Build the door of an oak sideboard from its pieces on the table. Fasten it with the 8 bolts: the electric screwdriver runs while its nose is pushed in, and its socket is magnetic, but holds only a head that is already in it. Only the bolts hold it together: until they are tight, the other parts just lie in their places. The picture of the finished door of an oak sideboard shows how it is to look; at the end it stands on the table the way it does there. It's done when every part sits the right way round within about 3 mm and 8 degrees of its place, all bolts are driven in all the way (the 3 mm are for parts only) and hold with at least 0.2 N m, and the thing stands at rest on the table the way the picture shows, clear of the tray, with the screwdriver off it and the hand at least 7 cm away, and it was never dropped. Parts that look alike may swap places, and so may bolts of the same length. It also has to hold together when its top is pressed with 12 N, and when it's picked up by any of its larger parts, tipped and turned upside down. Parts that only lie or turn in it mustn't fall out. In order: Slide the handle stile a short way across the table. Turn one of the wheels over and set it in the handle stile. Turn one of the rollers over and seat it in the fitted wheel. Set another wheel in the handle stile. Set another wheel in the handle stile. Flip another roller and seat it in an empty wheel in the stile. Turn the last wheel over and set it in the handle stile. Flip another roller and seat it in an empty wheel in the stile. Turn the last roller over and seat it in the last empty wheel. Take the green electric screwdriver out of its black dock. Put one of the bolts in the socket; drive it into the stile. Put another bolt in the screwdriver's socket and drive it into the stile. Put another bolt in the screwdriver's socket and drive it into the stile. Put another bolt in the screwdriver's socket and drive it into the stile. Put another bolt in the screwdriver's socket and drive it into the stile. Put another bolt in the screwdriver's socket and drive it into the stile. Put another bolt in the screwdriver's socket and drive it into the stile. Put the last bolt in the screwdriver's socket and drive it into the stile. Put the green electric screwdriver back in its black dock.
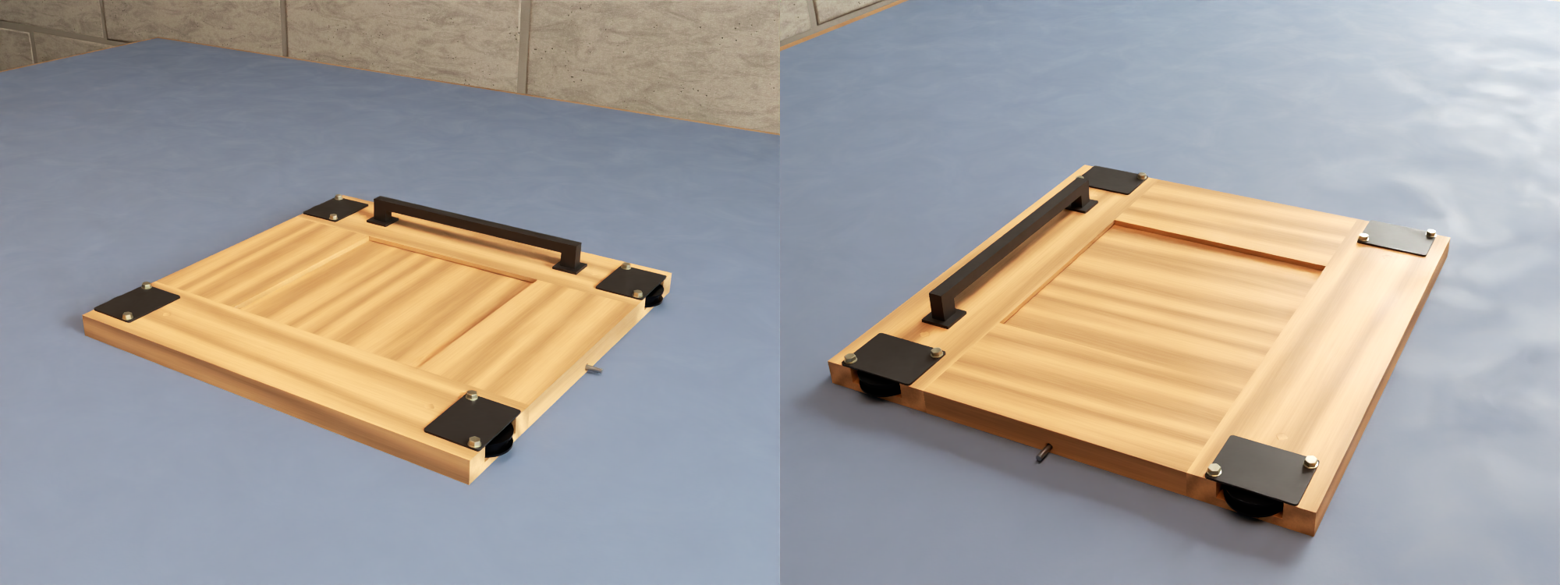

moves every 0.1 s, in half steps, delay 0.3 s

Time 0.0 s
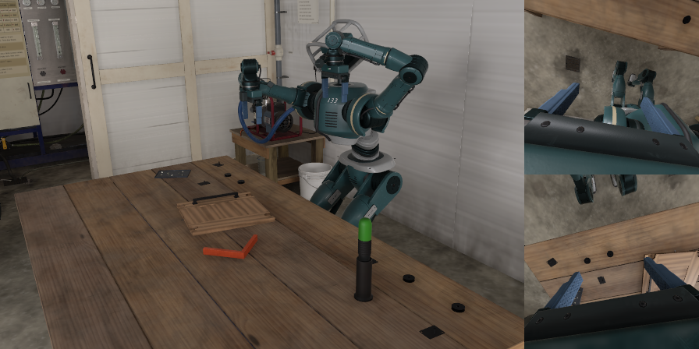C518 R483617778500600500546500411110e481590847 L562592742500600500454500589110e628563717

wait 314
B506502500
B518505500
B532508500
B544511500
B552513500
B557515500
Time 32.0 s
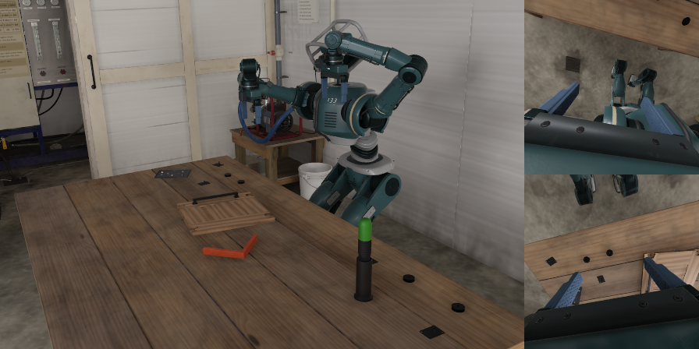C518 R481617776500600500546500411110e479590845 L561592740499600500454500589110e626563714

B559515500
B557514500
B552513500
B544511499
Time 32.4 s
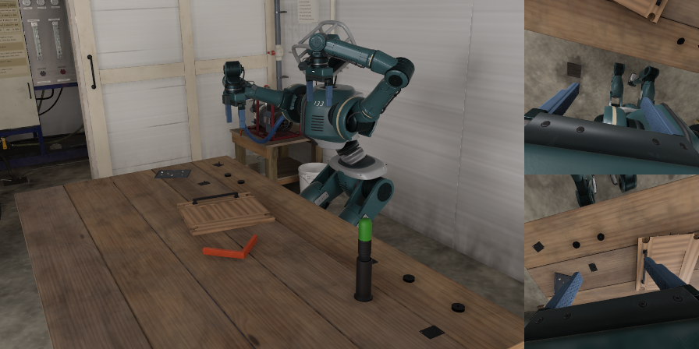C518 R465617761500600500546500411110e462590831 L544592725499600500454500589110e609563700

B532509499
B519505500
hold
hold
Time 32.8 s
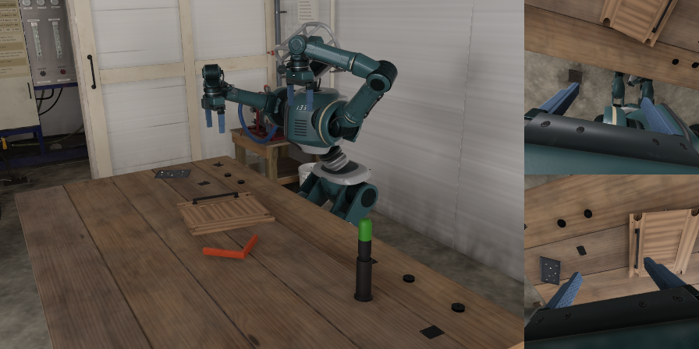C518 R447617745500600500546500411110e445590815 L526592709500600500454499589110e592563684

hold
hold
hold
hold
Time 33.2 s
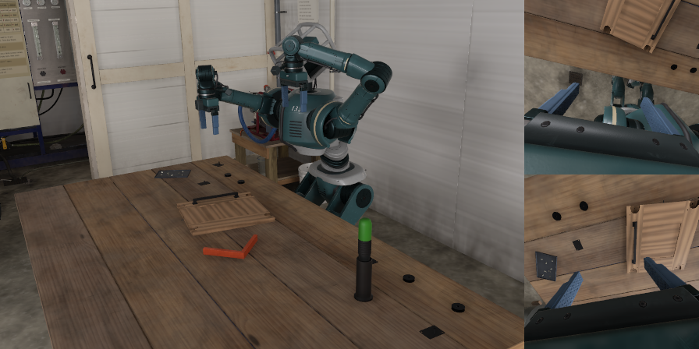C518 R443617742500600500546500411110e441590812 L522592706500600500454500589110e588563681

hold
hold
hold
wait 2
R500494500 L500494500
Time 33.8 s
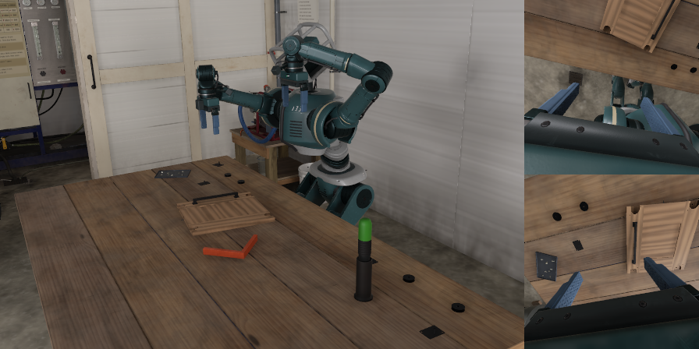C518 R443617742500600500546500411110e441590812 L522592706500600500454500589110e588563681

R500482500e500482500 L500482500e500482500
R500466500e500464500 L500466500e501464498
R500454500e499452502 L500454500e501450498
R500446500e499446502 L500446500e501444498
R500440500e500438500 L500440500e501438498
R500438500e497436501 L502438501e502432496
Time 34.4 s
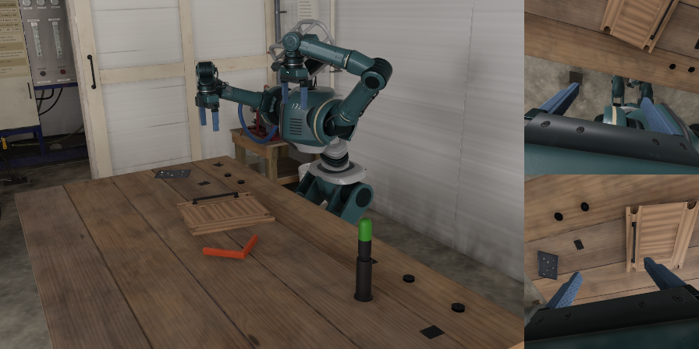C518 R443613742500600500546500411110e441586812 L522588706500600500454500589110e588559681

R500438500e496438500 L500440500e501430494
R500444500e491442500 L500446500e503432490
R500456500e489452499 L500456500e502438488
R500468500e488464501 L500468500e503450486
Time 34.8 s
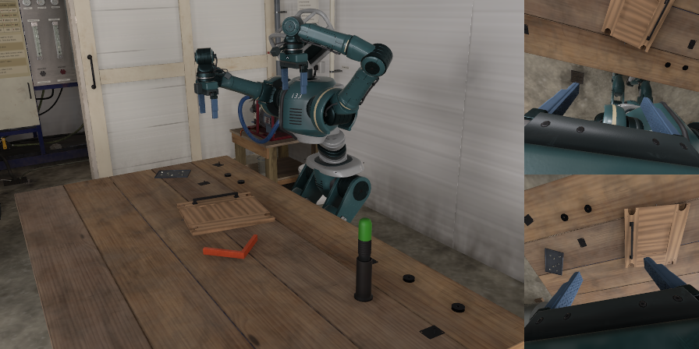C518 R443600742500600500546500411110e442573812 L522575706500600500454500589110e588548682

R500484500e488480501 L500484500e503466486
hold
hold
hold
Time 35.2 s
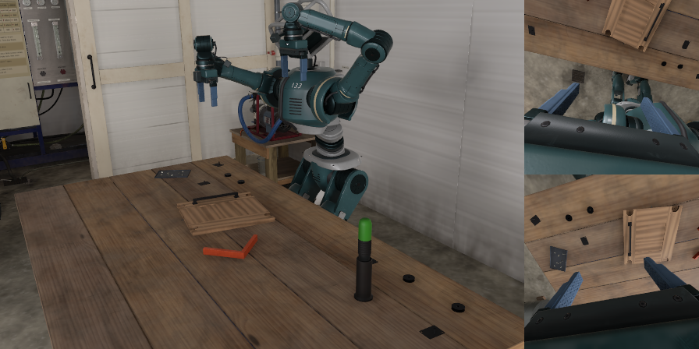C518 R443590742500600500546500411110e442563812 L522565706500600500454500589110e588538682

hold
L500498500
hold
hold
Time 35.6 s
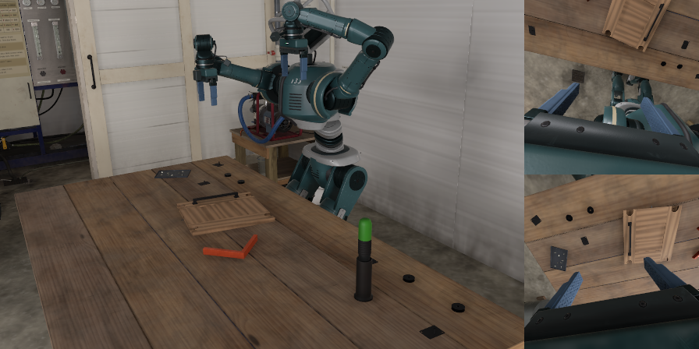C518 R443590742500600500546500411110e441563812 L522565706500600500454500589110e588536681

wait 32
L500500500500500500479
L499508497500496500500
L497518492500490500500
L496534486500482500500
L494548481500474500500
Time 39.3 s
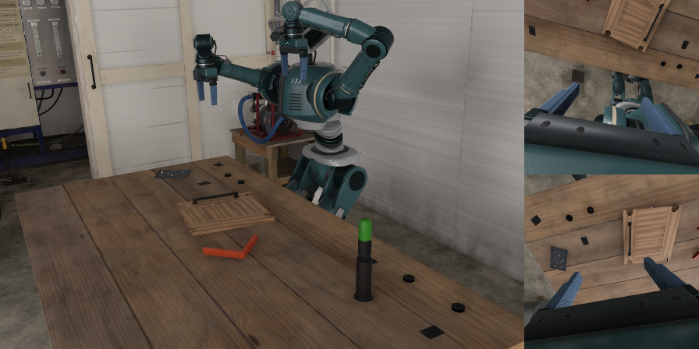C518 R443590742500600500546500411110e441563812 L522564706500600500454500589106e588536681

L498558474500468500500
L503562468500466500500
L511558463500464500500
L516550456499464502500
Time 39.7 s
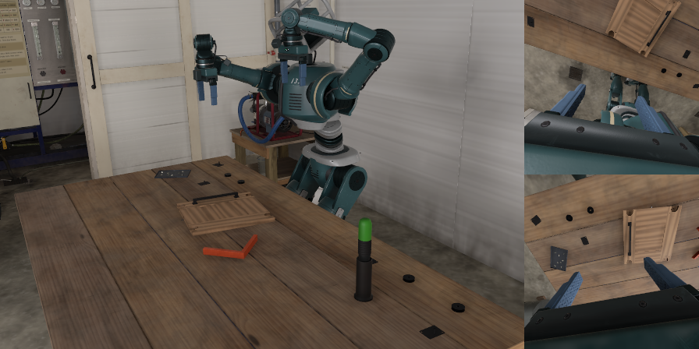C518 R443590742500600500546500411110e441563812 L521571703500600500443500582089e589539679

L519548451499464502500
L522548450500464500500
L523546447500464500500
L525546443498464499500e525568482
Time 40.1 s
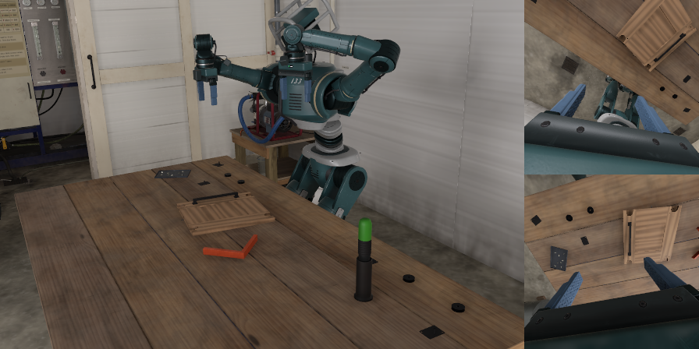C518 R443590742500600500546500411110e441563812 L523584695499600500423499564089e593548674

L525546443498464499500e526564489
R500500500 L525546448498464499500e516584483
L518542457500470500500e506580485
L510538469500478500500
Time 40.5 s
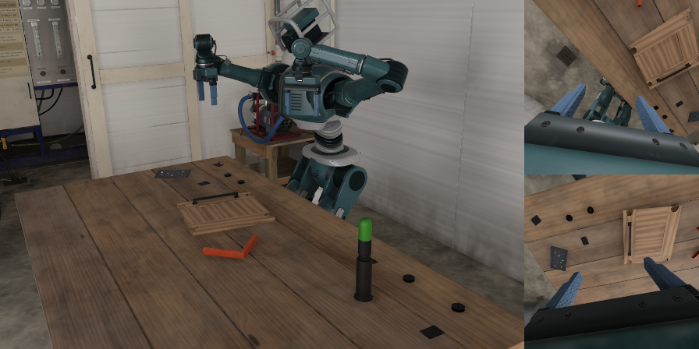C518 R443589742500600500546500411110e441563812 L528594684499600501409499541089e598563669

L509534475498480499500
L509538478498478499500
L504550475499472497500
L493560478500468500500
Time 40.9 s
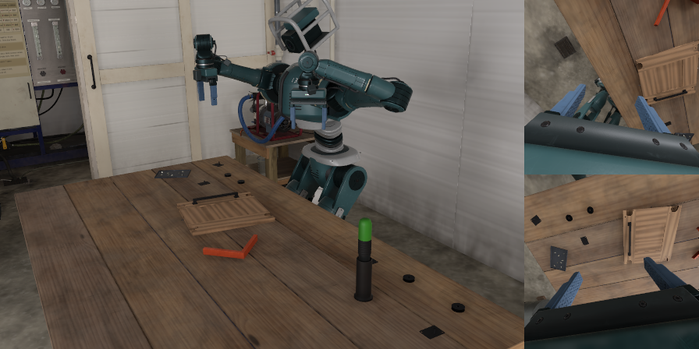C518 R443590742500600500546500411110e441562812 L532604674499600501402499519089e601577667

L481568490500468500500
L469570504500470500500
L456570515500474500500
L446570526499476502500
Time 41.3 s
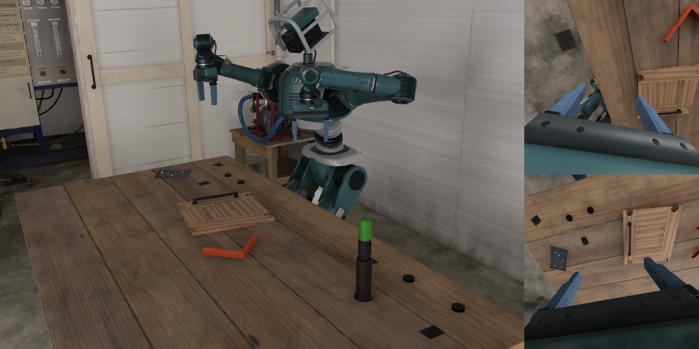C518 R443590742500600500546500411110e441562812 L532614669500600500400500499089e606572671

L441568535499478502500
L439566538500482500500
L436562543500488500500e414606482
L434558549500492500500
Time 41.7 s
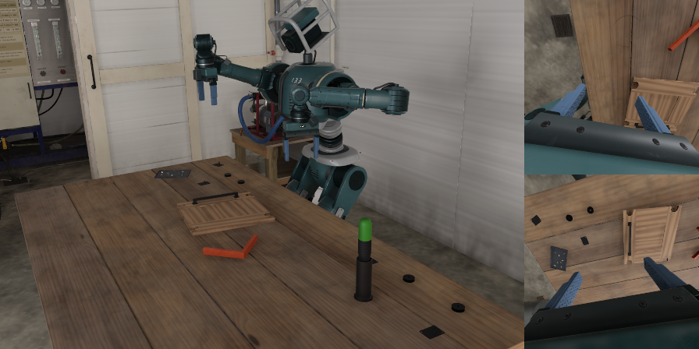C518 R443589742500600500546500411110e441562812 L523630672500600500402500479089e598583664

L434554553e412570499
L432554557e415552503
L429554553e415540507
L428552550499500502500
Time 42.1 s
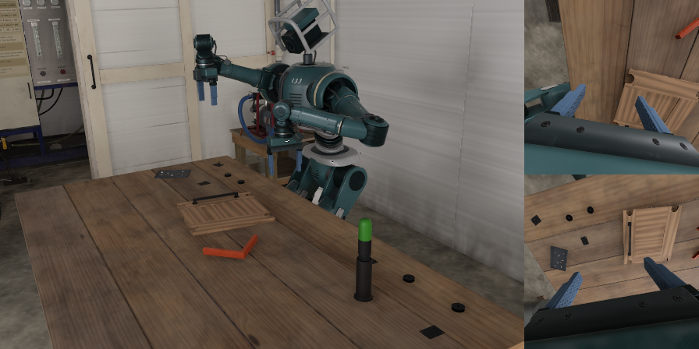C518 R443590742500600500546500411110e441563812 L510643682500600501405500469089e579606660

L433550551
L438548549e430534522
L442546546
L449540541
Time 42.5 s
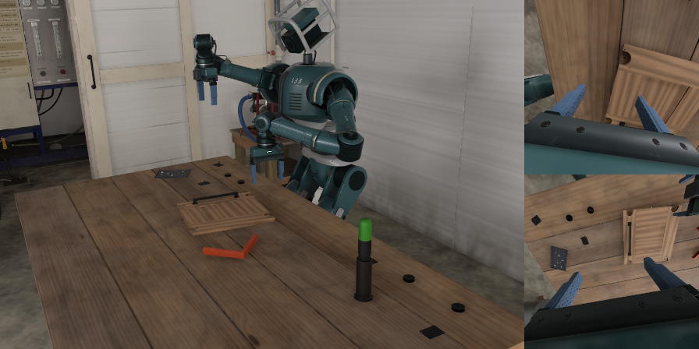C518 R443589742500600500546500411110e441562812 L494655693500600500405500468089e560616662

L465528529
L480516517
hold
hold
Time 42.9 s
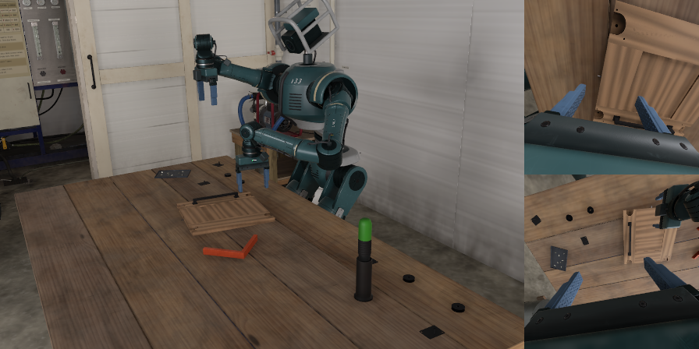C518 R443590742500600500546500411110e441563812 L482665703500600500405500468089e546624667

hold
hold
hold
hold
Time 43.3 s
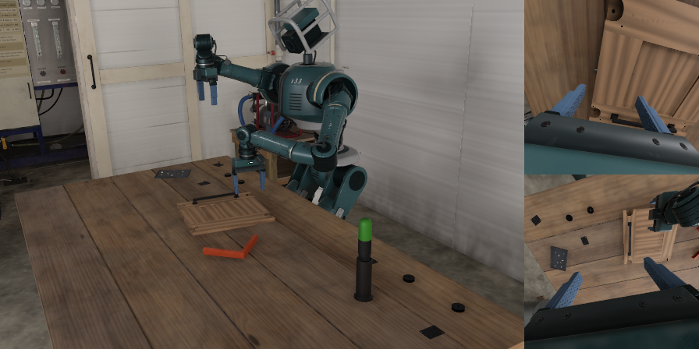C518 R443589742500600500546500411110e441563812 L479667705499600500405499468089e544625669

L500504500
L499512502
L501524503
L500536504
L500540504
L501534503
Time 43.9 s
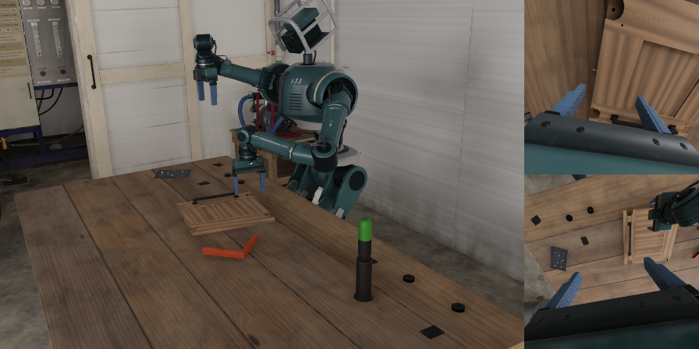C518 R443589742500600500546500411110e441563812 L479669706499600500405499468089e544625669

L502524501
L501514498
L499508497
hold
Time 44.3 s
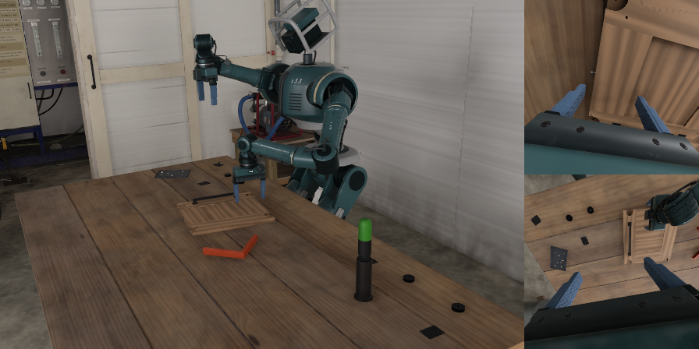C518 R443589742500600500546500411110e441563812 L479676706500600500405500468089e545628670

hold
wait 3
L498504499
L497508496
L498508499
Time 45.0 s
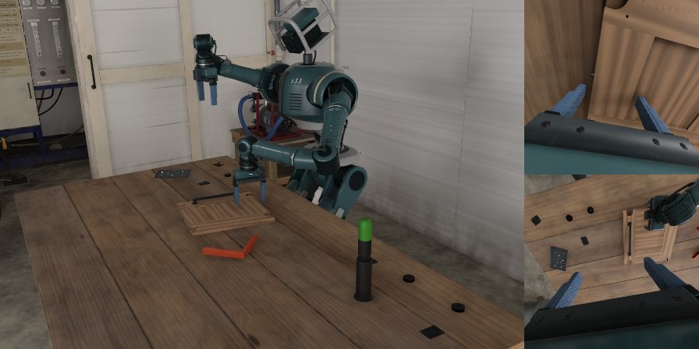C518 R443589742500600500546500411110e441563812 L479678706499600500405500468089e545628670

L500508500
L500508500
L500506500
L500500500
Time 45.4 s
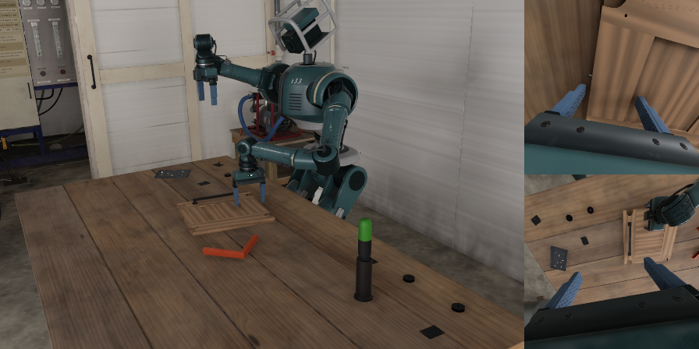C518 R443589742500600500546500411110e441563812 L479679706499600500405499468089e545629670

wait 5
L500500500500500500460
L500500500500500500460
L500500500500500500460
L500500500500500500460
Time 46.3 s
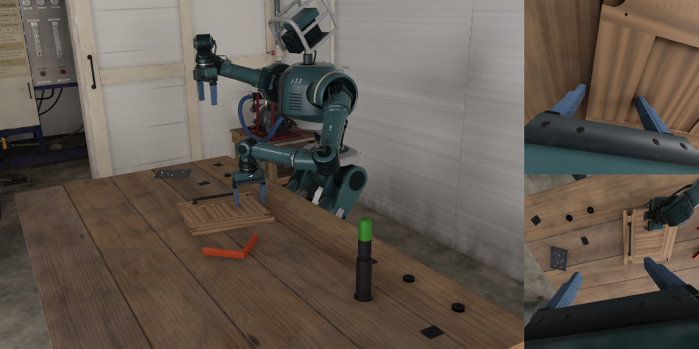C518 R443589742500600500546500411110e441563812 L479680706499600500405499468089e545629670

L500500500500500500460
L500500500500500500490
L500500500500500500490
L500500500500500500490
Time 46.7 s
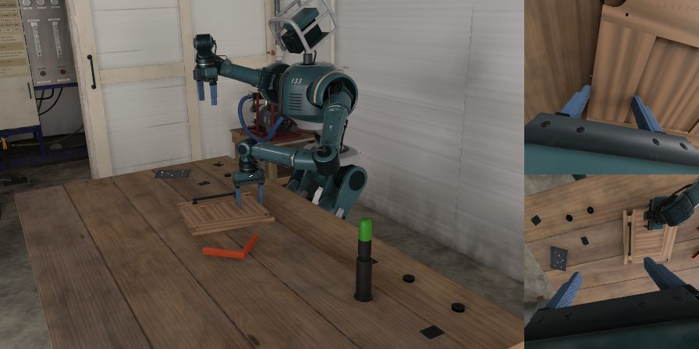C518 R443589742500600500546500411110e441563812 L479680706499600500405500468072e546629670

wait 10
L504502502
L507502504
L516502508
L524502510
L531502514
L534500518
L534500520
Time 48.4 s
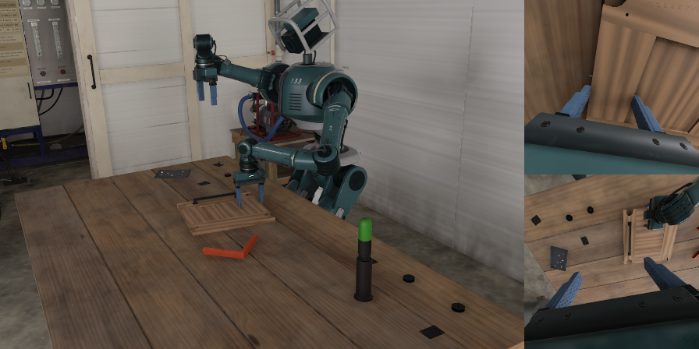C518 R443590742500600500546500411110e441563812 L480680706499600500405499468072e546629670

L536500521
L537502520
L535502519
L532500517
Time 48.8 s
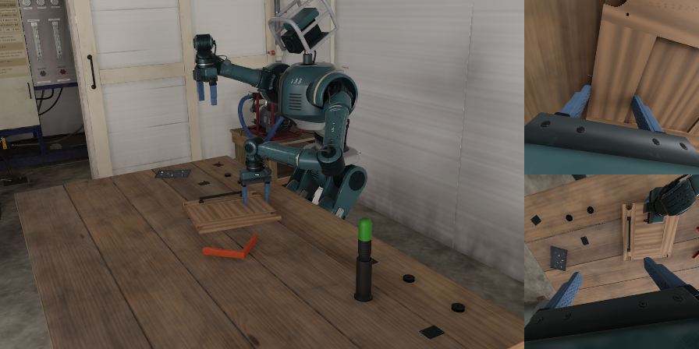C518 R443590742500600500546500411110e441563812 L486680709499600500405499468073e550629669

L525500513
L519500508
L513500505
hold
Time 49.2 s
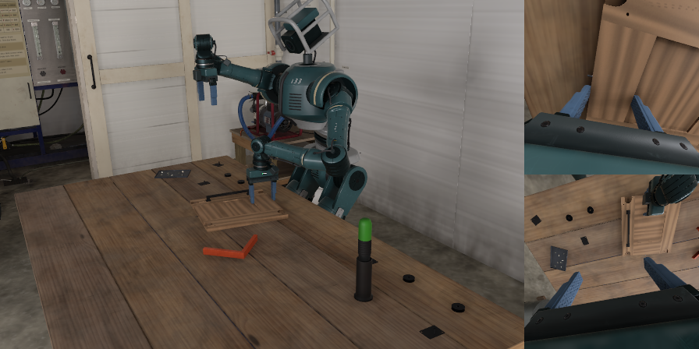C518 R443590742500600500546500411110e441563812 L492680712498600500405498468073e554629669

L505500503
hold
hold
hold
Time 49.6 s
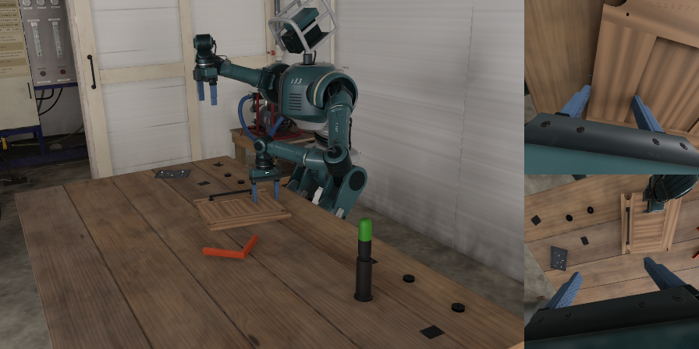C518 R443590742500600500546500411110e441563812 L494680713499600500405499469072e555629669

hold
hold
hold
hold
L504500502501500498517
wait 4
L499494502
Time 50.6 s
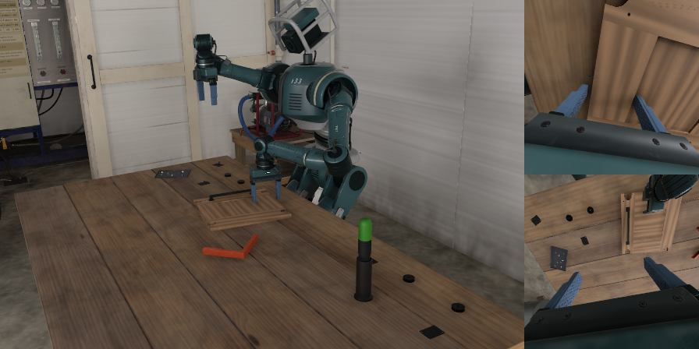C518 R443589742500600500546500411110e441563812 L494680713499600500405499469087e555629669

L499486502
L498472508
L496456516500500500460
L489450533500502500460
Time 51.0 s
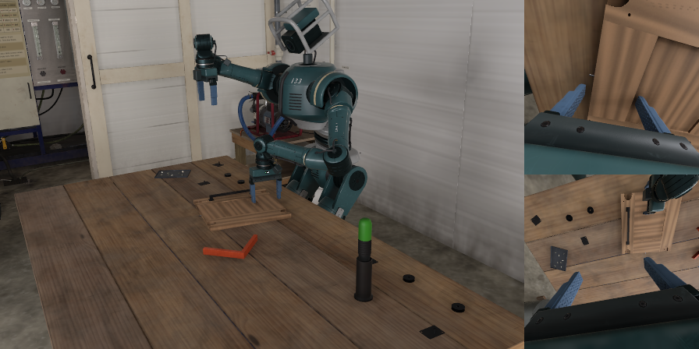C518 R443589742500600500546500411110e441563812 L494679714500600500405500469089e555629669

L482452552500502500460e437496512
L473464572500504500500e413484515
L467478584500504500500e398472521
L463492591500504500500e394466530
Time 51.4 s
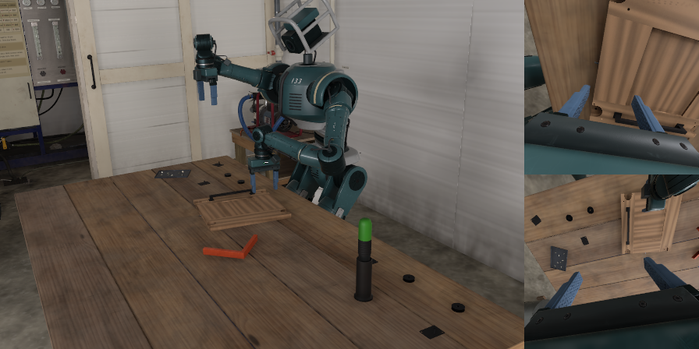C518 R443589742500600500546500411110e441563812 L493670719499600500405500469071e550628669

L461500592500504500500e400476544
L458502593500504500500
L459500596500506500500e413486567
L459500596
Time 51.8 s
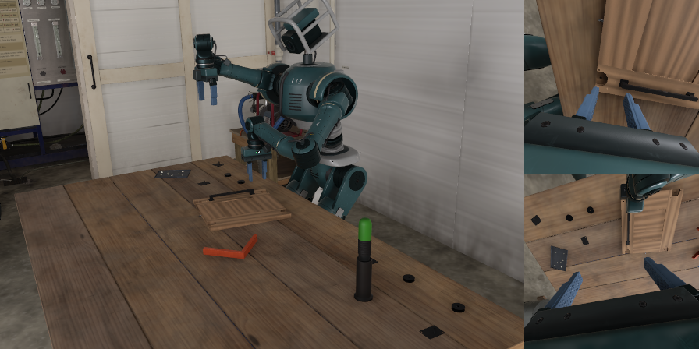C518 R443589742500600500546500411110e441563812 L486666737499600500404499472044e529623674

L455502594502504501500
L460504590502504501500
L464504581502504501500
L473504565502504501500
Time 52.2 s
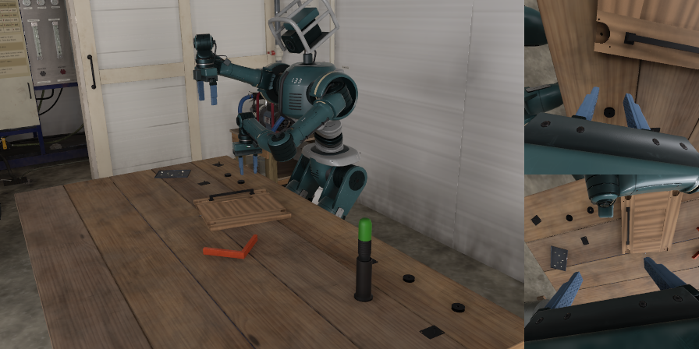C518 R443589742500600500546500411110e441562812 L477666758500600499403500475044e510621688

L483502545
L491500525
hold
hold
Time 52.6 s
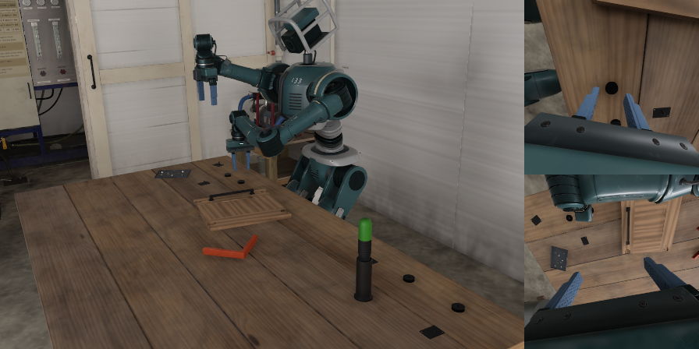C518 R443589742500600500546500411110e441562812 L470667774500600500402500478044e500621704

L500500500
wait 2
L500504500
L498512499
L499526497
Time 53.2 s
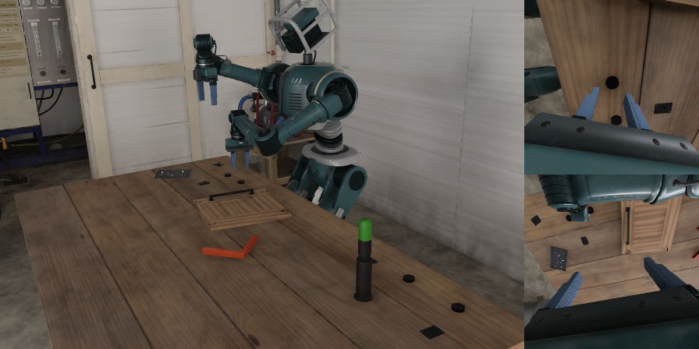C518 R443589742500600500546500411110e441562812 L469667776500600500402500478044e499621707

L497544496
L497552496
L498546499
L498534499
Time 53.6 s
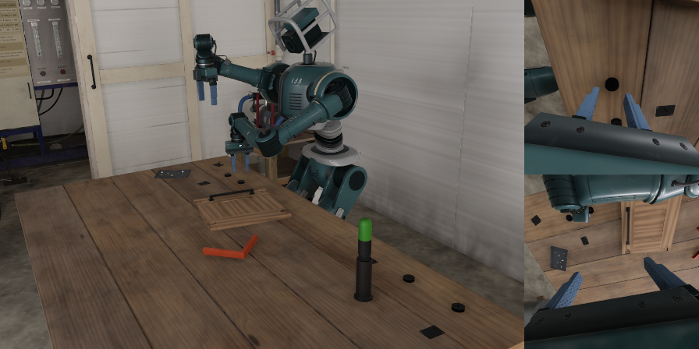C518 R443589742500600500546500411110e441562812 L469671776500600500402500478044e499622707

L500522500
L500512500
hold
hold
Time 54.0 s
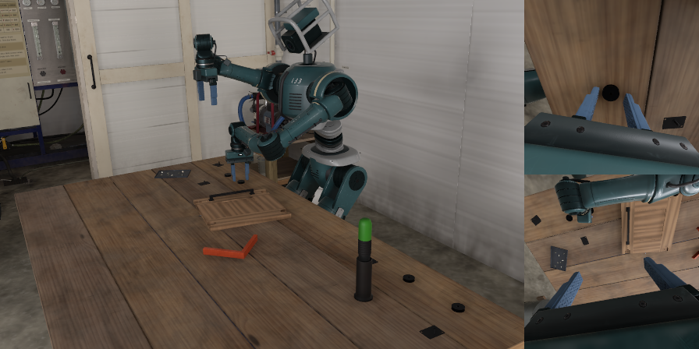C518 R443589742500600500546500411110e441562812 L468680775500600500402500478044e501625707

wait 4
L502504501
L503506504500500500460
L501504503500500500460
L500500500500500500460
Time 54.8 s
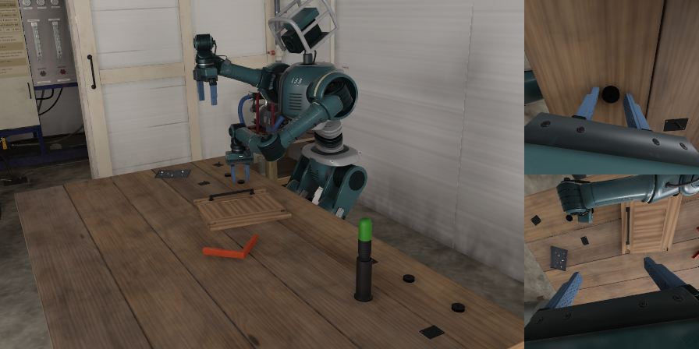C518 R443589742500600500546500411110e441562812 L468681775500600500402500478044e501626708

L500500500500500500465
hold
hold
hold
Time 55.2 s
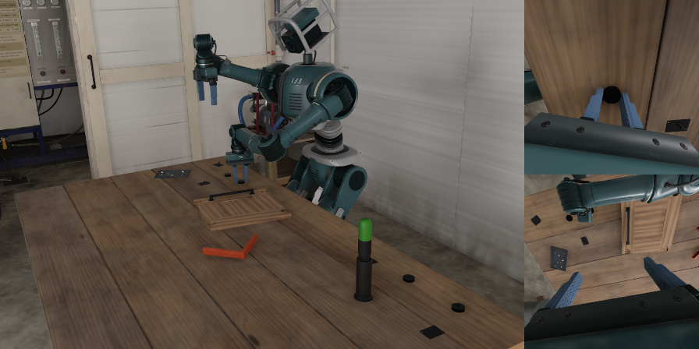C518 R443589742500600500546500411110e441562812 L469682776500600500402500478030e502626708

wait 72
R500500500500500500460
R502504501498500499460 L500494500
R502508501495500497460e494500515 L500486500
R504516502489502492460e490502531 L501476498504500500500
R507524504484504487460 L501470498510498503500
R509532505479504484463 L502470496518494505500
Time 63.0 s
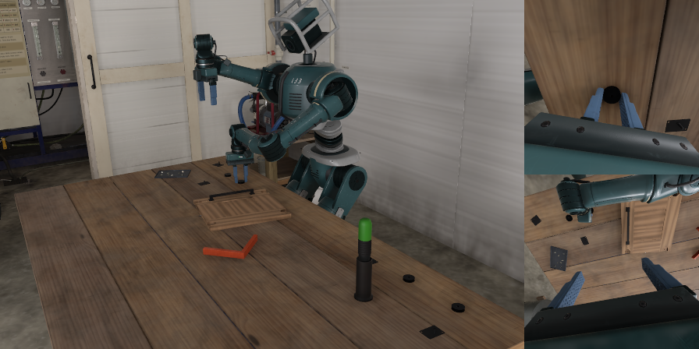C518 R443590742500600499546499411099e441563812 L469681776500600500402500478029e501626708

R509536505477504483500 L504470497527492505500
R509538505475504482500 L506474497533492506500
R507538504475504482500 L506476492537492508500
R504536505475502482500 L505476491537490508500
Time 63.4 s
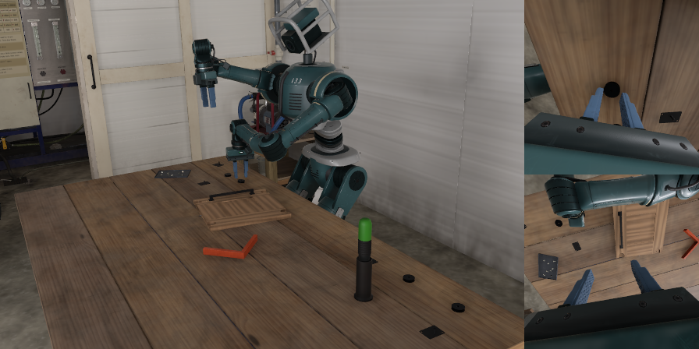C518 R445595743508599488544485411063e438566820 L469676775497600508403499476030e503625703

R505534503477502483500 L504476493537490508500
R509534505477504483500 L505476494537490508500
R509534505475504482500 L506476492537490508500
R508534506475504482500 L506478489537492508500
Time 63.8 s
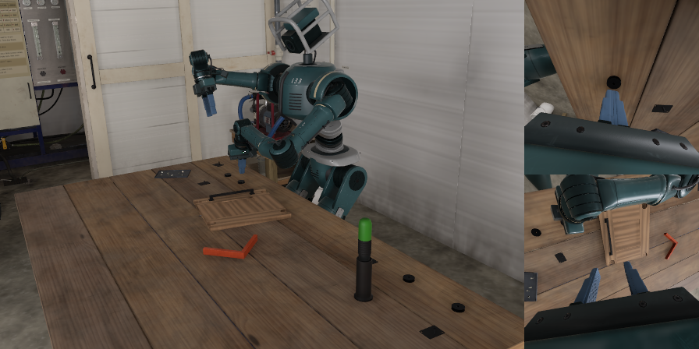C518 R446603744520593470538464415044e434578831 L470670774491594533405501470000e513629692

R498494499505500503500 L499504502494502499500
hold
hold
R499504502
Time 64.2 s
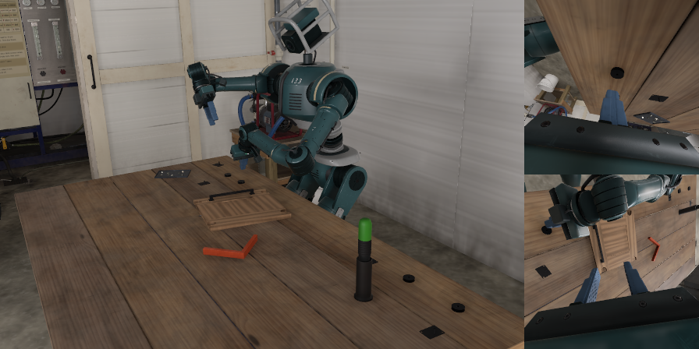C518 R448610745530583453530445422044e433589842 L471665772482581556407505464000e527633683

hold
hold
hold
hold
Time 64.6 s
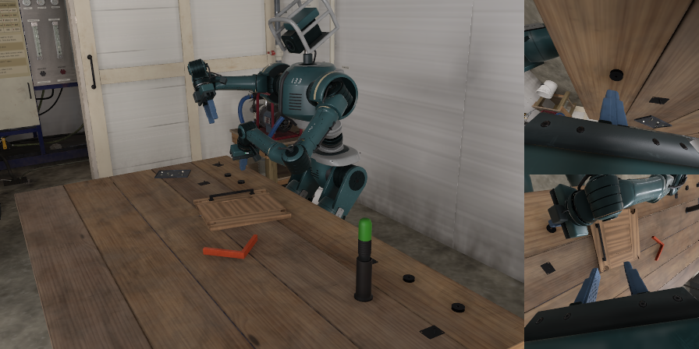C518 R447608744527587459533452419044e433585837 L471666773485586548406503466000e522632686

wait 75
L500500500498500499540
L499500502495498497540
L499500502490498497540
L496500503483496493535
L495502504475494491500
L495502504472494490500
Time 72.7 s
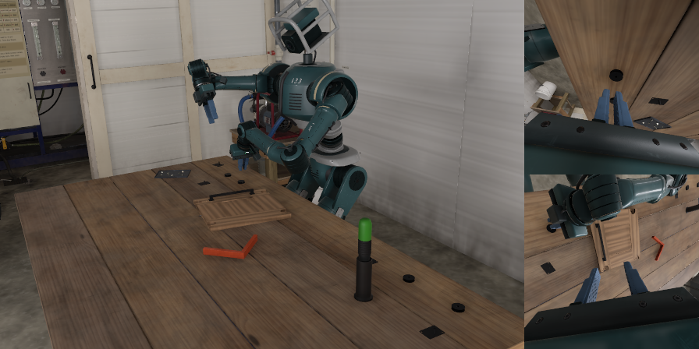C518 R447608744527587459533452419044e433585837 L471666773486588546407503465014e521631686

L495502504470494489500
L495502504470492489500
L495500506470492489500
L496500507472494490500
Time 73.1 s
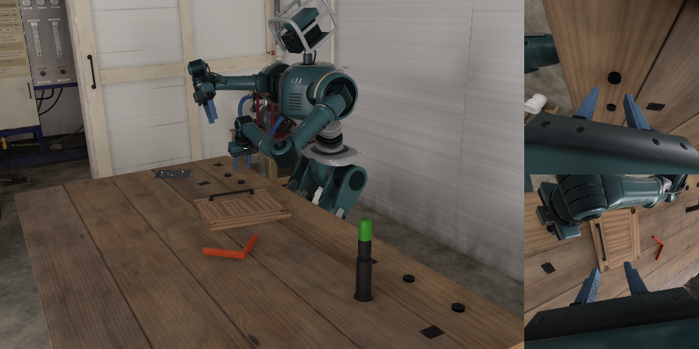C518 R447608744527587459533452419044e433585837 L470667774490595529408503461044e512628692

L497500505475494491500
L497500501483496493500
L498498499488498496500
hold
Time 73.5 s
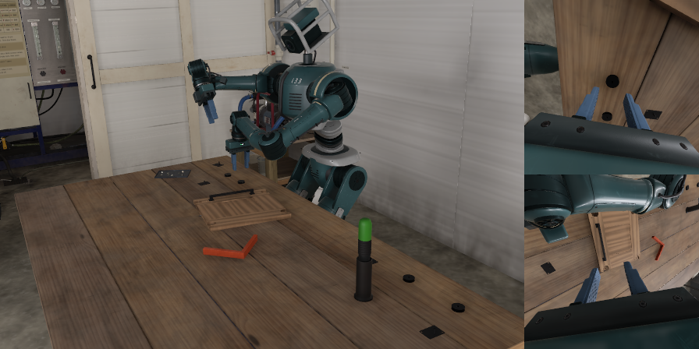C518 R447608744527587459533452419044e433585837 L469667775498600507410501455044e502623702

hold
hold
hold
hold
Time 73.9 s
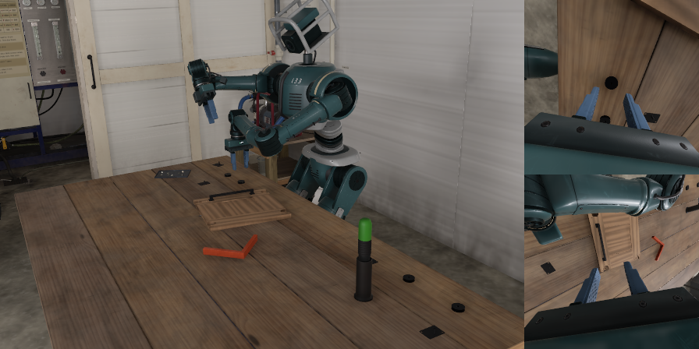C518 R447608744527587459533452419044e433585837 L469667775500600500411500454044e499621707

L500502500
L500512500
L500524500
L498538499
L498552499
L500550500
L499540502
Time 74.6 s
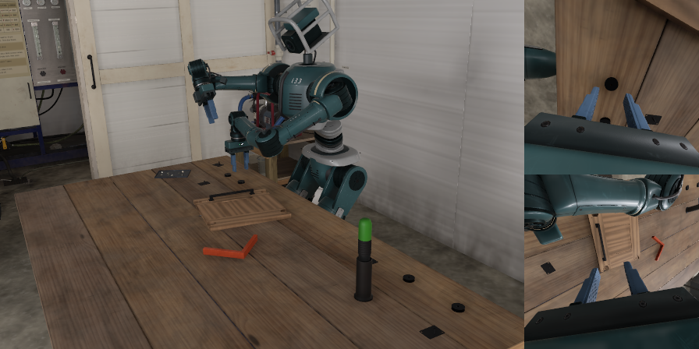C518 R447608744527587459533452419044e433585837 L469669775500600500411500454044e499622707

L499526502
L500516500
hold
hold
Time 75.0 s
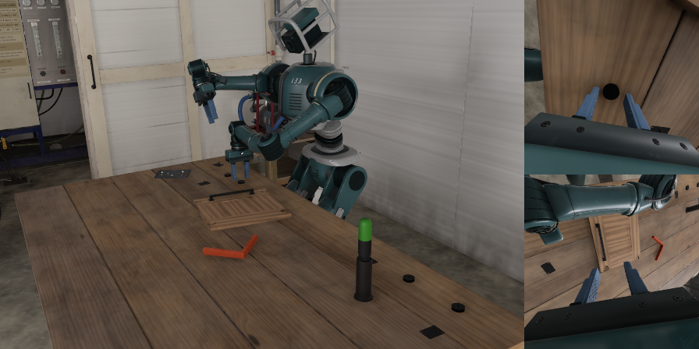C518 R447608744527587459533452419044e433585837 L469679775500600500411500454044e501626708

L502500501
hold
hold
L500500500500500500460
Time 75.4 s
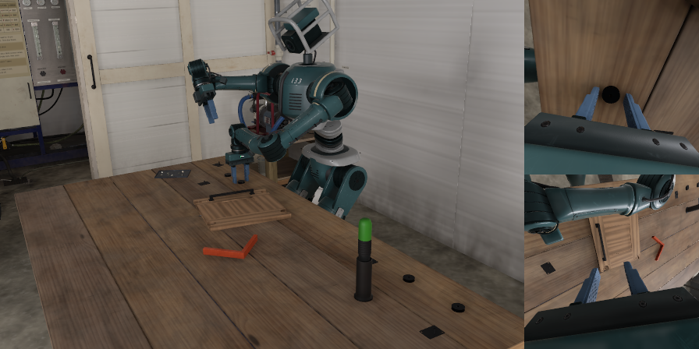C518 R447608744527587459533452419044e433585837 L469681775500600500411500454044e502627708

L500500500500500500460
L500500500500500500460
hold
hold
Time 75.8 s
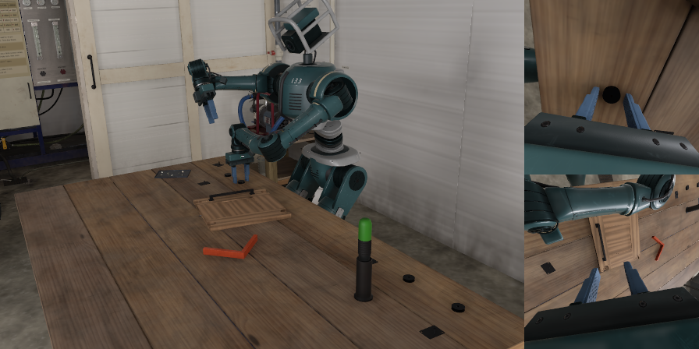C518 R447608744527587459533452419044e433585837 L469681775500600500411500454041e502627708

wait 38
L500494500
L501486498502500501500
L502472496506498501500
L503462495512498504500
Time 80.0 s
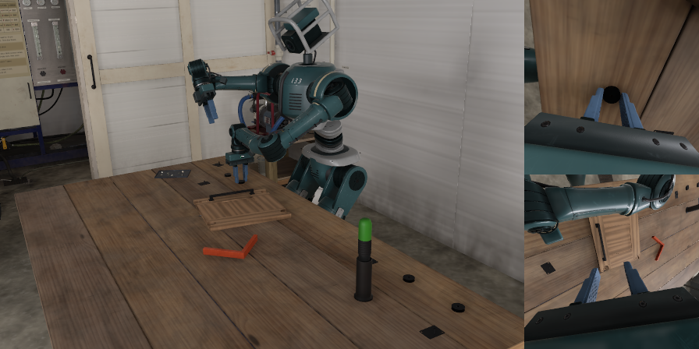C518 R447608744527587459533452419044e433585837 L469681775500600500411500454029e502627708

L507460490519498508500
R501504498496500498500 L511462483527496509500
R498512490491500495500 L511464479533496511500e552516435
R492520480487502491500 L510464476535496511500
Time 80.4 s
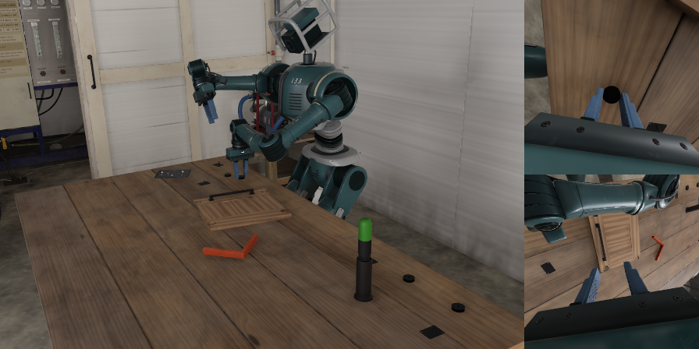C518 R447608744527587459533452419044e433585837 L469675775497600506412501453029e502625705

R485526465481504485500 L511470474535496511500
R483528455474504482500 L513476471534496513500
R485530456470504480500 L515484467534494513500
R487530464468506479500 L517486464535494511500
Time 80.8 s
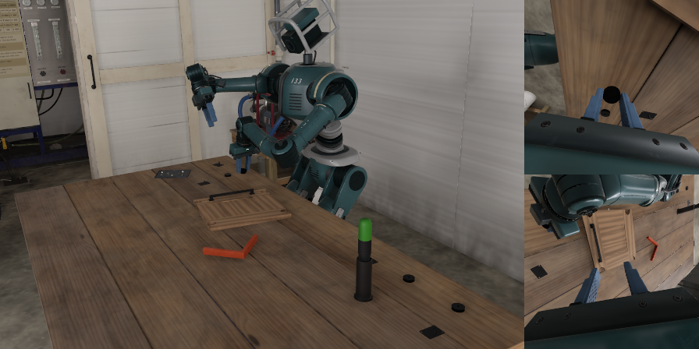C518 R446611741531582452530444422044e433588838 L472667770489595530413505451029e513628691

R497536485468506479500 L515486463535496511500
R507544508470504480500 L514482465534496513500
R518544525470504480500 L513480462534496513500
R523544533471506478500 L511478458535496511500
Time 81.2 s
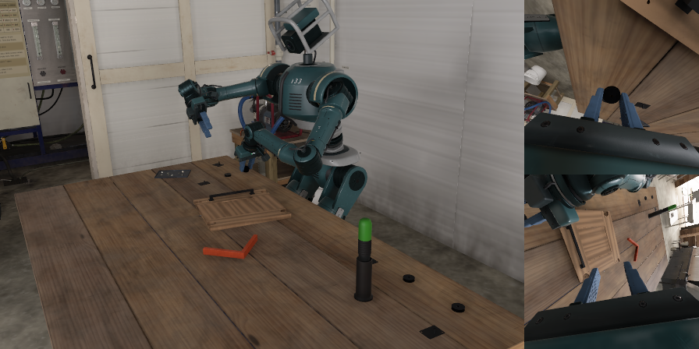C518 R443618732540564435517425436044e434600839 L475663762479583552414510449029e531630678

R527544539469506477500 L503478461536496512500
R527544543468504479500 L494476463535494514500
R525542543470504480500 L485474467534494513500
R524540540471504478500 L478470473534496513500
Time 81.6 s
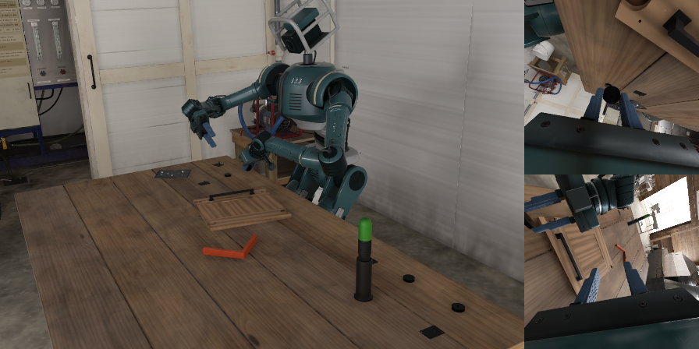C518 R447627738546541421502411454044e440616851 L477658754470564570415515450029e551629669

R522538539473504479500 L468468479535496511500
R521534538475504482500 L460468486535496511500
R515524528481502488500 L457466491534494513500
R508518515489500492500 L456466493534494513500
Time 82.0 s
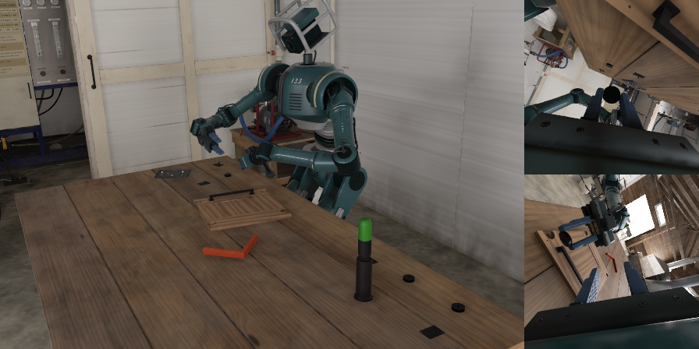C518 R453636747547515413485404476044e452630864 L474652747461541583415519451029e562629668

R503508506493500496500 L458468494532496512500
L464470495530496511500
R500500500500500500500 L474478498522496509500
L483488498513498505500
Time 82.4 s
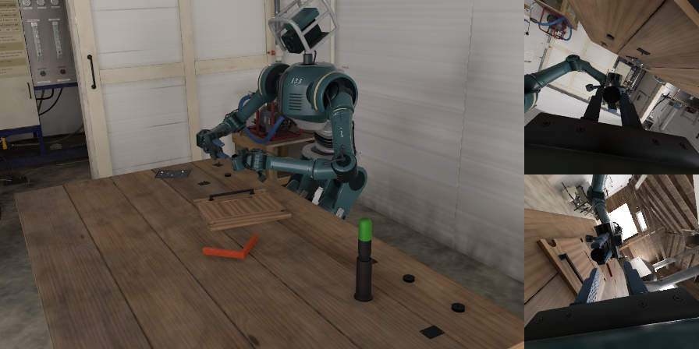C518 R455641752546500411477403488044e462638869 L464645745456516588415524453029e561637674

hold
L497500501502500501500
hold
L500500500
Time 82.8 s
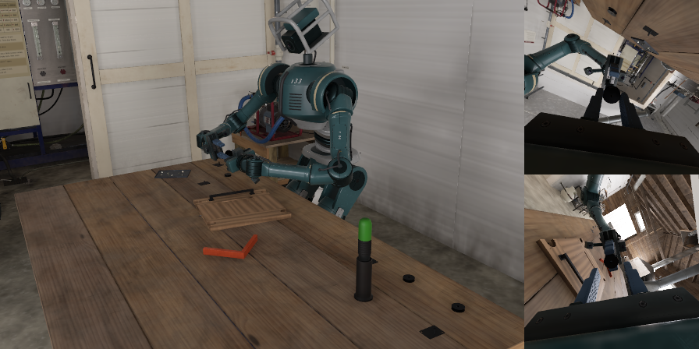C518 R455641753546500411477403489044e463638869 L459641744454501589414526455029e559643680

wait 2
R503500495
R507502486e505512487
R512502477e509522478
R513502471
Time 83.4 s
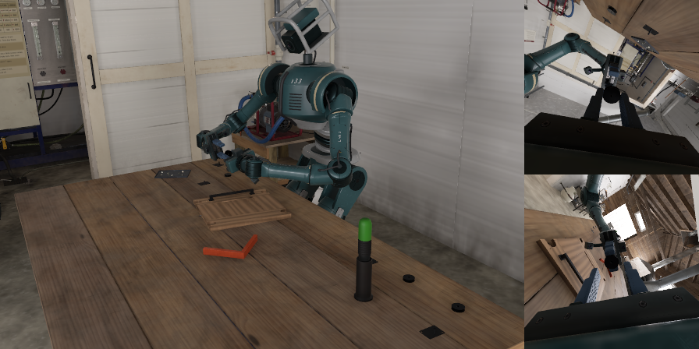C518 R455641753546500411477403488044e463638869 L459641744454500589414526455029e558644680

R512502473
R511500479
R507500486
R505498491
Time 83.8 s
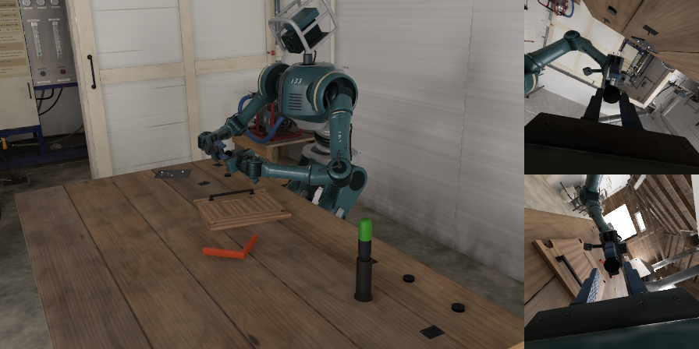C518 R457641749546500411477403489044e464642865 L459641744454500589414526455029e558644680

hold
hold
hold
R500500500
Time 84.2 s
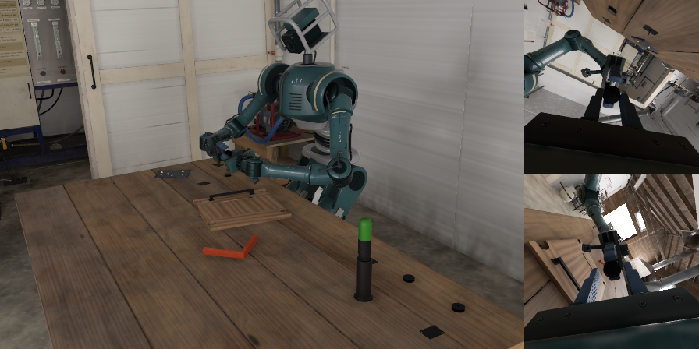C518 R459642745546500411477403488044e463643862 L459641744454500589414526455029e558644680

hold
R500500500500500500460
R500500500500500500460
R500500500500500500460
R500500500500500500466
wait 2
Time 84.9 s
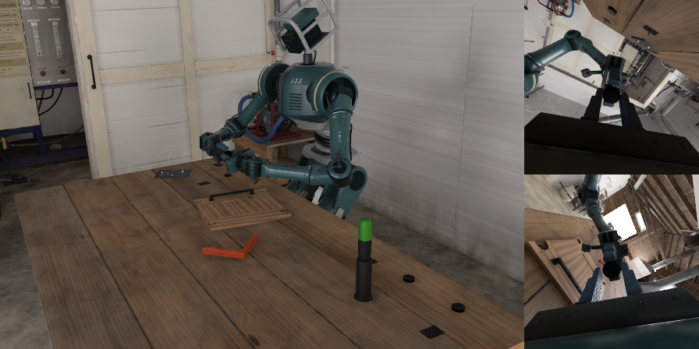C518 R459641744546500411477403488031e463643862 L459641744454500589414526455029e558644680

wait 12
L500500500500500500515
L500500500500500500510
hold
hold
hold
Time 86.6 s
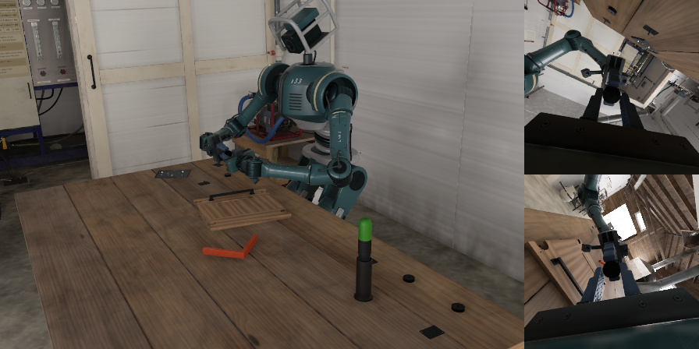C518 R459641744546500411477403488030e463643862 L459641744454500589414526455036e558644680

R499500502 L504500497
R498500504 L506500492
R497500510 L508500484
R494500515502500501500 L512500477
R498504512507498504500 L514500469
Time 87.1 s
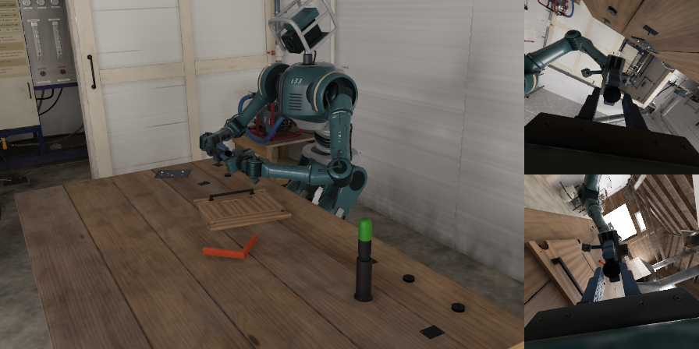C518 R459641745546500411477403488030e463643862 L460641744454500589414526455039e559643680

R505510507512498507500 L515500463
R516514499519498512500 L509500457
R526518493526498516500 L502496454
R529520488531500519500 L490496450
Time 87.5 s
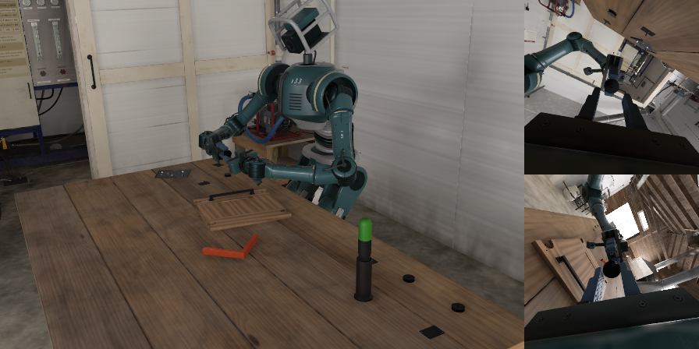C518 R458642747547504412479403485030e463641865 L462641738454500589414526455039e562642679

R530522486531500519500 L483500446
R530522486531498519500 L477502445
R531522489532498517500 L473502443
R531522489532498517500 L474502446
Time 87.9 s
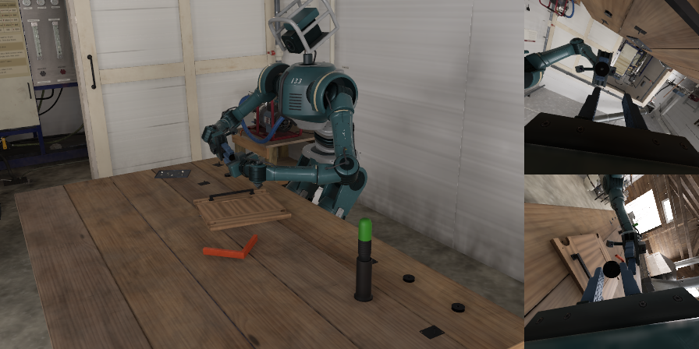C518 R464646745545526415491406466030e457634866 L462641728454500589414526455039e563640676

R529524488531498519500 L476502451
R530522486529498518500 L481504463
R531520489529498518500 L488504476
R530518491531498519500 L495502488
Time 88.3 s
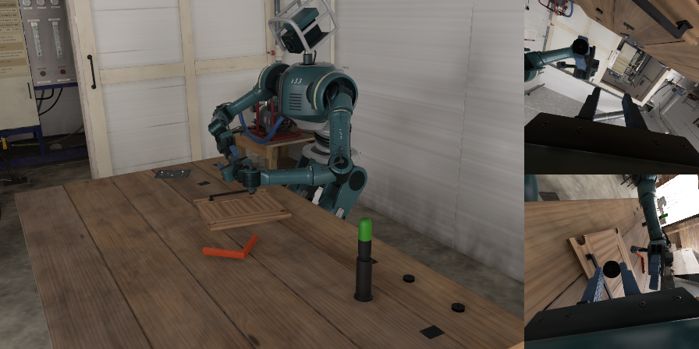C518 R471651743542551425503416445030e449627860 L456641716454500589414526455039e557639676

R528518490531498519500
R528520490531498519500
R529520493532500517500
R529520493532500517500
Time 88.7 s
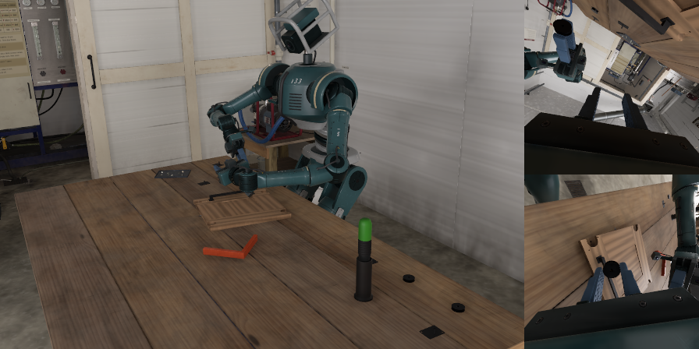C518 R477655740534572439515432428030e444624849 L454642711454500589414526455039e554638675

R526518493531498519500
R524518492531498519500
R524516492531498519500
R527516492529498518500
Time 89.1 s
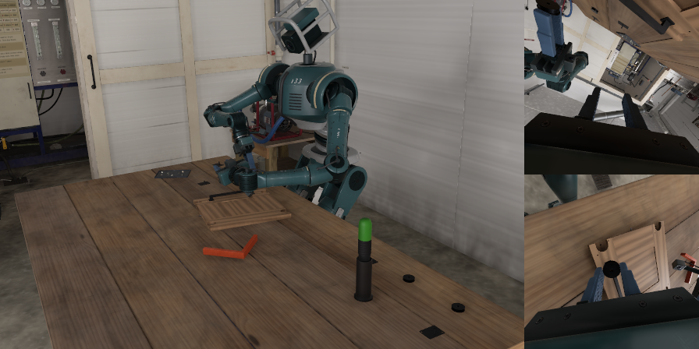C518 R483660738524588459523453414030e441621832 L454642711454500589414526455039e554638675

R528516494529498518500
R525514495529498518500
R522512496527498517500
R519510494520498513500
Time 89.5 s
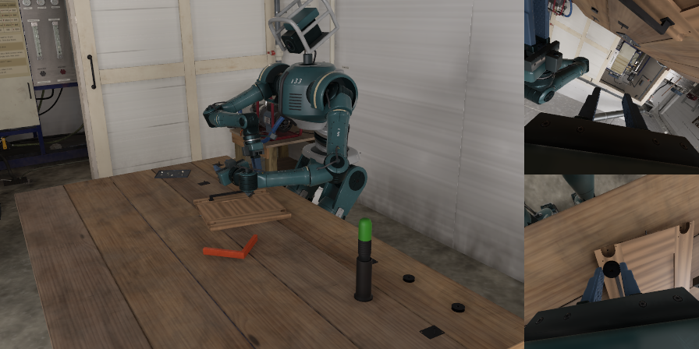C518 R489664737512597480529477407030e443618814 L454642711454500589414526455039e554638675

R514506496512500507500
R508504497507500504500
hold
hold
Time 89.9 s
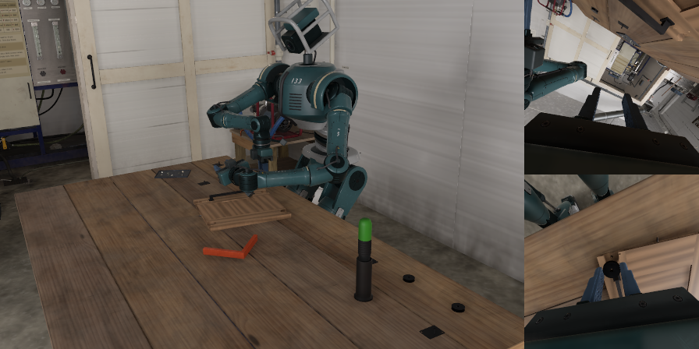C518 R493666736501600498531498405030e448615798 L454642711454500589414526455039e554638675

hold
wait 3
R500506500
R500516500
R500528500
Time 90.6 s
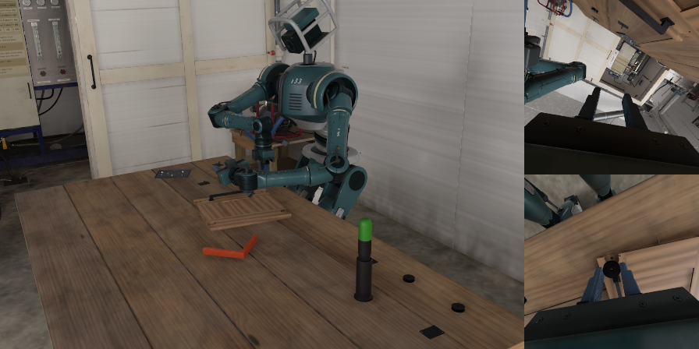C518 R494666735500600500531500405030e449614796 L454642711454500589414526455039e554638675

R501536498
R501534498
R499526497
R498518499
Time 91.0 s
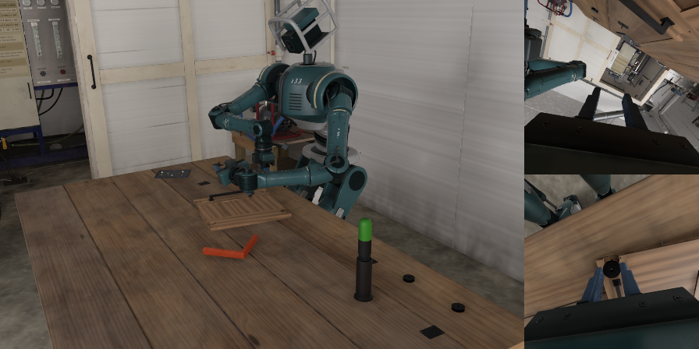C518 R494671735500600500531500405030e450616796 L454642711454500589414526455039e554638675

R499510502
hold
R502502501
hold
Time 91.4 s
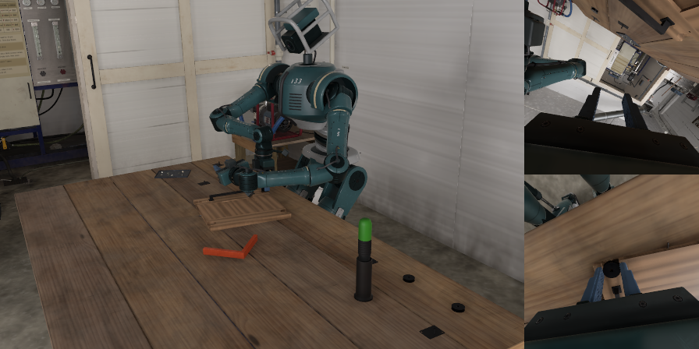C518 R494676735500600500531500405030e451618796 L454642711454500589414526455039e554638675

R500500500
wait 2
R498500499
R498502499
R498506499
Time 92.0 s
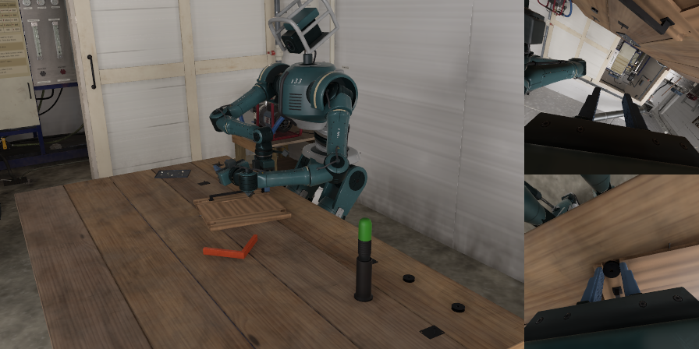C518 R494676735500600500531500405030e451618797 L454642711454500589414526455039e554638675

R500508500
R500508500
R500506500
R499506502
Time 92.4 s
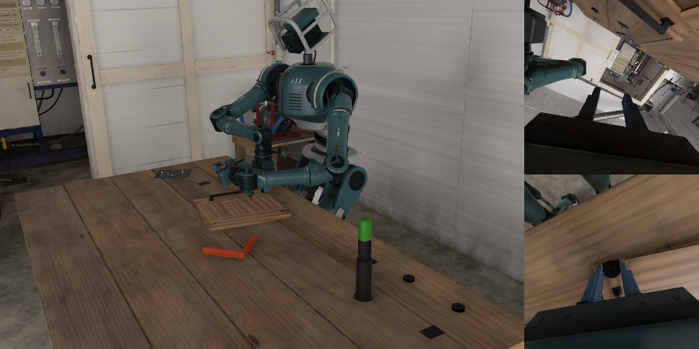C518 R493677735500600500531500405030e451619797 L454642711454500589414526455039e554638675

R499506502
R500506500
R500500500
hold
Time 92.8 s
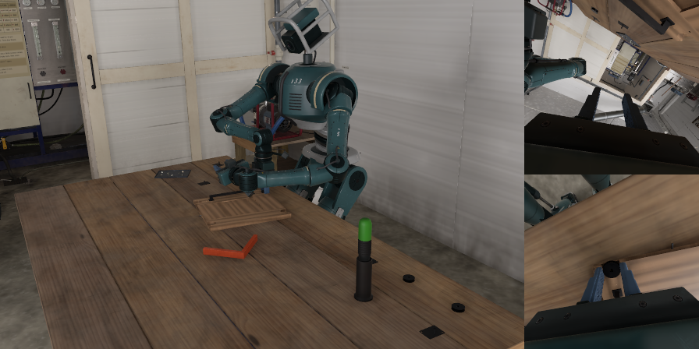C518 R493679735500600500531500405030e451619797 L454642711454500589414526455039e554638675

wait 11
R500500500500500500515
R499500502500500500507
hold
R498494499
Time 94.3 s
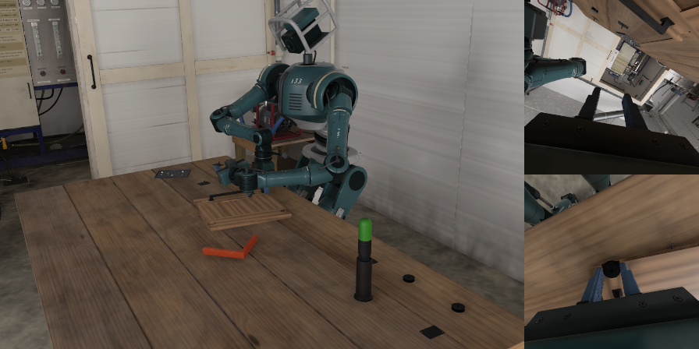C518 R493679735500600500531500405030e451619797 L454642711454500589414526455039e554638675

R498486499
R494472503
R485460508500500500481
R470456518
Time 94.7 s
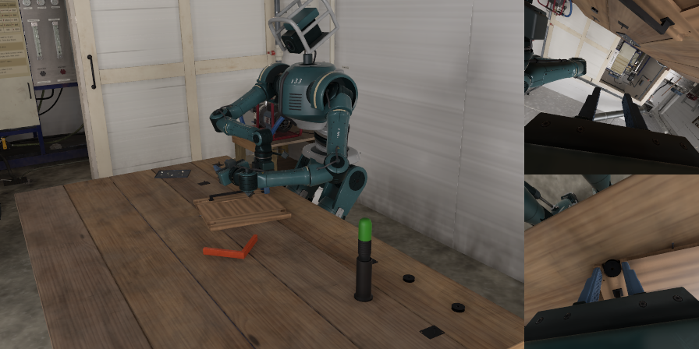C518 R493678735500600500531500405037e451619797 L454642711454500589414526455039e554638675

R453458529
R437468539
R424482546500502500500
R419492548
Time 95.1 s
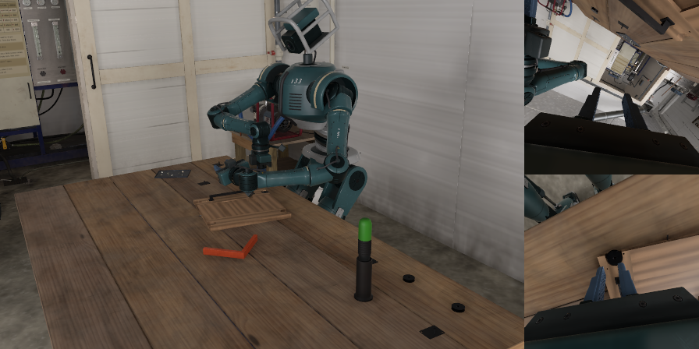C518 R490671737500600500532500405019e448615799 L454642711454500589414526455039e554638675

R418500549
R418504552
R417504554
R417504556502502501500
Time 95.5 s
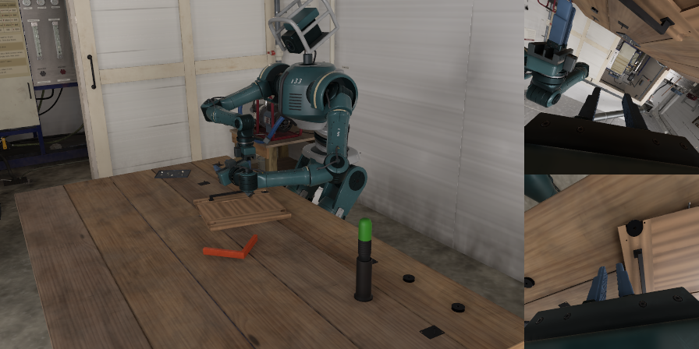C518 R474666747500600499531499405018e440610814 L454642711454500589414526455039e554638675

R414502556
R414500556
R417498558
R422498554500502500500
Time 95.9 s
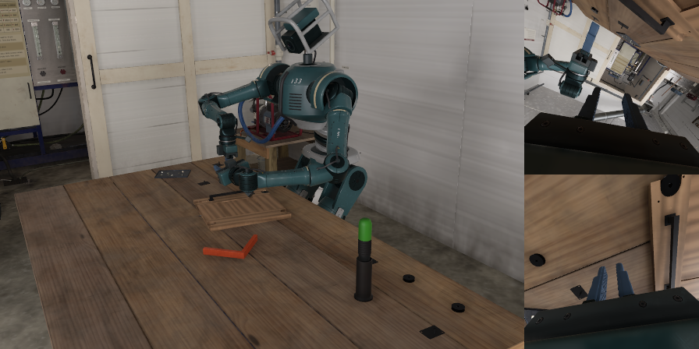C518 R456667758500600500530500405018e436608831 L454642711454500589414526455039e554638675

R429498549
R447500536
R466502523
R481502510
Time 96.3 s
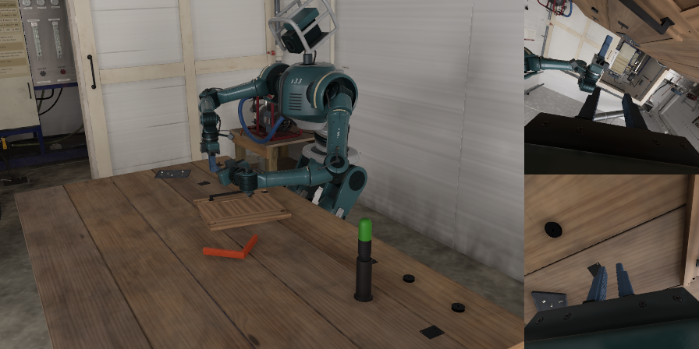C518 R438666771500600500529500404018e436605846 L454642711454500589414526455039e554638675

R494500503
hold
hold
hold
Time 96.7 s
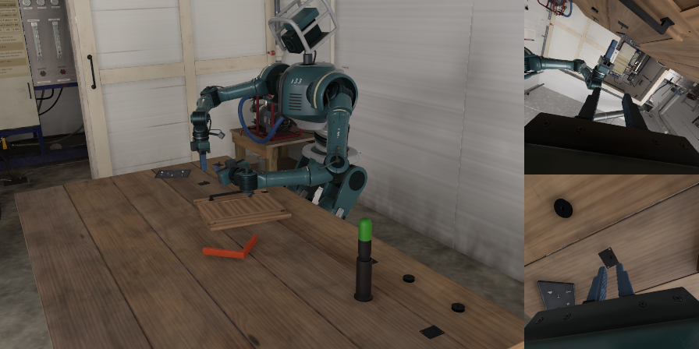C518 R430666776500600500529500404018e436603851 L454642711454500589414526455039e554638675

R500500500
R500504500
R500514500
R500526500
R500542500
R500552500
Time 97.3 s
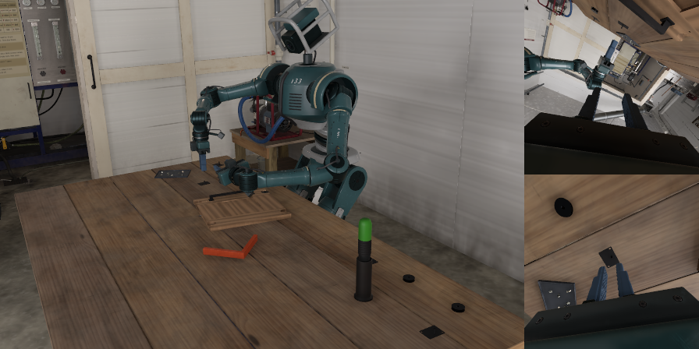C518 R430667776500600500529500404018e436603851 L454642711454500589414526455039e554638675

R502546501
R503534499
R500524500
R500514500
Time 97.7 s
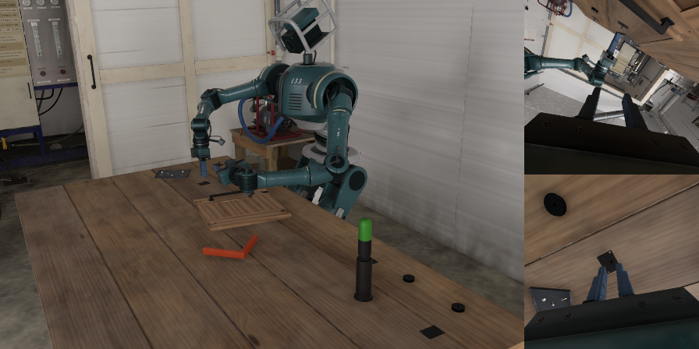C518 R430675776500600500529500404018e437607850 L454642711454500589414526455039e554638675

R500506500
hold
hold
hold
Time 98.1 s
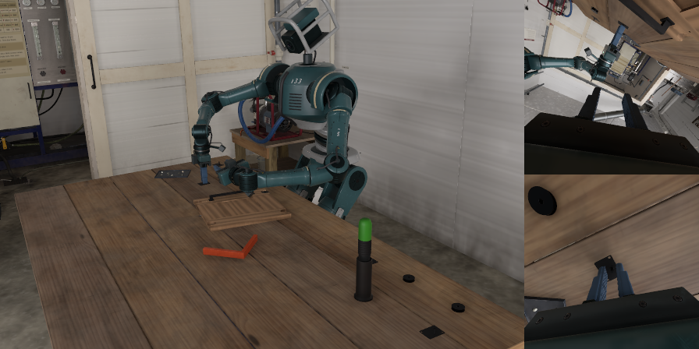C518 R430680776500600500529500404018e438609849 L454642711454500589414526455039e554638675

hold
R500498500500500500482
hold
R500500500
hold
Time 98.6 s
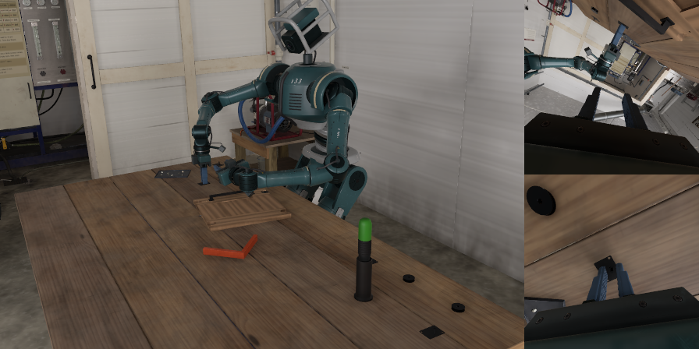C518 R430681776500600500529500404018e438610849 L454642711454500589414526455039e554638675

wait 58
R500496500 L501500503499500502520
R499490497 L504500509
R498480495496500498500 L508500523497500505500
R503470490493500496500 L514500534495500509500
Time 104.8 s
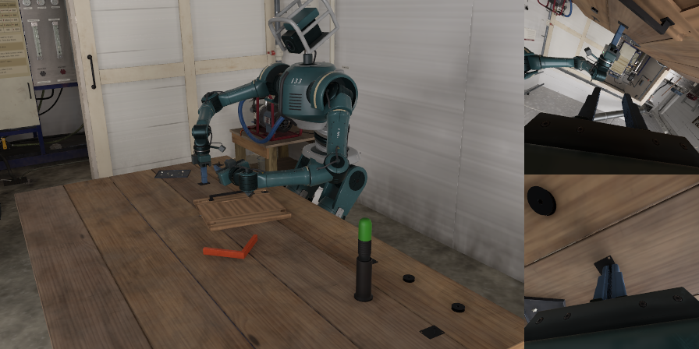C518 R430681776500600500529500404004e438610849 L454642711454500589414526455039e554638675

R506464485486500493500 L517498545493500512500
R509464478478500486500 L520498549493500514500
R511468474473502483500 L520498551493500514500
R513470471469502481500 L520500551493500514500
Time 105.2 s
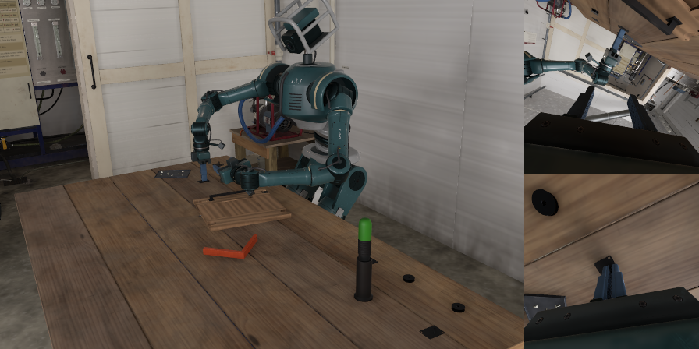C518 R430677775501600497529497404004e437608850 L456642716454500589413521455059e556639676

R514472469469502481500 L521500550493500512500
R511472465469502481500 L520502544493500512500
R513474462467500481500 L515502535494500511500
R514474460466500482500 L512502524496500507500
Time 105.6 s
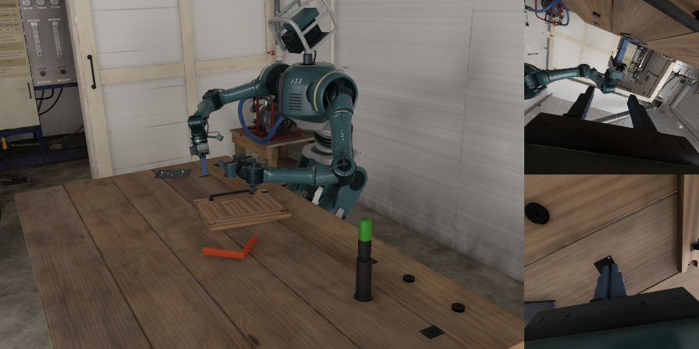C518 R433669770512597478527476407004e439608855 L460641727454500589412509454059e561642678

R518478462468502483500 L508502515498500504500
R520480463469502481500
R521478464467502481500
R525476466467502481500
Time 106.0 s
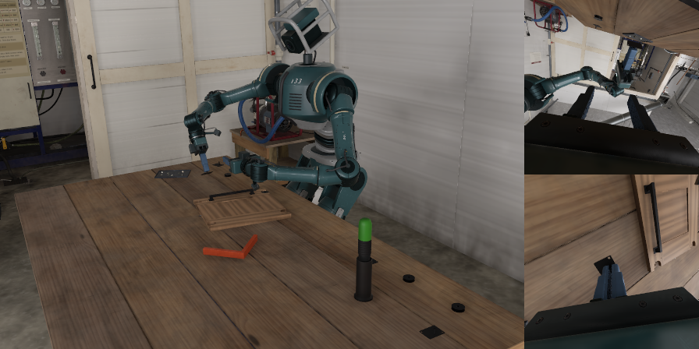C518 R435663762525586456521451415004e440611858 L464642734453500588412501453059e564643680

R527476469468502483500
R528476472468500483500
R530474477467500481500
R533474481467502481500
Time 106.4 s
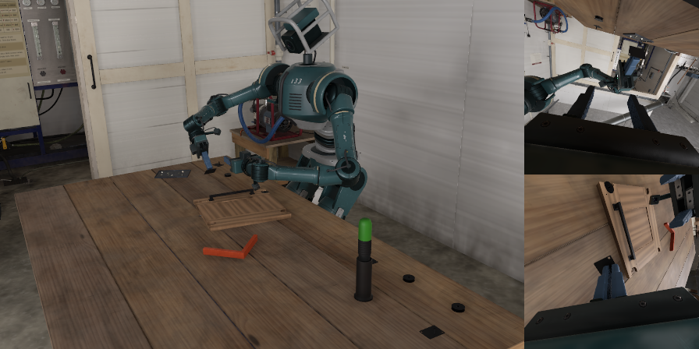C518 R440659754535569437511430429004e443616860 L464642735453500588412500453059e565643680

R533472484467502481500
R533472485469502481500
R533472488468500483500
R535470489466500482500
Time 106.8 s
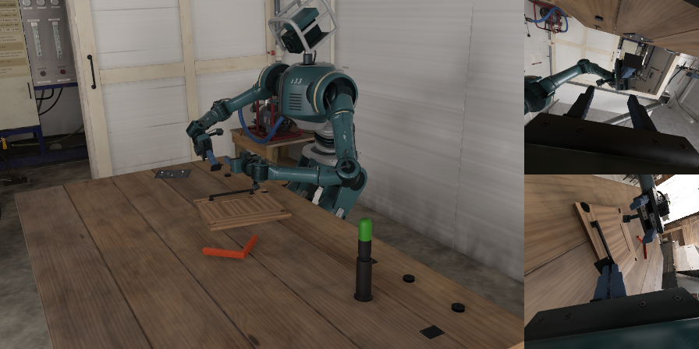C518 R447653749542547422500414448004e447623862 L464642735453500588412500453059e565643680

R533470493469502481500
R530470495473502483500
R522476498478502486500
R514484499484500492500
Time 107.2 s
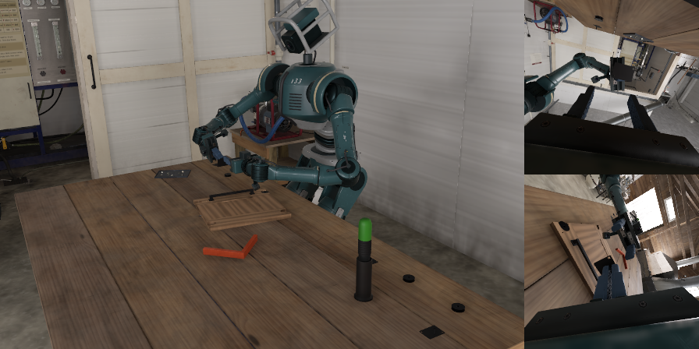C518 R454647746546521414488405470004e454632864 L464642735453500588412500453059e565643680

R509492500489500494500
hold
hold
hold
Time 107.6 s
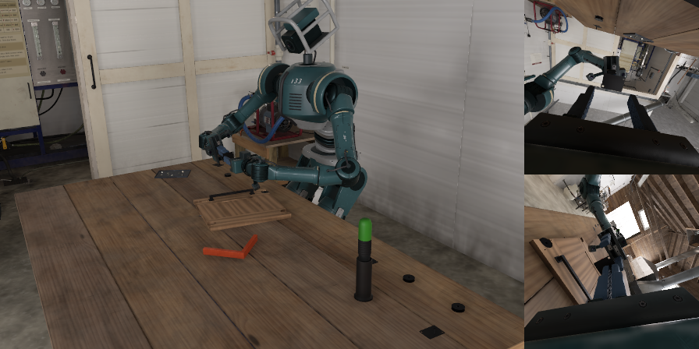C518 R459642745546502411478403487004e460638864 L464642735453500588412500453059e565643680

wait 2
L499500502
L495500509
L490500519
L488500532
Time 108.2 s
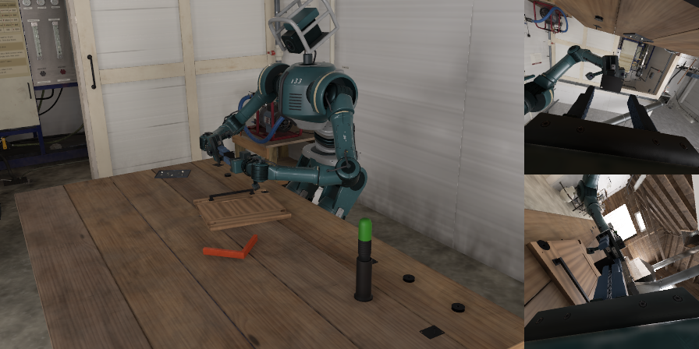C518 R459642745546500411477403489004e461639864 L464642735453500588412500453059e565643680

L488500536
L487502529
L489502521
L492500511
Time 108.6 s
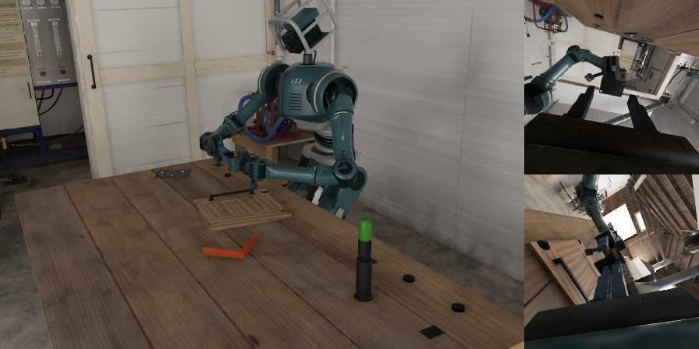C518 R459642745546500411477403488004e461639864 L462642740453500588412500453059e563645681

L496500507
hold
hold
hold
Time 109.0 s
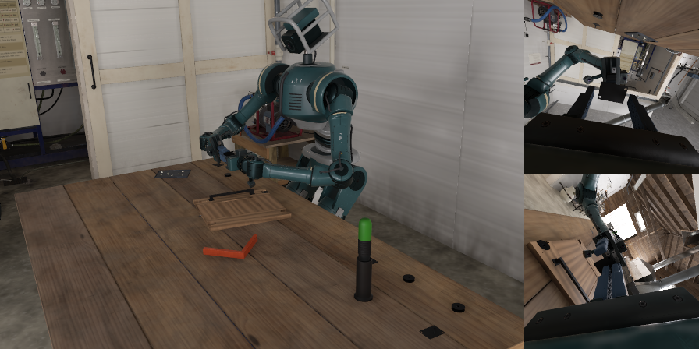C518 R459642745546500411477403488004e461639864 L460642744453500588412500453059e560646682

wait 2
L500500500500500500460
L500500500500500500460
L500500500500500500460
L500500500500500500460
L500500500500500500490
L500500500500500500490
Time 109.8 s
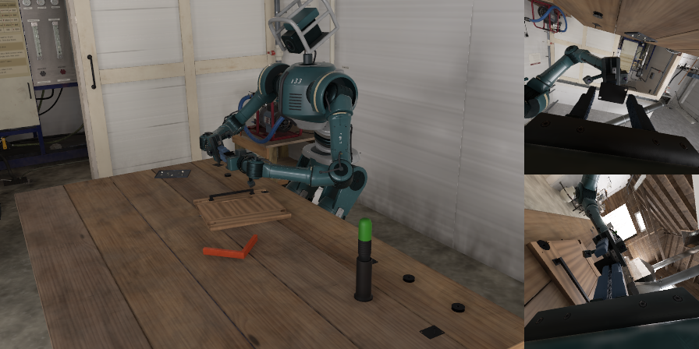C518 R459642745546500411477403488004e461639864 L460642745453500588412500453051e560646683

L500500500500500500490
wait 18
R500500500500500500514
R500500500500500500510
hold
hold
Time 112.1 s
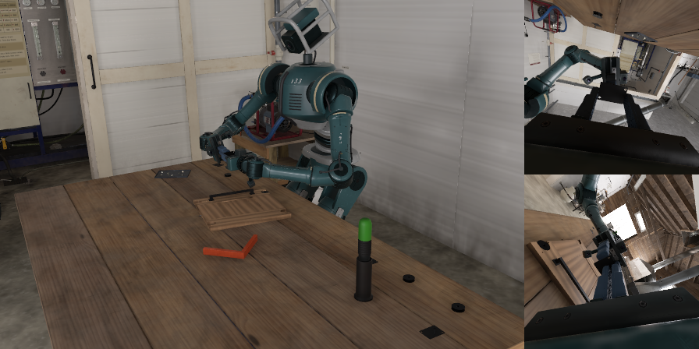C518 R459642745546500411477403488004e461639864 L460642744453500588412500453045e560646683

hold
R498498504e504504500 L502500496
R495498509 L505500491
R487498520e513506509 L507500486
R481500531 L511500483497502501500
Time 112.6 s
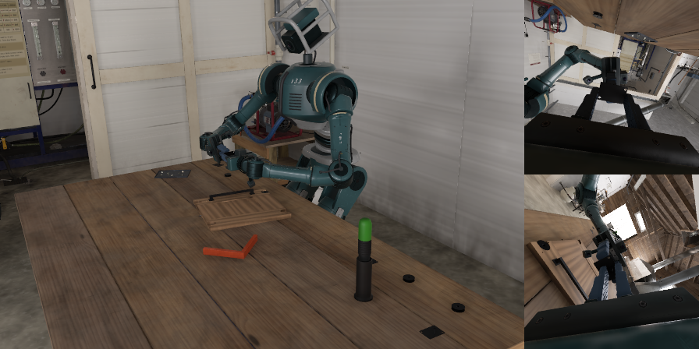C518 R459642746546500411477403488014e461639864 L460642744453500588412500453045e560646683

R480504537502500501500 L513504484492506503500
R484506539505500503530 L515508488488512505500
R490510536511500506500 L518512491482516509500
R494512529516500508500 L521516495477520510500
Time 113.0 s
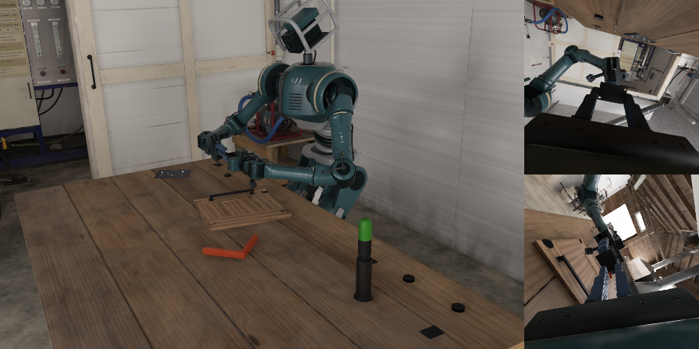C518 R456641751546500411477403488014e463640866 L462642741454502589411499454045e561645682

R498516526521500511500 L521516500472522510500
R500516525523500512500 L521516502472524510500
R500516525525500513500 L522514500474524511500
R499516527525500513500 L521516500475522509500
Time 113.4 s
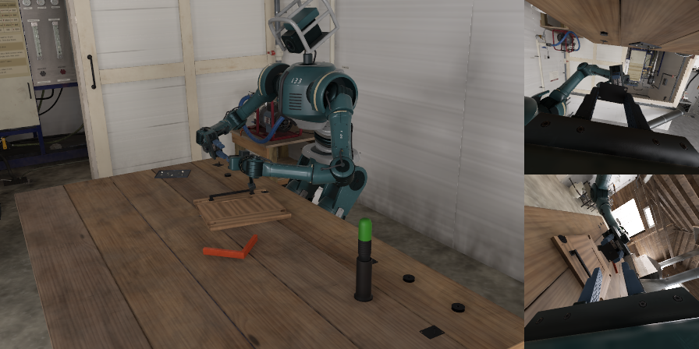C518 R454644758546510412482404479041e463635873 L466645740465512593407487467045e560642679

R498518526525500513500 L518516500474522511500
R499518524525500513500 L518514500472524510500
R500518525525500513500 L518514500472524510500
R502516526525498513500 L518516500474522511500
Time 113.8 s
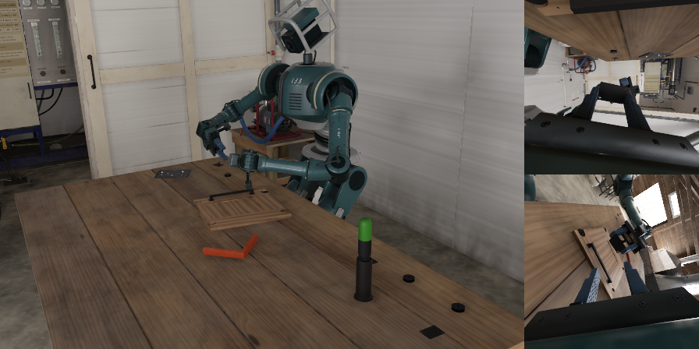C518 R454647763544531415491408462044e460627878 L470649740480529594404475487045e556638675

R501516528523498512500 L519516499474522511500
R501518528525500513500 L520516497474522511500
R501518528525500513500 L520516497473524508500
R499518527525500513500 L520518497473524508500
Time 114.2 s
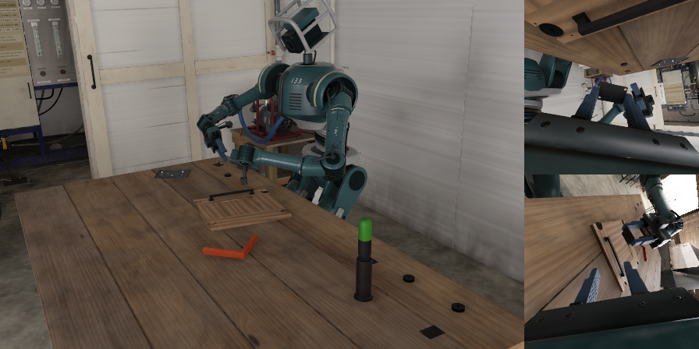C518 R454651769540550423500416446044e458620881 L474652740493546588406467510045e551635673

R499518529525500513500 L519516499474522511500
R500516530525500513500 L517516498474522511500
R499514529523500512500 L518516496474524511500
R498514526523500512500 L516514495474524511500
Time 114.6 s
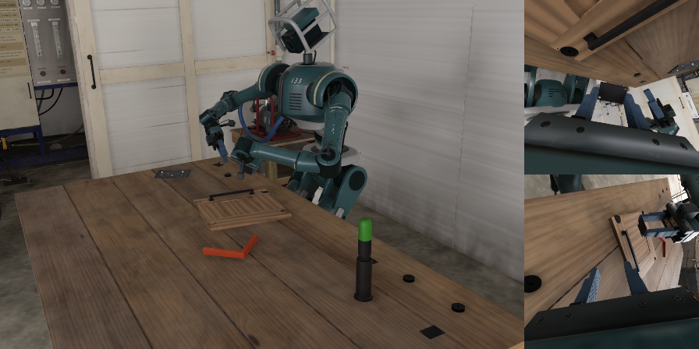C518 R454655775534567434507428431044e457615883 L479656740503563578413464532045e547632672

R500514525525500513500 L516514495474522511500
R500514525525500513500 L516514495472522510500
R499514527525500513500 L516512495472522510500
R499514527525500513500 L516512495474522511500
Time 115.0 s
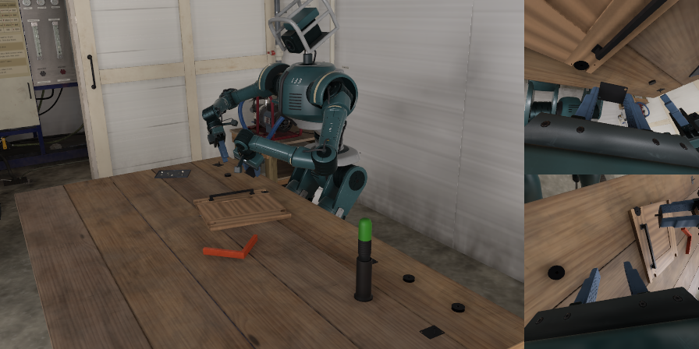C518 R454658781527580447513442419044e456612884 L482659739509577563423465554045e544629671

R501516528525500513500 L516512495475524509500
R500516530525500513500 L517514493475524509500
R499516529526500511500 L514514494474522511500
R497514528524500510500 L513514493474522511500
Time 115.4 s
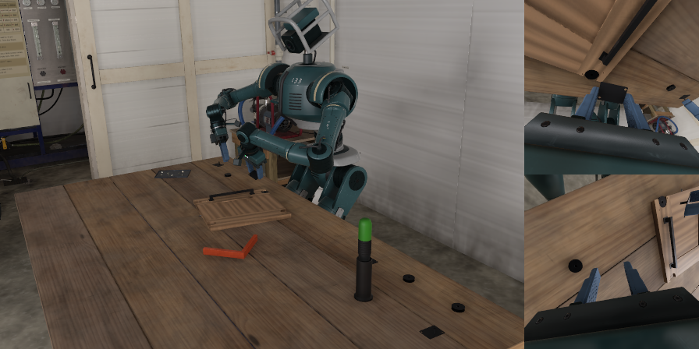C518 R454661787519591463518460410044e454612882 L486662737511589544436472572045e541627671

R496512529525498513500 L513512493472522510500
R497510532525498513500 L514510494472522510500
R499510529523500512500 L514510496475522509500
R498510526519500510500 L511508497479520509500
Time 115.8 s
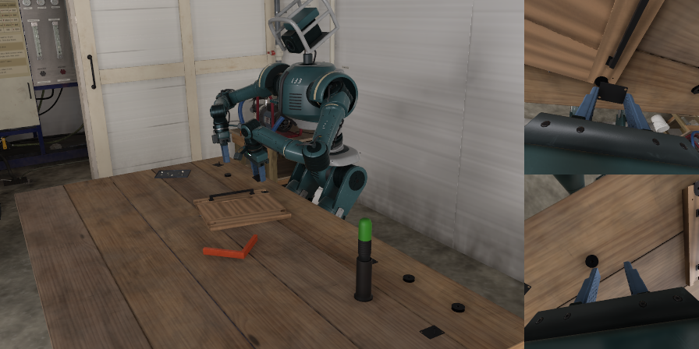C518 R454664793510598480521479405044e452612879 L489665736510597524452484586045e537625671

R499508520516500508500 L508506497484514505500
R500504513511500506500 L505504498489510503500
hold
hold
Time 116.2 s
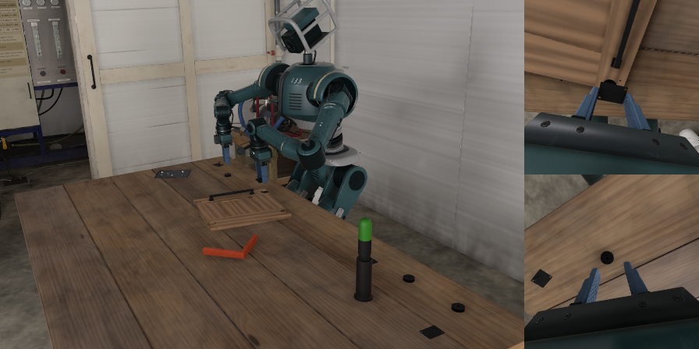C518 R453667799502600496522496403044e450613876 L492667735505600505467497594045e533624672

L500500500
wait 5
L500502500499500502500
L500508500
L503516499499500502500
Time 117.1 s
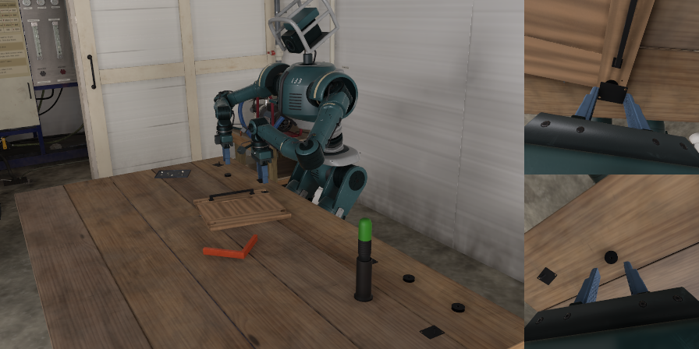C518 R453667800500600499522499403044e450614875 L492667735504600502469500595045e532624673

L503526499498500504500
L503532499499500506500
L503530499
L503522499
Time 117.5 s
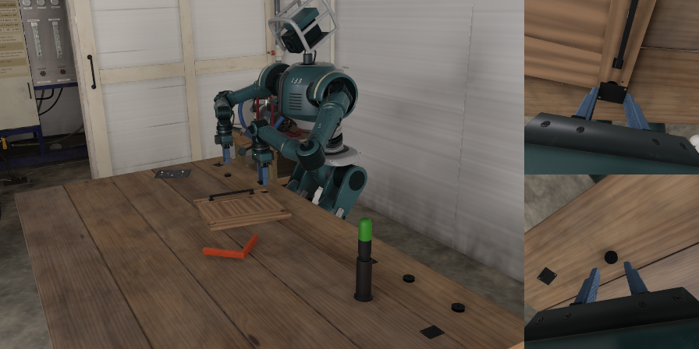C518 R453667800500600499522499403044e450614875 L492670735502600501469500595045e533625673

L502512501
L500506500
hold
hold
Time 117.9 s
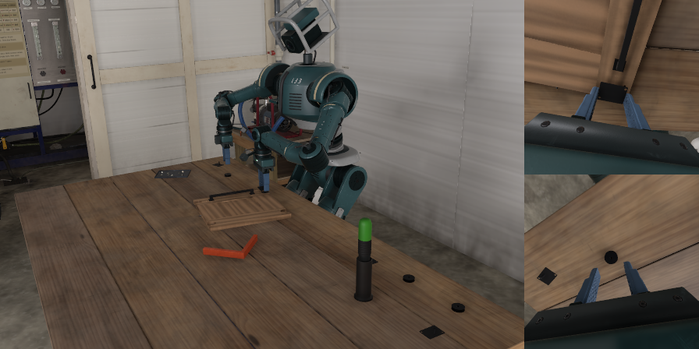C518 R453667800500600499522499403044e450614875 L493675735500600501469499595045e535627673

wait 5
L499502502
hold
L500502500
L498502499
L499504497
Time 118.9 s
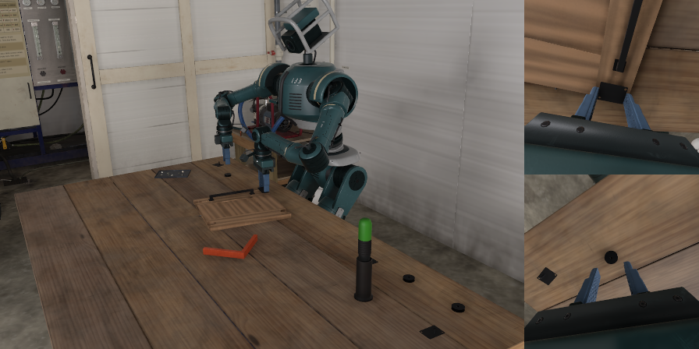C518 R453667800500600499522499403044e450614875 L493676735500600501469499595045e536627673

L501504498
hold
L500502500
hold
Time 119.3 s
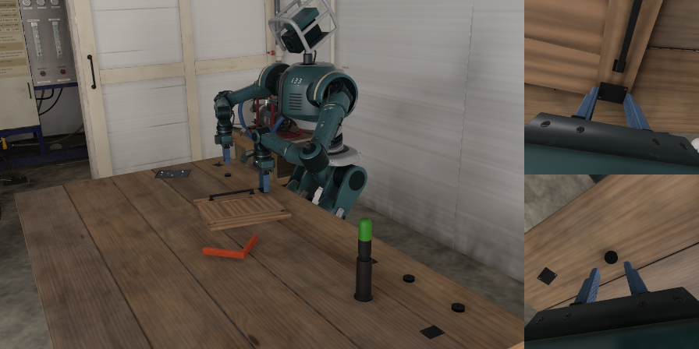C518 R453667800500600499522499403044e450614875 L493677735500600501469499595045e536627673

L499502502
L499502502
L500504500
hold
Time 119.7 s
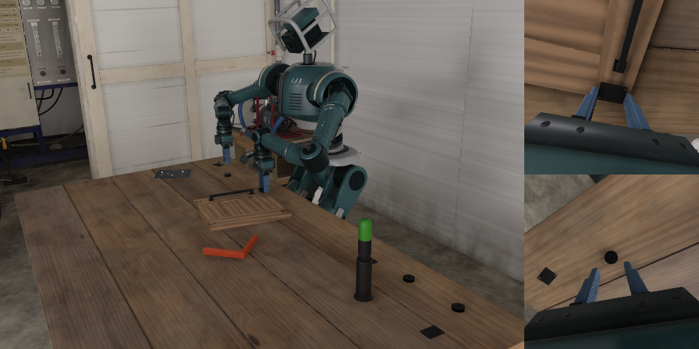C518 R453667800500600499522499403044e450614875 L493677735500600501469499595045e536627673

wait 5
L500502500
L502502501
L502502501
L499502502
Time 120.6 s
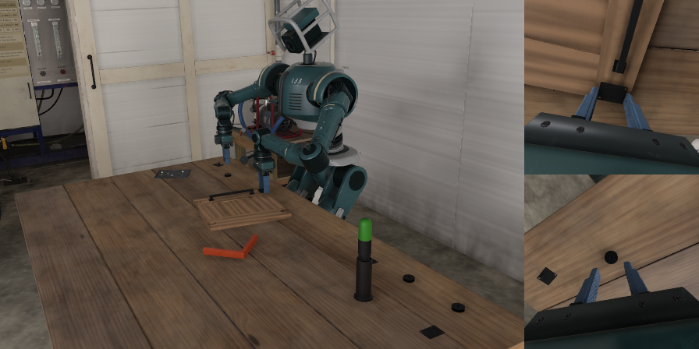C518 R453667800500600499522499403044e450614875 L493678735500600501469499595045e536628673

L498504499
hold
L499504497
hold
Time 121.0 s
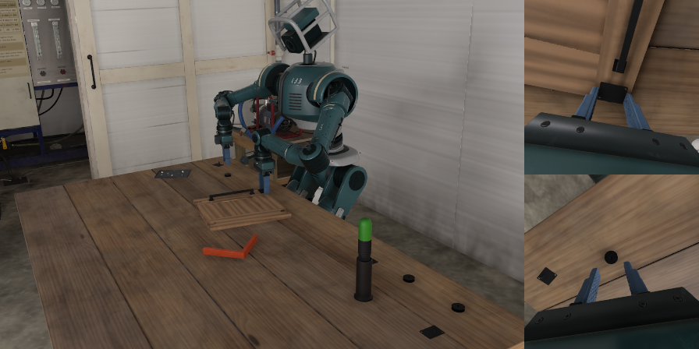C518 R453667800500600499522499403044e450614875 L493678735500600501469499595045e536628673

L501502498
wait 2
L502502501
L499502502
L497502501
hold
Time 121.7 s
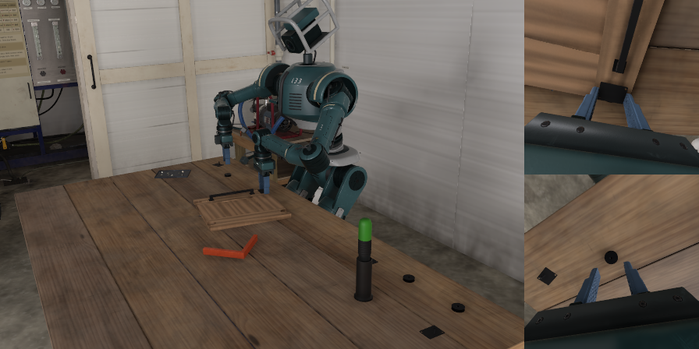C518 R453667800500600499522499403044e450614875 L493678735500600501469499595045e536628673

L498502499
hold
L500504500
hold
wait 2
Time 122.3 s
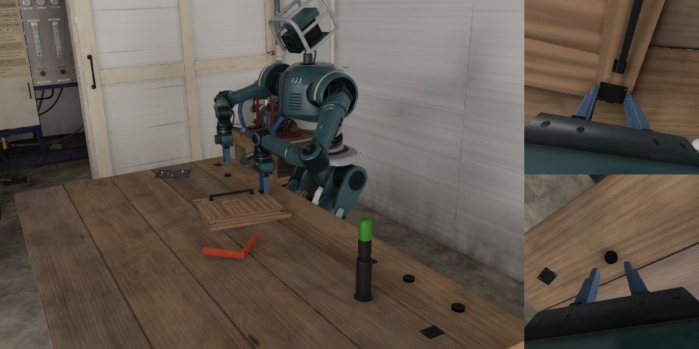C518 R453667800500600499522499403044e450614875 L493679735500600501469499595045e536628673

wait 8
R500502500
R500512500
R500526500
R500542500
R500552500
R500548500
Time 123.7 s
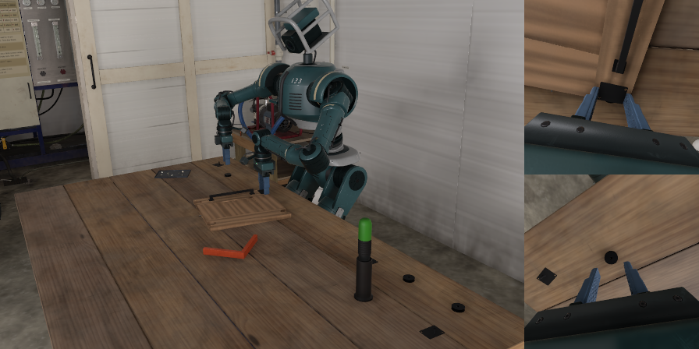C518 R453668800500600499522499403044e450614876 L493679735500600500469500595045e536628673

R500536500
R500522500
R500512500
hold
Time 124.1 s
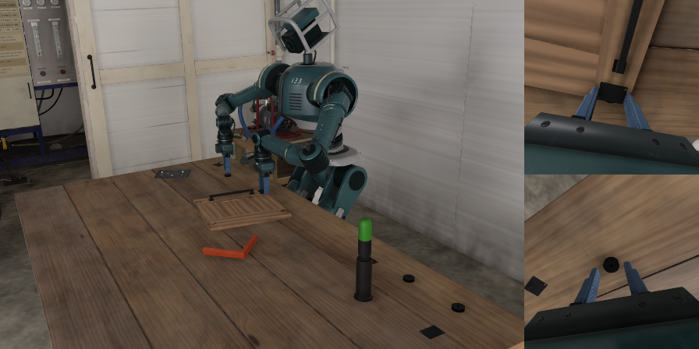C518 R453678800500600500522500403044e452617875 L493679735500600500469500595045e536628673

R500502500
hold
hold
hold
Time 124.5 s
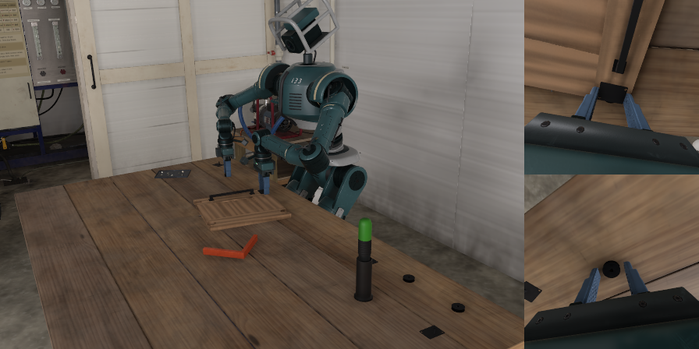C518 R453681800500600499522499403044e452619875 L493679735500600500469500595045e536628673

R500500500500500500460
R500500500500500500460
R500500500500500500460
R500500500500500500465
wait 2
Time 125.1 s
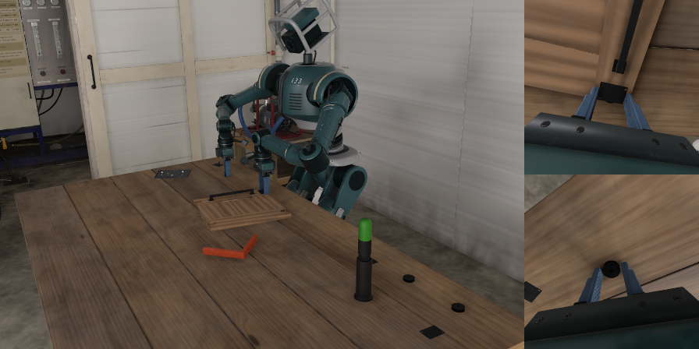C518 R453681800500600499522499403031e452619875 L493679735500600500469500595045e536628673

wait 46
L500502500500498500515
L500502500500498500508
hold
hold
hold
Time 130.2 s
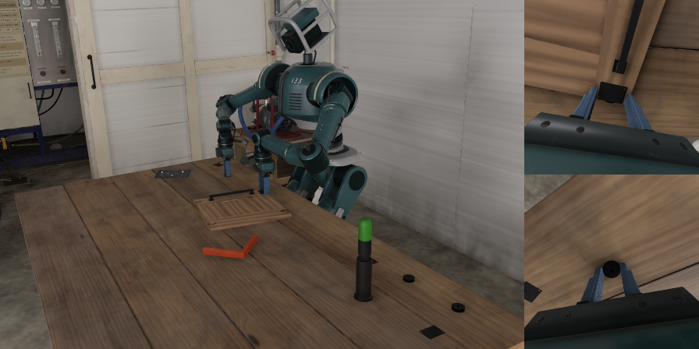C518 R453681800500600499522499403030e452619875 L493679735500600500469500595052e536628674

R500494500 L500500500
R498486499 L500494500
R492468498 L500484500
R484452496500502500500 L500478500
R463446494500504500500 L501472498
R440446493500506500500 L503468499
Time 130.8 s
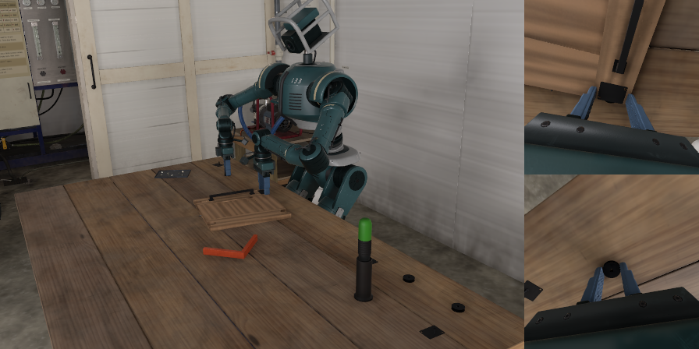C518 R453680800500600499522499403030e452618875 L493678735500600500469500595053e536628673

R425458492501508498500 L500468500
R419476491500506500500 L497470501
R413490490502506501500 L497476501
R407500487502508501500 L499484502
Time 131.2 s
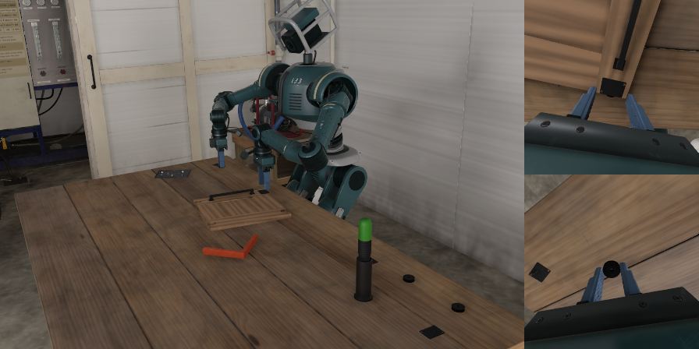C518 R445669799500600499520499402030e449614875 L493672735500600500469500595053e535626673

R402502485499508502500 L499492502
R401500486499506502500
R400500488499506502500 L500500500
R402504489499508502500
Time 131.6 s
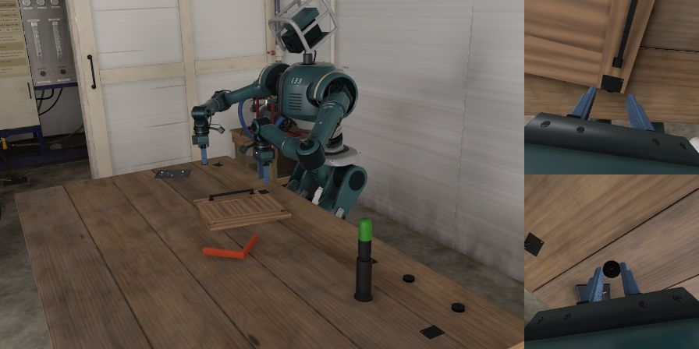C518 R427665797501600500514500401030e446612869 L493667735500600500469500595053e533624672

R408506490499508502500
R418504493501506503500
R437502494
R462500496501502503500
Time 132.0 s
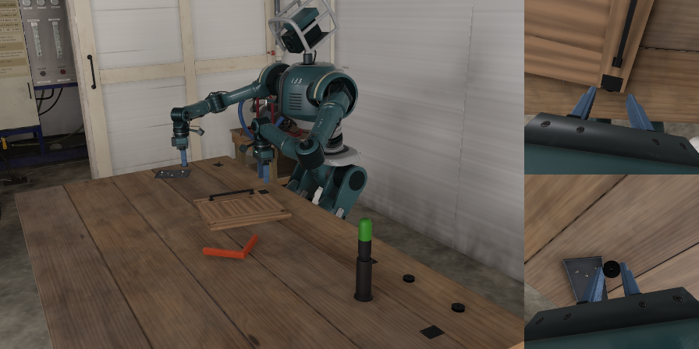C518 R405666794501600500509499400030e442612860 L493667735500600500469500595053e532624672

R480500499
hold
hold
hold
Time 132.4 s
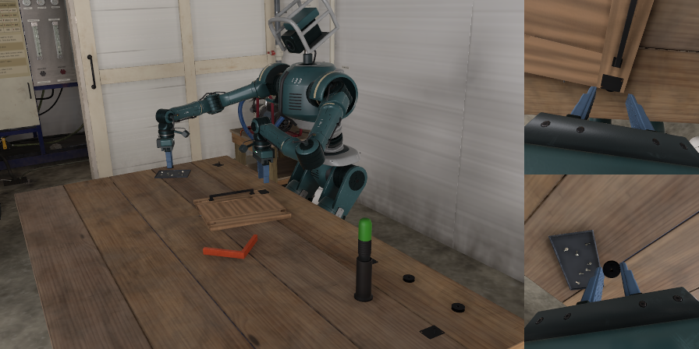C518 R392666793500600500506500400030e439611852 L493667735500600500469500595053e532624672

hold
B500501500
B500504500
B500508500
B500512500
B500516500
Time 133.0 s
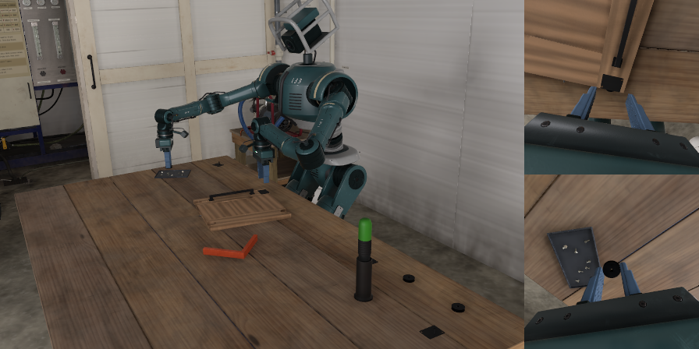C518 R391666793500600500506500400030e439611851 L493667735500600500469500595053e533624672

B501520500
B501523500
B500525500
B500527500
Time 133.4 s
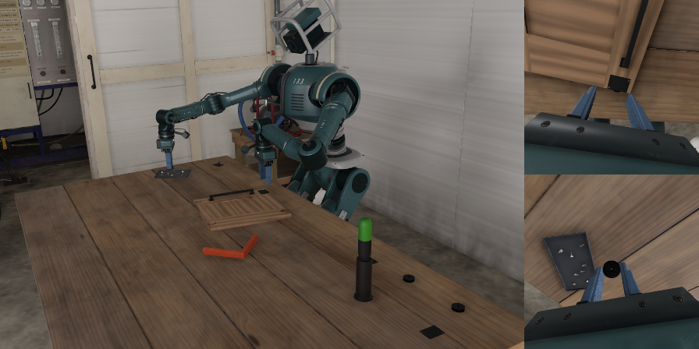C518 R393666789500600500506500400030e441611847 L495667731500600500469500595053e535624668

B501530500
B501533501
B500535501
B500536500
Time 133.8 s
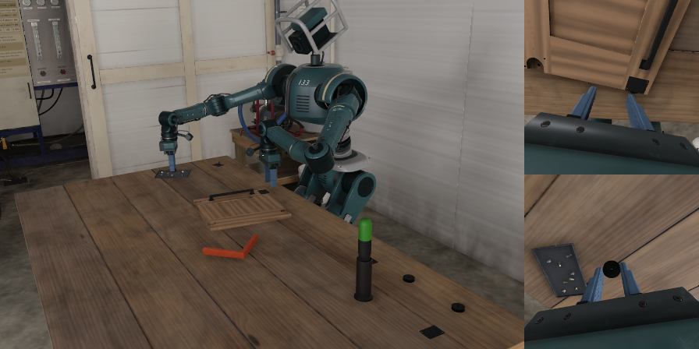C518 R398666779500600500506500400030e446611837 L500667721500600500469500595053e540624658

B501537500
B501538500
B501539500
B501539500
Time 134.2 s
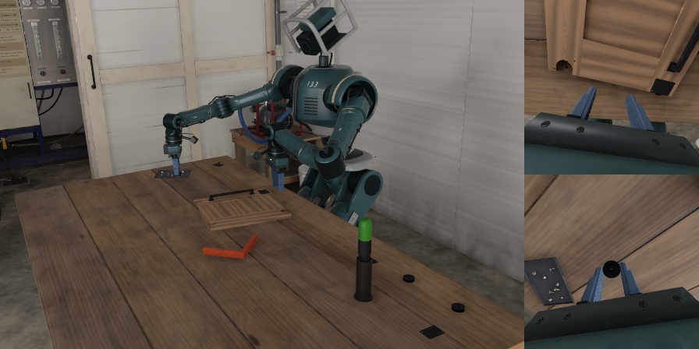C518 R405666766500600500506500400030e452611824 L507667708500600500468500595053e546624645

B501539501
B500538501
B500537500
B501536500
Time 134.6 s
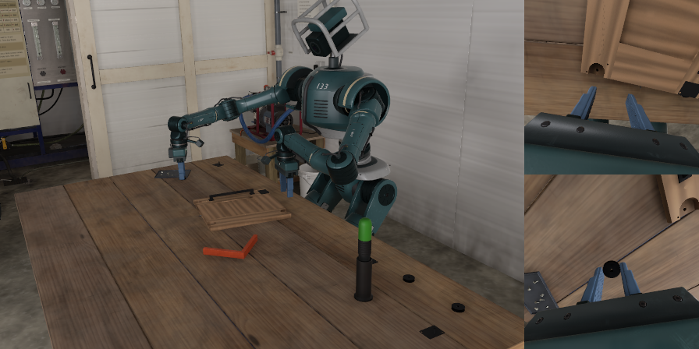C518 R412666751500600500506500400030e460611809 L514667693500600500468500595053e554624630

B501534500
B500532500
B500530500
B501528500
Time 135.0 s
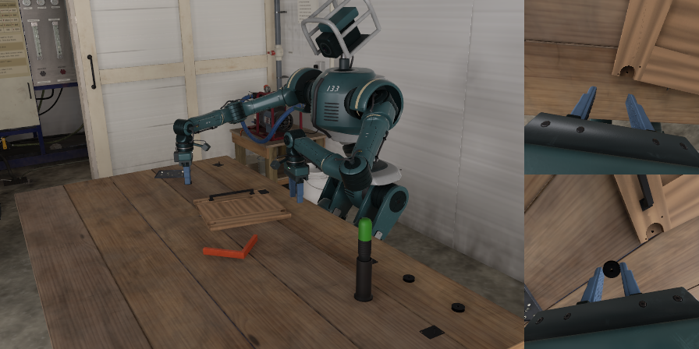C518 R419666736499600500506500400030e467611794 L521667678500600500468500595053e561624615

B501525500
R500500500 B500522500
B500518500
B500515500
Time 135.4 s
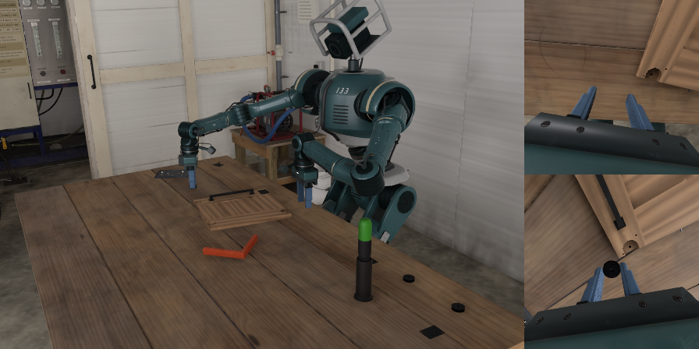C518 R425666724499600500506500400030e473611782 L527667666500600500468500595053e567624604

B500511500
B500508500
hold
hold
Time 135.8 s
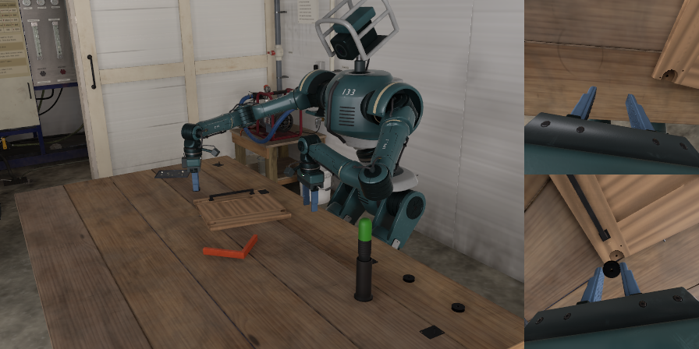C518 R429666717500600500506500400030e477611775 L531667659500600500468500595053e571624596

hold
hold
hold
hold
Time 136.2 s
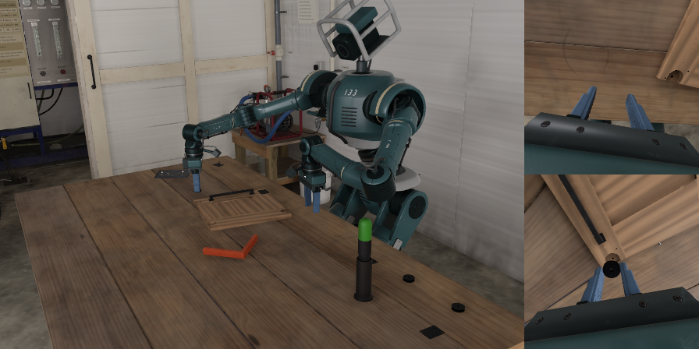C518 R430666715500600500506500400030e478611773 L532667657500600500468500595053e572624594

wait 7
R500502500
R500510500
R499520497
R497532496
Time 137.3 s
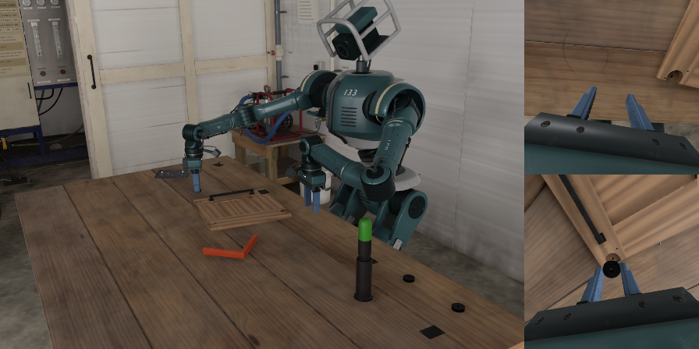C518 R430666715500600500506500400030e478611773 L532667657500600500468500595053e572624595

R496538498
R496534500
R496524503
R497514501
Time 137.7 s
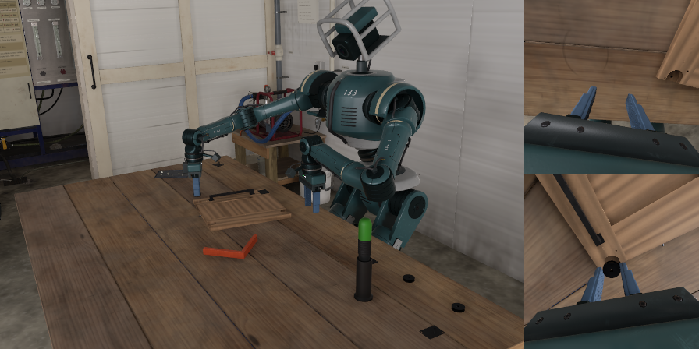C518 R430672714500600500506500400030e478613772 L532667657500600500468500595053e572624595

R500506500
R501502498
hold
hold
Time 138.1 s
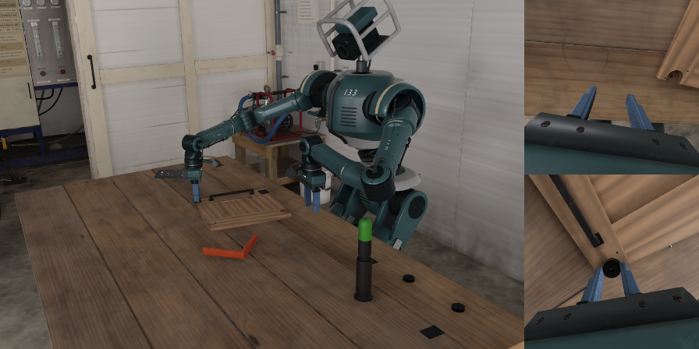C518 R429676714500600500506500400030e478615771 L532667657500600500468500595053e572624595

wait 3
R500500500
R498502499
R498506499
R498506499
R500506500
R500506500
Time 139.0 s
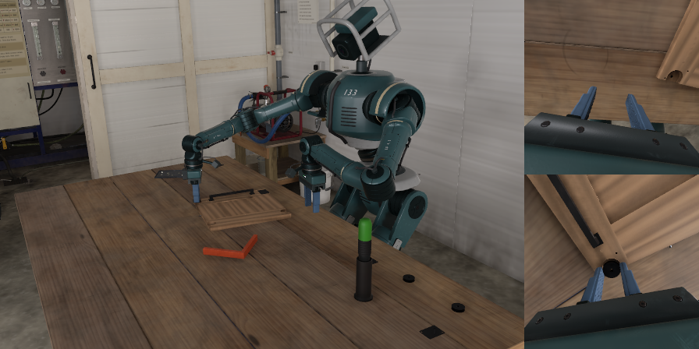C518 R429677714500600500506500400030e478615771 L532667657500600500468500595053e572624594

R500506500
R500506500
R500506500
R500508500
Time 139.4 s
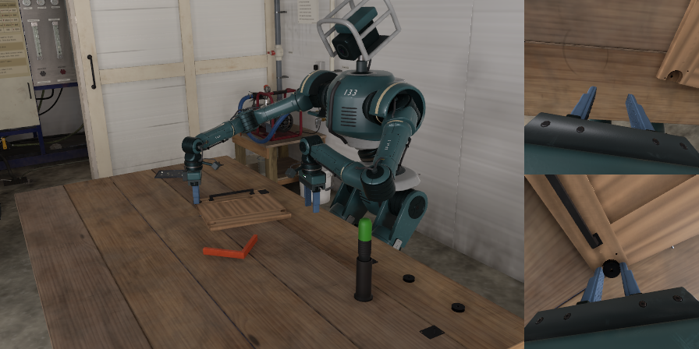C518 R429678714500600500506500400030e478615770 L532667657500600500468500595053e572624594

R500500500
hold
hold
hold
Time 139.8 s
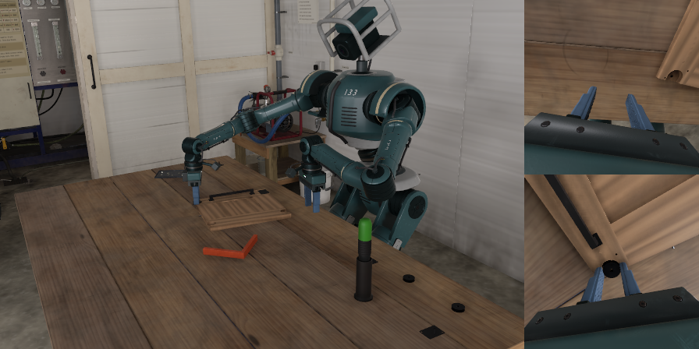C518 R429679714500600500506500400030e478615770 L532667657500600500468500595053e572624595

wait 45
R500500500500500500514
R500500500500500500507
hold
hold
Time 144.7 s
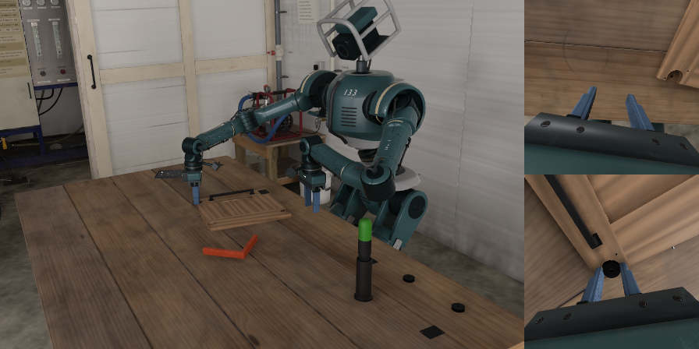C518 R429679714500600500506500400030e478615770 L532667657500600500468500595053e572624594

L500498500500500500491
R500492500 L501490494500496500500
R500482500 L503476486500490500500e503476486
R501468507500502500500 L504458471500480500500e508454472
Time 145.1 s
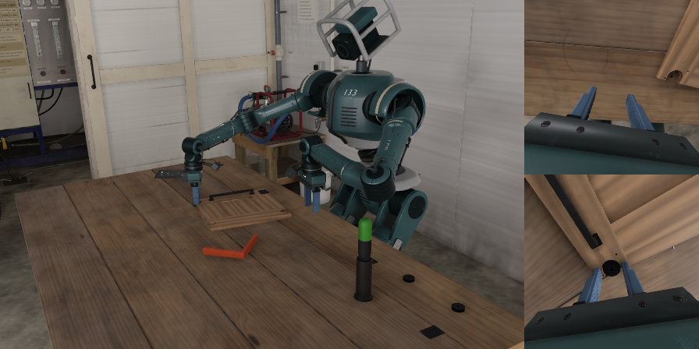C518 R429679714500600500506500400037e478615770 L532667657500600500468500595053e572624595

R501456519500506500481 L507440456500472500500e517440464
R504444536500512500500 L510426447500468500500
R509434548500518500500 L512418443500464500500e536426462
R510424550500522500500 L516422440500464500500
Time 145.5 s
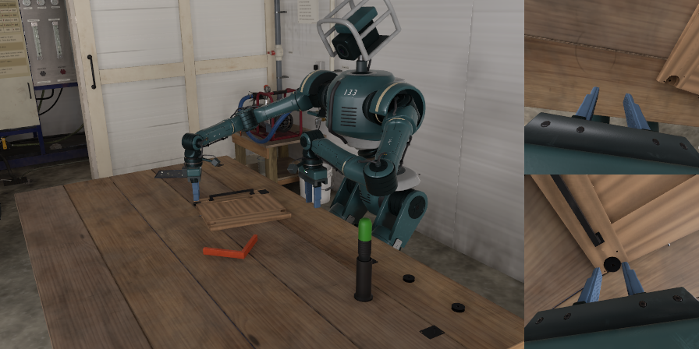C518 R429674715500600500505500400037e478614771 L533660652500600500458500591044e573619591

R508418549500524500500 L519430438500464500500
R504414548501524498500 L526448430499464497500
R502412548501524498500 L532464422499464497500
R503420554501524498500 L538478418500464500500
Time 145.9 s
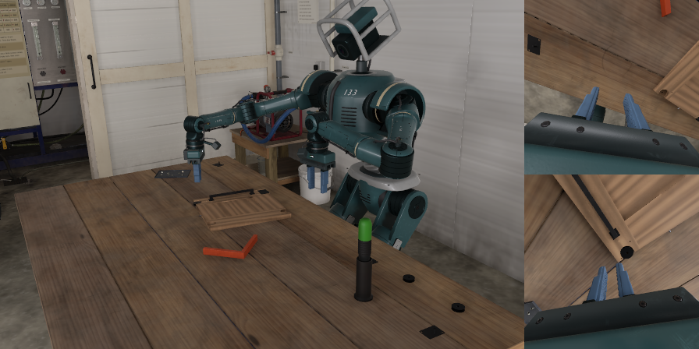C518 R431659725499600500491500400018e479609781 L536643640500600500436499577044e581604583

R508432563500524500500 L541486418500464500500
R508452574500522500500 L543490414498464499500
R509472586501522498500 L546492409498462499500
R508482597501524498500 L547496410500462500500
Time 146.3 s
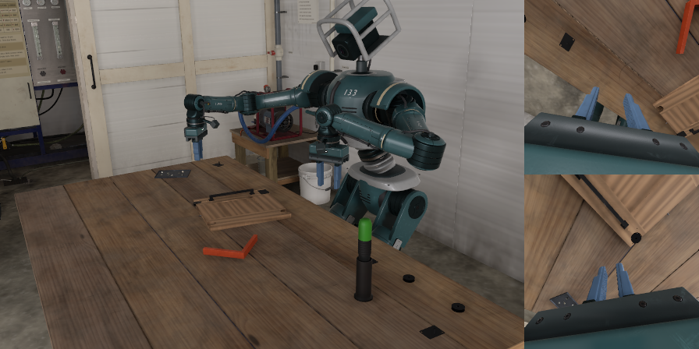C518 R431641736499600500473500404018e481601790 L543636623500600501418499557044e599597579

R510488602500524500500 L547498411500464500500
R512492601500524500500 L547498411498464499500
R512496597500524500500 L547498411498464499500
R510500598500524500500 L551502412500464500500
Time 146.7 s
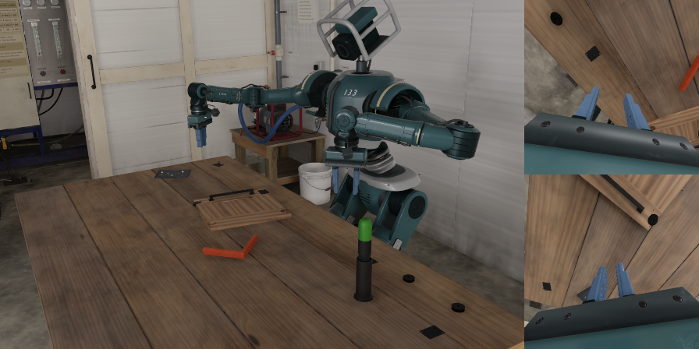C518 R433634756500600500456500410018e487597802 L553635604500600501405500532044e621592580

R507500599500524500500 L555504413500464500500
R505500598500524500500 L556504414498462499500
R503500594501524498500 L554504415498462499500
R504504595501524498500 L554508415498464499500
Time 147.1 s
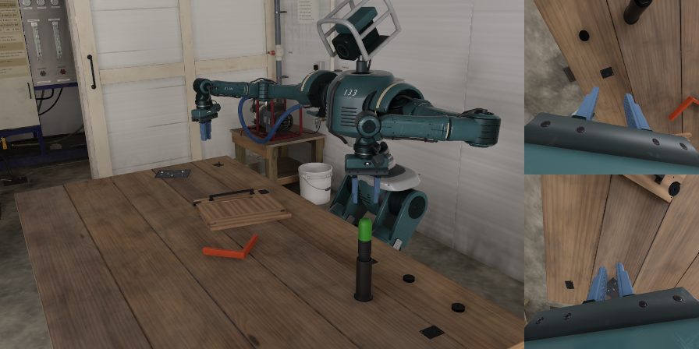C518 R436634777499600500441500419018e498593815 L563635584500600501400500505044e637586586

R506510596500524500500 L554514418498464499500
R510516598500524500500 L552518419500464500500e515498510
R509522595500524500500 L552524419500464500500
R508530588502524501500 L552536423498464499500
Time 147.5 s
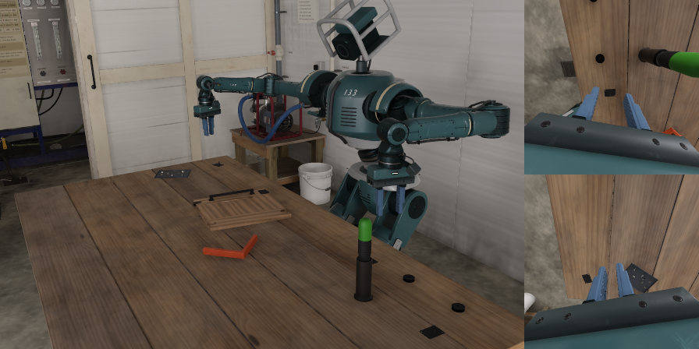C518 R437634798500600500427500431018e506589822 L575636566500600500403500477044e645581591

R507534581502524501500 L554546431498464499500
R507546573500522500500 L552554439498462499500
R505560568500522500500 L549558445498462499500
R503572563500524500500 L548564444500464500500
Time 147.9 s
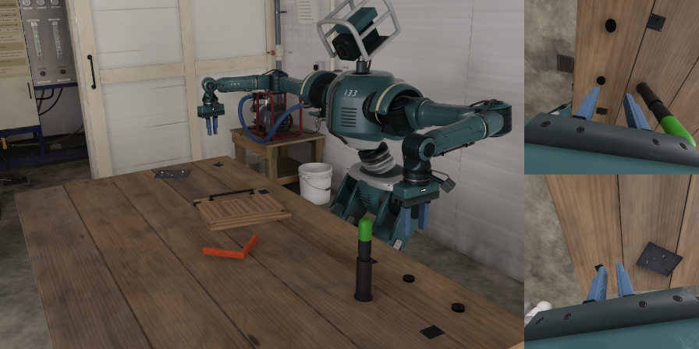C518 R439640818500600500416500446018e513585826 L586643549500600501413501451044e647581592

R501576559502524501500 L549566442500464500500
R501574555502522501500 L545564449498466499500
R503568549500520500500 L536554458497470501500
R504550540500516500500 L525538470497478501500
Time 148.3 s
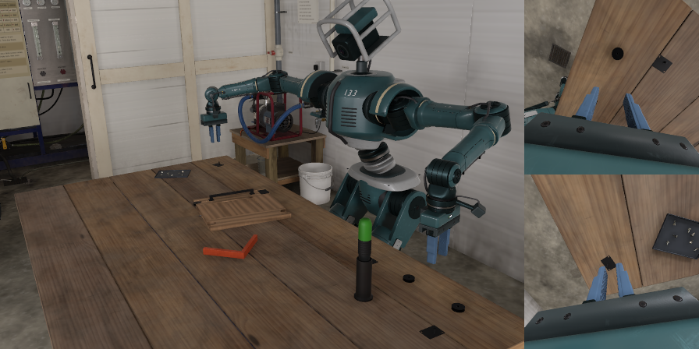C518 R440653833500600500408500461018e514585826 L598656536500600501430501429044e646582591

R504528527502510501500 L517524480498486499500
R503512515 L510512489500494500500
hold
hold
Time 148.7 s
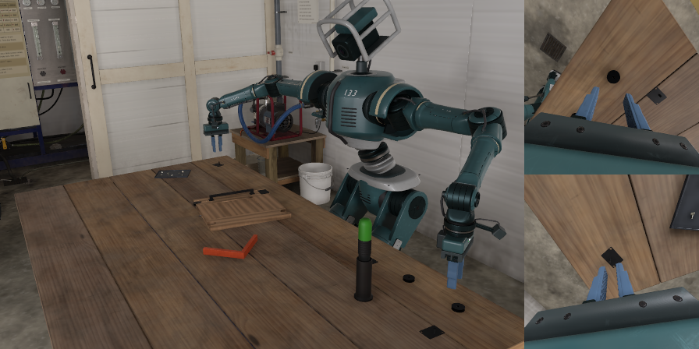C518 R441666842500600500403500474018e510589824 L605666528500600500445500416044e641585588

hold
hold
hold
L500504500
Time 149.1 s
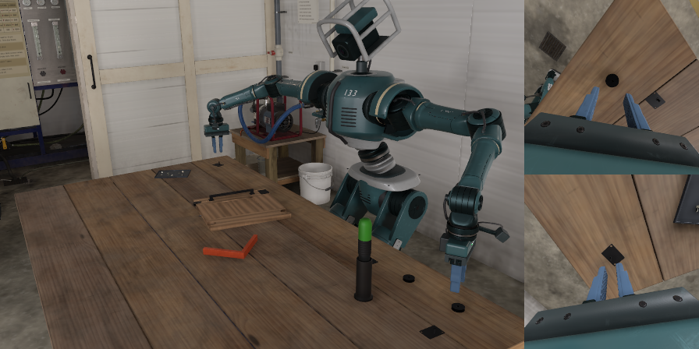C518 R441667843500600501403500475018e510589824 L606667527500600500446500416044e641585588

L502516501
L502532501
L504548497
L505552496
L504546497
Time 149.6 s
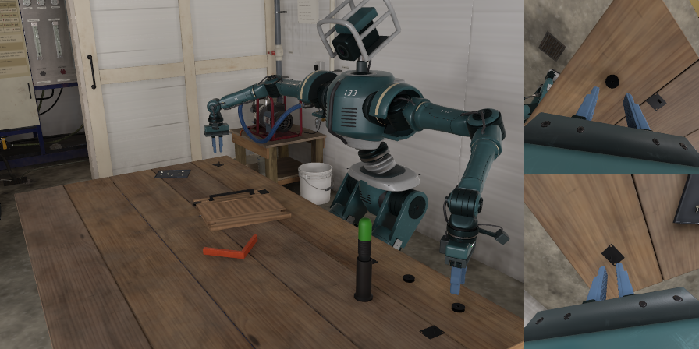C518 R441667843500600501403500475018e510589824 L606669527500600500446500416044e640586588

L503532499
L500520500
L500510500
hold
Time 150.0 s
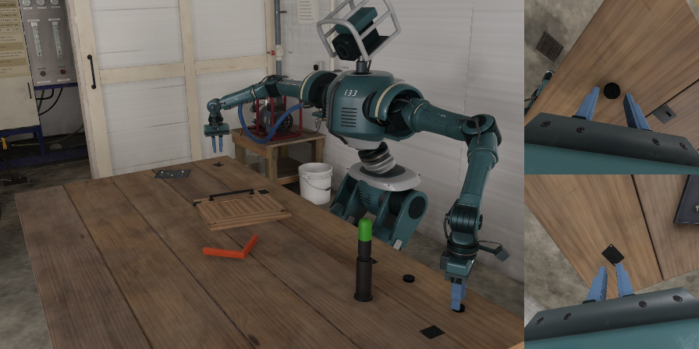C518 R441667843500600501403500475018e510589824 L607679527500600500446500416044e637589586

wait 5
L503498499
L503496499500500500460
L501498498500500500460
L500500500500500500460
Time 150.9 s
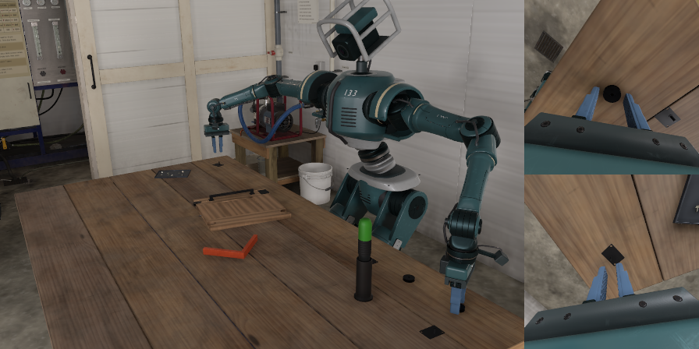C518 R441667843500600501403500475018e510589824 L606681527500600500446500416044e636590585

L500500500500500500467
hold
hold
hold
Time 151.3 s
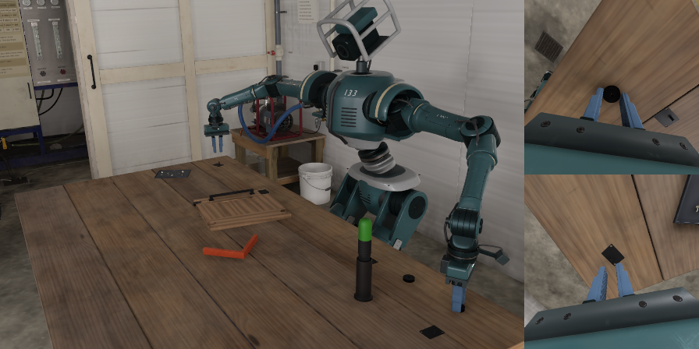C518 R441667843500600501403500475018e510589824 L607681526500600500446500416030e636590586

hold
hold
hold
hold
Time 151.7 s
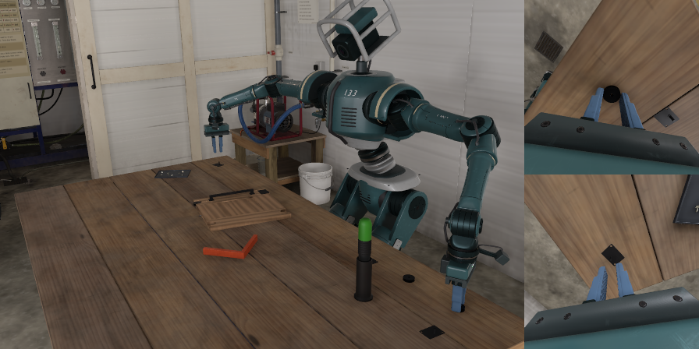C518 R441667843500600501403500475018e510589824 L607681526500600500446500416030e636590586

hold
hold
hold
hold
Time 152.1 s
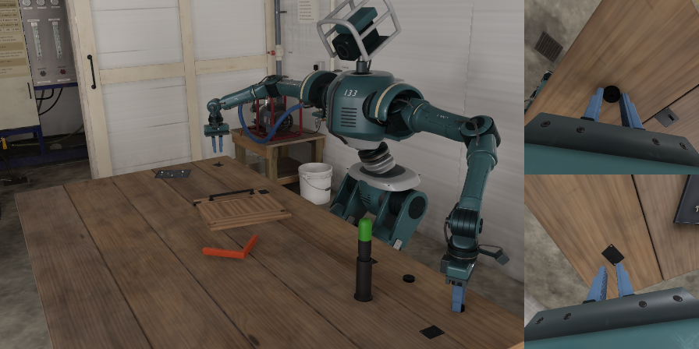C518 R441667843500600501403500475018e510589824 L607681526500600500446500416030e636590586

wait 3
L500494500
L497486501
L492470507
L487454516
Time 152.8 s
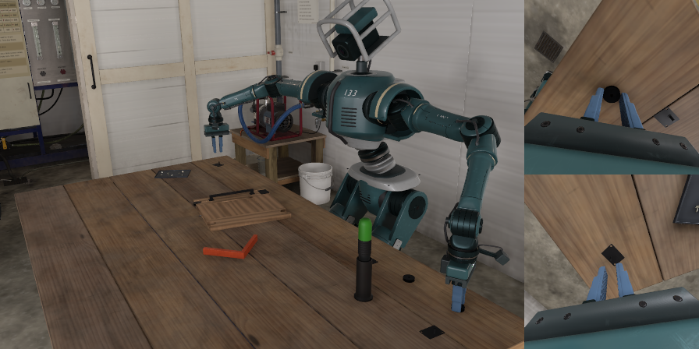C518 R441667843500600501403500475018e510589824 L607681526500600500446500416030e636590586

L478446534500498500500
L468444549
L460458563
L454476571e524488515
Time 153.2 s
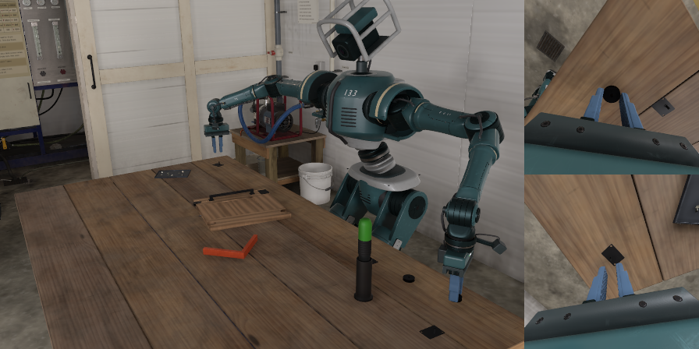C518 R441667843500600501403500475018e510589824 L605673529500600500446500416029e639587587

L450490578502498501500
L446494582
L445498587
L446500589501498498500
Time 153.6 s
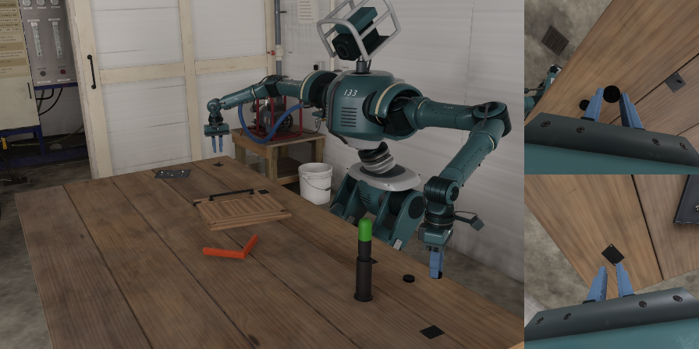C518 R441667844500600501403500475018e510589824 L596665543500600500447500415029e645582591

L446502589
L449504588
L450504587502498501500
L451502585
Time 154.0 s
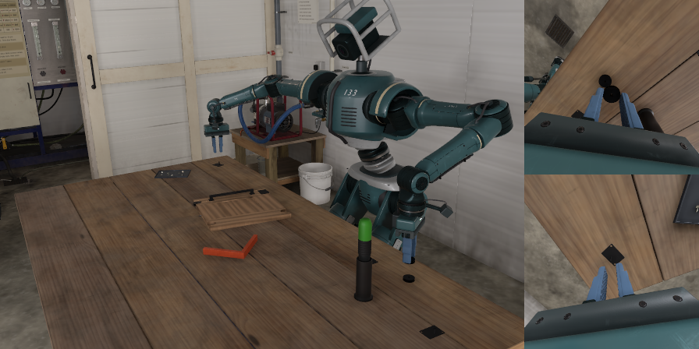C518 R441667843500600501403500475018e510589824 L584665562500600500449500414029e646581592

L452502583
L452502583500498500500
L451500585
L453498586
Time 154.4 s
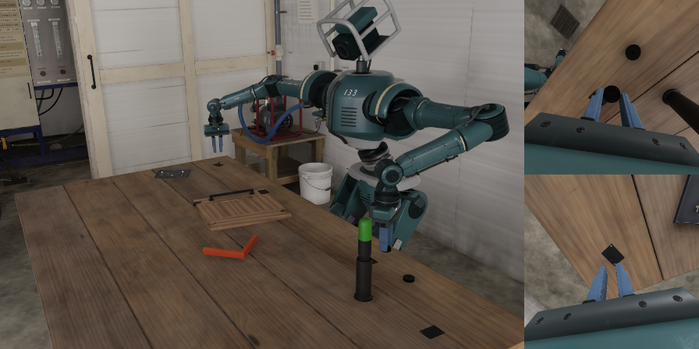C518 R441667843500600501403500475018e510589824 L573666581500600500449500414029e643583590

L450498587
L447498587502498501500
L446498589e419544478
L445498587
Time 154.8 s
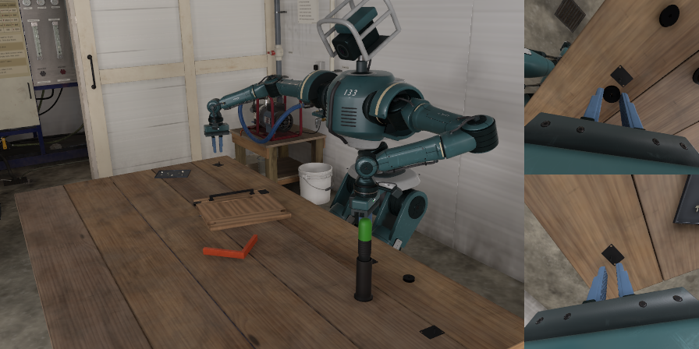C518 R441667843500600501403500475018e510589824 L563666599500600500450500413029e635589585

R500500500 L446500585500498500500
L446504585
L446504585
L445502584500498500500
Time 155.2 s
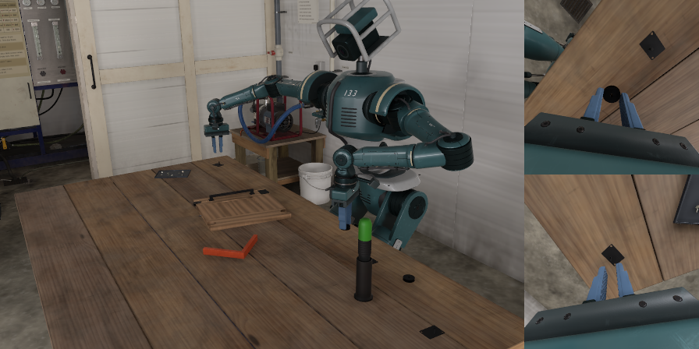C518 R441667843500600501403500475018e510590824 L551665618500600501451501413029e618599580

L445502584
L445502584
L445502587
L448500590502498501500
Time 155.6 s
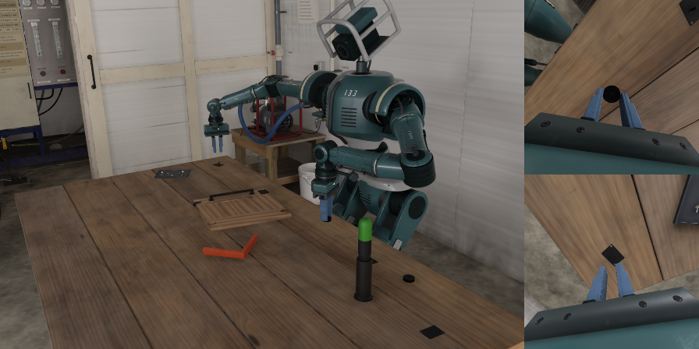C518 R441667843500600501403500475018e510589824 L540666637500600501452501412029e595610582

L449498588
L451498585499498502500
L449500584
L446502585
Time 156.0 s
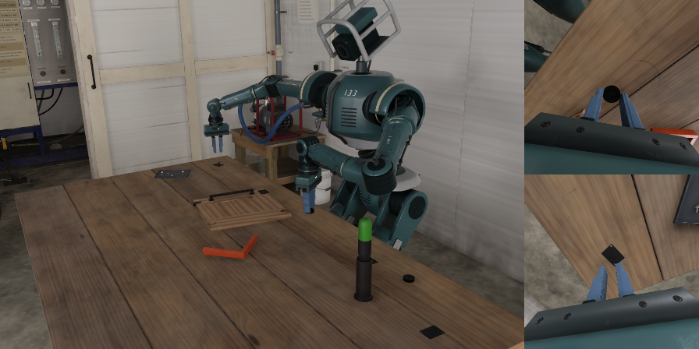C518 R441667843500600501403500475018e510589824 L528666656501600501453501412029e572618591

L450502578502498501500
L455502569
L467502550
L479500532
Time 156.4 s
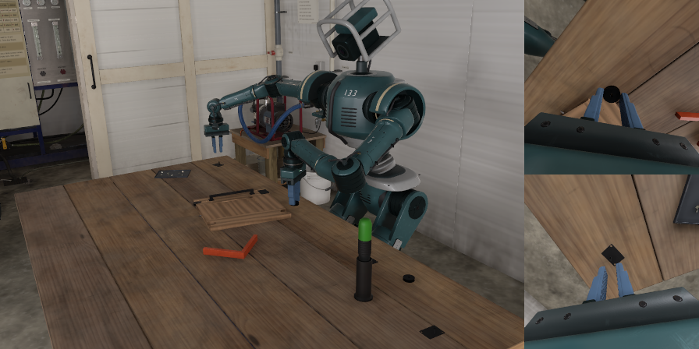C518 R441667843500600501403500475018e510589824 L517666674500600500454500411029e553621606

L490500515
hold
hold
hold
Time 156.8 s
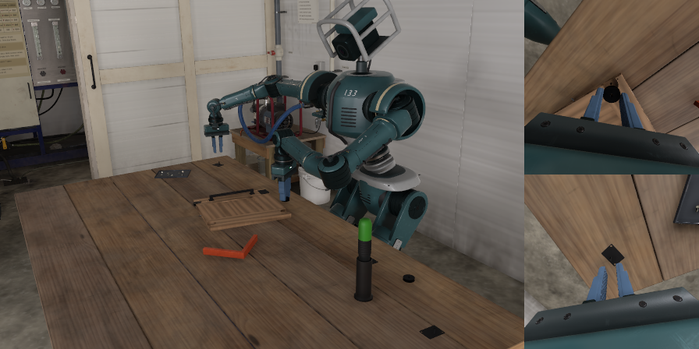C518 R441667843500600501403500475018e510589824 L511667684500600501455501411029e545622617

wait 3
L500504500
L500514500
L500526500
L500536500
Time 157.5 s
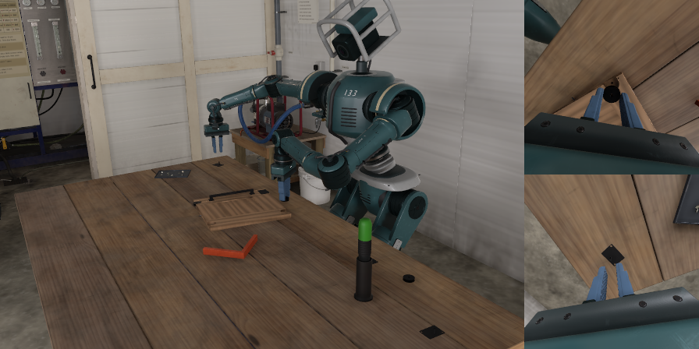C518 R441667843500600501403500475018e510589824 L510667684500600501455501411029e545622617

L500534500
L500528500
L499518502
L500510500
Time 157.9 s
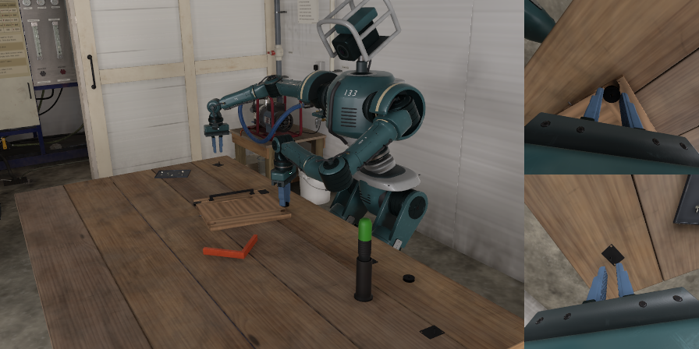C518 R441667843500600501403500475018e510589824 L510673684500600501455501411029e546624617

L500504500
hold
hold
hold
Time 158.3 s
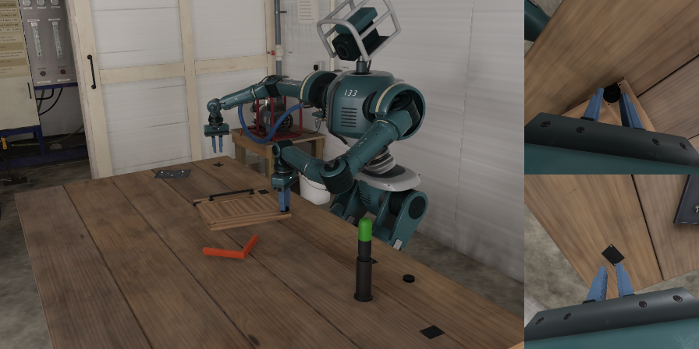C518 R441667843500600501403500475018e510589824 L510676684500600501455501411029e547625618

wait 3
L503502499
L503504499
L503506499
L500506500
L500506500
L500506500
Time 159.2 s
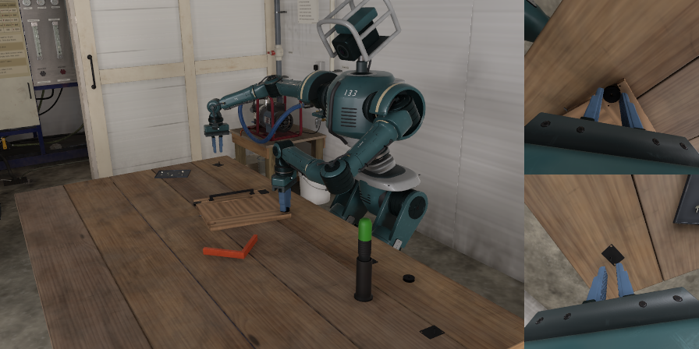C518 R441667843500600501403500475018e510589824 L511677684500600501455501411029e547626617

L500506500
L500506500
L502506501
hold
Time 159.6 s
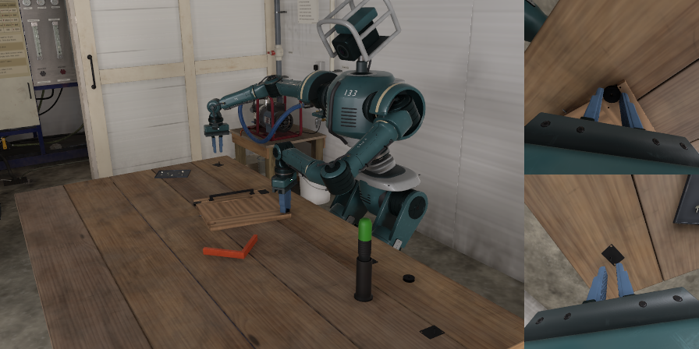C518 R441667843500600501403500475018e510589824 L511678684500600501455501411029e547626617

L500500500
hold
hold
hold
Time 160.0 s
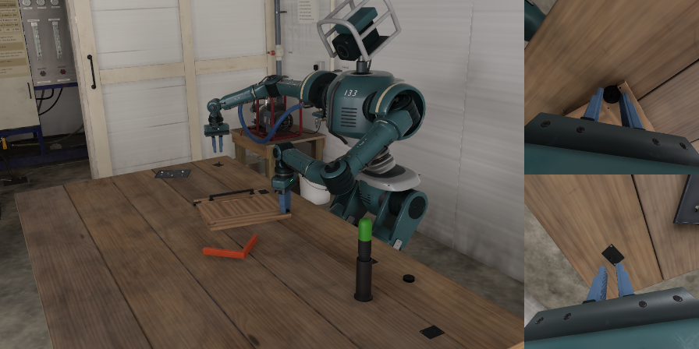C518 R441667843500600501403500475018e510589824 L511679684499600501455500411030e547626618

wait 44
R500506500
R500518500
R501534498
R501548498
R503550499
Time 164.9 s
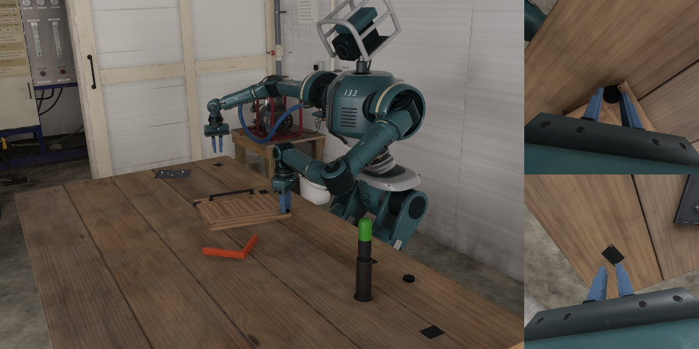C518 R441667843500600501403500475018e510590824 L511679684500600501455501411029e547626618

R502542501
R499526502
R500516500
R500508500
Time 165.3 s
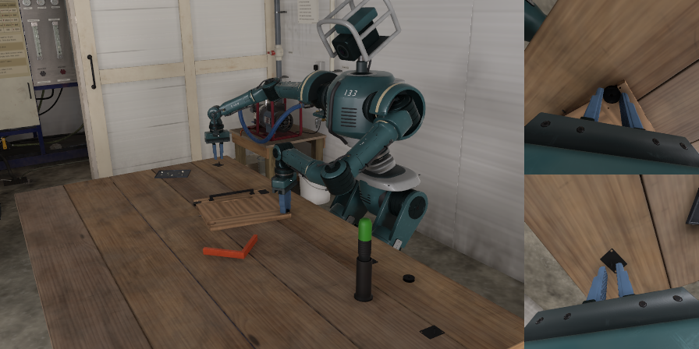C518 R441676843500600500403500475018e508593822 L511679684500600501455501411029e547626618

hold
hold
hold
hold
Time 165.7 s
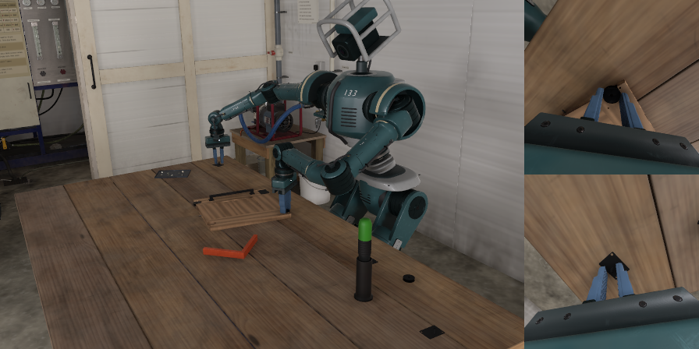C518 R441680843500600501403500475018e506595821 L511679684500600501455501411029e547626618

hold
hold
R499502502
R499502502500500500482
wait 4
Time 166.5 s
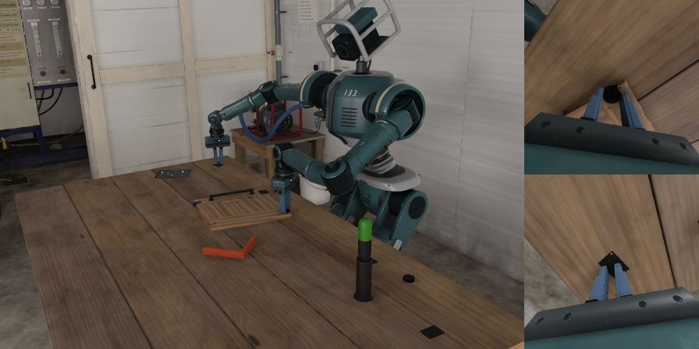C518 R441681844500600501403500475008e506595821 L511679684500600501455501411029e547626618

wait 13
L500500500498500499514
L500500500498500499507
hold
hold
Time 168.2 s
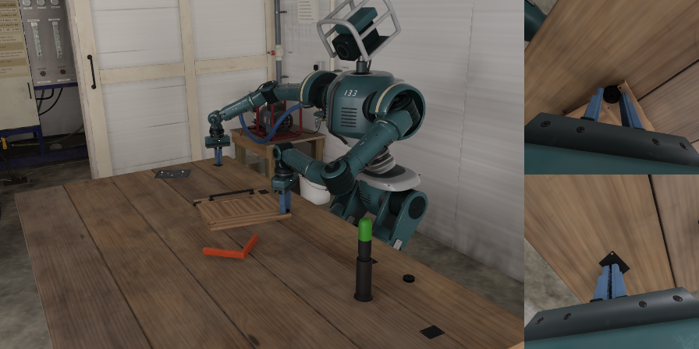C518 R441681844500600501403500475004e506595821 L511679684500600501455501411029e547626618

R500498500 L500496500
R500490500 L500488500
R503474495499502497500 L498478499502500501500
R507456486497504494500 L496468498503502504500
R513446466494506490500 L494464495503506508523
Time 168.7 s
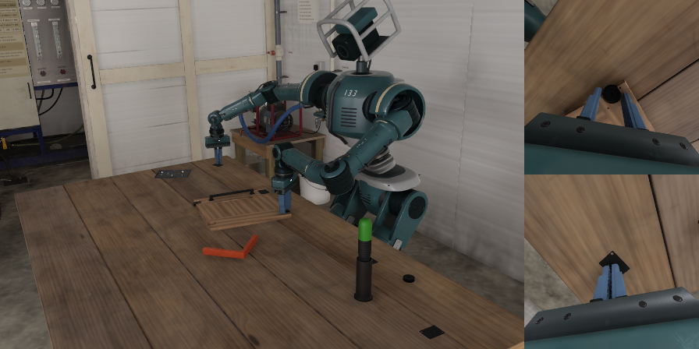C518 R441681844500600501403500475004e506595821 L511679684500600500455500411036e547626618

R519442447490508485500 L488466489506510514500
R524450429488512480500 L483472484508512520500
R530464414487514477500 L480478483510516523500
R533478402485514476500 L476482481510518523500
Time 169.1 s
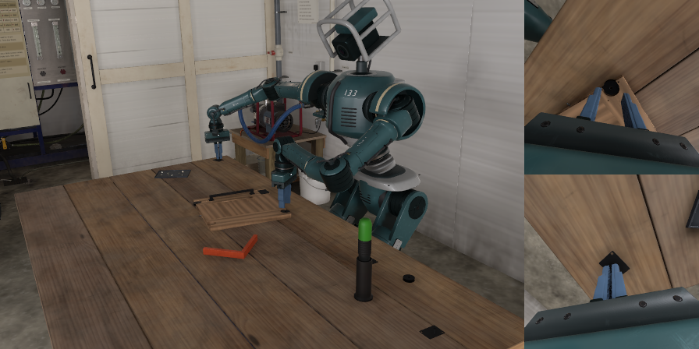C518 R443672840504600498403503478004e509591823 L510672683497600502453500412040e547624616

R535486399485514476500 L473482479509518525500
R536490397485514476500 L472482481511518526500
R535490394485512476500 L474484482511518526500
R537490395484512478500 L476488481511518526500
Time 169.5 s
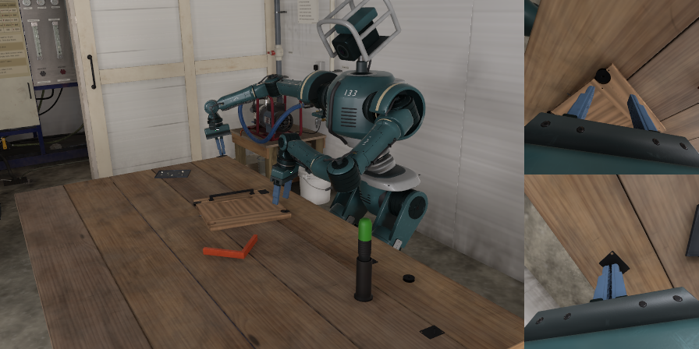C518 R449664822518598488402517486004e510589824 L506667680482598510443498418059e551621608

R539490396484514478500 L476488481511518526500
R540488399485514476500 L477488479511518526500
R541486397485514476500 L478488477509518525500
R539486396485514476500 L478490477509518525500
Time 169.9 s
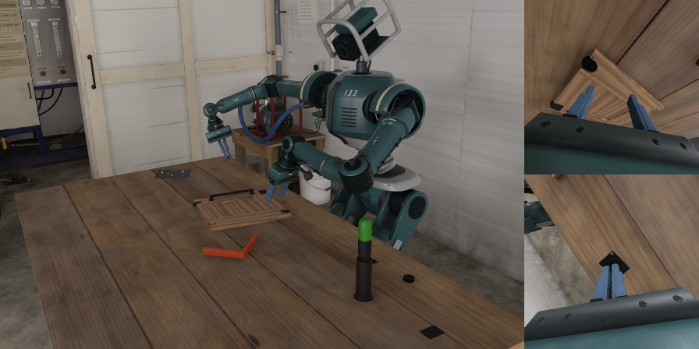C518 R456662800533591476405532493004e509590824 L500664675465591521434492426059e559620600

R536488392485514476500 L476488476512518524500
R534490393485514476500 L475488475512518524500
R532488397484514478500 L475486475511518526500
R532484400484514478500 L478486477511518526500
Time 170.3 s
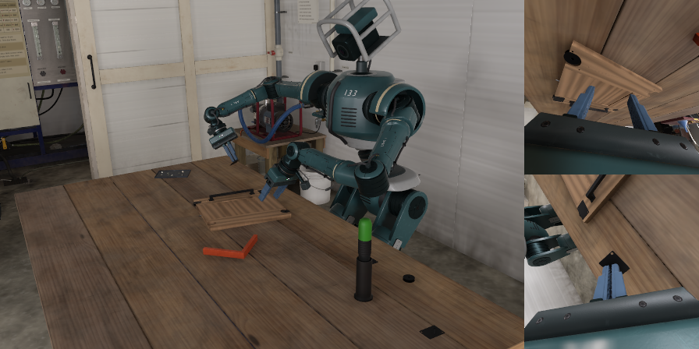C518 R465659777544582463412547498004e508591822 L495661671452581533426483434059e569620594

R532482400485514476500 L479484475511518526500
R532482401485514476500e482516484 L481484476511518526500
R532482401485514476500 L485484476511518526500
R530482400484514478500 L491482475511518526500
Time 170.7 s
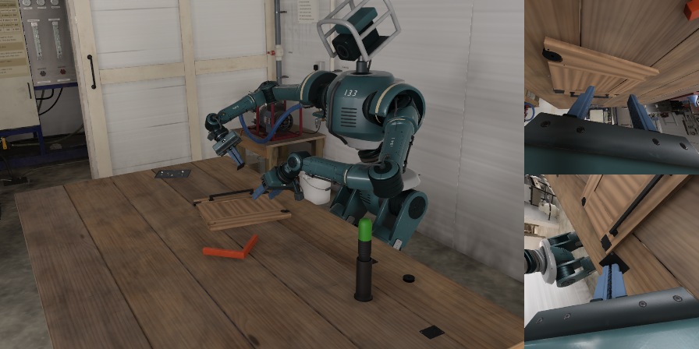C518 R472656755553568450421561501004e504596820 L490658666443568547422474443059e577619590

R529486398484514478500 L495480475509518525500
R527486397487514477500 L500480478509518525500
R527486397487514477500 L508478481511518526500
R528484399485514476500 L516476486511518526500
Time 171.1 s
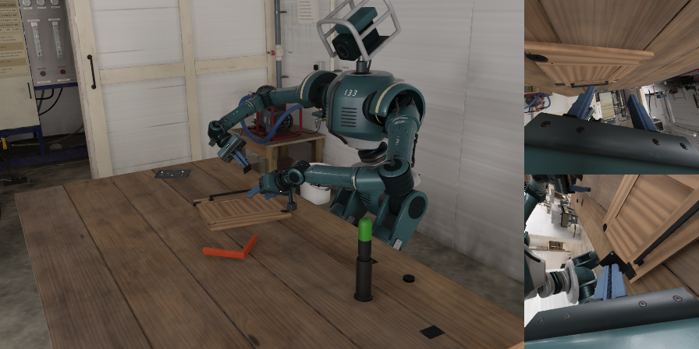C518 R479652733558552437433574501004e500600815 L487654660439552560421463451059e583617587

R527482401484514478500e481530467 L523476492510518528500
R529482402486514479500 L527480496510518528500
R531482399486514479500 L532482499511518526500
R532484400487514477500 L537482503511520526500
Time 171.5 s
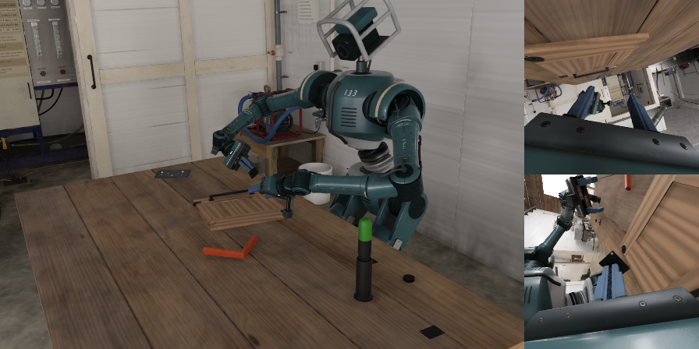C518 R485649711559535427447585499004e495608809 L488649656439535571423452458059e590622587

R530484400487516477500 L539484507511518526500
R525484405486514479500 L535486507509516525500
R522484410487512482500 L530486507508516524500
R519488426490512484500 L524490506508514520500
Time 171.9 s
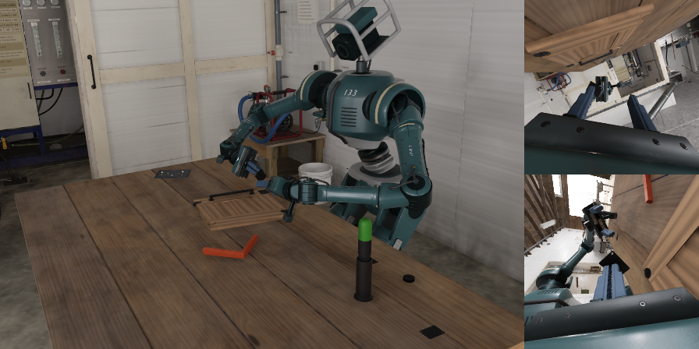C518 R492645689555518419462592494004e492617799 L495645655444518581428441464059e598631592

R513494450494508490500 L515494506507510513500
R507496474496504495500 L509496505503506506500
hold
hold
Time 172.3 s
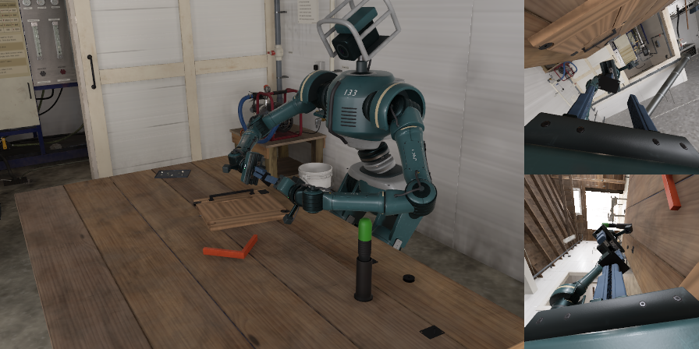C518 R497642670549503413475596489004e490627788 L502642657452503588436431467059e602636595

hold
hold
hold
L499500502
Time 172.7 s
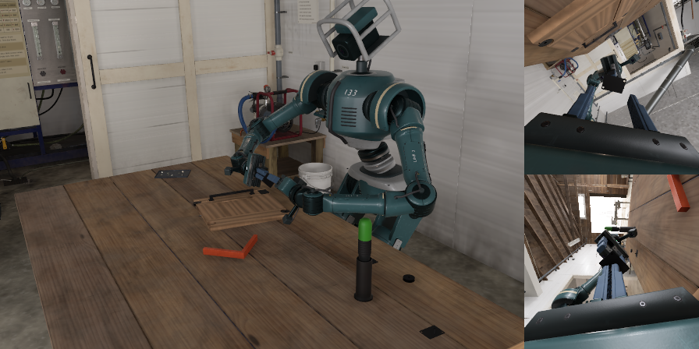C518 R498641666547500412477596487004e491629786 L503642657454500589437430468059e602637596

L493500510
L486500518499500502500
L481500524
L482502526499498502500
L487502525e485506503
L492500519
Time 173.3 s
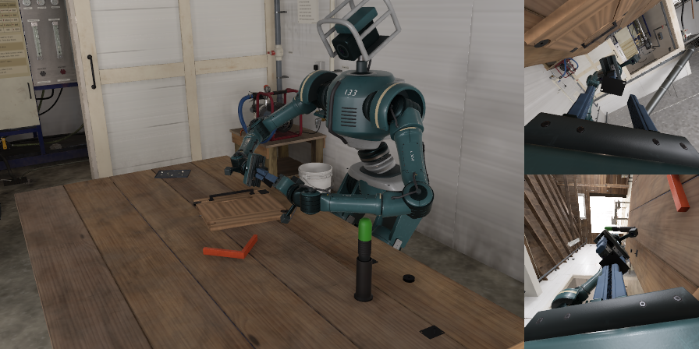C518 R498641666547500412477596487004e491629786 L501642660454500589437429468059e600638597

L493500512
L496500507
L499500502
hold
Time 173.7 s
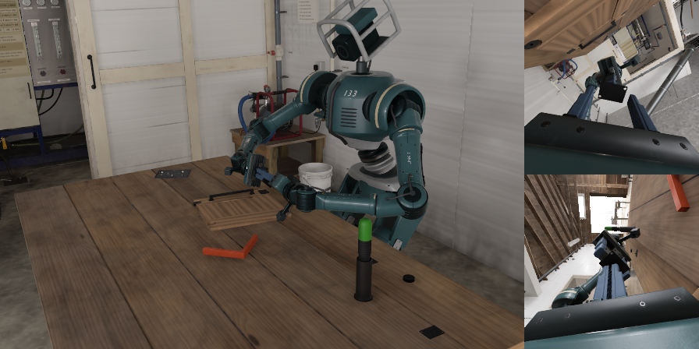C518 R498641666547500412477596488004e491629786 L498642664453500589438429468059e597640598

hold
hold
hold
L500500500
L500498500
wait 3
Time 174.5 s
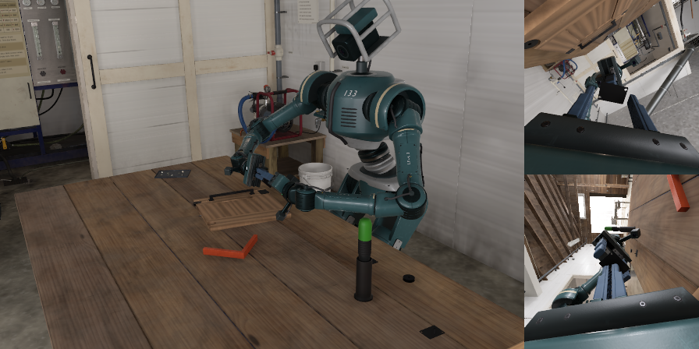C518 R498641666547500412477596488004e491629786 L498642665453500588438429468059e596640598

hold
hold
hold
L497500501
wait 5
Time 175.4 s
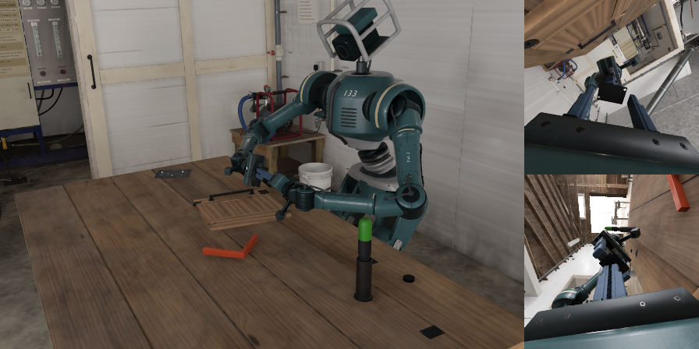C518 R498641666547500412477596487004e491629786 L497642665453500588438429468059e596640598

L500500500500500500460
L500500500500500500460
L500500500500500500460
L500500500502500501460
L498500499500500500490
L498500499500500500490
L500498500500500500490
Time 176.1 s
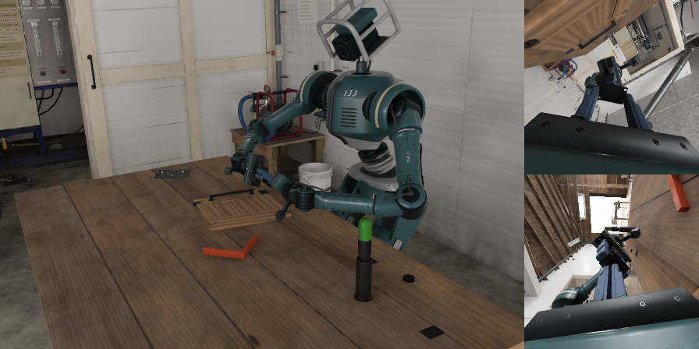C518 R498641666547500412477596487004e491629786 L497642665453500589438429468046e596640598

hold
hold
hold
hold
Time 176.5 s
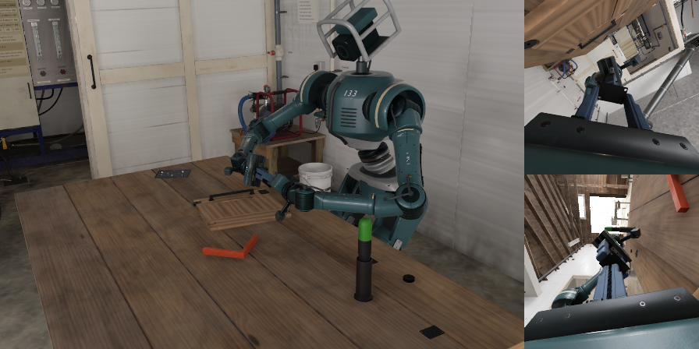C518 R498641666547500412477596488004e491629786 L497642665454500589438429468045e596640598

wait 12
R501502498500500500514
R501502498500500500510
R500500500
L500502500
hold
R498500504 L501502498
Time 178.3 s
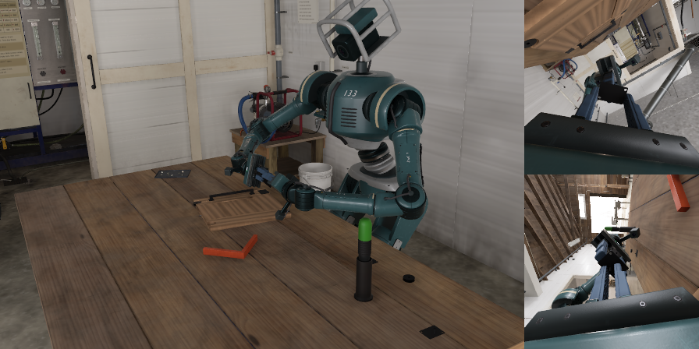C518 R498641666547500412477596487014e491629786 L497641665454500589438429468045e596640598

R498500508 L505500496
R493500517e500488513 L507500490
R490500524 L510500485497500501500
R484500530 L511504488493504501500
R481500533 L512510495487506500500
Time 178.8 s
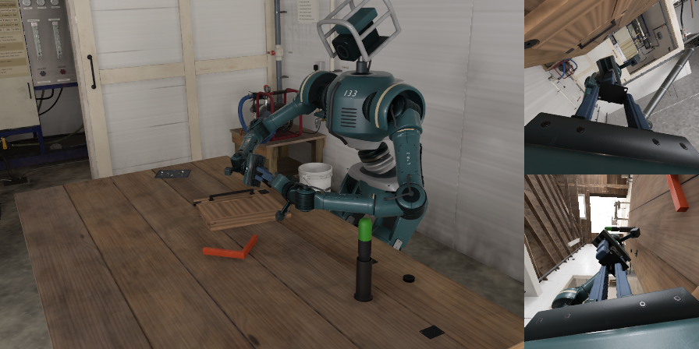C518 R497641667547500412477596487014e491629787 L498642665454500589438429467045e596640598

R473500531 L511514506478510500500
R465498524 L510518515470514500500
R457498518 L508520520467514498500
R450500514 L508522520467514498500
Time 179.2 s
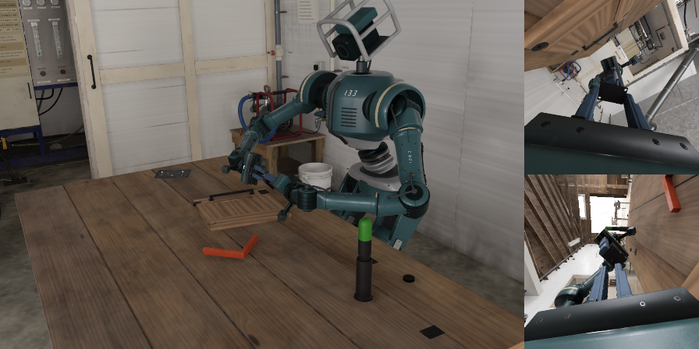C518 R494641673547500412477596487014e492626791 L500643662455505589437427473045e598638596

R444500511 L508520520466516500500
R441500510 L509520521466516500500
R442498508 L509520521465514497500
R444498507 L508518520465514497500
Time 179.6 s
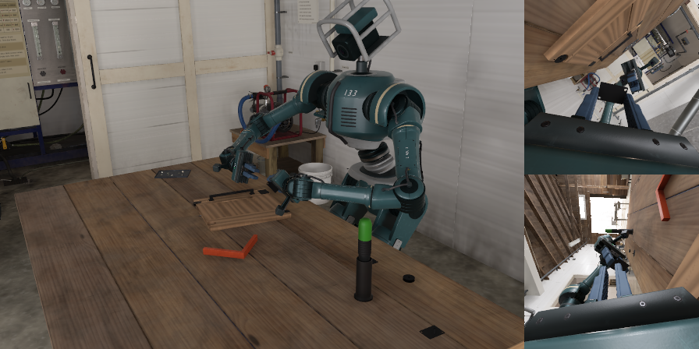C518 R485641678547500412477596487014e491625792 L502647666465526590436424497045e593632593

R456500506 L507518517466516500500
R470500505 L508520515466516500500e456470497
R484500501 L510520516467516498500
L508518515467514498500
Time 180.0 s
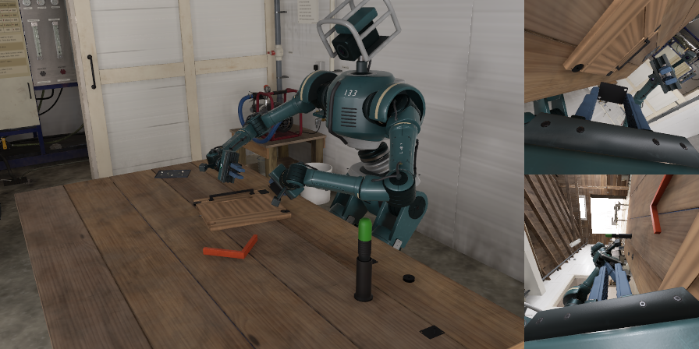C518 R473641680547500412477596487014e488624788 L504651671475549584436427524045e585626591

R499500502 L506518514466514500500
L508518515466516500500
L507518517467516498500
L507516517465514497500
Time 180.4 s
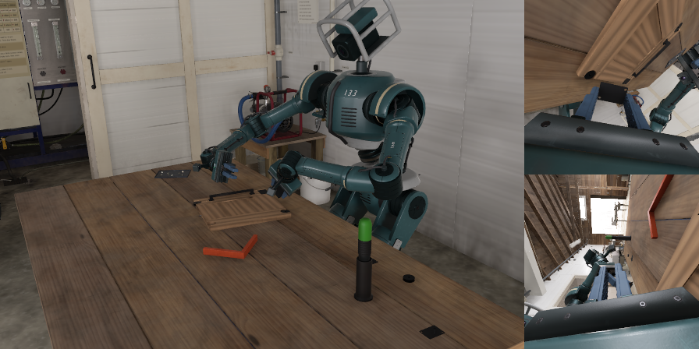C518 R468641680547500412477596487014e487624786 L506656674484568571440436548045e575621591

L506516514464514499500
L507516513466516500500
L506514510467516498500
L505514512467514498500
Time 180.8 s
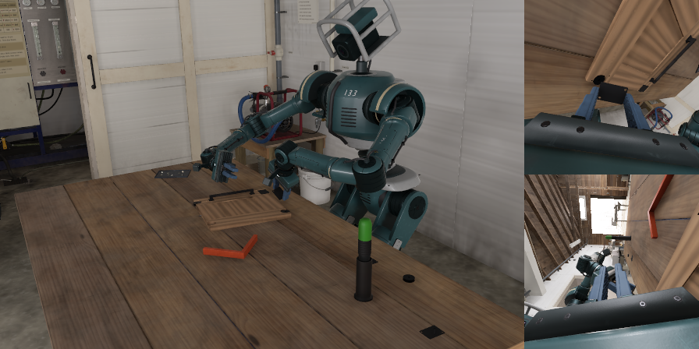C518 R468641680547500412477596487014e487624786 L507660678492585553446452569045e564616595

L504514514466514500500
L504514514466516500500
L505512512469514499500
L505510512471512499500
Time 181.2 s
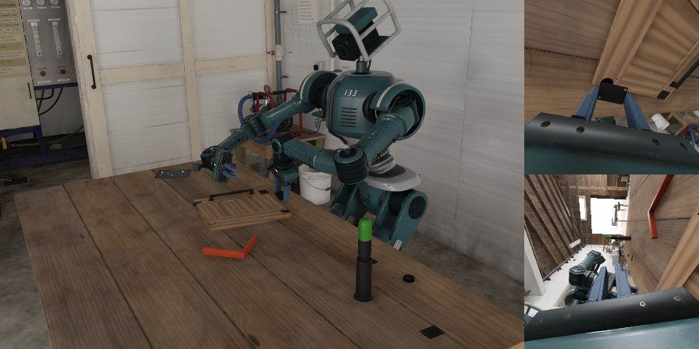C518 R469641680547500412477596487014e487624786 L508663680497595530455472585045e553612602

L504508509476510499500
L503506506482508500500
hold
L502502501497502501500
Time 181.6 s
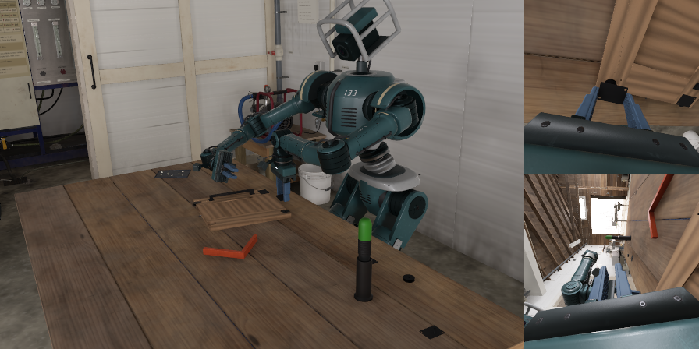C518 R469641680547500412477596487014e487624786 L509666683500600507464493593045e542608611

hold
hold
hold
hold
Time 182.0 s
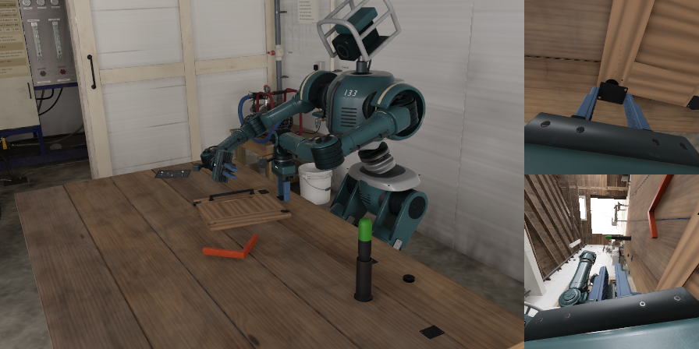C518 R469641680547500412477596487014e487624786 L510667684500600499468501595045e539607615

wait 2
L500504500
L499512502
L497522501
L500530500
L501530498
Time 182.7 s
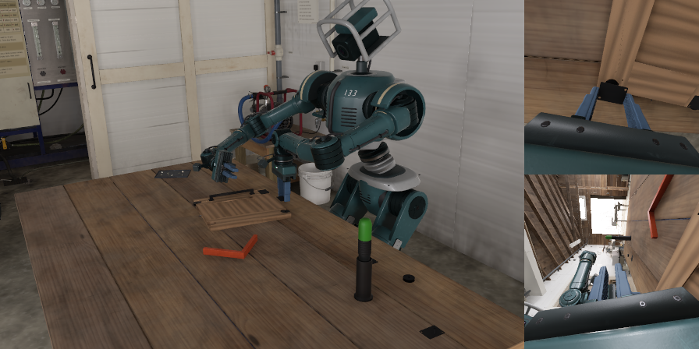C518 R469641680547500412477596487014e487624786 L510667684499600499468501595045e539607615

L501524498
L501518498
L502510501
L502504501
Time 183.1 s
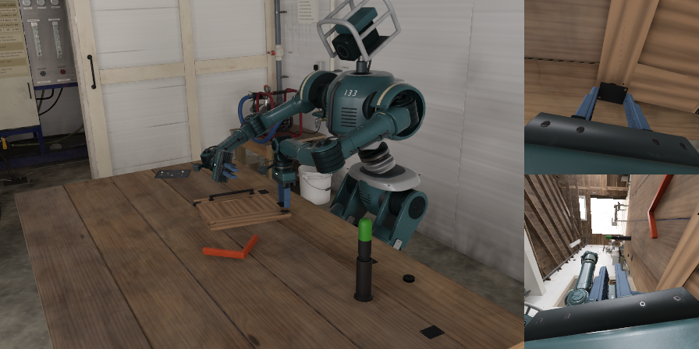C518 R469641680547500412477596487014e487624786 L510673684500600499468501595045e540610616

hold
hold
hold
hold
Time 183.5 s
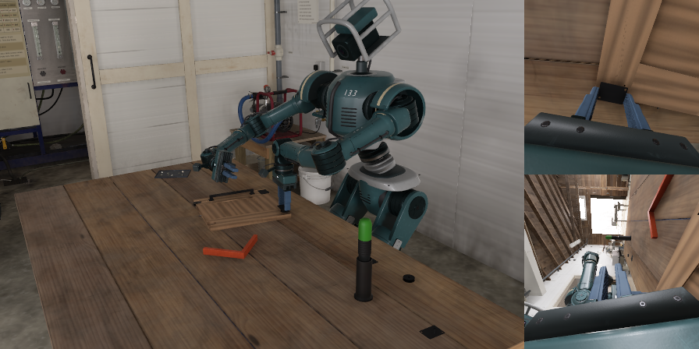C518 R469641680547500412477596487014e487624786 L510675684499600499468501595045e540611616

hold
L498502499
hold
L501502498
L501502498
L501504498
L500504500
L501502503
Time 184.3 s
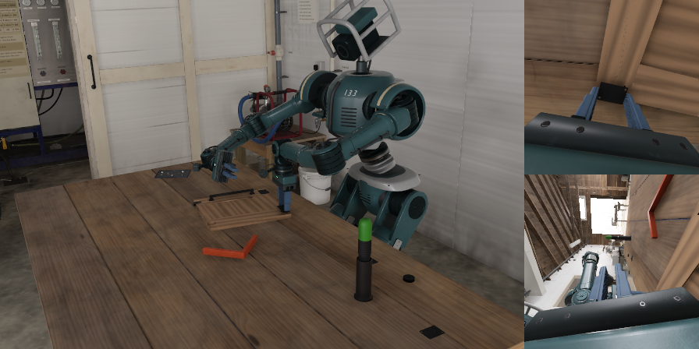C518 R468641680547500412477596487014e487624786 L510676683499600499468501595045e540611616

L501502503
L499504502
hold
L498502499
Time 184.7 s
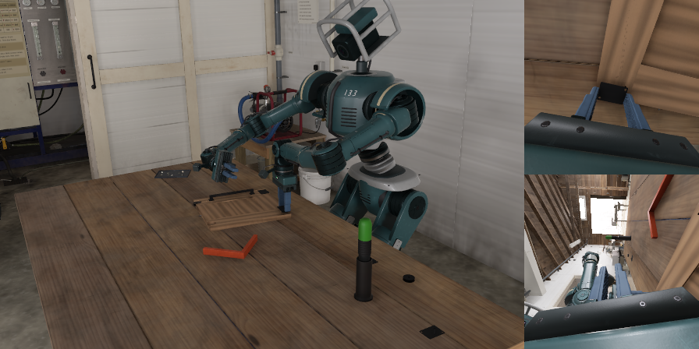C518 R469641680547500412477596487014e487624786 L510676683499600499468501595045e540611616

L499502497
L501502498
L502502501
L502502501
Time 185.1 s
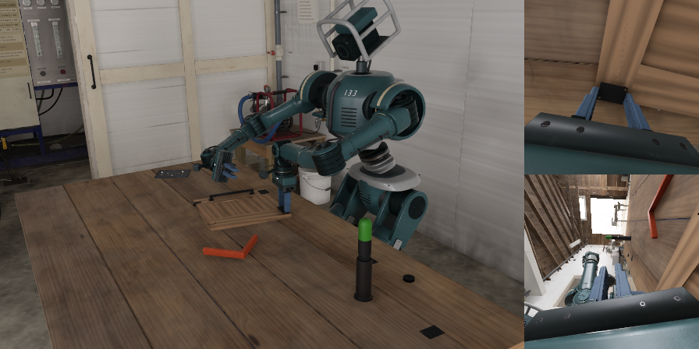C518 R469641680547500412477596487014e487624786 L510677684499600499468501595045e540611616

hold
hold
hold
hold
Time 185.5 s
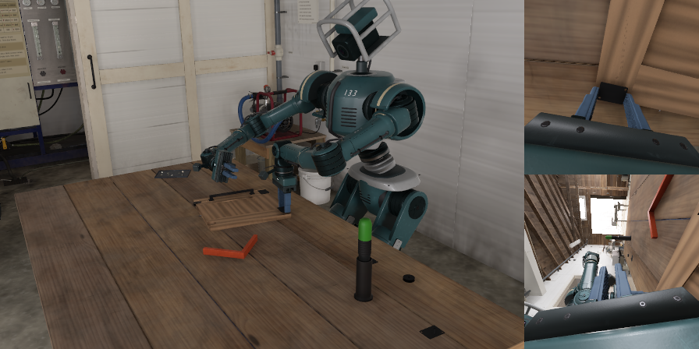C518 R469641680547500412477596487014e487624786 L510677683499600499468501595045e541612616

hold
L497502501
L496504500
hold
L500502500
L501504498
L503504499
L502504501
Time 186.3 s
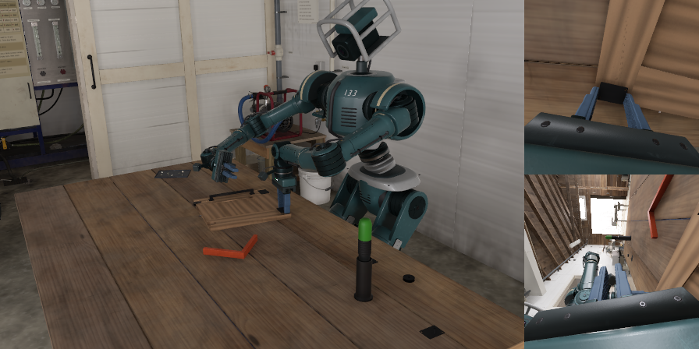C518 R468641680547500412477596487014e487624786 L510678683500600499468501595045e540612616

hold
L501504503
hold
L499502502
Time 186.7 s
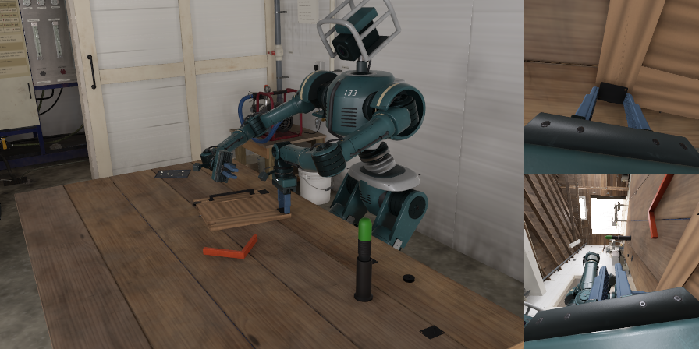C518 R469641680547500412477596487014e487624786 L510678683499600498468501595045e541612616

L498500499
hold
L499502497
hold
L501504498
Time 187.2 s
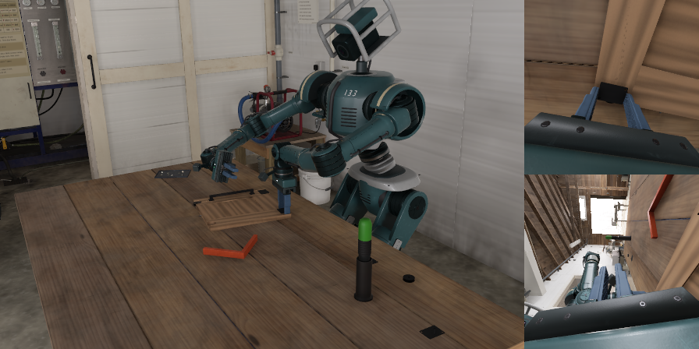C518 R469641680547500412477596487014e487624786 L510679684500600499468501595045e540612617

L500504500
hold
hold
hold
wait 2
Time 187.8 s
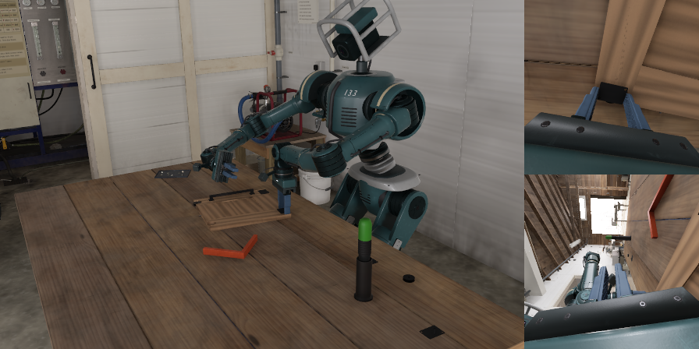C518 R469641680547500412477596487014e488624786 L510679684499600499468501595045e541612616

Le485462503
hold
hold
hold
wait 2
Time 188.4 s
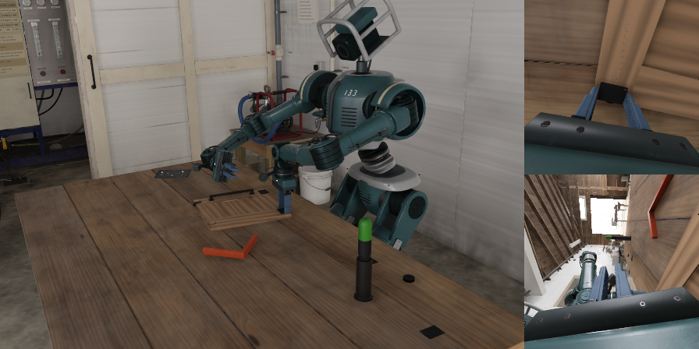C518 R469641681547500412477596487014e487624786 L510679684499600499468501595045e539607617

hold
hold
L500504500498500499514
L500504500498500499508
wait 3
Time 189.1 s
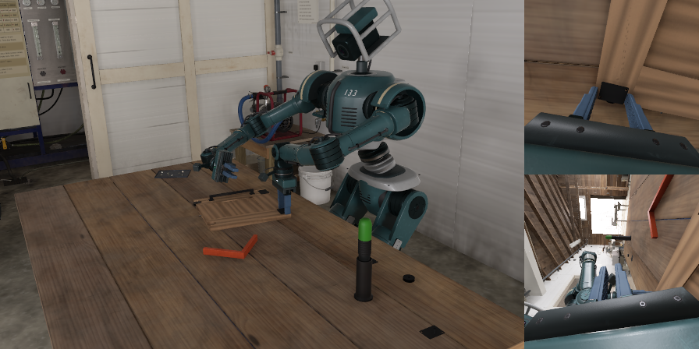C518 R469641680547500412477596487014e487624786 L510679683500600499468501595054e539607616

L499500502
L499494502
L499480502
L500466500500500500491
L501460498
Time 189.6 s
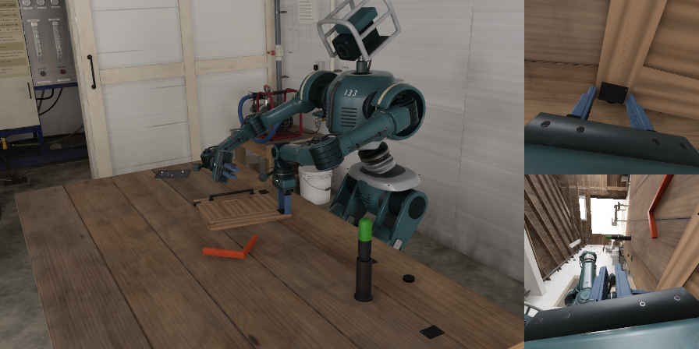C518 R469641680547500412477596487014e488624786 L510679683500600499468501595053e539607616

L502458501
L501464503
L502474501
L502486501
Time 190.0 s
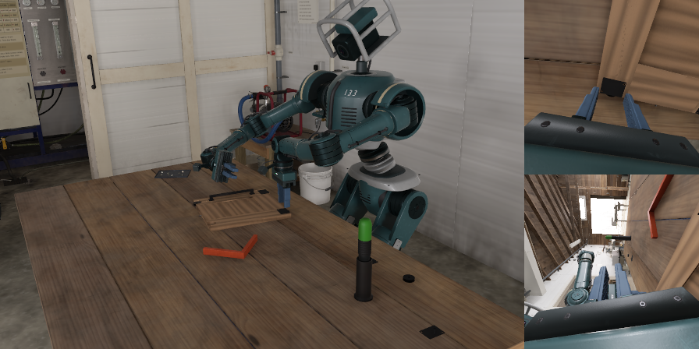C518 R469641680547500412477596487014e487624786 L510671683500600499468501595044e538604616

hold
hold
hold
hold
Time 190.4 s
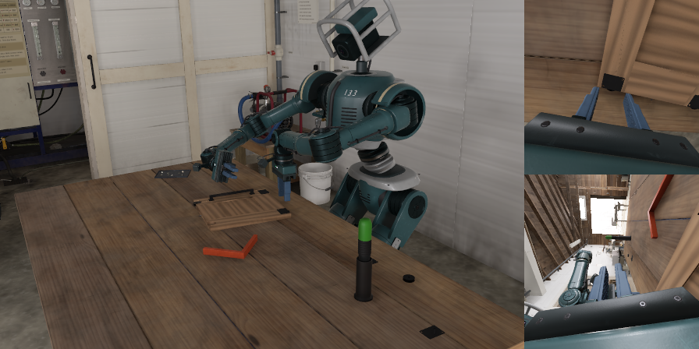C518 R468641680547500412477596487014e488624786 L510667684500600499468501595044e538601615

B500502500
B500508500
B500516500
B501523500
B501529499
B501532499
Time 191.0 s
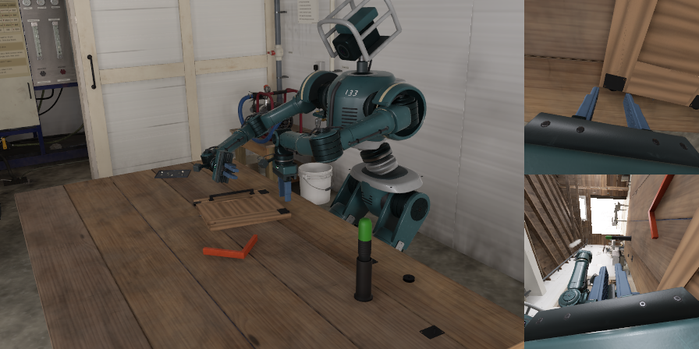C518 R469641679547500412477596487014e488624785 L511667682500600498468501595044e539601614

B501532499
B501529500
B500525500
B500520500
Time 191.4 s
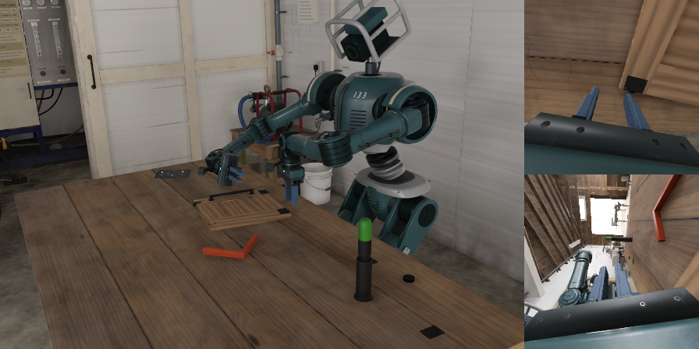C518 R475641667547500412477596487014e493624775 L517667670500600499469501595044e544601604

R500500500 B500512500
B500504500
hold
hold
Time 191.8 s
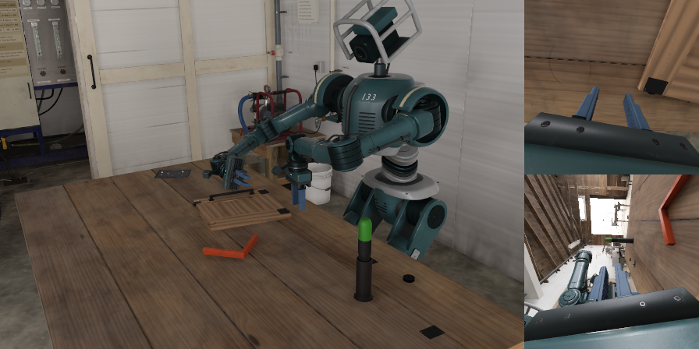C518 R480641658547500412477596487014e498624765 L521667661500600499469501595044e549601594

hold
hold
hold
hold
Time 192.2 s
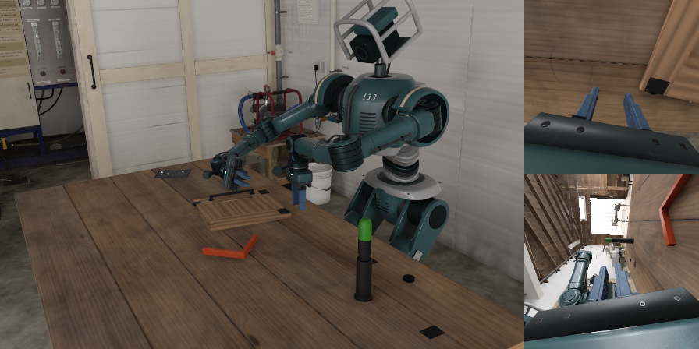C518 R480641658547500412477596487014e499624764 L521667661500600499469501595044e549601593

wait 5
L505500491500498500500
L511498479500494500500
L521498459500486500500
L531500442500480500500
L540502424500476500500
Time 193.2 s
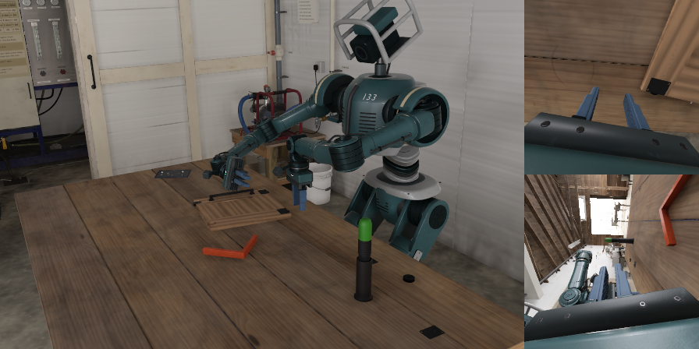C518 R480641658547500412477596487014e499624764 L522667660500600499467501595044e549601592

L547500414500472500500
L548500412500470500500
L546502413501470498500
L543502414501470498500
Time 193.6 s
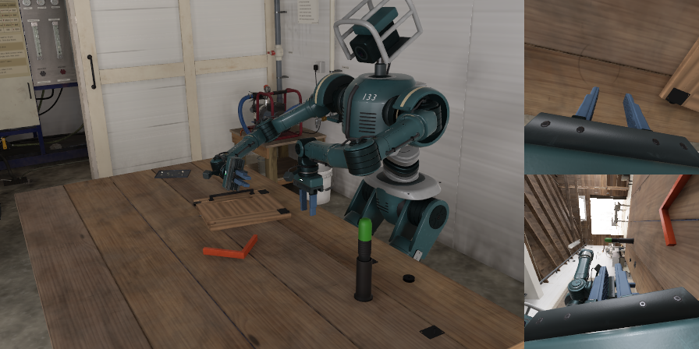C518 R480641658547500412477596487014e499624764 L529667646500600499453501588044e558600581

L541500413500470500500
L541498413500472500500
L544498412500474500500
L547498411498476499500
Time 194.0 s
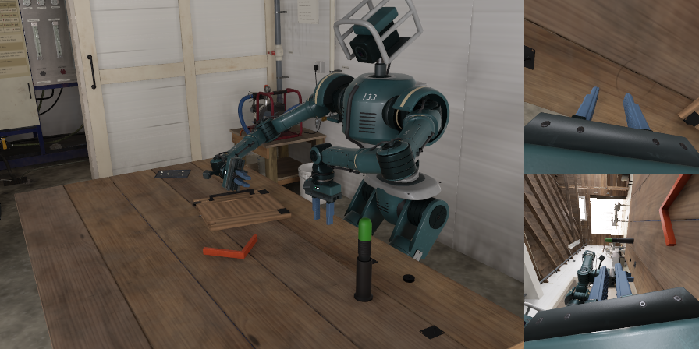C518 R480641658547500412477596487014e499624764 L539667627500600500434500575044e576599566

L547500411498478499500
L547502414501482498500
L549502420501486498500
L554502422500490500500
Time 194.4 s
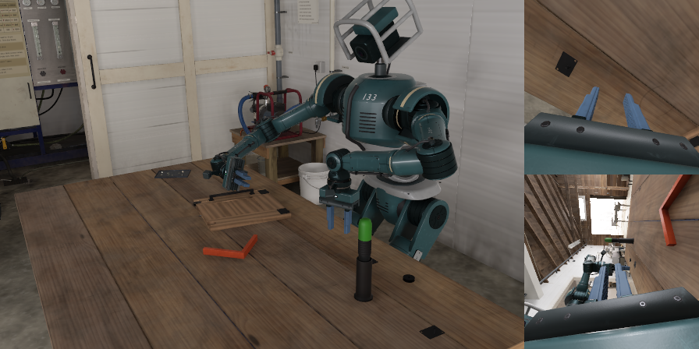C518 R480641658547500412477596487014e499624764 L549666608500600500421500561044e599597558

L560502425
L564502430
L562504433498500499500
L564504434
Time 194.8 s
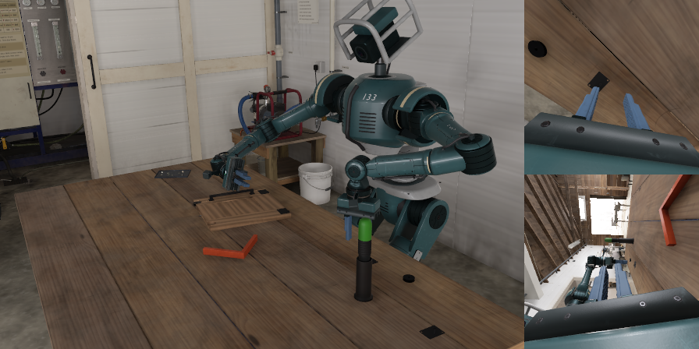C518 R480641658547500412477596487014e499624764 L560667590500600501416500554044e621594556

L567502433
L565500437
L559498443
L547496457
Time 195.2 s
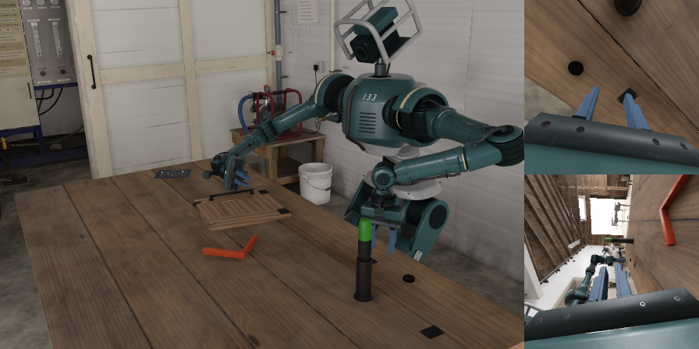C518 R480641658547500412477596487014e499624764 L574667576500600500416500554044e642590561

L534498470e533500519
L517498484
hold
L500500500
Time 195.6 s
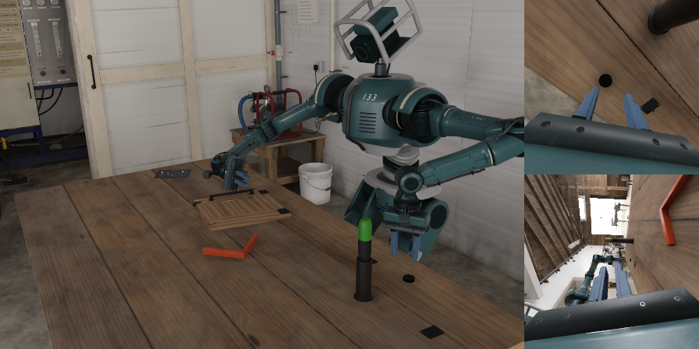C518 R480641658547500412477596487014e499624764 L584667565500600500416500554044e655587567

L500502500
hold
hold
L502506501
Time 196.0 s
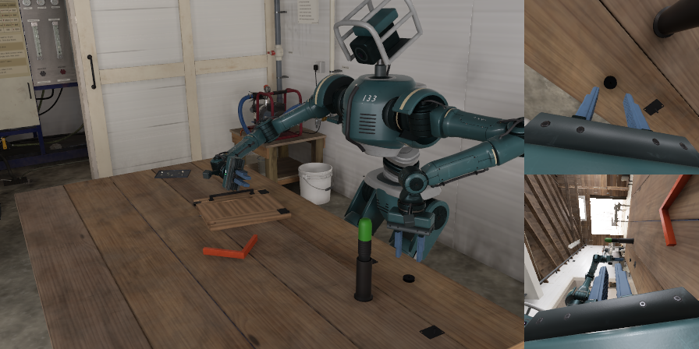C518 R480641658547500412477596487014e499624764 L587667563500600500416500554044e658588569

L503518499
L503534499
L504548500
L504552500
L504544497
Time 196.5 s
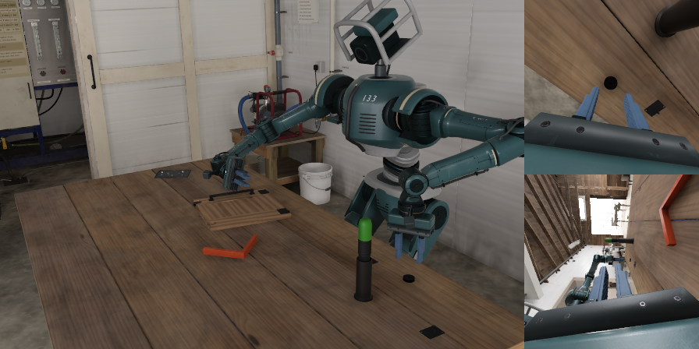C518 R480641658547500412477596487014e499624764 L587669563500600500416500554044e657588569

L503532499
L500520500
L503512499
hold
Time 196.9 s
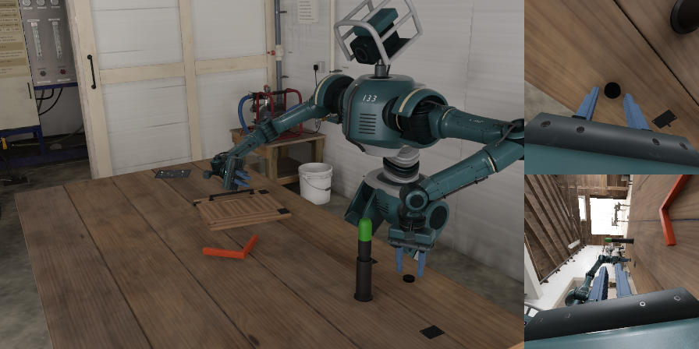C518 R480641658547500412477596487014e499624764 L588679563500600500416501554044e654589567

L500500500
hold
hold
hold
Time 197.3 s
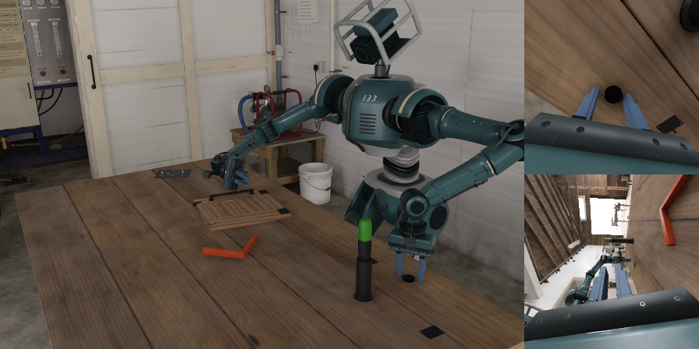C518 R480641658547500412477596487014e499624764 L588682563500600500416500554044e653589566

L497500501
L496500500
L496500500500500500460
L497500501500500500460
L497500501500500500460
L500500500500500500465
L500500500
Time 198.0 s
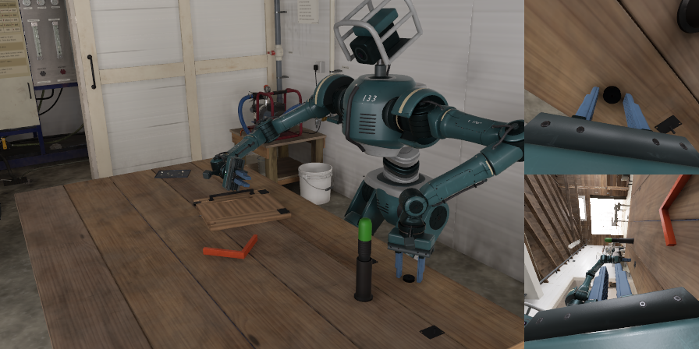C518 R480641658547500412477596487014e499624764 L587682563500600500416500554044e652589566

hold
hold
hold
hold
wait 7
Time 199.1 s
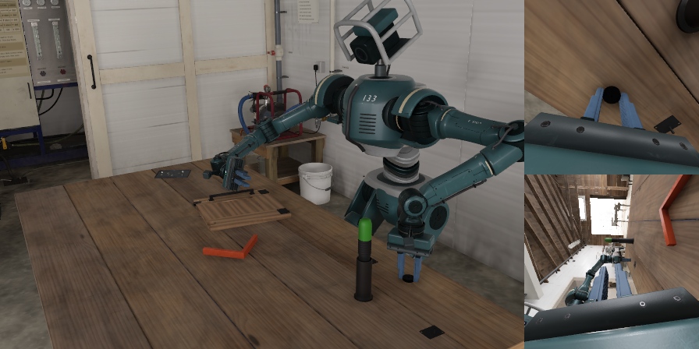C518 R480641658547500412477596487014e499624764 L587682563500600500416500554029e652589565

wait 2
R502500501499500502530 L500496500
R505500498498500504500 L500490500
R513500498496500507500 L495478502502500501500
R522498496494500511500 L486464509507500504500
R531498493493500514500 L478450520513498505500
R533498493491500518500 L469442533523496508500
R536500492490500519500 L458444546528496510500
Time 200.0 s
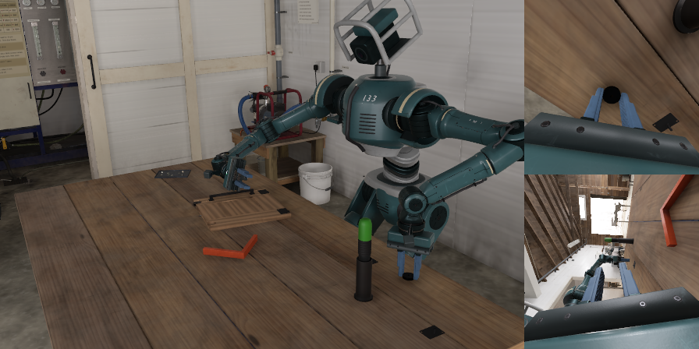C518 R481641658547500412474596486033e499625765 L587679563500600500416500554029e653589566

R537500490490500519500 L451454555532496512500
R539502491490500519500 L445466561535496511500
R539500491490500519500 L440478568536496512500
R540500492490500519500 L436486570535494514500
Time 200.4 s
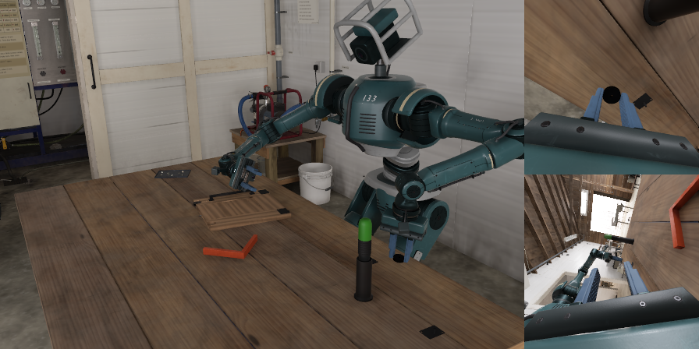C518 R488641656547500412462590480044e501626767 L580668570494599515415487551029e654588567

R539498491490500519500 L437486568535494514500
R537498490490498519500 L438484567535494514500e457502482
R536500492491498518500 L435482568534496513500
R531500493493500514500 L433482567534496513500
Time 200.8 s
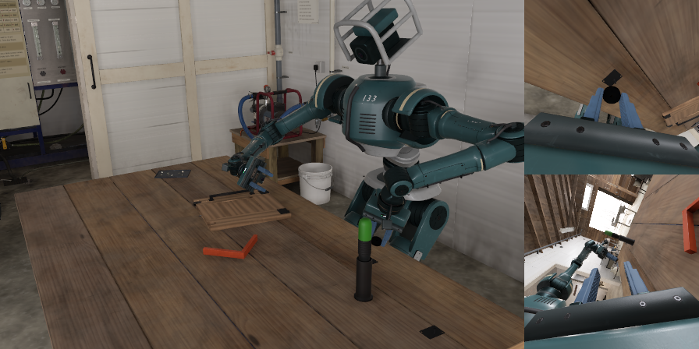C518 R497641654547500412449582473044e504628769 L567662584484591539415467542029e648590563

R522500498494500511500 L434478569534494513500e449510485
R512500499496500507500 L433474571534494513500
L431472570535494514500
L432474568535494514500e442522490
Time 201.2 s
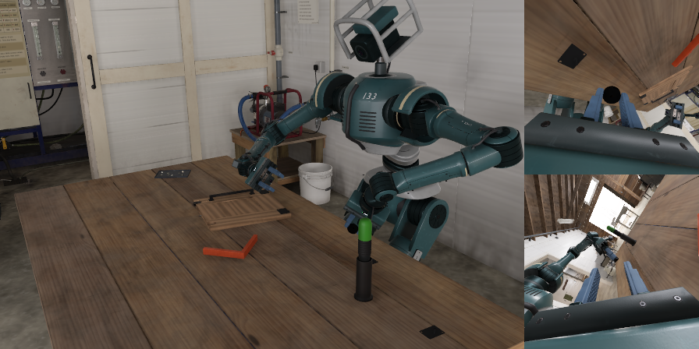C518 R504641652547500412439573468044e506629769 L553658599475575561418450528029e638592559

L433476567534494513500
R500498500 L434476565534496513500
L437478564535496514500
L440478563535494514500
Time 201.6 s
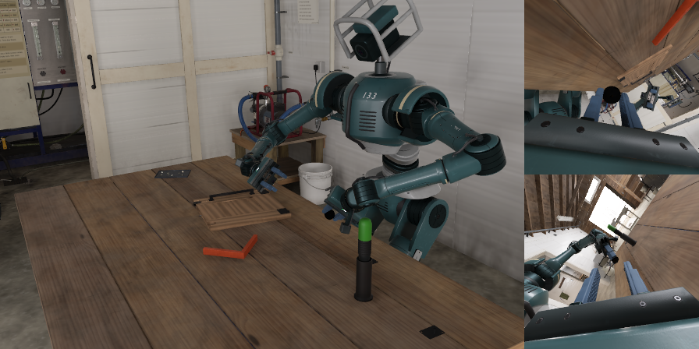C518 R506641652547501412437570467044e506629770 L539653615466554577423437510029e626595557

L440478563534494513500
L441478561534494513500
L442476558532496512500
L450478548526496511500
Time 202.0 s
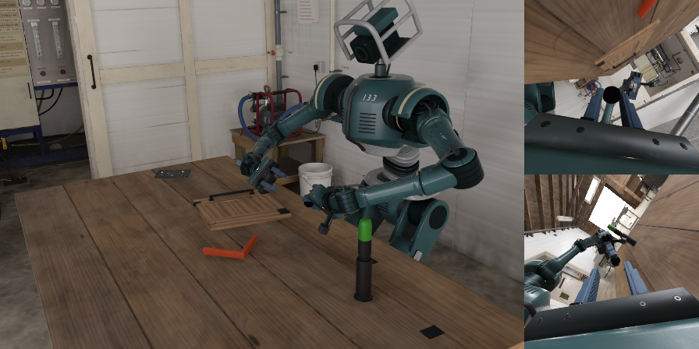C518 R506641652547501412437570467044e506630770 L525648629459530586429430490029e613604557

L463484532519496508500e477550526
L479490518512496504500
L492496507
hold
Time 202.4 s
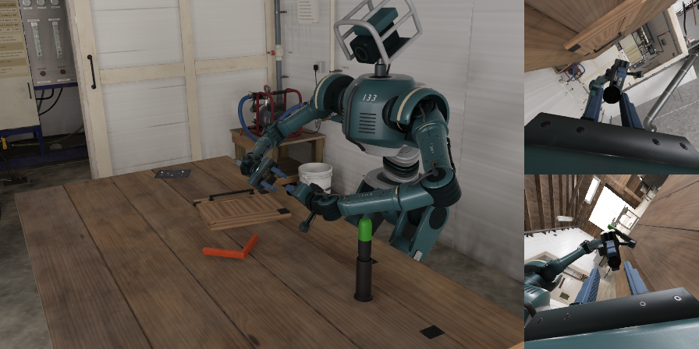C518 R506641652547501412437570467044e506630770 L513643641455506589436429472029e603617562

hold
hold
hold
R501500498
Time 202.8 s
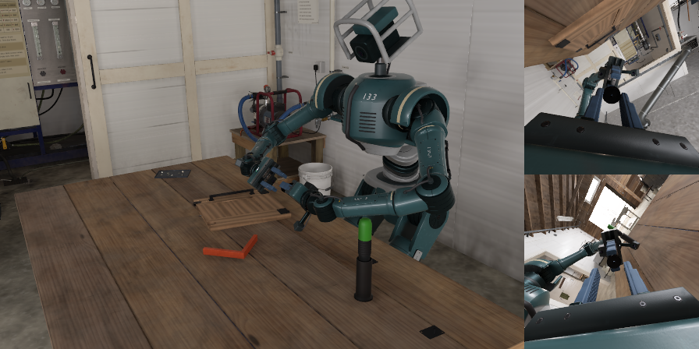C518 R506641652547500412437570467044e506629770 L510642643453501588437429467029e602622564

R506502492
R511504483
R514504473
R514504469
R514502473
R510502481
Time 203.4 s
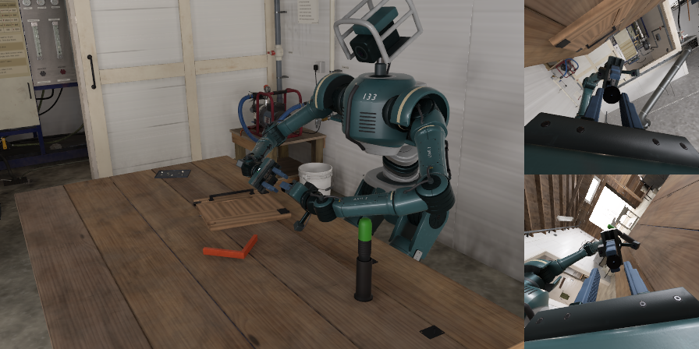C518 R507641650547500412437570467044e506630769 L510642643453501588437429467029e602621564

R507500486
R503500490
hold
hold
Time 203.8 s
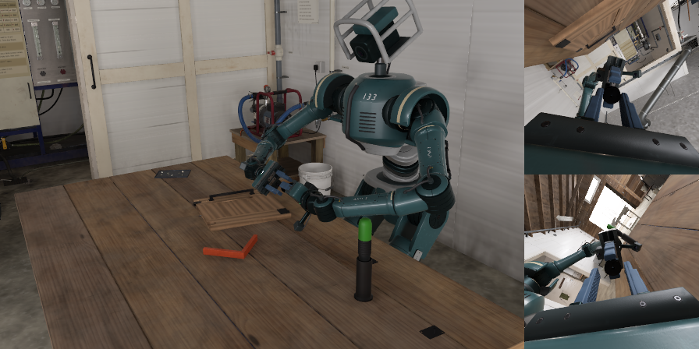C518 R510642645547500412437570467044e505632764 L510642643453501588437429467029e602621564

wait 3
R500500500500500500460
R500502500500500500460
R500500500500500500460
R500500500500500500466
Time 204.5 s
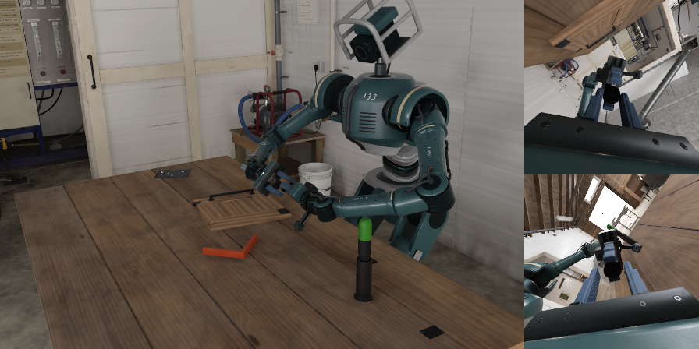C518 R510642643547501412437570467044e505633763 L510642643453501588437429467029e602621564

hold
hold
hold
L500500500500500500500
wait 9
L500500500500500500515
L500500500500500500510
hold
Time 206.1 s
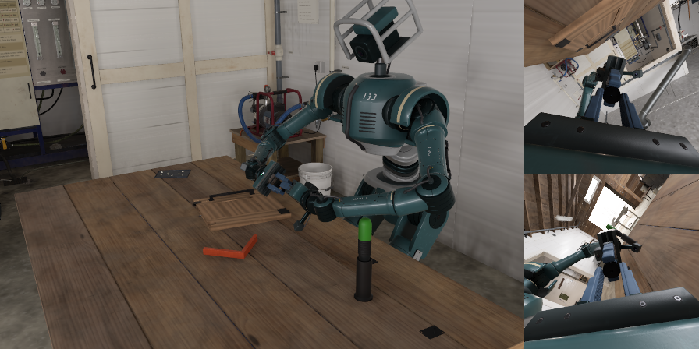C518 R510642643547501412437570467030e505633763 L510642643453500588437429467029e602621564

hold
L501500498
R498500504 L504500493
R495500509 L507498483e516504499
R492500516 L516496470
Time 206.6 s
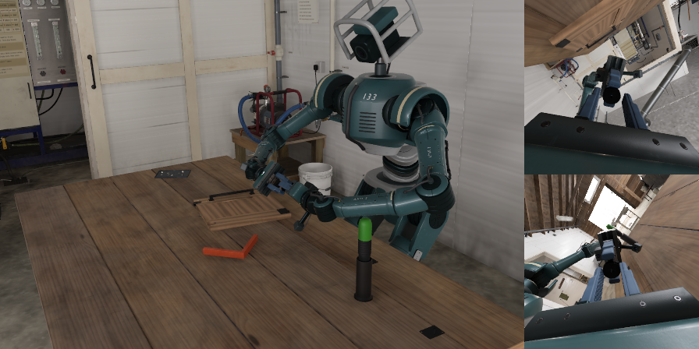C518 R510642643547501412437570467030e505633763 L510642643453500588437429467039e602621564

R488502519502500501500 L526498459496500498478
R479506518509500505500 L531504458491500495500
R470510514515498510500 L533510459486500493500
R463516510522498514500 L536516462479500489500
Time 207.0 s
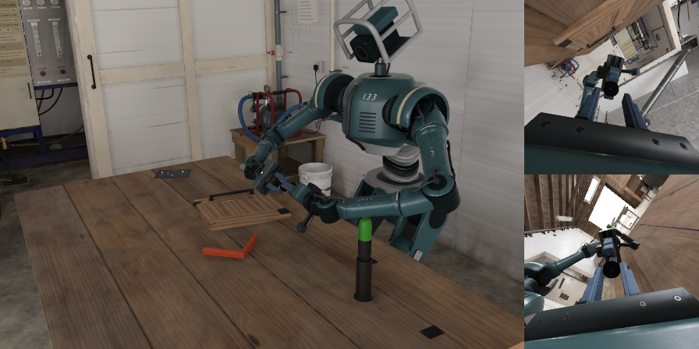C518 R509642646547501412437570467030e505632765 L513641639453501588437429468039e605621564

R458520507527498517500 L537520468472500485500
R455520508531498519500 L536522469470502484500
R453522507531498519500 L536524469469502481500
R453524507531500519500 L536526467469500481500
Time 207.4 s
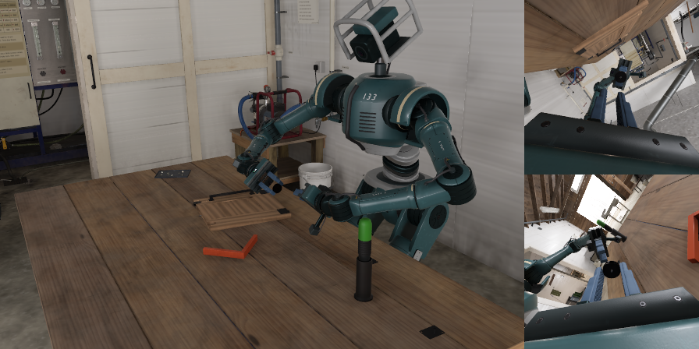C518 R502644648547516413432569475030e502627766 L520644630454516587433430477017e613614560

R454524510531500519500 L536524467468500483500
R453524512531498519500 L537524468468500483500
R451524512531498519500e475458475 L539522469468500483500
R451524512531498519500 L541522470468500483500
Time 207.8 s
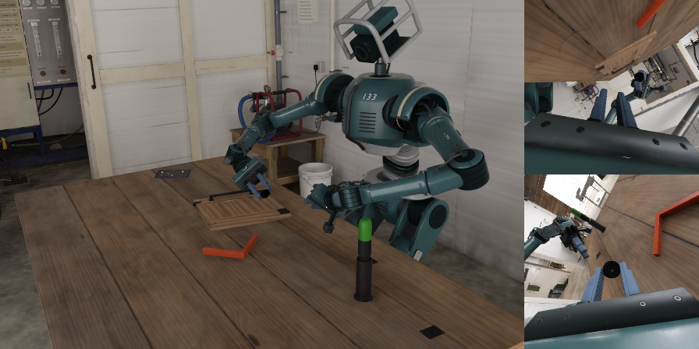C518 R492649650544541421423563490030e495617763 L528649623457541581424436493017e619604557

R451522512531498519500 L541522470468500483500
R451522511531498519500 L541522470469500481500
R451520511531498519500 L539522469469500481500
R451520511531500519500 L538520466468500483500
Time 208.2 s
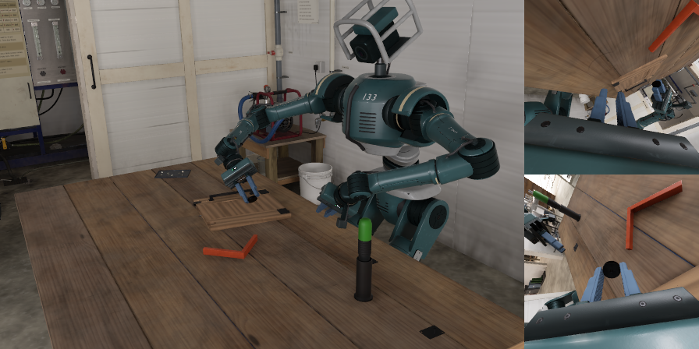C518 R482655653539564433415553502030e490609758 L536654616464564568417445507017e624597557

R451518511531500519500 L539520464468500483500
R451516511531498519500 L538520466468500483500
R451516511531498519500 L538518466468500483500
R452518513531498519500 L538516466469500481500
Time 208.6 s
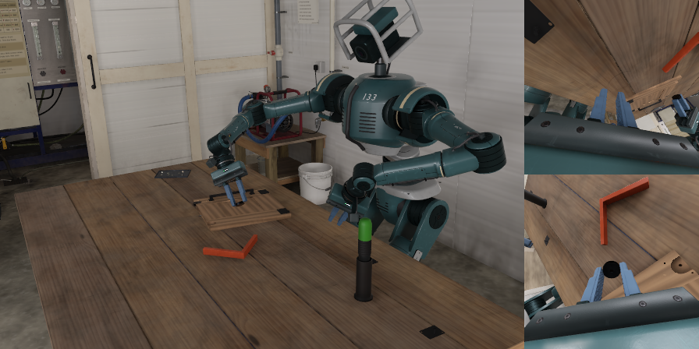C518 R471659655529582451409539512030e487603751 L545658609473582551410459518017e628593557

R452516513531498519500 L539516464469500481500
R451514515531498519500 L540516467466502482500
R452514518530498520500 L540516467468502483500e492492498
R456514515528498519500 L539514469472500485500
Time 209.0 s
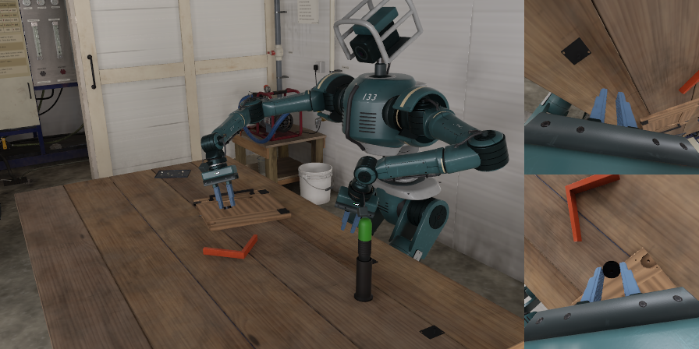C518 R462662658519593469405525517030e484599741 L552662602483593533407474524017e629592557

R460512511526500516500 L533512472473498486500
R471508507518500509500 L525510479481500488500
R481502506510500507500 L513508489489500492500
L506504497495500497500
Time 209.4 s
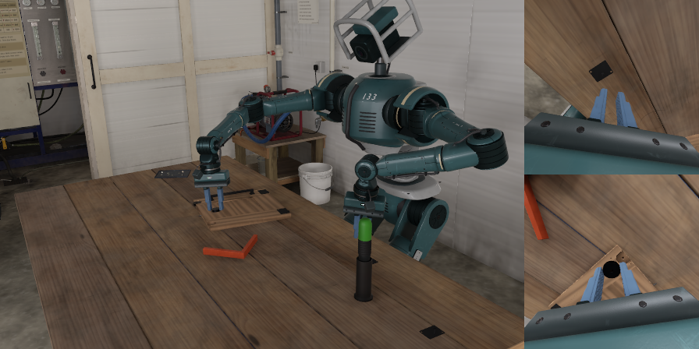C518 R451666661505600493402506520030e484596730 L562666594496600508404494529017e629591557

R497500501502500501500
hold
hold
hold
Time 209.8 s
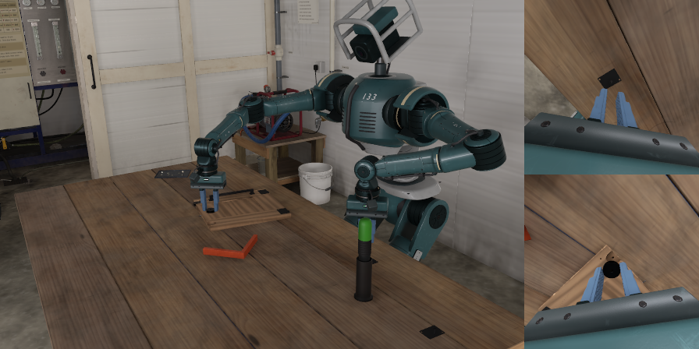C518 R447666662500600500402500520030e484595725 L565667592500600500404500529017e627592557

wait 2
R500506500
R498516499
R497532501
R498542504
R498538504
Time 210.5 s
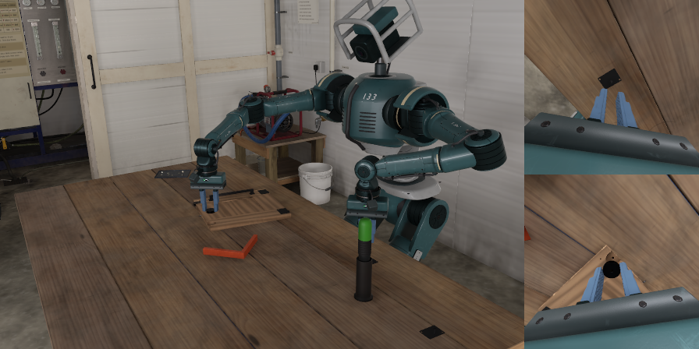C518 R447667662501600501402501520030e484595725 L565667592500600500404500529017e627592557

R499526502
R498516499 L501500498
R500510500
R500504500
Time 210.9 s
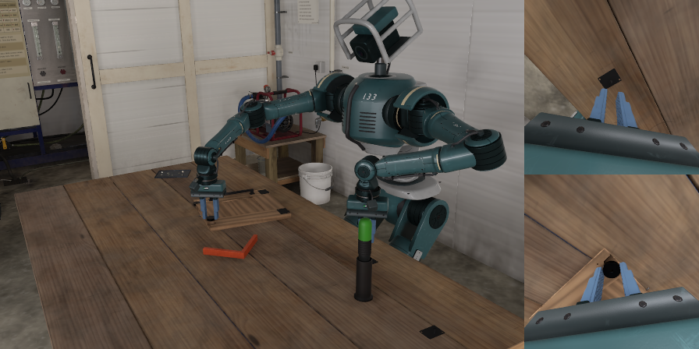C518 R447675663501600501402501520030e485599723 L565667592500600500404500529017e627592557

hold
hold
hold
hold
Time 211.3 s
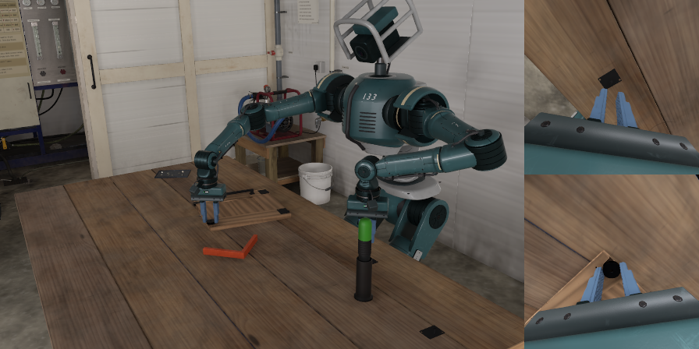C518 R446677663501600501402500520030e486601723 L565667592500600500404500529017e628591557

hold
R500500500
hold
R500502500
R503506499
R503508499
R500508500
R499508502
R499508502
R500500500
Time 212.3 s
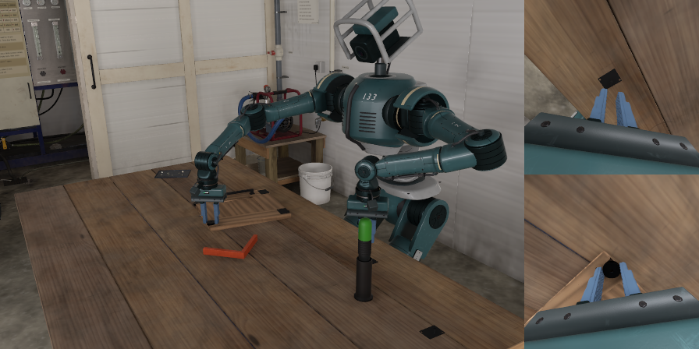C518 R447678663501600501402500520030e486601722 L565667592500600500404500529017e628591557

hold
hold
hold
hold
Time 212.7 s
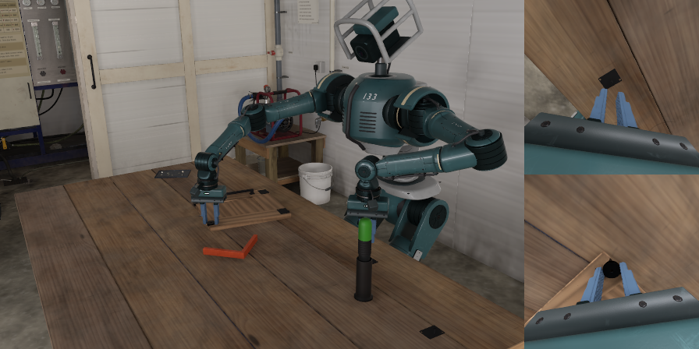C518 R447679663500600500402500520030e486601722 L565667592500600500404500529017e628591557

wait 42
L500504500
R499500502 L501514498
L501528498
L503544499
L500550500
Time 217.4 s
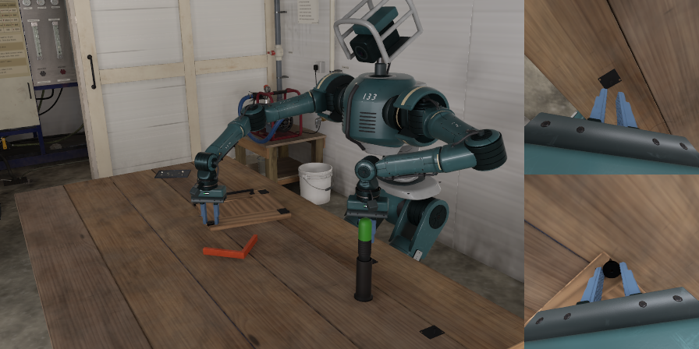C518 R447679663501600500402501520030e486601722 L565667592500600500404500529017e628592557

L500546500
L499536502
L499522502
L500510500
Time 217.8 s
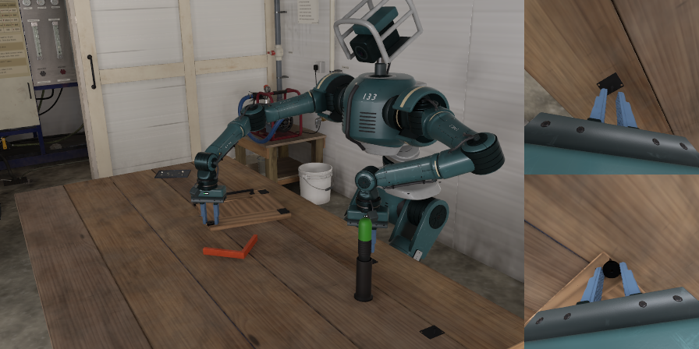C518 R447679663501600500402501520030e486601722 L565676592500600500404500529017e626594557

L500504500
hold
hold
hold
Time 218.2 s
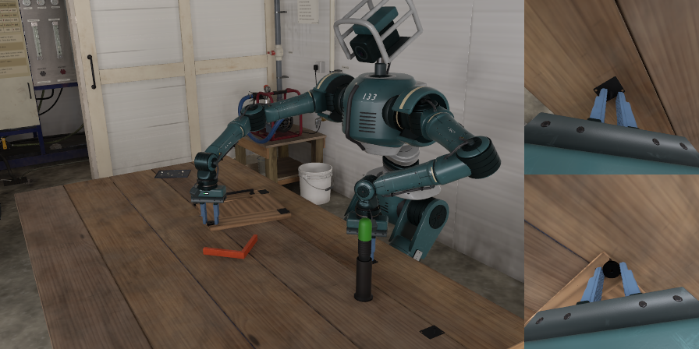C518 R447679663501600500402501520030e486601722 L565681592500600500404500529017e624596557

hold
L500500500500500500482
hold
hold
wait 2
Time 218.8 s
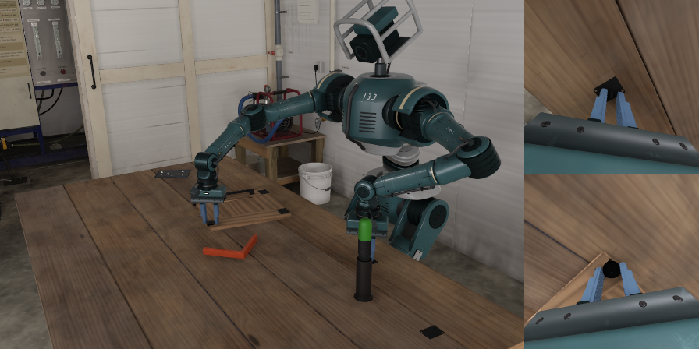C518 R447679663501600500402501520030e486601722 L565681592500600500404500529012e624596557

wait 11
R500500500500500500515
R500500500500500500507
hold
R500500500
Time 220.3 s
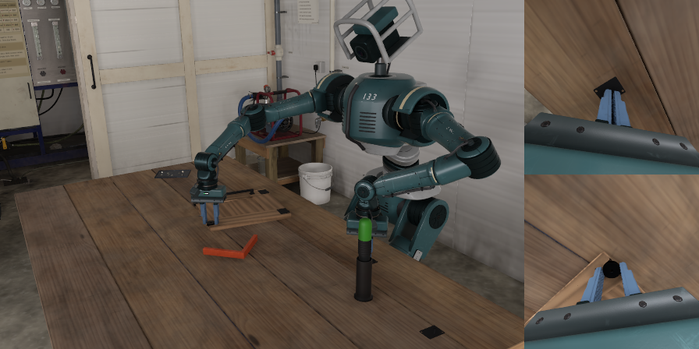C518 R447679663501600500402501520030e486601722 L565681592500600500404500529004e624596557

hold
R500494500 L500496500
R500486500 L502488501
R503474499498500499500 L498478504504498500500
R505462498496500498523 L492468507509496500500
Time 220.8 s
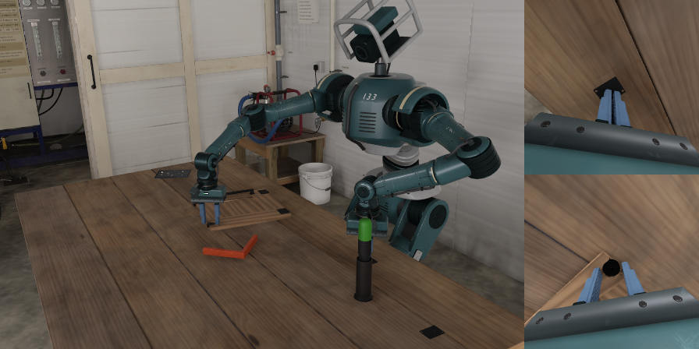C518 R447678663501600500402501520037e486601722 L565681592500600500404500529004e624596557

R514460496489500494500 L486460513515494501500
R524466492481500488500 L480456521523492503500
R533470493476502485500 L474458527530490502500
R541472490473502483500 L470460532532488503500
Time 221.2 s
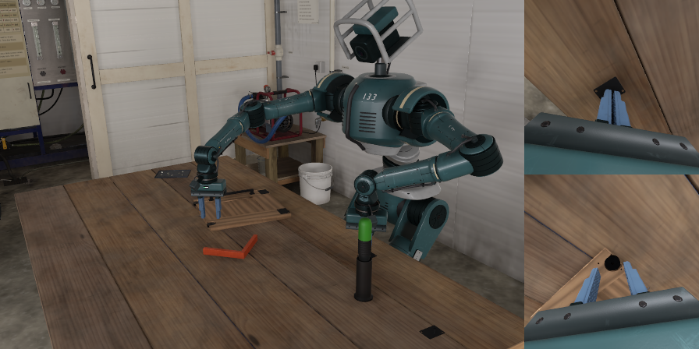C518 R447672663502600498402502520047e485599725 L564676593500600505404499527004e625595557

R548476491471502482500 L468466535534486504500
R548480491471500482500 L463472540534486504500
R548484491472500481500 L460478542535488503500
R549484489470502480500 L458480541535488503500e479502498
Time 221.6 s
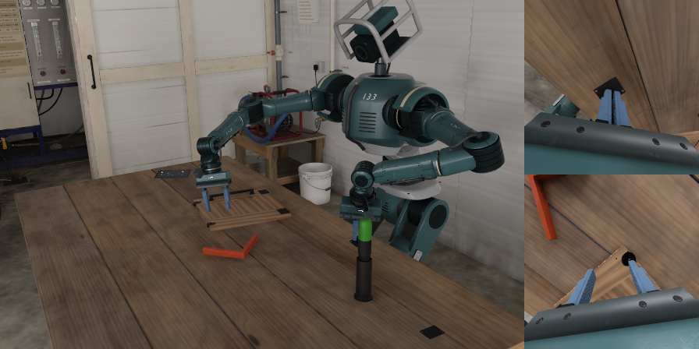C518 R455666661512597480403516519060e484598735 L558667599497596526402492518004e626593557

R549486488469502481500 L458482541536486505500
R548484487471502482500 L456484540536486505500
R549486489471502482500 L456484540534486504500
R546484490469500481500 L454480544534486504500
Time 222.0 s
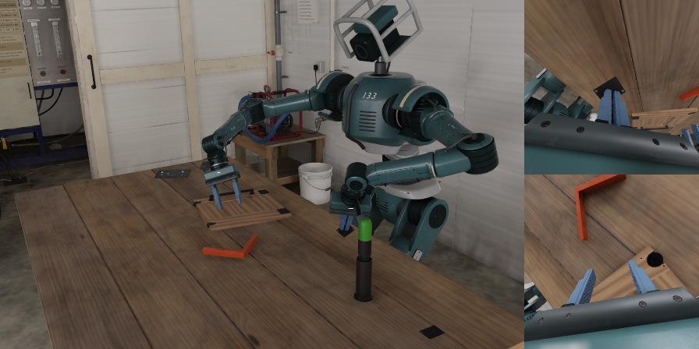C518 R466662658525588459407533515060e486601746 L549662608491586550401486505004e623593556

R549484492469500481500 L458480546534488504500e474514498
R550480490471502482500 L458482541535488503500
R549478492471502482500 L455478538535486503500
R548474491469502481500e519518528 L454474539534486504500
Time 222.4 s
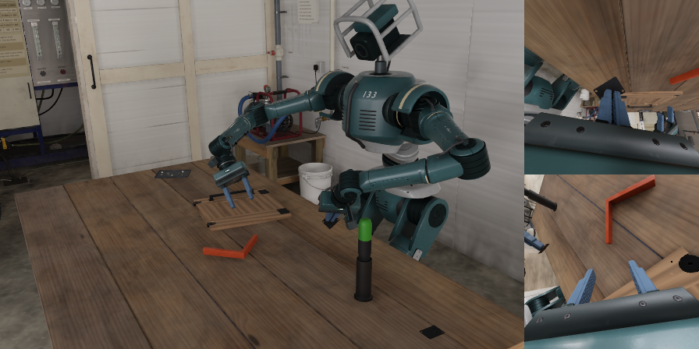C518 R476658656535573441412547506060e489605754 L540658618482570569402484491004e618597556

R547480493469500481500 L456474540534486504500
R544478494471500482500 L457474538534488504500
R544476494471502482500 L459474535534488504500
R544474494471502482500 L459472535534486504500
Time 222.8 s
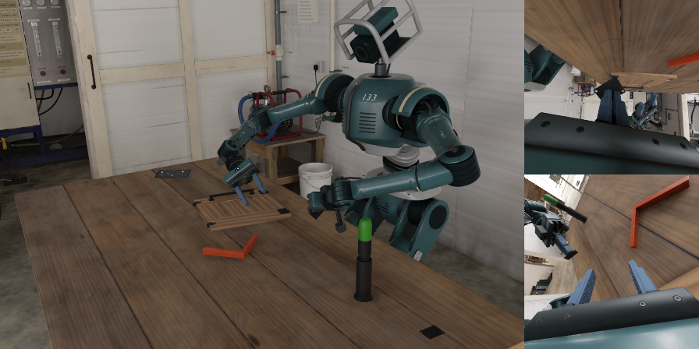C518 R487654654542552426419559496060e493612762 L530653626473550582404486478004e612601557

R544474494471502482500 L459472535534486504500
R544472494469500481500 L459474535534486504500
R541472495471500482500 L461476531534486504500
R538474493474500484500 L462478530530488502500
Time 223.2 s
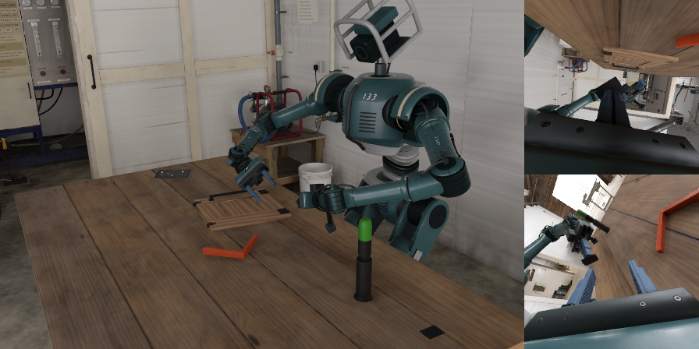C518 R496648653546530417427566483060e498618767 L521647634464528589407490466004e608608559

R528480494480502487500 L470482523524490501500
R519486499485502490500 L479486514517494502500
R509492500 L490494506509496500500
R503496499496500498500 L496498503
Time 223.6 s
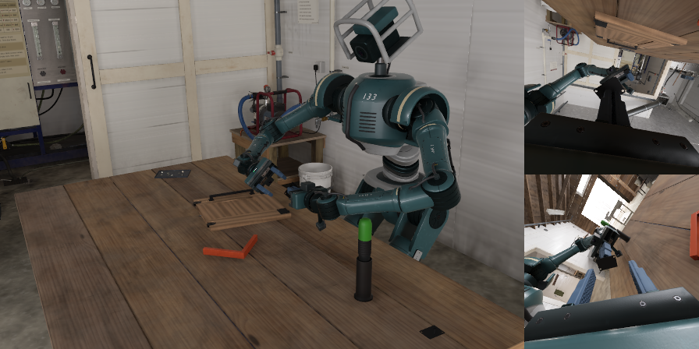C518 R505643652548506413435570469060e503626769 L513642641456506590410498456004e604619563

L499498502502500501500
hold
hold
hold
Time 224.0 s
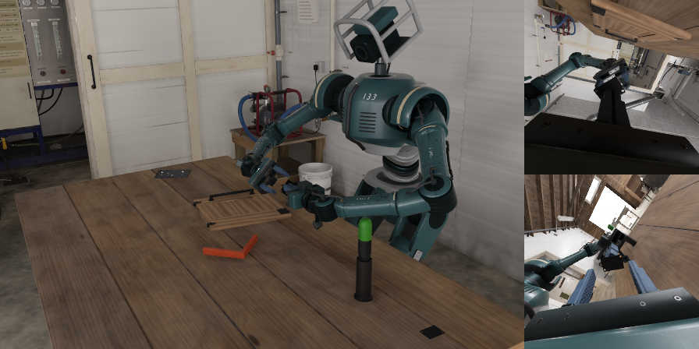C518 R506641651547500412437570466060e505629769 L511641642453500588412500453004e603622565

R501500498
R505500494
R510500485
R514500473503500499500
R517498468504502497500
R517498473
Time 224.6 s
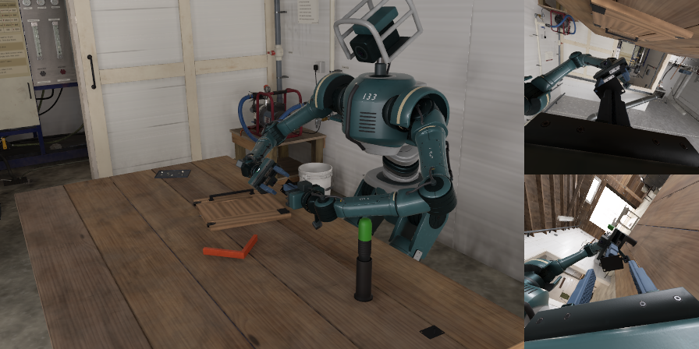C518 R507641651547500412437570466060e506629769 L511641642454500589411500454004e603623565

R513500480
R507500486
R503500490
hold
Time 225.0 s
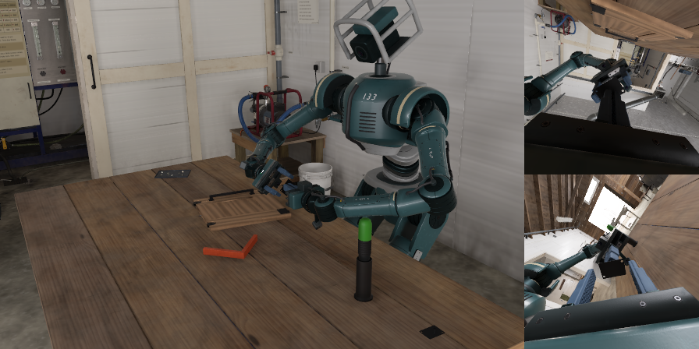C518 R510641646547501412438571468060e504631765 L511641642454500589411500454004e603623565

hold
hold
hold
hold
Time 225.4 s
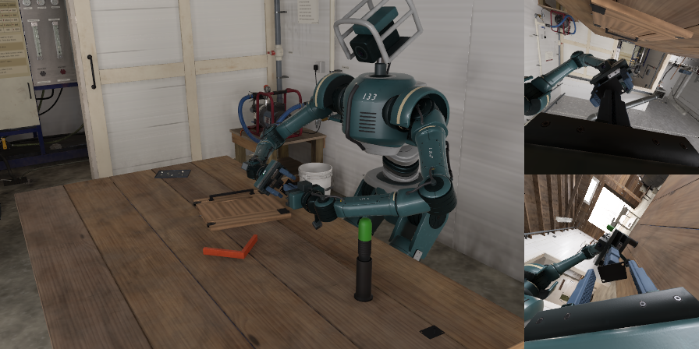C518 R511641643547501412438571468060e504631763 L511641642454500589411500454004e603623565

hold
R499502502
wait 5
R500500500500500500460
R500500500500500500460
R500500500500500500460
R500500500500500500490
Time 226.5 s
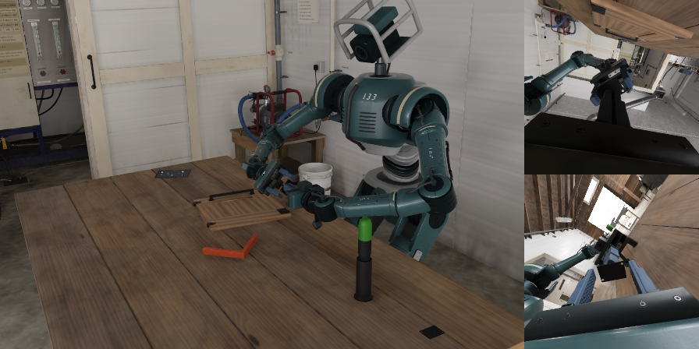C518 R511641643547501412438571468059e504631764 L511641642454500589411500454004e603623565

R500500500500500500490
R500500500500500500490
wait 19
L500500500500500500515
L500500500500500500510
hold
hold
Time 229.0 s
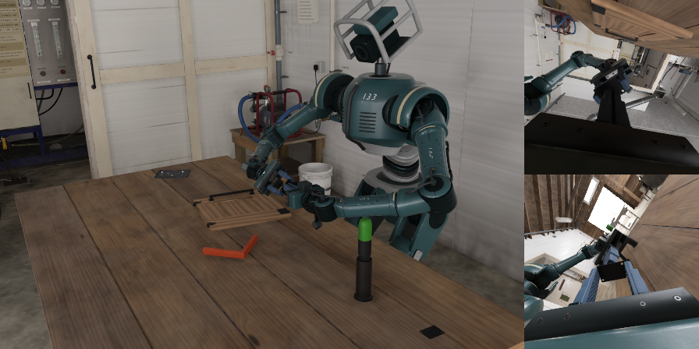C518 R511641643547501412438571468046e504631764 L511641642454500589411500454004e603623565

R499500502 L503502495
R497502505 L508502489
R493502512 L514500478498500499500
R491500518 L521498464
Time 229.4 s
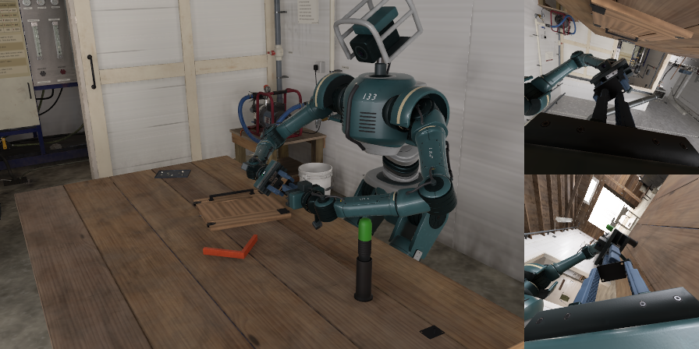C518 R511641643547501412438571468046e504631764 L511641642454500589411500454014e603623565

R483502523504502500500 L534496452495500497504
R474506527511504501500 L551496446489500494500
R464510533518508500500 L566494442484500492500
R457514538525510500500 L575494440479500489500e574428480
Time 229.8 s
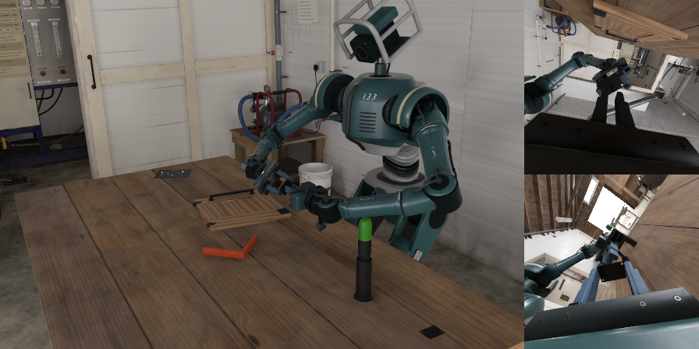C518 R510642645547501411438571468046e505631766 L513641637454501589411500454014e607621563

R452516540530512500500 L579492440475502487500
R447518540531514501500 L582490439475502487500
R445518541531514501500 L583490437473502486500
R443520544531514501500 L583488437473502486500
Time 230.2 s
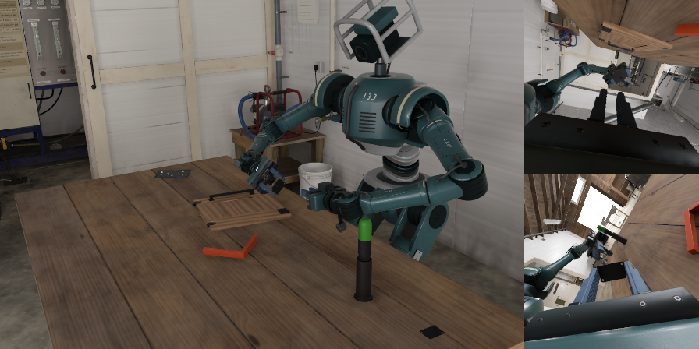C518 R502644653542512410436575481045e503624772 L527639625454514588412500453018e622609559

R444520547531514501500 L582488435473502486500
R446520546531514501500 L585488434473500486500
R447518545531514501500e494456511 L582492430473500486500
R446518542531514501500 L574498424472502485500
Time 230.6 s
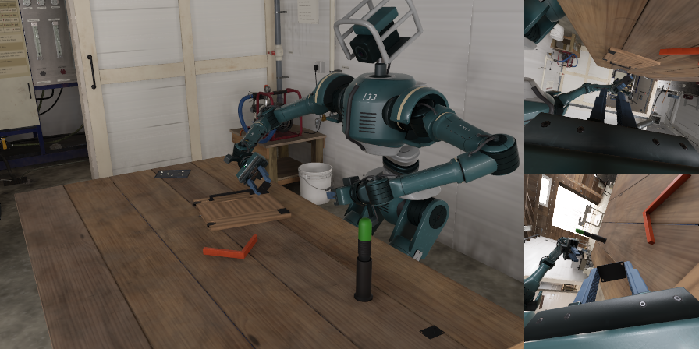C518 R491648662532533411435576505046e502613778 L545637611456535583411500454018e640594560

R446518542533514502500 L565506415472502485500
R449520545533514502500 L561514410472502485500e528486519
R448518547531514501500 L556518407472502485500
R447516545531514501500 L552520405472500485500
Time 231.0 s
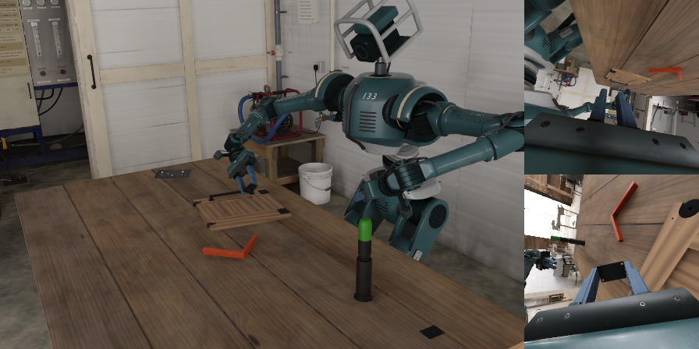C518 R479651671523553419437572529046e501605780 L562635596461555574411499454018e654582567

R446516542531514501500 L547524403473500483500
R448516543531514501500 L538528398474500484500
R445518544531514501500 L528532395473502486500
R445520544533514502500 L523536397472502485500
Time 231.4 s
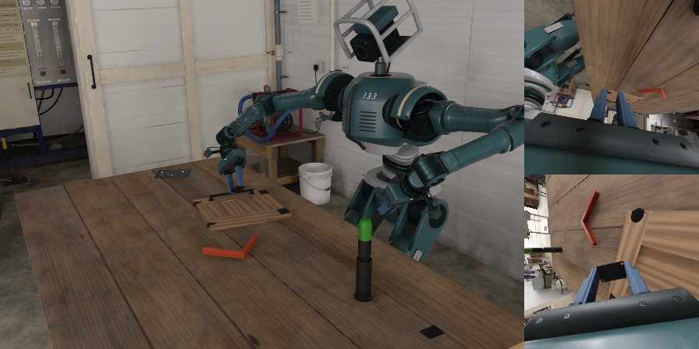C518 R468655681515571432441562552046e500600780 L574639576468573560411499454018e659579570

R445518544533514502500 L516540397472500485500
R446516546531514501500 L510544399473500486500
R448516547531514501500 L507548400471500487500
R448514547531514501500 L507550400471500487500
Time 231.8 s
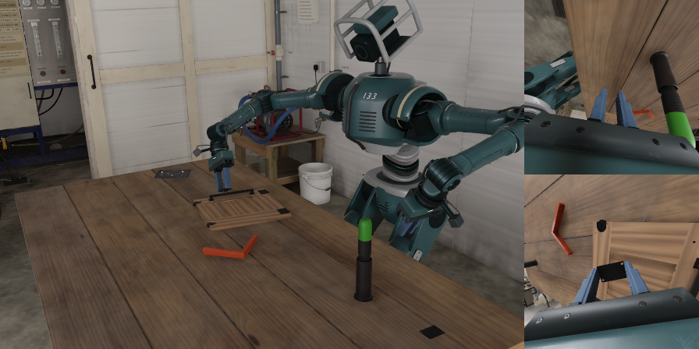C518 R456659691508586449448547571046e497598777 L581645554477586545411500455018e656581568

R448514547531514501500 L505550396472502485500
R449516545531514501500 L501550394472502485500
R453516543531512501500 L500548401472500485500
R455514542530512500500 L500542410473500488500
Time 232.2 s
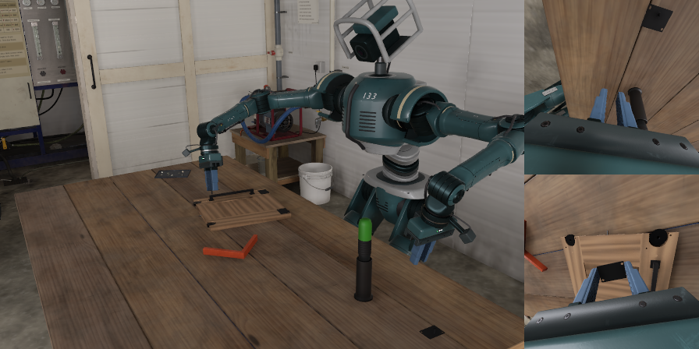C518 R445663701504595470456529585046e493596771 L584655532486595526411500454018e649586564

R463510535524510501500 L499532425478500491500
R475504525515506501500 L496520448485500494500
R486502513508504502500 L495512470491502495500
R495502506
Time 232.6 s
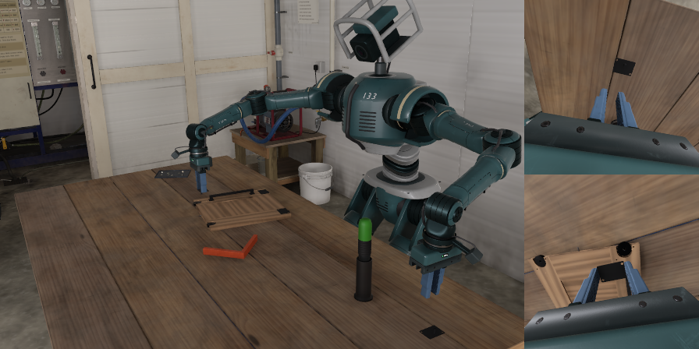C518 R434666710502600492465508593046e489596762 L585664511497600507411501455018e638593560

hold
hold
hold
hold
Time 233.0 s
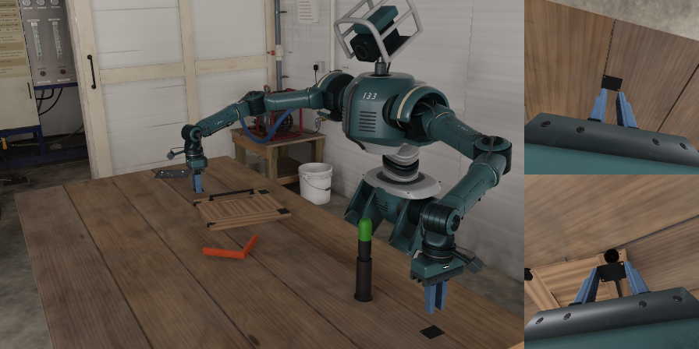C518 R430667714501600500468501595046e488596759 L584667504501600501411501455018e633596558

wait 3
R499506502
R497514501
R496524500
R496532500500502500500
R498530499
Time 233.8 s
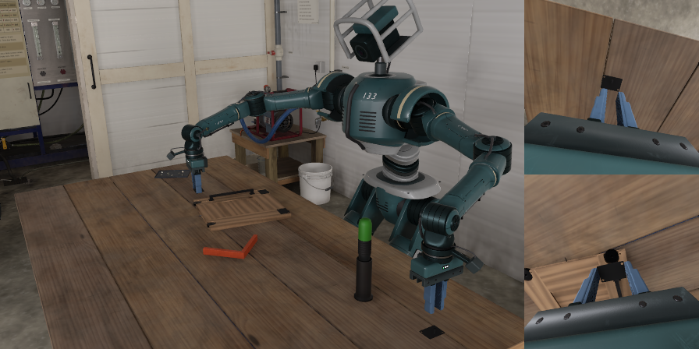C518 R430667714501600499468501595046e488596759 L584667504501600500411501455018e633596558

R500524500
R500514500502500501500
R500508500
R501504498
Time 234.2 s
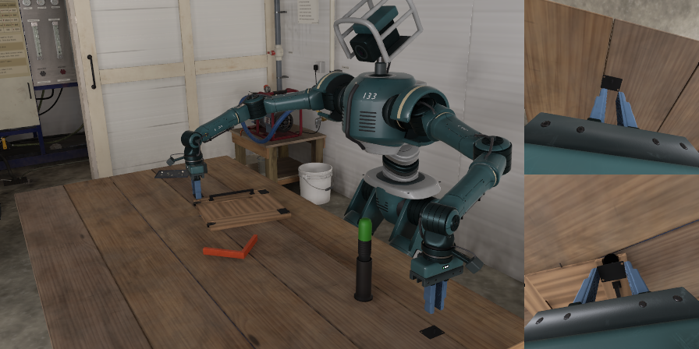C518 R430673714501600499469501595046e488599757 L584667504501600500411501455018e633596558

hold
hold
hold
hold
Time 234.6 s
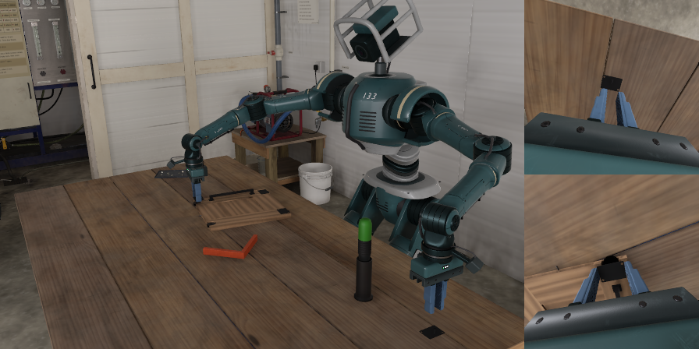C518 R430675714501600500469500595046e488600756 L584667504501600500411501455018e633596558

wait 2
R499502502
R497504501
hold
R501502498
R501504498
hold
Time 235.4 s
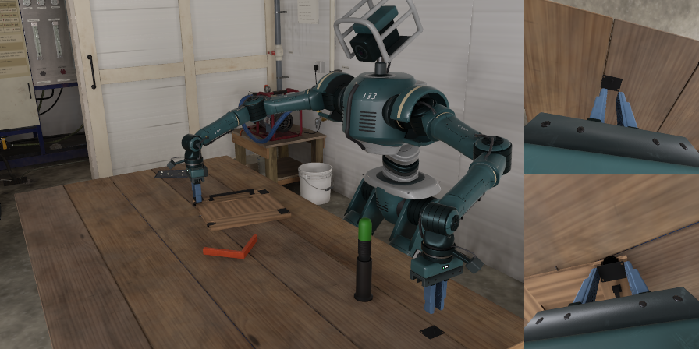C518 R430676714501600500469500595045e488600756 L584667504501600500411501455018e633596558

R500502500
R502502501
hold
R499502502
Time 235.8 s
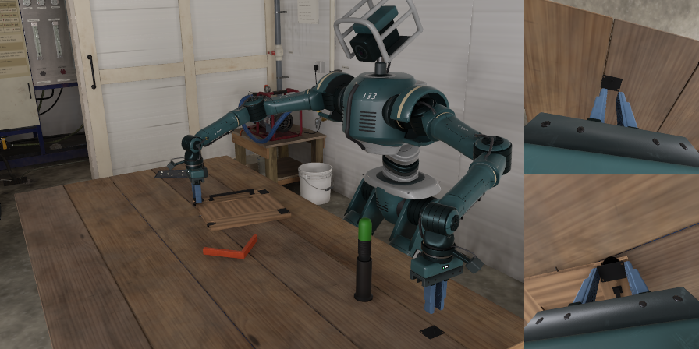C518 R430677714501600500469500595045e488600756 L584667504501600500411501455018e633596558

R499502502
R500504500
hold
R501502498
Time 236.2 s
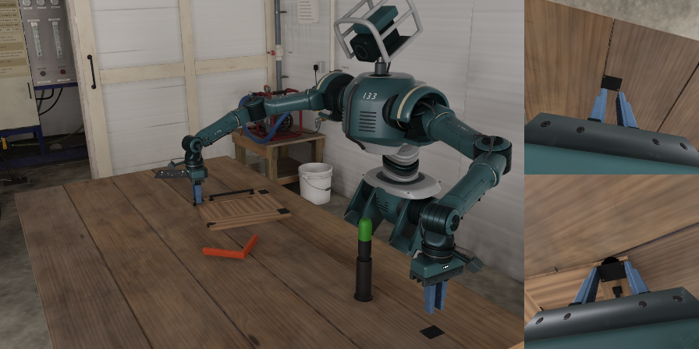C518 R430677714501600500469500595045e488600756 L584667504501600500411501455018e633596558

hold
hold
hold
hold
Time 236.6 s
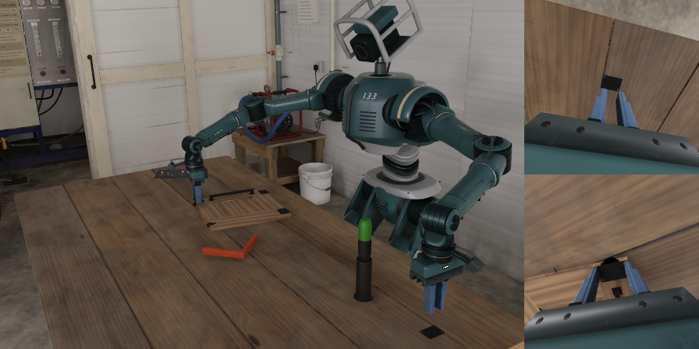C518 R430678714501600500469500595045e488601756 L584667504501600500411501455018e633596558

hold
R503502499
R504504500
hold
R501504503
R499504502
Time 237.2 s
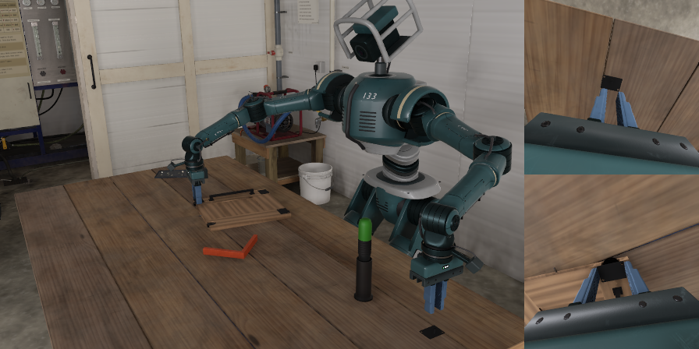C518 R430678714501600500469500595045e488601756 L584667504501600500411501455018e633596558

hold
hold
hold
R500504500
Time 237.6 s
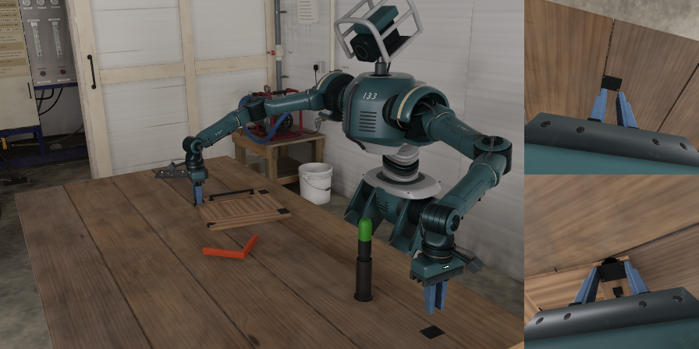C518 R430678714501600500469501595045e488601756 L584667504501600500411501455018e633596558

hold
R502504501
hold
R501504503
R500504504
R498504504
hold
R500504500
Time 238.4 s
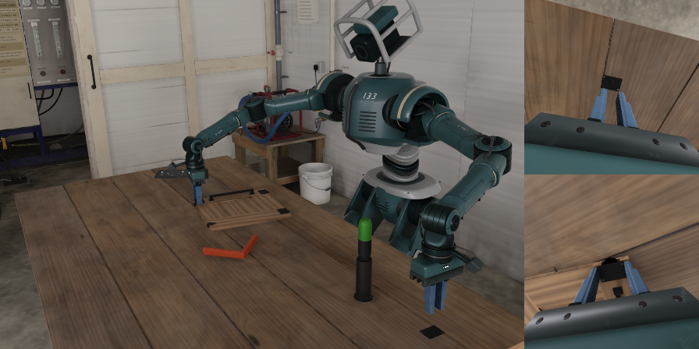C518 R430678714501600500469500595045e488601756 L584667504501600500411501455018e633596558

hold
hold
hold
hold
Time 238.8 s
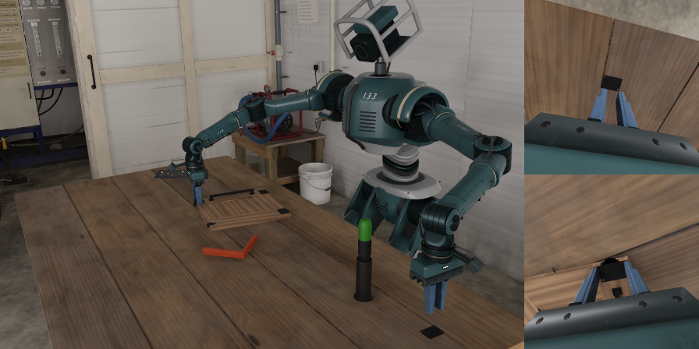C518 R430678714501600500469500595045e488601756 L584667504501600500411501455018e633596558

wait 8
L501510498
L502522496
L503538495
L504550493
L503548495
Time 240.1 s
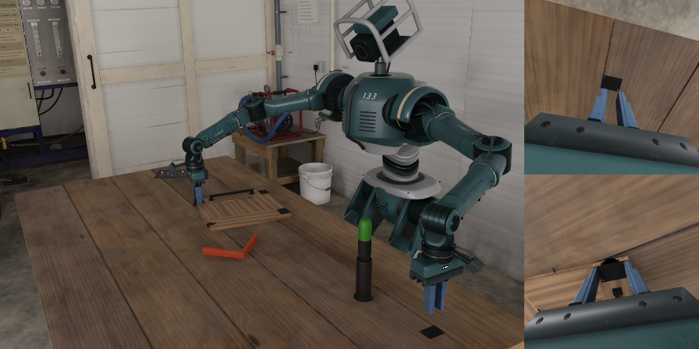C518 R430678714501600500469500595045e488601756 L584668504501600500411501455018e633596558

L501538498
L500526500
L500516500
hold
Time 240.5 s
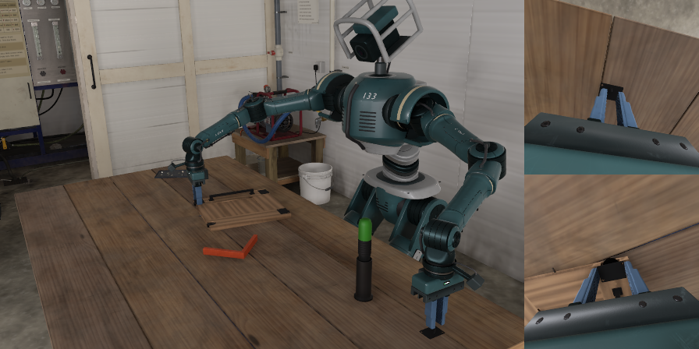C518 R430678714501600500469500595045e488601756 L585677502501600500411501455018e630600558

hold
hold
L500500500
hold
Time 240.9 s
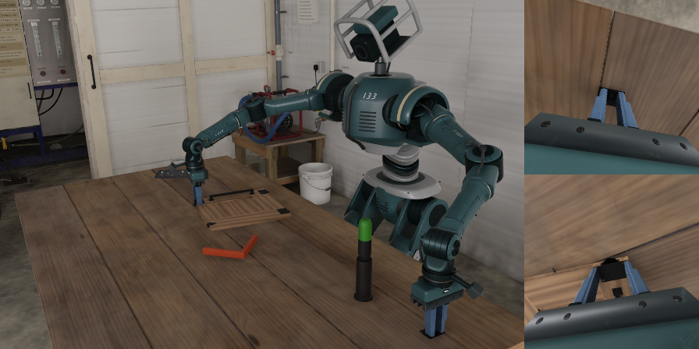C518 R430678714501600500469500595045e488601756 L585681502501600500411501455018e628602558

L500500500500500500482
hold
hold
hold
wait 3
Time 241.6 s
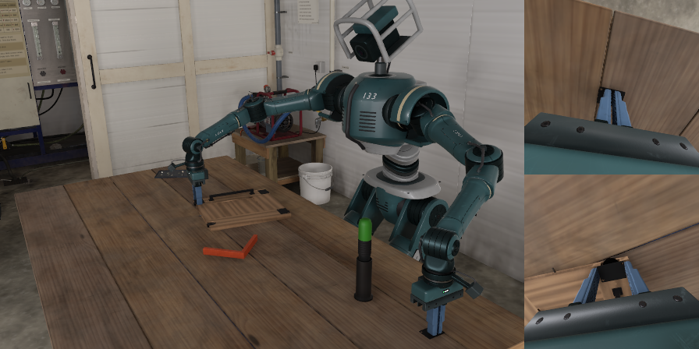C518 R430678714501600500469500595045e488601756 L585681502501600500411501455004e629602558

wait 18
R500500500500500500515
R500500500500500500508
hold
hold
R500498500 L500498500
R500494500 L499490502
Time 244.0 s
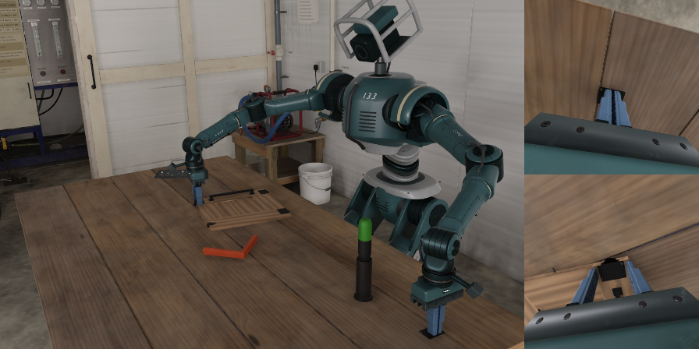C518 R430678714501600500469500595053e488601756 L585681502501600500411501455003e629602558

R500486500 L494476503501500503500
R502476501498500499500 L486460504502502505500
R504468497496500498500 L472444506503506511500
R509464491493500496500 L451430508505512516500
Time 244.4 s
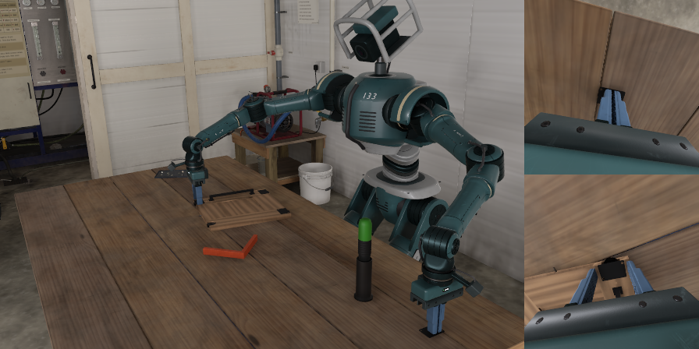C518 R430677714501600500469500595053e488601756 L585680503500600500411501455003e629601558

R517464484489498494507 L433424508506516519500
R526468477485498494500 L426426511507516522500
R533472472481498492500 L425428513508516524500
R537478468478498491500 L424430516508518524500
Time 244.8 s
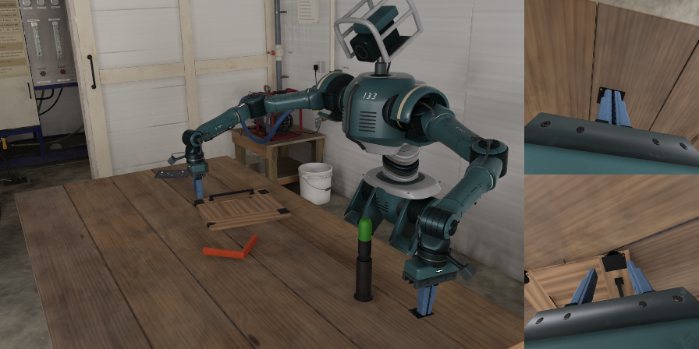C518 R432671713503600496469504595053e488598759 L577667504491600503408493461003e631598558

R540484467478498491500 L420430519508518523500
R543488466479498489500 L417430520508518523500
R543488466479498489500 L418430522508516524500
R543488466478498491500 L421432526508516524500
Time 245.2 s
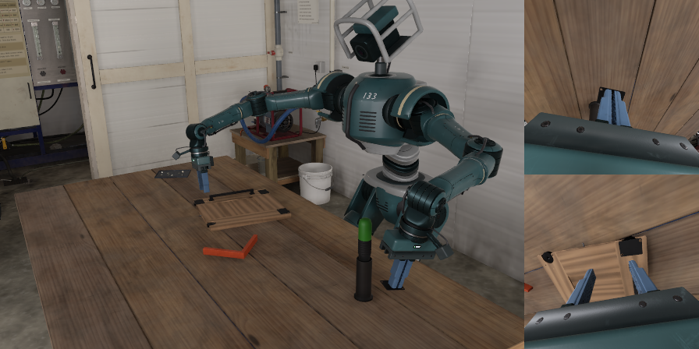C518 R439665706509598482468520593060e490597764 L560651507475596511406479472003e626597557

R541488465478498491500 L424436537508518524500
R541490465478498491500 L426446554508518524500
R539490464478498491500 L430458569508518524500
R541490465478498491500 L434466578508518524500
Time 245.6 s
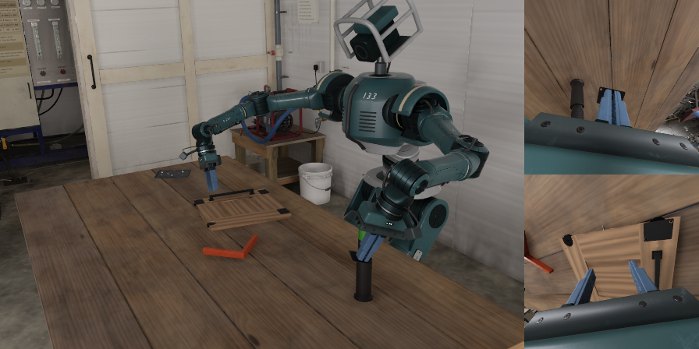C518 R448662699516593467468537588060e492598769 L543636513461590521409464482003e616596556

R540488467478498491500 L439472581508516524500
R543488466478498491500 L443476587508516524500
R543486466478498491500 L447478592508518523500e509508500
R543486466478498491500e508504511 L448480595508518523500
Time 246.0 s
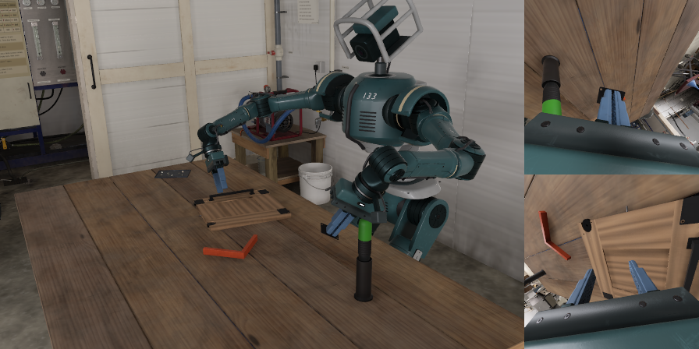C518 R457660691522585452470552580060e494600772 L528627528449580531415449492003e614597556

R542486468478498491500 L448480595508516523500e498514504
R541486465478498491500 L447482592508516524500
R541488465478498491500 L447488592508518524500
R540486467478498491500 L445482591508518524500
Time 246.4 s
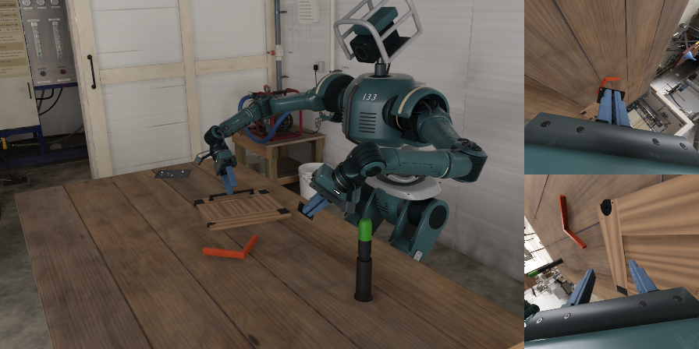C518 R466657684529574439473567569060e496602775 L516622548441569542424435499003e615598556

R540486467480498492500 L447482592509518525500
R541484465480498492500 L451488594509518525500
R543482466478498491500 L455492598508518524500
R541482470478498491500 L463500605508516524500
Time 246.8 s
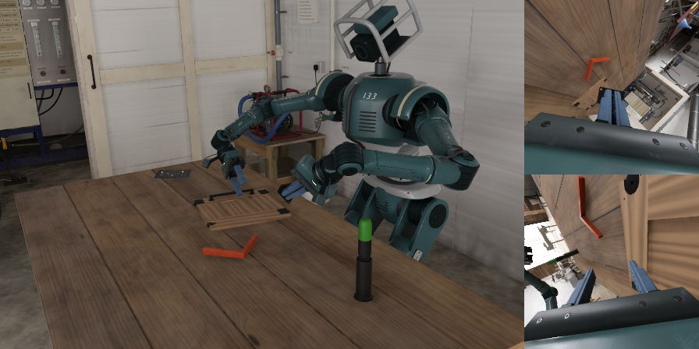C518 R475654677534561429478579557060e498604776 L505618568436555554437422504003e612604557

R540484471478498491500 L472506605508516524500e479534514
R539484469478498491500 L482510599508518524500
R537486468478498491500 L494516594508518523500
R535484471478498491500 L511528591508518523500
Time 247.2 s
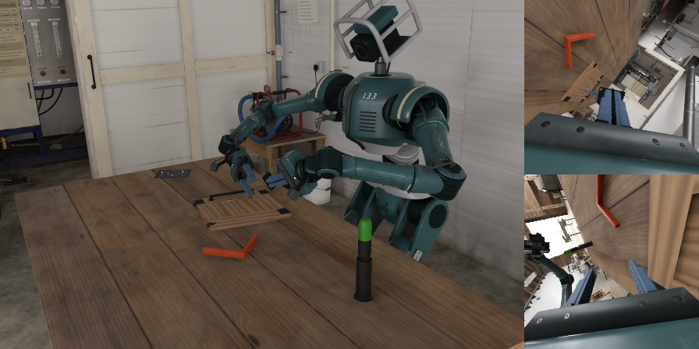C518 R484650670539547421482588543060e499608777 L496618590435539565453412506003e605611560

R535484471478498491500 L525536590508516524500
R538482470478498491500 L532544589508516524500
R541484470478498491500 L536548587508518523500
R540484471478498491500 L538554583507518522500
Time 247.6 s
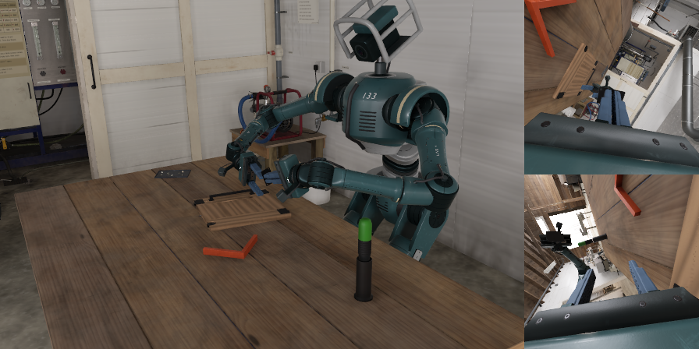C518 R492647663543530415488595528060e501613776 L496622611439524575470405506003e603620564

R539484473480498492500 L540554580507516522500
R536486474481498492500 L539548572507516522500
R530490477483498493500 L534538561504514518500e512556549
R522494484487498495500 L521528545503510511500e508550549
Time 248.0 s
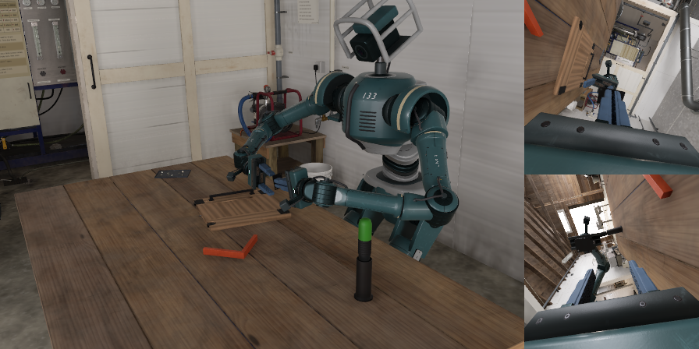C518 R500643657546513412495599512060e502620773 L504633629446510584487401503003e607633571

R511496492493500496500 L512516529502506505500
R505496496 L505508512501504503500
hold
R500500500 L500500500500500500500
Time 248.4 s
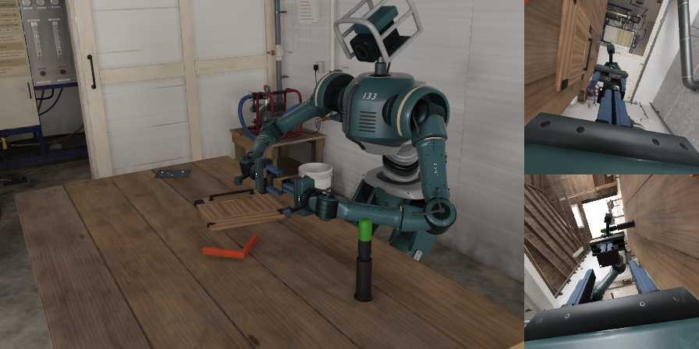C518 R506641652547501412499600501060e504626771 L510640641453501588499400500003e610645582

hold
hold
hold
R501500498
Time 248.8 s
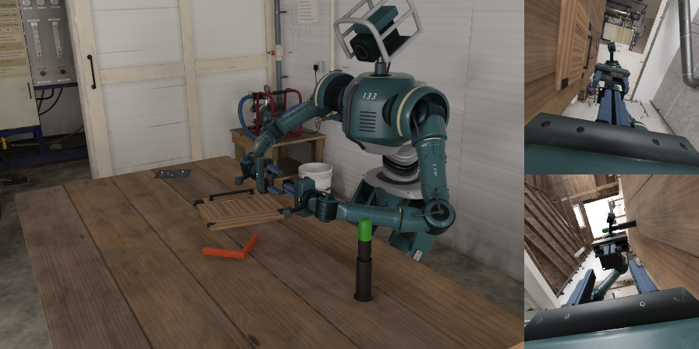C518 R506641652547501412500600501060e505627770 L510641642454500589500400500003e610646583

R505500491
R509500482497500501500
R512498473
R514498469498500499500
R513498471498500499500
R510500476
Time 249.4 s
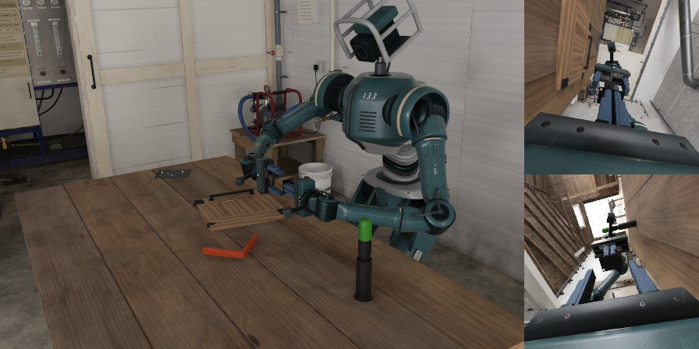C518 R507641650547500412499600500060e504627769 L510641642454501589500400500003e610646583

R506500485
R505500491
hold
hold
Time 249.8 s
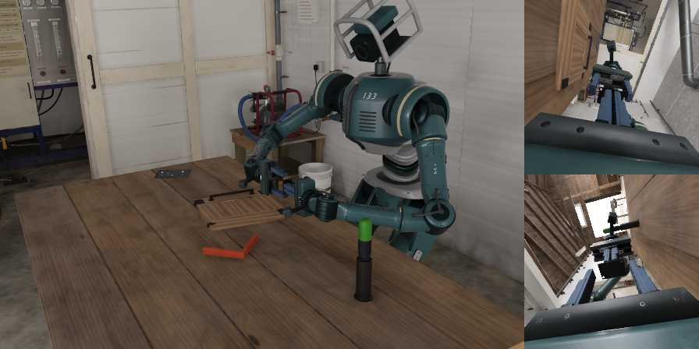C518 R510641644547499412500600499060e504630764 L510641642454501589500400500003e610646583

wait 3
R500500500500500500460
R500500500500500500460
R500500500500500500460
R500500500500500500460
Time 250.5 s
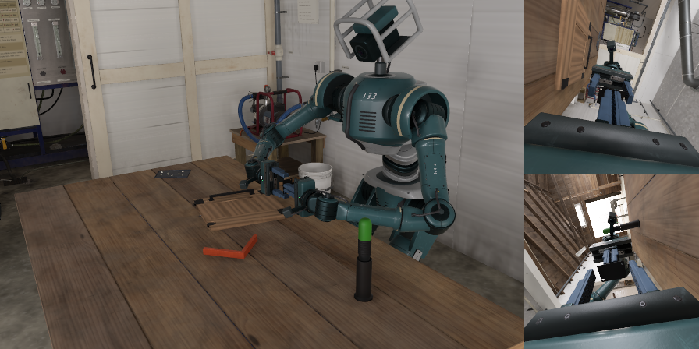C518 R511641643547499412500600499060e503630763 L510641642454501589500400500003e610646583

R500500500500500500490
R500500500500500500490
R500500500500500500490
hold
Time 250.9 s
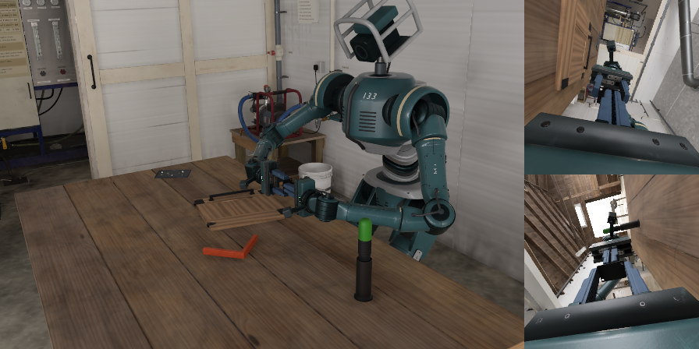C518 R511641643547499412500600499045e503630763 L510641642453500589500400500003e610646583

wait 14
L500500500500500500514
L500500500500500500510
hold
hold
hold
hold
hold
R498500504 L502500496
R497500505 L504500493e504504505
R493500512 L507500488
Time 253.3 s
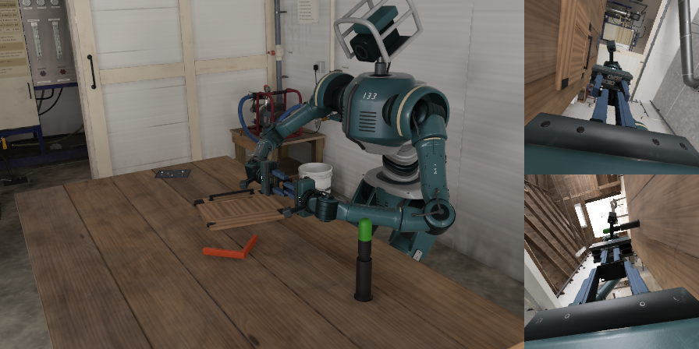C518 R511641643547499412500600499045e503630763 L510641642453500589500400500013e610646583

R488502519502500501500 L511500483e513504505
R481506524508502502500 L515500476e516508508
R474510527515502506500 L514500473
R468516531522500509500 L513498475
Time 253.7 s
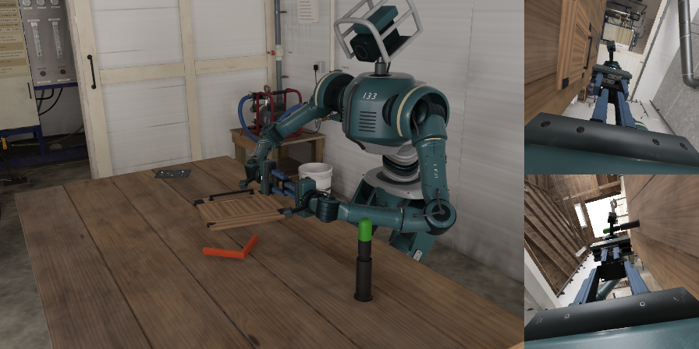C518 R510641644547499412500600499045e504630764 L511641640453500589500400500013e611646583

R464520531527500512500e477444517 L512498477
R458522528531502514500 L509500482
R458522528533504515500 L506502489
R457522530534504513500 L503502495
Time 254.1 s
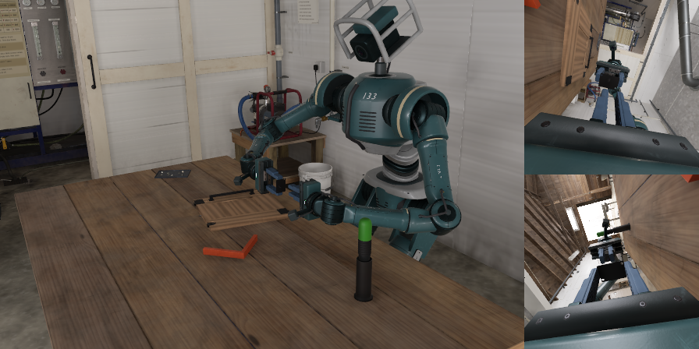C518 R505643650546510412496599509045e502624769 L514641635453501588500400501013e614647584

R456522529534502513500
R453524525534502513500
R453524521533502515500
R452522518533504515500
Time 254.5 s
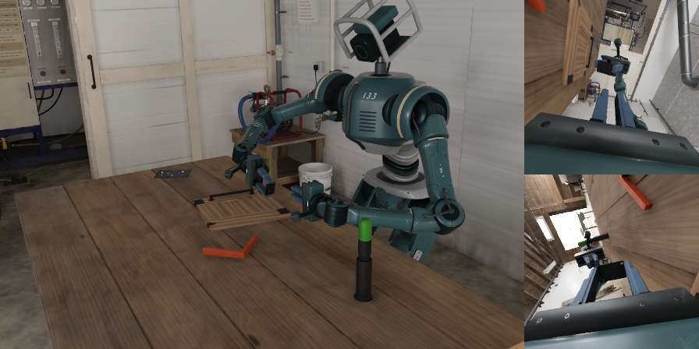C518 R496648656542535416486594533045e498612771 L515641632453501589500400500013e616646583

R452522518535504514500
R449522516534502513500
R448520513533502515500
R450520510533502515500
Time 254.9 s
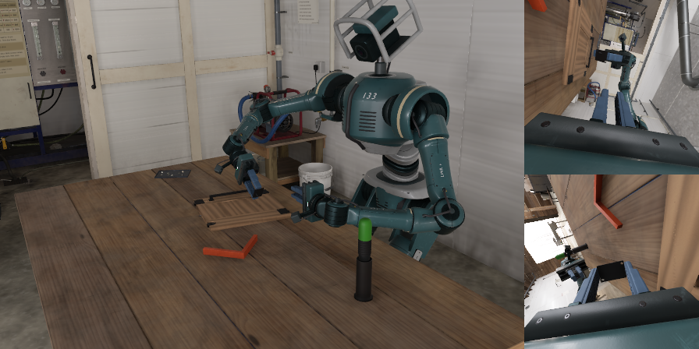C518 R486653661535559427478581555045e494604769 L515641632453501589500400500013e616646583

R452518506533504515500
R451518503534504513500
R451520503534502513500
R450520501533502515500
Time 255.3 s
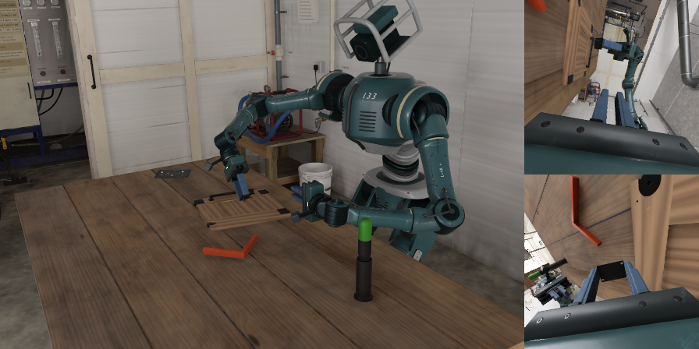C518 R475657664527578444472562573045e490599762 L515641632453501589500400500013e616646583

R450518496533502515500
R449516494535502516500
R449516494533504515500
R450512492531504514500
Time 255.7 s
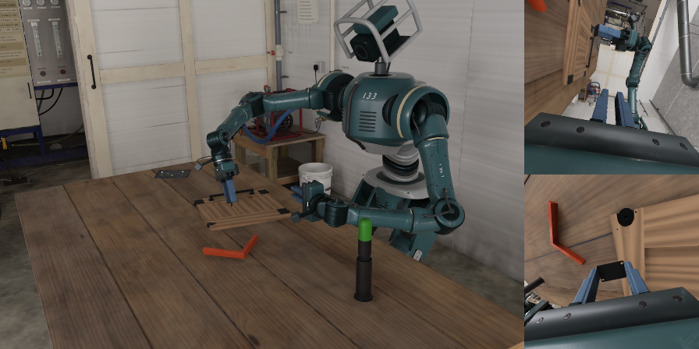C518 R464662665517592465468539587045e486595751 L515641632453501589500400500013e616646583

R456510493529502513500
R467506494522502509500
R480504496514502507500
R489504499
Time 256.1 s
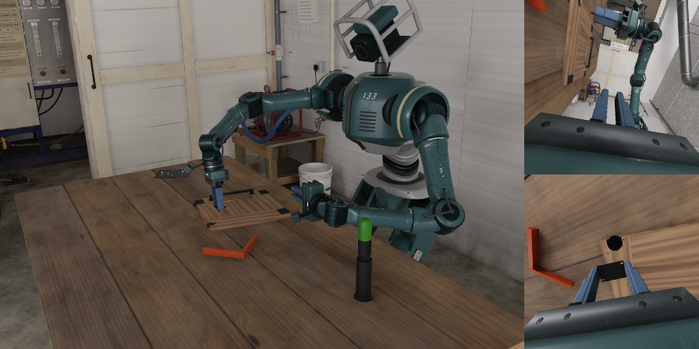C518 R453665664507599488468513594045e484593734 L515641632453501589500400500013e616646583

hold
hold
hold
hold
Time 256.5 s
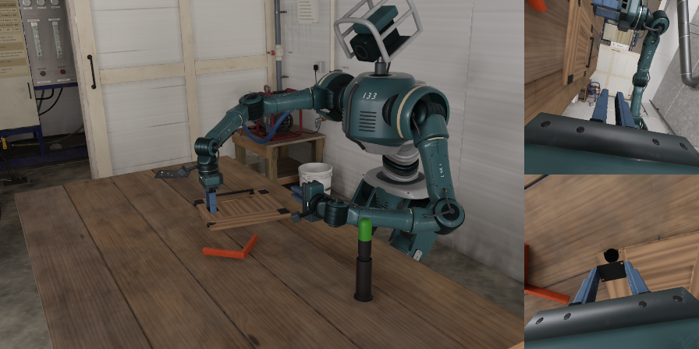C518 R448666663501600500469500595045e484592725 L515641632453501589500400500013e616646583

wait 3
R500504500
R498512499
R498524499
R499532502502502501500
R499530502
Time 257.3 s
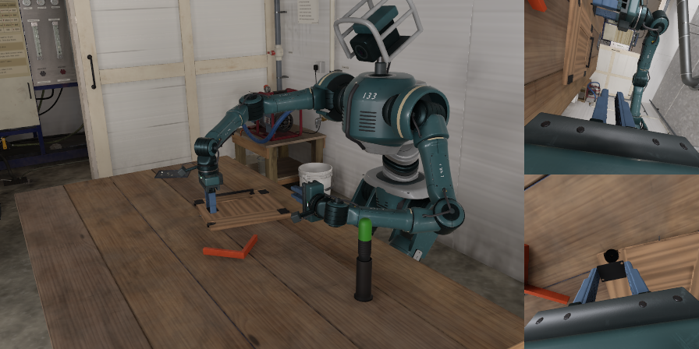C518 R448666663501600500469500595045e484593725 L515641632453500589500400500013e616646583

R500524500
R500516500
R500510500
hold
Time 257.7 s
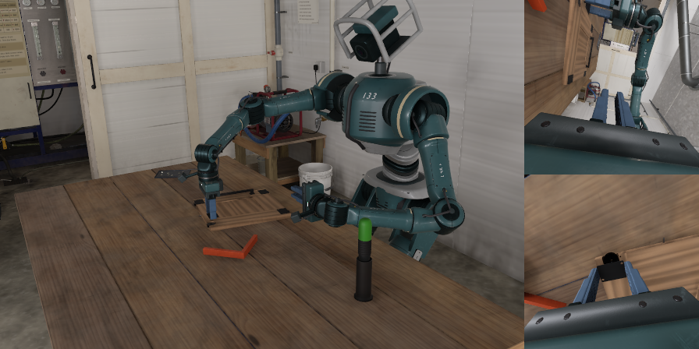C518 R448672663501600501469500595045e485596724 L515641632453501589500400500013e616646583

R500502500
hold
hold
hold
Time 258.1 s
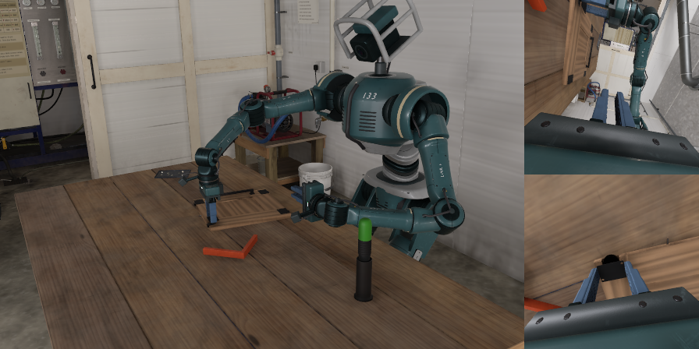C518 R448675663501600501469500595045e485597723 L515641632453501589500400500013e616646583

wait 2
R500502500
hold
R500502500
R498502499
R498504499
hold
R501502498
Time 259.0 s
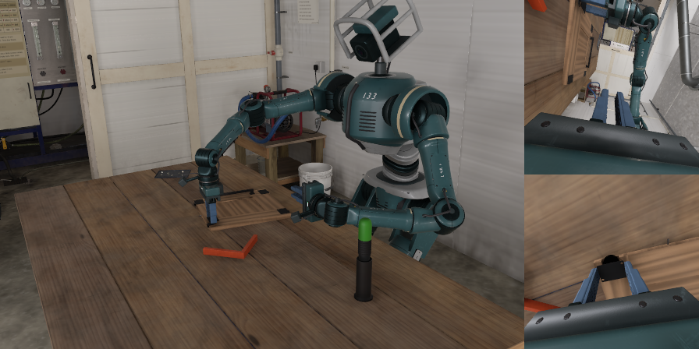C518 R448675663501600501469500595045e485597723 L515641632453501589500400500013e616646583

R503502499
R502504501
R501504503
hold
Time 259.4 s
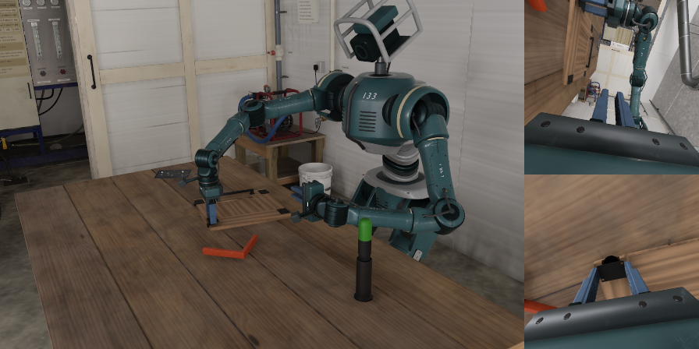C518 R447676662501600501469500595045e485598722 L515641632453501589500400500013e616646583

hold
hold
hold
R499504502
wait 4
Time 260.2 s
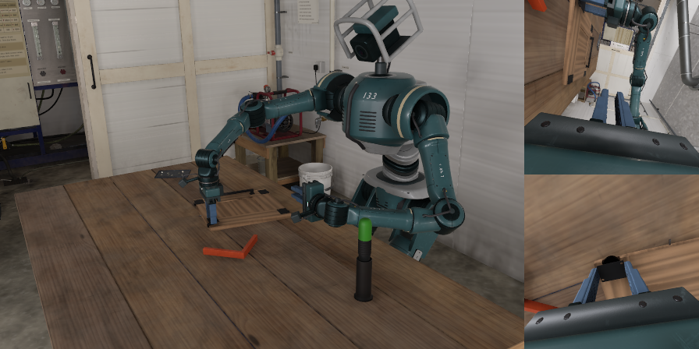C518 R448676662501600500469500595045e485598723 L515641632453500589500400500013e616646583

R500504504
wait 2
R497500501
R498498499
R499500497
R501502498
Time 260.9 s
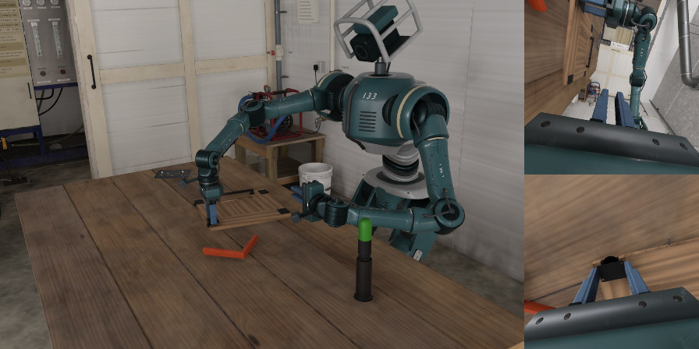C518 R448676663501600501469500595045e485598723 L515641632453501589500400500013e616646583

R503504499
hold
R502502501
R501502503
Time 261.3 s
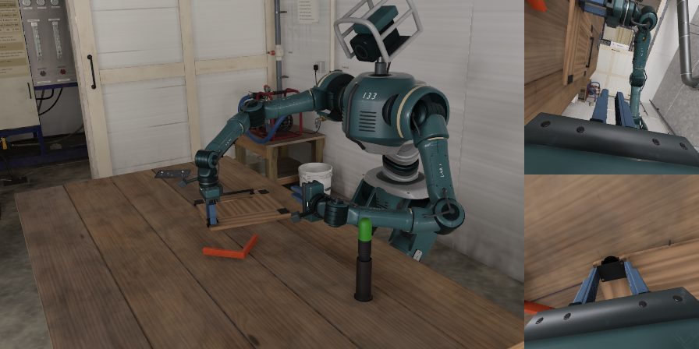C518 R447676663501600501469500595045e485598722 L515641632453500589500400500013e616646583

R499504502
hold
R500502500
hold
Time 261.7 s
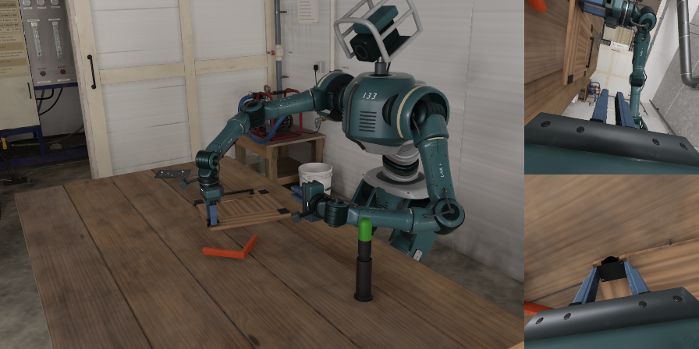C518 R448677663501600501469500595045e485598723 L515641632453501589500400500013e616646583

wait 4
R498502499
R498504499
R499504497
R501504498
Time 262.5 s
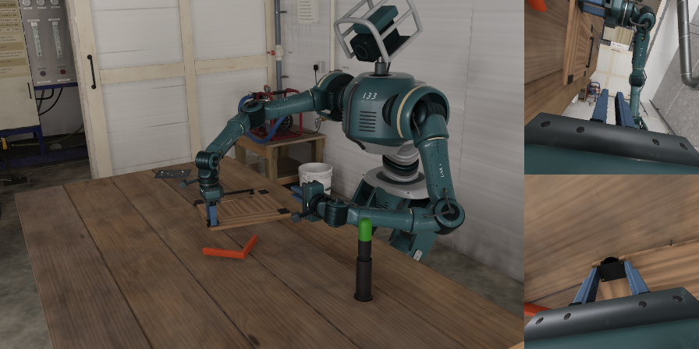C518 R448678663501600501469500595045e485599723 L515641632453501589500400500013e616646583

hold
R503504499
hold
R502504501
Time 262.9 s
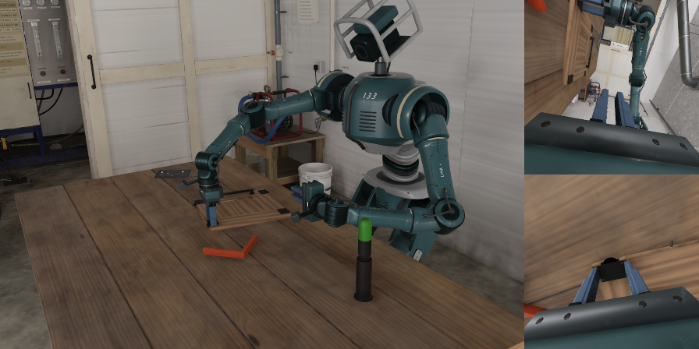C518 R447678663501600501469499595045e485599722 L515641632453501589500400500013e616646583

R500504500
hold
hold
R498504499
R499504497
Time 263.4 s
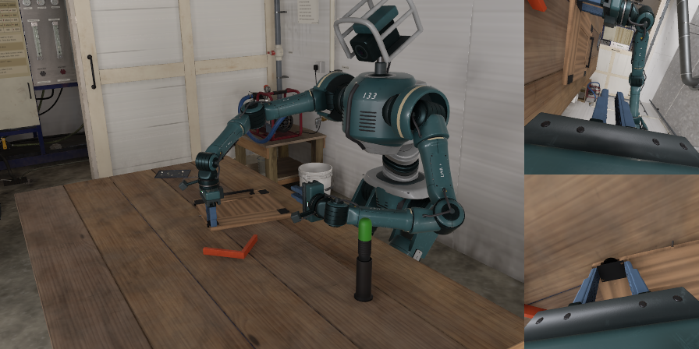C518 R447679663501600501469500595045e485599722 L515641632453500589500400500013e616646583

R501504498
hold
R503504499
hold
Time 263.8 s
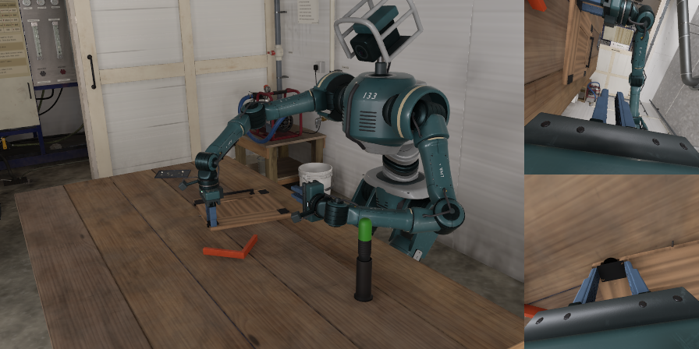C518 R447679663501600501469500595045e486599722 L515641632453501589500400500013e616646583

R500504500
hold
hold
hold
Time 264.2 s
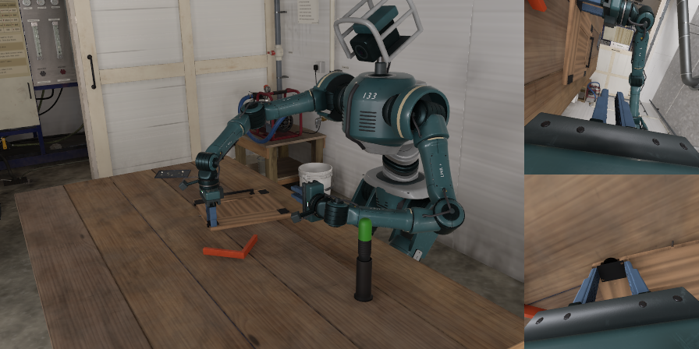C518 R447679663501600501469500595045e485599722 L515641632453501589500400500013e616646583

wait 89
R500502500500500500514
R500502500500500500508
L500500500500500500540
R501498498 L500494496498498499540
R500492500 L501486489493498496539
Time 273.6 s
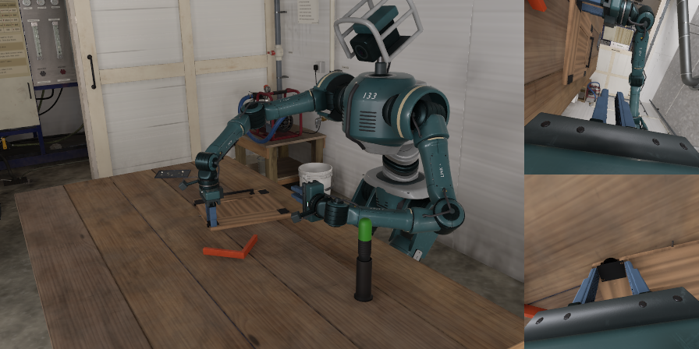C518 R447679663501600500469500595051e485599722 L515641632453500589500400500013e616646583

R500482500 L501472476485496494500
R499472502 L502458462478492491500
R498466508500502500500 L504448454474490489500
R499462515500504500460 L503444452472490485500
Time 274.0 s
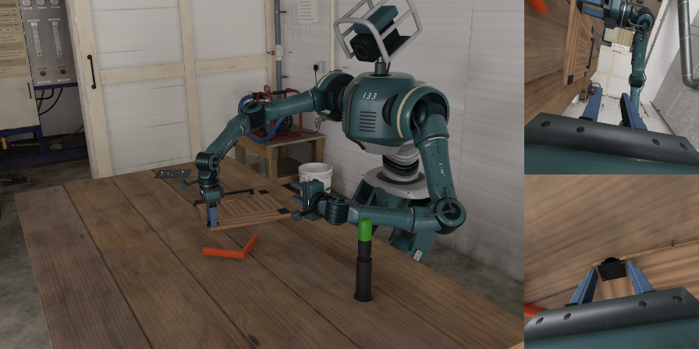C518 R448678663501600500469500595053e485599722 L515639631453503588499400503037e616645581

R499464529500508500460 L503440447470490484500
R501468541500510500460 L506438442469490486500
R500478552500510500468 L508440437469490486500
R499484554500512500500 L509440435469490486500
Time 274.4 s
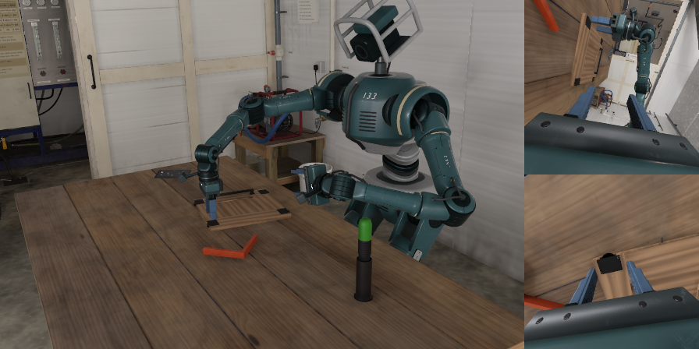C518 R447671664501600500471500596051e484595726 L516629622448523582489403521058e618632570

R500492556501512498500 L509444435470490484500
R501496559501512498500 L509448435470490484500
R500500564500512500500 L512450434469490486500
R500504564500512500500 L519452433469490486500
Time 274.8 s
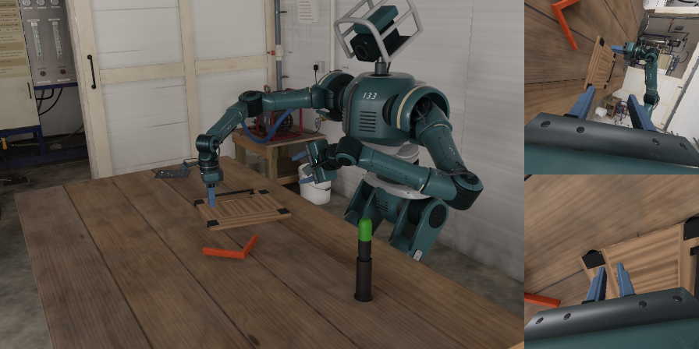C518 R447666674500600500478500598015e484591737 L518616609446547570477412541058e617617562

R500504561500512500500 L526460430469490486500
R500504561500512500500 L530468425469490486500
R502502560500512500500 L536480424470490484500
R505502559500512500500 L541490422468490483500
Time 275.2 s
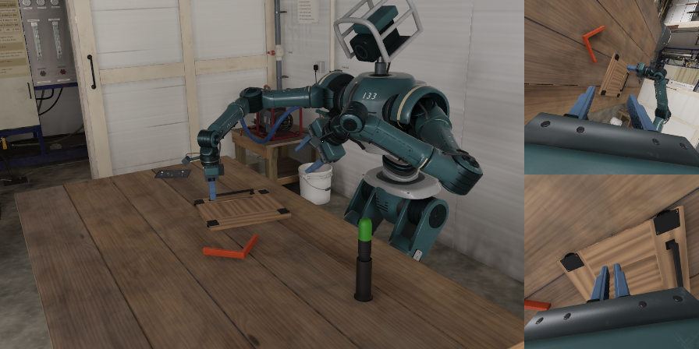C518 R447665688501600500487500599010e485590749 L521605594448567552464427558058e614606558

R503502558500512500500 L545504424467490485500
R501502559500510500500 L547516428469490486500
R501502562501510498500 L552528430469490486500
R502502564501512498500 L556536432468490483500
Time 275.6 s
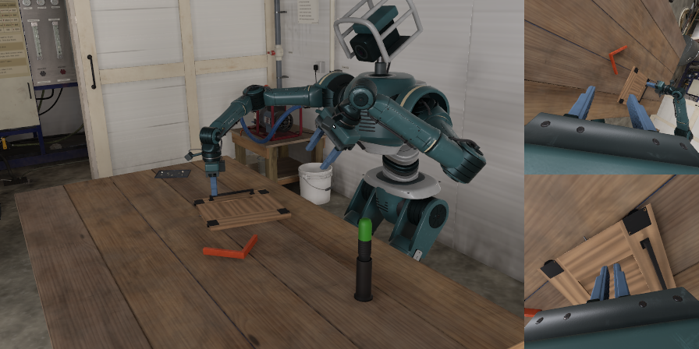C518 R448666701500600500497500600010e488590761 L528600578453583531452447569058e615598556

R502504560500512500500 L557542435468490483500
R499504554500510500500 L557546439469490486500
R497502539500508500500e513492523 L554546445471490487500
R499500524500506500500 L551544450473490486500
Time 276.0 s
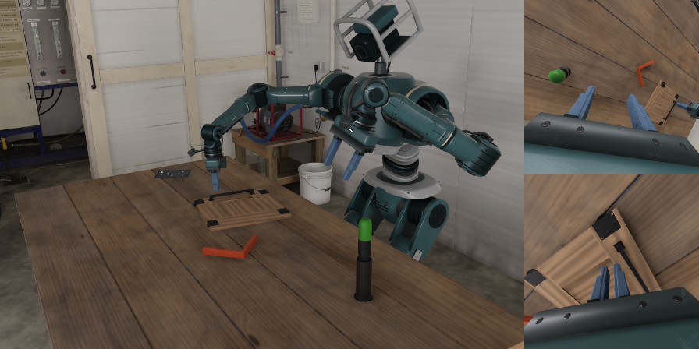C518 R448666714501600500505500600010e492590771 L539605562461592507442470575058e624594556

R499500511 L541536461479492489500
R500500504 L528524472486496493500
L515512485493498496500
hold
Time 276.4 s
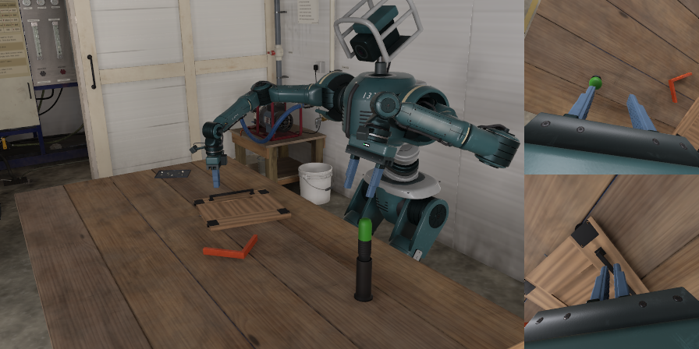C518 R448667723501600500511500599010e496589776 L551615550471594484434493575058e636591559

hold
hold
hold
hold
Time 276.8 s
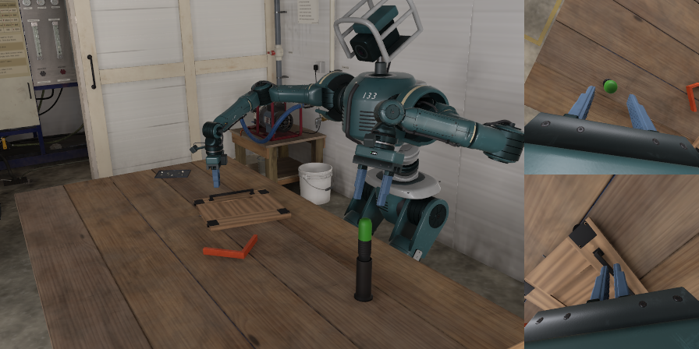C518 R448667724501600500512500599010e496589777 L555618546475594477432500574058e640589560

L498502499
L497514496
L496528495
L493546492
L490556488
L489554490
L490548493
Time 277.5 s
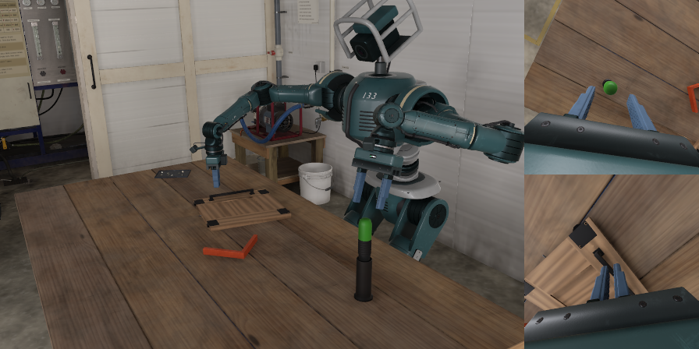C518 R448667723501600500511500599010e496589777 L554621545475594477432500574058e640589560

L492542494
L496536495
L496526498
L498518499
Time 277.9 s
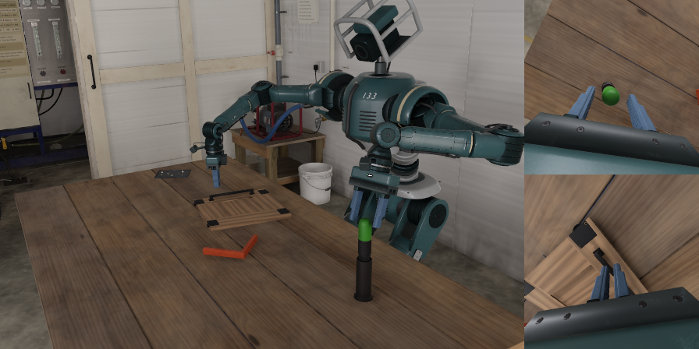C518 R448667723501600500511500599010e496589777 L552631543475594477432500574058e640591560

hold
L500502500
hold
hold
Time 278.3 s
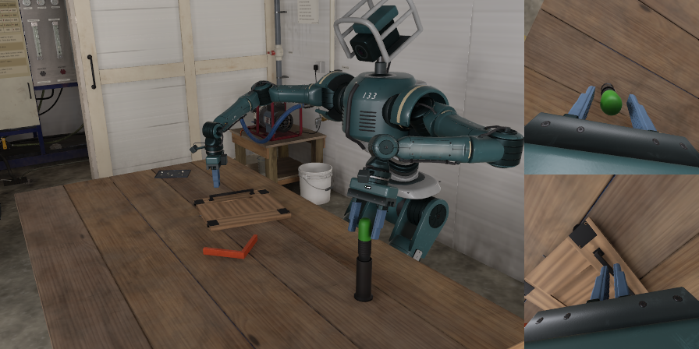C518 R448667723501600500511500599010e496589777 L551639543475594477432500574058e640592560

hold
L500500500500500500460
L500500500500500500460
L500500500500500500460
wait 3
L500500500500500500460
L500500500500500500461
hold
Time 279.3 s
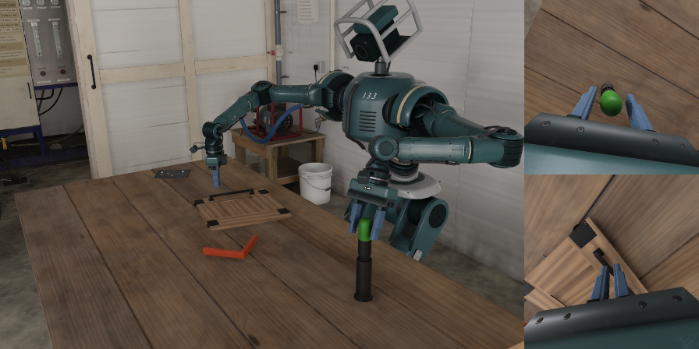C518 R448667723501600500511500599010e496589777 L551639543475594477432500574048e640592560

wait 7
L500498500
L498492499
L498480499
L501464498
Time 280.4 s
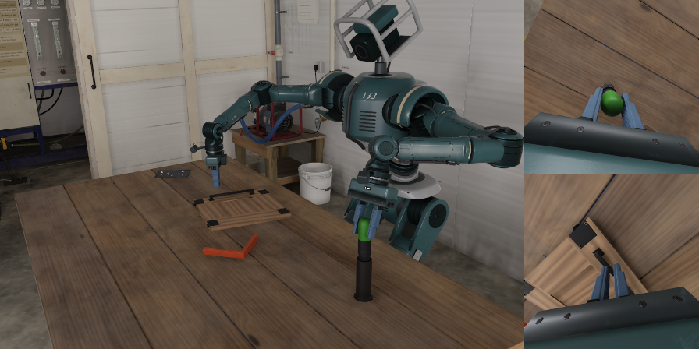C518 R448667723501600500511500599010e496589777 L551639543475594477432500573032e640592560

L503450499
L503438499
L502430501
L501422498
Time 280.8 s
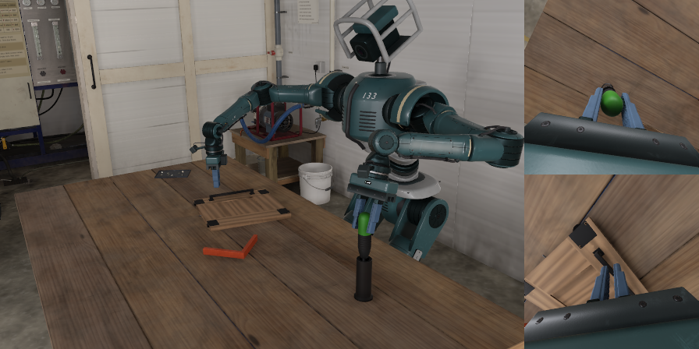C518 R448667723501600500511500599010e496589777 L551634542475594477432500574032e640592560

L502420496
L501424498
L499436502
L499452502
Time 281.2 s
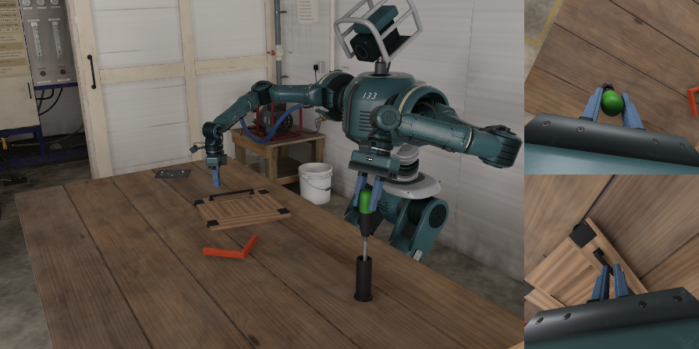C518 R448667723501600500511500599010e496589777 L552619542475594477432500574032e637591559

L499470502
L499486502
hold
hold
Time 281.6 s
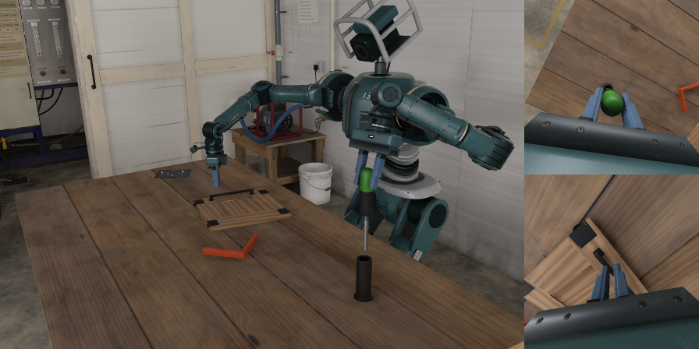C518 R448667723501600500511500599010e496589777 L552606542475594477432500574032e631592558

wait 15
B500499500
B500497500
B500494500
B500490500
B500486500
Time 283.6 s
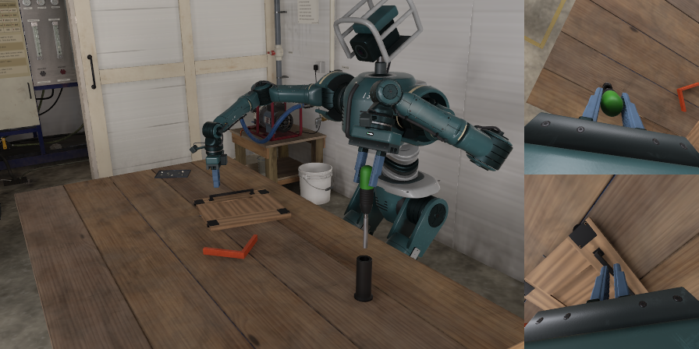C518 R448667724501600500511500599010e496589777 L552606542475594477432500574032e630592557

B500483500
B500480500
B500478500
B500475500
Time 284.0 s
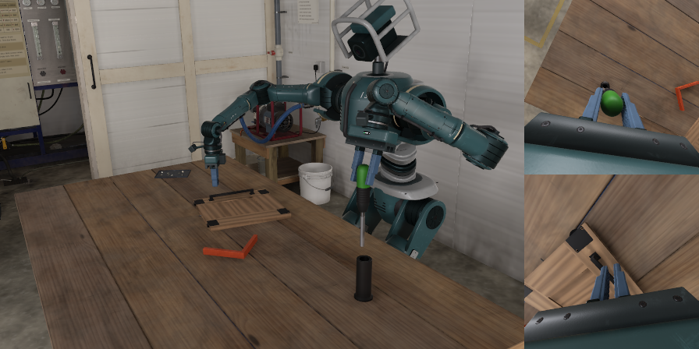C518 R446667727501600500511500599010e494589780 L550606546475594477432500574032e628592561

B500472500
B500470500
B500468500
B500466501
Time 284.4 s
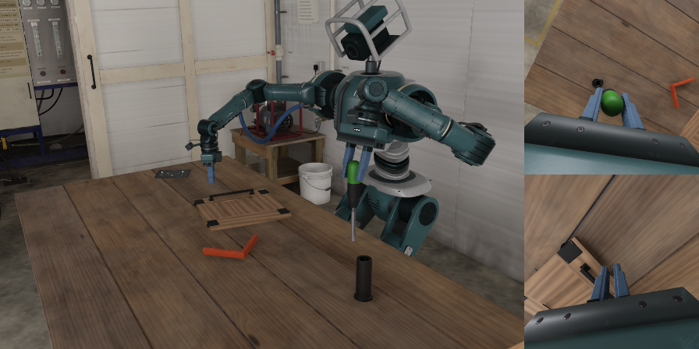C518 R442667735501600500511500599010e489589789 L545606554475594477432500574032e624592569

B499464501
B499463500
B500462500
B500461500
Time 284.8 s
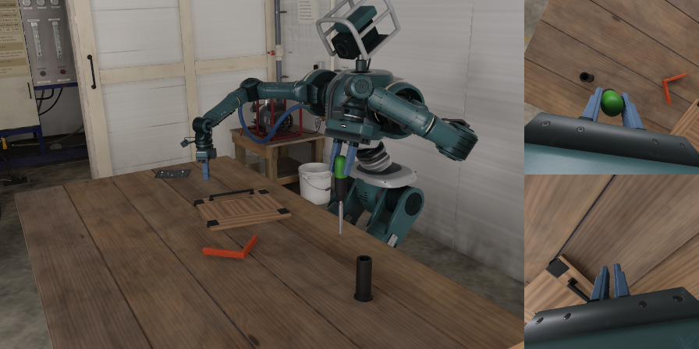C518 R435667748501600500511500599010e483589801 L539606566475594477432500573032e618592582

B500461500
B500461500
B500461500
B500461500
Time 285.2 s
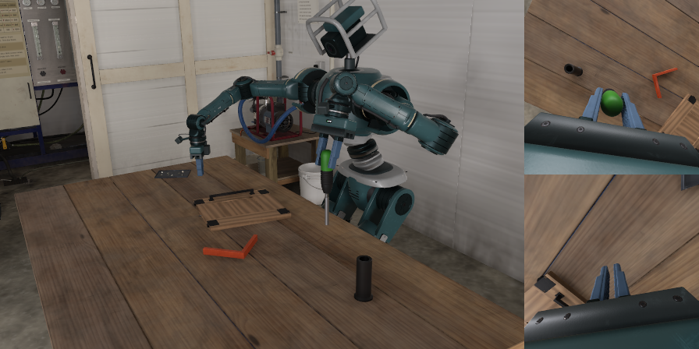C518 R428667762501600500511500599010e475589815 L532606581475594477432500573032e610592596

B500462500
B500464500
B500465500
R500500500 B499466501
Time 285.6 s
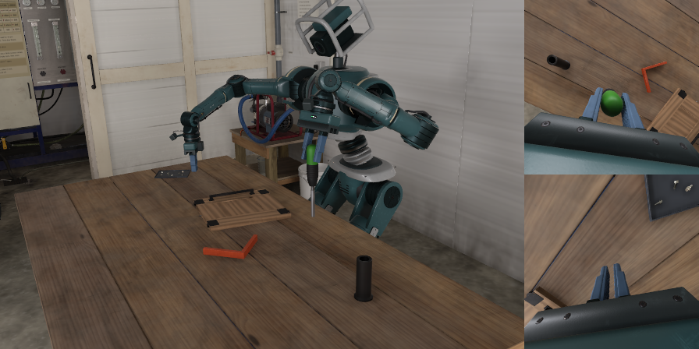C518 R420667777501600500511500599010e468589831 L524606596475594477432500573032e602592612

B499468501
B500470500
L501498498 B500473500
B500475500
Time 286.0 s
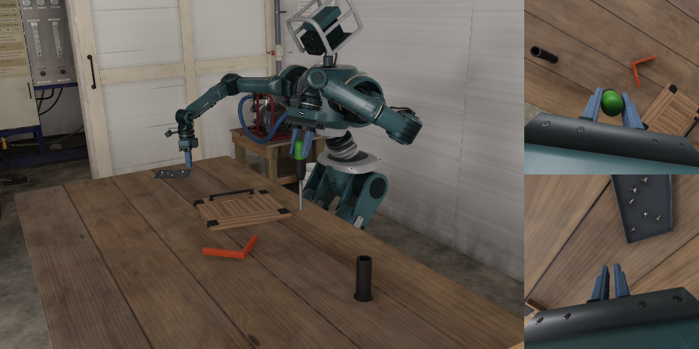C518 R413667791501600500511500599010e460589844 L517606610475594477432500573032e595592625

B500478500
B500481500
B500484500
B500488500
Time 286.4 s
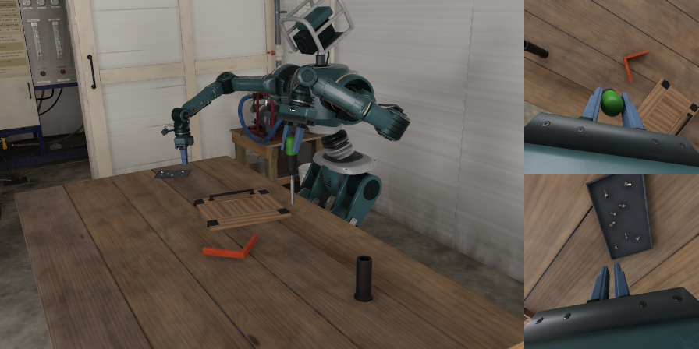C518 R407667802501600500511500599010e455589855 L512606621475594477432500573032e590592636

B500491500
B500494500
hold
hold
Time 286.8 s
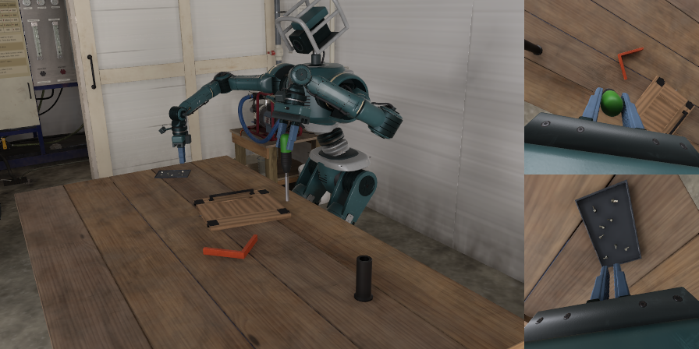C518 R404667808501600500511500599010e452589861 L508605627475594477432500573032e587592642

hold
hold
hold
hold
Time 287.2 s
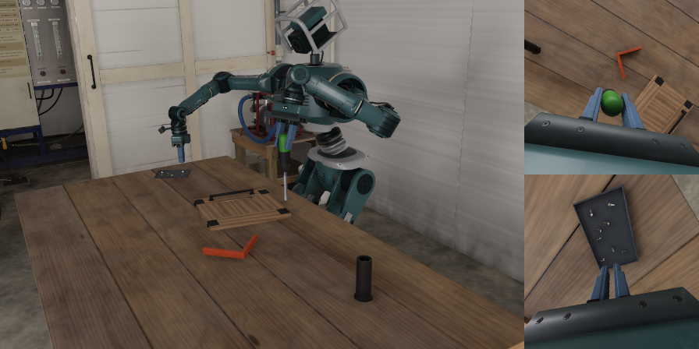C518 R403667809501600500511500599010e451589863 L508606628475594477432500573032e586592644

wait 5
R500502500
R499508502
R500518504
R499528506
R496536507500502500500
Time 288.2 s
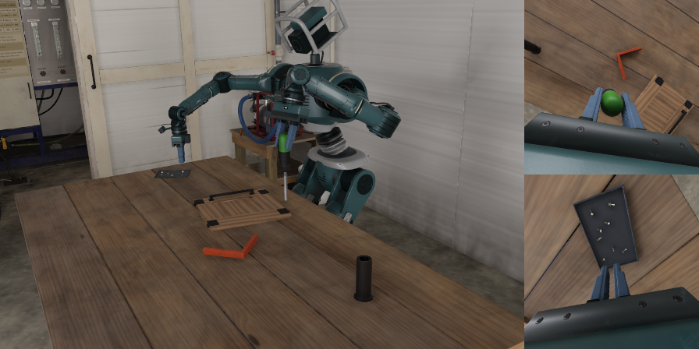C518 R403667809501600500511500599010e451589862 L508606628475594477432500573032e586592644

R495530504
R497518501
R500508500
hold
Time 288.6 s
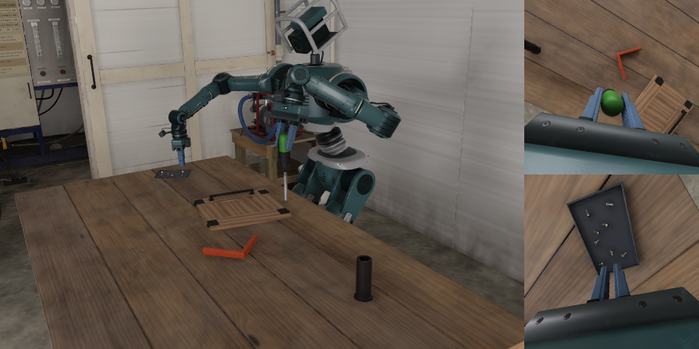C518 R403673810501600500512500599010e450591862 L508606628475594477432500573032e586592644

hold
hold
hold
hold
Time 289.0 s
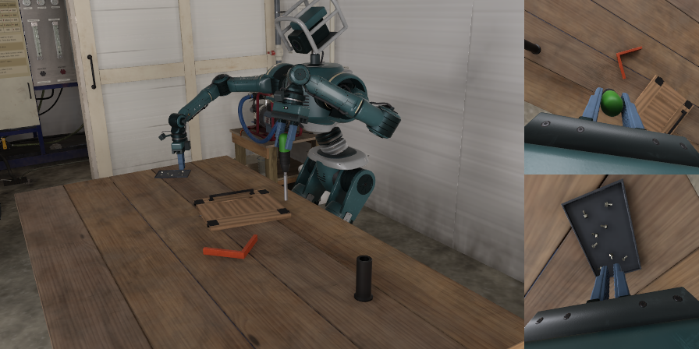C518 R403675811501600500512500599010e450592861 L508606628475594477432500573032e586592644

R499502502
R499506502
R499508502
R496510503
R496510503
R497510501
R498510499
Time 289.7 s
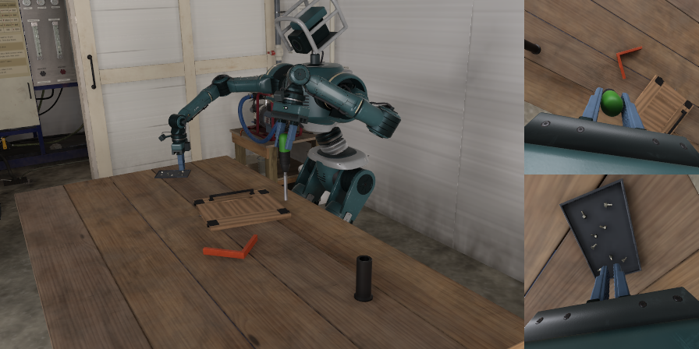C518 R402676811501600500512500599010e450592861 L508606628475594477432500573032e586592644

R498510499
R497508501
R497508501
R497508501
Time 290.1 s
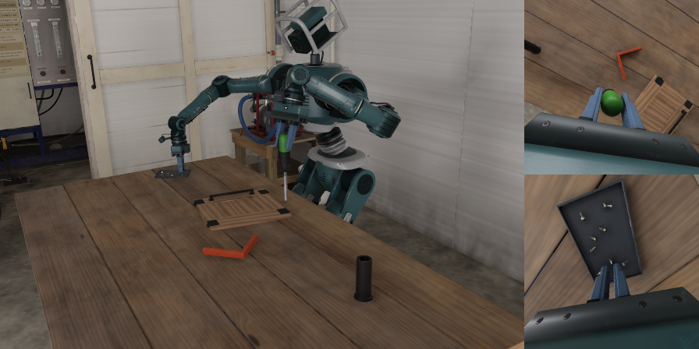C518 R402679811501600500512500599010e450593860 L508606628475594477432500573032e586592644

hold
R500502500
R500504500
R500506500
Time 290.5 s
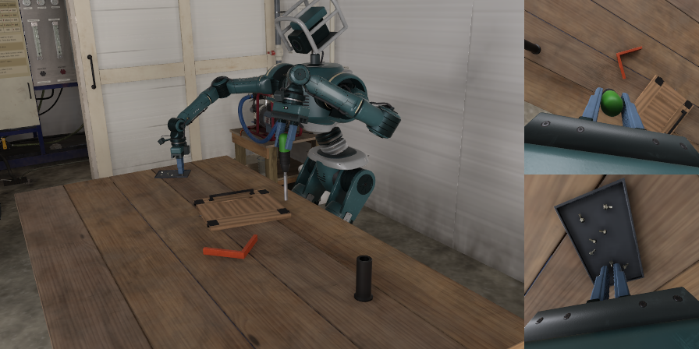C518 R401680811501600500512500599010e449594859 L508606628475594477432500573032e586592644

R501506503
R501506503
R500506500
R500500500
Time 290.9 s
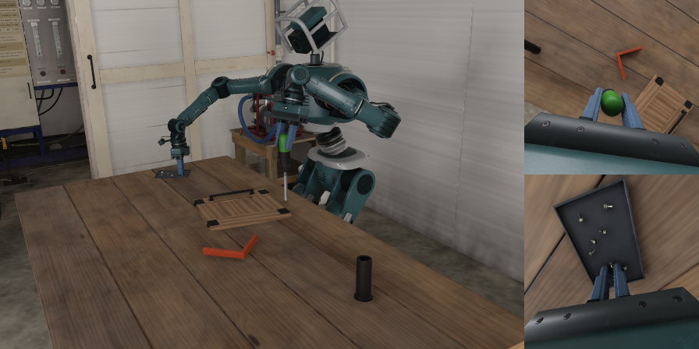C518 R401681811501600500512500599010e449594859 L508606628475594477432500573032e586592644

hold
hold
hold
hold
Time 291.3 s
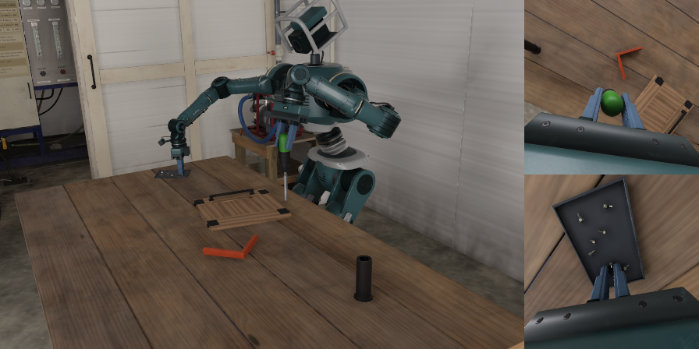C518 R401681811501600500512500599010e449594859 L508606628475594477432500573032e586592644

hold
hold
hold
R500500500500500500490
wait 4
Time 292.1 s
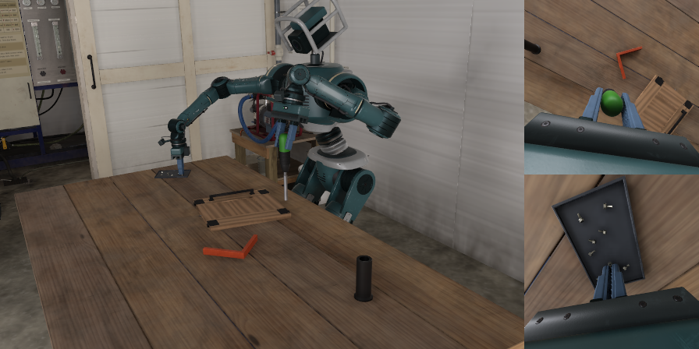C518 R401681811501600500512500599003e449594859 L508606628475594477432500573032e586592644

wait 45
R502496501 L498498504
R500490500 L494500511
R502480496498496499500 L487500525500502500500
R506470489495492497500 L480502539
R509462482490486497500 L475502548500504500500
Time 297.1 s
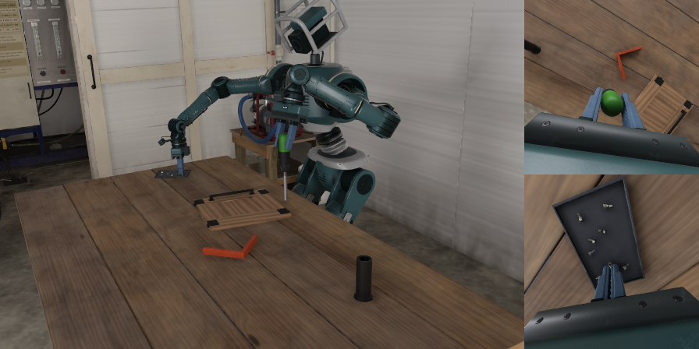C518 R401681811501600500512500599002e449594859 L507606628475594477432500573032e586592644

R515454476487478495500 L470504552500504500500e469502495
R519454469485472494500 L468506553500504500500
R521460464482470495500 L466506557500504500500e466494496
R525470457481470497500 L468508557500504500500e470486498
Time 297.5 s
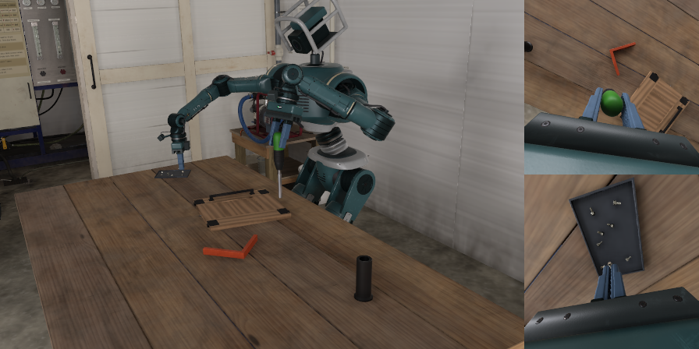C518 R403674808503600495504505600002e450592861 L503606637475594477434500575032e581593643

R532482451481470497500 L468508556500504500500e470486498
R536492444480470499500 L468508553502504501500e463488497
R533498441479470498500 L467504555502504501500e458488498
R532498443478470500500 L467500555500504500500e454486501
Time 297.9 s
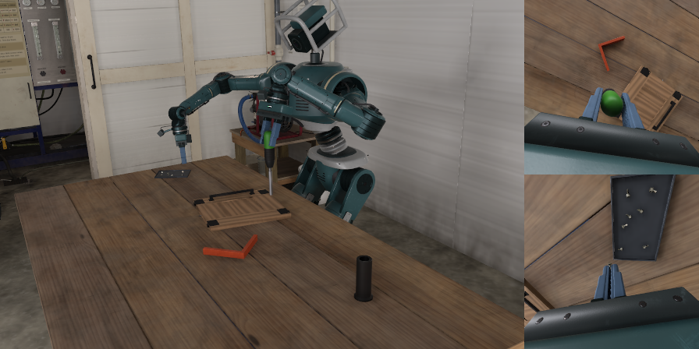C518 R408666800508598483482518597002e451590863 L496608649474594478436501577032e574592642

R538496441479470500500 L467498555500506500500e456480502
R540498442479470500500 L468502553e457480504
R540498442479470500500e495516488 L469504554500504500500e456480506
R536496444477470501500 L468504556500504500500
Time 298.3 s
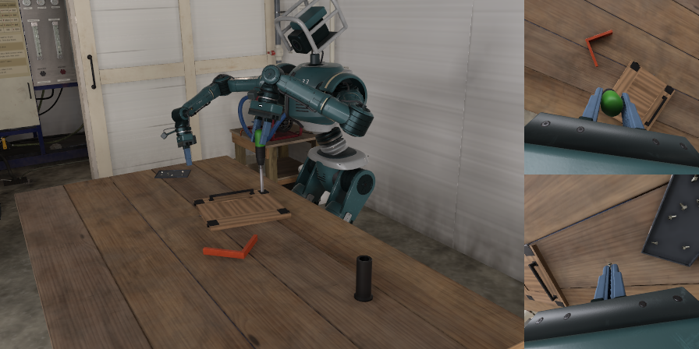C518 R415665788514595471461532586002e451592862 L488609661474594479438500578032e565589642

R538496445477472501500 L468500557500504500500e450482510
R532490443478474504500 L466496557502504501500e451472512
R535496442477474506500 L468500557500504500500
R535500442476474508500 L468502557500504500500e450476519
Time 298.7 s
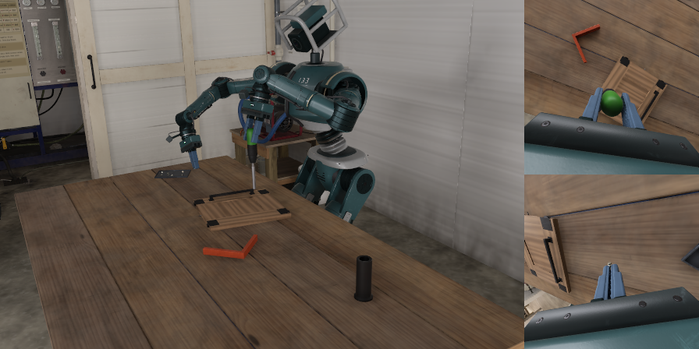C518 R424665775521589460443544569002e449594859 L481610673473594480440500580032e555586643

R532496444474474507500e494520486 L464498556500504500500
R535498446474474507500 L467496555500504500500
R533498445475476509500 L466496557502504501500
R535502446475476509500 L469502554502504501500
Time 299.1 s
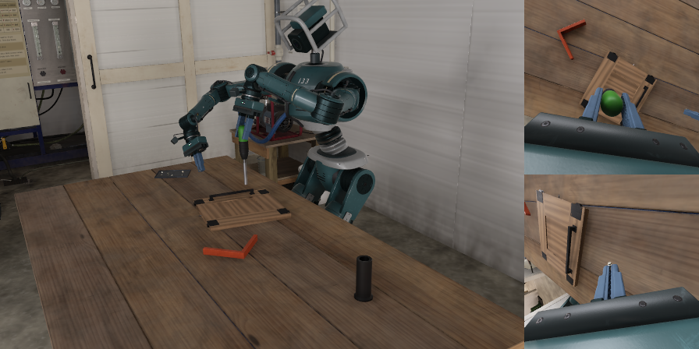C518 R431664762526582449429552548002e448598856 L474611685473594480443500582032e543580647

R534494443475476509500 L472500549500504500500
R537494443474478511500 L480500539500504500500
R533494441472480510500 L486498527e481484515
R532496443472480510500 L493498514
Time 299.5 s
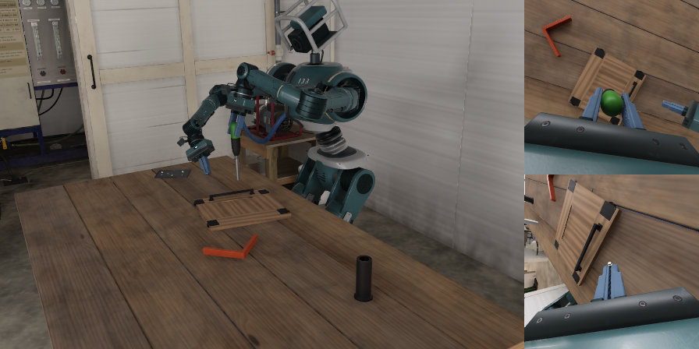C518 R438663751531574440419554523002e447602852 L467611697472594482445500583032e532578652

R532496444473480513500
R533496445472480515500
R533496445472482515500 L502498501
R533496445470484514500
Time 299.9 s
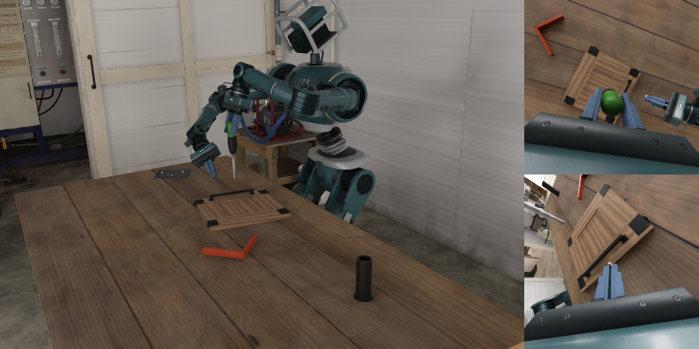C518 R446662738536563431413549499002e446608846 L464611702472594482446500584032e526576656

R533496445470484514500e505534469
R535498446472484515500
R536498449471486516500
R536498449469488515500 L500498500
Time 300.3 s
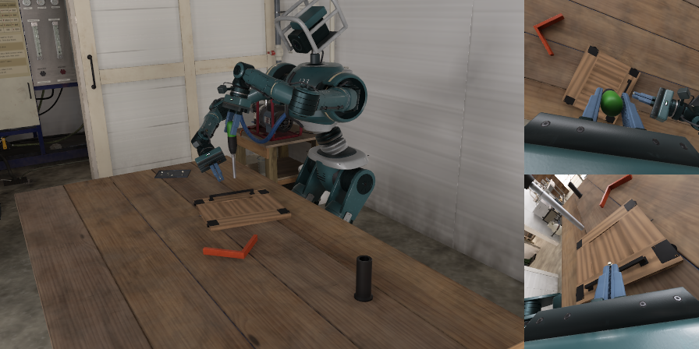C518 R453662726540552424410537478002e447616840 L464611702472594482446500584032e526576656

R535502451469488515500
R533504450471488516500
R531508453473492517500
R526508464479494514500
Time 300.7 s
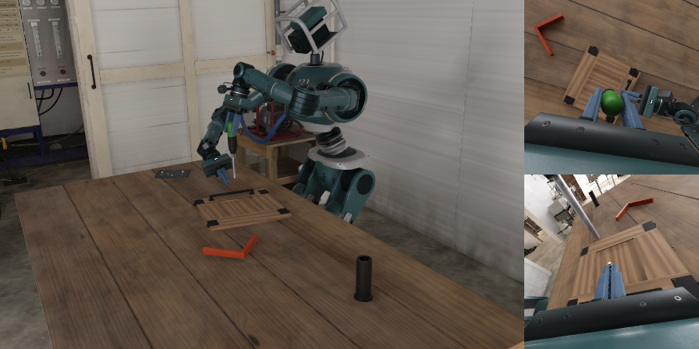C518 R461661714543539418410519462002e450625833 L464611702472594482446500584032e526576656

R518506475485496508500
R507504486491498504500
hold
hold
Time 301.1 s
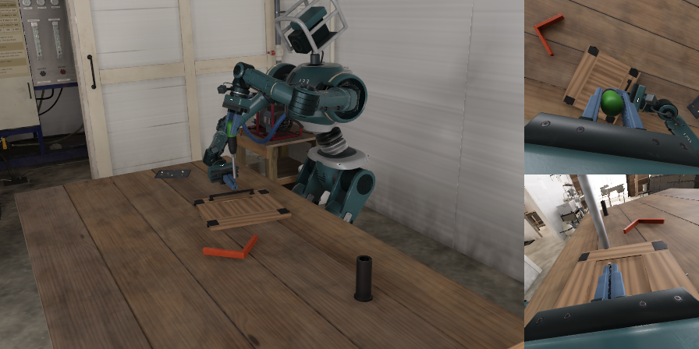C518 R467663705544529415411502454002e455634826 L464611702472594482446500584032e526576656

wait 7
L502504501
L503510499
L503520499
L504526502
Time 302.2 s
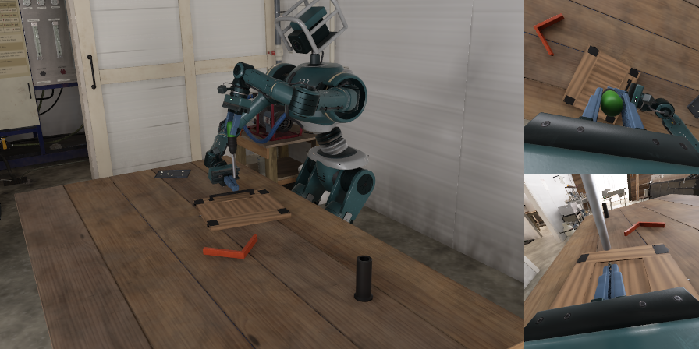C518 R467663704544527415411499454002e457636824 L464611702472594482446500584032e526576656

L503524504
R500498500 L504514502
L502508501
L500504500
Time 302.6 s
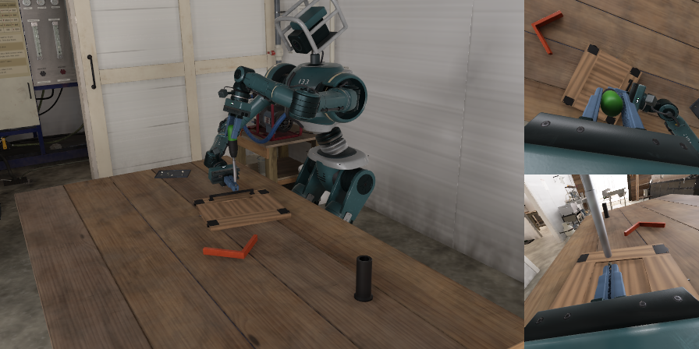C518 R467663704544527415411499454002e457636824 L465615702472594482446500584032e527578655

L500502500500488500500
L503500499500472500500
L503500499500462500500e489474512
L504500497500460500500e489464512
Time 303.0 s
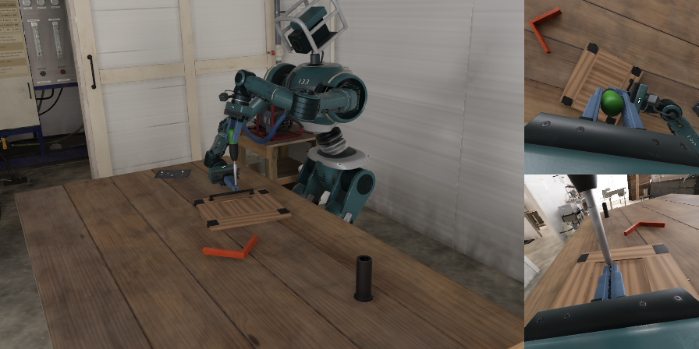C518 R467663704544528415411499454002e457636824 L465618703472594482446500584032e527579655

L504500497500460500500e488470514
L504500497500462500500e490468515
L503502499498462499500e489470517
L503498499498462499500e491462518
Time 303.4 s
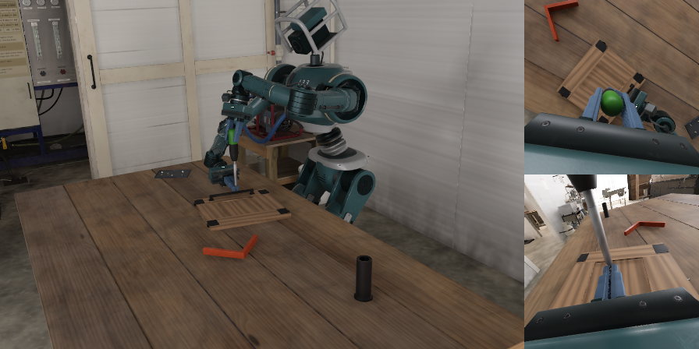C518 R467663704544528415411500454002e457636824 L466618702477594476427500568032e525575657

L503500499500460500500
L503502499500460500500e488484514
L503502499500462500500e492478516
L503502499500462500500e493474517
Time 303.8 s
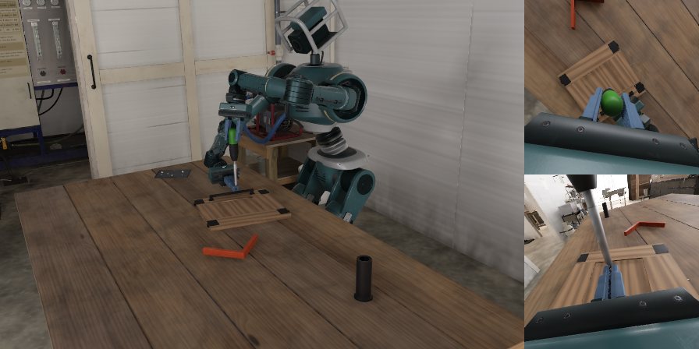C518 R467663704544528415411499454002e457636824 L466618702484594471412500547032e522568661

L503500499500462500500
L503500499500464500500e491484513
L503502499500478500500e496480512
L502502501500496500500
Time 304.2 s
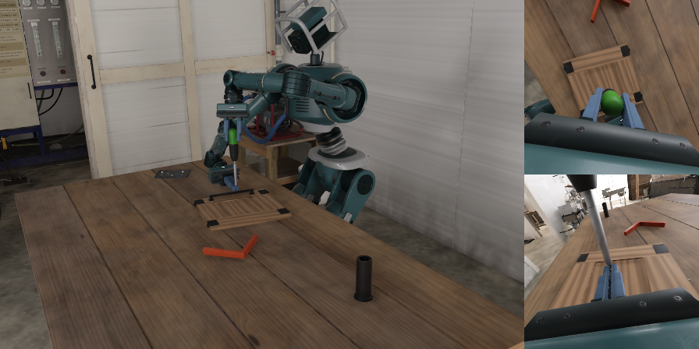C518 R467663704544528415411500454002e456636824 L467618702495595468401500516032e520563664

L500504500e503492504
hold
hold
L500502500
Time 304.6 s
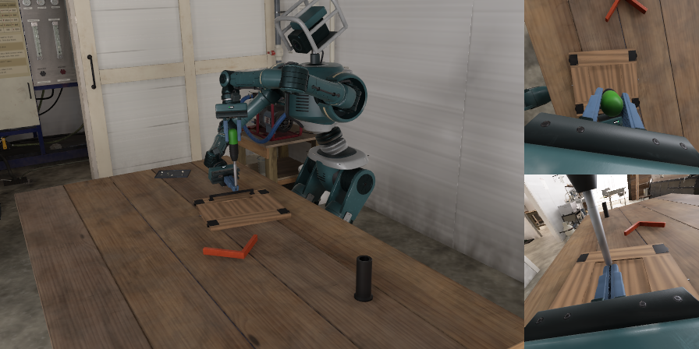C518 R467663704544528415411499454001e457636824 L467618701501595467400500499032e520560666

hold
hold
hold
hold
L500498500500500500500
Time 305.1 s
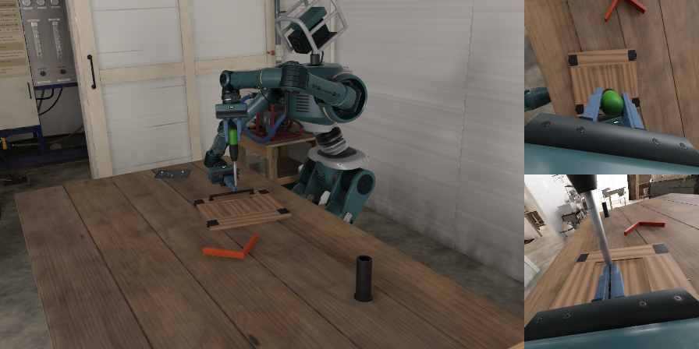C518 R467663704544528415411499454001e456636824 L467618701500595467400500500032e520559667

L501492503500496500500
L501488503500494500500
L501492503
L499498502
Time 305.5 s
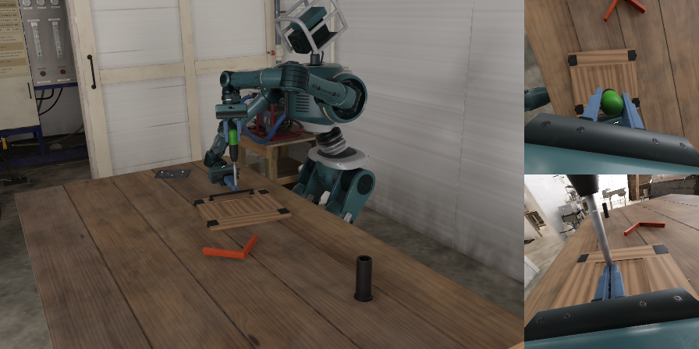C518 R467663704544527415411499454001e456636824 L467618701500594467400500500032e520559666

L500500500
L499500502501508498500
L499500502500522500500
L499498502500534500500
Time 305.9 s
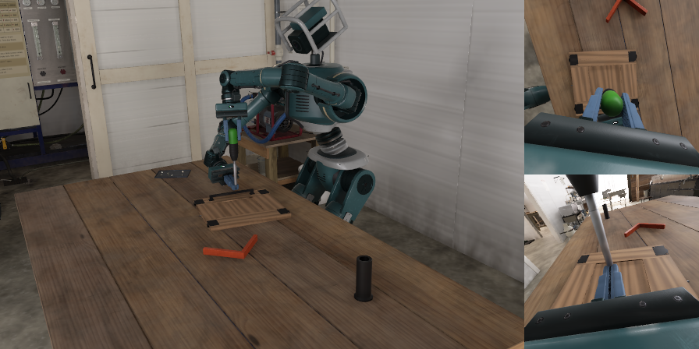C518 R467662704544527414411499454001e457636824 L467617702501594467400500497032e520559667

L498498499501540498500
L497498501501540498500
L497498501500538500500
L499498502500538500500
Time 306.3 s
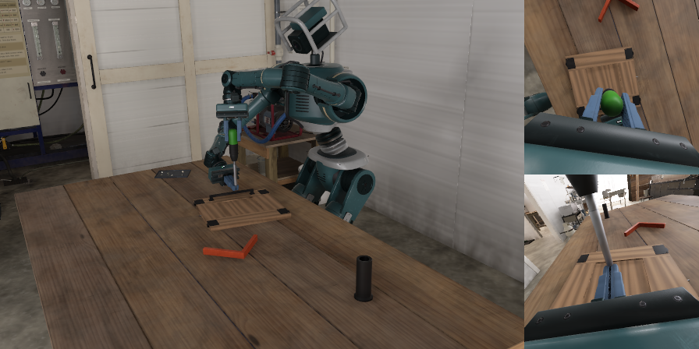C518 R467663704544527414411499454001e457636824 L467618702496594467401500512032e521559666

L499498502500540500500
L498498504501540498500
L496498503501538498500
L499498502501538498500
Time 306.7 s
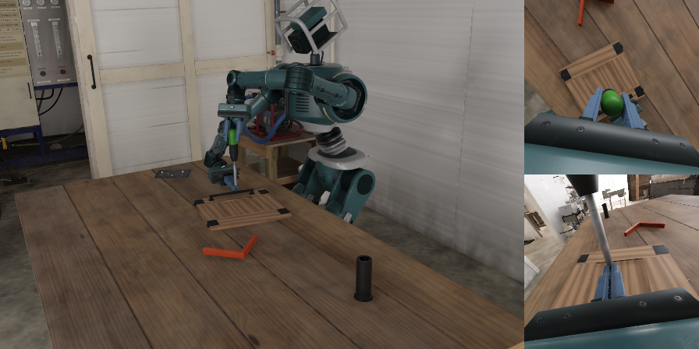C518 R467663704544527414411499454002e457636824 L466618702486594470408500540032e524561663

L499498502500538500500e519500485
L499498502500538500500
L499496502501538498500
L497498501499530497500
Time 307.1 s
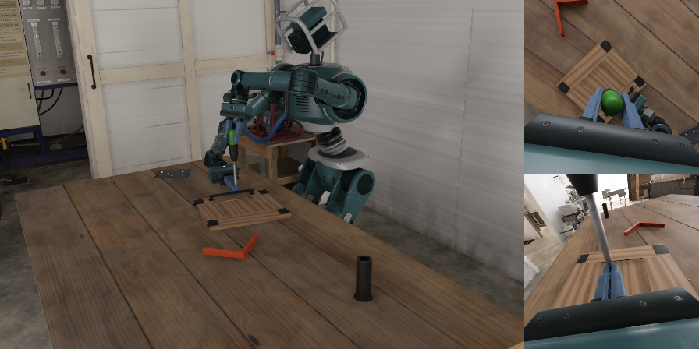C518 R467663704544527415411499454002e457636824 L466618702478594475424500565032e527562659

L499498502498512499500
L500500500500498500500
hold
hold
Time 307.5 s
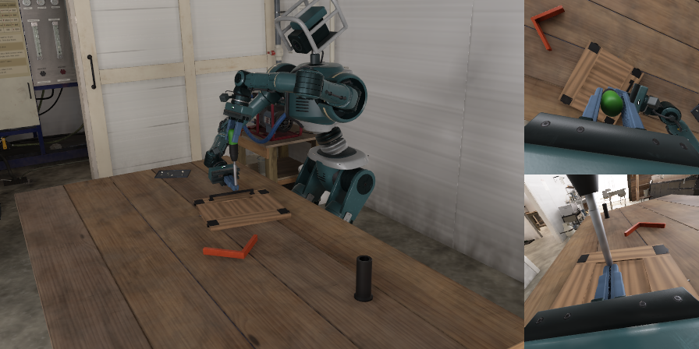C518 R467663704544527415411499454001e457636824 L465618703472594482444500583032e530563657

hold
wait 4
R500500500500498500514
R500500500500498500508
hold
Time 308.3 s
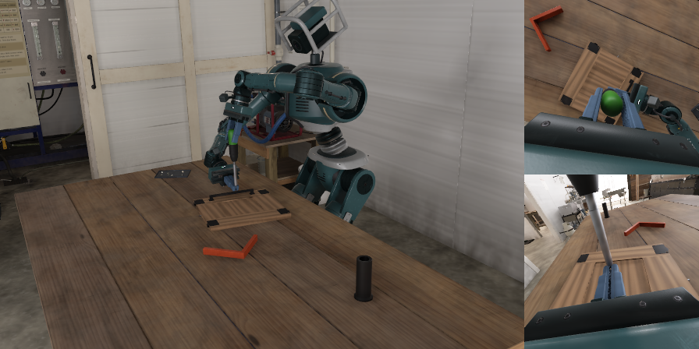C518 R467663704544527415411499454002e457636824 L465618703473594482444500583032e530563657

hold
hold
L500494500
L500488500
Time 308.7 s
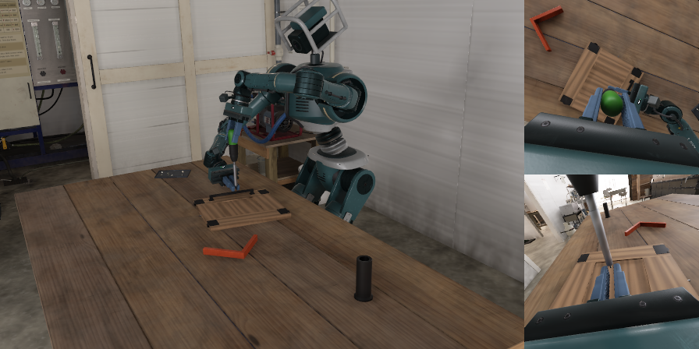C518 R467663704545527415412499453010e457636824 L465618702473594481444500583032e530563657

R502500501 L500480500
L500478500
L500480500
L499486502
hold
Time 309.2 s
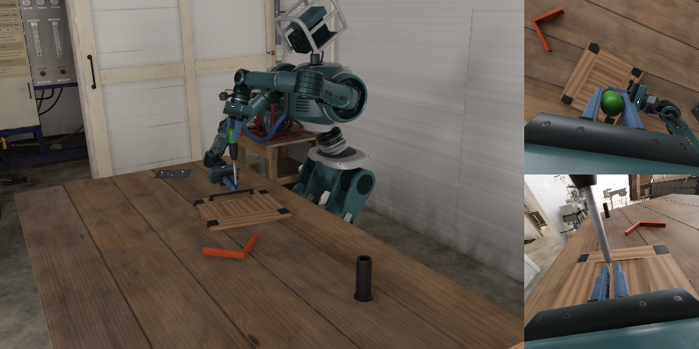C518 R467663704545527415412499453010e457636824 L465617702473594482444500583032e530562657

L502498501
hold
hold
hold
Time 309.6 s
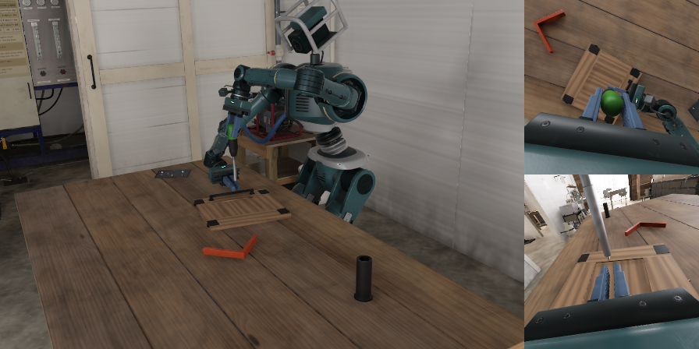C518 R467663704545527415412499453010e457636824 L465613703473594481444500583032e530561657

hold
hold
hold
hold
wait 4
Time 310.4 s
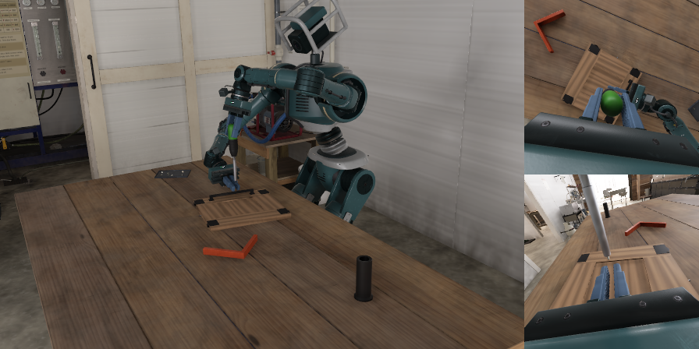C518 R467663704545527415412499453010e457636824 L465613703473594481444500583032e531561657

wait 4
R499500502
R494500508
R485500519
R477498535502502501500
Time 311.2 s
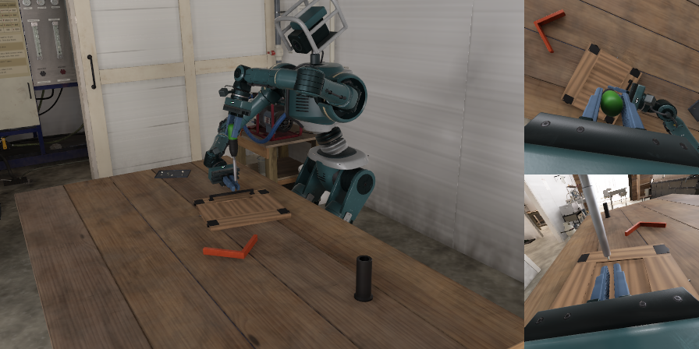C518 R467663704545527415412499453010e457636824 L465613703473594481444500583032e531561657

R467494550508504502500 L497500501
R456488563515508501500 L489506503
R446486569521512500500 L479514505
R439494574525514500500 L469520508
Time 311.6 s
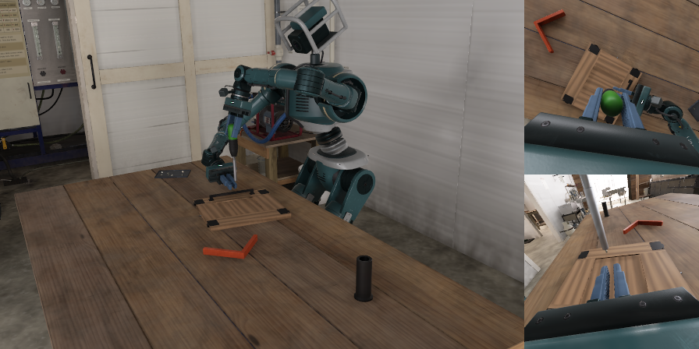C518 R463663710544529415411500454010e456635828 L465613702473594482444500583032e531561657

R435500576529516501500 L459522510
R434506578529516501500 L452522513
R433508580529516501500 L450518514
R432506582531516501500e493444544 L448516513
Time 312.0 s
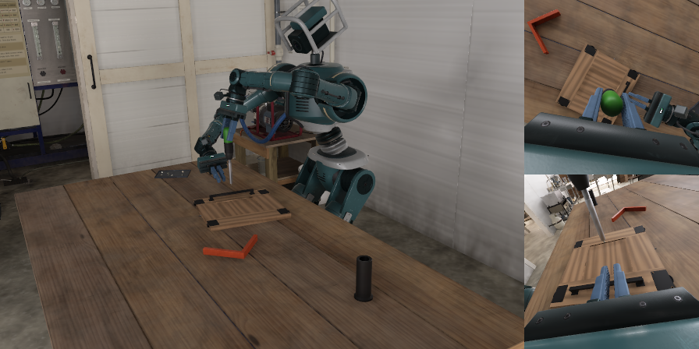C518 R451661725536543417407506463010e452625840 L460617704473594481444500583032e527563659

R431504584531516501500 L444516511
R434504583529516501500 L445520510
R437506585529516501500 L448524509
R439506586530516502500 L452524509
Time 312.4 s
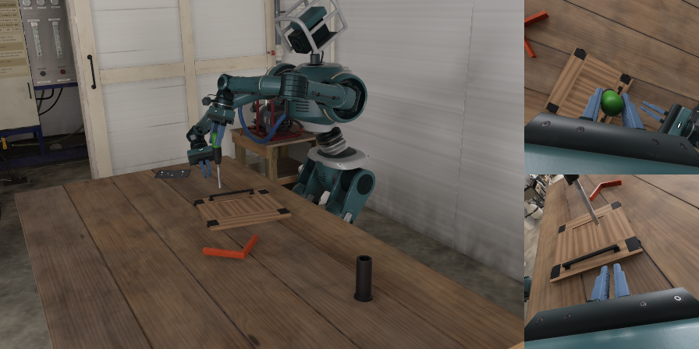C518 R437662743525561425403512477010e450614851 L448622707473594481444500583032e519566664

R438504587530516502500 L459524510
R436506588530516500500 L470518509
R433508589530516500500 L483510507
R433508589529516501500e500476509 L492504503
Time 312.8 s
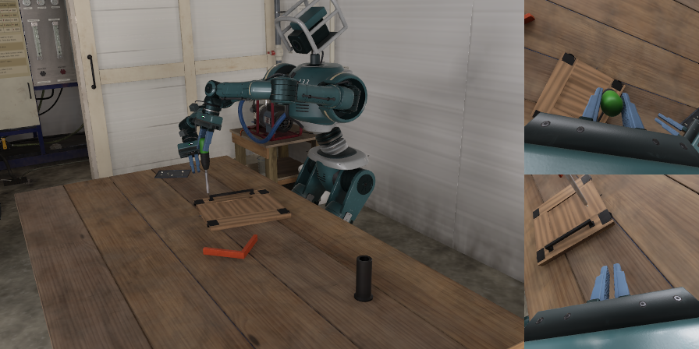C518 R425663759517575436401514490010e451606858 L438626708473594481444500583032e511569671

R433506589529516501500
R435504590530516502500
R435502590530516502500
R434500592529516501500
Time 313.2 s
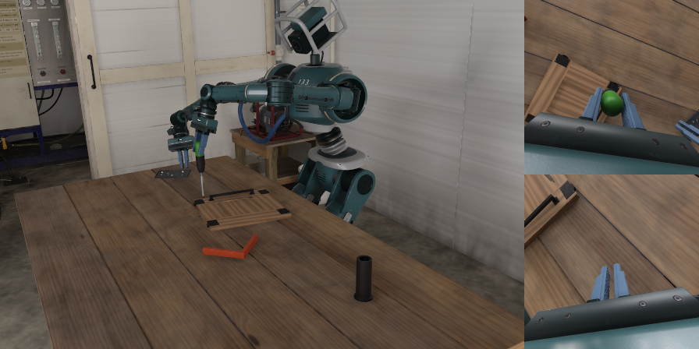C518 R409665781509588454401514507010e452600862 L434630710473594481444500583032e508572674

R434502592529516501500
R440510588530516502500
R447520579530516502500
R456534567529516501500
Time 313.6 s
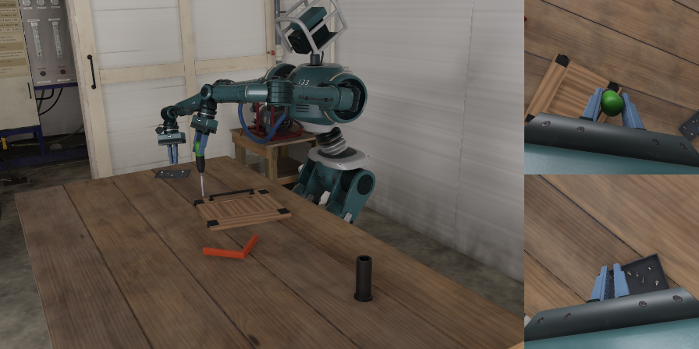C518 R394665801504596473403510522010e451598861 L434630710473594481444500583032e508572674

R463544553524514501500
R474540536517510502500
R484528521511506501500
R493514510506502501500
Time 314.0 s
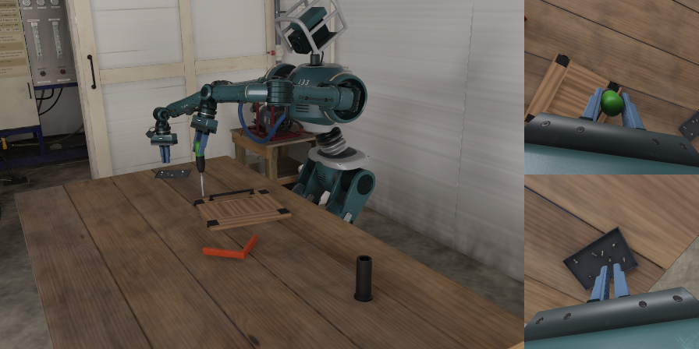C518 R383670817501600493406503535010e448598856 L434630710473594481444500583032e508572674

hold
hold
hold
hold
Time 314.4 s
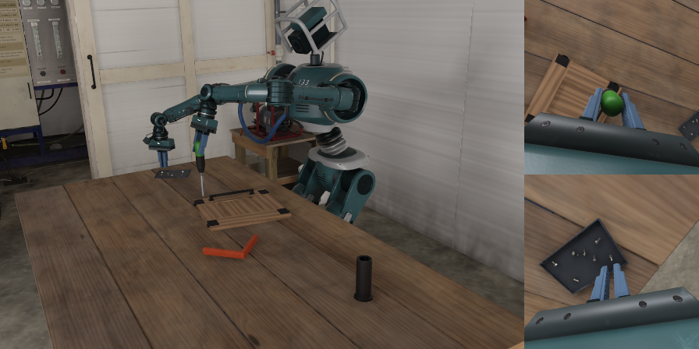C518 R381676821501600501408500539010e446600851 L434630710473594481444500583032e508572674

hold
R498502499
R496504498
R497508496
R498508499
R500508500
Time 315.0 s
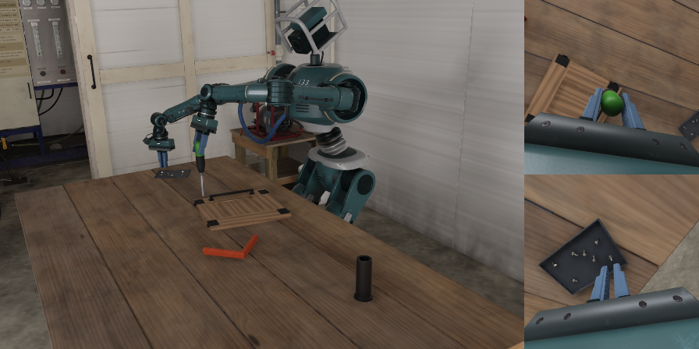C518 R380676821500600501408500539010e446600851 L434630710473594481444500583032e508572674

R501510498
R501510498
R501510498
R499508497
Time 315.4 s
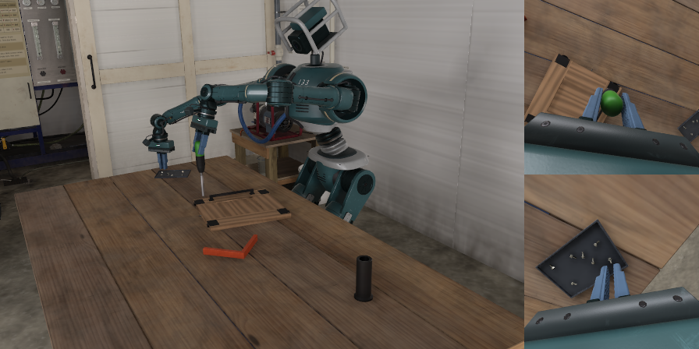C518 R380678821500600500408500539010e446601850 L434630710473594481444500583032e508572674

R498508499
R497506501
hold
R500502500
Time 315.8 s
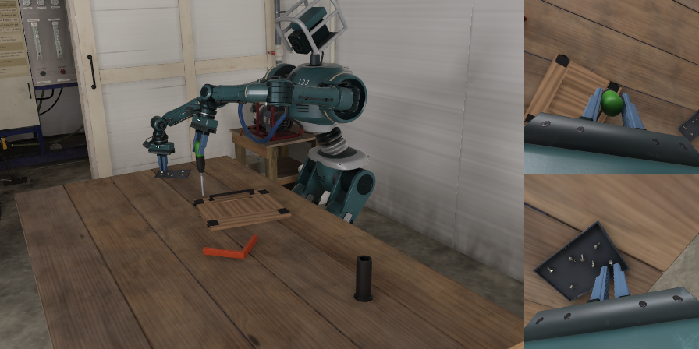C518 R380680820500600501408500539010e445602849 L434630710473594481444500583032e508572674

R500504500
R500504500
R501504498
R503506499
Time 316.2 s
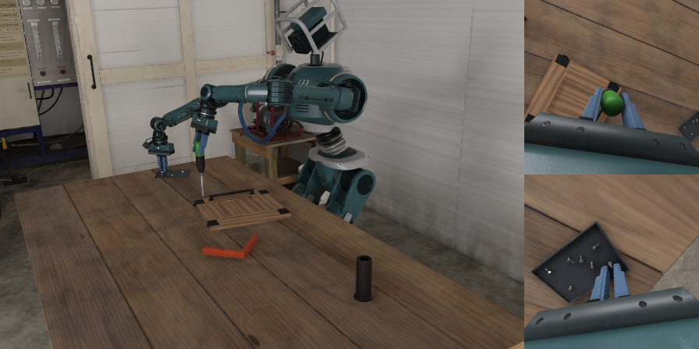C518 R380681820500600500408500539010e445603848 L434630710473594481444500583032e508572674

R502506501
R500506500
R500500500
hold
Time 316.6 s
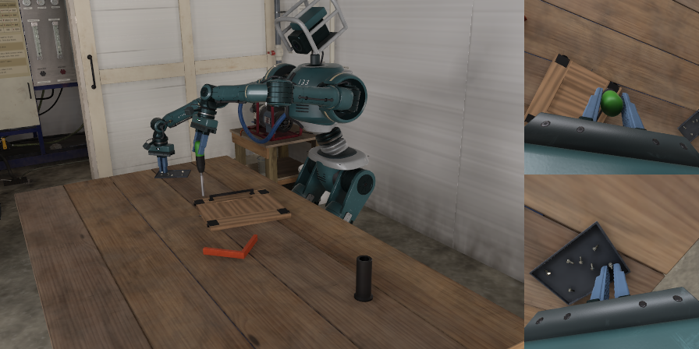C518 R380681820500600500408500539010e445603848 L434630710473594481444500583032e508572674

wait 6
R500498500
hold
R499500502
hold
hold
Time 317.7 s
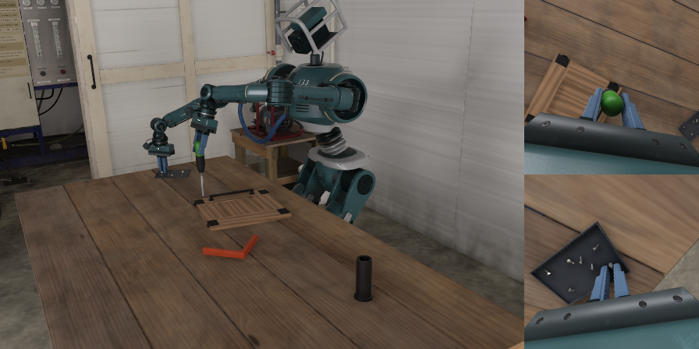C518 R380681820500600501408500539010e445603848 L434630710473594481444500583032e508572674

R501500498500500500491
hold
hold
hold
hold
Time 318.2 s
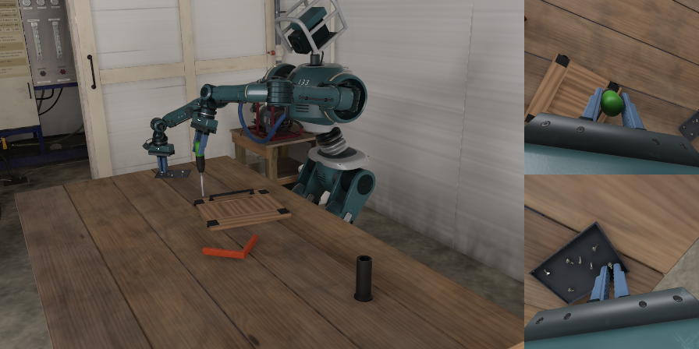C518 R380681820500600500408500539010e445603848 L434630710473594481444500583032e508572674

hold
hold
hold
hold
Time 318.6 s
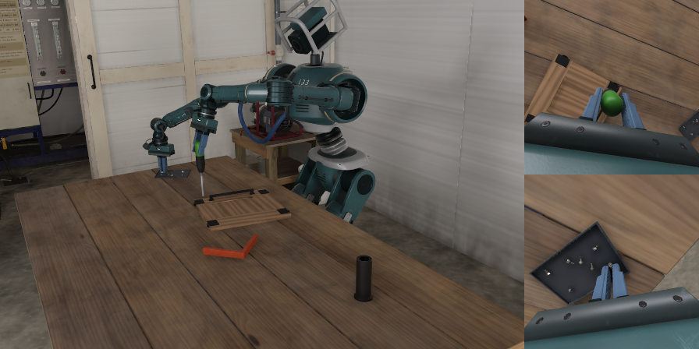C518 R380681820500600501408500539003e445603848 L434630710473594481444500583032e508572674

hold
hold
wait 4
R500500500500500500514
R500500500500500500508
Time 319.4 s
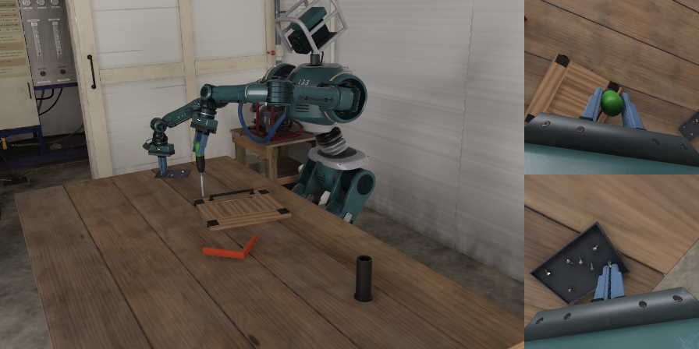C518 R380681820500600501408500539002e445603848 L434630710473594481444500583032e508572674

hold
hold
hold
R497498496
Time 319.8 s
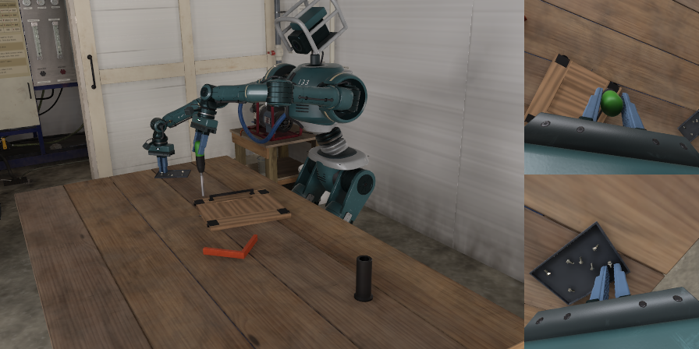C518 R380681820500600501408500539011e445603847 L434630710473594481444500583032e508572674

R497498494
R498500495
hold
R502502501
R502502501500500500491
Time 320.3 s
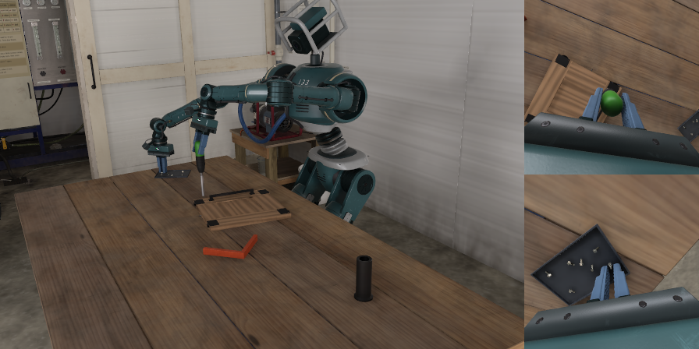C518 R379681819501600501408500539010e445603847 L434630710473594481444500583032e508572674

hold
hold
hold
hold
hold
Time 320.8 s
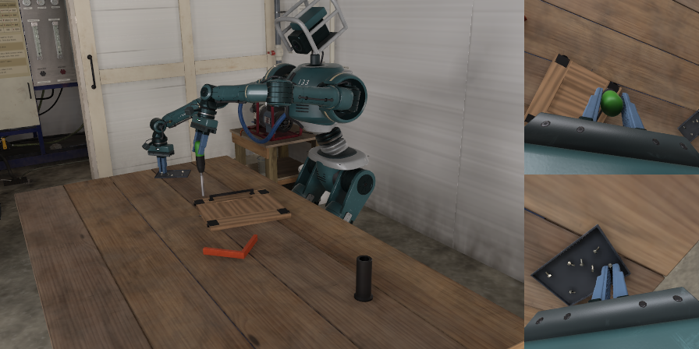C518 R379681819500600500408500539006e445603847 L434630710473594481444500583032e508572674

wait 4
R500502500500500500515
R500502500500500500503
R499500502
hold
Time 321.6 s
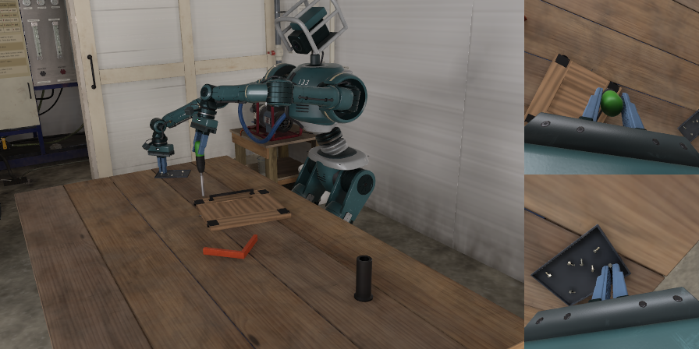C518 R379681819500600500408500539006e445603847 L434630710473594481444500583032e508572674

R501498503
hold
R499498502
hold
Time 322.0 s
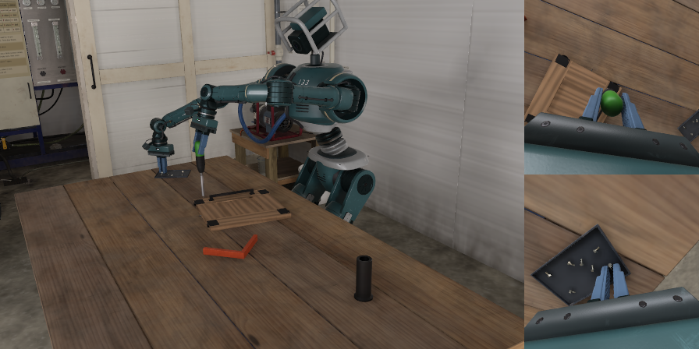C518 R379681819500600500408500539008e445603847 L434630710473594481444500583032e508572674

R498502499
R500502500500500500492
hold
R500500500
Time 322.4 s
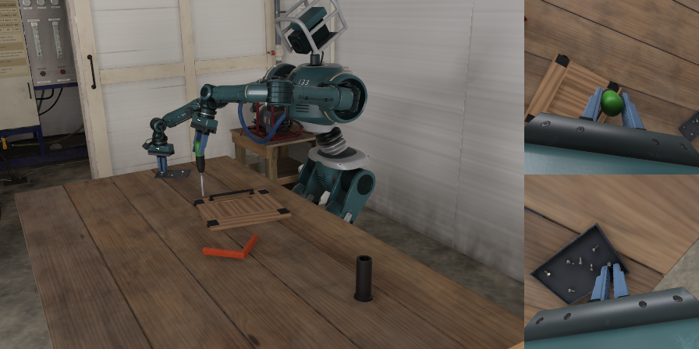C518 R379681820500600501408500539008e445603847 L434630710473594481444500583032e508572674

hold
hold
hold
hold
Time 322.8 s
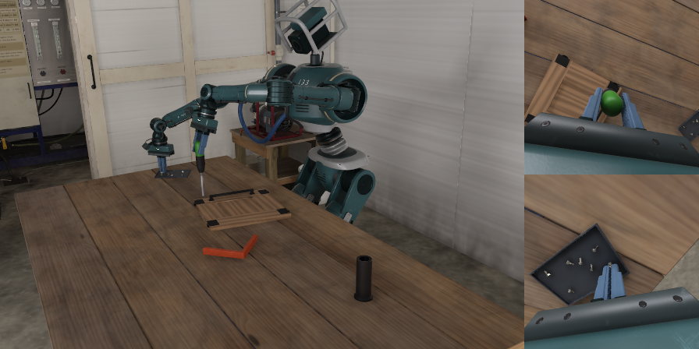C518 R379681820500600501408500539002e445603847 L434630710473594481444500583032e508572674

hold
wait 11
L500502500
L500508500
L501510498
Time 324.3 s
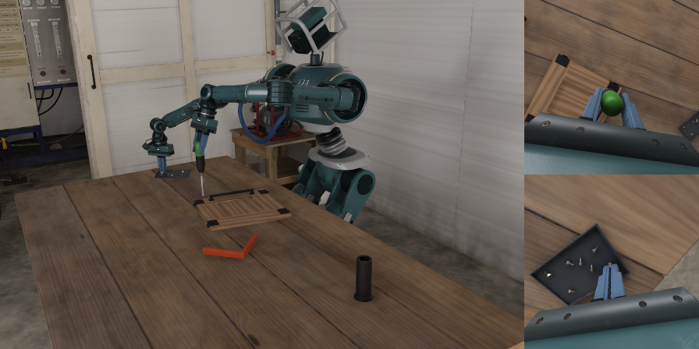C518 R379681820500600501408500539002e445603847 L434630710473594481444500583032e508572674

L501508498
L500508500
L499508502
L500508500
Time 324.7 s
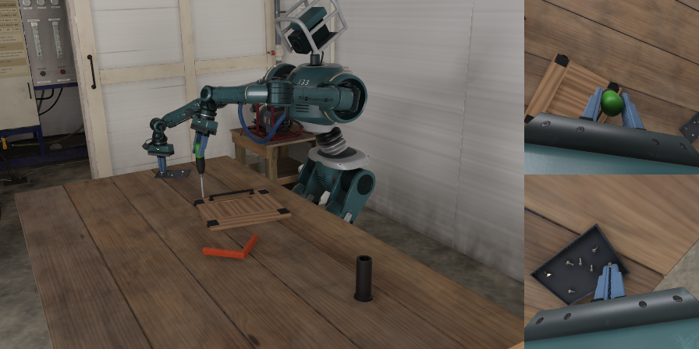C518 R379681820500600501408500539002e445603847 L434631710473594481444500583032e508572674

L501508498
L501506498
L500504500
L499504502
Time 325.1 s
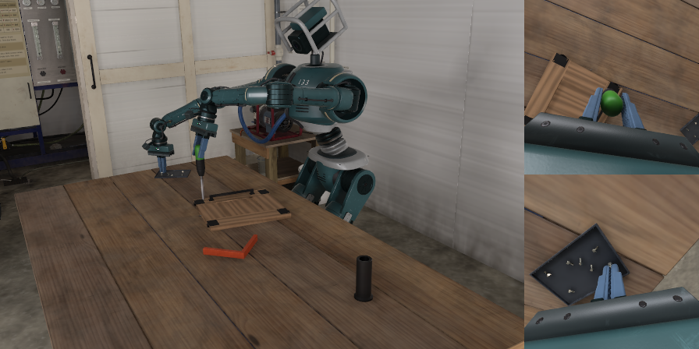C518 R379681820500600501408500539002e445603847 L434633709473594482444500583032e508573674

L499504502
L502504501
L502504501
L500504500
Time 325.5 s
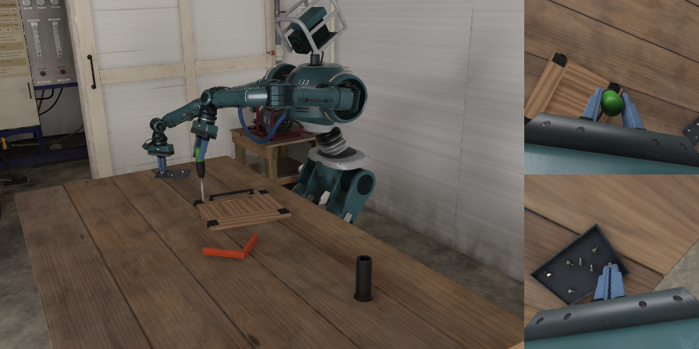C518 R379681820500600501408500539002e445603847 L434635709473594482444500583032e508574674

L500498500
hold
hold
hold
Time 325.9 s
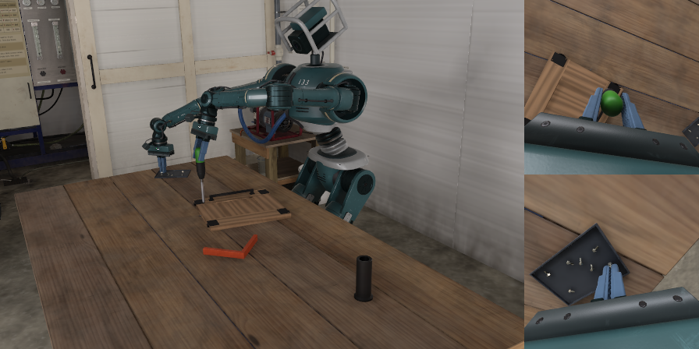C518 R379681820500600501408500539002e445603847 L434636709473594481444500583032e508575674

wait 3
L500502500
L500506500
L502512501
L502516501
hold
L500514500
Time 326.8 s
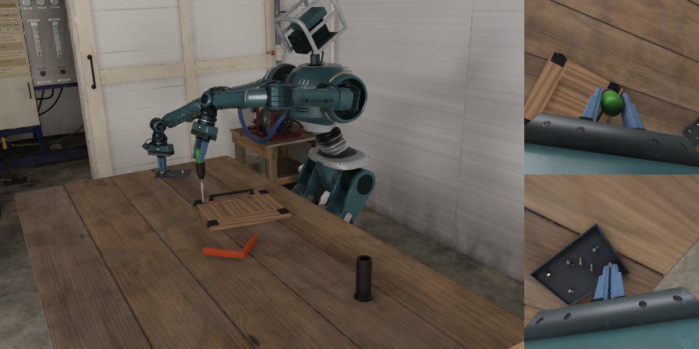C518 R379681820500600501408500539002e445603847 L434636709472594482444500583032e508575674

hold
L500514500
hold
L500516500
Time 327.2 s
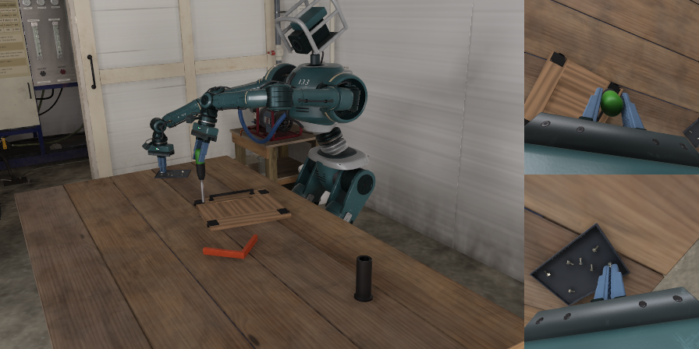C518 R379681820500600501408500539002e445603847 L434637710472594481444500583032e508575674

hold
hold
hold
hold
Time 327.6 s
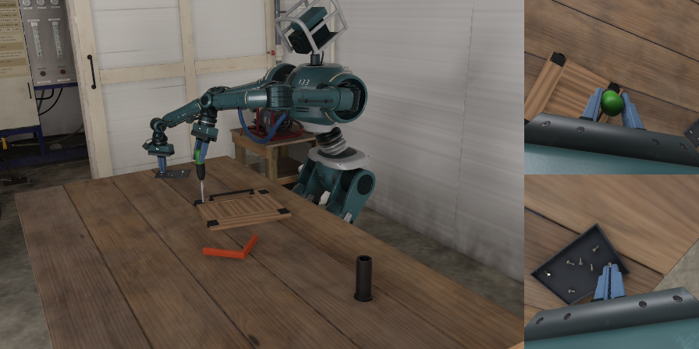C518 R379681820500600501408500539002e445603847 L434637710472594481444500583032e507575674

L501516498
hold
hold
L500516500
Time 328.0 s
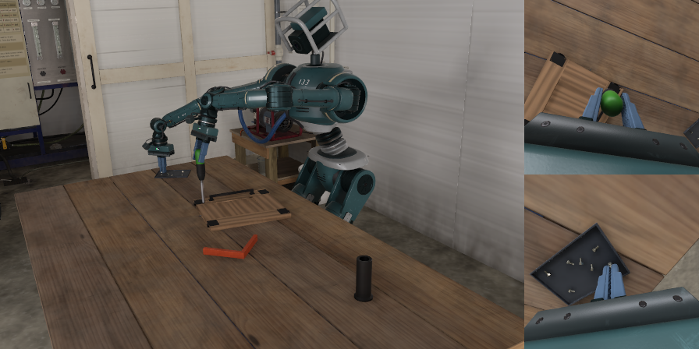C518 R379681820500600501408500539002e445604847 L434637710472594481444500583032e507576674

hold
hold
hold
hold
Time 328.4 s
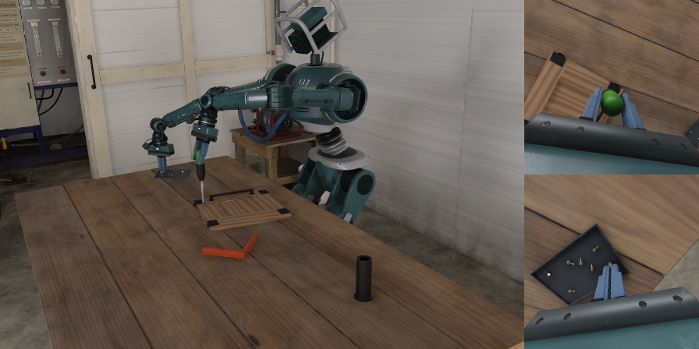C518 R379681820500600501408500539002e445603847 L434637710472594481444500583032e508576674

L501516498
hold
hold
L500516500
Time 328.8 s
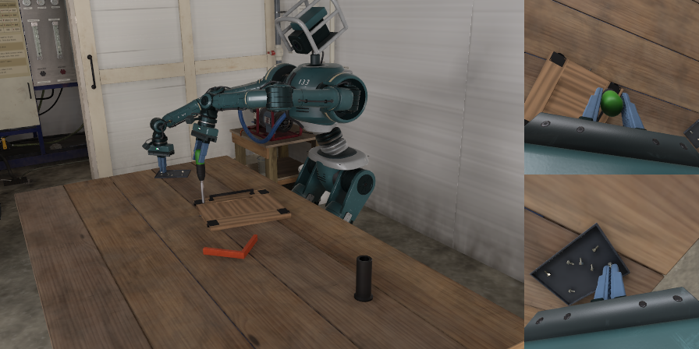C518 R379681820500600501408500539002e445603847 L434637710472594481444500583032e507576674

hold
hold
hold
hold
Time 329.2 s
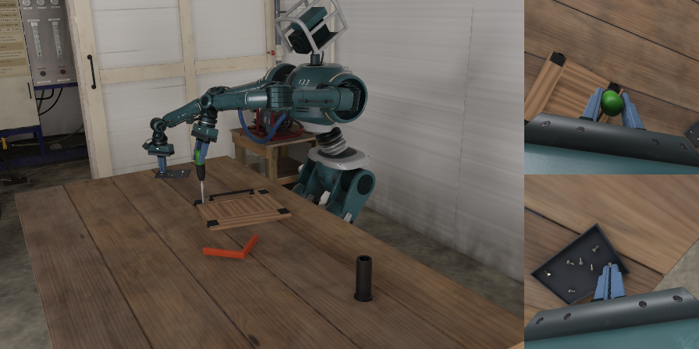C518 R379681820500600501408500539002e445603847 L434637710472594481444500583032e508576674

L500516500
hold
hold
hold
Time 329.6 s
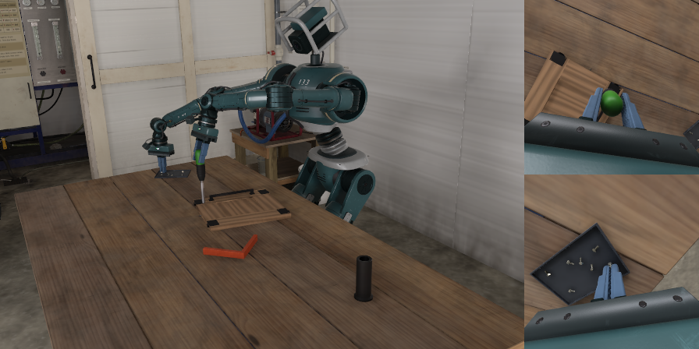C518 R379681820500600501408500539002e445603847 L434638710472594481443500582032e507576674

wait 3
Le501532494
L501508498
L501500498
hold
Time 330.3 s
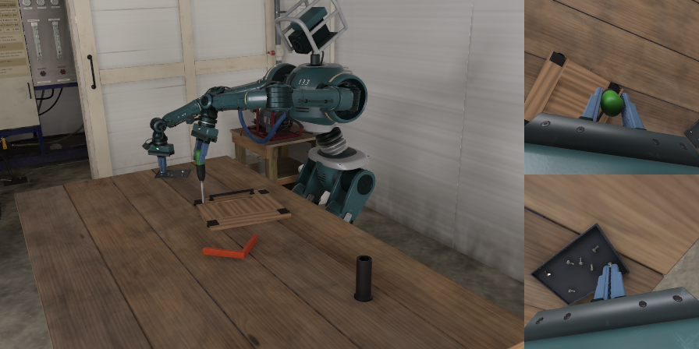C518 R379681820500600500408500539002e445603847 L434638710472594481444500583032e507576674

L502506501
L502516501
L502524501
L500522500
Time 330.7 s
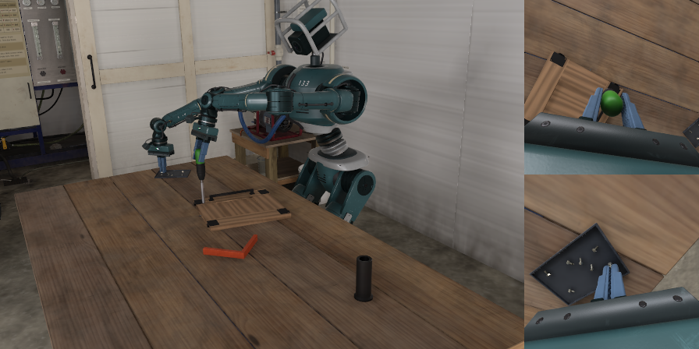C518 R379681820500600501408500539002e445604847 L434637709472594481444500583032e508578673

L500520500
hold
hold
hold
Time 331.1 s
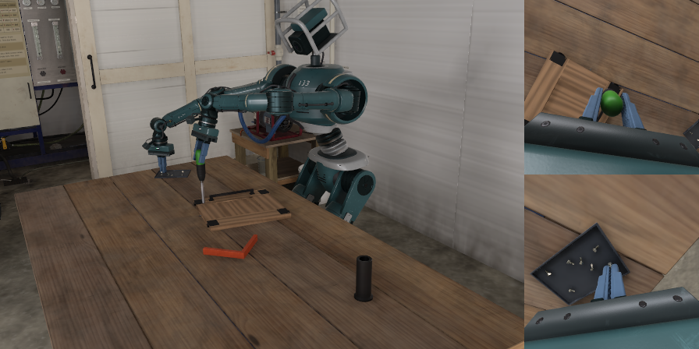C518 R379681820500600500408500539002e445604847 L434638710472594481443500582032e508579674

hold
hold
hold
hold
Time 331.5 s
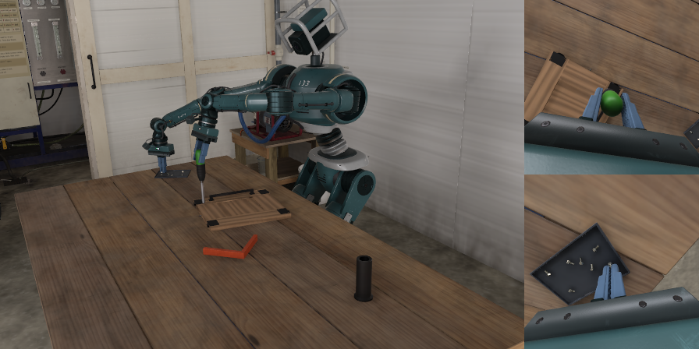C518 R379681820500600500408500539002e445604847 L434638710472594481443500582032e508579674

L501518498501496498500
L499510497501490498500
L499484497
L500452500
L502454501500498500500
L500474500
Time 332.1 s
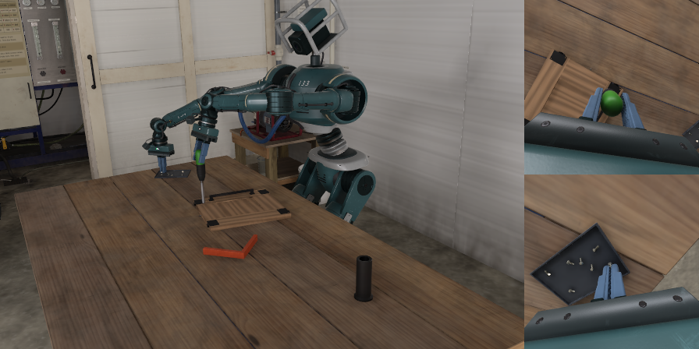C518 R379681820500600501408500539002e445604847 L434638709473594481441500581032e507579674

hold
hold
hold
hold
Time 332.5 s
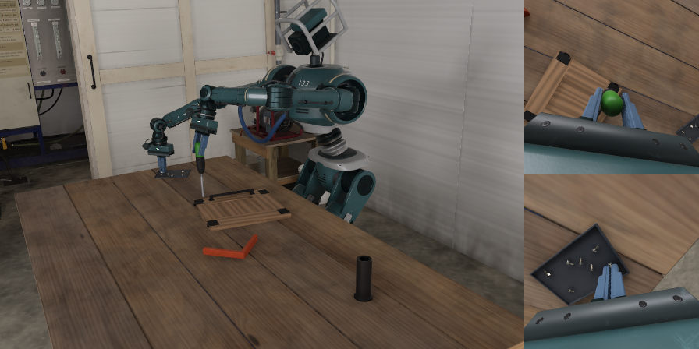C518 R379681820500600501408500539002e445604847 L434630709474594480439500579032e508575674

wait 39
R500498500 L502498501
R502492501 L507494499
R505482498 L513490498500496500500
R507466490496498500500 L522480496500492500500
R513454480489494499500 L532472494500492500500
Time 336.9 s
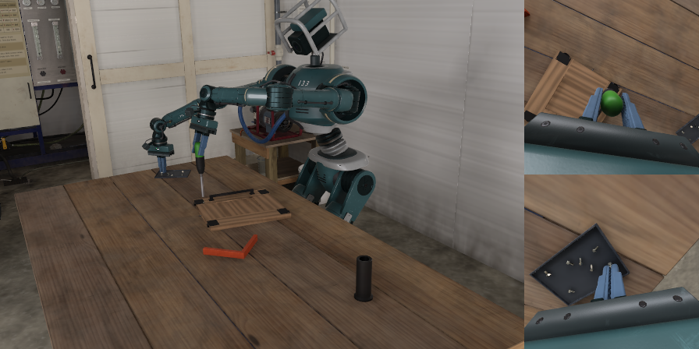C518 R379681820500600501408500539002e445604847 L434630709474594480439500579032e508575674

R524444463483490498500 L541470490500490500500
R534442448478488500500 L549472489500488500500
R545456436476486499500 L553474489500488500500
R553474429474486498500 L552478491500488500500
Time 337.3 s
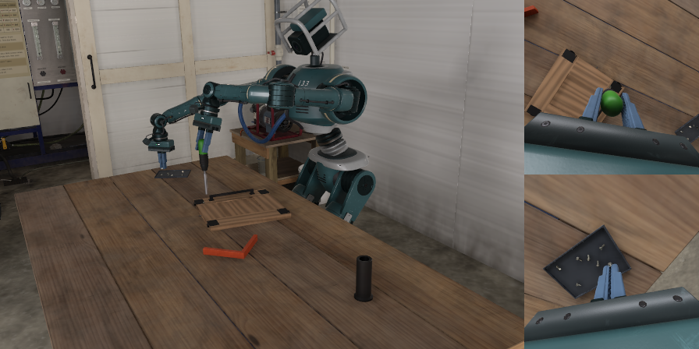C518 R380676818500600498407501538002e446601851 L437628709474594479436500577032e510573672

R560486421474486498500e512496520 L551478489498488499500
R560492416473486499500 L551476489498488499500
R559496414473484499500 L548474487500488500500
R561500414472484497500 L545472488501488498500
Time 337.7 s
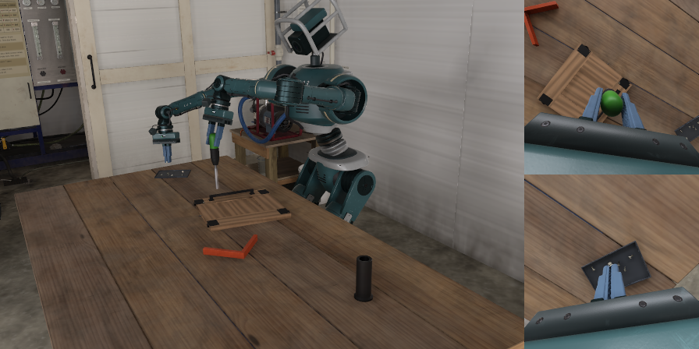C518 R390665804502598480404508527002e449599858 L449622706476594477429499571032e516570666

R561496414472486497500 L539468491501488498500
R561492419473486499500 L532472494500488500500
R562494420473484499500 L523476494500492500500
R563496418473484499500 L515484497500496500500
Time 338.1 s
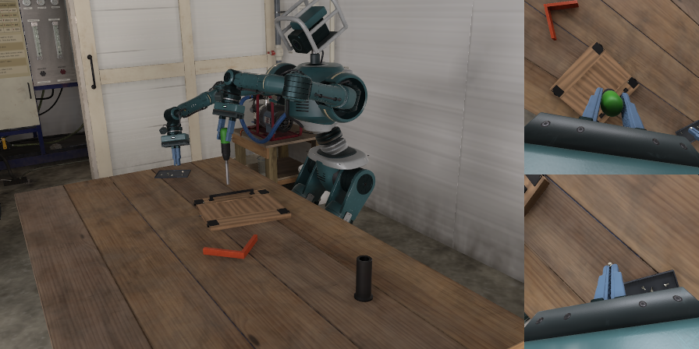C518 R403664786506592462402512513002e451600860 L460616703478594475423500564032e522566662

R563496418474486498500 L506490497
R566494417472486497500e495518484
R566498417471484499500 L500498500
R564500421473484499500
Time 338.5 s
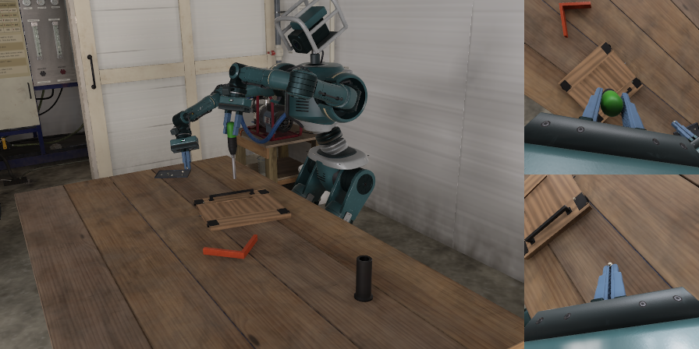C518 R417663768512583445401514500002e451604859 L465611702480594474420500559032e525563660

R562498420473486499500
R561492419473486499500
R561492419473486499500
R562496422474484498500
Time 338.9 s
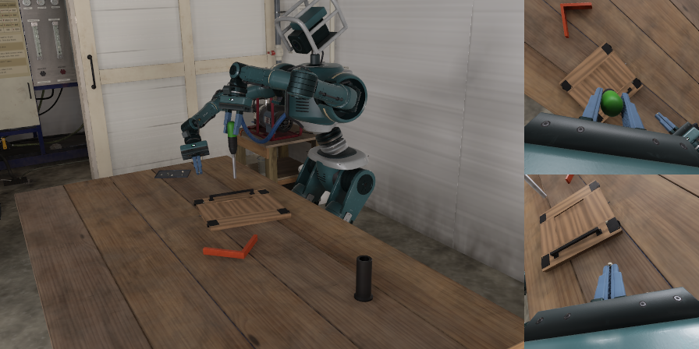C518 R431663750520570432402514485002e450609855 L465611702480594473419500559032e526563660

R563496423473484499500
R563496423473486499500
R564496421473486499500
R565498419474486498500
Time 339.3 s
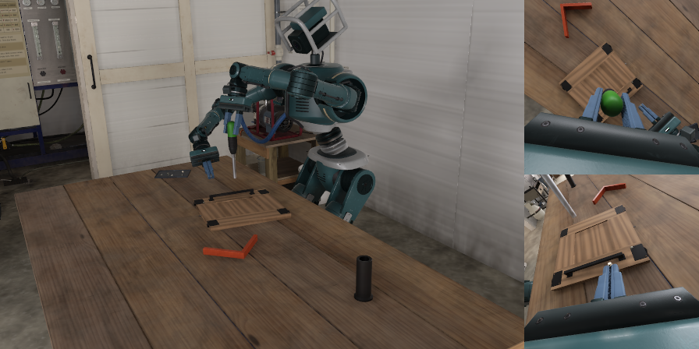C518 R444661733529556422405511472002e450618846 L465611702480594473419500559032e525563660

R558502424476486499500e519548438
R550504436478488500500
R535506455482492500500
R523508474489496499500
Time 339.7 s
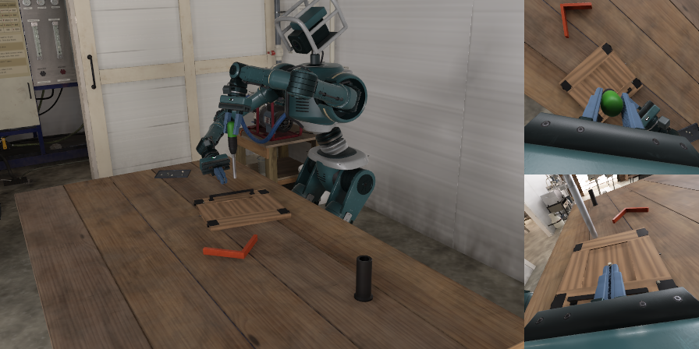C518 R458661715538539416408505460002e452629834 L465611702480594473419500559032e525563660

R510504489496498500500
hold
R500500500
hold
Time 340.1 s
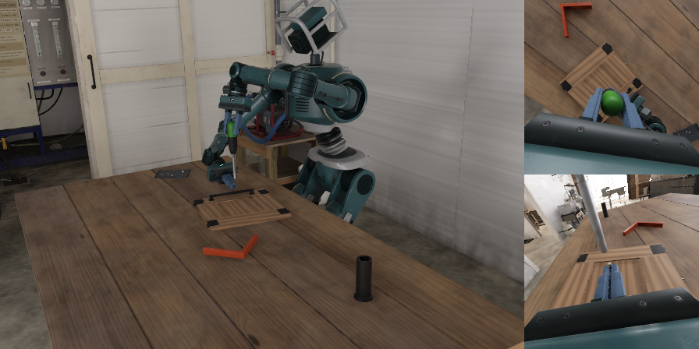C518 R466662705544528415411499454002e457637824 L465611702480594473419500559032e525563660

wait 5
L500502500
L501508503
L501514503500502500500
L500520504500504500500
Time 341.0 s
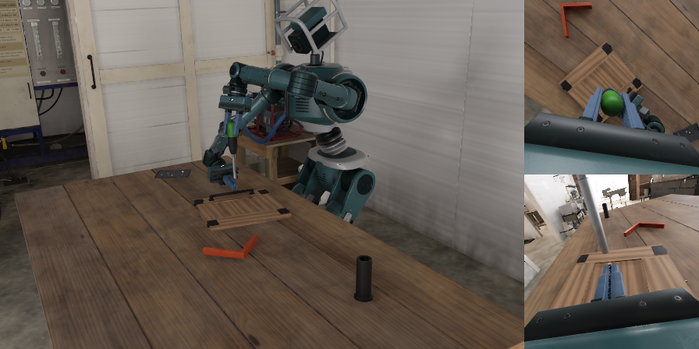C518 R466662704545528415411499453002e457637824 L465611702480594473419500559032e526563660

L499520502500504500500
L499516502
L498508499
hold
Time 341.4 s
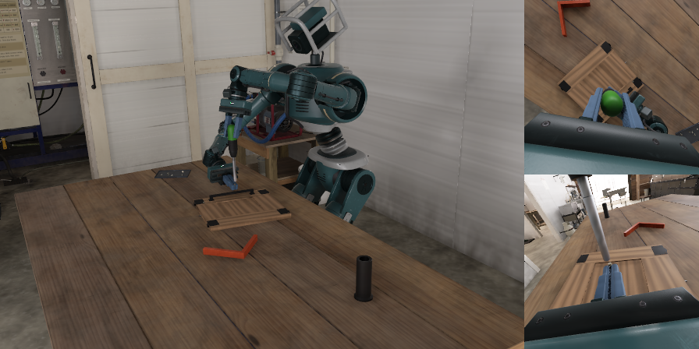C518 R466662704544528415411499454002e457637824 L465615702480594474421500561032e525565660

L501500498500498500500
L501500498500490500500
L501500498500484500500
L501498498500482500500
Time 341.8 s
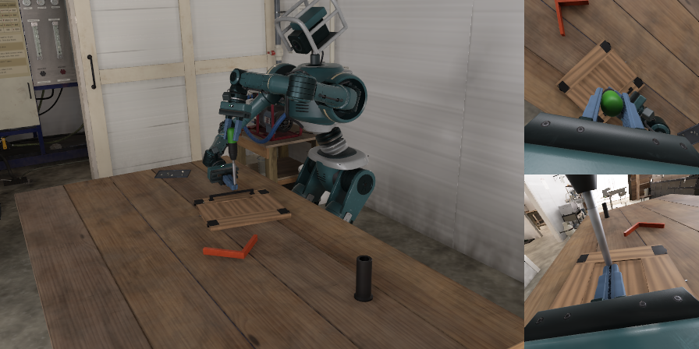C518 R466662704544528415411499454002e457637824 L465617702480594474421500561032e525566660

L503500499500486500500
L502500501500498500500
L501502503498506499500
hold
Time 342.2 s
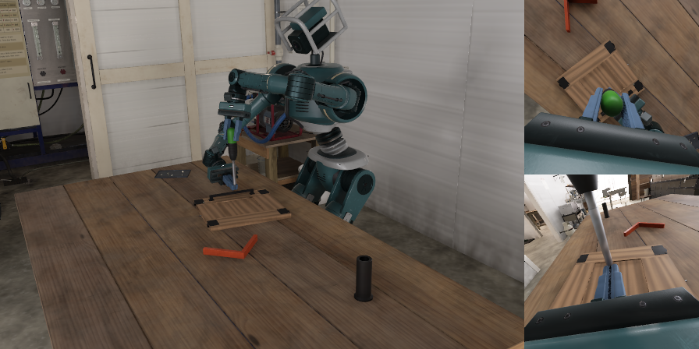C518 R466662704544528415411499454002e457637824 L465617702482594472414499552032e524566660

hold
hold
hold
hold
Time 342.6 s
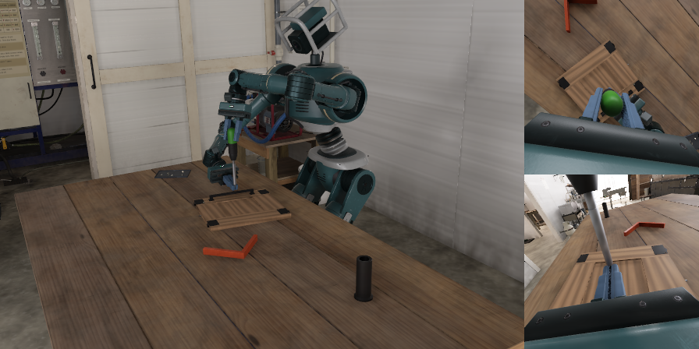C518 R466662704545528415411499453002e457637824 L465617702482594472415500553032e524566660

L500498500
R500498500498500499500 L500494500501494498500
L500490500501492498500
L499496502
L499500502
L500504500
hold
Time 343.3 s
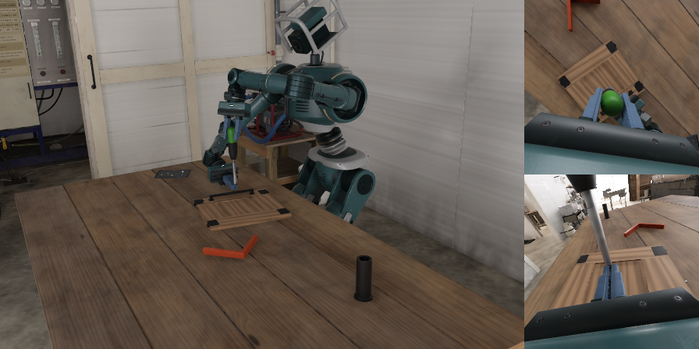C518 R466662704545527415411499453002e457637824 L465616702484594471414500550032e523565661

L500500500500508500500
L500500500499516502500
L500500500499518502500
L500500500500514500500
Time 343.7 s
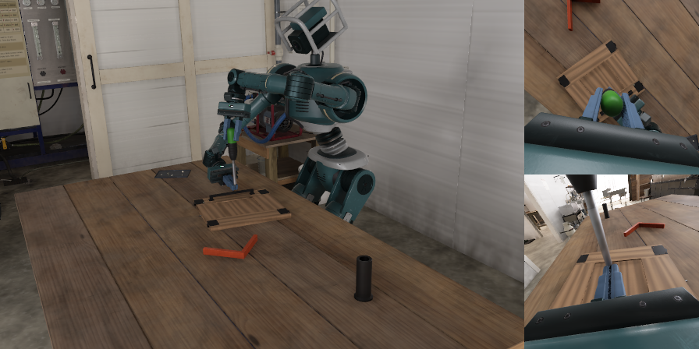C518 R466662704545527415411499453002e457637824 L465617702484594472414500551032e523566661

L500498500500504500500
L500498500500496500500
hold
L500498500500498500500
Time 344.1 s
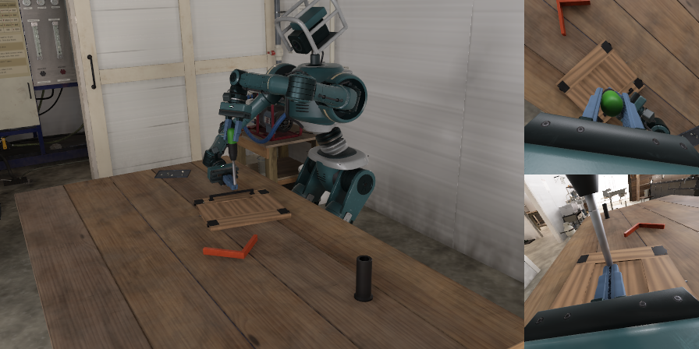C518 R466662704545527415412499453002e457637824 L465617702480594473420500560032e525566660

hold
L500498500
hold
R500500500500500500514
R500500500500500500508
hold
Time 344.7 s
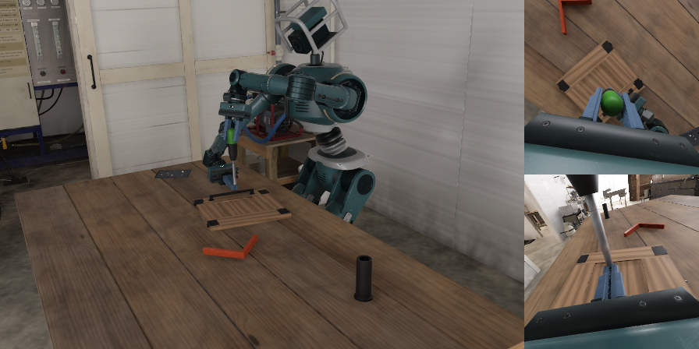C518 R466662704545527415411499453002e457637824 L465617702480594473419500558032e524566660

hold
hold
L502496501
L502490501
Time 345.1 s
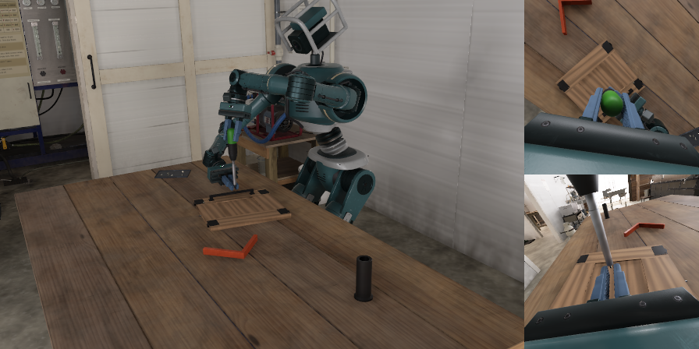C518 R466662704545527415411499454010e457637824 L465617702480594473419500558032e524566660

L502482501
L500478500
L498482499
L498488499
L500492500
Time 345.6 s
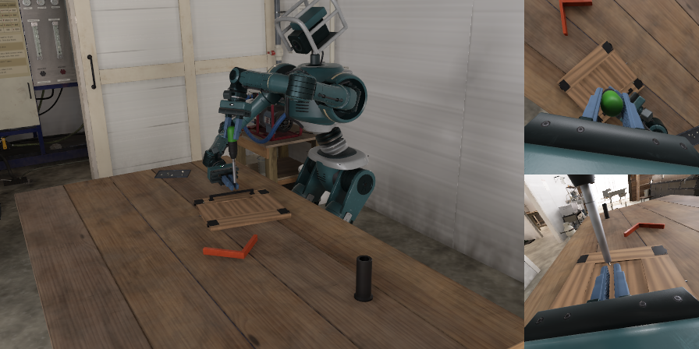C518 R466662704545527415411499453010e457637824 L465615702480594473419500558032e525566660

hold
hold
hold
hold
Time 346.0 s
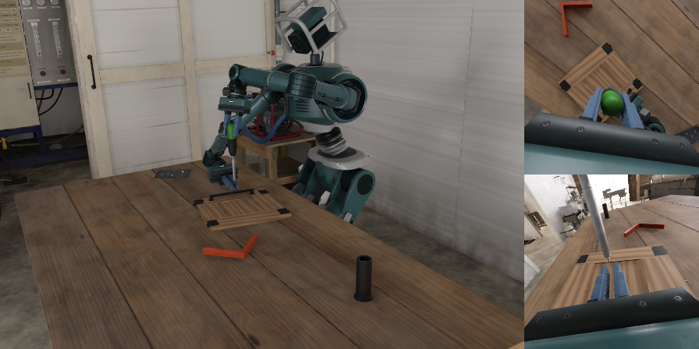C518 R466662704545527415411499453010e457637824 L465613702480594473419500558032e525564660

hold
hold
hold
hold
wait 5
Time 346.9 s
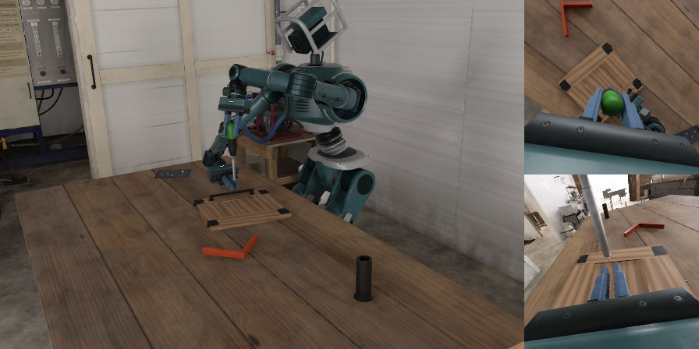C518 R466662704545527415411499453010e457637824 L465613702480594473419500558032e525564660

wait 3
R501500503
R498502508
R493502517
R484502530503500499500 L499500502
R477502540507502495490 L496500503
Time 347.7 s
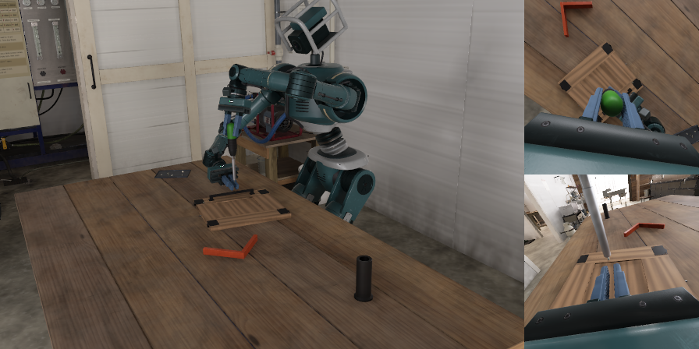C518 R466662704545527415411499453010e457637824 L465613702480594473419500558032e525564660

R478504545513508489500 L487504507
R483504545517510484500 L477510510
R488504541522512480500 L466516514
R488504536525514479500 L455520517
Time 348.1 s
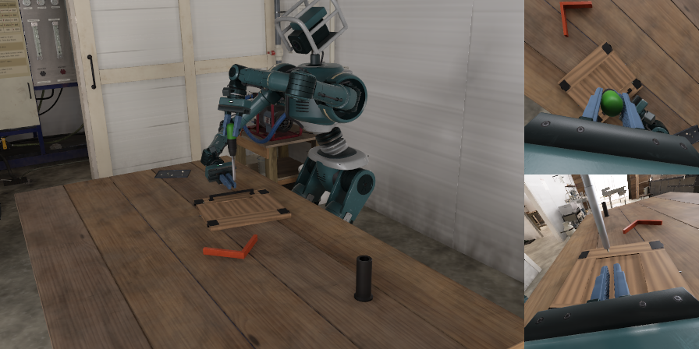C518 R463663710544529415411502454006e457636829 L464613702480594473419500558032e524564660

R488502536527514478500 L449522520
R488502539527514478500 L448522522
R489500537526514477500 L446518521
R491500538526514477500 L442516519
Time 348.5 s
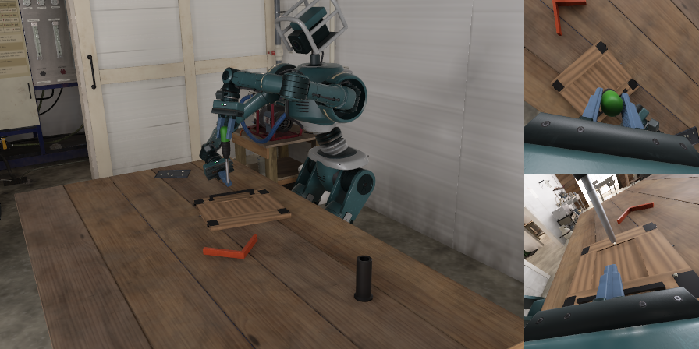C518 R460664719541536416409521464000e454631837 L457616705481594473419500558032e519566665

R490502540526514477500 L442516519
R490502540526514477500 L442516519
R488502539526514477500 L443516522
R488500539526516477500 L446518521
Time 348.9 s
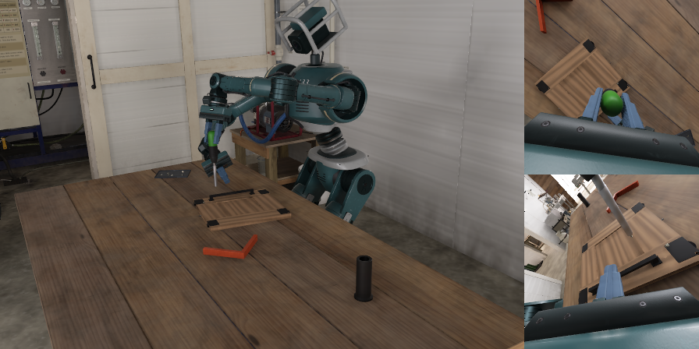C518 R458664728539545420411542480000e451623843 L445621709481594473419500558032e510569673

R488502539525518479500 L450520519
R488502539525520482500e495464522 L457522518
R487502538525520482500 L468518513
R485502537523522483500 L480512508
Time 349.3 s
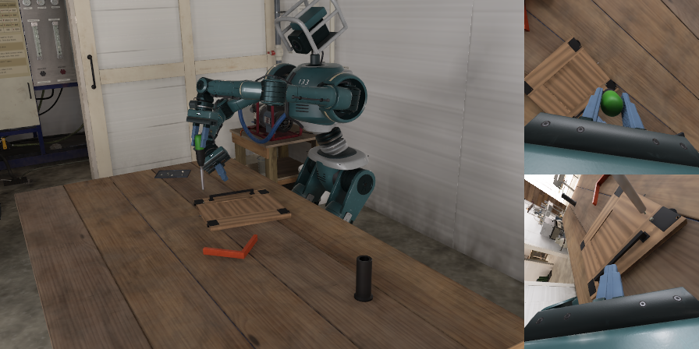C518 R455664736539553425419559500000e450617849 L433625714481594473419500558032e503572683

R485502537523522483500
R484502539523522483500
R486500540525522482500 L500498500
R486502540525524482500 L500498500
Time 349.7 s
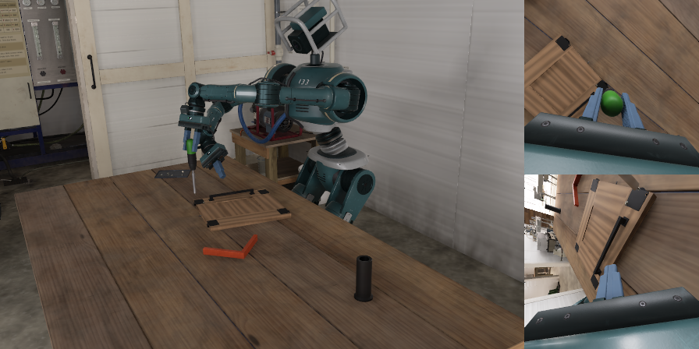C518 R452665745535561429430567523000e450610853 L425630717481594473419500558032e499575690

R486502540523524483500
R488500539523522483500
R487500538522522484500
R483500536524526485500
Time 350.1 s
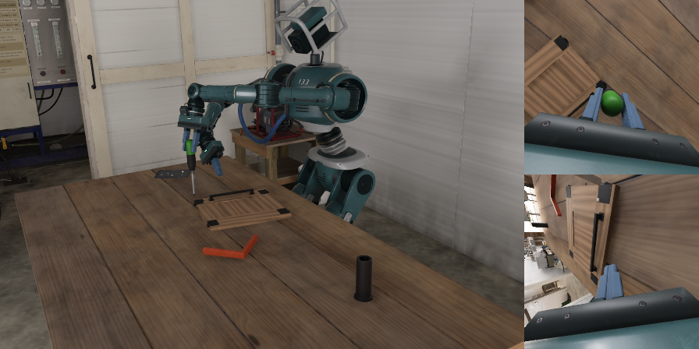C518 R449665753532569435445569547000e450605858 L425630717480594473419500558032e499576690

R483502536523528487500
R484504535520528488500
R484504535520528488500
R481502535520528488500
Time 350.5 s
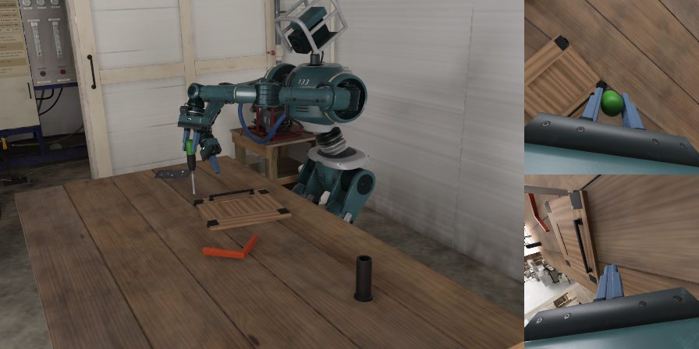C518 R446665761530576442464565567000e452601861 L425630717480594473419500558032e499576690

R480500537523528487500
R482500538522528489500
R482500538520528488500e504482509
R480498537520528488500
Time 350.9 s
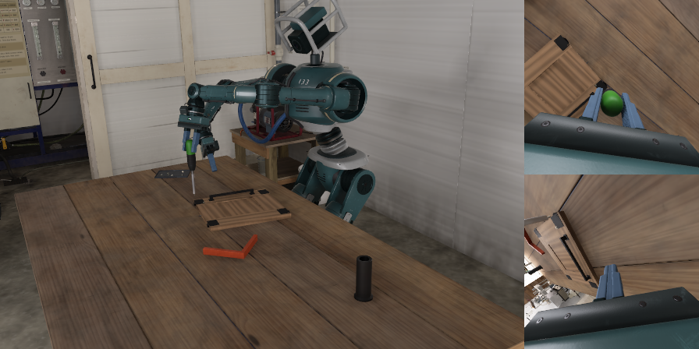C518 R442666769526582448486556581000e453598865 L425630717480594473419500558032e499576690

R475500534521530491500
R473502533520530492500
R473500531517532493500
R471500530517532493500
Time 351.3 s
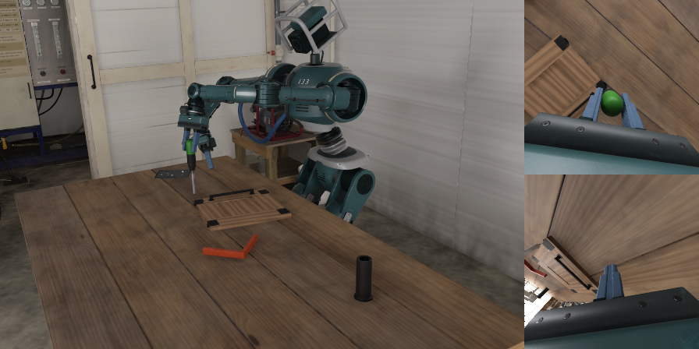C518 R438665777523587456509543590000e454594867 L425630717480594473419500558032e499575690

R471500530519532494500
R472500528519532494500
R470500527518532496500
R466500525516532495500
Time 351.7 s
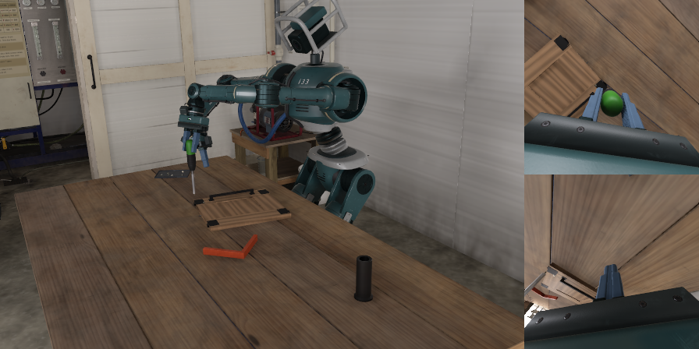C518 R432666784519591463533529590000e455593868 L425630717480594473419500558032e499575690

R466500523515532497500
R466500521516532499500
R466502521516534499500
R466502521517534498500
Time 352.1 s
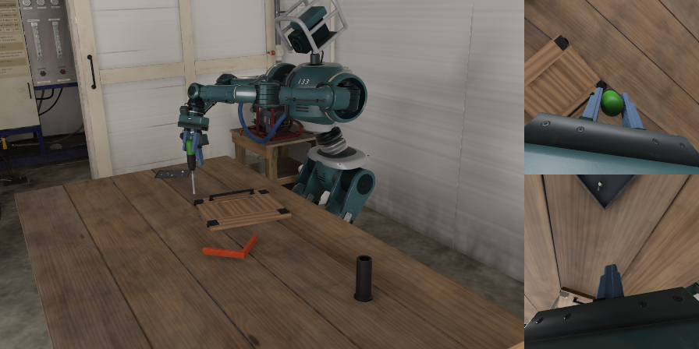C518 R425666790515595472555516582000e454592867 L425630717480594473419500558032e499575690

R467502519514534499500
R467502515513534500500
R467508512515534501500e486494479
R468516510514534503500
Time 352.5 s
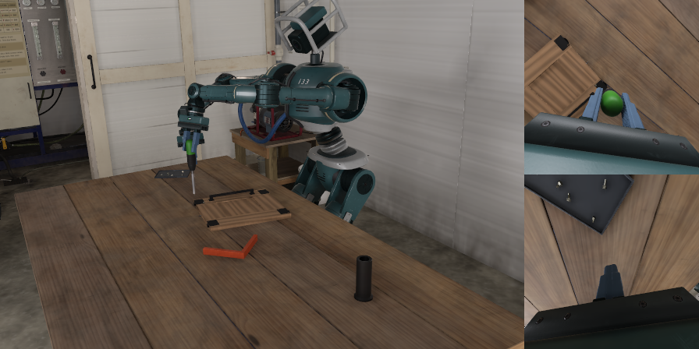C518 R418666795510598480574506567000e453591865 L425630717480594473419500558032e499575690

R469522508513534505500
R472528510512534504500
R475526509512532504500
R478522507512528504500
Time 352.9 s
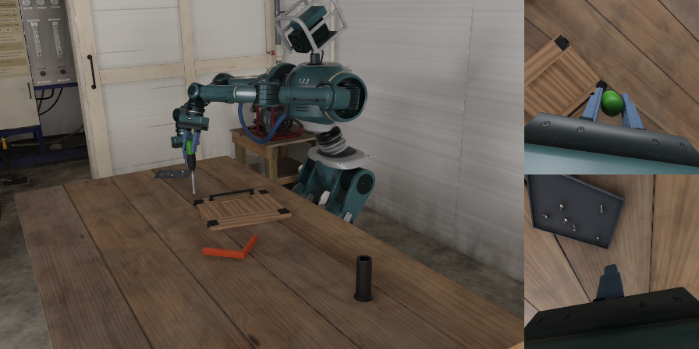C518 R410668797505599489589501546000e450591861 L425630717480594473419500558032e499575690

R482516504508522502500
R487510502505514503500
R495504502
hold
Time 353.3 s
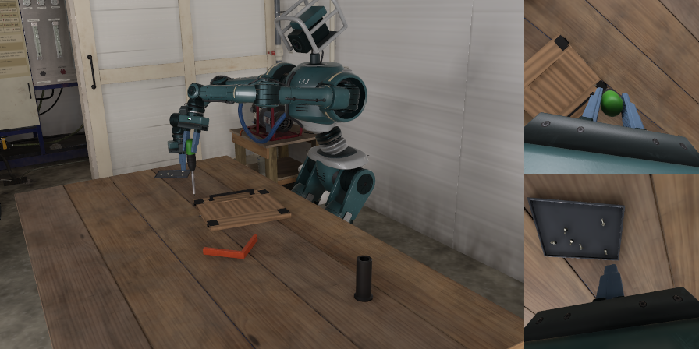C518 R405673799501600497597500523000e448592857 L425630717480594473419500558032e499575690

hold
hold
R500500500
hold
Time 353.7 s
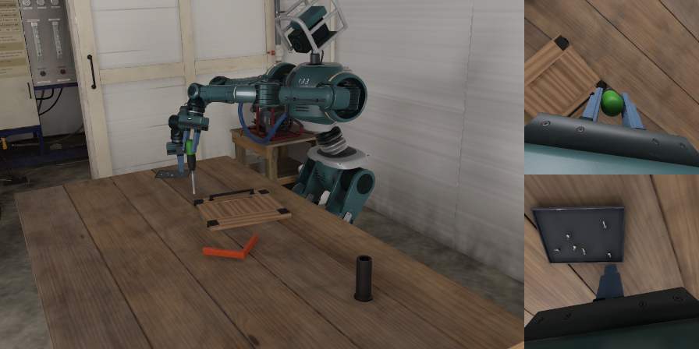C518 R403675800500600499599500517000e447593855 L425630717480594473419500558032e499575690

R500504500
R502508501
R503508499
R503508499
R500510500
R499510502
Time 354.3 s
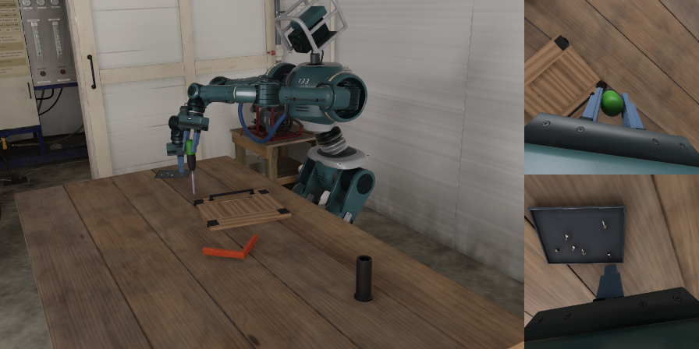C518 R403676800500600499599500517000e447593855 L425630717480594473419500558032e499575690

R499510502
R500510500
R500508500
R501508503
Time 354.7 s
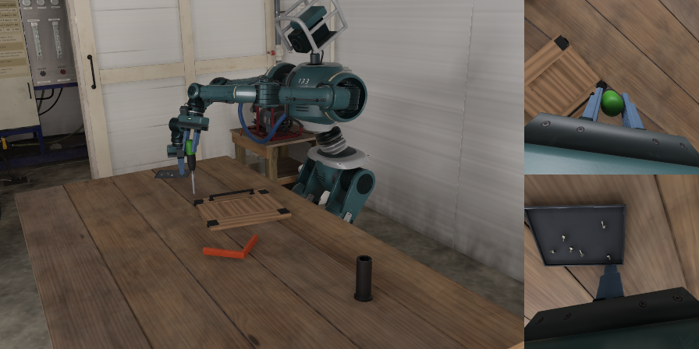C518 R404678800500600499599500517000e447594855 L425630717480594473419500558032e499575690

R501508503
R499506502
R498504499
R501504498
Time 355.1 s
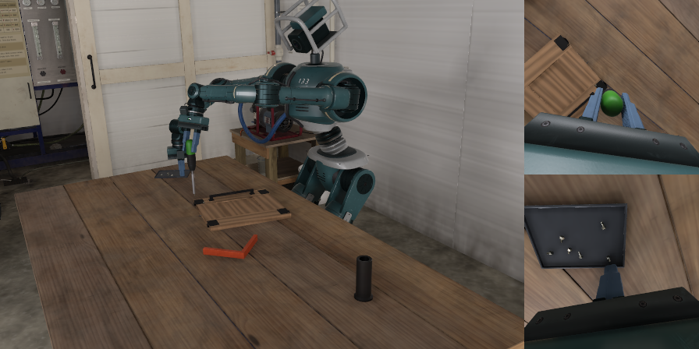C518 R404680800500600499599500517000e447595854 L425630717480594473419500558032e499575690

R500500500
hold
hold
hold
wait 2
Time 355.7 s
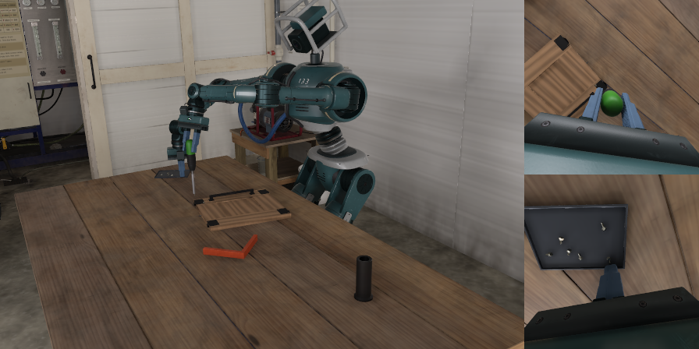C518 R403680800500600499599500517000e447595854 L425630717480594473419500558032e499575690

hold
R501500498
hold
R500500500
R500498504
R499498511
R497500514
R498500517
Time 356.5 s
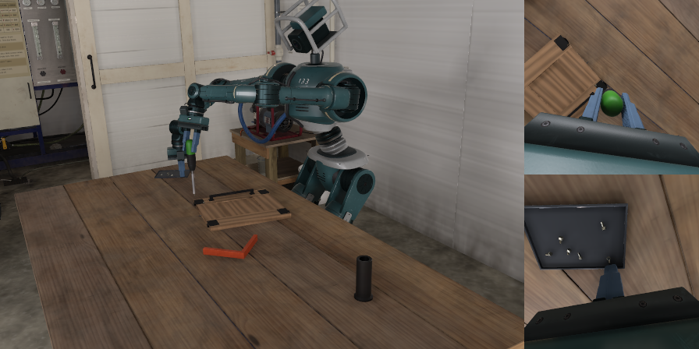C518 R403680800500600499598500517000e447595854 L425630717480594473419500558032e499575690

R498500517
R499500515
R498500512
R498496508
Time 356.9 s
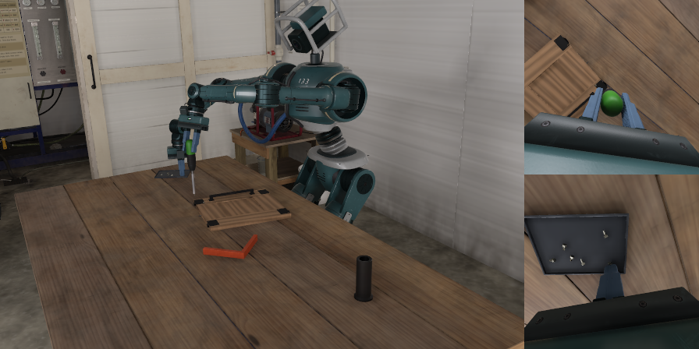C518 R403680803500600499599500517000e448595856 L425630717480594473419500558032e499575690

R498492504500500500514
R500484500500500500510
R501478498
R501480498
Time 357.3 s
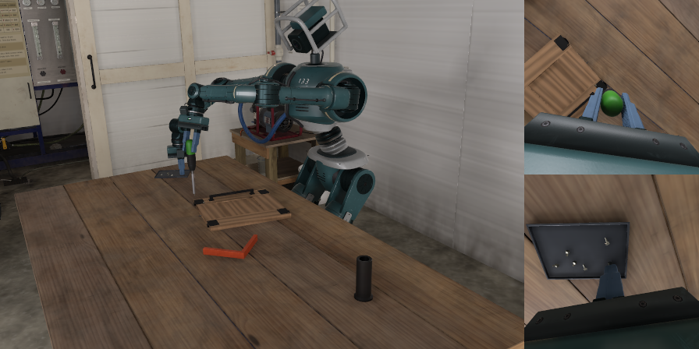C518 R403680805500600499599500517000e448595857 L425630717480594473419500558032e499575690

R500486500
hold
hold
hold
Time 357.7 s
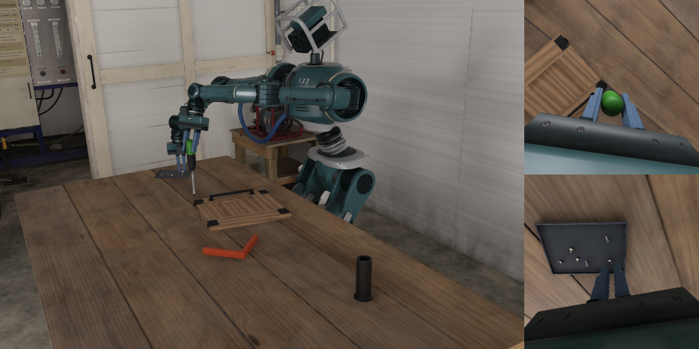C518 R403676805500600499599500517010e449593858 L425630717480594473419500558032e499575690

hold
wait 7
R501504498
R501508498
R501510498
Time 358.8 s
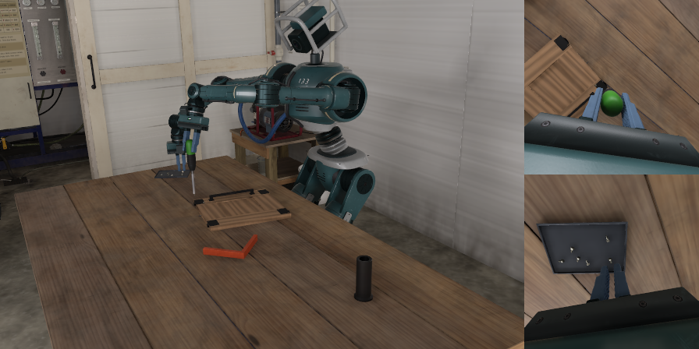C518 R403675805500600499599500517010e449593859 L425630717480594473419500558032e499575690

R500510500
R502510501
R502510501
R501510498
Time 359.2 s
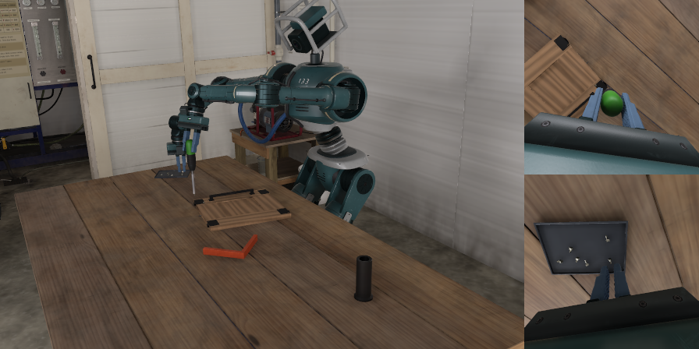C518 R403677805500600499599500517010e449594858 L425630717480594473419500558032e499575690

R501510498
R501510498
R501506498
hold
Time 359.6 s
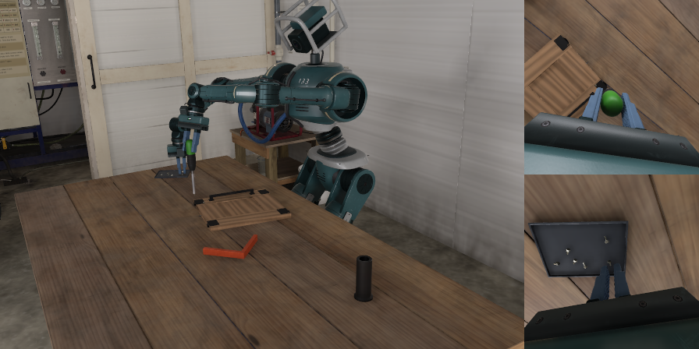C518 R403679805500600499599500517010e448595858 L425630717480594473419500558032e499575690

R500502500
R500504500
R500504500
R500504500
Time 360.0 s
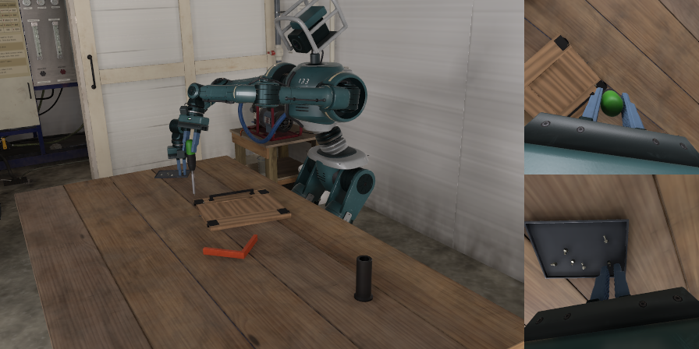C518 R403680804500600499599500517010e448595857 L425630717480594473419500558032e499575690

R500506500
R500506500
R500500500
hold
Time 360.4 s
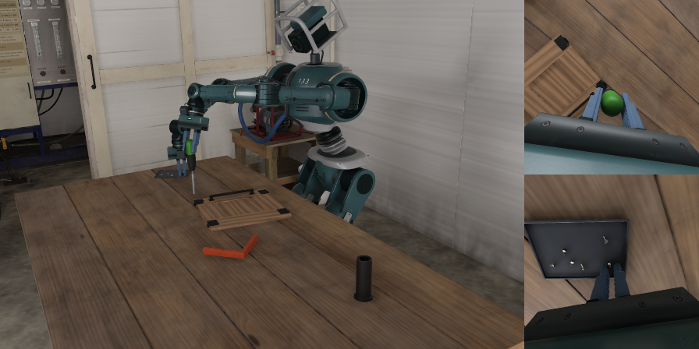C518 R403681804500600499599500517010e448596857 L425630717480594473419500558032e499575690

hold
hold
hold
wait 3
R499498502
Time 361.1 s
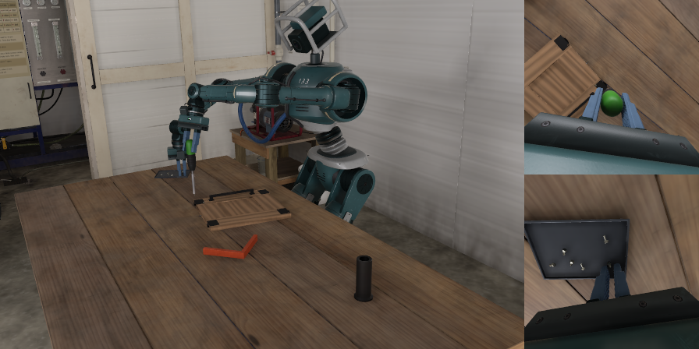C518 R403681804500600499599500517010e448596857 L425630717480594473419500558032e499575690

hold
hold
hold
R502502501
R502502501500500500490
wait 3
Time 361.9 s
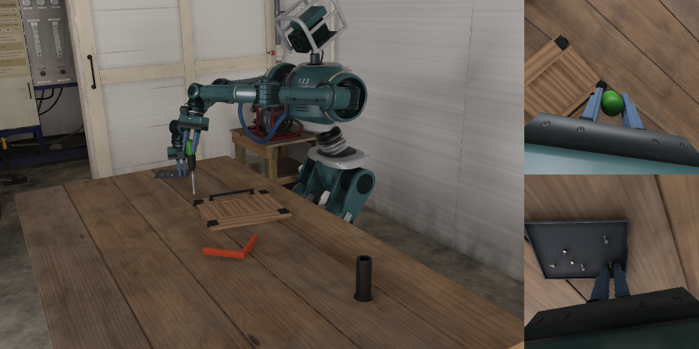C518 R403681805500600499599500517010e448596857 L425630717480594473419500558032e499575690

hold
hold
hold
hold
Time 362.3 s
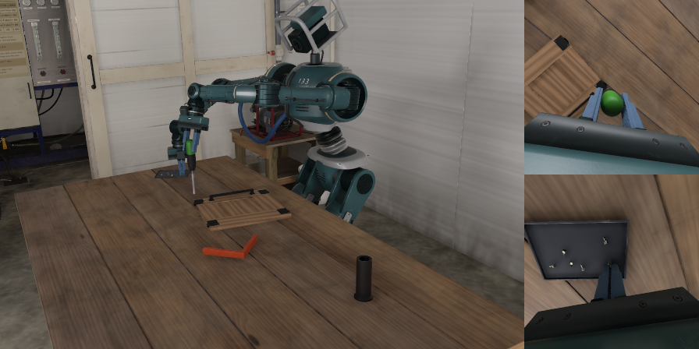C518 R403681805500600499599500517002e448596857 L425630717480594473419500558032e499575690

hold
hold
hold
hold
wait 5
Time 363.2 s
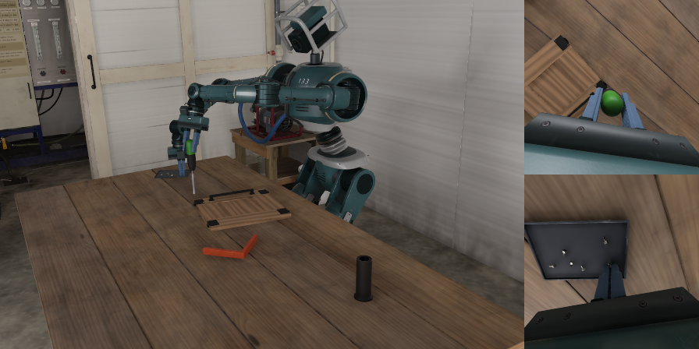C518 R403681805500600499599500517002e448596857 L425630717480594473419500558032e499575690

L500502500
L500506500
L500508500
L502508501
L502508501
L501510498
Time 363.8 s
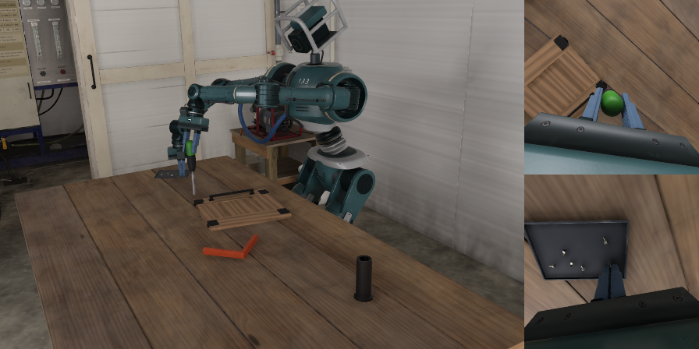C518 R403681805500600499599500517002e448596857 L425631717480594473419500558032e499576690

L501510498
L500508500
L499504502
L502502501
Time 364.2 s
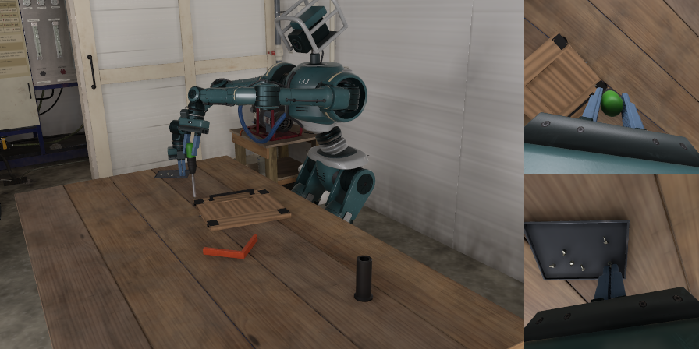C518 R403681805500600499599500517002e448596857 L425633716480594473419500558032e498577690

L502502501
L500504500
L500504500
L500504500
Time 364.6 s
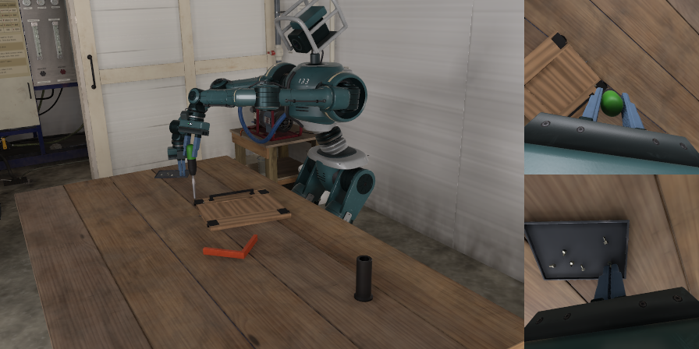C518 R403681805500600499599500517002e448596857 L426634717480594473419500558032e498577690

L500504500
L500504500
L500498500
hold
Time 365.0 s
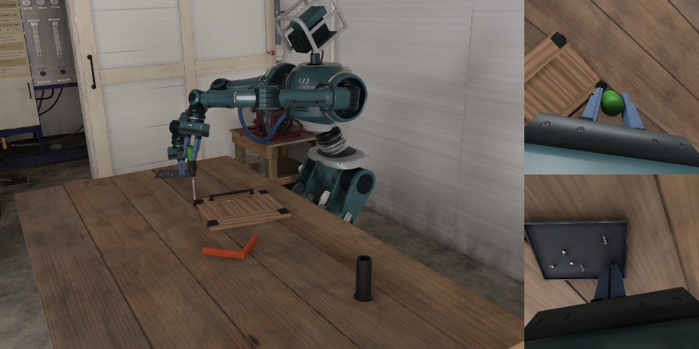C518 R403681805500600499599500517002e448596857 L425636716480594473419500558032e498578689

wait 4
L500500500
L500506500
L500512500
L500514500
L500514500
hold
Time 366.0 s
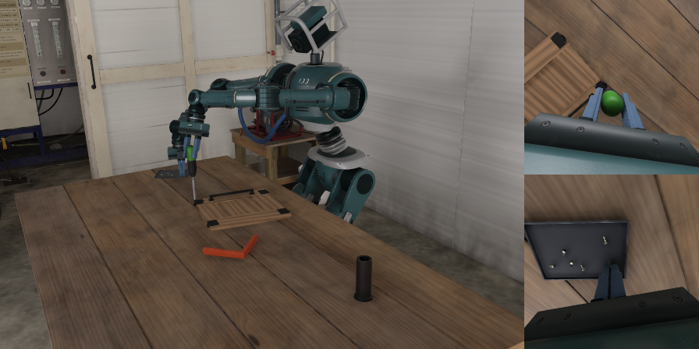C518 R403681805500600499599500517002e448596857 L425636716480594473419500558032e498578689

L500512500
L500514500
L500514500
L500514500
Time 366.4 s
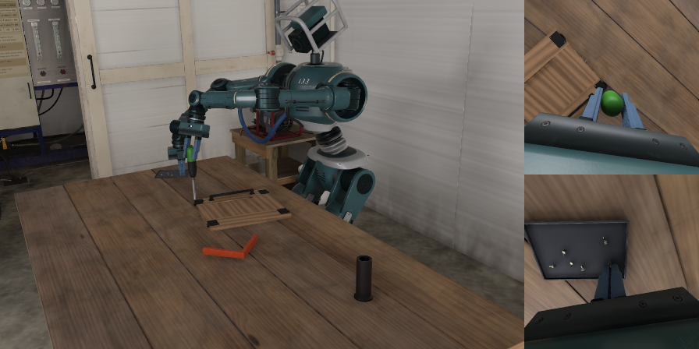C518 R403681805500600499599500517002e448596857 L425636717480594473419499558032e498579690

L500516500
hold
hold
hold
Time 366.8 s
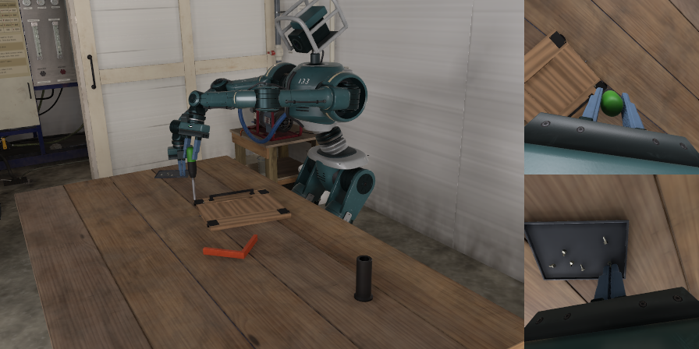C518 R403681805500600499599500517002e448596857 L425637716480594473419500558032e498579690

hold
hold
hold
L500516500
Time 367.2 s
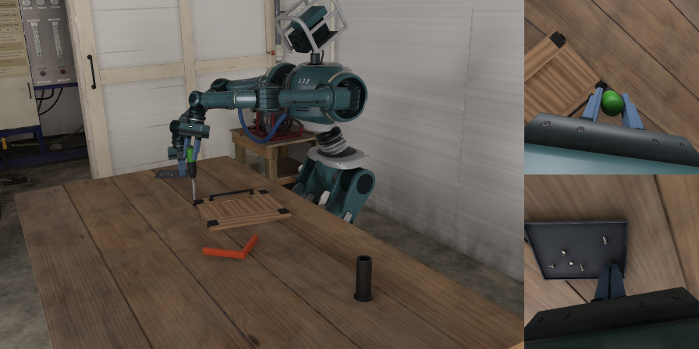C518 R403681805500600499599500517002e448596857 L425637716480594473419500558032e498579690

hold
hold
L500516500
hold
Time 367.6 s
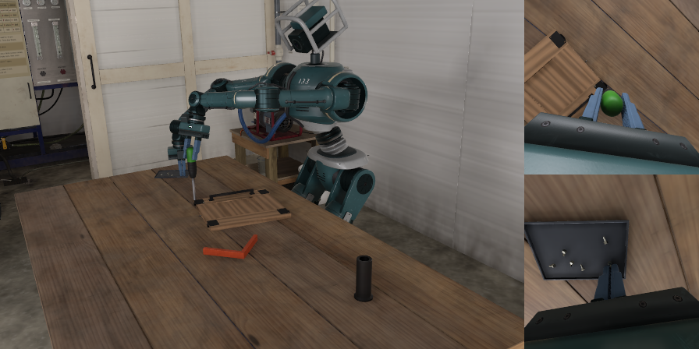C518 R403681805500600499599500517002e448596857 L425637716480594473419500558032e498579690

hold
L500516500
hold
L500516500
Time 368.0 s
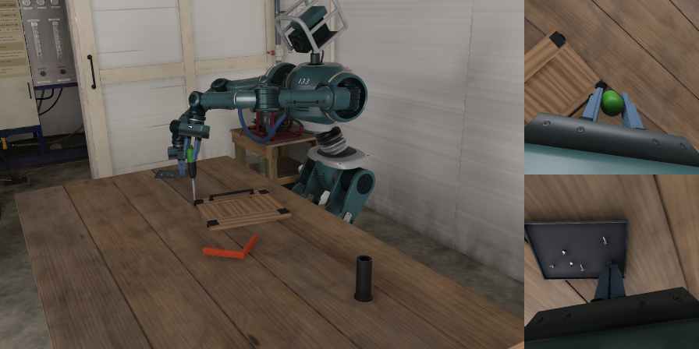C518 R403681805500600499599500517002e448596857 L425637716480594473419500558032e498579690

hold
L500516500
hold
L500518500
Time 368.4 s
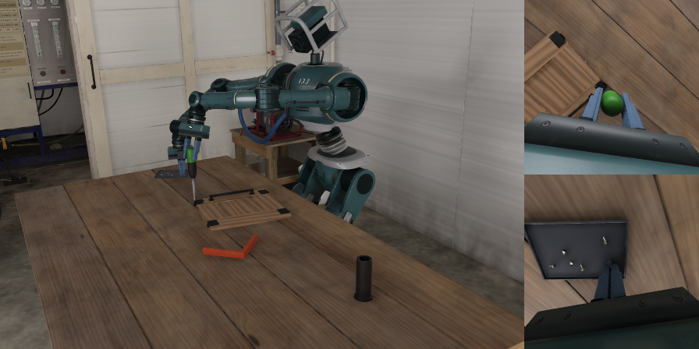C518 R403681805500600499599500517002e448596857 L425637716480594473419500558032e498579690

hold
L500516500
hold
hold
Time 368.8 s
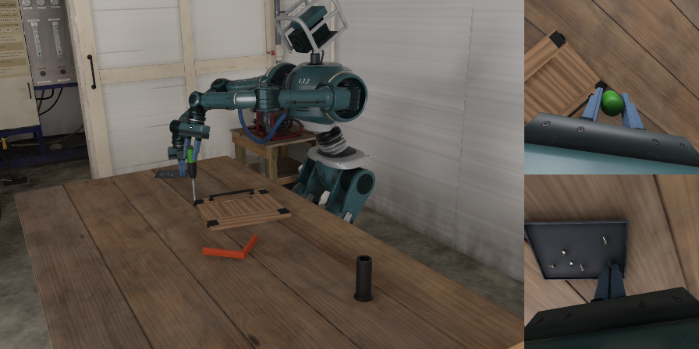C518 R403681805500600499599500517002e448596857 L425637716480594473419500558032e498579690

hold
hold
hold
hold
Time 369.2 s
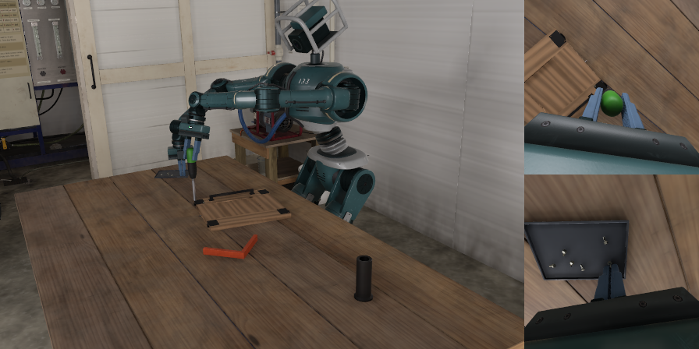C518 R403681805500600499599500517002e448596857 L425638716480594472418500557032e498579690

L500512500501494498500
L500502500501490498500
L502474501500492500500
L503448499
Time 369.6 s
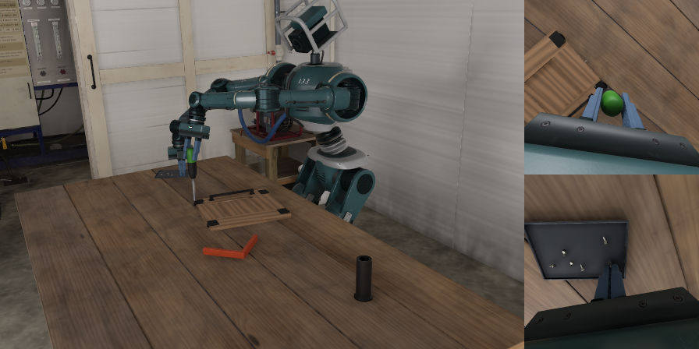C518 R403681805500600499599500517002e448596857 L425638716480594473419500558032e498579690

L501454498
L501480498
L500498500
hold
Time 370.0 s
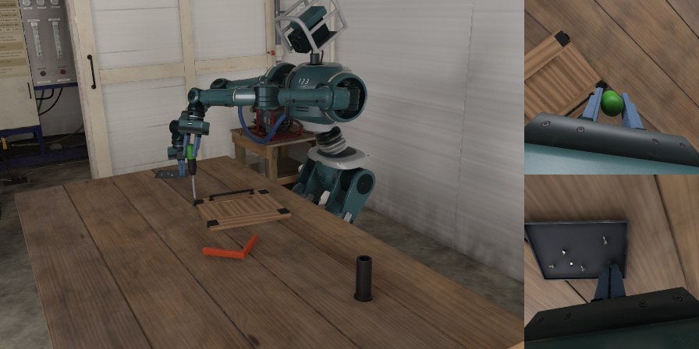C518 R403681805500600499599500517002e448596857 L425632716482594472416500554032e498576691

hold
hold
hold
hold
hold
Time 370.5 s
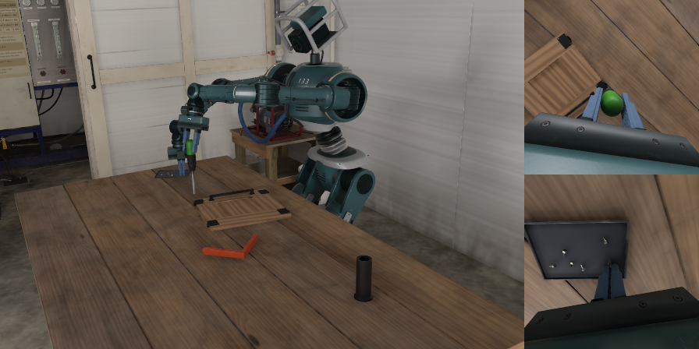C518 R403681805500600499599500517002e448596857 L426630716482594472416500554032e498575690

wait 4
R500494500 L504494500
R500488500 L511490497500502500500
R502478496498496499500 L520482492500506500500
R504470493496490498500 L530474491500508500500
R508462489494482499500 L539470486500508500500
R514460482490474497500 L545472483500508500500e530474457
R517462477488468496500 L550478481501510498500
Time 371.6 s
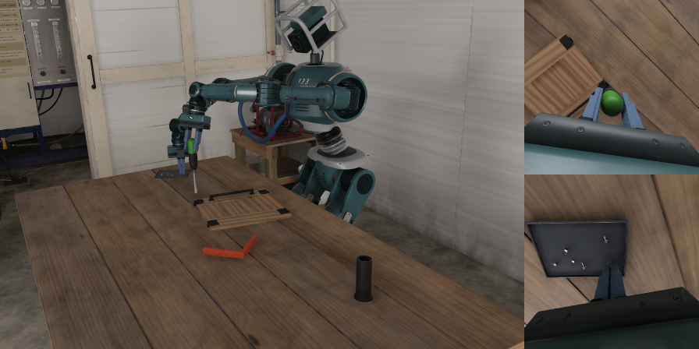C518 R403679804500600499598500518002e449595858 L428628715481594472417500556032e500574688

R517466473487466495500 L553482481501510498500
R517470473488466498500 L553482481500508500500
R517474473488466498500 L553484481500508500500
R520482470487466500500 L553482481500510500500
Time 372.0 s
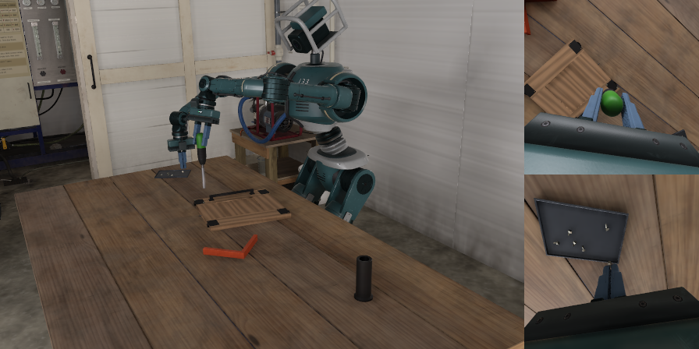C518 R406671801503600493593500536002e450593860 L437623712479594474421500561032e506569678

R522492466484466501500 L554482479500510500500
R523498465483466502500 L553478481499510497500
R524498463484468505500 L548474482499510497500
R525498461484468505500 L542474484500510500500
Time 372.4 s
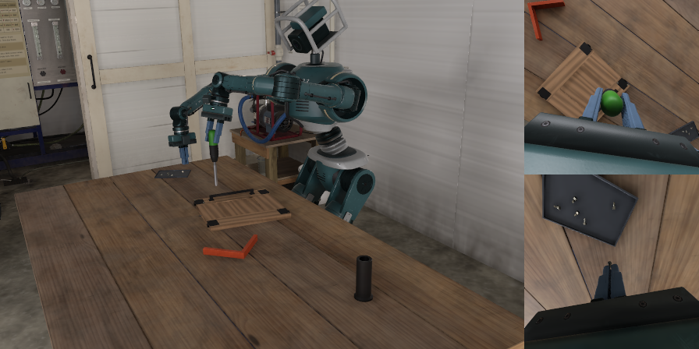C518 R409665795507599484581504558002e450592861 L449619708477594475425499567032e515567668

R525500461485468503500 L541476486500508500500
R524500463485466503500 L532480490500506500500
R524500463482466504500 L520486492500504500500
R524500463483468502500e496502491 L509492496
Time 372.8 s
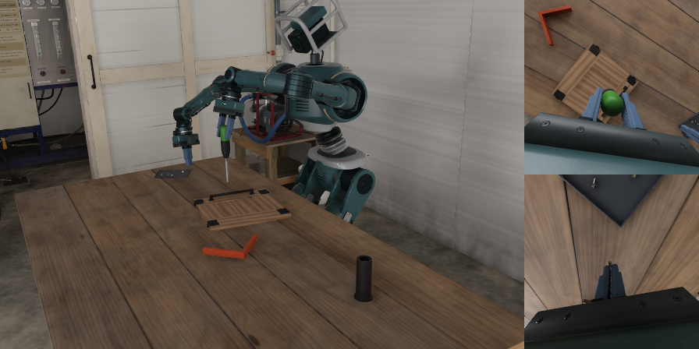C518 R414665788509597476566513574002e450593861 L458615704476594476430500572032e523565661

R523500460485468503500
R523498460484466505500
R524498463484468505500
R524496463484468505500
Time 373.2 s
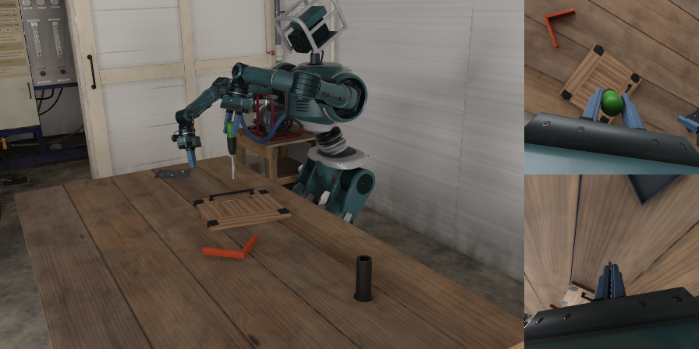C518 R420665778515593466543525587002e450595860 L464611702475594478433500574032e528563658

R523498460483468507500 L502498501
R522498462482470509500
R522498466479472509500
R521500468478472511500
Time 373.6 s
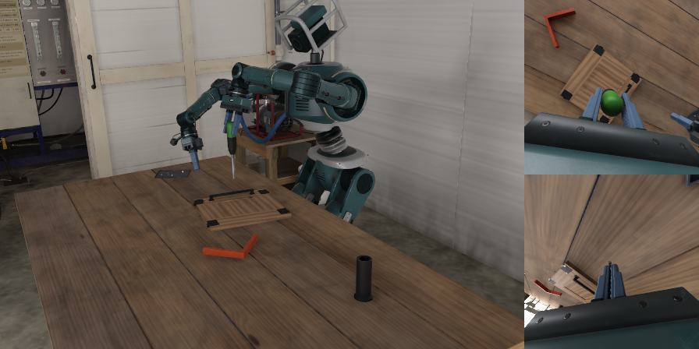C518 R425664770520589459519537591002e448596857 L464611702475594478433500574032e528563658

R520502466480472512500
R521500464480472512500
R524496463478472511500 L500498500
R527496462478472511500
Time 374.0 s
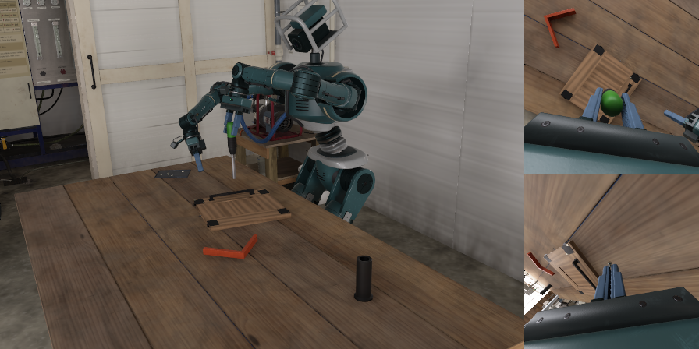C518 R430664762524584451496551586002e448599855 L464611702475594478433500574032e528563658

R526498464480472512500
R524498463480472512500
R525498466479474514500
R525498466478476516500
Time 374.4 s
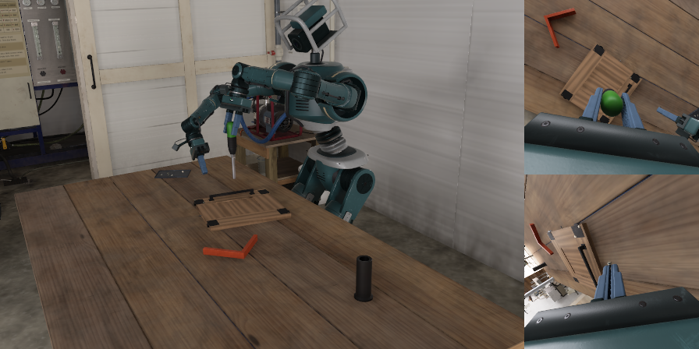C518 R435664754528578444474562574002e448603852 L464611702475594478433500574032e528563658

R526496464476476515500
R524496463476476515500
R522496462476476515500
R524498463477476517500e496516482
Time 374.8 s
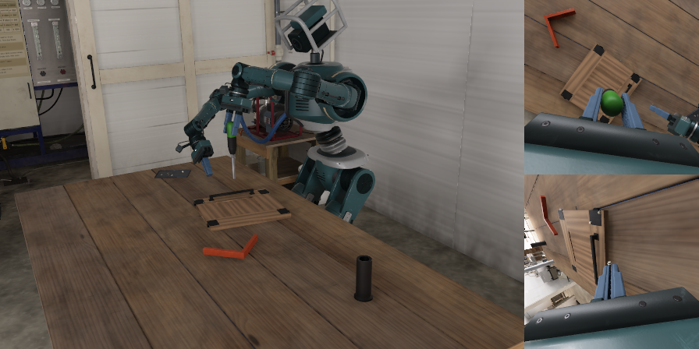C518 R440663746532572439454568557002e447607849 L464611702475594478433500574032e528563658

R523498465477478517500
R523496465477478517500
R523496465475480518500
R525496466475480518500
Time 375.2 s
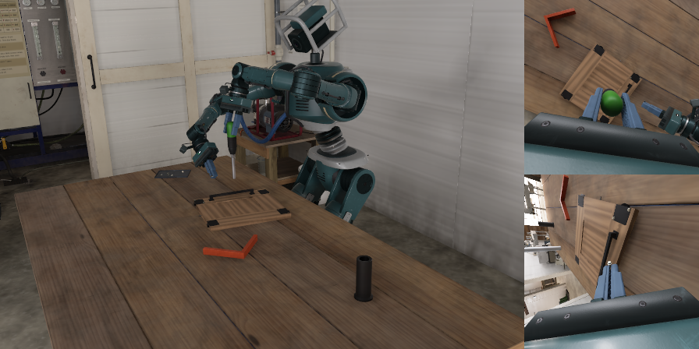C518 R446663738535565433437570534002e447611846 L464611702475594478433500574032e528564658

R525498466476480519500
R523498465476482519500
R522498466474482520500
R522498466474482520500
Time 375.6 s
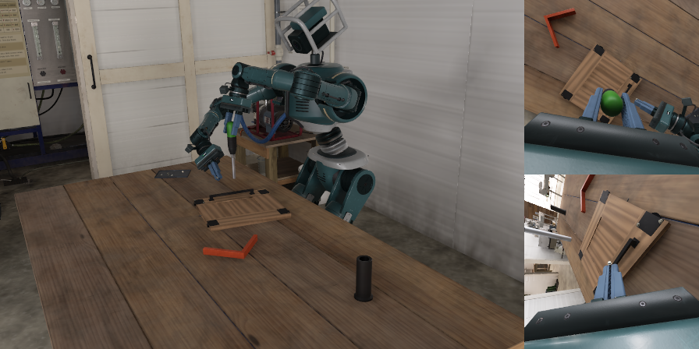C518 R451662731538557427424564511002e448616842 L464611702475594478433500574032e528564658

R523500465475484521500
R521498464475484521500
R521496464474484520500
R523498465474486520500
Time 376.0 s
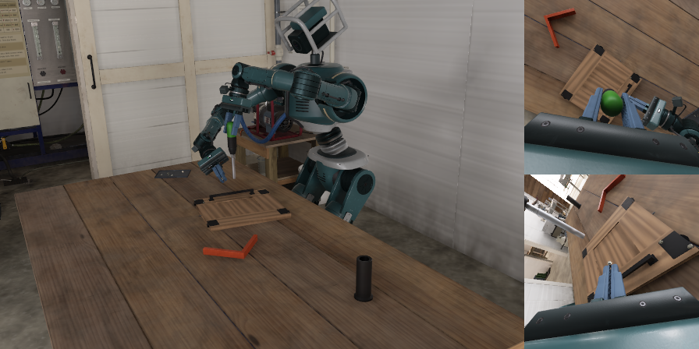C518 R456661723541549423415552488002e449622838 L464611702475594478433500574032e528564658

R523500465474488523500
R523502465474488525500
R523506465473488522500
R521508468475488521500
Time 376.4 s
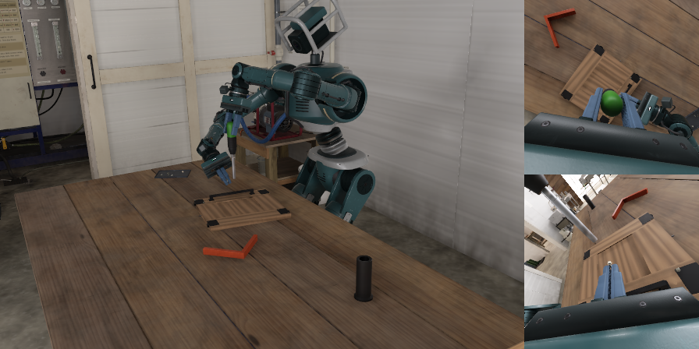C518 R460661715543540419411534470002e452629832 L464611702475594478433500574032e528564658

R518508474478490520500
R513506480483494516500
R509506487487496511500
R506502492
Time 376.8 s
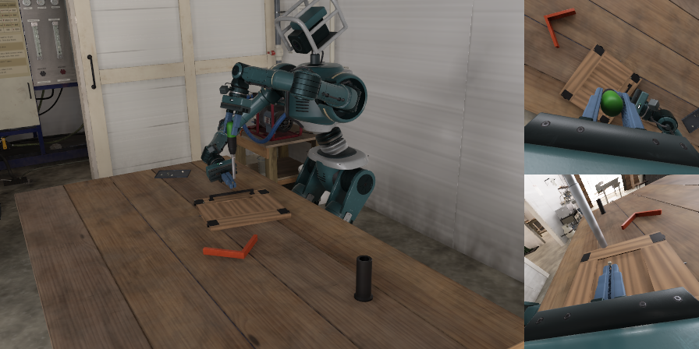C518 R465662708544532416410512457002e457636827 L464611702475594478433500574032e528564658

R504502497497498501500
hold
hold
hold
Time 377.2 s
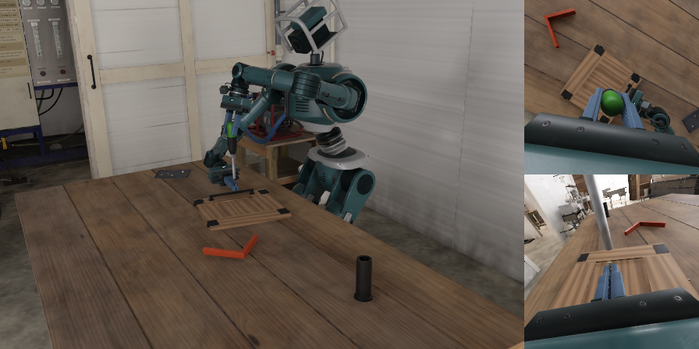C518 R467663704544528415411499454002e460640824 L464611702475594478433500574032e528564658

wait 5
L502502501
L504506502
L505514503
L507520504
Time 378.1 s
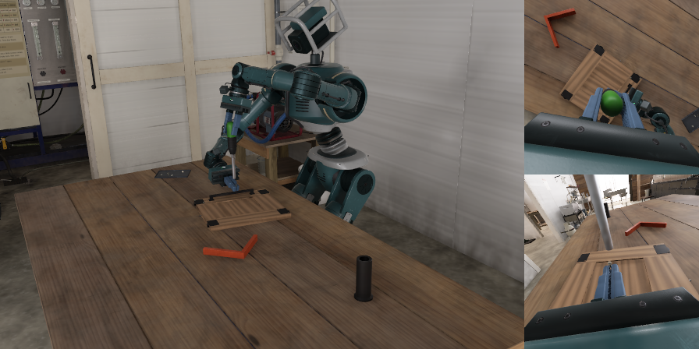C518 R467663704545527415412499453002e460640824 L464611702475594478433500574032e528564658

L506520505
L504516505
R500498500 L501512503
L500506500
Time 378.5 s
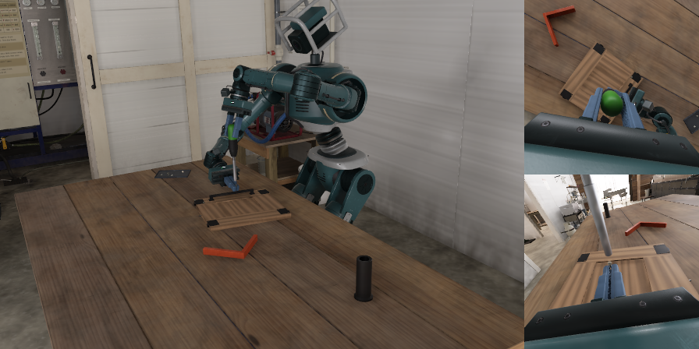C518 R467663704545527415412499453002e460640824 L465614702475594478433500574032e528565658

L500502500
hold
L500502500
hold
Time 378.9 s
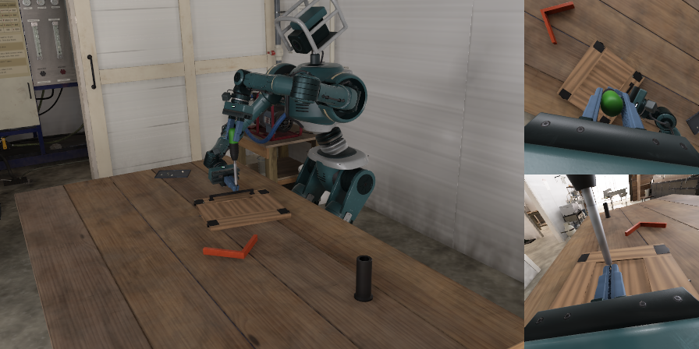C518 R467663704545527415412499453002e460640824 L466617703475594478433500574032e528566657

L500502500
L500502500
hold
hold
L500502500
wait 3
L500500500500504500500
L500494500500508500500
L500492500500510500500
hold
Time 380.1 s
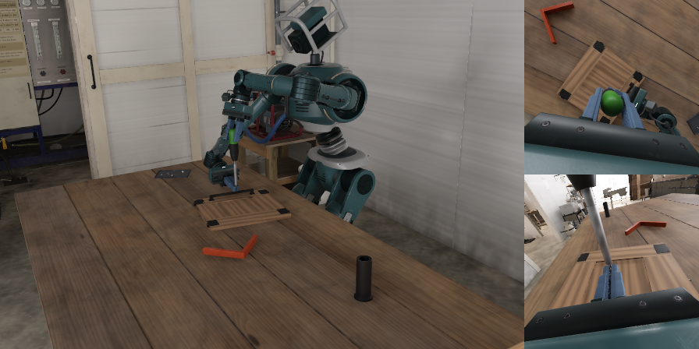C518 R467664704545528415412499453002e460640824 L466618703475594478433500574032e527567657

L500500500
L500502500
L502502501500498500500
L503502499500490500500
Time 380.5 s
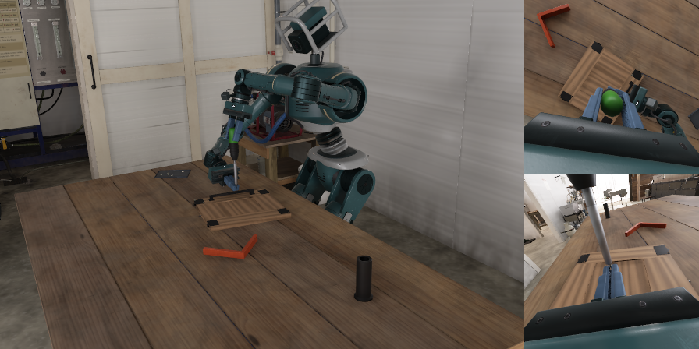C518 R467663704545527415412499453002e460640824 L466617703474594479437500578032e528567657

L503502499500484500500
L503500499500482500500
L502500501498486499500
L499502502498498499500e496492503
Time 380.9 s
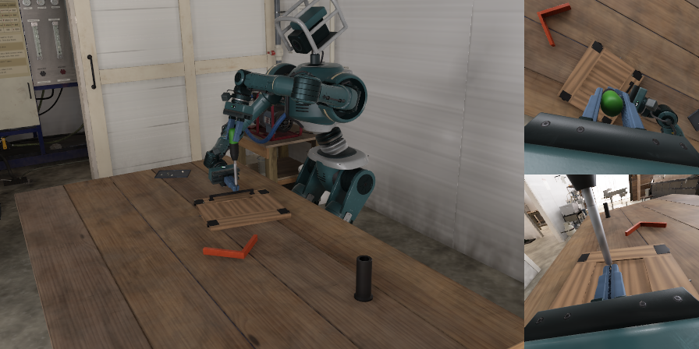C518 R468663704545527415412499453002e460640824 L466617703474594478435500576032e528567657

L499504502500506500500
hold
hold
R500496500 L500502500
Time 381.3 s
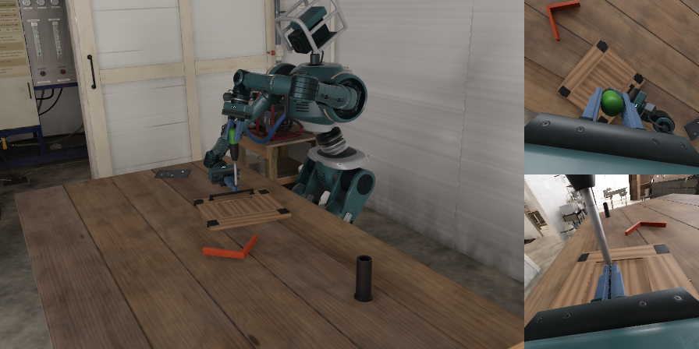C518 R467664704545527415412499453002e460640824 L466618703476594476429500570032e527566658

hold
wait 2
L500496500500496500500
L501492498500492500500
L501494498501494498500
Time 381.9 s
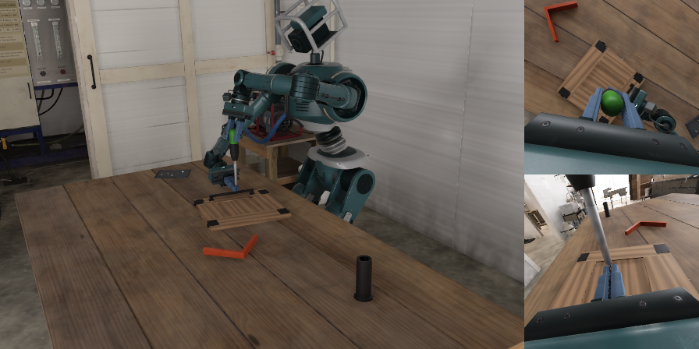C518 R467664704545528415412499453002e460640823 L466618703475594476430500572032e527566658

L500500500
L500502500500498500500
L500502500499500502500
L500502500499508502500
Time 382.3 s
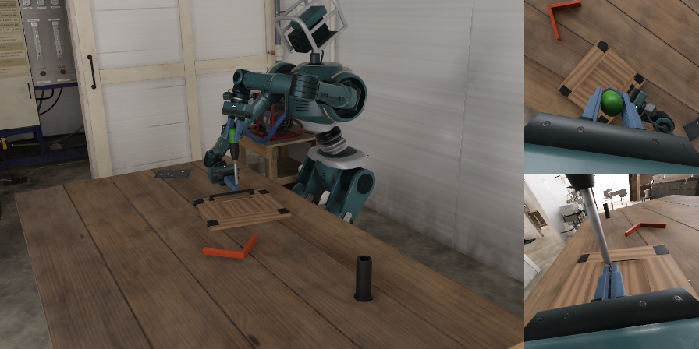C518 R467663704545527415412499453002e460640823 L466617703477594476428500569032e527565658

L500500500500516500500
L498500499500518500500
L498500499500516500500
L500500500500506500500
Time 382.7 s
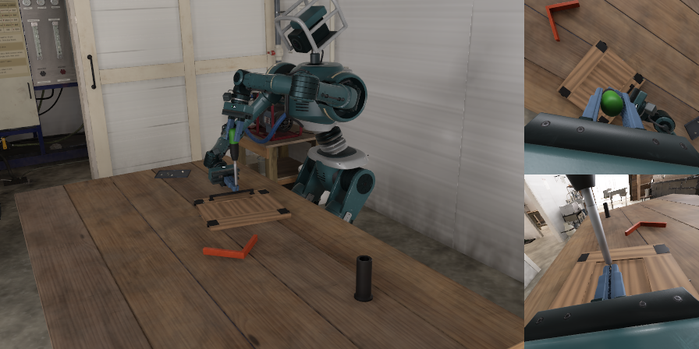C518 R467664704545527415412499453002e460640823 L466617703476594476430500571032e527566658

L502500501500496500500
hold
hold
hold
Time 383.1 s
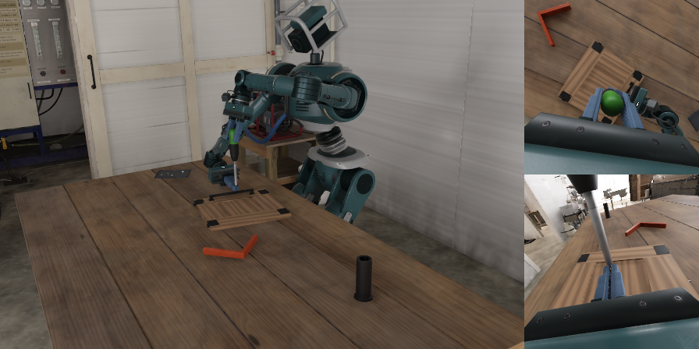C518 R467663704545527415412499453002e460640823 L466618702474594479436499577032e528567656

hold
hold
R500502500500500500515
R500502500500500500508
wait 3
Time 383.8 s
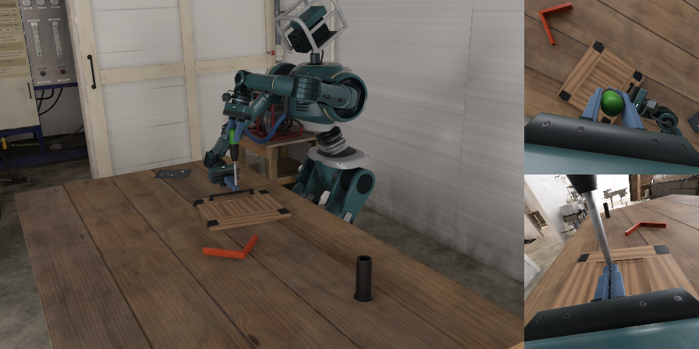C518 R467663704545527415412499453005e460640823 L466618703474594478435499576032e528566657

L500494500
L500490500
L500484500
L500480500
L500480500
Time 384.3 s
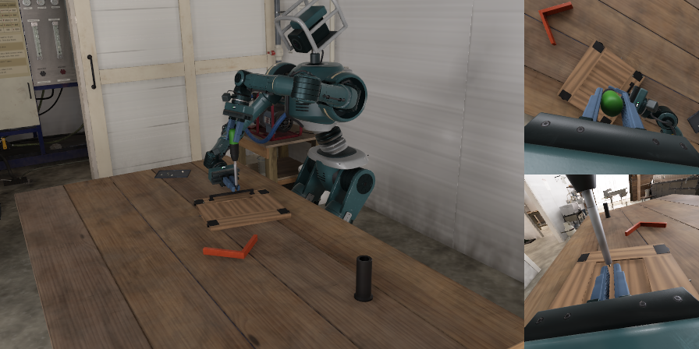C518 R467664704545527415412499453010e460640823 L466618703474594478435500576032e528566657

L500484500
hold
hold
hold
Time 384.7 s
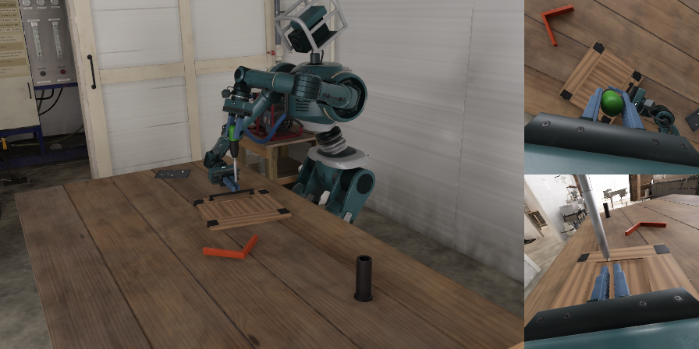C518 R467664704545527415412499453010e460640823 L466614703474594478435500576032e528565657

hold
hold
hold
hold
hold
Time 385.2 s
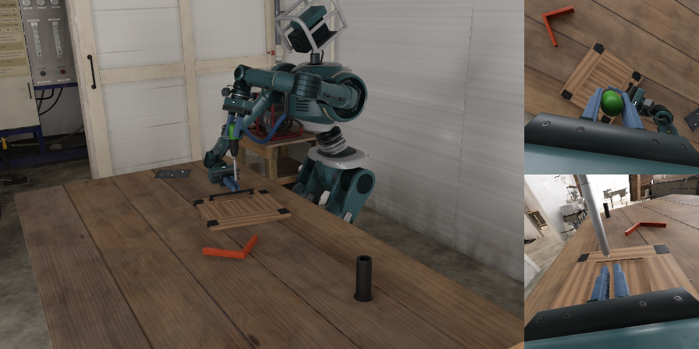C518 R467664704545527415412499453010e460640823 L466613702474594478435500576032e529564657

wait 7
R496498507
R492498516
R483496532504500502500 L500498500
R475492548507500504505 L499498497
R466488565512502507500 L497500489
R457488577519502508500 L494506481
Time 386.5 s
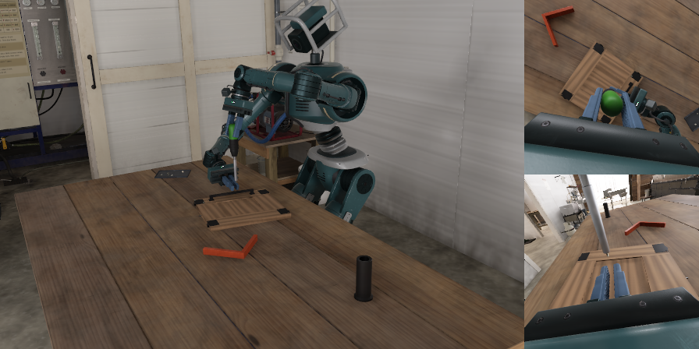C518 R466663707545527415412499453010e460639825 L466613702474594478435500576032e528564657

R452494583524502510497 L491510466
R451500585527502512500 L487514452
R447504587527502512500 L483516446
R445506588527502512500 L482518448
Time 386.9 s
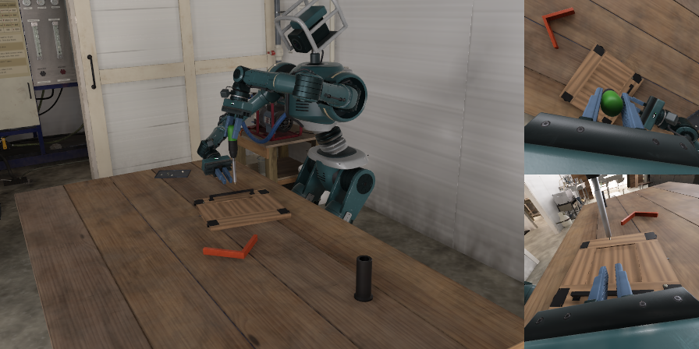C518 R458661722542539418411500454015e456633836 L465614699474594478435499576032e529565656

R445506591529502513500 L482518448
R445506591529502513500 L481514447
R444508593528502510500 L483512446
R446508594528502510500 L486510445
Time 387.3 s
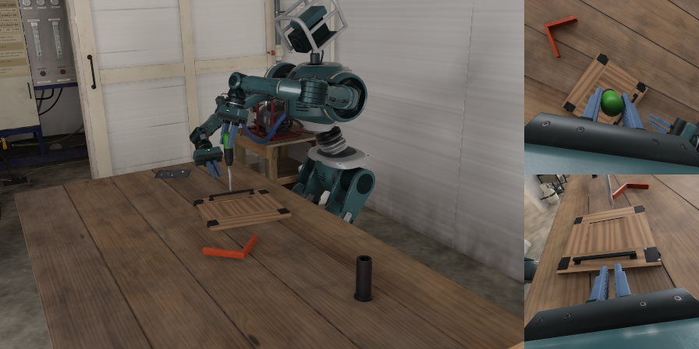C518 R446662741536559427410501456012e453621849 L461618688474594478435500576032e533569653

R447504592529502513500 L482510443
R445500591527502512500e502458530 L480514444
R444502593527504512500 L481518447e504506497
R443504595529504513500 L482520448
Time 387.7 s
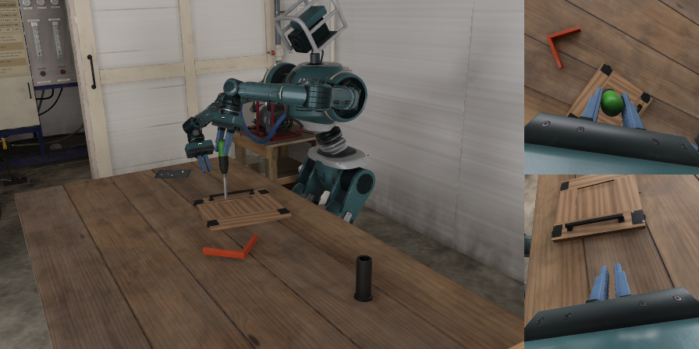C518 R435663761529576441409502458012e453612858 L457621676474594478435499576032e536572651

R445506595529502513500 L485520451500498500500
R445506595529502513500 L489524456
R445504595529502513500 L489518469
R446502598528504510500 L492512480
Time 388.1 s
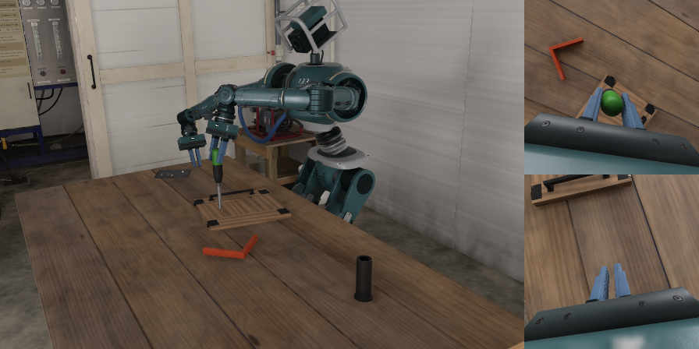C518 R423664781519589458408502461012e455604864 L453626664474594478434500576032e537574650

R448508595527504512500 L495504493
R451518585529502513500
R456530572527502512500
R462542559524502510500
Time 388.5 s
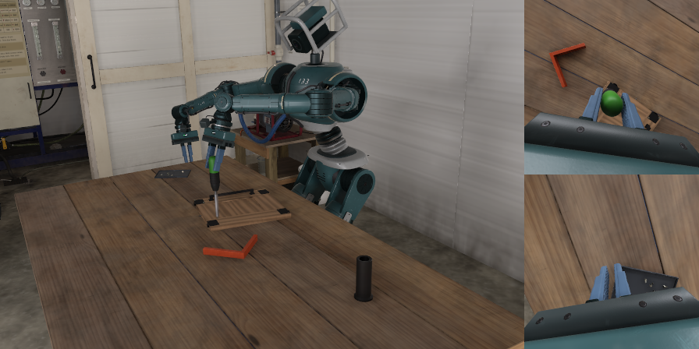C518 R411665802511597478407502463012e456600868 L451630658475594478434500575032e537576650

R475540543519502508500
R486530527512502507500
R495516513507500504500
hold
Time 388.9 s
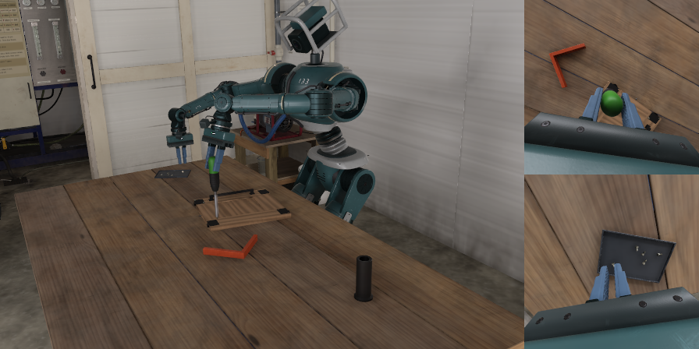C518 R402672817502600496406501465012e456601868 L451630658475594478434500575032e537577650

hold
hold
hold
hold
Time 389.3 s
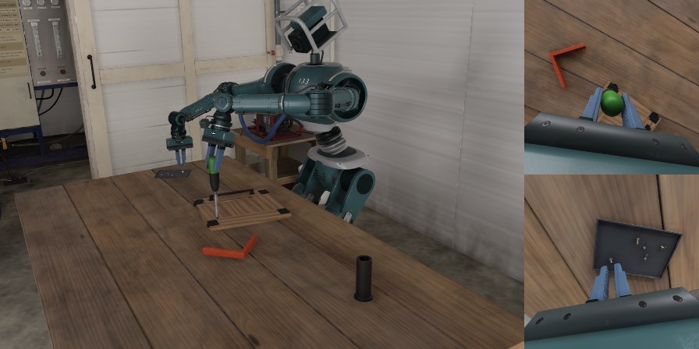C518 R401675820500600501406501465012e456602867 L451630658475594478434500575032e537577650

R501502498
R499506497
R501512494
R505518491
R505518491
R504514493
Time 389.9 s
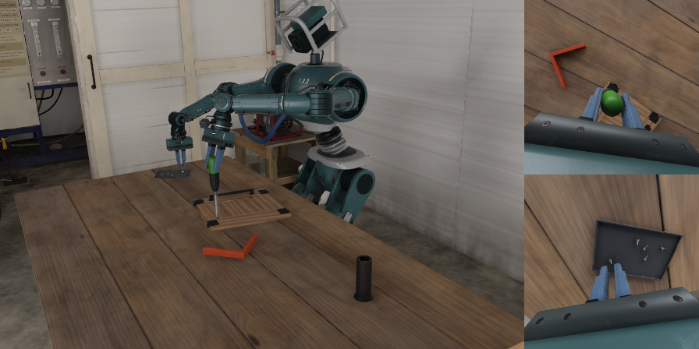C518 R401675819500600501406501465012e456602867 L451630658475594478434500575032e537577650

hold
R501502498
hold
hold
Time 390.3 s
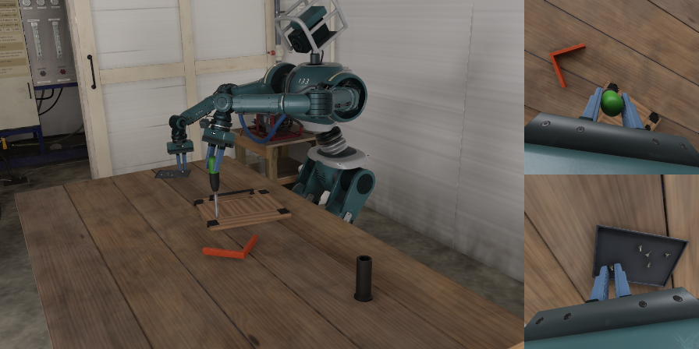C518 R402679817500600501406501465012e455603865 L451630658475594478434500575032e537577650

hold
R500502500
R499504502
R501506503
R501508503
R501510503
R499508502
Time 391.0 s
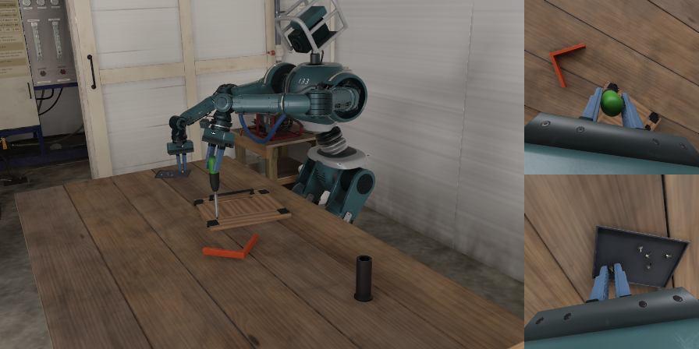C518 R402679817500600501406501465012e455604865 L451630658475594478434500575032e537577650

R499506502
R502506501
R502506501
R500500500
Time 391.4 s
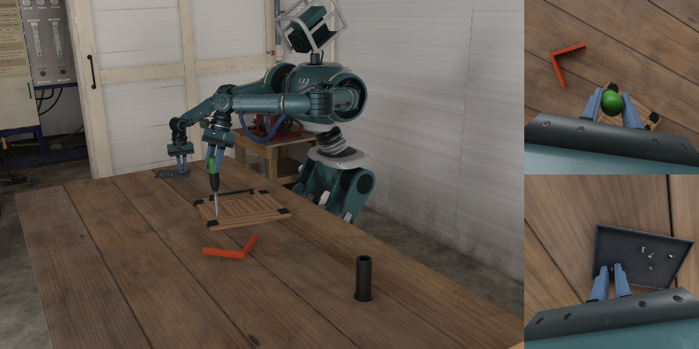C518 R402681818500600501406501465012e455604865 L451630658475594478434500575032e537577650

R502500501
hold
hold
hold
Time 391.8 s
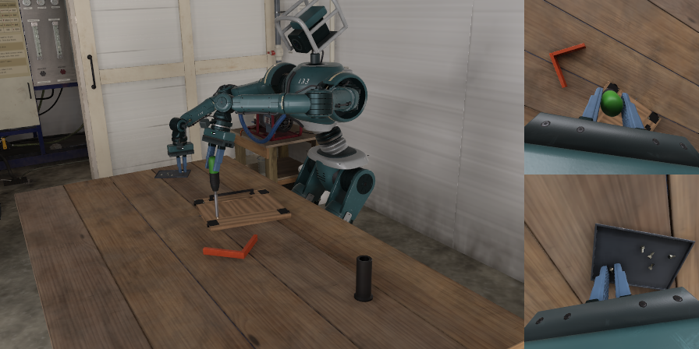C518 R402681818500600501406500465012e455604865 L451630658474594478434500575032e537577650

hold
hold
hold
R500500500500500500488
hold
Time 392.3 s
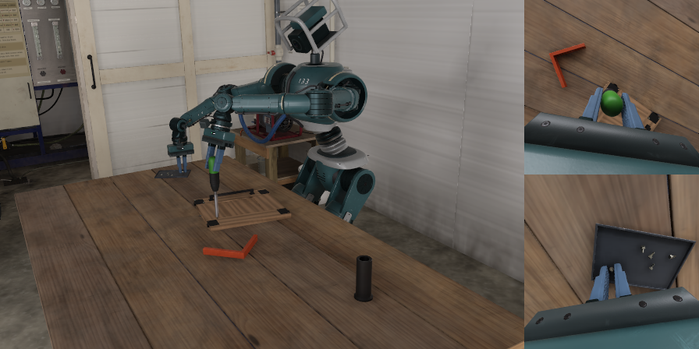C518 R402681818500600501406501465012e455604865 L451630658475594478434500575032e537577650

hold
hold
hold
hold
hold
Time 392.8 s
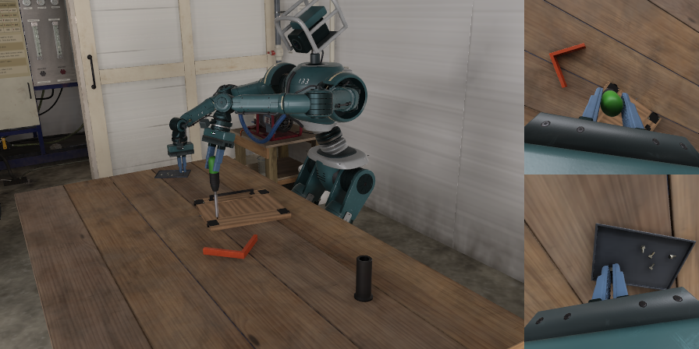C518 R402681818500600501406501465006e455604865 L451630658475594478434500575032e537577650

hold
hold
hold
R502500501
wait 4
R500496500
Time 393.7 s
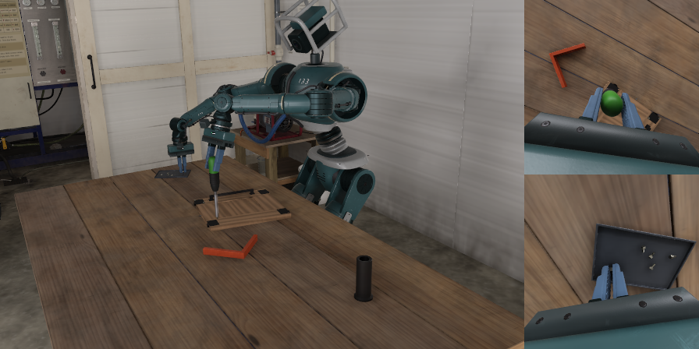C518 R402681818500600501406501465006e455604865 L451630658475594478434500575032e537577650

R500492500
R500488496
R498490490
R497496489
R497506492
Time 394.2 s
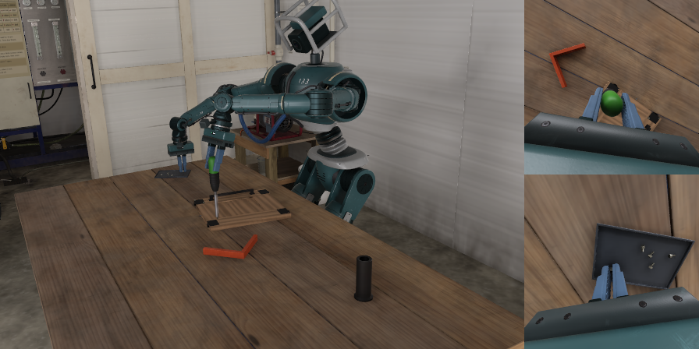C518 R402680818500600501406501465006e455604865 L451630658475594478434500575032e537577650

R497510496
R498508499
R497504501
R500502500
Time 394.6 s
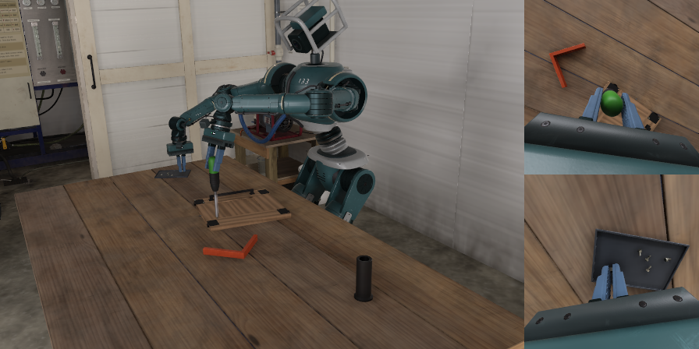C518 R401680816500600501406501465006e455604864 L451630658475594478434500575032e537577650

hold
hold
hold
hold
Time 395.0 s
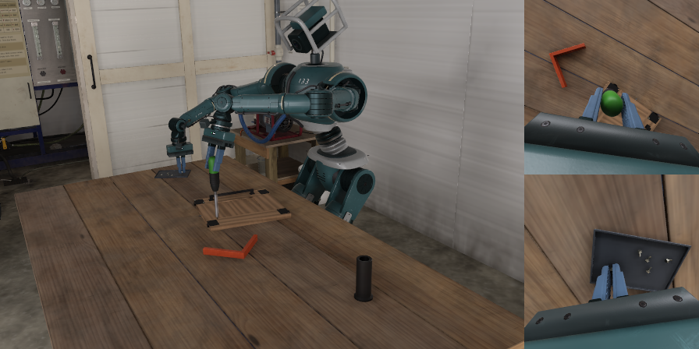C518 R401681816500600501406501465006e454605864 L451630658475594478434500575032e537577650

hold
hold
hold
hold
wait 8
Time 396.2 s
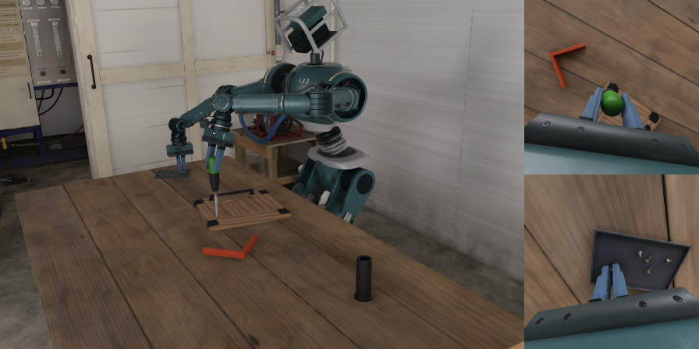C518 R401681816500600501406501465006e454605864 L451630658475594478434500575032e537577650

hold
hold
hold
hold
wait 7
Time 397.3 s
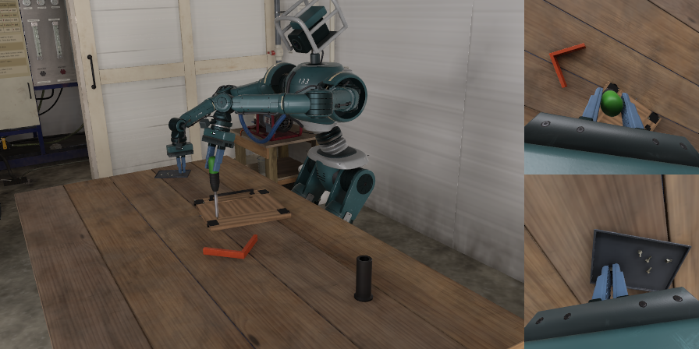C518 R401681816500600501406501465006e454605864 L451630658475594478434500575032e537577650

hold
hold
hold
hold
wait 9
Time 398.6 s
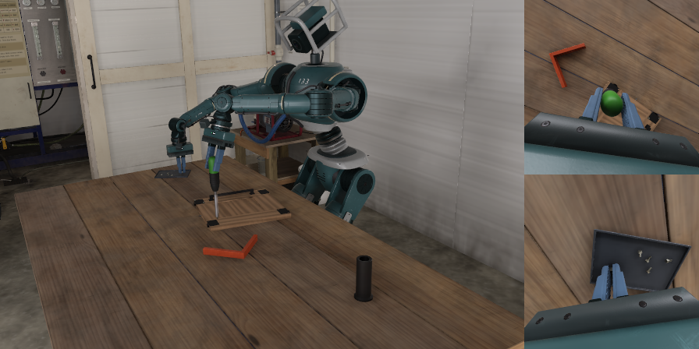C518 R401681816500600501406501465006e454605864 L451630658475594478434500575032e537577650

hold
R500500500500500500515
R500500500500500500505
hold
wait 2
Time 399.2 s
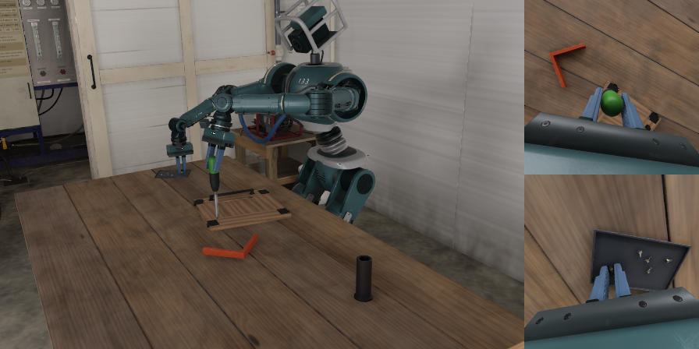C518 R401681816500600501406501465016e454605864 L451630658475594478434500575032e537577650

hold
R500498500
R497494501
R496488503
R496478507500502500500
R497474510500502500503
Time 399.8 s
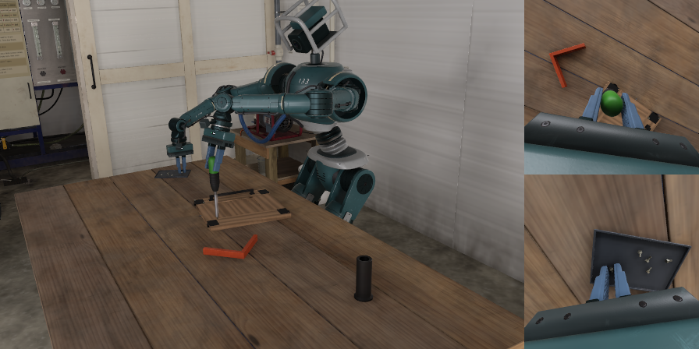C518 R401681816500600501406501465011e454605864 L451630658475594478434500575032e537577650

R498478512
R496486512500500500495
hold
hold
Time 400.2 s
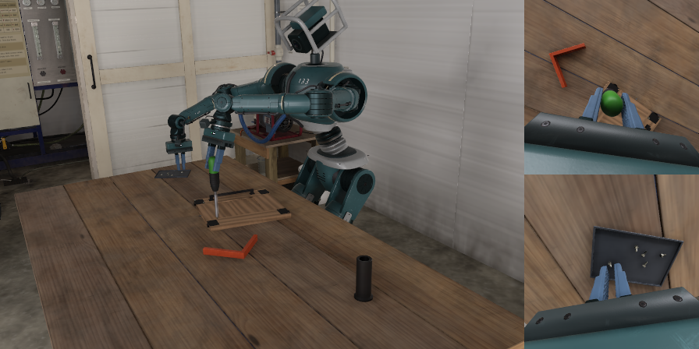C518 R400677817500600501406500466014e455603865 L451630658475594478434500575032e537577650

hold
R502500501
hold
hold
hold
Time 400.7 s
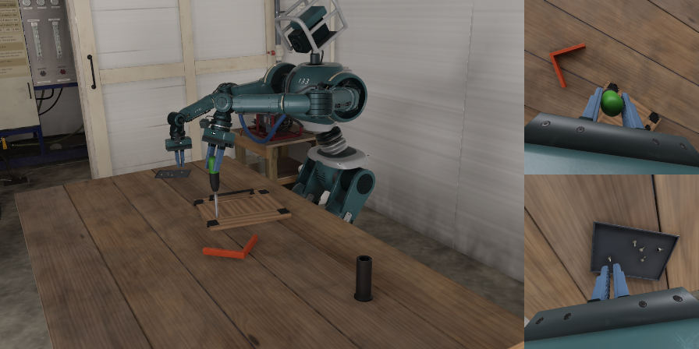C518 R400675819500600501406500466008e455602866 L451630658475594478434500575032e537577650

hold
hold
hold
hold
R500502500
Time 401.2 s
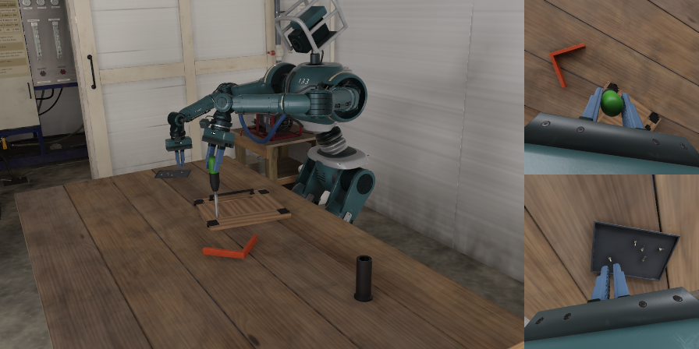C518 R400675819500600501406500466008e455602866 L451630658475594478434500575032e537577650

R500506500
R502510501
R500510500
R500508500
R500508500
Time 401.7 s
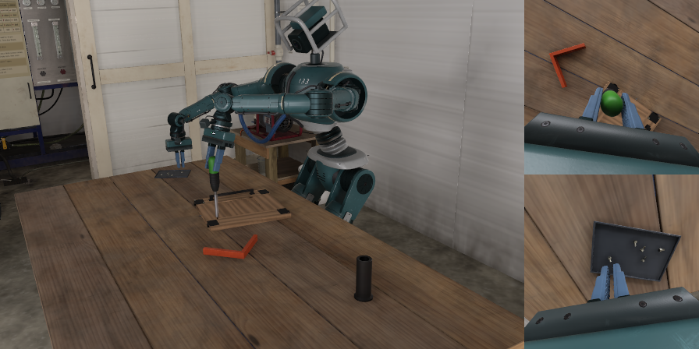C518 R400676819500600501406500466008e455603866 L451630658475594478434500575032e537577650

R502510501
R503510499
R503510499
R502510501
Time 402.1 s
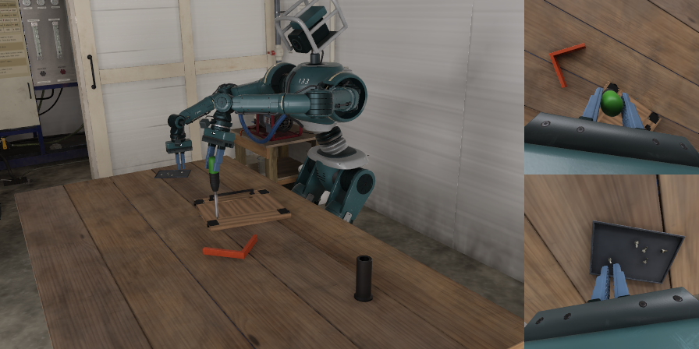C518 R400678819500600501406501466008e455603865 L451630658475594478434500575032e537577650

R502508501
hold
R500502500
R500504500
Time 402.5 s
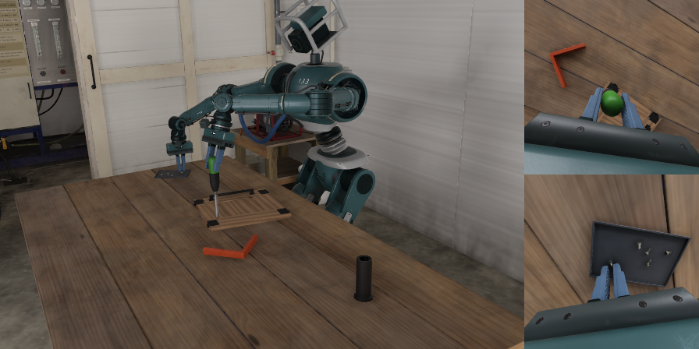C518 R401680819500600501406501466008e455604865 L451630658475594478434500575032e537577650

R502506501
R502506501
R502506501
R502508501
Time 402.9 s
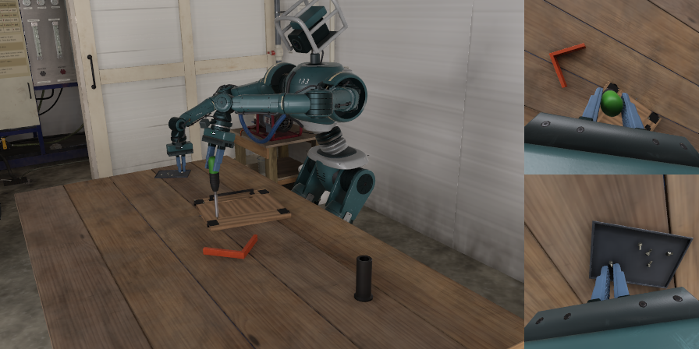C518 R401681819500600501406500466008e455604865 L451630658475594478434500575032e537577650

R500500500
hold
hold
hold
hold
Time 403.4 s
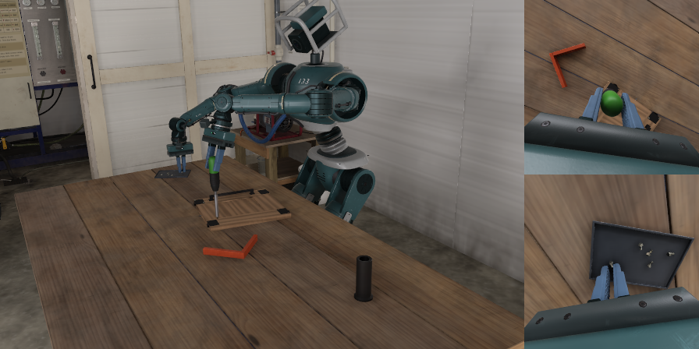C518 R401681819500600501406500466008e455605865 L451630658474594478434500575032e537577650

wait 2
R500500500500500500492
hold
R502500501
hold
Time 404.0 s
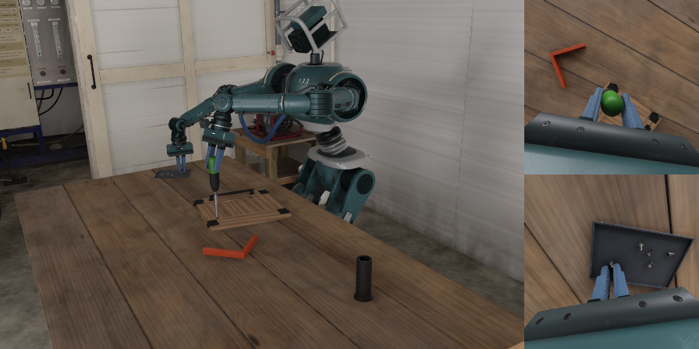C518 R401681819500600501406500466008e455605865 L451630658475594478434500575032e537577650

hold
hold
hold
hold
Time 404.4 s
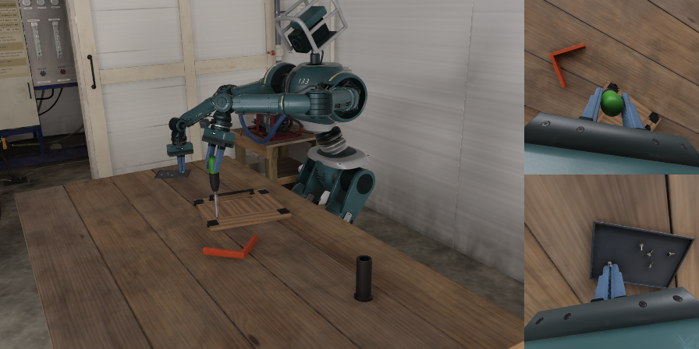C518 R401681819500600501406500466002e455605865 L451630658475594478434500575032e537577650

hold
hold
hold
hold
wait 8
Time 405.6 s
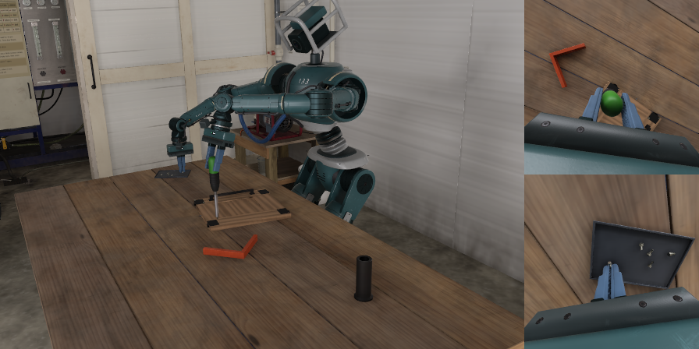C518 R401681819500600501406501466002e455605865 L451630658475594478434500575032e537577650

L500502500
L500506500
L503508499
L502508501
L502508501
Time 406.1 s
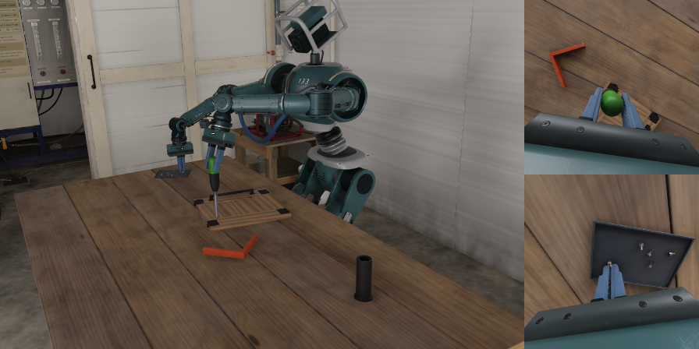C518 R401681819500600501406501466002e455605865 L451630658474594478434500575032e537577650

L499508502
L500508500
L500506500
L502504501
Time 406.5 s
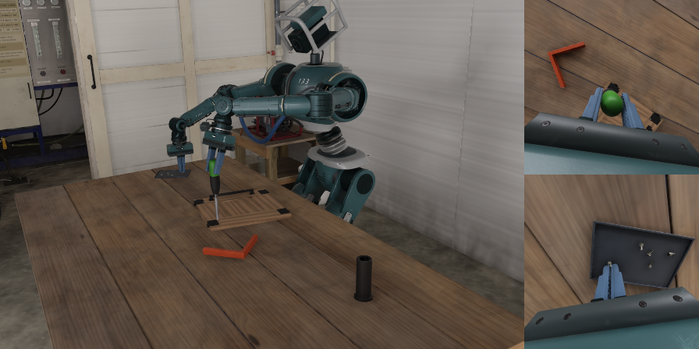C518 R401681819500600501406501466002e455605865 L451632658475594478434500575032e537578649

hold
L500502500
L499504497
L498504499
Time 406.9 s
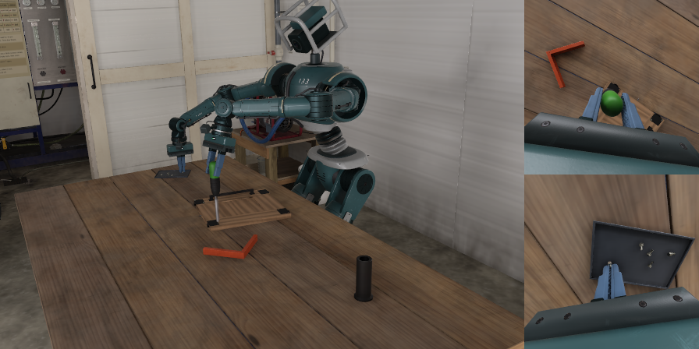C518 R401681819500600501406501466002e455605865 L451634658475594478434500575032e537578649

L500504500
L500504500
hold
L500502500
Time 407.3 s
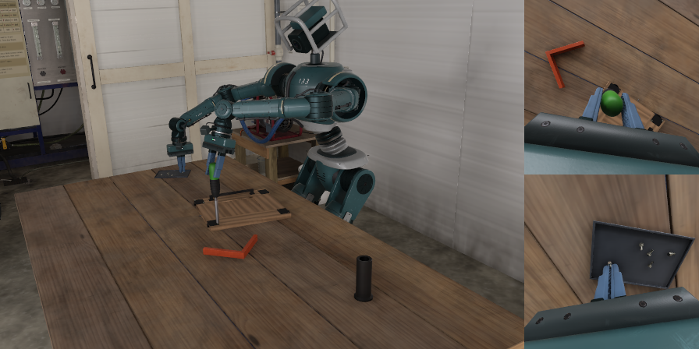C518 R401681819500600501406501466002e455605865 L451635658474594478434500575032e537579649

L500498500
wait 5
L502500501
L502504501
L502510501
L500514500
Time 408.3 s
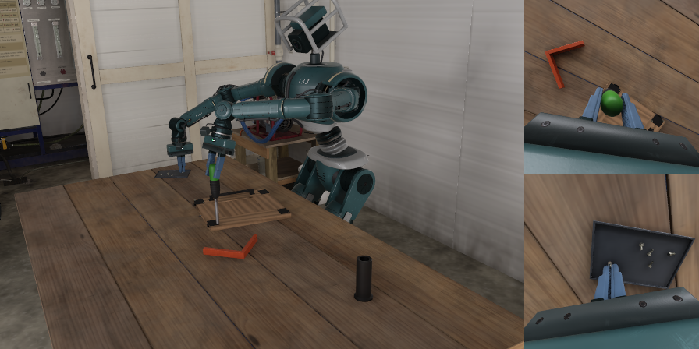C518 R401681819500600501406501466002e455605865 L451636658475594478434500575032e537579649

L500514500
L500512500
L500514500
hold
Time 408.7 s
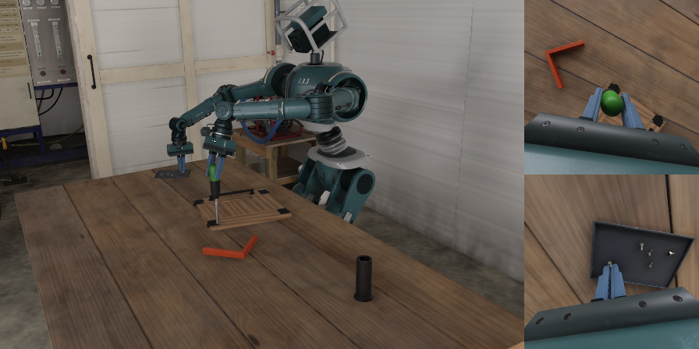C518 R401681819500600501406500466002e455604865 L451636658474594478434500575032e537580649

L500514500
L500514500
L500516500
hold
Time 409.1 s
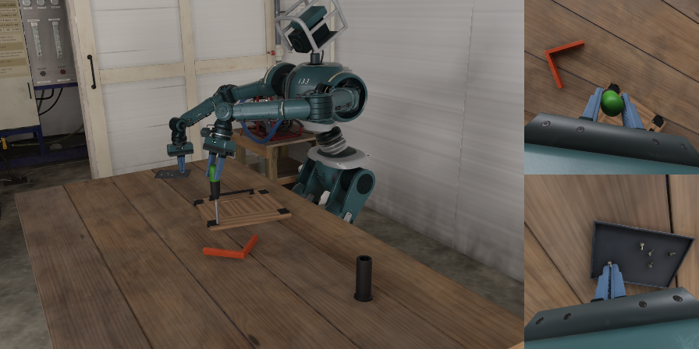C518 R401681819500600501406500466002e455605865 L451637658474594478434500575032e537580649

hold
hold
L501516498
hold
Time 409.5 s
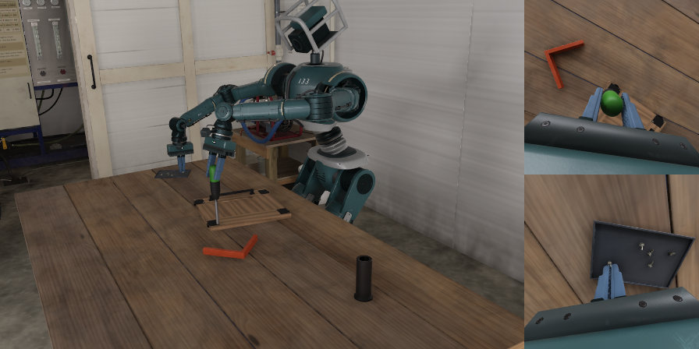C518 R401681819500600501406500466002e455605865 L451637658474594478434500575032e537580649

L500516500
L500516500
L500518500
hold
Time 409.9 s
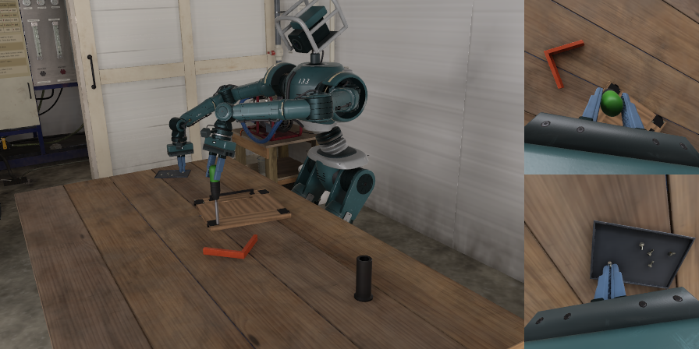C518 R401681819500600501406500466002e455605865 L451637658474594478434500575032e537580649

hold
hold
hold
hold
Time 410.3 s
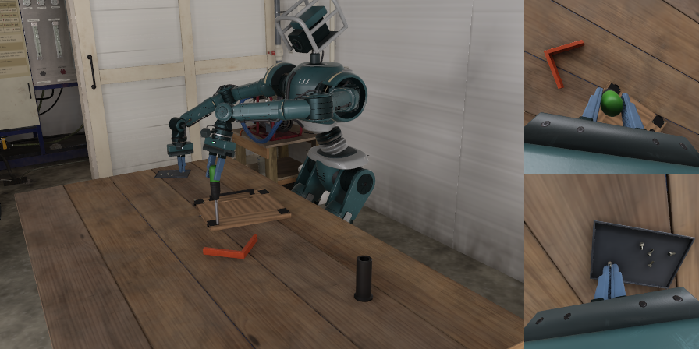C518 R401681819500600501406500466002e455605865 L451637658474594478434500575032e537580649

hold
hold
hold
hold
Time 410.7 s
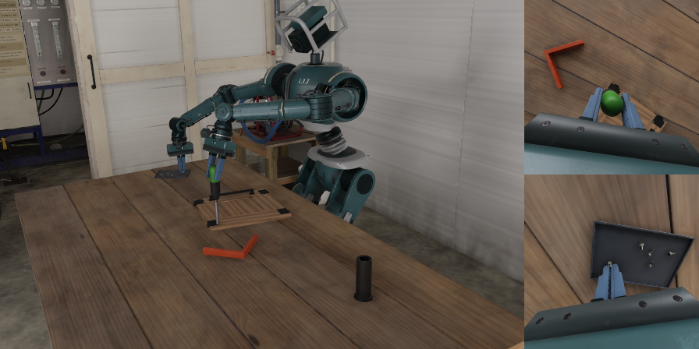C518 R401681819500600501406500466002e455605865 L451637658474594478434500575032e537580649

L501516498
L501518498
hold
hold
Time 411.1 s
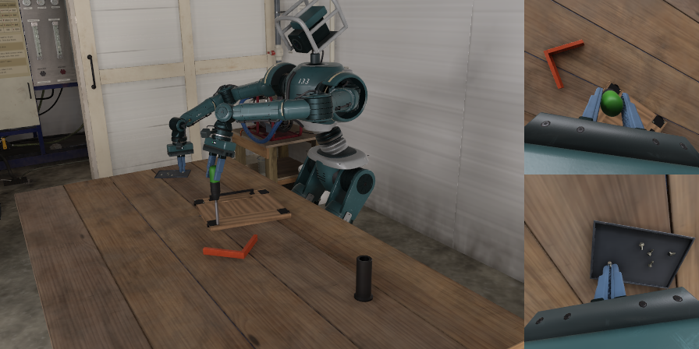C518 R401681819500600501406500466002e455605865 L451637658474594478434500575032e537580649

hold
hold
hold
hold
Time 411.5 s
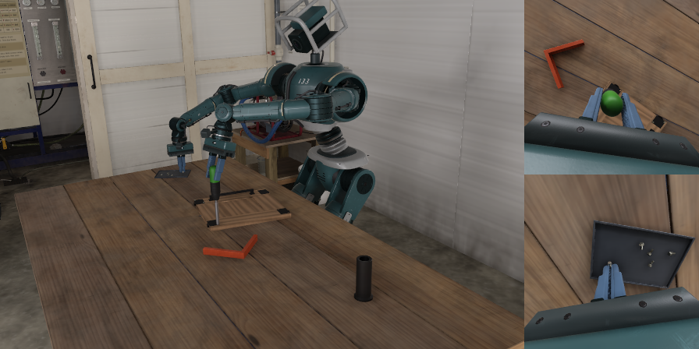C518 R401681819500600501406500466002e455605865 L451638658474594478434500575032e537580649

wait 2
L501516498500496500500
L501512498500490500500
L501488498
L499452497501496498500
L498448499
L497466501
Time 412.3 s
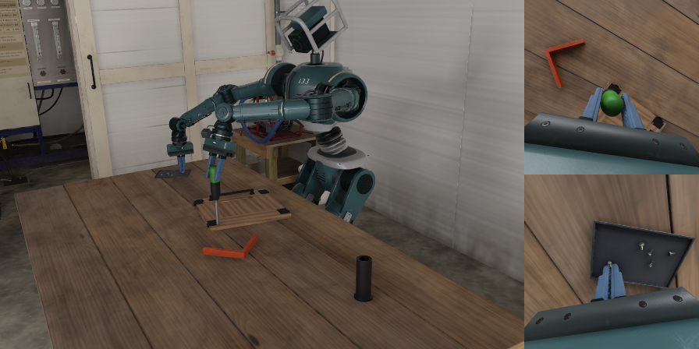C518 R401681819500600501406500466002e455605865 L451638658475594477432500573032e537580649

L500492500
hold
hold
hold
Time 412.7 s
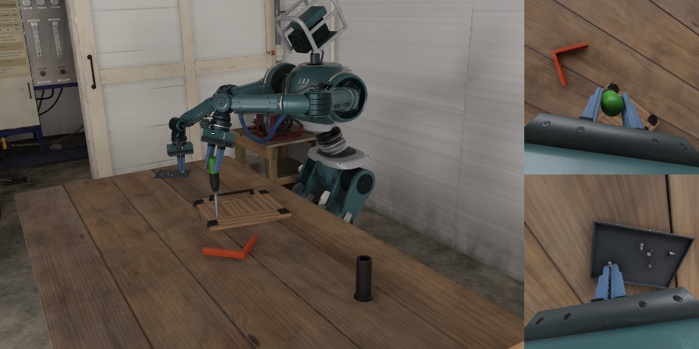C518 R401681819500600501406500466002e455605865 L451630658476594477430500572032e536577650

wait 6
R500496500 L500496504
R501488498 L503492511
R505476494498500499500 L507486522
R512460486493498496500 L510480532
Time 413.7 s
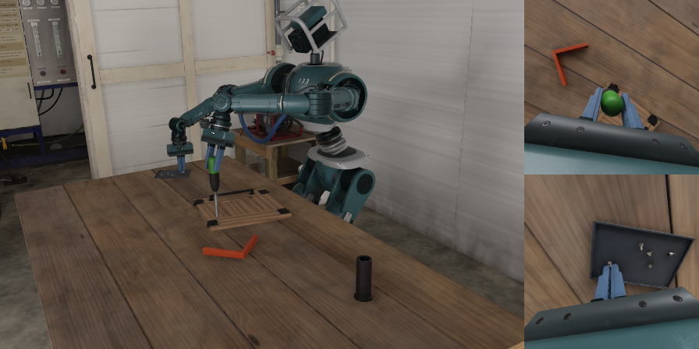C518 R401681819500600501406501466002e455605865 L451630658476594477430500572032e536577650

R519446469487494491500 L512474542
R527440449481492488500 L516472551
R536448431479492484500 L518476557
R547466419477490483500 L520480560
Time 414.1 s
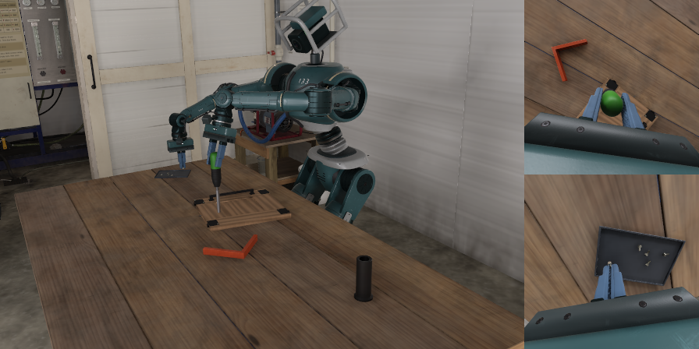C518 R402676817501600499406501466002e456603866 L452627662476594477430500572032e536576650

R552482410475490482500 L519482562
R553492408474490482500 L521486559
R555494405473490483500 L519486558
R560498403474490484500 L517480558
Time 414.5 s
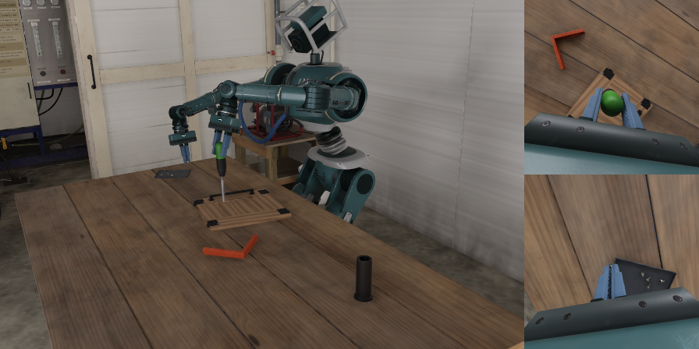C518 R411665801514597482409505458002e455602865 L456622675476594477430500572032e535573651

R561498401475490482500 L516476560
R559498400474490482500 L517474558500502500500
R557498401473490483500e487526459 L517474554
R556494403474492484500 L515474549e484476517
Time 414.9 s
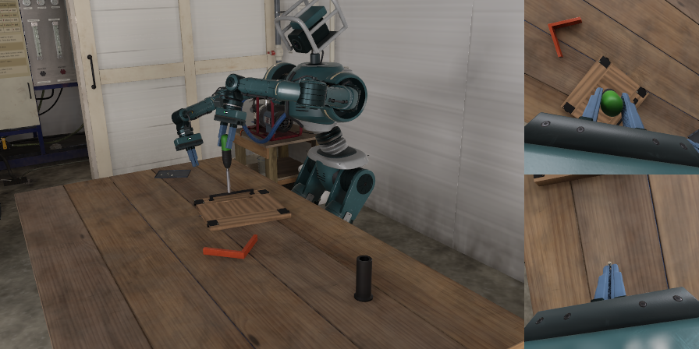C518 R424664780528590465414507450002e452606860 L460618688476594477430500572032e532570653

R556492403474492484500 L513478541
R556494403474490484500 L510484528
R557494405475490482500 L505490516
R555492409475490482500
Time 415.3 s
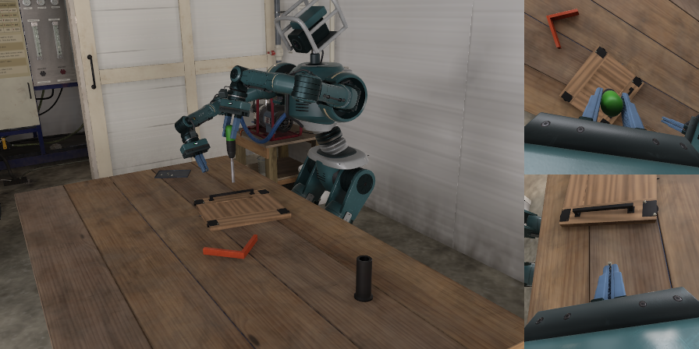C518 R436663758541577452419508443002e450612851 L464613699476594477431500572032e529566657

R554492411474490484500
R554494411474492484500
R557496408473492483500
R561498406473490483500
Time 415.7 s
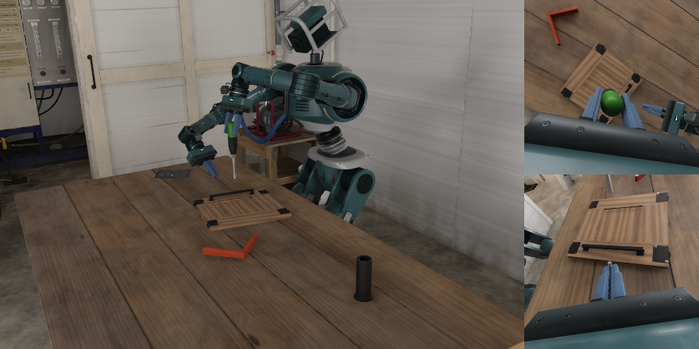C518 R446662740553563444424507436002e449620839 L465611702476594477431500572032e527564658

R556500410476490485500
R546506418478492486500
R534510435481494488500
R523512456487496491500
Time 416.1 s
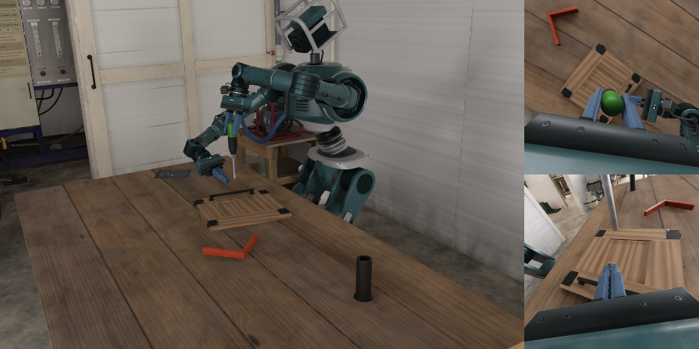C518 R460661718566542437430502429002e452630824 L465611702476594477431500572032e527564658

R513508475491498495500
R507504490
hold
hold
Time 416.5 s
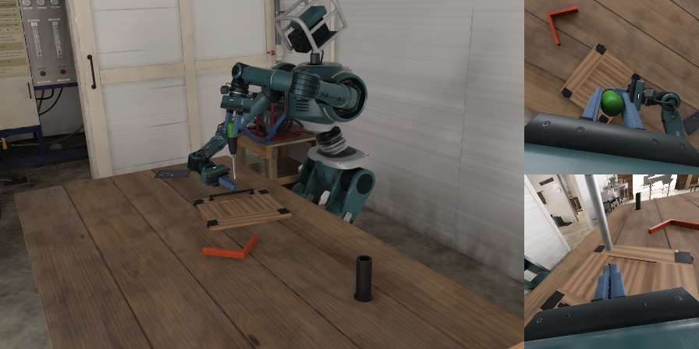C518 R467663705571528436433499425002e458635809 L465611702476594477431500572032e527564658

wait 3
R500500500
hold
L502500501
L502508501
L504516502
L504524502
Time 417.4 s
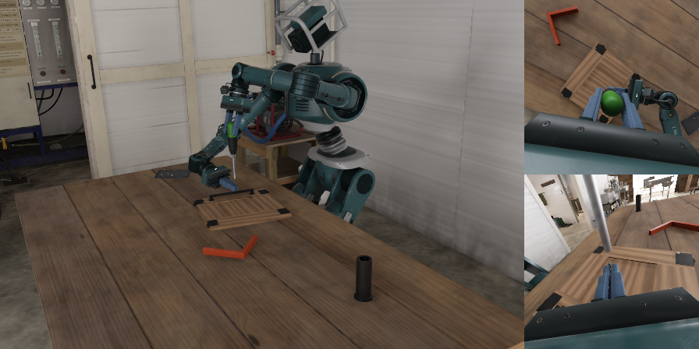C518 R467663705571527436433498425002e458636808 L465611702476594477431500572032e527564658

L504526502
L504518502
L504508502
L502502501
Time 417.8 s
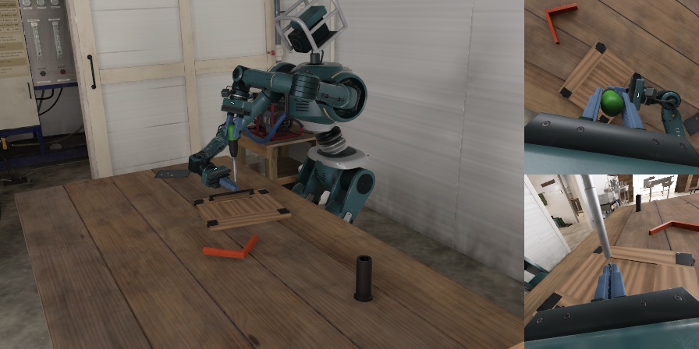C518 R467663705571527436433498425002e458636808 L465615703476594477431500572032e527566658

L500502500
L500502500
L503500499
L503500499
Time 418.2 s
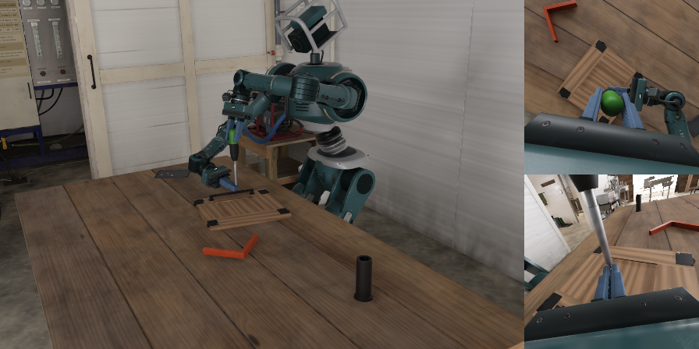C518 R467663705571528436433498425002e458636808 L466618703476594477431500572032e527567657

R500498500 L500500500
hold
L500500500
hold
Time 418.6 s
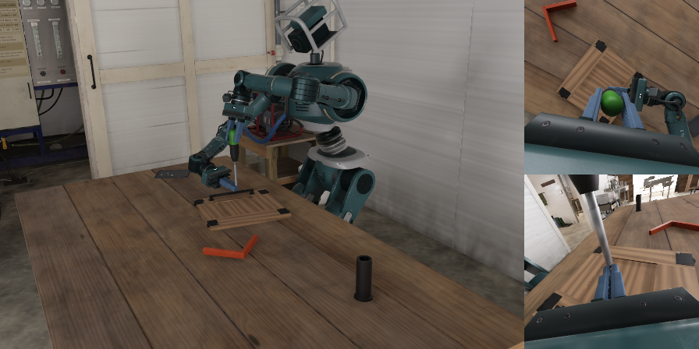C518 R467664705571528436433498425002e458636807 L466618703475594477431499572032e527567657

hold
hold
R500498500500500500514
R500498500500500500508
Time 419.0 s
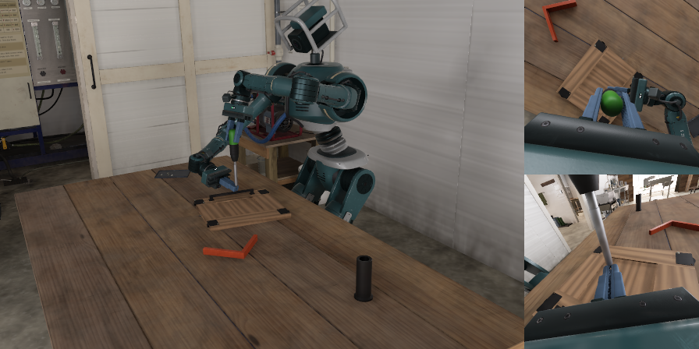C518 R467664705571528436433498425002e458636808 L466618703476594477431500572032e527567657

hold
hold
hold
L499492502
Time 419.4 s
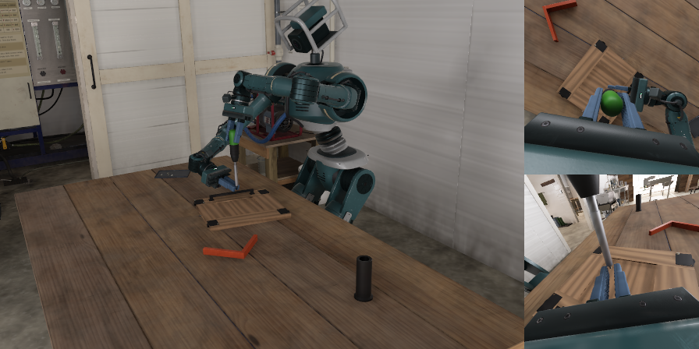C518 R467663704571528436433498425014e458636808 L466619702476594477431500572032e527567657

L499488502
L500482500
L500478500
L500480500
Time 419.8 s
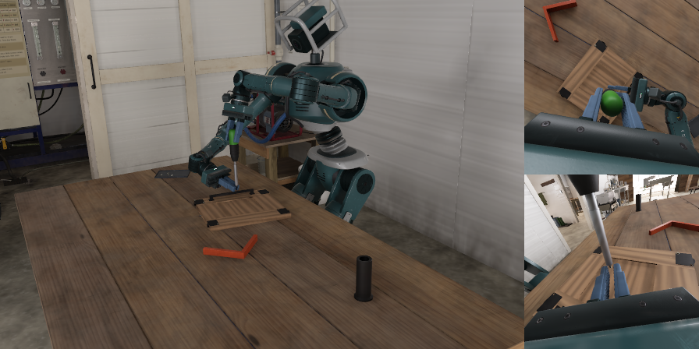C518 R467663705571528436433498425010e458636808 L466618703476594477431500572032e527567657

L500486500
L500490500
hold
hold
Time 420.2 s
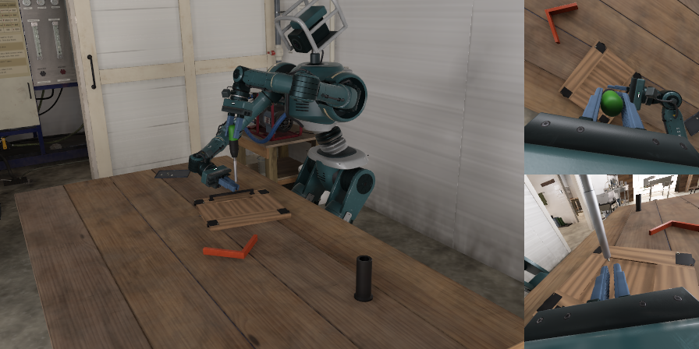C518 R467663705571528436433498425010e458636808 L466614703476594477431500572032e527565658

hold
hold
hold
hold
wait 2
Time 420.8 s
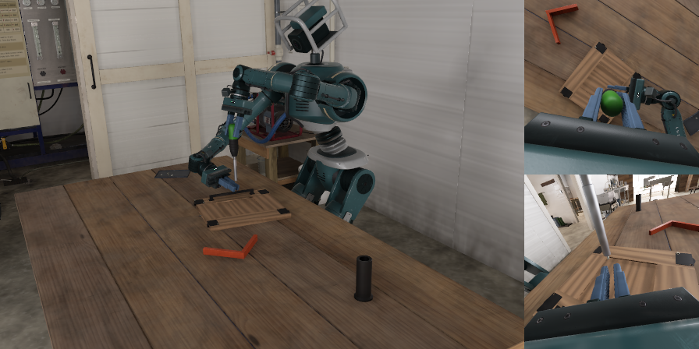C518 R467663705571528436433498425010e458636808 L466613703476594477431500572032e527565658

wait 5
R495500504
R490500511
R479496523
R468492535504500502505
R456490549508502506500 L496500495
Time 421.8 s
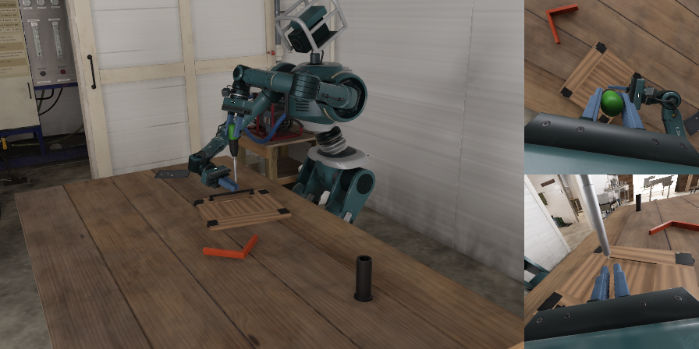C518 R467663705571528436433498425010e458636808 L466613703476594477431500572032e527565658

R447488562513502514500 L490502488
R441490573518502518497 L485508476
R440496579521502520500 L479514466
R441502582523502521500 L474518459
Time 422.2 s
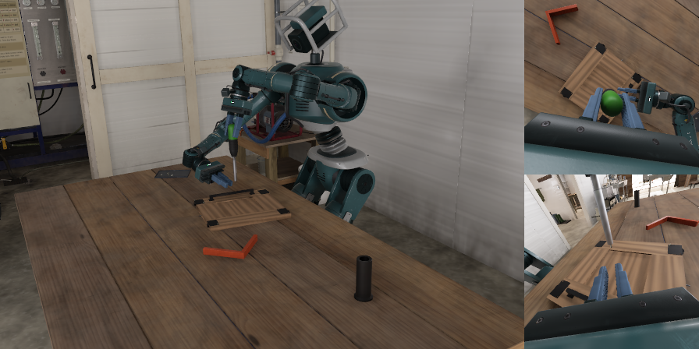C518 R459662714570533436433499426015e456634813 L465614702476594477431500572032e527565658

R440506584523502521500 L471522456
R439506586523504521500 L471522453
R436506586523504521500 L471518453
R438508587523502521500 L471512453
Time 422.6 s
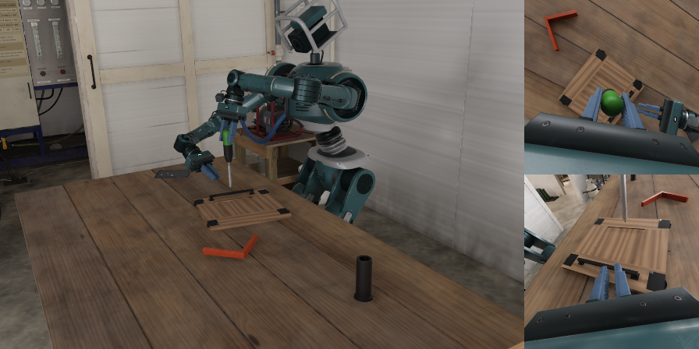C518 R448661729563550441432500427012e450626826 L461617695476594477431500572032e528568656

R437506585523502521500 L471508453
R440506584523502521500 L470508450
R441504586523504521500 L471510448
R442504589523504521500 L470514450
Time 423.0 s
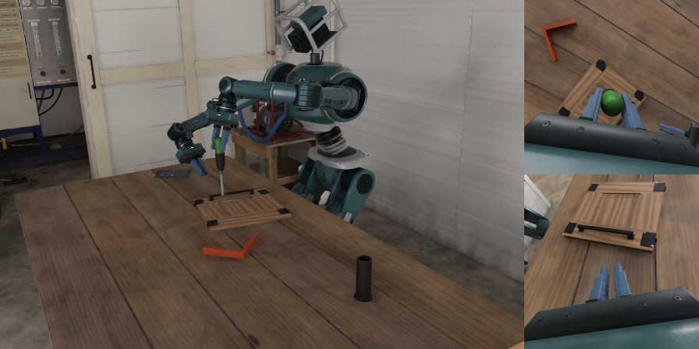C518 R433663750551571451429501429012e448618837 L453621684476594477431500572032e529571655

R442506589523502521500e500466534 L471516456
R438506587523502521500 L473518461
R435504585523504521500 L476520465
R436502584523504521500 L483520473
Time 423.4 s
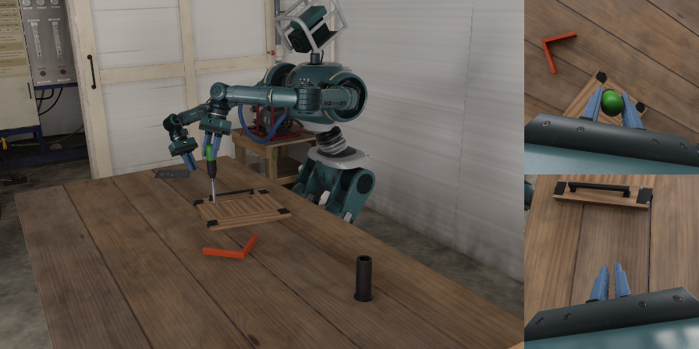C518 R420664769537585463427502431012e447611846 L447624673476594477431500572032e529574655

R437502585523502521500 L491514482
R443508583523502521500 L498506490
R446518580522504523500 L500500496
R451530571521504520500
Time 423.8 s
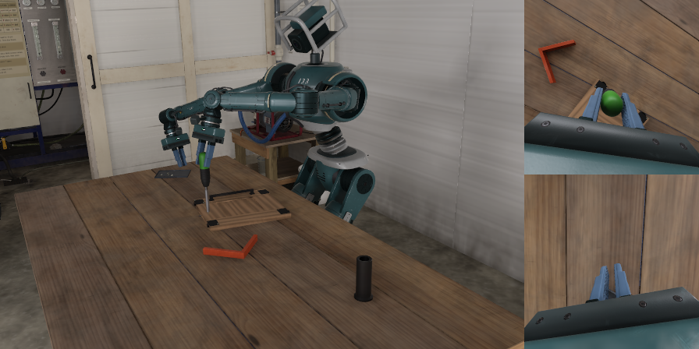C518 R406664787522595478425502433012e448606851 L442629666476594477431500572032e527577655

R456540563520502517500
R465538545517502516500
R478530529511502510500
R488516514505500507500
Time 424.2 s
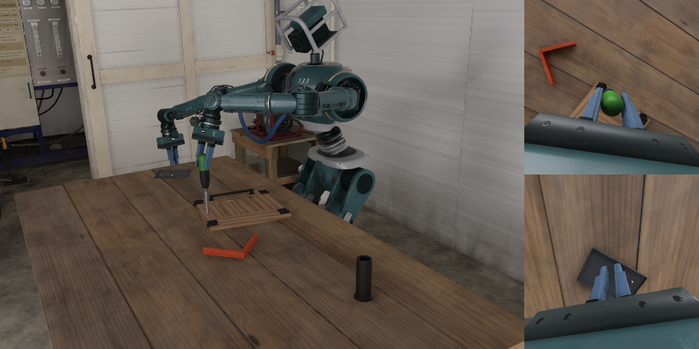C518 R395669804507600493424501436012e449604855 L442629665476594477431500572032e527577655

R495506504503500504500
hold
hold
hold
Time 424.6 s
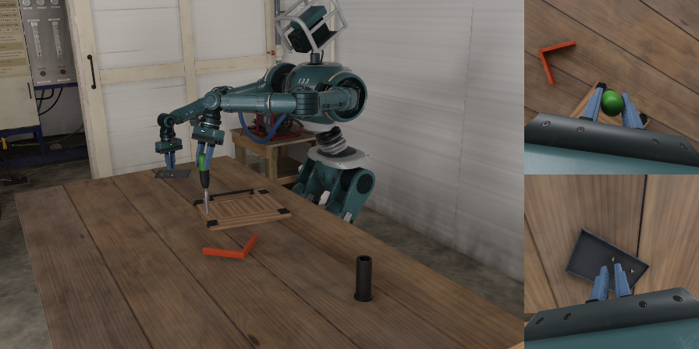C518 R390675810500600500423500436012e449605854 L442629665476594477431500572032e527577655

hold
R500502500
R501506498
R503512495
R505516491
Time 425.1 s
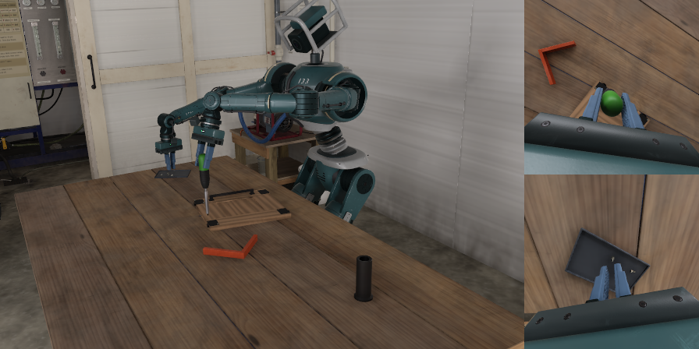C518 R390675810500600500423500436012e449605854 L442629665476594477431500572032e527577655

R506518489
R505514491
R503508495
R501504498
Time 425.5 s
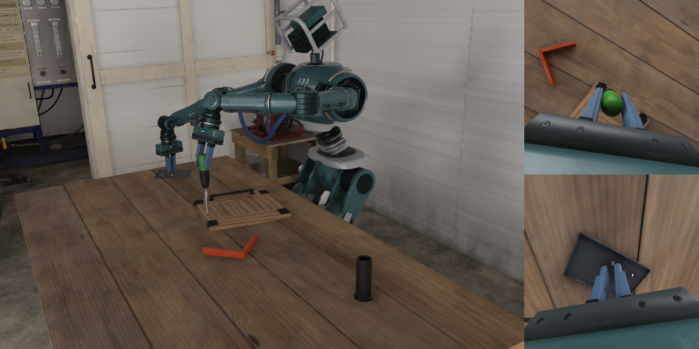C518 R391677808500600500423500436012e449606853 L442629665476594477431500572032e527577655

hold
hold
hold
R501500498
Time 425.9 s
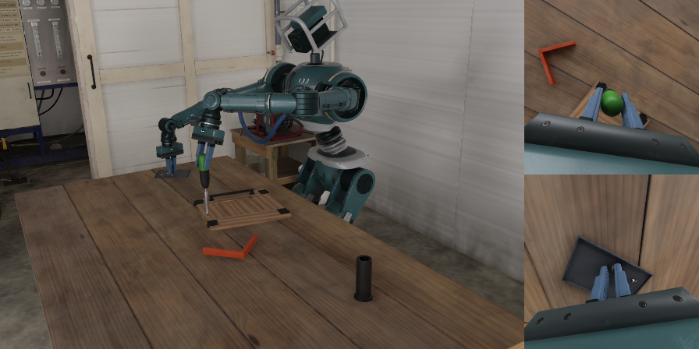C518 R391679807500600500423500436012e449607853 L442629665476594477431500572032e527577655

R501504498
R503506499
R502508501
R500508500
hold
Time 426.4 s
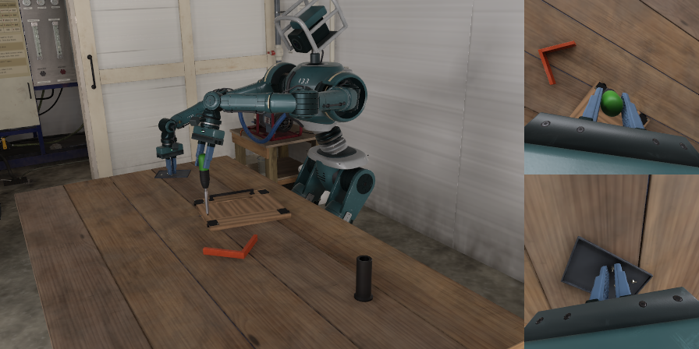C518 R392680807500600500423500436012e449607852 L442629665476594477431500572032e527577655

R500502500
R500504500
R500506500
R499506502
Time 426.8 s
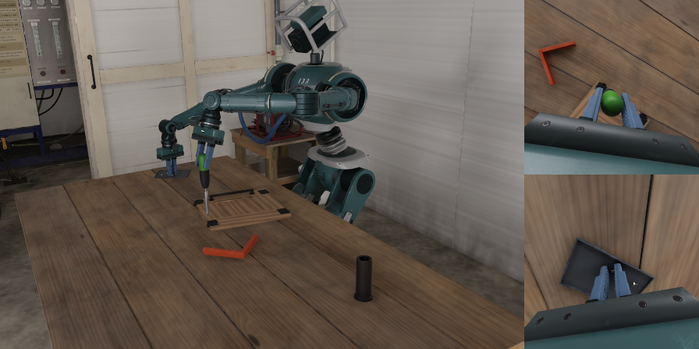C518 R392681807500600500423500436012e449608852 L442629665476594477431500572032e527577655

R499506502
R499500502
hold
hold
hold
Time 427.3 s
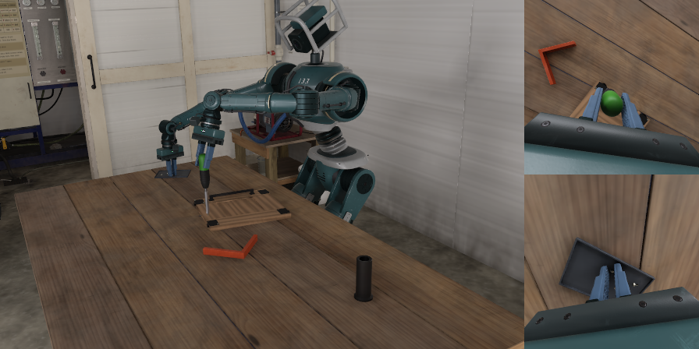C518 R392681807500600500423500436012e449608852 L442629665476594477431500572032e527577655

hold
hold
hold
R500500500500500500489
hold
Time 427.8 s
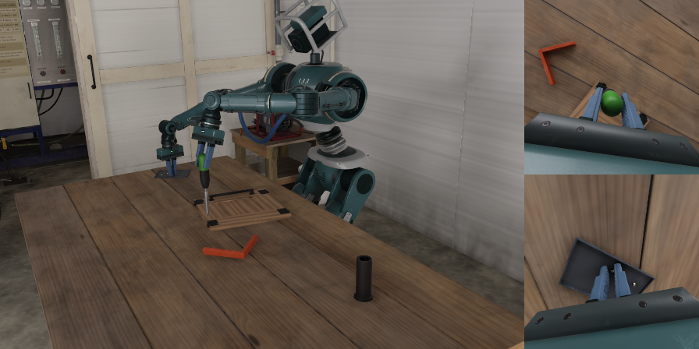C518 R392681807500600500423500436012e449608852 L442629665476594477431500572032e527577655

hold
hold
hold
hold
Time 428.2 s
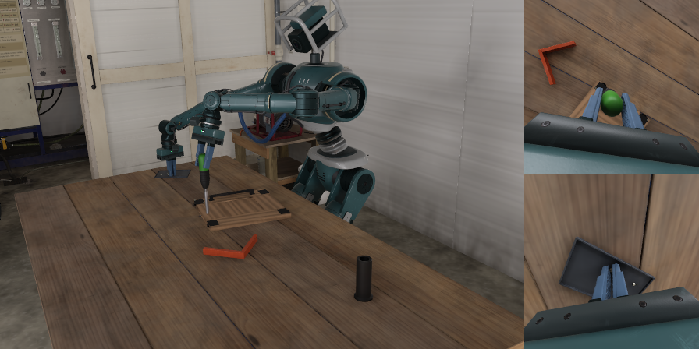C518 R392681807500600500423500436006e449608852 L442629665476594477431500572032e527577655

hold
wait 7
R502496501
R502490501
R509486500
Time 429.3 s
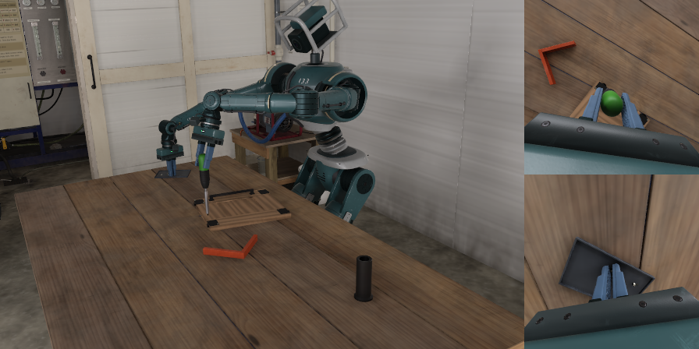C518 R392681807500600500423500436006e449608852 L442629665476594477431500572032e527577655

R518490500
R520498501
R515506501
R508510502
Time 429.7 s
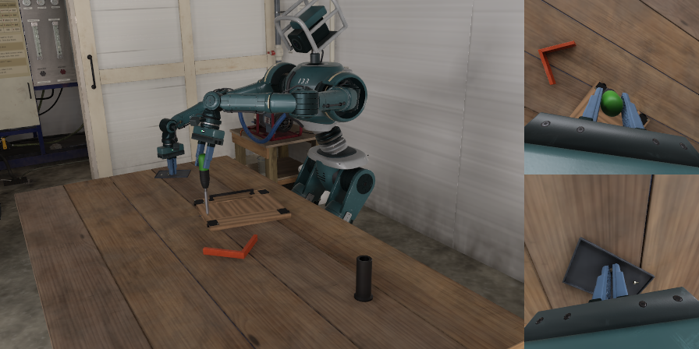C518 R393679807500600500423500436006e449607853 L442629665476594477431500572032e527577655

R504510502
R500506500
hold
R500500500
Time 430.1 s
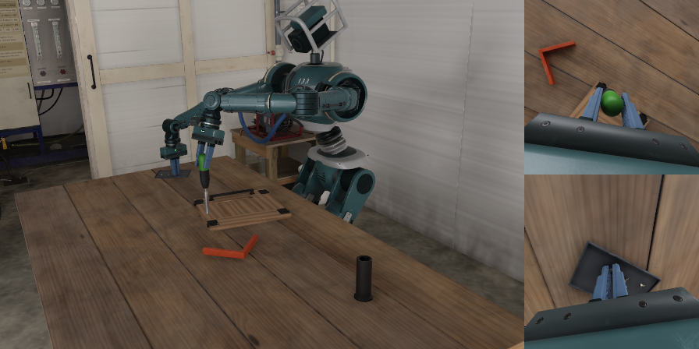C518 R396681807500600500423500436006e450607855 L442629665476594477431500572032e527577655

hold
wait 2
R500500500500500500514
R500500500500500500506
hold
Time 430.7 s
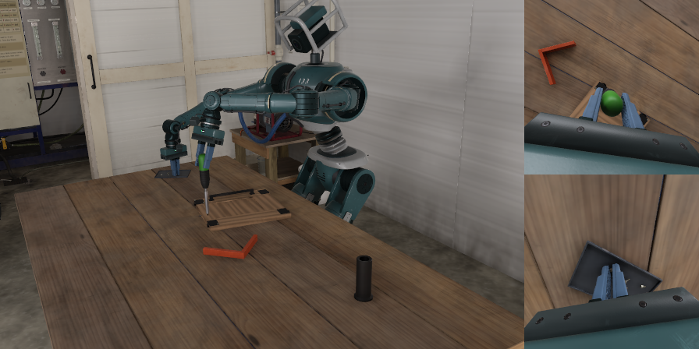C518 R396681807500600500423500436006e450607855 L442629665476594477431500572032e527577655

R500496500
R500490500500502500500
R499484502500508500500
R500480504500514500503
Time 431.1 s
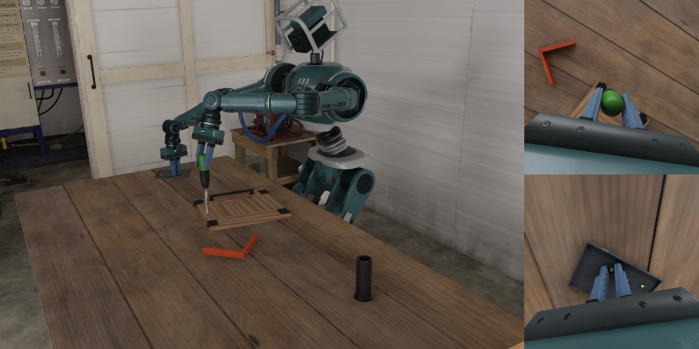C518 R396681807500600500423500436012e450607855 L442629665476594477431500572032e527577655

R499480506500524500500
R498484508500530500495
R495490509500532500500
R495492509500532500500
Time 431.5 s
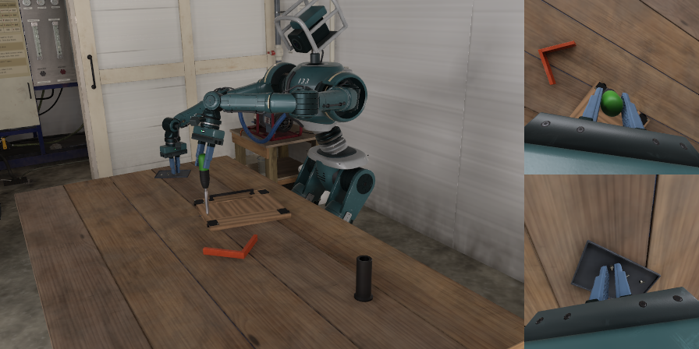C518 R395678808500600500420500440014e450606856 L442629665476594477431500572032e527577655

R496494507500524500500
R495494504500516500500
hold
hold
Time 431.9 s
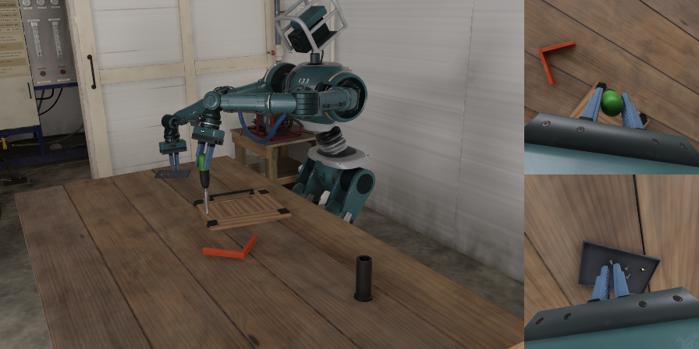C518 R395676809500600500408500461009e450605857 L442629665476594477431500572032e527577655

hold
hold
hold
hold
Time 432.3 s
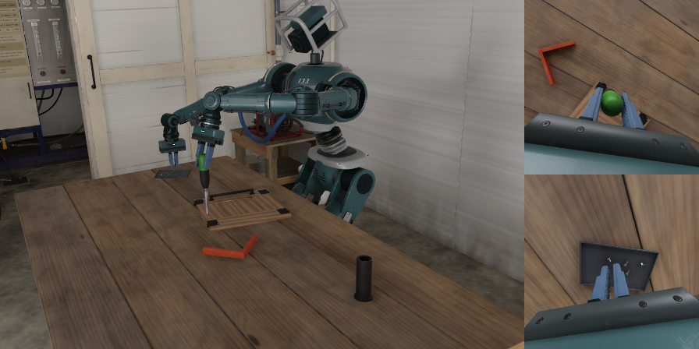C518 R394675810500600500405500467009e450605857 L442629665476594477431500572032e527577655

R502504501500498500500
R502508501500496500500
R500514500500490500500
R500520500500486500500
R500520500500486500500
R500514500500490500500
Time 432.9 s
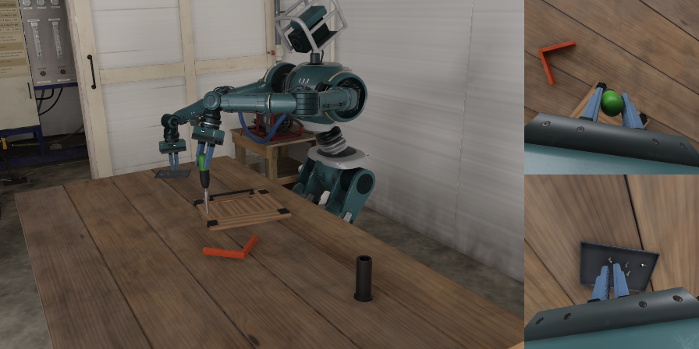C518 R394676810500600500406500466009e451605857 L442629665476594477431500572032e527577655

hold
R501502503
hold
R500500500
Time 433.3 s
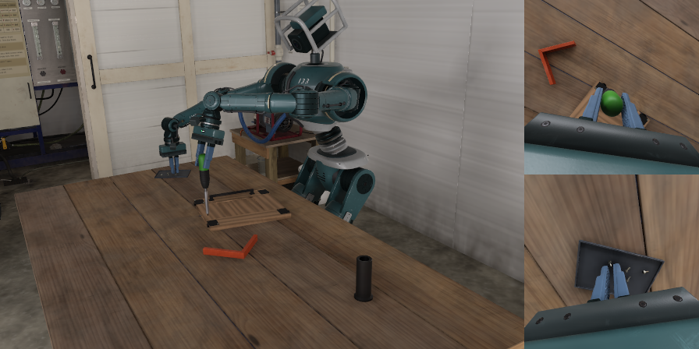C518 R394679810500600500409500458009e450607856 L442629665476594477431500572032e527577655

hold
R500502500
R502506501
R502508501
R500508500
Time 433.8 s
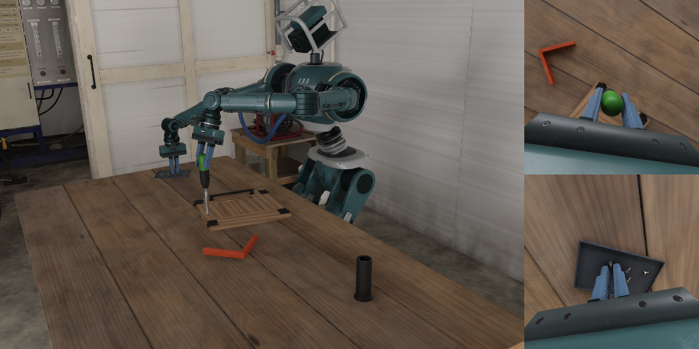C518 R394680810500600500410500457009e450607856 L442629665476594477431500572032e527577655

R500508500
R500506500
R500500500
hold
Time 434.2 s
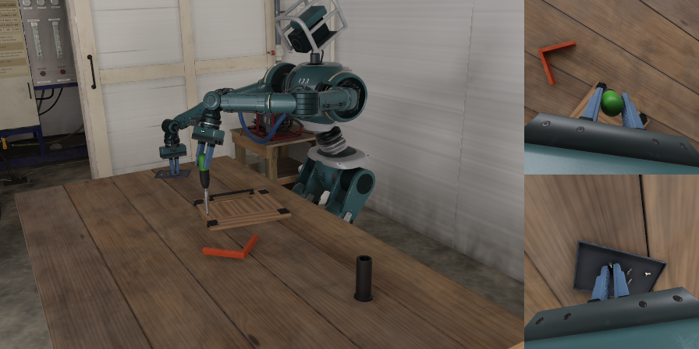C518 R394681810500600500410500457009e450607856 L442629665476594477431500572032e527577655

hold
hold
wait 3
R500500500500500500492
R502500501
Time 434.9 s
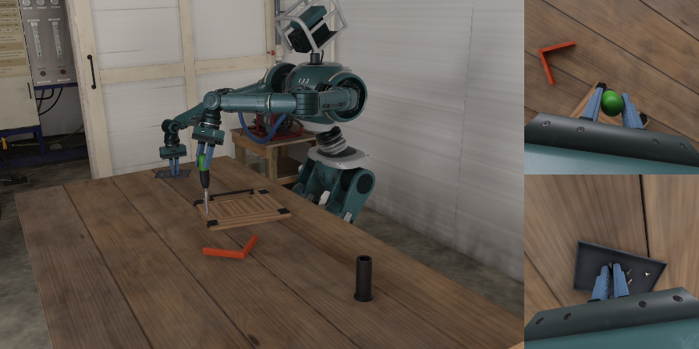C518 R394681810500600500410500457009e450607856 L442629665476594477431500572032e527577655

hold
hold
R500500500
hold
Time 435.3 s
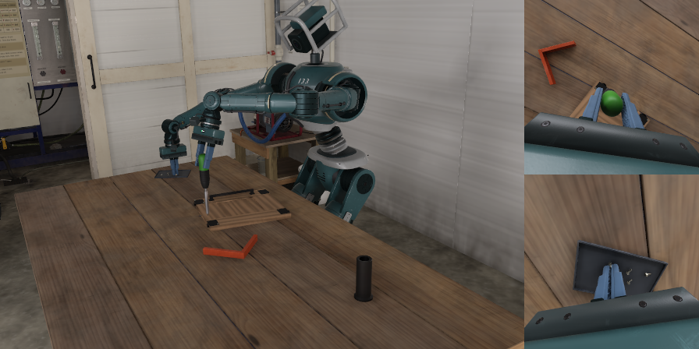C518 R395681810500600500410500457002e450607856 L442629665476594477431500572032e527577655

hold
hold
hold
hold
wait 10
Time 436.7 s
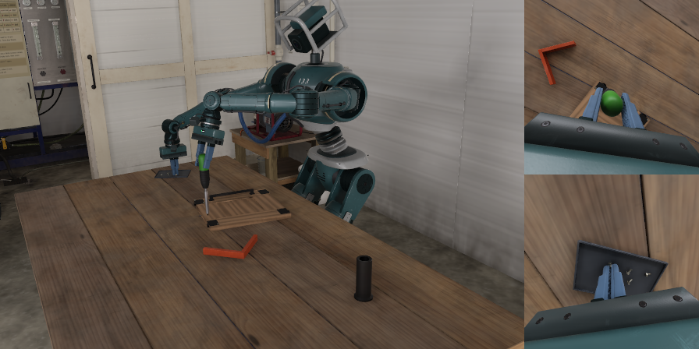C518 R395681810500600500410500457002e451607856 L442629665476594477431500572032e527577655

hold
hold
hold
hold
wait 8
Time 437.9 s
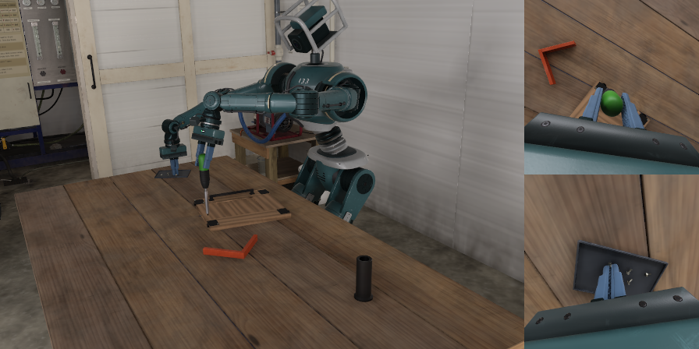C518 R395681810500600500410500457002e451607856 L442629665476594477431500572032e527577655

hold
hold
hold
hold
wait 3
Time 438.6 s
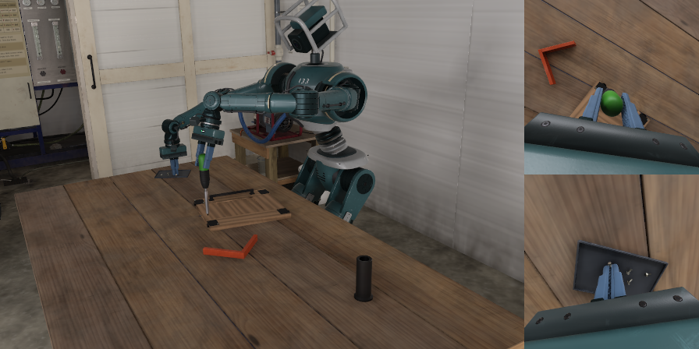C518 R395681810500600500410500457002e451607856 L442629665476594477431500572032e527577655

hold
hold
hold
hold
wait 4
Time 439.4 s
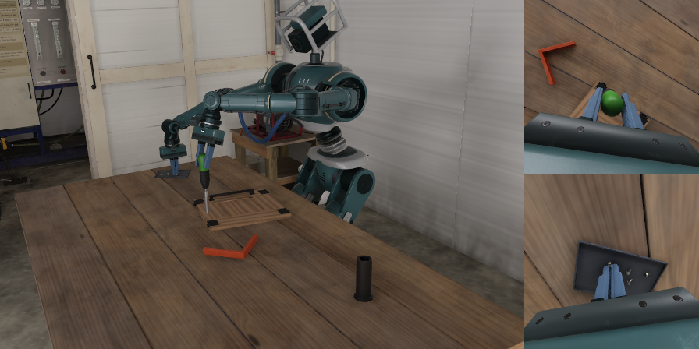C518 R395681810500600500410500457002e451607856 L442629665476594477431500572032e527577655

hold
L500502500
L500506500
L500508500
L501508503
L501508503
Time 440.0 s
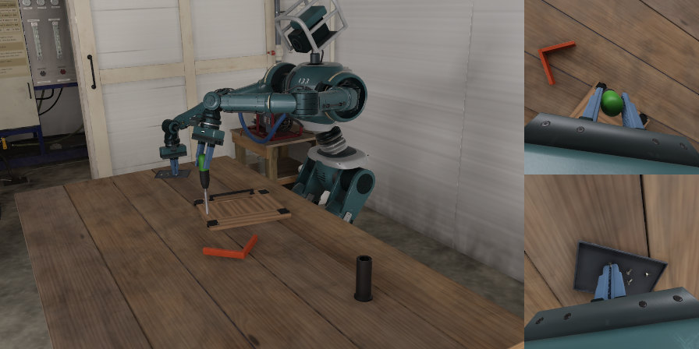C518 R395681810500600500410500457002e451607856 L442630665476594477431500572032e527577655

L500508500
L500508500
L500506500
L500504500
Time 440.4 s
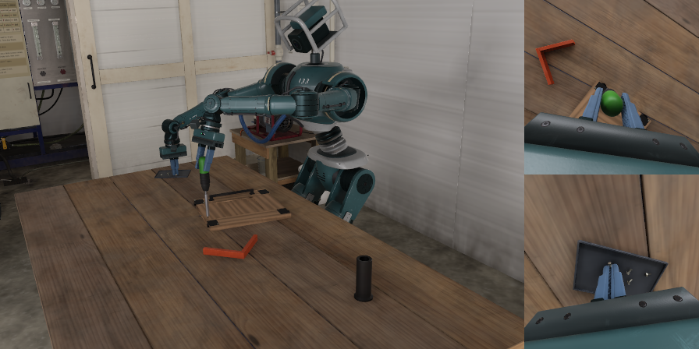C518 R395681810500600500410500457002e451607856 L442632665476594477431500572032e527578655

L501504498
L503504499
L502504501
L499504502
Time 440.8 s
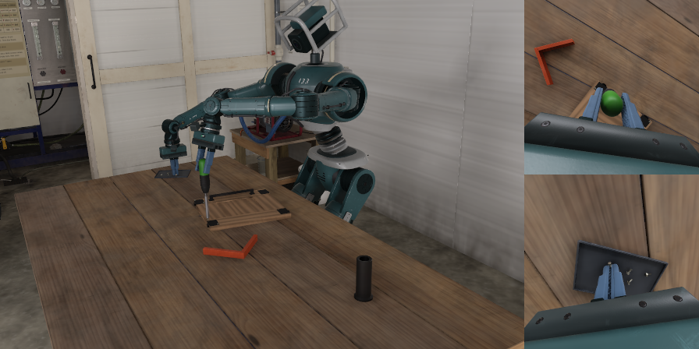C518 R395681810500600500410500457002e451607856 L442634665476594477431500572032e527579655

L499504502
L500504500
L500504500
L500502500
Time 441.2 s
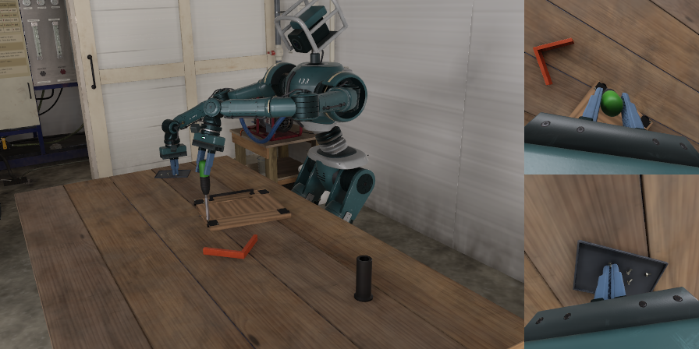C518 R395681810500600500410500457002e451607856 L442635665476594477431500572032e527580655

hold
L500500500
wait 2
L500502500
L500508500
L500512500
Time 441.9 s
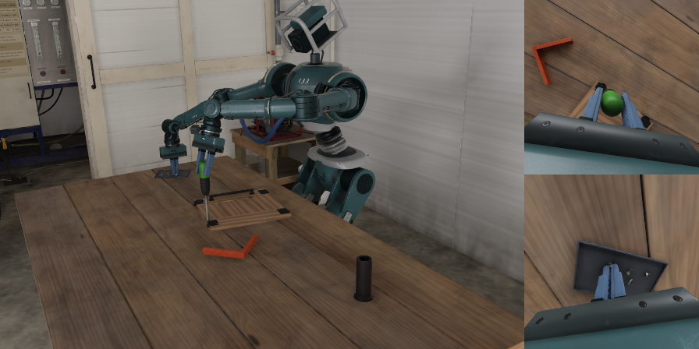C518 R395681810500600500410500457002e451607856 L442636665476594477431500572032e527580655

L500512500
L500512500
L500512500
L500512500
L500514500
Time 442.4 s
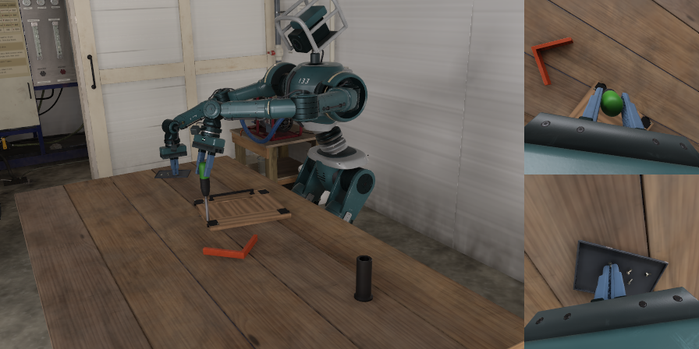C518 R395681810500600500410500457002e451607856 L442636665476594477431500572032e527580655

hold
L500514500
hold
L501516498
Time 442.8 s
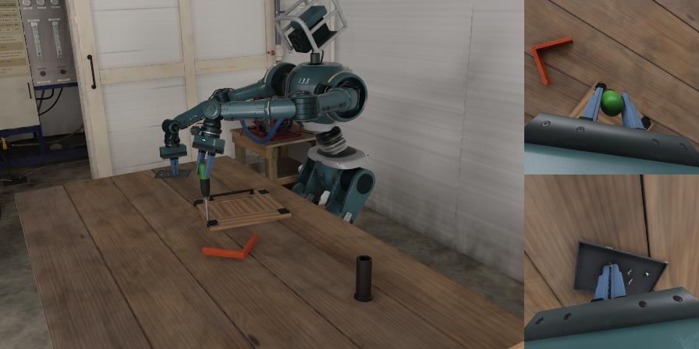C518 R395681810500600500410500457002e451607856 L442637665476594477431500572032e526581655

hold
hold
hold
L500516500
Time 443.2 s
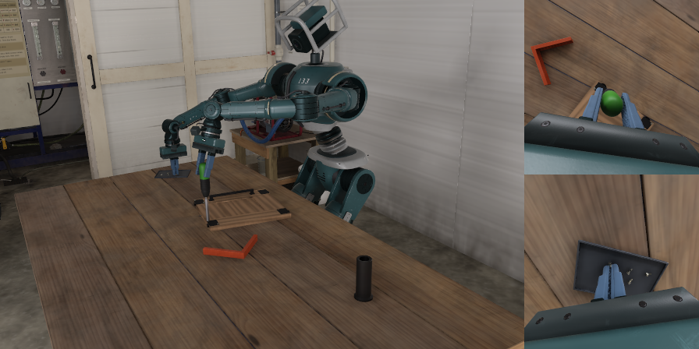C518 R395681810500600500410500457002e451607856 L442637665476594477431500572032e526581655

hold
hold
hold
L501516498
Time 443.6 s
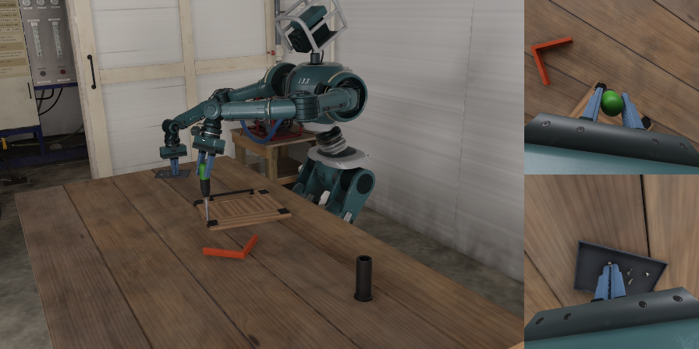C518 R395681810500600500410500457002e451607856 L442637665476594476431500572032e527581655

hold
hold
L498516499
L498518499
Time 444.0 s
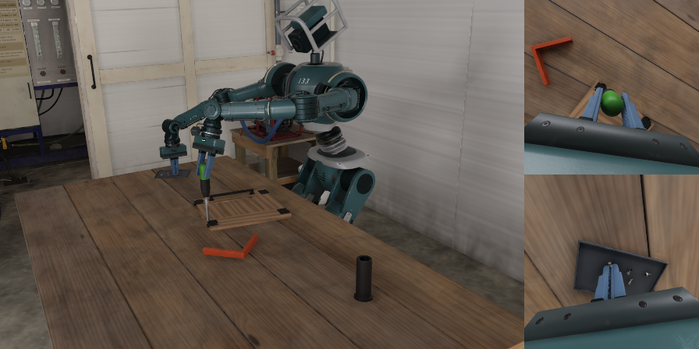C518 R395681810500600500410500457002e451607856 L442637665475594477431500572032e527581655

hold
L501516498
hold
hold
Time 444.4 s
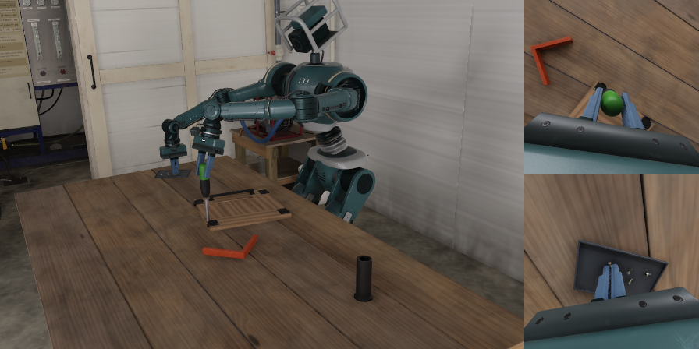C518 R395681810500600500410500457002e451607856 L442637665476594476431500572032e526581655

L500516500
hold
L500518500
hold
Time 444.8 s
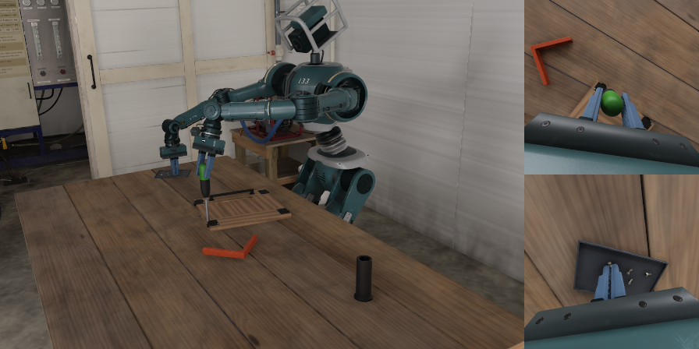C518 R395681810500600500410500457002e451607856 L442638665476594477431500572032e526581655

hold
hold
hold
hold
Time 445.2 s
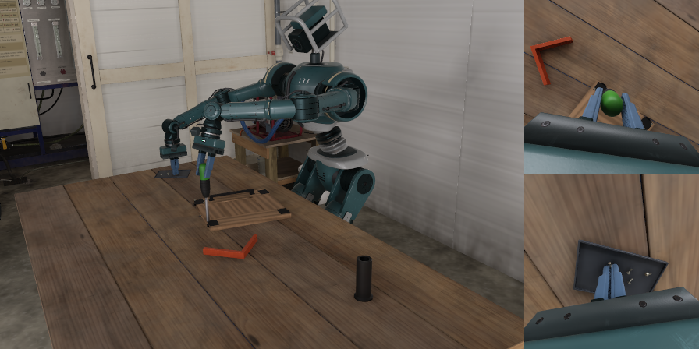C518 R395681810500600500410500457002e451607856 L442638665476594476431500572032e526581655

hold
Le502540496
L499514497500494500500
L499504497502490501500
L499474497502492501500
L500446500
L499452502
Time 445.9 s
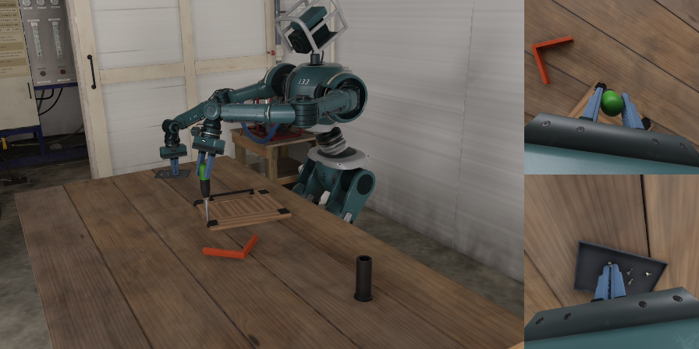C518 R395681810500600500410500457002e451608856 L442638665476594476430500571032e526585655

L501478503
hold
hold
hold
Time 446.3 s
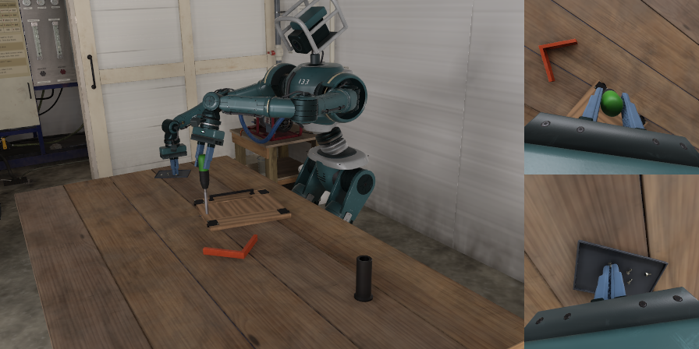C518 R395681810500600500410500457002e451608856 L442630665477594476427500569032e526582655

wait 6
R500498500 L502498501
R500492500 L503494506
R504480497498500499500 L506488514500502500500
R509460487495500497500 L514480525500504500500
R516446474489500494500 L522474532500504500500
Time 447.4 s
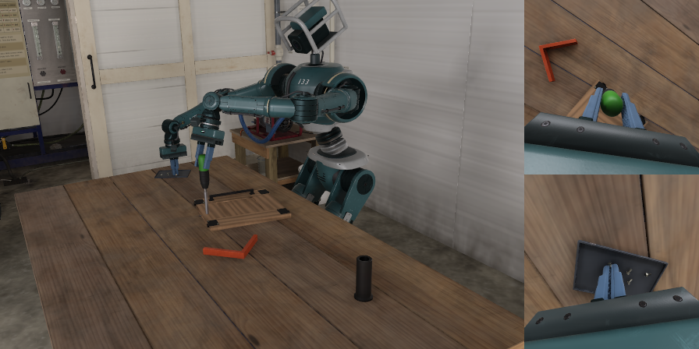C518 R395681810500600500410500457002e451608856 L442630665477594476427500569032e526582655

R526444455482498491500 L527470539500504500500
R538450441477498488500 L529472544500506500500
R551462429475500487500 L529476547501506498500
R561476423473500486500 L531480548501506498500
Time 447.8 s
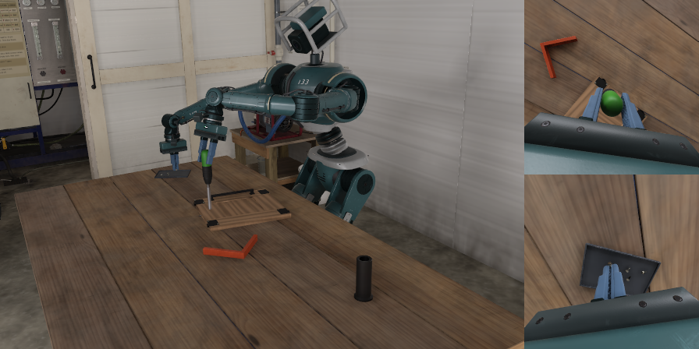C518 R396674807502600496410500457002e451605858 L445626670476594476429500570032e527580655

R562488417472500485500 L531484553500506500500
R559494414472500485500 L530484554500506500500
R561498410472498485500 L527480552500506500500
R562498408473498486500 L527478548500506500500
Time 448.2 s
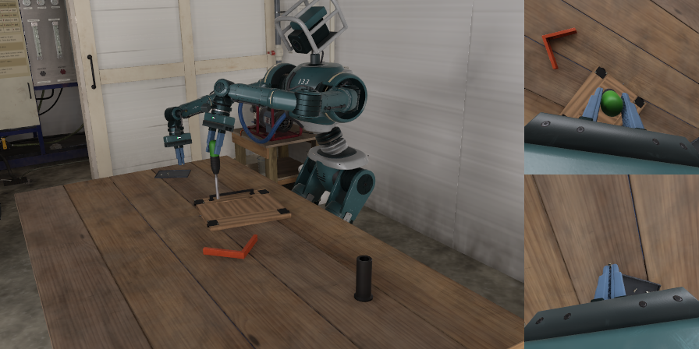C518 R407665793511597478410501456002e451605859 L451621680475594477432500573032e529577654

R563498411473500486500e499518484 L530476545500506500500
R564496414473500488500 L531474544500506500500
R567498411473500488500 L529474540500506500500
R567498407473500486500 L523478534
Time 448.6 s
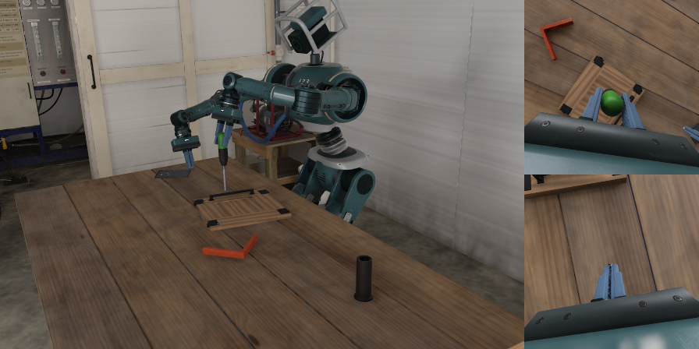C518 R420664773522589460411501455002e451610856 L457617691474594478435500576032e528575655

R566492408472500485500 L514484525501504498500
R563490411471500487500 L510492516
R560492416471500487500 L505496507
R557494417473498486500 L501498503
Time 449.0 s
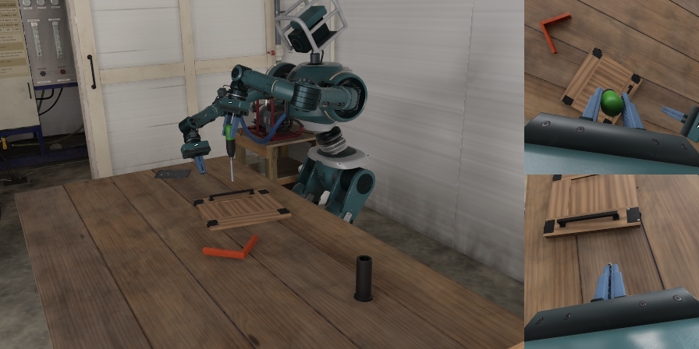C518 R432664756529578445411501455002e451615852 L463613699473594479438500579032e528572656

R556492414473498486500
R557492413473500486500
R560496416473500486500
R558500420473500488500
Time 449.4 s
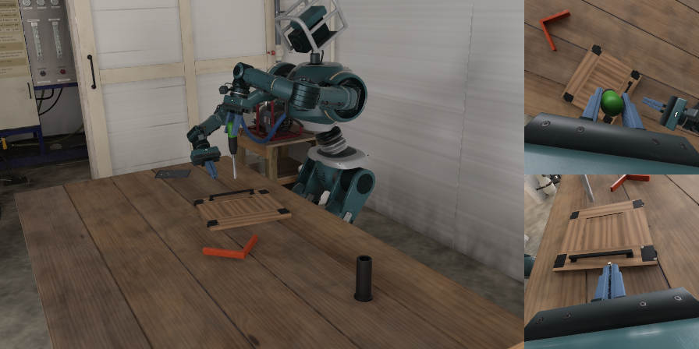C518 R447662735537559429411501454002e453624844 L465611702474594480439500579032e527571656

R553504424474500489500
R547508432479500489500
R534508452486500493500
R519504472491502495500
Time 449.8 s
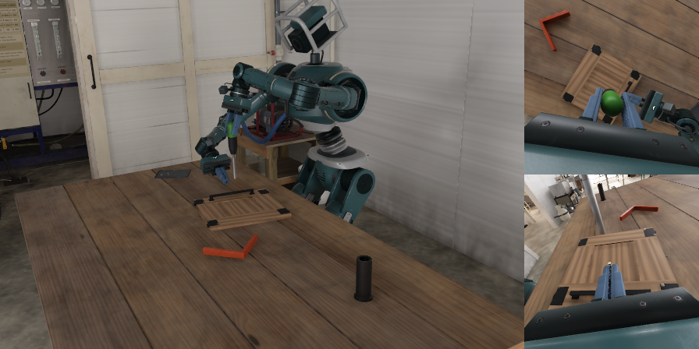C518 R460661716543540419412501453002e457635833 L465611702474594480439500579032e527571656

R508500489
R503502499498500499500
hold
R500500500
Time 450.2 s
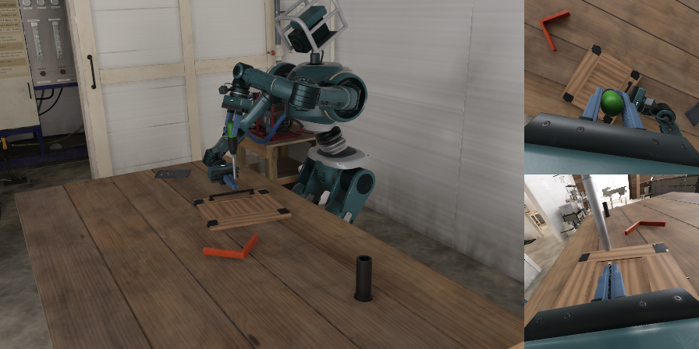C518 R467662705545527415411501454002e463642824 L465611702474594480439500579032e527571656

hold
hold
hold
hold
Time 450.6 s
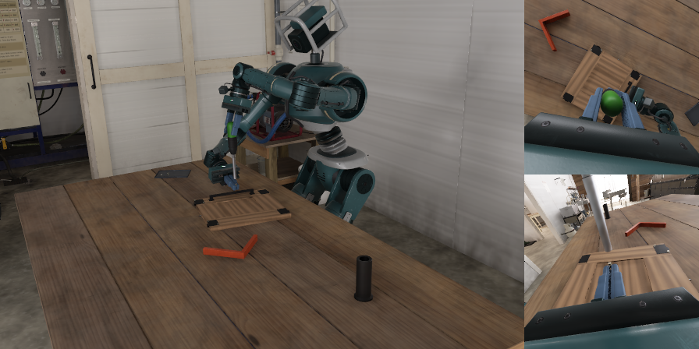C518 R467663705545526415411501454002e463642824 L465611702474594480439500579032e527571656

L500500500
L501508503
L503516504
L503524506
L503524506
L503516504
L502506501
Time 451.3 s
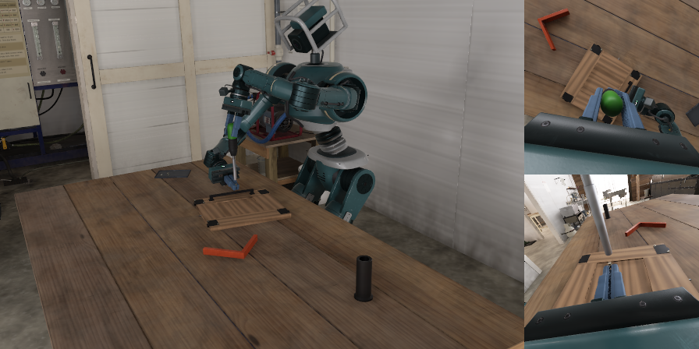C518 R467663705545527415411501454002e463642824 L465613702474594480439500579032e527572656

L500502500
L499500502
L499500502
L500500500
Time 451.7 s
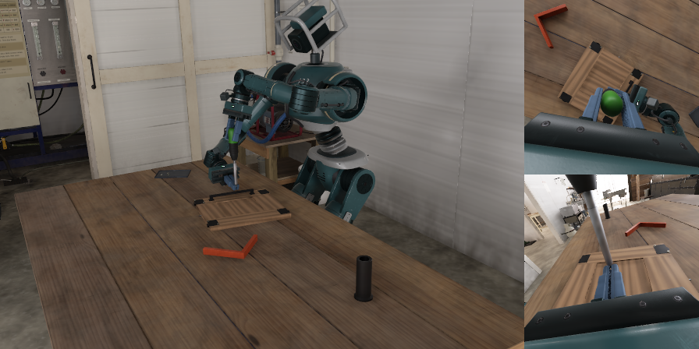C518 R467663705545527415411501454002e463642824 L465617703474594480439500579032e526574656

hold
R500498500 L501500498
R500498500
hold
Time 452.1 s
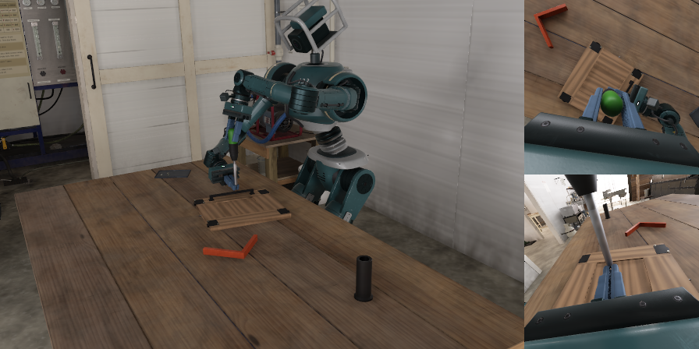C518 R467663705545527415411501454002e463642824 L465618703474594480439500579032e526574656

hold
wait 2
R500500500500500500514
R500500500500500500508
hold
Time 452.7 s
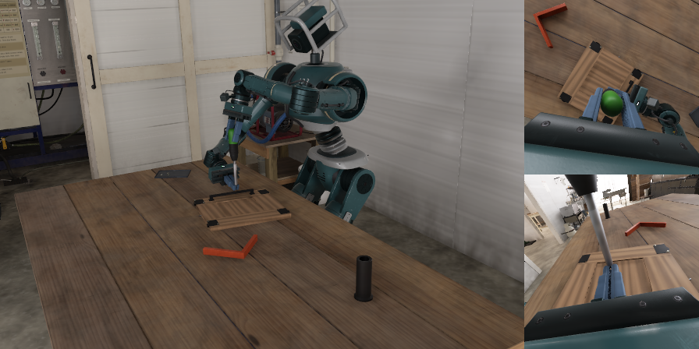C518 R467663705545527415411501454002e463642824 L465618703474594480439500579032e527574656

hold
hold
L499494502
L499490502
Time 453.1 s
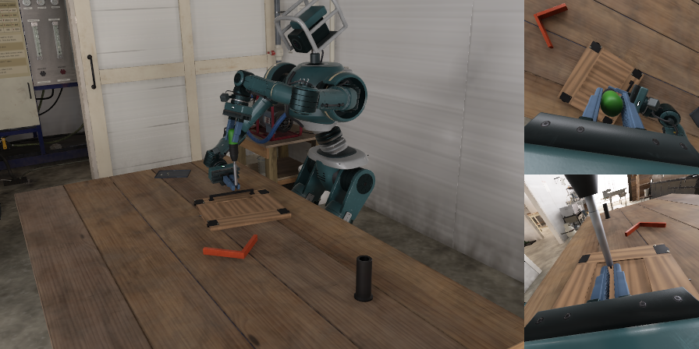C518 R467663705545527415411501454010e463642824 L465618703474594480439500579032e527574656

L499482502
L501480503
L502482501
L502486501
L500492500
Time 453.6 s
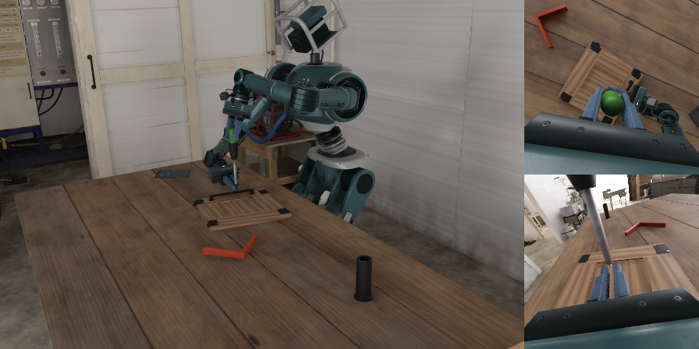C518 R467663705545527415411501454010e463642824 L465616703474594480439500579032e526573656

hold
hold
hold
hold
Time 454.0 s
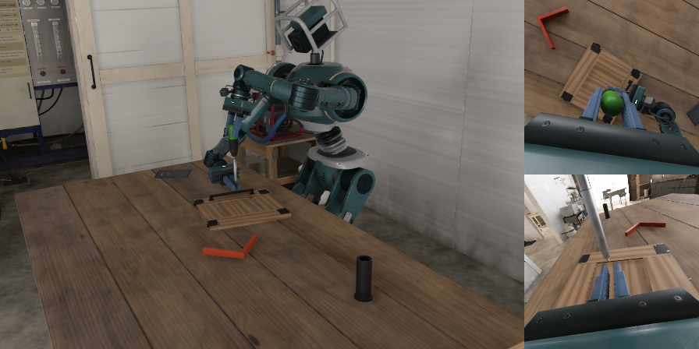C518 R467663705545527415411501454010e463642824 L465613703474594480439500579032e526572656

hold
hold
hold
hold
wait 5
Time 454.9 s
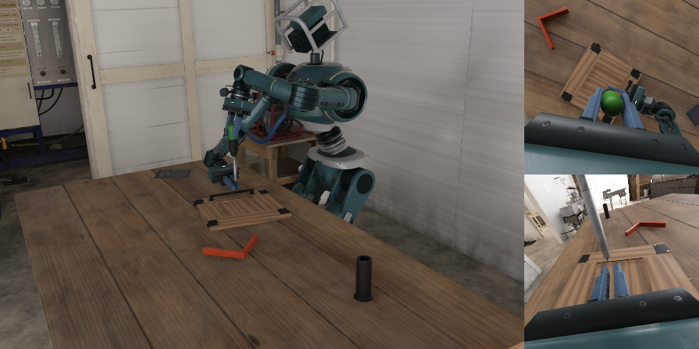C518 R467663705545527415411501454010e463642824 L465614703474594480439500579032e526572656

hold
R497500505
R493500512
R487500525501500498500
R481496535505502496500
R475492539512504490500 L505500507
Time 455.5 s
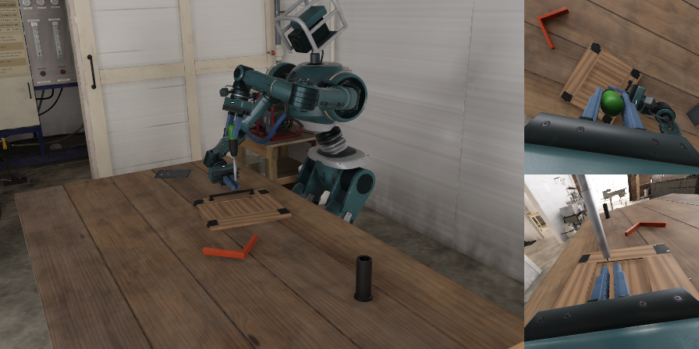C518 R467663705545527415411501454010e463642824 L465614703474594480439500579032e526572656

R473490538517508484500 L510504516
R474492536522510480500 L517512527
R474494532524510476500 L525520538
R474496527525512475500 L529522544
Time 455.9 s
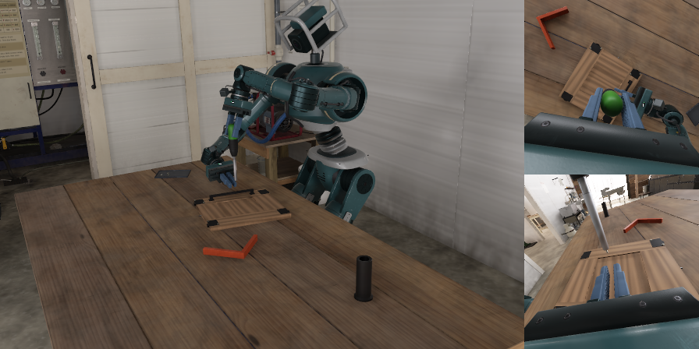C518 R463662712545529415411506455010e462640830 L465614704474594480439500579032e526572657

R474498527526514475500 L528522546
R475500530526514477500 L528520546
R474502532526514477500 L531518548
R475502530526514475500 L533514549
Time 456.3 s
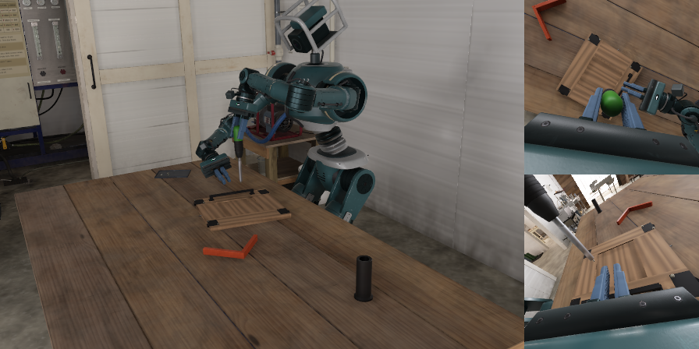C518 R458661719543536417411528466010e458635835 L470618711473594480439500579032e523573658

R475502530526516477500 L533512549
R473504529526516477500e486470518 L533514549
R474504532526516477500 L531520548
R474504532525518479500 L529524544e472492533
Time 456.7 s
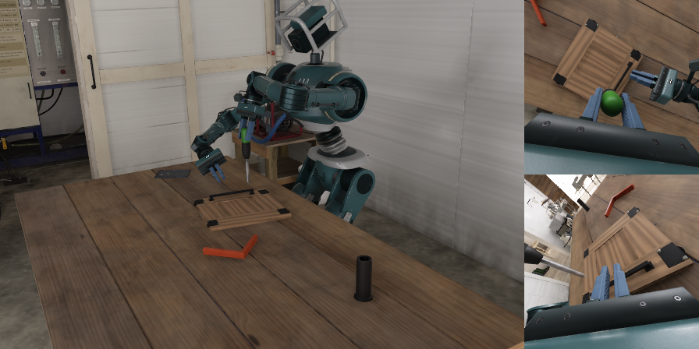C518 R452661725542544421415549483010e454629839 L477622722473594480439500579032e518574663

R475502530525520479500 L526526541e476478533
R475500530525520479500 L520520531
R475502530525520479500 L512514520
R475502530524522481500 L504506509
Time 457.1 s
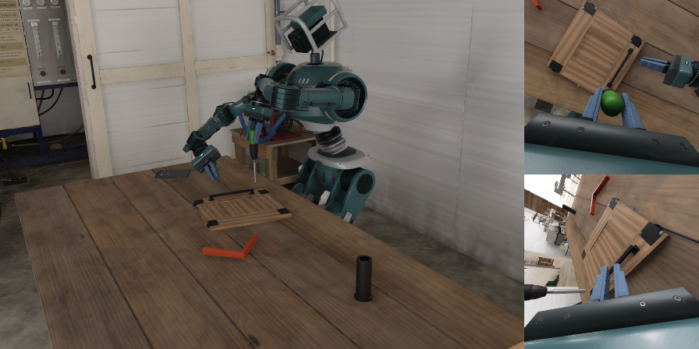C518 R447661731540551424422563501010e452623843 L483626731474594480439500579032e512574669

R475502530524522481500
R477504531524522481500
R478504529522522480500
R478504529521524482500
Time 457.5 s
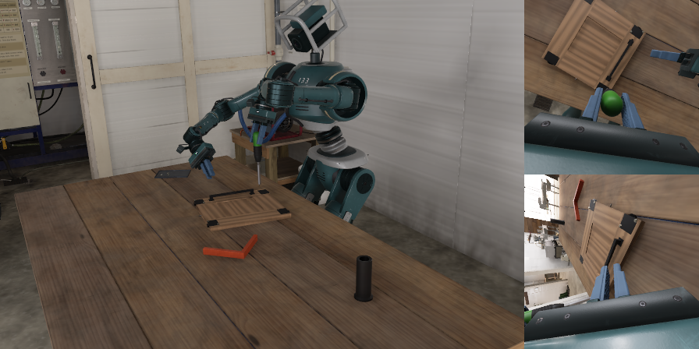C518 R441662739537559428437573528010e450618846 L486630737474594480439500579032e509572673

R475504530522526484500
R475500530522526484500
R475500530520526483500
R475502530520528483500
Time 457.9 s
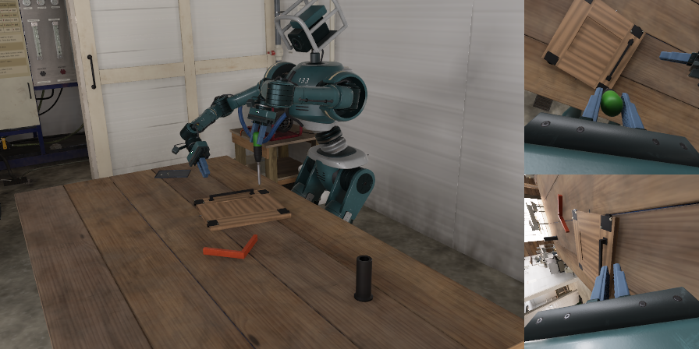C518 R436663745534566433455574550010e450614849 L486630737474594480439500579032e509572673

R475502530522528484500
R475502530522528484500
R473502531521528486500
R473502531522526484500
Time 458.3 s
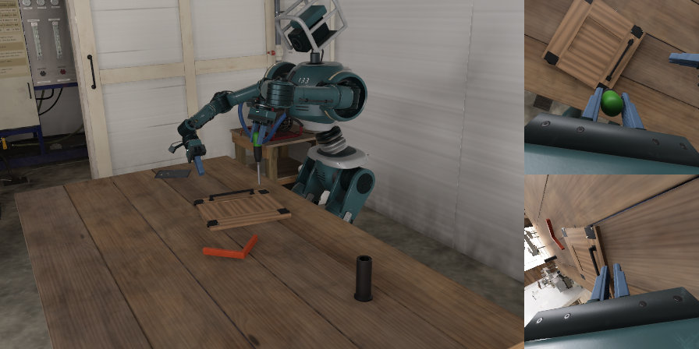C518 R431663752529572437476569568010e449610852 L486630737474594480439500579032e509572673

R475502530520526483500
R477502531520528483500
R477500531521528486500
R477500531521528486500
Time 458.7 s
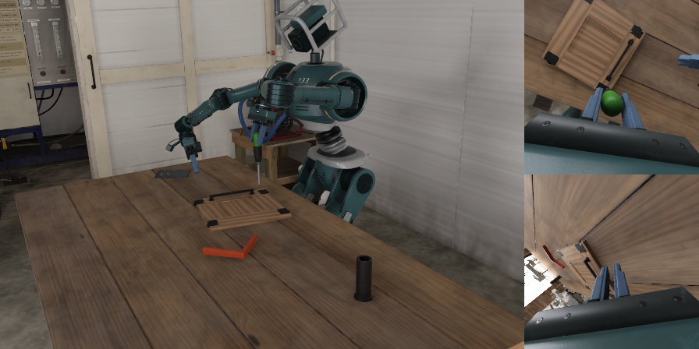C518 R425663758526579444499558581010e449606853 L486630737474594480439500579032e509572673

R475500530518528487500
R473502531517530489500
R471502530516532490500
R473500531515534492500
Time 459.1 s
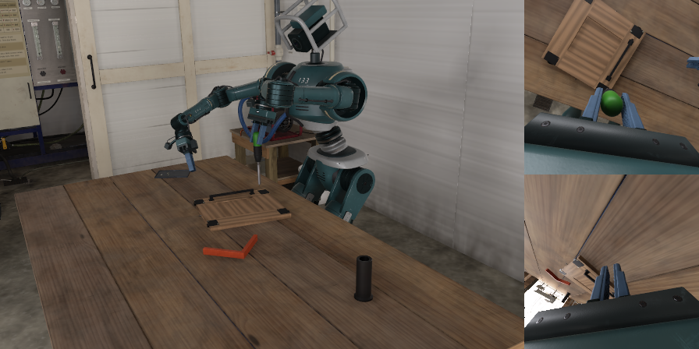C518 R420663765524584451523544587010e448604853 L486630737474594480439500579032e509572673

R474500532514534494500
R472502533516534495500
R472504533516534495500
R474504532514534494500
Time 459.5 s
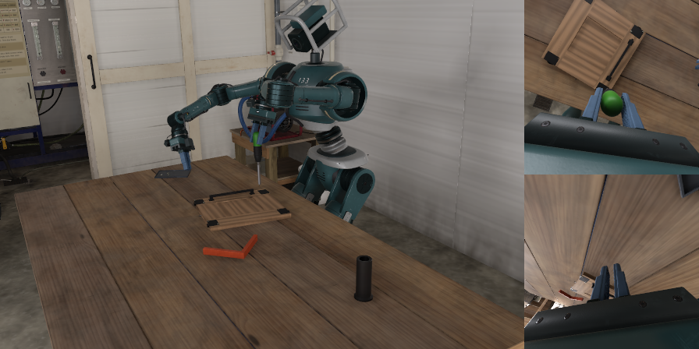C518 R414664771519588456547531583010e448601854 L486630737474594480439500579032e509572673

R474502532514534494500
R473502529514534494500
R474502527514534494500
R475502530514534494500
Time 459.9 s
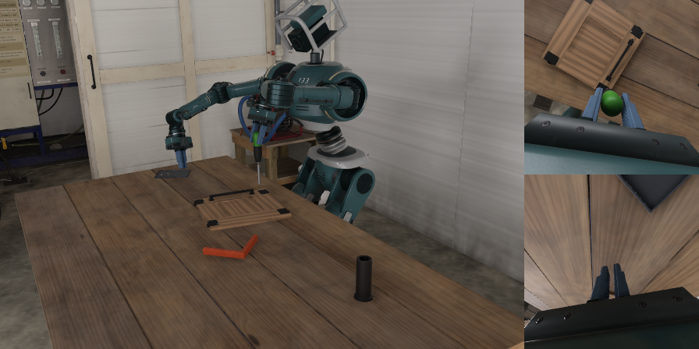C518 R409664778513591461565521573010e449600856 L486630737474594480439500579032e509572673

R477500531514534494500
R475500530516534495500
R475500530517534493500
R474500532515534492500
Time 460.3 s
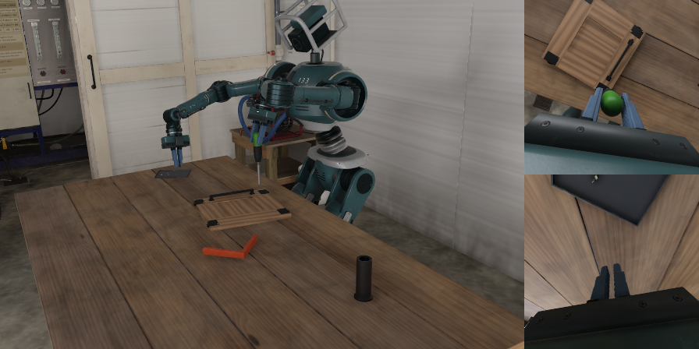C518 R402665785508595470585509552010e448598856 L486630737474594480439500579032e509572673

R474502536514534494500
R477504535514534496500
R479506532514534496500
R479512527514534499500e494492490
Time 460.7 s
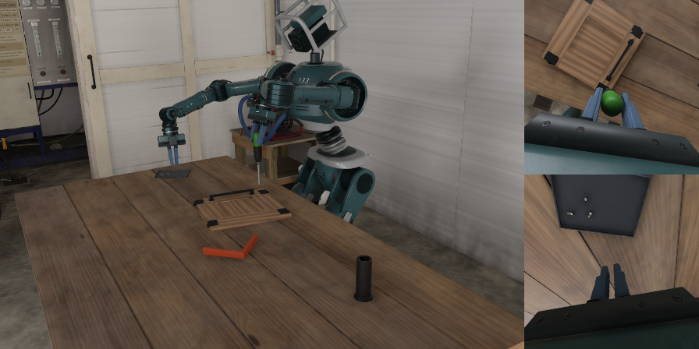C518 R397665792507598479596500529010e447597854 L486630737474594480439500579032e509572673

R480520526513536500500 Le501492503
R481524524512536502500
R482528525512536502500
R484528521510534503500
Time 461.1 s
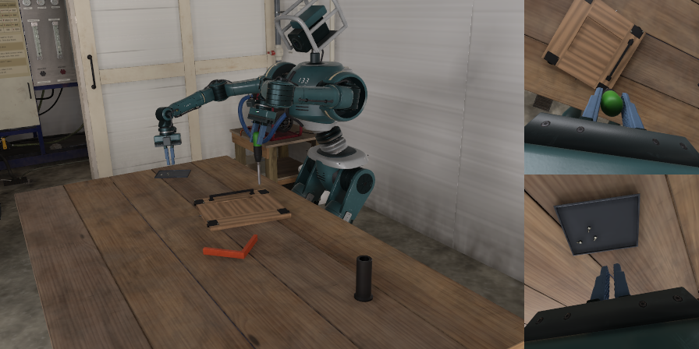C518 R392667799505599488600495503010e446596852 L486630737474594480439500579032e509573673

R484526518510532503500
R488520514508524502500
R493514510505514503500
R497506505504508502500
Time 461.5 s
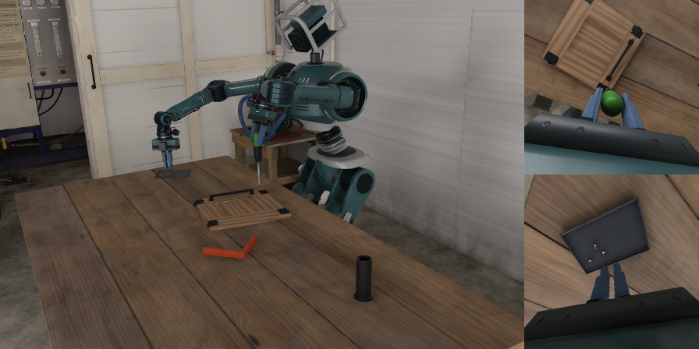C518 R388672804502600495597497476010e445597850 L486630737474594480439500579032e509572673

R499502502
hold
hold
hold
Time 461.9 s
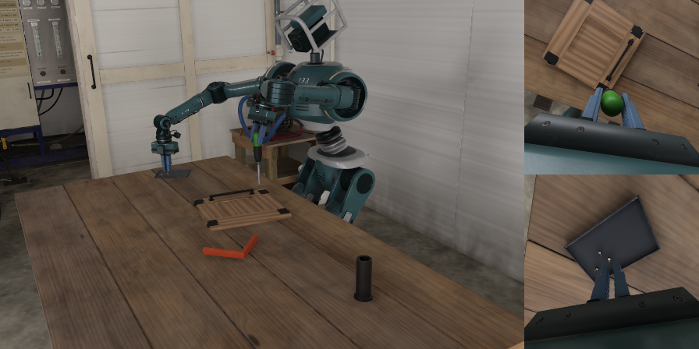C518 R386675806500600500593500464010e445598848 L486630737474594480439500579032e509572673

hold
R499502502
R497506501
R498508499
R498508499
R500508500
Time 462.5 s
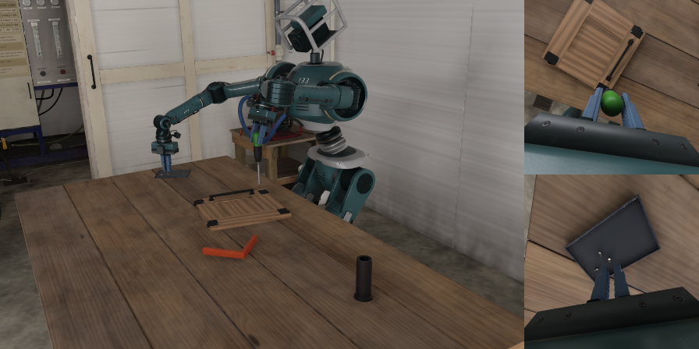C518 R386676806500600500593500464010e445598848 L486630737474594480439500579032e509572673

R500510500
R500512500
R499510502
R499508502
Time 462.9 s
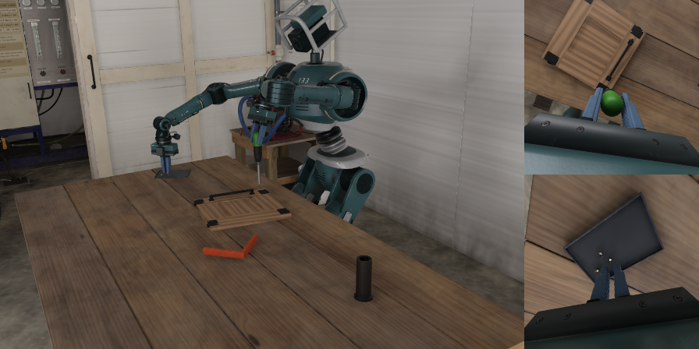C518 R386677806500600500593500464010e444599847 L486630737474594480439500579032e509572673

R499508502
R500508500
hold
R500502500
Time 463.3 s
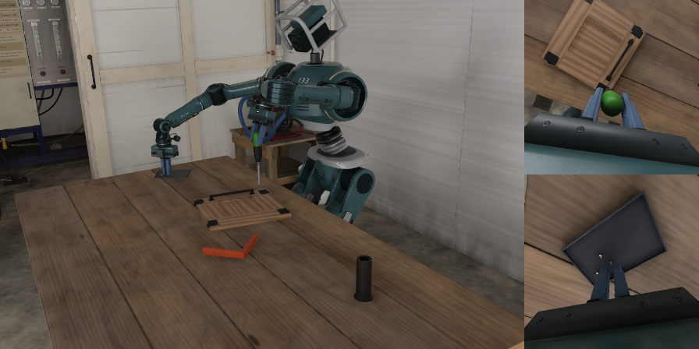C518 R386680806500600500593500464010e444600846 L486630737474594480439500579032e509572673

R502504501
R502506501
R502506501
R500506500
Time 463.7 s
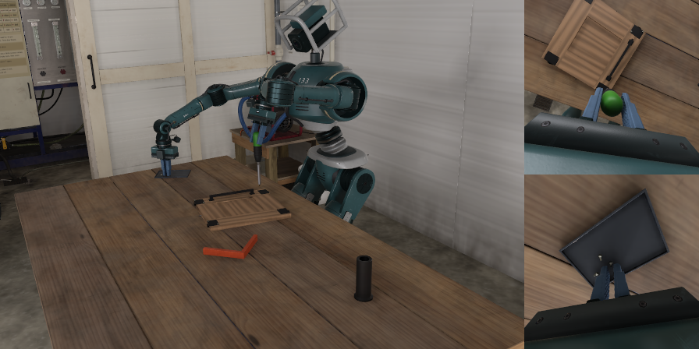C518 R385681806500600500593500464010e444600846 L486630737474594480439500579032e509572673

R500508500
R500500500
hold
hold
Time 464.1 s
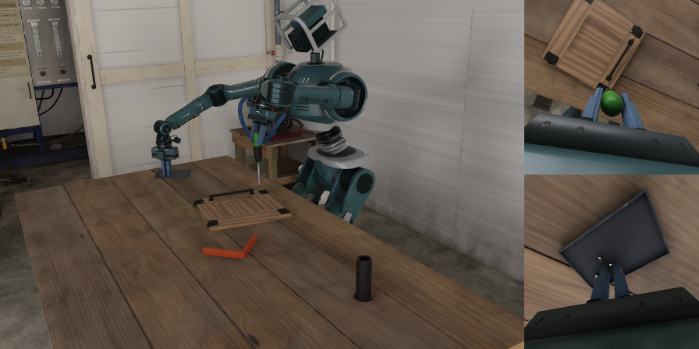C518 R386681807500600500593500464010e445601846 L486630737474594480439500579032e509572673

hold
hold
hold
hold
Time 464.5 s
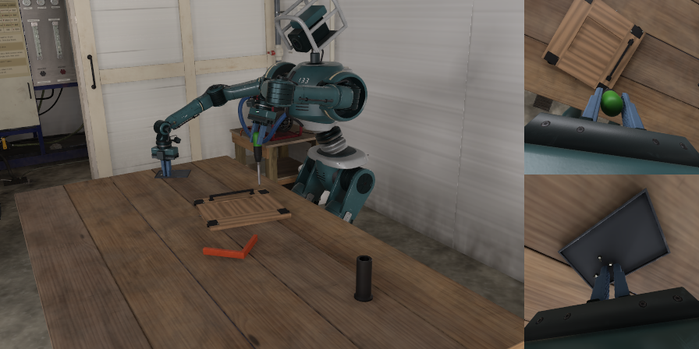C518 R386681806500600500593500464010e444601846 L486630737474594480439500579032e509572673

R500500500500500500490
hold
hold
hold
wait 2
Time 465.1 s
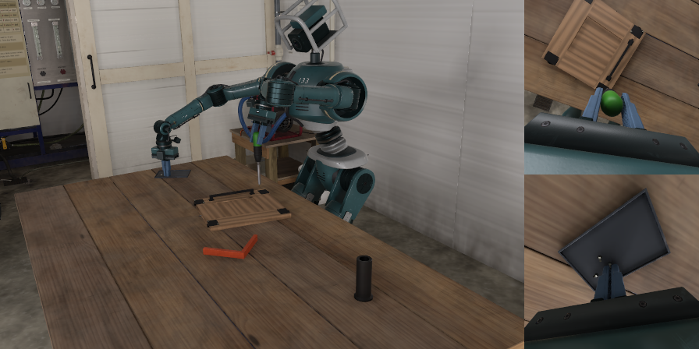C518 R386681807500600500593500464002e445601846 L486630737474594480439500579032e509572673

hold
hold
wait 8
L500502500
L500506500
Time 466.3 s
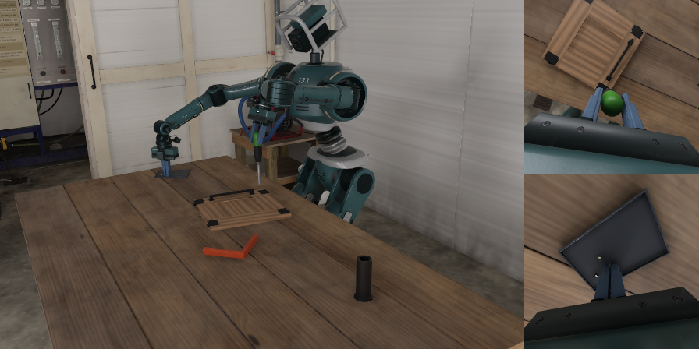C518 R386681806500600500593500464002e444601846 L486630737474594480439500579032e509572673

L500508500
L498508499
L497510501
L497510501
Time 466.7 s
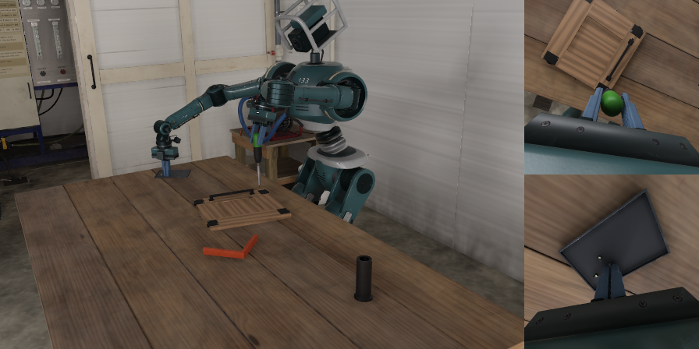C518 R386681806500600500593500464002e444601846 L486631737474594480439500579032e509572673

L497508501
L497508501
hold
hold
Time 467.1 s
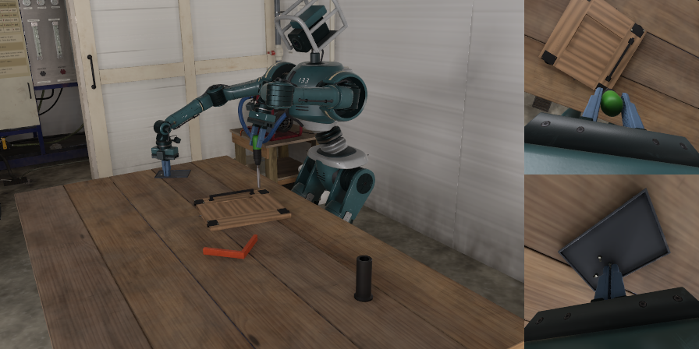C518 R386681806500600500593500464002e444601846 L486633737474594480439500579032e508573673

L502500501
L502502501
L502504501
L501504498
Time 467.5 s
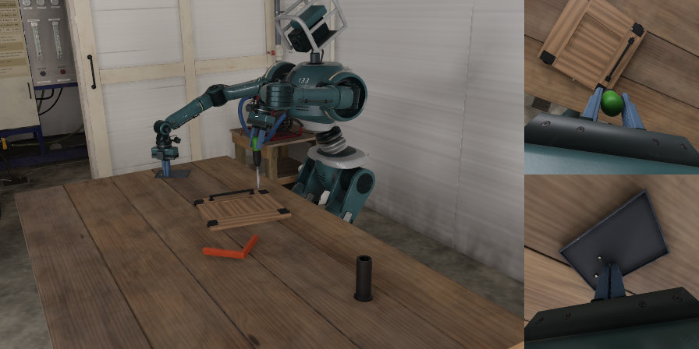C518 R386681806500600500593500464002e444601846 L485634737474594480439500579032e508574673

L501504498
L500504500
L500504500
L500498500
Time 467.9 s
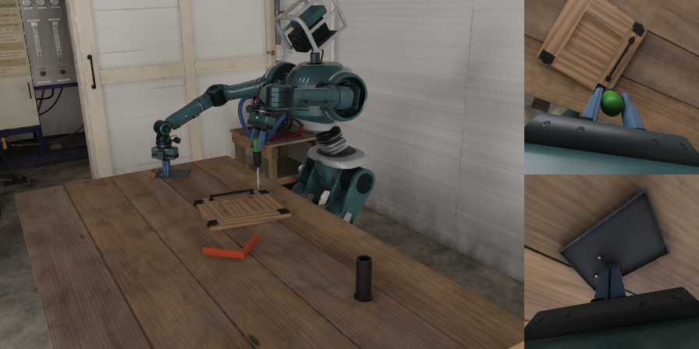C518 R386681806500600500593500464002e444601846 L486635737474594480439500579032e508575673

hold
hold
hold
hold
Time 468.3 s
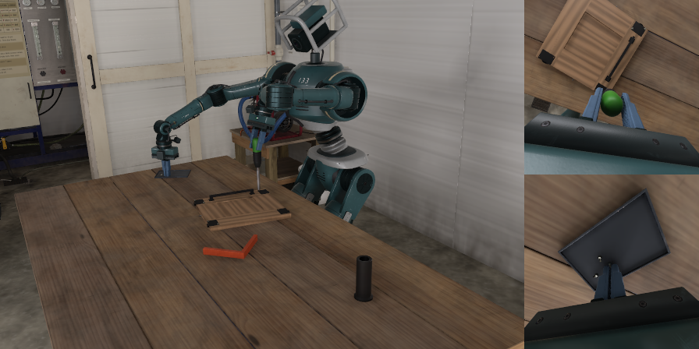C518 R386681807500600500593500464002e444601846 L486636737474594480439500579032e508575673

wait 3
L502496501
hold
hold
L500502500
L500504500
L500504500
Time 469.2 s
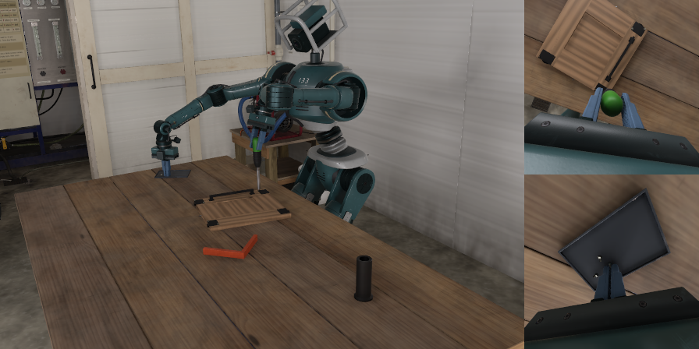C518 R386681806500600500593500464002e444601846 L486635737474594480439500579032e508575673

L500498500
hold
hold
hold
hold
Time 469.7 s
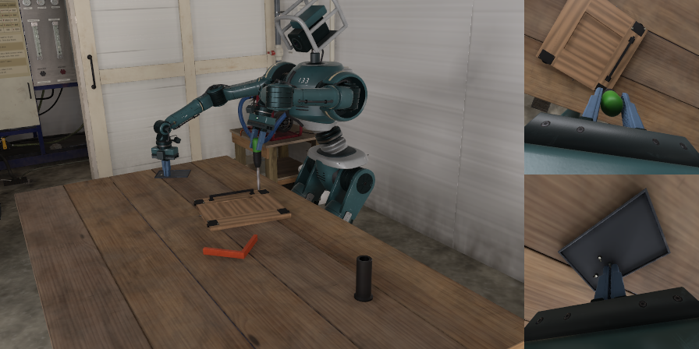C518 R386681807500600500593500464002e444601846 L486636737474594480439500579032e508575673

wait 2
L503496499
hold
L500496500
L497498501
L499500502
L499504502
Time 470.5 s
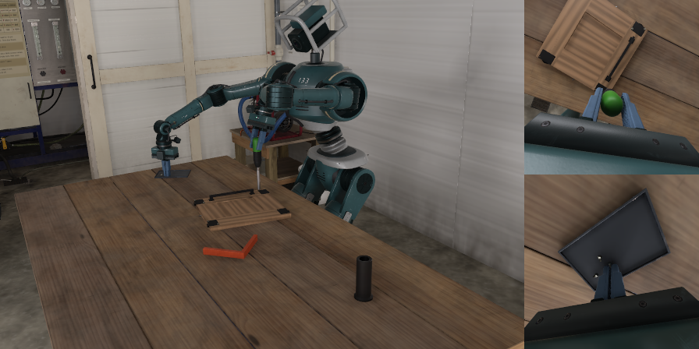C518 R386681806500600500593500464002e444601846 L486635737473594480439499579032e508575673

L499506502
L500498500
hold
hold
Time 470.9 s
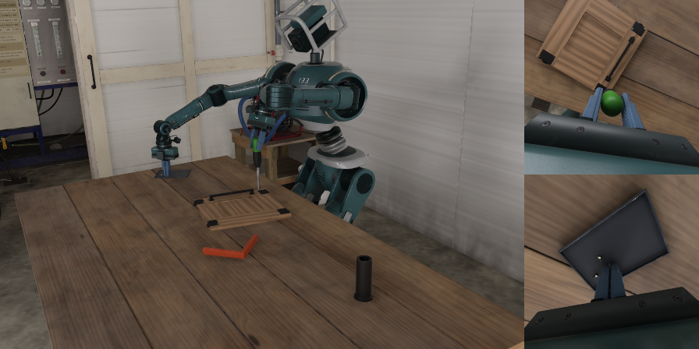C518 R386681806500600500593500464002e444601846 L485636737474594480439500579032e508575674

hold
hold
hold
hold
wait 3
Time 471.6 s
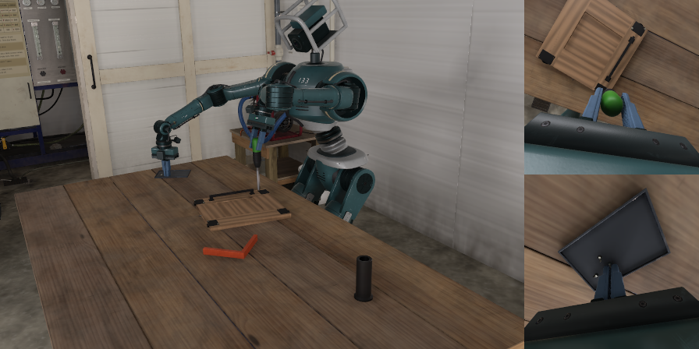C518 R386681806500600500593500464002e444601846 L485636737474594480439500579032e508575674

hold
hold
L499500502
L499502502
L500504500
L500498500
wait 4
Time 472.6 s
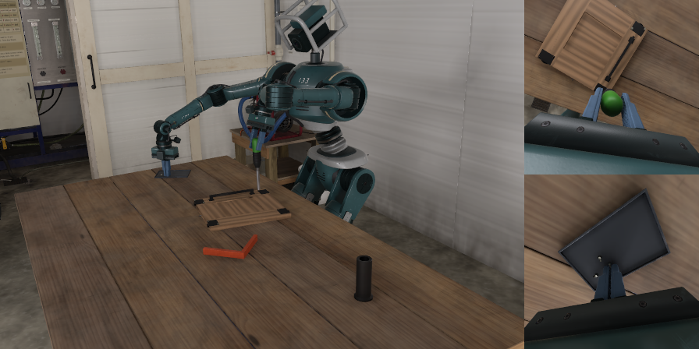C518 R386681807500600500593500464002e444601846 L485636737474594480439500579032e508575674

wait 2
L500504500
L500508500
L500512500
L500512500
hold
L500508500
L500510500
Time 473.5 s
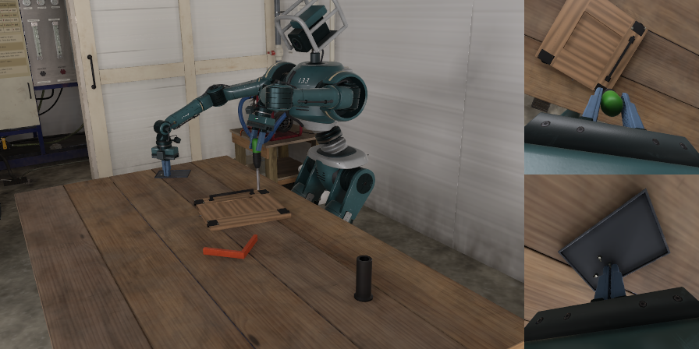C518 R386681807500600500593500464002e444601846 L485636737474594480439500579032e508575674

hold
L500510500
hold
L500512500
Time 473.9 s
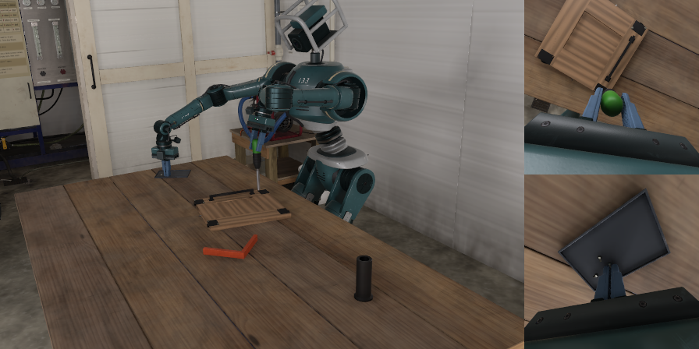C518 R386681807500600500593500464002e444601846 L485637737474594480439500579032e507576674

hold
hold
hold
hold
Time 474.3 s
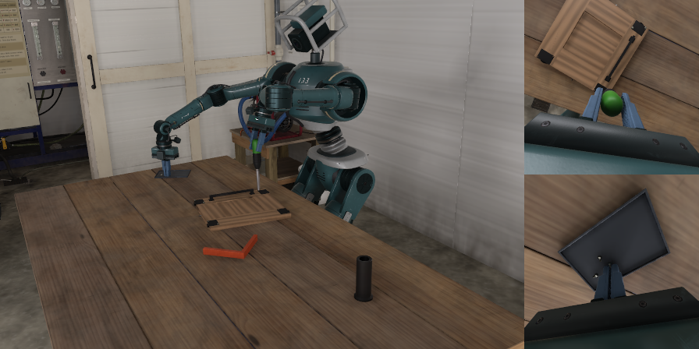C518 R386681807500600500593500464002e444601846 L485637737474594480439500579032e507576674

hold
hold
hold
hold
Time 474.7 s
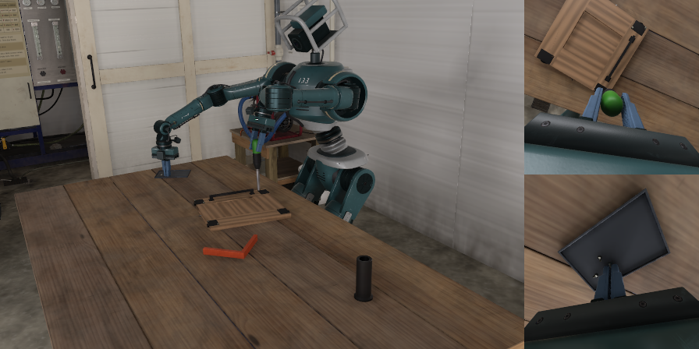C518 R386681807500600500593500464002e444601846 L485637737474594480439500579032e507576674

hold
L498512499
hold
hold
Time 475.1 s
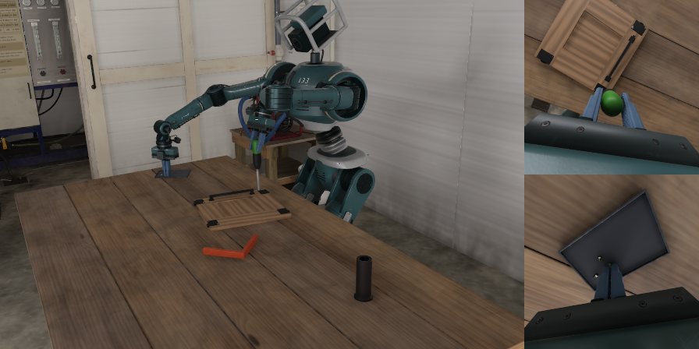C518 R386681807500600500593500464002e445601846 L485637737474594480439500579032e507576674

hold
L501510498
hold
hold
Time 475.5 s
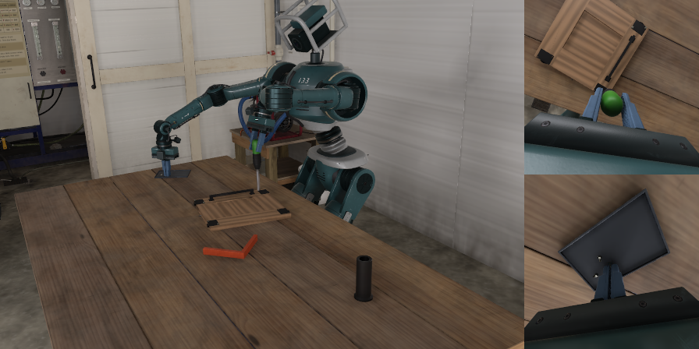C518 R386681807500600500593500464002e444601846 L485637737474594480439500579032e507576674

L500512500
hold
hold
hold
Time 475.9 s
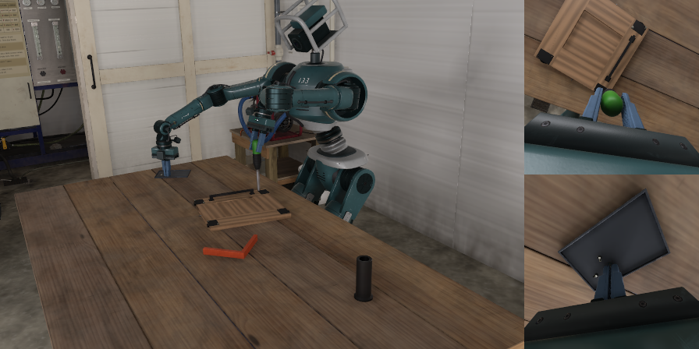C518 R386681807500600500593500464002e444601846 L485638737474594480439500579032e507576674

hold
hold
hold
hold
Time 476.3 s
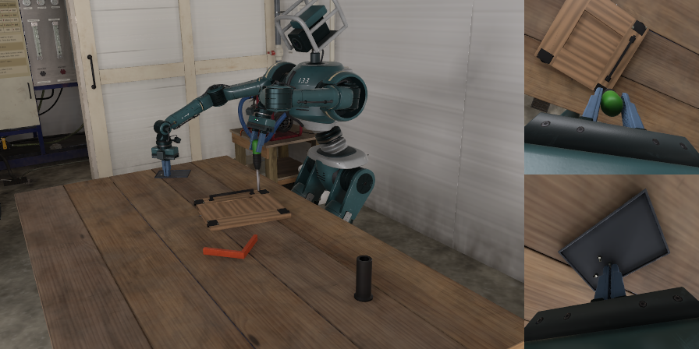C518 R386681807500600500593500464002e444601846 L485638737474594479439500579032e507576674

hold
Le500520496
L499508497502498501500
L499506497502492501500
L499484497500490500500
L499450497500494500500
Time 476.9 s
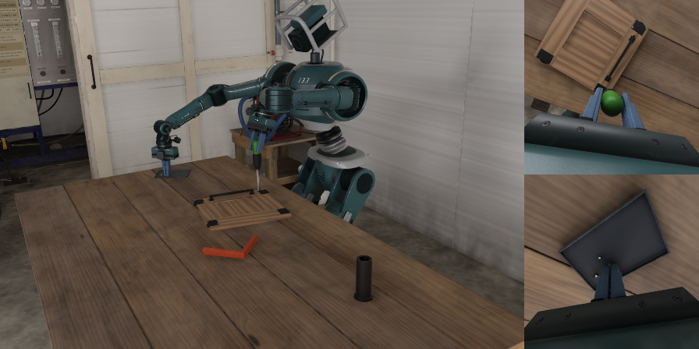C518 R386681807500600500593500464002e444601846 L485638737474594480439500579032e507577674

L501444498
L500468500
hold
L500498500
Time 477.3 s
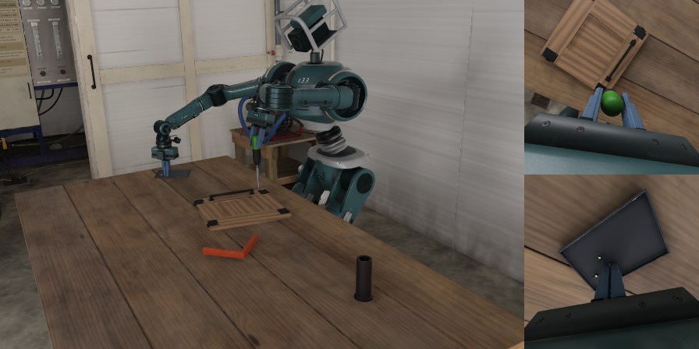C518 R386681806500600500593500464002e444601846 L485631736475594479435500576032e508575674

hold
hold
hold
hold
hold
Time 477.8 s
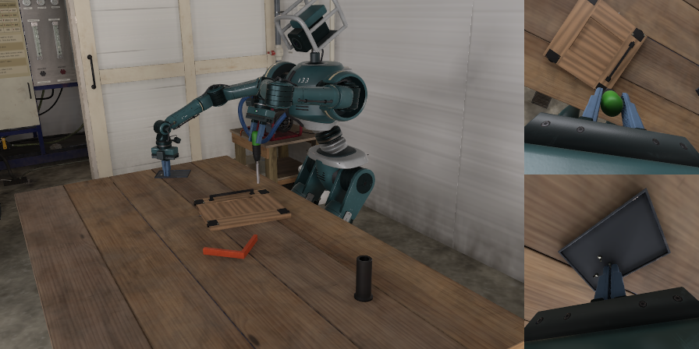C518 R386681807500600500593500464002e444601846 L485629736475594479435500576032e508573674

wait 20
R500496500 L497498496
R500490500 L496494491500502500500
R502478496498496499500 L490486481500504500500
R505468494496490498500 L482478470500504500500
R509462491494482499500 L473474461500506500500
R512462486492474498500 L470474455500508500500
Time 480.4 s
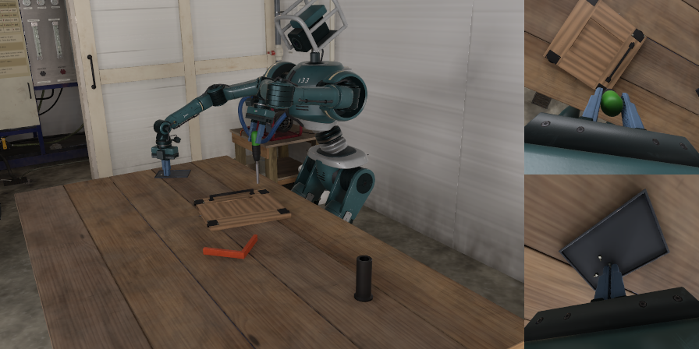C518 R386681807500600500593500464002e444600846 L485629736475594479436500577032e509573673

R516464482490468497500 L470476450499508502500
R518466478488466496500 L471478448499506502500
R518468478488466496500 L471478448500506500500
R518474474488464498500 L469478447500508500500
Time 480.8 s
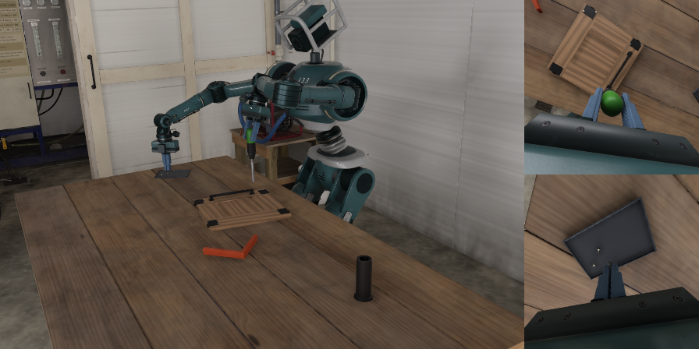C518 R387674805501600497596499473002e445597850 L480624729474595480439500579032e515572666

R519480472488464501500 L468478449500508500500
R521488468487466502500 L468476449500508500500
R523496465486466501500 L470474455499508502500
R526502464485466503500 L472470458499506502500
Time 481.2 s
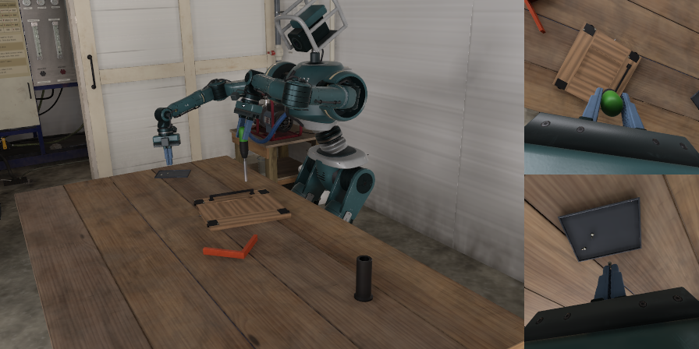C518 R391666799505599488600495502002e446595852 L473619716473594482444500583032e522571660

R528502465485466503500 L477472467500504500500
R528500467486466504500 L486480479500504500500
R527498467486466504500 L494488490
R528500465484466505500 L497492496
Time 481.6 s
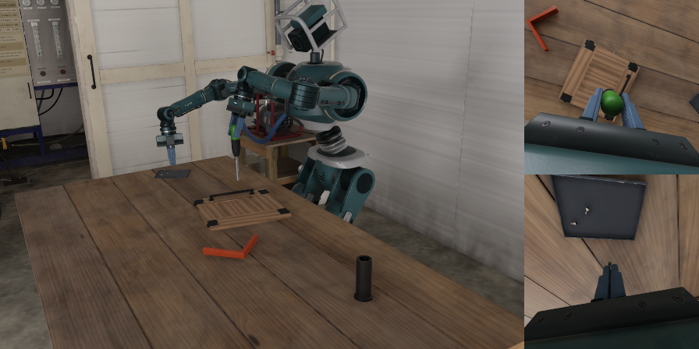C518 R396665792507598480596499528002e447596853 L466614706471594483449500586032e527571656

R528500465484466505500
R528498465485466503500
R529498466485464503500
R528498467486466504500
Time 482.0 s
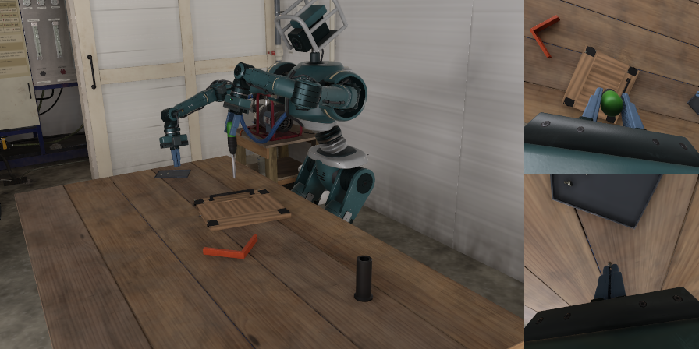C518 R402665784510595472585506552002e447598854 L464611703471594484450500587032e528570655

R527500469486466506500
R527500469484466505500
R527500469483468507500
R526500468484468510500
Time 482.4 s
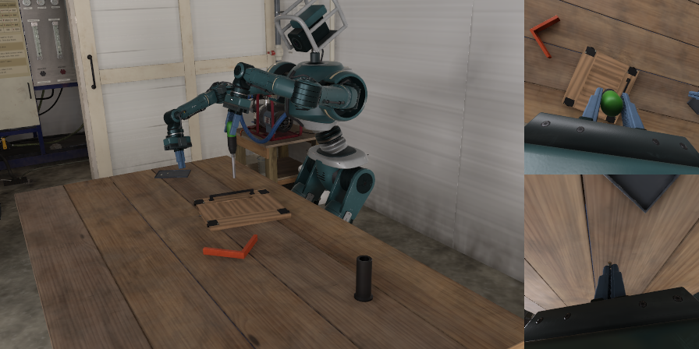C518 R408664777515592465569516571002e447599853 L464611703471594484450500587032e528570655

R527500467483470511500
R525498466481470510500
R524498467481470510500
R526498468480470512500
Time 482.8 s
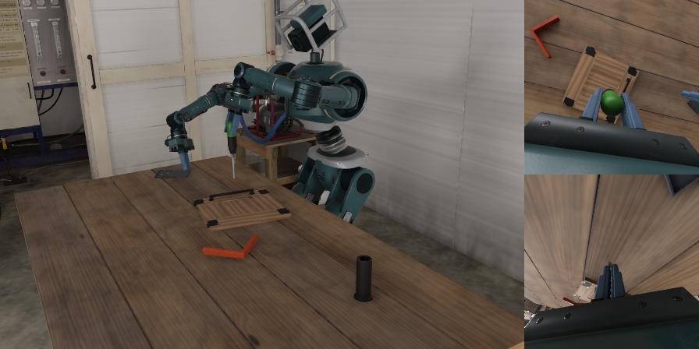C518 R414665770520589458548528583002e447602853 L464611703471594484450500587032e528570656

R527498469480470512500
R530498468482470513500
R528498467482470513500
R527498469480470512500
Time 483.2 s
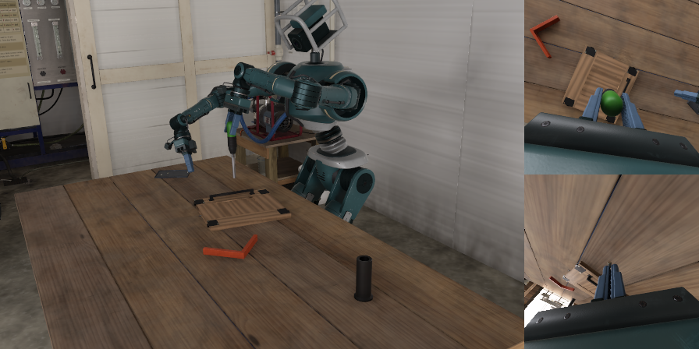C518 R420664763523584451525544586002e448604852 L464611703471594484450500587032e528570656

R527500469480472512500e498508490
R528500465480472512500
R528498465481472515500
R527496467478474516500
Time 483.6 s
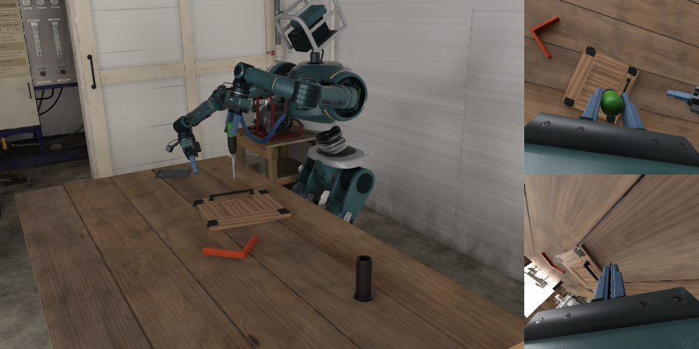C518 R426664756527579445501557582002e448607851 L464611703471594484450500587032e528570656

R527496467477476517500
R526498464477476517500
R526498464477474517500
R528498465478474516500
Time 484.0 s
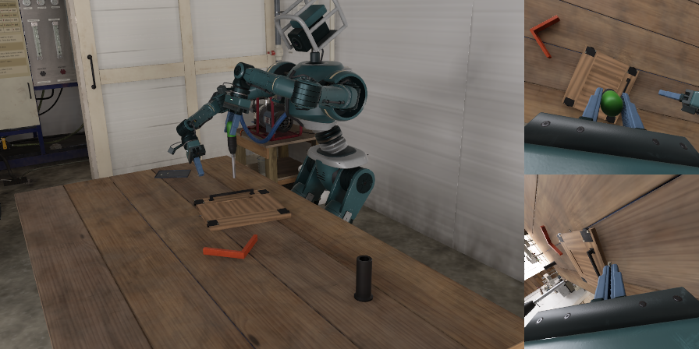C518 R432663749531573439478568570002e448610848 L464611703471594484450500587032e528570655

R527498467477476517500
R527498469477478517500
R530496468476478519500
R528496467478478520500
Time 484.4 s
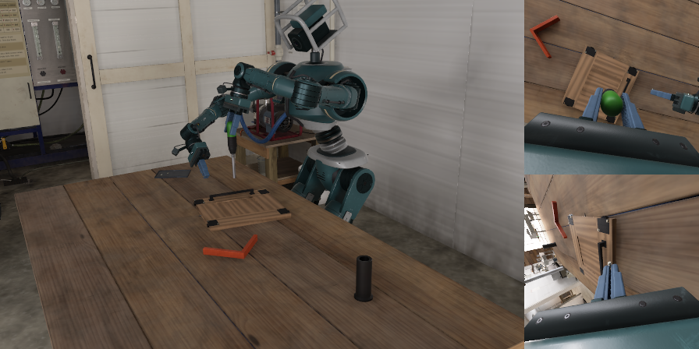C518 R438663741534567434457574552002e449614845 L464611703471594484450500587032e528570655

R527496467477480522500
R526496468475480521500
R527494467476480519500
R527496467476480519500
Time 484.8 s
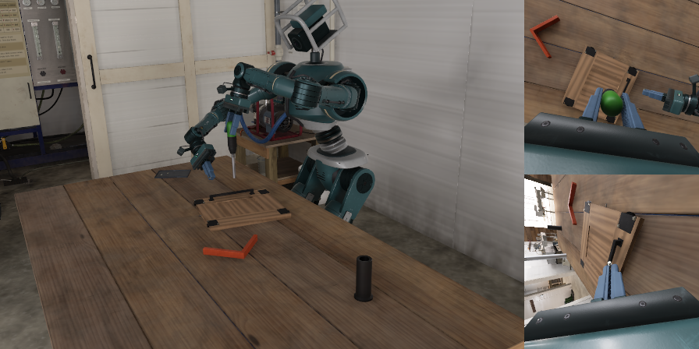C518 R444662734537560429439573531002e450618843 L464611703471594484450500587032e528570655

R527496467475480521500
R528498467474482523500
R528496467474484523500
R527498471474484523500
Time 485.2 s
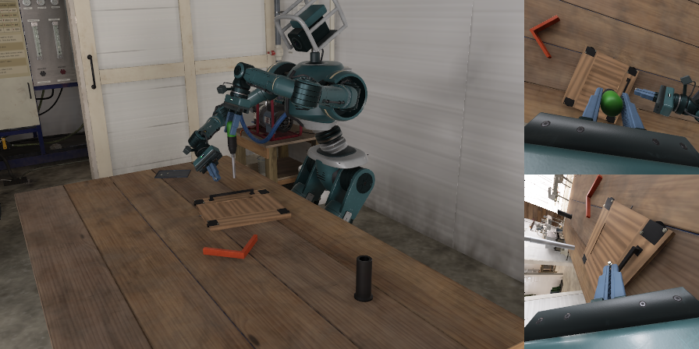C518 R449661727539553425425566508002e451623839 L464611703471594484450500587032e528570655

R527498471474484523500
R526500468476484524500
R527500467476486524500
R525500466474486523500
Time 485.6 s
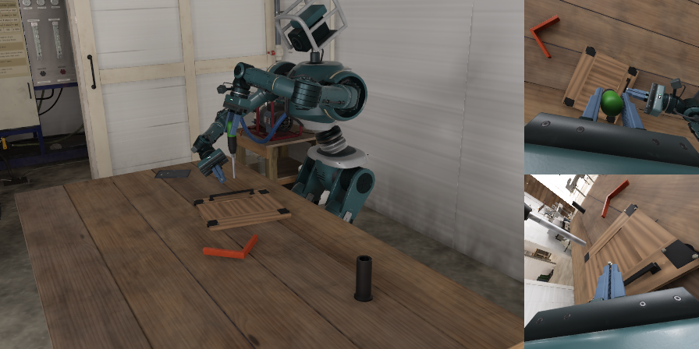C518 R455661720541545420416552486002e454629835 L464611703471594484450500587032e528570655

R523502469474486523500
R524508472474488525500
R523510474474490523500
R520508474477490522500
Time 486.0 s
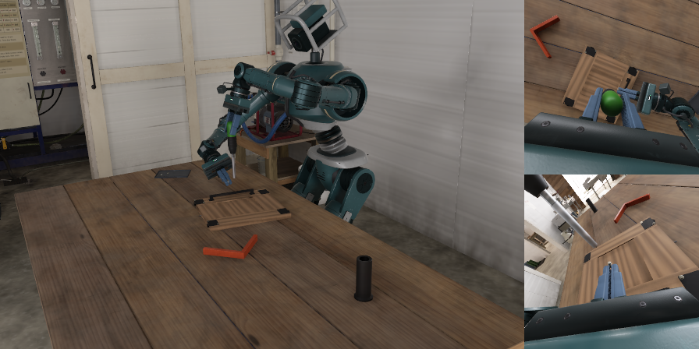C518 R461661713543537418411532468002e457634830 L464611703471594484450500587032e528570655

R517504480482492518500
R513504489487494511500
R505502494494498508500
hold
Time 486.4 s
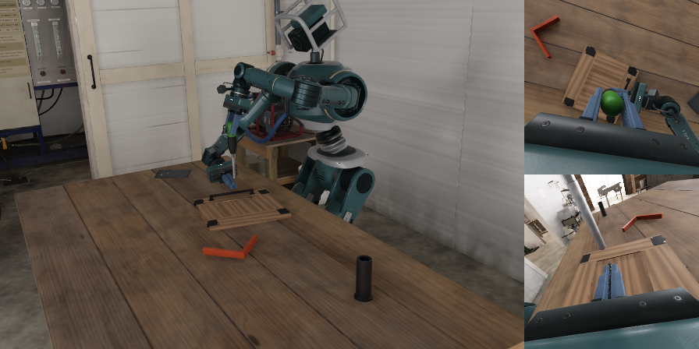C518 R466663707544529415411509456002e462640825 L464611703471594484450500587032e528570656

hold
R502500501500498500500
hold
hold
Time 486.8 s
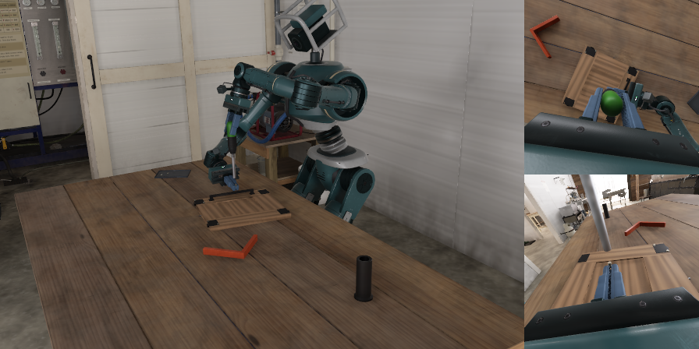C518 R467663705544527415411500454002e464642824 L464611703471594484450500587032e528570656

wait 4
L502504501
L502510501
L504516500
L506520501
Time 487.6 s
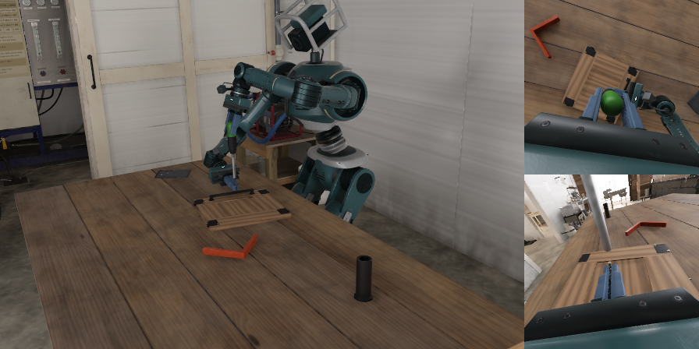C518 R467663705545527415412500453002e464642823 L464611703471594484450500587032e528570655

L506520501
L504518500
L504512500
hold
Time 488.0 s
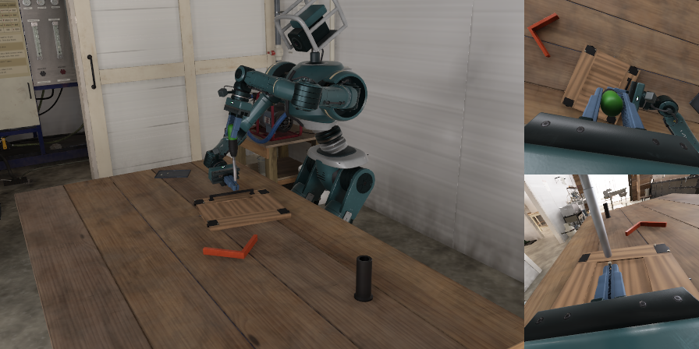C518 R467663705545527415412500453002e464642823 L465614703471594484450500587032e528572655

R500498500 L500500500
hold
hold
L500502500
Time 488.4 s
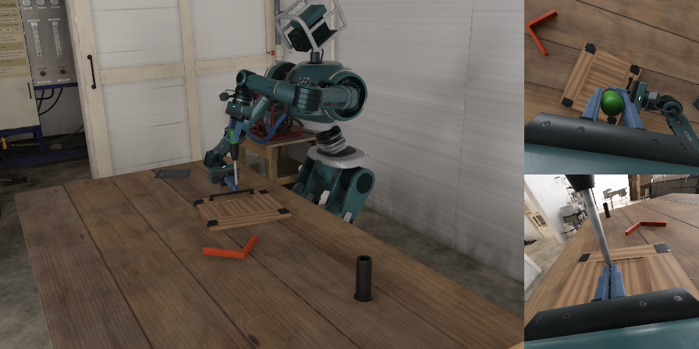C518 R467663705545527415412501453002e464642823 L466617703471594484450499587032e529573654

R500498500498500499500 L499504502
hold
L500504500
hold
hold
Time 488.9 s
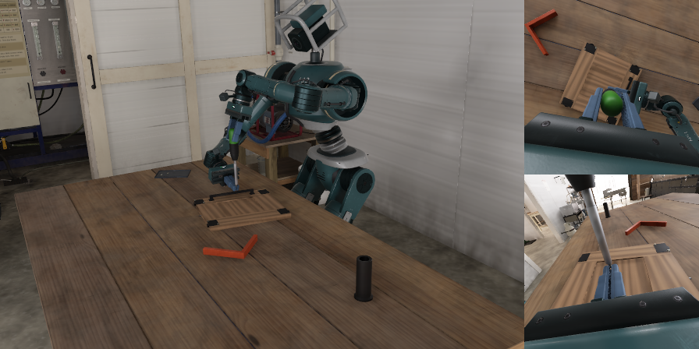C518 R467663705545527415412501453002e464642824 L465618703471594484450500587032e529573655

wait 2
L500502500
L500498500500504500500
L498490499500510500500
L498492499500508500500
L500498500
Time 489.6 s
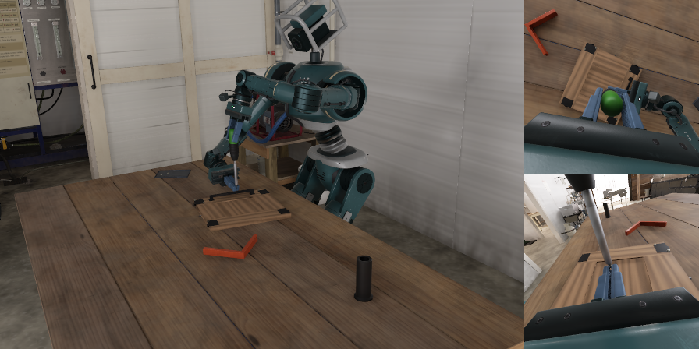C518 R467663705545527415412501453002e464642823 L465618703471594484450500587032e529573655

L499504502
L500504500
L500504500500494500500
L503502499500486500500
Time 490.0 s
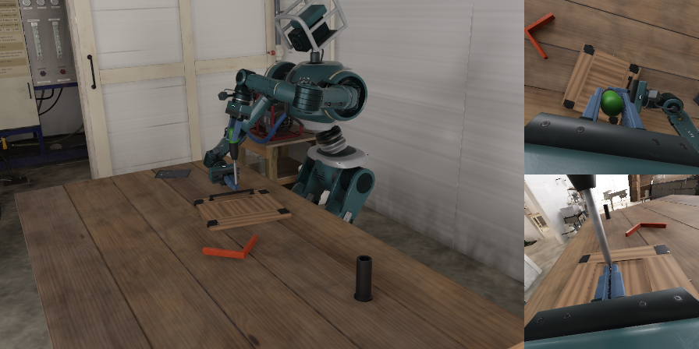C518 R467663705545526415412501453002e464642823 L465617703470594485454500589032e529573654

L503502499500482500500
L501498498500482500500
L500500500498492499500
L501500503498504499500
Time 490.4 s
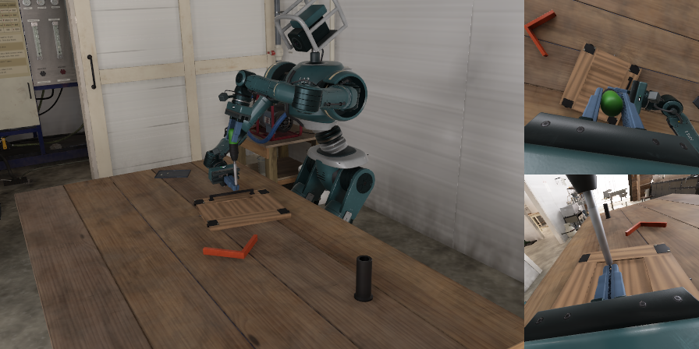C518 R467663705545526415412501453002e464642823 L465618703471594484450500587032e529573655

hold
hold
L500500500
hold
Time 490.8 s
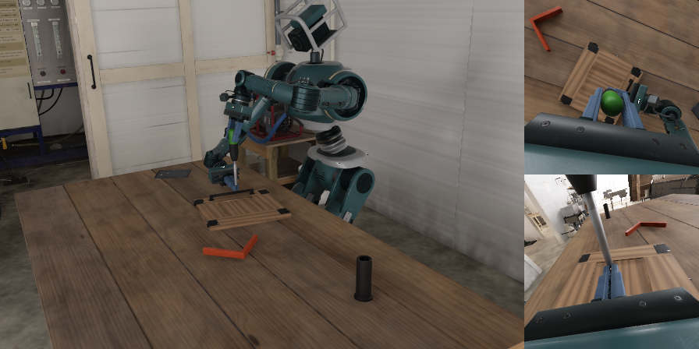C518 R467663705545526415412501453002e464642823 L465618703472594482445500583032e528573655

hold
R500500500500500500515
R500500500500500500508
R500500500
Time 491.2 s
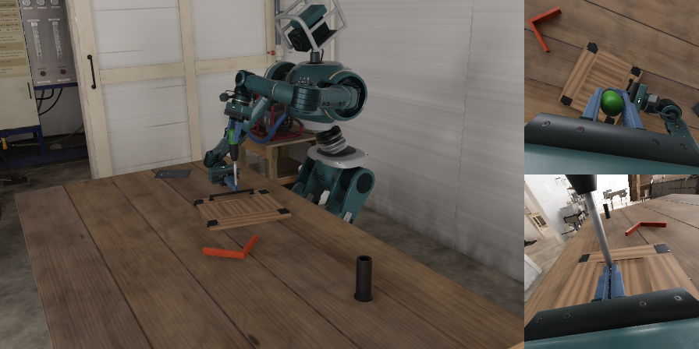C518 R467663705545526415412501453002e464642823 L465618703472594482446500584032e528573655

hold
hold
L500494500
L502490501
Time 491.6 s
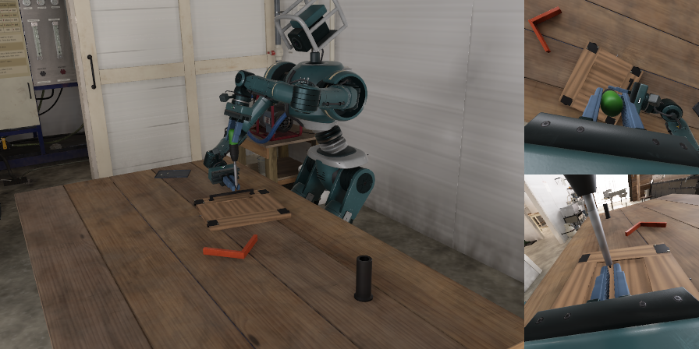C518 R467663705545526415412501453010e464642823 L465618703472594482446500584032e528573655

L500484500
L500478500
L500478500
L502484501
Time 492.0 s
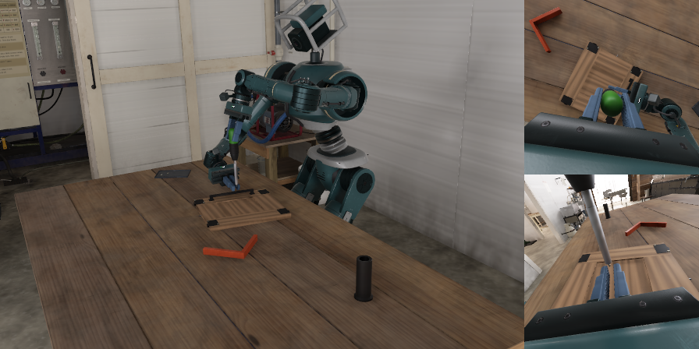C518 R467663705545526415412501453010e464642823 L466617703472594482446500584032e528573655

hold
hold
L500498500
hold
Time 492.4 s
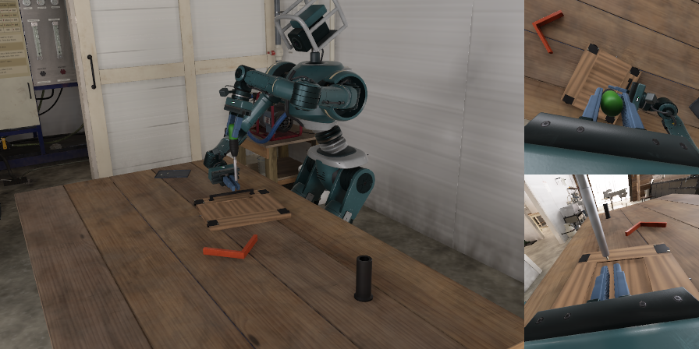C518 R467663705545526415412501453010e464642823 L466613703472594482446500584032e528571656

hold
hold
hold
hold
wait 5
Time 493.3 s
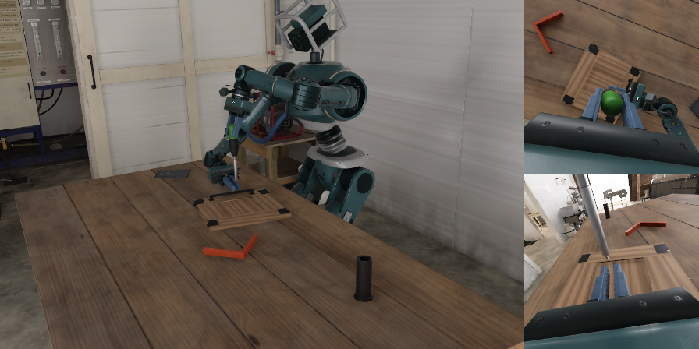C518 R467663705545526415412501453010e464642823 L465613703472594482446500584032e528571656

R499500502
R494498508
R488498519
R478494534503498504500
R468492549505496507505 L501500503
R453490563510492512500 L506500505500496500500
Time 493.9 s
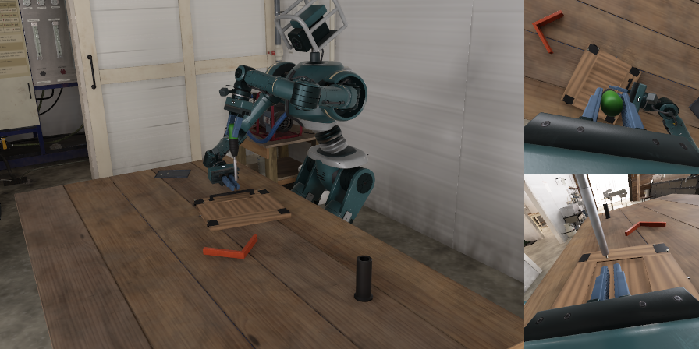C518 R466663706545526415412501453010e464642824 L465613703472594482446500584032e528571656

R445492575514488516500 L512504511500492500500
R438494580517484523497 L520508517500488500500
R435500581518482525500 L526514523500482500500
R430504581521482525500 L529518522500478500500
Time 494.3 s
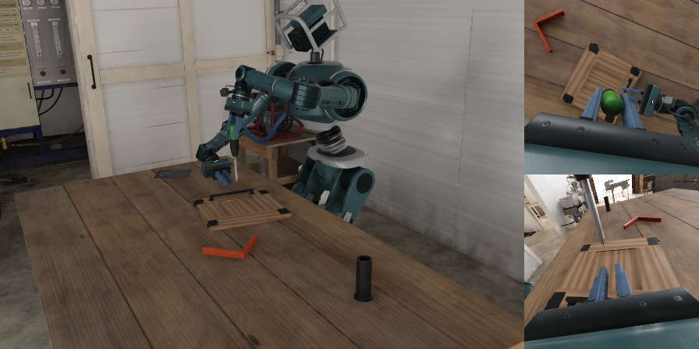C518 R458661718547534418414497450015e461638831 L466614704473594481444500583032e528571656

R429506580521484525500 L531520523500478500500
R425506578521484525500 L532518526500480500500e487496511
R424506580521482525500 L535514528500480500500
R426506581521482525500 L534510529501478498500
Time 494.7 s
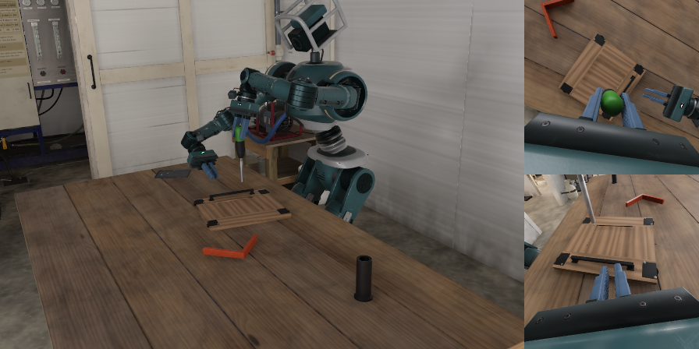C518 R444661735548554431422490438012e454628838 L472617709475594478433500574032e525571657

R428506582518484525500 L533508531501478498500e481480519
R427508583518484525500 L535508532500478500500e483468523
R425506583521484525500 L535506532500478500500
R422504583521484525500 L536508530500478500500
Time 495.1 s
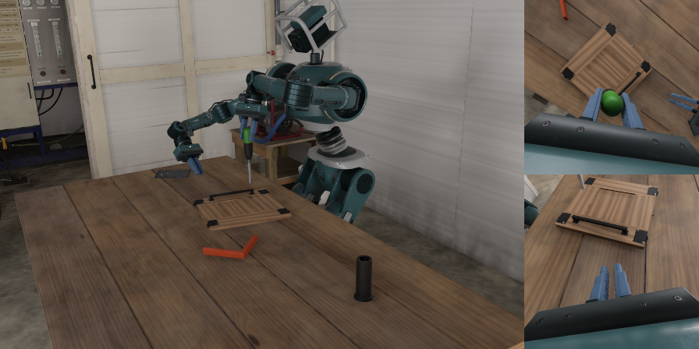C518 R428663753544572446432487427012e450620841 L479621715480594474422500563032e522571660

R422504583521482525500 L535512528500478500500e483478523
R424504584521482525500 L536518526500478500500e486468527
R425502583518484525500 L535520528500480500500
R422502583520484526500 L532522526500482500500
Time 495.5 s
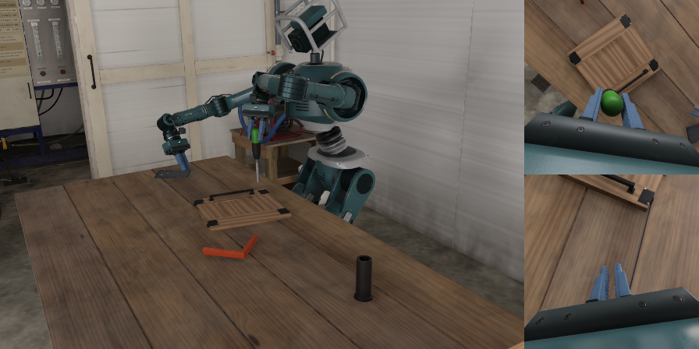C518 R413664769536584460443486419012e447613843 L486622720483594471414500551032e518567665

R422502583521484525500 L527522521501482498500
R421508581521484525500 L518514514500486500500
R423520577520484526500 L511508508500492500500
R434534565519484524500
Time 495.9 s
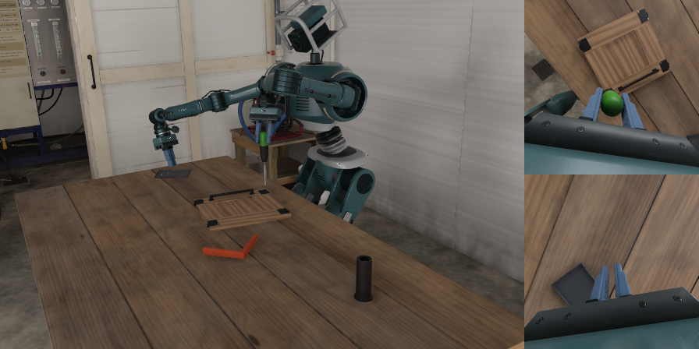C518 R394664790522595480458490410012e445607843 L494628727488594469406500535032e514563670

R446544551517486520500 L502500501
R463540532512490515500
R479530518508494511500
R491518509
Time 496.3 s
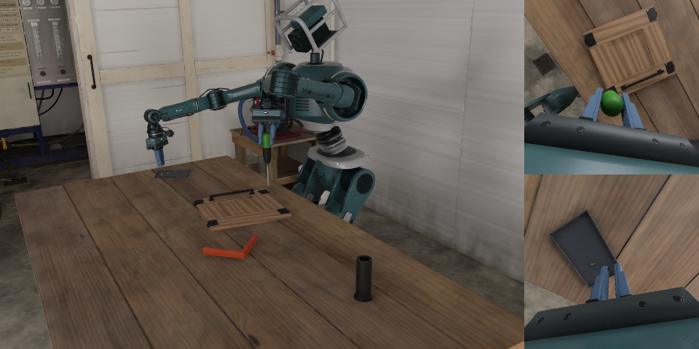C518 R379670805507600495470498405012e443605840 L496629728490594468405500530032e512564672

hold
R501502498499500502500
R501500498
hold
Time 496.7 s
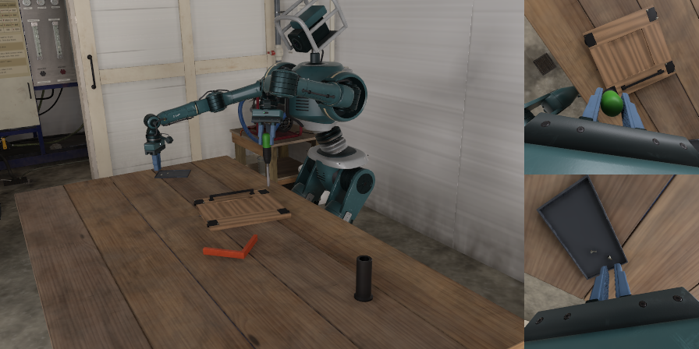C518 R375675809501600500473500404012e443606837 L496630728490594468405500530032e512564672

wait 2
R503502499
R507508499
R512514499
R514516499
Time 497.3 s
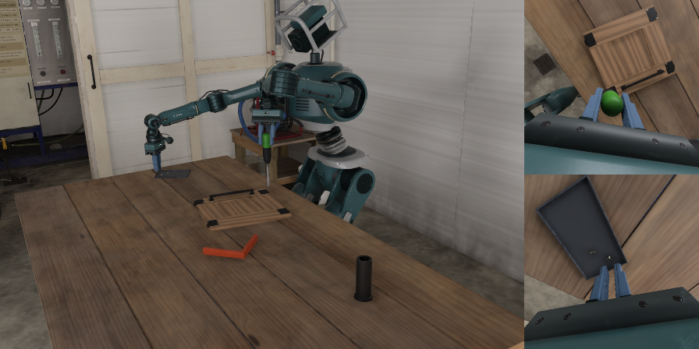C518 R375675809500600500474500404012e443607838 L496630728490594468405500530032e512564672

R513516498
R510512498
R504506500
hold
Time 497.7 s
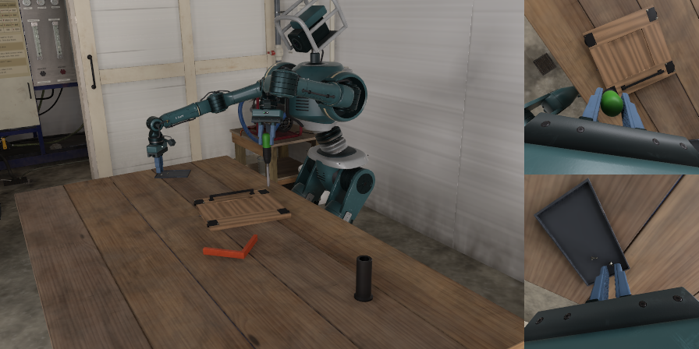C518 R378678809500600500474500404012e444608840 L496630728490594468405500530032e512564672

hold
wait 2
R501504498
R501506498
R501508498
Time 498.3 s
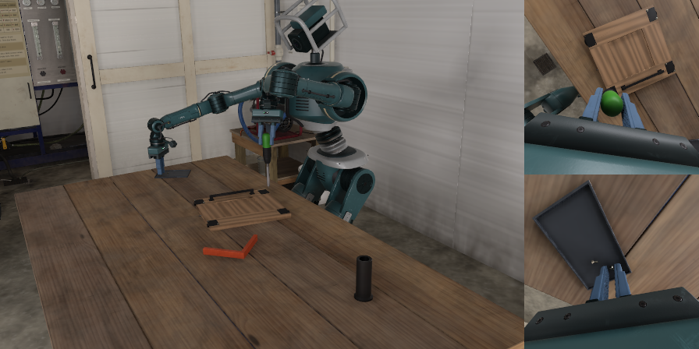C518 R379679809500600500473500404012e445608841 L496630728490594468405500530032e512564672

R500506500
R500506500
R500506500
R500506500
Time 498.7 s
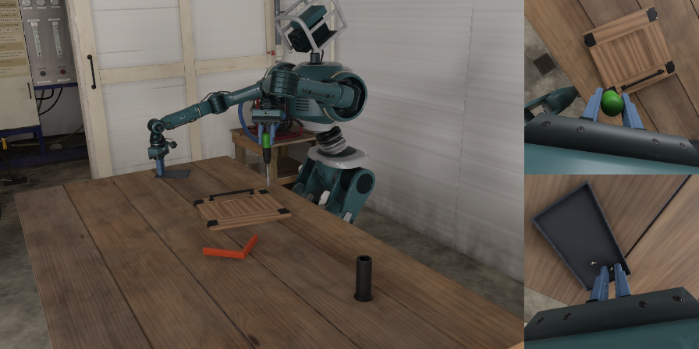C518 R379680808500600500473500404012e445609840 L496630728490594468405500530032e512564672

R500506500
R500506500
R500500500
hold
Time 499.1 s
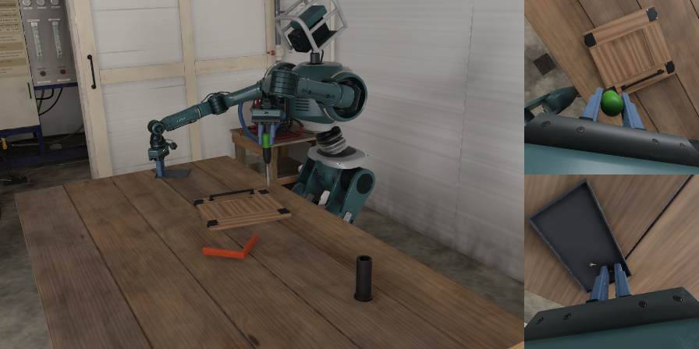C518 R379681808500600500474500404012e445609840 L496630728490594468405500530032e512564672

hold
hold
hold
hold
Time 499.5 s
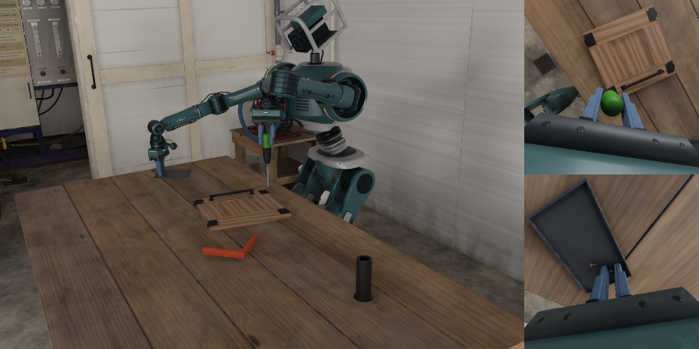C518 R379681808500600500473500404012e445609840 L496630728490594468405500530032e512564672

hold
R500500500500500500488
hold
hold
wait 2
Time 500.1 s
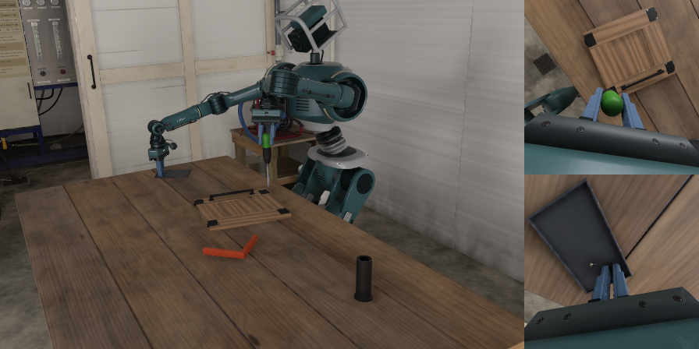C518 R379681808500600500473500404006e445609840 L496630728490594468405500530032e512564672

hold
hold
hold
hold
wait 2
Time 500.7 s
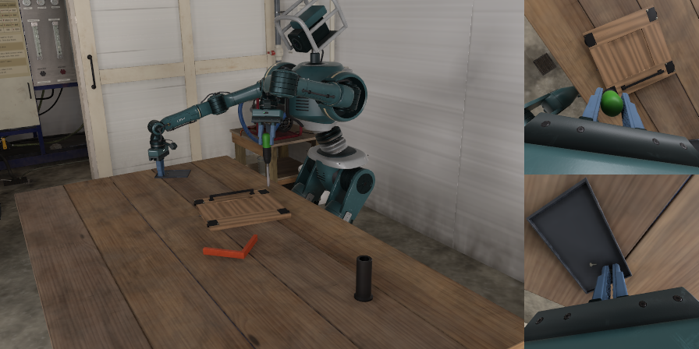C518 R379681808500600500473500404006e445609840 L496630728490594468405500530032e512564672

hold
R500498500
R501494498
R501490498500504500500
R505488498500512500500
R507490499500522500500
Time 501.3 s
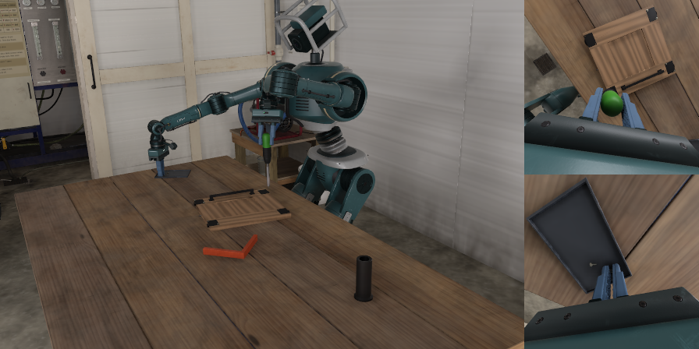C518 R379681808500600500474500404006e445609840 L496630728490594468405500530032e512564672

R512494499500530500500
R514496499500532500500
R514498499500534500500
R513498498500536500500
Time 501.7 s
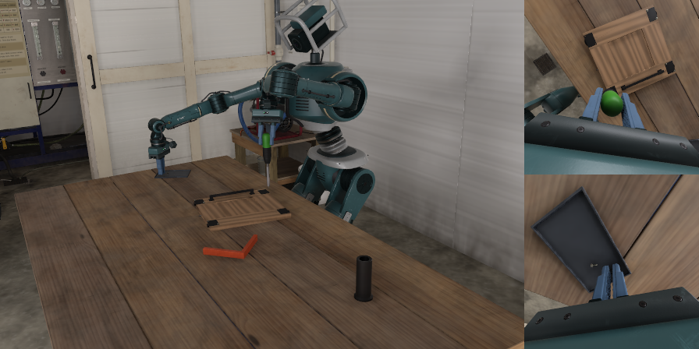C518 R380679808500600500465500406006e445609842 L496630728490594468405500530032e512564672

R513500498500536500500
R513500498500534500500
R513500498498534499500
R513500498498536499500
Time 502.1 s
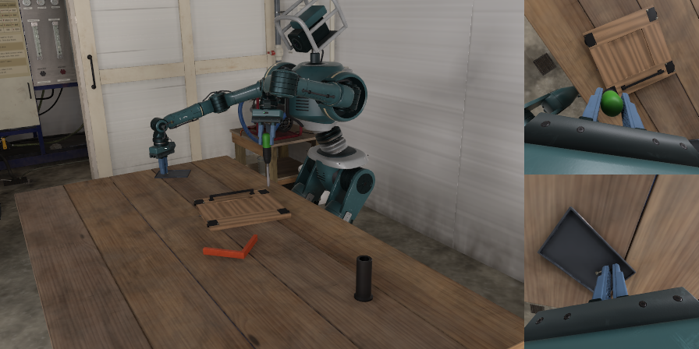C518 R383679808500600500442500418006e446609845 L496630728490594468405500530032e512564672

R513500498501536498500
R513500498501534498500
R514500496500534500500
R515502497500534500500
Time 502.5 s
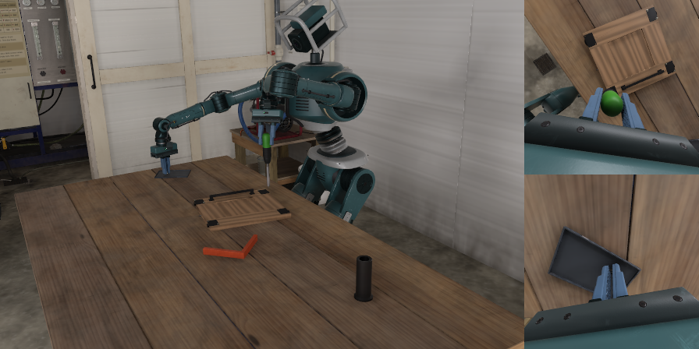C518 R386679807500600499423500437006e447609847 L496630728490594468405500530032e512564672

R513502498500534500500
R512504499500530500500
R507508499500520500500
R504510500500510500500
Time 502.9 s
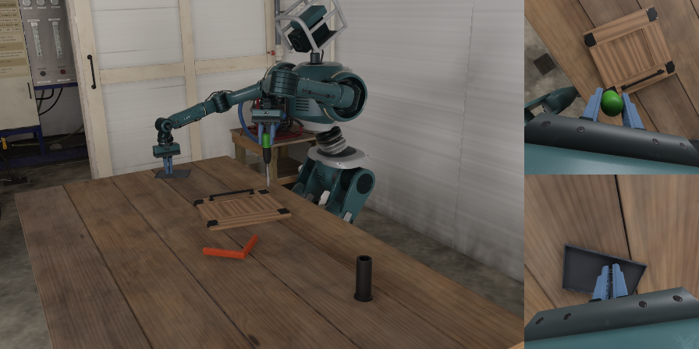C518 R389679806501600500409500459006e448609849 L496630728490594468405500530032e512564672

R502510501500504500500
R500508500
hold
R500502500
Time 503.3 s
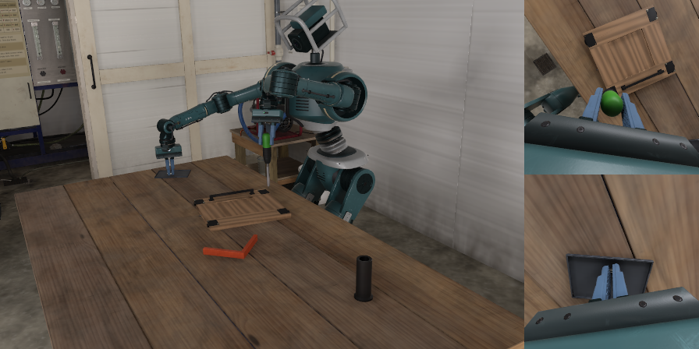C518 R390680806501600500403501474006e449610850 L496630728490594468405500530032e512564672

hold
hold
hold
hold
hold
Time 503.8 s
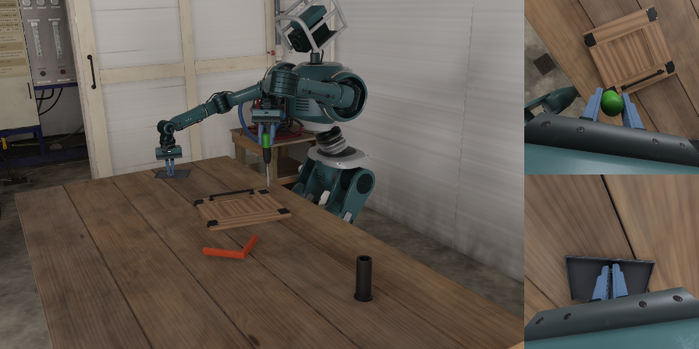C518 R390681806501600500403501474006e449611850 L496630728490594468405500530032e512564672

hold
hold
hold
hold
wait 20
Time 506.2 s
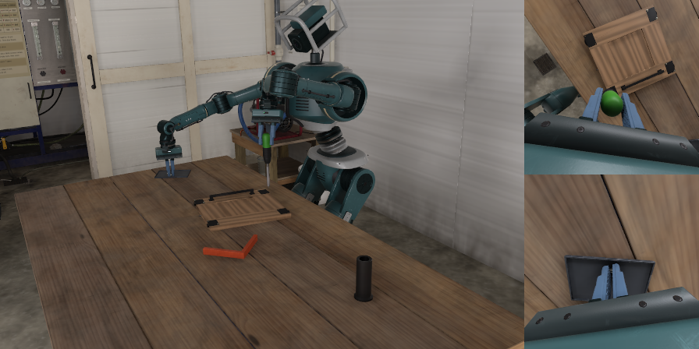C518 R390681806501600500403501474006e449611850 L496630728490594468405500530032e512564672

hold
hold
hold
hold
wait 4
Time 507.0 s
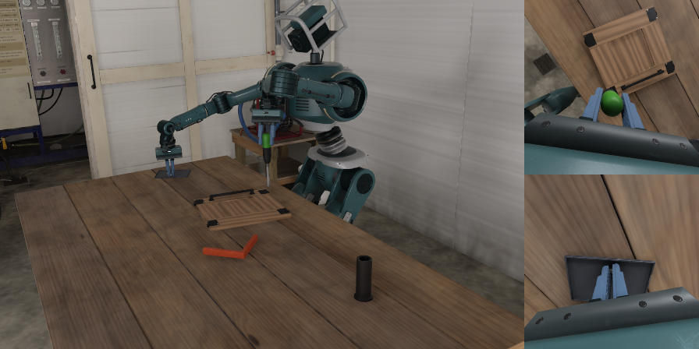C518 R390681806501600500403501474006e449611850 L496630728490594468405500530032e512564672

R500500500500502500515
R500500500500502500506
hold
R500498500
R500494500
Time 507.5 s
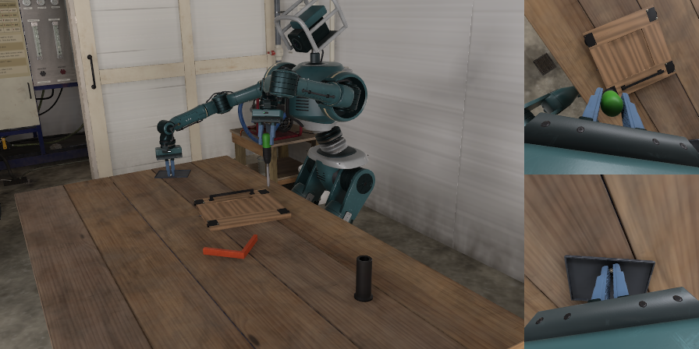C518 R390681806501600500403501475012e449611850 L496630728490594468405500530032e512564672

R497488501500496500500
R496482503500492500503
R495482504500486500500
R495486504500478500497
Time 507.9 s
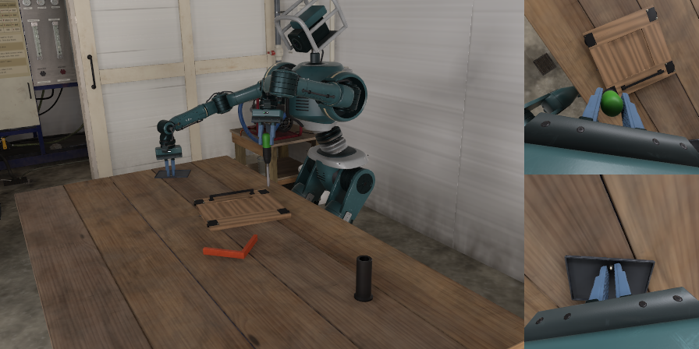C518 R390681806501600500403501475012e449610850 L496630728490594468405500530032e512564672

R497490505500474500500
R497492505500472500500
R497494505500470500500
R497494505500472500504
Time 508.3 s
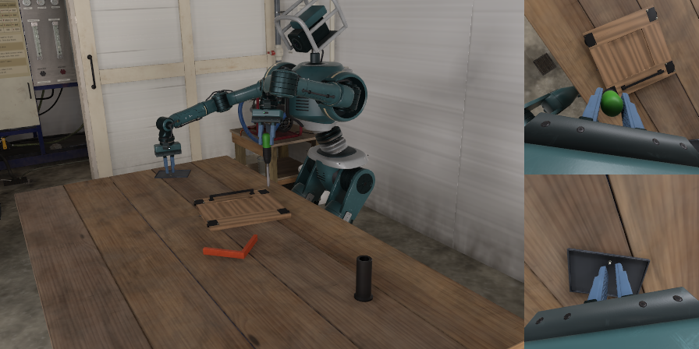C518 R389677807501600500406501465015e449609851 L496630728490594468405500530032e512564672

R495494504500480500500
R496496503500486500500
R497498501500492500500
hold
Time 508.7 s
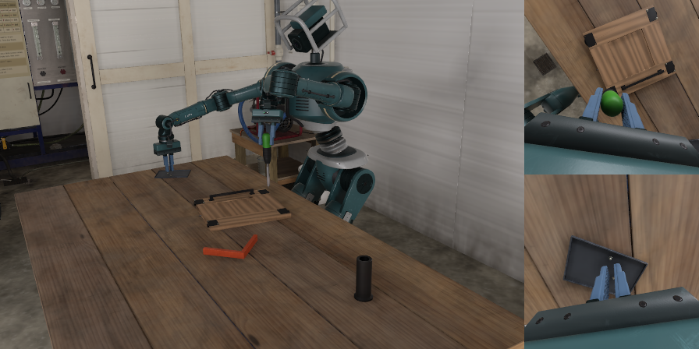C518 R389676808501600500416500446009e448608851 L496630728490594468405500530032e512564672

hold
hold
hold
hold
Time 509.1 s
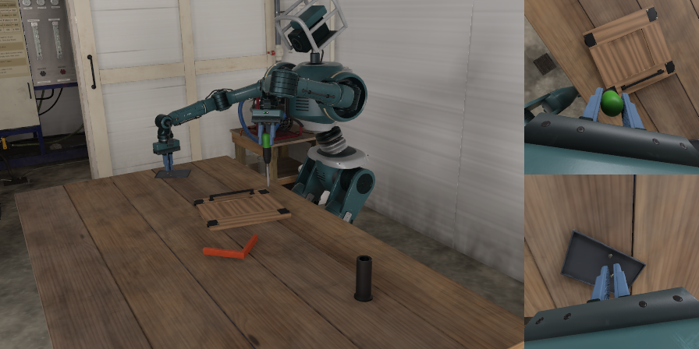C518 R388675809501600500420500440009e448608851 L496630728490594468405500530032e512564672

hold
hold
hold
hold
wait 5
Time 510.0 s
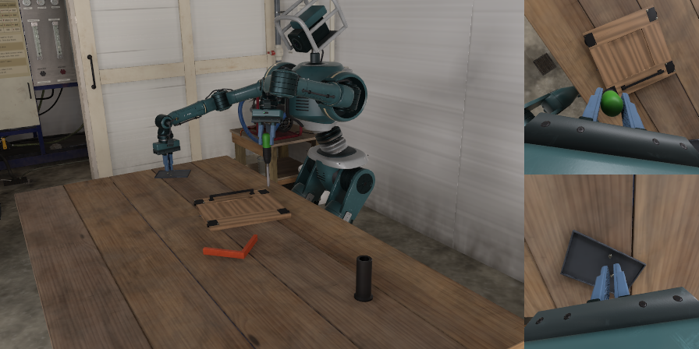C518 R388675808501600500420500440009e448608851 L496630728490594468405500530032e512564672

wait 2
R502500501500504500500
R503500499500508500500
R503500499500514500500
R504498497500520500500
R504498497500526500500
R504500497500526500500
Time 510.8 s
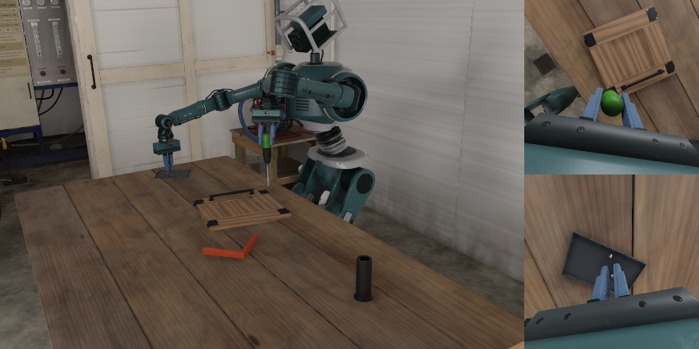C518 R388675808501600500418500443009e448608851 L496630728490594468405500530032e512564672

R504500497500518500500
R502500496500512500500
hold
R501500498
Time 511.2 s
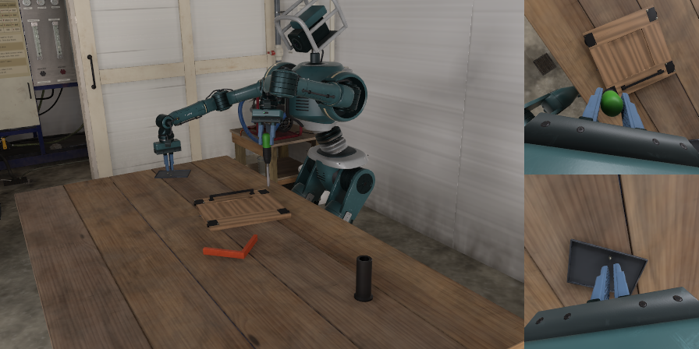C518 R389675808501600500410501457009e449608851 L496630728490594468405500530032e512564672

hold
hold
hold
hold
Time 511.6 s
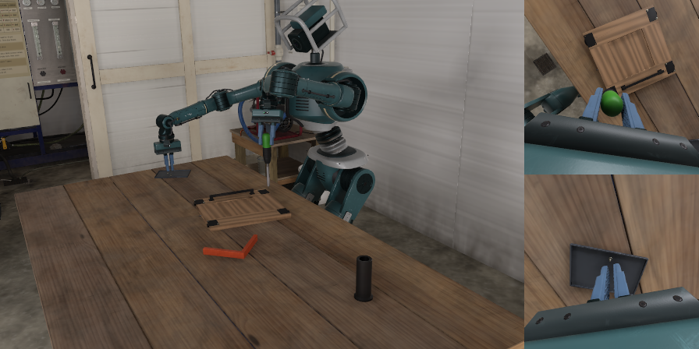C518 R389675807501600500407501462009e449608851 L496630728490594468405500530032e512564672

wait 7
R500502500500502500500
R502504501500506500500
R502506501500512500500
R501510503500518500500
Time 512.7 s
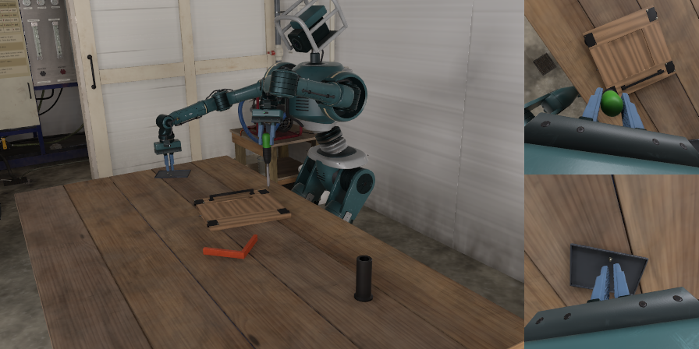C518 R389675807501600500407501462009e449608851 L496630728490594468405500530032e512564672

R501514503500524500500
R504514502500526500500
R504512502500522500500
R502508501500516500500
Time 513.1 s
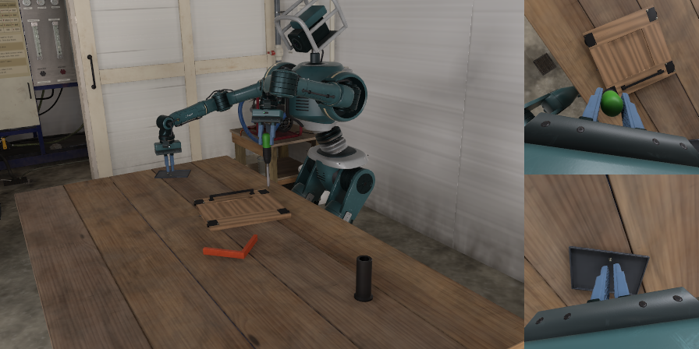C518 R390677808501600500405501470009e449609851 L496630728490594468405500530032e512564672

R501504498500510500500
R501502498
hold
hold
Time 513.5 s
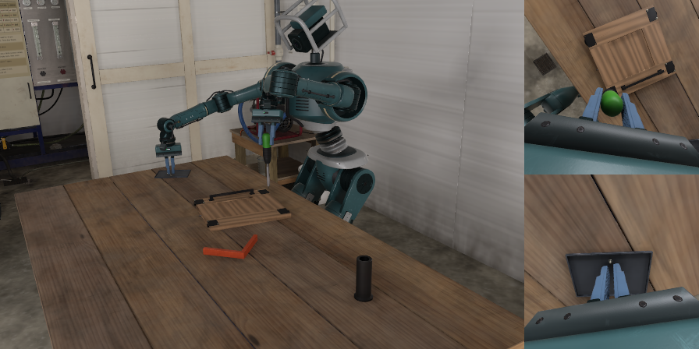C518 R390679808501600500401501486009e449610852 L496630728490594468405500530032e512564672

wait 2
R502502501
R502506501
R502508501
hold
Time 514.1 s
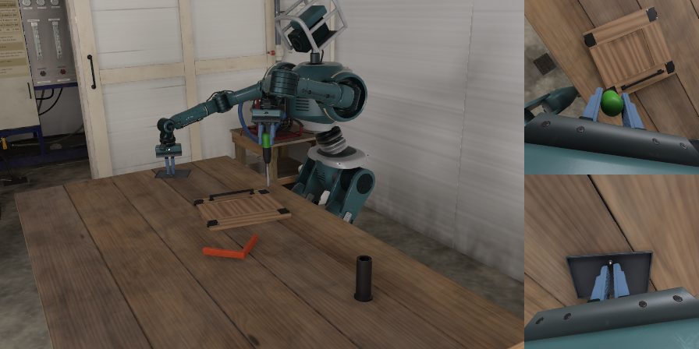C518 R390679808501600500401501488009e449610851 L496630728490594468405500530032e512564672

R500502500
R500502500
R503504499
R503506499
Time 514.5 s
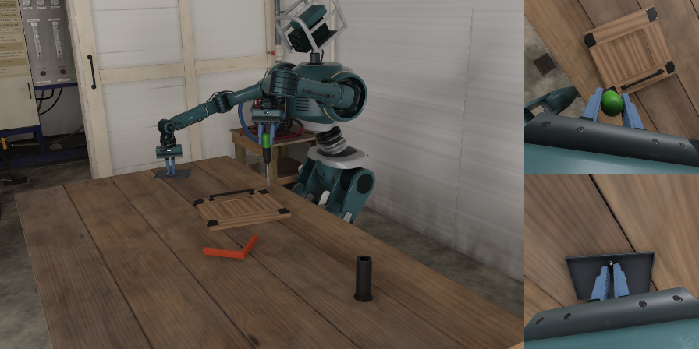C518 R391681808501600500401501488009e449610851 L496630728490594468405500530032e512564672

R500506500
R500506500500502500500
R500500500500500500500
hold
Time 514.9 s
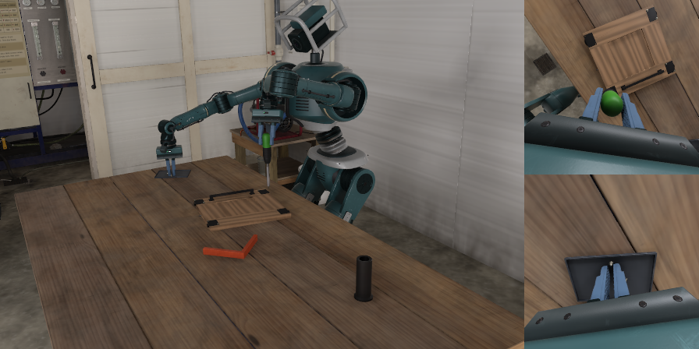C518 R391681808501600500401501488009e449611851 L496629728490594468405500530032e512564672

hold
hold
hold
hold
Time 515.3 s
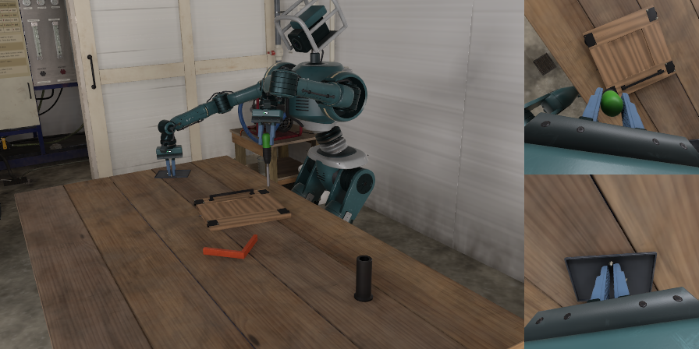C518 R391681808501600500401501488009e449611851 L496630728490594468405500530032e512564672

hold
R500500500500500500491
hold
hold
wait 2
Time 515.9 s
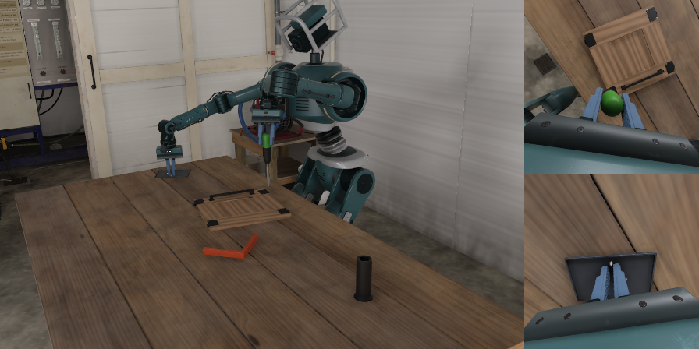C518 R391681808501600500401501488005e449611851 L496630728490594468405500530032e512564672

hold
hold
hold
hold
hold
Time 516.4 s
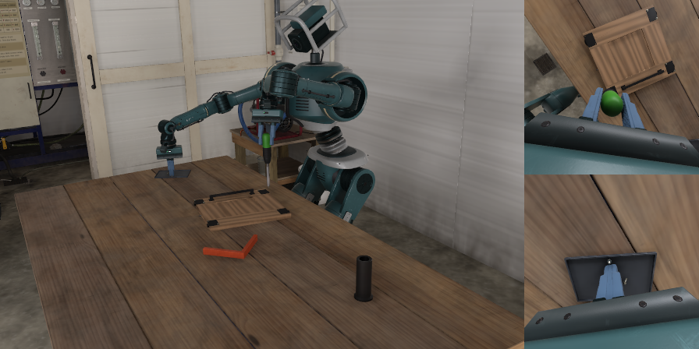C518 R391681808501600500401501488000e449611851 L496630728490594468405500530032e512564672

hold
R500500500500502500514
R500500500500502500510
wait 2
R501500498
R503500495
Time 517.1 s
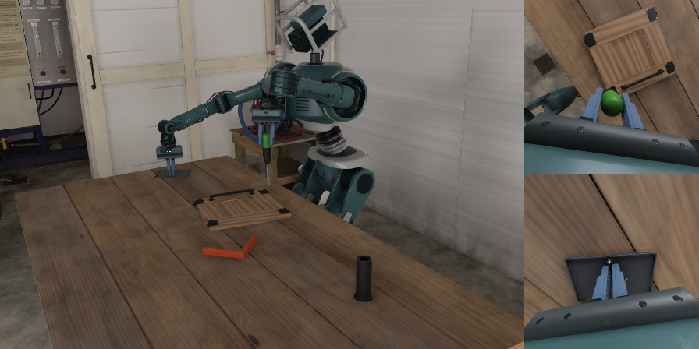C518 R391681808501600500401501489010e449611851 L496630728490594468405500530032e512564672

R504500493
R500500496
hold
hold
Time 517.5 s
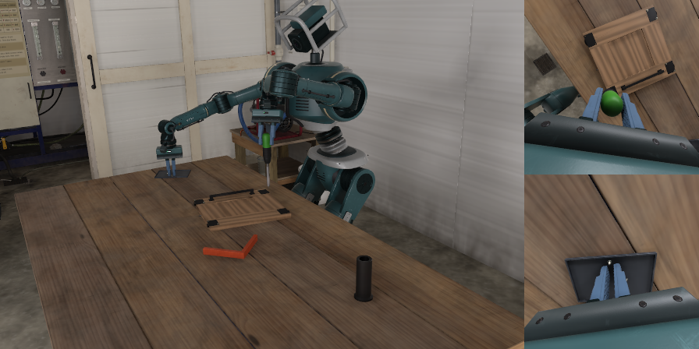C518 R391681807501600500401501489010e449611851 L496630728490594468405500530032e512564672

R500502500
R500502500499500502490
hold
hold
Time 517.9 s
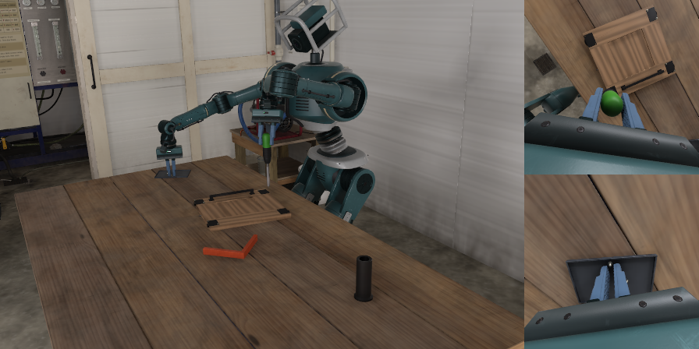C518 R391681807501600500401501489010e449611851 L496630728490594468405500530032e512564672

hold
hold
hold
hold
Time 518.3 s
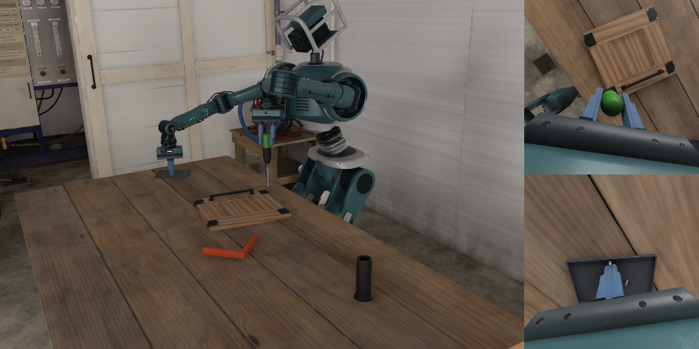C518 R391681807500600500401500489000e450611851 L496630728490594468405500530032e512564672

hold
hold
hold
R500502500500500500514
R500502500500500500510
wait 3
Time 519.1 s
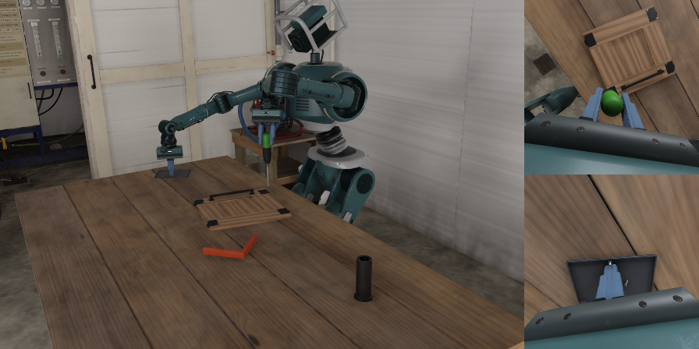C518 R391681807500600500401500489000e449611851 L496630728490594468405500530032e512564672

R504500497
hold
R501500498
hold
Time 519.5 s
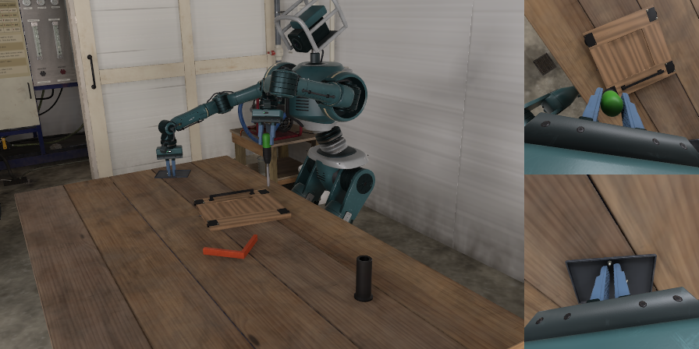C518 R391681807500600500401500489010e449611851 L496630728490594468405500530032e512564672

hold
R499502502500500500490
hold
hold
hold
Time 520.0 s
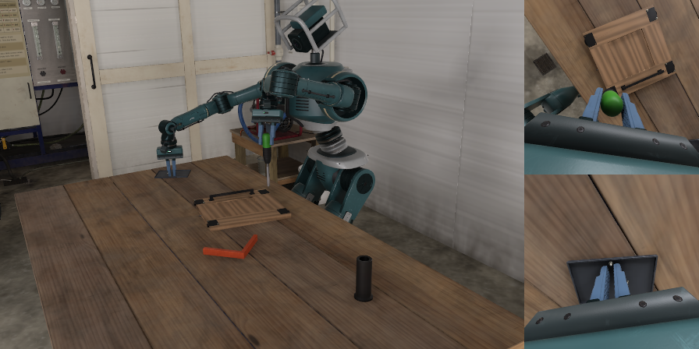C518 R391681806500600500401500489009e450611851 L496629728490594468405500530032e512564672

hold
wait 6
R500502500500500500514
R500502500500500500510
hold
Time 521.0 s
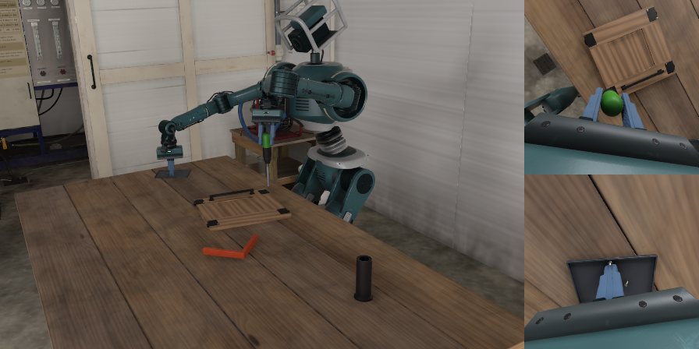C518 R391681806500600500401500489000e449611851 L496630728490594468405500530032e512564672

hold
R500500500
R500494500
R498488499500498500500
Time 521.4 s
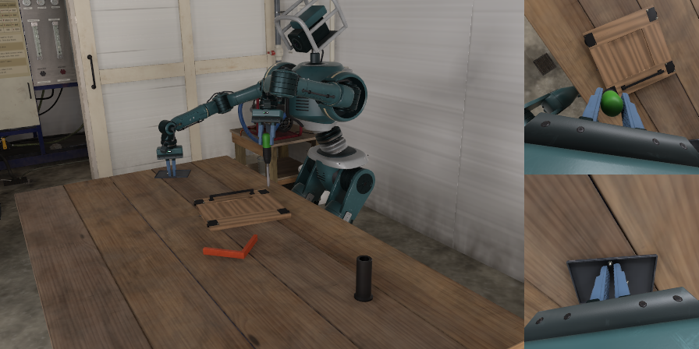C518 R391681806500600500401500489010e449611851 L496630728490594468405500530032e512564672

R497478501500496500500
R497474501500492500500
R496476503500484500500
R494484503500478500500
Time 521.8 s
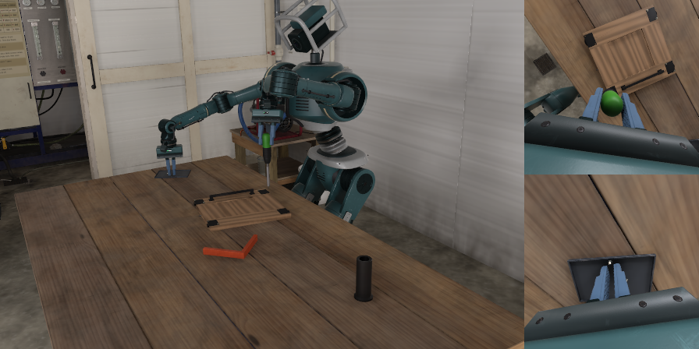C518 R391680806500600500401500488010e449610851 L496630728490594468405500530032e512564672

R493492505500474500500
R495498504500474500500
R496500503500480500500
R497500501500488500500
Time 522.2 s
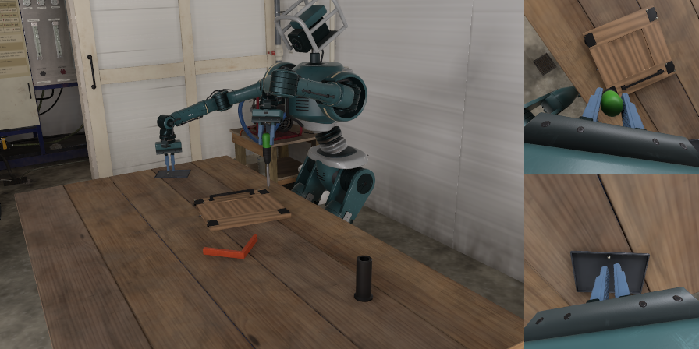C518 R390675807500600500403500475010e449608852 L496629728490594468405500530032e512564672

R500500500
hold
hold
hold
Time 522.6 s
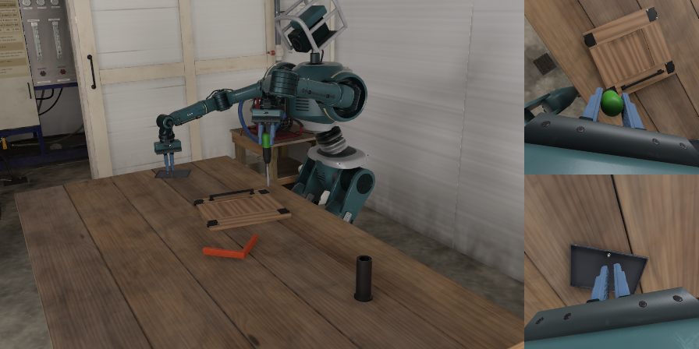C518 R389675807500600500407500463010e449608852 L496630728490594468405500530032e512564672

hold
hold
hold
hold
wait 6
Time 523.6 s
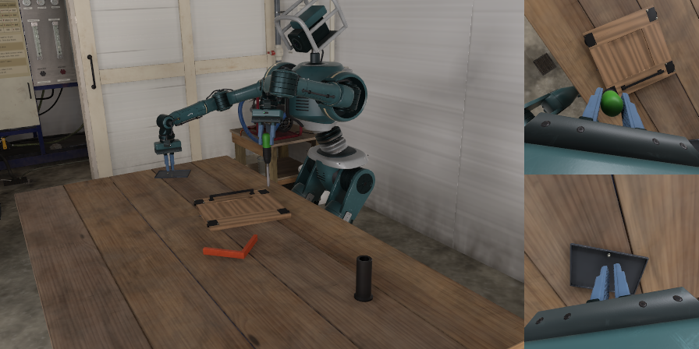C518 R390675808500600500407500463010e449608852 L496630728490594468405500530032e512564672

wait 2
R500500500500504500500
R501500498500510500500
R504500497500518500500
R506500497500524500500
R506500497500526500500
R505500496500526500500
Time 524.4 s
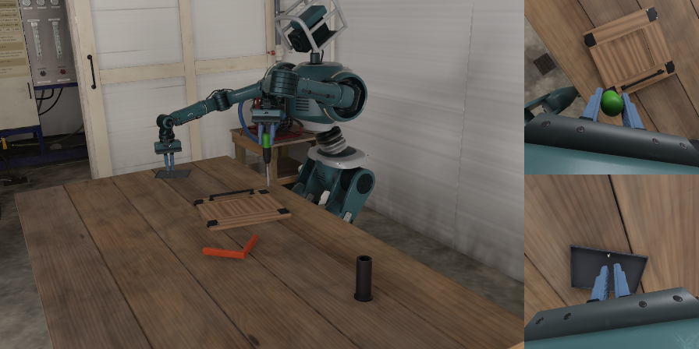C518 R390675807500600500405500468010e449608852 L496630728490594468405500530032e512564672

R506500497500524500500
R506500497500520500500
R503500499500516500500
hold
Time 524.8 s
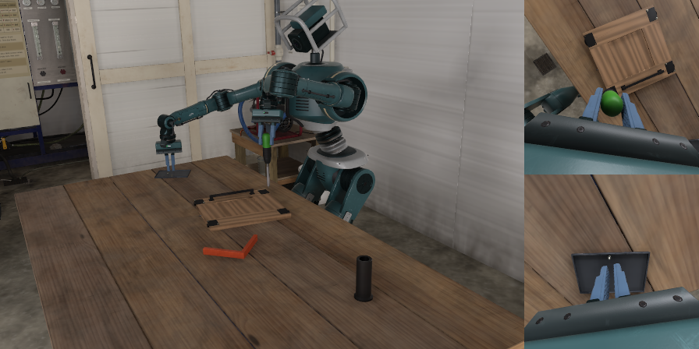C518 R391675806500600500401500486010e449608852 L496630728490594468405500530032e512564672

hold
R501500498500500500500
hold
hold
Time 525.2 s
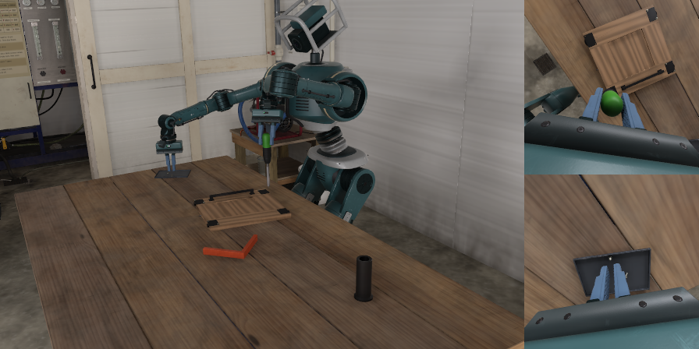C518 R392675806500600500400500496010e449609853 L496630728490594468405500530032e512564672

hold
hold
hold
hold
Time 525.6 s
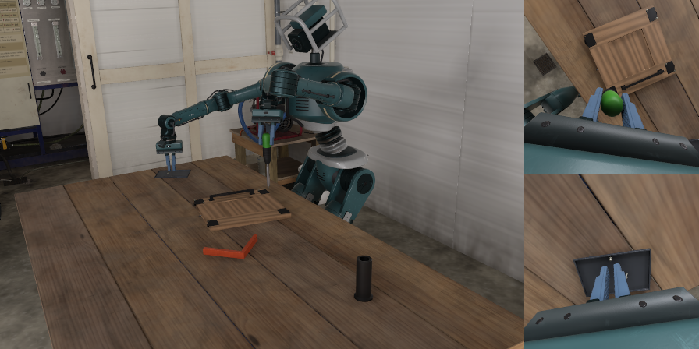C518 R392675806500600500400500496010e449609853 L496630728490594468405500530032e512564672

hold
hold
hold
hold
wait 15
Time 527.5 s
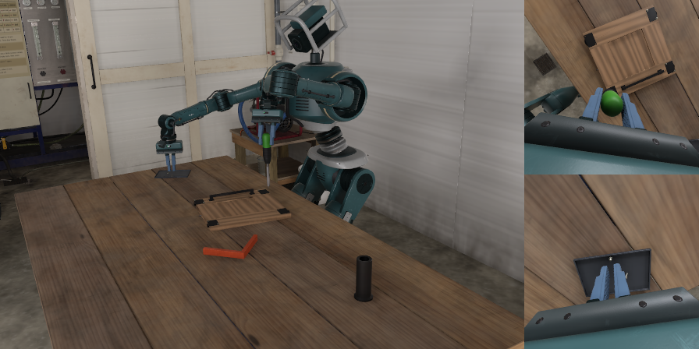C518 R392675806500600500400500496010e449609853 L496630728490594468405500530032e512564672

hold
hold
hold
hold
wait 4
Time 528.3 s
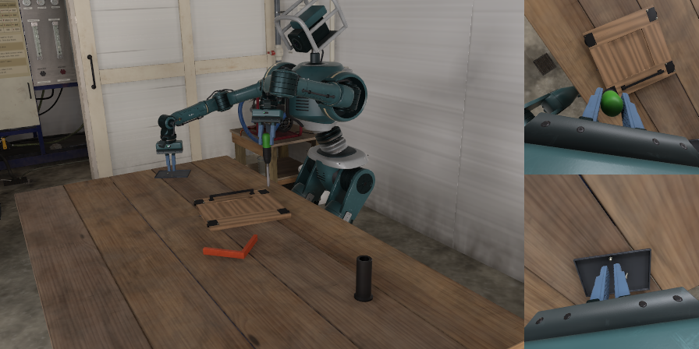C518 R392675806500600500400500496010e449609853 L496630728490594468405500530032e512564672

hold
hold
hold
hold
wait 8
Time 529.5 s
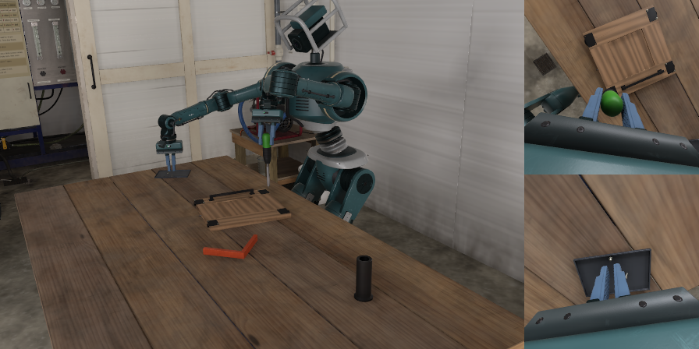C518 R392675806500600500400500496010e449609853 L496630728490594468405500530032e512564672

hold
hold
hold
hold
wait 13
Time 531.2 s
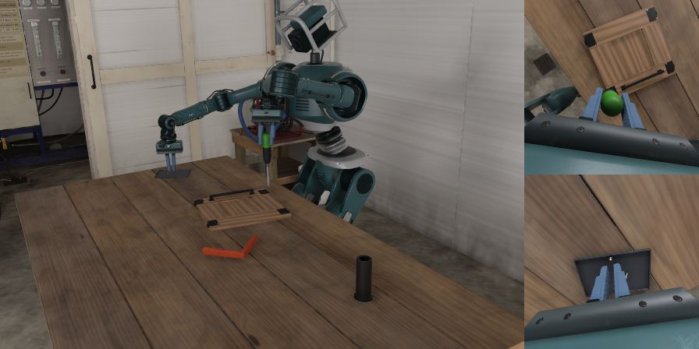C518 R392675806500600500400500496010e449609853 L496630728490594468405500530032e512564672

hold
hold
hold
hold
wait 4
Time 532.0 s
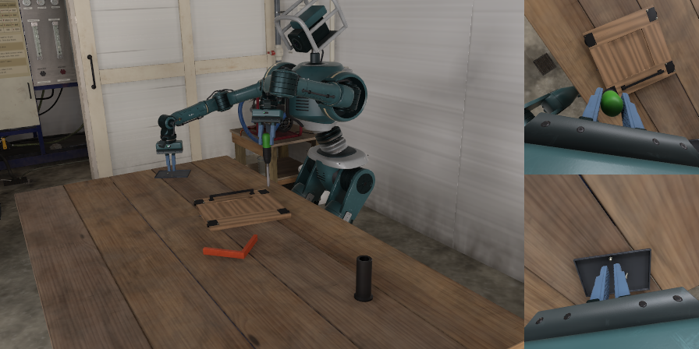C518 R392675806500600500400500496010e449609853 L496630728490594468405500530032e512564672

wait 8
R500500500500500500490
R499500497
R498500490
R499502481
R501504473
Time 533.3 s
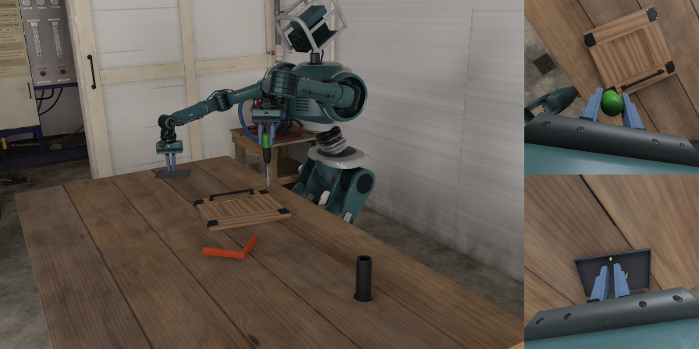C518 R392675806500600500400500496010e449609853 L496630728490594468405500530032e512564672

R501508473
R501512480
R503516486
R504518493
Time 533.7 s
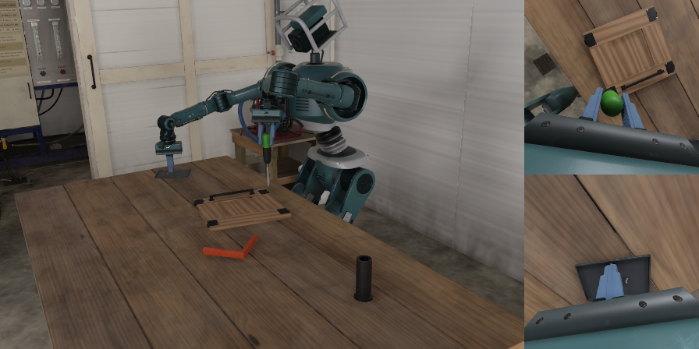C518 R391676802500600500400500496000e448609850 L496630728490594468405500530032e512564672

R503514499
R502508501
R500504504
R498500508
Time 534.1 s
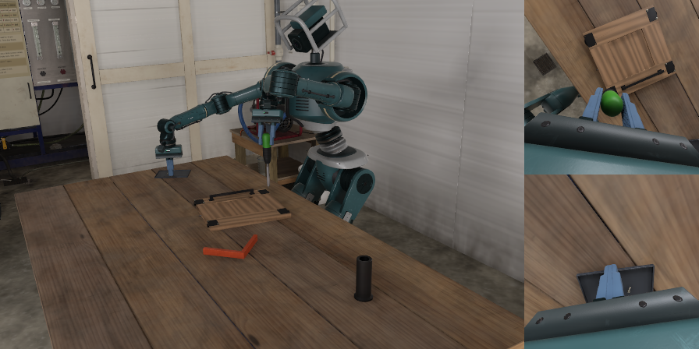C518 R392679799500600500400500496000e448611847 L496630728490594468405500530032e512564672

R497500510
R498500512
R500500513
R501498512
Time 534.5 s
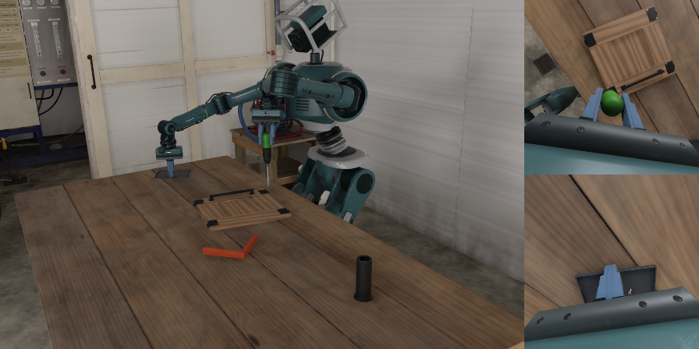C518 R392680800500600500400500496000e448611848 L496630728490594468405500530032e512564672

R500498509
R501496507
R501492507
R500486509500500500514
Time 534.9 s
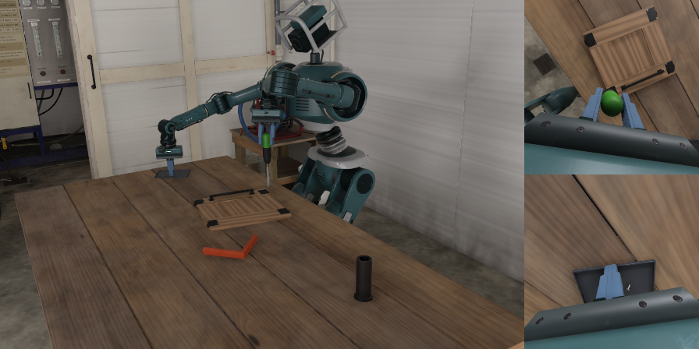C518 R392680802500600500400500496000e449611849 L496630728490594468405500530032e512564672

R500484513500500500510
R501486516
R499490515
R498492512
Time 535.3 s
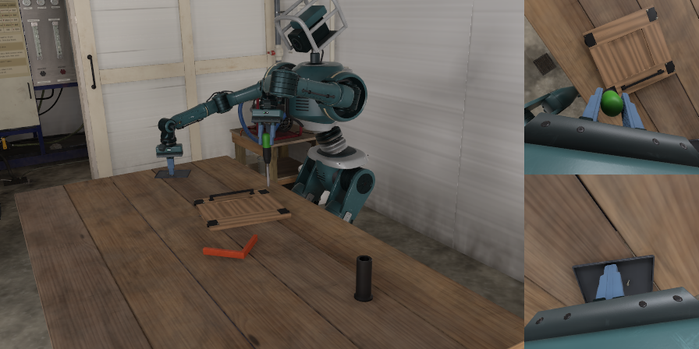C518 R392678804500600500400500496002e449610851 L496630728490594468405500530032e512564672

hold
hold
hold
hold
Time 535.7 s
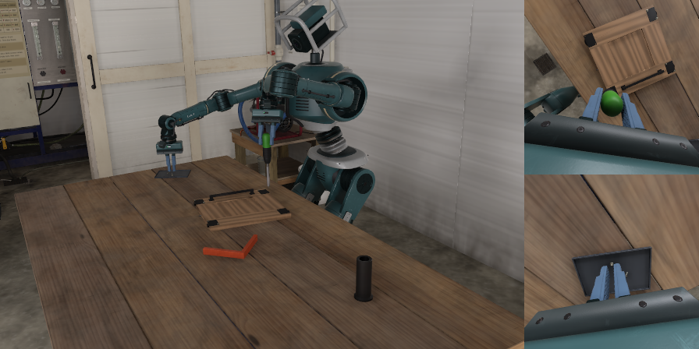C518 R392676807500600500400500496010e450609853 L496630728490594468405500530032e512564672

hold
hold
hold
hold
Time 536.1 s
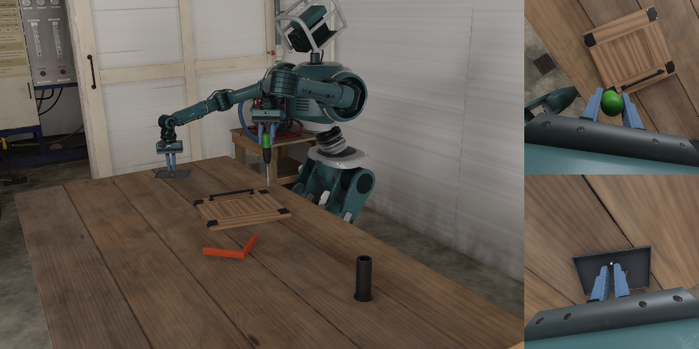C518 R392676807500600500400500496010e450609853 L496630728490594468405500530032e512564672

hold
hold
hold
hold
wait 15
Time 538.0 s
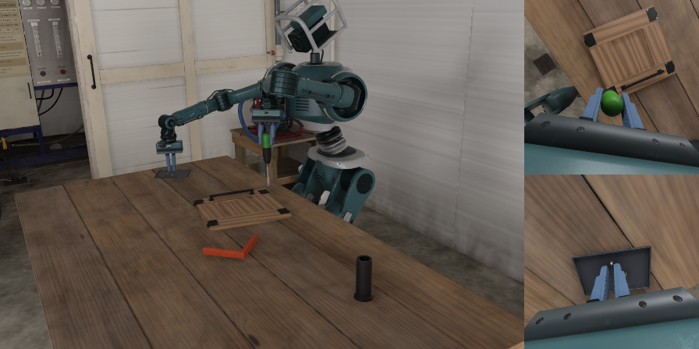C518 R392676807500600500400500496010e450609853 L496630728490594468405500530032e512564672

hold
hold
hold
hold
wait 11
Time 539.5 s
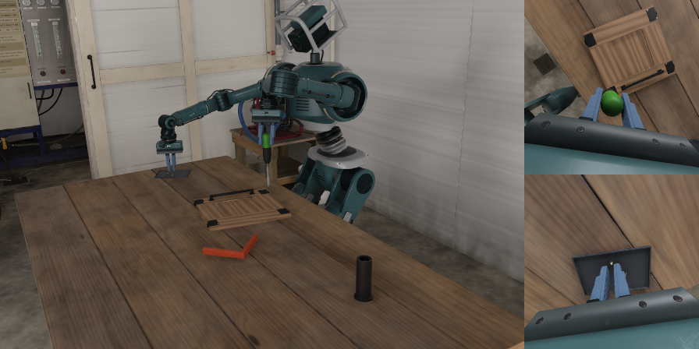C518 R392676807500600500400500496010e450609853 L496630728490594468405500530032e512564672

hold
hold
hold
hold
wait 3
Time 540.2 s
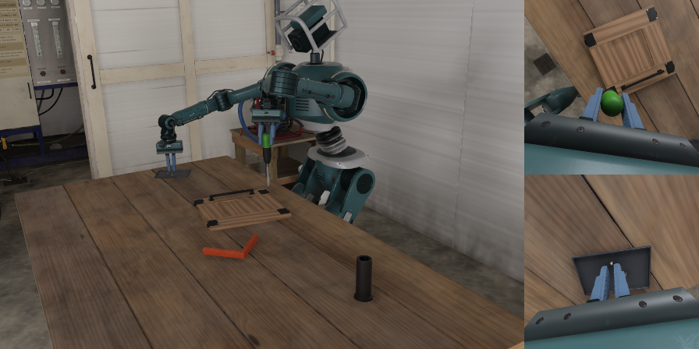C518 R392676807500600500400500496010e450609853 L496630728490594468405500530032e512564672

R500500500504500500500
R501502498512500499500
R502506496521500500500
R503510495527502501500
R501510494526500502500
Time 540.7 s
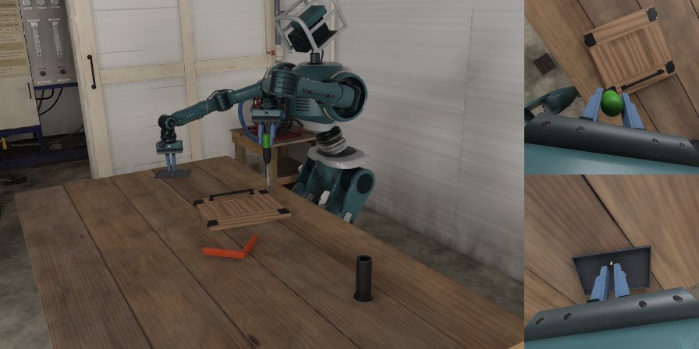C518 R392676808500600501400500496010e449609853 L496629728490594468405500530032e512564672

R498510495523500503500
R498512499515500501500
R500512500507500499500
R499510502
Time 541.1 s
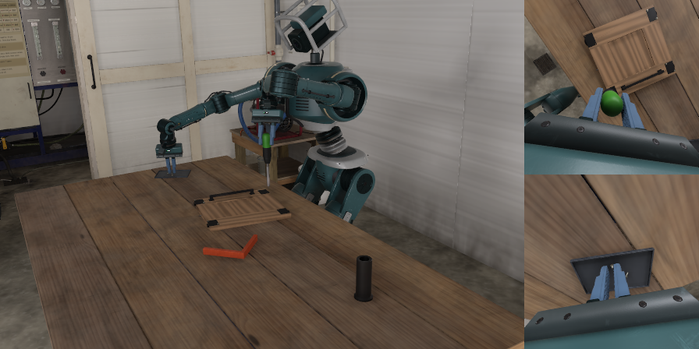C518 R392678806499598520400500496010e447609846 L496630728490594468405500530032e512564672

R500508500
hold
R500502500
hold
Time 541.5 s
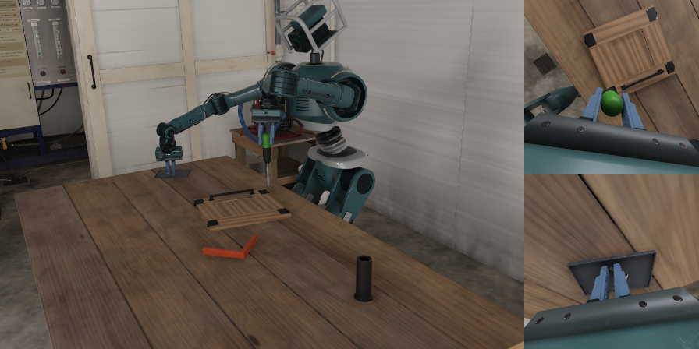C518 R392680806499597525400500496010e446610842 L496630728490594468405500530032e512564672

hold
hold
R500500500500500500490
hold
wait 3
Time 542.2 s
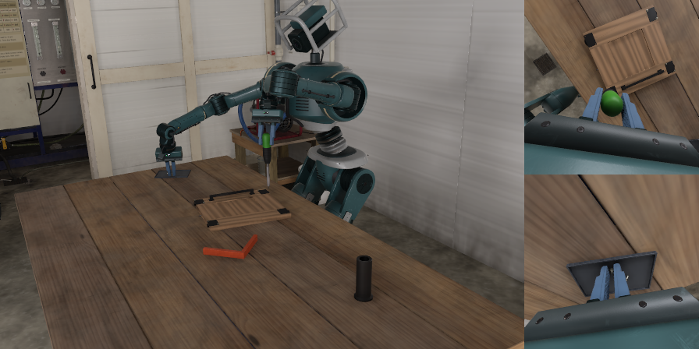C518 R391680806499597525400500496010e446611842 L496630728490594468405500530032e512564672

hold
hold
hold
hold
hold
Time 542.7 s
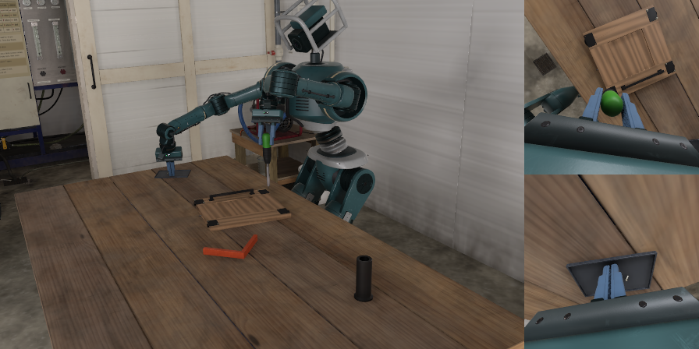C518 R391680806499597525400500496002e446611842 L496630728490594468405500530032e512564672

R500498500
R502496501497500501500
R502494501489500499500
R502494501479500498500
R501496503471500499500
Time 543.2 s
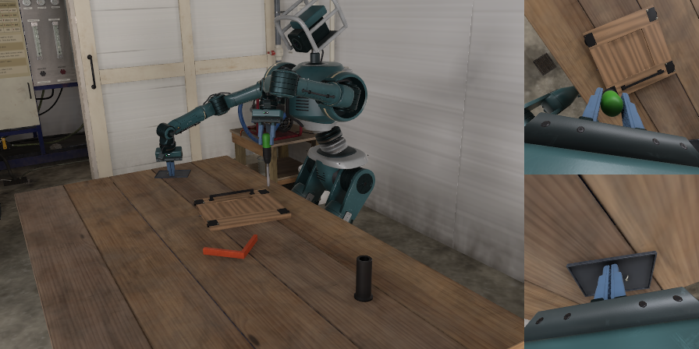C518 R392680806499597525400500496002e446611842 L496630728490594468405500530032e512564672

R501498503464500499500
R502498501462500498500
R500498500462500498500
R501498498462500498500
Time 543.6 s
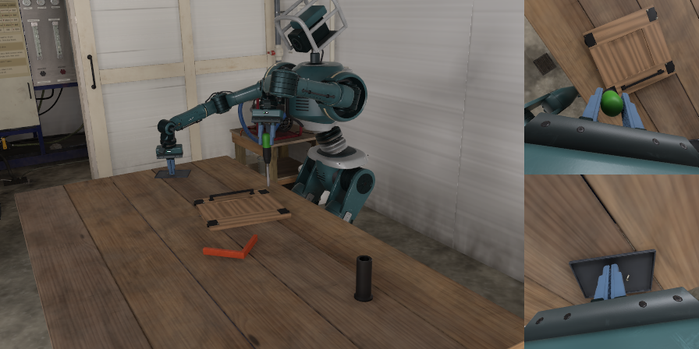C518 R392679806500600508400500496002e448610848 L496630728490594468405500530032e512564672

R502500501461500497500
R502500501461500497500
R499500502462500500500
R500500500462500500500
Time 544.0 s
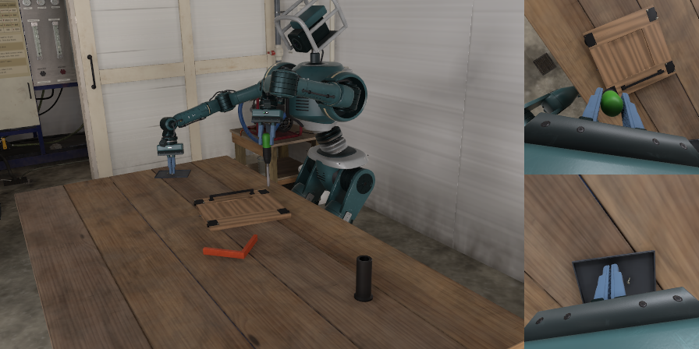C518 R392679806501598480400501496002e452610857 L496630728490594468405500530032e512564672

R502500501462500498500
R504502500463500497500
R504500500463500497500
R503500499467500498500
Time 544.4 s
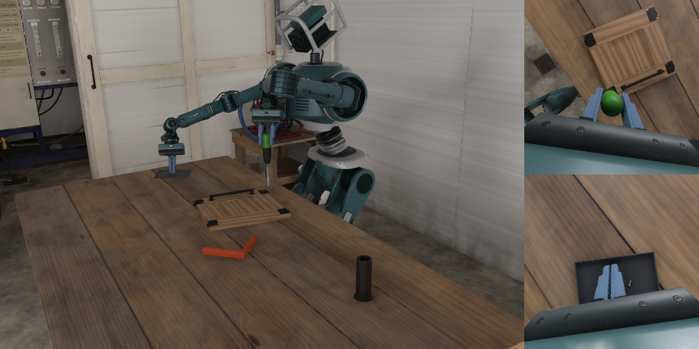C518 R392679807502588453400500496002e457612863 L496630728490594468405500530032e512564672

R500500500475500500500
R500500500487500500500
R500500500496500500500
hold
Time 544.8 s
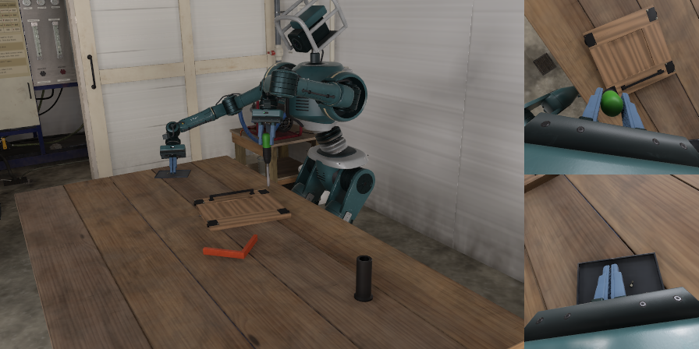C518 R393679807503573432400500496002e460616864 L496630728490594468405500530032e512564672

hold
hold
hold
hold
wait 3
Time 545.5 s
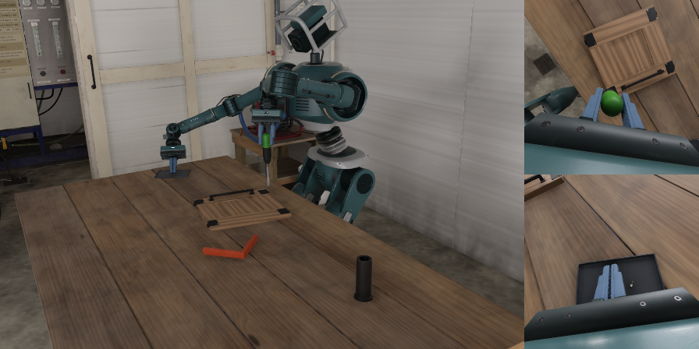C518 R393679807503571429400500496002e460617864 L496630728490594468405500530032e512564672

hold
hold
hold
hold
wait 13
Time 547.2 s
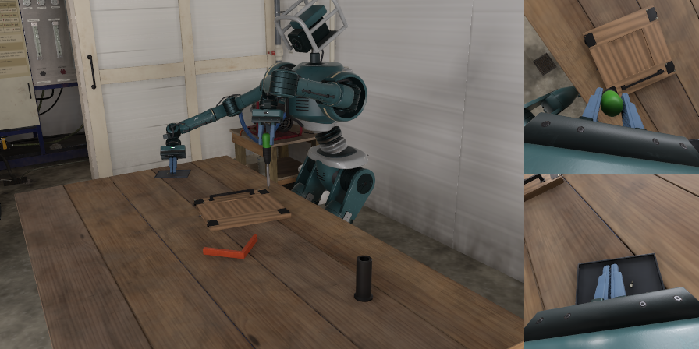C518 R393679807503571429400500496002e460617864 L496630728490594468405500530032e512564672

hold
hold
hold
hold
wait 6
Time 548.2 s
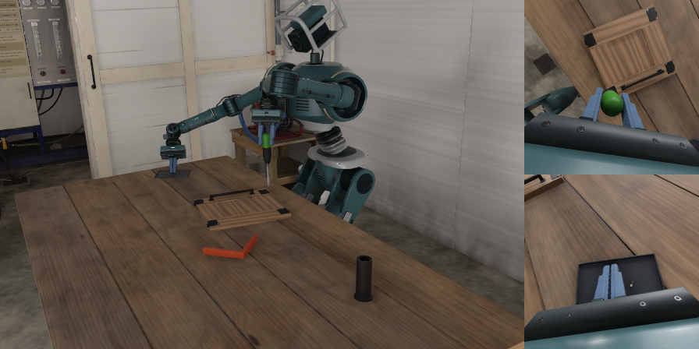C518 R393679807503571429400500496002e460617864 L496630728490594468405500530032e512564672

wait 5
R502502501
R502506501
R499506502
R497506501
hold
R500500500
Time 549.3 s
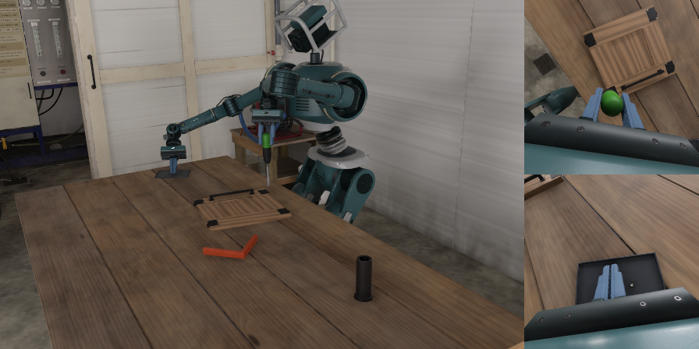C518 R393680807503571429400500496002e460618864 L496630728490594468405500530032e512564672

hold
hold
hold
hold
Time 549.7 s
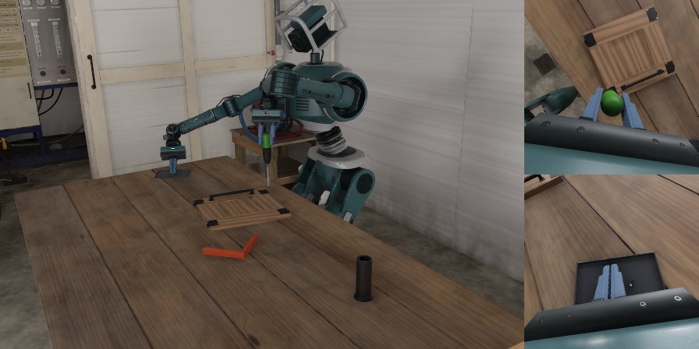C518 R392680807503571429400500496002e460618863 L496630728490594468405500530032e512564672

hold
R500500500500500500514
R500500500500500500508
hold
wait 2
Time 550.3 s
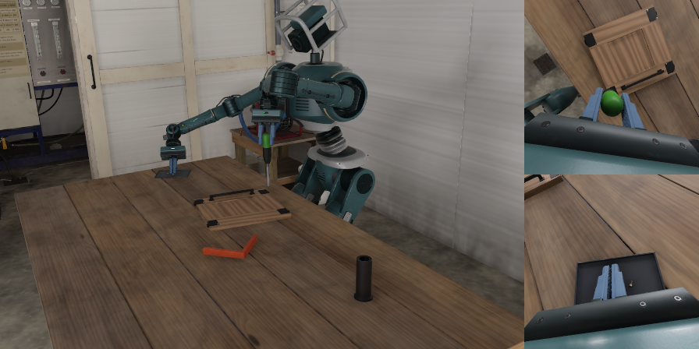C518 R393680807503571429400500496008e460618863 L496630728490594468405500530032e512564672

R500496500
R502492501
R502488501504500500500
R499488502513500500500
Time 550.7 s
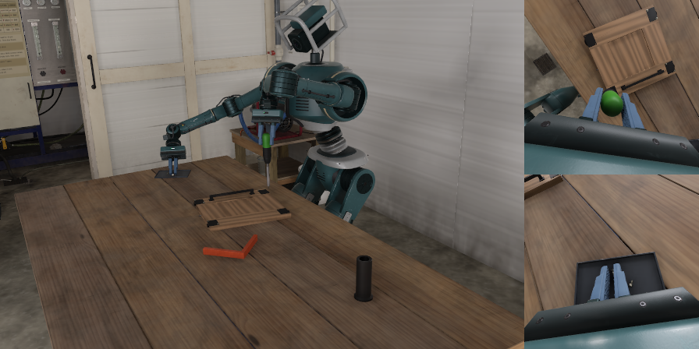C518 R393680807503571429400500496010e460618863 L496630728490594468405500530032e512564672

R497490501522500500500
R499492502530500500500
R501494503533500502500
R501494503535500503500
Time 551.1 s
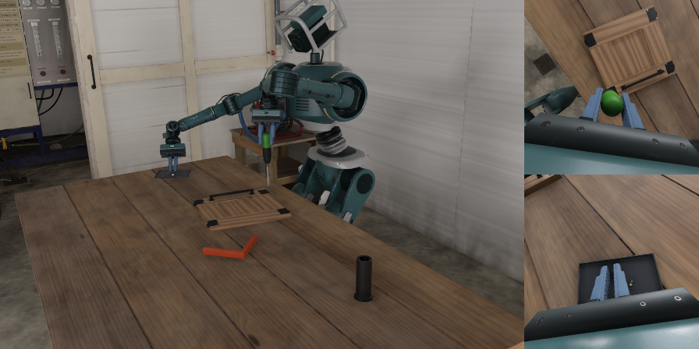C518 R392677807503575434400500496010e460616865 L496630728490594468405500530032e512564672

R501496503535500503500
R500496504536500501500
R500498504536500501500
R500498504535500503500
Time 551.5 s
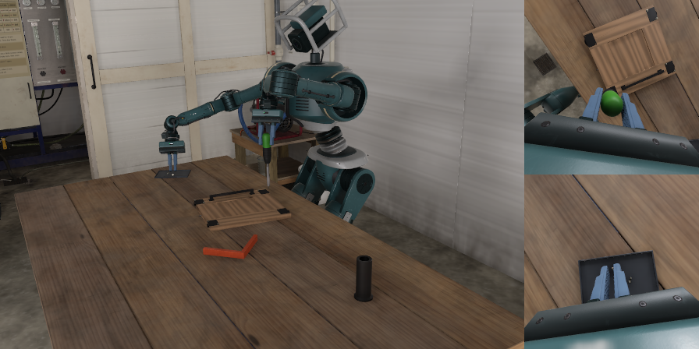C518 R393676808502589455400500496010e458611865 L496630728490594468405500530032e512564672

R502498505535500503500
R502498505534500500500
R500498504530500500500
R498498504521500502500
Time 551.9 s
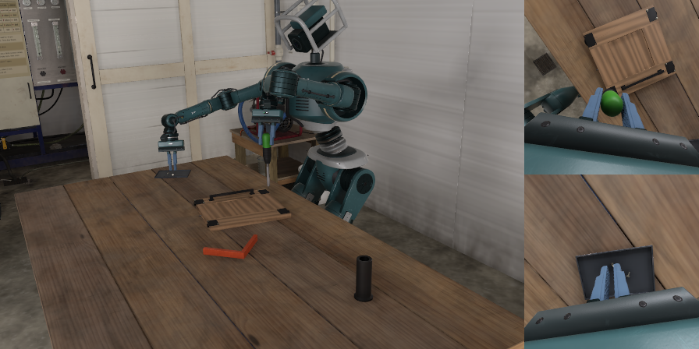C518 R393676809501598480400500496010e454609861 L496630728490594468405500530032e512564672

R499498502512500502500
hold
R500500500
hold
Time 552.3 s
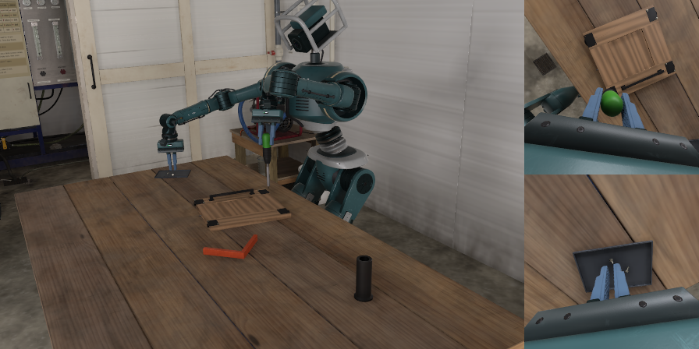C518 R392675810500600499400500496010e451608856 L496630728490594468405500530032e512564672

hold
hold
hold
hold
hold
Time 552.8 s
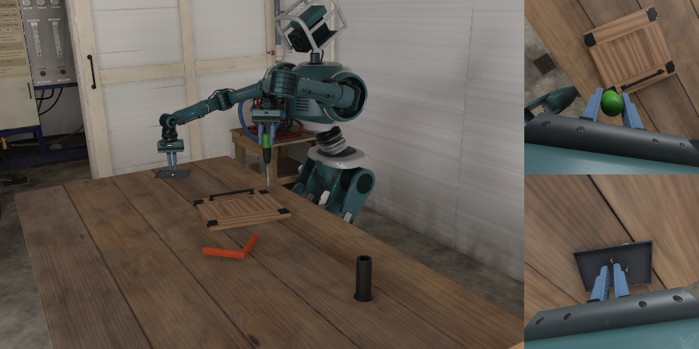C518 R392675810500600500400500496010e451608856 L496630728490594468405500530032e512564672

hold
hold
hold
hold
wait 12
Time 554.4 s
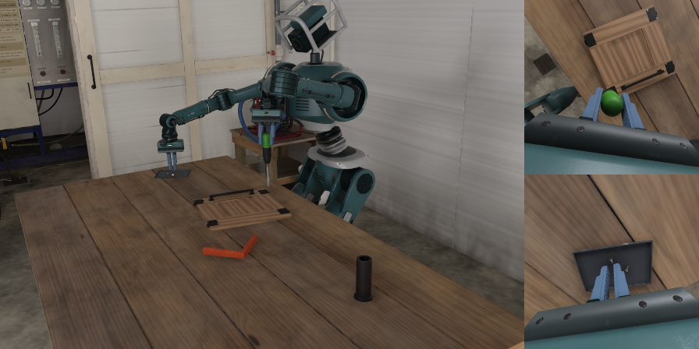C518 R393675810500600500400500496010e451608856 L496630728490594468405500530032e512564672

hold
hold
hold
hold
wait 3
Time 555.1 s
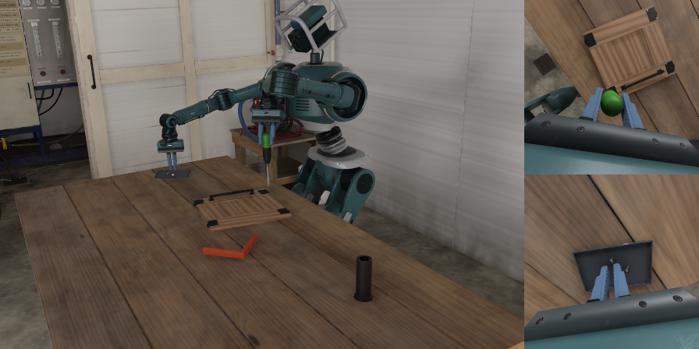C518 R393675810500600500400500496010e451608856 L496630728490594468405500530032e512564672

hold
hold
hold
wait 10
R502504501500496500500
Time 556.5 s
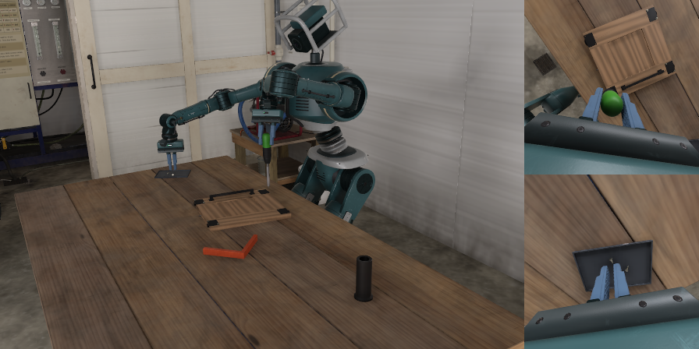C518 R393675810500600500400500496010e451608856 L496630728490594468405500530032e512564672

R501510503500492500500
R500516504500486500500
R497518505500482500500
R497516505500484500500
R498510504500488500500
R499504502
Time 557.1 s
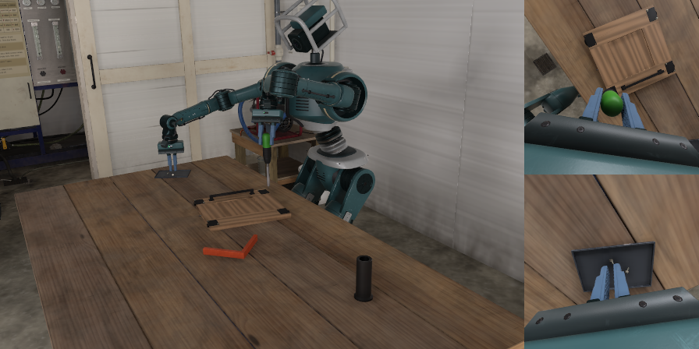C518 R393677810500600500400500490010e451609856 L496630728490594468405500530032e512564672

hold
hold
hold
hold
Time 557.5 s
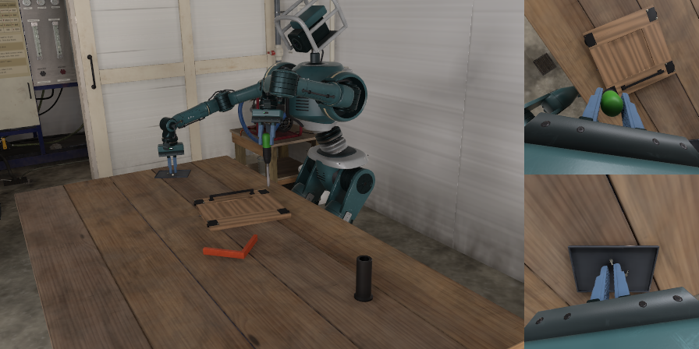C518 R392679811500600500402500481010e451609855 L496630728490594468405500530032e512564672

R500502500
R498504499
R499506497
R499506497
R500504500
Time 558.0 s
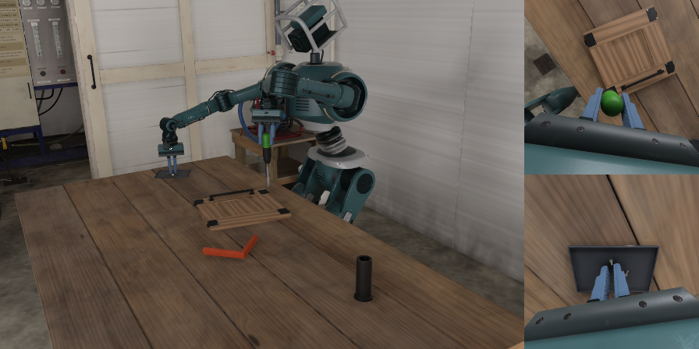C518 R392680811500600500402500481010e451610855 L496630728490594468405500530032e512564672

R500502500
R500502500
R501504498
R501506498
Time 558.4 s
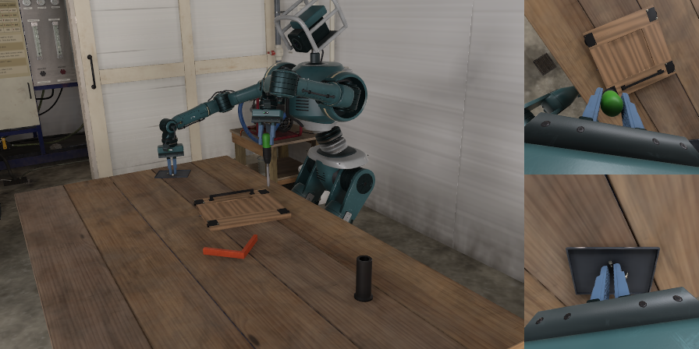C518 R392681811500600500402500481010e451610854 L496630728490594468405500530032e512564672

R500508500
R500508500
R500500500
hold
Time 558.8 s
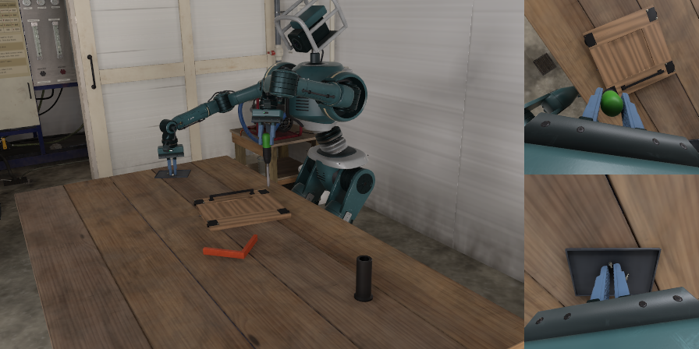C518 R392681810500600500402500481010e451610854 L496629728490594468405500530032e512564672

hold
hold
hold
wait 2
R500500500500500500491
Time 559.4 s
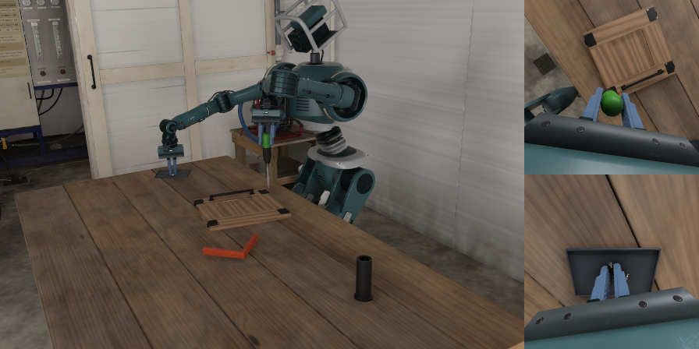C518 R392681810500600500402500481010e451610854 L496630728490594468405500530032e512564672

hold
hold
hold
hold
hold
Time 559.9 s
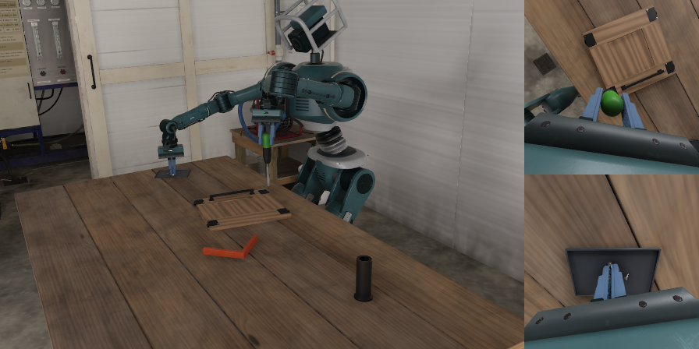C518 R392681810500600500402500481002e451610854 L496630728490594468405500530032e512564672

hold
hold
hold
hold
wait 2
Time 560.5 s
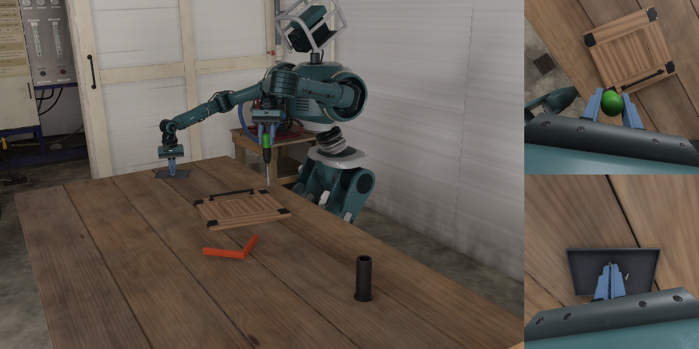C518 R392681810500600500402500481002e451610854 L496630728490594468405500530032e512564672

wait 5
L500502500
L500508500
L498510499
L498508499
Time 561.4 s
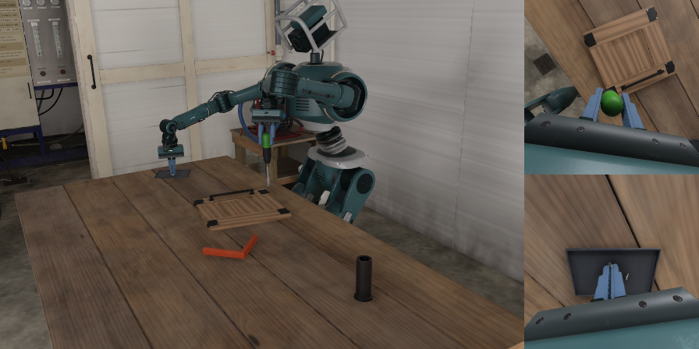C518 R392681810500600500402500481002e451610854 L496630728490594468405500530032e512564672

L497508501
L499508502
L500508500
L503508499
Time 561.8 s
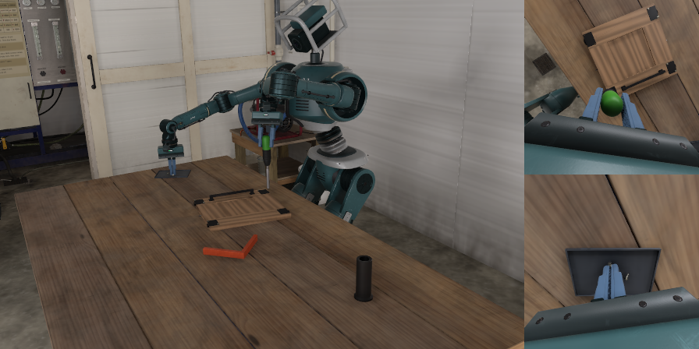C518 R392681810500600500402500481002e451610854 L496632728490594468405500530032e511565672

hold
hold
L499500502
L499504502
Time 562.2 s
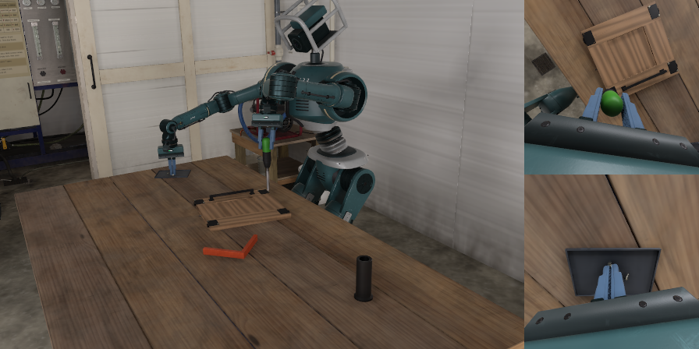C518 R392681810500600500402500481002e451610854 L496634728490594468405500530032e511566672

L499506502
L499504502
L500498500
hold
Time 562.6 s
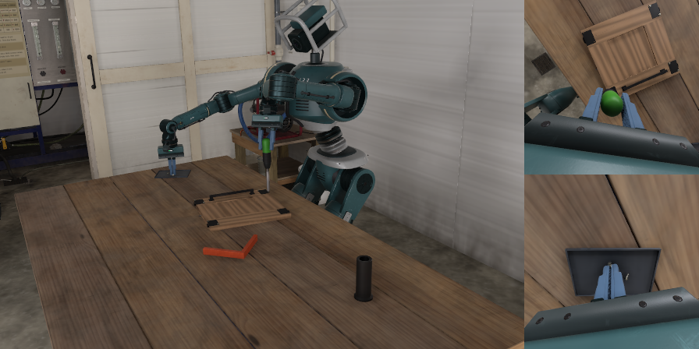C518 R392681810500600500402500481002e451610854 L496634728490594468405500530032e511567673

hold
hold
hold
hold
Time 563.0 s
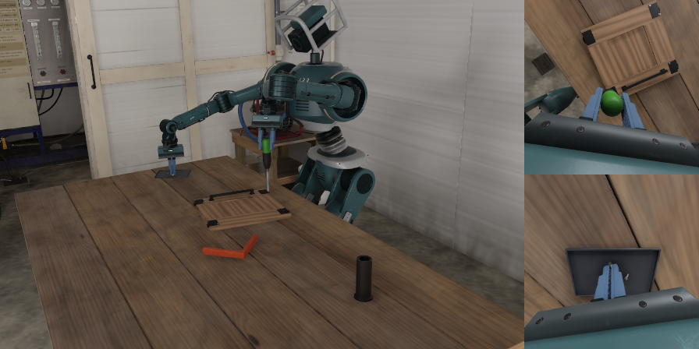C518 R392681810500600500402500481002e451610854 L496635728490594468405500530032e511567673

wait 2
L501496503
hold
L499498502
L497500501
L498502499
L500504500
L500506500
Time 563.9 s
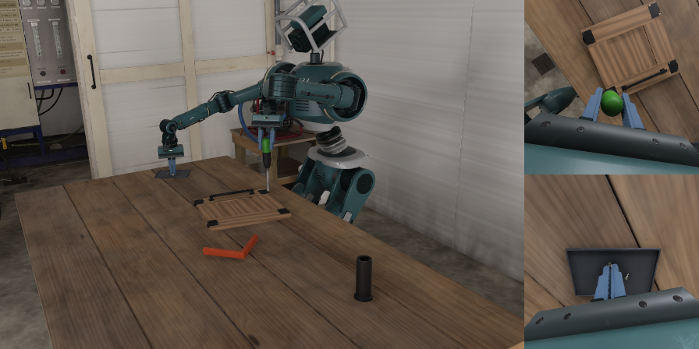C518 R392681810500600500402500481002e451610854 L496634728490594468405500530032e510567673

L500506500
L500504500
L500498500
hold
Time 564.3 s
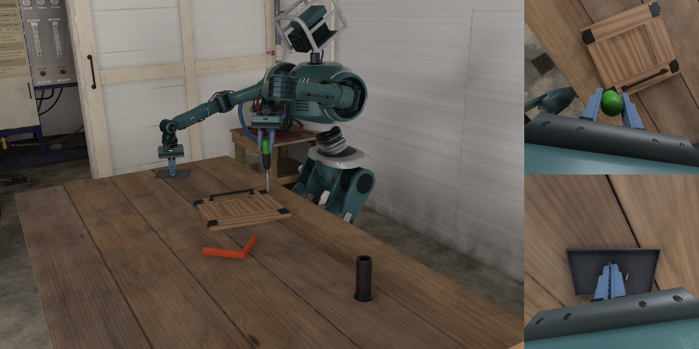C518 R392681810500600500402500481002e451610854 L496636728490594468405500530032e510568673

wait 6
L500496500
hold
hold
L500500500
L500504500
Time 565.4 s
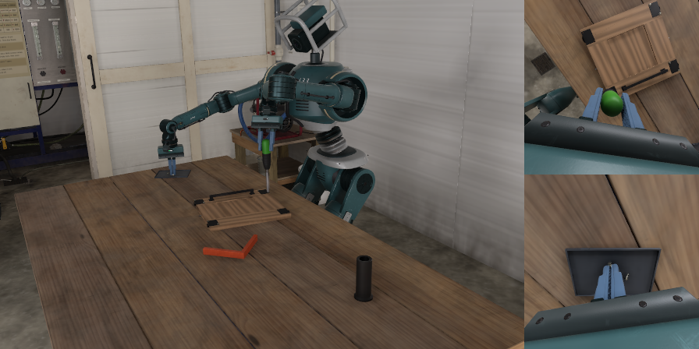C518 R392681810500600500402500481002e451610854 L496635728490594468405500530032e510568673

L500506500
L500498500
hold
hold
hold
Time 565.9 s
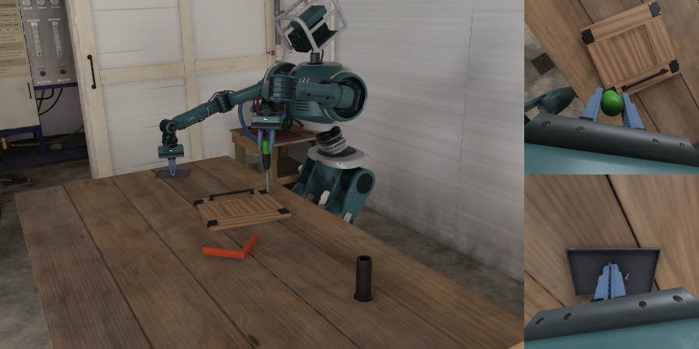C518 R392681810500600500402500481002e451610854 L496636728490594468405500530032e510568673

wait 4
L500496500
hold
L499496502
L499498502
L501502503
L502504501
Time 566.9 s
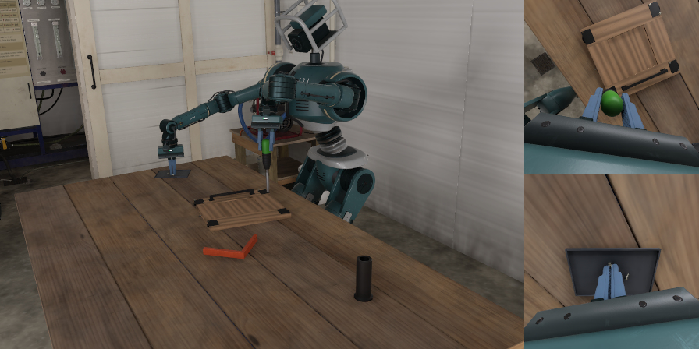C518 R392681810500600500402500481002e451610854 L496635728490594469405500530032e510568673

L500504500
L500498500
hold
hold
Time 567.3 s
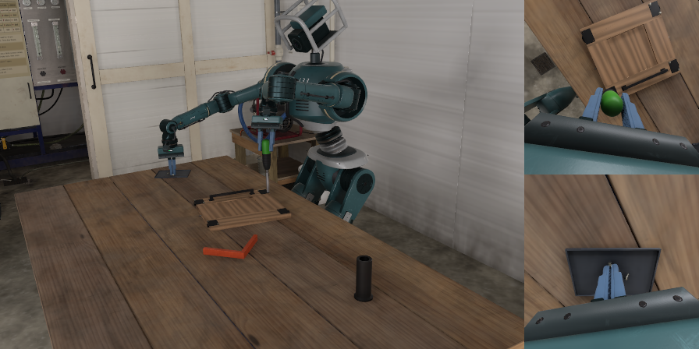C518 R392681810500600500402500481002e451610854 L496636728490594468405500530032e510568673

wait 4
L500502500
L499506502
L499510502
L500510500
L500508500
L500508500
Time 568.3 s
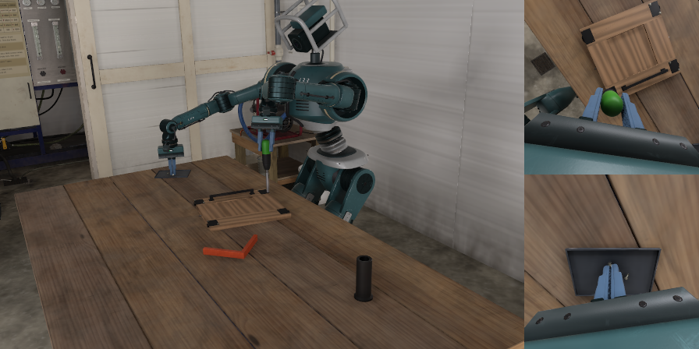C518 R392681810500600500402500481002e451610854 L495636729490594468405500530032e510568673

L500508500
L500510500
hold
hold
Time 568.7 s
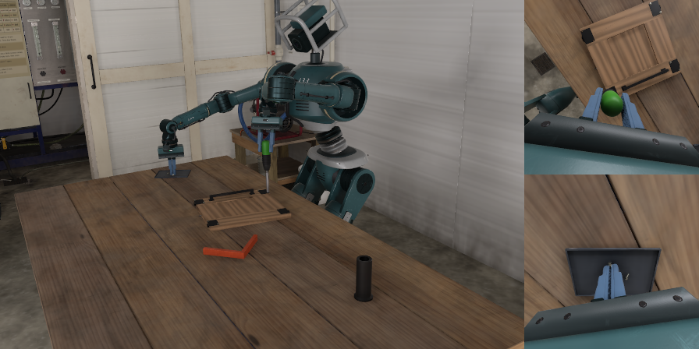C518 R392681810500600500402500481002e451610854 L495637729490594468405501530032e509568673

L500510500
hold
hold
hold
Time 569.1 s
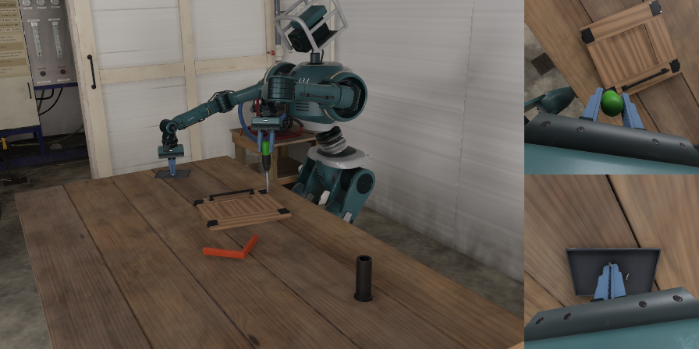C518 R392681810500600500402500481002e451610854 L495637729490594468405501530032e509569673

L500510500
hold
L500510500
hold
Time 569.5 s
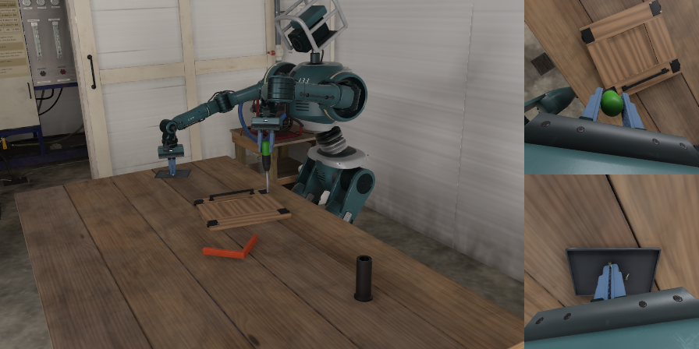C518 R392681810500600500402500481002e451610854 L495637729490594468405501530032e509569673

L500510500
hold
L500510500
hold
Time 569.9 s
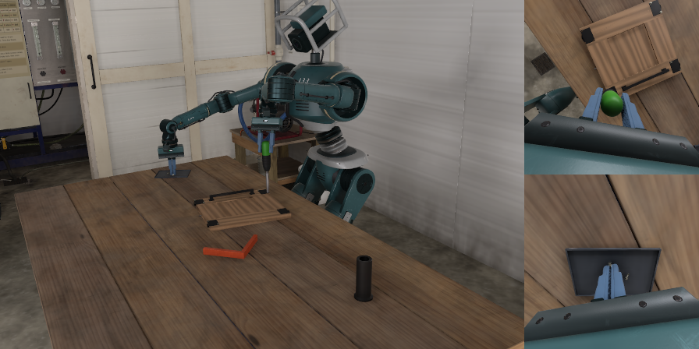C518 R392681810500600500402500481002e451610854 L495637729490594468405501530032e509569674

L500510500
hold
L500510500
hold
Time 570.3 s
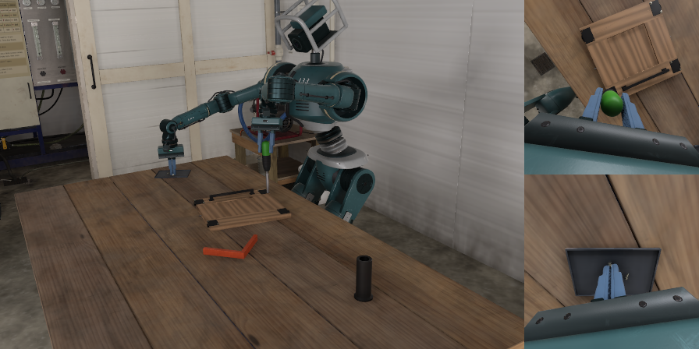C518 R392681810500600500402500481002e451610854 L495637729490594468405501530032e509569674

L500510500
hold
L500512500
L500510500
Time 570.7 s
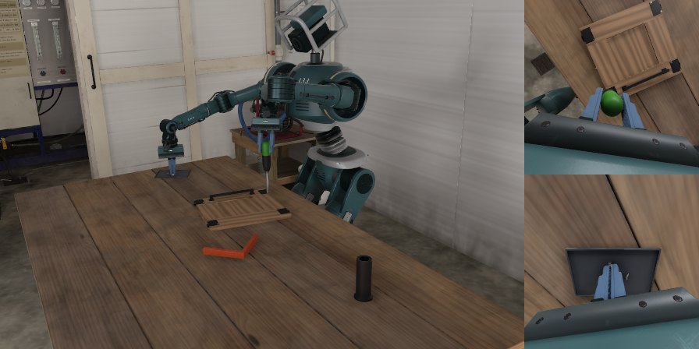C518 R392681810500600500402500481002e451610854 L495637729490594468405501530032e509569674

hold
hold
hold
hold
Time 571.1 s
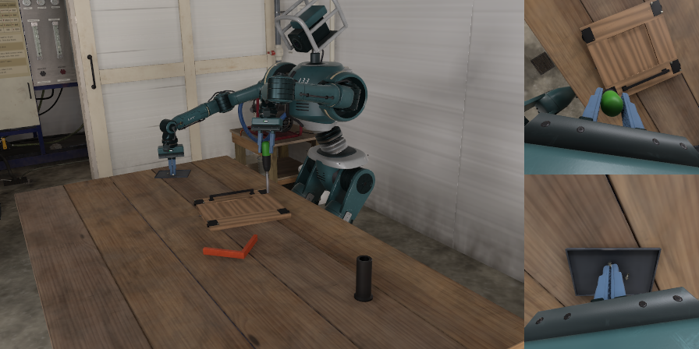C518 R392681810500600500402500481002e451610854 L496638729491594468404500529032e509569674

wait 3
Le496564486
L500506500502494501500e497556489
L501496498503488499500e501500498
L501466498e512444504
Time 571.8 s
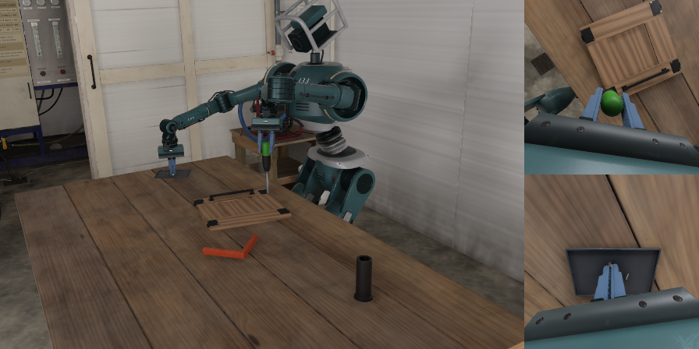C518 R392681810500600500402500481002e451610854 L495638729490594468405501530032e509569674

L504444500e518420505
L504456500
L500482500
hold
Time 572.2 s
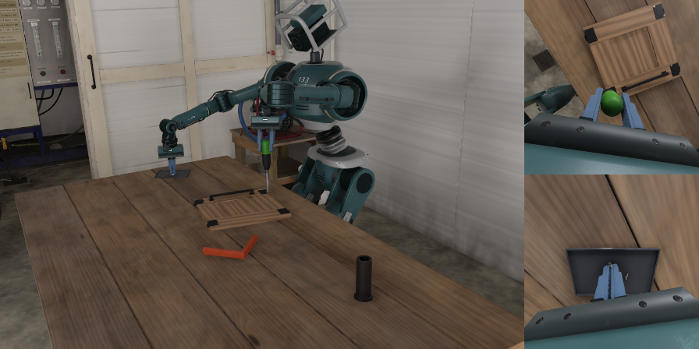C518 R392681810500600500402500481002e451610854 L495635728492594468403501525032e509570673

hold
hold
hold
hold
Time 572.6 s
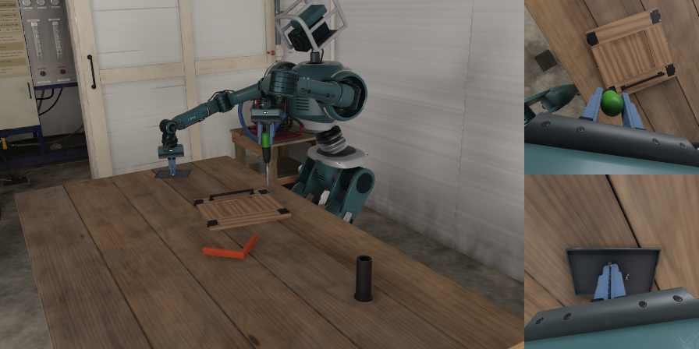C518 R392681810500600500402500481002e451610854 L496629728492595468403501525032e511564673

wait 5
R500492500 L496496498499502502500
R502484496 L490494493499506502500
R506466489495498497500 L483486484500510500500
R513452480491496495500 L476478481500514500500
R525442461484492492500 L470476475500518500500
R539440444480490487500 L467476473500520500500
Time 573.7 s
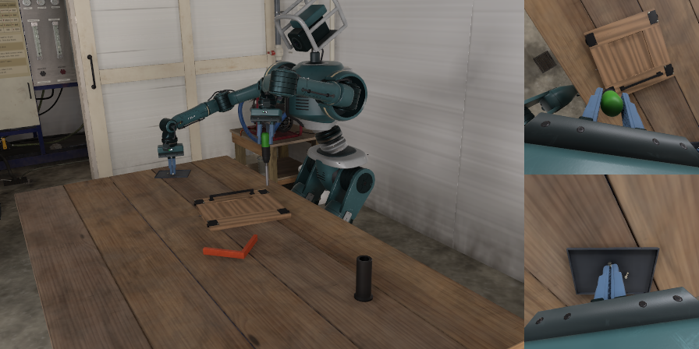C518 R392680810500600500402500481002e451609854 L495629728491594468404500527032e512563672

R551454429476488485500 L464480470500522500500
R558472420474488484500 L464482470499522502500
R564490414473488483500 L463486467499520502500
R566500408473488483500 L464488465500520500500
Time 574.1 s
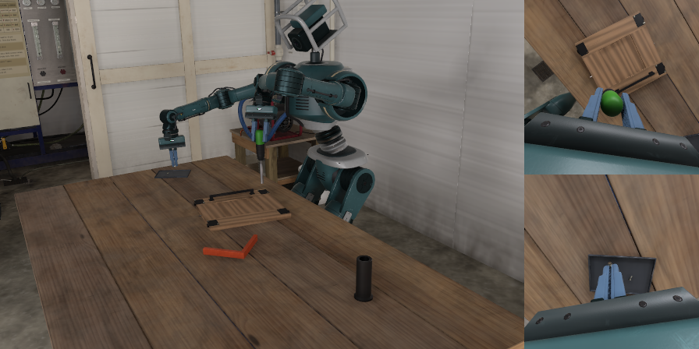C518 R397668802506599489403503476002e451606856 L489624723487594470408500539032e516563668

R565500406472488485500 L466488466500522500500
R567498407473488486500 L464484470500522500500
R566496408474486484500 L463480472500520500500
R565496410473486483500 L464478470500520500500
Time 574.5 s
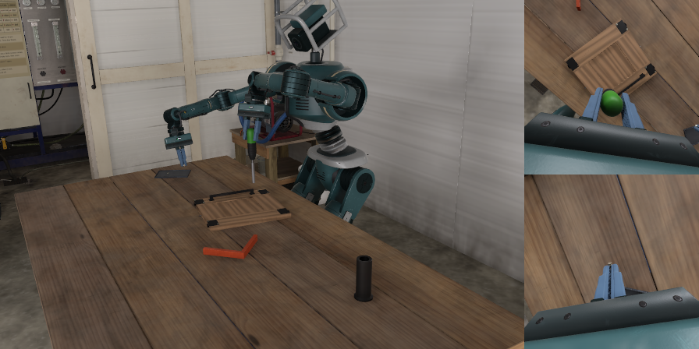C518 R410665784519594471406509466002e451609854 L481621716482594472415500553032e521563663

R563496411472488485500 L466474471499522502500
R564496412472488485500 L468472474499520502500
R564496414472488485500 L471474478500518500500
R561498414473488483500 L473478479500518500500
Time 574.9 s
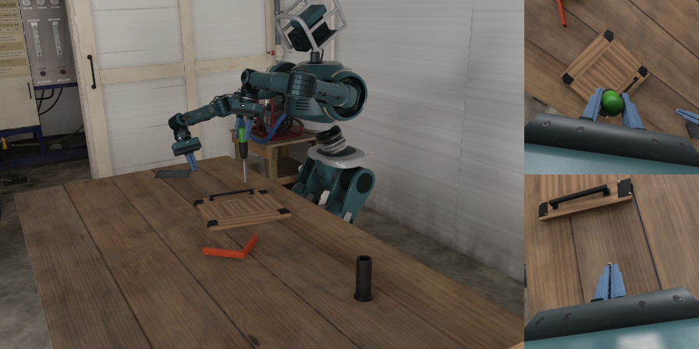C518 R425664764533584456412511455002e450615848 L473618709478594475425500566032e525564659

R562496413474488484500 L479482484500514500500
R562490413473488486500 L487488491500508500500
R564490414473488486500 L495494497
R564494416473488486500 L498496499499502502500
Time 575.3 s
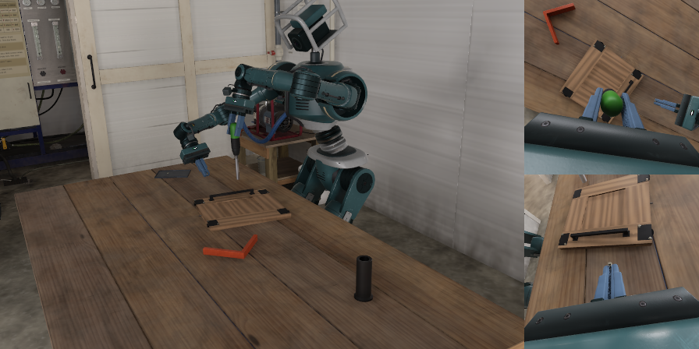C518 R438663745547569444417511445002e451623840 L466612704475594479436500576032e528564657

R564496416473488486500 L500498500
R561496414473488486500 L500498500500500500500
R558498420474488484500
R552504430478490486500
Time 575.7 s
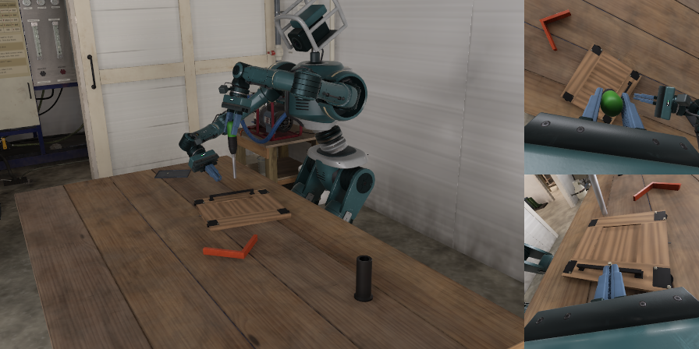C518 R452662726559551437424508435002e454631827 L465611702474594479439500579032e528564657

R538506450482492491500
R523506469488496496500
R512506486495498497500
hold
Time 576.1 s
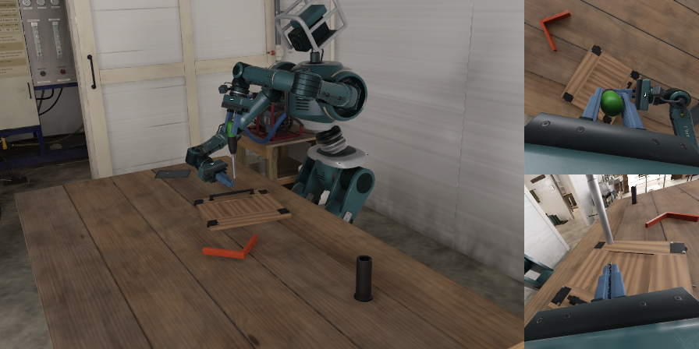C518 R465662709569532435431503428002e460637811 L464611702474594479439500579032e528564657

hold
hold
hold
hold
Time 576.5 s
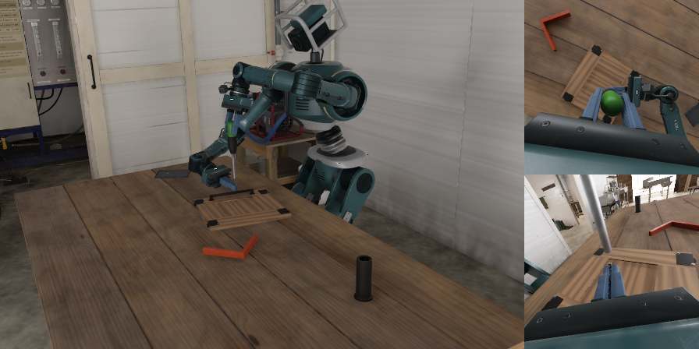C518 R468663704572526435433501426002e462639806 L464611702474594479439500579032e528564657

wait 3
L502504501
L504512502e502500501
L504520502
L504522502
R500498500 L504522500
R500498500 L503514499
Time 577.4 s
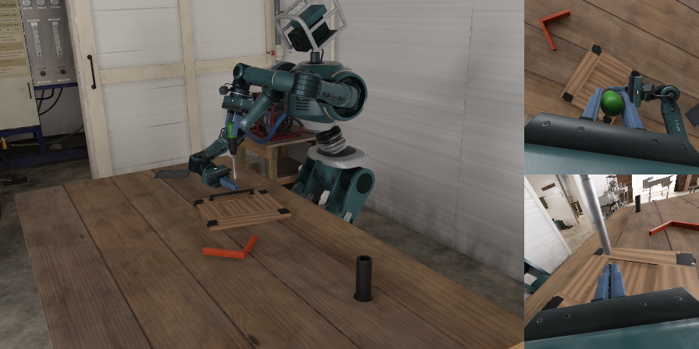C518 R468663704571527435433501426002e462639806 L465612702474594479439500579032e528564657

L502506501
L502502501
L502502501
L503502499
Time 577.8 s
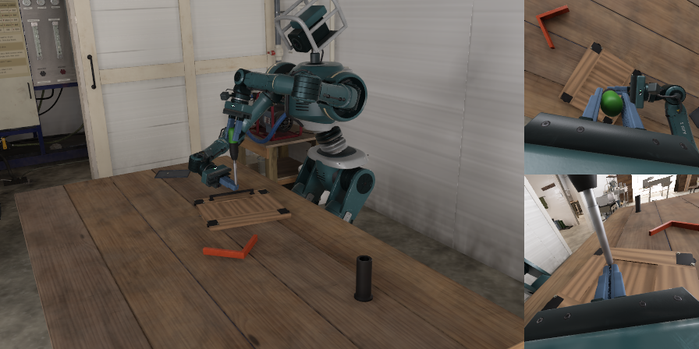C518 R468663704571527435433501426002e462639806 L465617702474594479439500579032e528566657

hold
L502502501
hold
hold
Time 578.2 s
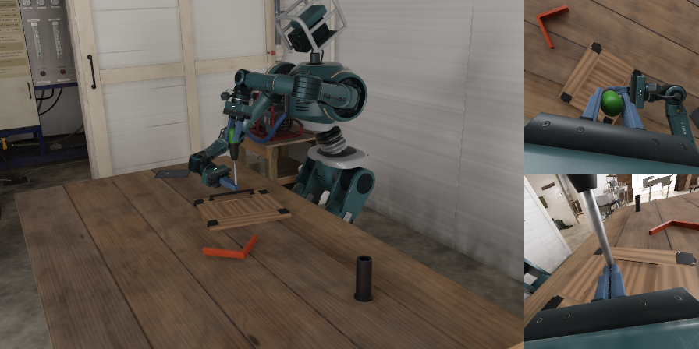C518 R468663704571527435433501426002e462639806 L466617703473594479439500579032e529566656

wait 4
L502500501501498498500
L502496501501494498500
L500494500500492500500
L502496501
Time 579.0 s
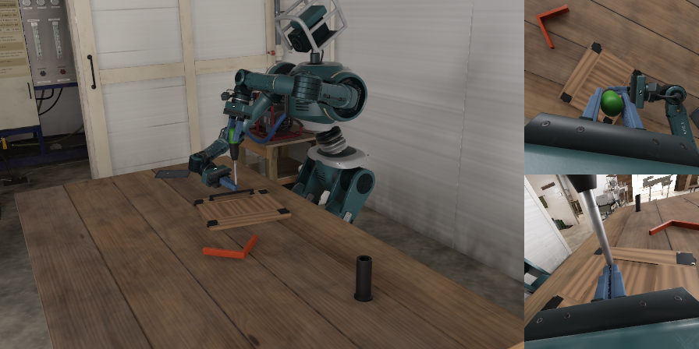C518 R468663704571527435433501426002e462639806 L466617703473594479439500579032e529566656

L502500501501498498500
L500502500
L500500500501504498500
L499500502500510500500
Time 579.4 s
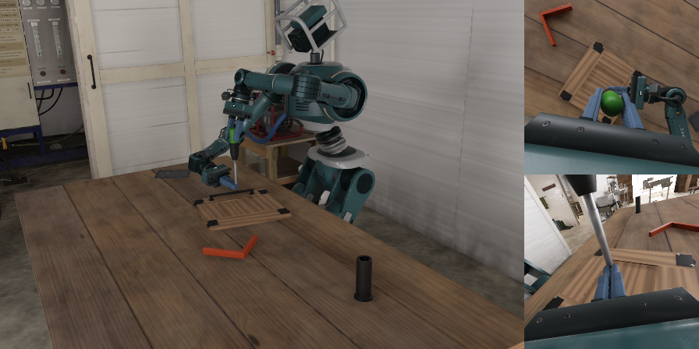C518 R468662704572526435433500426002e462639806 L466617703474594478436500577032e528566657

L499498502500516500500
L499498502501518498500
L499498502501514498500
L502500501500504500500
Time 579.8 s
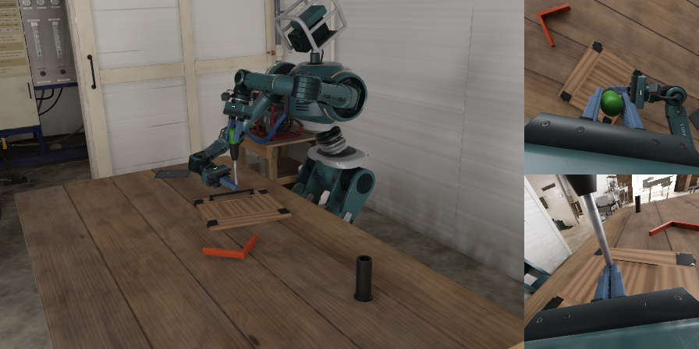C518 R468662704571527435433501426002e462639806 L466617703474594479438500579032e528566657

L502500501500496500500
L502500501
hold
hold
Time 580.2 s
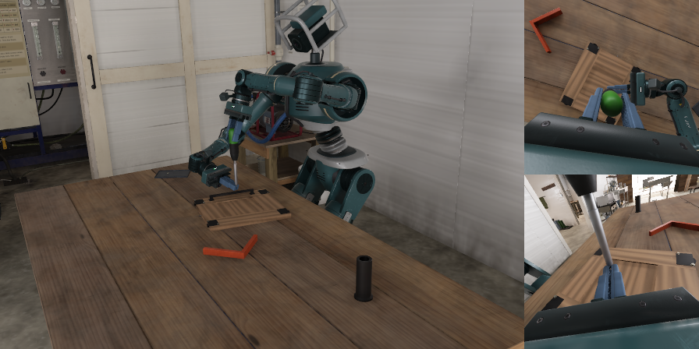C518 R468662704571527435433501426002e462639806 L466617703472594482445500584032e529567656

L502500501501498498500
hold
hold
hold
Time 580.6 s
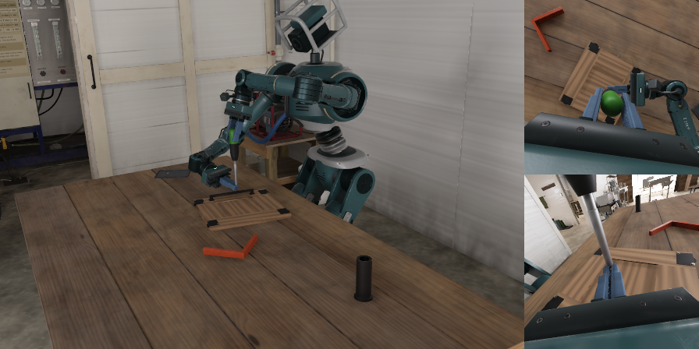C518 R468663704572527435433501426002e462639806 L466617703472594481444500583032e529567656

R500500500500500500515
R500500500500500500508
hold
R500500500
L500496500
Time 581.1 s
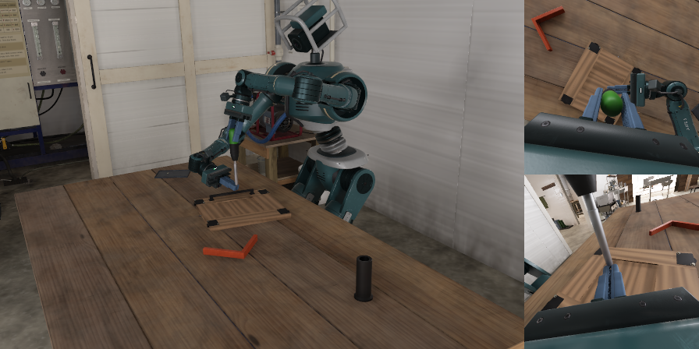C518 R468662704572527436433501426006e462639806 L466618703473594481443500582032e529567656

L501492498499500502500
L501488498
L500482500
L500478500
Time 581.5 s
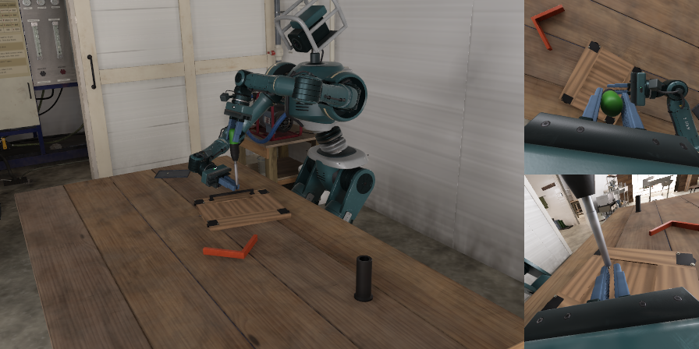C518 R468662704572527435433501426010e462639806 L466618703473595481443500582032e529567656

L502482501
L500488500
L500492500
hold
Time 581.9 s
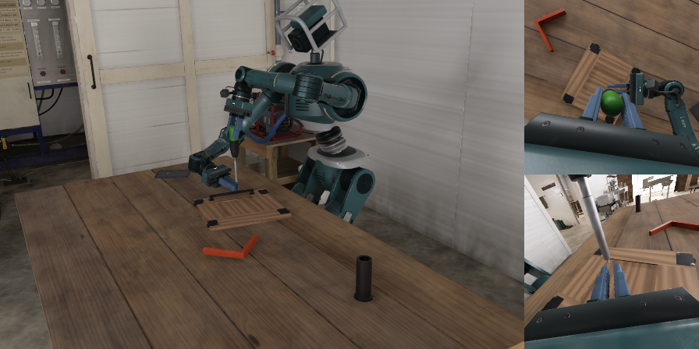C518 R468662704572527435433501426010e462639806 L466614703473594481443500582032e530565656

hold
hold
hold
hold
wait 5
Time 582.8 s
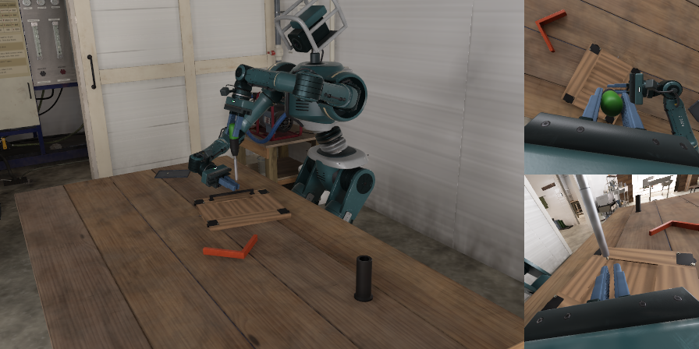C518 R468662704572527435433501426010e462639806 L466613703473594481443500582032e530565656

hold
hold
hold
hold
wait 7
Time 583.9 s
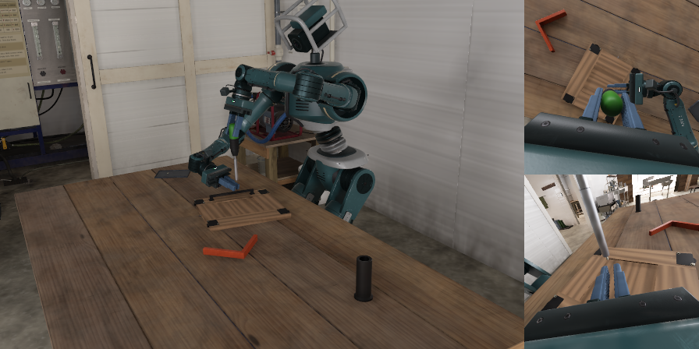C518 R468662704572527435433501426010e462639806 L466613703473594481443500582032e530565656

hold
hold
hold
hold
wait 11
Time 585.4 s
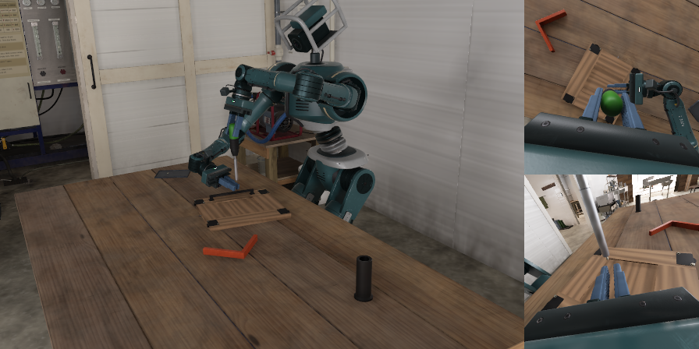C518 R468662704572527435433501426010e462639806 L466613703473594481443500582032e530565656

hold
hold
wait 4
R499500502
R492500507
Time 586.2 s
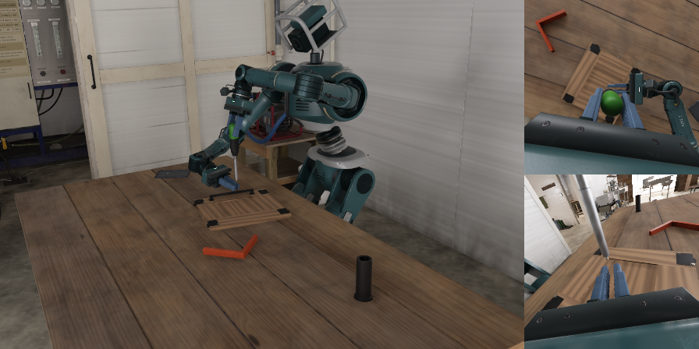C518 R468662704572527435433501426010e462639806 L466613703473594481443500582032e530565656

R484500517
R473500526504502497500
R466498534509504496500
R465496536517506493500
R469494533523508490500
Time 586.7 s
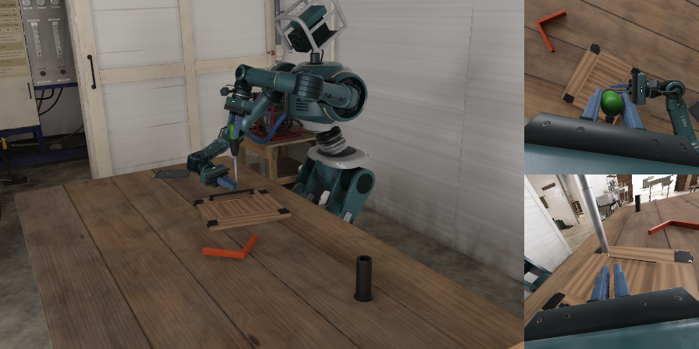C518 R465663707572527436433501426010e461639807 L466613703473594481443500582032e530565656

R475494530530510486500
R478494529533512485500
R478494529533512485500
R476496528533514485500
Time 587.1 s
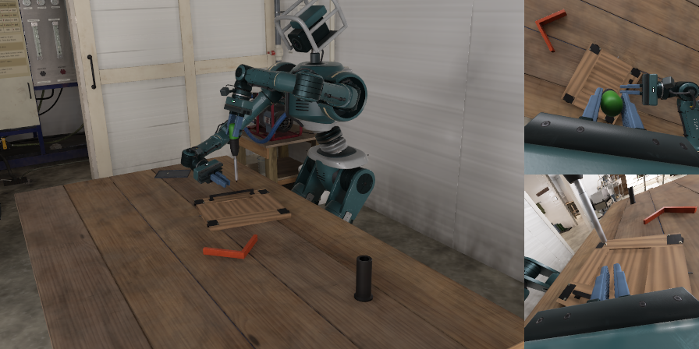C518 R458662714570532436429516431010e458636813 L466613703473594481443500582032e530565656

R479500527533514485500
R481502528531514485500
R481502528531516485500
R478502529533516485500
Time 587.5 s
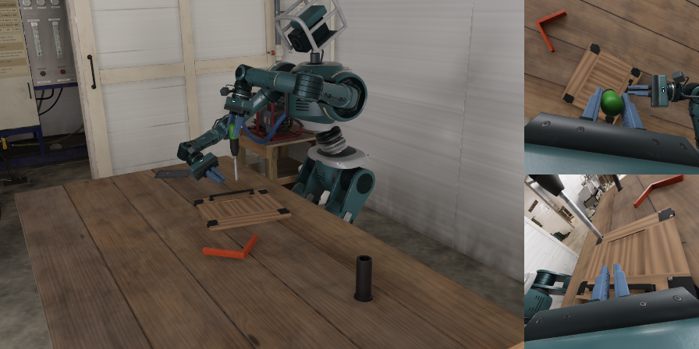C518 R453661720568540438426540445010e455633818 L466613703473594481443500582032e530565656

R478502529532516487500
R478502529530518486500
R479502532530520486500
R479502532529520488500
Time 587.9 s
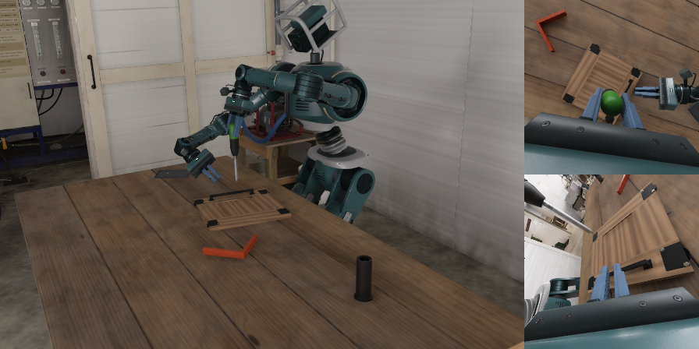C518 R449661727565547440427559466010e452629823 L466613703473594481443500582032e530565656

R475504530529522488500 L500498500
R475504530529524488500
R476504528526524489500
R476504528526524489500
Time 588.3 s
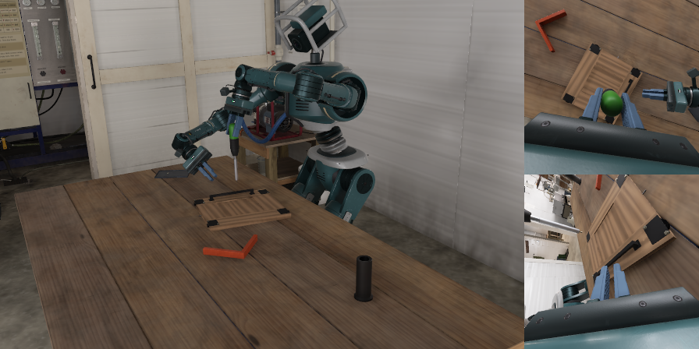C518 R444662733561553442430571491010e450626828 L466613703473594481443500582032e530565656

R476504528526524489500
R477504531526524489500
R476506533529524488500
R475504530529524488500
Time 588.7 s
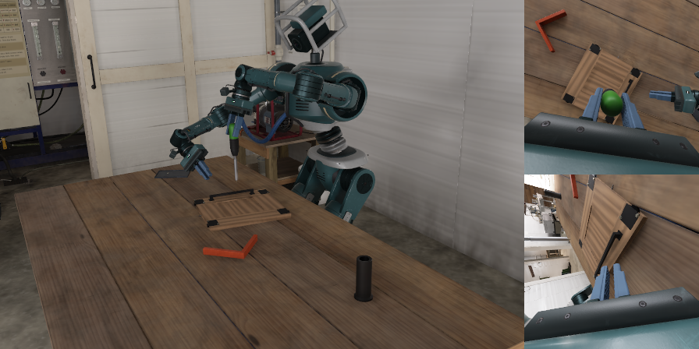C518 R439663739556560443437576519010e449622833 L466613703473594481443500582032e530565656

R475500530526524489500
R476500533526522489500
R476500533526522489500
R476500533529524488500
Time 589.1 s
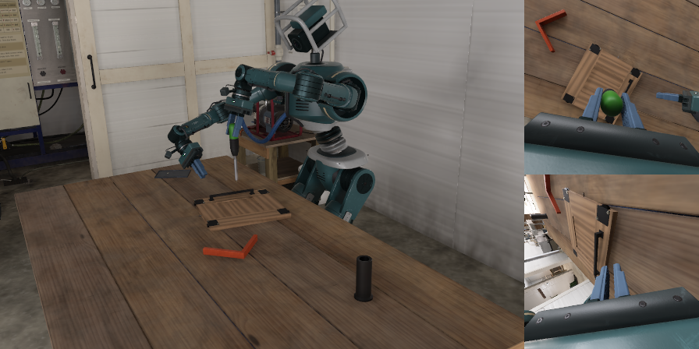C518 R434663746551567446450574545010e448619837 L466613703473594481443500582032e530565656

R478500534529524488500
R475498534526524489500
R474502532525526491500
R475502530523528490500
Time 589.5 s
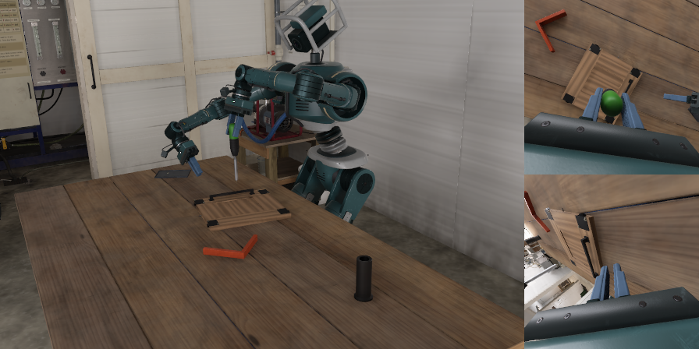C518 R429663753548573452466566567010e447615839 L466613703473594481443500582032e530565656

R475502530520530492500
R474500532519532494500
R475500530518534496500
R475502530516534495500
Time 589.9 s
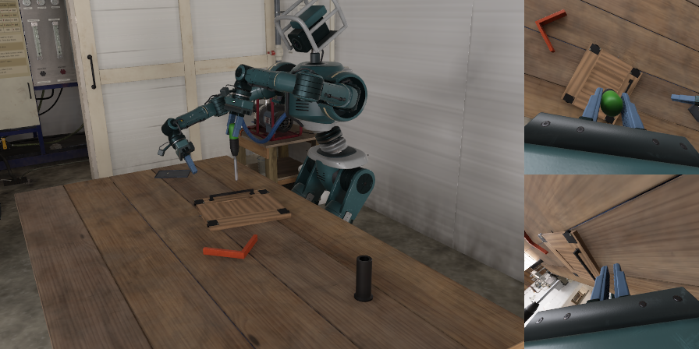C518 R423664760545578456487555583010e446612841 L466613703473594481443500582032e530565656

R475504530516534495500
R473504531517534498500
R475502530517534498500
R475500530516534495500
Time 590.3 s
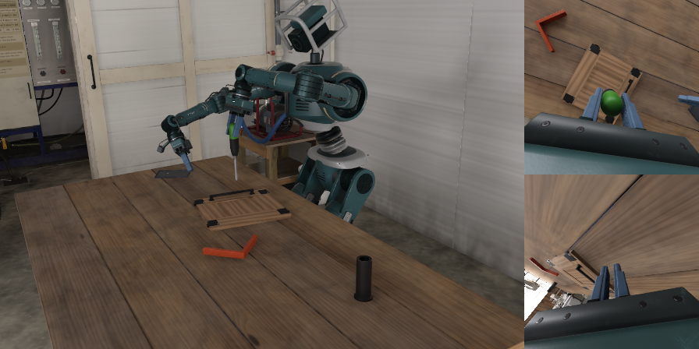C518 R418664767537582456511543590010e447609846 L466613703473594481443500582032e530565656

R475500530516534495500
R476500533515534497500
R476502533515534497500
R476502533516534495500
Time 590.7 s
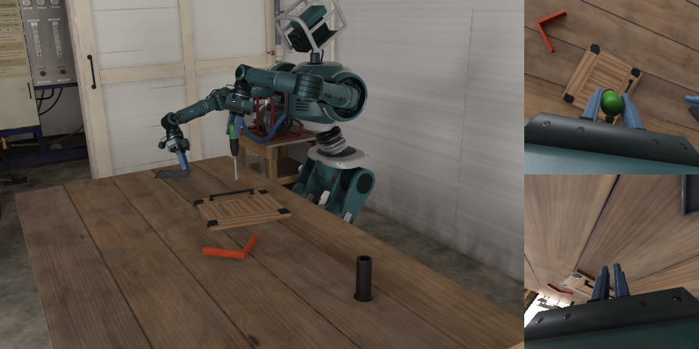C518 R412664773528586458535531588010e448607850 L466613703473594481443500582032e530565656

R474502532518534496500
R477502531518534496500
R474500532516534495500
R474500532516534495500
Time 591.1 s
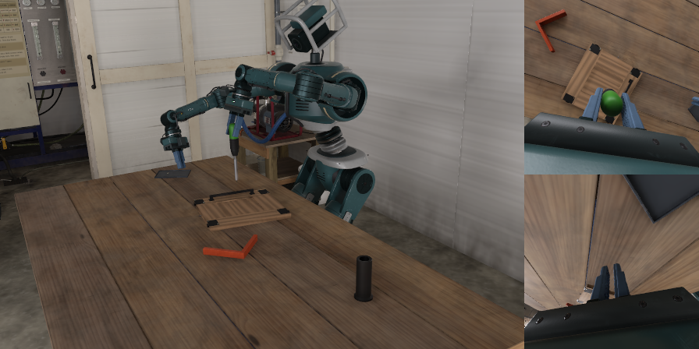C518 R407665780521590463558519579010e448605853 L466613703473594481443500582032e530565656

R475500534515534497500
R475500534515534497500
R475500534518534496500
R477500531518534496500
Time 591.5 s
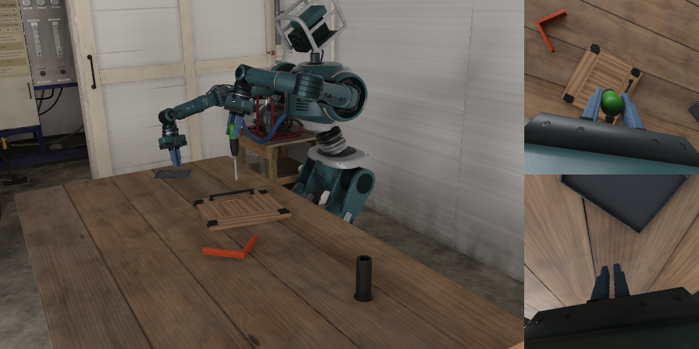C518 R401665787515594470577508564010e448603853 L466613703473594481443500582032e530565656

R477500531515534497500e494486495
R476502533515534497500
R477502531516534495500
R480502530518534496500
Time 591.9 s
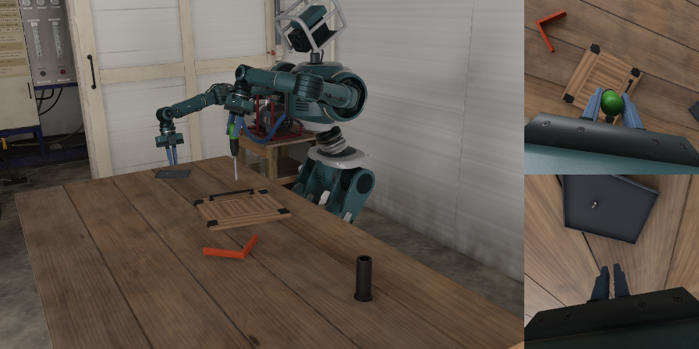C518 R396665794511597478591499542010e448601853 L466613703473594481443500582032e530565656

R481504528515534497500
R483510527513534500500
R482516526512536502500
R482522525512536504500
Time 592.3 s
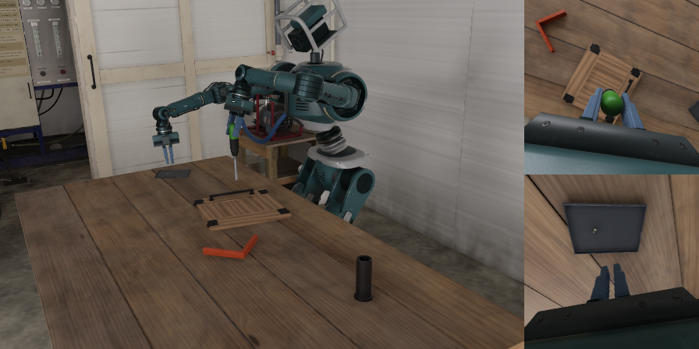C518 R391666801510599487598492517010e446599851 L466613703473594481443500582032e530565656

R485526524511536506500
R485526524510536507500
R487524520508534506500
R490522515506528505500
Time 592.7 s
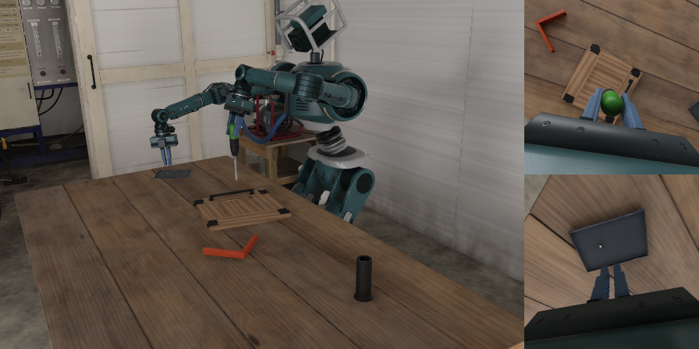C518 R388669806507600493599493493010e446600850 L466613703473594481443500582032e530565656

R492516511504520505500
R494508508503512504500
R496504503502506501500
hold
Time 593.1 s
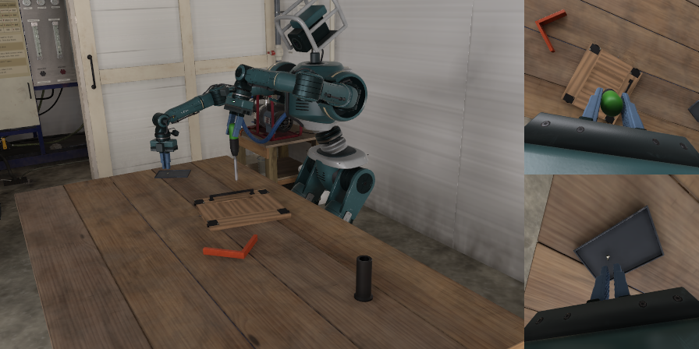C518 R385675810501600499594499466010e446601850 L466613703473594481443500582032e530565656

hold
hold
hold
hold
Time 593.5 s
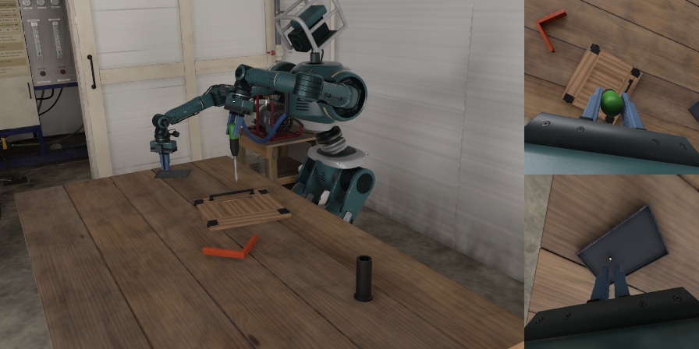C518 R384675811500600500593500462010e446602849 L466613703473594481443500582032e530565656

R500504500
R500508500
R500510500
R501510503
R501510503
R501510503
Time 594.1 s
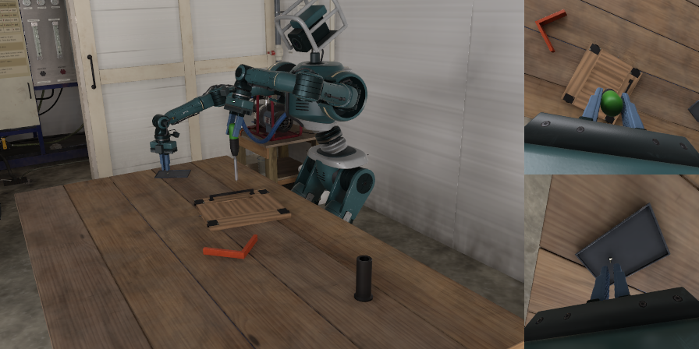C518 R384676811500600500593500462010e446602849 L466613703473594481443500582032e530565656

R500508500
R500508500
R500508500
R502510501
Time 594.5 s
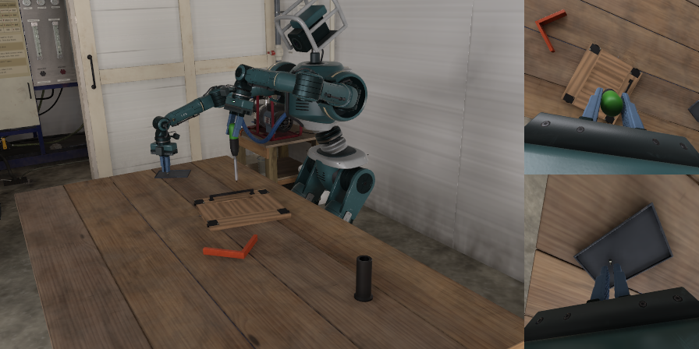C518 R384678811500600500593500462010e446603849 L466613703473594481443500582032e530565656

R502508501
R500506500
R498506499
R499506497
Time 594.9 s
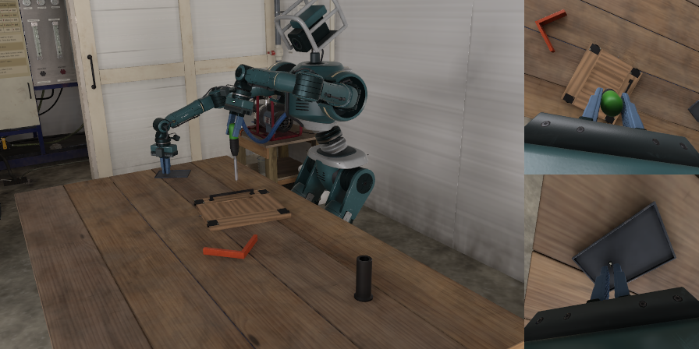C518 R384680812500600500593500462010e446604848 L466613703473594481443500582032e530565656

R501506498
R501506498
R500500500
hold
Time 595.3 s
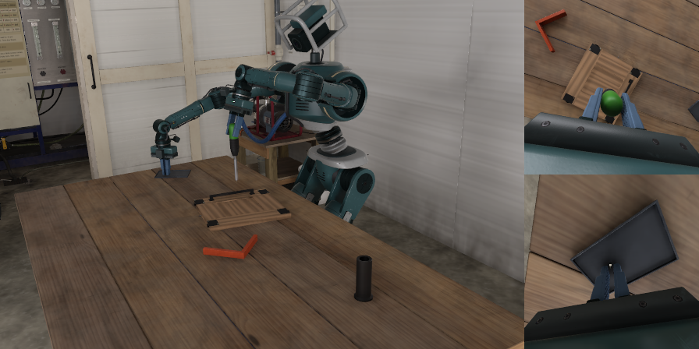C518 R384681811500600500593500462010e446604848 L466613703473594481443500582032e530565656

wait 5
R500500500500500500490
hold
hold
hold
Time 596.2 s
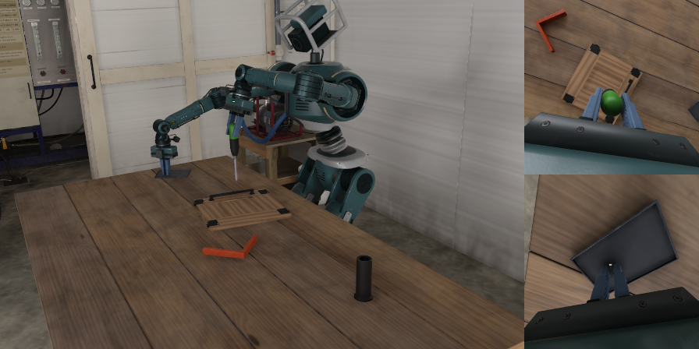C518 R384681811500600500593500462010e446604848 L466613703473594481443500582032e530565656

hold
hold
hold
hold
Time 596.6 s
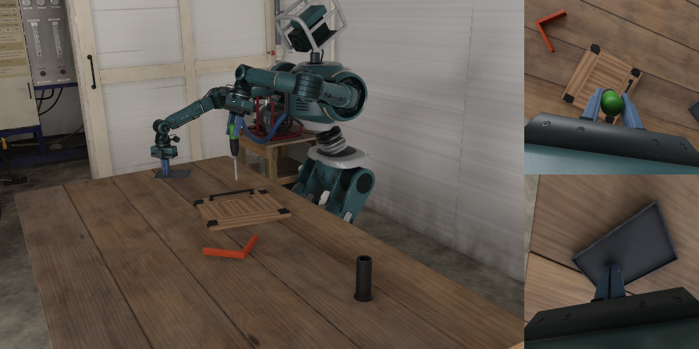C518 R384681811500600500593500462002e446604848 L466613703473594481443500582032e530565656

hold
hold
hold
hold
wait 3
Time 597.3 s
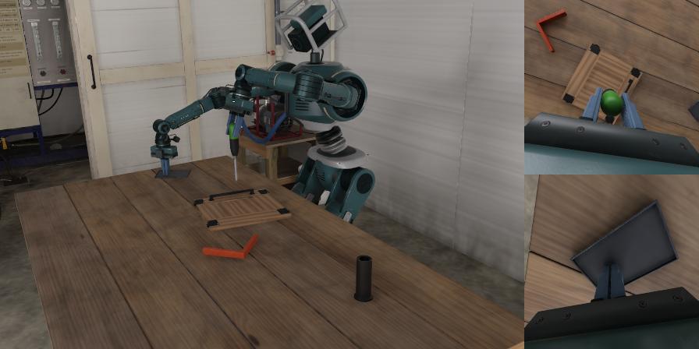C518 R384681811500600500593500462002e446604848 L466613703473594481443500582032e530565656

hold
hold
hold
hold
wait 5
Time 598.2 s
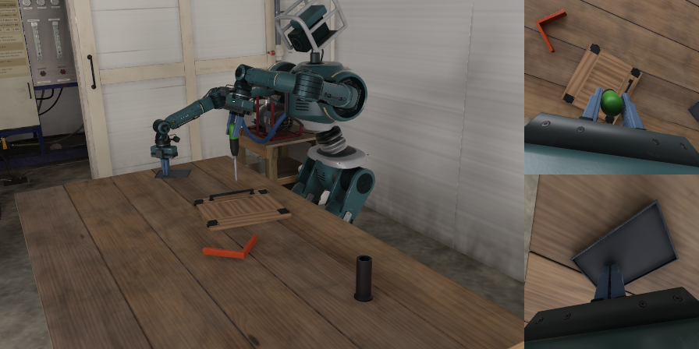C518 R384681811500600500593500462002e446604848 L466613703473594481443500582032e530565656

hold
hold
hold
hold
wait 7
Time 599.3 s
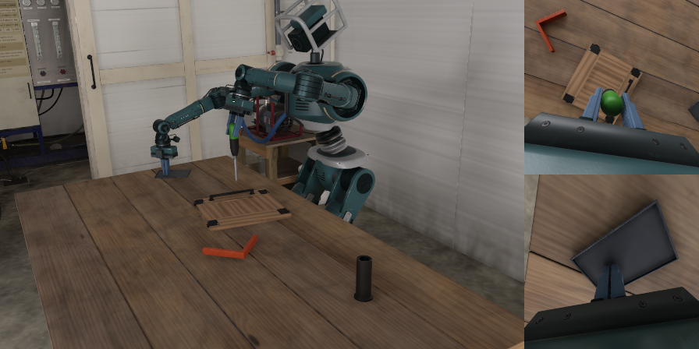C518 R384681811500600500593500462002e446604848 L466613703473594481443500582032e530565656

hold
hold
hold
hold
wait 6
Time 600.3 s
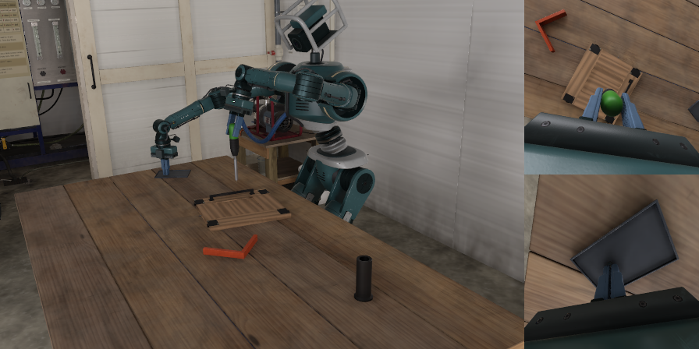C518 R384681811500600500593500462002e446604848 L466613703473594481443500582032e530565656

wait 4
R500496500
R500488500
R499474502
R499464502
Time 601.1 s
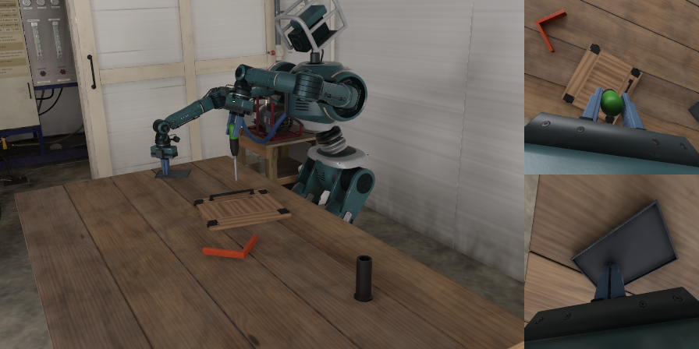C518 R384681811500600500593500462002e446604848 L466613703473594481443500582032e530565656

R499454502
R499450502
R498456499
R498470499
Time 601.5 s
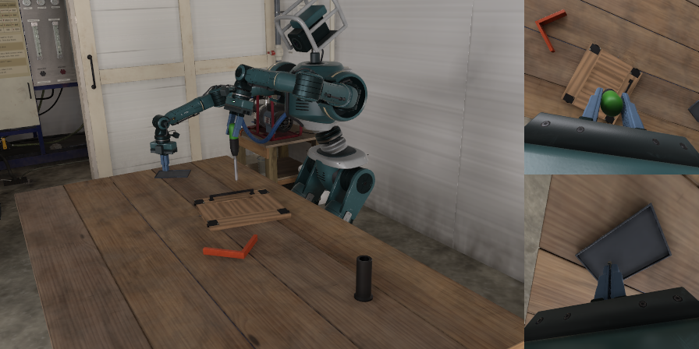C518 R384675812500600500593500462002e446602849 L466613703473594481443500582032e530565656

R500486500
R500496500
hold
hold
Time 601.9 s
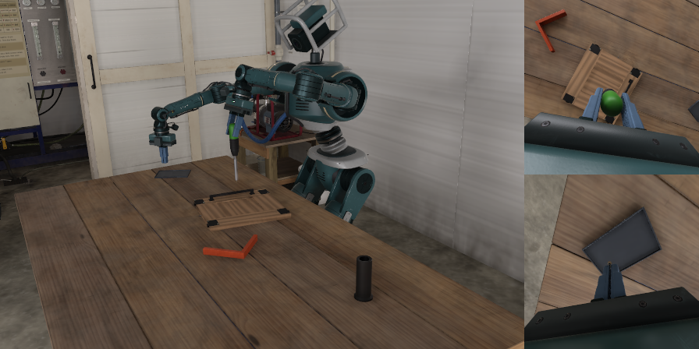C518 R383667812500600500593500462002e446599851 L466613703473594481443500582032e530565656

hold
B500503500
B500507500
B500513500
B500519500
B501524500
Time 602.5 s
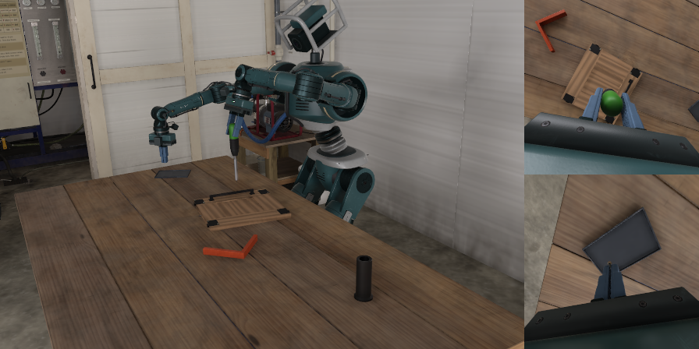C518 R384667811500600500593500462002e446599851 L466613703473594481443500582032e530565656

B501528500
B500531500
B500533500
B501535500
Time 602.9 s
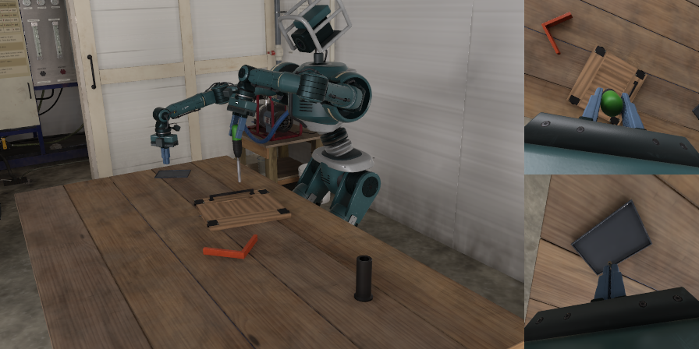C518 R387667805500600500593500462002e450599844 L469613696473594481443500582032e533565649

B501536500
B500536500
B500535500
B501533500
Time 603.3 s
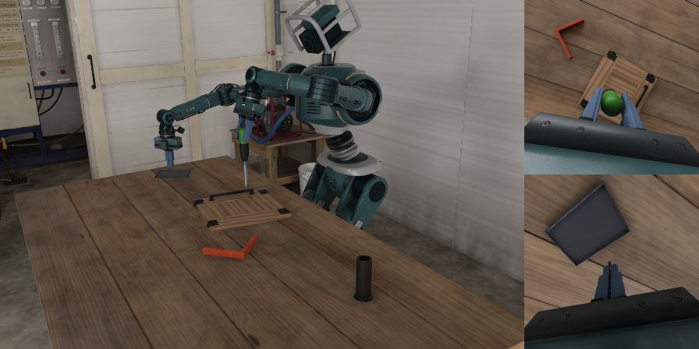C518 R393667792500600500593500462002e456599831 L476613683473594481443500582032e540565636

R500500500 B501530499
B500526499
B500521500
B500516501
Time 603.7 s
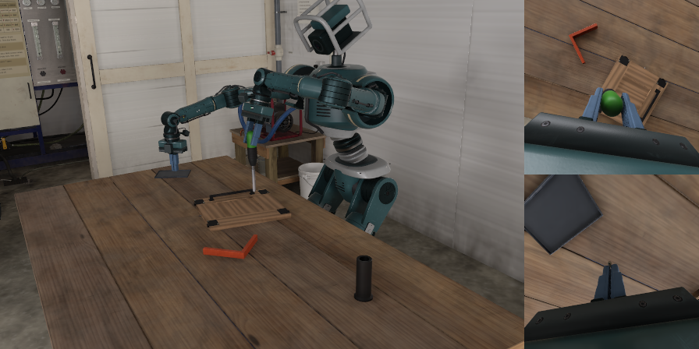C518 R400667778500600500593500462002e463599818 L483613669473594481443500582032e547565623

B500512500
hold
hold
hold
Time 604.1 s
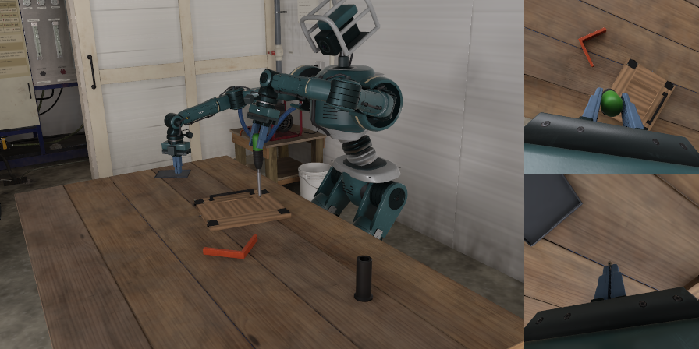C518 R405667770500600500593500462002e467599809 L487613661473594481443500582032e551565614

hold
hold
hold
hold
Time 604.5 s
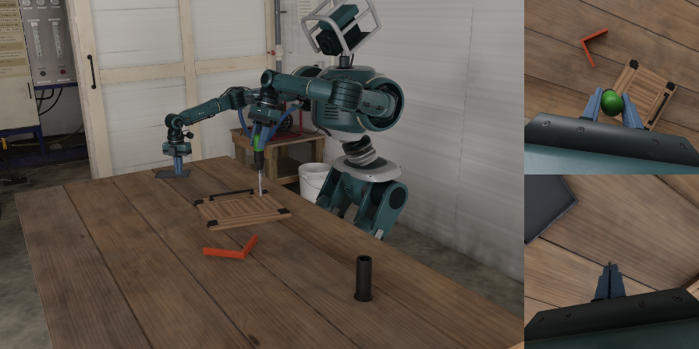C518 R405667769500600500593500462002e468599808 L488613660473594481443500582032e551565613

hold
hold
hold
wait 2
L505504507
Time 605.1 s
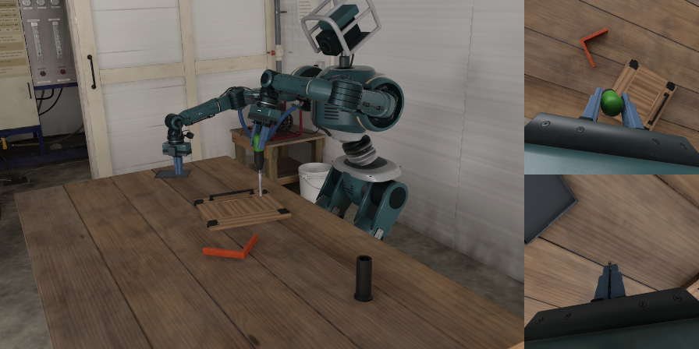C518 R405667769500600500593500462002e468599808 L488613660473594481443500582032e551565613

L511512517
L520524535
L529532552
L538538565
L544540571
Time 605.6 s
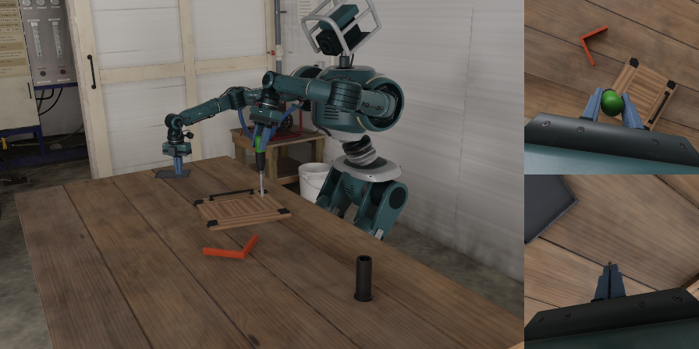C518 R406667769500600500593500462002e468599808 L489615662472594481443500582032e551565613

L544540571
L539536563
L529530549
L517522532
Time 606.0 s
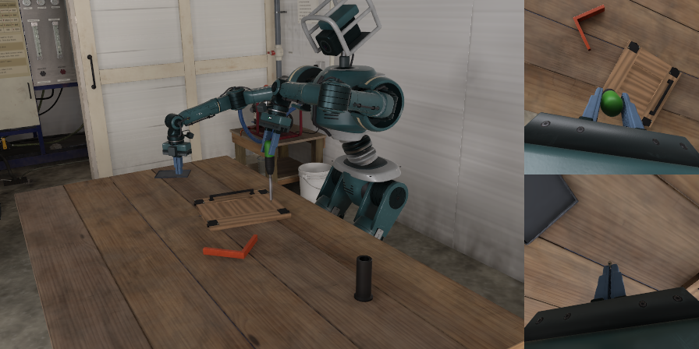C518 R405667769500600500593500462002e468599808 L498624676472594481443500582032e544567617

L508510515
hold
L500498500
hold
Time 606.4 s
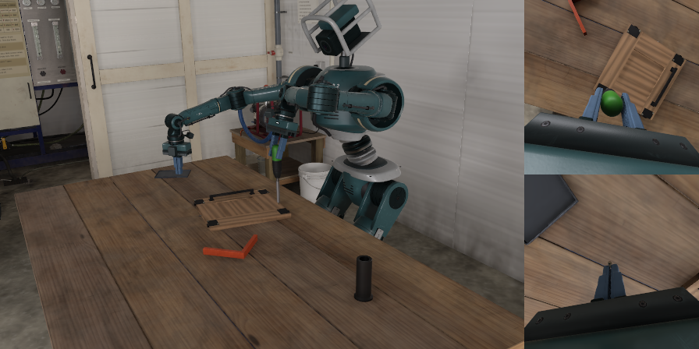C518 R405667769500600500593500462002e468599808 L503630685473594481443500582032e537569623

hold
hold
hold
L500502500
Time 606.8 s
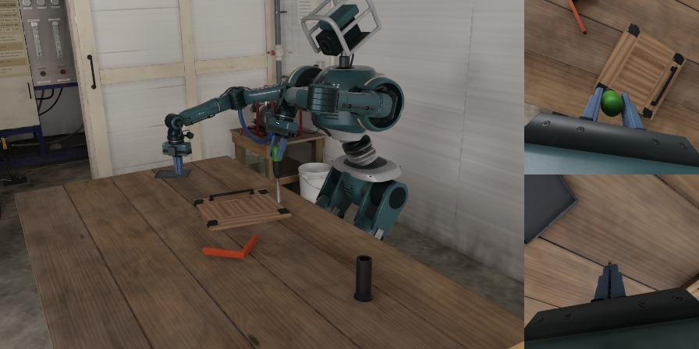C518 R405667769500600500593500462002e468599808 L503630686473594481443500582032e537569624

L497506501
L497508501
L497508501
L497508501
L497510501
L498510499
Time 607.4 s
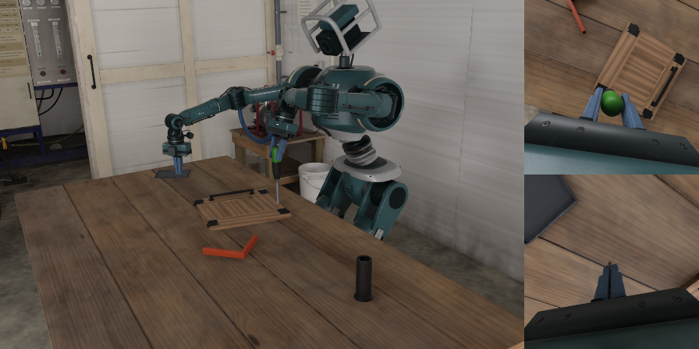C518 R405667769500600500593500462002e468599808 L503631686473594481443500582032e536570624

L499510497
L501506498
hold
L500500500
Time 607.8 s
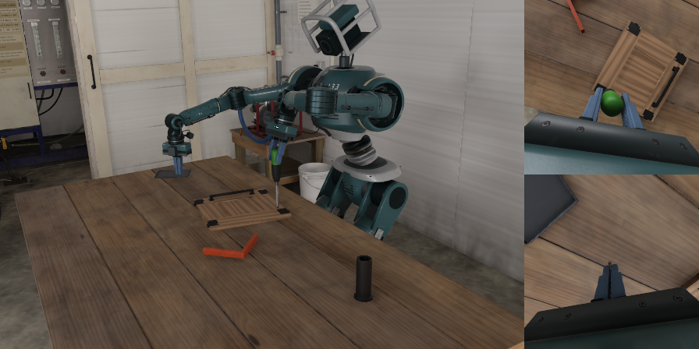C518 R405667769500600500593500462002e468599808 L502633686473594481443500582032e536571624

L500502500
L500502500
L502502501
L502504501
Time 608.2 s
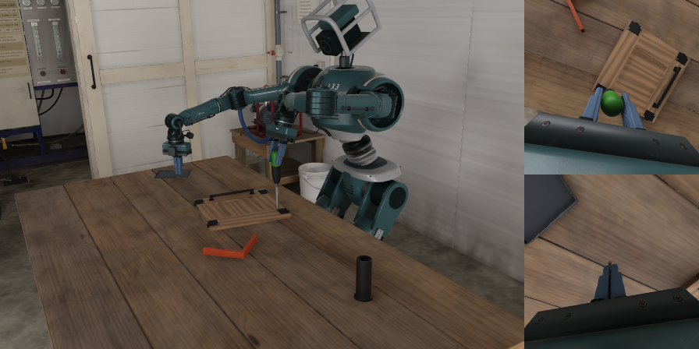C518 R405667769500600500593500462002e468599808 L502635685473594481443500582032e536572624

hold
L500502500
L500504500
L500498500
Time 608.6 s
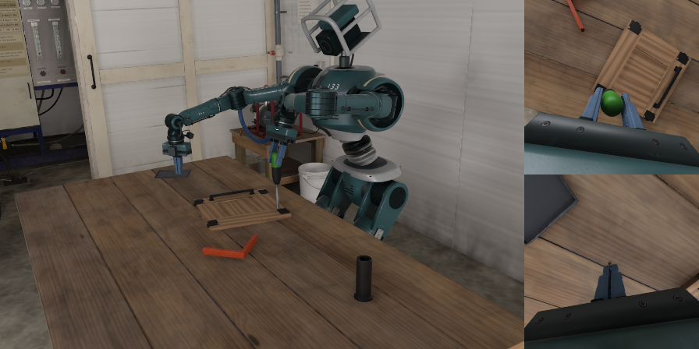C518 R405667769500600500593500462002e468599808 L502636685473594481443500582032e536572624

hold
hold
hold
hold
hold
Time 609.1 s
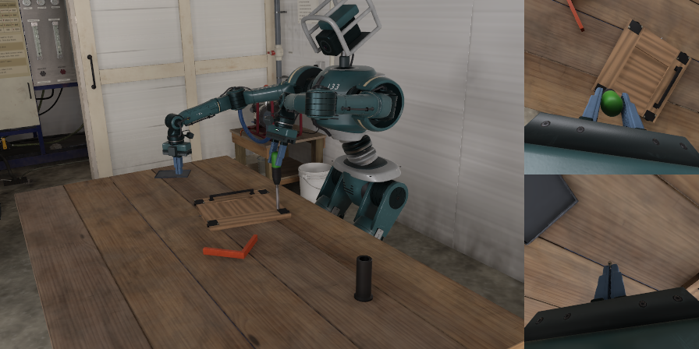C518 R405667769500600500593500462002e468599808 L502636686473594481443500582032e535572624

L500500500
L500504500
L500510500
L500512500
L500510500
hold
L500510500
hold
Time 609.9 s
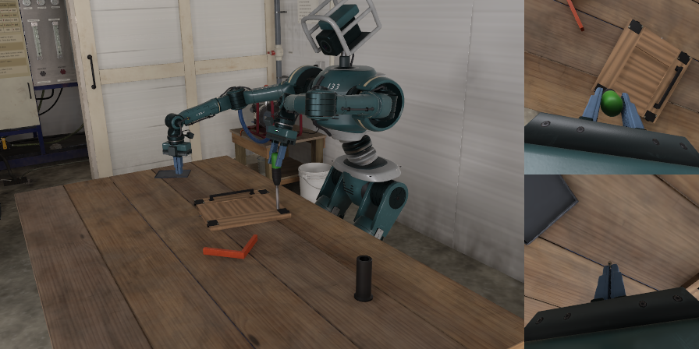C518 R406667769500600500593500462002e468599808 L502636686473594481443500582032e535573624

hold
L500510500
hold
L500510500
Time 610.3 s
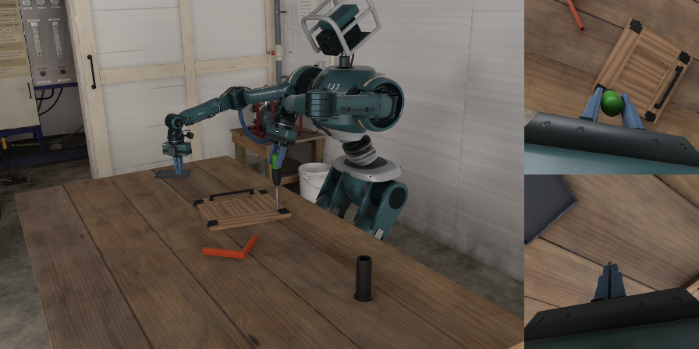C518 R406667769500600500593500462002e468599808 L502637686473594481443500582032e535573624

L500512500
hold
hold
hold
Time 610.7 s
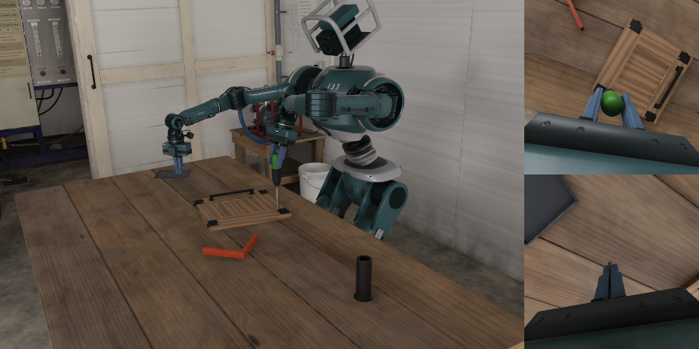C518 R406667769500600500593500462002e468599808 L502637686473594481443500582032e535573624

hold
hold
hold
hold
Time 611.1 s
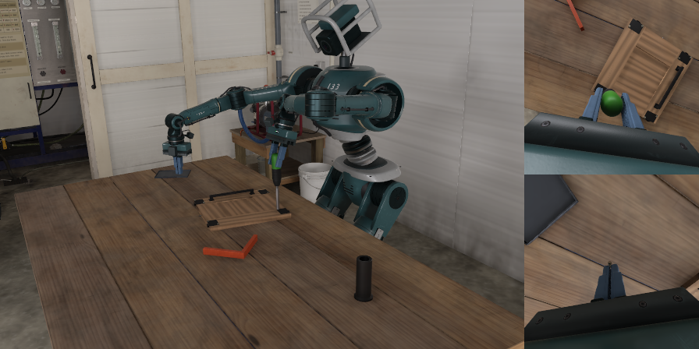C518 R406667769500600500593500462002e468599808 L502637686473594481443500582032e535573624

hold
L500512500
hold
hold
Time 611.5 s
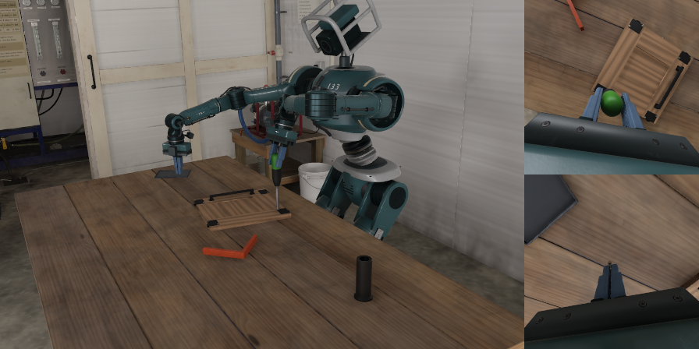C518 R406667769500600500593500462002e468599808 L502637686473594481443500582032e535573624

hold
hold
hold
hold
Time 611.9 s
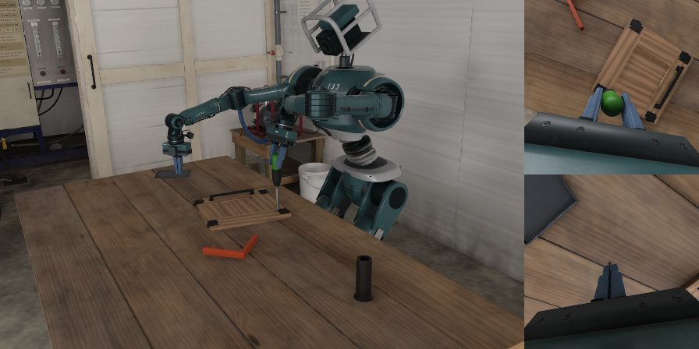C518 R406667769500600500593500462002e468599808 L502637686473594481443500582032e535573624

hold
L500512500
hold
hold
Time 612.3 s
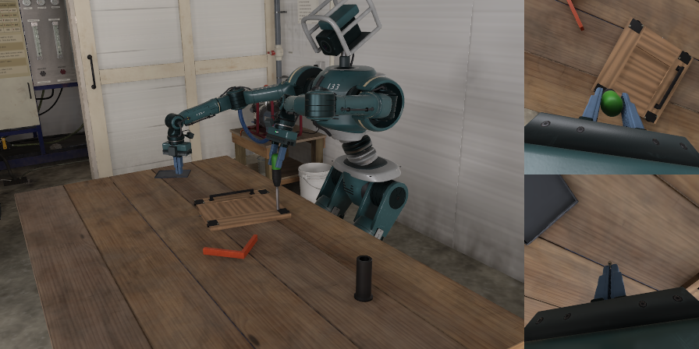C518 R406667769500600500593500462002e468599808 L502637686473594481443500582032e535573624

hold
hold
hold
hold
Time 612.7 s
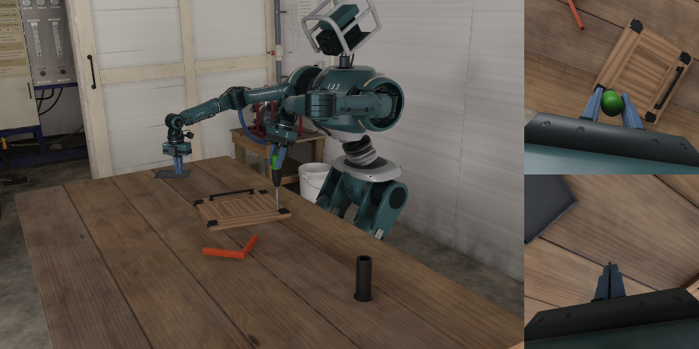C518 R406667769500600500593500462002e468599808 L502638686473594481443500582032e535573624

hold
Le499550493
L501510498500496500500
L499504497500492500500
L499482497500492500500
L500452500500494500500
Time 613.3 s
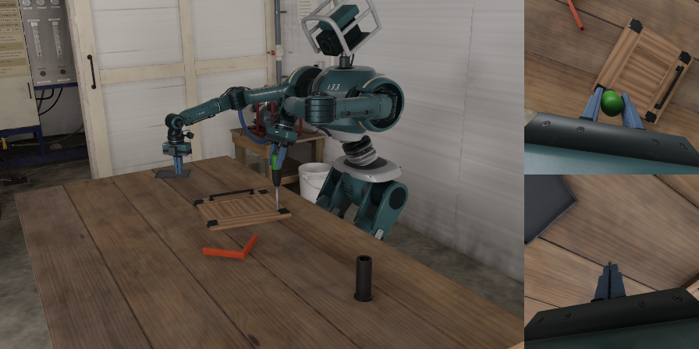C518 R406667769500600500593500462002e468599808 L502638686473594480443501582032e535577624

L500450500
L501470503
hold
hold
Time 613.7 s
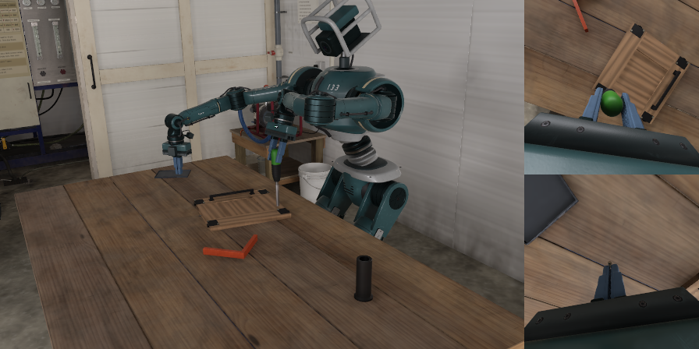C518 R405667769500600500593500462002e468599808 L502631685474594479439500579032e535576624

L500500500
hold
hold
hold
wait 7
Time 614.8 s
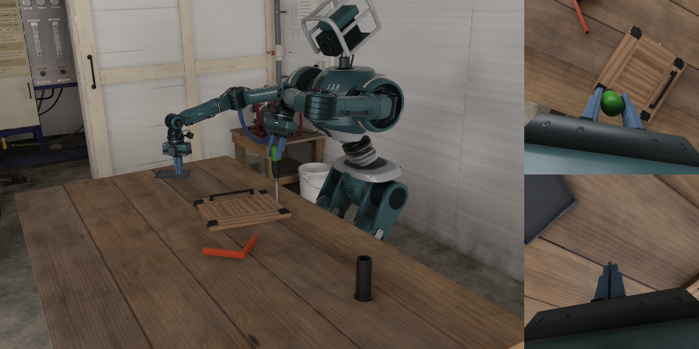C518 R405667769500600500593500462002e468599808 L502629686474594479439500579032e535574624

L500498500
R503500499498496499500 L497496501
R505500496498492499500 L492492503
R509500491496484500500 L480484508500498500500
R515500485491476500500 L470478514500494500500
R516500482489470499500 L463474519500494500500
R516498482488466496500 L456472520500494500500
R517498480488464496500 L453474521501494503500
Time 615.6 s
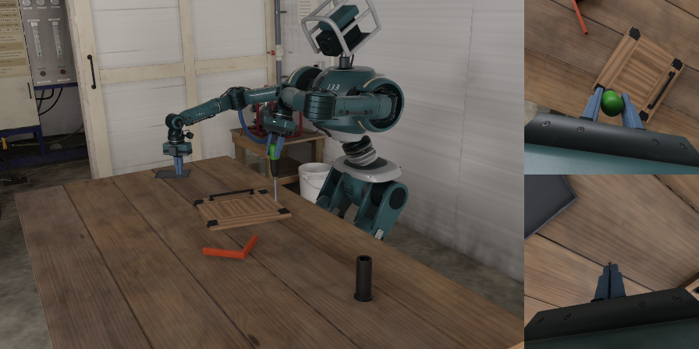C518 R407667767500600498595499468002e468599809 L500628686474594479438500579032e534574625

R520498479488464498500 L451478524501494503500
R520500479488464498500 L449482523500494500500
R520500479488464498500 L449484520500494500500
R520500479487464500500 L451484520499492502500
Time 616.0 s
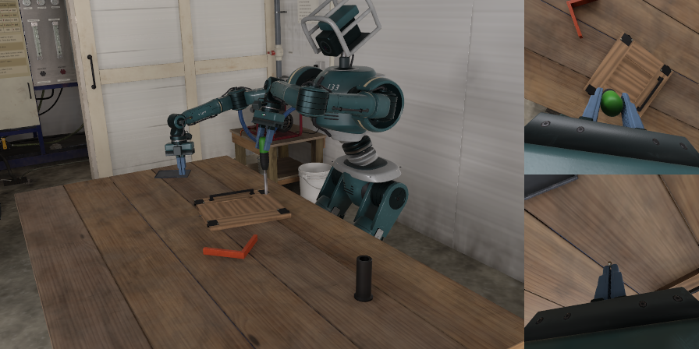C518 R410667763504599490600496493002e469600811 L491623690475594478434500576032e530571632

R520498479487464500500 L453484521499492502500
R519498481487466502500 L453480521500494500500
R522498480486466501500 L454474519502494501500
R521498482485466503500 L458472519502494501500
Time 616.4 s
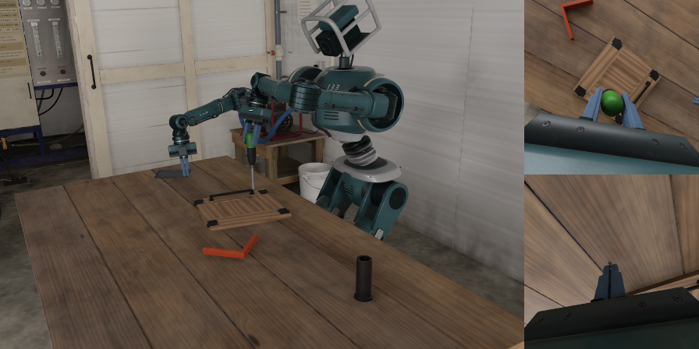C518 R415667759508598483598496520002e470600812 L480619695476594477431500572032e525569640

R519498481485466503500 L461472518499494502500
R520500479485466503500 L468478513
R518498478485466503500 L479484509500498500500
R517496480486466506500 L490492506
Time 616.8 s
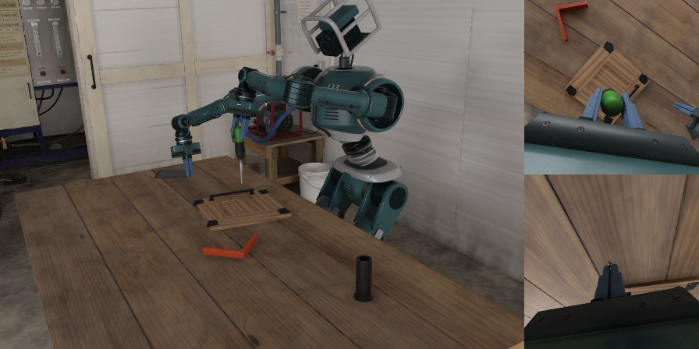C518 R419666754512596475589501545002e471601814 L470614699478594476427500568032e521567648

R518496478483466507500 L496496503
R518498478482466509500
R520496479482468509500
R522496480483468507500
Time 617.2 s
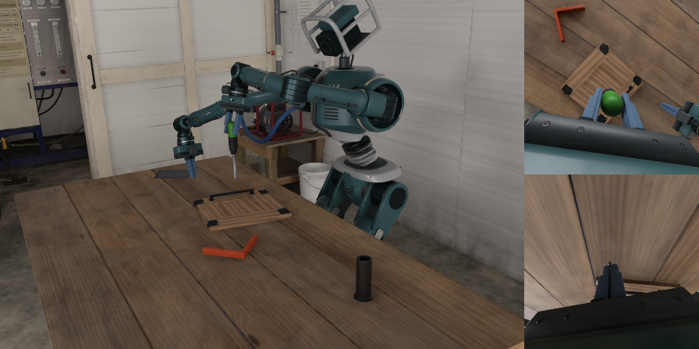C518 R423666750516593468574510566002e472603814 L465611702478594475426500567032e520566654

R520496479483468507500
R518498478482468509500
R518500478483468511500
R520498479480470512500
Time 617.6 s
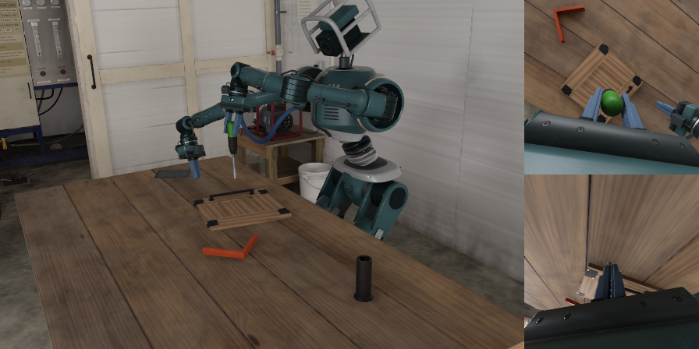C518 R428665745520590460555523580002e473604816 L465611702478594475426500567032e520566654

R520498479480470512500e505500507
R521500482480470512500
R520498479480470512500
R520498479480470512500
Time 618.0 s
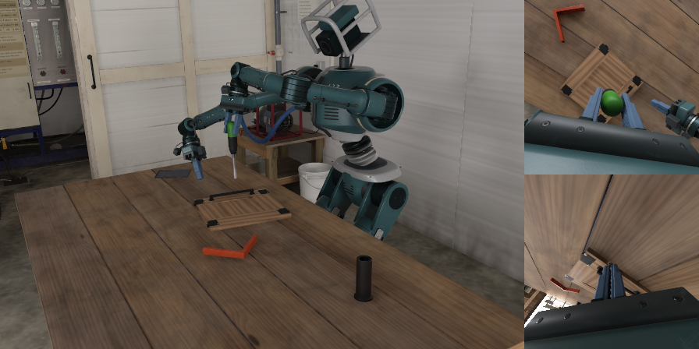C518 R432665740523585453532538587002e474606816 L465611702478594475426500567032e520566654

R519496481482470513500
R519496481481472515500
R518496478478474516500
R519498481478474516500
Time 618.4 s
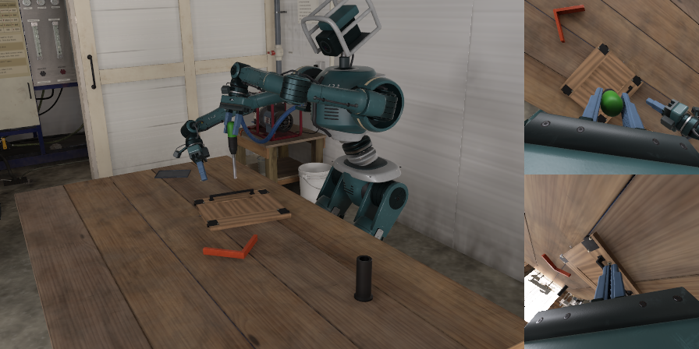C518 R436664736527580447508553584002e475607817 L465611702478594475426500567032e520566654

R519496481477474517500
R519496481477476517500
R521496482477476517500
R521498482479474518500
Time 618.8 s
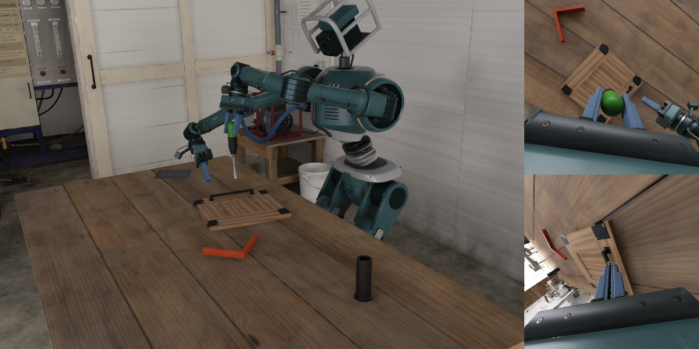C518 R440664732529575441485565575002e476609817 L465611702478594475426500567032e520566654

R520498479479474518500
R521498477477476517500
R522498480477476517500
R519498481476476519500
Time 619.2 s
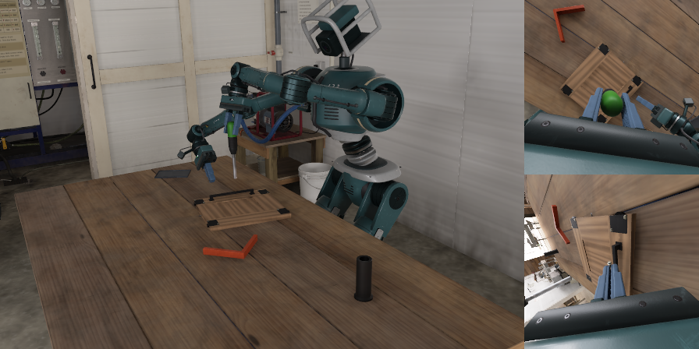C518 R444663728531569434462572558002e477611818 L465611702478594475426500567032e520566654

R517496480476476519500
R517496480478478520500
R519496481478478520500
R519496481475480521500
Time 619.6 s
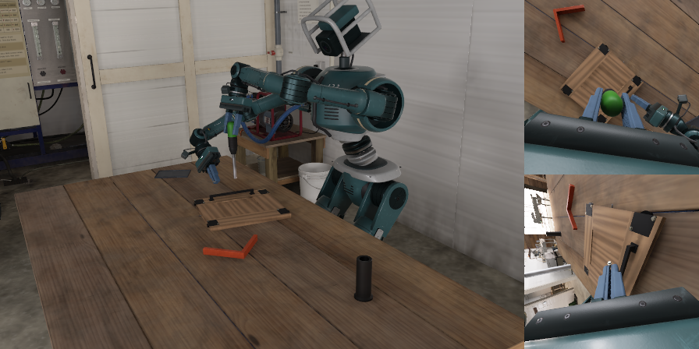C518 R449663723535562429443574537002e478614818 L465611702478594475426500567032e520566654

R520496483475482521500
R520496483474482523500
R519496481474482523500
R520498479475482521500
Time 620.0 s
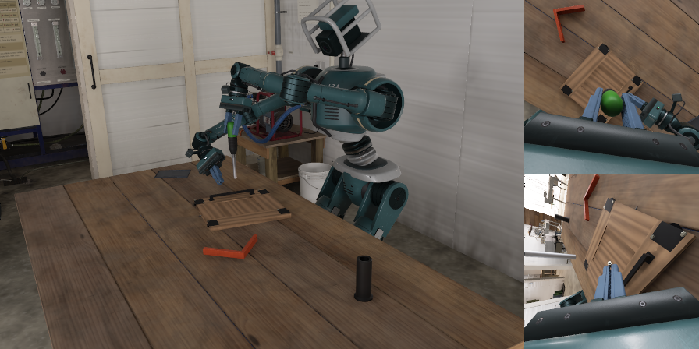C518 R453662719538555425428568513002e479618817 L465611702478594475426500567032e520566654

R518496478477482522500
R517498480476482524500
R519500481474484523500
R520502483474486523500
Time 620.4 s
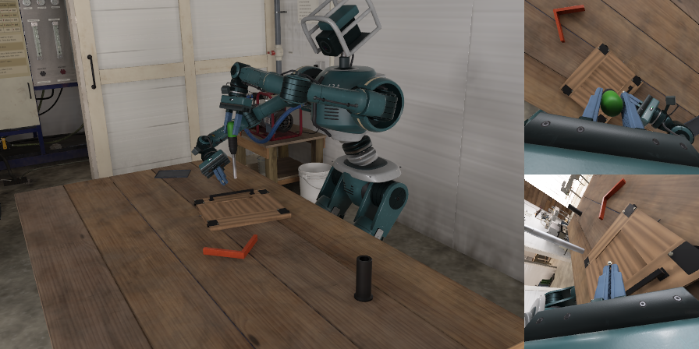C518 R457661715540547421417555491002e481622816 L465611702478594475426500567032e520566654

R518504482474486525500
R516506482474486525500
R516506482474488525500
R517504484476488524500
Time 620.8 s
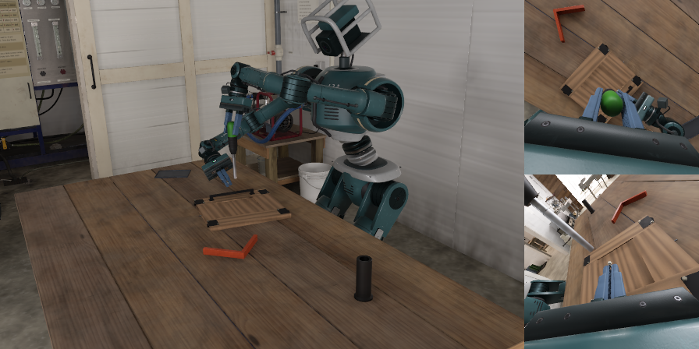C518 R461661711542539418411537472002e483626814 L465611702478594475426500567032e520566654

R515502485477490522500
R513504489483492516500
R511504492488494510500
R506502497495496506500
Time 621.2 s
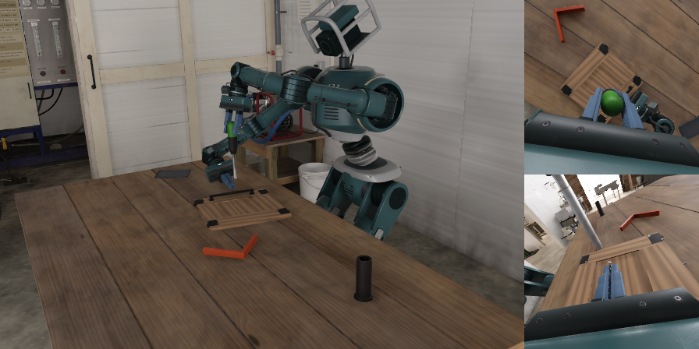C518 R465662707544531415410513458002e486632812 L465611702478594475426500567032e520566654

hold
hold
hold
hold
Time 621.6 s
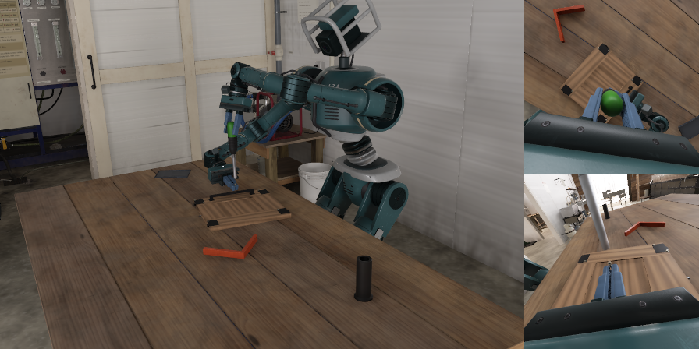C518 R467663705545526415411501454002e487635810 L465611702478594475426500567032e520566654

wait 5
L499504502
L498512504
L498518504
L497522505
R501500498 L500520504
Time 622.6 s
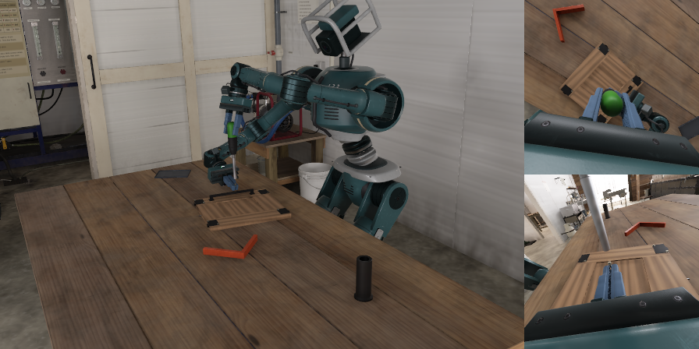C518 R467663705545527415411501453002e487634810 L465612702478594475426500567032e520566654

L501512503
R500498500 L500504500
L500502500
L501502503
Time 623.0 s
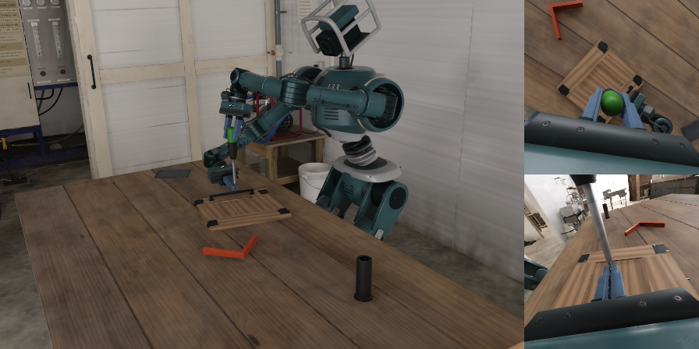C518 R467663705545527415411501453002e487634810 L464616703478594475426500567032e519568654

hold
L502504501
L502504501
L502504501
hold
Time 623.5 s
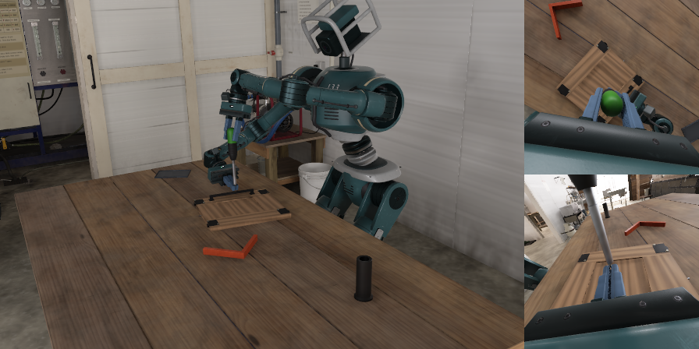C518 R467663705545527415411501453002e487634810 L464617703478594475426500567032e519569655

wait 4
L502500501
L501494503500506500500
L501494503500508500500
hold
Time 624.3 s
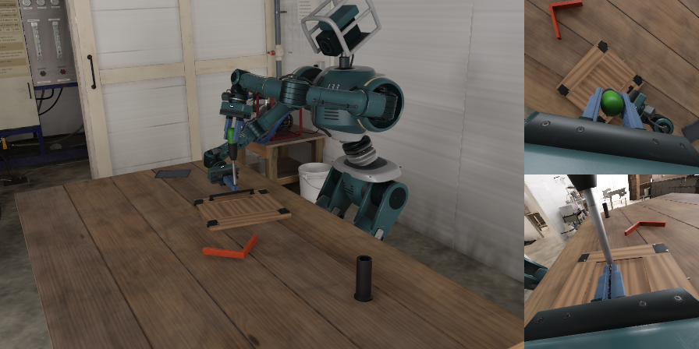C518 R467663705545527415411501453002e487634810 L465617703478594475426500567032e519569655

L500500500503500499500
L500500500
L500500500502496501500
L502500501500490500500
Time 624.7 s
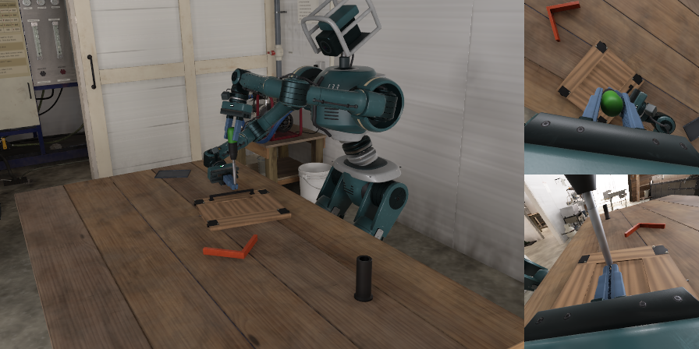C518 R467662705545526415411501453002e487634810 L465617703477594475428501569032e519568654

L502500501500484500500
L502498501500482500500
L502498501502486501500
L502498501502498501500
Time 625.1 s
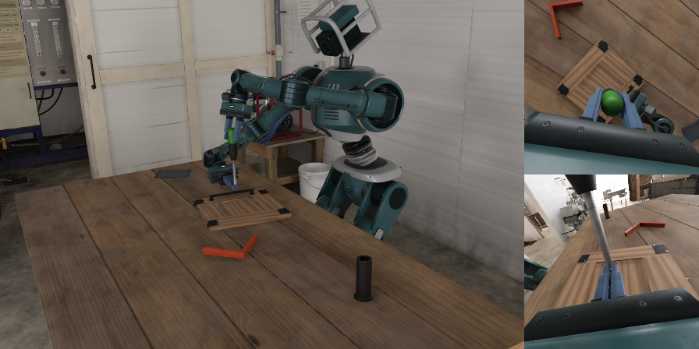C518 R467663705545527415412501453002e487634810 L465617703478594474424500565032e519569655

L500498500503506499500
hold
hold
hold
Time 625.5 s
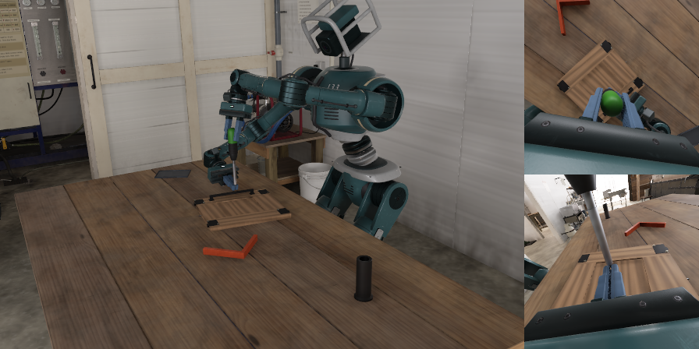C518 R467663705545527415412501453002e487634810 L465617703480594473421500561032e518569656

hold
hold
R501502498500500500514
R501502498500500500508
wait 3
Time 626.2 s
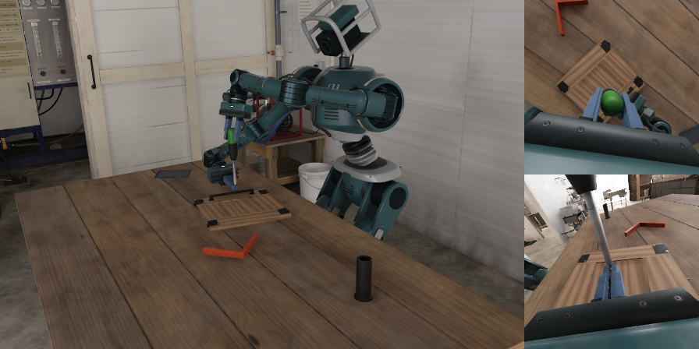C518 R467663705545527415412501453003e487634810 L465617703480594474421500562032e519569655

L500496500
L502490501
L502482501
L500478500
L498480499
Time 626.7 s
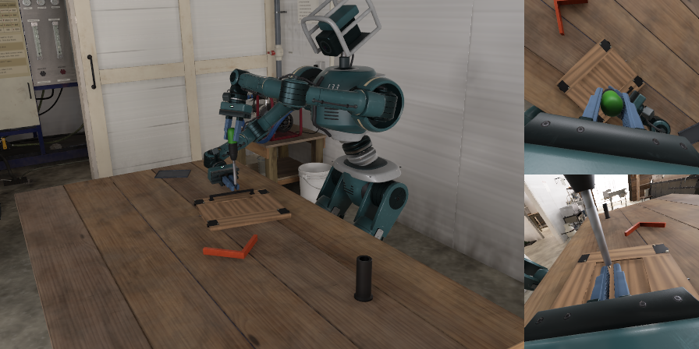C518 R467663705545527415412501453010e487635810 L465617703480595474421500562032e519569655

L498486499
L500492500
L500496500497500501500
hold
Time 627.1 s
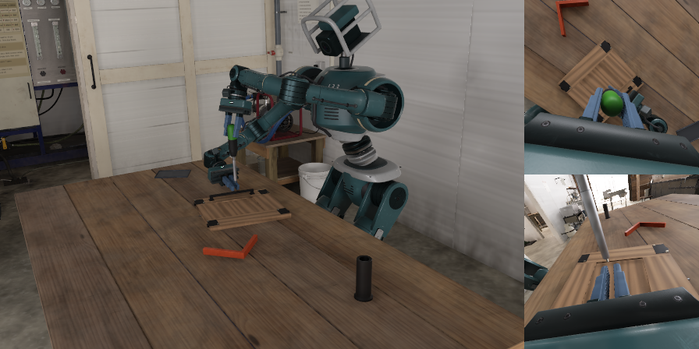C518 R467663705545527415412501453010e487635810 L465613703480595474421500562032e519567656

L500498500500500500500
hold
hold
hold
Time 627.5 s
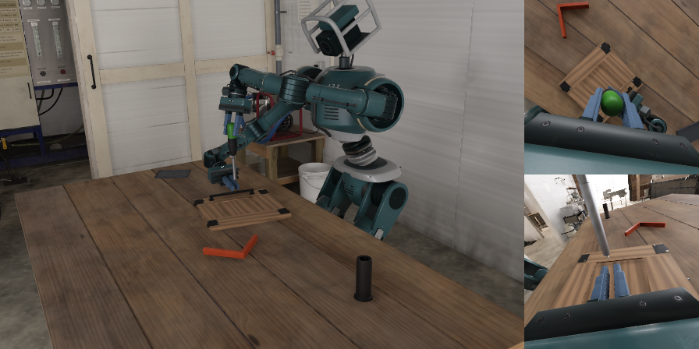C518 R467663705545527415412501453010e487635810 L465613703480594473421500562032e519566656

hold
hold
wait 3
R499500502
R497500505
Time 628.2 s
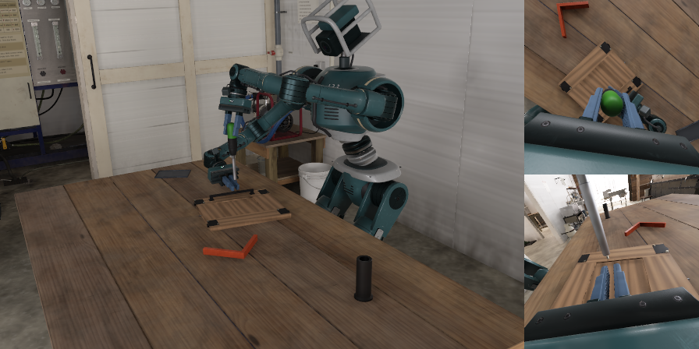C518 R467663705545527415412501453010e487635810 L465613703480594474421500562032e519566656

R494500511 L504500500
R491500518 L513502493
R488500523 L526506484
R487500525 L547514475e519484456
R486502522 L564522468
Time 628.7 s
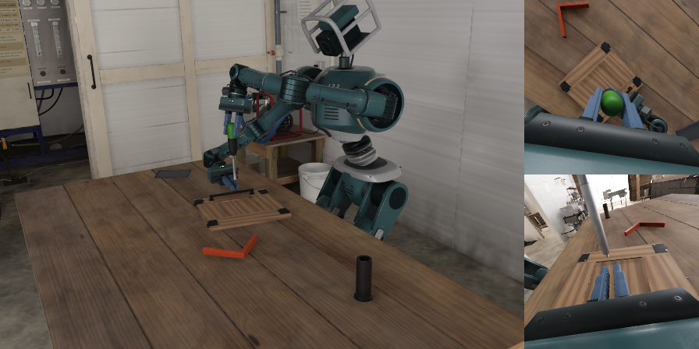C518 R466663706545527415412501453010e487634810 L465613703480594474421500562032e519566656

R492502516 L577526461
R495502509 L581528457e533502434
L583524453
L585520454
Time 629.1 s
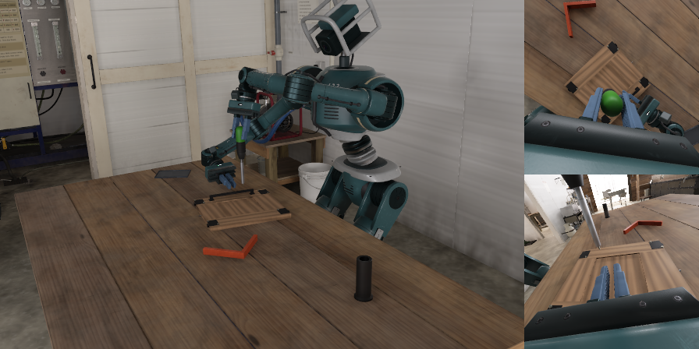C518 R463663711545527415411501454010e488633812 L474616698479594474422500562032e523565647

L585522454
L581524454
L573530459
L561532466
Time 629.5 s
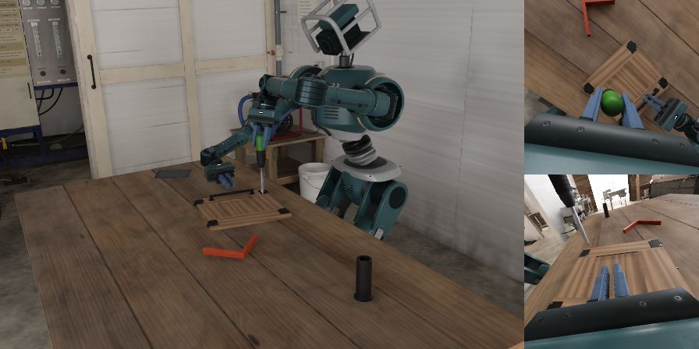C518 R463663712545527415411501453010e488632813 L492621688479594474422500562032e530566632

L543526478
L527516487
L514506496
hold
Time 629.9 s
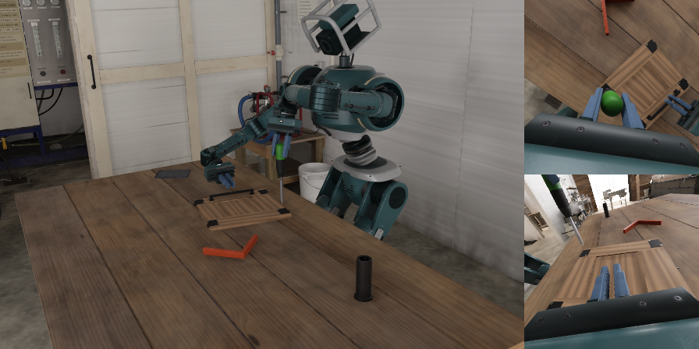C518 R463663712545527415412501453010e488632813 L508628679479594474421500562032e539569622

hold
hold
L500498500
hold
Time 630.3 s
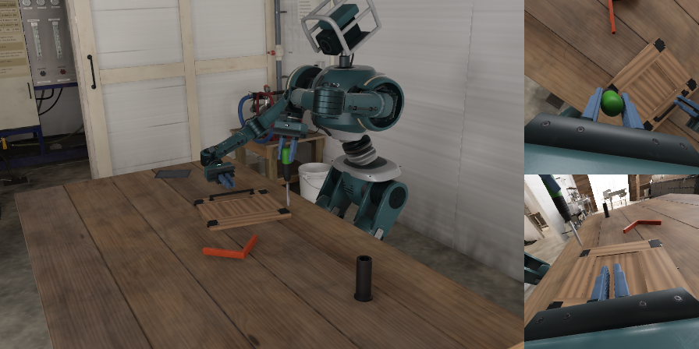C518 R463663712545527415412501453010e488632813 L512630678480594474421500562032e541570620

hold
L500500500
L500504500
L500506500
L500506500
L500506500
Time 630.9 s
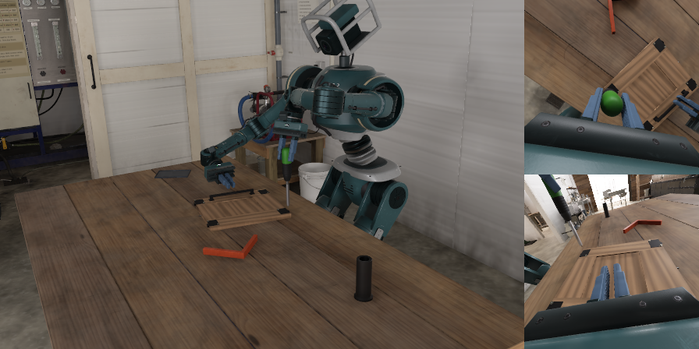C518 R463663712545527415412501453010e488632813 L511630678480594474421500562032e541570620

L502508501
L502508501
L502508501
L500506500
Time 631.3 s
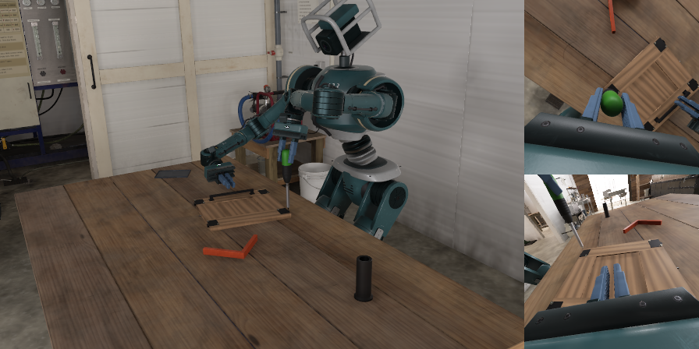C518 R463663712545527415412501453010e488632813 L511632677480594474421500562032e540571619

L500504500
L501502498
L501502498
L501504498
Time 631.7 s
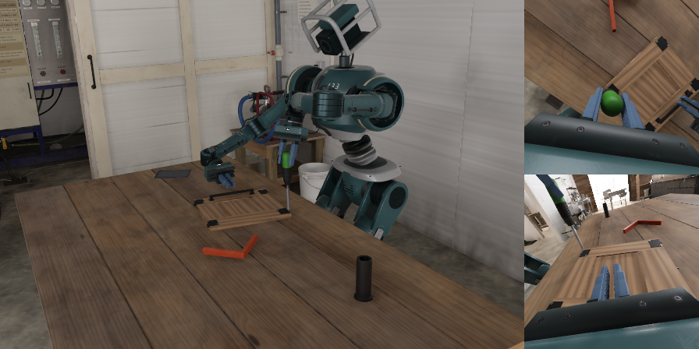C518 R463663712545527415412501453010e488632813 L512634678480594474421500562032e540572619

L502504501
L499504502
L499504502
L499502502
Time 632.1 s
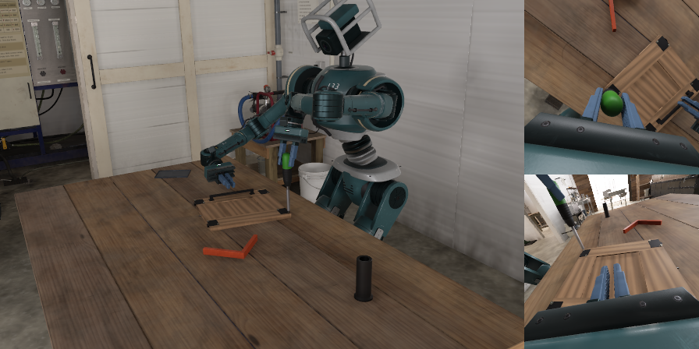C518 R463663712545527415412501453010e488632813 L512635677480594474421500562032e540573619

L500498500
hold
hold
hold
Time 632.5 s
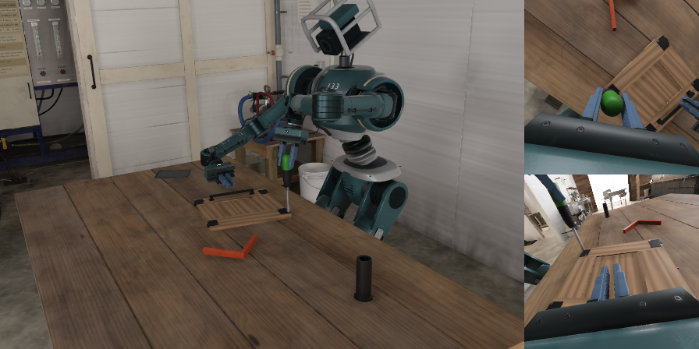C518 R463663712545527415412501453010e488632813 L512636678480594474421500562032e540573620

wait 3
L500502500
L500508500
L500512500
L500512500
hold
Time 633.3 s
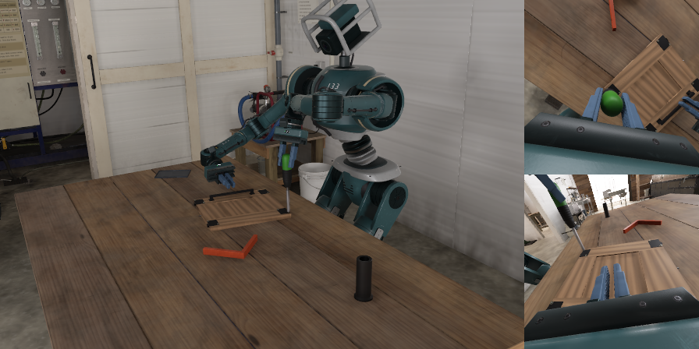C518 R463663712545527415412501453010e488632813 L512636677480594474421500562032e540573619

hold
L500508500
L500510500
hold
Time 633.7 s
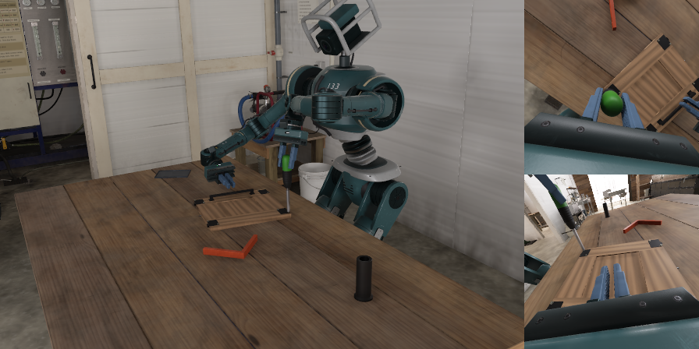C518 R463663712545527415412501453010e488632813 L512637678480594474421500562032e539574620

hold
L501510498
hold
hold
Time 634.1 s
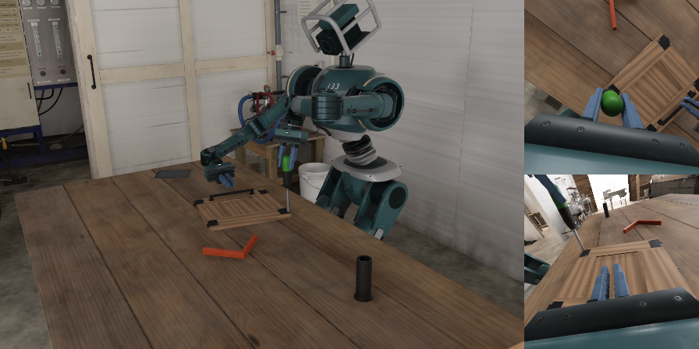C518 R463663712545527415412501453010e488632813 L512637678480594474421501562032e539574620

L500510500
hold
hold
L501510498
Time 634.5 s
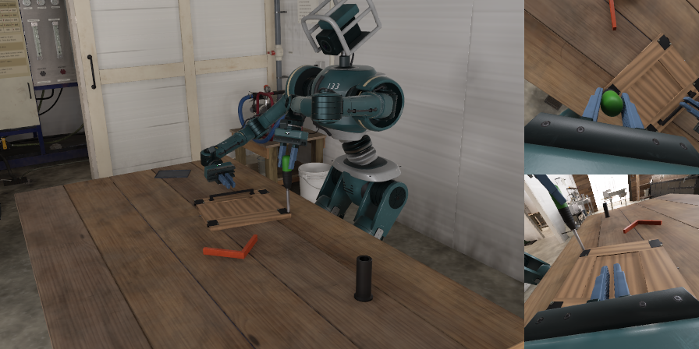C518 R463663712545527415412501453010e488632813 L512637678480594474421500562032e539574620

hold
hold
L500510500
hold
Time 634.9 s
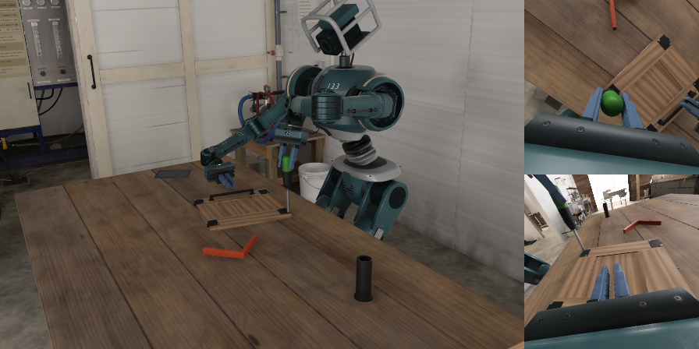C518 R463663712545527415412501453010e488632813 L512637678480594474421500562032e539574620

hold
L501512498
hold
L501510498
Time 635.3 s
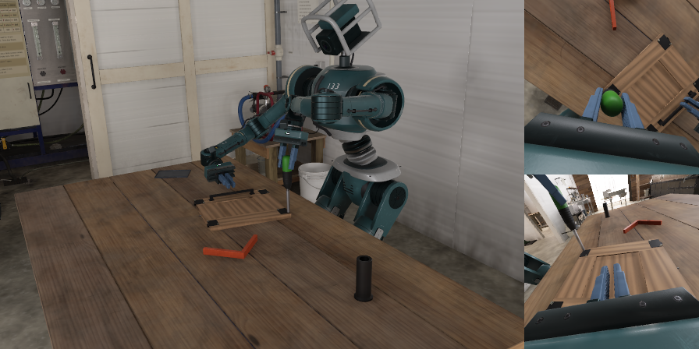C518 R463663712545527415412501453010e488632813 L512637678480594473421501562032e539574620

hold
hold
L500510500
hold
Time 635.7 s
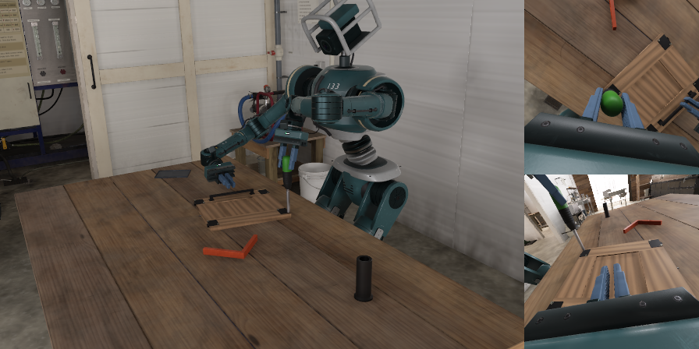C518 R463663712545527415412501453010e488632813 L512637678480594474421500562032e539574620

hold
hold
hold
hold
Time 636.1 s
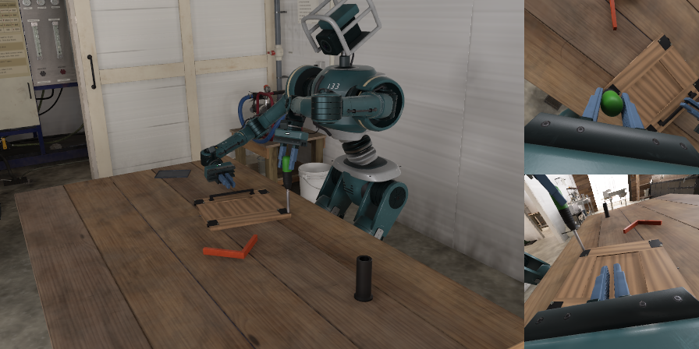C518 R463663712545527415412501453010e488632813 L512638678480594473421500561032e539574620

hold
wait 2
Le503562490
hold
L499506497503492499500e501516498
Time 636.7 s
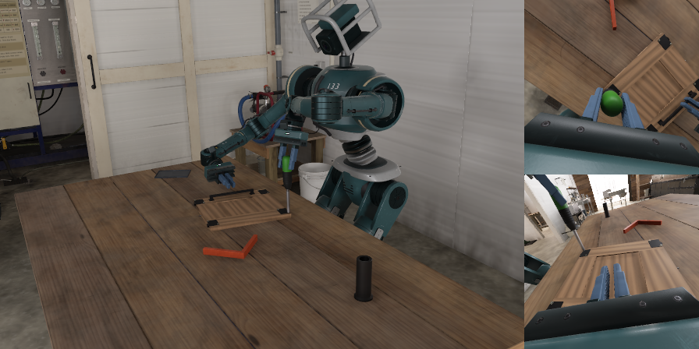C518 R463663712545527415412501453010e488632813 L512638678480594473421500562032e539574620

L499492497502490501500e501472503
L500460500500494500500e504452505
L499444502
L501458503
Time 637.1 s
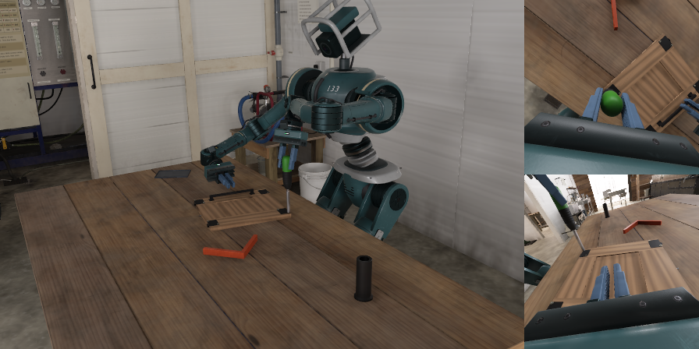C518 R463663712545527415411501453010e487634813 L512637677481594473419500559032e539581619

hold
L500500500
hold
hold
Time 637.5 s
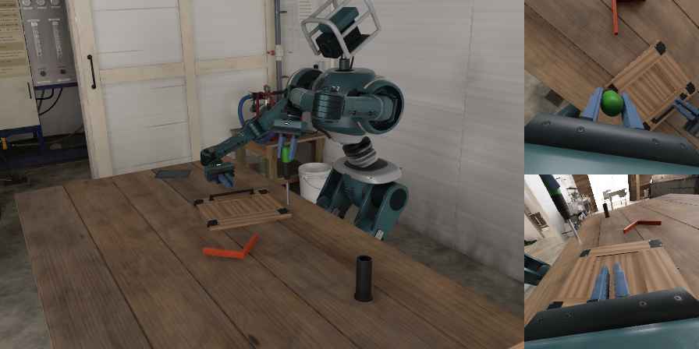C518 R463663712545527415412501453010e487634813 L512629678481594473418500558032e540573620

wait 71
R500500500500500500534 L500498500
R501500503502500501500 L500492491500498500500
R499498506505500503500 L502486479500496500500e524480485
R497498514511500506500 L506478458500492500500e545464474
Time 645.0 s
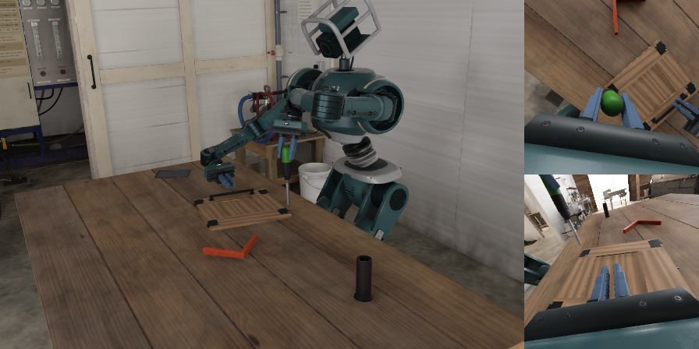C518 R463663712545527415412501453010e487634813 L512629678481594473418500558032e540573620

R493498521515498510500 L510472438500488500500
R492496528519498512500 L512472421500484500500
R493494530523498512500 L513476410500484500500e584498452
R492494532523498512500 L516478405499484502500
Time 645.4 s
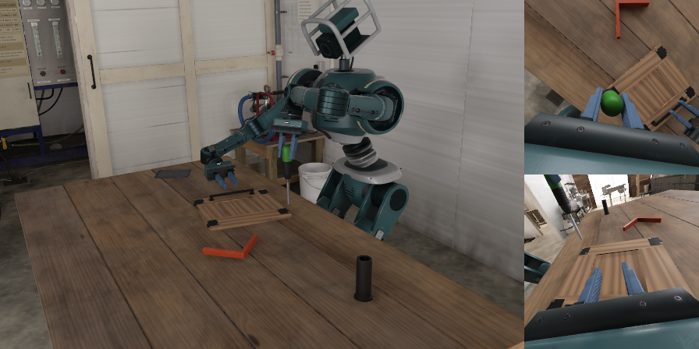C518 R462663714544531416411501454041e487632815 L512627673482594472417501555032e545569617

R491496534522498514500 L519478404499484502500
R491496534522498514500 L519482404498484499500
R491494534523498512500 L520486402498482499500
R491496534523500512500 L521488400500482500500
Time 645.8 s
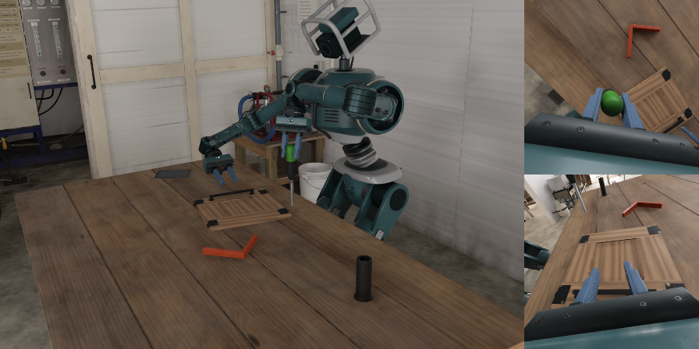C518 R461662720542548423412500452044e485625820 L515621654485595471411500545032e563569606

R491496534522498514500 L522484398500482500500
R490496536522498514500 L525484400500484500500e573512493
R489496537523498512500 L528486404498484499500
R489494537523498512500 L526486407497484501500
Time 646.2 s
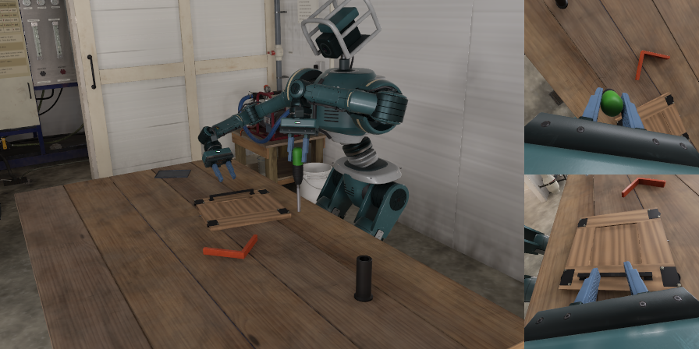C518 R459661727537564433413500452044e484618824 L519618633489595469406500534032e582573601

R488492536522498514500 L523486408500484500500
R489492535522498514500 L523484406500484500500
R489494535523498512500 L524482402500482500500
R489490533523500512500 L529482402497482501500
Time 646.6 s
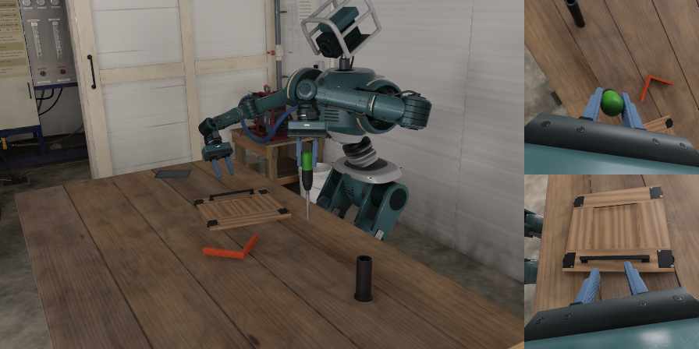C518 R457660735531578445413499450044e483613826 L525616611493594468402500522032e596576600

R491488534522500514500 L535484403497484501500
R491486534522498514500 L537484404498484499500
R490486531523498512500 L539482405500482500500
R489488530523498512500 L540484410500484500500
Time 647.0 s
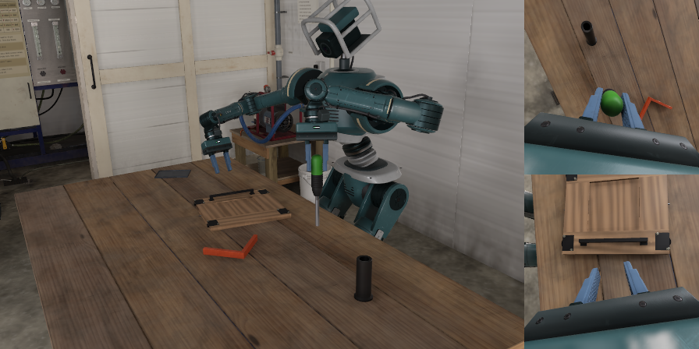C518 R454658743523589460414499449044e483609827 L530612590497594467400500509032e604579600

R489486530523498512500 L543488414497484501500
R489482530522498514500 L545486415497484501500
R491482529522498514500 L545484415500484500500e502492501
R491482529521498511500 L543486419500484500500
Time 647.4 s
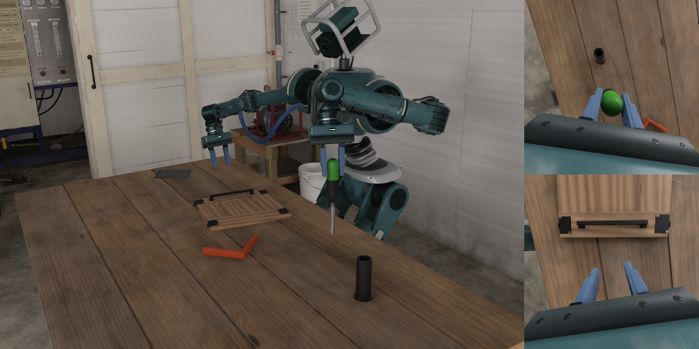C518 R452655750514596475415500448044e482606828 L539609569502595468400500497032e608580601

R493486526519498510500 L539488426498486499500
R494490520516500508500 L530490443498488499500
R495492513511500506500 L515490463
L505492482497498501500
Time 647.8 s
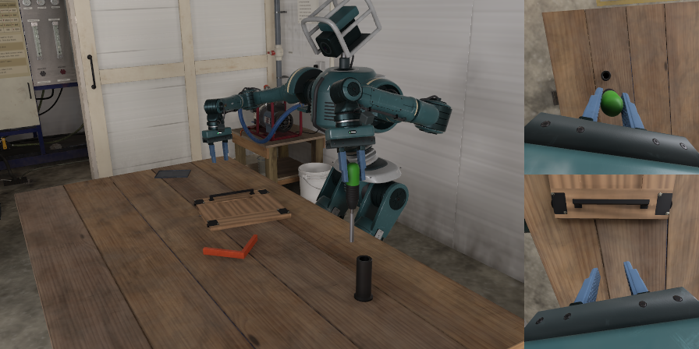C518 R450651756505600492415500447044e481603827 L549607551505595468401500484032e609579601

R501498503
hold
L500498500
hold
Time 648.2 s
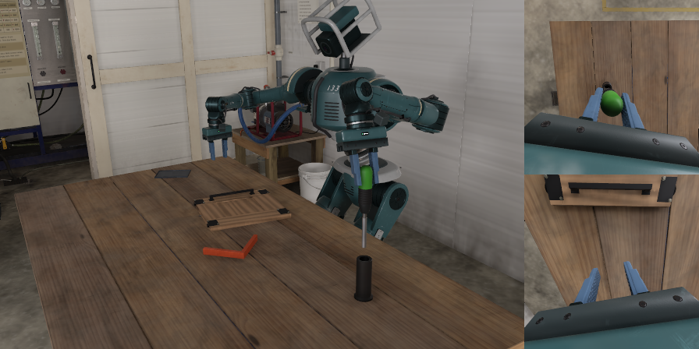C518 R449650759501600500415501447044e480603827 L553606542507594467402500479032e607579601

hold
L499500502
L501506503
L502518501
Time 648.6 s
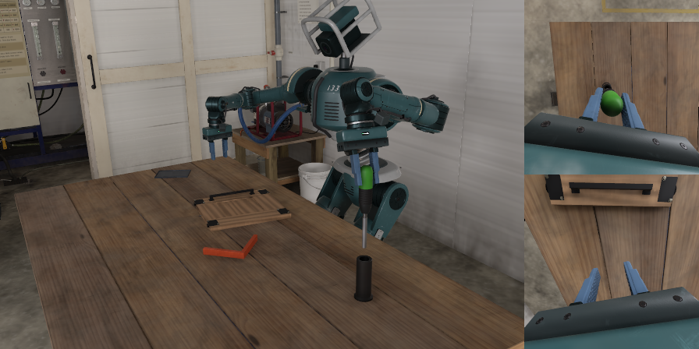C518 R449649759501600500415501447044e480603827 L553606542507594467402500479032e607579601

L504536502
L502550501
L502554501
L501554503
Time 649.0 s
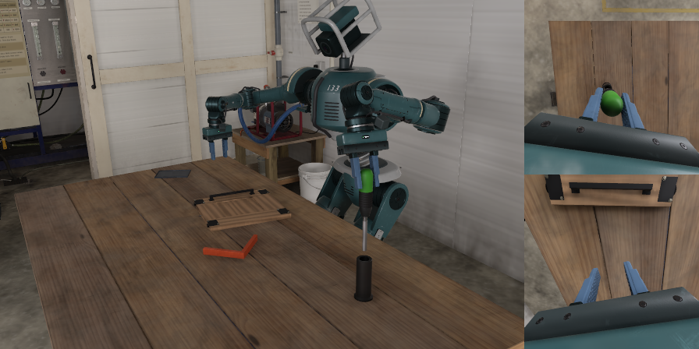C518 R449649759501600500415501447044e480603827 L553609542507594467402500479032e608579601

L501552503
L499548502
L498542499
L498538499
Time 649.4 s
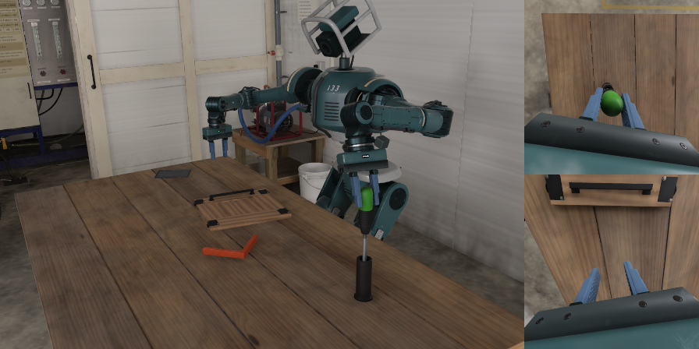C518 R449649759501600500415501447044e480603827 L554621542507594467402500479032e611582601

L500534500
L499532502
L499522502
L500514500
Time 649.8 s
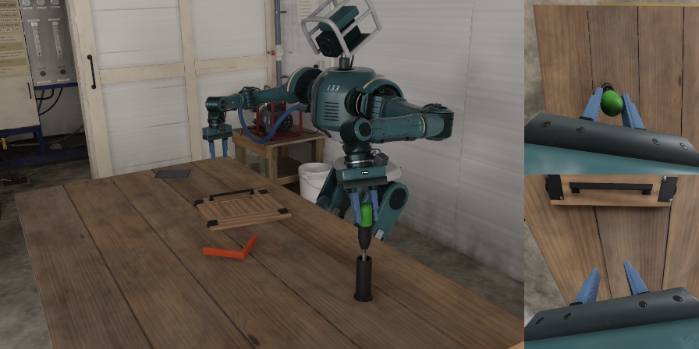C518 R449649759501600500415501447044e480603827 L554630542507594467402500479032e612584601

L500506500
hold
hold
hold
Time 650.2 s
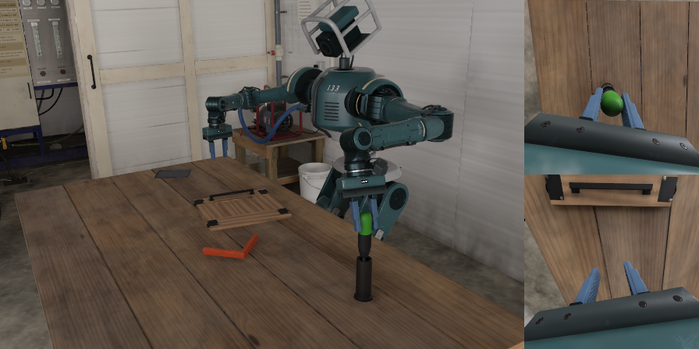C518 R449649759501600500415501447044e480603827 L553635542507594467402500479032e612585601

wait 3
L500502500
L499506502
L499510502
L500510500
L500508500
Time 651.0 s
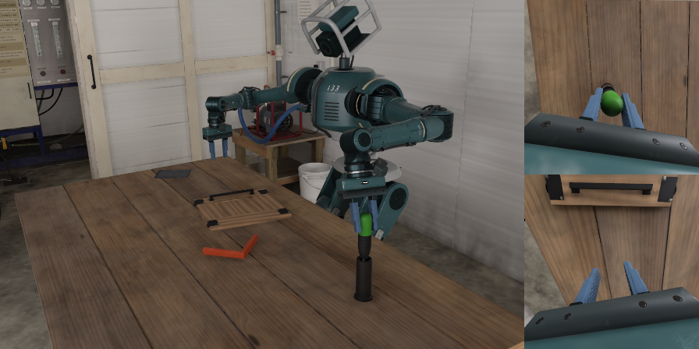C518 R449649759501600500415501447044e480603827 L553636542507594467402500479032e612585601

L500506500
L497506501
L497508501
L497510501
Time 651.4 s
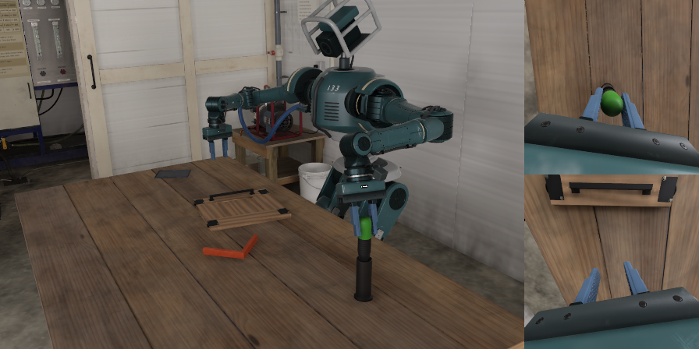C518 R449649759501600500415501447044e480603827 L553638542507594467402500479032e612586601

L500498500
hold
L497498501
hold
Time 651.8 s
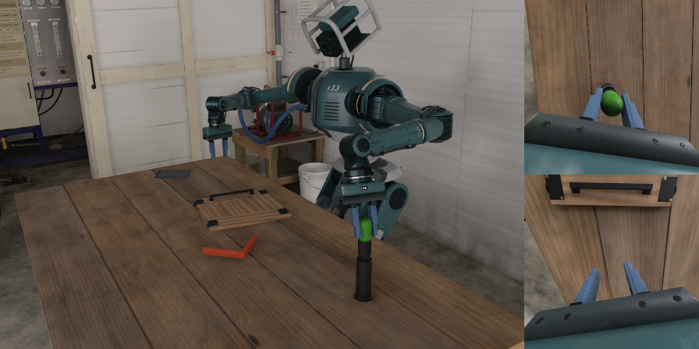C518 R449649759501600500415501447044e480603827 L553639542508594467402501479032e612586601

hold
hold
L497500501502500501526
hold
L500500500
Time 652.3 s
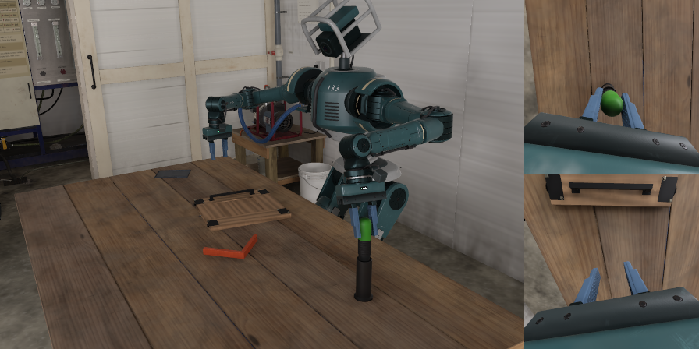C518 R449649759501600500415501447044e480603827 L553639542508594467402501479032e612586601

hold
hold
hold
L500496500
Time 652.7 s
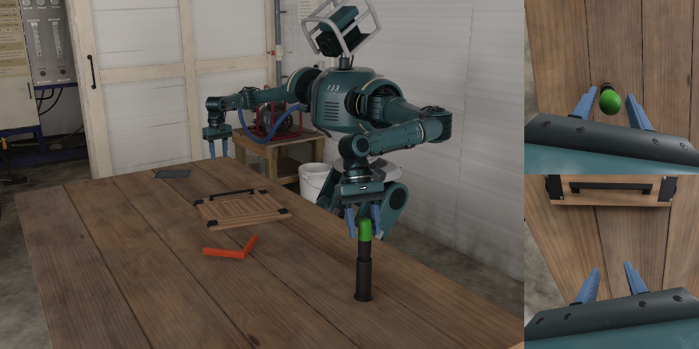C518 R449649759501600500415501447044e480603827 L553639542508594468402501479056e611586601

L501488503
L499474506
L498460508
L496450512
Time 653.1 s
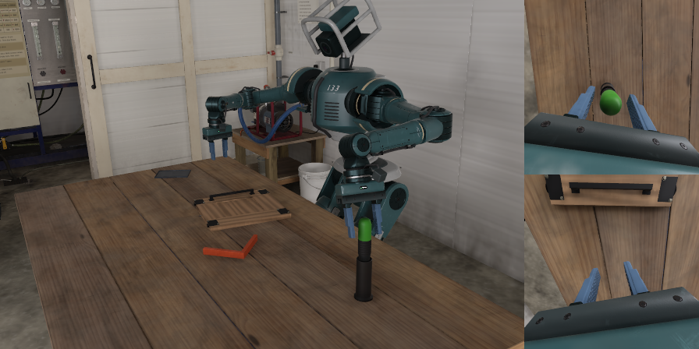C518 R449649759501600500415501447044e480603827 L553638542507594468402500479058e611586601

L497446519
L496442525
L493444535
L492448537
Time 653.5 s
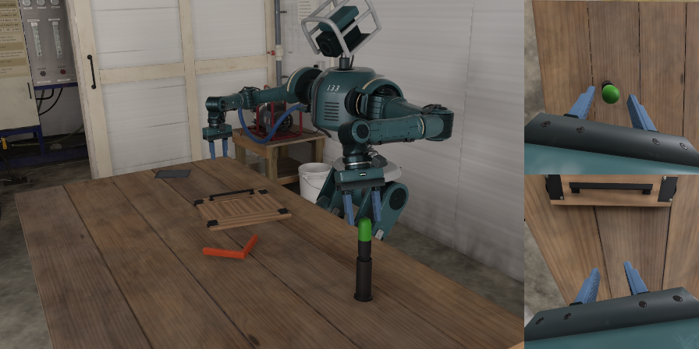C518 R449649759501600500415501447044e480603827 L552629544507594468402500479058e612585601

L494458529
L497470519
L498486508500500500500
hold
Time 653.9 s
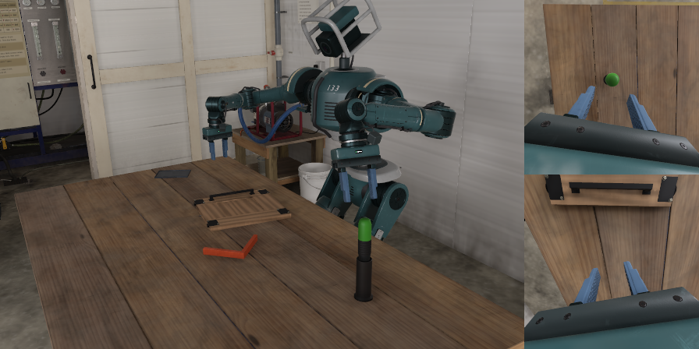C518 R449649759501600500415501447044e480603827 L551618551507594467402500479058e613583602

hold
hold
hold
hold
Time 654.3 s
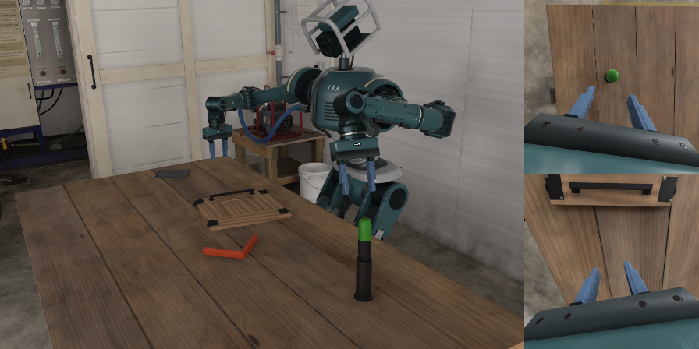C518 R449649759501600500415501447044e480603827 L551615553507594467402500479058e612583602

hold
hold
hold
hold
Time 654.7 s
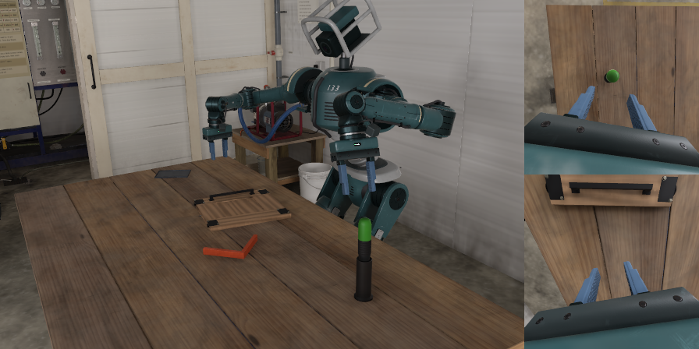C518 R449649759501600500415501447044e480603827 L551615553507594468402500479058e612583602

hold
hold
hold
hold
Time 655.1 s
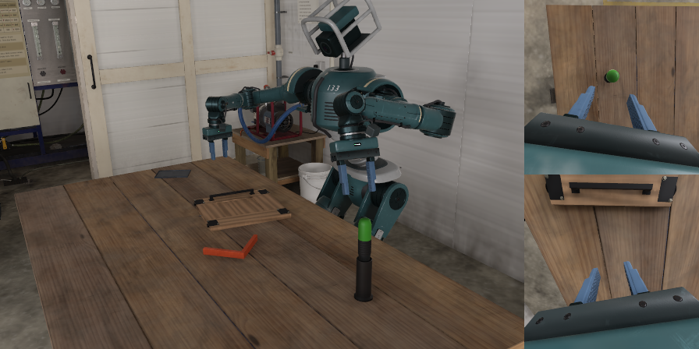C518 R449649759501600500415501447044e480603827 L551615553507594468402500479058e612583602

done
